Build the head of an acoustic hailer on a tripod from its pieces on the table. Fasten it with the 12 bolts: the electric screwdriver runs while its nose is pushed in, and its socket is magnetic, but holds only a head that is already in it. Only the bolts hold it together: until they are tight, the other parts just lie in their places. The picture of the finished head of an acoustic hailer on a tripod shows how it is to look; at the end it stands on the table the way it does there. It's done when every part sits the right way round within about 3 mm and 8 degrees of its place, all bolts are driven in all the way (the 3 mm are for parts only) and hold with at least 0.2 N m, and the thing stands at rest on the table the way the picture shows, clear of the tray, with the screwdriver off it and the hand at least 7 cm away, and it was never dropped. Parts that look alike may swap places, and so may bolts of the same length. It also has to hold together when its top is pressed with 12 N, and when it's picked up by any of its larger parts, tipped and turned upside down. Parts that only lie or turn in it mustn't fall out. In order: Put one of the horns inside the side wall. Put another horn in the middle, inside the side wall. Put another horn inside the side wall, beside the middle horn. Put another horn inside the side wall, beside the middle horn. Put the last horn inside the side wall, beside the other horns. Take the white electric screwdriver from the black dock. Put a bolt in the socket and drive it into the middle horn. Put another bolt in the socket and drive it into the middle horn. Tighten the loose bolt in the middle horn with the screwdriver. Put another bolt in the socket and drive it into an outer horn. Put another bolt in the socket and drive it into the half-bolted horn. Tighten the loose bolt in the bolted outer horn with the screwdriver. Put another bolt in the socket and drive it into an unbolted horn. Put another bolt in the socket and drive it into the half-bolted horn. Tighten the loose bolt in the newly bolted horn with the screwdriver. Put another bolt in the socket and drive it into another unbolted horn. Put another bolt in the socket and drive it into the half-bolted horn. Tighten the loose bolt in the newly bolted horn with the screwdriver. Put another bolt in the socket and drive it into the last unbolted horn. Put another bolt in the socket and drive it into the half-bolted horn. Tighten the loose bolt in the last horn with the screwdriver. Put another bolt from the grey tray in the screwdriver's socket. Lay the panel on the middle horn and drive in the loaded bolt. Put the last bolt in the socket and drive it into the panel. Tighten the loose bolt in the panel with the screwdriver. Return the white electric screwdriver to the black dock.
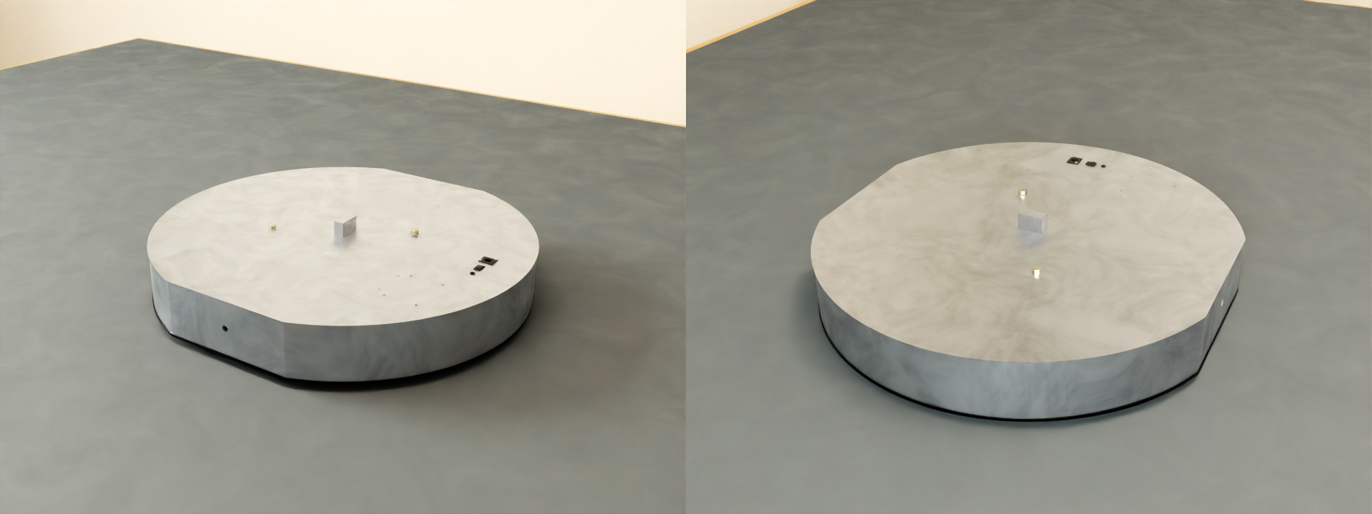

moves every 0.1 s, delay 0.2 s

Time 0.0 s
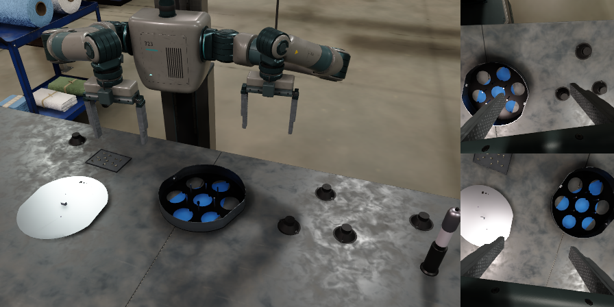C536 R423657479500600500597500478128e370613542 L527665503500600500598501478128e582634556

R499499502 L499499501
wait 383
B497494500
B492482500
B485467500
B481458500
B481458500
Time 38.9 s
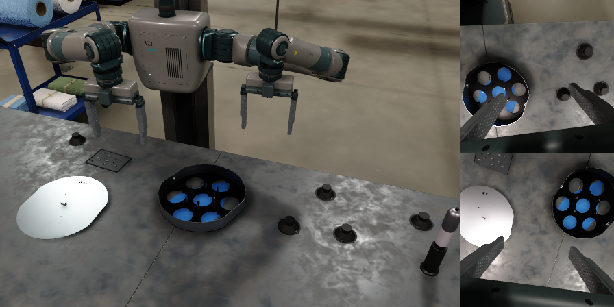C536 R422658480499600500597501478128e368613544 L526666504499600501598501478128e580634558

L499498502 B485466500
B492481500
hold
hold
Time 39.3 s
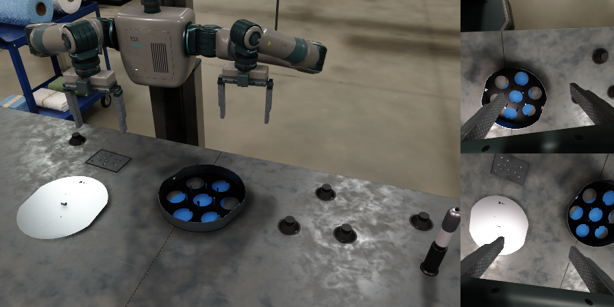C536 R405657492501600500597499478128e353613555 L509664517500600500598500478128e566634568

hold
hold
hold
hold
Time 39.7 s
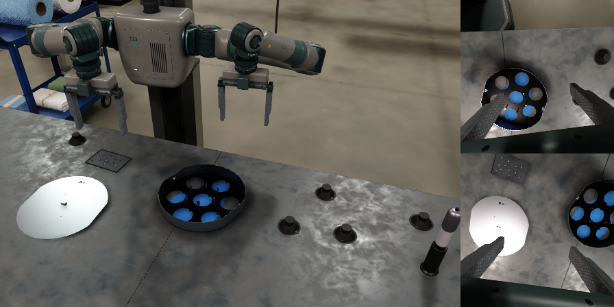C536 R406658491500600500597500478128e353613556 L511666516499600501598501478128e565634569

hold
hold
hold
hold
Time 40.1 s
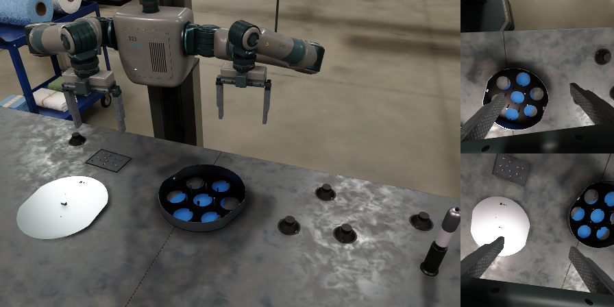C536 R405657492500600500597500478128e352613556 L509665517500600500598500478128e564634569

hold
hold
hold
hold
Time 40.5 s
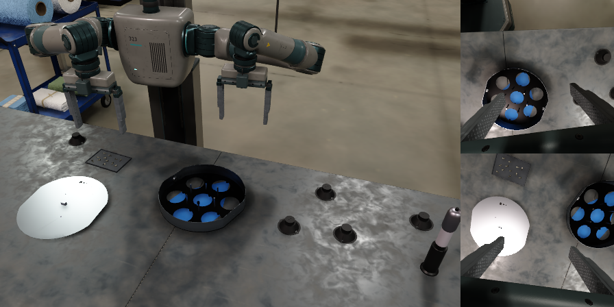C536 R405657492500600500597500478128e353613556 L510665516499600500598501478128e565634569

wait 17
L499499501
L498500500499500501500
L496501497
L493502493497500503500
L491504489496500504500
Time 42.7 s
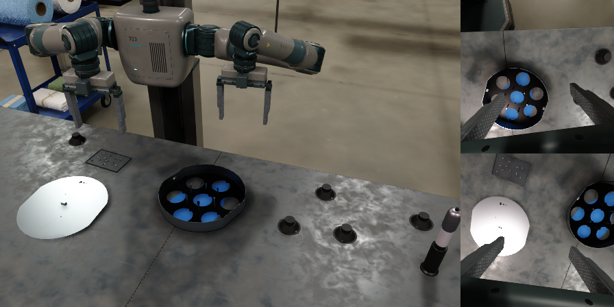C536 R405657492500600500597500478128e353613556 L509665516499600500598501478128e565634569

L488505485495500506500
L486506481494501507500
L483507477492501508500
L481508473491501508500
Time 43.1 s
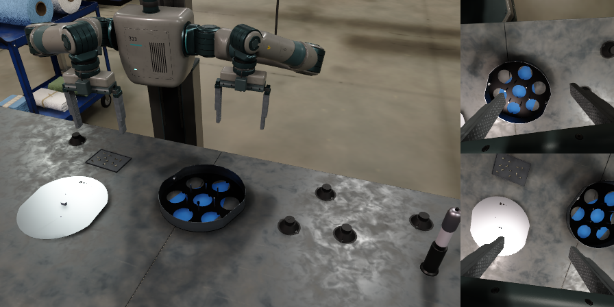C536 R405657492500600500597500478128e353613556 L506667512494600496597505478128e565635569

L479508469489501509500
L478507466488501511500
L478506462487500512500
L478505459485500512500
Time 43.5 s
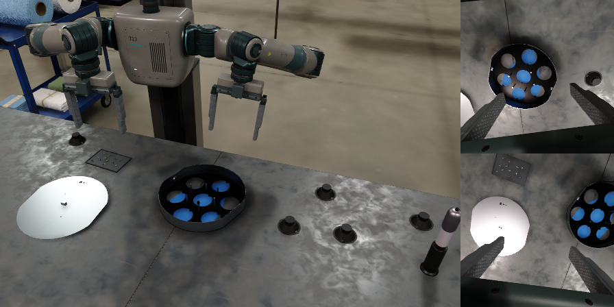C536 R405657492500600500597500478128e353613556 L500670502484598486596512476128e564637568

L478504456483500512500
L478502454482501512500
L479499452480501513500
L481496450479501513500e499519499
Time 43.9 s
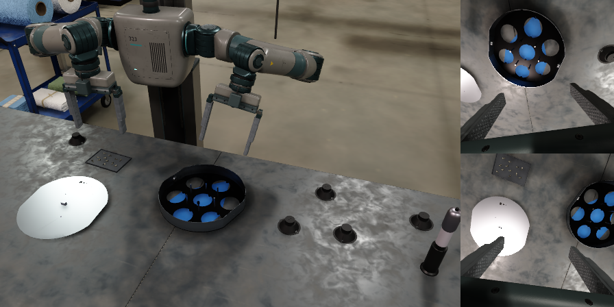C536 R405657492500600500597500478128e353613556 L493672488471591471594521473128e564641568

L483494449477501513500
L486491450476501512500
L489488450475501511500
L492486453474500510500
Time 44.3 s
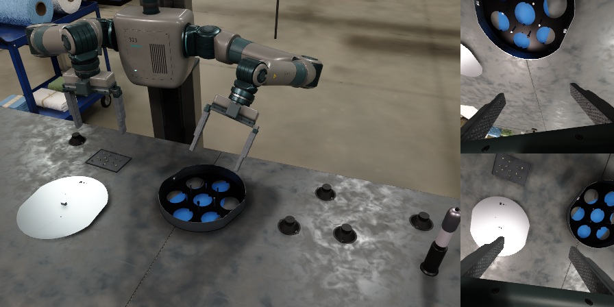C536 R405657492500600500597500478128e353614556 L487672471458577451590527465128e564646567

L495483455472500510500
L498481459471500509500e500522504
L502478463471500508500
L505477469470500508500
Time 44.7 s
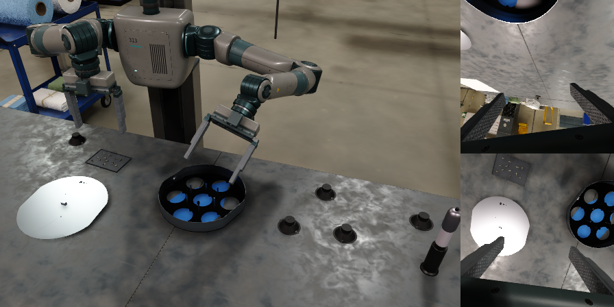C536 R405657492500600500597500478128e353614556 L484668455450554433586526457128e564652568

L508476474470499507500
L510476480470499506500
L511474486469499504500e500522506
L514475492469499502500
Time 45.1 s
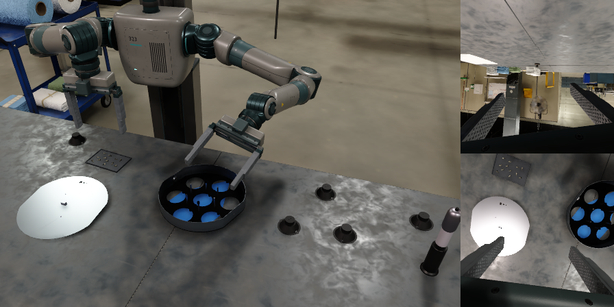C536 R405657492500600500597500478128e353613556 L486661444446524419584517449128e564658570

L517477498468499499500
L520481503467499495500
L522489508469499490500
L523498511473499487500e503510510
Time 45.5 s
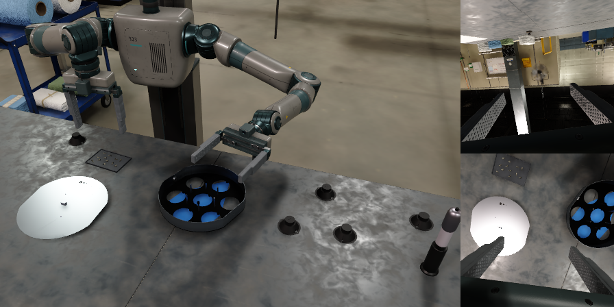C536 R405657492500600500597500478128e353613556 L491653440447494416585500447128e565664573

L521507513479500485500
L517515514484501485500e503508509
L514519515487502484500e503507508
L510523516489504484500
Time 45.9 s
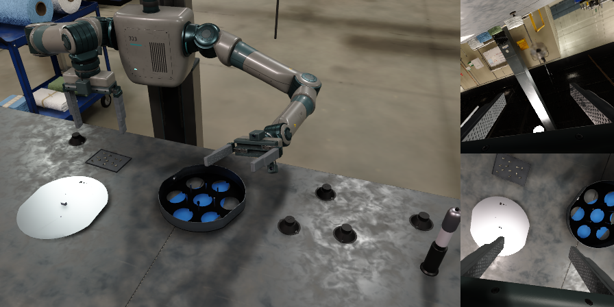C536 R405657492500600500597500478128e352613556 L499653443445477420583471451128e567667577

L508526517491505484500e503505507
L506529518493506484500
L505531519494506484500e502506507
L504533519496507484500
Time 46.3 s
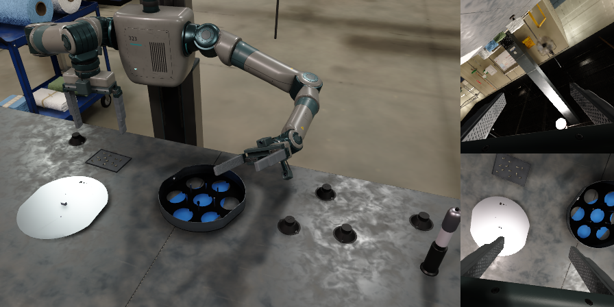C536 R405657492500600500597500478128e352613556 L502661448437478425573451453128e568668580

L503534519497507485500e502505505
L503534518499507486500
L504533518500507487500e501505504
L504530517500506488500
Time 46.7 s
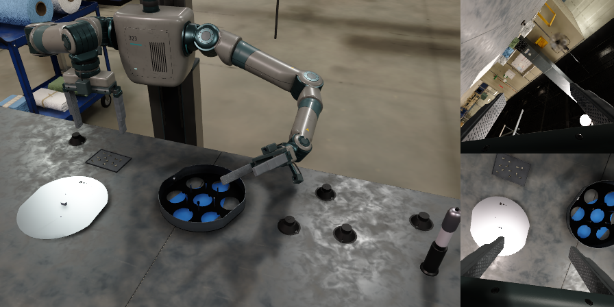C536 R405657492500600500597500478128e352613556 L504672454428487431559436451128e570669583

L505528516501505489500
L504526514501505490500e500503502
L504522512501504491500
L503520511501504493500
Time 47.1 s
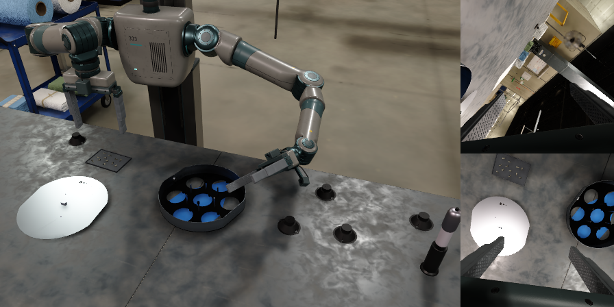C536 R405657492500600500597500478128e352613556 L506683459423497436546429447128e571669585

L503514509501503494500
L502510507501502496500
hold
L499502503
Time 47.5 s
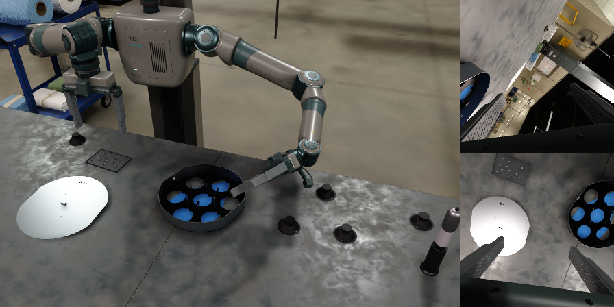C536 R405657492500600500597500478128e352613556 L507690462420505440538426444128e572669586

hold
hold
hold
hold
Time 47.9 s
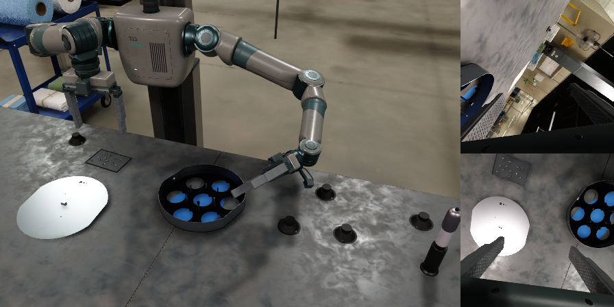C536 R405657492500600500597500478128e352613556 L507691463420506440537426444128e572669586

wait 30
R499498502 L499497501
R499493502 L499492501
R499486502e504488499 L500485501e498492498
R499478502e504479499 L500477502e497483498
R499471502e503471498 L500470502e497474498
R499466502e504467498 L499465502e497468497
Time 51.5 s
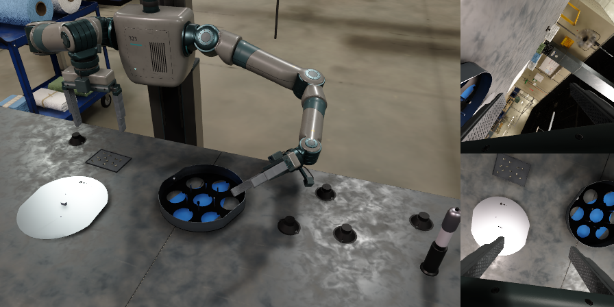C536 R405655492500600500597500478128e353612556 L507689463420506440537426444128e572668586

R499461502e504463498 L499461502e497464497
R500457501e504459498 L499457501e497460497
R500455502e503457497 L499455502e496458498
R500455501e502456496 L500454502e495458498
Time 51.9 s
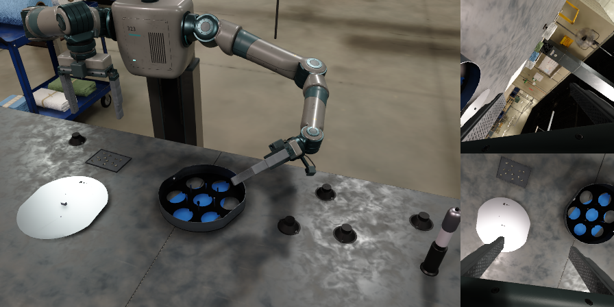C536 R405643492500600500597500478128e353601556 L507677463420506440537426444128e572657586

R499457502e501458494 L499456502e494460498
R499461501e500461493 L499460502e493463498
R500465501e499465492 L499466501e492468498
R500472501e499471491 L499472501e491474498
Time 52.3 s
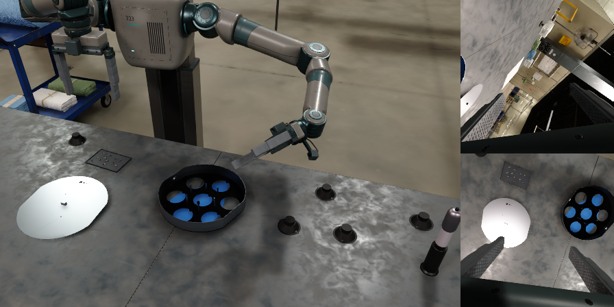C536 R405629492500600499597499478128e354587558 L507662463420506440537426444128e573643586

R500480501e498479490 L499479501e491482498
R499488501e498487490 L499487502e491490499
Re499494491
Le493501498
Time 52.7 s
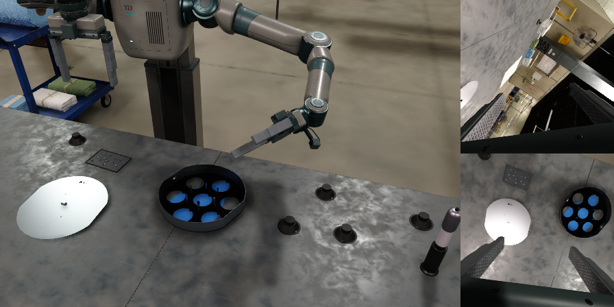C536 R405620492500600499597500478128e354577558 L507653463420506440537426444128e573633586

hold
hold
hold
hold
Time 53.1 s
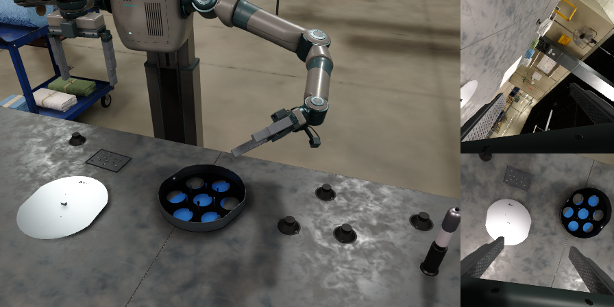C536 R405619492500600500597500478128e352574556 L507653463420506440537426444128e572631587

R499498502
hold
hold
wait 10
R498500503500501500500 L501499502500500499500
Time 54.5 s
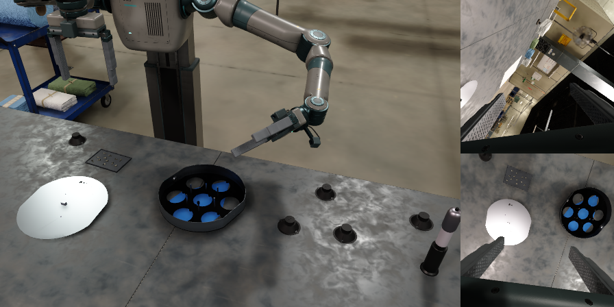C536 R405619492500600500597500478128e352574556 L507653463420506440537426444128e572631587

R494506509500504500500 L508505506501501494500
R488514518500509500500e474502503 L517512511502502488500
R479524530500516500500 L529522518504502479500
R472531540500522500460 L538529524505503473460
R468536547500525499460 L546535529506504468460
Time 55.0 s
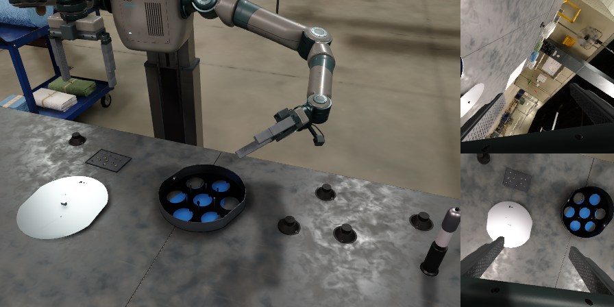C536 R403622495500600500596500472128e348575556 L511656464420513441530424442128e573629587

R468539549500527499460 L550539532507506466460
R468542549501527499460 L553542533508508465460
R469543548501528500460 L555543533508509465469
R469544548501528500500e453519518 L556543533509510466500
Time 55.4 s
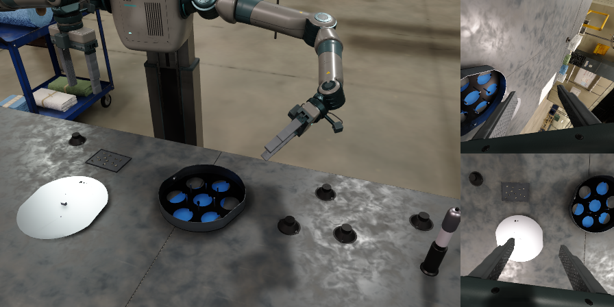C536 R393634509500600499584500446088e328579560 L526668474428544447499423436064e577619592

R469543549501528500500 L556542533510511467500
R469543550501528499500 L555542534511512467500
R469544551501527499500 L555541535511513468500
R469544551501527499500 L555540535512514468500
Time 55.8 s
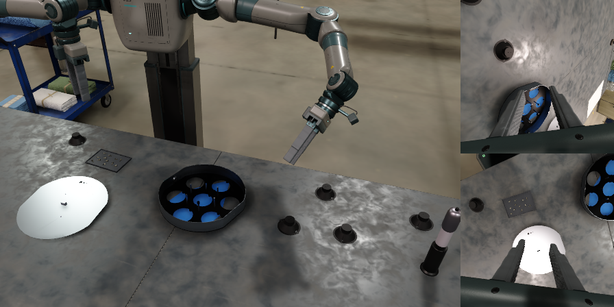C536 R383649525499600499562500422048e310585566 L544683484445574461463437432048e578614595

R469544552501527500500 L555537535514515469500
R470543551501528500500 L556535534515516470500
R470544549501528500500 L556535533516516471500
R468543547501528500500e466524529 L550536529514514475500
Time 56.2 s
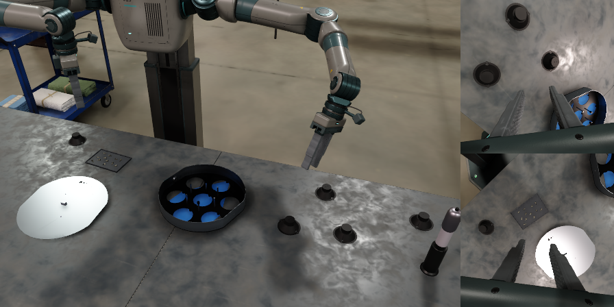C536 R373664542500600499534499406048e296593574 L563696496471594480434466433048e578614594

R465543547501527500500 L539536524512511480500
R464541546500527500500 L524533516508507487500
R465540547500527500500 L509527508
R467541547500528500500 L502516503
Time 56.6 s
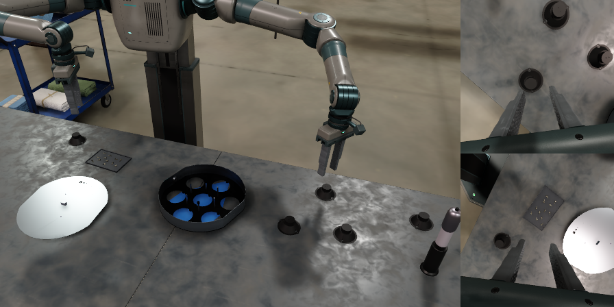C536 R362679557500600500502500400048e284601584 L580709505496600498419496442048e576618589

R468541548500528500500 L498507501
R468543549501527500500
R468543548500527500500e474526549
R471544543500524500500
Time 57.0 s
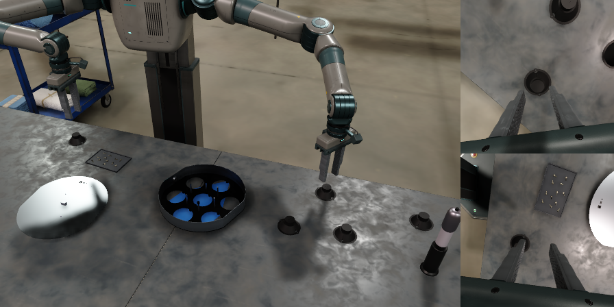C536 R351693573500600500470500405048e273611598 L581715506500600500418500443048e574621587

R477543535500520500500
R485538523500513500500
R493530512
R498518505
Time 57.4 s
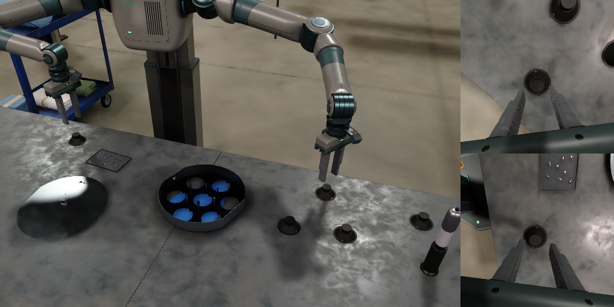C536 R342708586500600500446500416048e265620614 L581714506500600500418500443048e574621587

hold
R500502501
hold
hold
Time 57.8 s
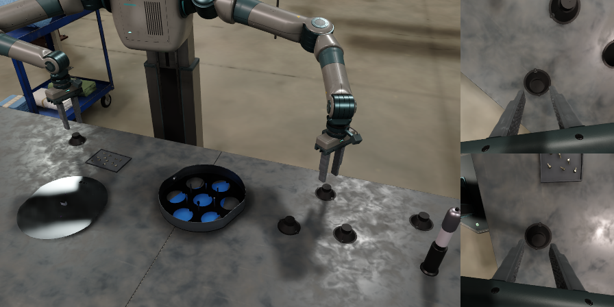C536 R341715588500600500443500418048e264625617 L581715506500600500418500443048e574621587

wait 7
R499502501 L500500501
R499509500 L500507500
R498517499500500499500 L500515500
R498525500 L500524500500501500500
R498529500e503513499 L500528500
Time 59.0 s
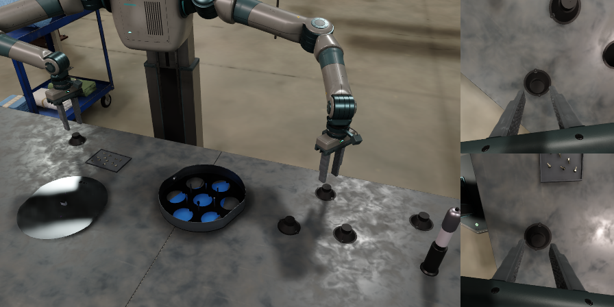C536 R341716588500600500443500418048e264626617 L581716506500600500418500443048e574622587

R499526501 L499526500
R499520501 L500520500
L499511501
R499504501
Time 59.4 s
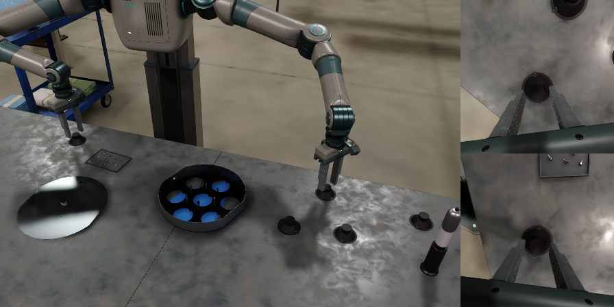C536 R340725588500600501443501418048e265630617 L582725505500600500417500444048e572626585

hold
R499500501500500500460 L500498501500500500460
R499500501500500500460 L500498501500500500460
R499500501500500500469 L499499500500500500460
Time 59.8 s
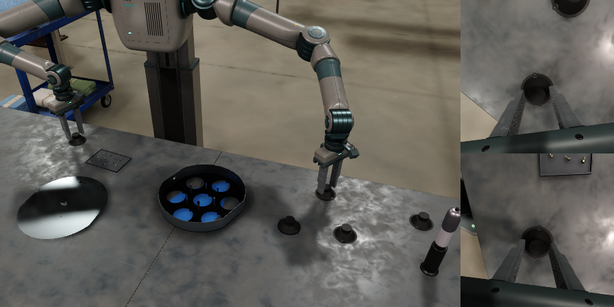C536 R340727588500600500443501418045e266631617 L581727505500600500417500444048e571628584

L499499501500500500490
L499498501500500500490
L499498501499500500490
hold
hold
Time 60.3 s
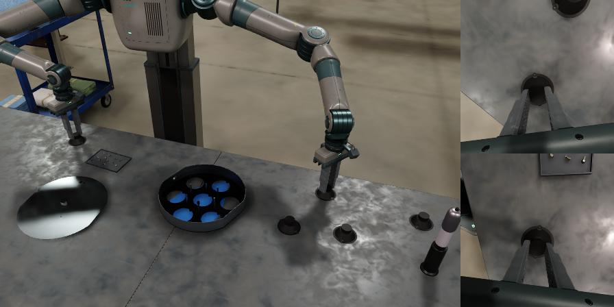C536 R340727588500600500443501418029e266631618 L582727505500600501417500444029e571628584

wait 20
L500495501
L500486501
L500472502
L499457502
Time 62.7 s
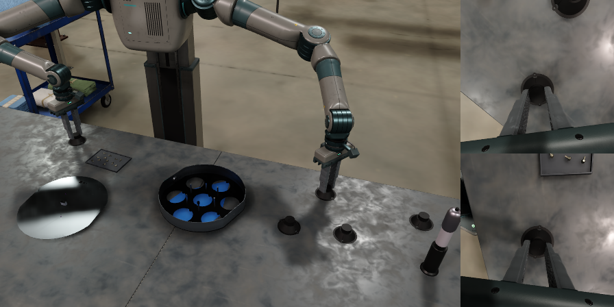C536 R340727588500600500443501418029e266631618 L582727505500600500417500444029e571628584

L494448502500501500500
L482447500501506500500
L466456498501512500500
L450472496501517500500
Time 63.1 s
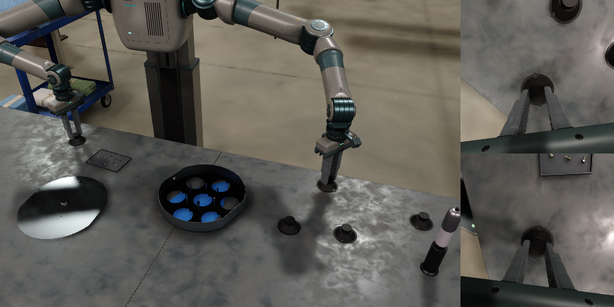C536 R340727588500600500443501418029e266631618 L581716505500600499417500444029e574622587

L440487495501521501500
L435496495500522501500
L433499495500523501500
L434499496500523500500
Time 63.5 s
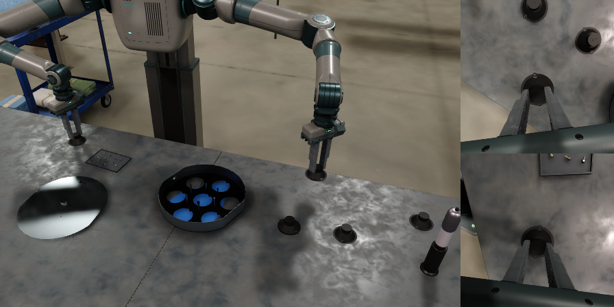C536 R340727588500600500443501418029e266631618 L568704504501600500409501459029e575619587

L434499496500524500500e487511479
L433499495500523500500
L432500495500523501500
L432500494500523501500
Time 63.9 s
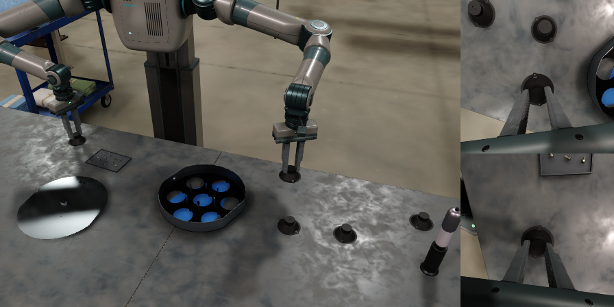C536 R340727588500600500443501418029e266631618 L546705502501600500401501485029e572623582

L432500495501524501500
L433498494500523500500
L433498495500523500500
L434498495500523500500
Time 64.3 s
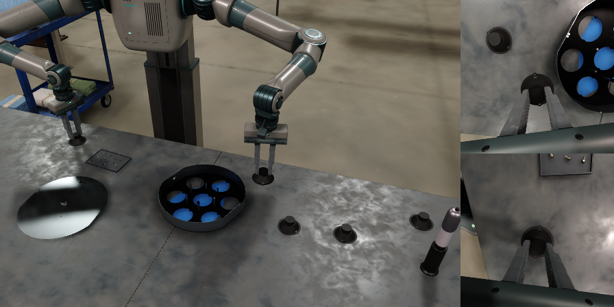C536 R340727588500600500443501418029e266631618 L523705500500600500401500512029e565628574

R500500501 L434499496500523501500
L435499495500523501500
L435501495500523501500
L437509496500522500500
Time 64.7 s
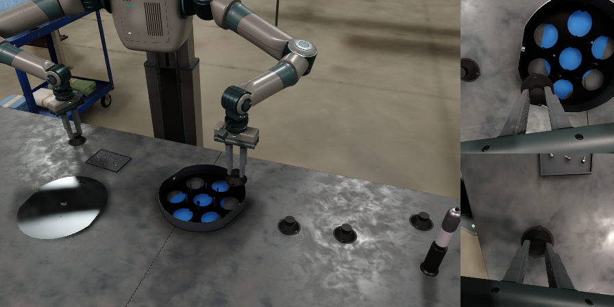C536 R340727588501600500443501418029e266631618 L501705498500600501408500538029e555633563

L445520497500519500500e462515474
L464533498499513500500
L483541499
L496539501
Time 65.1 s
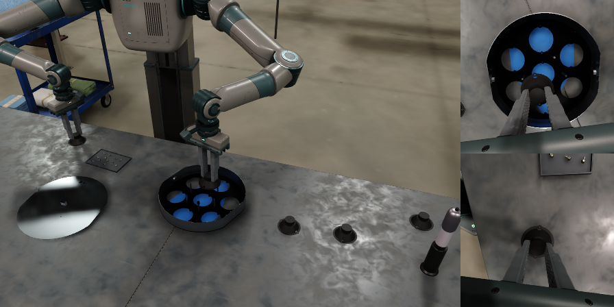C536 R340727588500600500443501418029e266631617 L480708496500600501421500561029e543638553

L500530502
L501516501
hold
hold
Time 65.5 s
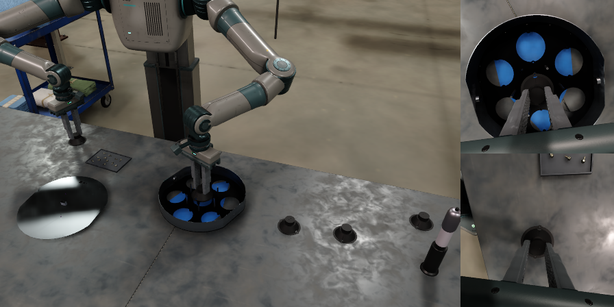C536 R340727588500600500443500418029e266631617 L475721496500600501424500565029e539644552

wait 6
L500500501
L500503502
L500506502
L500507502
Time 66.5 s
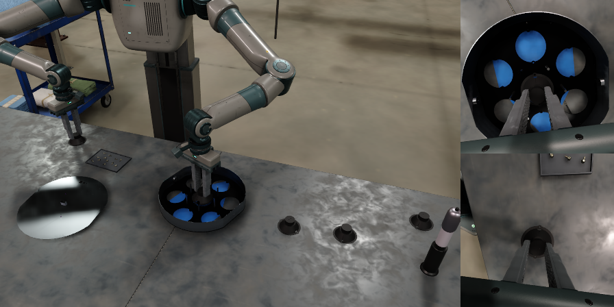C536 R340727588500600500443500418029e266631617 L475723496500600500424500565029e538644553

L500506501
hold
hold
hold
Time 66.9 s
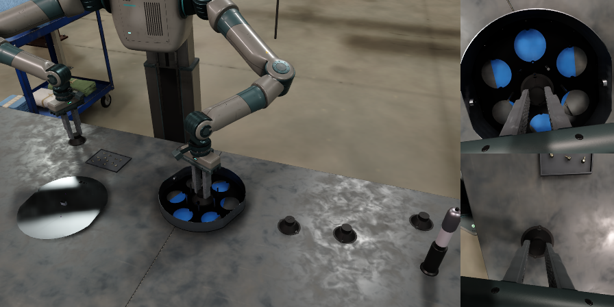C536 R340727588500600500443500418029e266631617 L476725496500600500424500565029e538645553

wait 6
L500500501500500500518
R500494501
R500485501
R500473500
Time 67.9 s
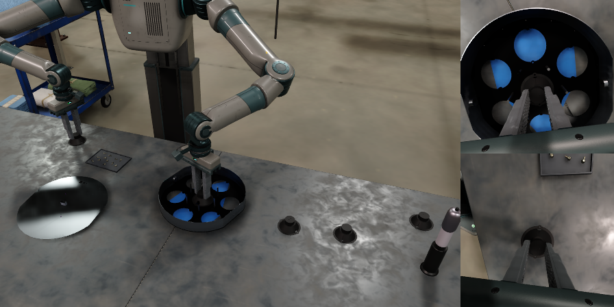C536 R340727588500600500443500418029e266631617 L475725496500600500424500565035e538646553

R500463499 L500498501
R500459499 L500489501
R500460500e496477498 L500478501
R500467501 L500463501
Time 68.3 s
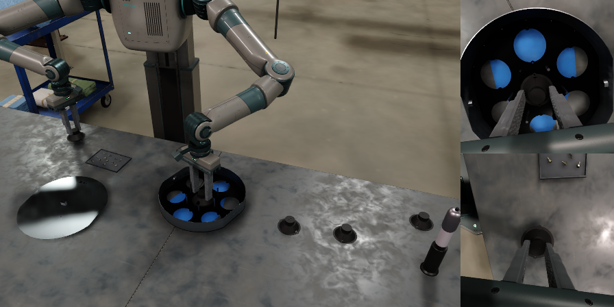C536 R340720588501600500443501418029e265628618 L475725496500600500424500565047e538646553

R500475501 L500455501
R500484501 L500455501
L500464501
L500477502
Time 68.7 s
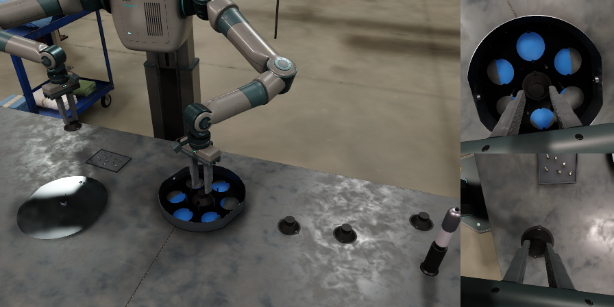C536 R340708588501600500443501418029e263621618 L475716496500600500424500565047e540642552

hold
hold
hold
hold
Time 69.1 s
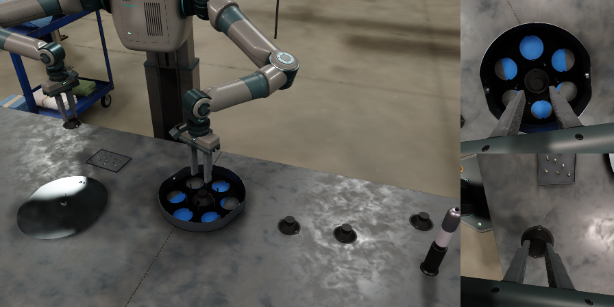C536 R340706587501600501443501418029e263620618 L475706496500600500424500565047e541638551

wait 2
B500504500
B500512500
B500522500
B500532500
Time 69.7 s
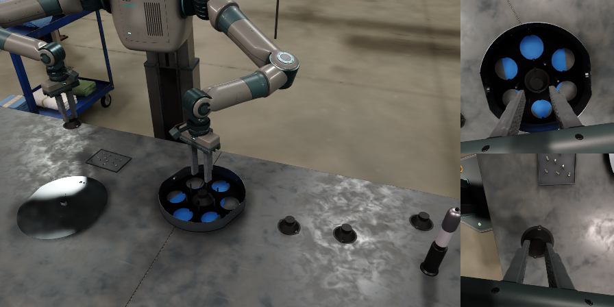C536 R341707587501600500443501418029e263620618 L476706496500600500424500565047e541638551

B499542500
B499551500
B499558499
B500563499
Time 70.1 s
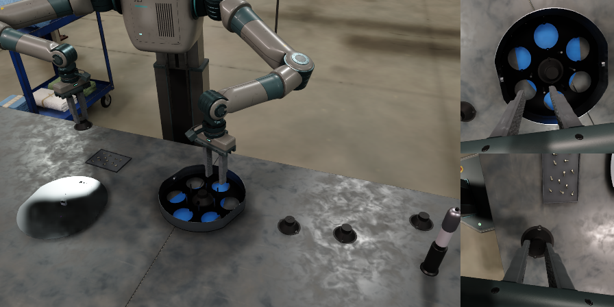C536 R355707584501600501443501418029e275620615 L490706493500600500424500565047e553638549

B500567500
B500571500
B499572500
B499572500
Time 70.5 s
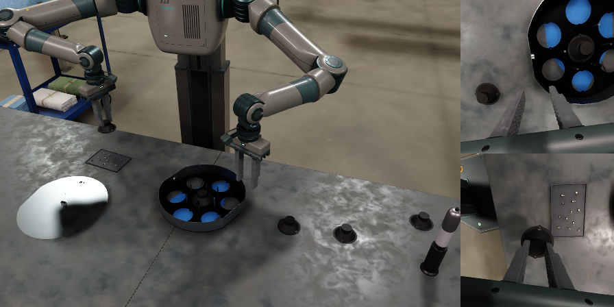C536 R377706580501600500443501418029e300620610 L512706489500600500424500565047e577638543

B499570500
B499568499
B499563500
B500556500
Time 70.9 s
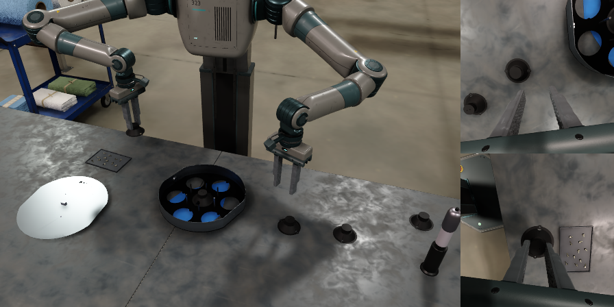C536 R409706573500600500443501418029e329620604 L544706481500600500424500565047e606638537

B500548500
B500540500
B499531500
B500521500
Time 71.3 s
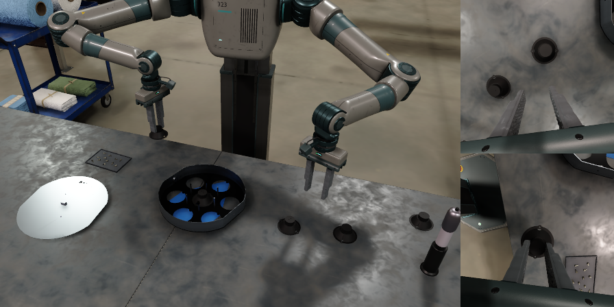C536 R431706568500600501443501418029e352620599 L566707476500600500424500565047e629638532

B500511500
hold
hold
hold
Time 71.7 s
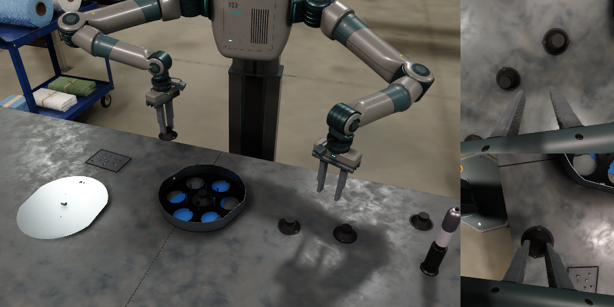C536 R439706566500600500443501418029e361620597 L574706475500600500424500565047e639638530

hold
hold
hold
hold
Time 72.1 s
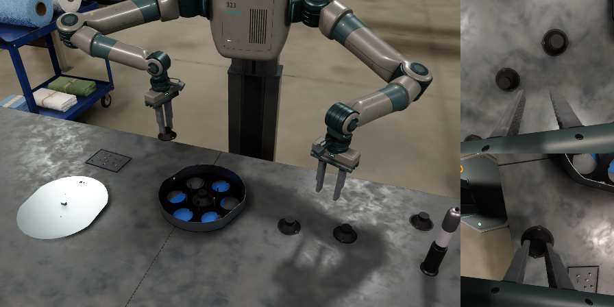C536 R438707566501600500443501418029e361620597 L573706475500600500424500565047e639638530

hold
hold
hold
hold
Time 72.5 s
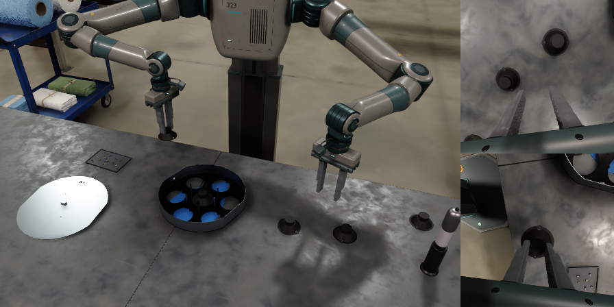C536 R438706566501600500443501418029e361620597 L573706475500600500424500565047e639638530

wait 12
R500499500 L501499500
R502497494500495500500 L506499494500498500500
R504494485500490500500 L512500486500495500500
R507494469500480500500 L522501474500492500500
R510496456500472500500 L530504465500489500500
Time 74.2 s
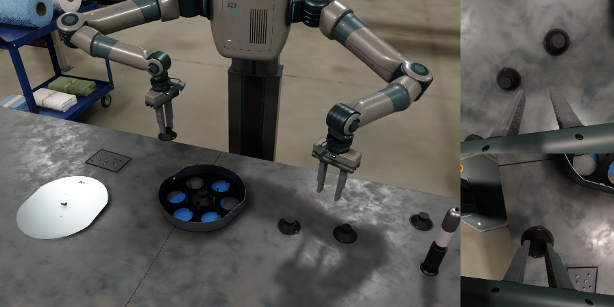C536 R439706565501600500445501417029e361620597 L574706474500600500424500565047e639638530

R512498445499465500500 L533509463499489500500
R514499441499462500500e523490456 L529515468499490500500
R514498440499460500500 L519519480499493500500
R514498441499460500500 L509520490
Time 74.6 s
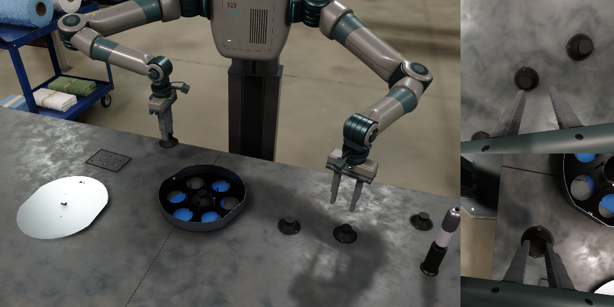C536 R442705550500600501474501403029e366618587 L583708463500600501417499555047e638637529

R513498441499460500500 L503514497
R512499440499460500500
R513500439499460500500
R514501440499460500500e534496463
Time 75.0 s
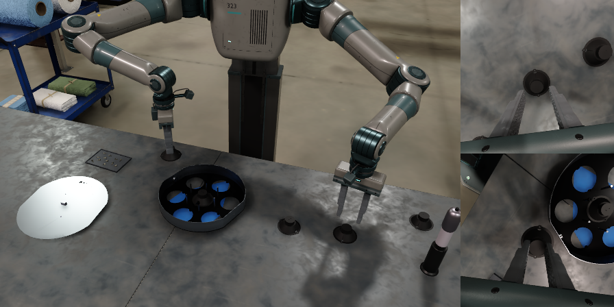C536 R446705530500600501521501402029e374615573 L587715459499600500414499551047e636640528

R514506441499460500500
R513512444499463500500
R508527459499473500500
R504539477499484500500
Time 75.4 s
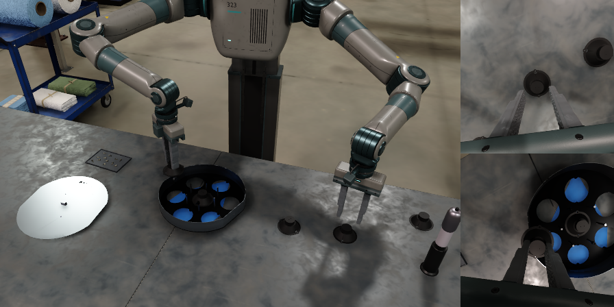C536 R451706509500600501563501422029e385614561 L587715458500600500414500551047e636639529

R500542493
R500534501
R499520503
hold
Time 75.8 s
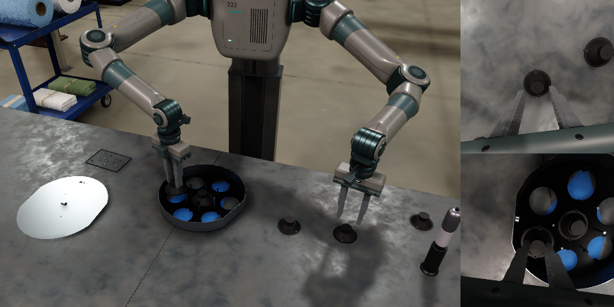C536 R453718500500600501576501435029e393620554 L587715458500600500414500551047e636639529

R499502501
hold
hold
hold
hold
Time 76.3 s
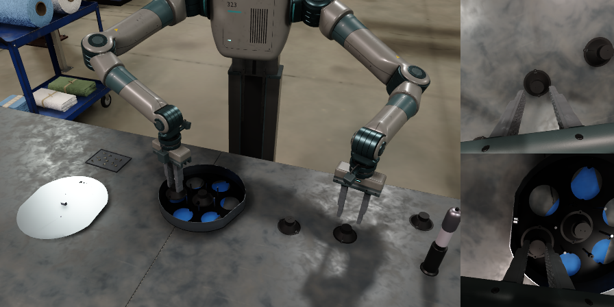C536 R453722501500600500576500435029e394623554 L587715458500600500414500551047e636639529

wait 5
R500500501 L500499502
R500502500 L500505502
R499505500 L500513502
R499508499 L501523501500500499500
R499509498 L500528501
R499506499 L499526501
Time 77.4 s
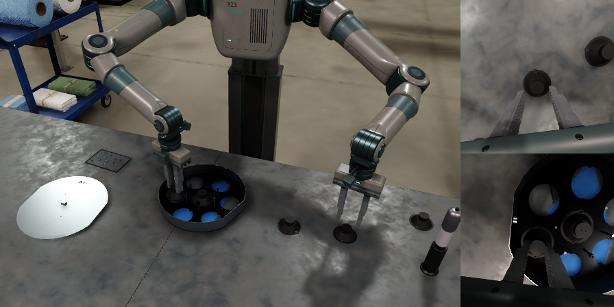C536 R453723501500600500576500435029e394624554 L587718459500600500414500551047e636640529

R499503500 L499521501
L500512501
hold
hold
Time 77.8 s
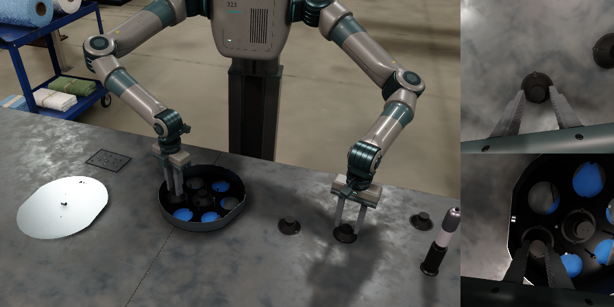C536 R453725500500600500576500435029e395625554 L587726459500600500414500551047e634644529

L499499501500500500460
L499498501500500500460
L499498501500500500464
hold
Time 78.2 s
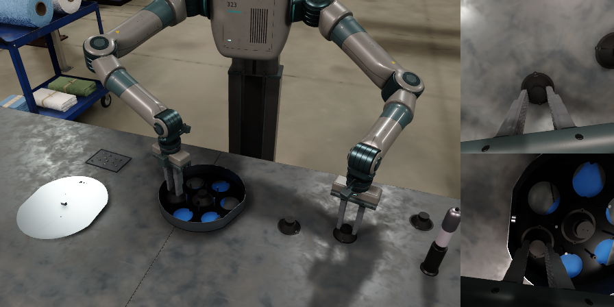C536 R453725500500600500576500435029e395625554 L587727459500600500414500551030e634644529

hold
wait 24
R499501501500500500518 L499495501
L499484501
R500500501 L499469501
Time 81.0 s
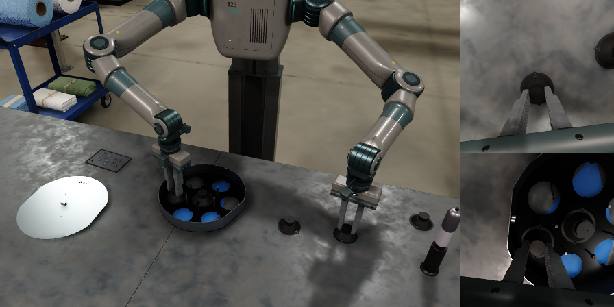C536 R453725500500600500576500435032e395625554 L588727459500600500414500551029e634644529

L498452501
R500494502 L490445502500501500500
R500485501 L473450505
R498473501 L456462508501502500500
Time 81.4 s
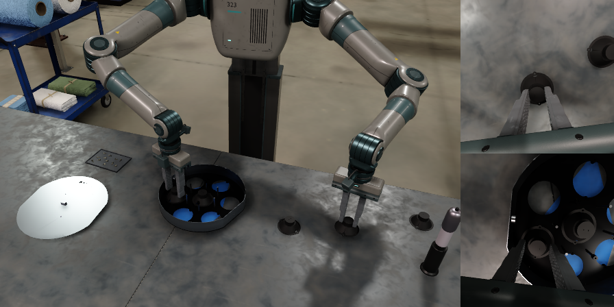C536 R453725500500600501576501435047e395625554 L587717459500600500414500551029e635641529

R496460502 L442478511501503500500
R490451503e487470505 L434490511
R481445504 L430497511500503500500
R472445507500500500500 L429499511500503500500
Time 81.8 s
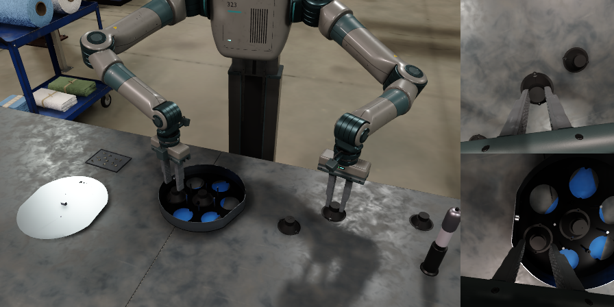C536 R452716500500600500576500435047e394621555 L573705461500600500415500553029e632637525

R465447510 L430499511499503500500
R461449512 L430499512500503500500
R460450511 L430499512499503500500
R460450510 L430500512500503500500
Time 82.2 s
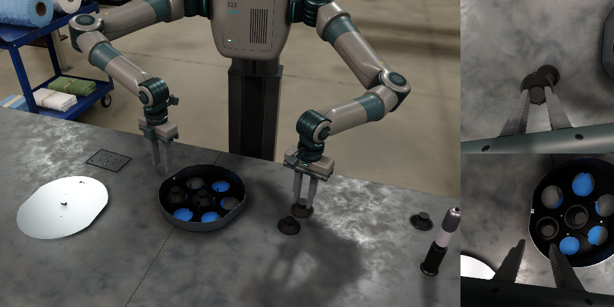C536 R443698502500600500576500435047e386610560 L549705464501600500417500556029e618640518

R460449508 L430500512499503500500
R462450508500500500500e482474525 L431500513500504500500
R464453508 L431500513
R468460509 L431501513500503501500
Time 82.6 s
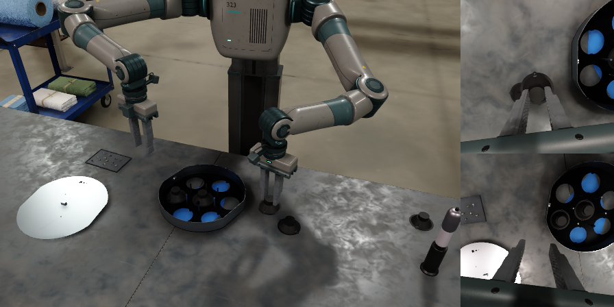C536 R429682505500600500576500435047e377601569 L526705468501600500419501559029e600642513

R475467507 L431499512499503501500
R483477505 L432501512499503501500
R492488503 L433505511499503500500
L442516509499503500500
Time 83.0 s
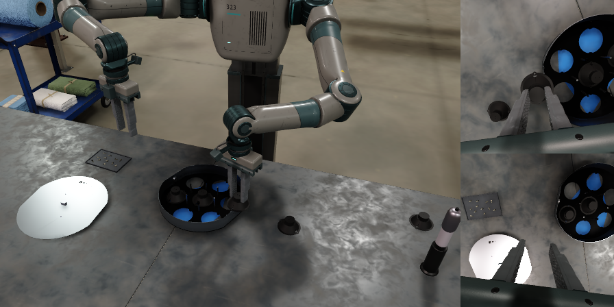C536 R419669507501600499576499435047e371594578 L502706472501600500422500562029e581643510

L462532505
L482542503
R502498501 L496541502
L500530501
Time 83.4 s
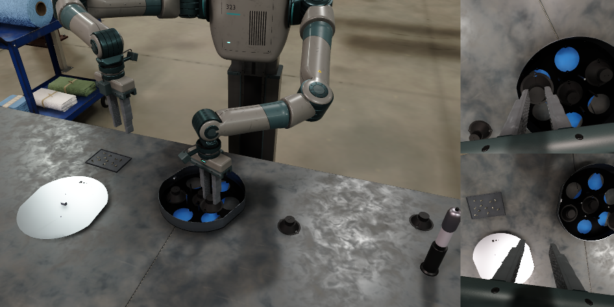C536 R417667508500600500576499435047e370593579 L484712474502600500423501564029e561644511

L502516501
hold
hold
hold
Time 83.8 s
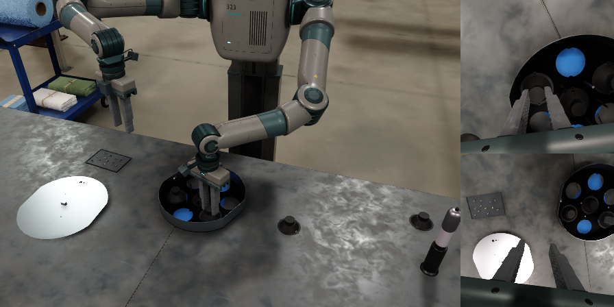C536 R417667508500600500576500435047e370593579 L483722474501600500424501564029e559649514

hold
L501499501
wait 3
L502501501
L502503501
L503506502
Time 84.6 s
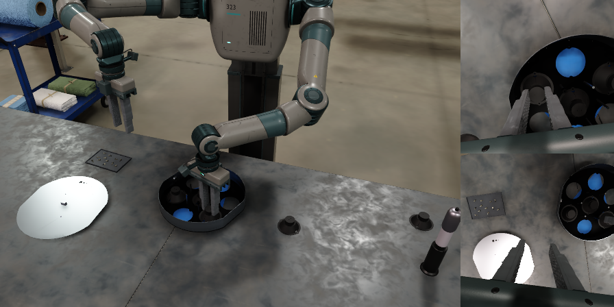C536 R417667508500600500576500435047e370593579 L483722474501600499423501564029e559649514

L503507502
L502507502
hold
hold
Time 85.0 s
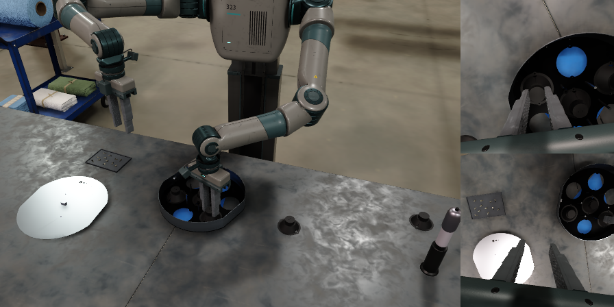C536 R417667508500600500576500435047e370593579 L483724475501600500423501564029e559650514

L501500501500500500500
hold
hold
hold
hold
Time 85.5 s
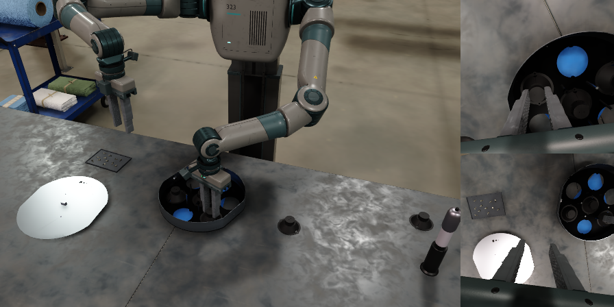C536 R417667508500600500576500435047e370593579 L484725475501600500423501564029e559650514

hold
hold
L501500501500500500518
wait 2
L501499501
hold
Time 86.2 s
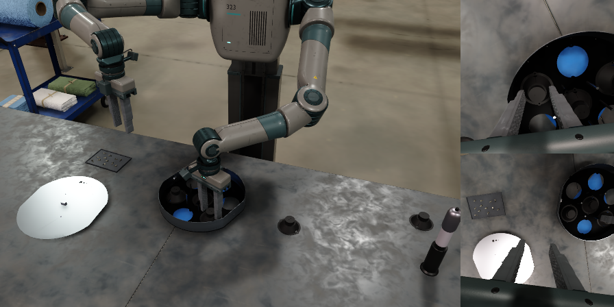C536 R417667508500600500576500435047e370593579 L484726475501600500423501564047e559651515

hold
L501497501
L501488501
L501476501
L501462500
L501454500
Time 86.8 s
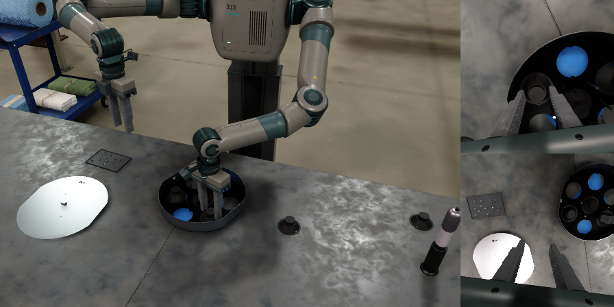C536 R417667508500600500576500435047e370593579 L483725475501600500423501564047e559650514

L501455501
L501464502
L501478502
hold
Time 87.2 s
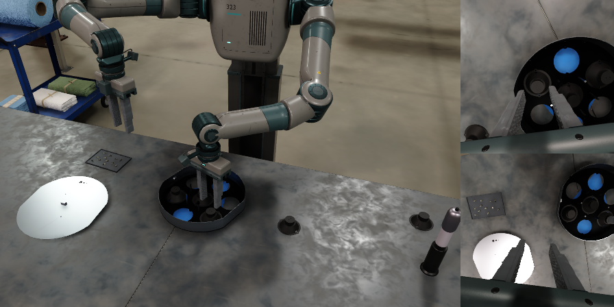C536 R417667508500600500576500435047e370593579 L484712475501600500424501564047e561644511

hold
hold
hold
hold
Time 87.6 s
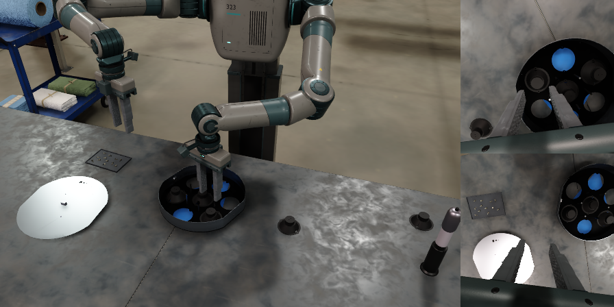C536 R417667508500600500576500435047e370593579 L484706475501600500423501564047e561642510

B500501500
B500508500
R502499501 B500522500
B500538500
B500551501
B500558501
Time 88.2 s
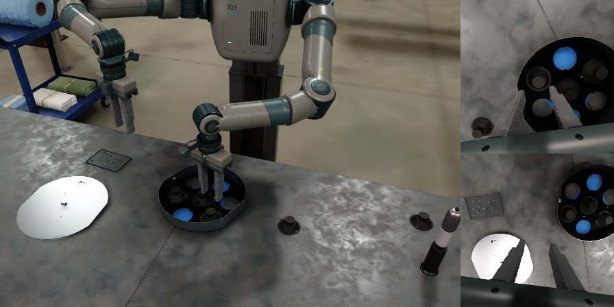C536 R419667507501600500576499435047e374593578 L486706474501600500424501564047e565642510

B500560501
B500555500
B500545500
B500531500
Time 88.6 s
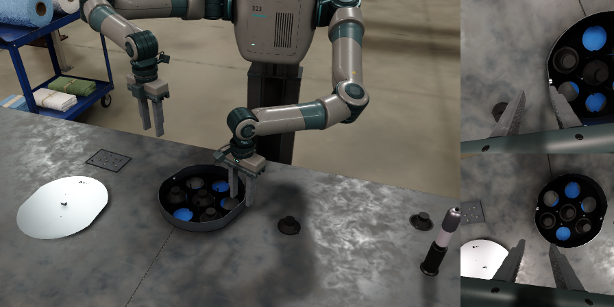C536 R444666501500600500577500436047e396593573 L510706469500600500423500564047e587642505

B500516501
hold
hold
hold
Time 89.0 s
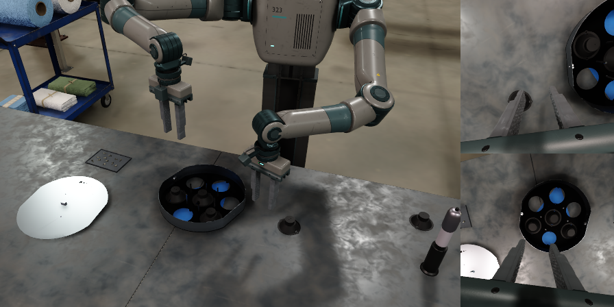C536 R457666498500600500576500435047e410593570 L524706466500600500423500564047e600642502

hold
hold
hold
hold
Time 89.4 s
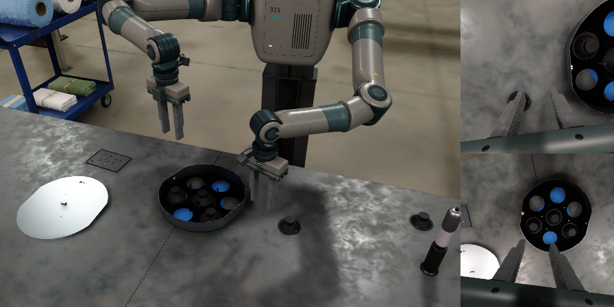C536 R456667499500600500576499436047e409593570 L523706466501600500423501564047e600642502

hold
hold
hold
hold
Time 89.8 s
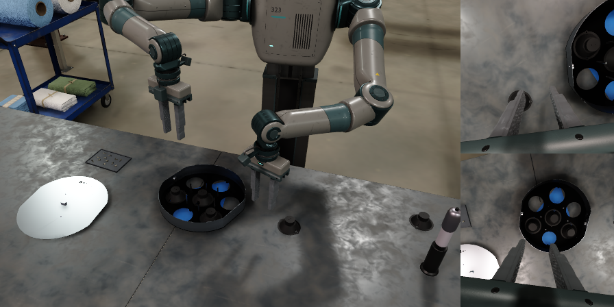C536 R457667498500600500577500436047e410593570 L523706466501600500423501564047e601642502

hold
hold
hold
hold
hold
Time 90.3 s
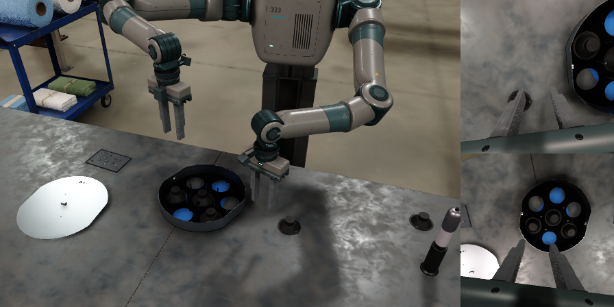C536 R457667498500600500577500436047e410593570 L523706466501600500423501564047e600642502

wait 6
R503499500500501500500 L503499501
R510503497500505500500 L512499501
R521508494500511500500 L525499502
R535515489500519500500 L542499502500501500500
R546520486500525500500 L554499503
R554523483500529500500 L564499503500502500500
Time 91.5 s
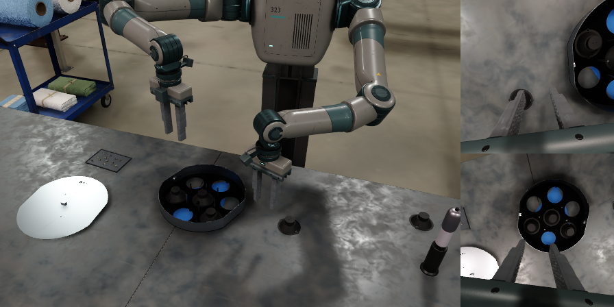C536 R459668498501600500573500432047e411594568 L526706466501600500423501564047e604642501

R559525482500531500500e536510457 L568500504
R560525480500532500500 L569500505501502500500e563504508
R560525480500532500500e544511457 L569500505
R559525480499533500500 L569502505501502500500
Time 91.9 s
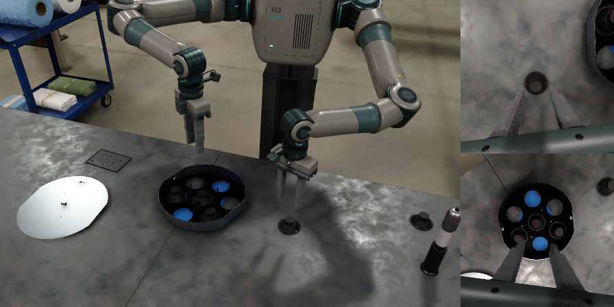C536 R475675492500600500549500413047e420597556 L545706467501600499424501565047e623643502

R559524481499533500500 L568500503
R558526481499533500500 L569500503501502500500
R558528481499532500500 L569500504
R558528480499532500500 L570500504501502500500
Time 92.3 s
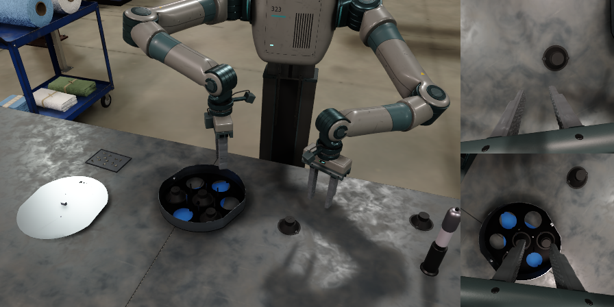C536 R492683485500600501517501402047e434600542 L565707467500600499426501567047e645643506

R559527480499532500500 L570500505
R559526481499533500500 L570500505500502500500
R559525482499533500500e560519477 L568499506
R558524482499533500500 L566497505
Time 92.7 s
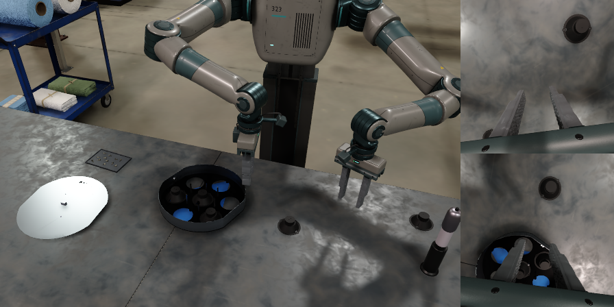C536 R515694478500600501475501403047e452607532 L592707469500600500427500569047e665641513

R557525482499532500500 L565496505500501500500
R550528483499528500500 L566497505500502500500
R541530486499523500500 L567499504
R525529491499515500500 L568500504
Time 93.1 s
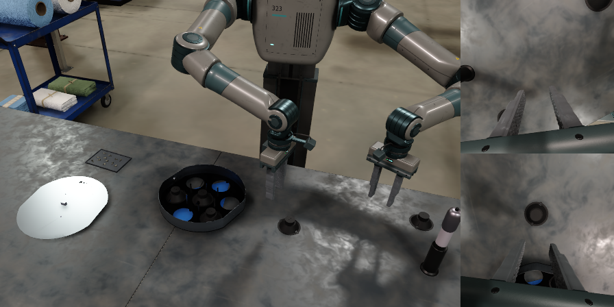C536 R535703471500600501440501420047e472613525 L615707470500600500428500570047e682637524

R512525497 L566501504500501499500
R502516500 L560505503500502500500
R499508501 L552511503
L534518502
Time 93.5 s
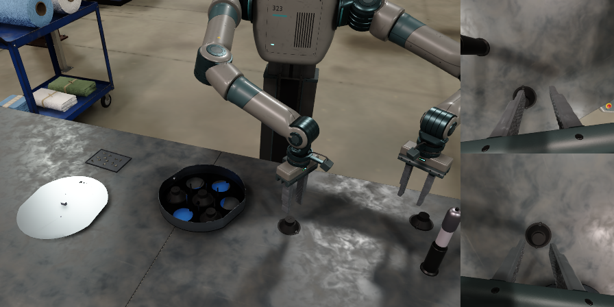C536 R546713467499600502425500434047e486621523 L638707471499600500429500571047e695632535

L517520501
L504515501
hold
hold
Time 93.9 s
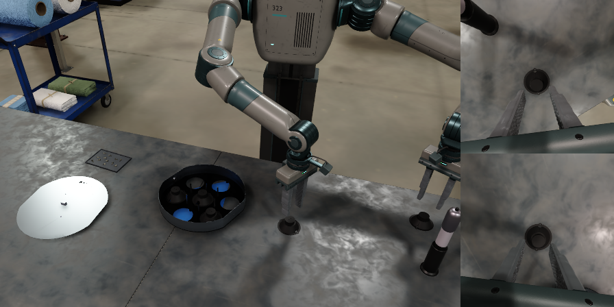C536 R546715467500600501424500435047e487622523 L652713471499600500431499572047e700630541

L499499502
hold
hold
hold
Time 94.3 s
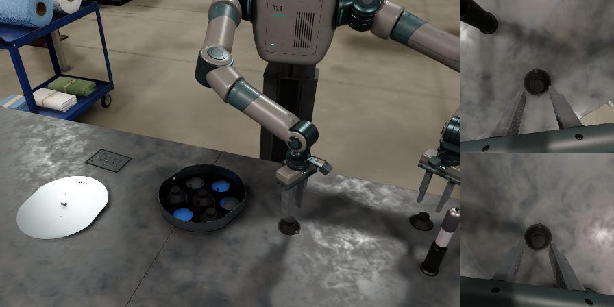C536 R546715467500600501424500434047e486622523 L652715471499600500431499572047e700631541

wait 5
R499501501 L499501501
R499509501499500499500 L498508501500500499500
R498517501 L497516500
R498525501499499499500 L497524500
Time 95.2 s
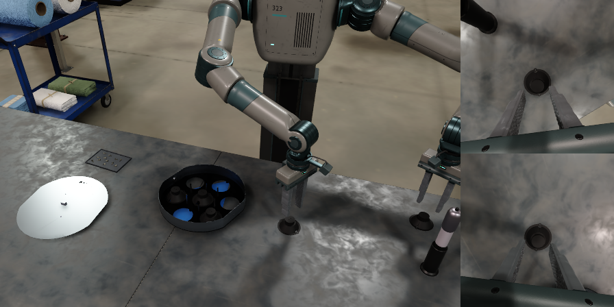C536 R546715467500600501424500434047e486622523 L652715471499600500430500572047e700631541

R498528501 L499528500
R499524501 L500526501
R499518502 L500521502
R499509501
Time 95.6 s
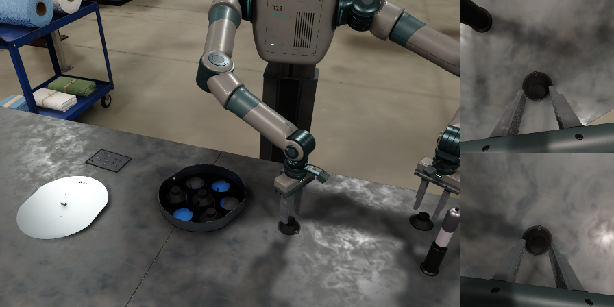C536 R545724467501600500425501434047e487627524 L651723471500600500430500572047e698634540

hold
L499500501
R499499501499500500460 L499499501500500500460
R499499501500500500460 L499499501500500500460
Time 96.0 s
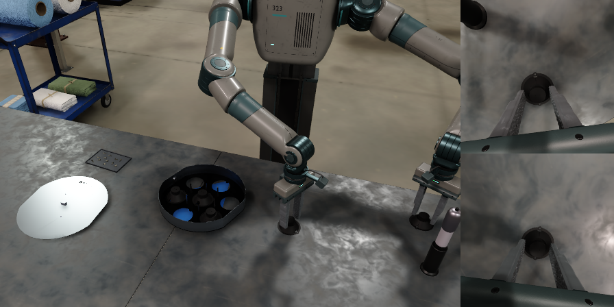C536 R545727467501600500425500434047e488630524 L651727471500600500430500572047e697637540

R499499501500500500461 L500499501500500499490
L500499501500500500490
L500499501500500500490
hold
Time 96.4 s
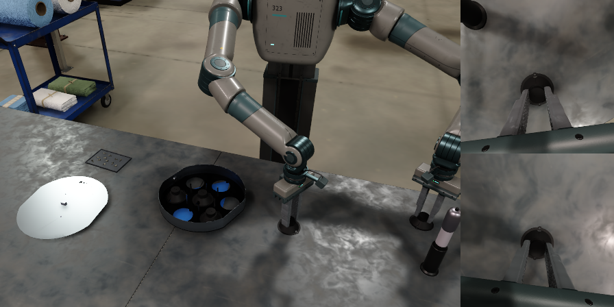C536 R545727467501600500425500434029e488630524 L651728471500600500431500572030e697637539

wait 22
R499497502
R499487501
R499475501
R499458500
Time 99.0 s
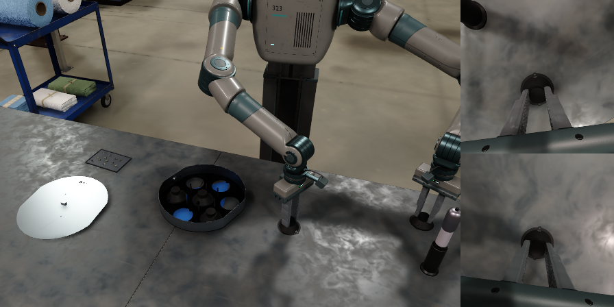C536 R545727467501600500425500434029e488630524 L651728471500600500431500572029e697637539

R497449501500502500500
R484448503500508500500
R468457506500516500500
R451473508500524500500
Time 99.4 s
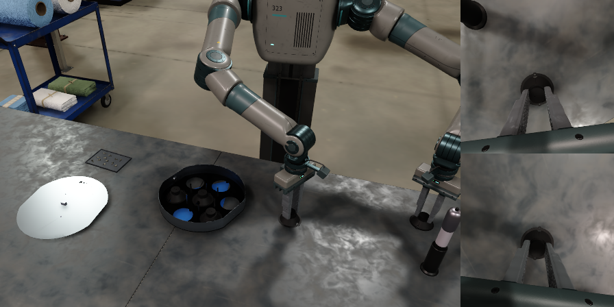C536 R545716467501600499425500434029e485623523 L651728471500600500431500572029e697637539

R440487509501528500500
R434497509501531500500
R432499509501531500500
R432499509500532500500
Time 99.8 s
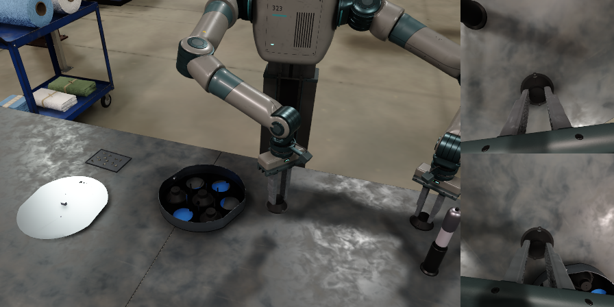C536 R532705469500600499412500453029e470615525 L651728471500600500431500572029e697637539

R433499510500532500500
R433499511500532500500e455495522
R433499511500532500500
R433498511500532500500
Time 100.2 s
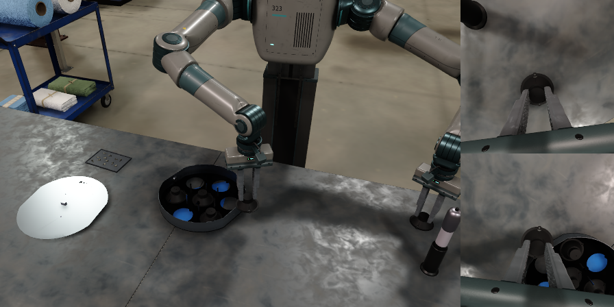C536 R509705471500600499401500488029e452614532 L651728471500600500430500572029e697637540

R433499511500531500500
R434499511501531500500
R435500511501531501500
R437507510500530501500
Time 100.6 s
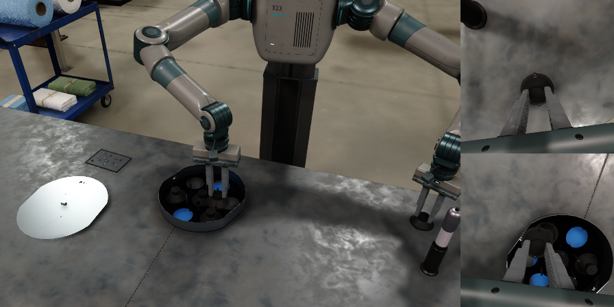C536 R487705475500600499403501526029e437613541 L651728471500600500430500572029e697637540

R444517508500527501500
R461532506500518500500
R479541503500510500500
R492540502
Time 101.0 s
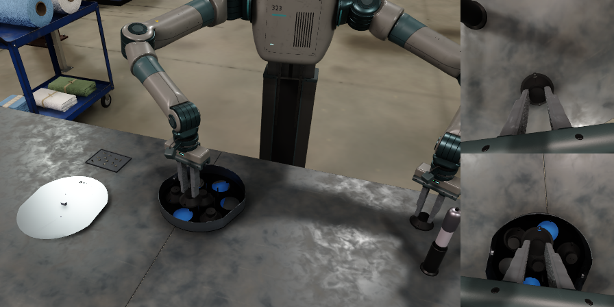C536 R466707478500600499418500557029e427614549 L651728471500600500430500572029e697637540

R498531500
R500517501
R500507501
hold
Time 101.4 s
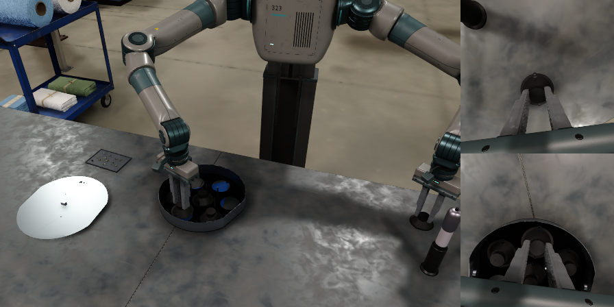C536 R460720478500600500424500564029e427621550 L651728471500600500430500572029e697637540

hold
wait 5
R500500501
R501503501e504501497
R501506501
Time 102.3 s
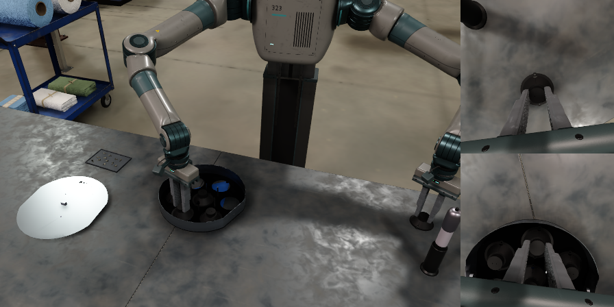C536 R460722478499600500423500564029e427622550 L651728471500600500430500572029e697637539

hold
hold
hold
hold
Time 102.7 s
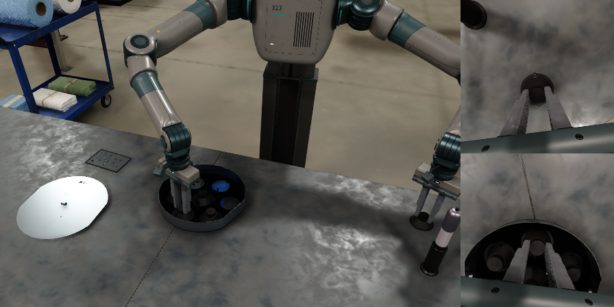C536 R461724478499600500423500564029e428623550 L651728471500600500430500572029e697637539

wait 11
R499501501500500500518 L499498501
L499491501
L499480501
L499464501
L498451501
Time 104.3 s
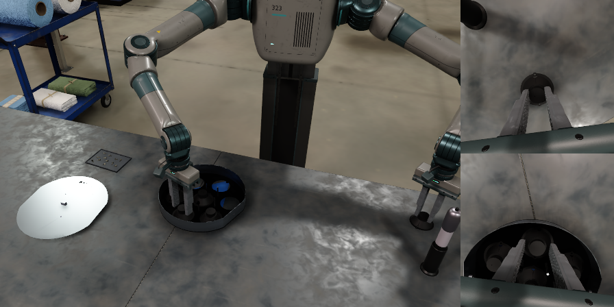C536 R461724478499600500423500564047e428623549 L651727471500600500430500572029e697637539

R500492502 L488447504
R500482502 L474452508500499500500
R498467504 L457467513
R494455506 L445481516
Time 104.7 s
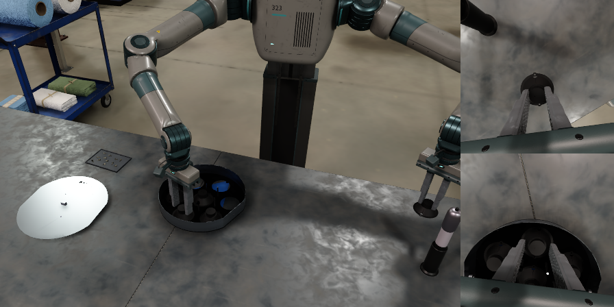C536 R461723478499600500423500564047e428623550 L649712471500600500430500572029e699631540

R484449512 L438492518501499500500
R474450518 L435497518
R464454524 L434500518500499500500
R459457527e471475533 L433500518500499500500
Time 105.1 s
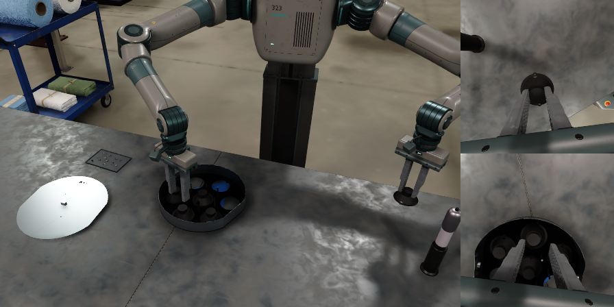C536 R458709480499600499423500564047e424615552 L632705476500600500430500571029e695632535

R457458528 L434499518
R457458529 L435498518500499501500
R458460529 L436499519e458519471
R458459529500500499500e478483537 L435497519500498501500
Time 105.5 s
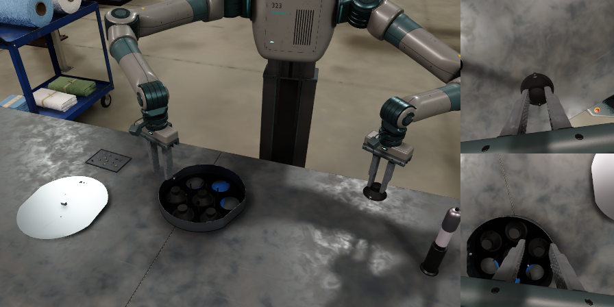C536 R444694489500600499423500564047e413606564 L609705482501600500429500570029e684637527

R458459529 L434497519e449518470
R457457529e482481536 L433497520
R459458529 L433498520500499500500
R462464528 L434501520
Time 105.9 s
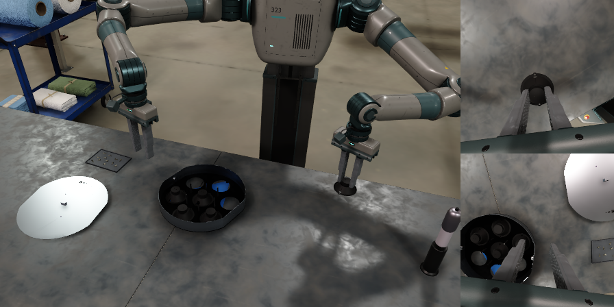C536 R430681498500600499423501564047e404600577 L587705488500600500428500569029e670644517

R469471523 L434501519
R477477516 L435499519500499501500
R486485510 L436499519e439500483
L437499519499498501500e440494484
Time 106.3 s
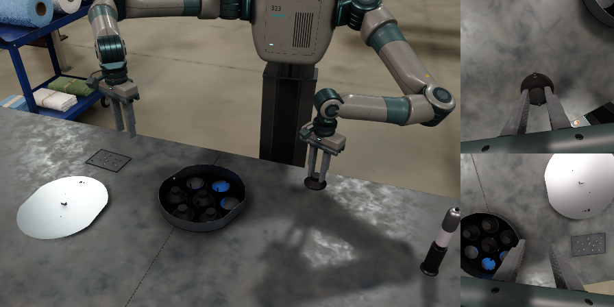C536 R418669507501600499423501564047e399596590 L565705494501600500427500568029e650648510

L437499519
L436498520
L436498520500499501500
L435497519
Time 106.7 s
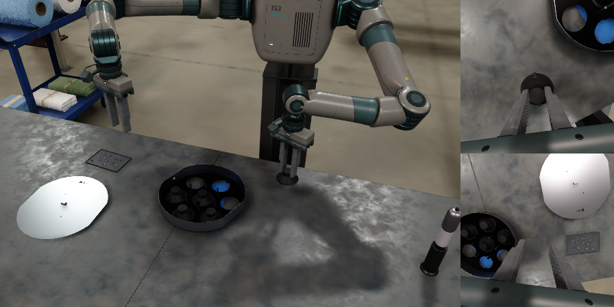C536 R415667508501600499423501564047e398595593 L543705501500600500426500567029e630648505

L435497518
L436497519500499501500
L436498519
L437500519499498501500
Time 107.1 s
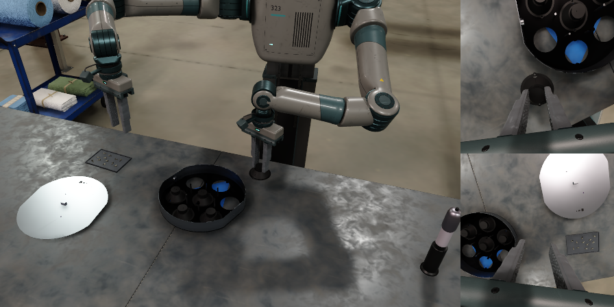C536 R415667508501600499423501564047e398595592 L524705506500600500425500566029e608648504

L439506517
L443514517
L457528512
L475541507
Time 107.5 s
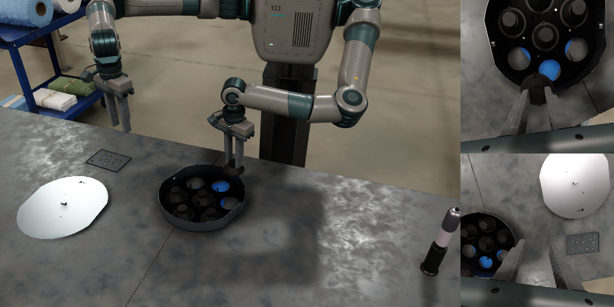C536 R415667508500600499423501564047e398595592 L499706512500600500424500565029e586648508

L492543501
L500537500
L502523499
hold
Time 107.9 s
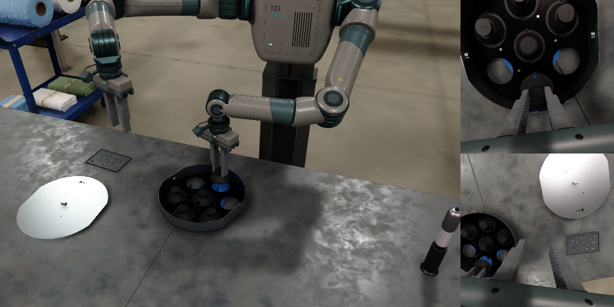C536 R415667508501600499423501564047e398595592 L490718515500600500424500565029e576652514

L501503500
hold
hold
hold
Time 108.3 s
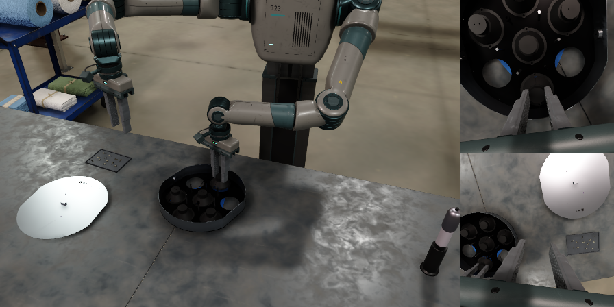C536 R415667508501600499423501564047e398595592 L490723514500600500424500565029e576654515

hold
L501499501
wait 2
L501501501
L502504500
L502506499
L503507499
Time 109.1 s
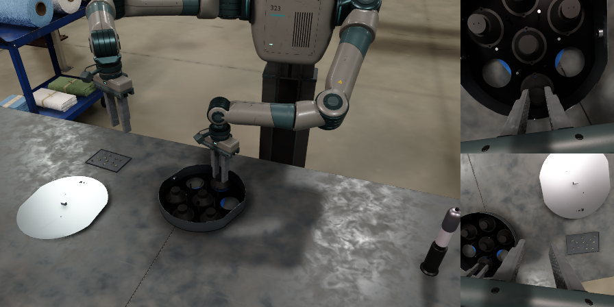C536 R415667508501600499423501564047e398595592 L490723515500600500424500565029e576654515

L502505500500499500500
hold
hold
L501500501500500500500
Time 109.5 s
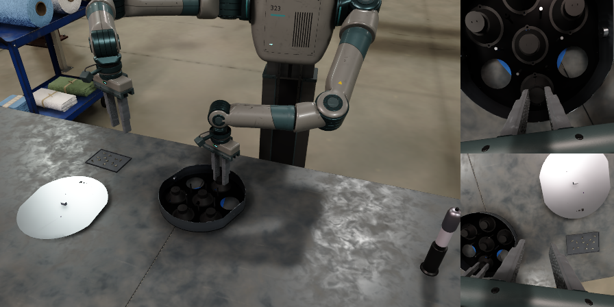C536 R415667508501600499423501564047e398595592 L491726514500600500424500565029e576655516

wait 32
L501500501500500500518
hold
hold
L501499500
hold
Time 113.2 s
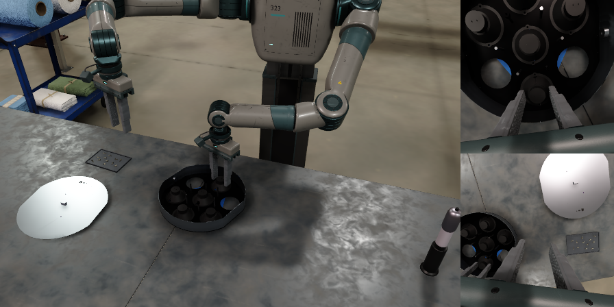C536 R415667508501600499423501564047e398595592 L491726514500600500424500564047e576656516

hold
L501493501
L501482501
L501466501
L502450500
L502438500
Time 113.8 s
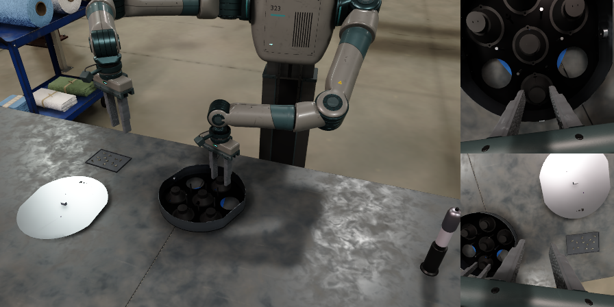C536 R415667508501600499423501564047e398595592 L491724514500600500424500564047e576655516

L503432501
L503431502e495457484
L502430502e495445482
L501429502e494436482
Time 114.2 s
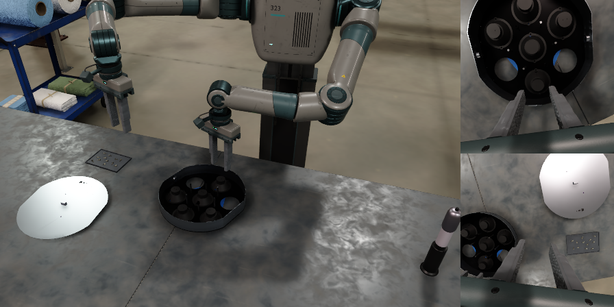C536 R415667508501600499423501564047e398595592 L491706514500600499424500564047e576646511

L500429502e494430485
L505431499e499435488
L515435493501499500500e510436487
Re501501496 L530449483501497500500
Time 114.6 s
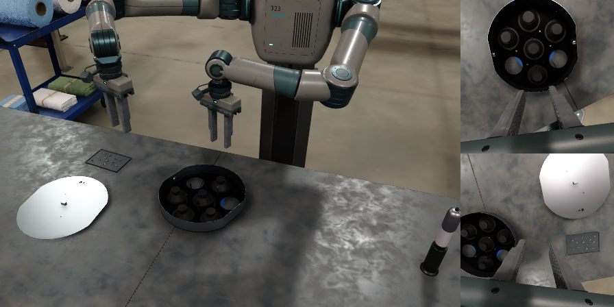C536 R415667508501600499423501564047e398595592 L491683514500600499424500565047e575626505

L544468472501496500500
L554484467501495500500
L559497466501495500500
L560500468500494499500
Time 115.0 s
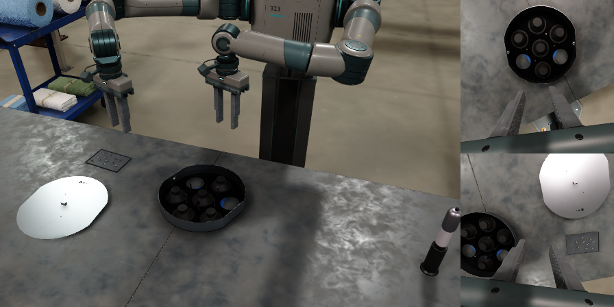C536 R415667508501600499423501564047e398595592 L498664510500600499422500563047e583608500

L560500468500494499500
L560500467500494499500
L561500464500494500500
L562500463500494500510
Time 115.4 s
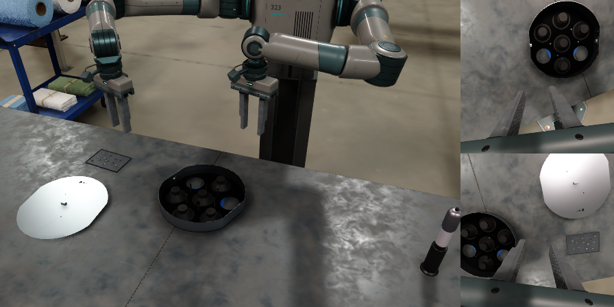C536 R415667508501600499423501564047e398595592 L518663498500600500418500557047e602608496

L562499464500495500500
L562498466500495499500
L562498468500495499500
L562499468500494499500
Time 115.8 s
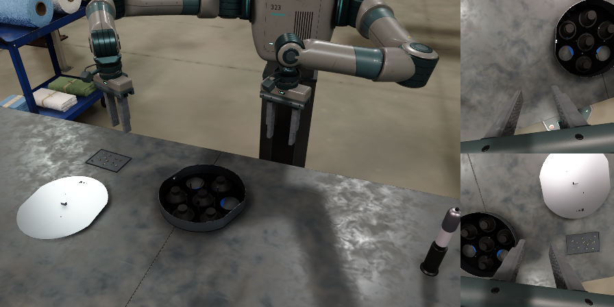C536 R415667508501600499423501564047e398595592 L538664486499600500414500552057e622609495

L562500466500494500500
L562501464500494500500
L562501465500494500500
L561500466500494499500
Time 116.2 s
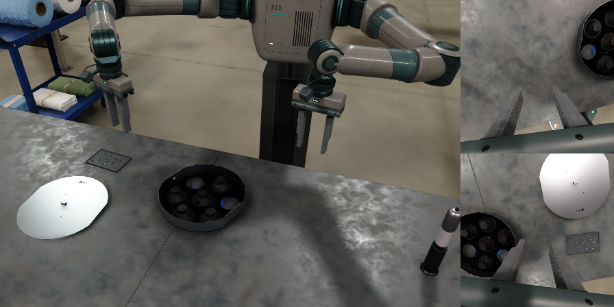C536 R415667508501600499423501564047e398595593 L558664474500600500411500546057e640609498

L560500467500494499500
L560499466500495499500
L560498465499495500500
L561498465499494500500
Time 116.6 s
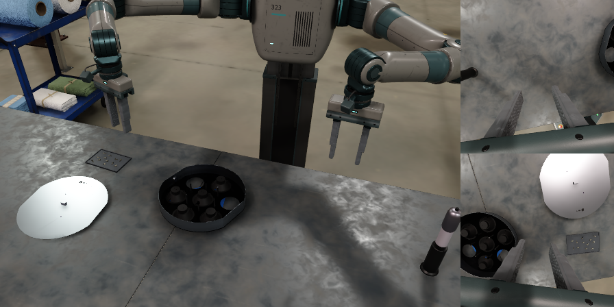C536 R415667508501600499423501564047e398595593 L579664462500600501408500540057e653609502

L562497466499494500500
L562498466500494500500
L562499466500494499500
L561500466500494499500
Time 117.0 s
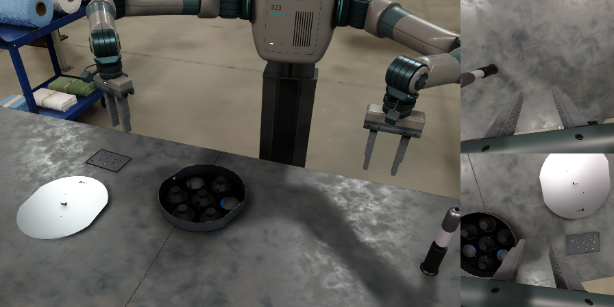C536 R415667508501600499423501564047e398595593 L599664450500600501406500534057e663608506

L561501466499494499500
L558501467499495500500
L555501469499495500500
L547501473499496499500
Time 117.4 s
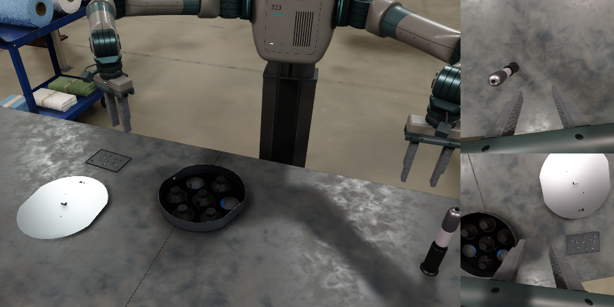C536 R415667508500600499423501564047e398595593 L619664438500600502404500527057e667607508

L536501479499497499500
L523500486499498499500
L512499493
hold
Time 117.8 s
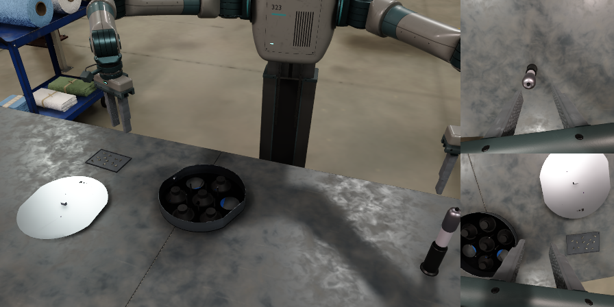C536 R415667508500600499423501564047e398595593 L636664428500600501403499522057e666606507

hold
L500499501
hold
hold
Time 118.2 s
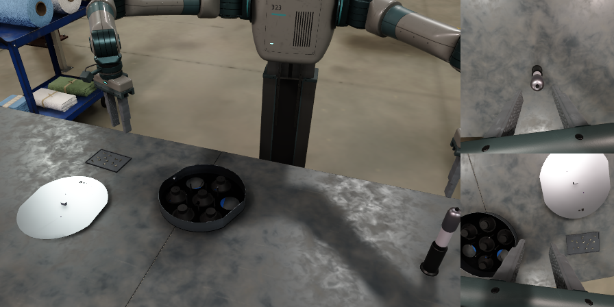C536 R415667508500600499423501564047e398595593 L639664426500600501402500522057e665606507

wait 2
L500501501
L500510501
L501523500
L501538500499500500500
L501548499
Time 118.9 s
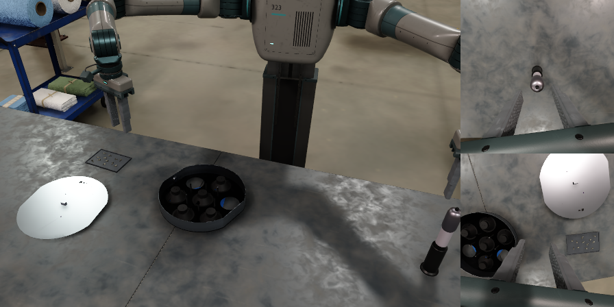C536 R415667508500600499423501564047e398595593 L639666426500600501402500522057e665606507

L501554499
L500555500
L499555501
L499551501
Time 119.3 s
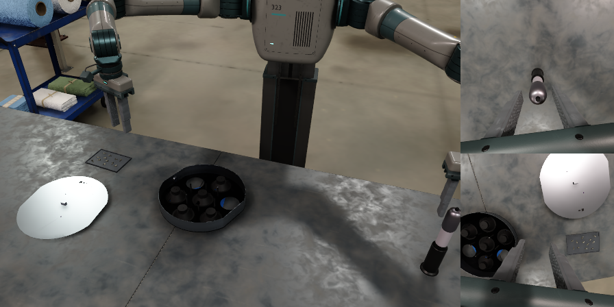C536 R415667508500600499423501564047e398595593 L639682425500600500402500522057e665613507

L499542501
L500530501
L500516501
hold
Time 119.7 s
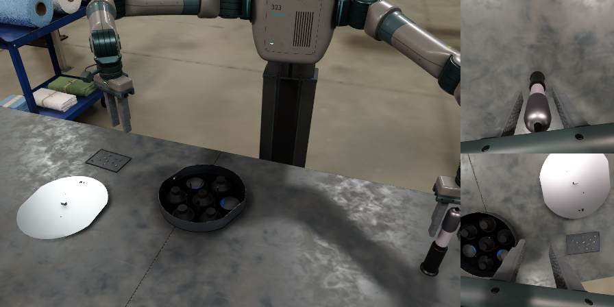C536 R415667508500600499423501564047e398595593 L639699425500600500402500522057e663622507

hold
L500499502500500500460
L500499502500500500460
L501499501500500500460
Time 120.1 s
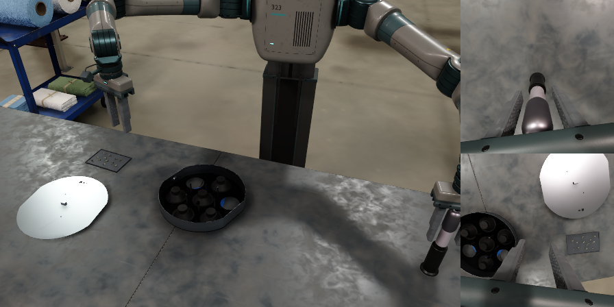C536 R415667508500600499423501564047e398595593 L639702425500600500402500522057e662624507

L500499501500500500464
hold
hold
hold
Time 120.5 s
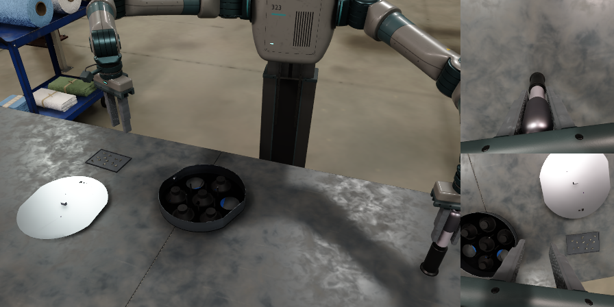C536 R415667508500600499423501564047e398595593 L639702425500600500402500522035e662624507

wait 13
L500498501
L500488501
L500475502
L500455502
L501441503
L500434503
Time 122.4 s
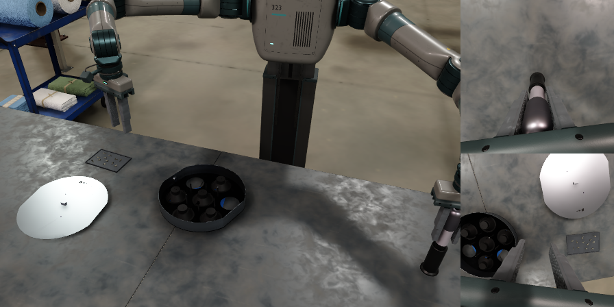C536 R415667508500600499423501564047e398595593 L638700425500600500402500522035e662623507

L500437503
L500448502
L500461501
L500477501
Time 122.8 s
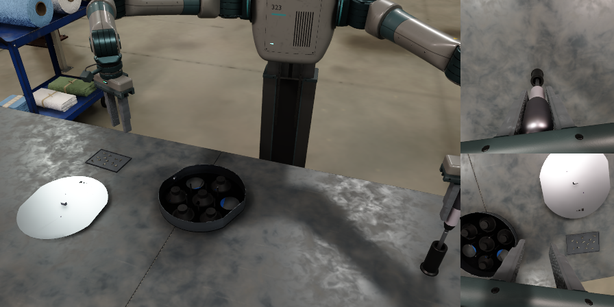C536 R415667508500600499423501564047e398595593 L639680426500600500402500522035e665614507

L500488501
hold
hold
hold
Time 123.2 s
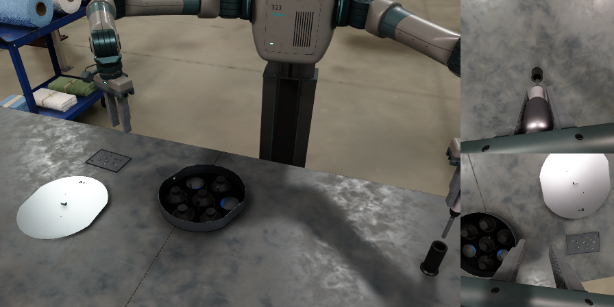C536 R415667508500600499423501564047e398595593 L638670425500600500402500522035e665609507

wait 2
B500494500
B500483500
B500469500
L495495503 B500457499
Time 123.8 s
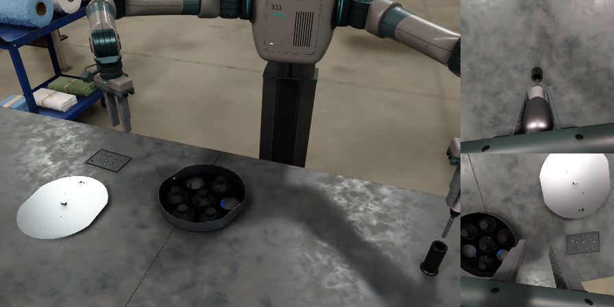C536 R415667508500600499423501564047e397595593 L638670425500600500402500522035e665609507

B500447499
B499440499
B499435500
B500432500
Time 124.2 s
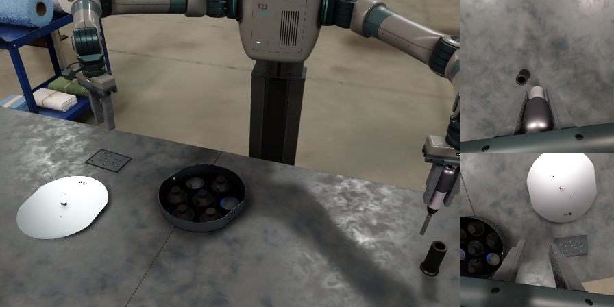C536 R399667512500600499424501564047e382595597 L622670429500600500402500522035e649609510

B500432500
B500435499
B500440499
B500447499
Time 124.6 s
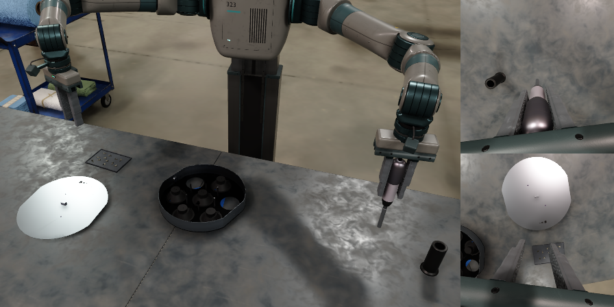C536 R372667518500600499423501564047e355595603 L595670435500600500402500522035e622609517

B499457499
B500469499
B500482500
L504500501500500501500
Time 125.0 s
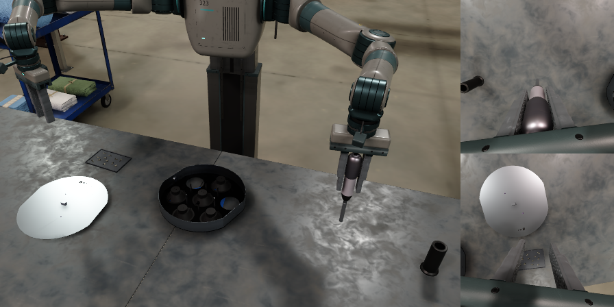C536 R349667524501600499424501565047e333595608 L572670440501600500402501522035e600609521

hold
hold
hold
hold
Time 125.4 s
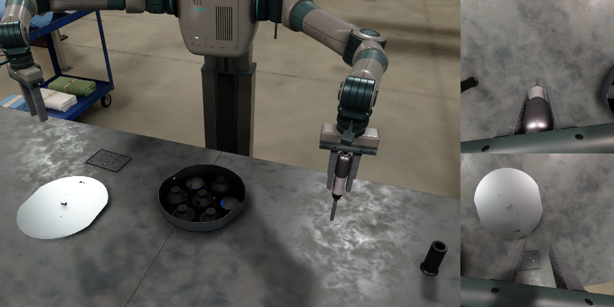C536 R345667525501600499424501565047e329595609 L569670441500600500402500522035e596609523

hold
hold
hold
hold
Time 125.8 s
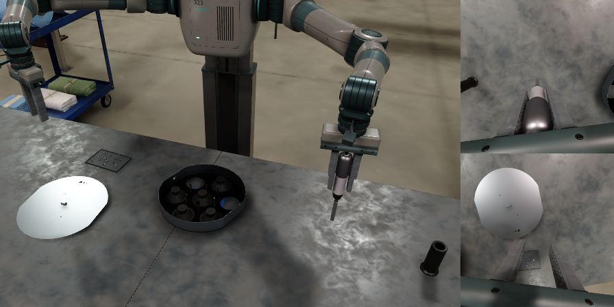C536 R345667525500600499424501565047e329595609 L568670441500600500402500522035e596609523

L501498501
hold
hold
hold
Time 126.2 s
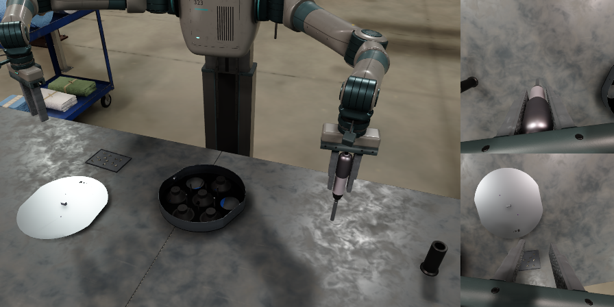C536 R345667525500600499424501565047e329595609 L569670441500600500402500522035e596609523

hold
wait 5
R503501503
R508504508
R517510515
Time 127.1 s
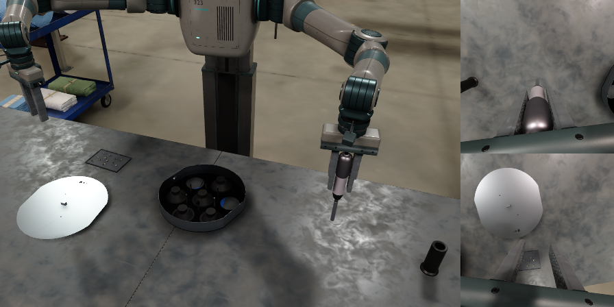C536 R345667525500600499424501565047e329595609 L569670441500600500402500522035e596609523

R526517522
R535523527500500500461
R541526531
R543528535
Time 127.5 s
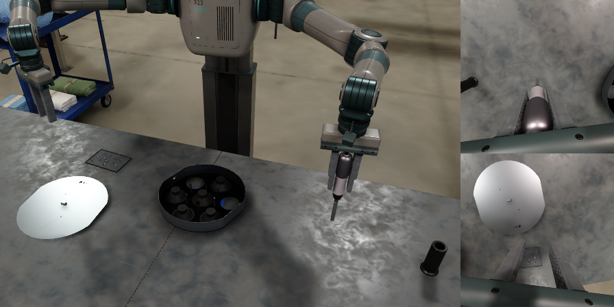C536 R351671530500600499424501565047e328596612 L569670441500600500402500522035e596609523

R544528537
R543528538
R544527537e499508501
R543526536 Le496501498
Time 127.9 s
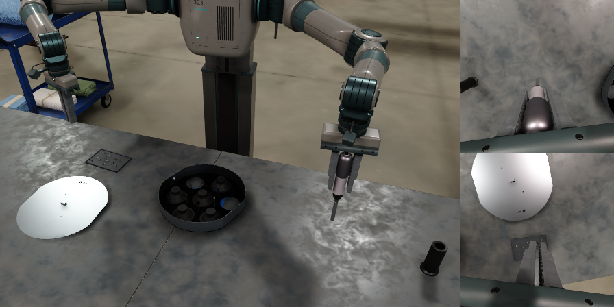C536 R366681541500600499424500565007e326600616 L569670441500600500402500522035e596609523

R541525534e502508494
R536524530
R528517523
R519512516
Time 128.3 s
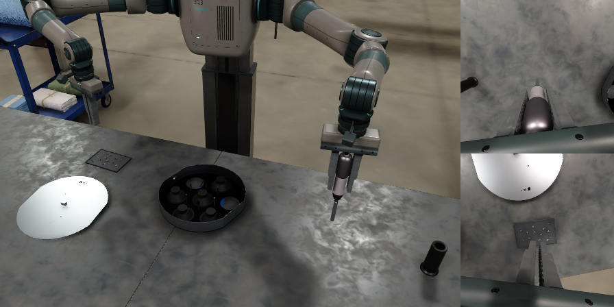C536 R380690552500600499424500565007e326604617 L569671441500600500402500522035e596609523

R510506510
hold
hold
hold
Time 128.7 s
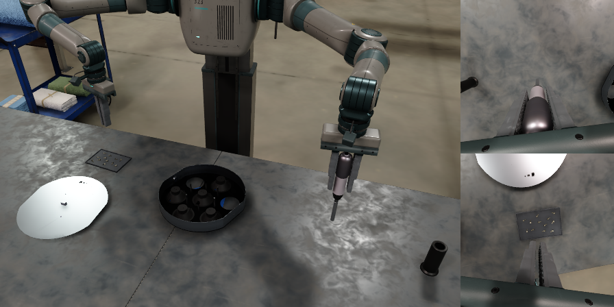C536 R386694557500600499424501565007e327605615 L569670441500600500402500522035e596609523

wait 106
R499503501501502499500
R495511502502505497500
R491522502504510494500
R485532503506515491500
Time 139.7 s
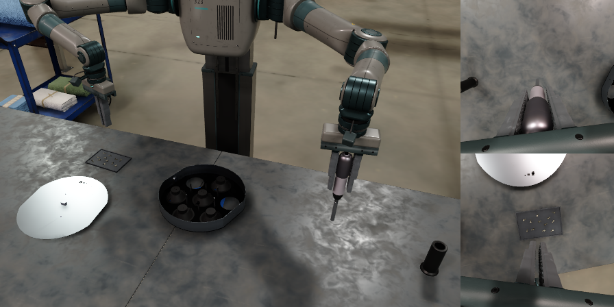C536 R386694557501600500424501565007e327606615 L569670441500600500402500522035e596609523

R480540503508519488500
R477546505509522487500
R477548505510522487500
R479546505509521489500e501517499
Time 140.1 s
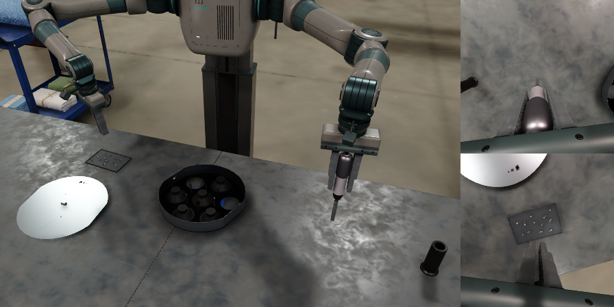C536 R381705558512599507437503578007e326610618 L569670441500600500402500522035e596609523

R484539503508516491500
R491530502504510495500
R496519501
hold
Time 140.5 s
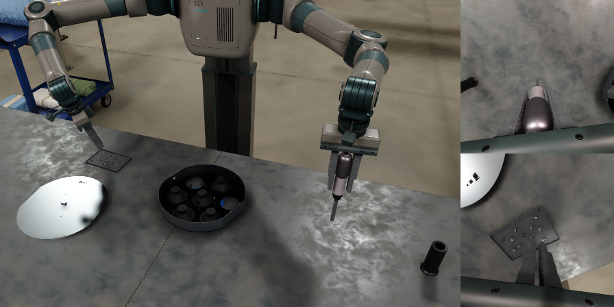C536 R374721559527595513456500590007e326616619 L569671441500600500402500522035e596610522

hold
R501500501
hold
hold
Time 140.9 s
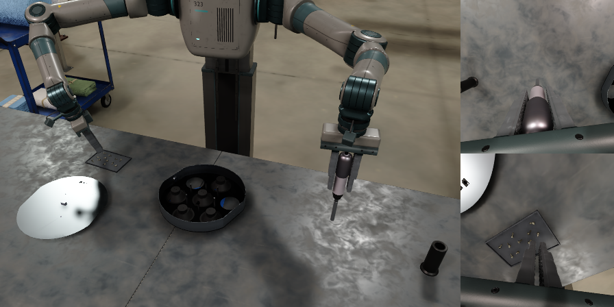C536 R374724559528595513458500591007e326618619 L569670441500600500402500522035e596610522

hold
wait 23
R500502501500498500500
R500508501500494500500
R500514502500491500500
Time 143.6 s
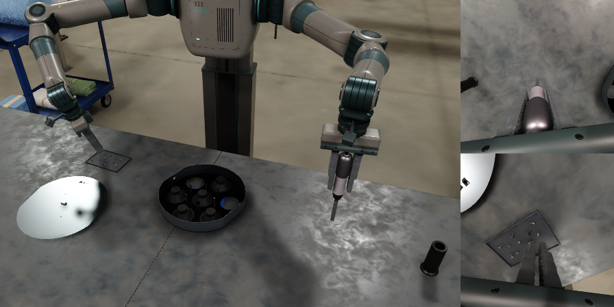C536 R374725559528595513458500591007e326618619 L569670441500600500402500522035e596610522

R500516502
R499514501
R500510501
R500507501
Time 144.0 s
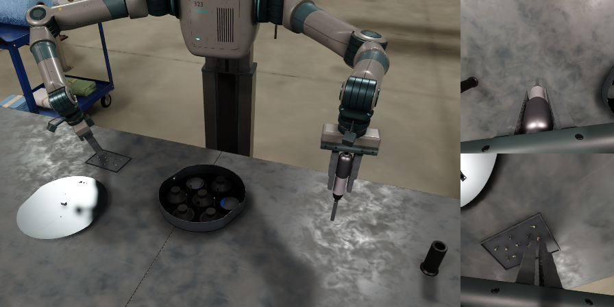C536 R374729559527595515451500587007e327620616 L569670441500600500402500522035e596610522

R500503501500500500500
hold
R500501501
hold
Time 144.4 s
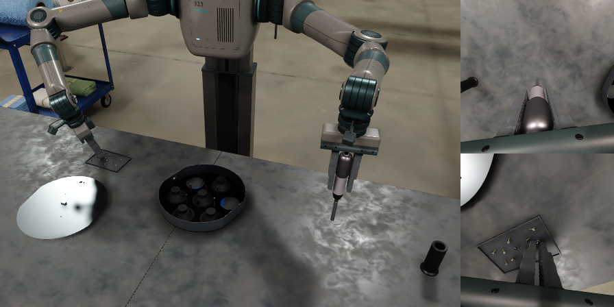C536 R374731559527595515451500587007e328621615 L569670441500600500402500522035e596610522

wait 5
R500501501500500500493
hold
hold
hold
hold
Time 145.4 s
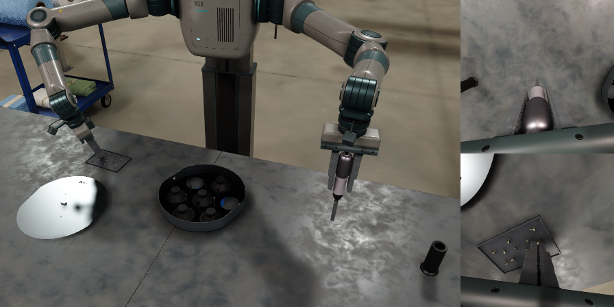C536 R374731559527595516451500587001e328621615 L569670441500600500402500522035e596610522

hold
hold
hold
hold
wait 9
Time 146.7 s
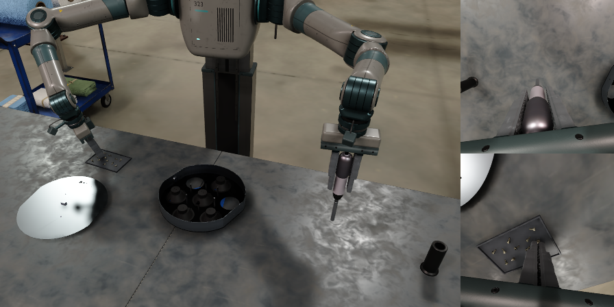C536 R374731559527595516451500587001e328621615 L569670441500600500402500522035e596610522

R500497501 L496498504500499500500
R500488501 L487497509500497500500
R503479499498497498500 L474497517500495500500
R511474494495488494500 L460496525500493500500
R519477489492478489500 L449496531500491500500
R526483485489470486500 L442496535500489500500
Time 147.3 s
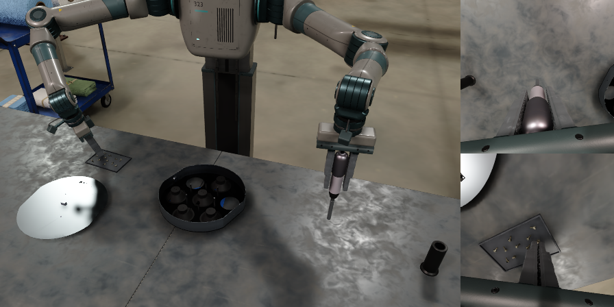C536 R374728559527595515450500587001e327620616 L565670443500600500402500519035e597610523

R529489483486467484500 L439497536501488501500
R530491482485467484500 L438497537501488501500
R529490481483468484500e506508486 L439497538501488501500
R529489482482468484500 L439496539501488501500
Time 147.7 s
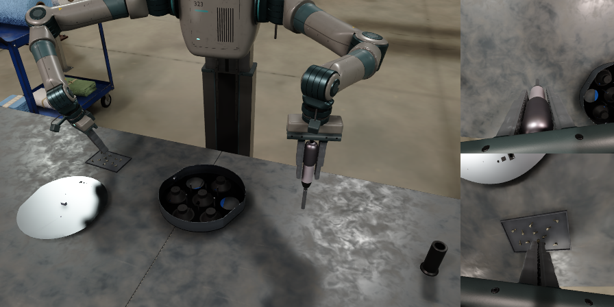C536 R381722554536592514428518567001e328620614 L547669453501600499400501508035e597612523

R529489482481468484500 L440495539501488501500
R529490483480469484500 L440495537501488500500
R529490482479469484500 L441495536500488500500
R529490482478470484500 L440496535500488500500
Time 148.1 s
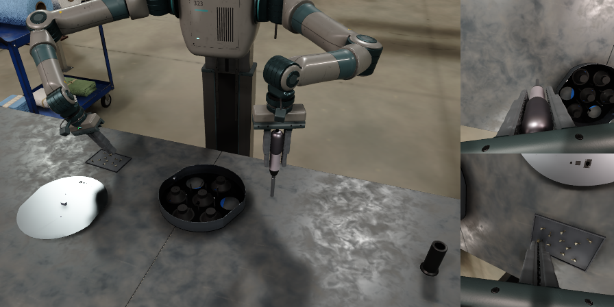C536 R391719548548587512415542531001e329623610 L527669466500600500400500494035e592613521

R529490483477471484500 L440496536500488501500
R529489482476472485500 L440495538501488501500
R529490482474472485500 L441494539501488500500
R529489481473473486500 L441494539501488500500
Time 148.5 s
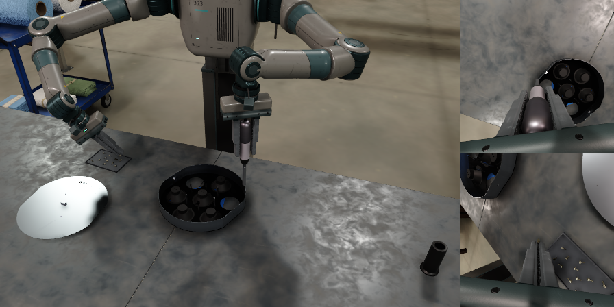C536 R400716542559580511421560488001e332628607 L507668477500600500402500480035e581614517

R530490482473474486500e510517487 L441495538500488500500e452498489
R530490483472475486500 L440496536500488501500e452488491
R530490483471476486500 L441496536500488501500e450484492
R529489482470477486500 L441494535500488501500
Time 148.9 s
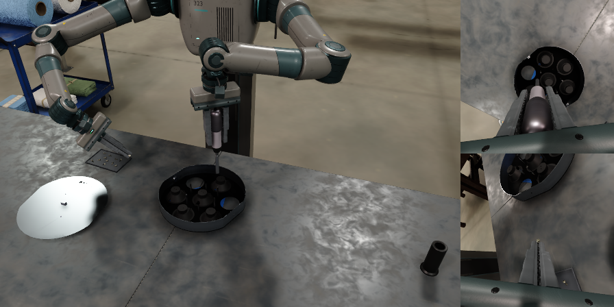C536 R410713535569572508442562447001e335633604 L486667490501600501406501466035e567614513

R529489482469477486500 L441495537500488500500
R528487482469478486500 L440494535500489500500
R528488482469480487500 L441496535500489500500
R527490483470482488500e517520488 L441497535500488501500
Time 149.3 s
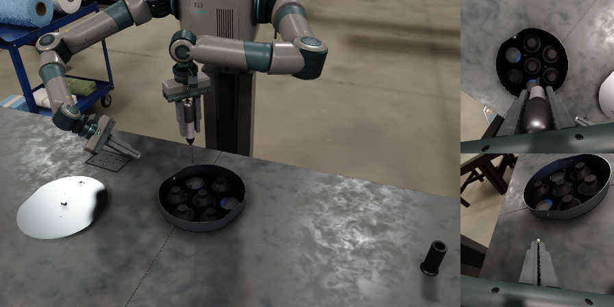C536 R419710529578563506470545416001e338640600 L466666502500600500412500453035e550610511

R525491485473485490500 L442497535500488501500
R520493488478488492500 L445497534500489501500
R514495492485492494500 L453500530500491501500
R508497496491496497500 L467505522500493501500
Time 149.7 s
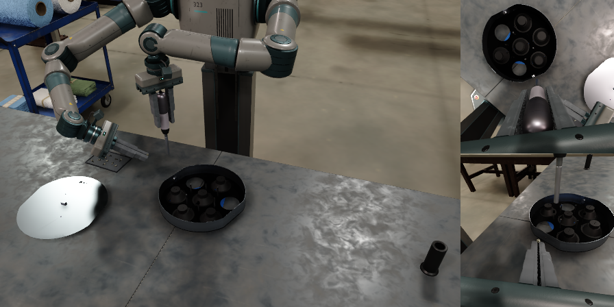C536 R428707523585553504496515401001e343647597 L445665513501600501419501441035e530609512

L481509513
hold
L500503502
hold
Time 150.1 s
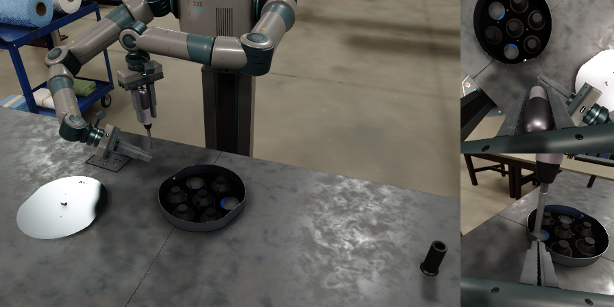C536 R431706520587549503503501400001e345650596 L432667521500600501425501434035e516609515

hold
hold
hold
L501498501
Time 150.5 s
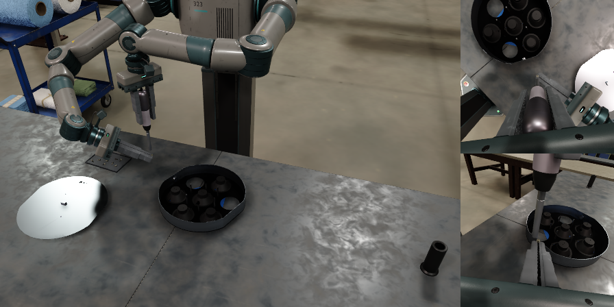C536 R432706520587549503503501400001e345650596 L432668521500600501425501434035e516610515

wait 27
L502499500
L503501498
L504503496
L504504495
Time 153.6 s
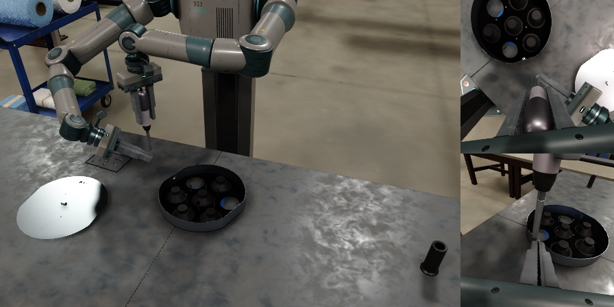C536 R431706520587549503503501400001e345650596 L431668521500600501425501434035e516610515

L504503496
R501498501 L503502498
hold
L501499501
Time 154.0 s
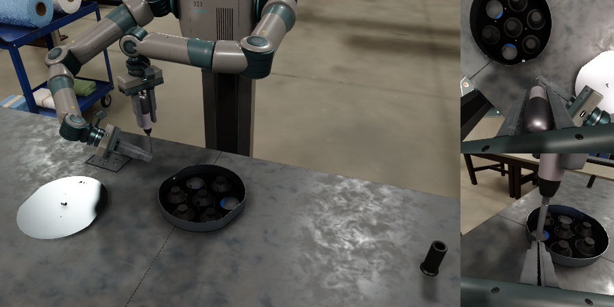C536 R431706520587549503503501400001e345650596 L432670520500600501425501434035e517611515

hold
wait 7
L501500501
L502501501
L502502501
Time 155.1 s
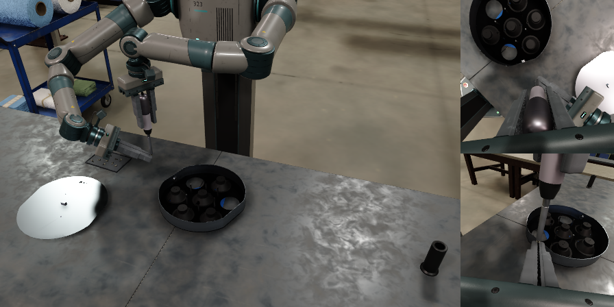C536 R431705520587549503503501400001e345650596 L432671520500600501425501434035e517612515

L502501501
L502500501500506500500
L503499501500514500500
L502499502500520500500
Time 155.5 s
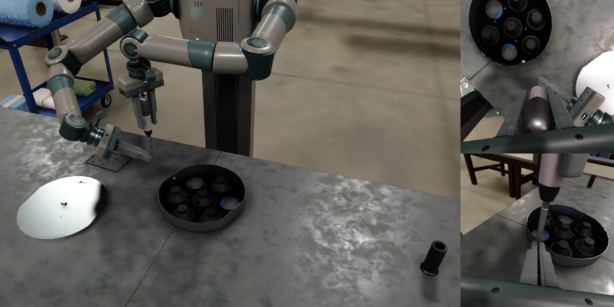C536 R431706520587549503503501400001e345650596 L433672520500600501425501434035e517612515

L500499502499523500500
L499499501499524500500
L498499499500525500500
L500499498500525500500
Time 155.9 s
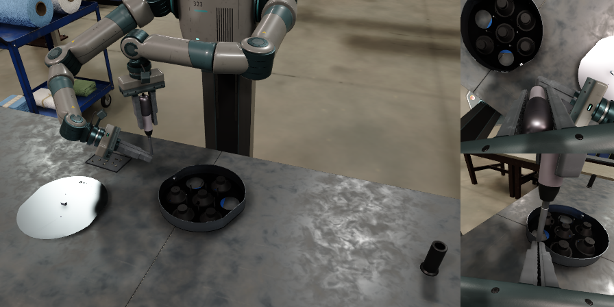C536 R432706520587549503503501400001e345650596 L433672520500600500412500452035e517612515

L502499499500525501500
L503499501500525501500
L502498503499524501500
L500498503499524500500
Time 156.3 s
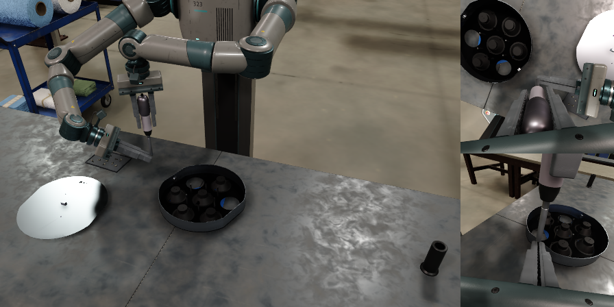C536 R431706520587549503503501400001e345650596 L432672519500600501402501480035e517611515

L498499501499524500500
L498499500500525500500
L501499499500525501500
L502499501500525501500
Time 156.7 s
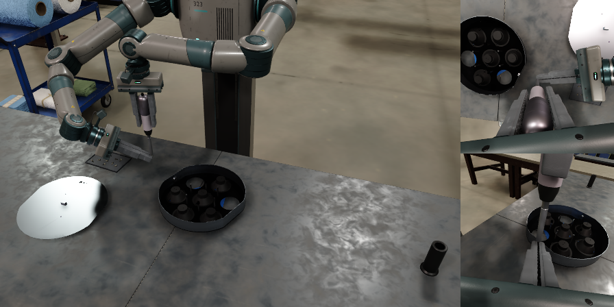C536 R431705520587549503503501400001e345650596 L432672520501600500400501509035e516611515

L502499503500524501500
L501498503500524500500
L499498503500524500500
L499498501500525500500
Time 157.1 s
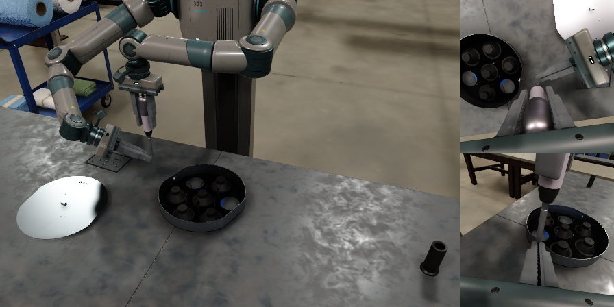C536 R432705520587549503503501400001e345650596 L432672520500600501407500537035e517610515

L501498500500525501500
L502498500500525501500
L503498502500524501500
L502498503500524500500
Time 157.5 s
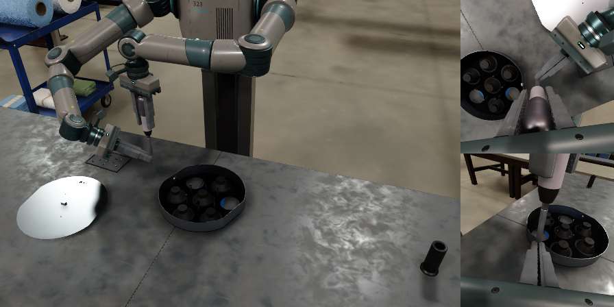C536 R431705520587549503503501400001e345650596 L431672520501600500422500562035e516610515

L500498503500524500500
L499498502500525500500
L500499501500525500500
L501499501501519500500
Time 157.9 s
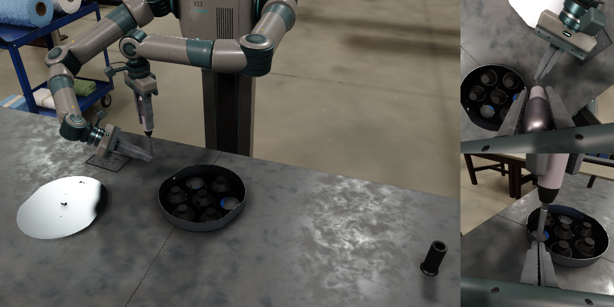C536 R431705520587549503503501400001e345650596 L431672520500600500442500582035e516610515

L502500501
L502500502
L502500502500501500500
L501499502
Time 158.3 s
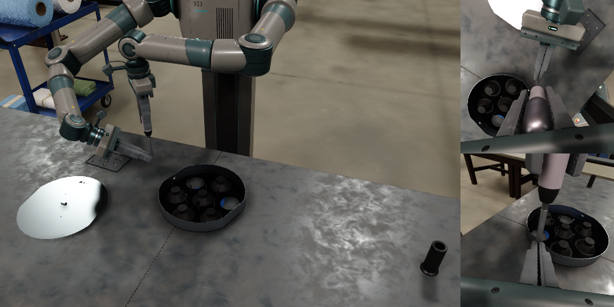C536 R431706520587549503503501400001e345650596 L431672520500600500460500592035e516609515

hold
hold
hold
hold
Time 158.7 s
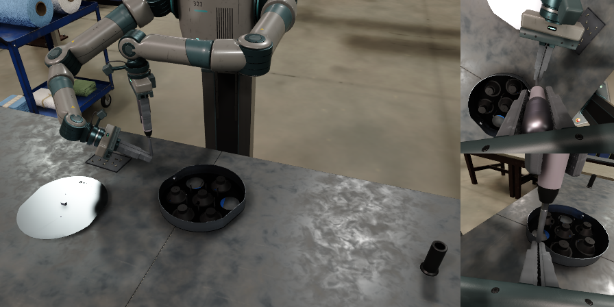C536 R431706520587549503503501400001e345650596 L431672520501600500460500592035e516609515

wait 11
R501498501500500500514
R501498501500500500512
hold
R501500501
hold
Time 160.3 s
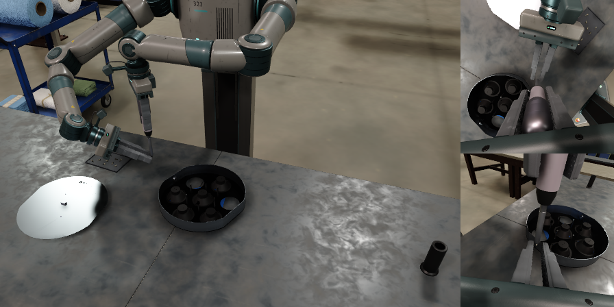C536 R431705520587549503503501400013e345650596 L431673521501600500460500592035e516610515

hold
R496499501 L504496500500499500500
R486500501 L508493499500496500500
R476502505495498505500 L517492496500492500500
R472507512487496513500 L528495491499486500500
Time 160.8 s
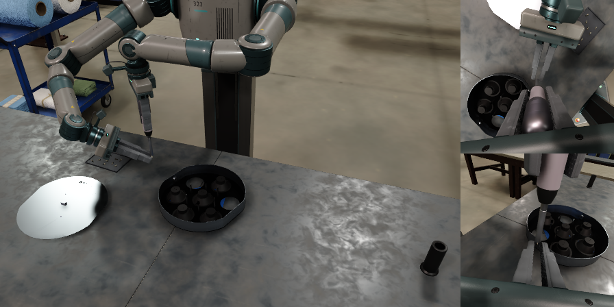C536 R431705520587549503503501400013e345650596 L432672520501600501460500592035e516610515

R472511519480492522495 L538500488500481500500
R473513523476490527500 L544505485500477500500
R473513524475488530500 L545507485500476500500
R473515525476486531500 L545508485500476500500
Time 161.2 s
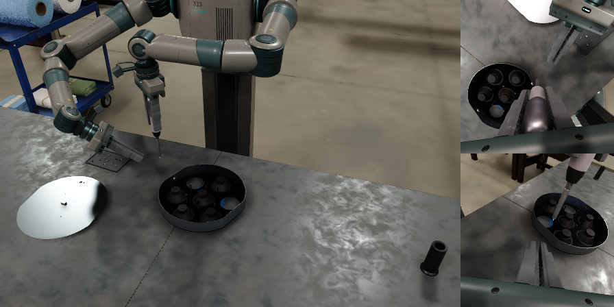C536 R421708524578562499510487401007e340646601 L440672517500600500445500584035e524609513

R472514525478485532500 L545508485500476500500
R472514525480483532500 L546508485500476500500
R471512525482482533500 L546507484500476500500
R471512525485481534500 L546507484500476500500
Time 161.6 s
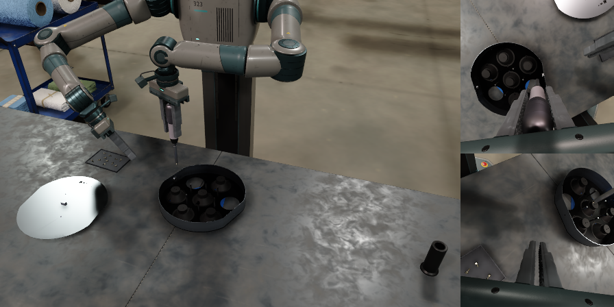C536 R412713532552585489533468411007e333637609 L455675512500600500424500565035e539612511

R470511526487481535500 L545507485500476500500
R469511526489481535500e500497497 L545508485500476500500
R470510525491481535500 L541515487500478500500
R472508523494481534500 L533527491500483500500
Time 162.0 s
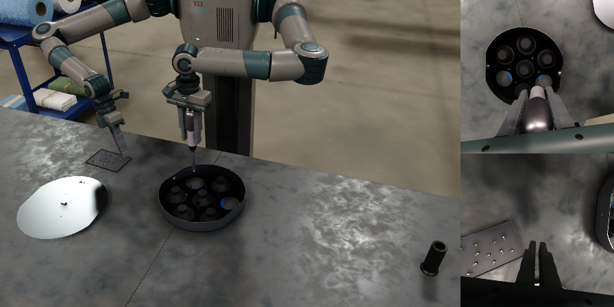C536 R402718541520596481563473428007e331633613 L470678506500600500409500541035e554614511

R478509519496484529500 L522536496500489500500
R485512513498490520500 L512536498
R492514507499495511500 L506526499
L502514500
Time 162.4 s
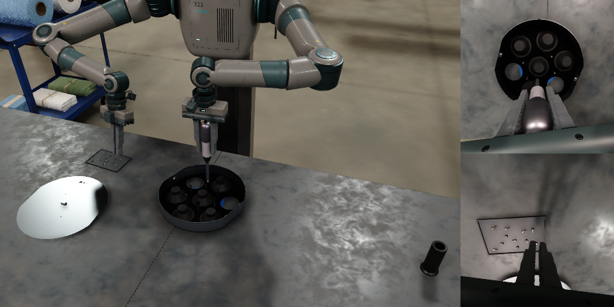C536 R393721548489596475583495444007e332634611 L481688503500600500403499523035e565619513

hold
hold
hold
hold
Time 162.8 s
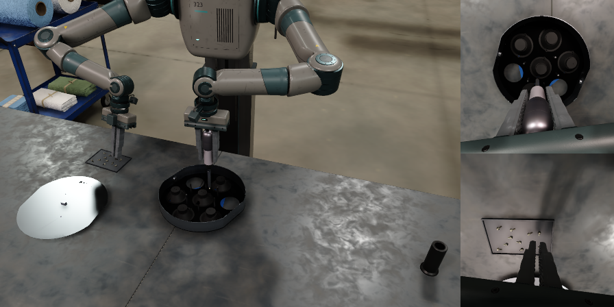C536 R392725549483595474585500447007e333637610 L481693502500600500402500522035e566624514

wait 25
R501504501 L501500501
R502511500 L500504501
R502515500 L500508500
R501515500 L500510500
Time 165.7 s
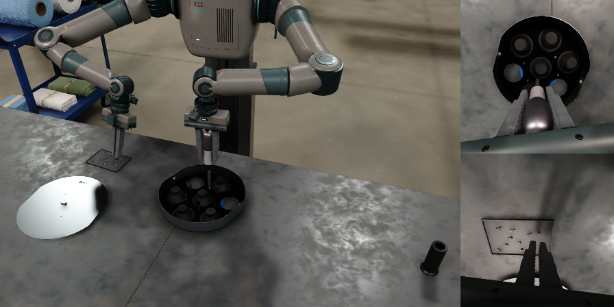C536 R392725549483595474585500447007e333637610 L481693502500600500402500522035e566624514

R500512501 L501509500
R500509501 L501507501
R501506501
L501501501
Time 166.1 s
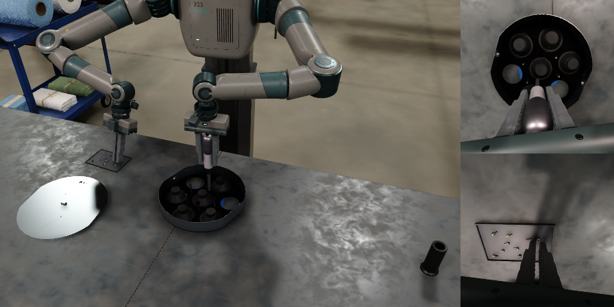C536 R392731549483595474585500447007e334640609 L481697502500600500402500522035e566626514

hold
hold
hold
hold
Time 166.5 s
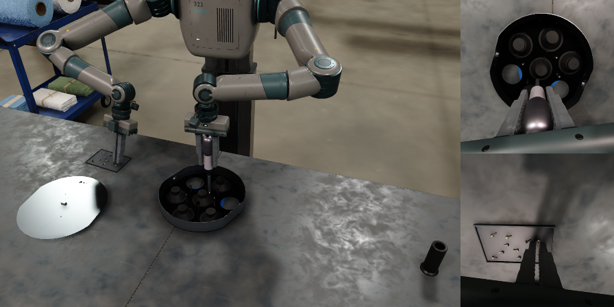C536 R392731549483595474585500447007e334640609 L481698502500600500402500522035e566626514

L501498501
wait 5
R501500501
R501498501 L501500501
R502496502 L501501501
L501503501
R501497501
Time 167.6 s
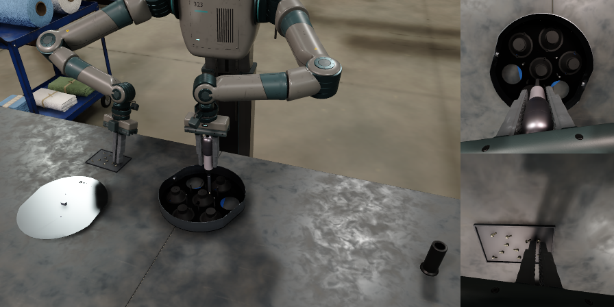C536 R392731549483595474585500447007e334640609 L481698502500600500402500522035e566627514

R500501501 L501501501
R500503501 L501499501
hold
hold
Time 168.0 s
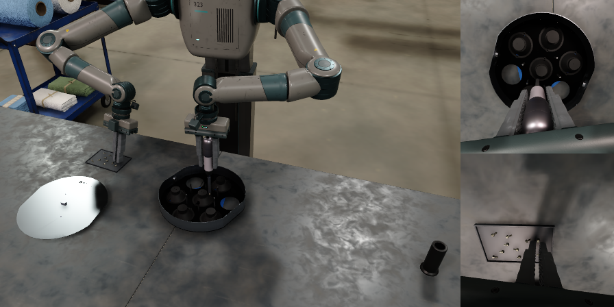C536 R392731549483595474585500447007e334640609 L481699502500600500402500522035e566627514

hold
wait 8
R501500501500500500493
hold
hold
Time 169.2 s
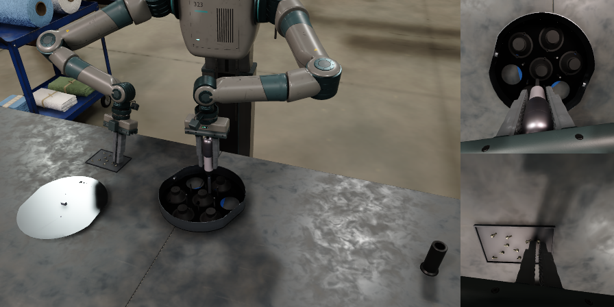C536 R392731550483595474585500447007e334640610 L481700502500600500402500522035e566627514

L500498500
hold
L500500500
L501502501
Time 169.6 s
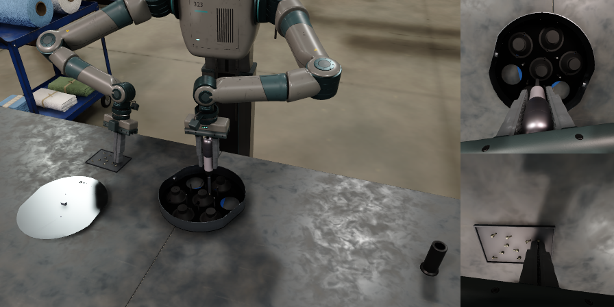C536 R392731550483595474585500447001e334640610 L481700502500600500402500522035e566627514

hold
hold
hold
hold
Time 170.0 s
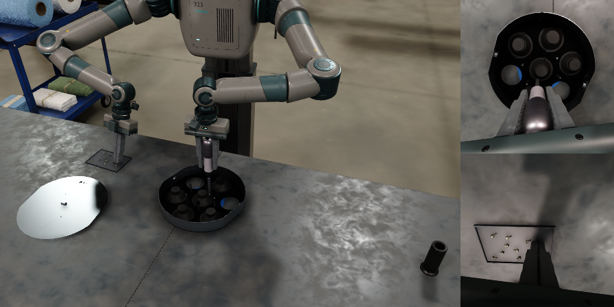C536 R392731550483595474585500447001e334640610 L481700502500600500402500522035e566628514

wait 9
L500500501
L500501501
L500503501
L501506501
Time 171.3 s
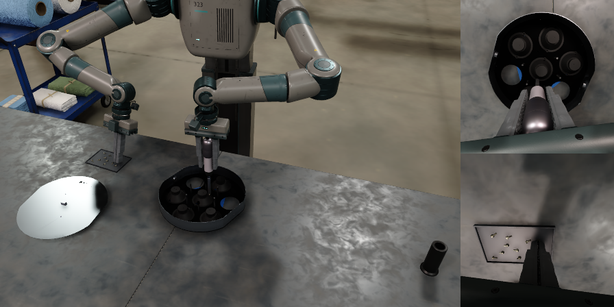C536 R392731550483595474585500447001e334640610 L481700502500600500402500522035e566628514

hold
hold
L501503501
hold
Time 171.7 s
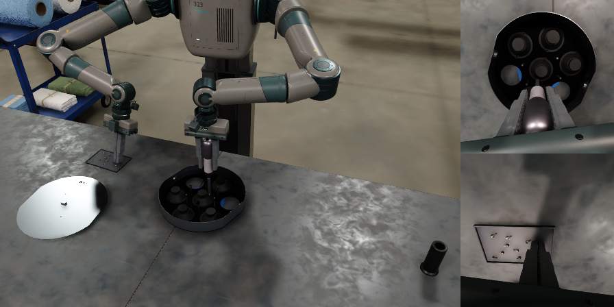C536 R392731550483595474585500447001e334640609 L481701502500600500402500522035e565628514

hold
hold
hold
hold
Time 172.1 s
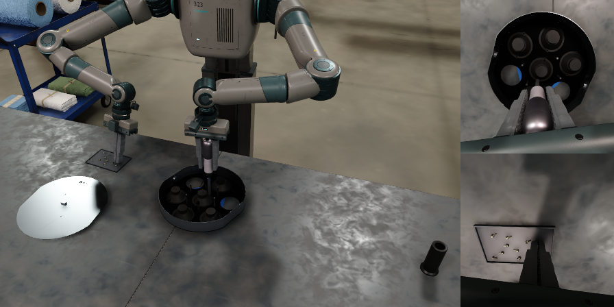C536 R392731550483595474585500447001e334640609 L481701502500600500402500522035e565628514

L501501501
L500498501
hold
L500498501
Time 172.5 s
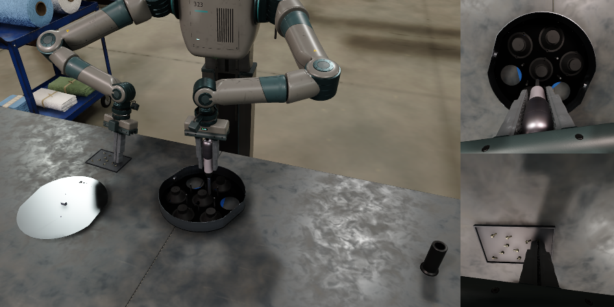C536 R392731550483595474585500447001e334640609 L481701502500600500402500522035e565628514

hold
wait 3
L501500501
hold
hold
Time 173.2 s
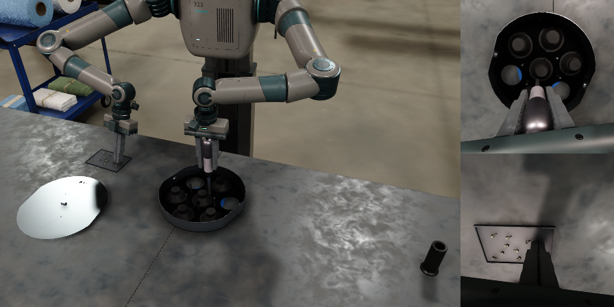C536 R392731550483595474585500447001e334640609 L481700502500600500402500522035e565628514

hold
R500494500 L501493501
R500483500 L501483502
R505475496501503494500 L502466502
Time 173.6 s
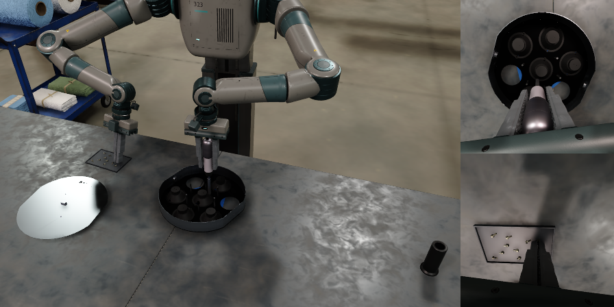C536 R392731550483595474585500447001e334640609 L481700502500600500402500522035e565628514

R516473490502508484500 L502449502
R526477483504514474500 L495445504500504500500
R533482478505518468500e496488502 L484450508500510500500
R536485476507519466500 L472462512500517499500
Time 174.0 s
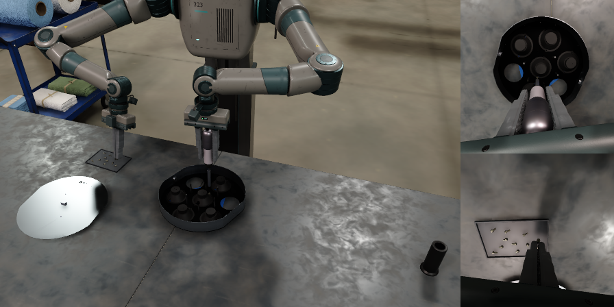C536 R394724548491597476581493442001e333637610 L481690502499600500403499522035e566624514

R537485475509520466500 L464473515500521499500
R536484475511519466500 L461480516500523499500
R535483475513519466500 L460484517500523500500
R535483475516518467500 L459484517500523501500
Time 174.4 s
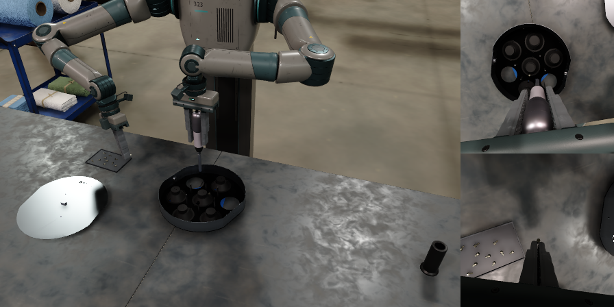C536 R406719540524596483559472424001e332634611 L472677506500600500408500540035e558615512

R535482475518517467500 L459485517500523501500
R535482476520516468500 L459484517500523501500
R534481476521515469500 L459484517500523500500
R533480477522513471500 L460483517500523500500
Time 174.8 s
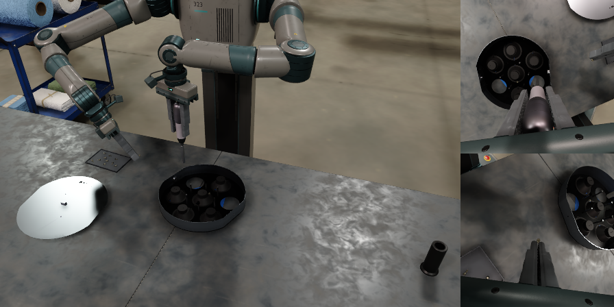C536 R417714531556583492530471409001e334637607 L458673511500600500423500563035e544612511

R531481479523511473500 L460483517500523500500
R527483483520508478500 L462483516500523501500
R521487487516506483500 L465485516500521501500
R514491492510504489500 L473492514500517501500
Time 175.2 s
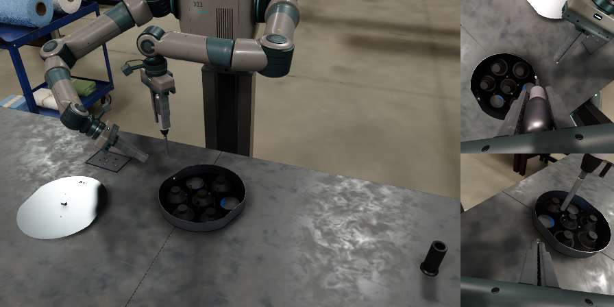C536 R427708523579561501509490401001e340645600 L444668517501600500443500582035e530609512

R508495497 L482503510499511501500
L491508506
L498506503500502500500
hold
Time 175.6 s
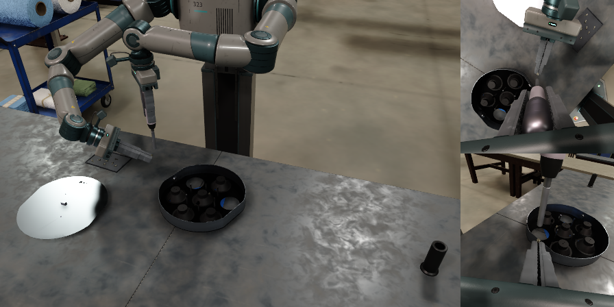C536 R431706520587550504504501400001e345650595 L434666521500600500459500591035e519607514

L501499501
hold
hold
hold
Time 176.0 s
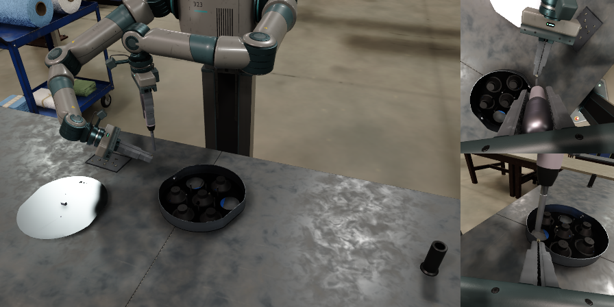C536 R432706520587550503503501400001e345650595 L434668521500600500460500592035e519608514

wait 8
L500500500
L496504498
L493507497
L494507497
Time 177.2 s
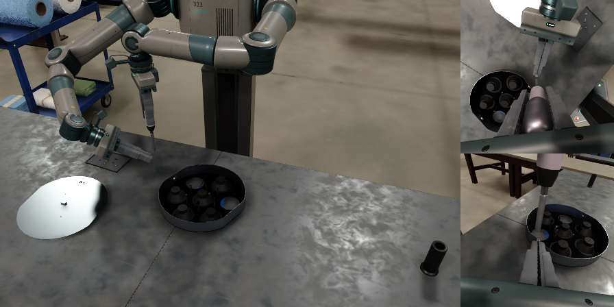C536 R431706520587550503504501400001e345650595 L434668521500600500460500592035e518608514

L497505499
R501498501 L501502500
L502500500499496500500
L504499500500489500500
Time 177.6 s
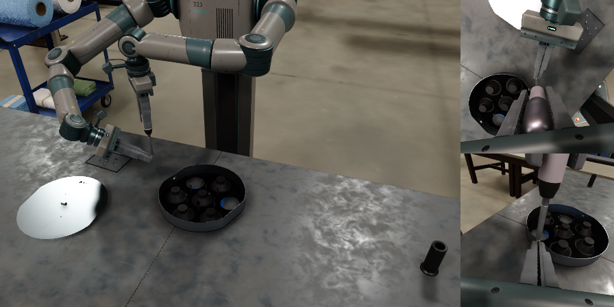C536 R431706520587550503504501400001e345650595 L431671520501600500460500592035e516610515

L503499501500482500500
L501500502500477500500
L499500501500476500500
L499499500500475500500
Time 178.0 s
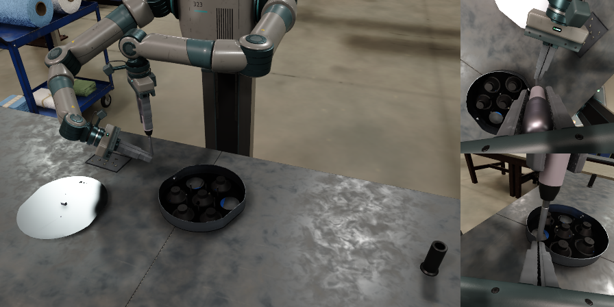C536 R431705520587550503504501400001e345650595 L432671520500600500451500587035e517610515

L501499499500475500500
L504499499500475501500
L505499500499475501500
L504499502499476500500
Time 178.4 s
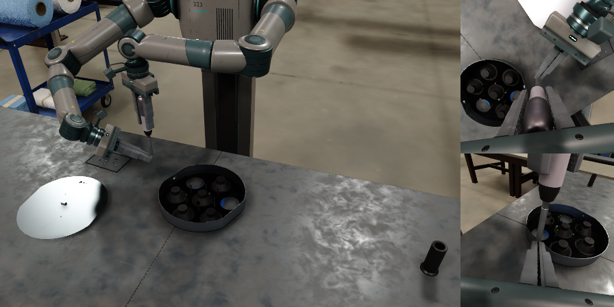C536 R431706520587550503503501400001e345650595 L431672519501600501428500569035e516610515

L502499502499476499500
L499499501500476499500
L500499500500475500500
L502499499500475500500
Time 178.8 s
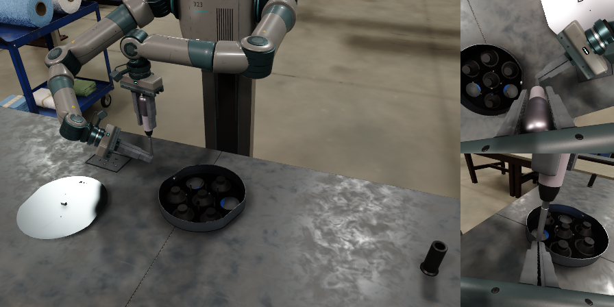C536 R432706520587550503504501400001e345650595 L432672519500600500411500546035e517611515

L504498500500475500500
L504498501500476500500
L502499502499476500500
L501499502499476500500
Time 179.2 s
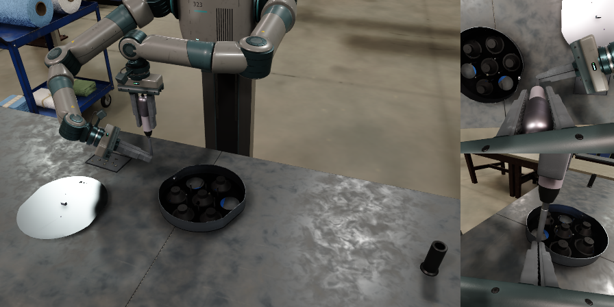C536 R431705520587550503503501400001e345650595 L432672519500600501402500519035e517611515

L500498501499475499500
L501498500500475500500
L502498499500475500500
L503498500500476500500
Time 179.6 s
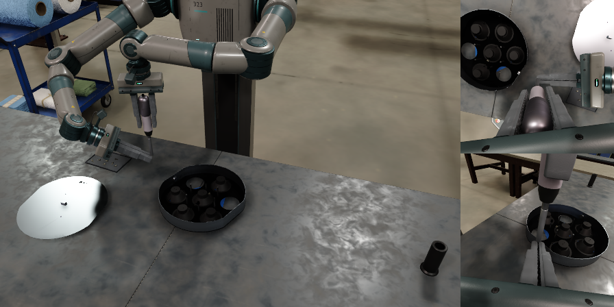C536 R431706520587550503504501400001e345650595 L432672519500600500400500490035e517612515

L503498501499476500500
L502498502499476500500
L501498502499475500500
L501498501500475500500
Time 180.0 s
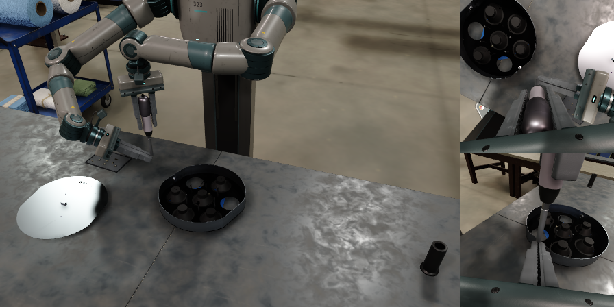C536 R431705520587550503503501400001e345650595 L433672519500600501407501462035e517612515

L501498500500479500500
L502499501500487500500
hold
hold
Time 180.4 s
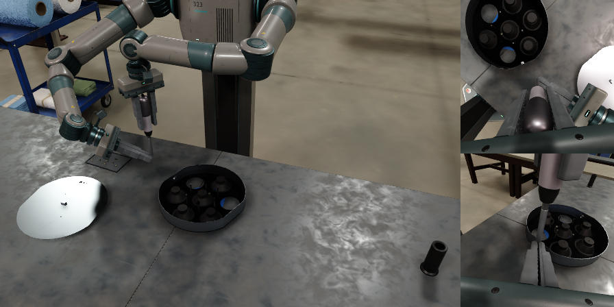C536 R431705520587550503503501400001e345650595 L433672519501600501422501438035e517613515

L502499501
hold
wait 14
R501499501500500500515
R501499501500500500512
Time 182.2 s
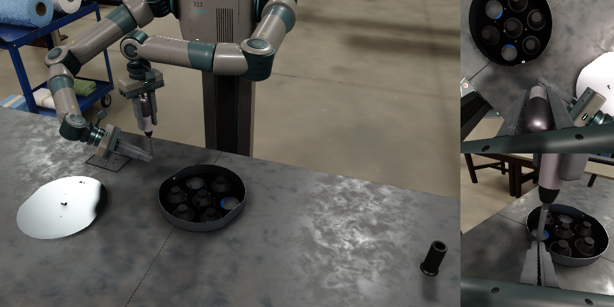C536 R431706520587550503503501400001e345650595 L433672519500600501425501434035e517613515

hold
hold
hold
hold
R500499501
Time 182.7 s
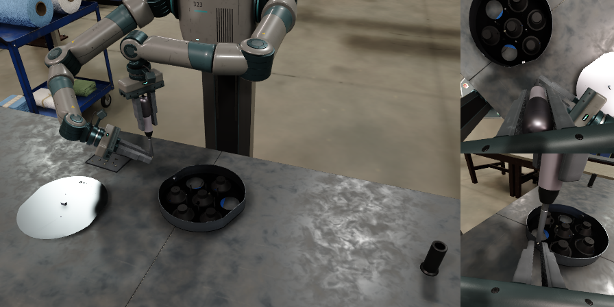C536 R431706520587550503503501400013e345650595 L433673519501600501425501434035e517613515

R491499501 L504494498500502501500
R481499502502502501500 L509491495500505501500
R477501506510507504500 L518492488500511501500
R479504510519513508495 L526498482500517500500
R484506513526518512500e487477505 L532504477500521500500
R487507514529521514500 L534507474500523500500
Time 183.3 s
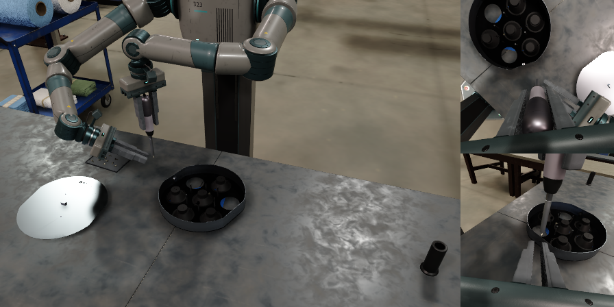C536 R426706520586551503501504400013e343649597 L435671517500600501422500438035e520612514

R488507515530523514500 L533508473500524500500
R488507516530525514500 L533508473499524500500
R486507516529526514500 L533507474499524500500
R486506516528527514500 L533507475499524500500
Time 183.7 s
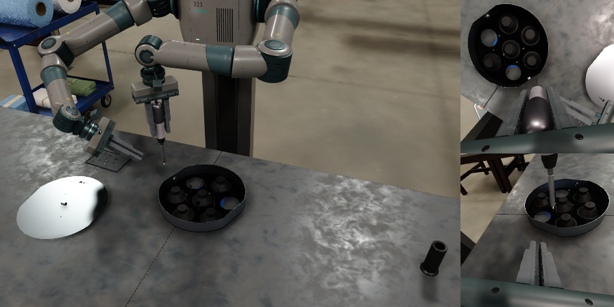C536 R421708525579562502476533409007e339641599 L445673509500600501408500460035e530613512

R486506515527528514500 L534507475500524500500
R487507514526529514500 L535507474500524500500
R487507514525530513500 L535508474500524500500
R486508515524531513500e496480499 L534510475500524500500
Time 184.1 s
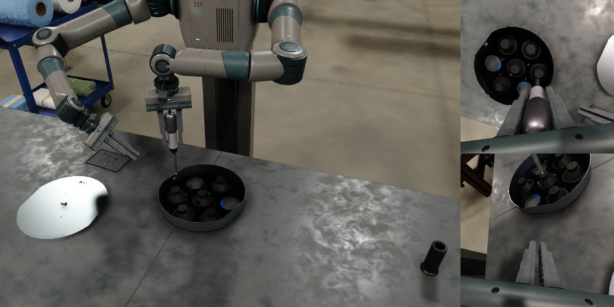C536 R416711530568573501445553436007e335633602 L456676500500600500401500487035e540614511

R486507516523532513500 L529521479500520500500
R486507516521532514500 L522534485499515500500
R486507516520533514500 L513538492
R486506515519534514500 L507533497
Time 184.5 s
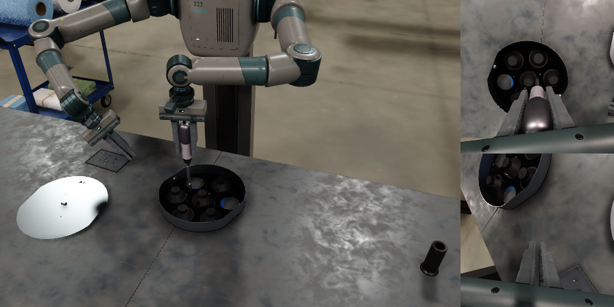C536 R411714534557582501420556476007e333626602 L467681491500600501401500515035e550616511

R486505515518535513500 L502519500500501500500
R486505516516536513500
R486505516515536514500
R487505515514537514500
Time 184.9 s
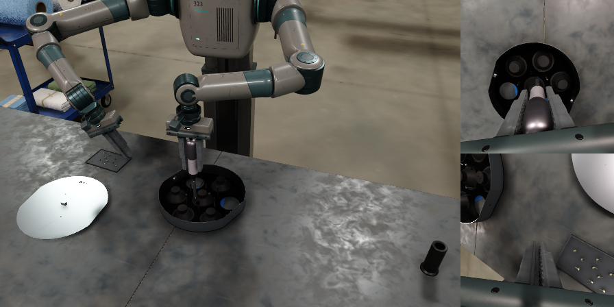C536 R406716540544590501412543521007e332622603 L470693489500600500402500522035e552622512

R487504515512537513500e501493496
R487504515511538513500
R487504516509538513500
R487504515508538513500
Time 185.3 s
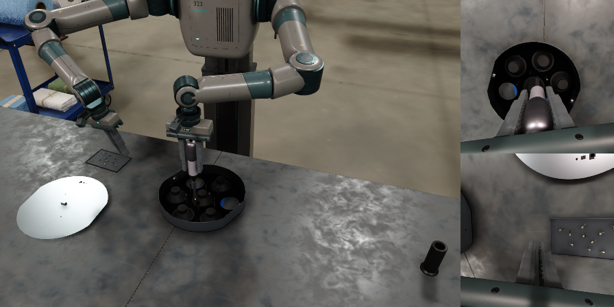C536 R402718544530595500425523562007e331619604 L470693489500600500402500522035e552622512

R487504516506539513500
R487504515505539513500
R487504514504538513500e502503495
R488505513503534512500
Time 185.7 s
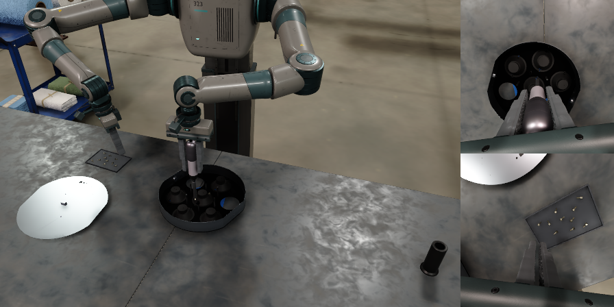C536 R397720550516599500458507590007e331618604 L470693489500600500402500522035e552622512

R491509509502525509500
R495513506501515505500
R498512503500507502500
hold
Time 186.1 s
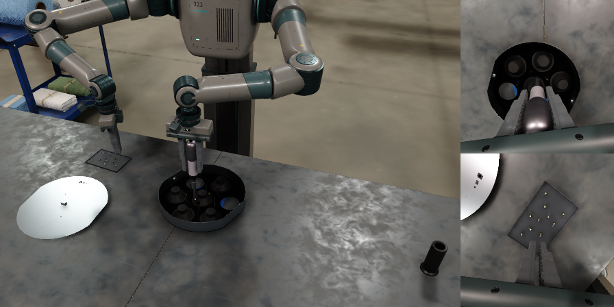C536 R393722554502600500496500600007e332620603 L470693489500600500402500522035e552623512

hold
hold
hold
hold
hold
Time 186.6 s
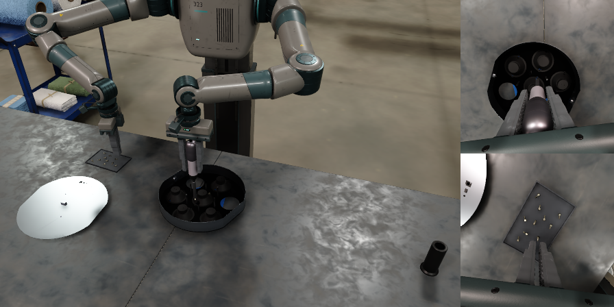C536 R392726554501600500502500600007e332622603 L470693489500600500402500522035e552623512

hold
R501499501
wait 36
R501502501500502501500 L501500501
R502509500500506501500 L501506500
R502515500500507501500 L501511500
R502516500500506500500 L500513500
R501514501 L500511500
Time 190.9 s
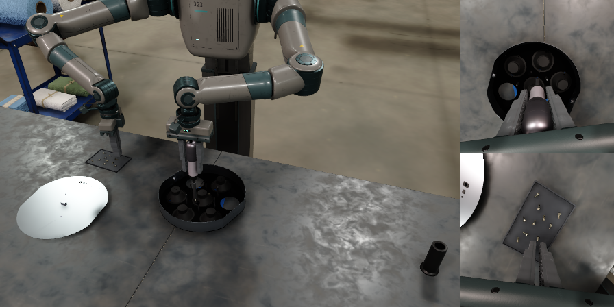C536 R392727554500600500506500600007e332623603 L470694489500600500402500522035e552623512

R501509501e503503496 L500509501
R501506501 L501506501
hold
hold
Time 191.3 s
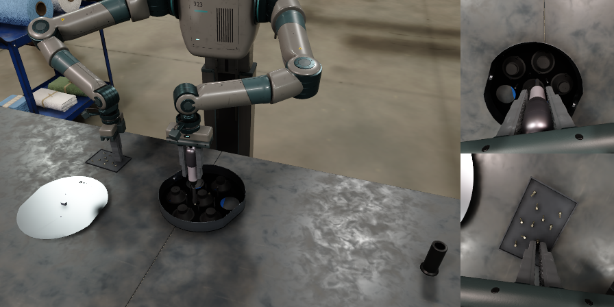C536 R392732554500600500510500600007e333626602 L469699489500600500402500522035e551625512

hold
hold
hold
hold
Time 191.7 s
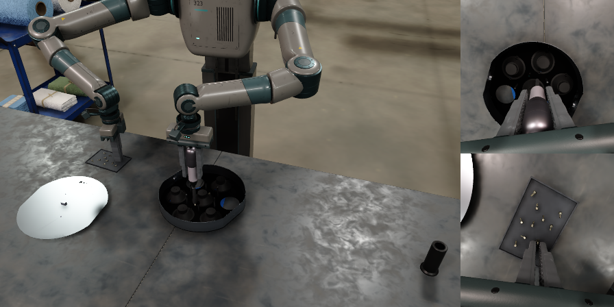C536 R392732554500600500510500600007e334625601 L469699489500600500402500522035e551625512

L501500501
hold
hold
hold
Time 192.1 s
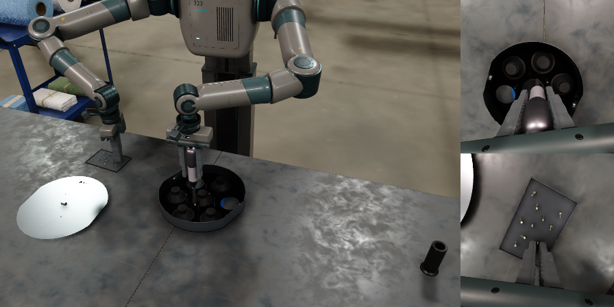C536 R392732554500600500510500600007e334625601 L469699489500600500402500522035e551625512

hold
R501501501500500500493
L502500501
L503499502
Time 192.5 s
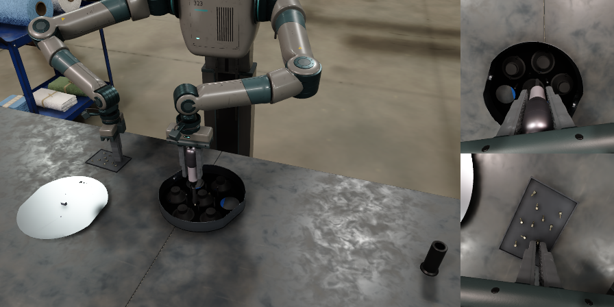C536 R392732554500600500510500600007e334625601 L469699489500600500402500522035e551625512

L504499502
R501501501 L504499502
hold
L501498501
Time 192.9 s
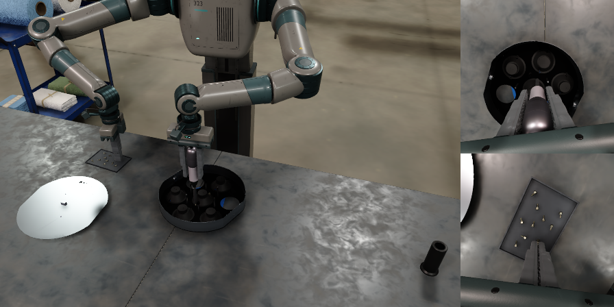C536 R392732554500600500510500600001e334625601 L470699489500600500402500522035e552626512

L500498500
L499499500
hold
hold
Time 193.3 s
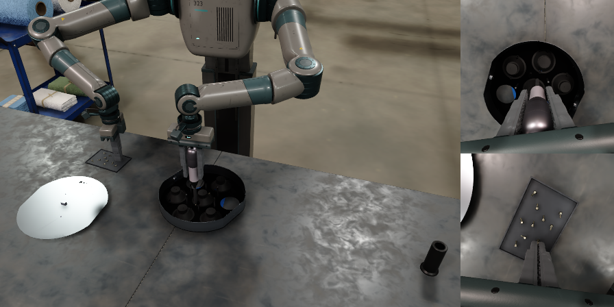C536 R392732554500600500510500600001e334625601 L470699489500600500402500522035e552626513

hold
hold
hold
hold
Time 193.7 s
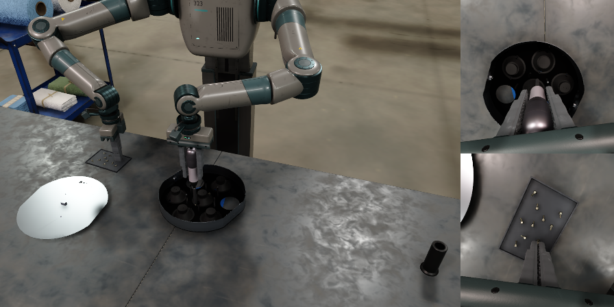C536 R392732554500600500510500600001e334625601 L470700489500600500402500522035e551626513

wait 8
L501499501
L501500501
L501501501
hold
hold
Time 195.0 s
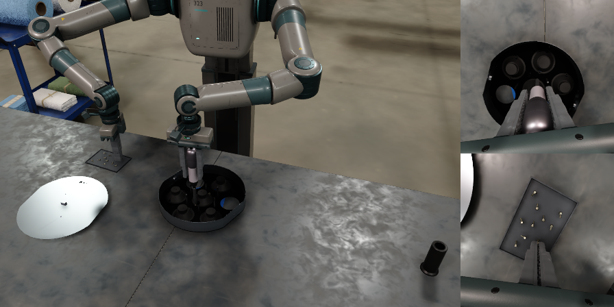C536 R392732554500600500510500600001e334625601 L470700489500600500402500522035e551626513

L501499501
hold
hold
hold
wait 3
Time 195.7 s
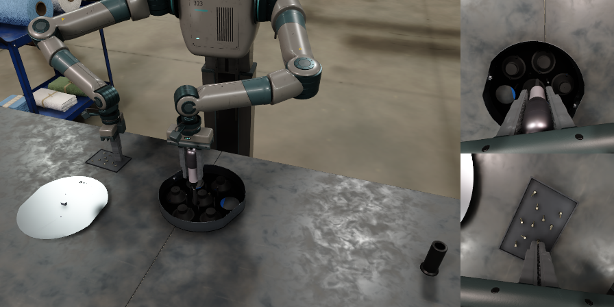C536 R392732554500600500510500600001e334625601 L470700489500600500402500522035e551626513

L502501500
L502503500
L502505501
L502507501
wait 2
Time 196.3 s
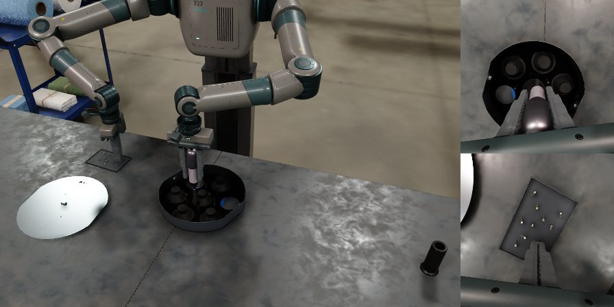C536 R392732554500600500510500600001e334625601 L470701489500600500402500522035e552626513

hold
L501505501
hold
hold
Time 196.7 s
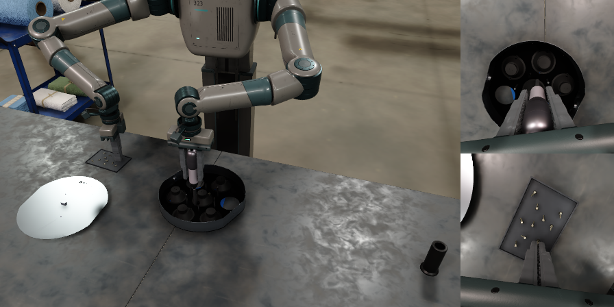C536 R392732554500600500510500600001e334625601 L470701489500600500402500522035e552627513

hold
hold
hold
L501504501
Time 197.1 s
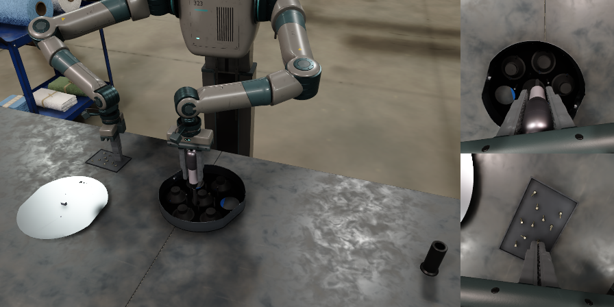C536 R392732554500600500510500600001e334625601 L470701489500600500402500522035e551627513

hold
hold
L501504501
hold
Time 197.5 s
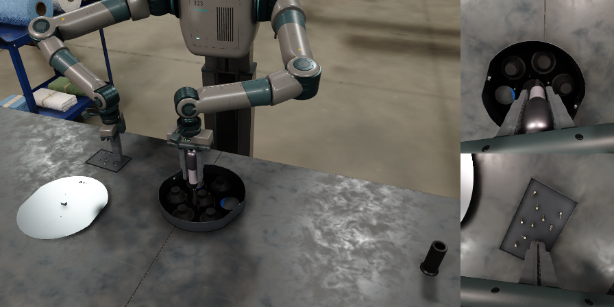C536 R392732554500600500510500600001e334625601 L470702489500600500402500522035e551627513

L501505501
hold
hold
hold
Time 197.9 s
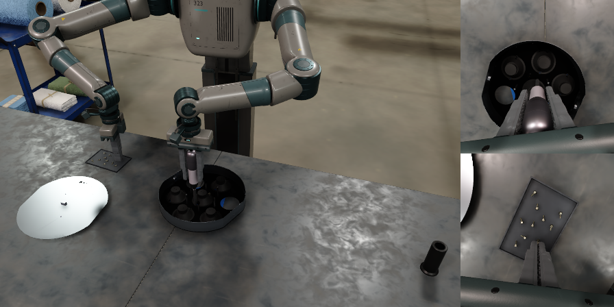C536 R392732554500600500510500600001e334625601 L470702489501600500402500522035e551627513

hold
hold
hold
hold
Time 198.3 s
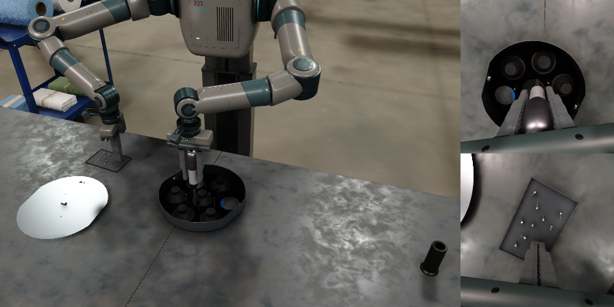C536 R392732554500600500510500600001e334625601 L470702489501600500402501522035e551627513

hold
hold
hold
hold
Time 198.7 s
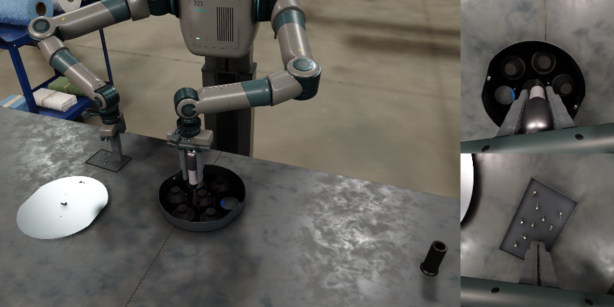C536 R392732554500600500510500600001e334625601 L470702489500600500402500521035e551627513

hold
hold
hold
hold
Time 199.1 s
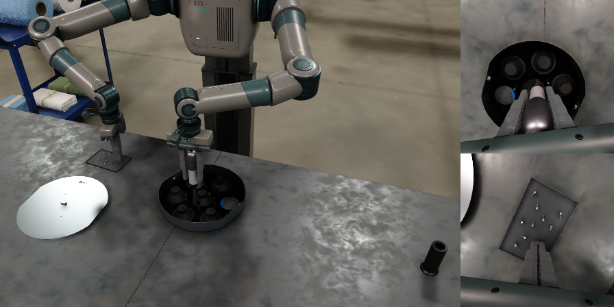C536 R392732554500600500510500600001e334625601 L470702489501600500402500522035e551627513

hold
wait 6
L502499501
L502490501
L503478501
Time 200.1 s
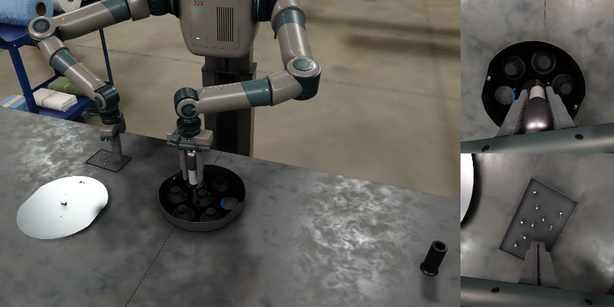C536 R392732554500600500510500600001e334625601 L470702489501600500402500522035e551627513

L505464503
L511457512
L521468527
L528489537
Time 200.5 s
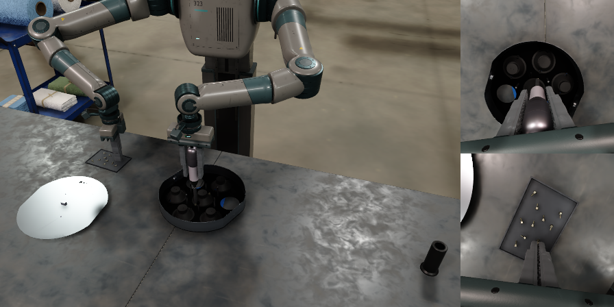C536 R392732554500600501510499600001e334625601 L470697489500600500402500522035e552624512

L529509537
L523522528
L513527515
L506524506
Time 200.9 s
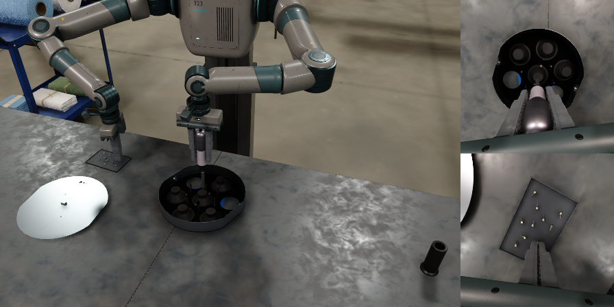C536 R392732554500600500510500600001e334625601 L478690499500600499402500522035e562622513

L501516501
L500509500
L500503499
L501500499
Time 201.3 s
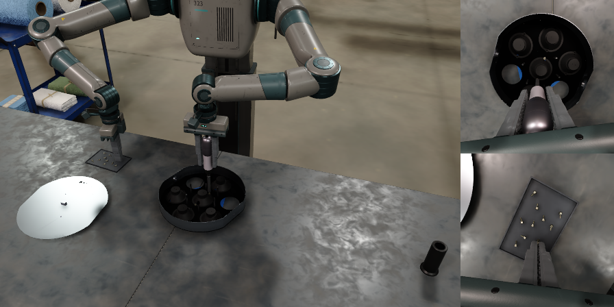C536 R392732554500600500510500600001e334625601 L481699502500600500402500522035e565627514

L503499499
L504499501
L503499502
L502499503
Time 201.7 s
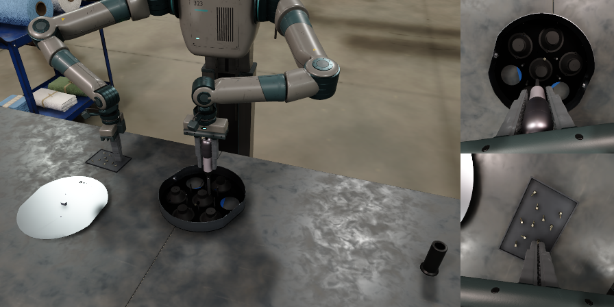C536 R392732554500600500510500600001e334625601 L481700502500600500402500522035e565627514

L500499503
L499499502
hold
L499498500
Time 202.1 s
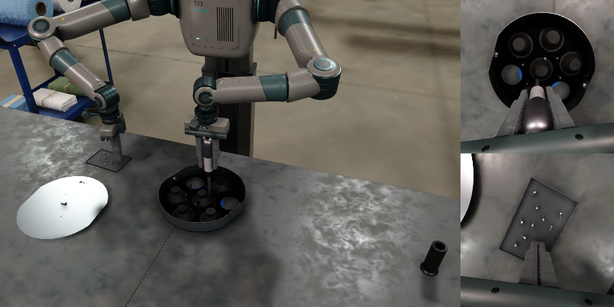C536 R392732554500600500510500600001e334625601 L481700502500600500402500522035e566627514

hold
L500499499
L502499499
hold
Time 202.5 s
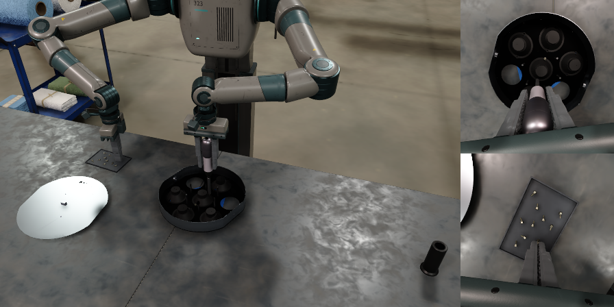C536 R392732554500600500510500600001e334625601 L481700502501600500402501522035e565627514

L502499501
hold
L501499502
hold
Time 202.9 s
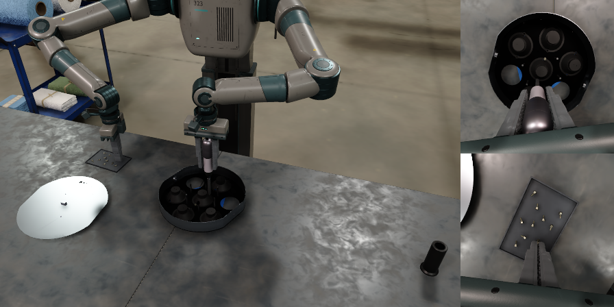C536 R392732554500600500510500600001e334625601 L481700502500600501402500522035e565628514

hold
hold
hold
hold
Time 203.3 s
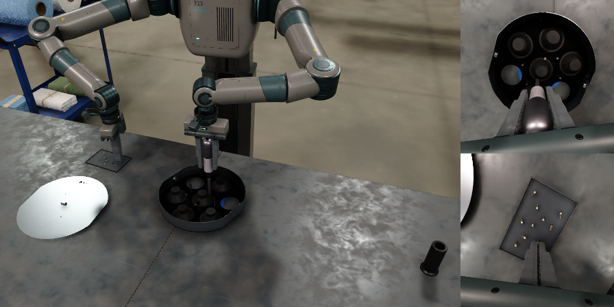C536 R392732554500600500510500600001e334625601 L481700502500600500402500522035e565628514

hold
hold
L501501501
L501507501
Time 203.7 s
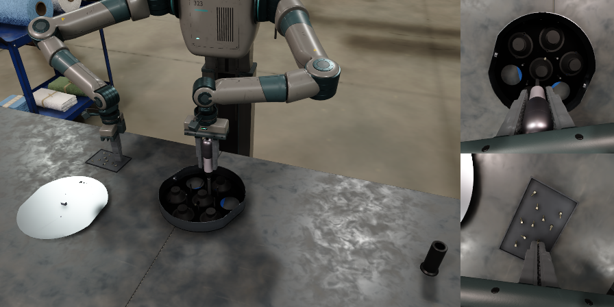C536 R392732554500600500510500600001e334625601 L481700502500600500402500522035e565628514

L501509500
L501509500
hold
L502505500
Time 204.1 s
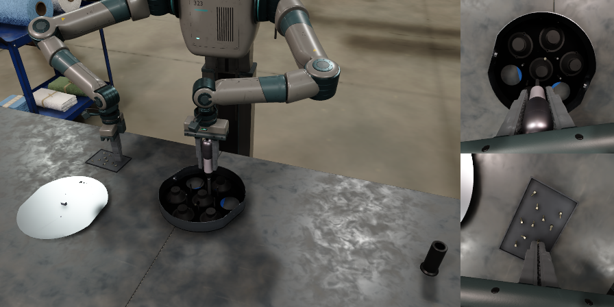C536 R392732554500600500510500600001e334625601 L481701502500600500402500522035e565628515

L502505501
hold
L501505501
hold
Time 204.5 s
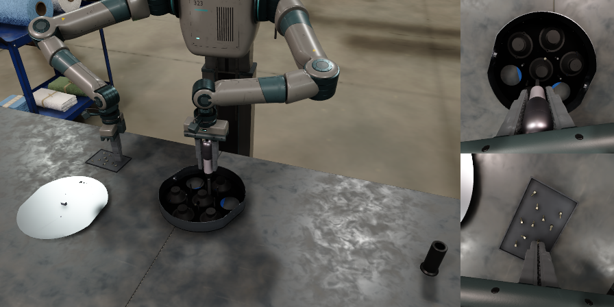C536 R392732554500600500510500600001e334625601 L481702502500600501402500522035e565628515

L501505500
hold
hold
hold
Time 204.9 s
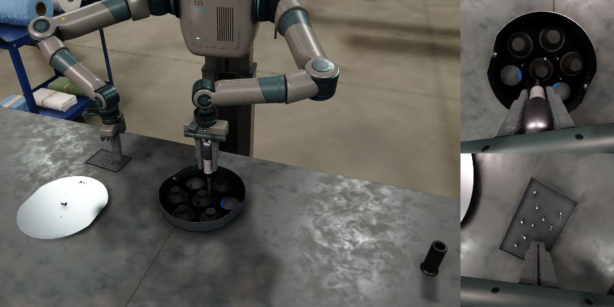C536 R392732554500600500510500600001e334625601 L481702502500600500402500522035e564629515

hold
hold
hold
hold
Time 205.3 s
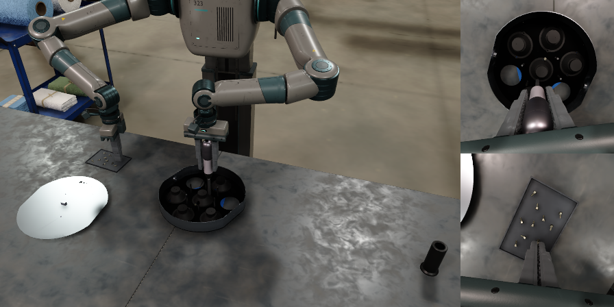C536 R392732554500600500510500600001e334625601 L481702502500600501402500522035e564629515

hold
hold
hold
hold
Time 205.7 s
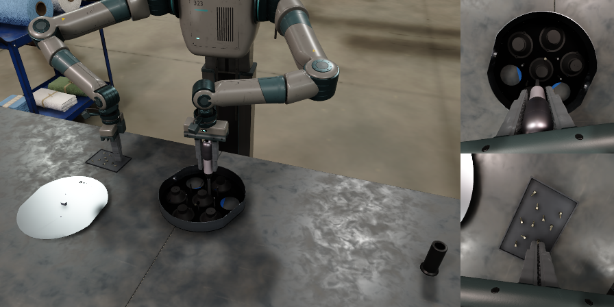C536 R392732554500600500510500600001e334625601 L481702502500600501402500521035e565629515

hold
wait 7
R501495501 L501500500
R500484500500499500500 L501494500
R503476497499493498500 L502486501
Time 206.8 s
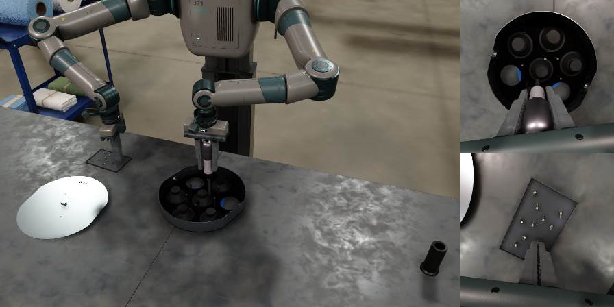C536 R392732554500600500510500600001e334625601 L481702502500600501402500522035e565629515

R508475493499482493500 L502480501
R514481490498471488500 L501472501
R518487488497465485500e498490502 L500467502
R519491488495462484500 L497466503500499500500
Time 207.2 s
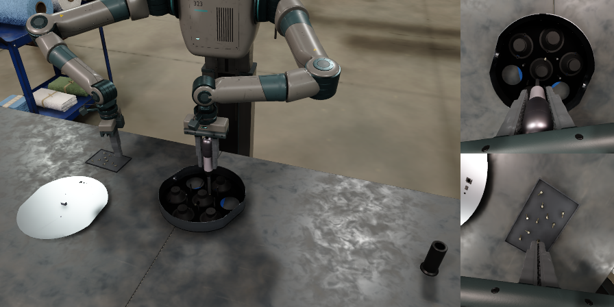C536 R393726553504600500498500600001e332623603 L481698502500600500402500522035e565627514

R520493487493462484500 L494467504500497500500
R520493487491462484500 L489471506500494500500
R519492486489462484500 L485474507500491500500
R519491486487462483500 L481477509500489500500
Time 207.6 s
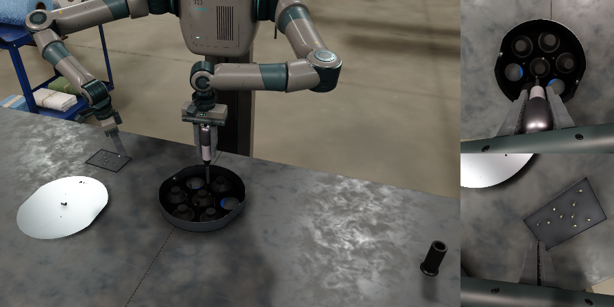C536 R399723548522597500457510590001e332620604 L480687502500600500402500520035e565621513

R519491486486463483500 L479481510500487500500
R519491487484464483500 L477485511500487500500
R519491487482465483500 L476487511500486500500
R519491487481466483500 L476488511500486500500e474493497
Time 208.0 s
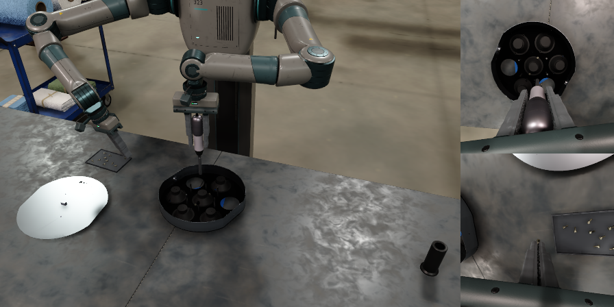C536 R405720543541591501427532561001e332622604 L473680505500600500400500507035e559617512

R520491487479466483500e504517496 L475488511500486500500
R520491487477467484500 L476489511500487500500
R519490487476468484500 L476489511500487501500
R518490487475470483500 L476489511500487501500
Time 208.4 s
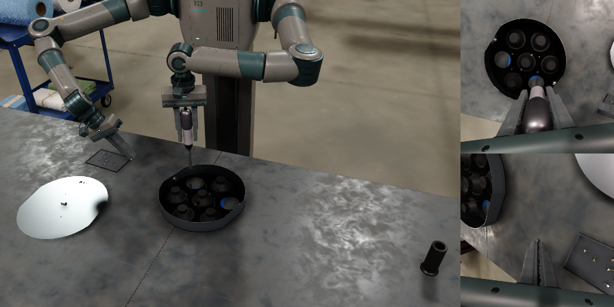C536 R411718539557582501420556520001e332627605 L464677508501600500400501491035e550615511

R518491488474471483500 L476489510500486501500
R518491487472473483500 L476488510500486500500
R518491487470474483500 L475488510500486500500
R517490486469476483500 L475489511500486500500
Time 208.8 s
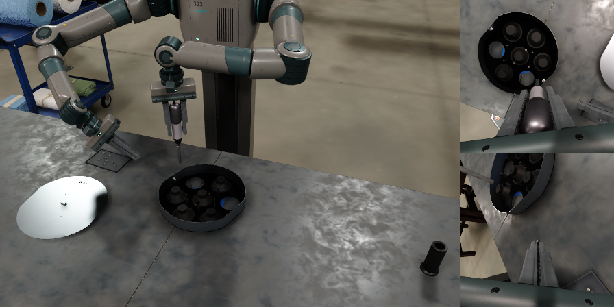C536 R417715534572570502433570474001e335634604 L456674512500600501403500475035e542614511

R518490487468477483500 L475489512500486500500
R518490487467478483500 L476489512499486500500
R517490487466480483500 L477489511499487500500
R517490487466481483500 L478489511500487501500
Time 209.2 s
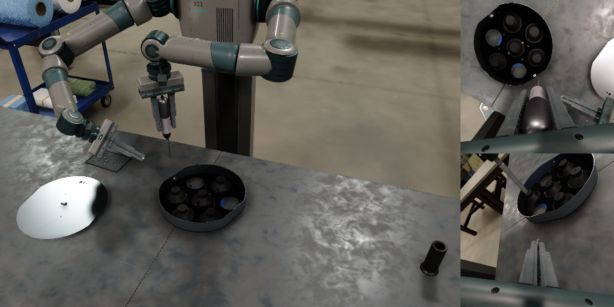C536 R423712529583555502459564434001e338643603 L447671515501600501409501459035e533612511

R517489486465483483500 L479489511500487501500
R517489487465485483500 L479489510500487501500
R516489488466487484500 L479490510500488500500
R513490490470490486500 L482492509500490500500
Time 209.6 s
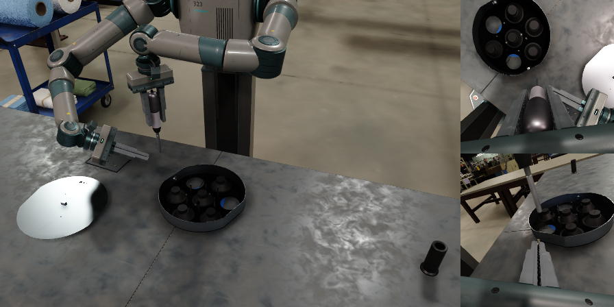C536 R428709524592538503488537408001e344654601 L439667518500600500416500446035e525610513

R510492492477493489500 L486496508500492500500
R507495495485496493500 L491501505499494501500
R504497498492498496500 L495505503500496501500
L498506502
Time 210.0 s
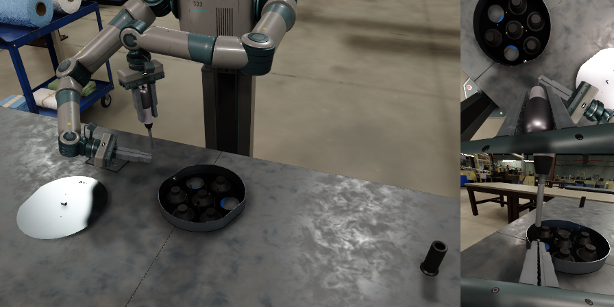C536 R432706521597524503502505400001e351662598 L433666521501600501423501436035e517609514

L500503502500499500500
hold
hold
hold
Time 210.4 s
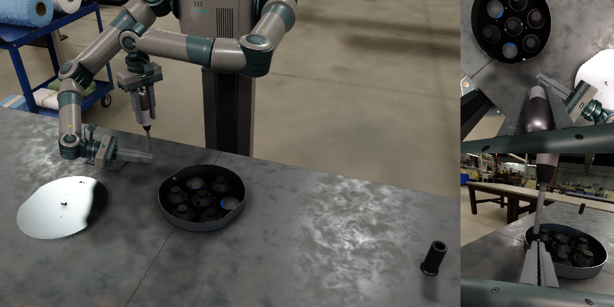C536 R432706520597522504503501400001e353664598 L432668521500600500425500434035e516610515

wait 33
L502502498
L503507495
L504509494
L504508496
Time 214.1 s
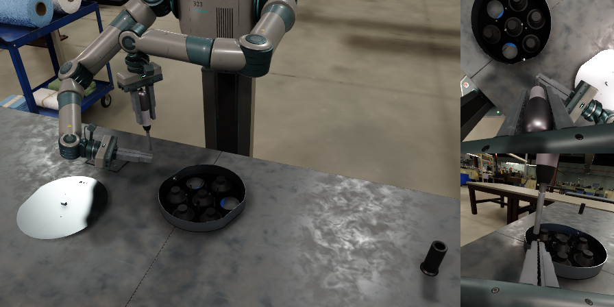C536 R432706520597522503503501400001e353664598 L432668521500600500425500434035e516610515

R502498501 L503504498
L502502500
L502500501500506500500
L503499502500514500500
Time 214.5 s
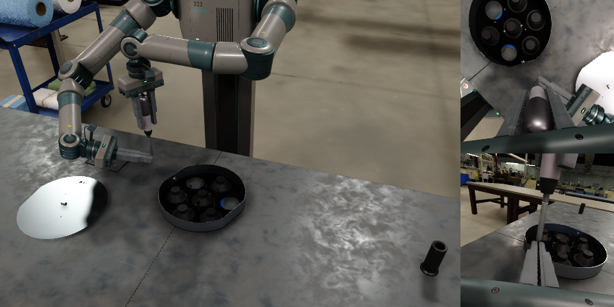C536 R432706520597522504503501400001e353664598 L433672519500600500425500434035e517612515

L502499502500520500500
L500499502500523500500
L499499501500524500500
L499497499500525500500
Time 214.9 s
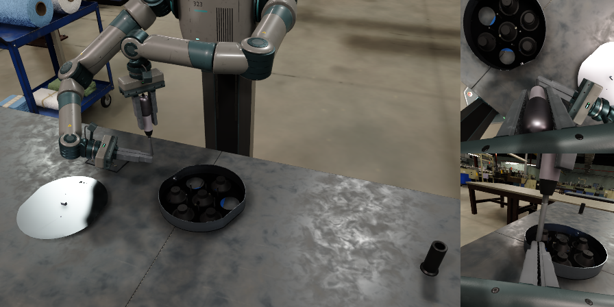C536 R432706520597522503503501400001e353664598 L433672519500600500415500447035e517612515

L500497499500525501500
L503498499500525501500
L503498501500524501500
L501498502499524501500
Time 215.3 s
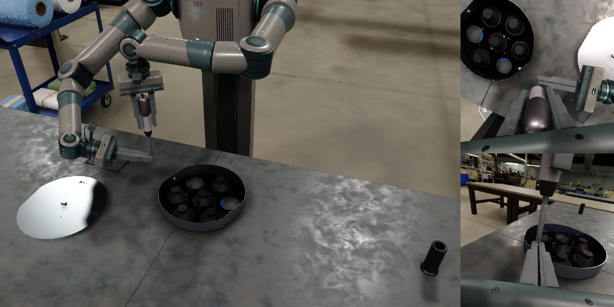C536 R432705520597522503503501400001e353664598 L432672519501600501404501473035e517611515

L499498502499524500500
L498498501499525500500
L499498500500525500500
L501498499500525501500
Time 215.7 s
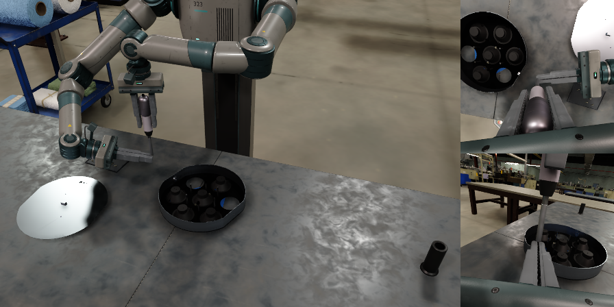C536 R432705520597522503503501400001e353664598 L432672519500600500400500501035e517611515

L503498501500524501500
L503498502499524501500
L501498503499524501500
L499498502499525500500
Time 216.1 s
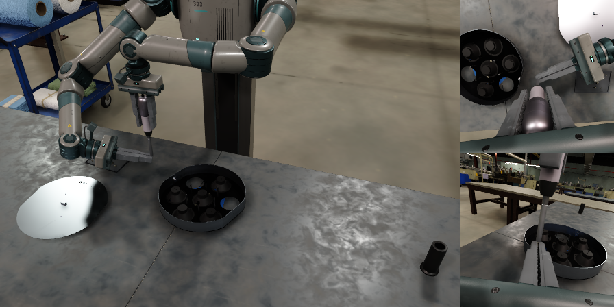C536 R432706520597522503503501400001e353664598 L432672519500600501405500530035e517611515

L499498500500525500500
L500498499500525500500
L502498499500524501500
L503498501499524501500
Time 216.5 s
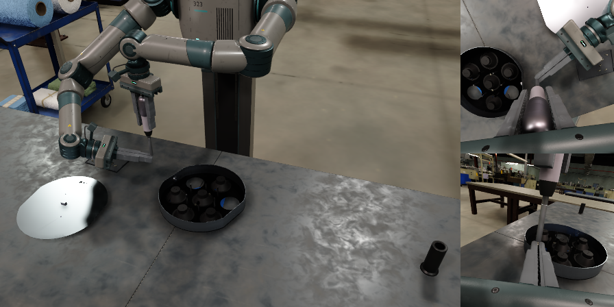C536 R432706520597522503503501400001e353664598 L432672520500600500417500556035e516610515

L502499502499524500500
L500499503499525500500
L499499501499525500500
L499498500499525500500
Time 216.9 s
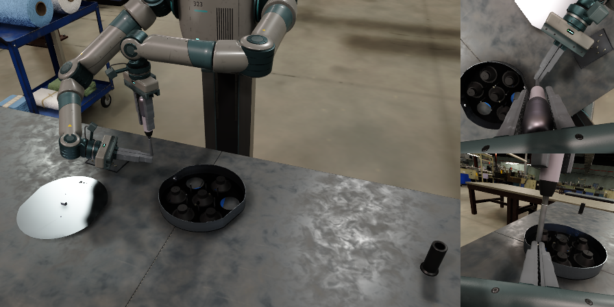C536 R433706520597522503503501400001e353664598 L432672520500600500436500577035e517610515

L501499499500519500500
L502499500
L502500501
hold
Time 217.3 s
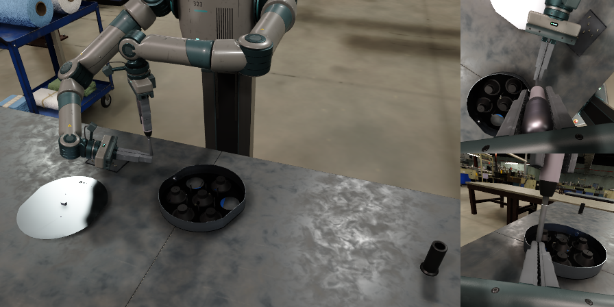C536 R432706520597522503503501400001e353664598 L431672520500600501459500591035e516610515

hold
hold
L501499500499500501500
hold
hold
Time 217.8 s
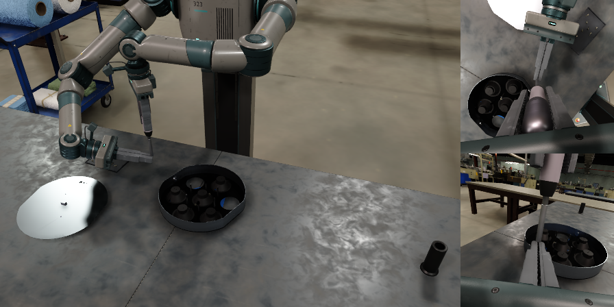C536 R432706520597523503503501400001e353664598 L431673520500600501460500592035e516610515

hold
R501498501
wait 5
R501498501500500500514
R501498501500500500512
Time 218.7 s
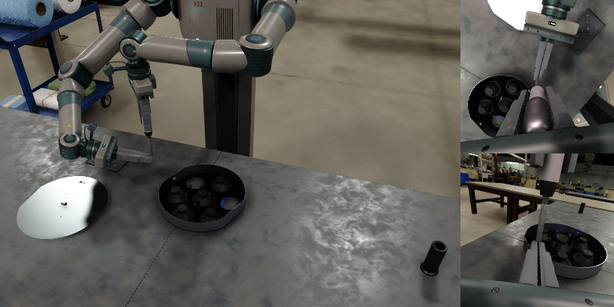C536 R432706520597523503503501400001e353664598 L431672520500600501460499592035e517610515

R501499501
L502498502
hold
R494499501 L504495500500499500500
R483499501501500500500e498494496 L507491496500496500500
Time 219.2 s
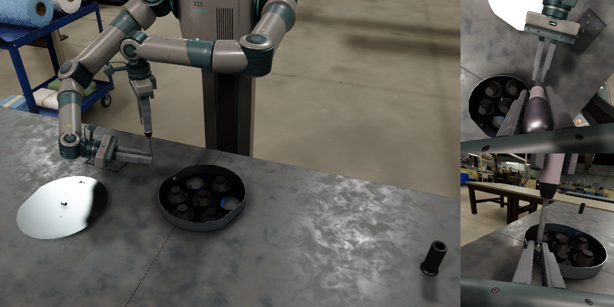C536 R432706520597523503503501400013e353664598 L431673520500600500460500592035e517610515

R476500504508502503500 L514491489500491500500
R476503508519506507495 L521496481500484500500
R481505513529510511500 L527502474500480500500
R483506516535512513500 L531506470500477500500
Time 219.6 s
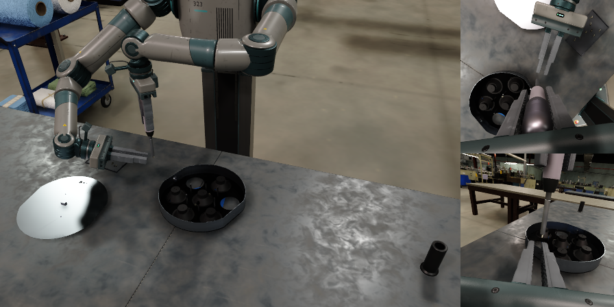C536 R427706520597524503502505400009e351662598 L434671517500600500455500589035e519609514

R484507518537514514500 L532507469500476500500
R484507519537515514500 L533508469500476499500
R484507519536517513500 L532508469500476499500
R484507518535518513500 L532508470500476500500
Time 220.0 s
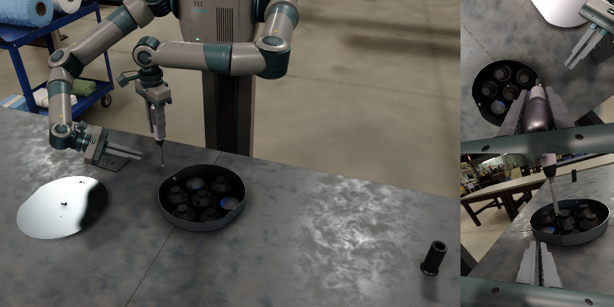C536 R421708525593537502485543411007e344655602 L444674507500600500433500574035e528610512

R484507518534520513500 L531508470500476500500
R484506517534521513500 L532507470499476500500
R483506517533522513500 L532507469499476500500
R483506517533523513500e488473507 L531508469499475500500
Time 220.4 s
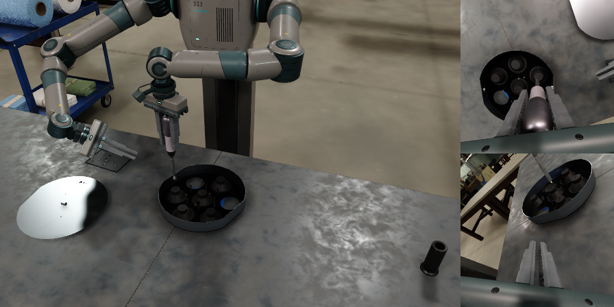C536 R415711531587550500460570441007e338646607 L454677497500600501415500553035e537612511

R483506517532524513500 L527517474500479500500
R483505517531525512500 L521529481500484500500
R483505517530527512500 L513537489500490500500
R484505517529528512500 L507535494
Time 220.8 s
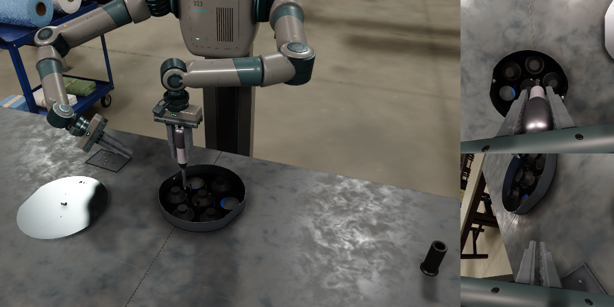C536 R409713537578562499438577483007e333637611 L463681487500600500404500528035e545614511

R484505518528529512500 L503525498
R484505518527530512500 L501512500
R483506518526531512500
R483506518525532512500
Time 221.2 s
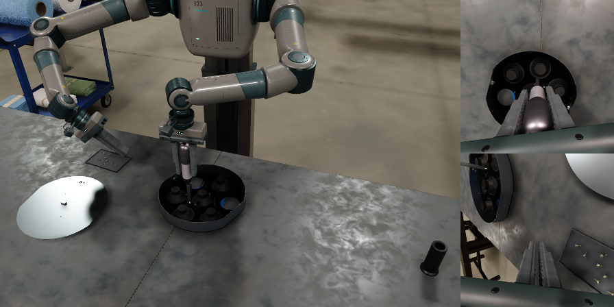C536 R403716542569573498431566530007e329629615 L466693484500600500402500522035e546621512

R482505517523533512500
R482504517522534512500e495483506
R482504517521535512500
R482504518520535511500
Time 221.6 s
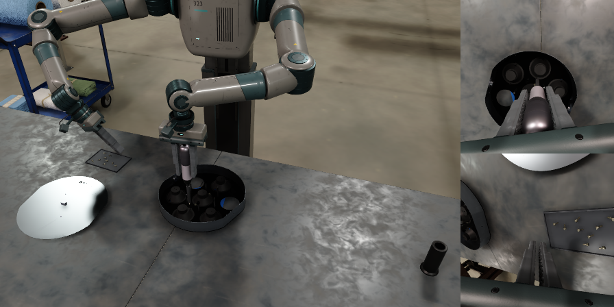C536 R397718548557582496443543570007e327623619 L465694484500600500402500522035e546622512

R483504518519536511500
R483505518517537511500
R483505517516536511500
R483505516514535510500
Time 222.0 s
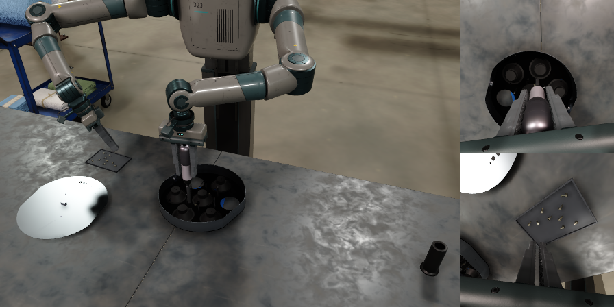C536 R391720554544590495474518595007e325619622 L465694484500600500402500522035e546622512

R487508513511528508500
R492513509507519505500e501500496
R497513505
hold
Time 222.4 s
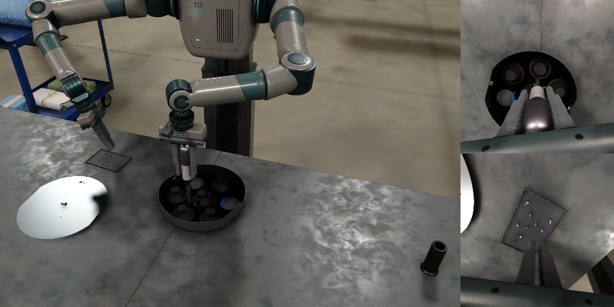C536 R386721558533594495507503600007e325617626 L465694484500600500402500522035e546622512

hold
R501499501500500501500
hold
hold
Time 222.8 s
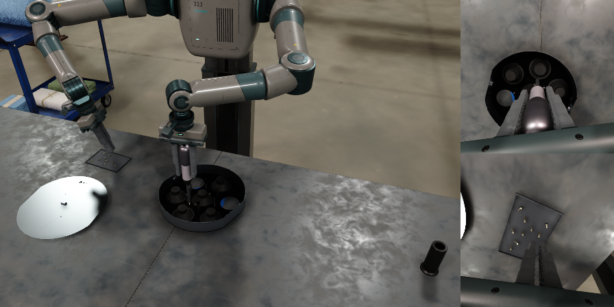C536 R385725559531595495515500599007e325617624 L465694484500600500402500522035e546622512

hold
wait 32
R501501501 L502499501
R502506501 L502503500
R503512501 L503507500
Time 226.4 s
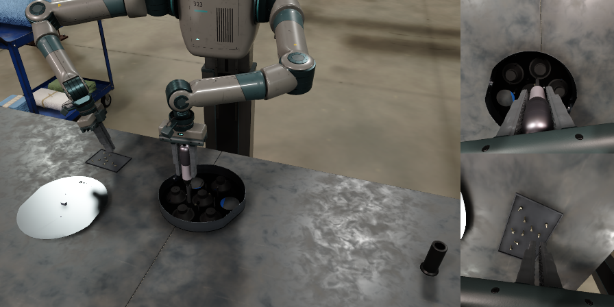C536 R385725559530595495515500599007e325617624 L465694484500600500402500522035e546622512

R502514501 L502511500
R501513501 L502511500
R501509501 L501509500
R502507502 L501507501
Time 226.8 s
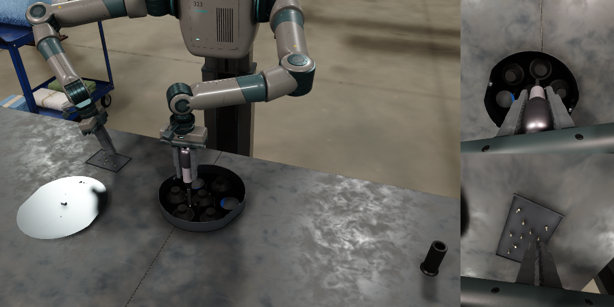C536 R385729560530595496515500599007e325619623 L466697484500600500402500522035e547623512

L501503501
R501501501
hold
hold
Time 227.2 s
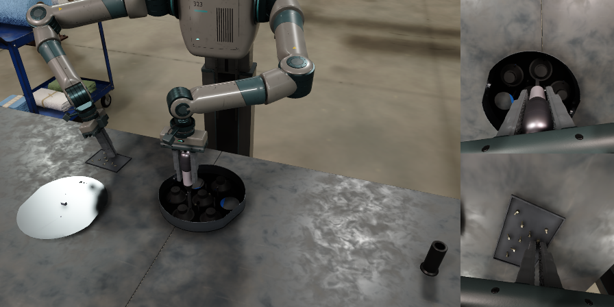C536 R385731560530595495515500599007e326620622 L466699484500600500402500522035e546625512

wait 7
R501501501500500500493
hold
L502499502
L503499502
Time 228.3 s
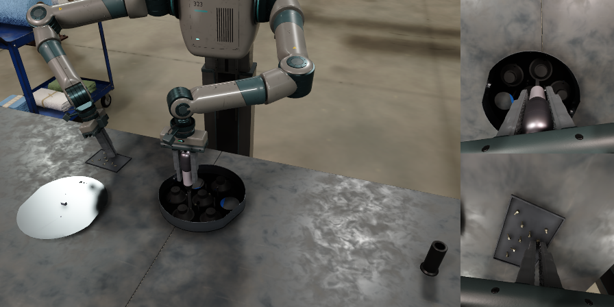C536 R385731560530595495515500599002e326620622 L466699484500600500402500522035e546625512

L504499502
L503499502
hold
L500498501
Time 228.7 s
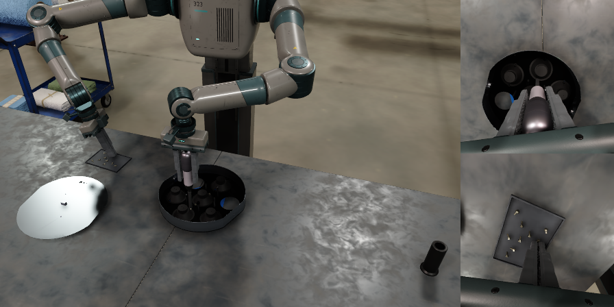C536 R385731560530595496515500599001e326620622 L466699484500600500402500522035e547625512

L499498499
hold
hold
hold
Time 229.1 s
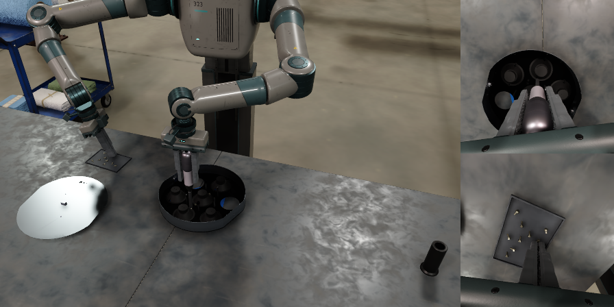C536 R385731560530595496515500599001e326620622 L466699484500600500402500522035e547625512

hold
hold
hold
hold
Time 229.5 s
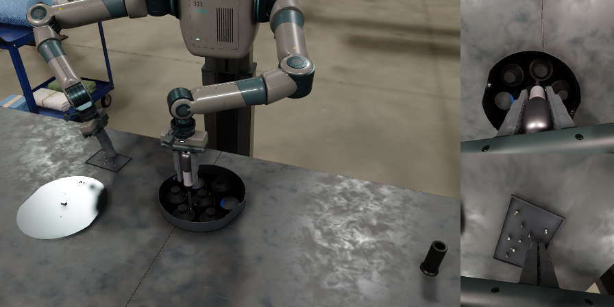C536 R385731560530595496515500599001e326620622 L466699484500600500402500522035e546625512

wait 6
L500499501
L500499502
L500500502
L500501502
hold
hold
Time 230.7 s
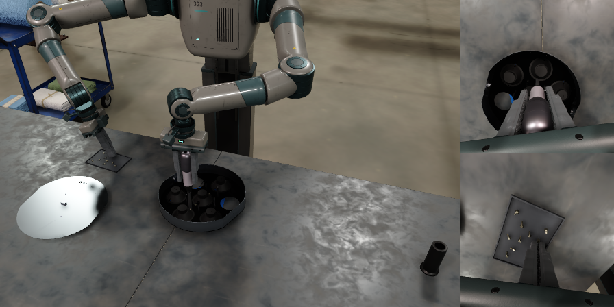C536 R385731560530595496515500599001e326620622 L466700484500600500402500522035e546625512

hold
L501499501
hold
hold
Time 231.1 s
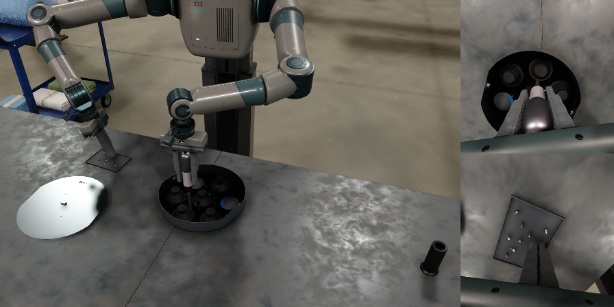C536 R385731560530595495515500599001e326620622 L466700484500600500402500522035e546626512

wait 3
L501500501
L501501501
L501503501
L501505501
hold
hold
L501503501
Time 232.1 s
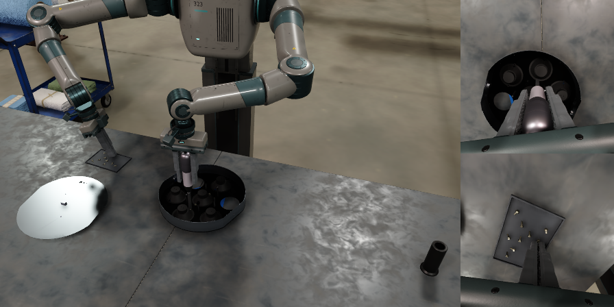C536 R385731560530595495515500599001e326620622 L466701484500600500402500522035e546626512

hold
hold
hold
hold
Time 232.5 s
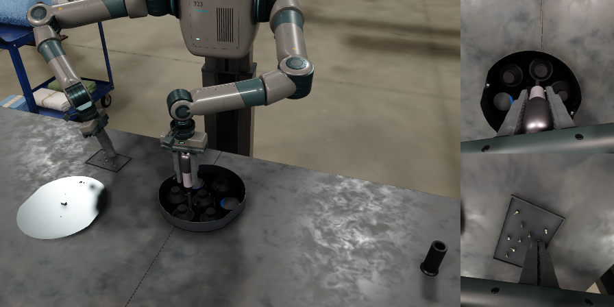C536 R385731560530595495515500599001e326620622 L466701484500600500402500522035e546626512

hold
L501500501
L501498501
L501497501
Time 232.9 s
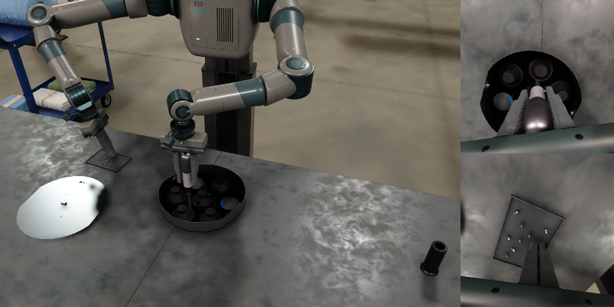C536 R385731560530595495515500599001e326620622 L466701484500600500402500522035e546626512

hold
hold
hold
hold
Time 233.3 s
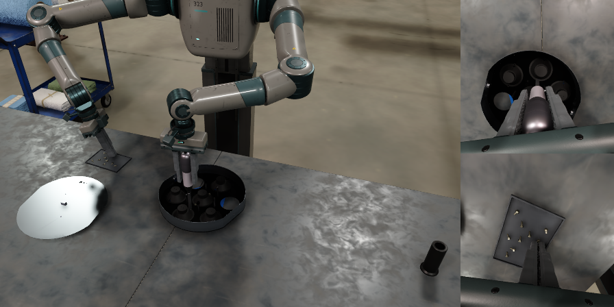C536 R385731560530595495515500599001e326620622 L466700484500600500402500522035e546626512

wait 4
R501500500
R501493500 L501494501
R501482500 L501488501
R506474497497492498500 L501480501
R512474492493481496500 L501474501
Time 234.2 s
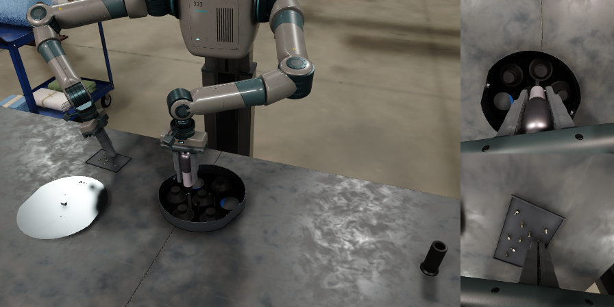C536 R385731560530595496515500599001e326620622 L466700484500600500402500522035e546626512

R517481489490471494500 L502471501
R519488486488466493500 L501467501
R520491485486464493500e504502484 L499466502500502500500
R521492485484463492500 L496468506500504500500
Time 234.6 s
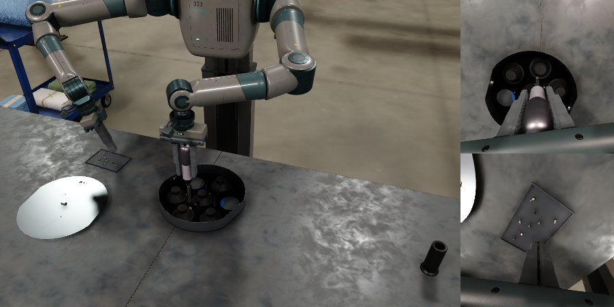C536 R388723557536593496493507599001e325618623 L466692484500600500402500522035e547622512

R521491485483463492500 L493471511500507500500
R522490485482464492500 L490475514500510500500
R522491485481464492500 L487479517500512500500
R522491484480465492500 L486484517500513500500
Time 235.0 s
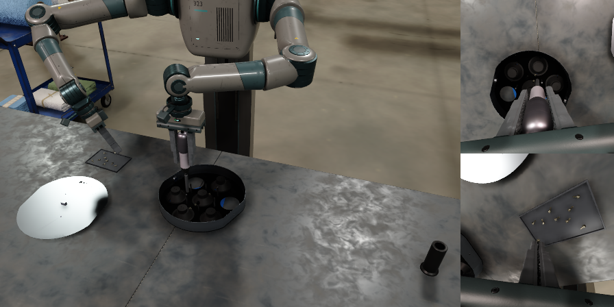C536 R395720552545589497454527585001e326619619 L464682486500600500404500527035e546616511

R521492484480465492500 L485488519501513500500
R521491484479466492500 L485489519501513500500
R521491484478467491500 L485489520500514500500
R521491484476467491500 L485489520500514500500
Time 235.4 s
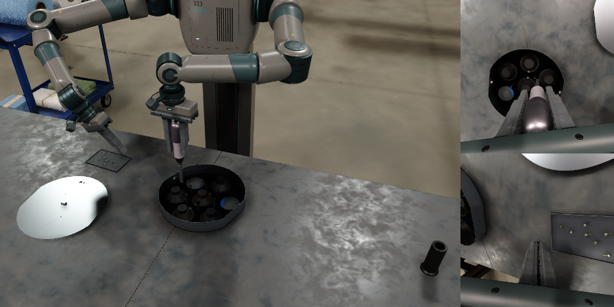C536 R402718546555584498429548552001e328622614 L459677492500600500409500541035e543613511

R521492484476468491500 L485489520500514500500
R521492484475468491500e509515484 L485490519500514500500
R522492483474469491500 L485490519500514501500
R521492483473470491500 L485490519500513501500
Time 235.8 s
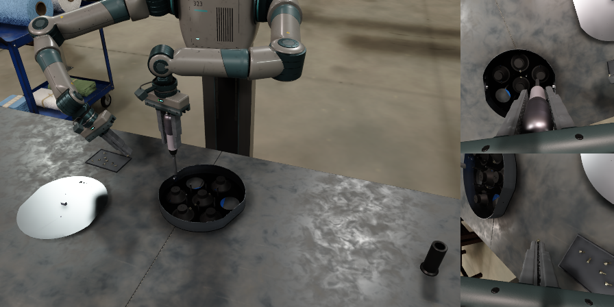C536 R408715540563577499423563508001e330627611 L453674498501600500417500555035e538611511

R522491484472471491500 L486490520500513501500
R521491485472472491500 L485490521500514500500
R521490485471472491500 L485490521500514500500
R520490485471473491500 L484490519500514500500
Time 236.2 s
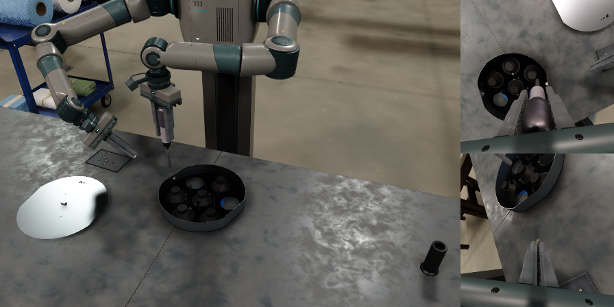C536 R415713534571570500435566461001e333633606 L448672504500600500426500568035e534610511

R520490484470474491500 L484490519500514500500
R520490484469475490500 L485490519500513500500
R521490484468476490500 L486490519500513500500
R520490484468476490500 L486490519500513500500
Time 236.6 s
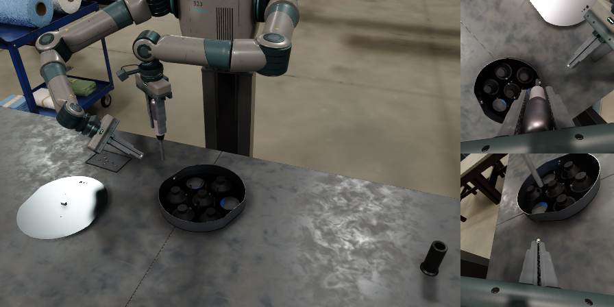C536 R422710529578562501460552424001e337639603 L442669511500600500438500579035e528608512

R519490485469478491500 L487490519501513500500
R518491487470480491500 L487491519501512500500
R515493489475484492500 L490494516500510500500
R513495492480488494500e511511489 L492498512500508501500
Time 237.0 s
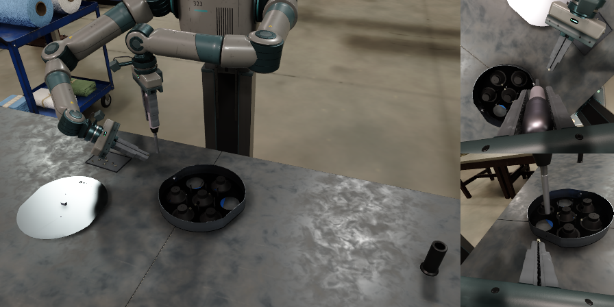C536 R428707523584554503489522403001e342646599 L437666517500600500451500587035e523606513

R508496495488493497500 L495502508
R505498498494496499500 L498506505500503500500
L499505504500502500500
hold
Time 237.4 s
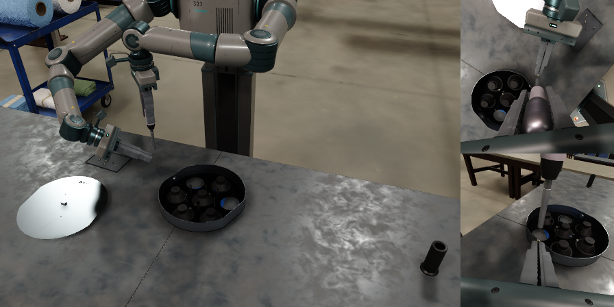C536 R431706520587549503503501400001e345651596 L434666520500600500459500591035e519606514

L501500502
hold
hold
hold
hold
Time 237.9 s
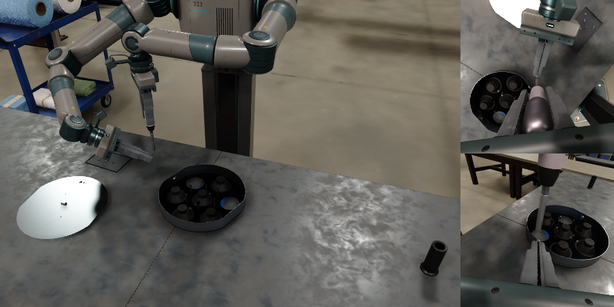C536 R432706520587549504504500400001e345651595 L434668521500600500460500592035e519607514

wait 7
L500499501
L497502499
L494506498
L494508497
L497507498
R501498501 L500504499
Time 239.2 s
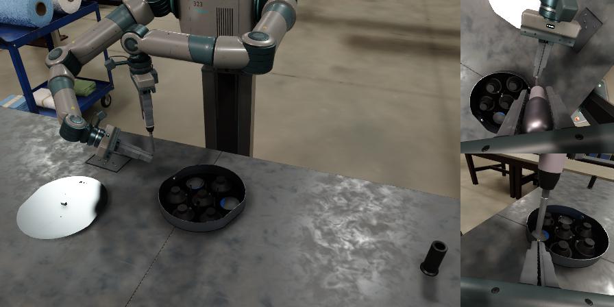C536 R432706520587549504504500400001e345651595 L433669521500600500460500592035e518608514

L502501500499499500500
L503500500499492500500
L503499500499484500500
L502499501500478500500
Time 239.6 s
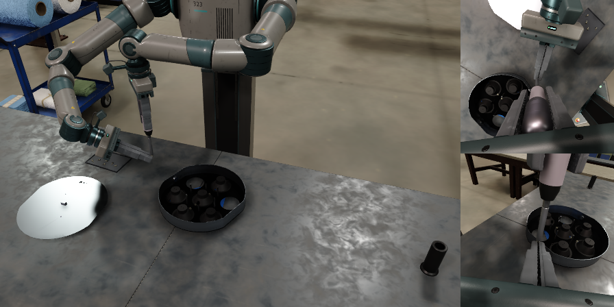C536 R432706520587549504504500400001e345650596 L432672520500600500460500592035e517609515

L500499501500476500500
L499499500499475500500
L500499499499475500500
L502498499499475500500
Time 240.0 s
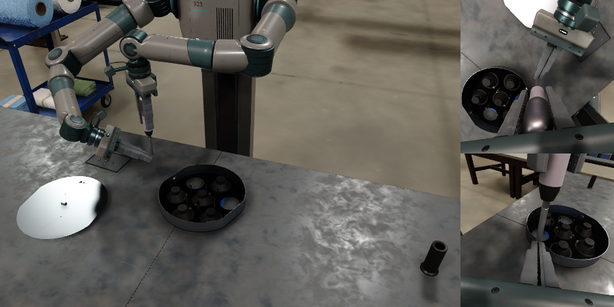C536 R432706520587549504504501400001e345650595 L432672520500600501442499581035e517610515

L504498499500476501500
L504499501499476501500
L503499502499475500500
R501498501 L501499502499475499500
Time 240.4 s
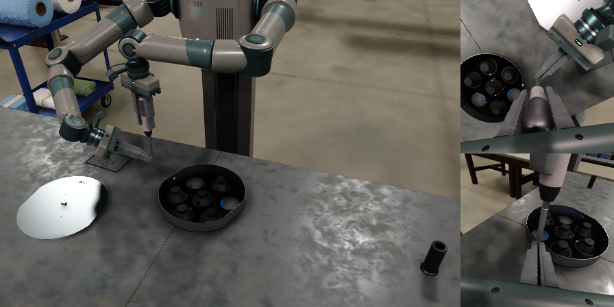C536 R431706520587549504504500400001e345650595 L432672519500600501421500561035e517610515

L500499500499475499500
L501499499500476500500
L503499499500476500500
L504500501499476500500
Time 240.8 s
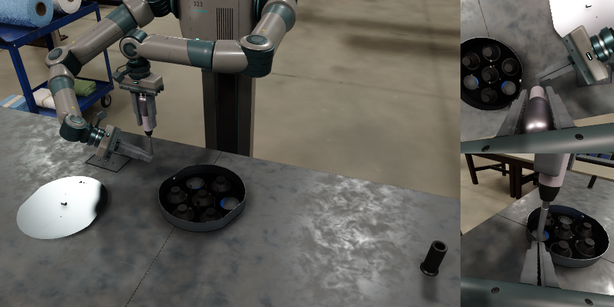C536 R432706520587549504504500400001e345650595 L432672519500600500407500536035e517610515

L504500503499475500500
L502500503499475500500
R501498501499500499500 L501499502500475500500
L501499500500476500500
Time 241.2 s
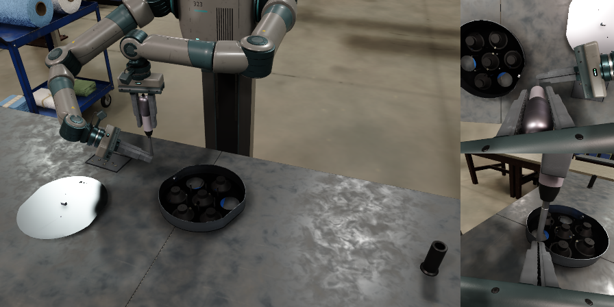C536 R432706520587549504504501400001e345650595 L432672519500600500400500508035e517611515

L502499500500476500500
L503499501500476500500
L503499502500475500500
L502498503500475500500
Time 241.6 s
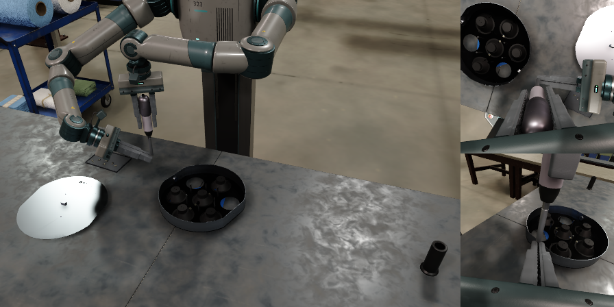C536 R432706520587548503504500400001e345651596 L432672519500600500402500482035e517611515

L501498502500475500500
L500498501500476500500
L501498500500477500500
L501499500500484500500
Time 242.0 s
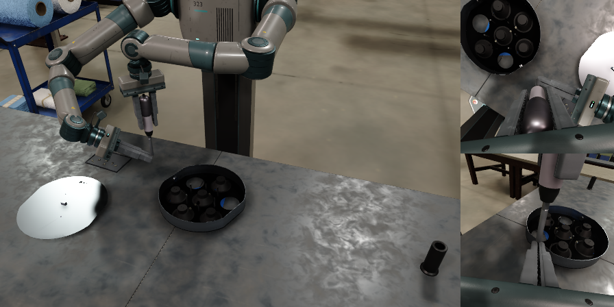C536 R432706520587548503504500400001e345651596 L433672519500600500413500451035e518612515

L502500501
hold
hold
hold
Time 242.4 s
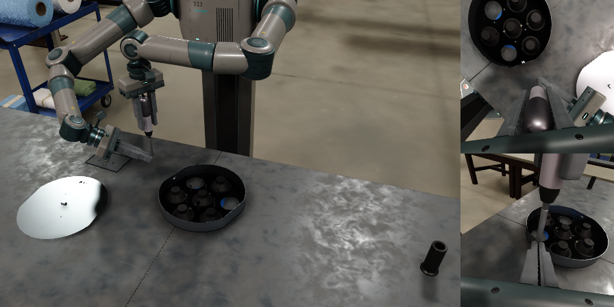C536 R432706520587548503504500400001e345651596 L433672519500600501425501434035e517612515

hold
hold
hold
hold
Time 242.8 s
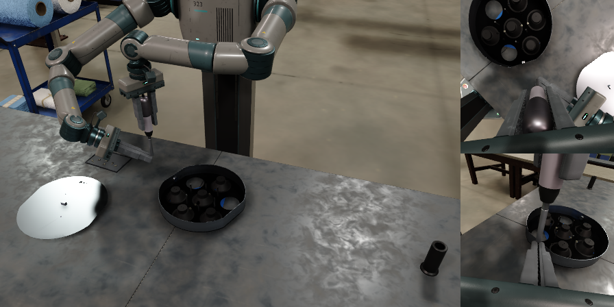C536 R432706520587549503504500400001e345651596 L433672519500600500425501434035e517612515

hold
hold
hold
hold
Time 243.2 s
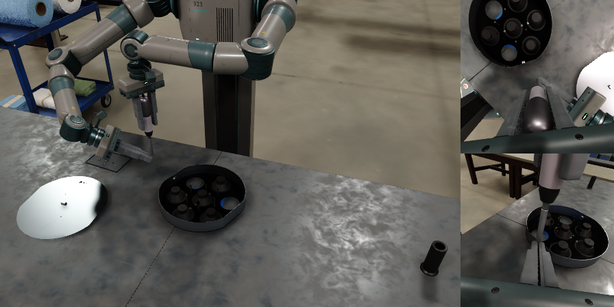C536 R432706520587549503504500400001e345651596 L433672519500600500425501434035e517612515

hold
hold
hold
hold
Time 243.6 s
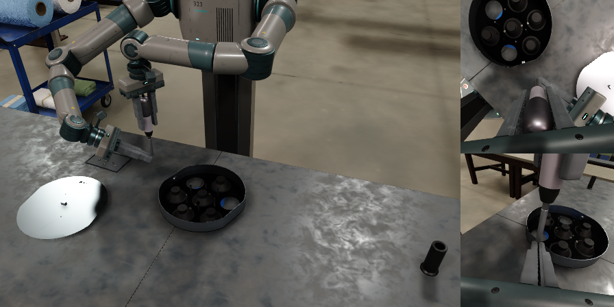C536 R432706520587549503504500400001e345651596 L433672519500600500425501434035e517612515

hold
hold
R501498501500500500514
R501498501500500500513
hold
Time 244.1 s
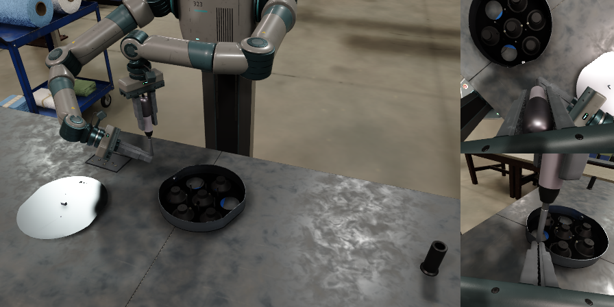C536 R432706520587548503504500400002e345651596 L433672519501600500425501434035e517612515

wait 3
R498499501 L502496500
R489499501 L504493496500503500500
R480500502497499503500 L507491489500507500500
R473504507490496509500 L512495478500513500500
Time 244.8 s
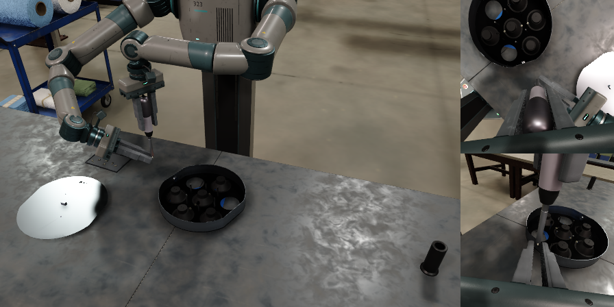C536 R432705520587548503504500400014e345651596 L433673519501600500425501434035e517612515

R471509511482493516494 L516500468500518501500
R471512516476491522500 L519505461500521501500
R471513518474489525500 L521506458500523500500
R471512519474487526500 L521507457499524500500
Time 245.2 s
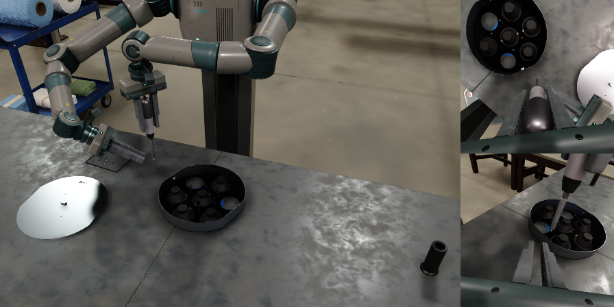C536 R423707522583555502508491401014e342648599 L436672513501600500417501444035e520611514

R470511519475485527500 L522507457499524500500
R470511519477483528500 L522507458499524500500
R470510519479482529500 L522507458499524500500
R470510520481481529500 L521507458499525500500
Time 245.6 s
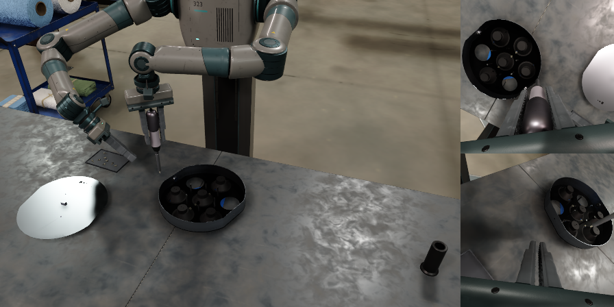C536 R413712528564576492528467410006e335640608 L442674499500600500405501469035e526612513

R470510519483481530500 L520507458500525500500
R470510519485480530500 L520508458500524500500
R470510519487480531500 L519512461499522501500
R470508519489479531500 L516525469499518501500
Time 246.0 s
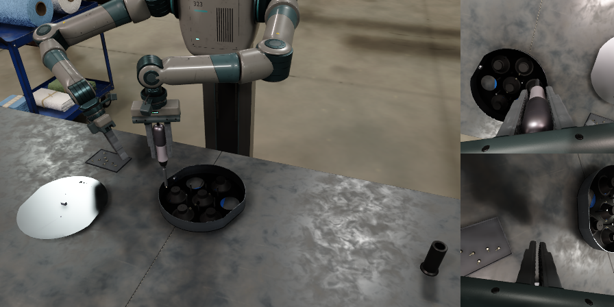C536 R403715534538591483558462428006e331635614 L449678484501600500400501497035e530612512

R471507519491479531500 L512535479499513500500
R472507517493480530500e501500496 L508537490
R475508514495483527500 L504530497
R483512510497489519500 L502516500
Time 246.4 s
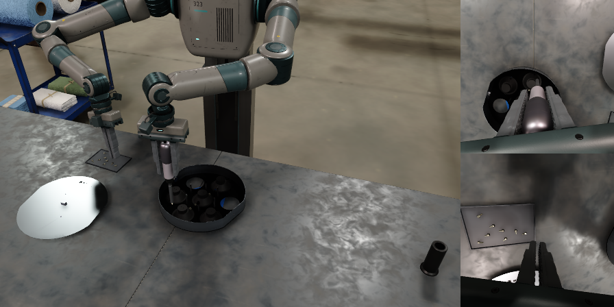C536 R393719540509597476584479449006e330633617 L454685472500600500402500519035e530616512

R491513506499494511500
R497511503
hold
hold
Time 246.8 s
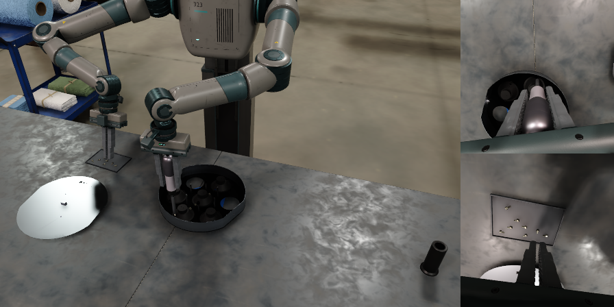C536 R386723544490595471593499464006e330634616 L455693471501600500402501522035e530620513

hold
hold
hold
hold
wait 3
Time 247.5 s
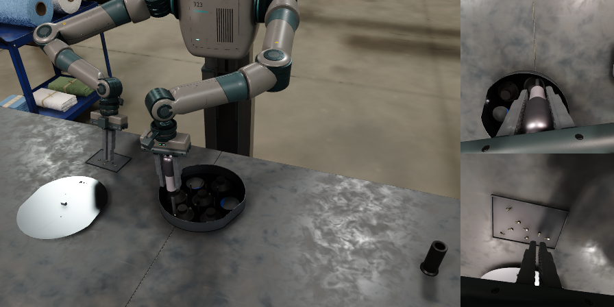C536 R386725544489595471594500465006e331635615 L455693471501600500402501522035e530620513

hold
hold
hold
hold
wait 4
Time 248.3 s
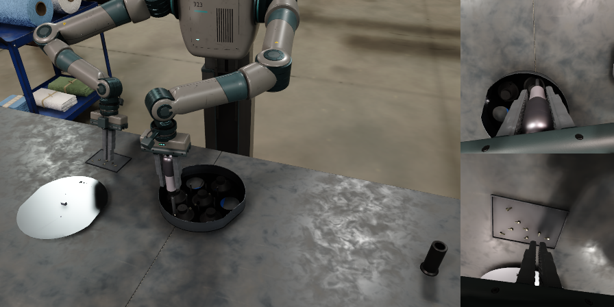C536 R386724544489595471594500465006e331635615 L455693471501600500402501522035e530620513

hold
hold
hold
hold
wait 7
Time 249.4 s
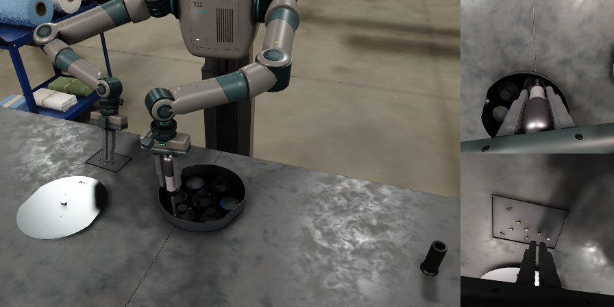C536 R386724544489595471594500465006e331635615 L455693471501600500402501522035e530620513

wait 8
R501501501 L501499501
R501507501 L502504500
R501514501 L502509499
R501517501 L502511499
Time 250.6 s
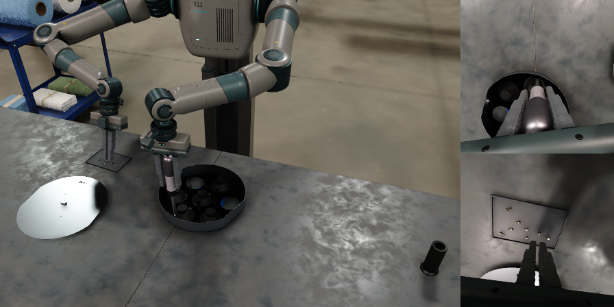C536 R386725544489595471594500465006e331635615 L455694471501600500402501522035e530620513

R501516501 L501511500
R501511501 L501509501
R501507501 L501507502
hold
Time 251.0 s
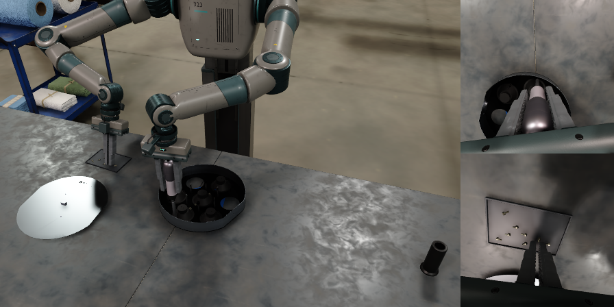C536 R386730544489595471594500465006e332638615 L455698471501600500402501522035e529622513

L501500501
hold
hold
hold
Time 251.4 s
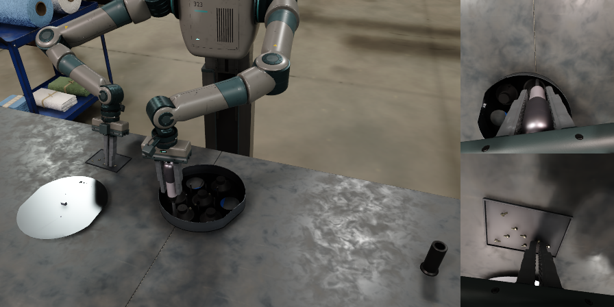C536 R386731544489595471594500465006e332639615 L455699471501600500402501522035e529623513

hold
hold
hold
hold
hold
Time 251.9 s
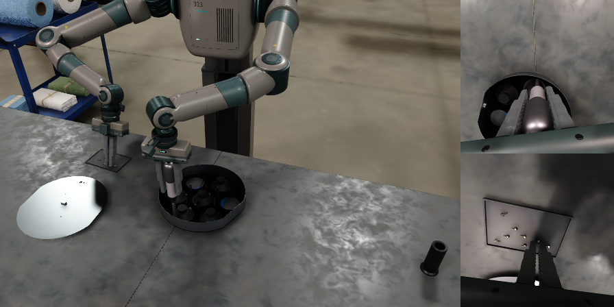C536 R386731544489595471594500465006e332639615 L455699471501600500402501522035e529623513

hold
R501502501500500500494
L500500501
hold
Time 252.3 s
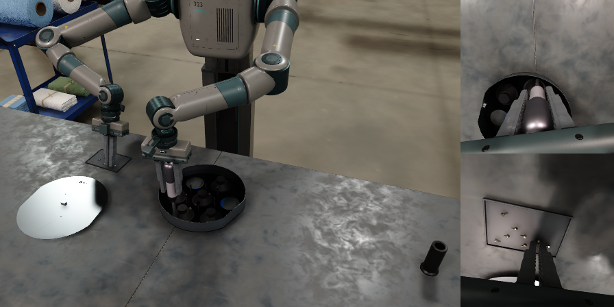C536 R386731544489595471594500465004e332639615 L455699471501600500402501522035e529623513

L499500502
L498500502
L499501502
L500500501
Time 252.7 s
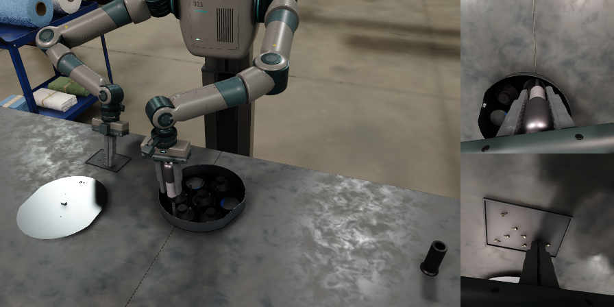C536 R386731544489595471594500465001e332639615 L455699471501600500402501522035e528623513

hold
hold
hold
hold
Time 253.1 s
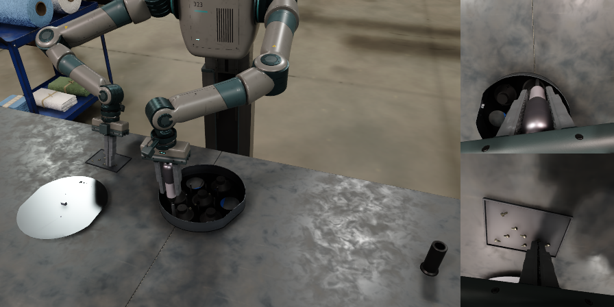C536 R386731544489595471594500465001e332639615 L454700471501600500402501522035e528624513

hold
hold
hold
hold
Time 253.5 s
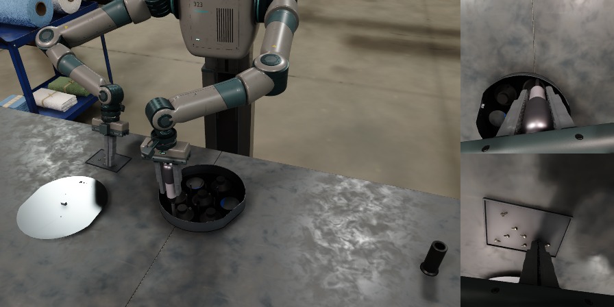C536 R386731544489595471594500465001e332639615 L454700471501600500402501522035e528624513

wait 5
L501499501
L501500501
hold
hold
L501500501500500501500
hold
hold
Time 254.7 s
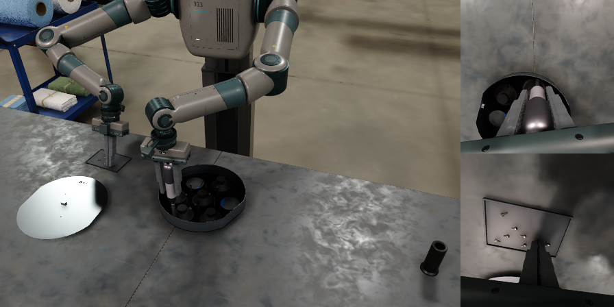C536 R386731544489595471594500465001e332639615 L454700471501600500402501522035e528624513

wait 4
L501501500
L501502500
L501504500
L500506501
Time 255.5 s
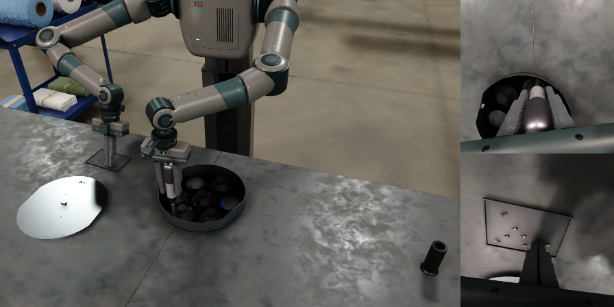C536 R386731544489595471594500465001e332639615 L455700471501600500402501522035e528624513

L500506501
hold
hold
L501504501
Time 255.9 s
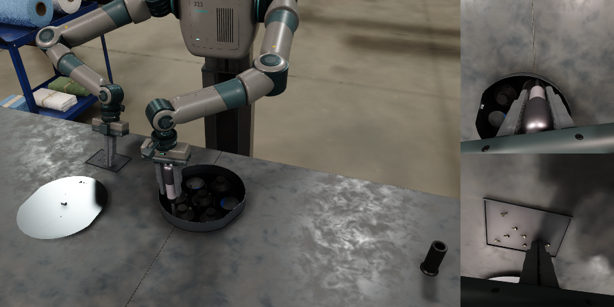C536 R386731544489595471594500465001e332639615 L454701471501600500402501522035e528624514

hold
L501504501
hold
L501504501
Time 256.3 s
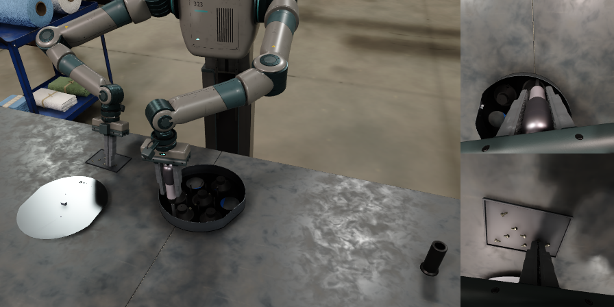C536 R386731544489595471594500465001e332639615 L454701471501600500402501522035e528624514

hold
L501504501
hold
L501504501
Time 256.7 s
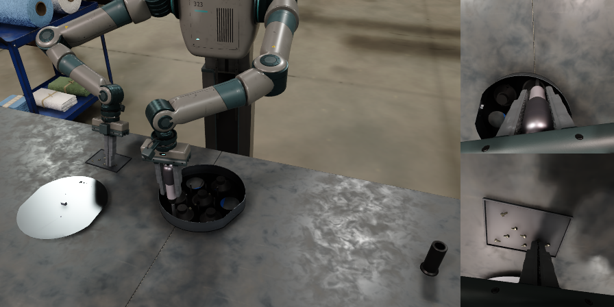C536 R386731544489595471594500465001e332639615 L454701471501600500402501522035e528625514

hold
L501504501
hold
L501504500
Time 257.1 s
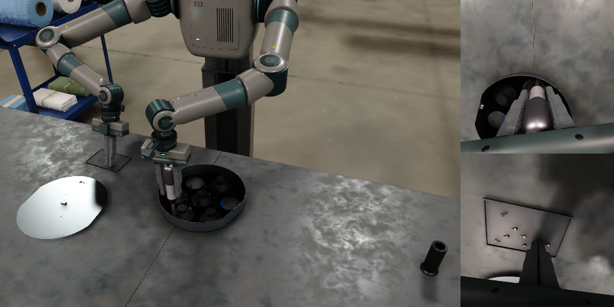C536 R386731544489595471594500465001e332639615 L454702471501600500402501522035e528625514

hold
hold
L501504501
hold
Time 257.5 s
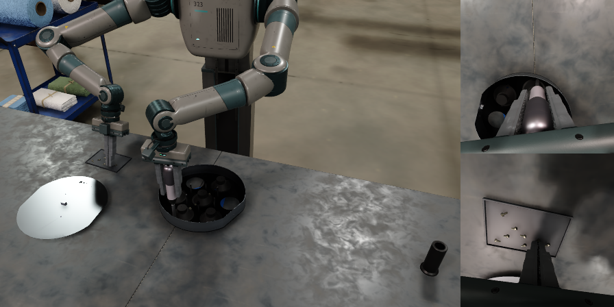C536 R386731544489595471594500465001e332639615 L454702471501600500402501522035e528625514

hold
hold
hold
hold
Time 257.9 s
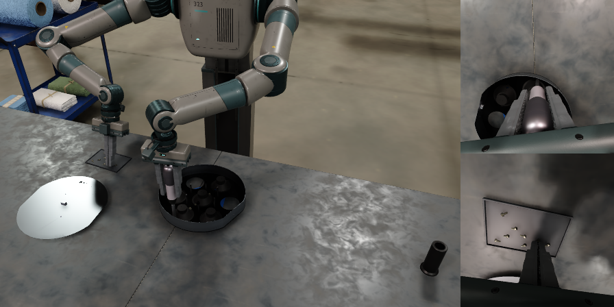C536 R386731544489595471594500465001e332639615 L454702471501600500402501522035e528625514

hold
hold
hold
hold
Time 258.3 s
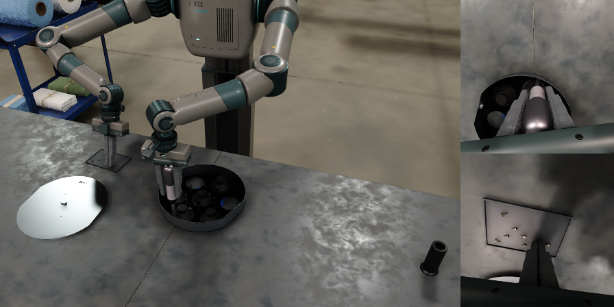C536 R386731544489595471594500465001e332639615 L455702471500600500402500521035e528625514

hold
hold
hold
hold
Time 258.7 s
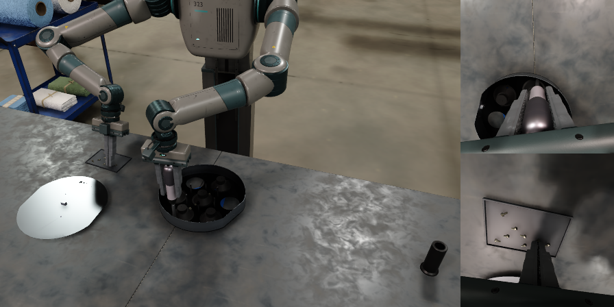C536 R386731544489595471594500465001e332639615 L455702471501600500402501522035e528625514

hold
hold
hold
hold
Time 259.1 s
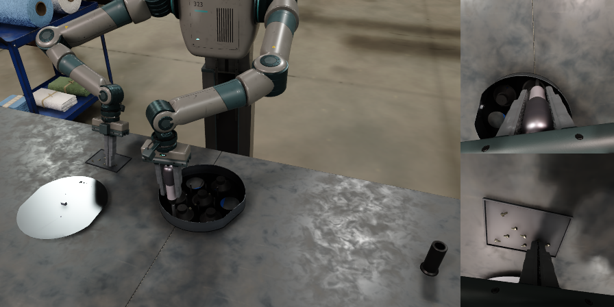C536 R386731544489595471594500465001e332639615 L455702471501600500402501522035e528625514

hold
L501500501
L501491501
L502480502
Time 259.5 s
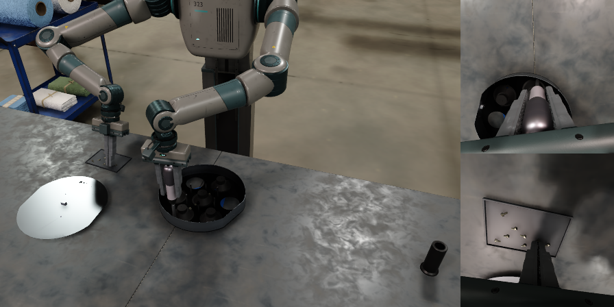C536 R386731544489595471594500465001e332639615 L455702471501600500402501522035e528625514

L503466503
L508456509
L519464522
L529482533
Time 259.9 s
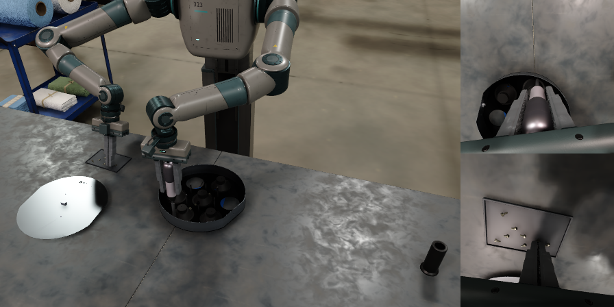C536 R386731544489595471594500465001e332639615 L455697471500600500402500522035e530622513

L531504535
L526520529
L516528519
L507527510
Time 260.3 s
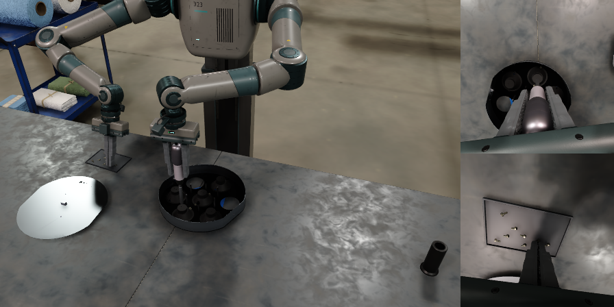C536 R386731544489595471594500465001e332639615 L462689480500600499402500522035e542619511

L502519504
L501511501
L501504499
L502501498
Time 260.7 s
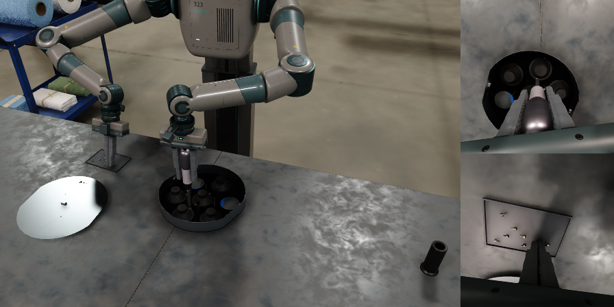C536 R386731544489595471594500465001e332639615 L465698484500600500402500522035e546624512

L502500499
L503499500
L503499502
L503499503
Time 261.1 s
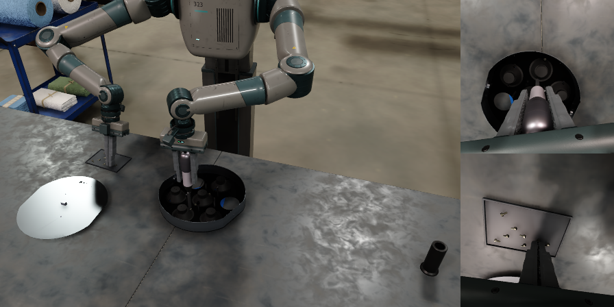C536 R386731544489595471594500465001e332639615 L466700484500600500402500522035e546625512

L501499503
L500499503
L499499502
L499499501
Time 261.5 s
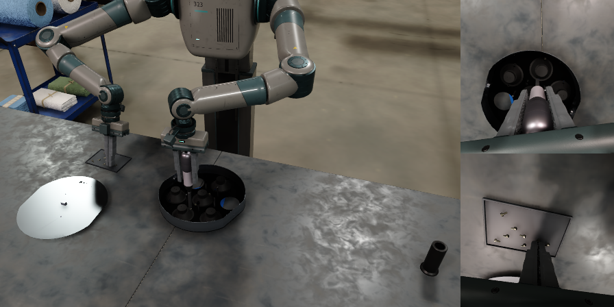C536 R386731544489595471594500465001e332639615 L466700484500600500402500522035e547625512

L499499500
L500499499
hold
L501500500
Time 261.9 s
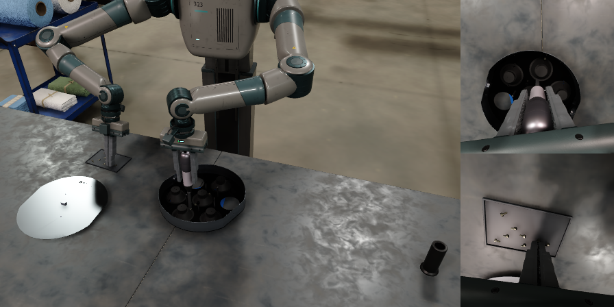C536 R386731544489595471594500465001e332639615 L466700484501600500402501522035e546625512

L501500501
L501501502
hold
hold
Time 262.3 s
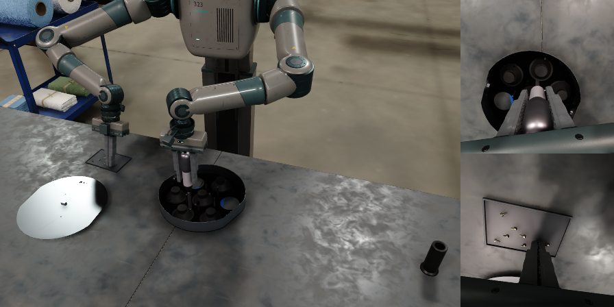C536 R386731544489595471594500465001e332639615 L466700484501600500402501522035e546625512

hold
hold
hold
hold
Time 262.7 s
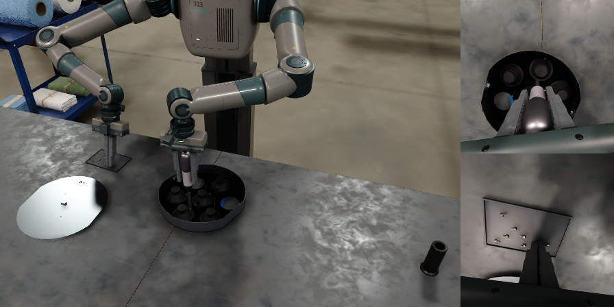C536 R386731544489595471594500465001e332639615 L466700484501600499402501522035e546625512

hold
hold
L501502501
L501506501
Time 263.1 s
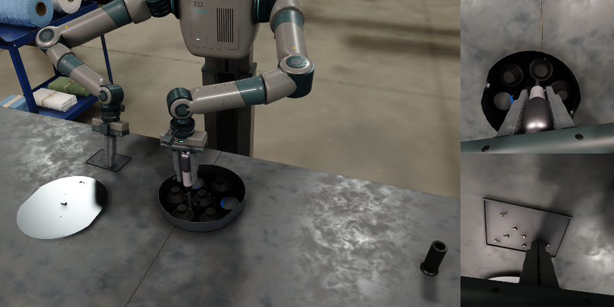C536 R386731544489595471594500465001e332639615 L466700484501600500402501522035e546625512

L501509501
hold
L501506500
L501505501
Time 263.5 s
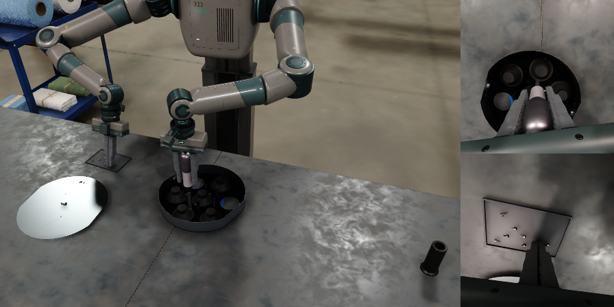C536 R386731544489595471594500465001e332639615 L466701484500600500402501522035e546625512

hold
hold
hold
hold
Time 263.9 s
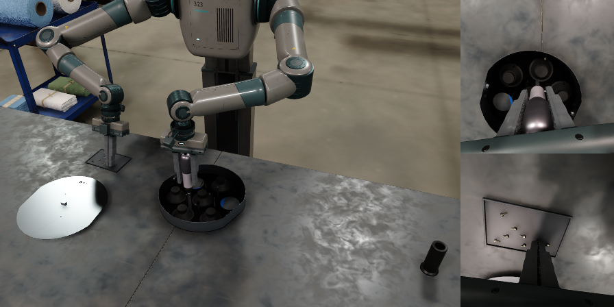C536 R386731544489595471594500465001e332639615 L466702484500600500402501522035e546626512

L501503501
hold
hold
hold
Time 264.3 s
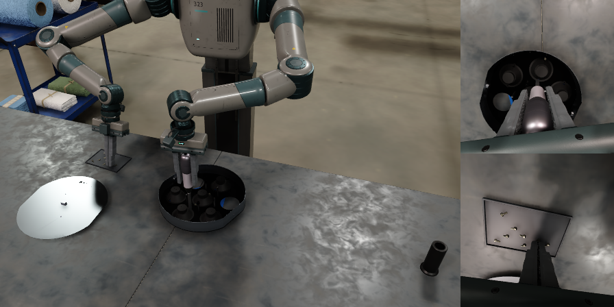C536 R386731544489595471594500465001e332639615 L466702484500600500402501522035e546626512

hold
hold
hold
hold
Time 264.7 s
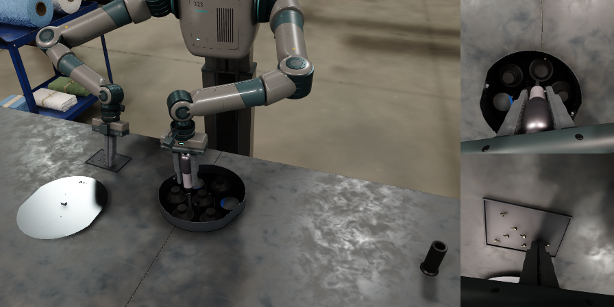C536 R386731544489595471594500465001e332639615 L466702484500600500402500522035e546626512

hold
hold
hold
hold
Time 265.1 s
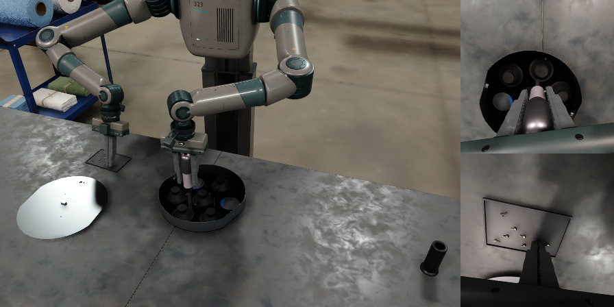C536 R386731544489595471594500465001e332639615 L466702484500600500402500521035e546626512

hold
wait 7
R500496501 L501497501
R501484501 L501487501
R508475497501504494500 L501471501
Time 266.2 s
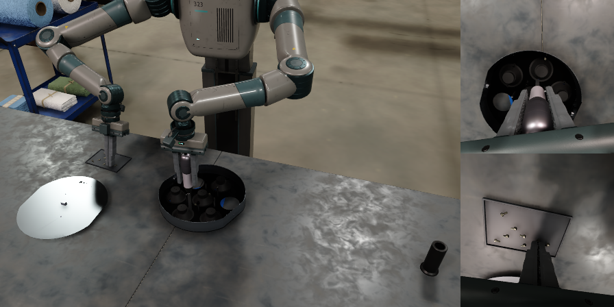C536 R386731544489595471594500465001e332639615 L466702484500600500402500522035e546626512

R520472492503511484500 L501454501
R532476487505517474500 L497444506500496500500
R538481483507521468500 L490448515500490500500
R540484481509523466500 L481460523500484500500
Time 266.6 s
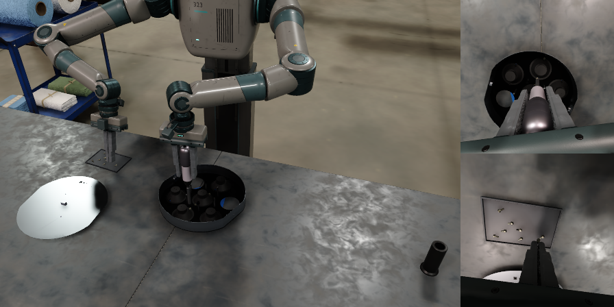C536 R389724542496596473590492458001e331636616 L465692484500600500402500521035e547622512

R540485481511523466500 L475471529500480500500
R541484481513523466500 L471479531500478500500
R541484481516522467500 L471482533501477500500
R540483481518521468500e510511482 L471483533501477500500
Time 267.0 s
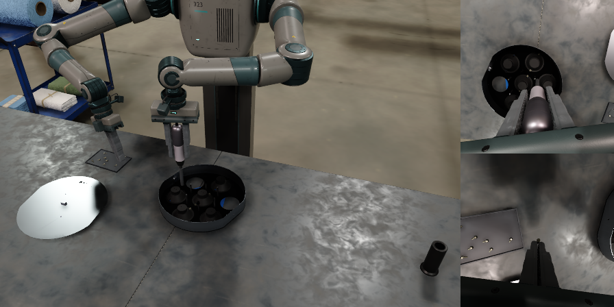C536 R402719536527594481568467434001e331635614 L459679491500600499400500503035e543615511

R540482480521520469500 L472482533500477500500
R539481480523518470500 L472481533500477500500
R540480480525517470500 L471481534500476501500
R538481482526515471500 L472482534500476501500
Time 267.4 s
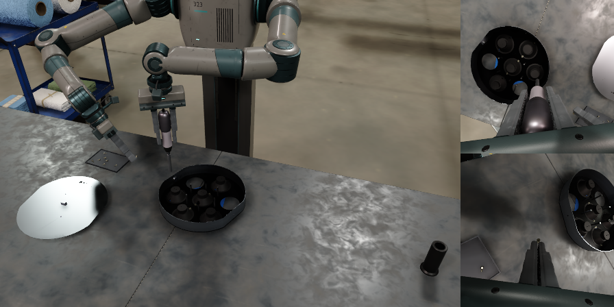C536 R413715530553584489539463416001e334639609 L450675501501600500402501480035e535613511

R536481483526514473500 L472483534500476500500
R530483486523511478500 L473483533500478500500
R523487490519508483500 L474484530500479500500
R515491493512505489500 L479490525500483501500
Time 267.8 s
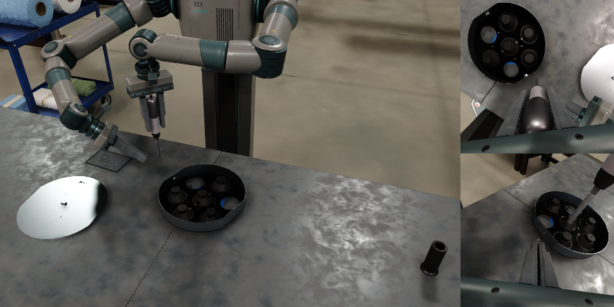C536 R427708523580561500510486402001e340646601 L439669513500600500413500450035e525610513

L486500517500488501500
R505498499502501498500 L494506509
L499506504
L501502501
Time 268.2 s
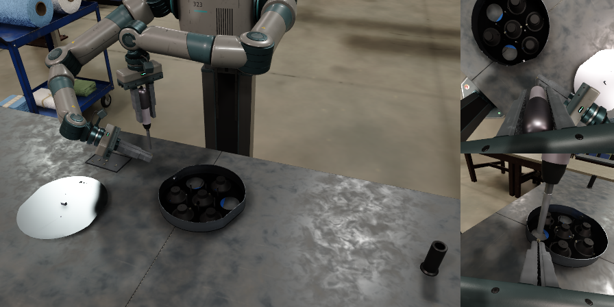C536 R431706520587550503504499400001e345651597 L432666520500600500423500436035e517608515

hold
R500499501 L501498501500500500500
hold
hold
hold
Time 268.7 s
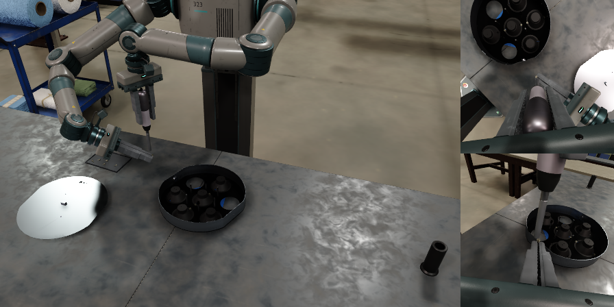C536 R432706520587549503504499400001e345651596 L432668521500600500425500434035e516609515

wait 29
L503501500
L505505498
L506508497
L506507497
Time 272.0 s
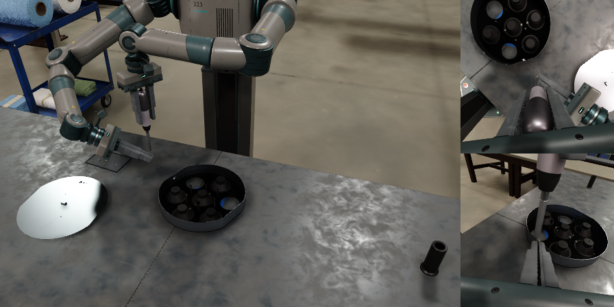C536 R432706520587550503504499400001e345651596 L432668521500600500425500434035e516609515

R501498501 L504505499
hold
L501500501
L501498499
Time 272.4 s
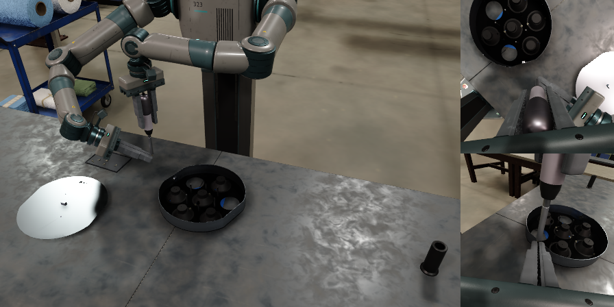C536 R432706520587550503504499400001e345651596 L433671520500600500425500434035e518611514

hold
L503498500
L503499502
L503499503
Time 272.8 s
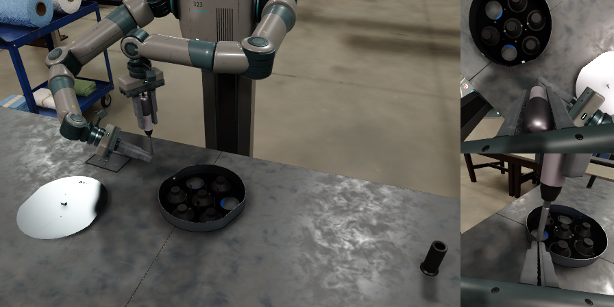C536 R431705520587550502503499400001e345651596 L433671519500600501425500434035e518611514

L502498504
L500498503
L499499502
L499499501
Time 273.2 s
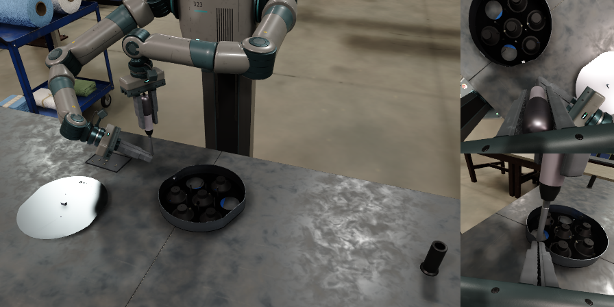C536 R432705520587550503504499400001e345651596 L433671520499600500425499434035e518612514

L499499500
L501499499
hold
L503498500
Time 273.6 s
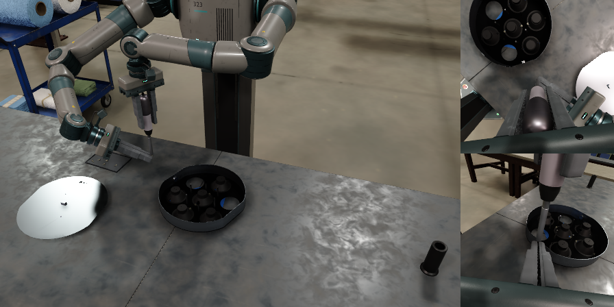C536 R431706520587550503504499400001e345651596 L433672520501600500425500434035e517611515

hold
L502499501
hold
hold
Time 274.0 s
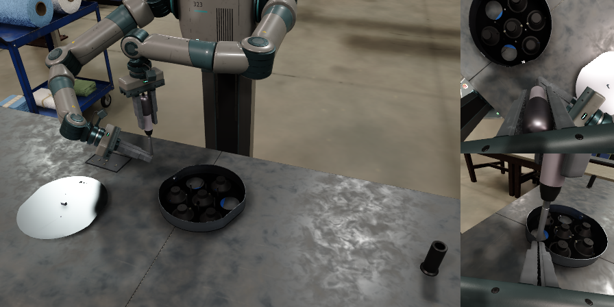C536 R432705520587550503503499400001e345651596 L433671520500600500425500434035e518611514

L501499501
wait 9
L502498501500507500500
L503498501500515500500
L501498501500522500500
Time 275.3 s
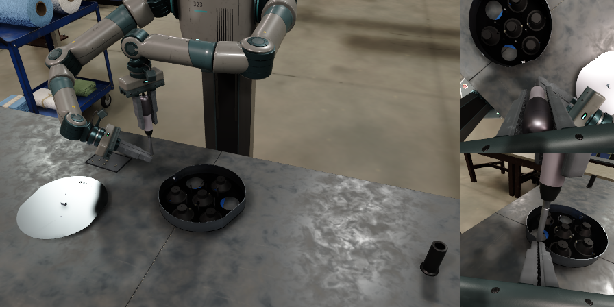C536 R432706520587550503504499400001e345651596 L433672520500600500425500434035e518612515

L500498502500524500500
L499498501500524499500
L499497500500524500500
R501500501500500500500 L501497499500525500500
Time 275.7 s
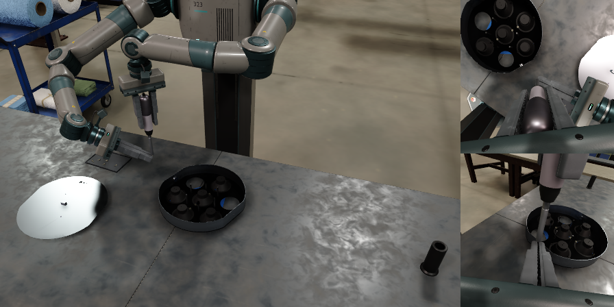C536 R432705520587549503504499400001e345651596 L433672520500600500411500454035e518611514

L503498500500525501500
L503498502500525501500
L502498503500524500500
L499498502500524500500
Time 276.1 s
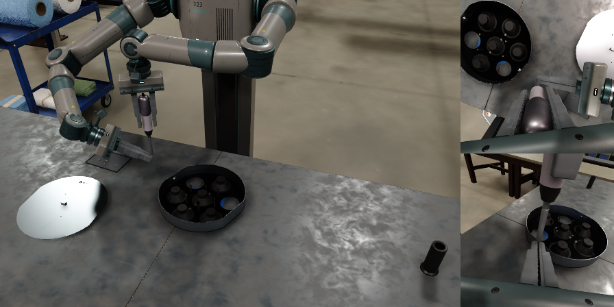C536 R431705520587549503503499400001e345651596 L433672519500600500402500482035e517611515

L498497501500525500500
L499497499500525500500
L502497499500525500500
L503497501500524501500
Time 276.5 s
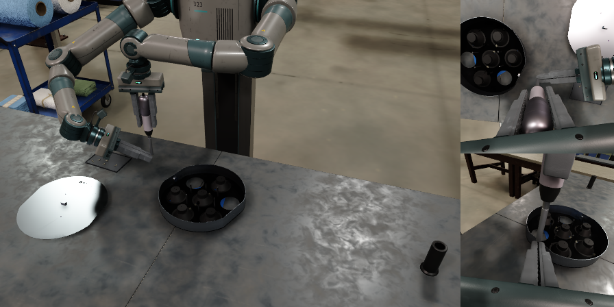C536 R431705520587549503504499400001e345651596 L432672520500600500401500510035e517610515

R502499501 L503498502500524501500
L501498503499524500500
L499498502500525500500
L499498500500525500500
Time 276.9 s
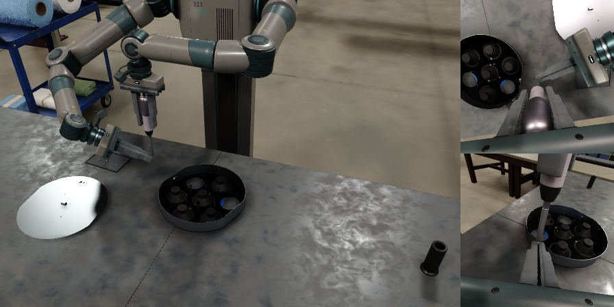C536 R432705520587549503504499400001e345651596 L433672520499600500408499538035e518610514

L501498499501525500500
L502498500500524501500
L503498501500524501500
L501498502499524500500
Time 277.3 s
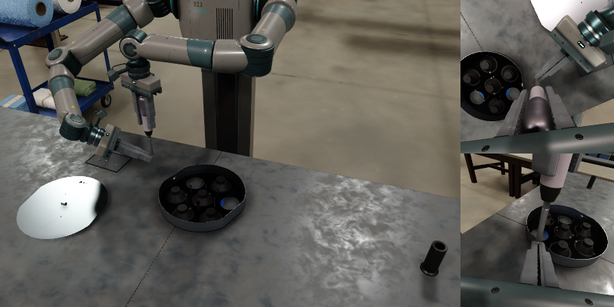C536 R431706520587549503503499400001e345651596 L432672520500600501423499563035e517610515

L499498502499525500500
L499498501499525500500
L500498500500524500500
L501499500500517501500
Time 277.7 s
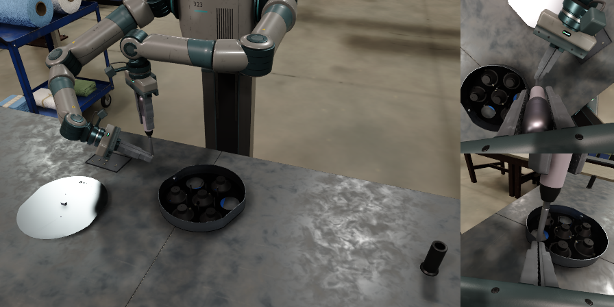C536 R432706520587549503504499400001e345651596 L432672520500600500444500583035e517609515

L502500501
hold
hold
hold
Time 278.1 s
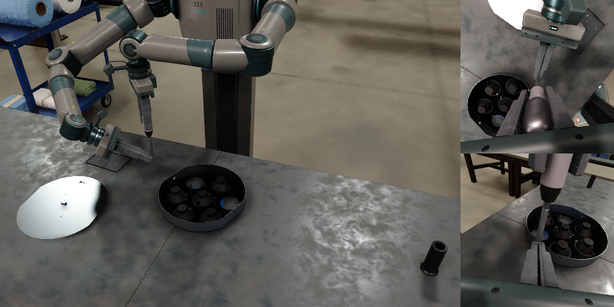C536 R432706520587550503503499400001e345651596 L432672520500600501460499592035e517609515

hold
L501499501
hold
hold
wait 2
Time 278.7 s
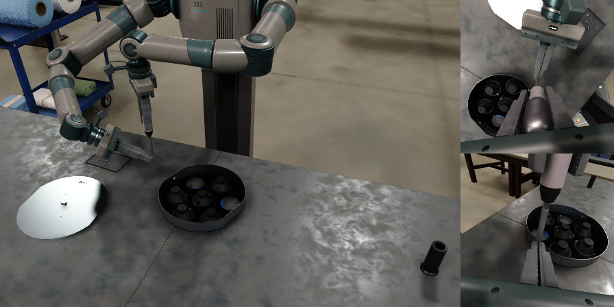C536 R432706520587550503504499400001e345651596 L432672520500600500460499592035e517609515

hold
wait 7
R502499501500500500514
R502499501500500500513
hold
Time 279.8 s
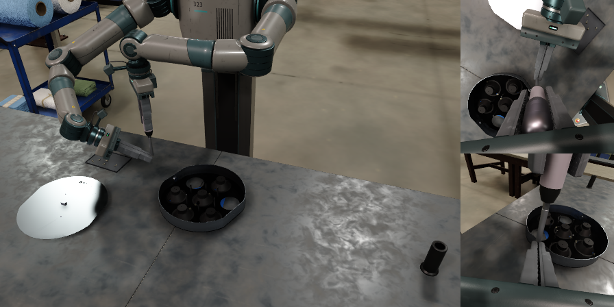C536 R432706520587549503504499400001e345651596 L432672520500600500460500592035e517609515

hold
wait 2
R495499501 L504496499500499500500
R486499501 L510493495500497500500
R474503505501501506500 L521493487500491500500
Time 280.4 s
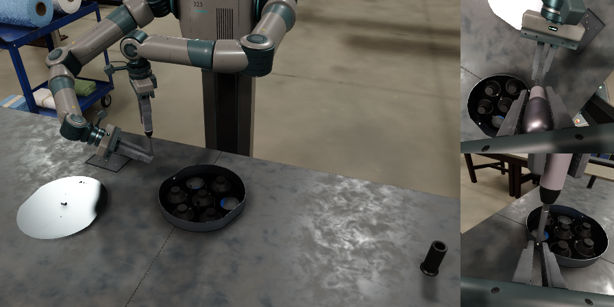C536 R432706520587549503504499400014e345651596 L432672520499600500460499592035e517610515

R465510513502502516500 L534497478500485500500
R460516522503503527494e478465512 L545502471500480500500
R457519527503504534500 L550506466500477499500
R455520529503505537500 L552507465500476499500
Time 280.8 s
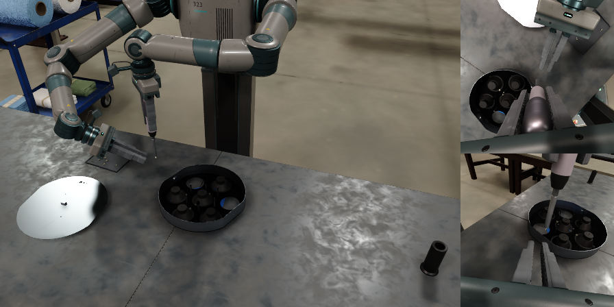C536 R424707521584554502503500400014e343649599 L437671516499600500453500588035e523609513

R452520531503506538500 L551508465500476499500
R450520531502506539500 L551508466500476500500
R450518532502506539500 L551507467500476500500
R453516530501506538500 L553506466500476500500
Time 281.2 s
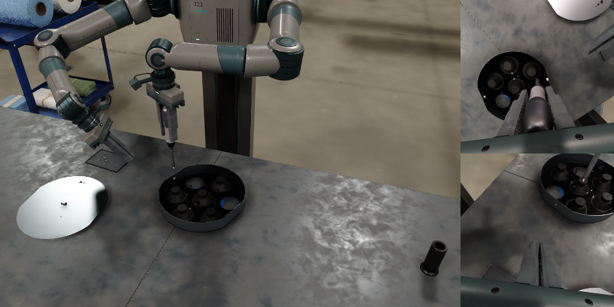C536 R409714531556583501496504400006e335635604 L454674504500600500431500572035e539611511

R456515527501506535500 L553506466499475499500
R465515521500505528500 L554507466499475499500
R477517513500504518500 L553508467499475499500
R489515507500502509500 L547515471500479500500
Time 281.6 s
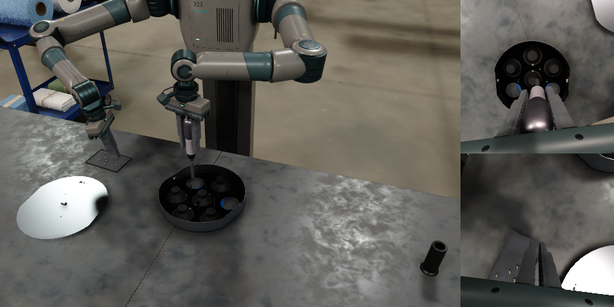C536 R393720541516599500488502401006e332629606 L471677493500600500413500550035e554613511

L536528478500484500500
R500504502 L523536487500490500500
L511535494
L504524498
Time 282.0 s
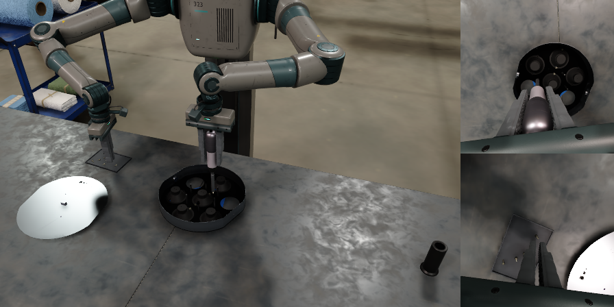C536 R387725544500600500484500401006e333631605 L486682482500600500403500526035e566616513

L501512501
hold
hold
L501498501
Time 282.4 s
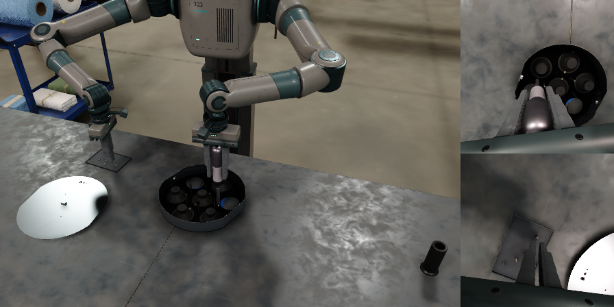C536 R387726544500600500484500401006e333631605 L489693480500600500402500522035e568621514

hold
hold
hold
hold
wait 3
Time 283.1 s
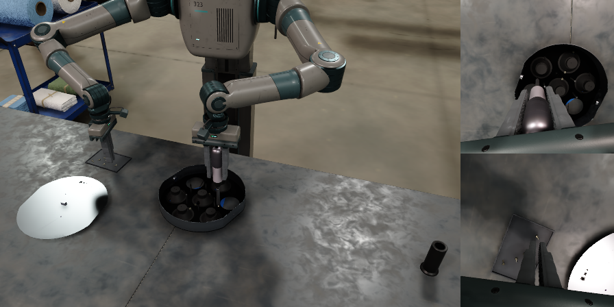C536 R387726544500600500484500401006e333631605 L489693480500600500402500522035e568621514

hold
hold
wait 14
R501498501500499501500 L501499501
R501498500499497502500 L501504500
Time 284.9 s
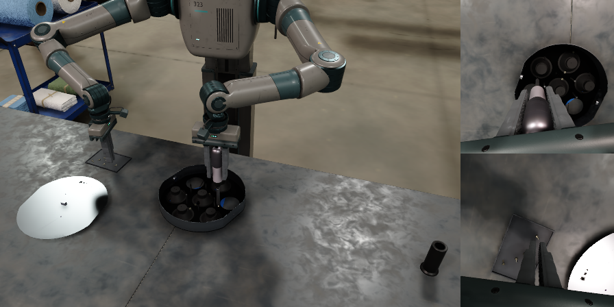C536 R387726544500600500484500401006e333631605 L489693480500600500402500522035e568621514

R501498500499493503504 L500510500
R501499500498490504500 L500513500
R501499500498488505500e503497491 L500513500
R502499499498486506500 L500510501
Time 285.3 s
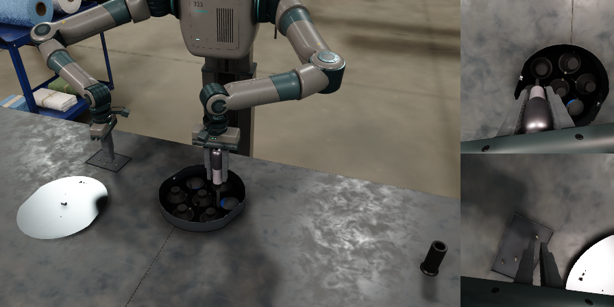C536 R387726544498600499489499401010e333631604 L489695480500600500402500522035e567622514

R502498499497483507500 L500507501
R502498499497481509500 L501503501
R502498499498480510500
R502498499498480510500 L501499501
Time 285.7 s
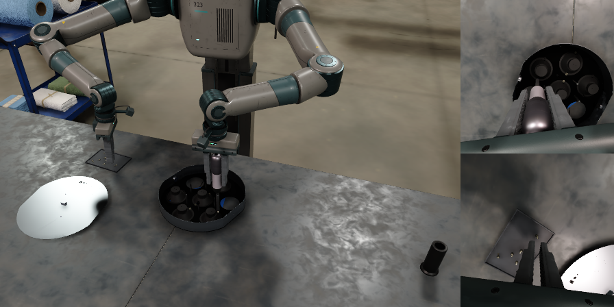C536 R387726544493600496503496400010e334630602 L489699480500600500402500522035e567625514

R501497499499480510500
R501498500499481509500
R501498499499483509500
R501498499499486508500
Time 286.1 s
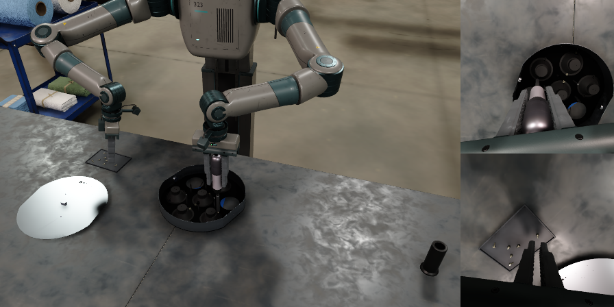C536 R388725543482598490530496405010e336630599 L489700480500600500402500522035e567625514

R501497499500488507500
R501497500500490506500
R501498501500492504500
R501499501500495503500
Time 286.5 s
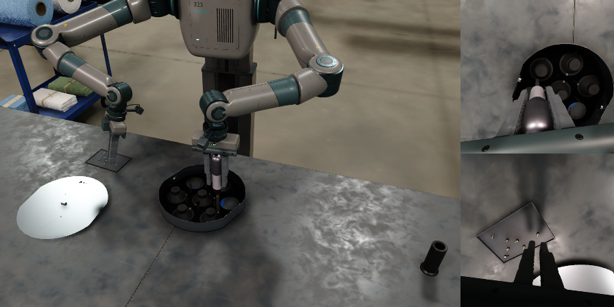C536 R388725542475596486546499411010e337631596 L489700480500600500402500522035e567625514

hold
hold
R500499501
hold
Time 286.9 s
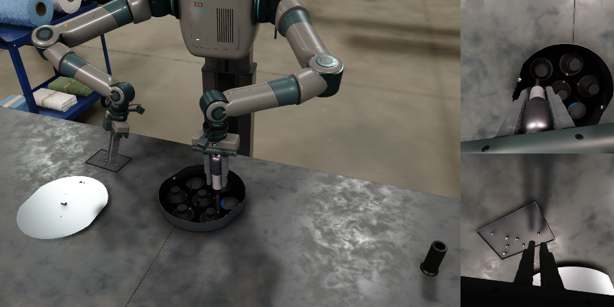C536 R388725542473595485551500414010e338631594 L489700480500600500402500522035e567625514

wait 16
R501501501500500500503
R501508501
R501514501500500500496 L500499501
R501516501 L500500501
R501513501 L500501501
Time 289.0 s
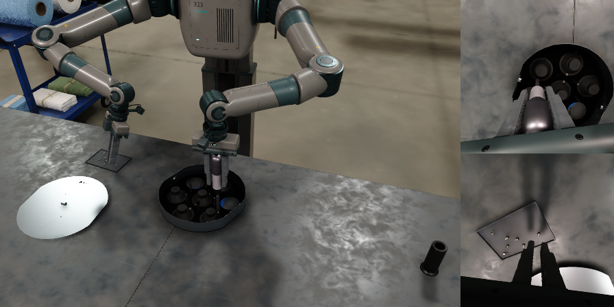C536 R388725543473595485551500414013e338631594 L489700480500600500402500522035e567625514

R501510501
R501507501 L501499501
hold
hold
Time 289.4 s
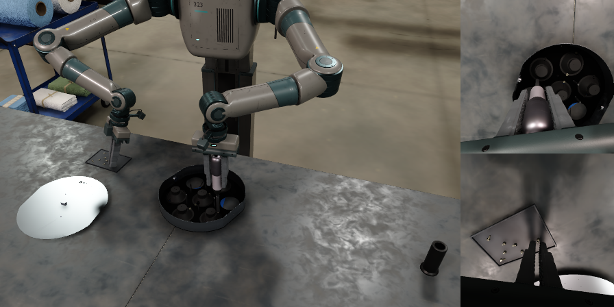C536 R388731543473595485551501414007e339634594 L489700480501600500402501522035e566625514

hold
hold
hold
hold
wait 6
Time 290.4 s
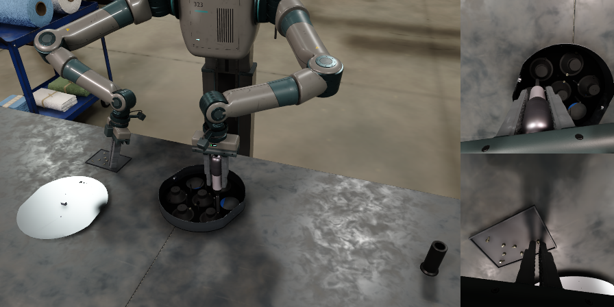C536 R388731543473595485551501414007e339634594 L489700480500600500402500522035e566625514

R500500500 L501500501
R500498500 L501501501
R500497500 L501503500
L501505500
R500498500 L501506500
R500501501
R500502501
R500502501
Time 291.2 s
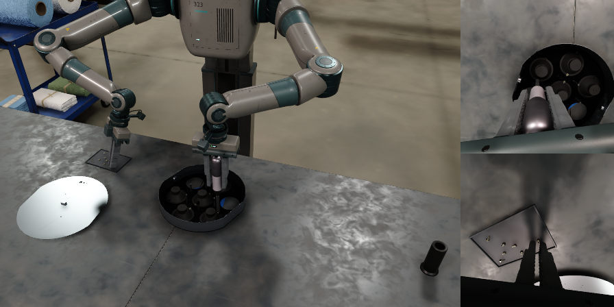C536 R388731543473595485551500414007e339634594 L489701480500600501402500522035e566626514

hold
hold
hold
hold
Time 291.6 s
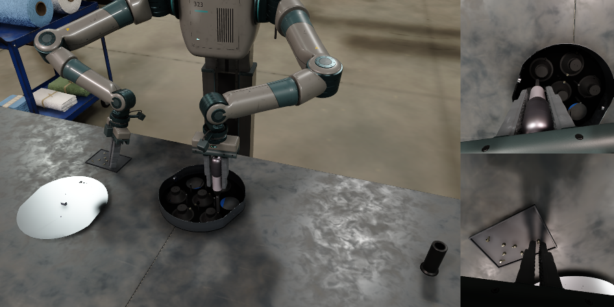C536 R388731543473595485551500414007e339634594 L489701480500600500402500522035e566626514

L501501501
L501499501
L501498501
hold
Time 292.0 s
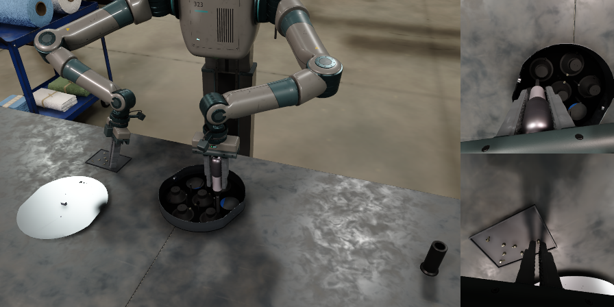C536 R388731543473595485551500414007e339634594 L489701480500600501402500522035e566626514

hold
hold
hold
hold
hold
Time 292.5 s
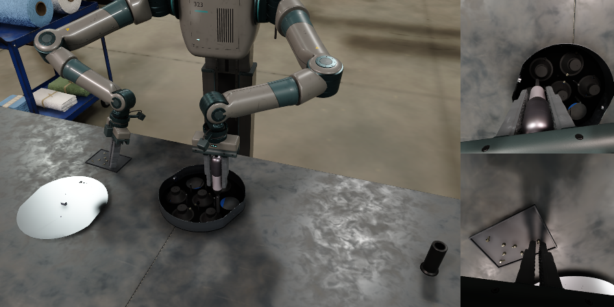C536 R388731543473595485551500414007e339634594 L489700480500600500402500522035e566626514

hold
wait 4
R500501500500500500492
L501493501
L501481501
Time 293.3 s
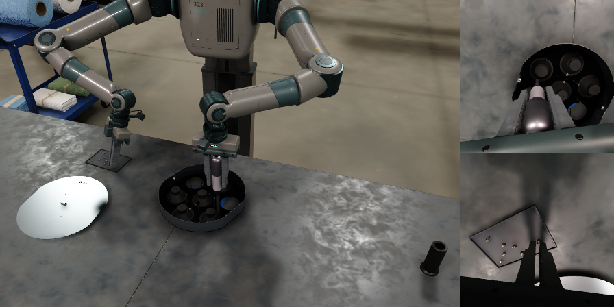C536 R388731543473595485551500414007e339634594 L489700480500600500402500522035e566626514

L500465500
L499451500
L499452500
L500459501
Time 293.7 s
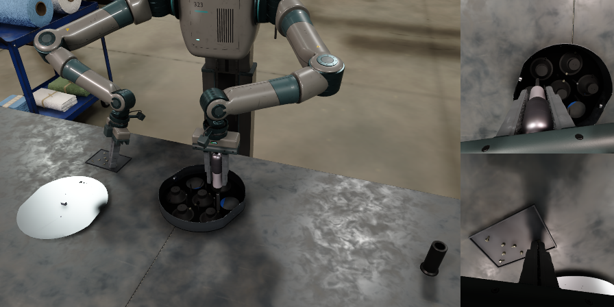C536 R388731542473595485551501414001e339634594 L489696480500600500402500522035e567623514

L501473501
L501484501
hold
hold
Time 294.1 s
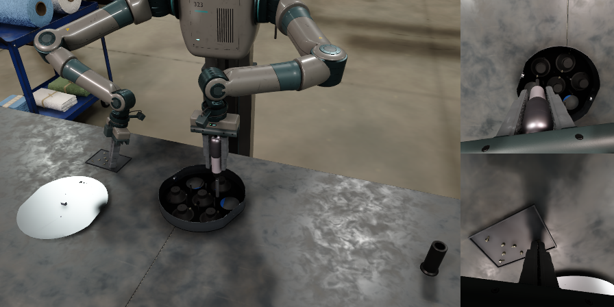C536 R388731542473595485551500414001e339634594 L488682480500600500402500522035e567616513

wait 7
L500498501
R500493501 L495496504500502500500
R501483500 L489494510500506500500
R509475496500503492500e494483503 L479490518500511500500
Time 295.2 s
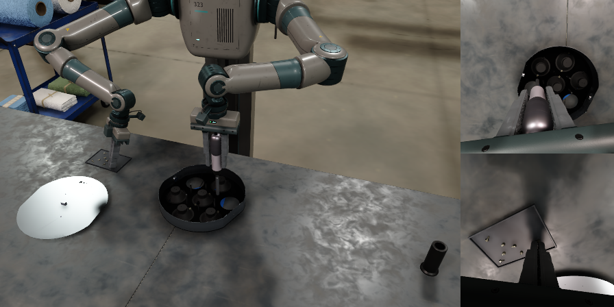C536 R388731542473595485551500414001e339634594 L489681480500600500402500522035e567615513

R522473491501506481500 L470488525500515500500
R534476486502509470500 L462487530500519500500
R541479482504510464500 L458487533500521500500
R545481479505511461500 L456486534500522501500
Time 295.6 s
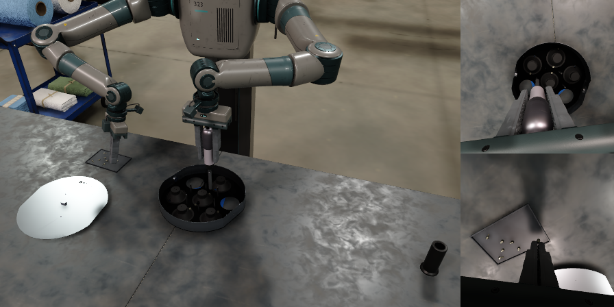C536 R392724541484598486547495412001e337630595 L481678485500600500406500534035e563614512

R546481478506511460500 L456484535500522501500
R547481477508511460500 L456483535500522501500
R545481477509511460500 L457483535500522500500
R545480477511511461500 L457483535500522500500
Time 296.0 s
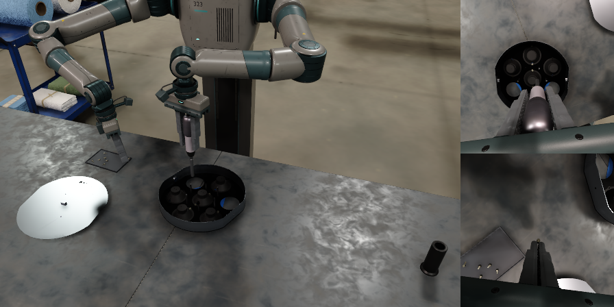C536 R406718534525596492531484406001e335628600 L466674496500600500418500557035e552612511

R544478477512510461500 L458483535501522500500
R543478479513508463500 L458483534501522501500
R540478481513507466500 L458484533500522501500
R533481484511505471500 L459486532500521501500
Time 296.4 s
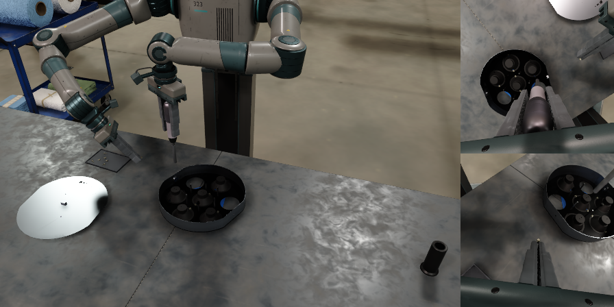C536 R420712526564577499513488402001e337635599 L451669508500600500435500576035e538609511

R525485488509504478500 L461488531500519500500
R515490493506503486500 L470495524500514500500
L481504516500509501500
L492508507
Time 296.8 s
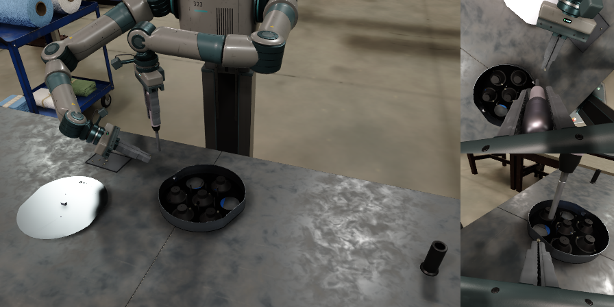C536 R430706520585552503504498400001e343645595 L437665518500600500455500589035e524607513

R503498500 L499506503500502501500
hold
hold
hold
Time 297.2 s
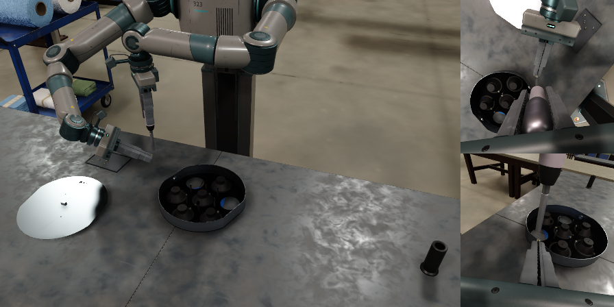C536 R432706520587549503503500400001e344648595 L434668521499600500460499592035e519608514

hold
hold
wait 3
L501498501
hold
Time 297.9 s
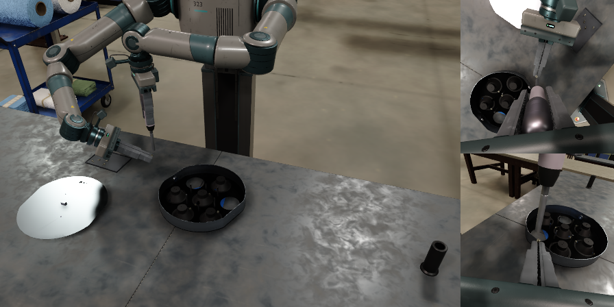C536 R432705520587549503503500400001e344648595 L434668521499600500460500592035e519608514

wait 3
L500500500
L497505498
L496508498
L496508498
L498505499
L500502500
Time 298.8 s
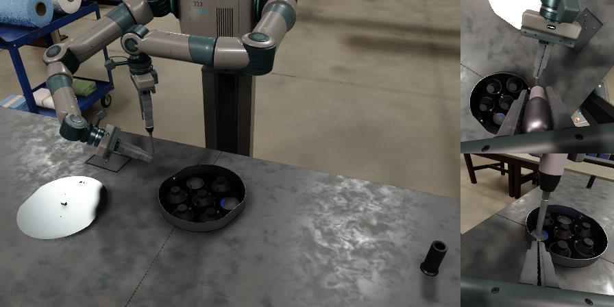C536 R432705520587549503503500400001e344648595 L433669520500600500460499592035e518609514

L502500500499495500500
L504499500500488500500
L503498501500481500500
L501498502500477500500
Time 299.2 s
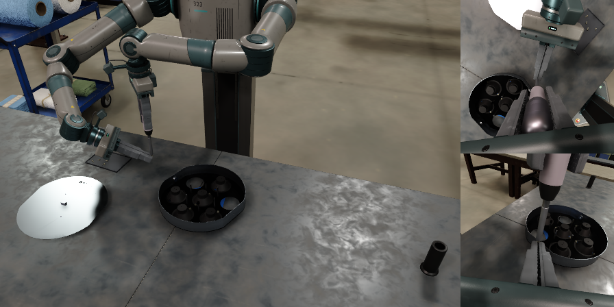C536 R432705520587549503503500400001e344648595 L432671520500600500459500591035e517610515

L500498502500476500500
L499498500500475500500
L501498498500475500500
L504499499500475500500
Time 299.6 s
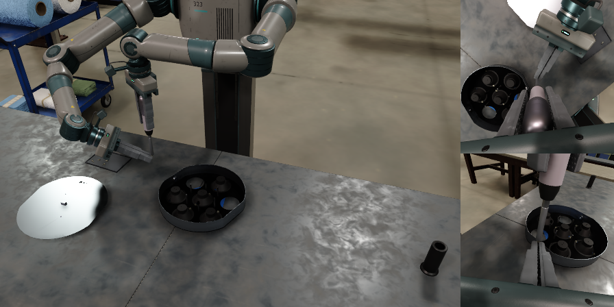C536 R432705520587549503503500400001e344648595 L432671520500600500439500579035e517610515

L505499501500476500500
L504499503500476500500
L501498503500476500500
L499498502500475500500
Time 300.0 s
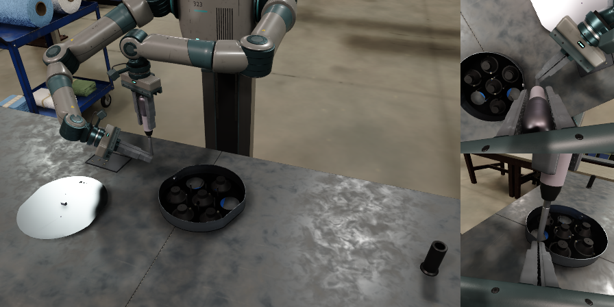C536 R432706520587549503503500400001e344648595 L432672519500600500419500558035e518610514

L499498500500475500500
L502499500500475500500
L503499500500476500500
L504499502500476501500
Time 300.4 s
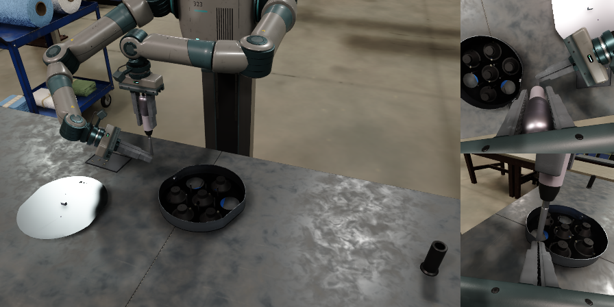C536 R432706520587549503503500400001e344648595 L432672519500600500405500532035e517611515

L502499503500476500500
L501498502500475500500
L500498501500475499500
L501498499500475500500
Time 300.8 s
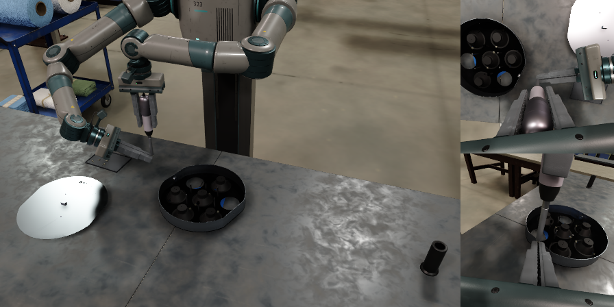C536 R432706520587549503503500400001e344648595 L433672519499600500400499504035e518611514

L503498500500476500500
L504498501500476501500
L503497502500476500500
L502498503500475500500
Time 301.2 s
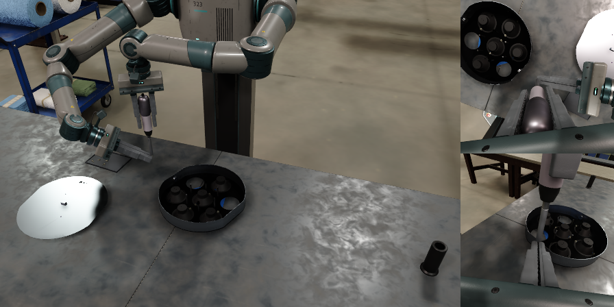C536 R431705520587549503503500400001e344648595 L432672519500600500403500475035e517611515

L500498502500475499500
L500498501500475499500
L501498500500480500500
L502499500
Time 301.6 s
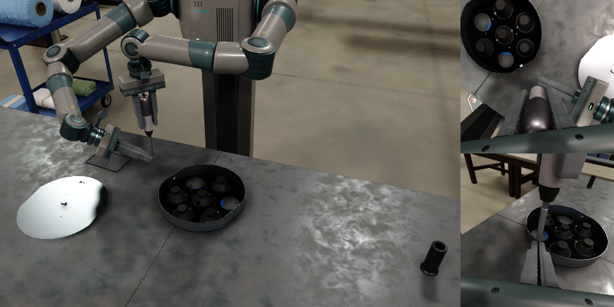C536 R432705520587549503503500400001e344648595 L433672519500600500414500448035e517612515

L502499501500495501500
hold
hold
hold
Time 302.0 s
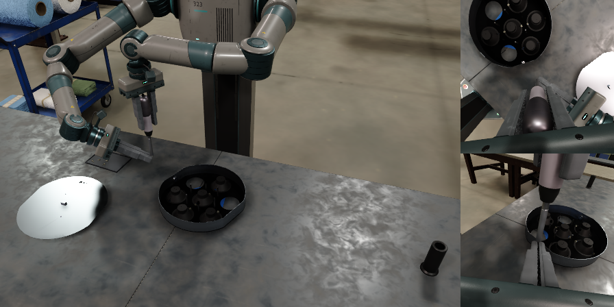C536 R432706520587549503503500400001e344648595 L433672519500600500425500434035e517612515

hold
hold
L502498501
hold
hold
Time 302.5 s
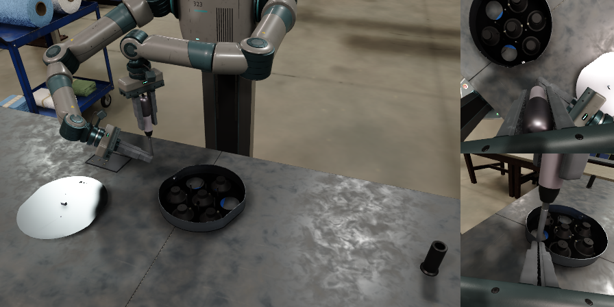C536 R432706520587549503503500400001e344648595 L433672519501600500425501434035e517612515

hold
hold
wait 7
R501499501500500500515
R501499501500500500512
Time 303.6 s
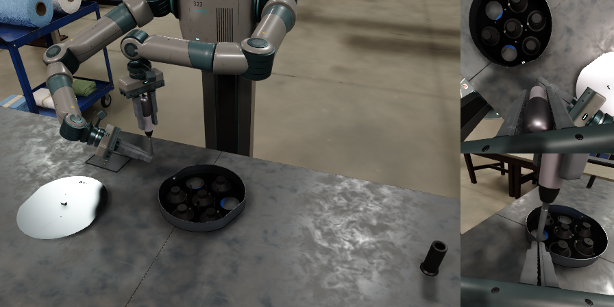C536 R432706520587549503503500400001e344648595 L433672519500600500425500434035e517612515

hold
hold
hold
hold
R499499501 L502497500
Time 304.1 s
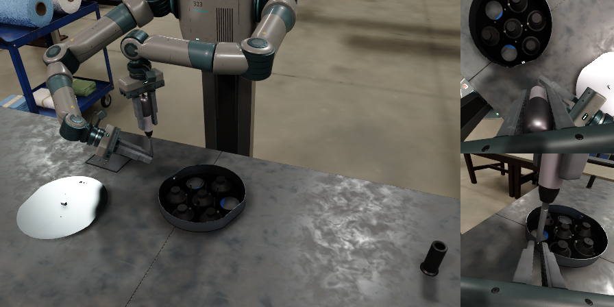C536 R432706520587549503503500400013e344648595 L433672519500600500425500434035e517612515

R490499501 L506494495500502500500
R478501503500500503500 L512492488500506500500
R464506512500500513500e486478509 L522495477500513500500
R454512522501500525500 L531501467500518500500
R448516530501501534500 L538505459500522500500
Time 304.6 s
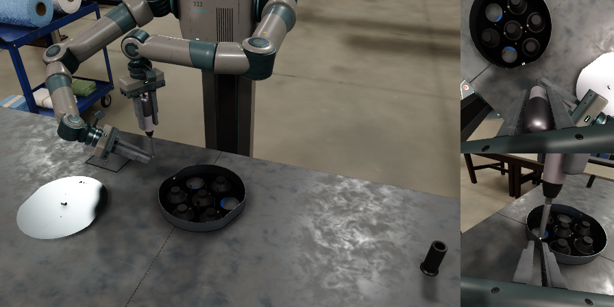C536 R429706520587550503503500400013e344647596 L434671518500600500423500436035e519612514

R446518533502502539495 L540507455500523500500
R444518535502502540500 L541506454500524500500
R443517535502502541500 L542506453500524500500
R443516534501502541500 L542506453499524500500
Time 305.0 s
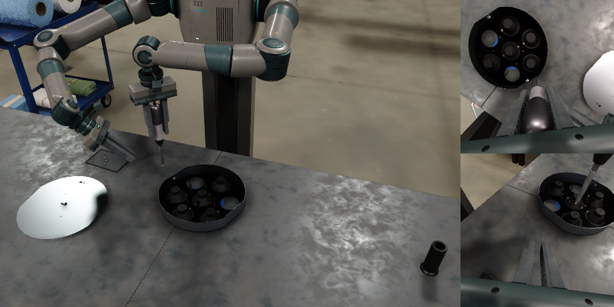C536 R412711528566575503502502400007e336634601 L445673505500600500411501455035e530612512

R443515533501502541500 L542508453499524500500
R443513534500503541500 L542509453499524500500
R441511535500503541500e499491497 L543510453500525500500
R443509534499503539500 L543509453500525500500
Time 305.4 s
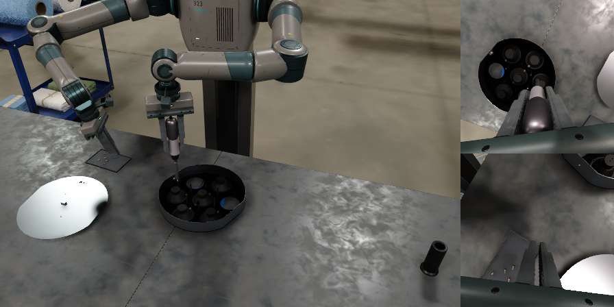C536 R393717540526597503498504400007e332624605 L458676489500600500402500482035e541612511

R450509530499502535500 L540512457500523500500
R465512521500501525500 L532523466499518500500
R481514511500501514500 L522534478499513500500
R492511505501500506500 L512537490
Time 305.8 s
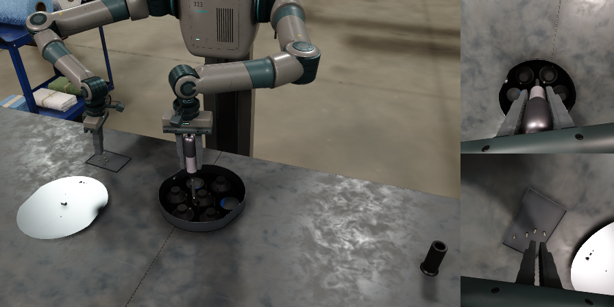C536 R374721551482598502493500400007e331622606 L472680473500600501401500510035e549614511

R498506502 L506530496
L502517501
hold
hold
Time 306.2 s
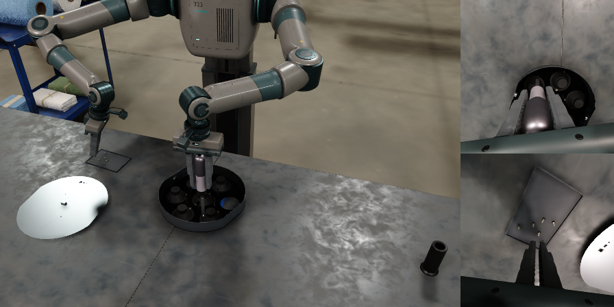C536 R369725553470595502493500400007e332625604 L478691467500600500402500521035e551619511

hold
hold
hold
hold
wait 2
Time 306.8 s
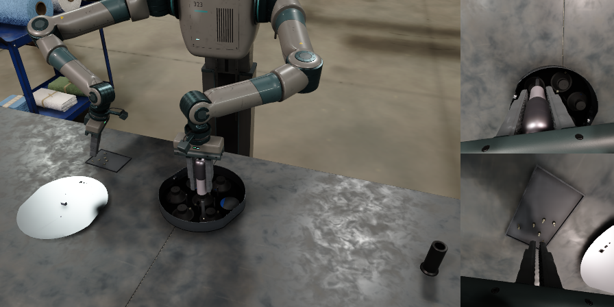C536 R369725553470595502493500400007e332625604 L478693467501600500402501521035e551621512

hold
hold
hold
hold
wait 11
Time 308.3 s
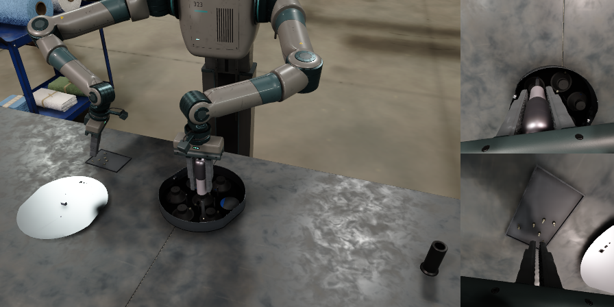C536 R369725553470595502493500400007e332625604 L478693467501600500402501521035e551621512

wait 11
R501500501 L501499501
R502505500 L500503501
R502511500 L499508501
R503514500 L499511501
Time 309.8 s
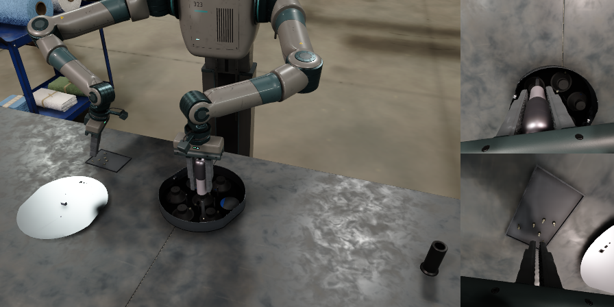C536 R369725553470595502493500400007e332625604 L478693467500600500402501521035e551621512

R502513500 L500511501
R502510500 L501509501
R502507500 L502507502
R502504501
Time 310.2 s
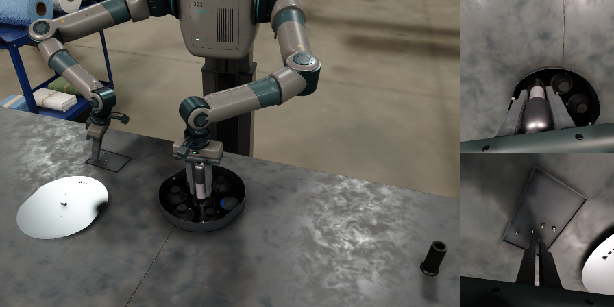C536 R369730553470595502493500400007e333627603 L477698467501600500402501521035e550623512

L501501502
L501499501
hold
hold
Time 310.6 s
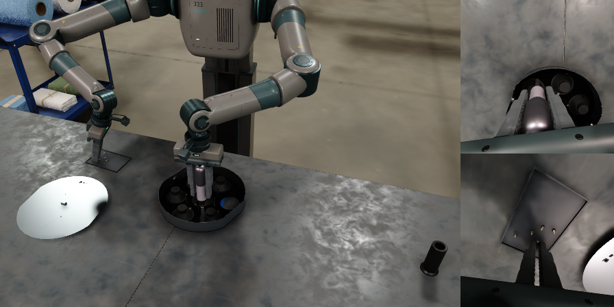C536 R370731553470595502493500400007e334629602 L477699467500600500402500521035e550624512

hold
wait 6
R500499501
R499498501 L503499500
L503500500
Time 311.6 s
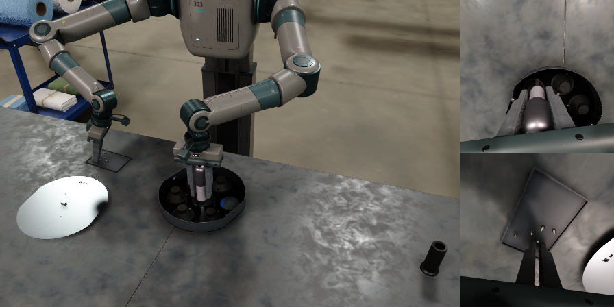C536 R370731553470595502493500400007e334629602 L477700467500600500402501521035e550624512

L503501501
L502501502
R501500501
hold
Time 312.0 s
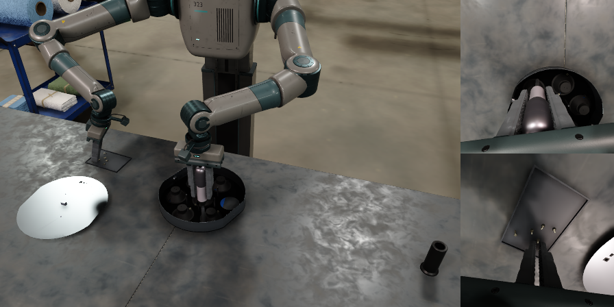C536 R369731553470595502493500400007e333628603 L478700467500600500402500521035e550624512

L501500501
hold
hold
hold
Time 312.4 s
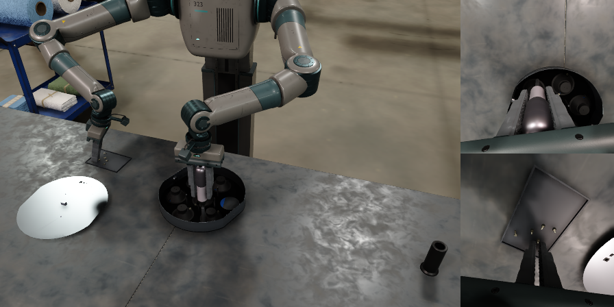C536 R369731553470595502493500400007e333628603 L478700467500600499402500521035e551624512

hold
hold
hold
hold
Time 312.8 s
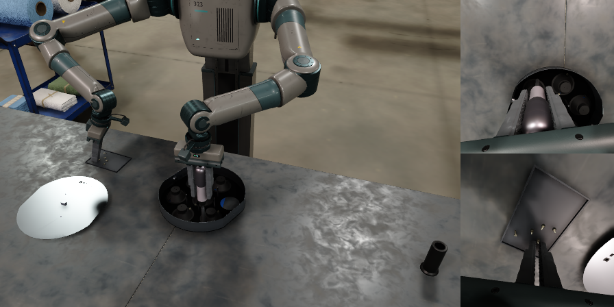C536 R369731553470595502493500400007e333628603 L478700467500600499402501521035e550624512

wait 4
L502500501
R502499501
R502498501 L503500501
L504499501
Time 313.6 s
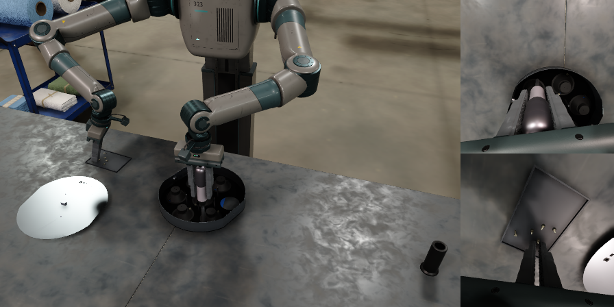C536 R369731553470595502493500400007e333628603 L478700467500600499402500521035e550624512

R501500501
R501501501
L502500501
R501501501 L500500500
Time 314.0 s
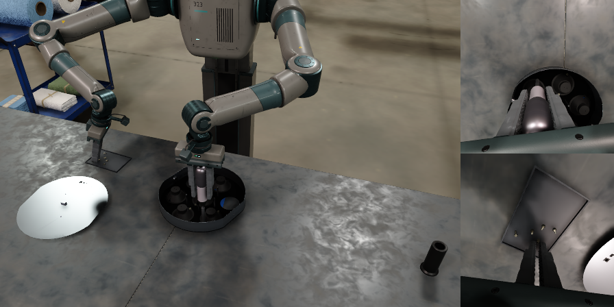C536 R369731553470595502493500400007e333628603 L478700467499600499402499521035e551624512

hold
hold
hold
hold
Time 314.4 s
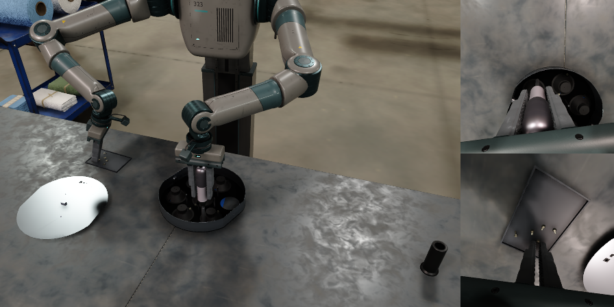C536 R369731553470595502493500400007e334629603 L478700467500600500402500521035e551624512

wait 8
R501501501500500500493
L501501501
L501502501
L501505501
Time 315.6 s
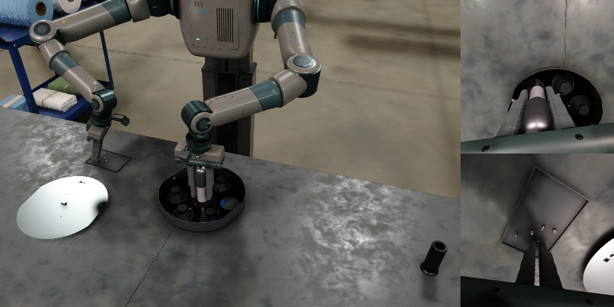C536 R369731553470595502493500400002e334629603 L478700467500600500402500521035e550624512

L501506501
hold
L501505501
hold
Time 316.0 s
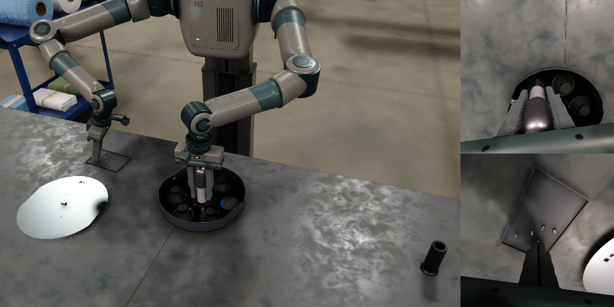C536 R369731553470595502493500400001e334629603 L478701467500600500402500521035e550625512

hold
L502504501
hold
hold
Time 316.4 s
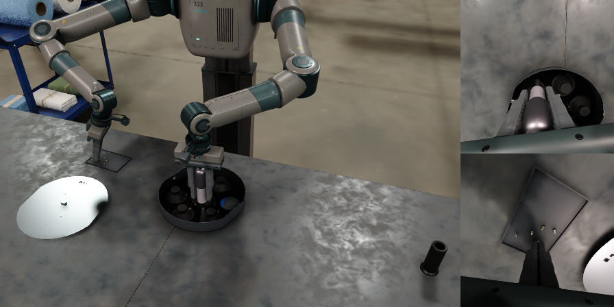C536 R369731553470595502493500400001e334629603 L478701467500600500402500521035e550625512

L501504501
L501504501
hold
L501504501
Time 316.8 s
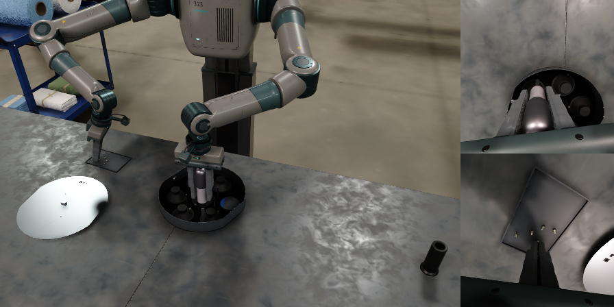C536 R369731553470595502493500400001e334629603 L478702467500600500402500521035e550625512

hold
L502504501
hold
L502505501
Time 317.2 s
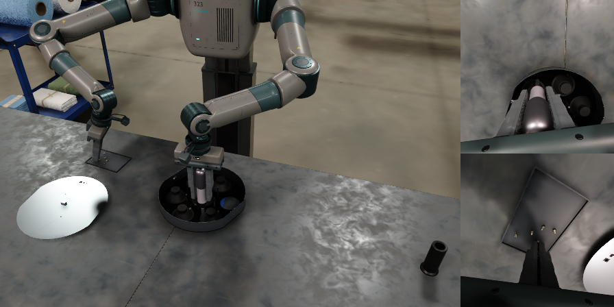C536 R369731553470595502493500400001e334629603 L478702467500600500402500521035e550625512

hold
hold
hold
hold
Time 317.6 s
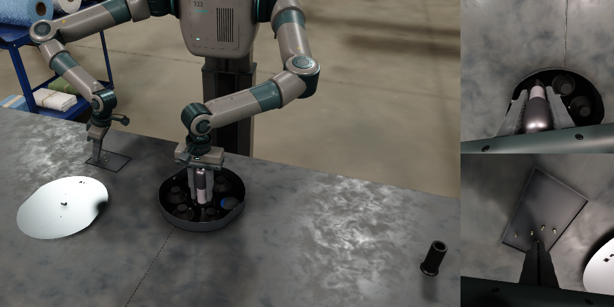C536 R369731553470595502493500400001e334629603 L478702467500600500402500521035e550625512

hold
hold
hold
hold
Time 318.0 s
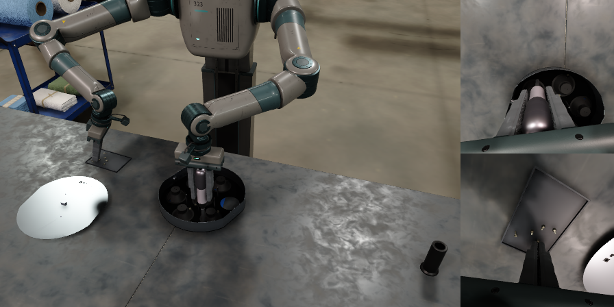C536 R369731553470595502493500400001e334629603 L478702467500600500402500521035e550625512

hold
hold
hold
hold
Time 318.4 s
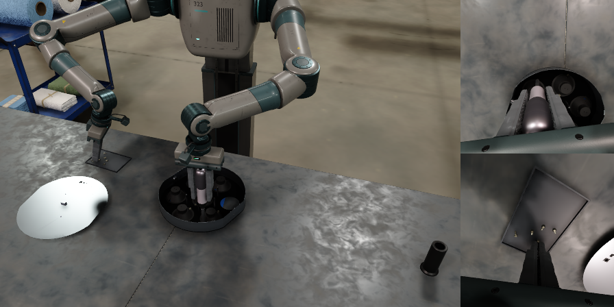C536 R369731553470595502493500400001e334629603 L478702467500600500402500521035e550625512

hold
hold
hold
hold
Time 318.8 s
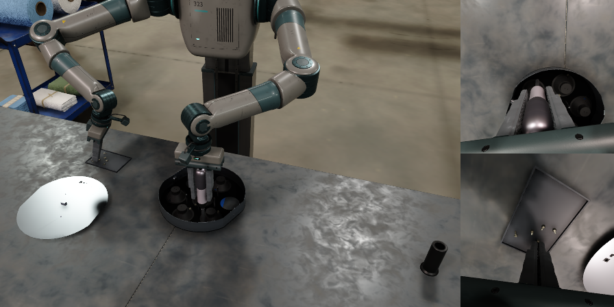C536 R369731553470595502493500400001e334629603 L478702467500600500402500521035e550625512

hold
hold
hold
hold
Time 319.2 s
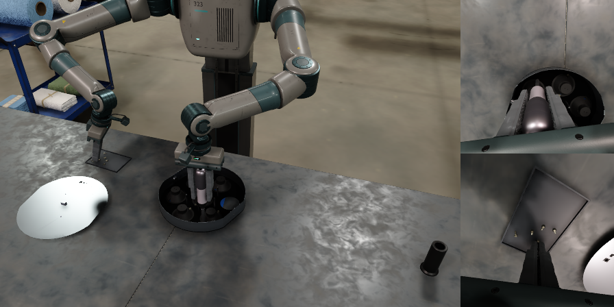C536 R369731553470595502493500400001e334629603 L478702467500600500402500521035e550625512

hold
hold
hold
hold
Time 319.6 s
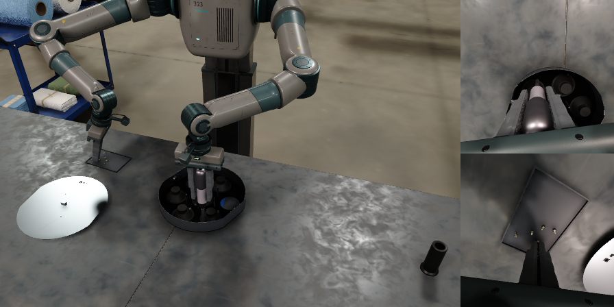C536 R369731553470595502493500400001e334629603 L478702467500600500402500521035e550625512

hold
hold
L502500501
L502491501
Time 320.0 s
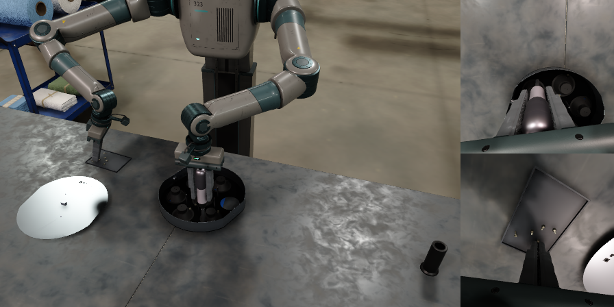C536 R369731553470595502493500400001e334629603 L478702467500600500402500521035e550625512

L502479502
L504465504
L509457510
L519466525
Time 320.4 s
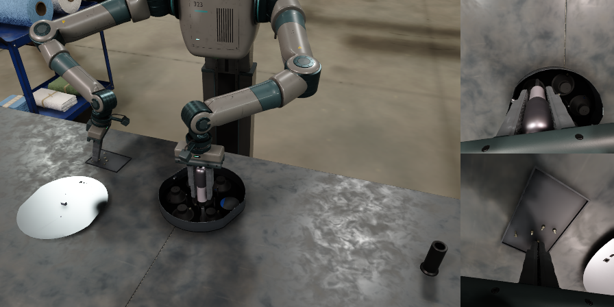C536 R369731553470595502493500400001e334629603 L478699467500600500402500521035e551625512

L528486535
L531507536
L524520528
L514527517
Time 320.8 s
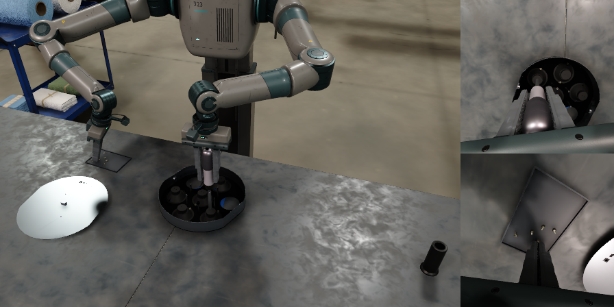C536 R369731553470595502493500400001e334629603 L484690475500600499402501521035e559619512

L506526508
L502518502
hold
L500502499
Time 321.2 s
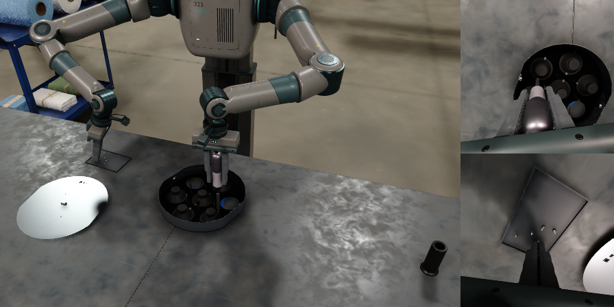C536 R369731553470595502493500400001e334629603 L489698480501600500402501521035e567624514

hold
L502500500
L503500501
L503500503
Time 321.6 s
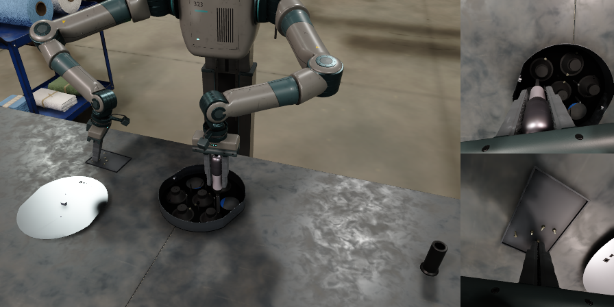C536 R369731553470595502493500400001e334629603 L489700480501600500402500521035e567625514

L501500504
hold
L499500503
L498500501
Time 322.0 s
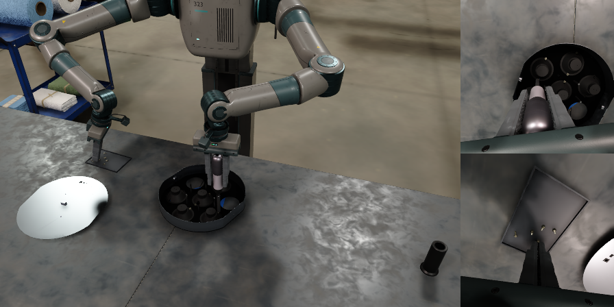C536 R369731553470595502493500400001e334629603 L489700480500600499402500521035e567625514

hold
L499500499
L500501499
L501501499
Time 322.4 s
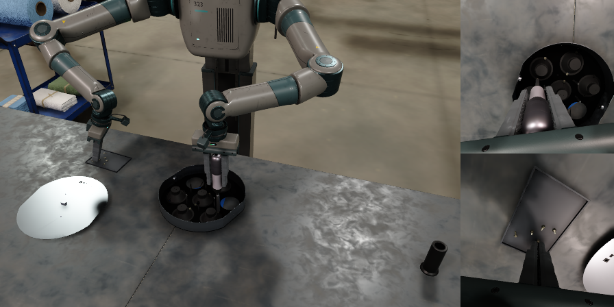C536 R369731553470595502493500400001e334629603 L489700480501600500402501521035e566625514

hold
L501501501
hold
hold
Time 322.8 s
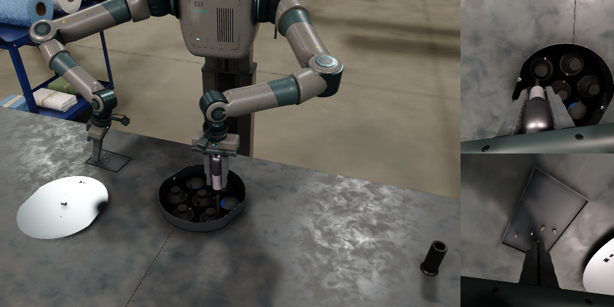C536 R369731553470595502493500400001e334629603 L489700480501600500402500521035e566625514

hold
hold
hold
hold
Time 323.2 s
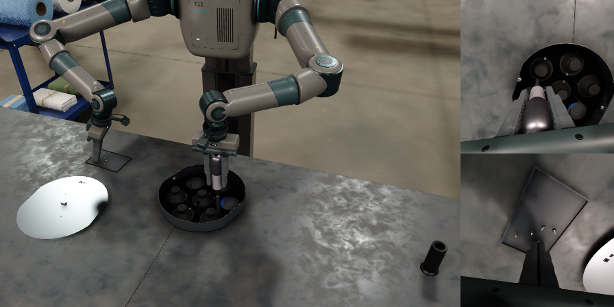C536 R369731553470595502493500400001e334629603 L489700480501600500402501521035e566625514

hold
hold
hold
L501502501
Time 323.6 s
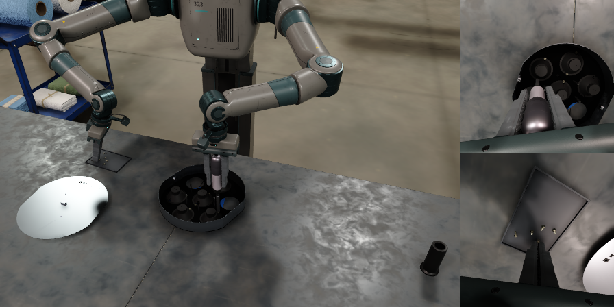C536 R369731553470595502493500400001e334629603 L489700480501600500402501521035e566625514

L501506501
L500509501
L500509500
hold
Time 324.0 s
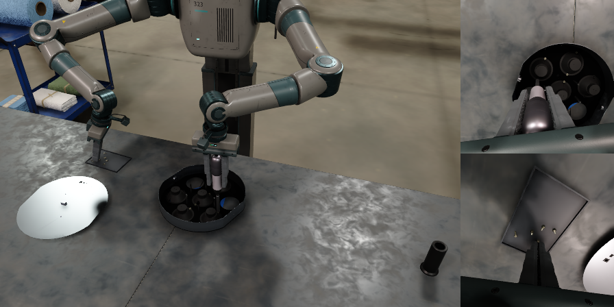C536 R369731553470595502493500400001e334629603 L489701480501600500402501521035e566625514

L502504501
hold
hold
L501503502
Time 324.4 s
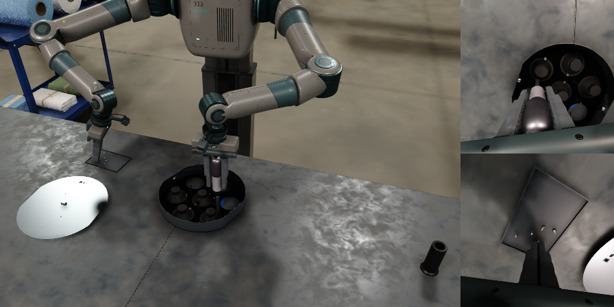C536 R369731553470595502493500400001e334629603 L489702480501600500402501521035e566626514

L501503501
hold
hold
hold
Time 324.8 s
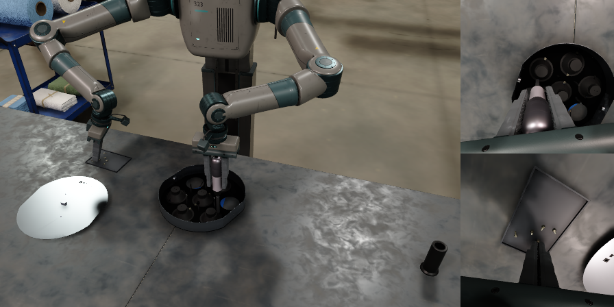C536 R369731553470595502493500400001e334629603 L489702480500600500402501521035e566626514

hold
hold
hold
hold
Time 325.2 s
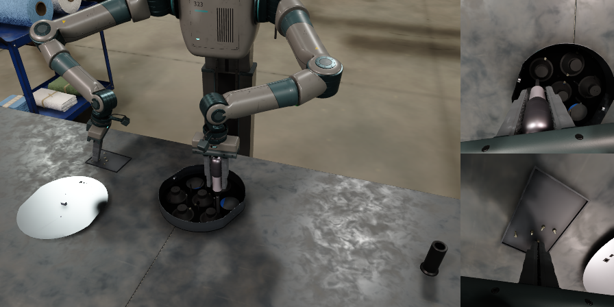C536 R369731553470595502493500400001e334629603 L489702480500600500402500521035e566626514

hold
hold
hold
hold
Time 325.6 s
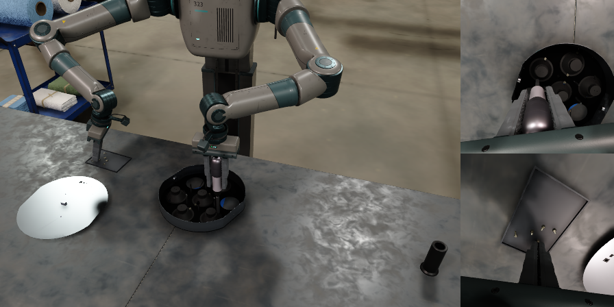C536 R369731553470595502493500400001e334629603 L489702480500600500402500521035e566626514

L501503501500501500500
hold
hold
hold
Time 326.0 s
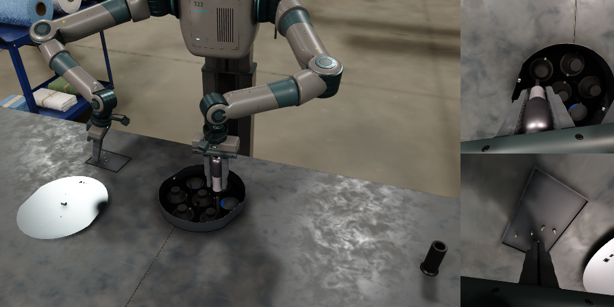C536 R369731553470595502493500400001e334629603 L489702480500600500402500521035e566626514

hold
hold
hold
hold
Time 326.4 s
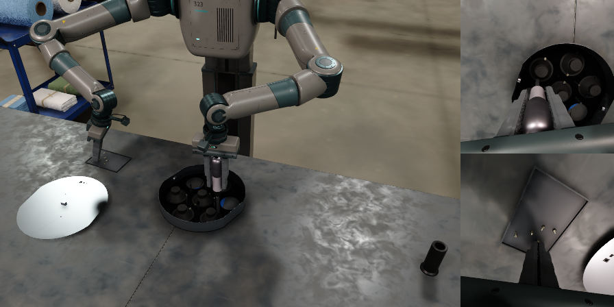C536 R369731553470595502493500400001e334629603 L489702480500600500402500521035e566626514

hold
R500498501 L501499501
R500489502 L501489501
R506479500500500497500 L501476501
R521473492500500488500e496484502 L501459501e501476496
R539474484501499478500 L496445504500498500500
R553479476501498468500 L484446514500492500500
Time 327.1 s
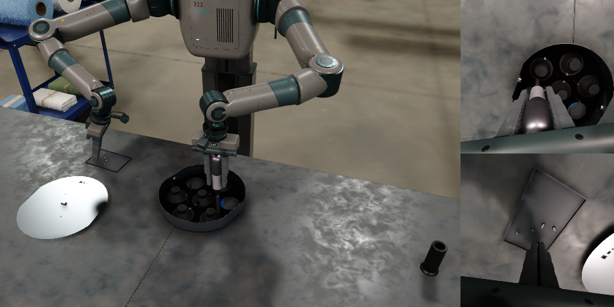C536 R370728553471596502493500400001e333627604 L489698480500600500402500522035e567625514

R561482470501497463500 L470456524500486500500
R564484466500498460500 L458469532500481500500
R565483464500498460500 L452477536500478500500
R565481465499498460500 L451480537501477500500
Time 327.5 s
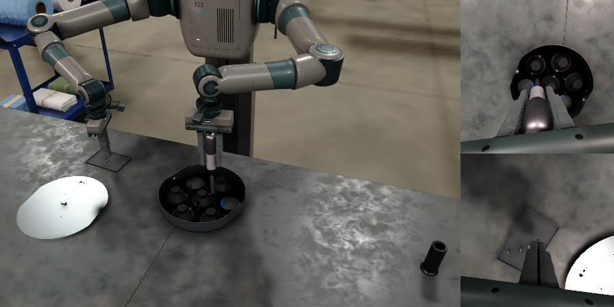C536 R387721545505600504496504400001e332624604 L483682485500600500401500512035e565616512

R565479465498498459500e511522487 L451481537500477500500
R564478466498499459500 L451482536500477501500
R562478466497499460500 L451482536500477501500
R558479469498499463500 L452482536500476501500
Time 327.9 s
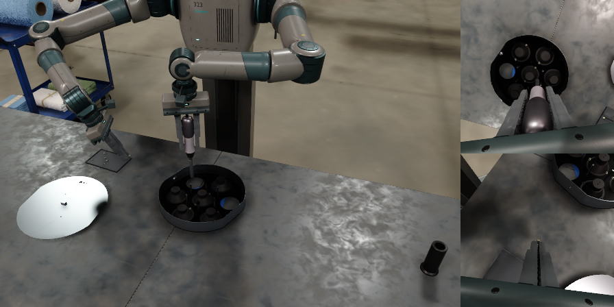C536 R408715533549587504501505400001e334628601 L466675496501600500401501485035e551613511

R551481473498499467500 L452482537500476500500
R541484479498500473500 L453482538500476500500
R529488485498501481500 L453483537500477501500
R516492493499501489500 L455483535500479501500
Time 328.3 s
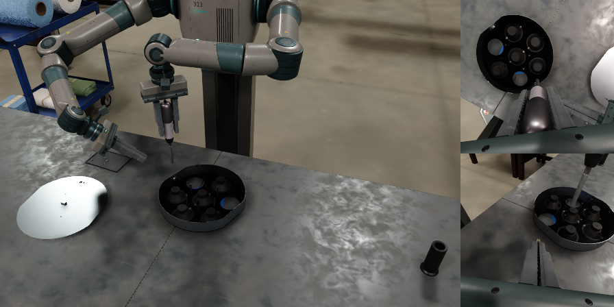C536 R426708523580560504504502400001e340640596 L449670508501600500409501458035e536611511

R508496498 L460487530500481501500
R503498500 L473497521500487500500
L486506512500492500500
L496507505
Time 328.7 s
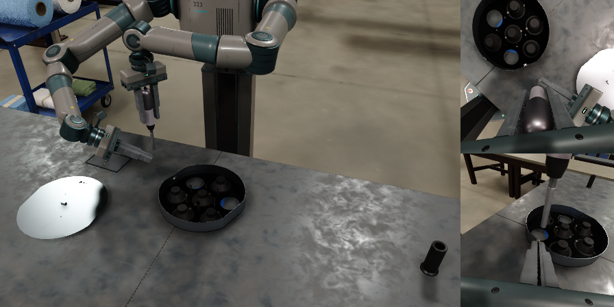C536 R432706520587549503503501400001e344647594 L434665519500600500422500438035e520608514

hold
L501499501500500501500
hold
hold
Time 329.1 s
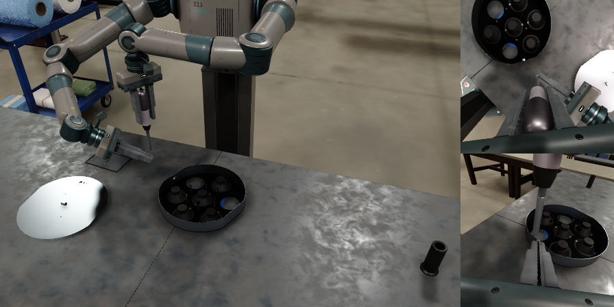C536 R432706520587549503503501400001e344647594 L432668521500600500425501434035e516609515

hold
hold
hold
hold
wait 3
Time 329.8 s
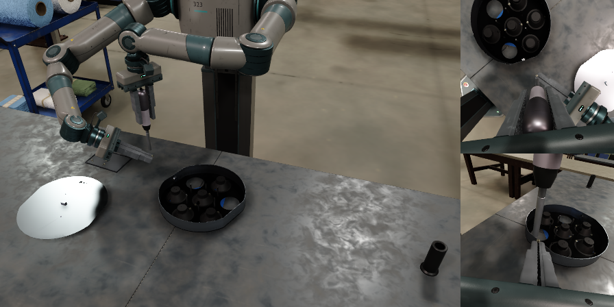C536 R432706520587549503503501400001e344647594 L431668521500600500425500434035e516609515

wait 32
L503501499
L506507496
L507511495
L506510496
L504506498
R501498501 L502503500
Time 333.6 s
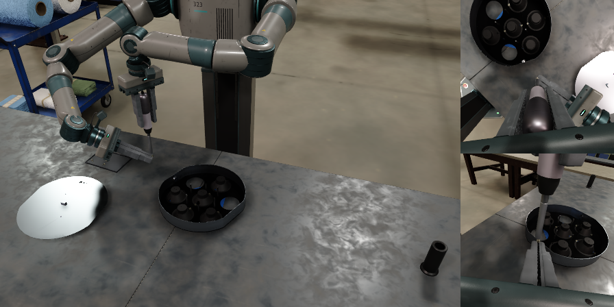C536 R432706520587549503503501400001e344647594 L433671520500600500425500434035e517610515

L501501500
L501500499
hold
L503498500
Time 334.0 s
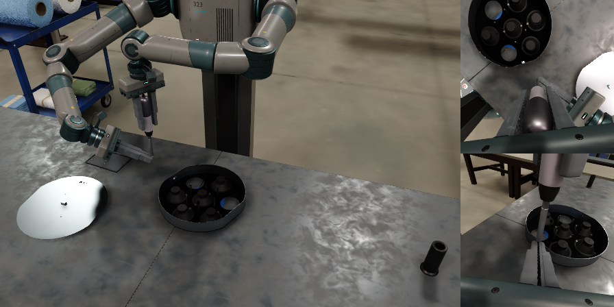C536 R432706520587549503503501400001e344647594 L433672519500600501425500434035e518612514

L504498501
L504498503
L502498504
L500499503
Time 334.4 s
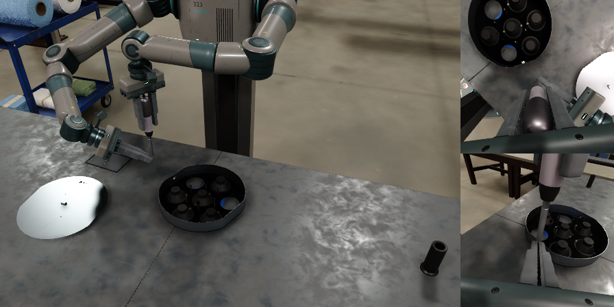C536 R432706520587549503503501400001e344647594 L433672519499600501425500434035e518612514

L499499502
L499499501
L500499500
hold
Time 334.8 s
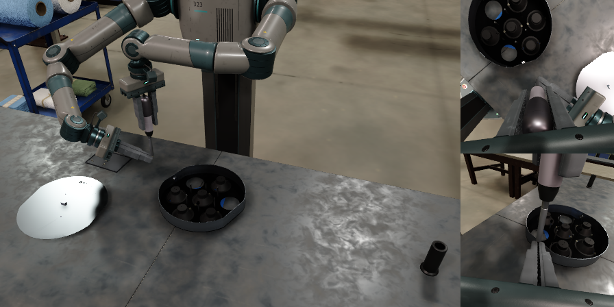C536 R432706520587549503503501400001e344647594 L433672519500600500425500434035e518612514

hold
L502499500
hold
L502499501
L501499502
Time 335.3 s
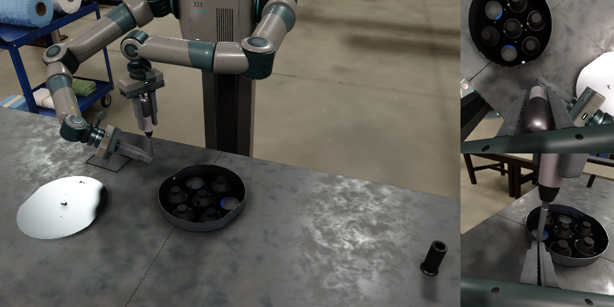C536 R432706520587549503503501400001e344647594 L433672519500600500425500434035e518612515

hold
hold
hold
hold
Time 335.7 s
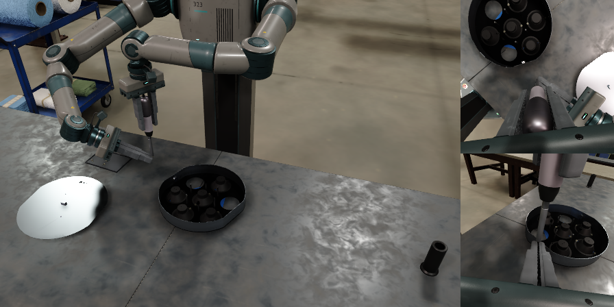C536 R432706520587549503503501400001e344647594 L433672519500600500425500434035e518612514

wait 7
L502498501500506500500
L503498501500514500500
L502498502500521500500
L500498502500524500500
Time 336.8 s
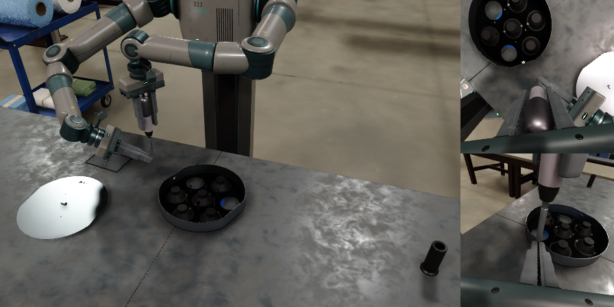C536 R432706520587549503503501400001e344647594 L433672519500600500424500435035e518612514

L499498501500525500500
L499498499501525500500
L501498499501525500500
L503498500501524501500
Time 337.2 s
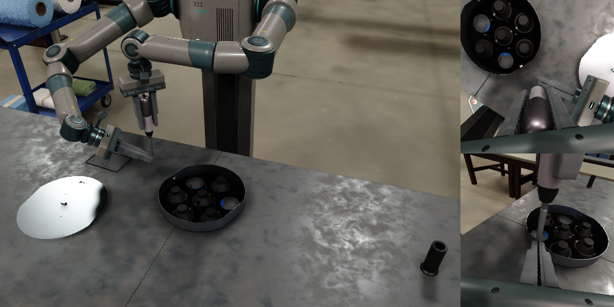C536 R432706520587549503503501400001e344647594 L433672519500600500410500457035e517611515

L503498501500524501500
L501498503500524501500
L499498502500525500500
L498498501500525500500
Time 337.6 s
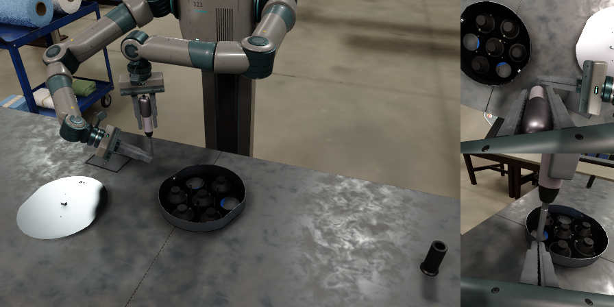C536 R432706520587549503503501400001e344647594 L433673519500600501401500484035e518611514

L499498500500525500500
L502498499500524501500
L503497500500524501500
L503497502500524501500
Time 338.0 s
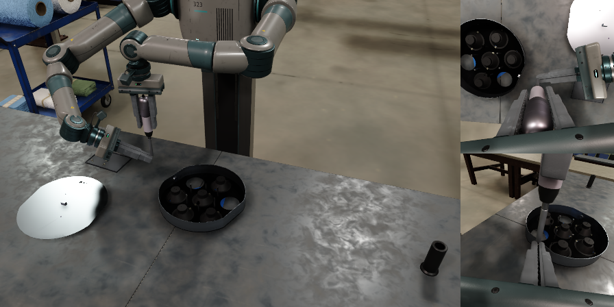C536 R432706520587549503503501400001e344647594 L432673519500600501401500514035e517611515

L501498503499525500500
L499498502499525500500
L499498501500525499500
L501498499500524500500
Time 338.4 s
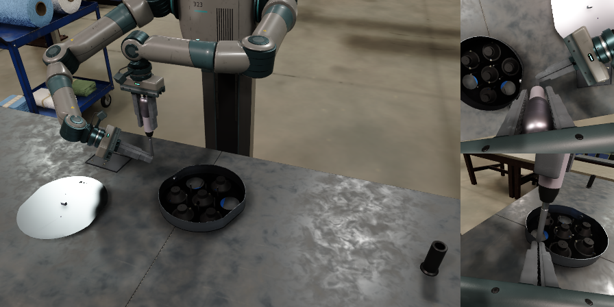C536 R432706520587549503503501400001e344647594 L433673519499600500409499541035e518610514

L502498500500524500500
L503498501500524501500
L502498502500525500500
L500498503499525500500
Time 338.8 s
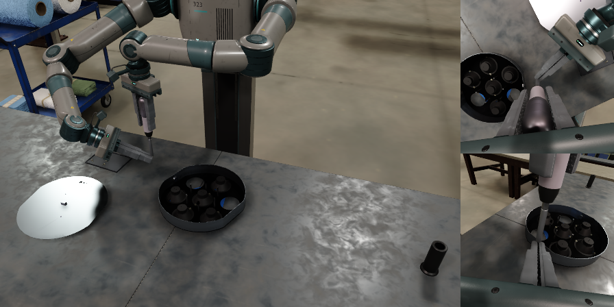C536 R432706520587549503503501400001e344647594 L432673519500600501424500565035e517610515

L499498502500525499500
L500498501500524500500
L501498500500518500500
L502499501500510501500
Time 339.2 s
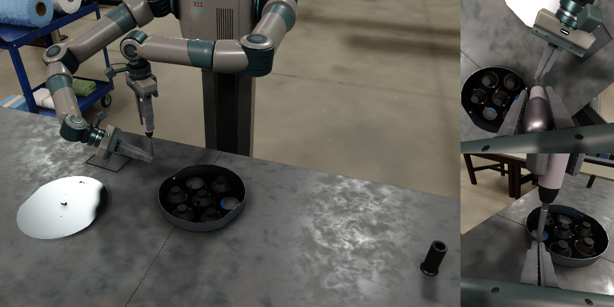C536 R432706520587549503503501400001e344647594 L432673520500600500446500584035e517609515

hold
hold
hold
hold
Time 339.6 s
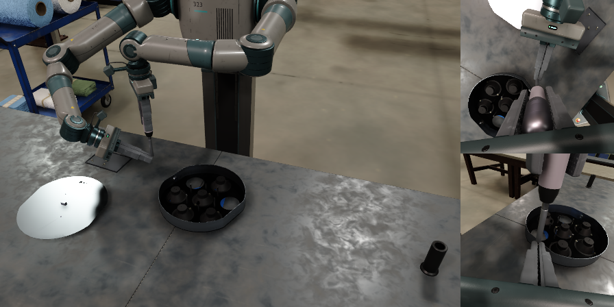C536 R432706520587549503503501400001e344647594 L432673520500600500461500592035e517609515

hold
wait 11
R502499501500500500514
R502499501500500500513
hold
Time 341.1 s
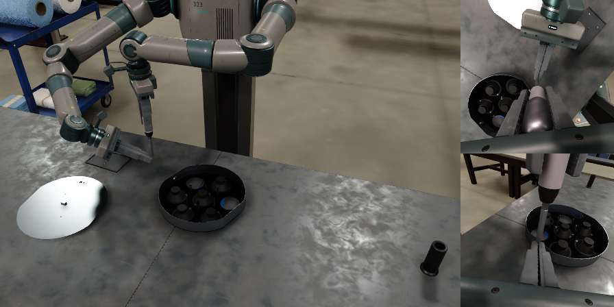C536 R432706520587549503503501400001e344647594 L432673520500600500460500592035e517609515

hold
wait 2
R497499501 L502497501500499500500
R487499502500500501500 L504494500500497500500
R473502506500500504500 L508492498500493500500
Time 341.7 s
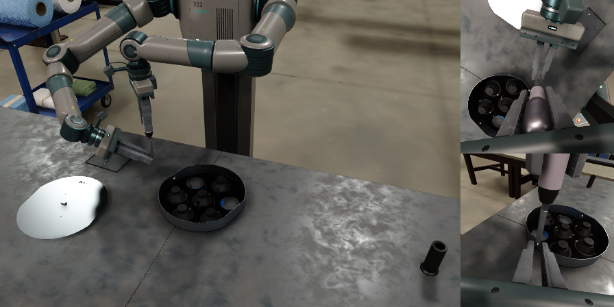C536 R432706520587549503503501400014e344647594 L432673520500600500460500592035e517610515

R459507517500500514500 L514495495500487500500
R449514529500501524494e475465522 L519500492500482500500
R444517538500501532500 L523504490500478500500
R442519543500501536500 L525505489500476500500
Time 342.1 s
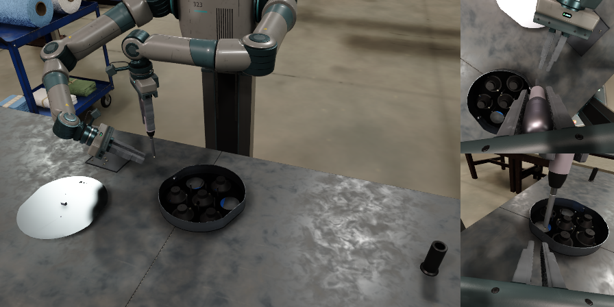C536 R422708523583556503503501400014e342645597 L434672518500600500452500588035e519609514

R441519544500502537500 L525506489500476500500
R439519544500502538500 L524507489500476499500
R438519543500502538500 L524507489500476499500
R438517542500502537500 L523507490500476499500
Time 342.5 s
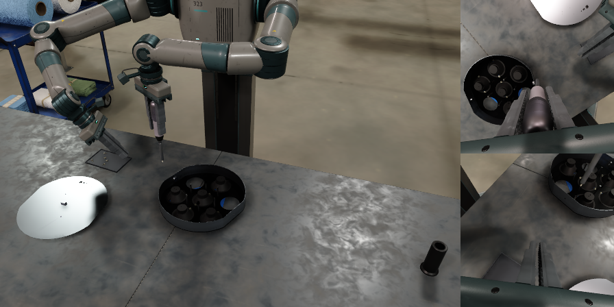C536 R403714537554584501500502400006e332631607 L442674514500600500430500571035e527610512

R441515541500502536500 L524507489499476500500
R449514536500502531500 L524508489500476500500
R465515526500501522500 L524508488500476500500
R481515515500501513500e501502499 L523513489500477500500
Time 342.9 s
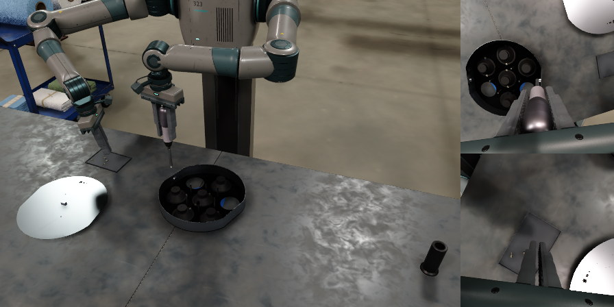C536 R382721551515599500497501400006e328624616 L450677510501600500413500549035e534612511

R492512508 L518525490500482500500
L513537494500487500500
L508538497
R501499501 L504530500
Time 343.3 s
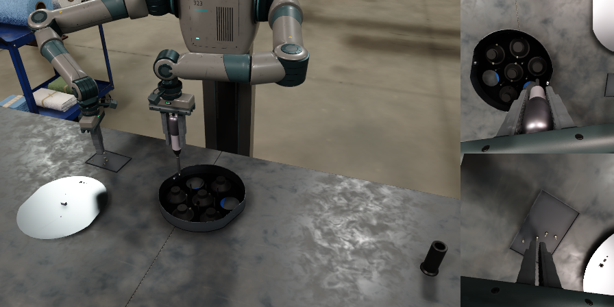C536 R375725556500600500496500400006e327624618 L456684507500600501403500526035e541616511

L503516501
L502506502
hold
hold
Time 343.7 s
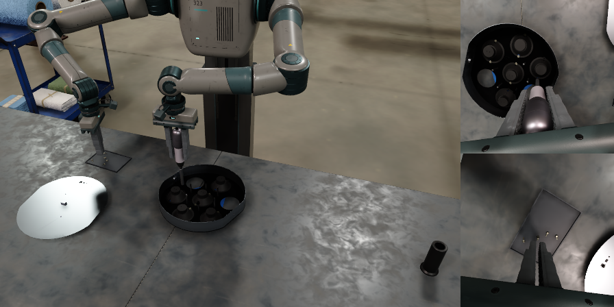C536 R375726556500600500496500400006e327624618 L458694506501600501402500522035e542622512

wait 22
R501499501 L501499501
R500505501 L501502501
R500511502 L501506501
R500515502 L501509501
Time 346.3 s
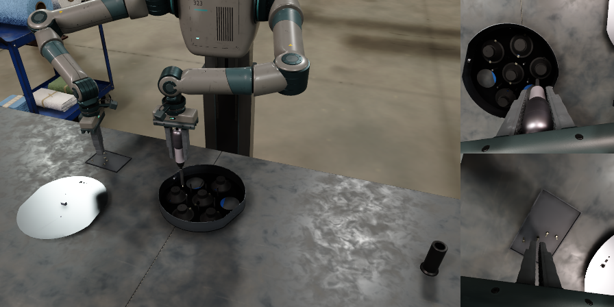C536 R375726556500600500496500400006e327624618 L458694506500600501402500522035e543623512

R501514501 L501511500
R501511500 L501510501
R502508500 L502508501
R501505501
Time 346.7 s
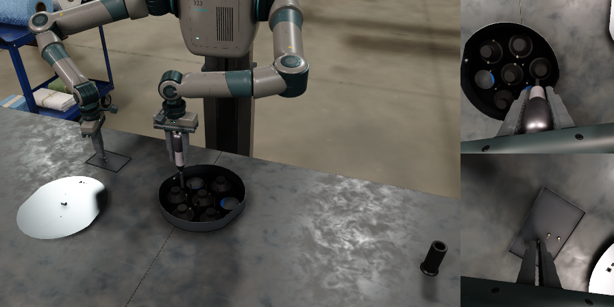C536 R374731556500600500496500400006e328626617 L458697506500600501402500522035e543624512

hold
hold
hold
hold
hold
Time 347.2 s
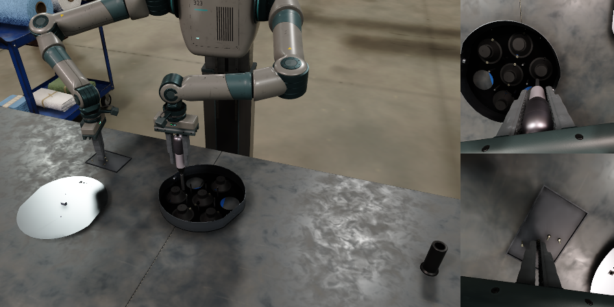C536 R375732556500600500496500400006e328627617 L458699506500600501402500522035e543626513

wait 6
R501500501500500500494 L500499500
hold
L500500500
L501501501
L501501501
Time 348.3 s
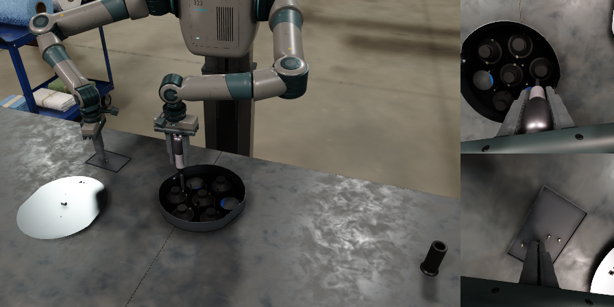C536 R375732556500600500496500400001e328627617 L458700506500600501402500522035e542626513

hold
hold
hold
hold
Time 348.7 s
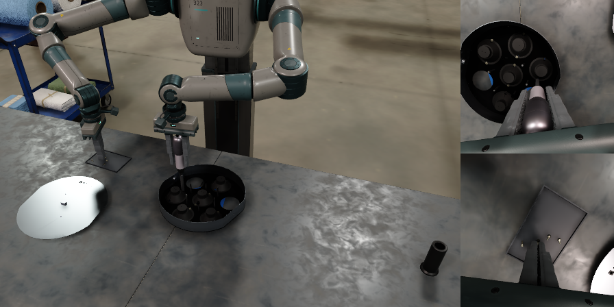C536 R375732556500600500496500400001e328627617 L458700506501600501402500522035e542626513

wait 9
L502499501
L502499502
L503499502
hold
hold
L501499501
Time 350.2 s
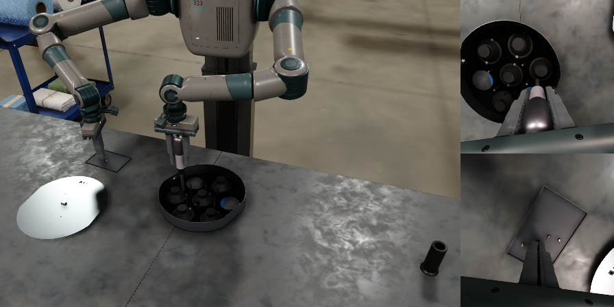C536 R375732556500600500496500400001e328627617 L458700506500600500402500522035e543626513

hold
L500499500
hold
hold
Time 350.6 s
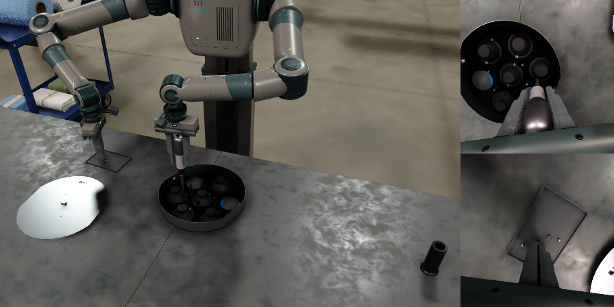C536 R375732556500600500496500400001e328627617 L458700506500600500402500522035e543626513

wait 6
L501500501
L501501501
L501503501
L501505501
L501505501
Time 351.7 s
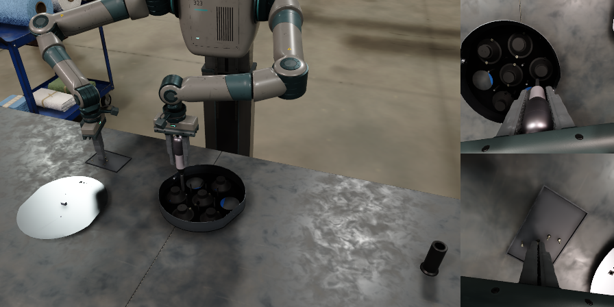C536 R375732556500600500496500400001e328627617 L458700506501600501402500522035e542626513

hold
hold
hold
hold
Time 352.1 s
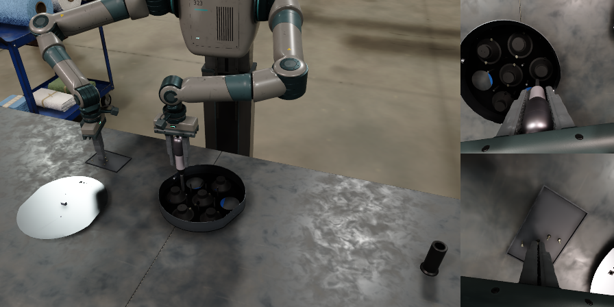C536 R375732556500600500496500400001e328627617 L458701506501600501402500522035e542627513

hold
hold
hold
L501501501
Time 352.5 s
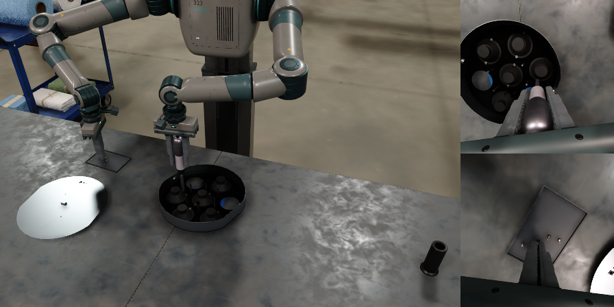C536 R375732556500600500496500400001e328627617 L458701506501600501402500522035e542627513

L501498501
L501497500
hold
hold
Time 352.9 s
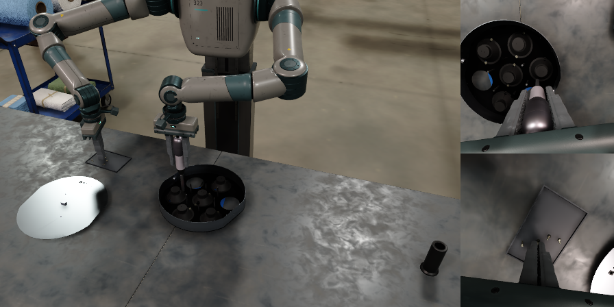C536 R375732556500600500496500400001e328627617 L458701506501600501402501522035e542627513

hold
L501499501
hold
hold
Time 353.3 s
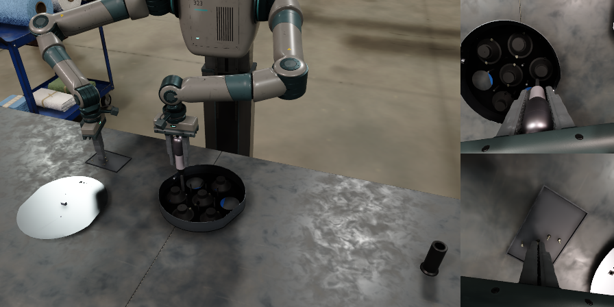C536 R375732556500600500496500400001e328627617 L458700506501600501402500522035e542627513

hold
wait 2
R501494501 L501492501
R501484500 L501481501
R510476493500499494500 L501465500
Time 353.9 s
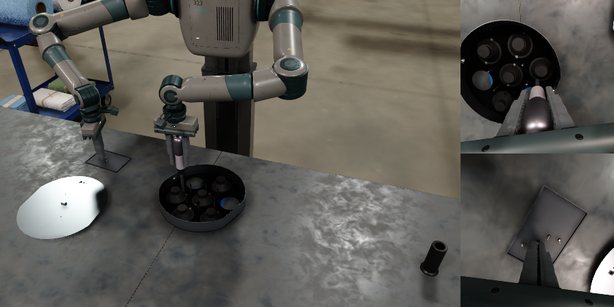C536 R375732556500600500496500400001e328627617 L458700506501600501402500522035e542627513

R526473485500499485500 L502450500
R543476476501498474500 L498447503500504500500
R555479470501498467500 L492451507500511500500
R560480466501498462500 L486463511500517500500
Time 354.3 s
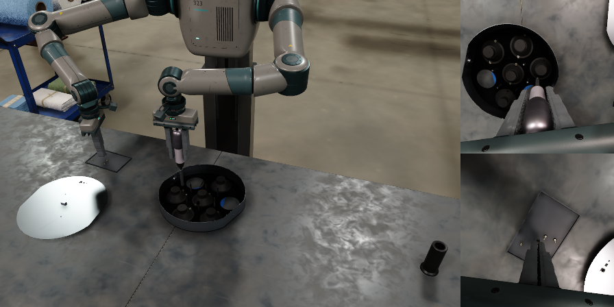C536 R377726554506600500496500400001e328625618 L458692506500600501402500522035e543622512

R561479465500498461500e510518479 L482473513500521500500
R561478464499499460500 L480480514500523500500
R560476464499499460500 L480484514500523500500
R559477464499499460500 L481484513500523501500
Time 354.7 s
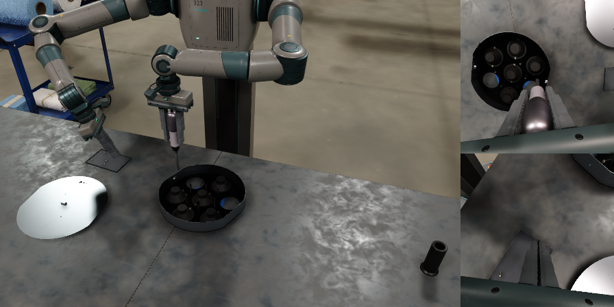C536 R396720544544590503500503400001e330628612 L454678508500600500407500537035e539614511

R558477464499499460500 L481484513500523501500
R555478466499499462500 L480484514500523501500
R551478469499500465500 L479484515500523500500
R542481476499500471500 L479483514500523500500
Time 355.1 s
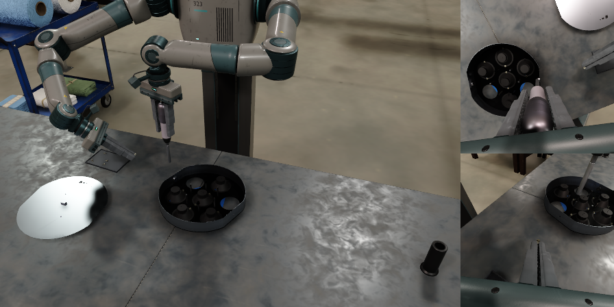C536 R415713531579561504503502400001e336640604 L447673513500600500421500561035e532611512

R532485482499501477500 L480483514500523500500
R521490489499501485500 L481484513500523501500
R511495494 L483485513500522501500
L487492510500517501500
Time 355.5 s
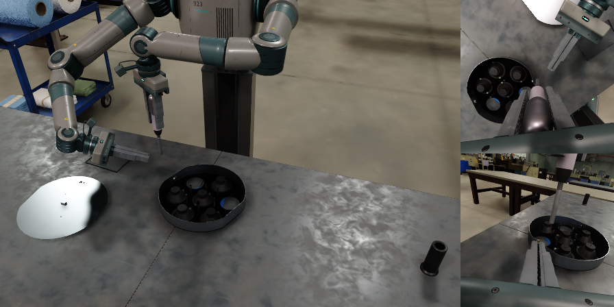C536 R430706522596529504504500400001e347655597 L439668517500600500440500580035e524607513

L492502508500511500500
L497507505
L500506502
hold
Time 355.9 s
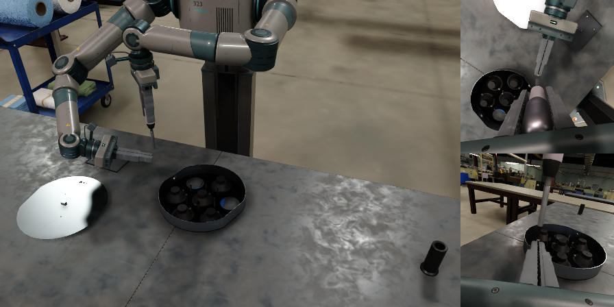C536 R432705520597522503503499400001e350658595 L434666521500600501458499591035e519606514

hold
hold
hold
hold
hold
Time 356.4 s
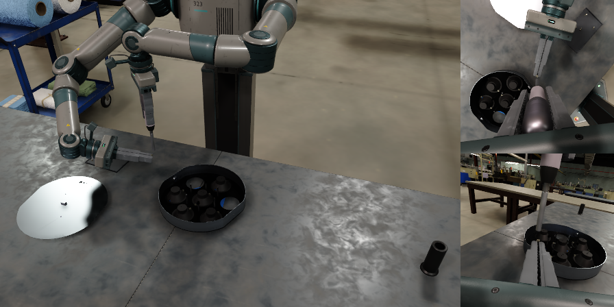C536 R432705520597522503503499400001e350658595 L434668521500600501460499591035e519607514

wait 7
L499502500
L496507498
L495510497
L496509498
L498505500
hold
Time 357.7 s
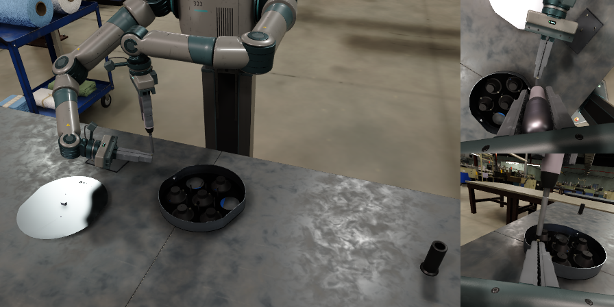C536 R432705520597522503503499400001e350658595 L432670520500600501460499591035e517608514

L502499501499495500500
L504499501499487500500
L503498501499480500500
R501498501 L501498501500476500500
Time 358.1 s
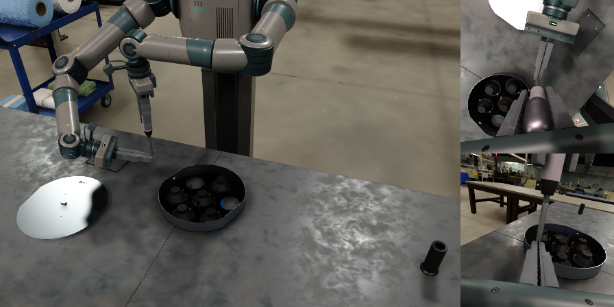C536 R432705520597522503503499400001e350658595 L432672520500600501459499591035e517609515

L500498500500475500500
L499498499500475500500
L501498499500476500500
L504498499499476500500
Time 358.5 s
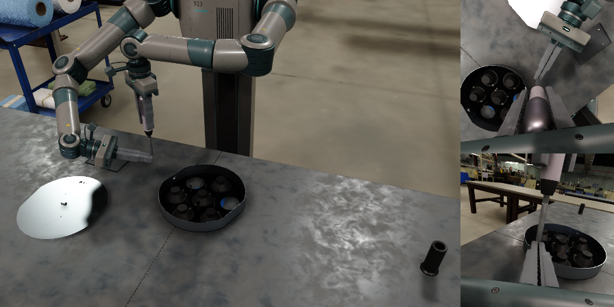C536 R432706520597523503503500400001e350658595 L432672520500600500437500578035e517609515

L504499501499475500500
L503499502499475500500
L501499502499475500500
L499499501499476499500
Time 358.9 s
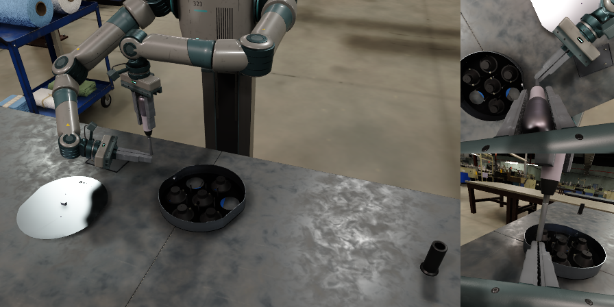C536 R432705520597523503503499400001e350658595 L432672519499600501418499557035e517610514

L500499499500476500500
L502499499500476500500
L504499500499475501500
L504499502499475500500
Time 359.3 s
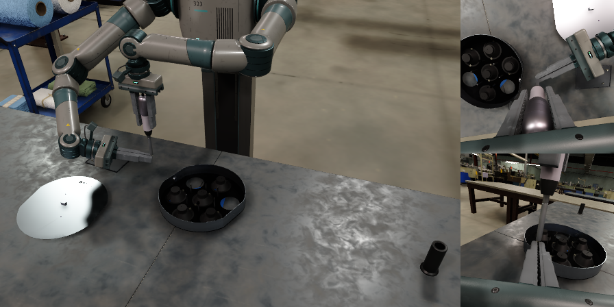C536 R432706520597523503503500400001e350658595 L432672520501600500405500531035e516610515

L502499503499475500500
L500499502499476499500
L500498501500476500500
R501499501 L502498499500476500500
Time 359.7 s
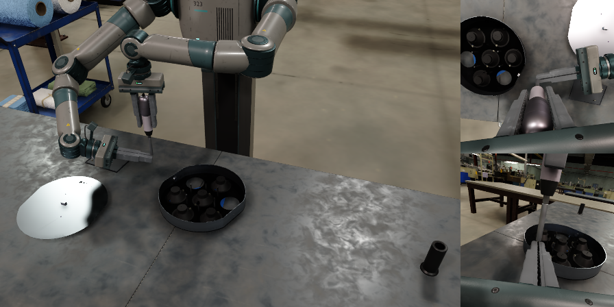C536 R432705520597522503503499400001e350658595 L432672519500600500400500502035e518610515

L504498500500475500500
L504498502499475500500
L503498503499475500500
L501498503499476500500
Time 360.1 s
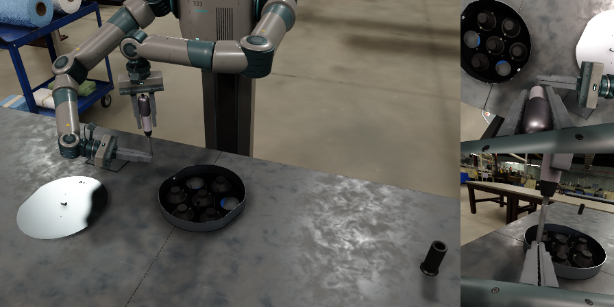C536 R432705520597522503503499400001e350658595 L432672519500600501403500474035e517611515

L500498502500476500500
L500498500500476499500
L501499500500481500500
hold
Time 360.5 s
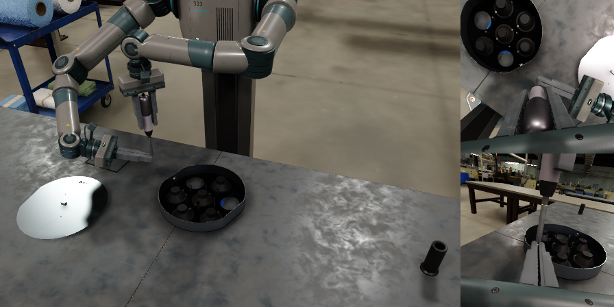C536 R432705520597522503503499400001e350658595 L433672520500600500415500447035e517611515

L502500501
hold
hold
hold
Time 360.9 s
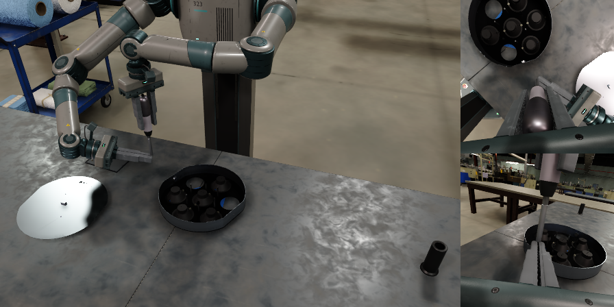C536 R432706520597523503503500400001e350658595 L432672520500600500425500434035e517611515

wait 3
R501498501500499499500
hold
hold
R501498501500500500500
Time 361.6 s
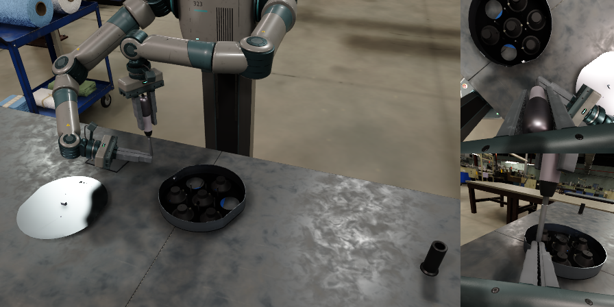C536 R432706520597522503504500400001e350658595 L432672520500600500425500434035e517611515

hold
R501498501500500500515
R502498501500500500512
hold
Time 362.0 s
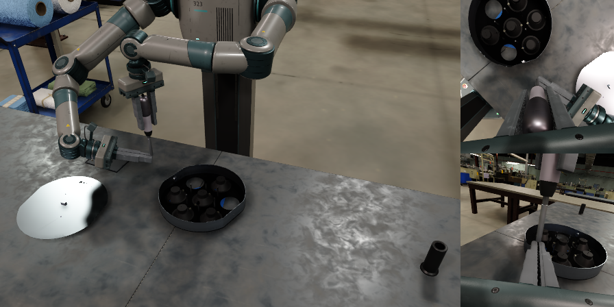C536 R432706520597522504504500400002e350658595 L432672520500600500425500434035e517611515

hold
R501500501
R494500501e499497497 L502495500500501500500
R484500501500500501500 L504491497500504500500
R471503507501501508500 L507492491500509500500
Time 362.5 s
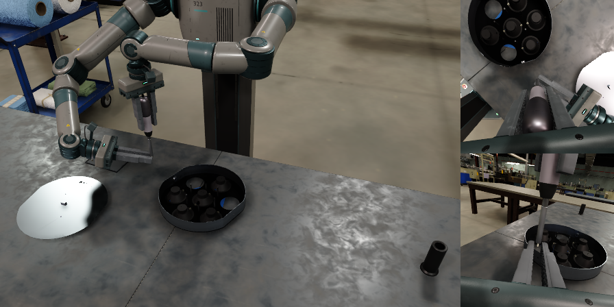C536 R432705520597522504504500400013e350658595 L432673520500600500425500434035e517612515

R463508517503502519500 L510496485500515500500
R457513526505503530500 L512502481500520500500
R455517532506504536495 L513505478500523500500
R454518533506505539500 L514507477500524500500
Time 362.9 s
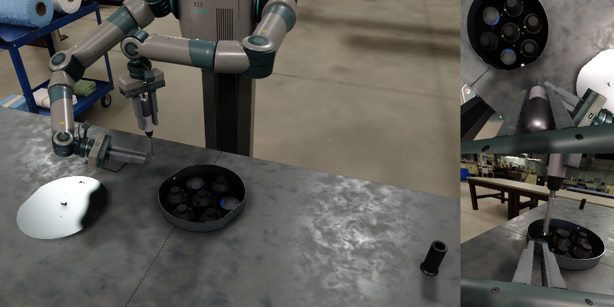C536 R424707522595530503503501400013e346653597 L434671517501600500419500441035e519611514

R453517534505505540500 L515507476500524500500
R452516534505506540500 L515508477500524500500
R451516535504506540500e484458515 L515508477500524500500
R450516534503507540500 L514508477500524500500
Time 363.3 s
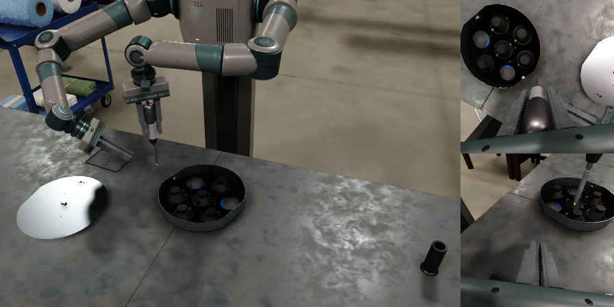C536 R409713533575567502495508400007e334636607 L438674509501600500406501465035e523612513

R449514533502508540500 L513507477499524501500
R450513530502508539500 L514507477499524501500
R452511528501508537500 L514507477499525500500
R463511521501506529500 L512516480500522500500
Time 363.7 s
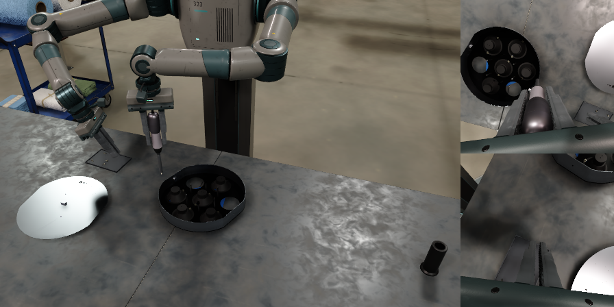C536 R392719544538593501484507402007e329624613 L442677501501600500400501492035e527613512

R476514514500504519500 L509530485500517500500
R488513507 L506538492500510500500
R496509504 L503535496
L502523499
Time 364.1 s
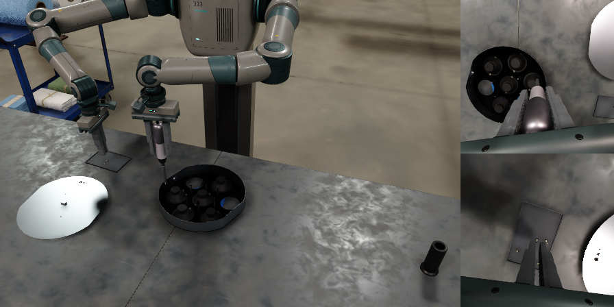C536 R379723552503600500475500403007e328622614 L446683494500600500402500518035e529615512

R501500501500500501500
hold
hold
hold
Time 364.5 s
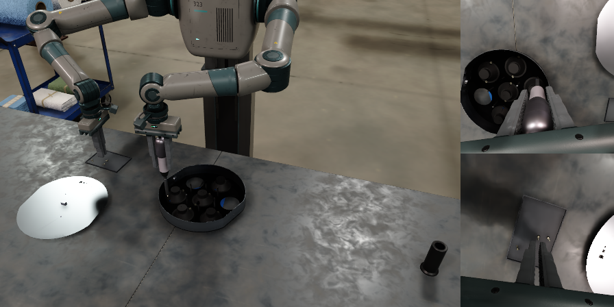C536 R377725553500600500474500403007e328623613 L447693493501600500403501522035e530621513

hold
hold
L501498501
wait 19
R501500501 L502499501
R502506500 L502503501
R502512500 L502508502
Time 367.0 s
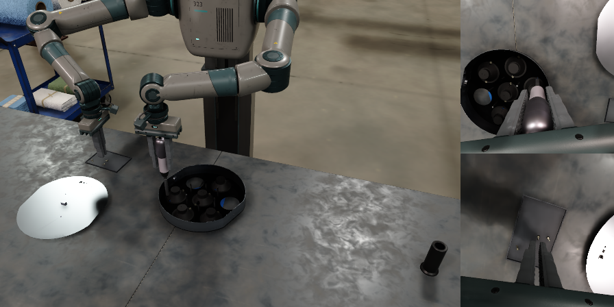C536 R377725552500600500474500403007e329623613 L447693493501600500403501522035e530621513

R502516500 L501511502
R501514501 L501512501
R501511501 L501510501
R501508501 L501507501
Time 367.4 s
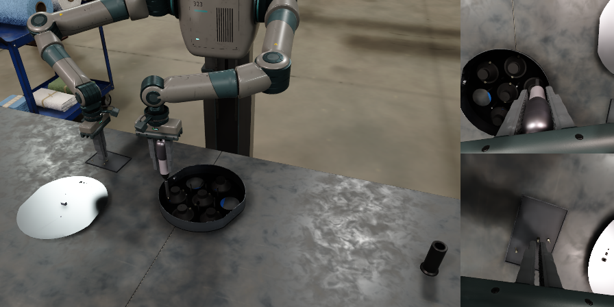C536 R378729552500600500474500403007e329625612 L447696493501600500403501522035e530622513

L501503501
hold
hold
hold
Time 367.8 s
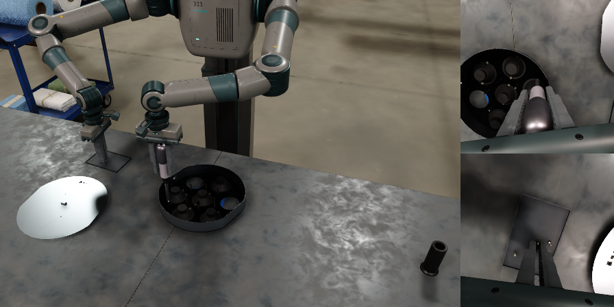C536 R378732552500600500474500403007e330626611 L447699493500600500403500522035e529624513

hold
hold
hold
hold
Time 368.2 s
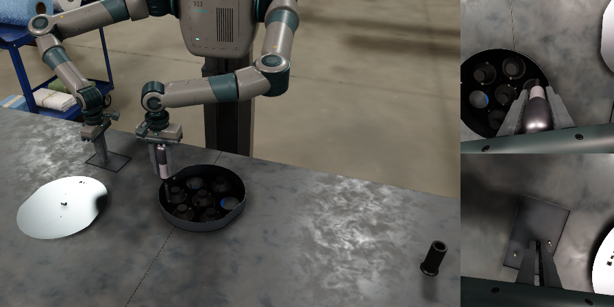C536 R378732552500600500474500403007e330626611 L447699493500600500403501522035e529624513

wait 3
R502501500500500500493
L502499501
hold
L501501501
L501501501
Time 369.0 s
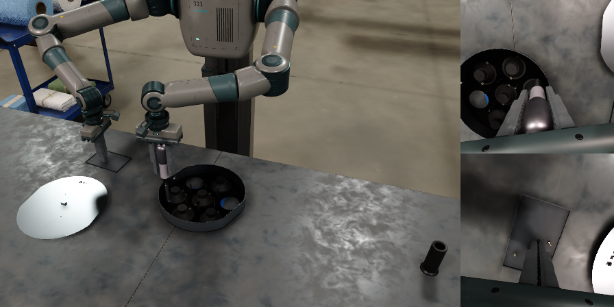C536 R378732552500600500474500403001e330626611 L447699493500600500403501522035e529624513

L501501502
hold
hold
hold
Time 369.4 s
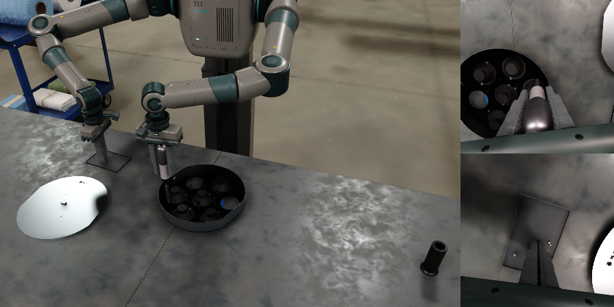C536 R378732552500600500474500403001e330626611 L447700493501600500403501522035e529625514

hold
hold
hold
hold
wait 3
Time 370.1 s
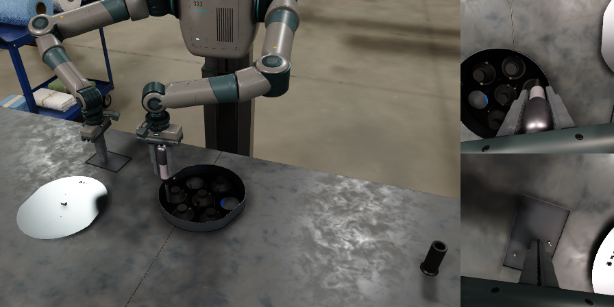C536 R378732552500600500474500403001e330626611 L447700493500600499403500522035e530625513

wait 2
L501500500
L501501500
L501503500
L501505501
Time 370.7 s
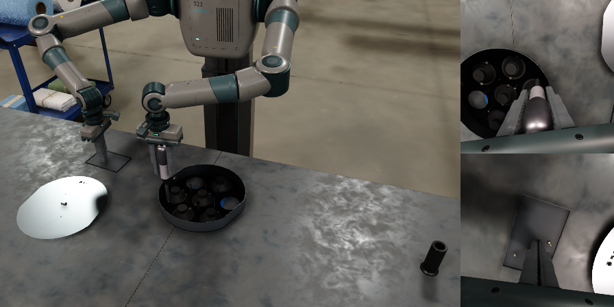C536 R378732552500600500474500403001e330626611 L447700493500600500403500522035e530625513

L501506501
hold
L501504501
L501504501
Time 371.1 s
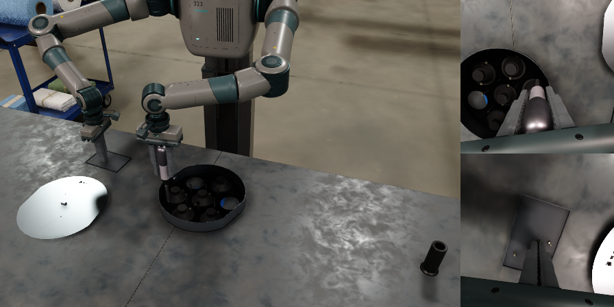C536 R378732552500600500474500403001e330626611 L447701493500600500402500522035e529625514

hold
L501504501
hold
hold
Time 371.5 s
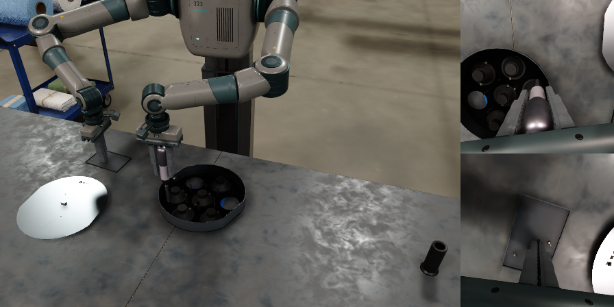C536 R378732552500600500474500403001e330626611 L447701493500600500402501522035e529626514

hold
hold
hold
L501504501
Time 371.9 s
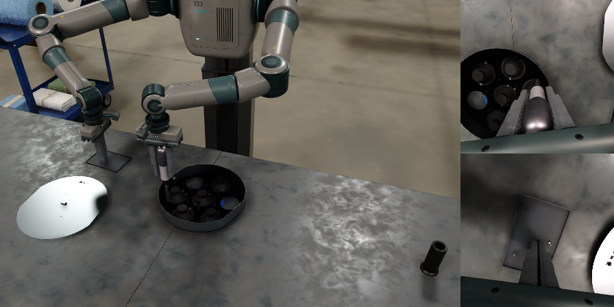C536 R378732552500600500474500403001e330626611 L447701493500600500402501522035e529626514

hold
hold
L501504501
hold
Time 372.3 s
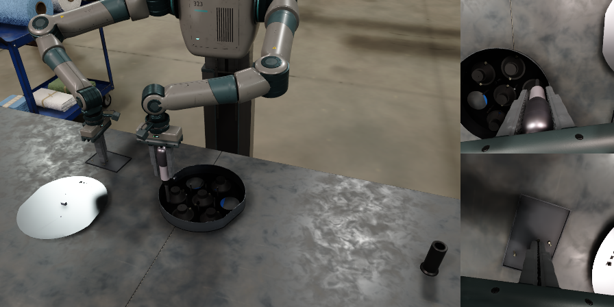C536 R378732552500600500474500403001e330626611 L447702493501600500402501522035e529626514

L502504501
hold
hold
hold
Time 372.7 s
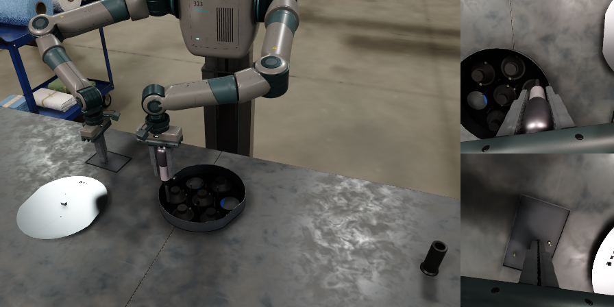C536 R378732552500600500474500403001e330626611 L447702493500600500402500522035e529626514

hold
hold
hold
hold
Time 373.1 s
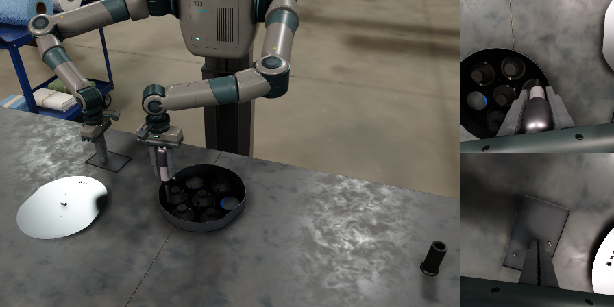C536 R378732552500600500474500403001e330626611 L447702493500600500402500522035e529626514

hold
hold
L501503501
hold
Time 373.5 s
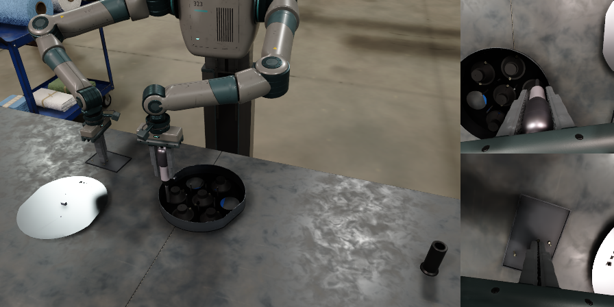C536 R378732552500600500474500403001e330626611 L447702493500600500402500521035e529626514

hold
hold
hold
hold
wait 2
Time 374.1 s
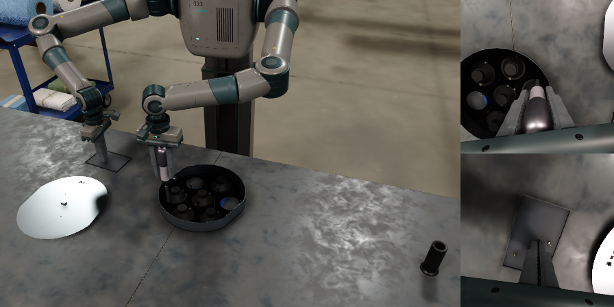C536 R378732552500600500474500403001e330626611 L447702493500600500402500522035e529626514

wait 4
L501497501
L501488501
L502475503
L504461505
L512458515
L523470528
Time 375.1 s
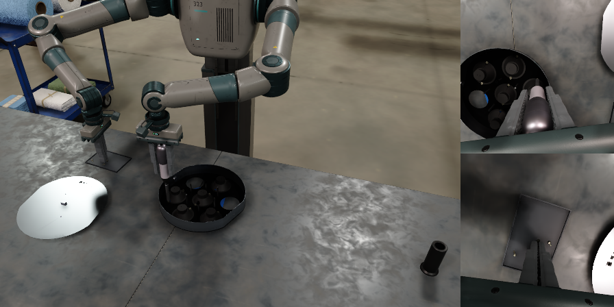C536 R378732552500600500474500403001e330626611 L447698493500600500402500522035e530625513

L530493536
L531512533
L523524524
L512527513
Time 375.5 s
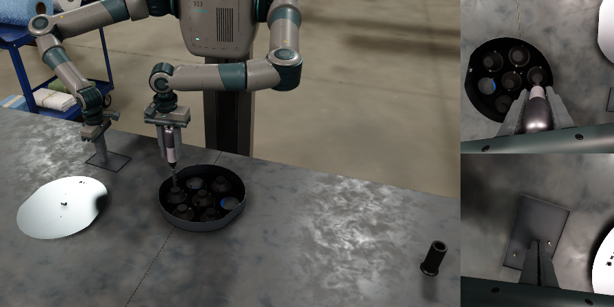C536 R378732552500600500474500403001e330626611 L454690502500600499403500522035e537619512

L504523506
L501515502
L501507501
L500502499
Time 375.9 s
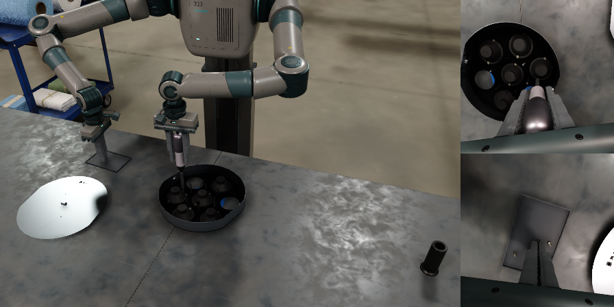C536 R378732552500600500474500403001e330626611 L458698506501600500402501522035e542625512

L501499498
L502498499
L503498501
L503499503
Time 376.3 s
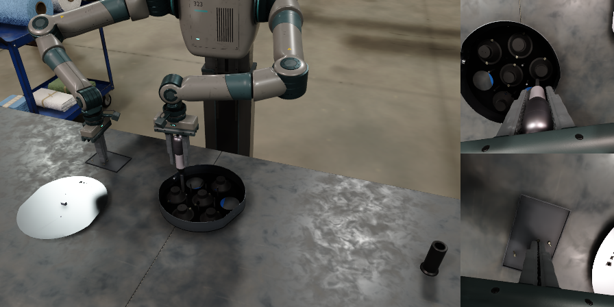C536 R378732552500600500474500403001e330626611 L458700506501600500403501522035e542626512

L501499504
L499499503
hold
L498499501
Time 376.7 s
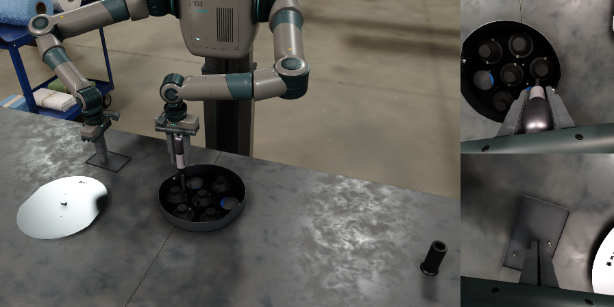C536 R378732552500600500474500403001e330626611 L458700506500600500402501522035e543626512

L499499500
L500499499
L501500499
L502500499
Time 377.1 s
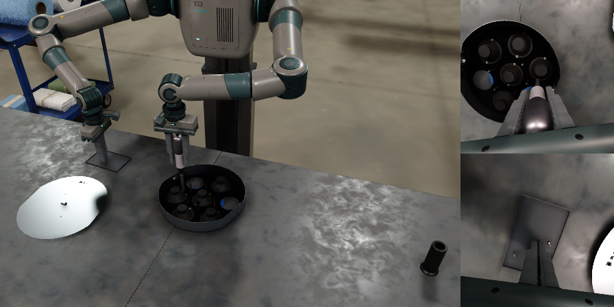C536 R378732552500600500474500403001e330626611 L458700506501600499403501522035e542626512

L502500500
L502500501
hold
hold
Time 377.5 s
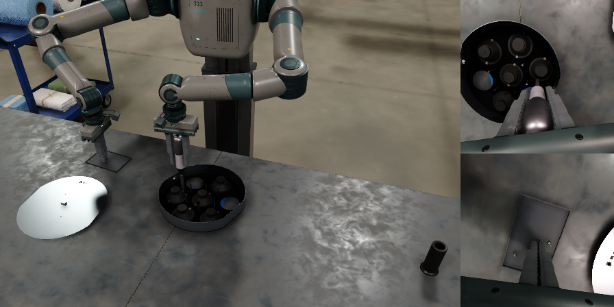C536 R378732552500600500474500403001e330626611 L458700506501600500403501522035e542626512

L501500501
hold
hold
hold
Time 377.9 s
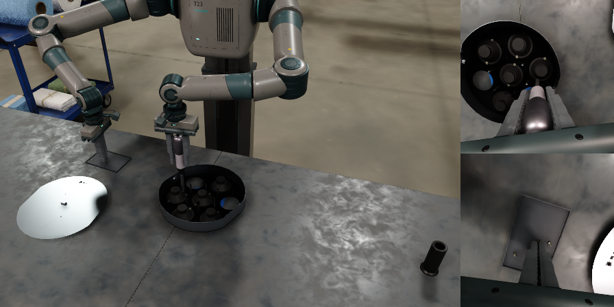C536 R378732552500600500474500403001e330626611 L458700506500600500402500522035e543626512

hold
hold
hold
L501503501
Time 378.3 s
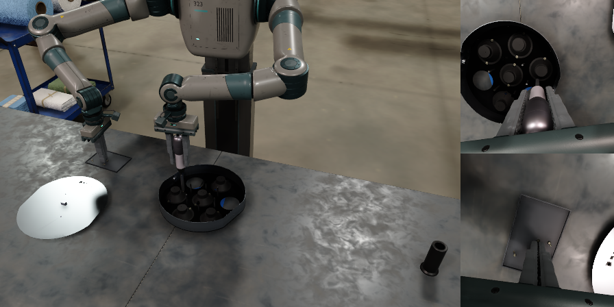C536 R378732552500600500474500403001e330626611 L458700506500600500403501522035e542626512

L501507501
L501509501
hold
L501505501
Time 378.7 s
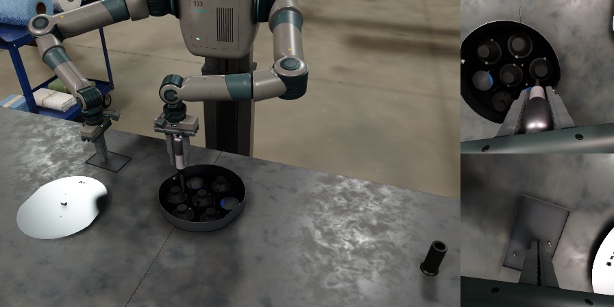C536 R378732552500600500474500403001e330626611 L458701506500600499403501522035e542627513

L502503501
hold
L501503502
hold
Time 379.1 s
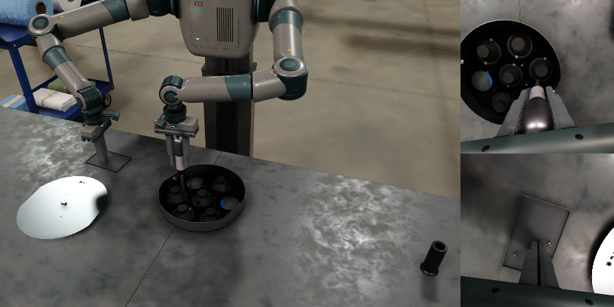C536 R378732552500600500474500403001e330626611 L458702506501600499403501522035e542627513

L501503501
hold
hold
hold
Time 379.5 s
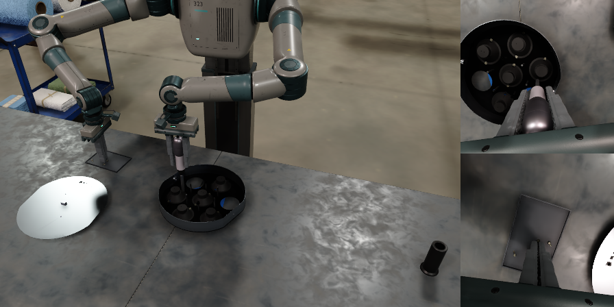C536 R378732552500600500474500403001e330626611 L458702506501600499403501522035e542627513

hold
hold
hold
hold
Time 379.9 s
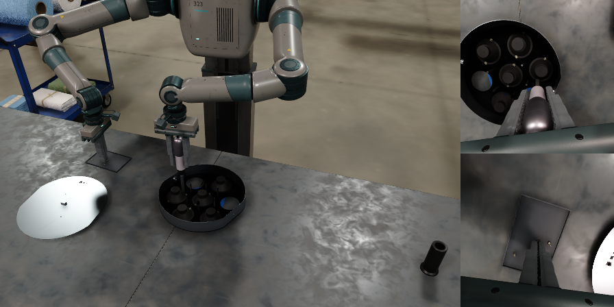C536 R378732552500600500474500403001e330626611 L458702506501600499403501522035e542627513

hold
hold
hold
hold
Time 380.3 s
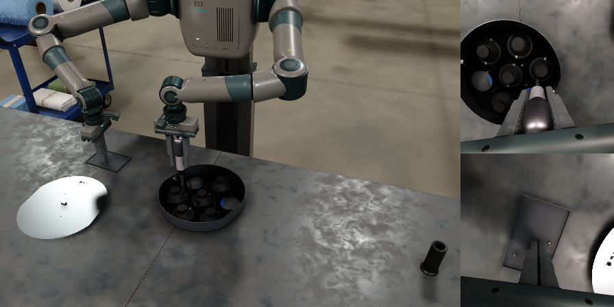C536 R378732552500600500474500403001e330626611 L458702506501600500402501522035e542627513

hold
hold
hold
hold
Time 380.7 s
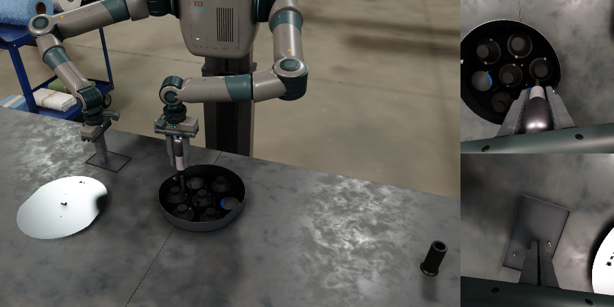C536 R378732552500600500474500403001e330626611 L458702506501600499403501522035e542627513

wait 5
R501494501e500495497 L501495501
R501484500 L501485501
R511476495500498494500 L501468501
R526473488500496484500 L501451502
R541475480500494473500 L497444505500496500500
R550478474500493466500 L491450509500489500500
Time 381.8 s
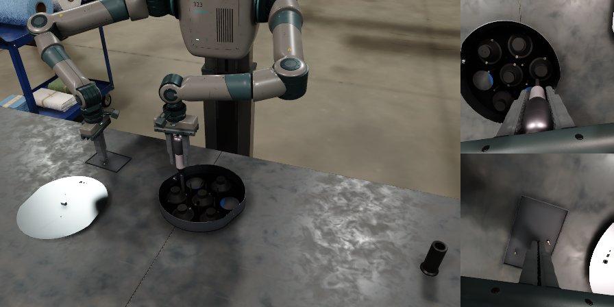C536 R378729552501600500474500403001e329624611 L458699506501600500402501522035e543625512

R556480470499493462500 L484461512501483500500
R557480468498493461500 L479472513500479500500
R558479468496493460500 L478479513500477500500
R558477469495494460500 L479482514500476500500
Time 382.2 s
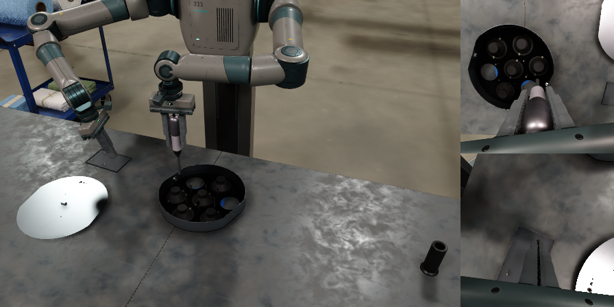C536 R393721544534594502483508402001e330625610 L455682508500600500401500513035e540616511

R558476469494494460500 L479483514500476501500
R557476469494495461500 L479483514500477501500
R553477470494496462500e531548475 L479483514500477501500
R548478473494497465500 L479482514500477500500
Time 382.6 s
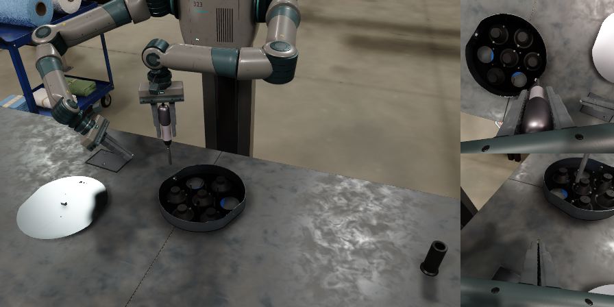C536 R412714533572569503496509401001e334635605 L447676513501600500401501485035e532613512

R540481478495498470500 L479482514500477500500
R531485483496498477500 L478482514500477500500
R520490490498499485500 L479483514500478501500
R511494495 L481484513500479501500
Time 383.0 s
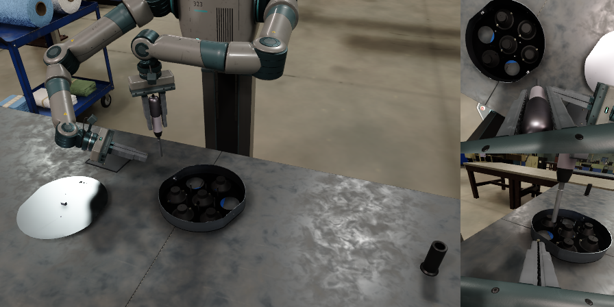C536 R428707523594535504503503400001e344651597 L440670517500600500409500459035e525611513

L486491510500483500500
L491501506500489500500
R502499501499500500500 L496507503500494500500
hold
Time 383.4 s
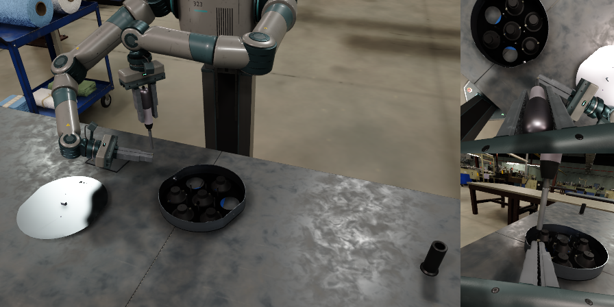C536 R433705521597522504504501400001e349656595 L433666521500600500421500438035e517608514

hold
R501499501
hold
hold
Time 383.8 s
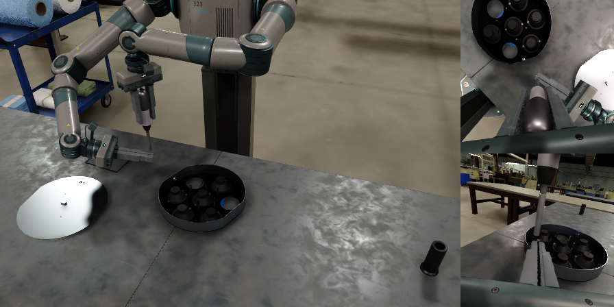C536 R433705520597522504504500400001e349657595 L432668521500600500425500434035e516609515

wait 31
L502499501
L504502498
L506506496
L507507496
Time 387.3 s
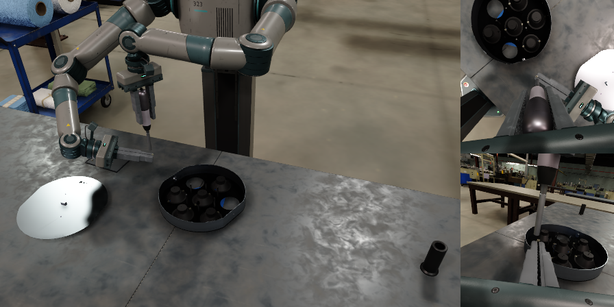C536 R433705521597522504504500400001e349657595 L432668521500600500425500434035e516609515

L506506498
L503503501
R501498501 L502501502500502500500
L502500502500509500500
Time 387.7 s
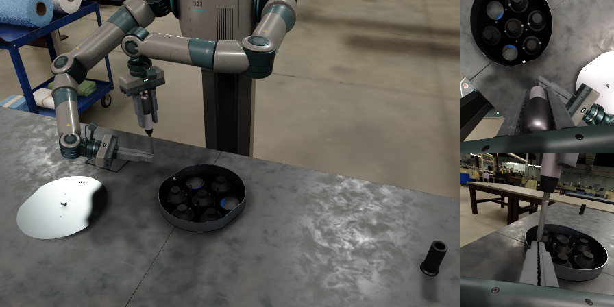C536 R433705520597522504504500400001e349657595 L433671520500600500425500434035e518611514

L503499501500516500500
L501499502500522500500
L499499502500524500500
L498499501500525500500
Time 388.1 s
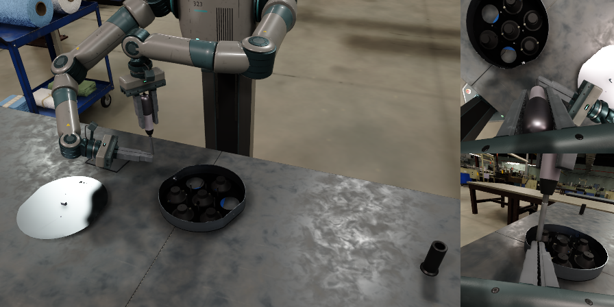C536 R433705521597522504504500400001e349656595 L434671520500600500418500443035e518611514

L499499499500525500500
L501499499501525500500
L503499500501524501500
L503499502500524501500
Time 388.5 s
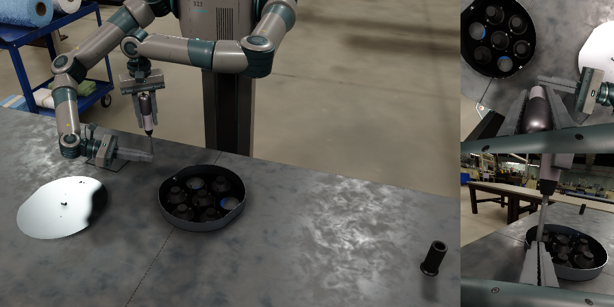C536 R433705521597522504504500400001e349656595 L433671520501600500405501469035e517611515

L502499503500524500500
L499499502500525500500
L498499501500525500500
L500499500500525500500
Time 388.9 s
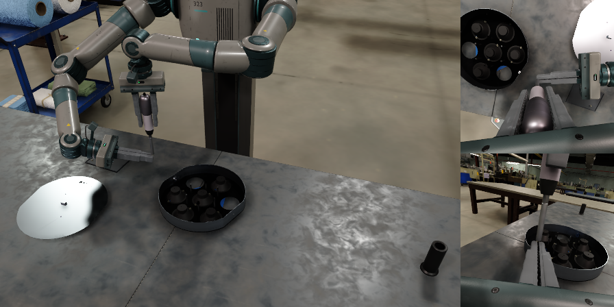C536 R433705521597523504504500400001e349656595 L433671520500600500400500497035e518611514

L502498501500524500500
L503498502500524501500
L502498503500524501500
L500499503500525500500
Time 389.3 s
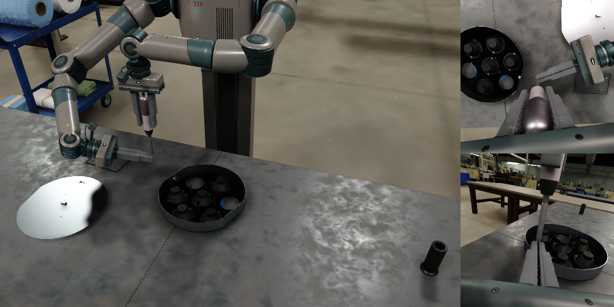C536 R433705520597522504504500400001e349656595 L432671520500600500403500526035e517610515

L499499501501525499500
L499499500501525500500
L501499499501524500500
L503498500500524501500
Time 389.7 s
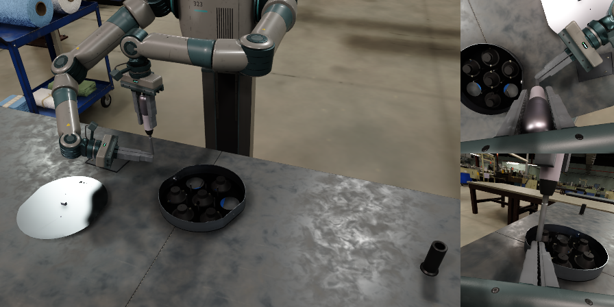C536 R433705521597522504504500400001e349656595 L432672520501600500415501553035e517609515

L503498502500524500500
L501498503500525500500
L500498503500525500500
L499498501500525500500
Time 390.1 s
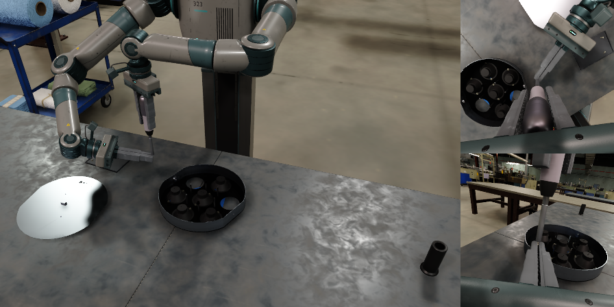C536 R433705520597522504504500400001e349656595 L433672520500600500433500574035e518610514

L500498500501522500500
L501499500501515500500
L502500501500508500500
L502500502
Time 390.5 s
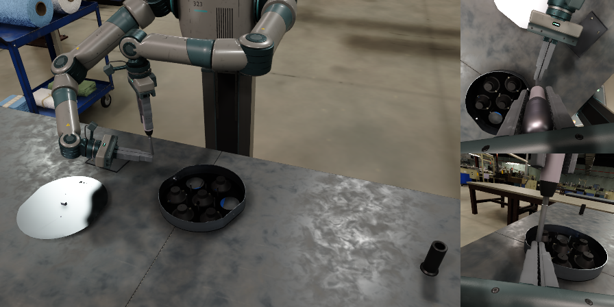C536 R433705520597522504504500400001e349656595 L432672520501600501456500590035e517609515

hold
hold
hold
hold
hold
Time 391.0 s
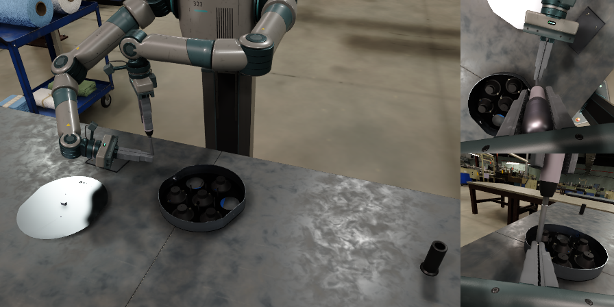C536 R433705521597522504504500400001e349656595 L432672520501600500460500592035e517609515

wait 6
R501499501500500500514
R501499501500500500513
hold
hold
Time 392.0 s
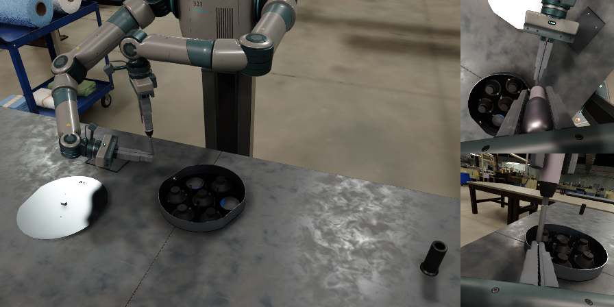C536 R433705521597522504504500400003e349656595 L432672520500600500460500592035e517609515

hold
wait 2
R494500501 L506495501500498501500
R483501500500500501500 L513492501500495501500
R470505505498499509500 L526493501500490500500
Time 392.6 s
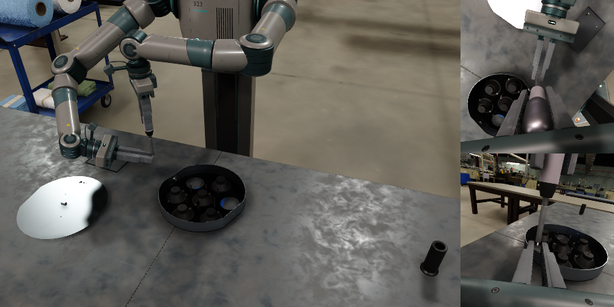C536 R433705521597522504504500400014e349656595 L432672520501600500460500592035e517609515

R461509513495498520500 L539498501500484500500
R456513521492496530500 L550503500500480500500
R453517525490495536496 L555505500500477500500
R452518526490494539500e471451519 L557506500500476499500
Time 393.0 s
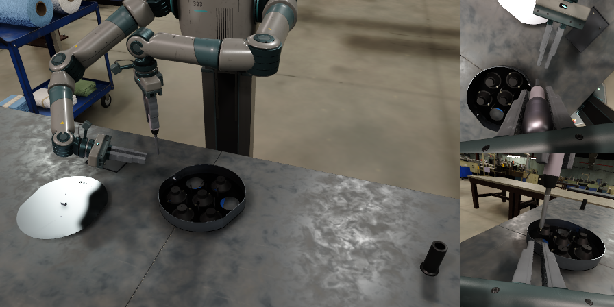C536 R425707522595530504505499400014e346653596 L439671520500600500452500588035e524609513

R450518526490494540500 L558507500501475499500
R449517526491493539500 L559509501501476499500
R448517526492492539500 L559509502501476500500
R448515525494491539500 L559509502500476500500
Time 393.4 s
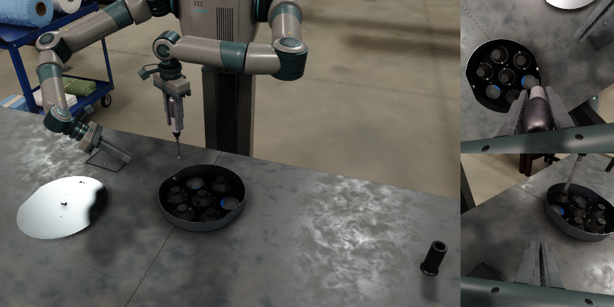C536 R408713530574568504513491401010e336637604 L457674520500600500430500571035e542611511

R448513525495490540500 L558508502500475499500
R449511524496490539500 L559509502500475499500
R451511522496491536500 L559510501500476499500
R462513516497493528500e500494496 L551519500500480500500
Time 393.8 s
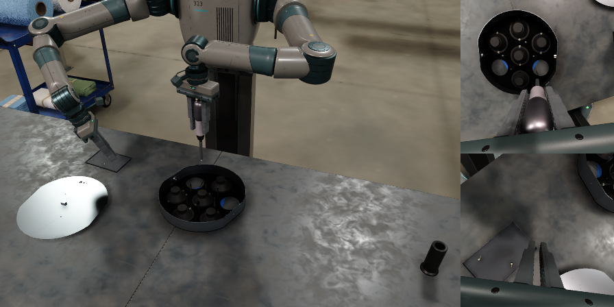C536 R391719539537593503527492404010e331626609 L476677520499600500412500548035e561614512

R477515510498496518500 L538532501501485500500
R491513504 L522538501501491500500e521521509
L511535501
L504523500
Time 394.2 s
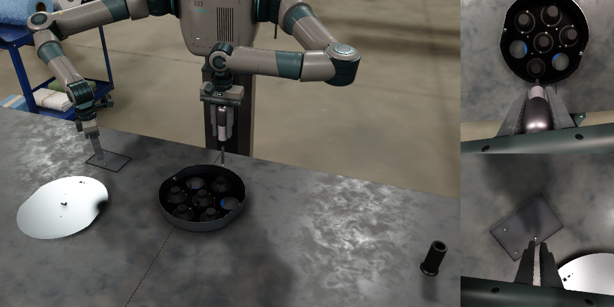C536 R377723545503600500537499407010e330623609 L494684520500600500403500525035e579619516

hold
L501502501
hold
hold
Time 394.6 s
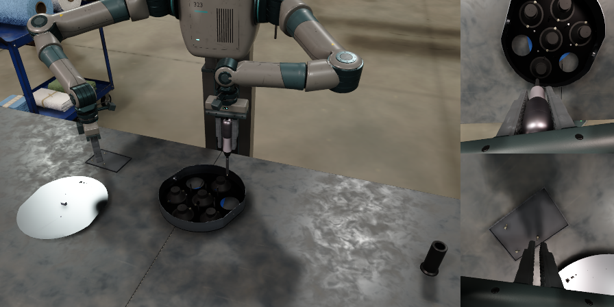C536 R376725545500600500537500407010e330625608 L496694520500600501402500522035e581624518

hold
hold
hold
hold
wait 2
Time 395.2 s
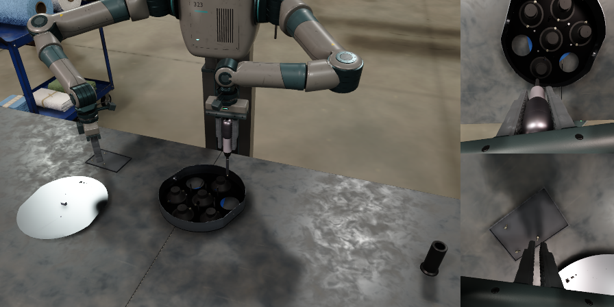C536 R377725545500600500537500407010e330625608 L496694520500600501402500522035e582624518

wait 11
R502500501 L501499501
R506503503 L500503500
R511506505 L500507500
R515509506 L500511501
R515510506 L501511501
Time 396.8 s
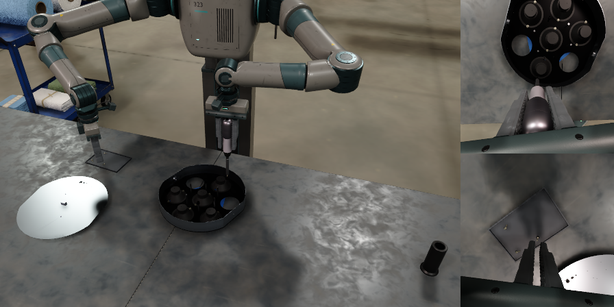C536 R377726545500600500537500407010e330625608 L496694520500600501402500522035e582624518

R511511505 L501510501
R506511504 L501507501
R501508502
R500505501
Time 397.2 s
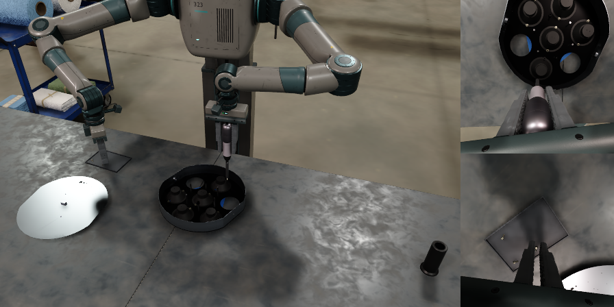C536 R381729547500600500537500407010e332627607 L496698520500600501402500522035e581627518

hold
R501501501
hold
hold
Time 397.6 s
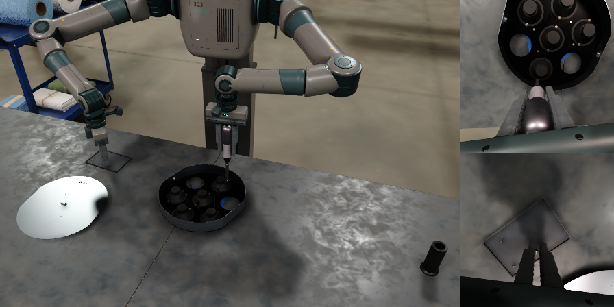C536 R382732547500600500537500407010e332629606 L496699520500600501402500522035e581627518

hold
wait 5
R501499501500499500497
hold
L500499500
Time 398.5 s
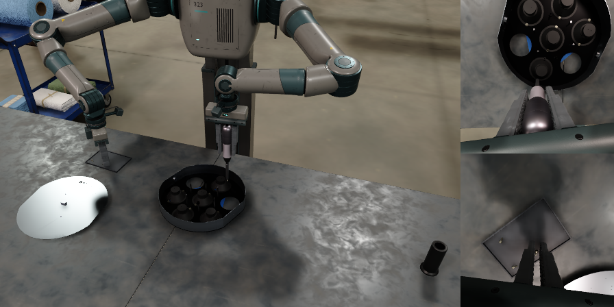C536 R382732547500600500537500407010e332629606 L496699520500600501402500522035e581627518

hold
hold
L501500501
L501501501
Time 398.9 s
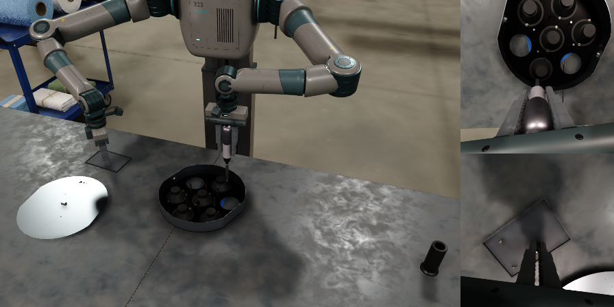C536 R382732547500600500538500407006e332629606 L496699520500600501402500522035e581627518

hold
hold
hold
hold
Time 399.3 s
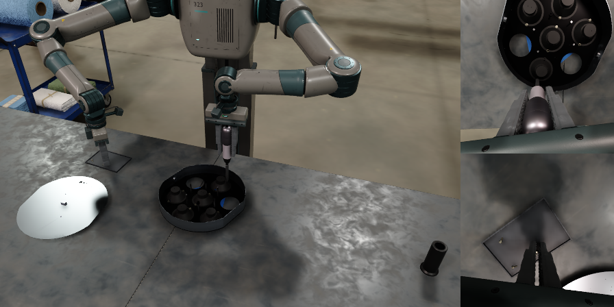C536 R382732547500600500538500407006e332629606 L496700520500600501402500522035e581628518

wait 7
R501496502 L501499501
R501491503 L501500501
R503489507
R504492512
R505499515
R504506512
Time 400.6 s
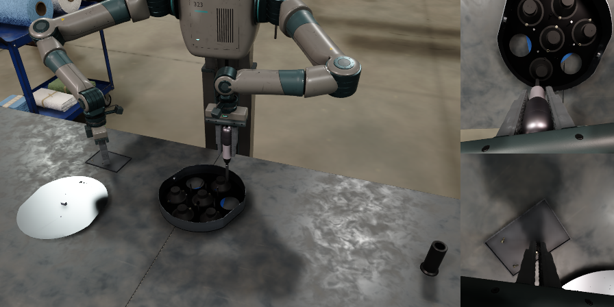C536 R382730548500600500538500407006e332628607 L496700520500600501402500522035e581628518

R502509507
Re502501495
hold
R501499500500499500500
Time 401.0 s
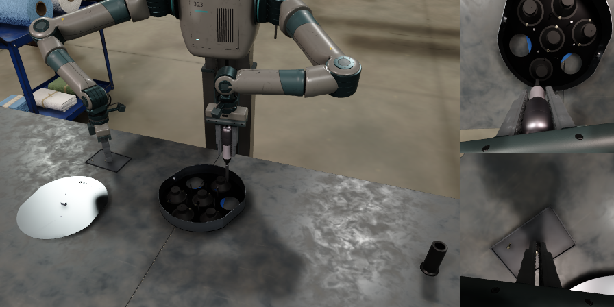C536 R383731552500600500538500407006e331629609 L496700520500600500402500522035e581628518

hold
hold
hold
hold
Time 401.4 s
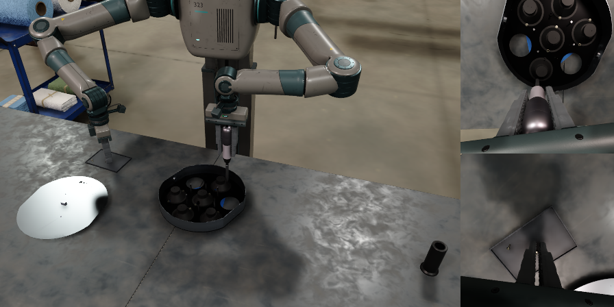C536 R383732552500600500539500408006e331628608 L496700520500600500402500522035e581628518

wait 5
R501499500500500500504 L501501501
hold
L500503501
L500504501
R499496500 L500506501
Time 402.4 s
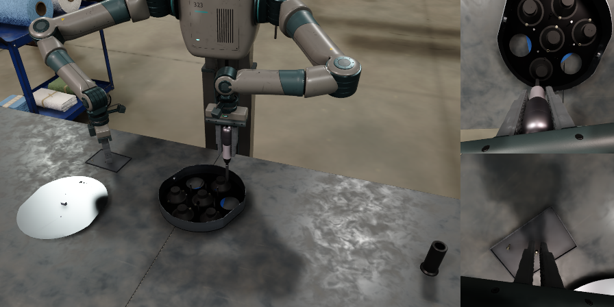C536 R383732552500600500539500408010e331628608 L496700520500600500402500522035e581628518

R495488500500501501500
R490481498500502501500 L501504501
R486480495500503501500
R485484495500503500500
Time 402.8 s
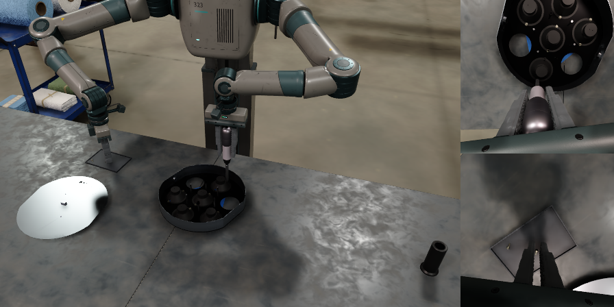C536 R382731551500600501539500408010e331628609 L496701520500600501402500522035e581629518

R490490496
hold
hold
L501501501
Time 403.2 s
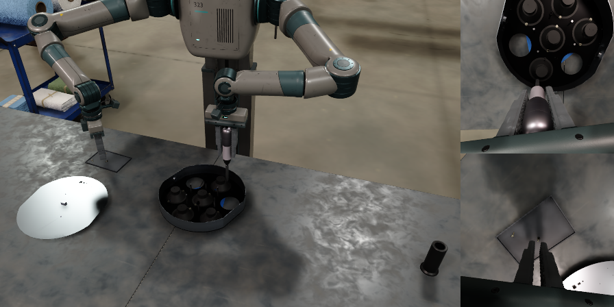C536 R378726550500600500536500407010e329625611 L496701520500600501402500522035e581629518

L501498501
L501496501
hold
hold
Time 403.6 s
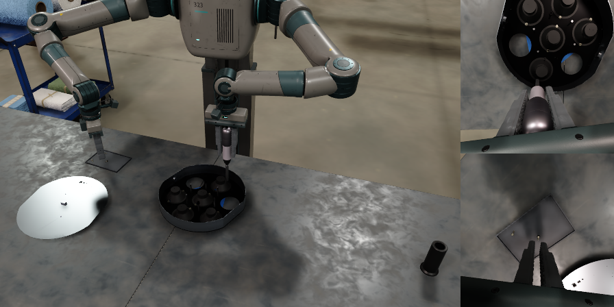C536 R378725550500600500536500407010e329624611 L496701520500600501402500522035e581629518

hold
hold
hold
hold
hold
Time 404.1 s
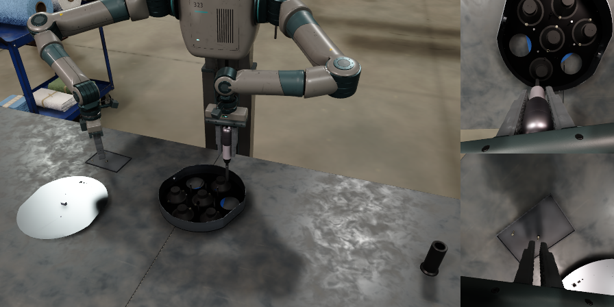C536 R378725550500600500536500407010e329624611 L496701520500600501402500522035e581628518

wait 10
R500500501500500500503 L501498501
R500506500 L501488501
R501512500500500500495 L501476501
R502515501 L500459500e498475495
R502514501 L500451500
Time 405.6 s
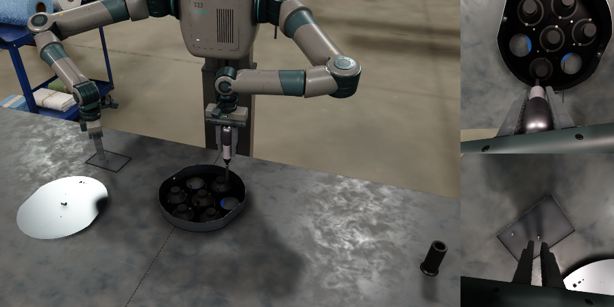C536 R377727549500600501536501407013e329625611 L496699520500600501402500522035e581628518

R501512501 L500453501
R501509501 L501463502
R501505501 L501477502
L501488501
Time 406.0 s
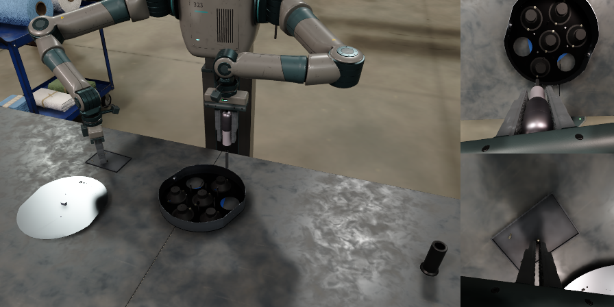C536 R378732550500600501536501407007e330627610 L496685520500600500402500522035e581620517

hold
hold
hold
hold
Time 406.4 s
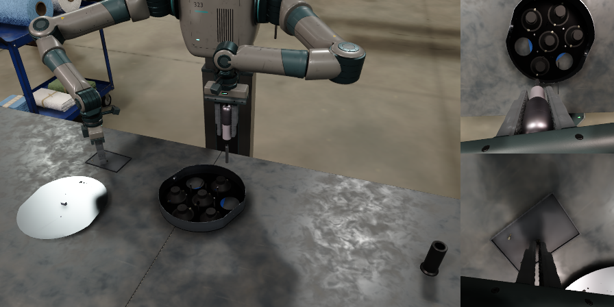C536 R378732550500600500536500407006e330628610 L496681520500600501402500522035e581617517

hold
hold
hold
R501501501500500500493
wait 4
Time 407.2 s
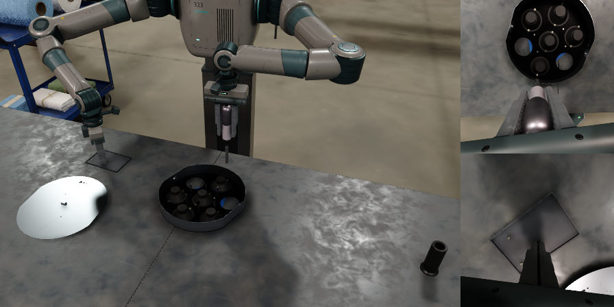C536 R378732549500600500536500407001e330628610 L496681520500600501402500522035e581617517

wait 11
R501500501 L500498501
R501492501 L494496501500503500500
R503482501500501499500 L485494502499507500500
R515474495501503491500 L473491502499512500500
R530473487502505481500 L463489503499516500500
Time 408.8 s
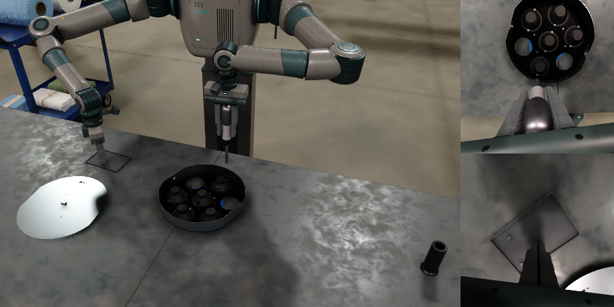C536 R378732550500600500536500407001e330628610 L496681520500600501402500522035e581617516

R545477480503507470500 L455487502500519500500
R553479474504508465500e505506491 L451486501500521500500
R557480472504508462500 L450485501500522500500
R558478470504508461500 L450485502499522501500
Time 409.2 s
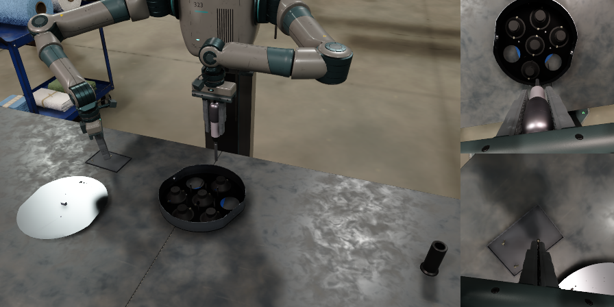C536 R385724546517599502531497405001e330626610 L484678520500600500408500538035e569615513

R558479471505508461500 L451485503499522501500
R558478471506508461500 L452485502499522501500
R557478471508508461500 L452484501500522501500
R554477471508507461500 L452485500500522501500
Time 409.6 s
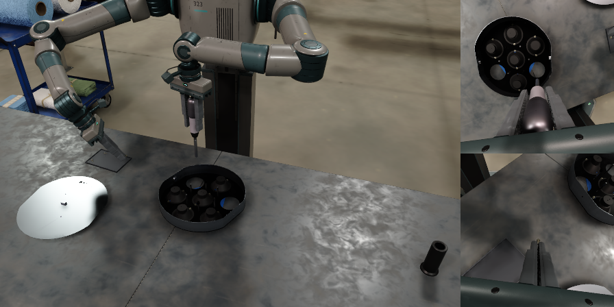C536 R404718536557582504519491402001e333631606 L467674520500600500420500560035e551612511

R550478472508506463500 L451485501500522501500
R546479474508505466500 L452485501499522500500
R537482480506504473500e530535479 L454485502499520500500
R528486486505503480500 L458487503499518501500
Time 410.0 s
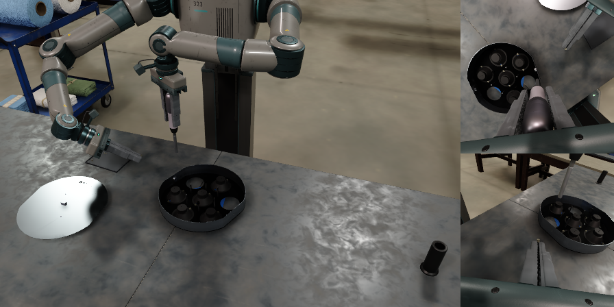C536 R422711526587549505508495400001e341646600 L450669520500600500438500579035e535609511

R517491492502502488500 L470496503499513501500
L483505502499508501500
L494507501
hold
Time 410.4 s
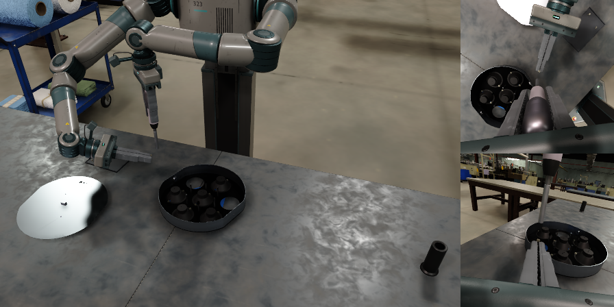C536 R432706520597524504504500400001e349655594 L436666521500600500457500590035e520606514

L501500501
L501499501500501500500
hold
hold
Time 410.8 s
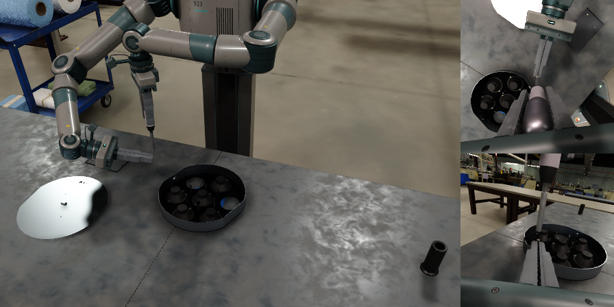C536 R433706520598522503503500400001e350656594 L434668521500600499460501591035e519607514

hold
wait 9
L499502500
L497506499
L496509499
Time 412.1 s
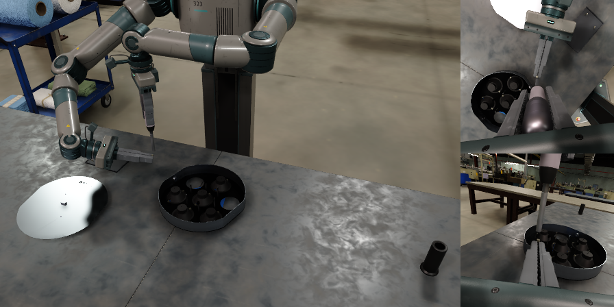C536 R433706520598522503503500400001e350656594 L434668521500600499460501592035e518607514

L497508499
R501498501
L501501500500499500500
L503499501500492500500
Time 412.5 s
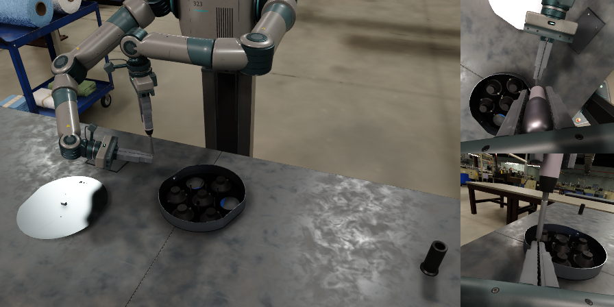C536 R433706520598522503503500400001e350656594 L432671520500600500460501592035e517609515

L504499501500485500500
L503499502500478500500
L501499502500476500500
L500499501500475499500
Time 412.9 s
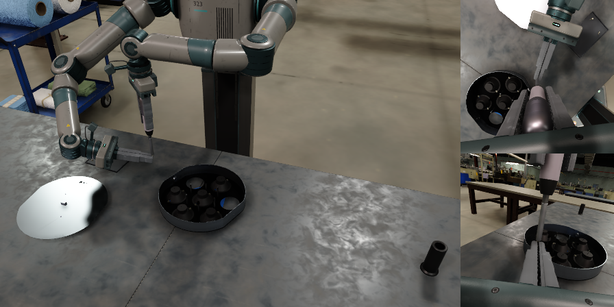C536 R433706520597522503503500400001e350656594 L432672520500600500451500587035e517609514

L500499499500476499500
L502499499500476500500
L504499500500475500500
L504499501500475500500
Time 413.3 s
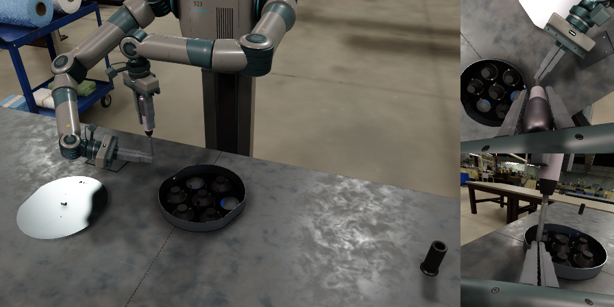C536 R433706520597522503503500400001e350656594 L432672520501600500428501570035e517609515

L502498503500475500500
L500499502500476499500
L499499501500476499500
L501499499500476500500
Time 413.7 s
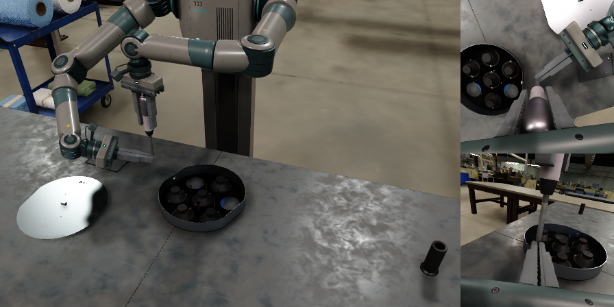C536 R433706520597522503504500400001e350656594 L433672520500600500411500546035e518610514

L503499499500475501500
L504499500500475501500
L503499502500475500500
L501499502499476500500
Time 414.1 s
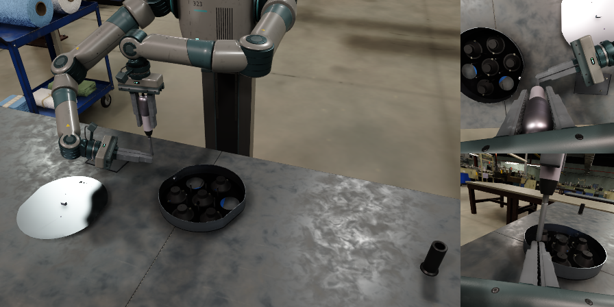C536 R433706520597522503503500400001e350656594 L432672519500600500402500519035e517610515

L500499502499476499500
L501499500500476500500
L502499499500475500500
L504498500500475501500
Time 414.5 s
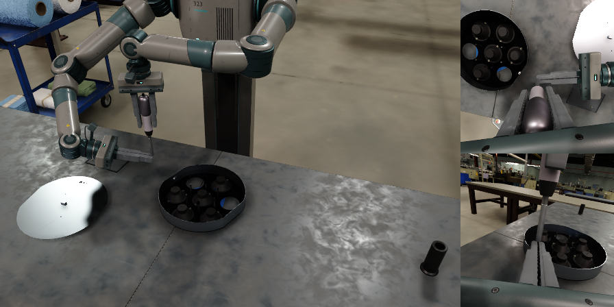C536 R433705520597522503503500400001e350656594 L432672520501600499400501490035e517610515

L504498501500475500500
L503498502500476500500
L501498502500476499500
L500498501500476499500
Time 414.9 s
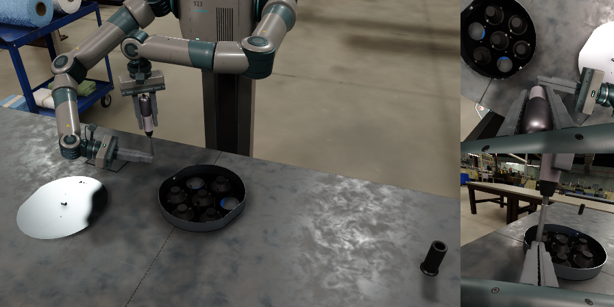C536 R433705520597522503503500400001e350656594 L433672519500600500408500462035e518611515

L500498500500476499500
L501499500500482500500
L502500501
hold
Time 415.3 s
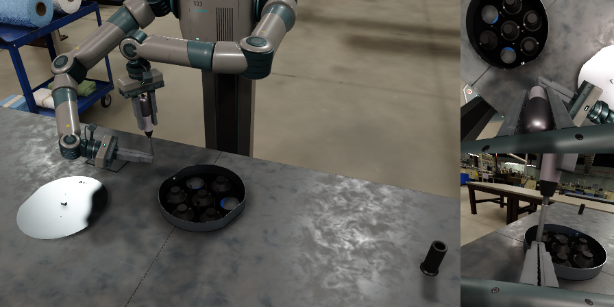C536 R433705520598522503503500400001e350656594 L433672519501600501422502438035e517612515

hold
hold
hold
hold
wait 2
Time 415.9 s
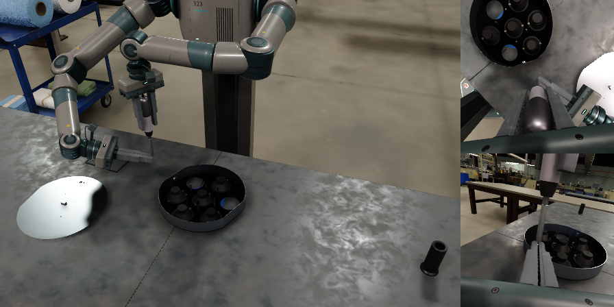C536 R433706520597522503503500400001e350656594 L433672519501600501425501434035e517612515

hold
hold
hold
hold
hold
R501499501500500500514
R501499501500500500513
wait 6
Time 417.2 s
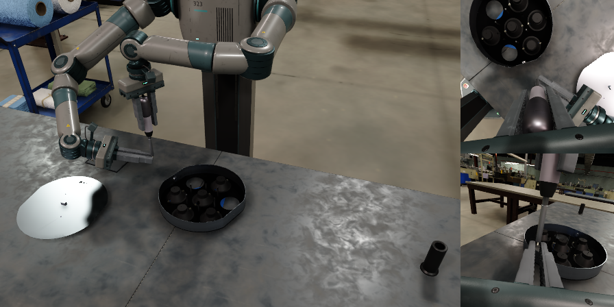C536 R433706520597522503503500400014e350656594 L433673519501600501425501434035e517612515

R499499501 L502497501
R491499501501500501500 L506494500500503500500
R481500502503501502500 L513491499500506500500
R475502506512503506500 L525494496500512501500
R475505512521507511496 L535500494500517501500
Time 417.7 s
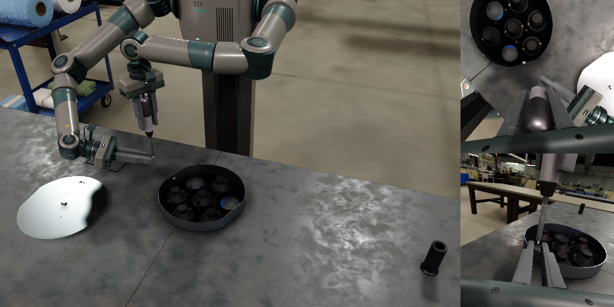C536 R431706520597522503503501400014e349656594 L434672519501600501424501435035e517612515

R478507517529510515500 L543506491500521501500
R481507519532512517500 L547508490500523500500
R481507520533514517500 L547508490500524500500
R481507519533515517500 L546507490500524499500
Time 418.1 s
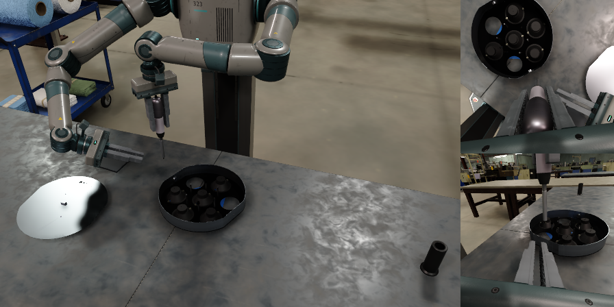C536 R423708524594533502494524403010e344650598 L445673517500600500413500451035e528612512

R481508520533517518500e483466507 L547507490500524499500
R482507520532519518500 L548507490500524500500
R481507520531521518500 L549508489501524500500
R481506520530522517500 L548507489501524500500
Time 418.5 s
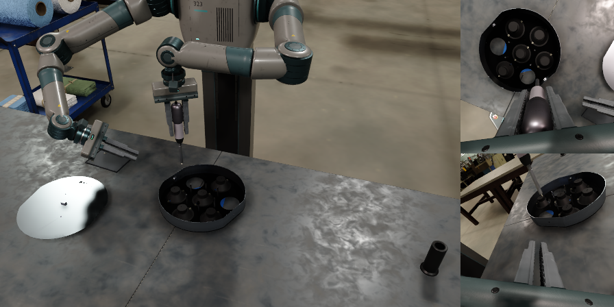C536 R416711530586551502470555422010e337640602 L460676513500600500403500477035e543614511

R481506520529523517500 L547508490500524500500
R481505520527524517500 L544510491500524500500
R480505520526526518500 L536522492500519500500
R480506520525527518500 L527534494500513500500e523516506
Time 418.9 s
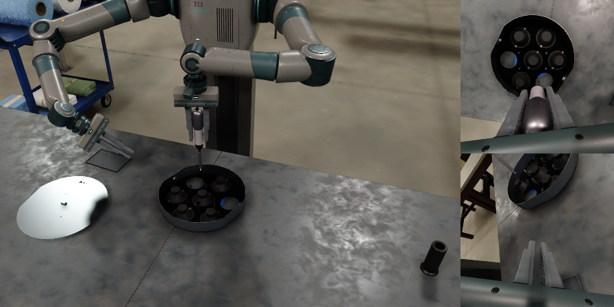C536 R409713537575566502441568456010e333629605 L476679509500600500400500506035e559616512

R480506519524529517500e496471501 L515538497500507500500
R480507519523530517500 L508531498
R480506519521531517500 L503517500
R480506520519531517500e497481503
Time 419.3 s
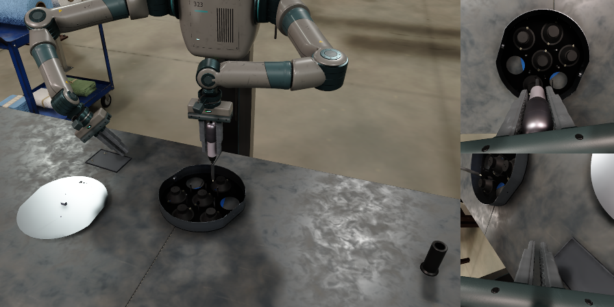C536 R403715543561579501421561498010e330619608 L484690507500600500402500521035e569620514

R481505520517532517500e497487506
R481504520516533517500e496494509
R480504519515535517500e497498509
R479505519513536517500 L501499501
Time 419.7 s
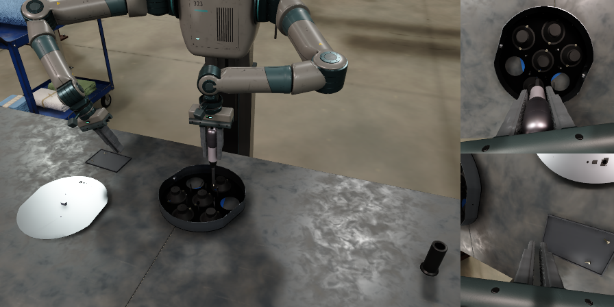C536 R396718549545589500418541540010e328611610 L485693507500600500402500521035e570622514

R479504518511536517500
R479505519510536517500e498504507
R480504519508537517500
R480503519506537516500
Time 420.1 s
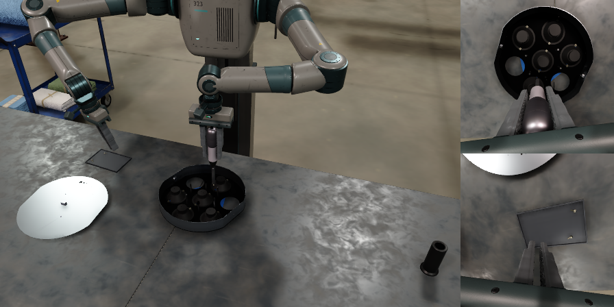C536 R388720556527596500436518575010e327610614 L484693507500600500402500521035e570622514

R481503518504535516500
R482504517503532514500
R488509513502523511500
R493514508501514506500
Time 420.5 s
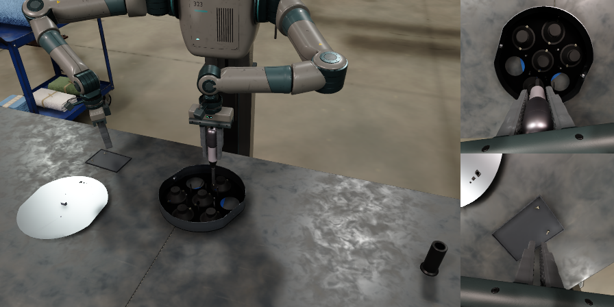C536 R382721562508600499470503595010e326612617 L484693507500600500402500521035e570623514

R498512505501506503500
hold
R501501502
hold
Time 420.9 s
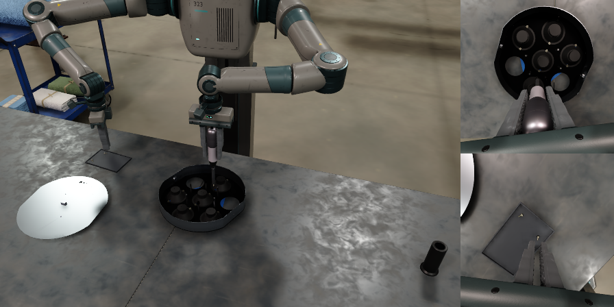C536 R379725564501600500487500599010e327615616 L484694507500600500402500521035e570623514

hold
hold
R501499500
hold
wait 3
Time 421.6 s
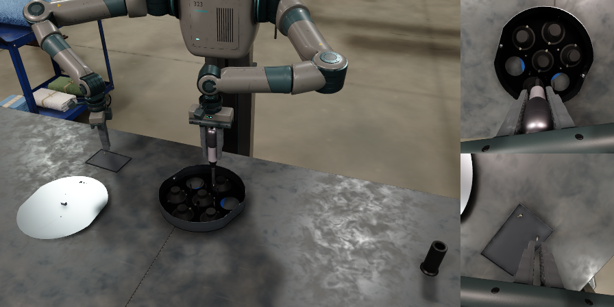C536 R379725564501600500487500599010e327615616 L484694507500600500402500521035e570623514

hold
hold
hold
hold
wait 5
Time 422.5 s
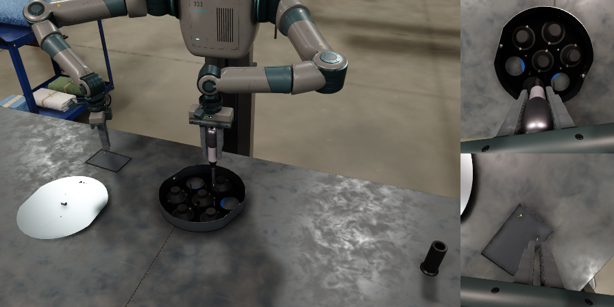C536 R379725564501600500487500599010e327615616 L484693507500600500402500521035e570623514

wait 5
R497501500 L502502501
R492505500 L503506500
R487508499 L503511500
R485509499e500500501 L502512500
R487510498 L501511500
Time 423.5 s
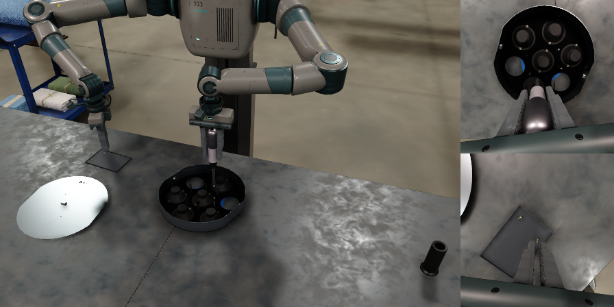C536 R377727564501600500487500599010e327615616 L485695507500600500402500521035e570623514

R493510499 L501509500
R498510499
R500507500
hold
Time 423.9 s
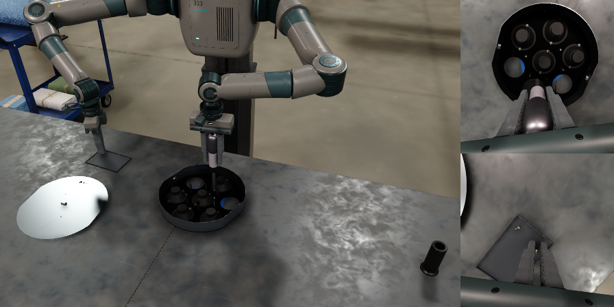C536 R373730564501600501487500599010e327615617 L485699506500600500402500521035e570625515

hold
hold
R502499501
L501501502
hold
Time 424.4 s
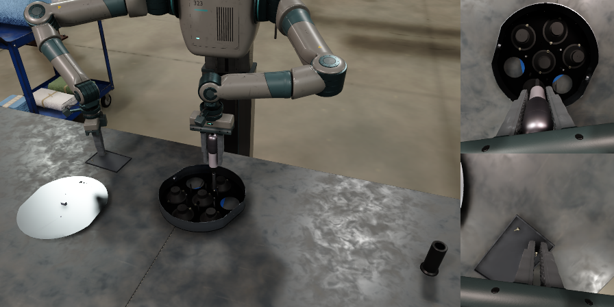C536 R373732564501600500487500599010e327616616 L485699506500600500402500521035e570625515

hold
hold
hold
hold
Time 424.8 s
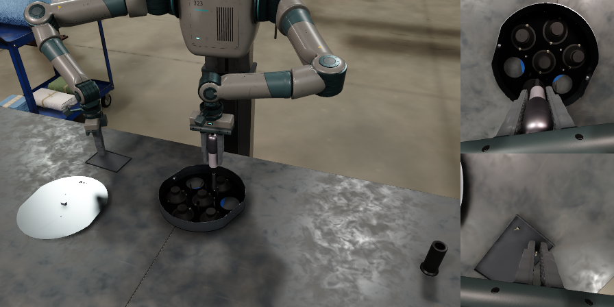C536 R373732564501600500487500599010e327617616 L485699506500600500402500521035e570626515

hold
R501499500499500500497
L502500502
hold
L502500503
hold
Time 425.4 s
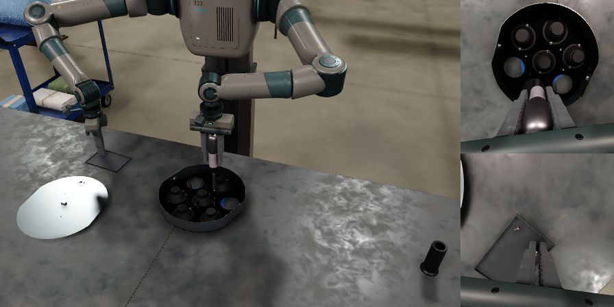C536 R373732564501600500487500599006e327617616 L485699507500600500402500521035e570626515

hold
hold
L501501501
L501501500
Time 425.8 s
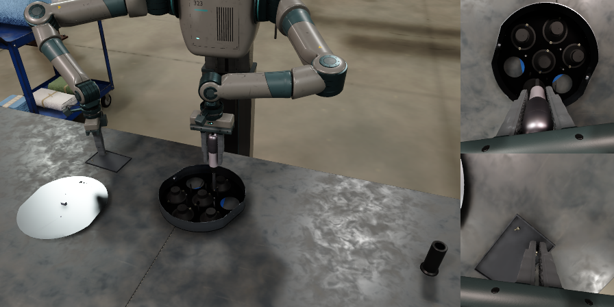C536 R373732564501600500487501599006e327617617 L485699507500600500402500521035e570626515

hold
hold
hold
hold
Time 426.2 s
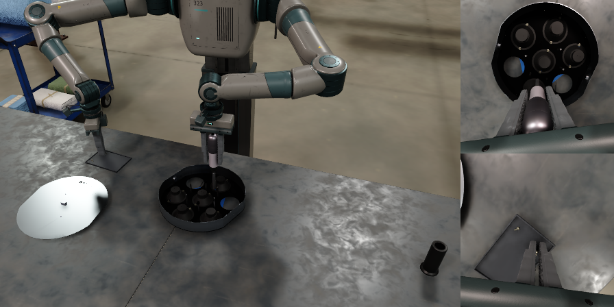C536 R373732564501600500487501599006e327617617 L485699507500600500402500521035e570626515

hold
hold
hold
hold
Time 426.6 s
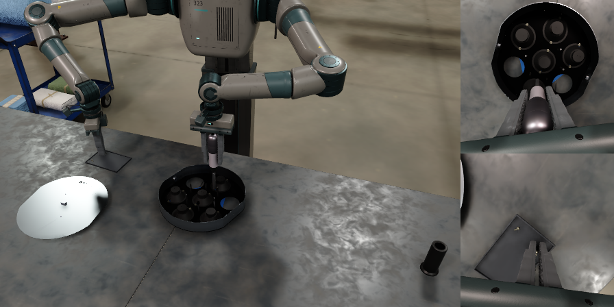C536 R373732564501600500487501599006e327617617 L485699507500600500402500521035e570626515

hold
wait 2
R500495500
R499490498 L501500500
R497489493 L501500499
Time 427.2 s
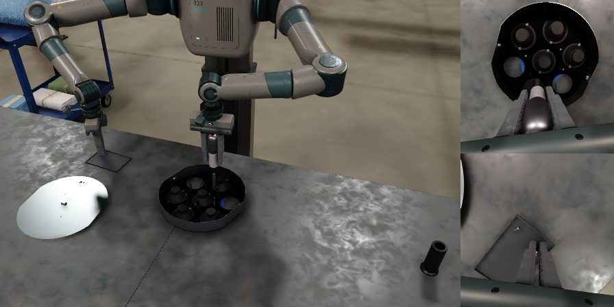C536 R373732564501600500487501599006e327617617 L485699507500600500402500521035e570626515

R496494487 L501500498
R496502488
R498507492
R500507497
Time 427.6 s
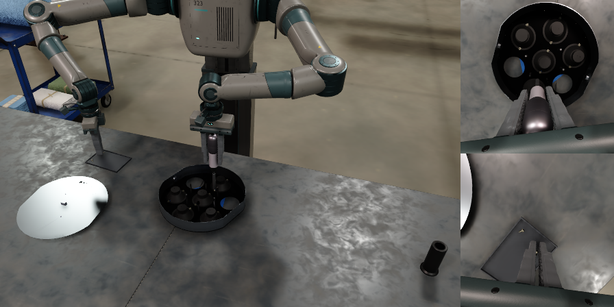C536 R372730561501600499487501599006e327615617 L485699506500600501402500521035e570626515

R501504500 L501500502
hold
L501501502
hold
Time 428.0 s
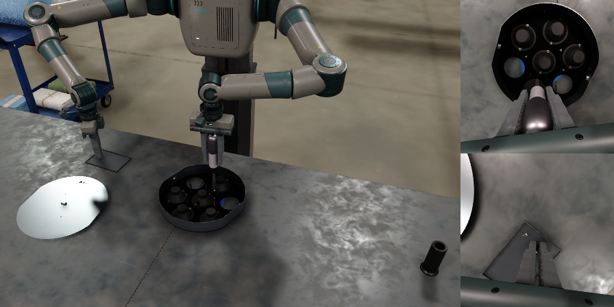C536 R371732559501600500487500599006e327617615 L485699506500600500402500521035e570626515

hold
hold
hold
hold
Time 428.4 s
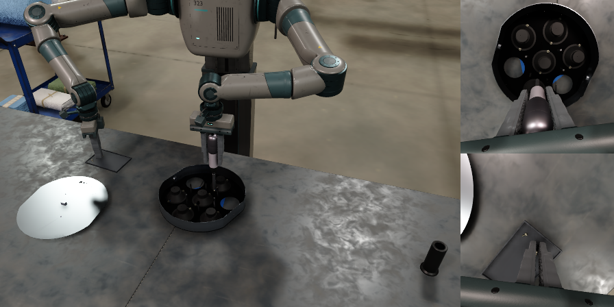C536 R371732559501600500487501599006e327617615 L485699506500600500402500521035e570626515

hold
hold
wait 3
R501499500499500500504 L501500502
L501499503
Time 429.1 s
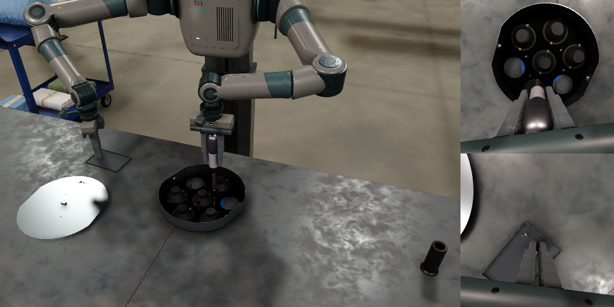C536 R371732559501600500487501599006e327617615 L485699506500600500402500521035e570626515

L500499504
L501499504
R503495501 L501500504
R507487501500501501500e500493496
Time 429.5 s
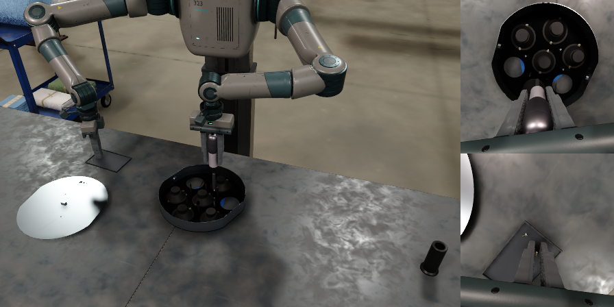C536 R371732559501600499487501599010e327617615 L485699507500600500402500521035e570626515

R512481502500502501500 L501500501
R517480502501504501500 L501500499
R517485502
R512491502
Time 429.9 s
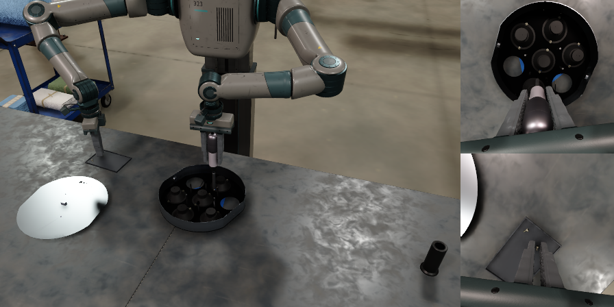C536 R374728560500600499488501599010e327615615 L485699507500600500402500521035e570626515

R506496502500501500500
L501500500
hold
hold
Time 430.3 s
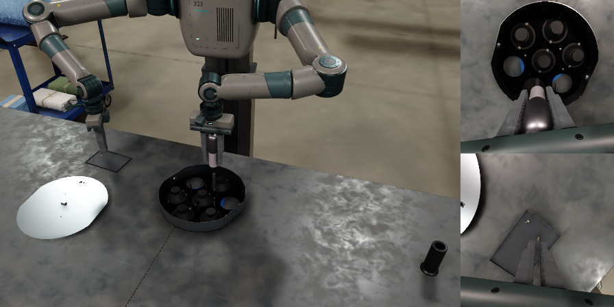C536 R377725560500600499491501600010e327614613 L485699507500600501402500521035e570626515

hold
hold
hold
L501500500
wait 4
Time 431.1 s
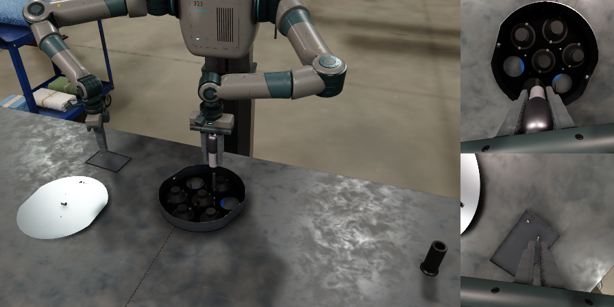C536 R377726560500600499491501600010e327614614 L485699507500600501402500521035e570626515

hold
hold
hold
hold
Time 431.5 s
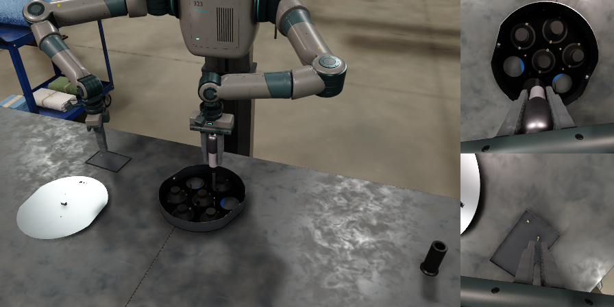C536 R377726560500600499491501600010e327614614 L485699507500600501402500521035e570626515

hold
R501501501500500500503
R501507501 L501497500
R502513501500500500495
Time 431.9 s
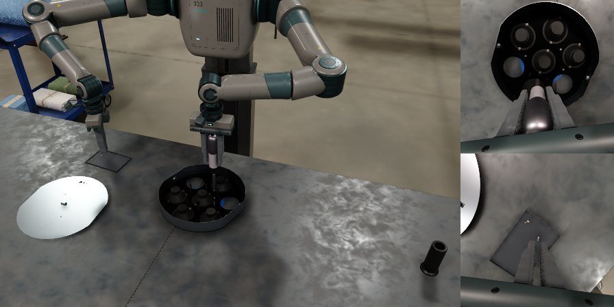C536 R377726560500600499491501600010e327614614 L485700507500600500402500521035e570626515

R501515501 L502497499
R501514501 L502498499
R501511501
R501508501
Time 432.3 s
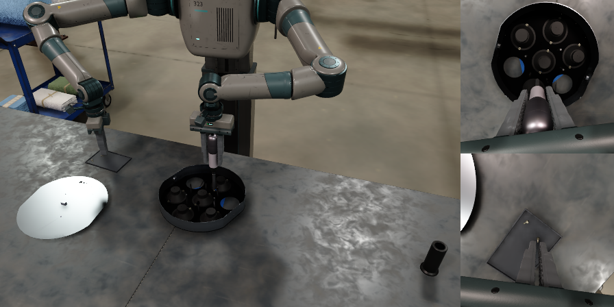C536 R377729560500600500491500600006e328616613 L485699506500600500402500521035e570626515

L500499501
L500499502
hold
hold
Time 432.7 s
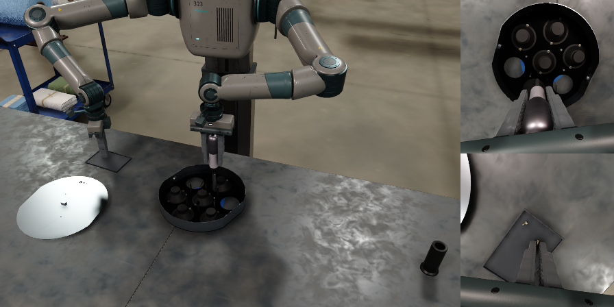C536 R377732560500600500491501600007e328618612 L485699506500600500402500521035e570626515

hold
hold
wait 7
R501501500500500500493
hold
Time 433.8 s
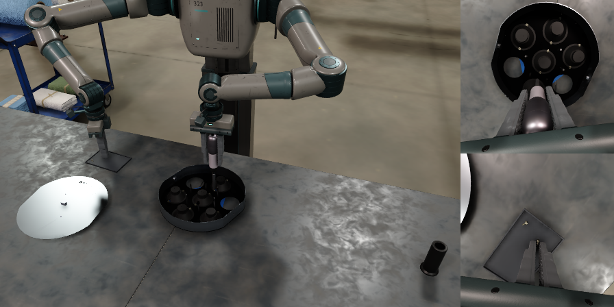C536 R377732560500600500491500600007e328618612 L485700506500600500402500521035e570626515

L500499501
L501500501
L501501501
L501501501
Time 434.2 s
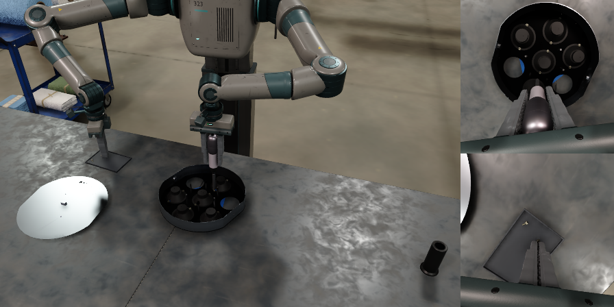C536 R377732560500600500491500600001e328618611 L485700507500600500402500521035e570626515

hold
hold
hold
hold
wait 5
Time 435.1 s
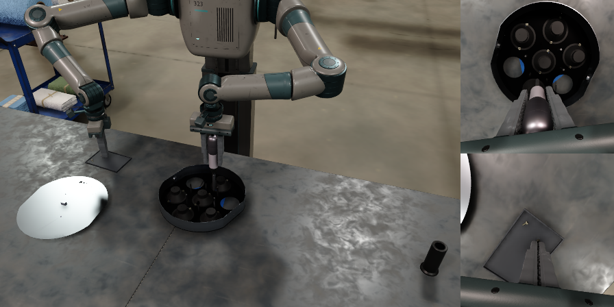C536 R377732560500600500491500600001e328618611 L485700507500600500402500521035e569627515

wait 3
L501500501
L501501501
L501503501
L501506501
L501507501
hold
hold
L501504500
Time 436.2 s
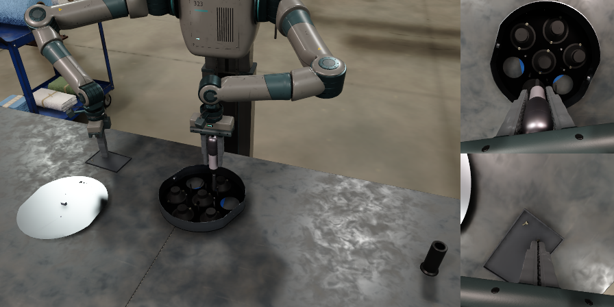C536 R377732560500600500491500600001e328618611 L485701507500600500402500521035e569627515

hold
hold
L501504501
hold
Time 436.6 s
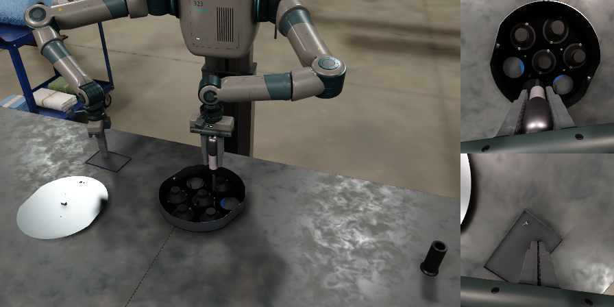C536 R377732560500600500491500600001e328618611 L485701507500600500402500521035e569627515

hold
L501504501
hold
L500504501
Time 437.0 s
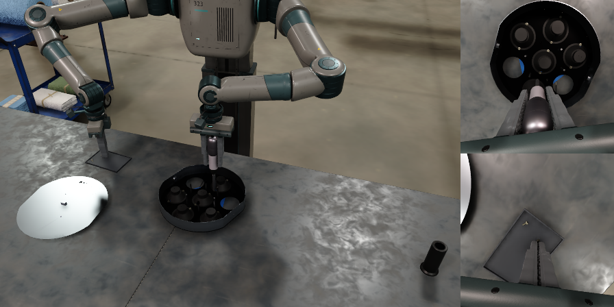C536 R377732560500600500491500600001e328618611 L485701507500600500402500521035e569627515

hold
L500504501
hold
L501505500
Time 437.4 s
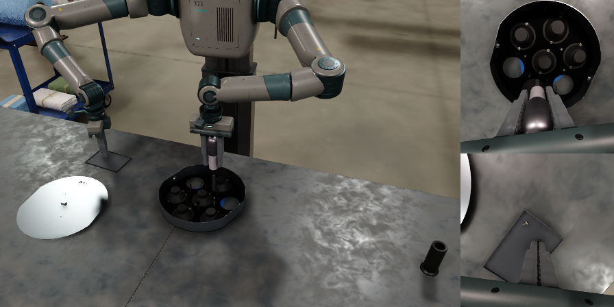C536 R377732560500600500491500600001e328618611 L485702507500600500402500521035e569627515

hold
hold
hold
hold
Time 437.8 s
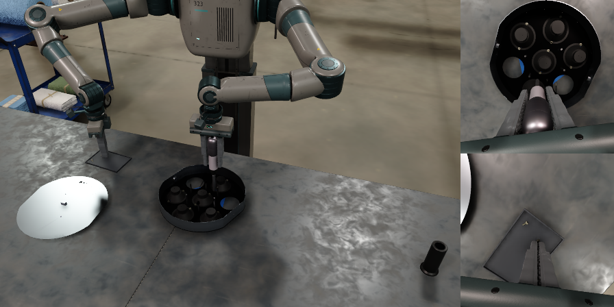C536 R377732560500600500491500600001e328618611 L485702507500600500402500521035e569627515

hold
hold
hold
hold
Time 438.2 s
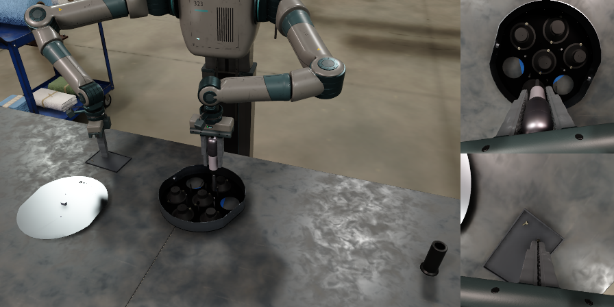C536 R377732560500600500491500600001e328618611 L485702507500600500402500521035e569628515

hold
hold
hold
hold
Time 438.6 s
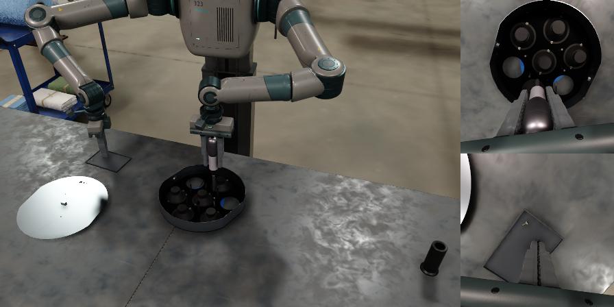C536 R377732560500600500491500600001e328618611 L485702507500600500402500520035e569628515

hold
hold
hold
hold
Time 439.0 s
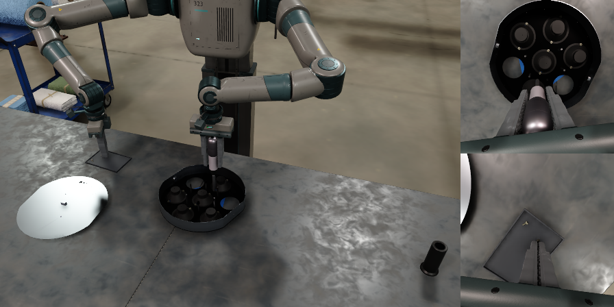C536 R377732560500600500491500600001e328618611 L485702507500600500402500521035e569628515

hold
hold
hold
hold
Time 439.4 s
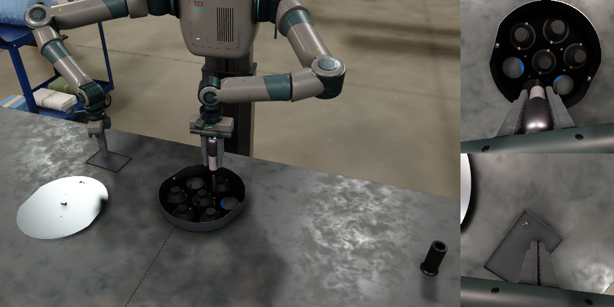C536 R377732560500600500491500600001e328618611 L485702507500600500402500521035e569628515

hold
L501502501
L500495501
L501484501
L502470502
L506459506
L516463518
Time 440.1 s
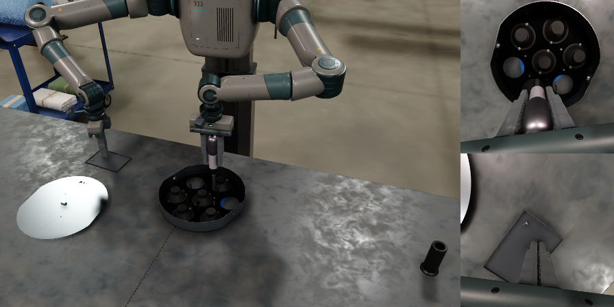C536 R377732560500600500491500600001e328618611 L485700507500600500402500521035e569627515

L527478530
L531500535
L528516530
L519526520
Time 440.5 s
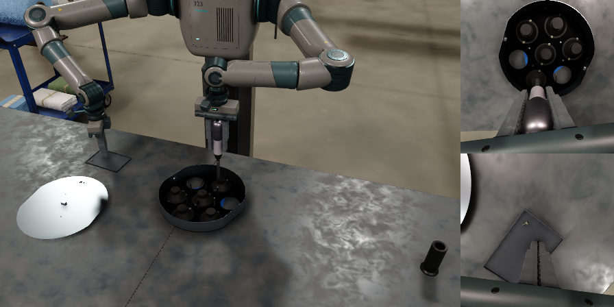C536 R377732560500600500491500600001e328618611 L490690513500600500402500521035e574621515

L510528511e507514505
L504521505
L501513502
L500505500
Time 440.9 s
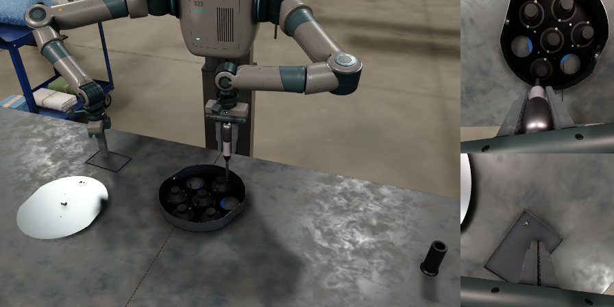C536 R377732560500600500491500600001e328618611 L496698519500600500402500521035e581626518

L500501499
hold
L502500501
L502500502
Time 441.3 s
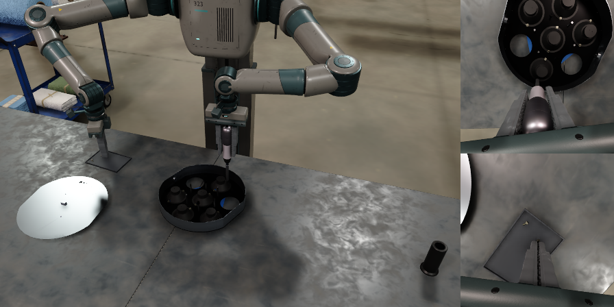C536 R377732560500600500491500600001e328618611 L496700519500600501402500521035e581627518

L502499504
hold
L499500504
L498500502
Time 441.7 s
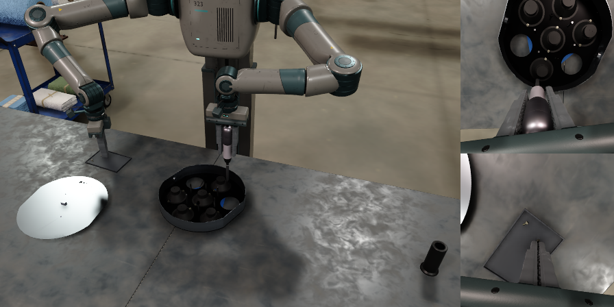C536 R377732560500600500491500600001e328618611 L496700520500600500402500521035e582627519

L498500501
L499500499
hold
L501501499
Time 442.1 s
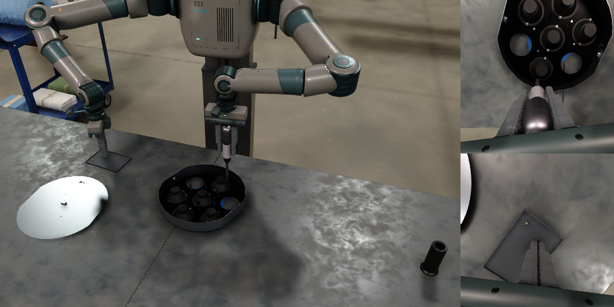C536 R377732560500600500491500600001e328618611 L496700520501600500402501521035e580627518

L502500499
L502500500
L501501501
hold
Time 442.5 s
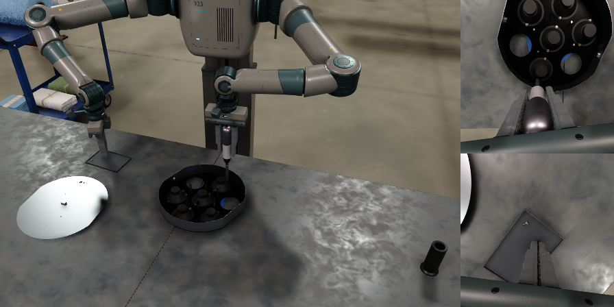C536 R377732560500600500491500600001e328618611 L496700520500600500402500521035e581627518

hold
hold
hold
hold
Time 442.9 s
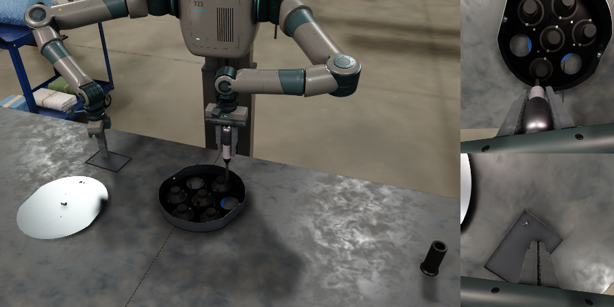C536 R377732560500600500491500600001e328618611 L496700520500600500402500521035e581627518

hold
hold
hold
hold
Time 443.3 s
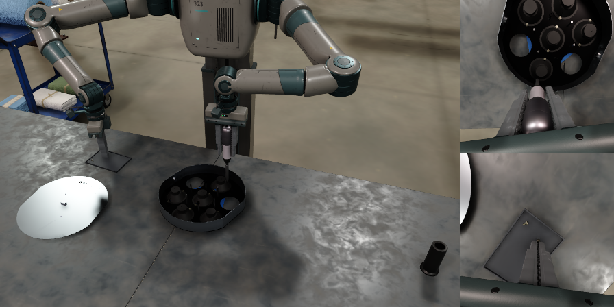C536 R377732560500600500491500600001e328618611 L496700520500600500402500521035e581627518

L501504501
L501508501
L501509500
hold
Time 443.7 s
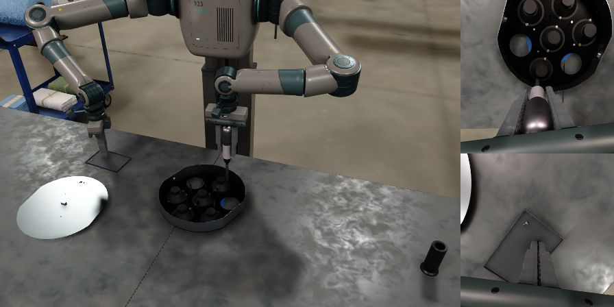C536 R377732560500600500491500600001e328618611 L496701520500600500402500521035e581627518

L501506501
L502504502
L501503502
hold
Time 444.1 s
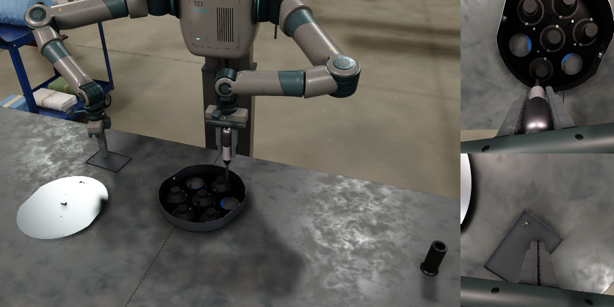C536 R377732560500600500491500600001e328618611 L496702520500600500402500521035e581628519

hold
hold
hold
L501503501
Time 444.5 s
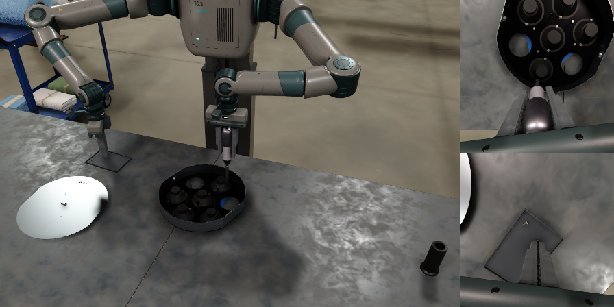C536 R377732560500600500491500600001e328618611 L496702520500600500402500521035e581628519

hold
hold
hold
hold
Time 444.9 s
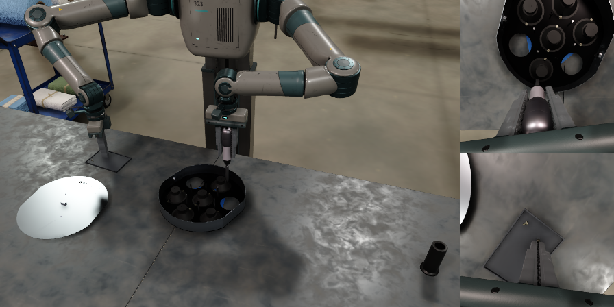C536 R377732560500600500491500600001e328618611 L496702520500600500402500521035e581629519

hold
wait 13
R501494501e500495499 L501499501
R501483501 L501493501
R505476497499493497500 L501486501
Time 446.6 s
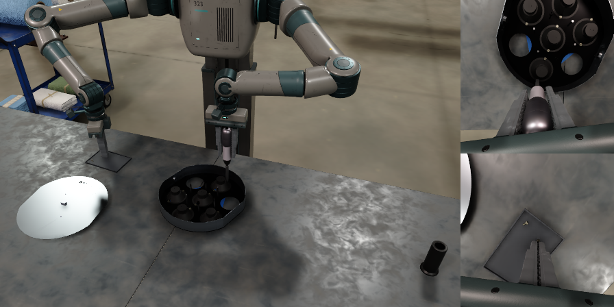C536 R377732560500600500491500600001e328618611 L496702520500600500402500521035e581629519

R512475492499483493500 L501480500
R520481489498472488500 L500471500
R524486486497466486500 L499466500
R526491485495464484500e502496493 L496465500500499500500
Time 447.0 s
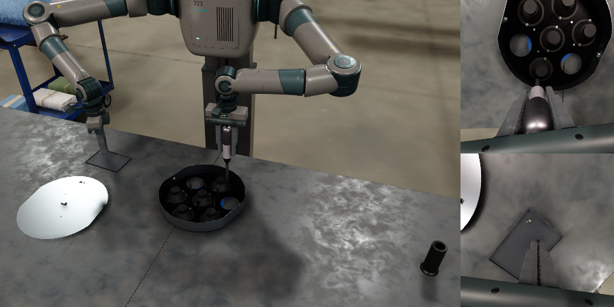C536 R378726559503600499484501599001e328615613 L496699520500600500402500521035e581627518

R526492484493464484500 L491467501500497500500
R525493484492464484500 L485470502500494500500
R525493484490464484500 L479473503500491500500
R524493484488464483500 L475477503500489500500
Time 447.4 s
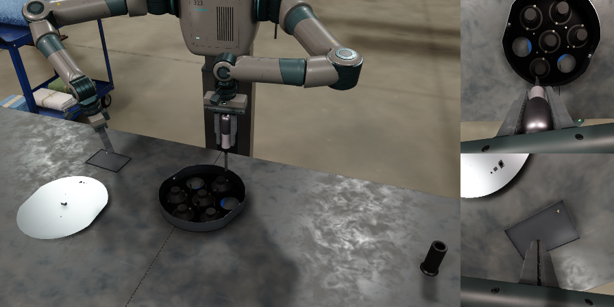C536 R386723554520598500448511585001e328613612 L495688519500600500402500520035e580620517

R525492484486465483500 L471482503500487500500
R525491484485465483500 L469486503500487500500
R526491484483466484500 L469488502500486500500
R526491484482467484500 L469489502500486500500
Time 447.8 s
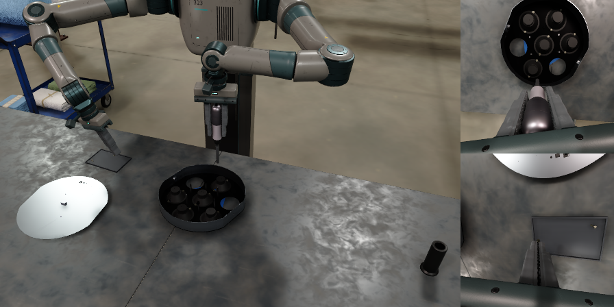C536 R394721548539592500423532554001e329615610 L487680520500600500400500509035e571617514

R526491484480468483500 L469490502500486500500e467494494
R526490485479469483500e506521492 L469490502499487500500
R525490485477470483500 L469489501499487500500
R525489485476472483500 L468487501499487501500
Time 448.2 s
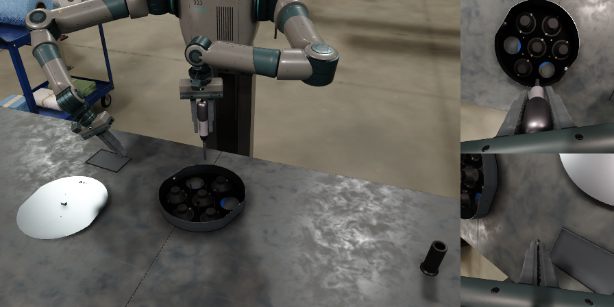C536 R402718542555583501417554514001e330621608 L476677520500600501400501492035e560615512

R526490484475473483500 L469488502500486501500
R525490484473474483500 L469489502500486501500
R525490483472475483500 L469490502500486500500
R524490484471477483500 L469490502500486500500
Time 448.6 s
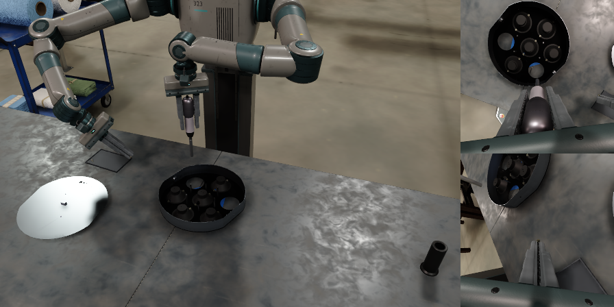C536 R410715537570571502432567471001e332629606 L465674521500600500403500477035e549613511

R523490483470478483500 L469489503500487500500
R523489484468480483500 L469489502499486501500
R523489485467481483500 L469488502499486501500
R523489485467483483500 L469489502499486501500
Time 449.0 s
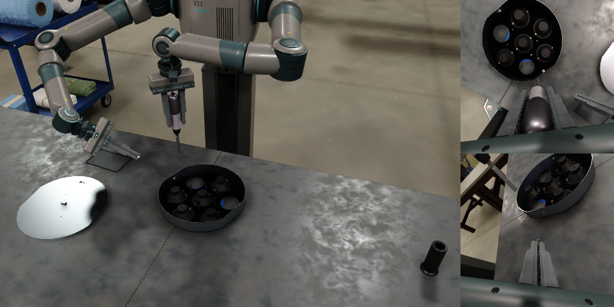C536 R418712531582557502459562433001e337639603 L454671521501600501408501461035e538611511

R523489485467484483500 L469488502500487500500
R522489485467486483500e523530486 L470489502500488500500
R520490486468488484500 L472490502500488500500
R517492488473491486500 L476493502499490501500
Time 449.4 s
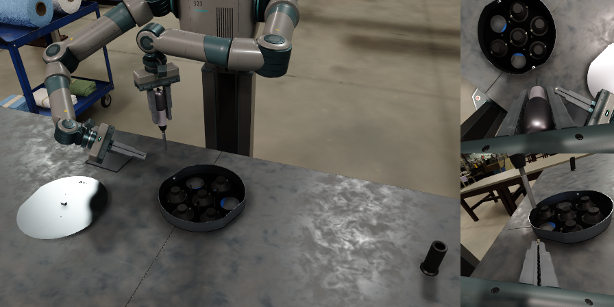C536 R426709525591540502486537408001e343650600 L443668521501600500415501447035e527609512

R514494491479493490500 L482497501499492501500
R510496495487496494500 L489502500500495501500
R505497498493498497500 L494506500500497500500
L497506500500498500500
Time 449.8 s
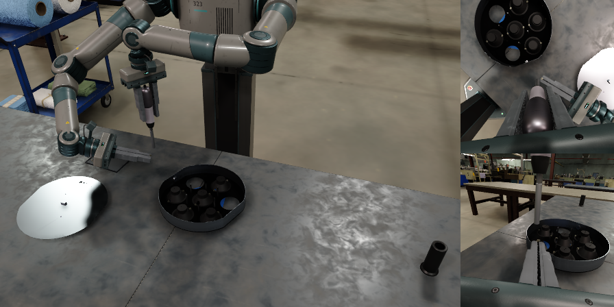C536 R431706521597525503502506400001e349658596 L434666521501600500423500437035e518607514

hold
hold
hold
hold
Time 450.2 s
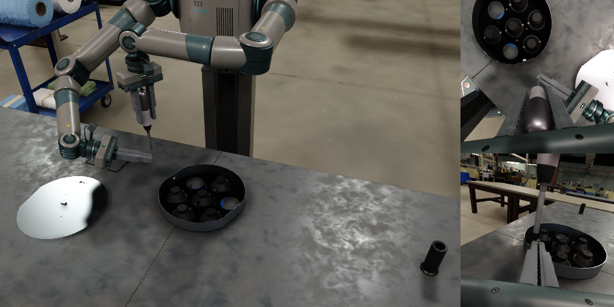C536 R432706520597523504504500400001e351660596 L432668521501600500425501434035e516608515

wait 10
L502500500
L503504498
L503508496
L503508496
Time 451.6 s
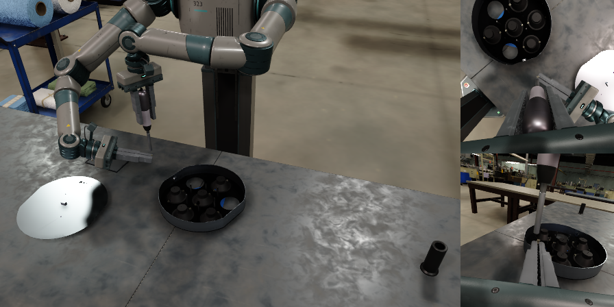C536 R432706520597523504504500400001e351660596 L432668521501600500425501434035e516608515

R502498501 L502506498
L502503500
L502501501500503500500
L503500501500510500500
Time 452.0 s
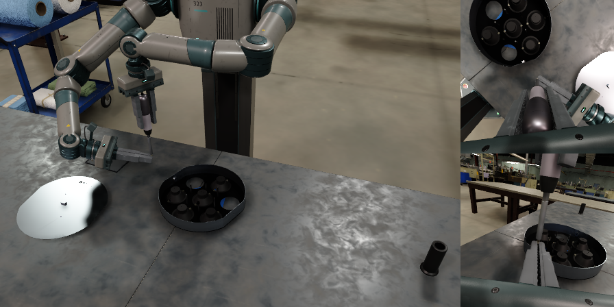C536 R432706520597523504504500400001e351660596 L432671519500600500425501434035e517610515

L503500501500518500500
L501499502500523500500
L499499502500524500500
L499498500500524500500
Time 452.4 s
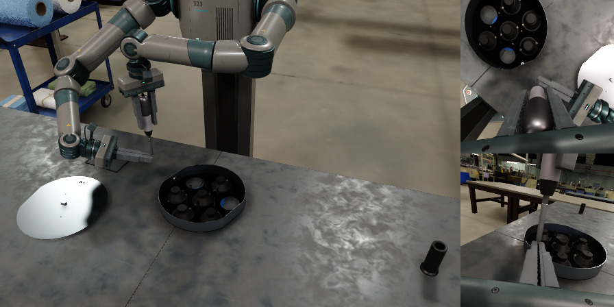C536 R432705520597523504504500400001e351660596 L433672519500600500417500444035e517611515

L500497499500525500500
L502498499501525501500
L503498501500525501500
L502498502500524501500
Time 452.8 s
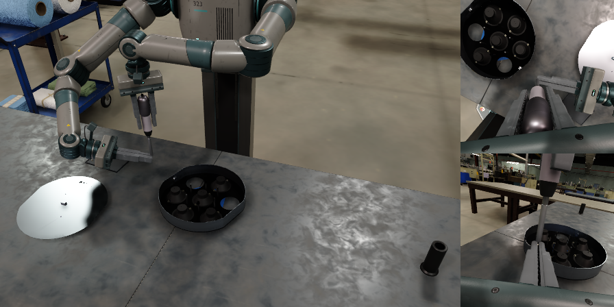C536 R432705520597523504504500400001e351660596 L432672519501600500404501470035e516610515

R501499501 L500498503499524500500
L498498502500524500500
L498498501500525500500
L501498500501525501500
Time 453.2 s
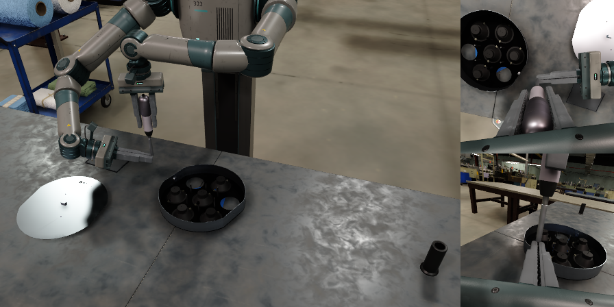C536 R432705520597523504504500400001e351660596 L432672520500600500400500499035e517610515

L503497501500525501500
L503497502500524501500
L502498503500524500500
L500498503501524500500
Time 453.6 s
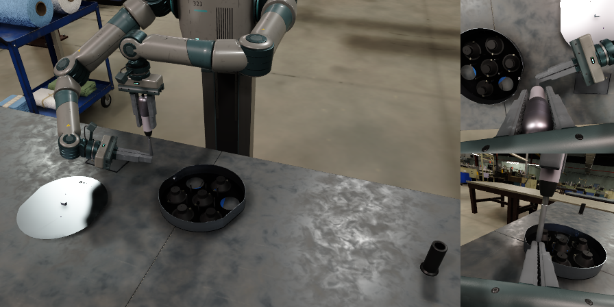C536 R432705520597523504504500400001e351660596 L432672519500600500404500528035e517610515

L499498501501525500500
L500498500501525500500
L502498500501525500500
L503498501500524500500
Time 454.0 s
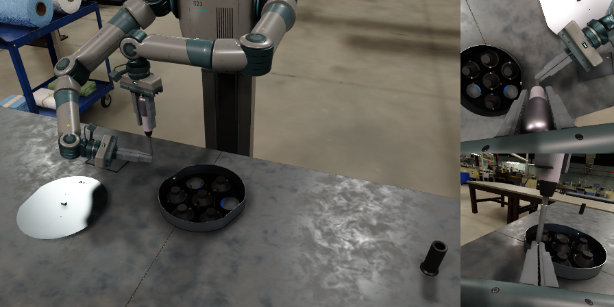C536 R432705520597523504504500400001e351660596 L432672520500600500416500554035e517609515

L503498502500524500500
L501498503500525500500
L500498502500525500500
L500498501501525500500
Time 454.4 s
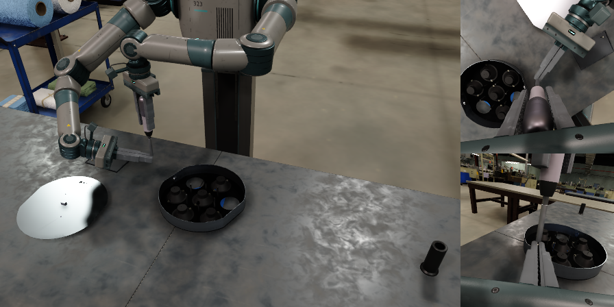C536 R432705520597523504504500400001e351660596 L432672520500600500434500575035e517609515

L501499500501521500500
L502499501501514500500
hold
L502499502
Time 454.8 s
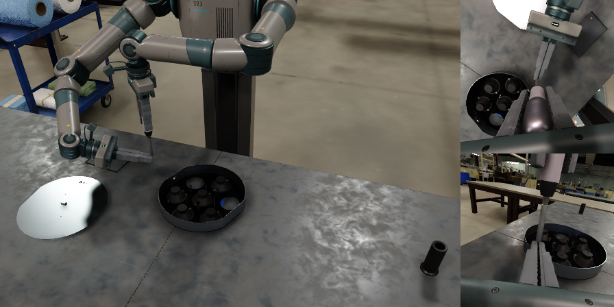C536 R432706520597523504504500400001e351660596 L431672520500600500457500591035e517609515

hold
L501499501500500500500
hold
L502499501
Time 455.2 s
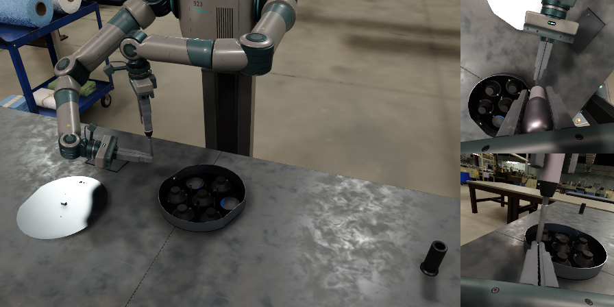C536 R432706520597523504504500400001e351660596 L432672520500600500461500592035e517609515

hold
hold
hold
hold
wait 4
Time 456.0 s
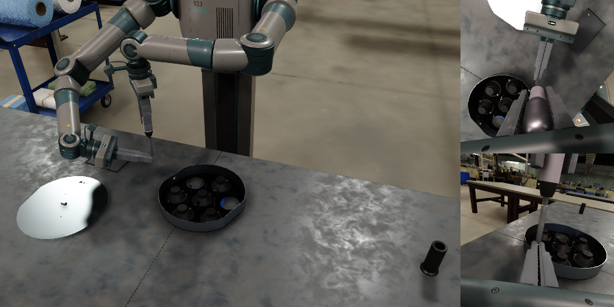C536 R432706520597523504504500400001e351660596 L432673520500600500461500592035e517609515

hold
hold
hold
hold
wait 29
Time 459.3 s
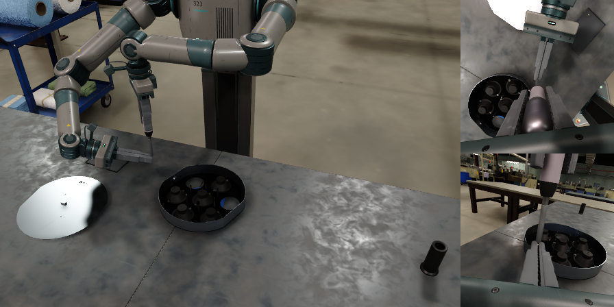C536 R432706520597523504504500400001e351660596 L432673520500600500461500592035e517609515

hold
hold
hold
hold
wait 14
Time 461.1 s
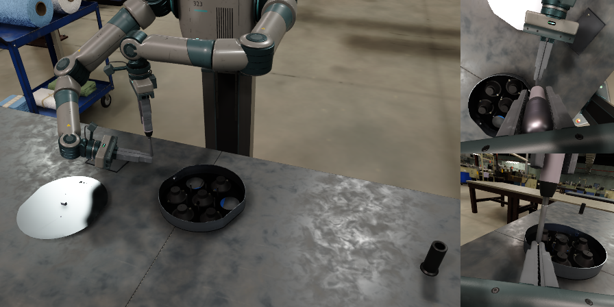C536 R432706520597523504504500400001e351660596 L432673520500600500461500592035e517609515

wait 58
R501499501500500500514
R501499501500500500513
hold
hold
hold
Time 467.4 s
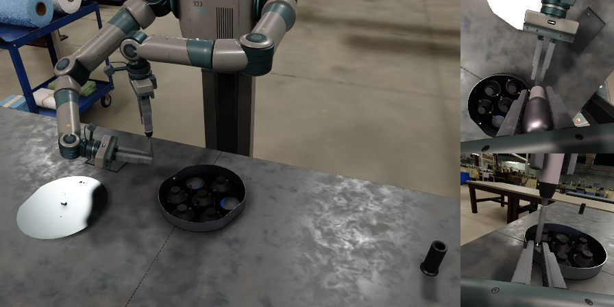C536 R432706520597523504504500400014e351659596 L432673520500600500461500592035e517609515

hold
R498498501 L501496501
R489497501 L501492501
R480494500503501501500 L501488501
R475490497512504505500
R476488495522507510510
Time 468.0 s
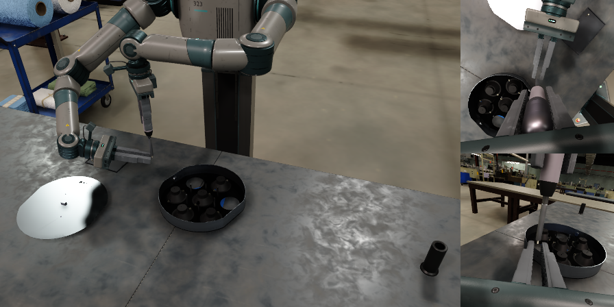C536 R430705520597523504504500400014e351659596 L432672520500600500461500592035e517609515

R477491492530510513500 L502497502
R478496490534512515500
R478501489535513516500
R477503489536515516500
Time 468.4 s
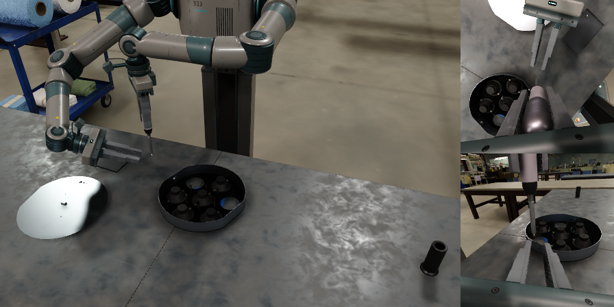C536 R422702518595532503494525403024e346653596 L432670520500600500461500592035e517607515

R476503489535517516500
R476502490534518516500e497470484
R476502490533520517500
R476502489533521517500
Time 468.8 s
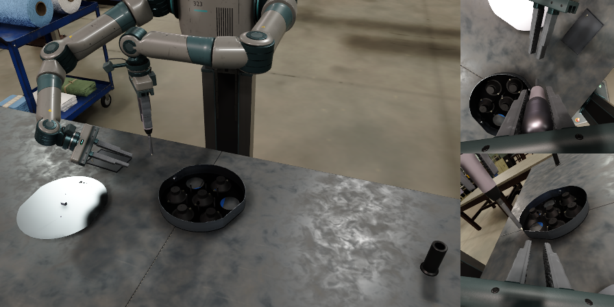C536 R414704514588547503471559424024e344643592 L432670520500600500461500592035e517607515

R476503489532523517500
R476502489531524516500
R476502489529525516500
R476501490528526517500
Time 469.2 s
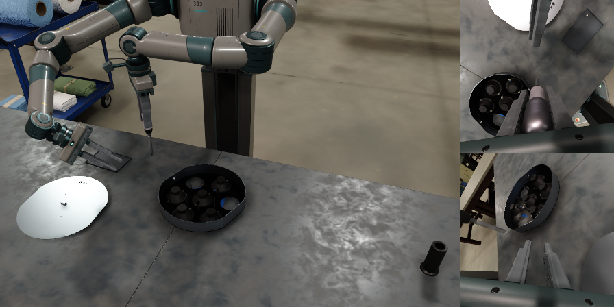C536 R405705510579562503444573461024e343633588 L432670520500600500461500592035e517607515

R475501490527528517500
R474501490526529517500
R474501490525530516500
R475501490523531516500
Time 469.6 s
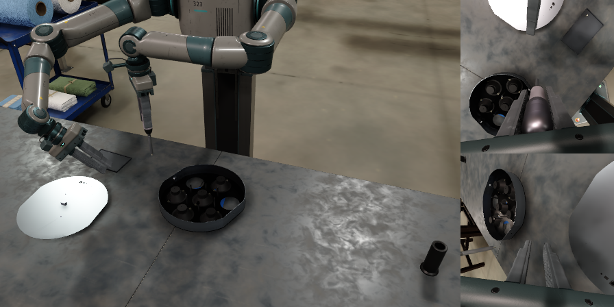C536 R396706506567574503426567505024e343625584 L432670520500600500461500592035e517607515

R476501489522532517500
R476501489520533517500
R475501489519534517500e512478482
R475500489518535516500
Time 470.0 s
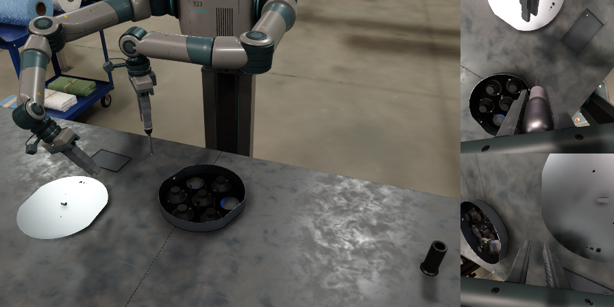C536 R388707503553584503425545549024e345618580 L432670520500600500461500592035e517607515

R474500489516536516500
R474500489514536516500
R475500490513537517500
R475499491512537517500
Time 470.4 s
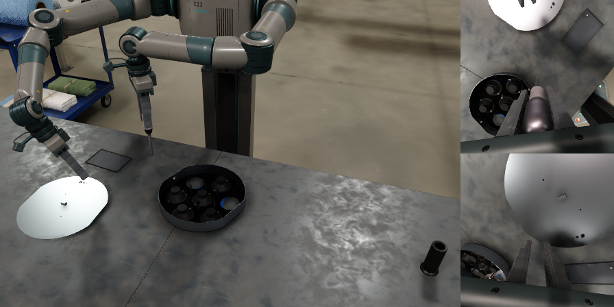C536 R379707499539592503447520582024e348610575 L432670520500600500461500592035e517608515

R476498490510538517500e514492485
R475499490508538516500
R475500490506539516500e511503489
R475503490505537515500 Le499498500
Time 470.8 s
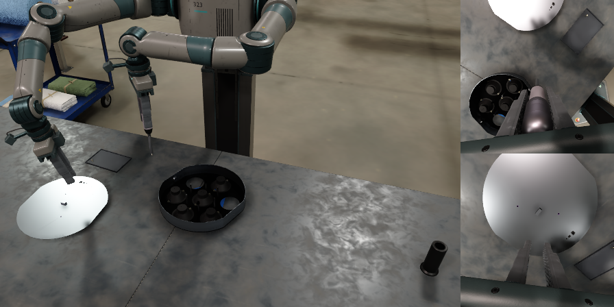C536 R370707495522598503485501599024e352605571 L432670520500600500461500592035e517608515

R479516492503531513500e515514485
R486526494502522510500e515524486 Le499496500
R492532498501513506500
R497526499
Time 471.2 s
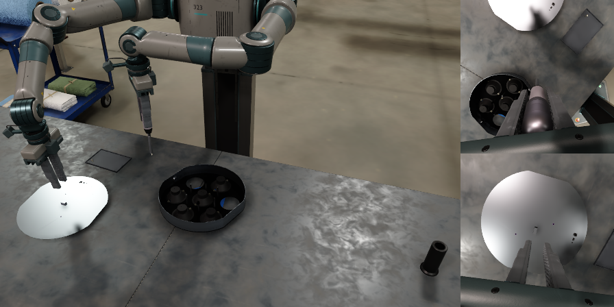C536 R362710491507600502526496596024e355604567 L432670520500600500461500592035e517608515

R499516501
hold
hold
hold
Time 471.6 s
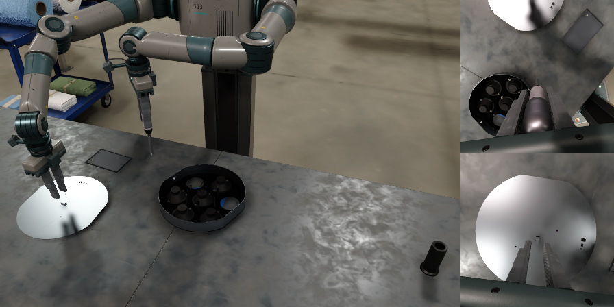C536 R360719491504600503534496594024e358612565 L432670520500600500461500592035e517608515

hold
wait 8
R501504501
R501511501
R502519502
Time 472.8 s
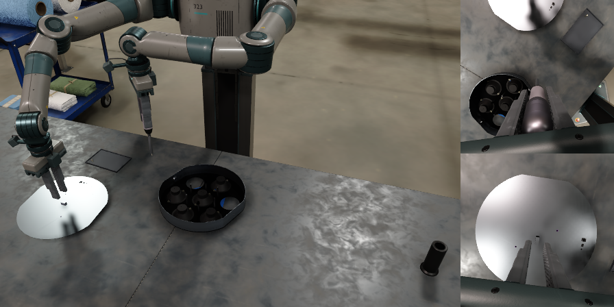C536 R360719491504600503534496594024e358612565 L432670520500600500461500592035e517608515

R502523501
R502523502
R501520502
R501513502
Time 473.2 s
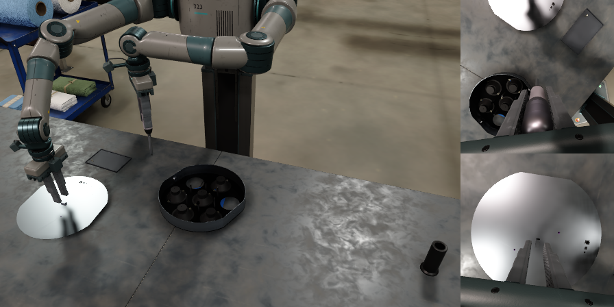C536 R360725491504600503534496594024e359616564 L432670520500600500461500592035e517608515

hold
hold
R501498501500499501476
hold
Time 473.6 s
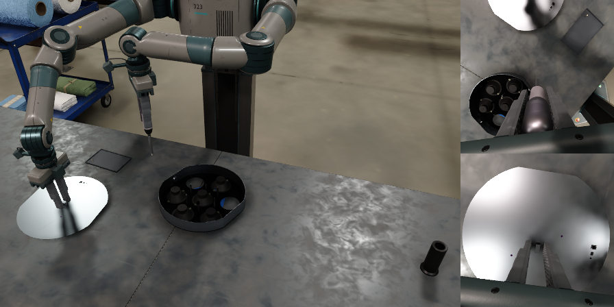C536 R360731491504600503534496594024e361621563 L432670520500600500461500592035e517608515

R501498501
hold
hold
hold
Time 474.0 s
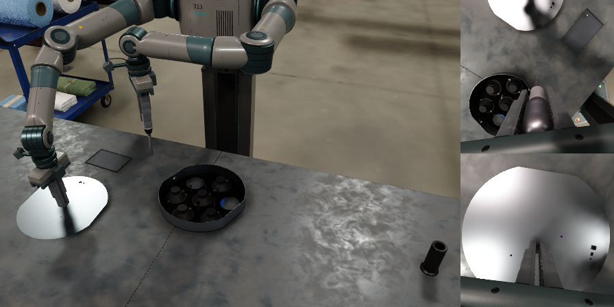C536 R360731491503600503533496594007e361621563 L432670520500600500461500592035e517608515

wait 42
L502498501
R501489502 L510498499
R501477502 L522497497
R501459502 L538497493
R502445502 L550496491
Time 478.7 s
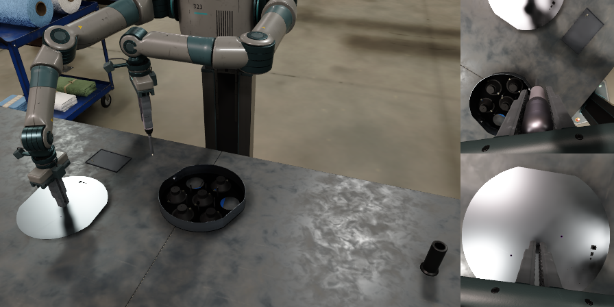C536 R360730491503600503533496594007e361620563 L433670520500600500461500592035e517608514

R506437502500497500500 L559497489
R512438502500494499500 L564497488
R520453502500488499500 L566497487
R528474502499482499500 L567496487
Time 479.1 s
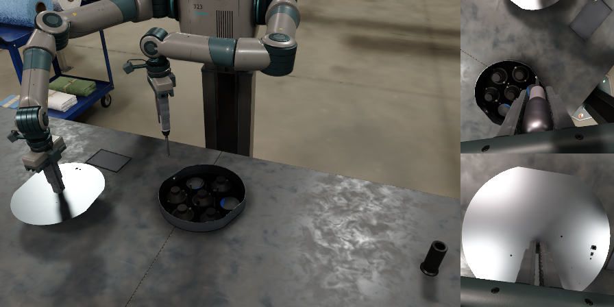C536 R361713491503600503531497595007e356609566 L449670516499600500461500592035e532608511

R533490502499478500500 L567495487
R535497502499476500500 L567495487
R536497502499476500500 L567495486
R536497503499476499500e511497490 L568496486500500499500
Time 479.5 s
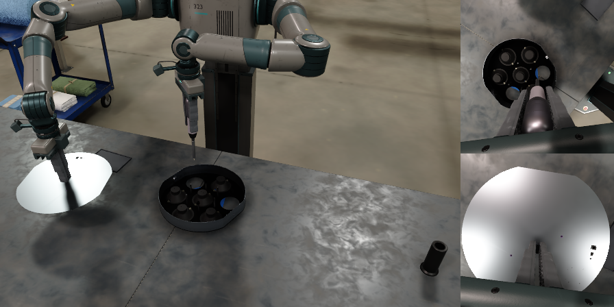C536 R370704491503600502511497599007e355602567 L471669512499600500461500592035e554608511

R536497503499476499500 L568496487
R535497504499477499500 L567496488e559499518
R534498503499477500500 L566496487
R535498503499477500500 L565497486
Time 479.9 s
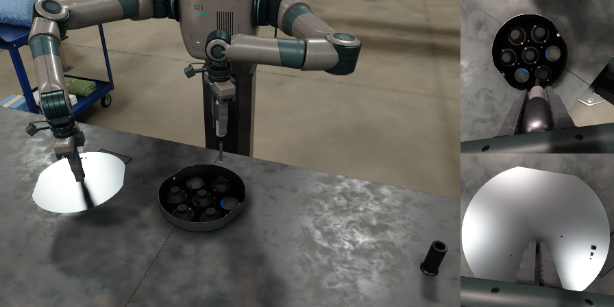C536 R381704492503600502483498599007e358600565 L494668507500600500461500592035e576609514

R535499503499476500500 L565499485
R534498502499476499500 L565499486
R534498502499476499500 L565497487e548499529
R534498501499476499500 L565496487
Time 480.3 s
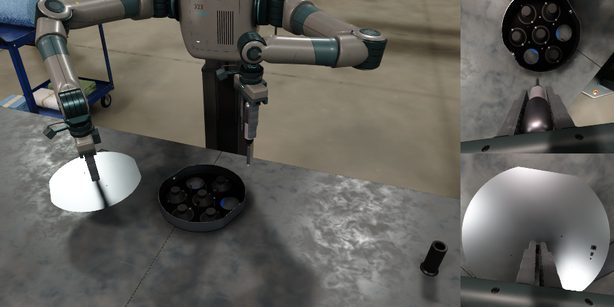C536 R393704493502600502457500590007e361599563 L516668501500600500461500592035e596608522

R534498502499477500500 L563495487
R535499503499477500500 L559496488
R535498503499477500500 L547495490
R535498503499476500500 L535495493
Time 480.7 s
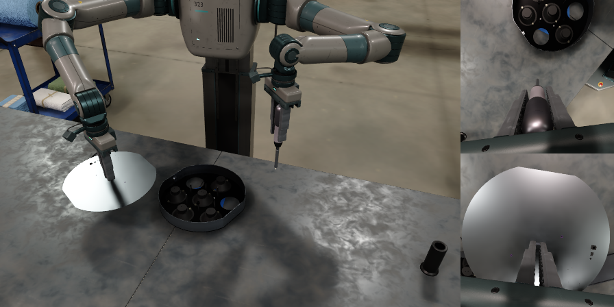C536 R405704493502600501433501575007e365598559 L537668497500600500461500592035e612608533

R534498503500476500500 L520496496
R533499504500476500500
R533499504500476499500
R534499504499476499500
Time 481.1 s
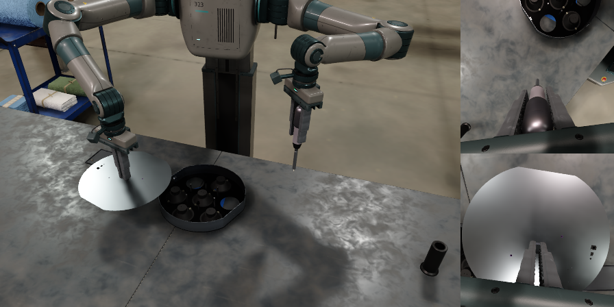C536 R415704493502600501417501556007e370598556 L549667494500600500461500592035e620608540

R534498503499476499500
R534498503499477500500
R533499503499477500500
R533499503499477500500
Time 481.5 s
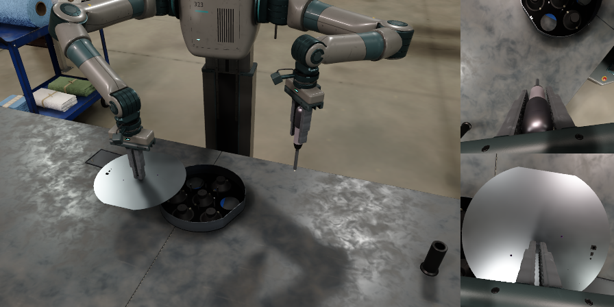C536 R428704494502600501404501527007e376599552 L549667494500600500461500592035e620608540

R533499503499476500500
R533498503499476500500
R533498503499476500500
R533498502499476500500
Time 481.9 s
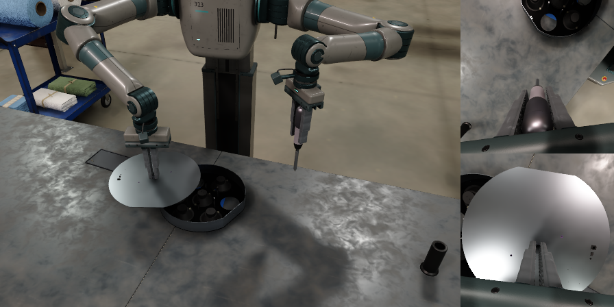C536 R439704494501600501400501500007e382600548 L549667494500600500461500592035e620608540

R534498503500476500500
R534498503500477500500
R534499504500477500500
R534499504499477500500
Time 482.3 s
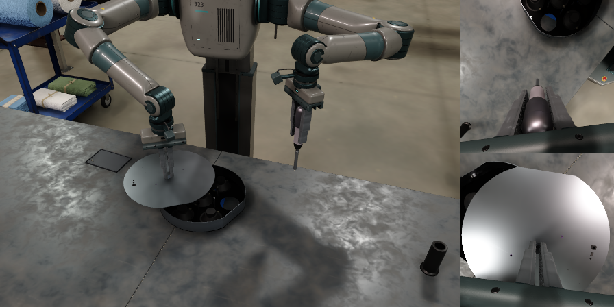C536 R451704495501600500404501472007e390601545 L549667494500600500461500592035e620608540

R533499504499476500500
R533499503499476500500
R533500502500476500500
R533502502500477500500
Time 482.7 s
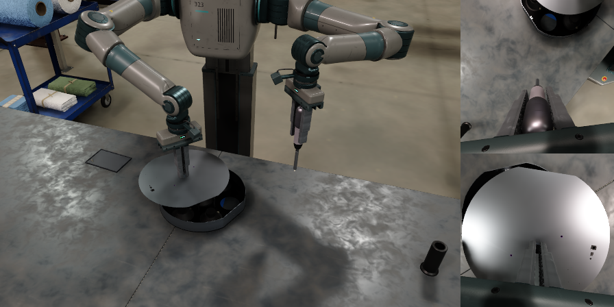C536 R463704495500600500415500447007e398602542 L549667494500600500461500592035e620608540

R528514502499481500500
R520528502499486500500
R510536502499492500500
R503533501
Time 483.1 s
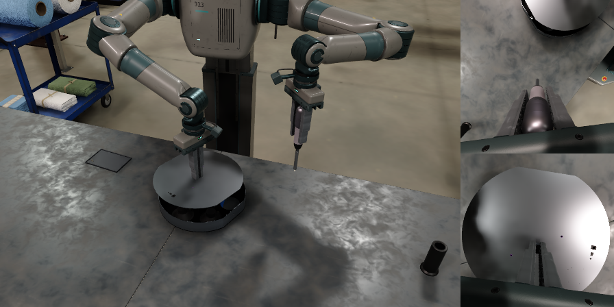C536 R473706495500600500432500427007e407605540 L549667494500600500461500592035e620608540

R501521501
R500510501
hold
hold
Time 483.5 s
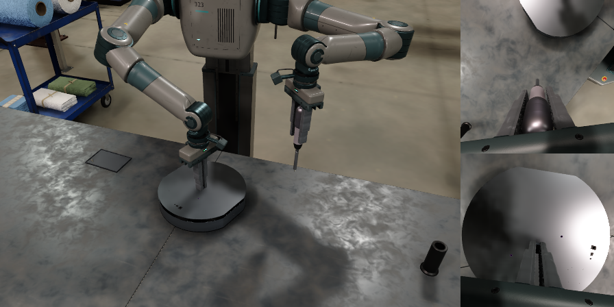C536 R475717495500600500435500424007e411613539 L549667494500600500461500592035e620608540

hold
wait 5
R499500502
R499503502501500500500
R499506502
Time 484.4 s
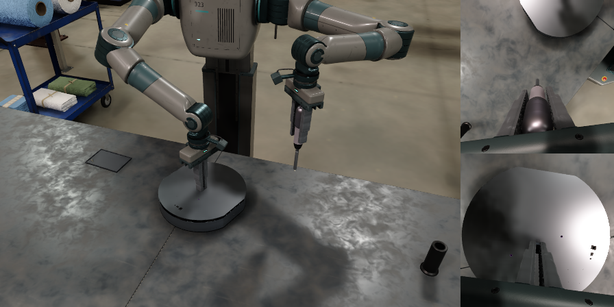C536 R475718495500600499435500424007e411614539 L549667494500600500461500592035e620608540

R499506502
R499505501
R499502501500500499500
hold
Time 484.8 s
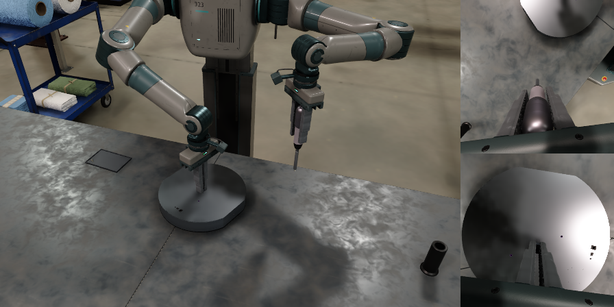C536 R475720496500600501435500424007e411615539 L549667494500600500461500592035e620608540

R499499502
hold
hold
hold
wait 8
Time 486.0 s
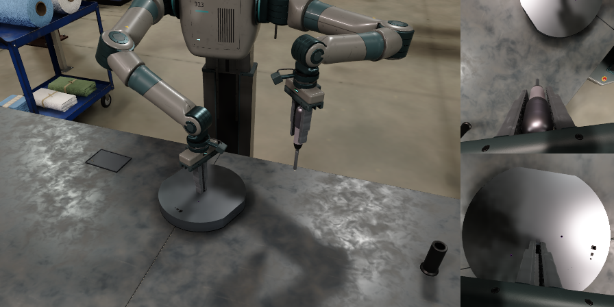C536 R475720496500600501435501424007e411616539 L549667494500600500461500592035e620608540

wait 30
R499500501500500500517
L492499503500498500500
L483501505500494500500
L481501505500494500500
L486500504
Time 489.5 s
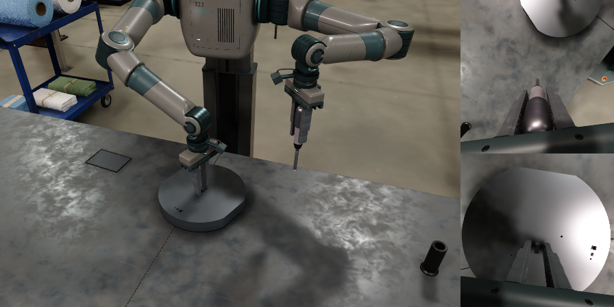C536 R475721496500600501435501424024e411616539 L549667494500600500460500592035e620608540

R499491502 L482500505500494500500
R499481502 L470502507500488500500
R491475507500492500500 L454504510500482500500
R478477513500482501486 L445505512500480500500
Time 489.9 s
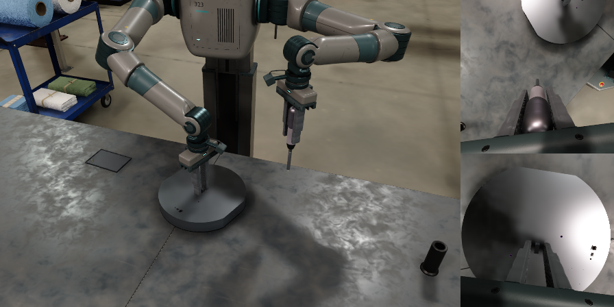C536 R475720496500600501435501424024e411616539 L544668495500600500454500589035e617609537

R464485520500472501500 L442506514500479500500
R454494523499465501500 L441506515500478500500e457504473
R450500525499462501500 L441506515500478500500
R449504526500460502500 L440507514499478500500
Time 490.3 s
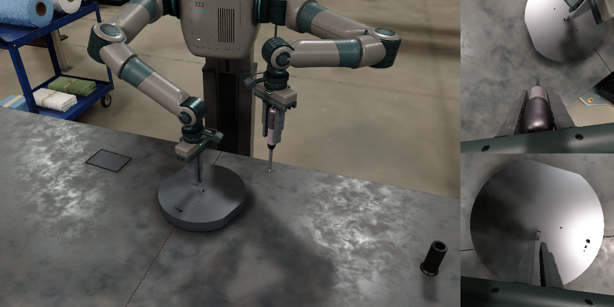C536 R469713499500600500449500414010e404610540 L527670498500600501436500577035e606610528

R450505526500460502500 L440507514500478500500
R450504526500460502500 L441507514500477500500
R450503526500460503500 L441506513500477500500
R451503528501460503500 L441505514499478500500
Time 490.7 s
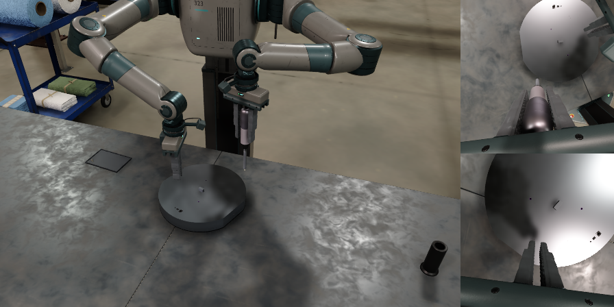C536 R453714507498600499492498400010e388607545 L508673502500600501419500558035e590612520

R451503527501460503500e465491520 L443506514499479500500e447505486
R451503525501460503500 L448506514499481501500
R450503524501460503500 L462510510500485501500
R451502525501460503500 L478513507500491501500
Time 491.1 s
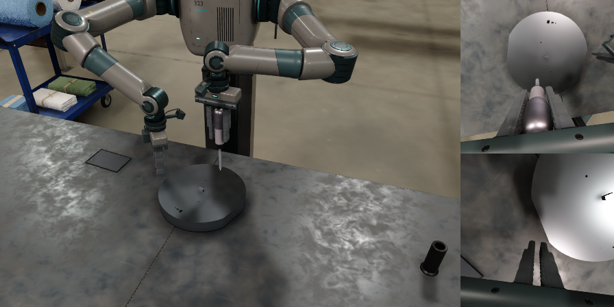C536 R436716515496600497538499408010e374605553 L488676506501600501406501535035e572615514

R451503526501460503500e460504532 L491512504
R451502527501460504500e458509536 L498507502e497505499
R451503527502460504500e458515540
R451502526502460504500e461511540 Le499497500
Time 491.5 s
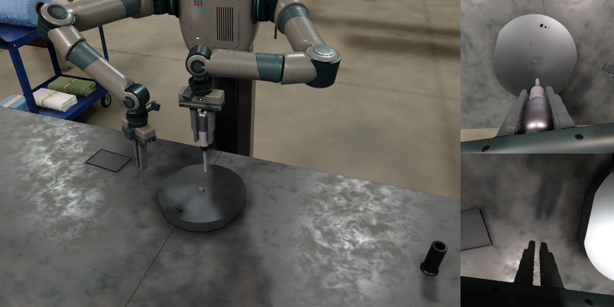C536 R420717523495600495576501435010e362602562 L478680509500600501402500522035e563617512

R452503526502460504500e463512542
R451503526502460505500e465509544
R451504527502460505500e467512546 Le498500501
R450504526502460505500
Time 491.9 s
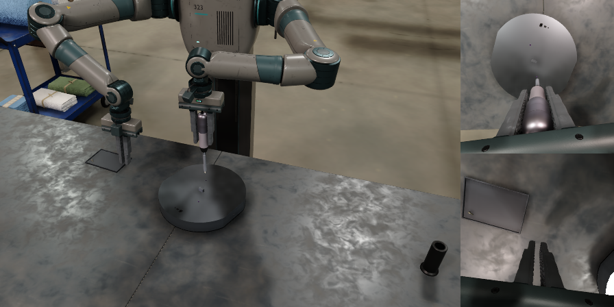C536 R403718532493600494597505476010e347606576 L477681509500600501402500522035e563618512

R451503526502460505500e472506549
R451505527502460505500
R453504526502462505500
R457504523502465505500
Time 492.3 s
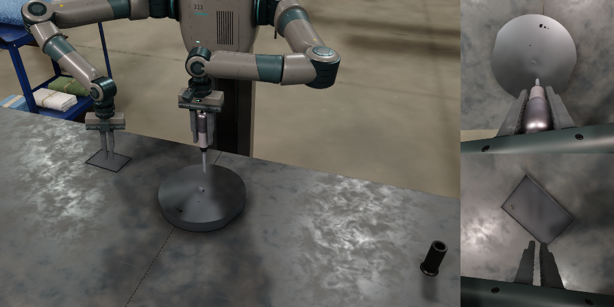C536 R386720541491599492597510523010e336608592 L477681509500600501402500522035e563617512

R468507517502473504500
R480513511501483503500
R491513505
R497508502500497501500
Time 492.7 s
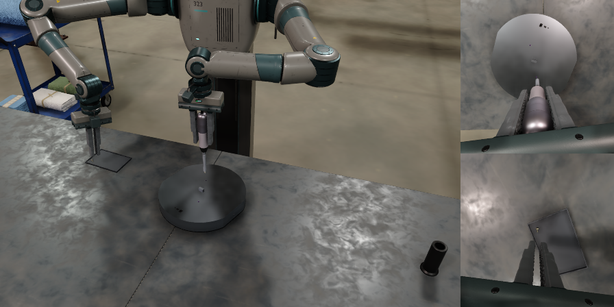C536 R371722549490599491579514560010e329608607 L477681509500600501402500522035e563617512

hold
R502499501
hold
hold
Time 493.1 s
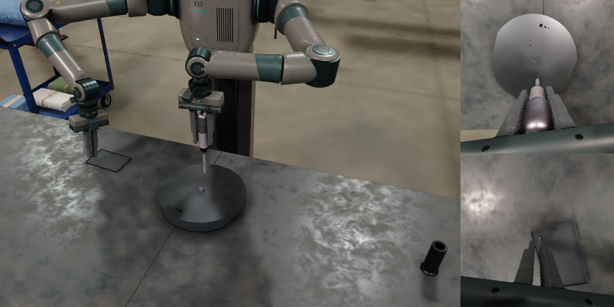C536 R369725550489599490574514566010e329609608 L477681509500600501402500522035e563617512

hold
hold
hold
hold
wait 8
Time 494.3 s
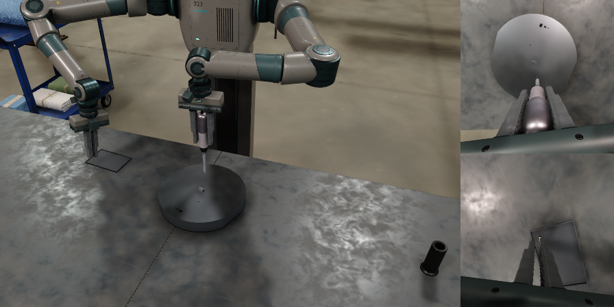C536 R369725550489599490574515566010e329609608 L477681509500600501402500522035e563617512

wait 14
R500500502 L502501501
R496506507 L502509500
R493512510 L503517500
R493515509 L503519499
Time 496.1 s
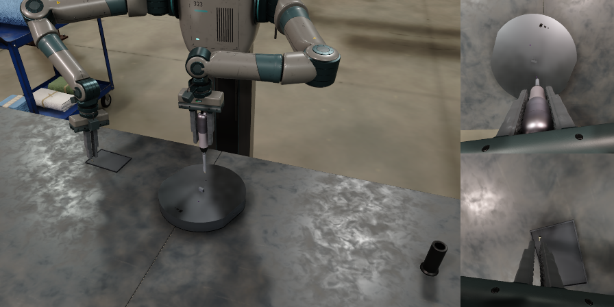C536 R369725550489599490574515566010e329609608 L477681509500600501402500522035e563617512

R496513505 L502515500
R499510503 L502510500
R500507501 L501507501
hold
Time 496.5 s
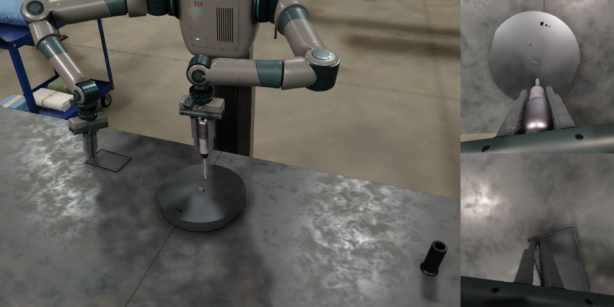C536 R366730552489599490574514566010e329612609 L478687508500600501402500522035e563620513

hold
hold
hold
hold
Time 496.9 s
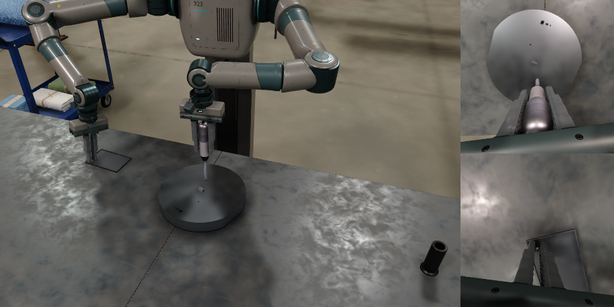C536 R366732552489599490574514566010e329613609 L478689509500600501402500522035e563622513

hold
L501498501
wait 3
R501500501500500500497
L501499501
hold
L501501501
L501501501
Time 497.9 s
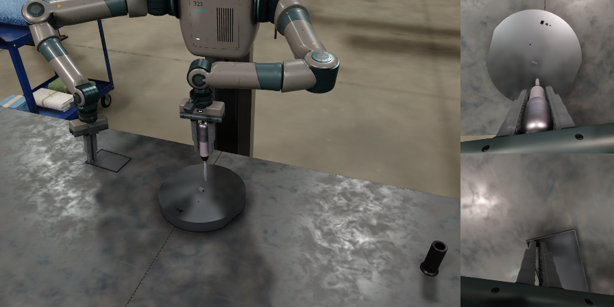C536 R366732552489599490574514566006e329613609 L478689509500600501402500522035e563622513

L501501501
hold
hold
hold
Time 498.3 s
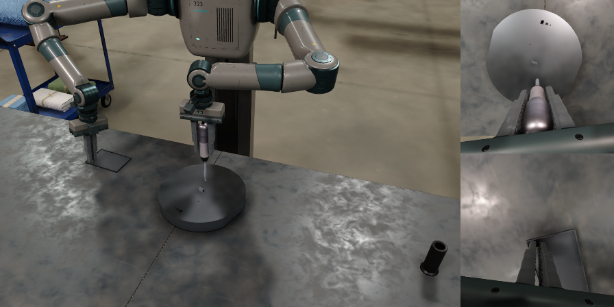C536 R366732552489599490574514566006e329613609 L478690509500600500402500522035e563622513

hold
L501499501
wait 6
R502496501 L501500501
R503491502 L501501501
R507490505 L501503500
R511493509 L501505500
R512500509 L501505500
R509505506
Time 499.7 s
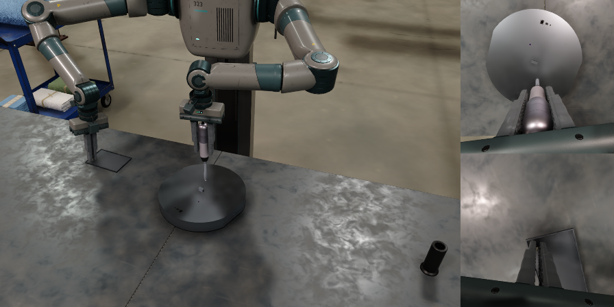C536 R367730553489599490574514566006e328612610 L478690509500600501402500522035e563622513

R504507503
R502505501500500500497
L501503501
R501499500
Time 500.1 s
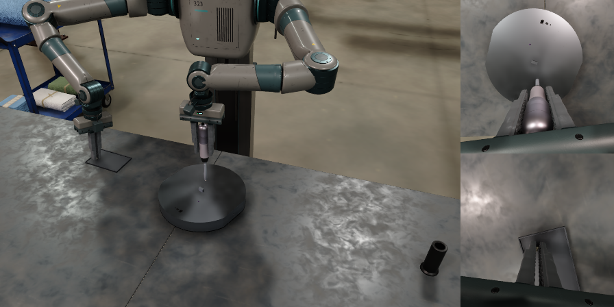C536 R370731555489599490574514566007e329613609 L478691508500600501402500522035e563623513

hold
hold
L501501501
L501499501
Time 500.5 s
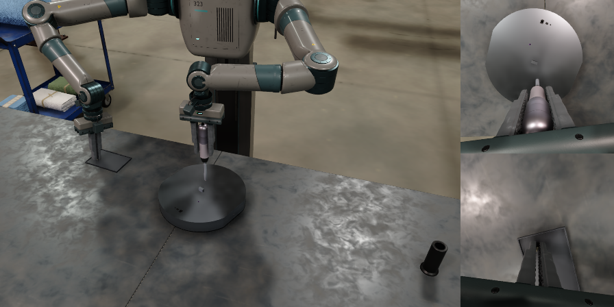C536 R370732555489599490574514566006e329613609 L478691509500600501402500522035e563623513

L502497501
hold
hold
hold
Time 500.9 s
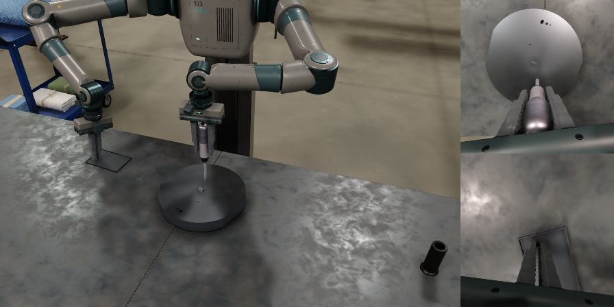C536 R370732555489599490574514566006e329613609 L478691509500600501402500522035e563622513

hold
hold
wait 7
R501499501500500500504 L501499501
L501492501
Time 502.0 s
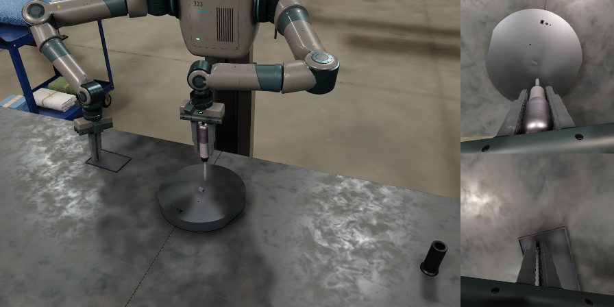C536 R370732555489599490574514566006e329613609 L478691509500600501402500522035e563622513

L501483500
L501475501
L501473501
R501494501500503500500 L501481502
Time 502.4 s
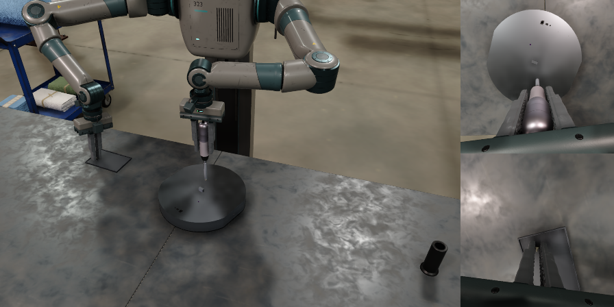C536 R370732555489599491574514566010e329613609 L478688508500600501402500522035e563622513

R500487500499507499500
R500486499499517498500 L501495501
R500489500498528497500
R501495502498536496500
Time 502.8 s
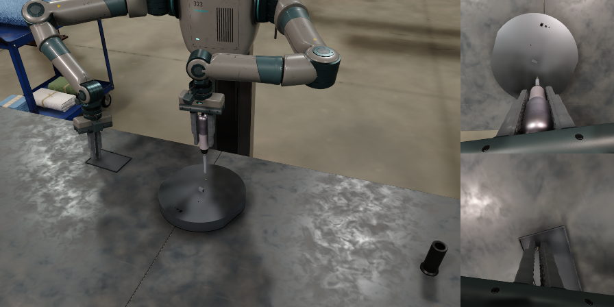C536 R370729555490599490577514562010e328613610 L478682509500600501402500522035e563618512

R501498502497540495500
R501498502497542495500
R501498502497542495500e499504503
R500497501498542496500
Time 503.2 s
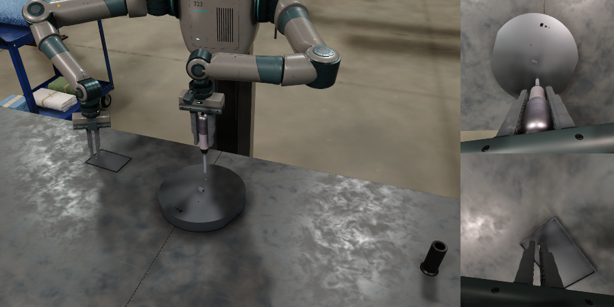C536 R370728555491599492596511526010e328614613 L478682509500600501402500522035e563618512

R500497501498542496500
R501497501498543496500
R500498502498543496500
R500498502498542496500
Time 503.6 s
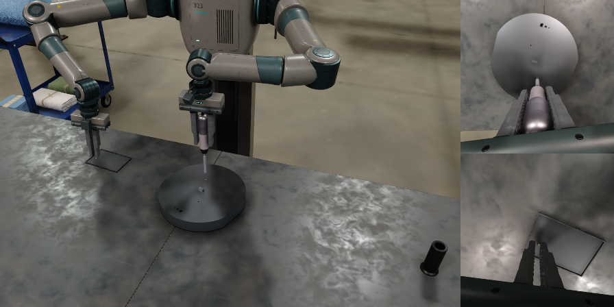C536 R369727555492600494597506477010e327615614 L478682509500600501402500522035e563618512

R500498501498542496500
R501497501499542496500e500502501
R501498501499542497500
R501497501499542497500
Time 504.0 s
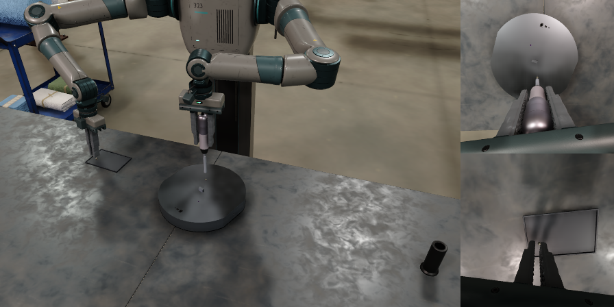C536 R369727555494600495574501433010e327617617 L478682509500600501402500522035e563618512

R500498501499542497500
R500498502499543497500
R500497502500543497500
R500497502500543497500e501502500
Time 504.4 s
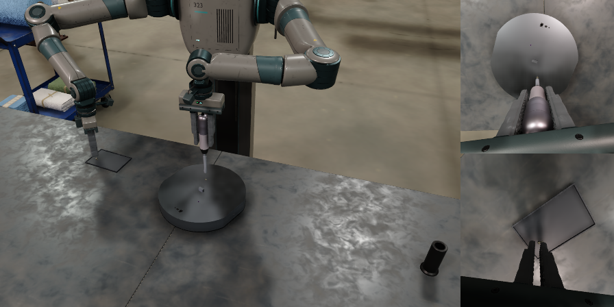C536 R369727555496600496539498408010e327618617 L478682509500600501402500522035e563618512

R500497501500542498500
R500497501500542498500
R501498502500542498500
R501498502501541498500
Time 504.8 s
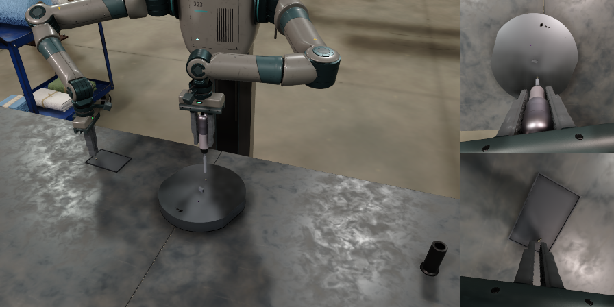C536 R368726556498600498484498401010e326619619 L478682509500600501402500522035e563618512

R501497501501539499500
R501498501501532499500e501501498
R502498501500524499500
R501498501500515499500
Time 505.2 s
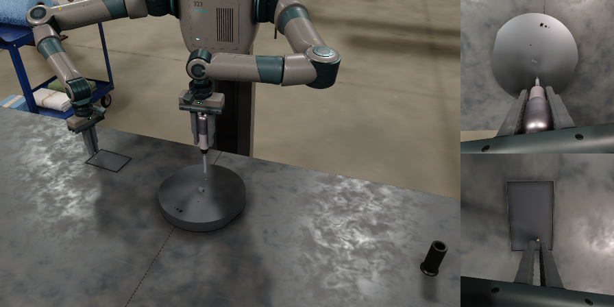C536 R368726556499600500441500420010e326621620 L478682509500600501402500522035e563618512

hold
hold
hold
hold
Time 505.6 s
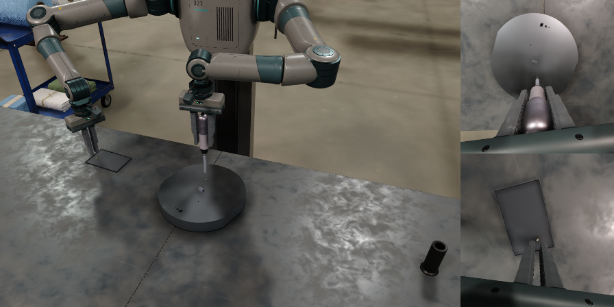C536 R368725556501600500427501431010e326620620 L478682509500600501402500522035e563617512

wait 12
R502499500500506501500
R502499500500514501500
R502499500500524501500
R502499500500532500500
R502499500500538500500
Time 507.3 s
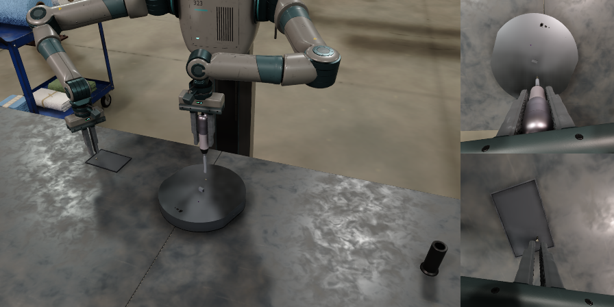C536 R368725556500600500421500438010e327621620 L478682509500600501402500522035e563617512

R503499499500541500500
R503499499500542500500
R504499498500542500500e502503495
R503499498500542501500
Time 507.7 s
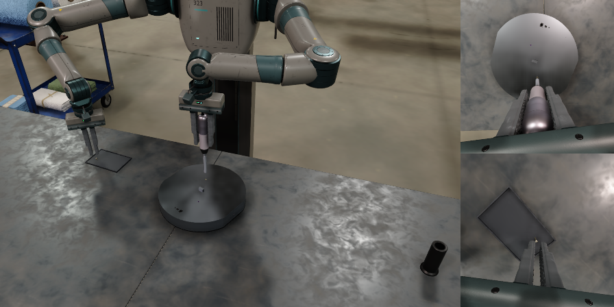C536 R369726556500600501403500477010e327622620 L478682509500600501402500522035e563617512

R503499499500542501500
R503499499500543501500
R502499499500543500500
R503499499500543500500
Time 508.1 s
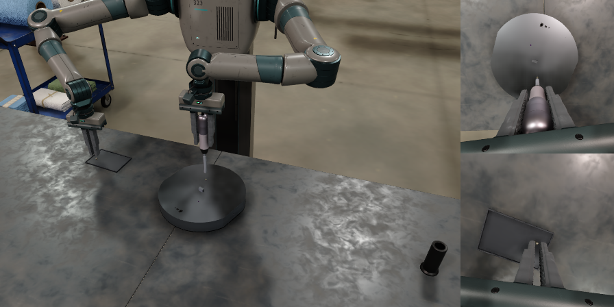C536 R370726555500600501403500526010e327623619 L478682509500600501402500522035e563617512

R503499499500542500500e501503497
R503499499500542501500
R503498499500542501500
R503499499500543501500
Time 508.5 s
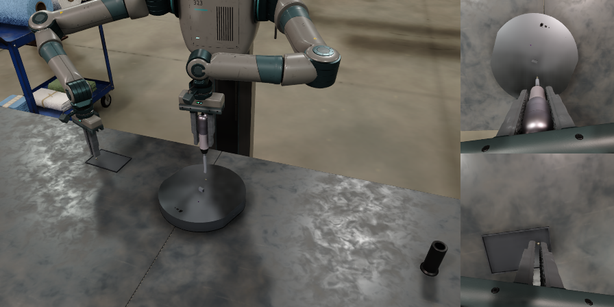C536 R370726554501600501428500569010e327625619 L478682509500600501402500522035e563617512

R503499499500543500500
R503499499500543500500e501503497
R503499499500542500500
R503498498500542501500
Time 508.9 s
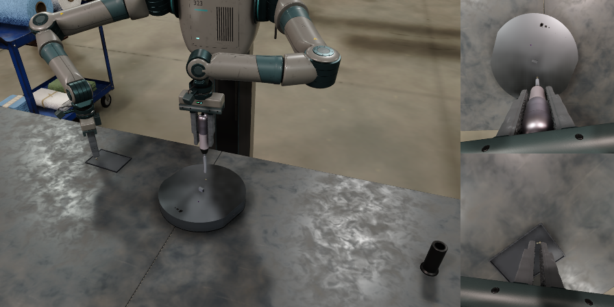C536 R371726554500600501470499595010e328626619 L478682509500600501402500522035e563617512

R503498498500542501500
R503498498500543500500
R503499499500542500500
R503499499500541500500
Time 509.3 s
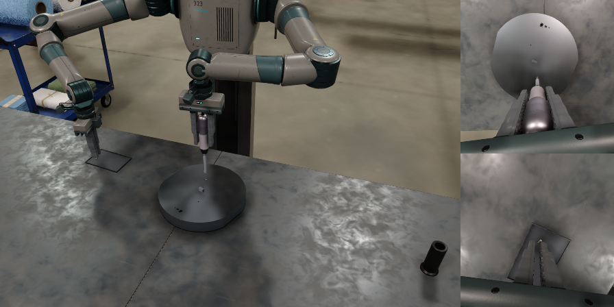C536 R372726553500600501519499598010e328627619 L478682509500600501402500522035e563618512

R503499500500538501500
R502499499500529501500
R502499500500519500500e502508501
R503499499499510500500e504519505
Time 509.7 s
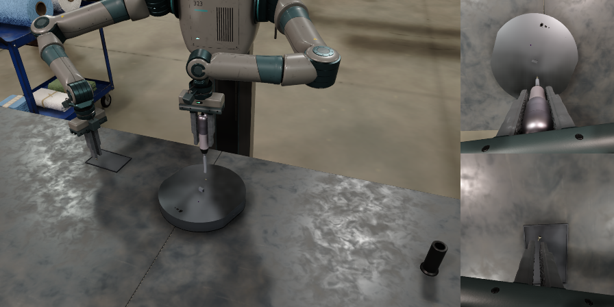C536 R372726552501600501561499579010e328629619 L478682509500600501402500522035e563618512

R503499500499507500500e507533512
R501499501500506500500e508535513
R500499502
hold
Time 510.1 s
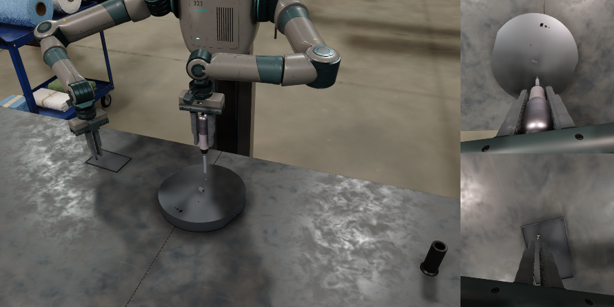C536 R373726552501600500572499570010e329635621 L478682509500600501402500522035e563618512

hold
hold
hold
hold
hold
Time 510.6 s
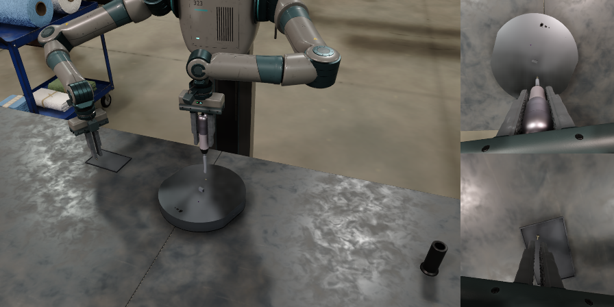C536 R373726552501600500573499568010e331640624 L478682509500600501402500522035e563617512

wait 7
R501499501500500500503
R500504501499498501500
R500510502499495501497
R501514502499495501500
R501514502
R501512501
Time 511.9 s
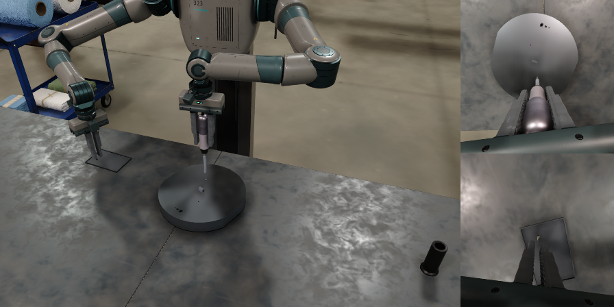C536 R373727552500600500572500569006e331641624 L478682509500600501402500522035e563617512

R501509501
R501505501
R501502501
hold
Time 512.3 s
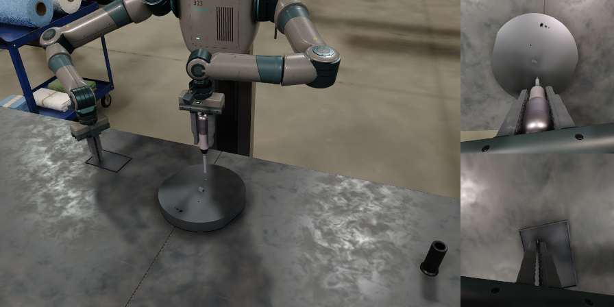C536 R373732552500600500570500571006e331643624 L478682509500600501402500522035e563617512

hold
hold
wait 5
R501501501500499500493
hold
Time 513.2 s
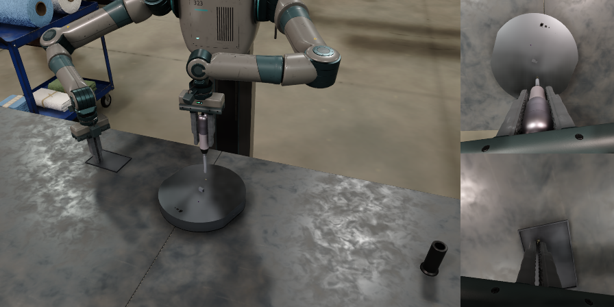C536 R373732552500600500570500571006e331643624 L478682509500600501402500522035e563617512

hold
hold
hold
hold
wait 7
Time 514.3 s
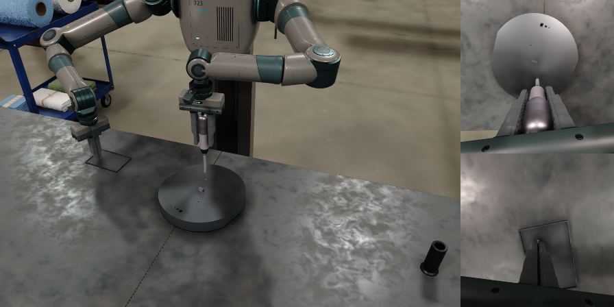C536 R373732552500600500570500572001e332643624 L478682509500600501402500522035e563617512

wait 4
R501496502 L500498501
R501485502 L497497501500502500500
R504476500499495498500 L495496502500503500500
R510474495499484495500 L494495503500505500500
R516481492498473491500 L493494503500505500500
R520488490498465488500 L491494503500506500500
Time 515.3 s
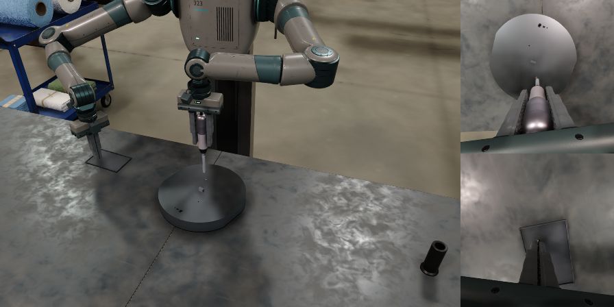C536 R373728552501600499567500574001e331641624 L476682509500600501403500524035e562617512

R522492490496462487500 L490493503500507500500
R523494489495461487500 L488493505500508500500
R523494490493462487500 L487492505500509500500
R523494490491462487500 L486492506499509500500
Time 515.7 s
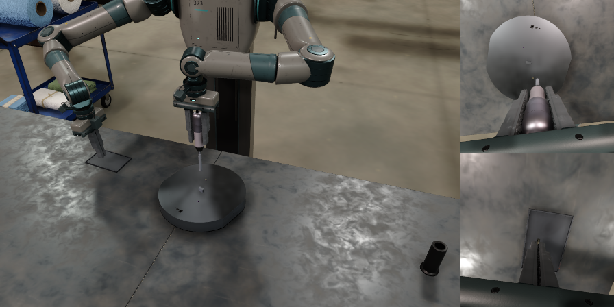C536 R379724549514599500534496594001e330640623 L473680510500600501405500531035e559616512

R523494490490462486500 L486491505499509500500
R523493490488462486500 L486491506500510501500
R523493490487463486500 L486492505500510501500
R523492490485464486500e504505491 L485492505500510501500
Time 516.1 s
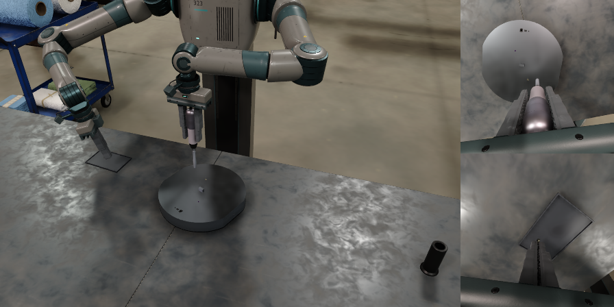C536 R387722545530595500489503599001e331641621 L468678511501600500409501541035e554615511

R523492490484464486500 L485492505500510500500
R523492490483465486500 L485491505500510500500
R522492490481465487500 L485491506500510500500
R523493491480466486500 L485492506500510500500
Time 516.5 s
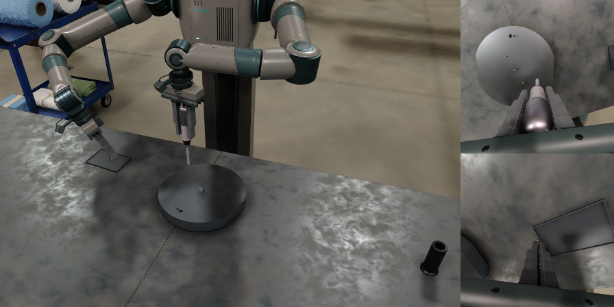C536 R394720542545589500452524584001e332642619 L463676513500600500414500552035e549614511

R523492490478467486500 L485492505500510500500
R523492490477468486500 L485492505500510500500
R523492489476469486500 L485491505500510501500
R522492489475470486500 L485491506499510501500
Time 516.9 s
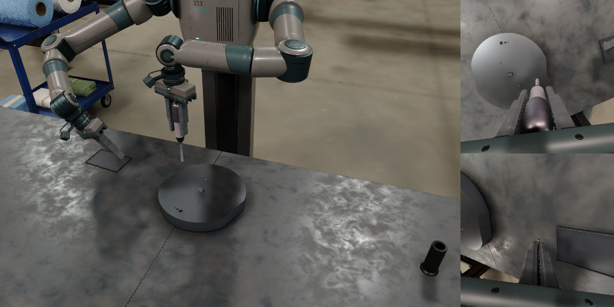C536 R401718538559581501430550551001e335646617 L457674514501600501421500561035e543612511

R522492490474471486500 L485491506499509501500
R522492491473472486500 L486491506500509500500
R522491491471473486500 L486491506500510500500
R522491491470474486500 L486491506500510500500
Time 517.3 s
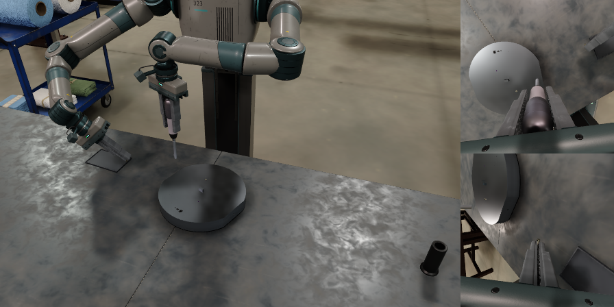C536 R408716534571571502429570508001e338651614 L452672516500600500428500570035e538611511

R522490490469476486500 L485492506500510500500
R522490490469477486500 L485492506500510500500
R521490489468478486500 L485492506500510500500
R521491490467479486500 L485492506499510500500
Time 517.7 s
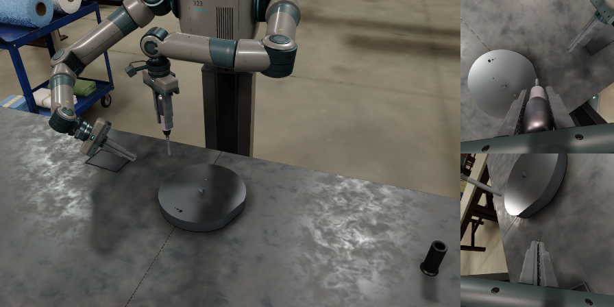C536 R415713531581559502446576463001e342658612 L447669517500600500437500578035e532609511

R521492490466480486500 L486492506499510501500
R521491490465482486500 L486493506500509501500
R521491490465483486500 L487493505500509501500
R521490489464485486500 L488493505500508500500
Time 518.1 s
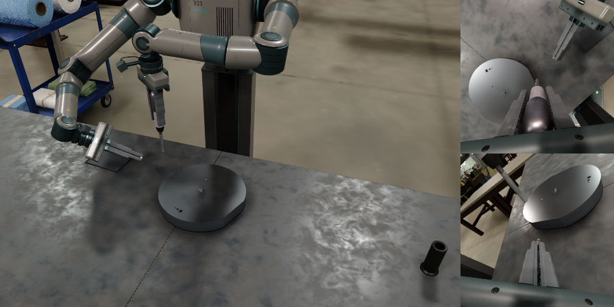C536 R422710527589546503471561426001e348665609 L441667519500600500447500585035e526607512

R521491490465486486500 L488493504500508500500
R519491490466488486500 L489494504500507500500
R517492492470490488500 L491497504500506500500
R513494494476493491500 L495500503
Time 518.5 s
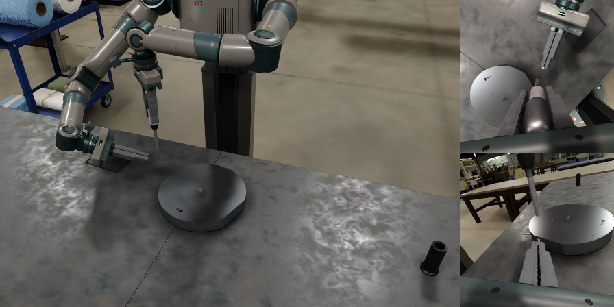C536 R428708523594534503492533406001e356672605 L437666520500600500454500589035e522606513

R510496497484496494500 L498503502500502500500
R506497498491498497500 L499505502
R503498500 L500505502500501500500
L500503501
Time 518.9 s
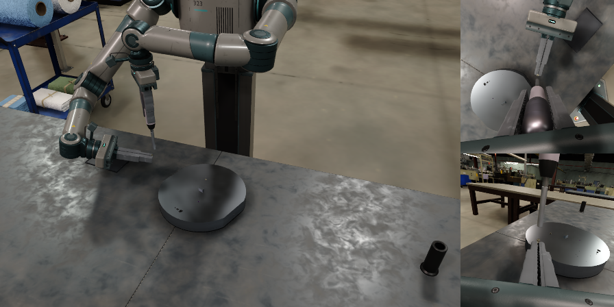C536 R433706521597523504504502400001e362677603 L434666521500600500459500591035e519606514

hold
hold
hold
hold
hold
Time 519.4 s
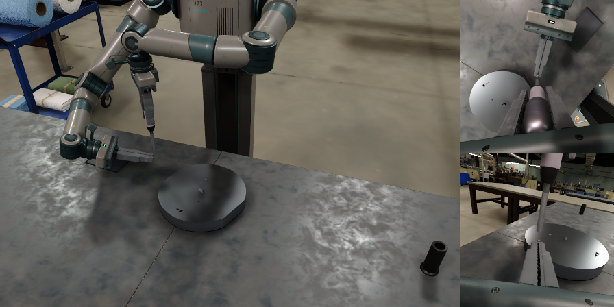C536 R433706520597522504504500400001e363678602 L434668521500600500460500592035e518607514

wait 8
L500499501
L498503500
L496507499
L496508499
L498506500
R501498501 L500503501
L501501501499497501500
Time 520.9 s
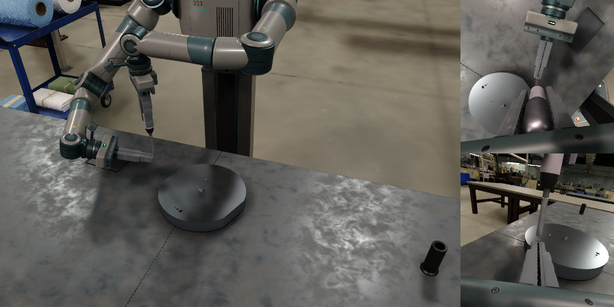C536 R433706520597522504504500400001e363678602 L432670520501600500460500592035e517609515

L503499501500490501500
L503499501500482500500
L502499502500477500500
L500499502500476499500
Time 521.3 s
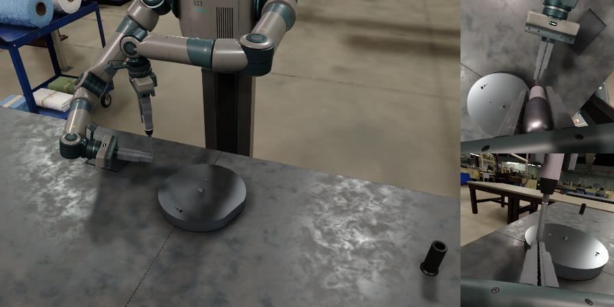C536 R433706521597522504504500400001e363678602 L432672520500600500457500590035e517609515

L499498500500476499500
L500498498500476500500
L503499498500475501500
L504499500500475501500
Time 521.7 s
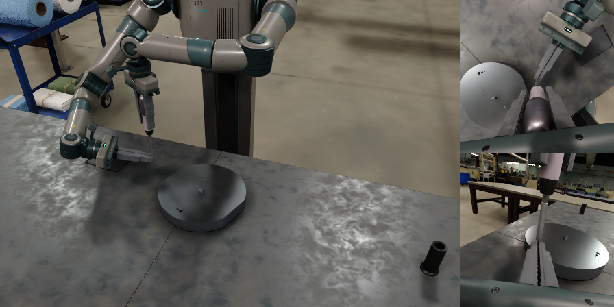C536 R433706521597523504504500400001e363678602 L432672520501600500434501575035e517610515

L504499502499475500500
L501498502499476500500
L499498501499476499500
L500498499500476499500
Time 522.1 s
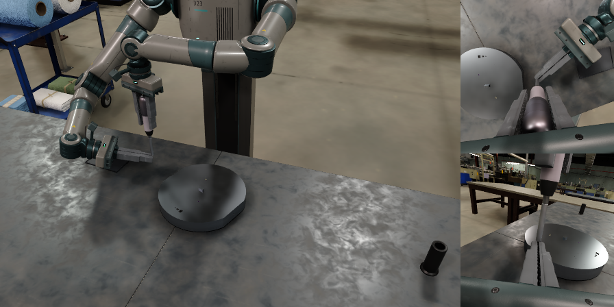C536 R433705520597522504504500400001e363678602 L433672520500600500415500553035e518610515

L502498499500475500500
L504498499499475501500
R502499501 L505498501499475501500
L503498502499476500500
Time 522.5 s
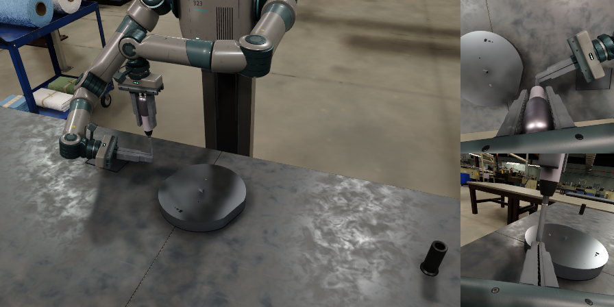C536 R433705520597522504504500400001e363678602 L432672520501600500404501527035e516610515

L501498502499476500500
L499498501500476499500
L501499500500475500500
L503499500500475500500
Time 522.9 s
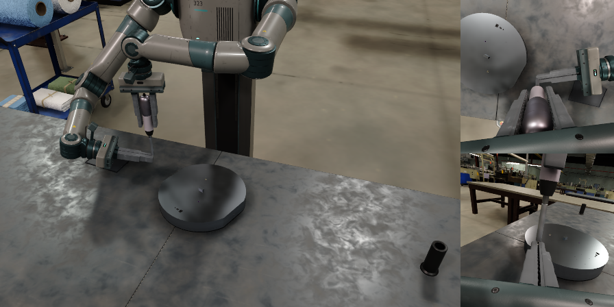C536 R433705520597522504504500400001e363678602 L433672520500600500400500498035e518611515

L504499501499475501500
L504498502500476500500
L502498502500476500500
L500498502500476499500
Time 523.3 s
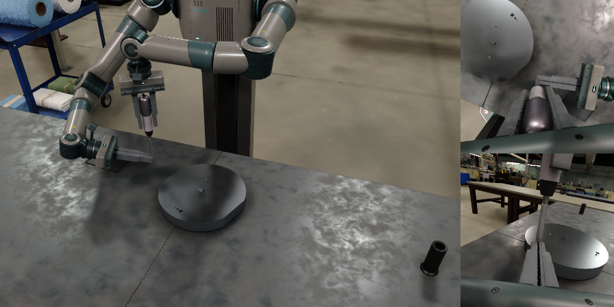C536 R433706520597522504504500400001e363678602 L433672520500600501405500469035e518612515

L500499501500475499500
L501499500500478500500
L502499500500486500500
L503499501
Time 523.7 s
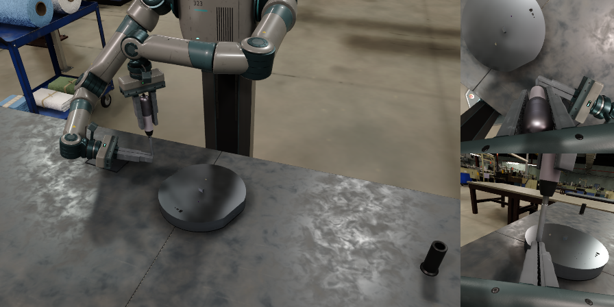C536 R433706521597522504504500400001e363678602 L433672520501600500417501444035e517612515

hold
hold
L501499501
hold
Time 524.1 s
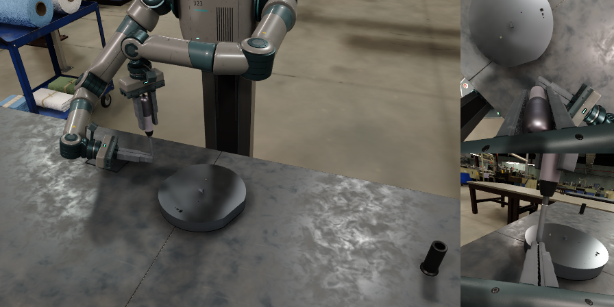C536 R433706520597523504504500400001e363678602 L433672520500600501425501434035e518612515

hold
hold
L502499501
hold
hold
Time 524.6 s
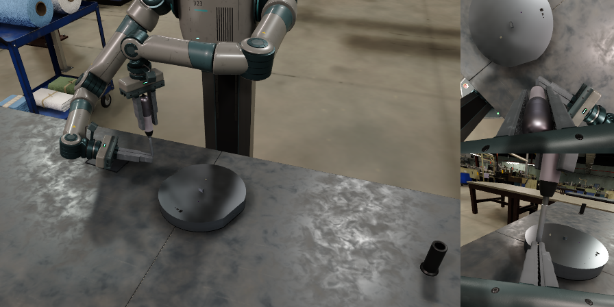C536 R433706520597523504504500400001e363678602 L433672520501600501425501434035e517612515

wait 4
R501499501500500500514
R501499501500500500513
hold
hold
hold
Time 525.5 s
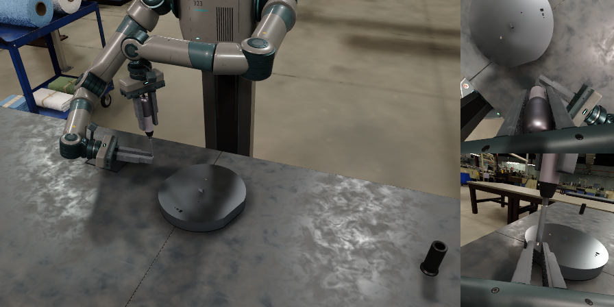C536 R433706520597522504504500400014e363678602 L433673520501600501425501434035e517612515

hold
R500499501
R492498501 L504494498500501501500
R481497501 L508490494500504501500
R467490500 L517491487500510500500
R458482499 L524496480500515500500
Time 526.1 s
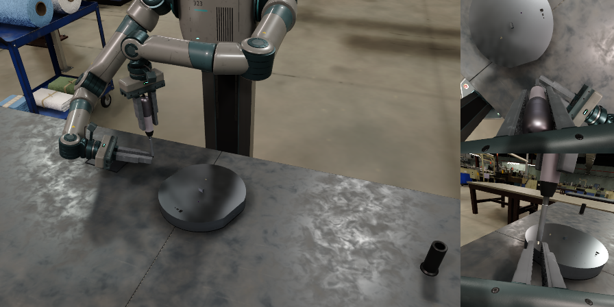C536 R431706521597522504504500400014e363677602 L434672519501600500424501435035e518612515

R454472500499500507500 L531501474500519500500
R458466500499499517500 L534503471500521500500
R470464503499499527500 L535503470500522500500
R484466505499499534500 L535503470500523500500
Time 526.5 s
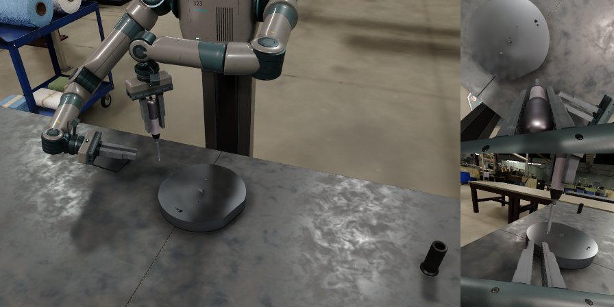C536 R417700520597526504504500400014e358673602 L441672512500600501414501449035e524611513

R493468506498500538500 L535503470500523500500
R497468505498500539500 L535504469499523500500
R497468504498500539500 L536504469499522500500
R496468504498500539500 L536505469499522500500
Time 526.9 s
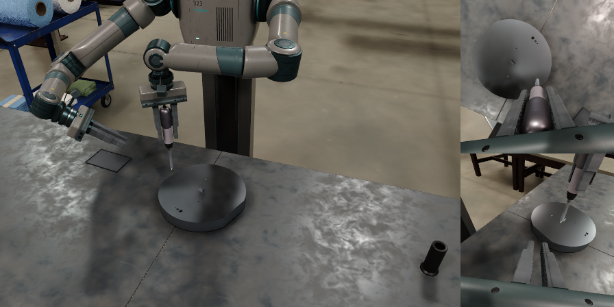C536 R411689521579561504505500400014e346658603 L452673502500600501404501473035e536612511

R495467505498500539500 L535505469500522500500
R494465505498500539500 L533505470500522500500
R494466506499500537500e509452458 L531505472500522500500
R494468505499500535500e510446459 L530505475499520500500
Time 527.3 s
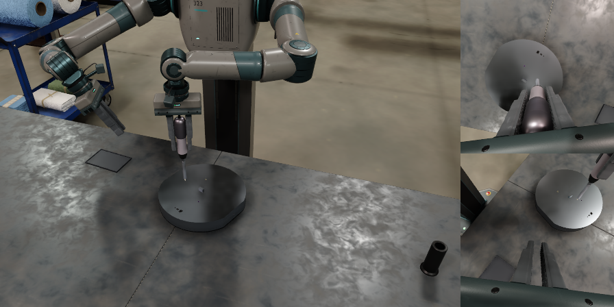C536 R410678523545589502505500400014e342642596 L464676491500600500400500499035e546612511

R494474504499500528500e509447466 L522509482499514500500
R495480503499500521500e508456475 L513512490500508500500
R497487503500500512500 L505510496
R498493502500500506500 L501505499
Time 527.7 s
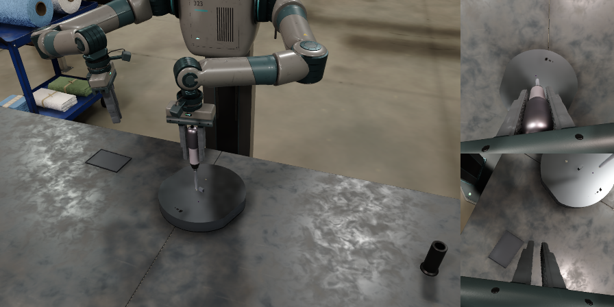C536 R408669524508600501504500400014e344625583 L473678483500600500402500520035e553613511

hold
hold
hold
R502499501
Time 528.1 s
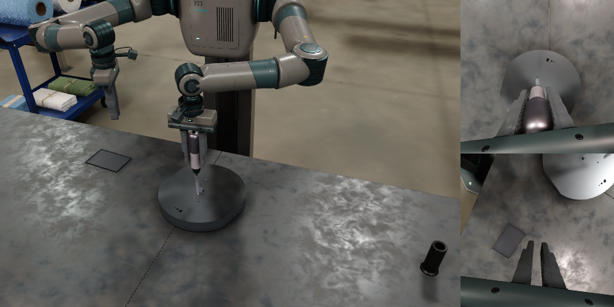C536 R407666524500600501504501400014e345618579 L473681482500600500402500522035e553615511

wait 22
L501499502
L501507502
L501516502
L501520501
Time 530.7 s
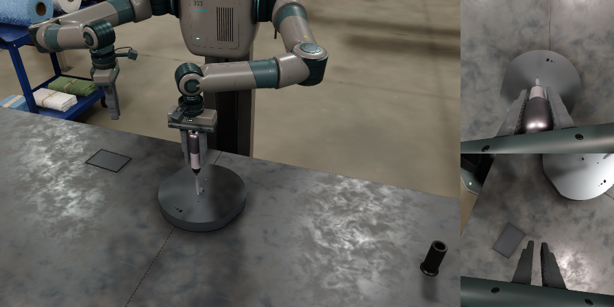C536 R407666524500600501504501400014e346619579 L473681482500600500402500522035e553615511

L500517501
L500511501
L501507501
hold
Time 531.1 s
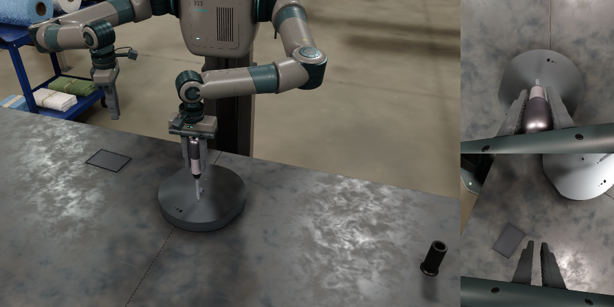C536 R407666524500600501504501400014e346619579 L473687482501600500402500522035e553618511

hold
L501499501
hold
hold
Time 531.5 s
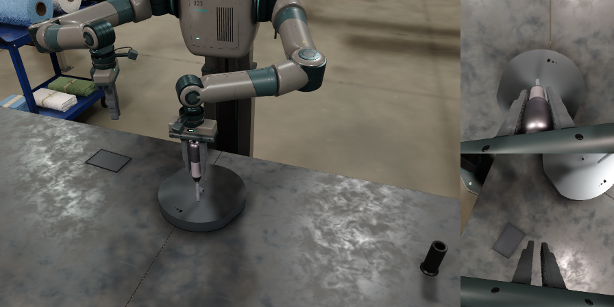C536 R407666524500600501504501400014e346619579 L473689482500600500402500522035e553619512

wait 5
L500498501
L500500500
L500501500
hold
hold
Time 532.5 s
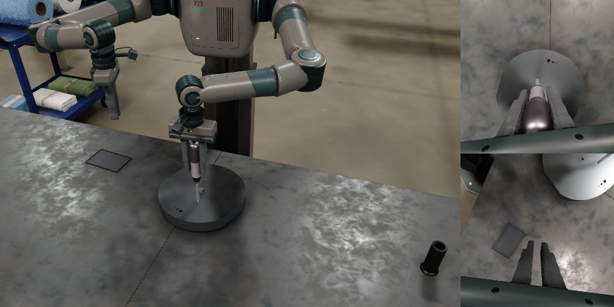C536 R407666524500600501504501400014e346619579 L473690482501600500402500522035e553619512

L501499501
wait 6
L501500501
L501501501
L501504501
L501506501
L501506501
hold
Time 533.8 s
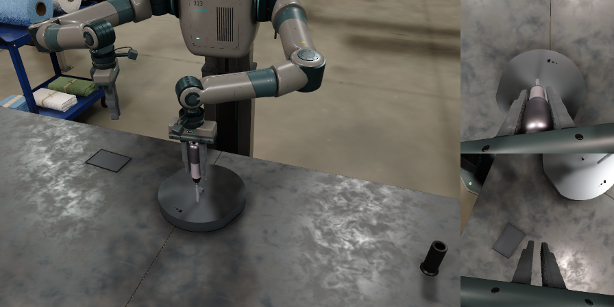C536 R407666524500600501504501400014e346619579 L473690482500600500402500522035e553620512

L502504501
hold
L502504501
hold
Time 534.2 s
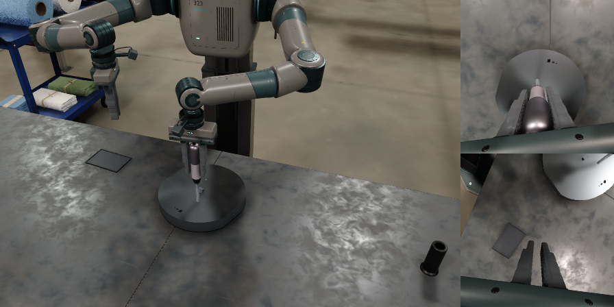C536 R407666524500600501504501400014e346619579 L473691482500600500402500522035e553620512

L501504501499501500500
hold
hold
L501504500
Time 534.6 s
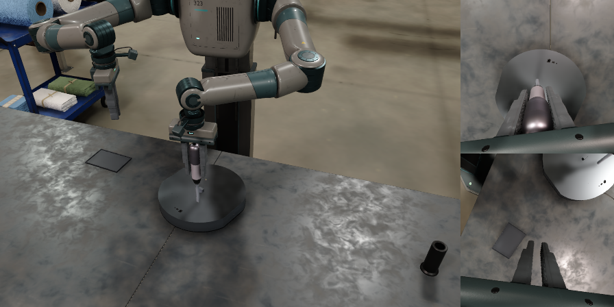C536 R407666524500600501504501400014e346619579 L473691482500600500402500522035e553621512

hold
hold
L501504501
hold
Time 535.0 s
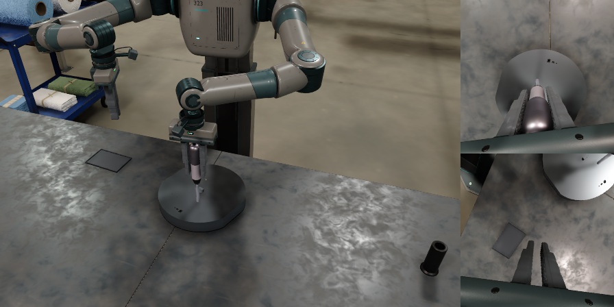C536 R407666524500600501504501400014e346619579 L473692482500600500403500523035e553621512

L501504501
hold
L501505500
hold
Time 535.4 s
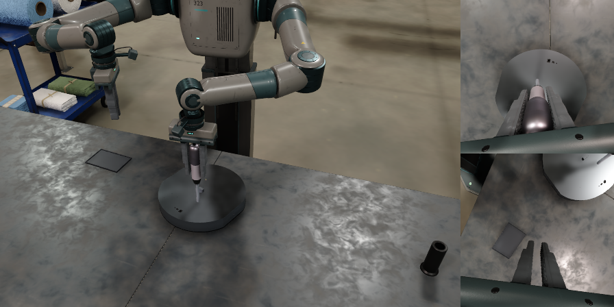C536 R407666524500600501504501400014e346619579 L473692482500600500403500523035e553621512

hold
L501504501
hold
hold
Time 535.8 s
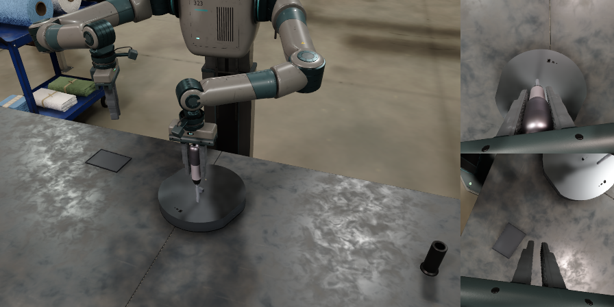C536 R407666524500600501504501400014e346619579 L473692482500600500403500523035e553621512

hold
hold
hold
hold
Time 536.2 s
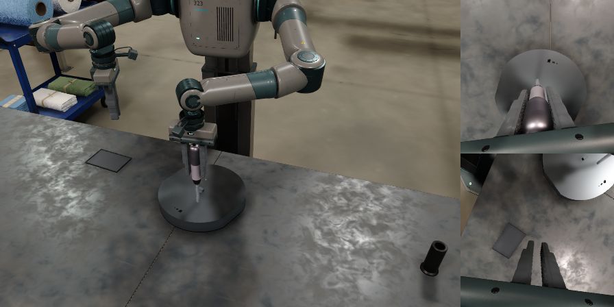C536 R407666524500600501504501400014e346619579 L473692482500600500402500522035e553621512

hold
hold
hold
hold
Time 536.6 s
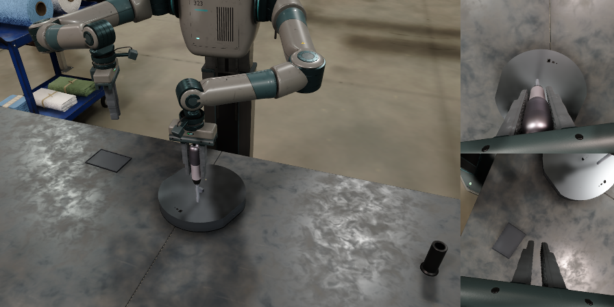C536 R407666524500600501504501400014e346619579 L473692482500600500403500523035e553621512

hold
hold
hold
hold
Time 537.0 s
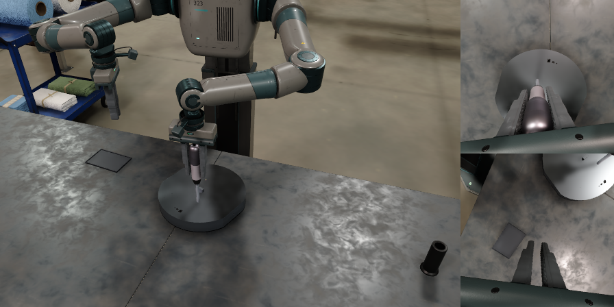C536 R407666524500600501504501400014e346619579 L473692482500600500403500523035e553621512

hold
hold
hold
hold
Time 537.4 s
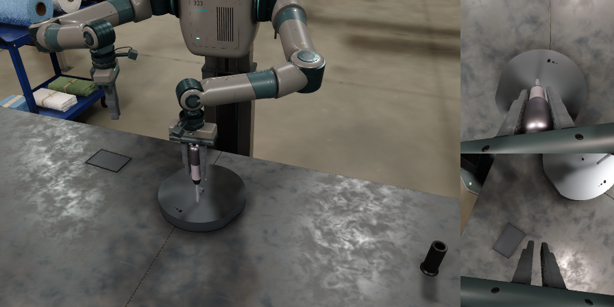C536 R407666524500600501504501400014e346619579 L473692482500600500403500523035e553621512

L501496501
L501486502
L503478511
L505475524
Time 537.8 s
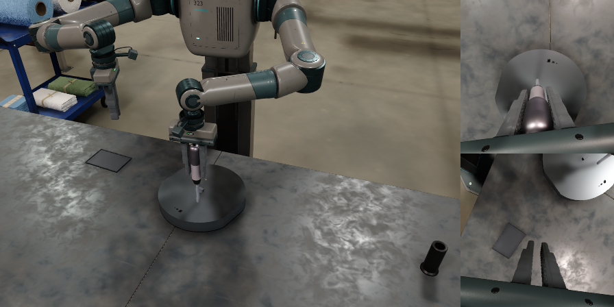C536 R407666524500600501504501400014e346619579 L473692482500600500403500523035e553621512

L508478540
L511486553
L511494557
L511499555
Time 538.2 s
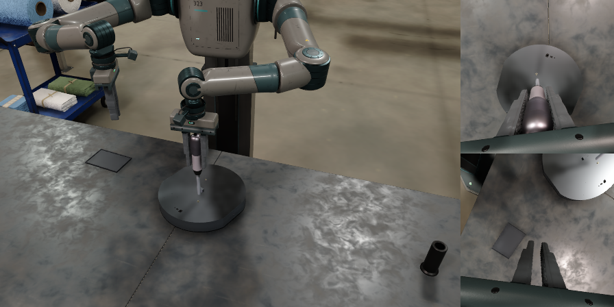C536 R407666524500600501504501400014e346619579 L474685488500600499403500523035e557618512

L508507541
L505515526
L502517512
L501513505
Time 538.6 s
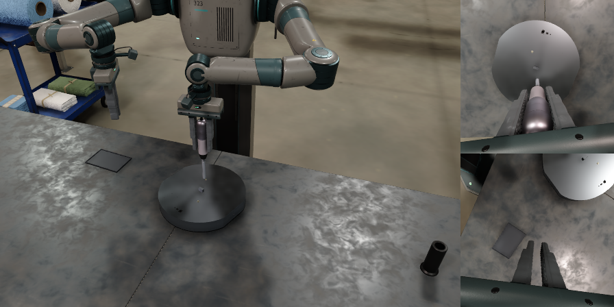C536 R407666524500600501504501400014e346619579 L477685506500600499403500523035e562619512

L500505501
L500501499
L501499500
L503499501
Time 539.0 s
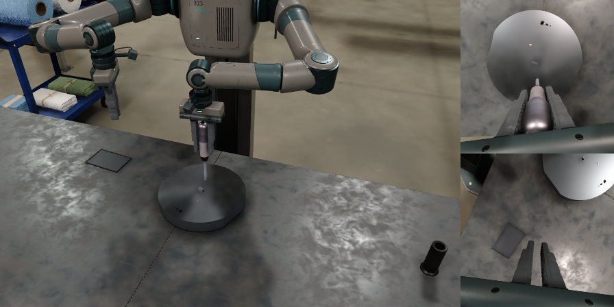C536 R407666524500600501504501400014e346619579 L478690508500600500403501523035e563622513

L503499502
L503499503
L501499504
L499500504
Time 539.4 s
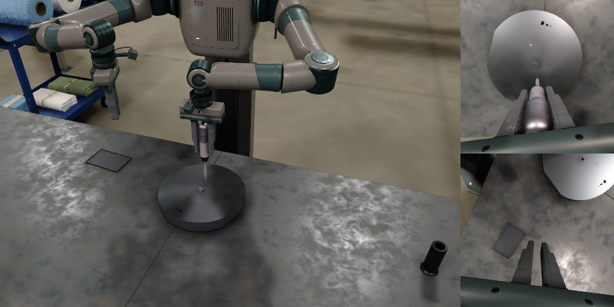C536 R407666524500600501504501400014e346619579 L478690508500600499403500523035e563622513

L498500502
L498499500
L499499499
L500499498
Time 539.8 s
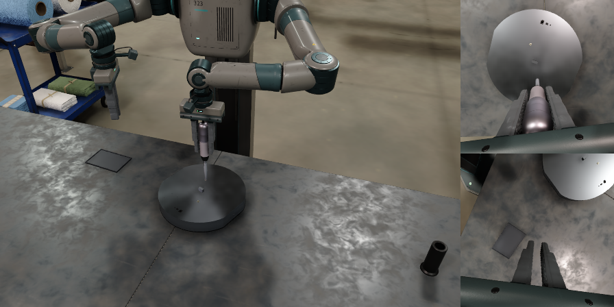C536 R407666524500600501504501400014e346619579 L478690509500600499403501523035e563622513

L501499499
L502499500
hold
L501500501
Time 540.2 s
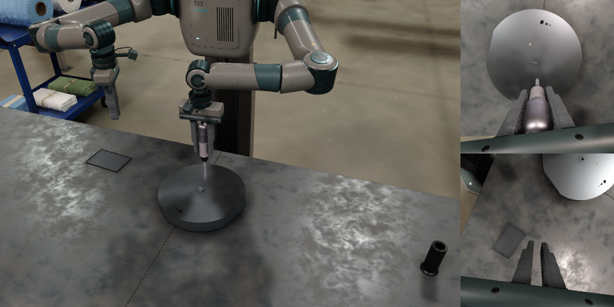C536 R407666524500600501504501400014e346619579 L477690509501600500403501523035e562622513

hold
hold
hold
hold
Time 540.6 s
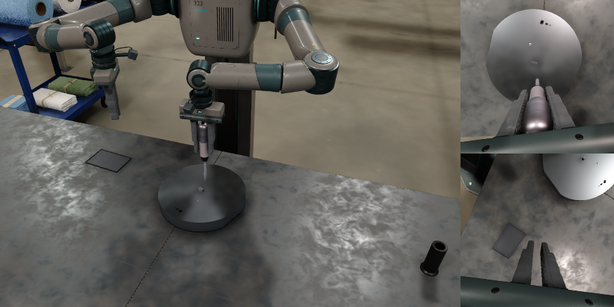C536 R407666524500600501504501400014e346619579 L478690509500600500403500523035e563622513

hold
hold
hold
L501498501
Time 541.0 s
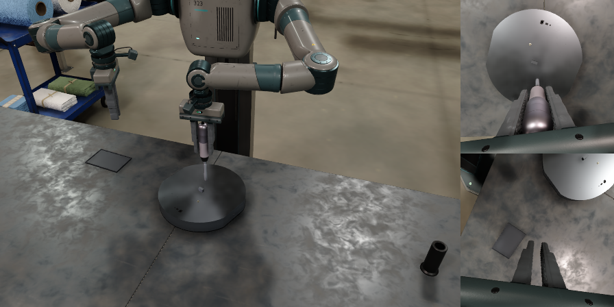C536 R407666524500600501504501400014e346619579 L478691509500600500403500523035e562623513

hold
L501502501
L501507501
L501509500
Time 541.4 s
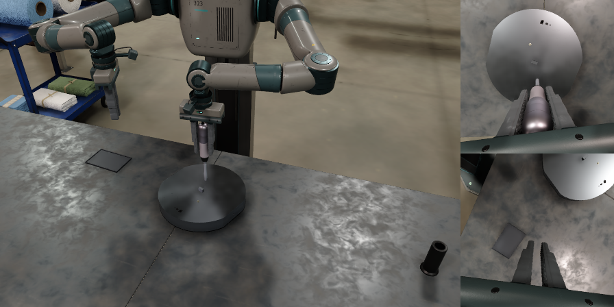C536 R407666524500600501504501400014e346619579 L478691509500600500403500523035e563623513

hold
L502505500
hold
L502505501
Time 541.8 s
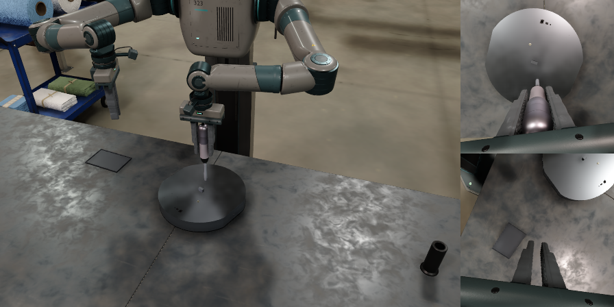C536 R407666524500600501504501400014e346619579 L478692509500600500403500523035e563623513

L501505501
hold
hold
hold
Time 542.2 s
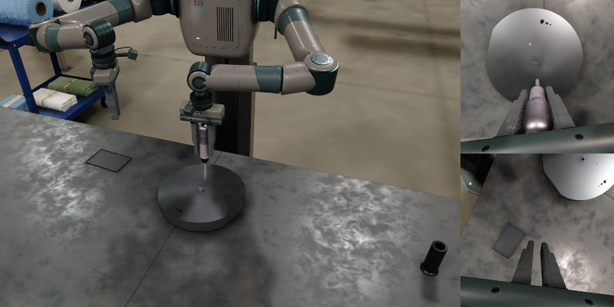C536 R407666524500600501504501400014e346619579 L478692509500600500403500523035e563624513

L501504500
hold
hold
hold
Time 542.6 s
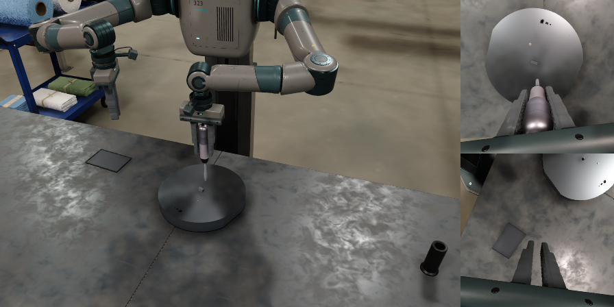C536 R407666524500600501504501400014e346619579 L478692509500600500403500523035e563624513

hold
hold
hold
hold
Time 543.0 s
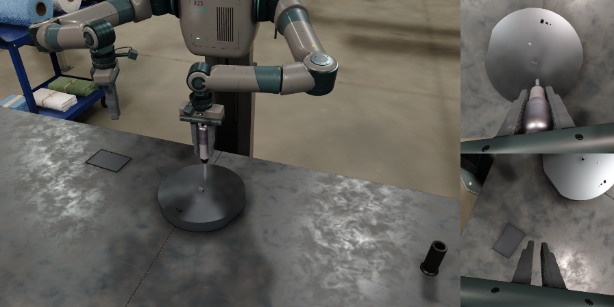C536 R407666524500600501504501400014e346619579 L478692509500600500403500523035e562624513

hold
hold
hold
hold
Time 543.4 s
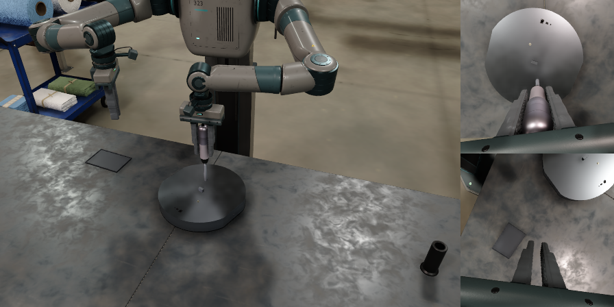C536 R407666524500600501504501400014e346619579 L478692509500600500403500522035e562624513

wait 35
L501497501
L502488501
L502476501
L502465501
L501460502500500500500e499476497
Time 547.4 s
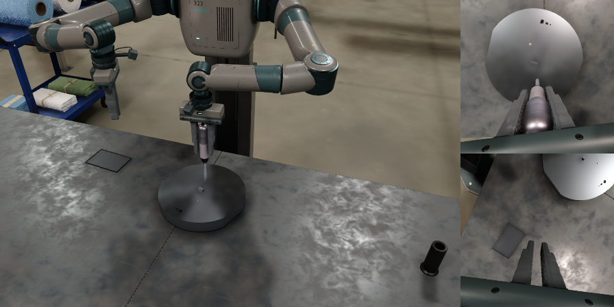C536 R407666524500600501504501400014e346619579 L478691509500600500403500523035e563623513

L501465502
L501477501
L501488501
hold
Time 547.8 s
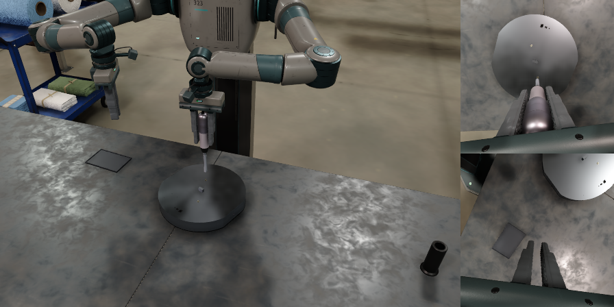C536 R407666524500600501504501400014e346618579 L478680509500600500403500523035e563616512

hold
hold
hold
hold
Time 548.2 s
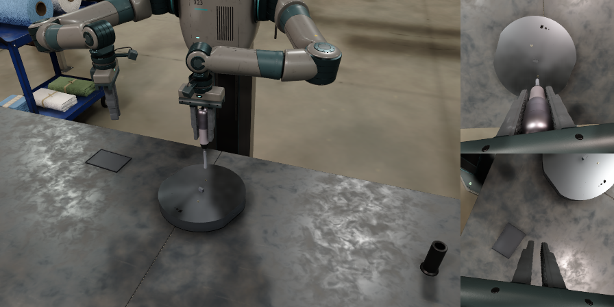C536 R407666524500600501504501400014e346618579 L478677509500600500403500522035e563615512

B500503500
B500512500
B500523500
B500534500
B500544501
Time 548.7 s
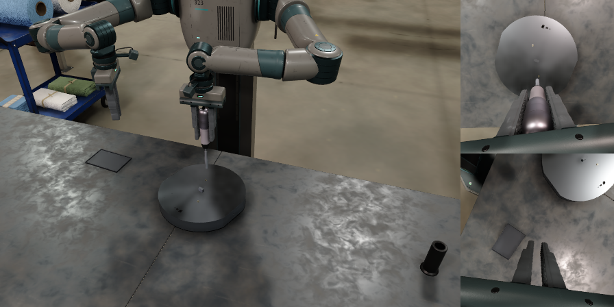C536 R408667524501600501504501400014e347618579 L480677508501600500403501523035e564615512

B500553501
B499560501
B499565500
B500569500
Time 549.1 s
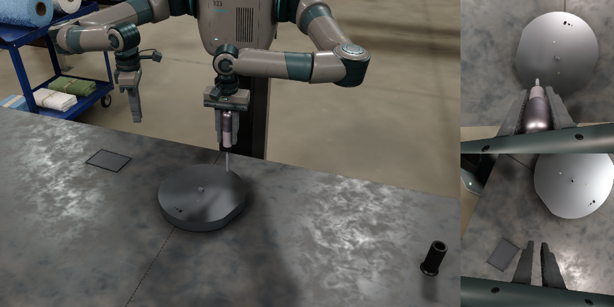C536 R428666519500600501504501400014e364618575 L500677504500600500403500522035e582615508

B500571501
L501498500 B500571501
B500569501
B500565501
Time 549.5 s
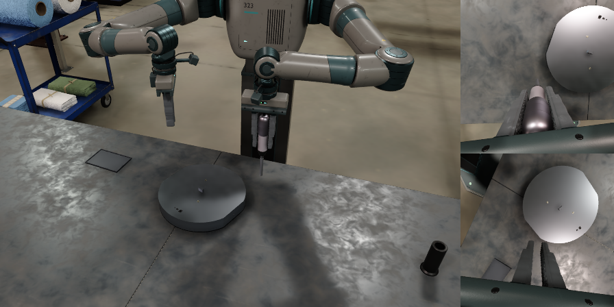C536 R456666513500600501505501400014e391618569 L527677498500600500402500522035e609615502

B499560501
B500553500
B500544500
B500534501
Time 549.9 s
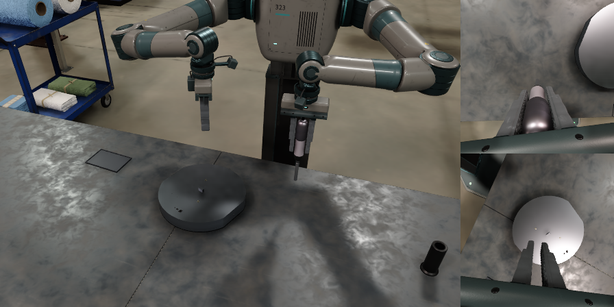C536 R483666507500600501505501400014e418618563 L554677492500600500402500522035e635615497

B500524501
B500513500
hold
hold
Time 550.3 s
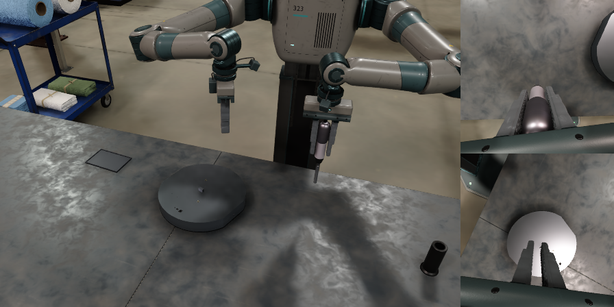C536 R496666504500600501505501400014e433618559 L567677489500600500402500522035e650615493

hold
hold
hold
hold
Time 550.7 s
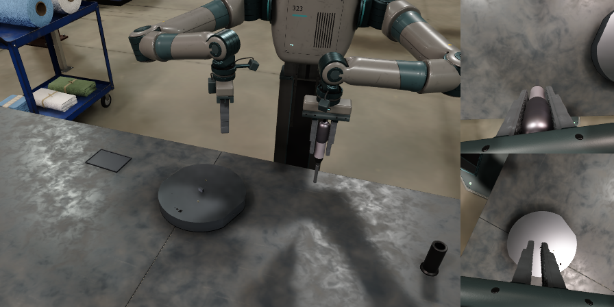C536 R495666504500600501505501400014e433618559 L566677489500600500402500522035e651615493

hold
hold
hold
hold
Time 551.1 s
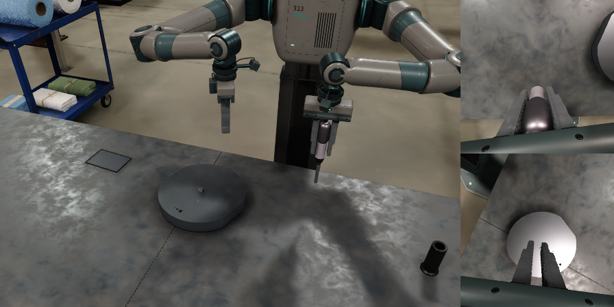C536 R495666504500600501505501400014e434618559 L567677489500600500402500522035e651615493

hold
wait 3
L501492501
L501483501
L509476494
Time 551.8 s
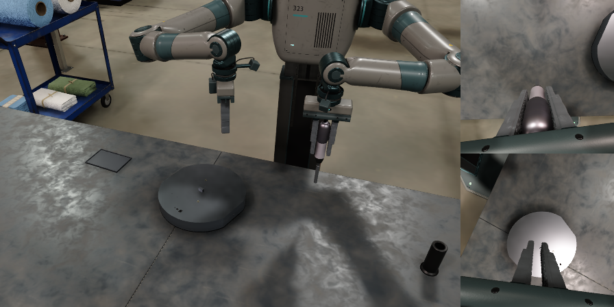C536 R495666504500600501505501400014e434618559 L566677489500600500402500522035e651615493

L521475484
L535480472
L545488463
L549494459
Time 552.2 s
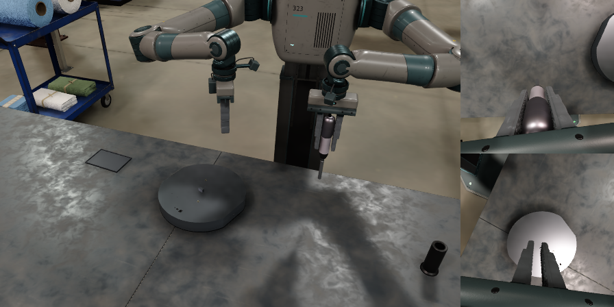C536 R495666504500600501505501400014e434618559 L570671486500600500402500522035e653611493

L549498458
L548498458
L549498457
L550498457
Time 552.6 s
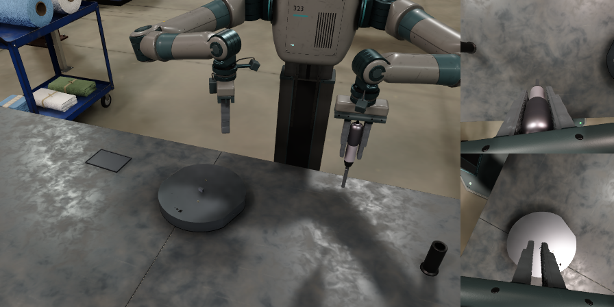C536 R495666504500600501505501400014e433618559 L586669472500600500402500522035e666610496

L551499458
L551499459
L550498459
L549497459
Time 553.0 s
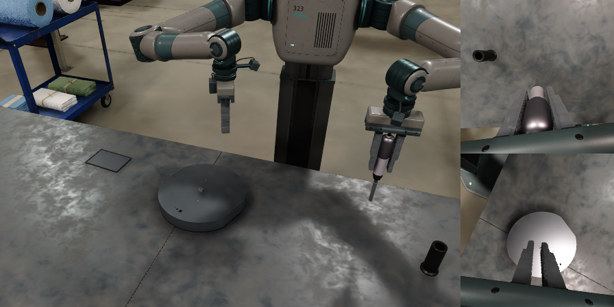C536 R495666504500600501505501400014e433618559 L602669458500600500402500522035e675609500

L549496458
L549497458
L549497457
L548497459
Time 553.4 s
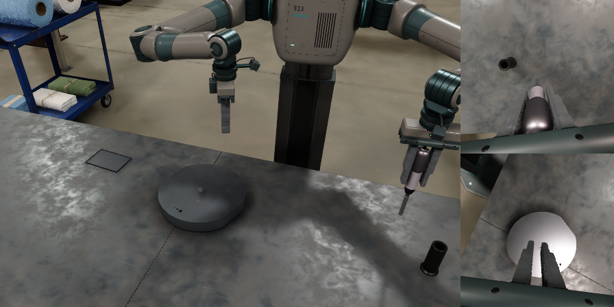C536 R495666504500600501505501400014e433618559 L619669443500600501402499522035e681609502

L545497462
L536501471
L523508482
L510510492
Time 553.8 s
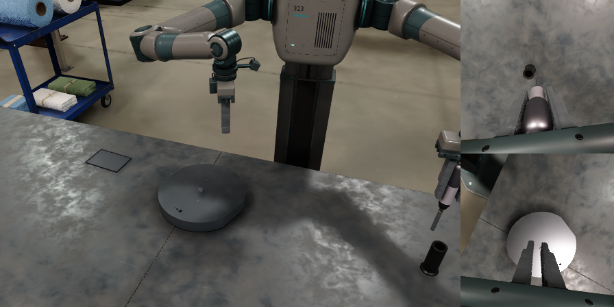C536 R495666504500600501505501400014e433618559 L635669429499600501402499522035e681608502

L503507498
hold
hold
hold
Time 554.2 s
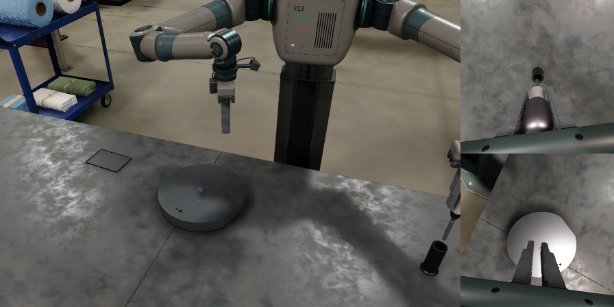C536 R495666504500600501505501400014e433618559 L639672425500600500402500522035e680609501

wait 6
L499500502
L498509501
L497521501
L498533501
L499540501
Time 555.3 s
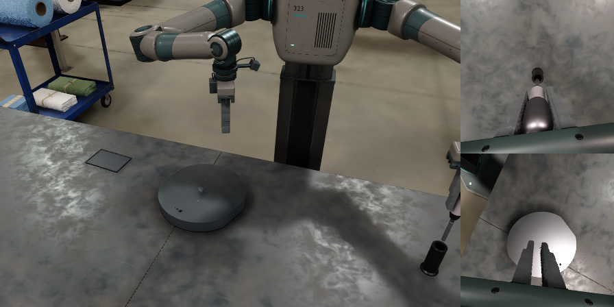C536 R495666504500600501505501400014e434618559 L639674425500600500402500522035e679609501

L500543502
L500542502
L499536502
L500527502
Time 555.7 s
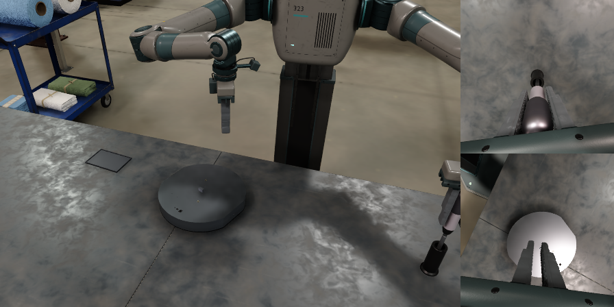C536 R495666504500600501505501400014e434618559 L639688425500600500402500522035e678616501

L500514502
hold
L500499501
hold
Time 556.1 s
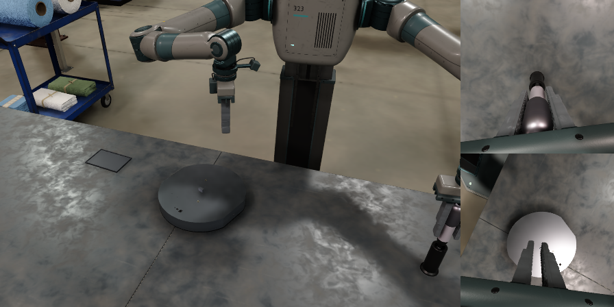C536 R495666504500600501505501400014e433618559 L638697425500600500402500522035e677621502

hold
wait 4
L500499502
L500502502
L501505502
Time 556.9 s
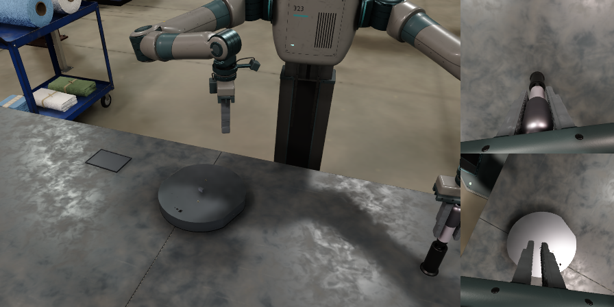C536 R495666504500600501505501400014e433618559 L639697425500600500402500522035e677621502

L501508501
L500508501
L499508501
hold
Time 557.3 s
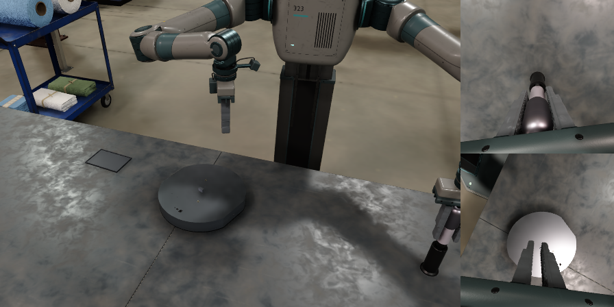C536 R495666504500600501505501400014e433618559 L639700425500600500402500522035e677622502

hold
hold
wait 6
L500499501500500500522
hold
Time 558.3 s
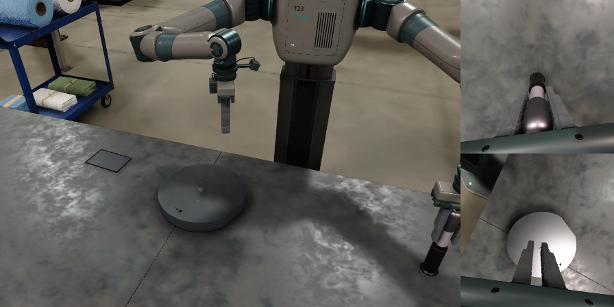C536 R495666504500600501505501400014e434618559 L639702425500600500402500522035e676623502

hold
L500500502
hold
hold
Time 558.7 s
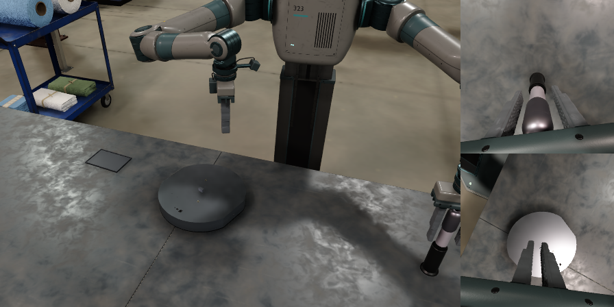C536 R495666504500600501505501400014e434618559 L639702425500600500402500522057e676623502

L500495501
L500486501e499491498
L500474501
L500460502
L499449503
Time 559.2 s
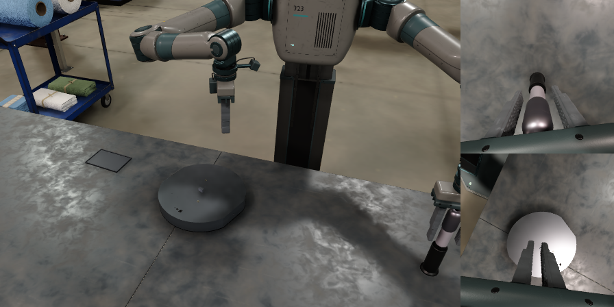C536 R495666504500600501505501400014e434618559 L639701425500600500402500522057e677623502

L500442503
L500439502
L500440501
L500446500
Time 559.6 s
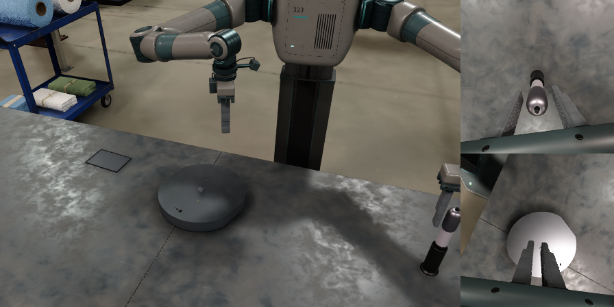C536 R495666504500600501505501400014e434619559 L639686425500600500402500522057e679615502

L500458500
L500471501
hold
hold
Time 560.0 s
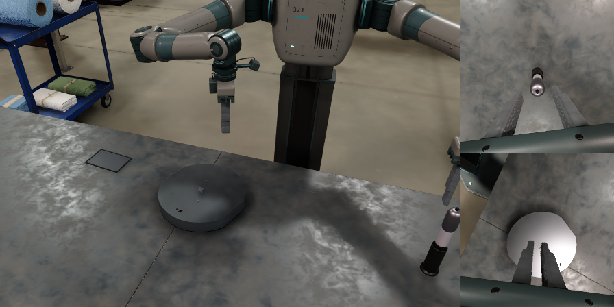C536 R495666504500600501505501400014e434619559 L639668425500600500402500522057e679606501

hold
hold
hold
hold
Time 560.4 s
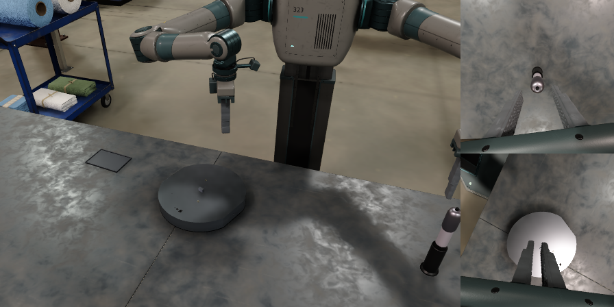C536 R495666504500600501505501400014e434619559 L639665425500600500402500522057e679605501

hold
hold
hold
hold
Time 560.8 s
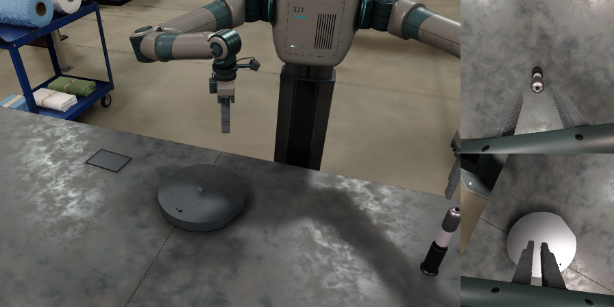C536 R495666504500600501505501400014e434619559 L639665425500600500402500522057e679605501

hold
hold
hold
hold
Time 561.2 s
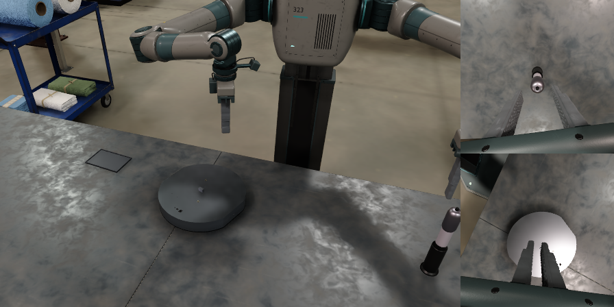C536 R495666504500600501505501400014e434619559 L639665425500600500402500522057e679605501

done
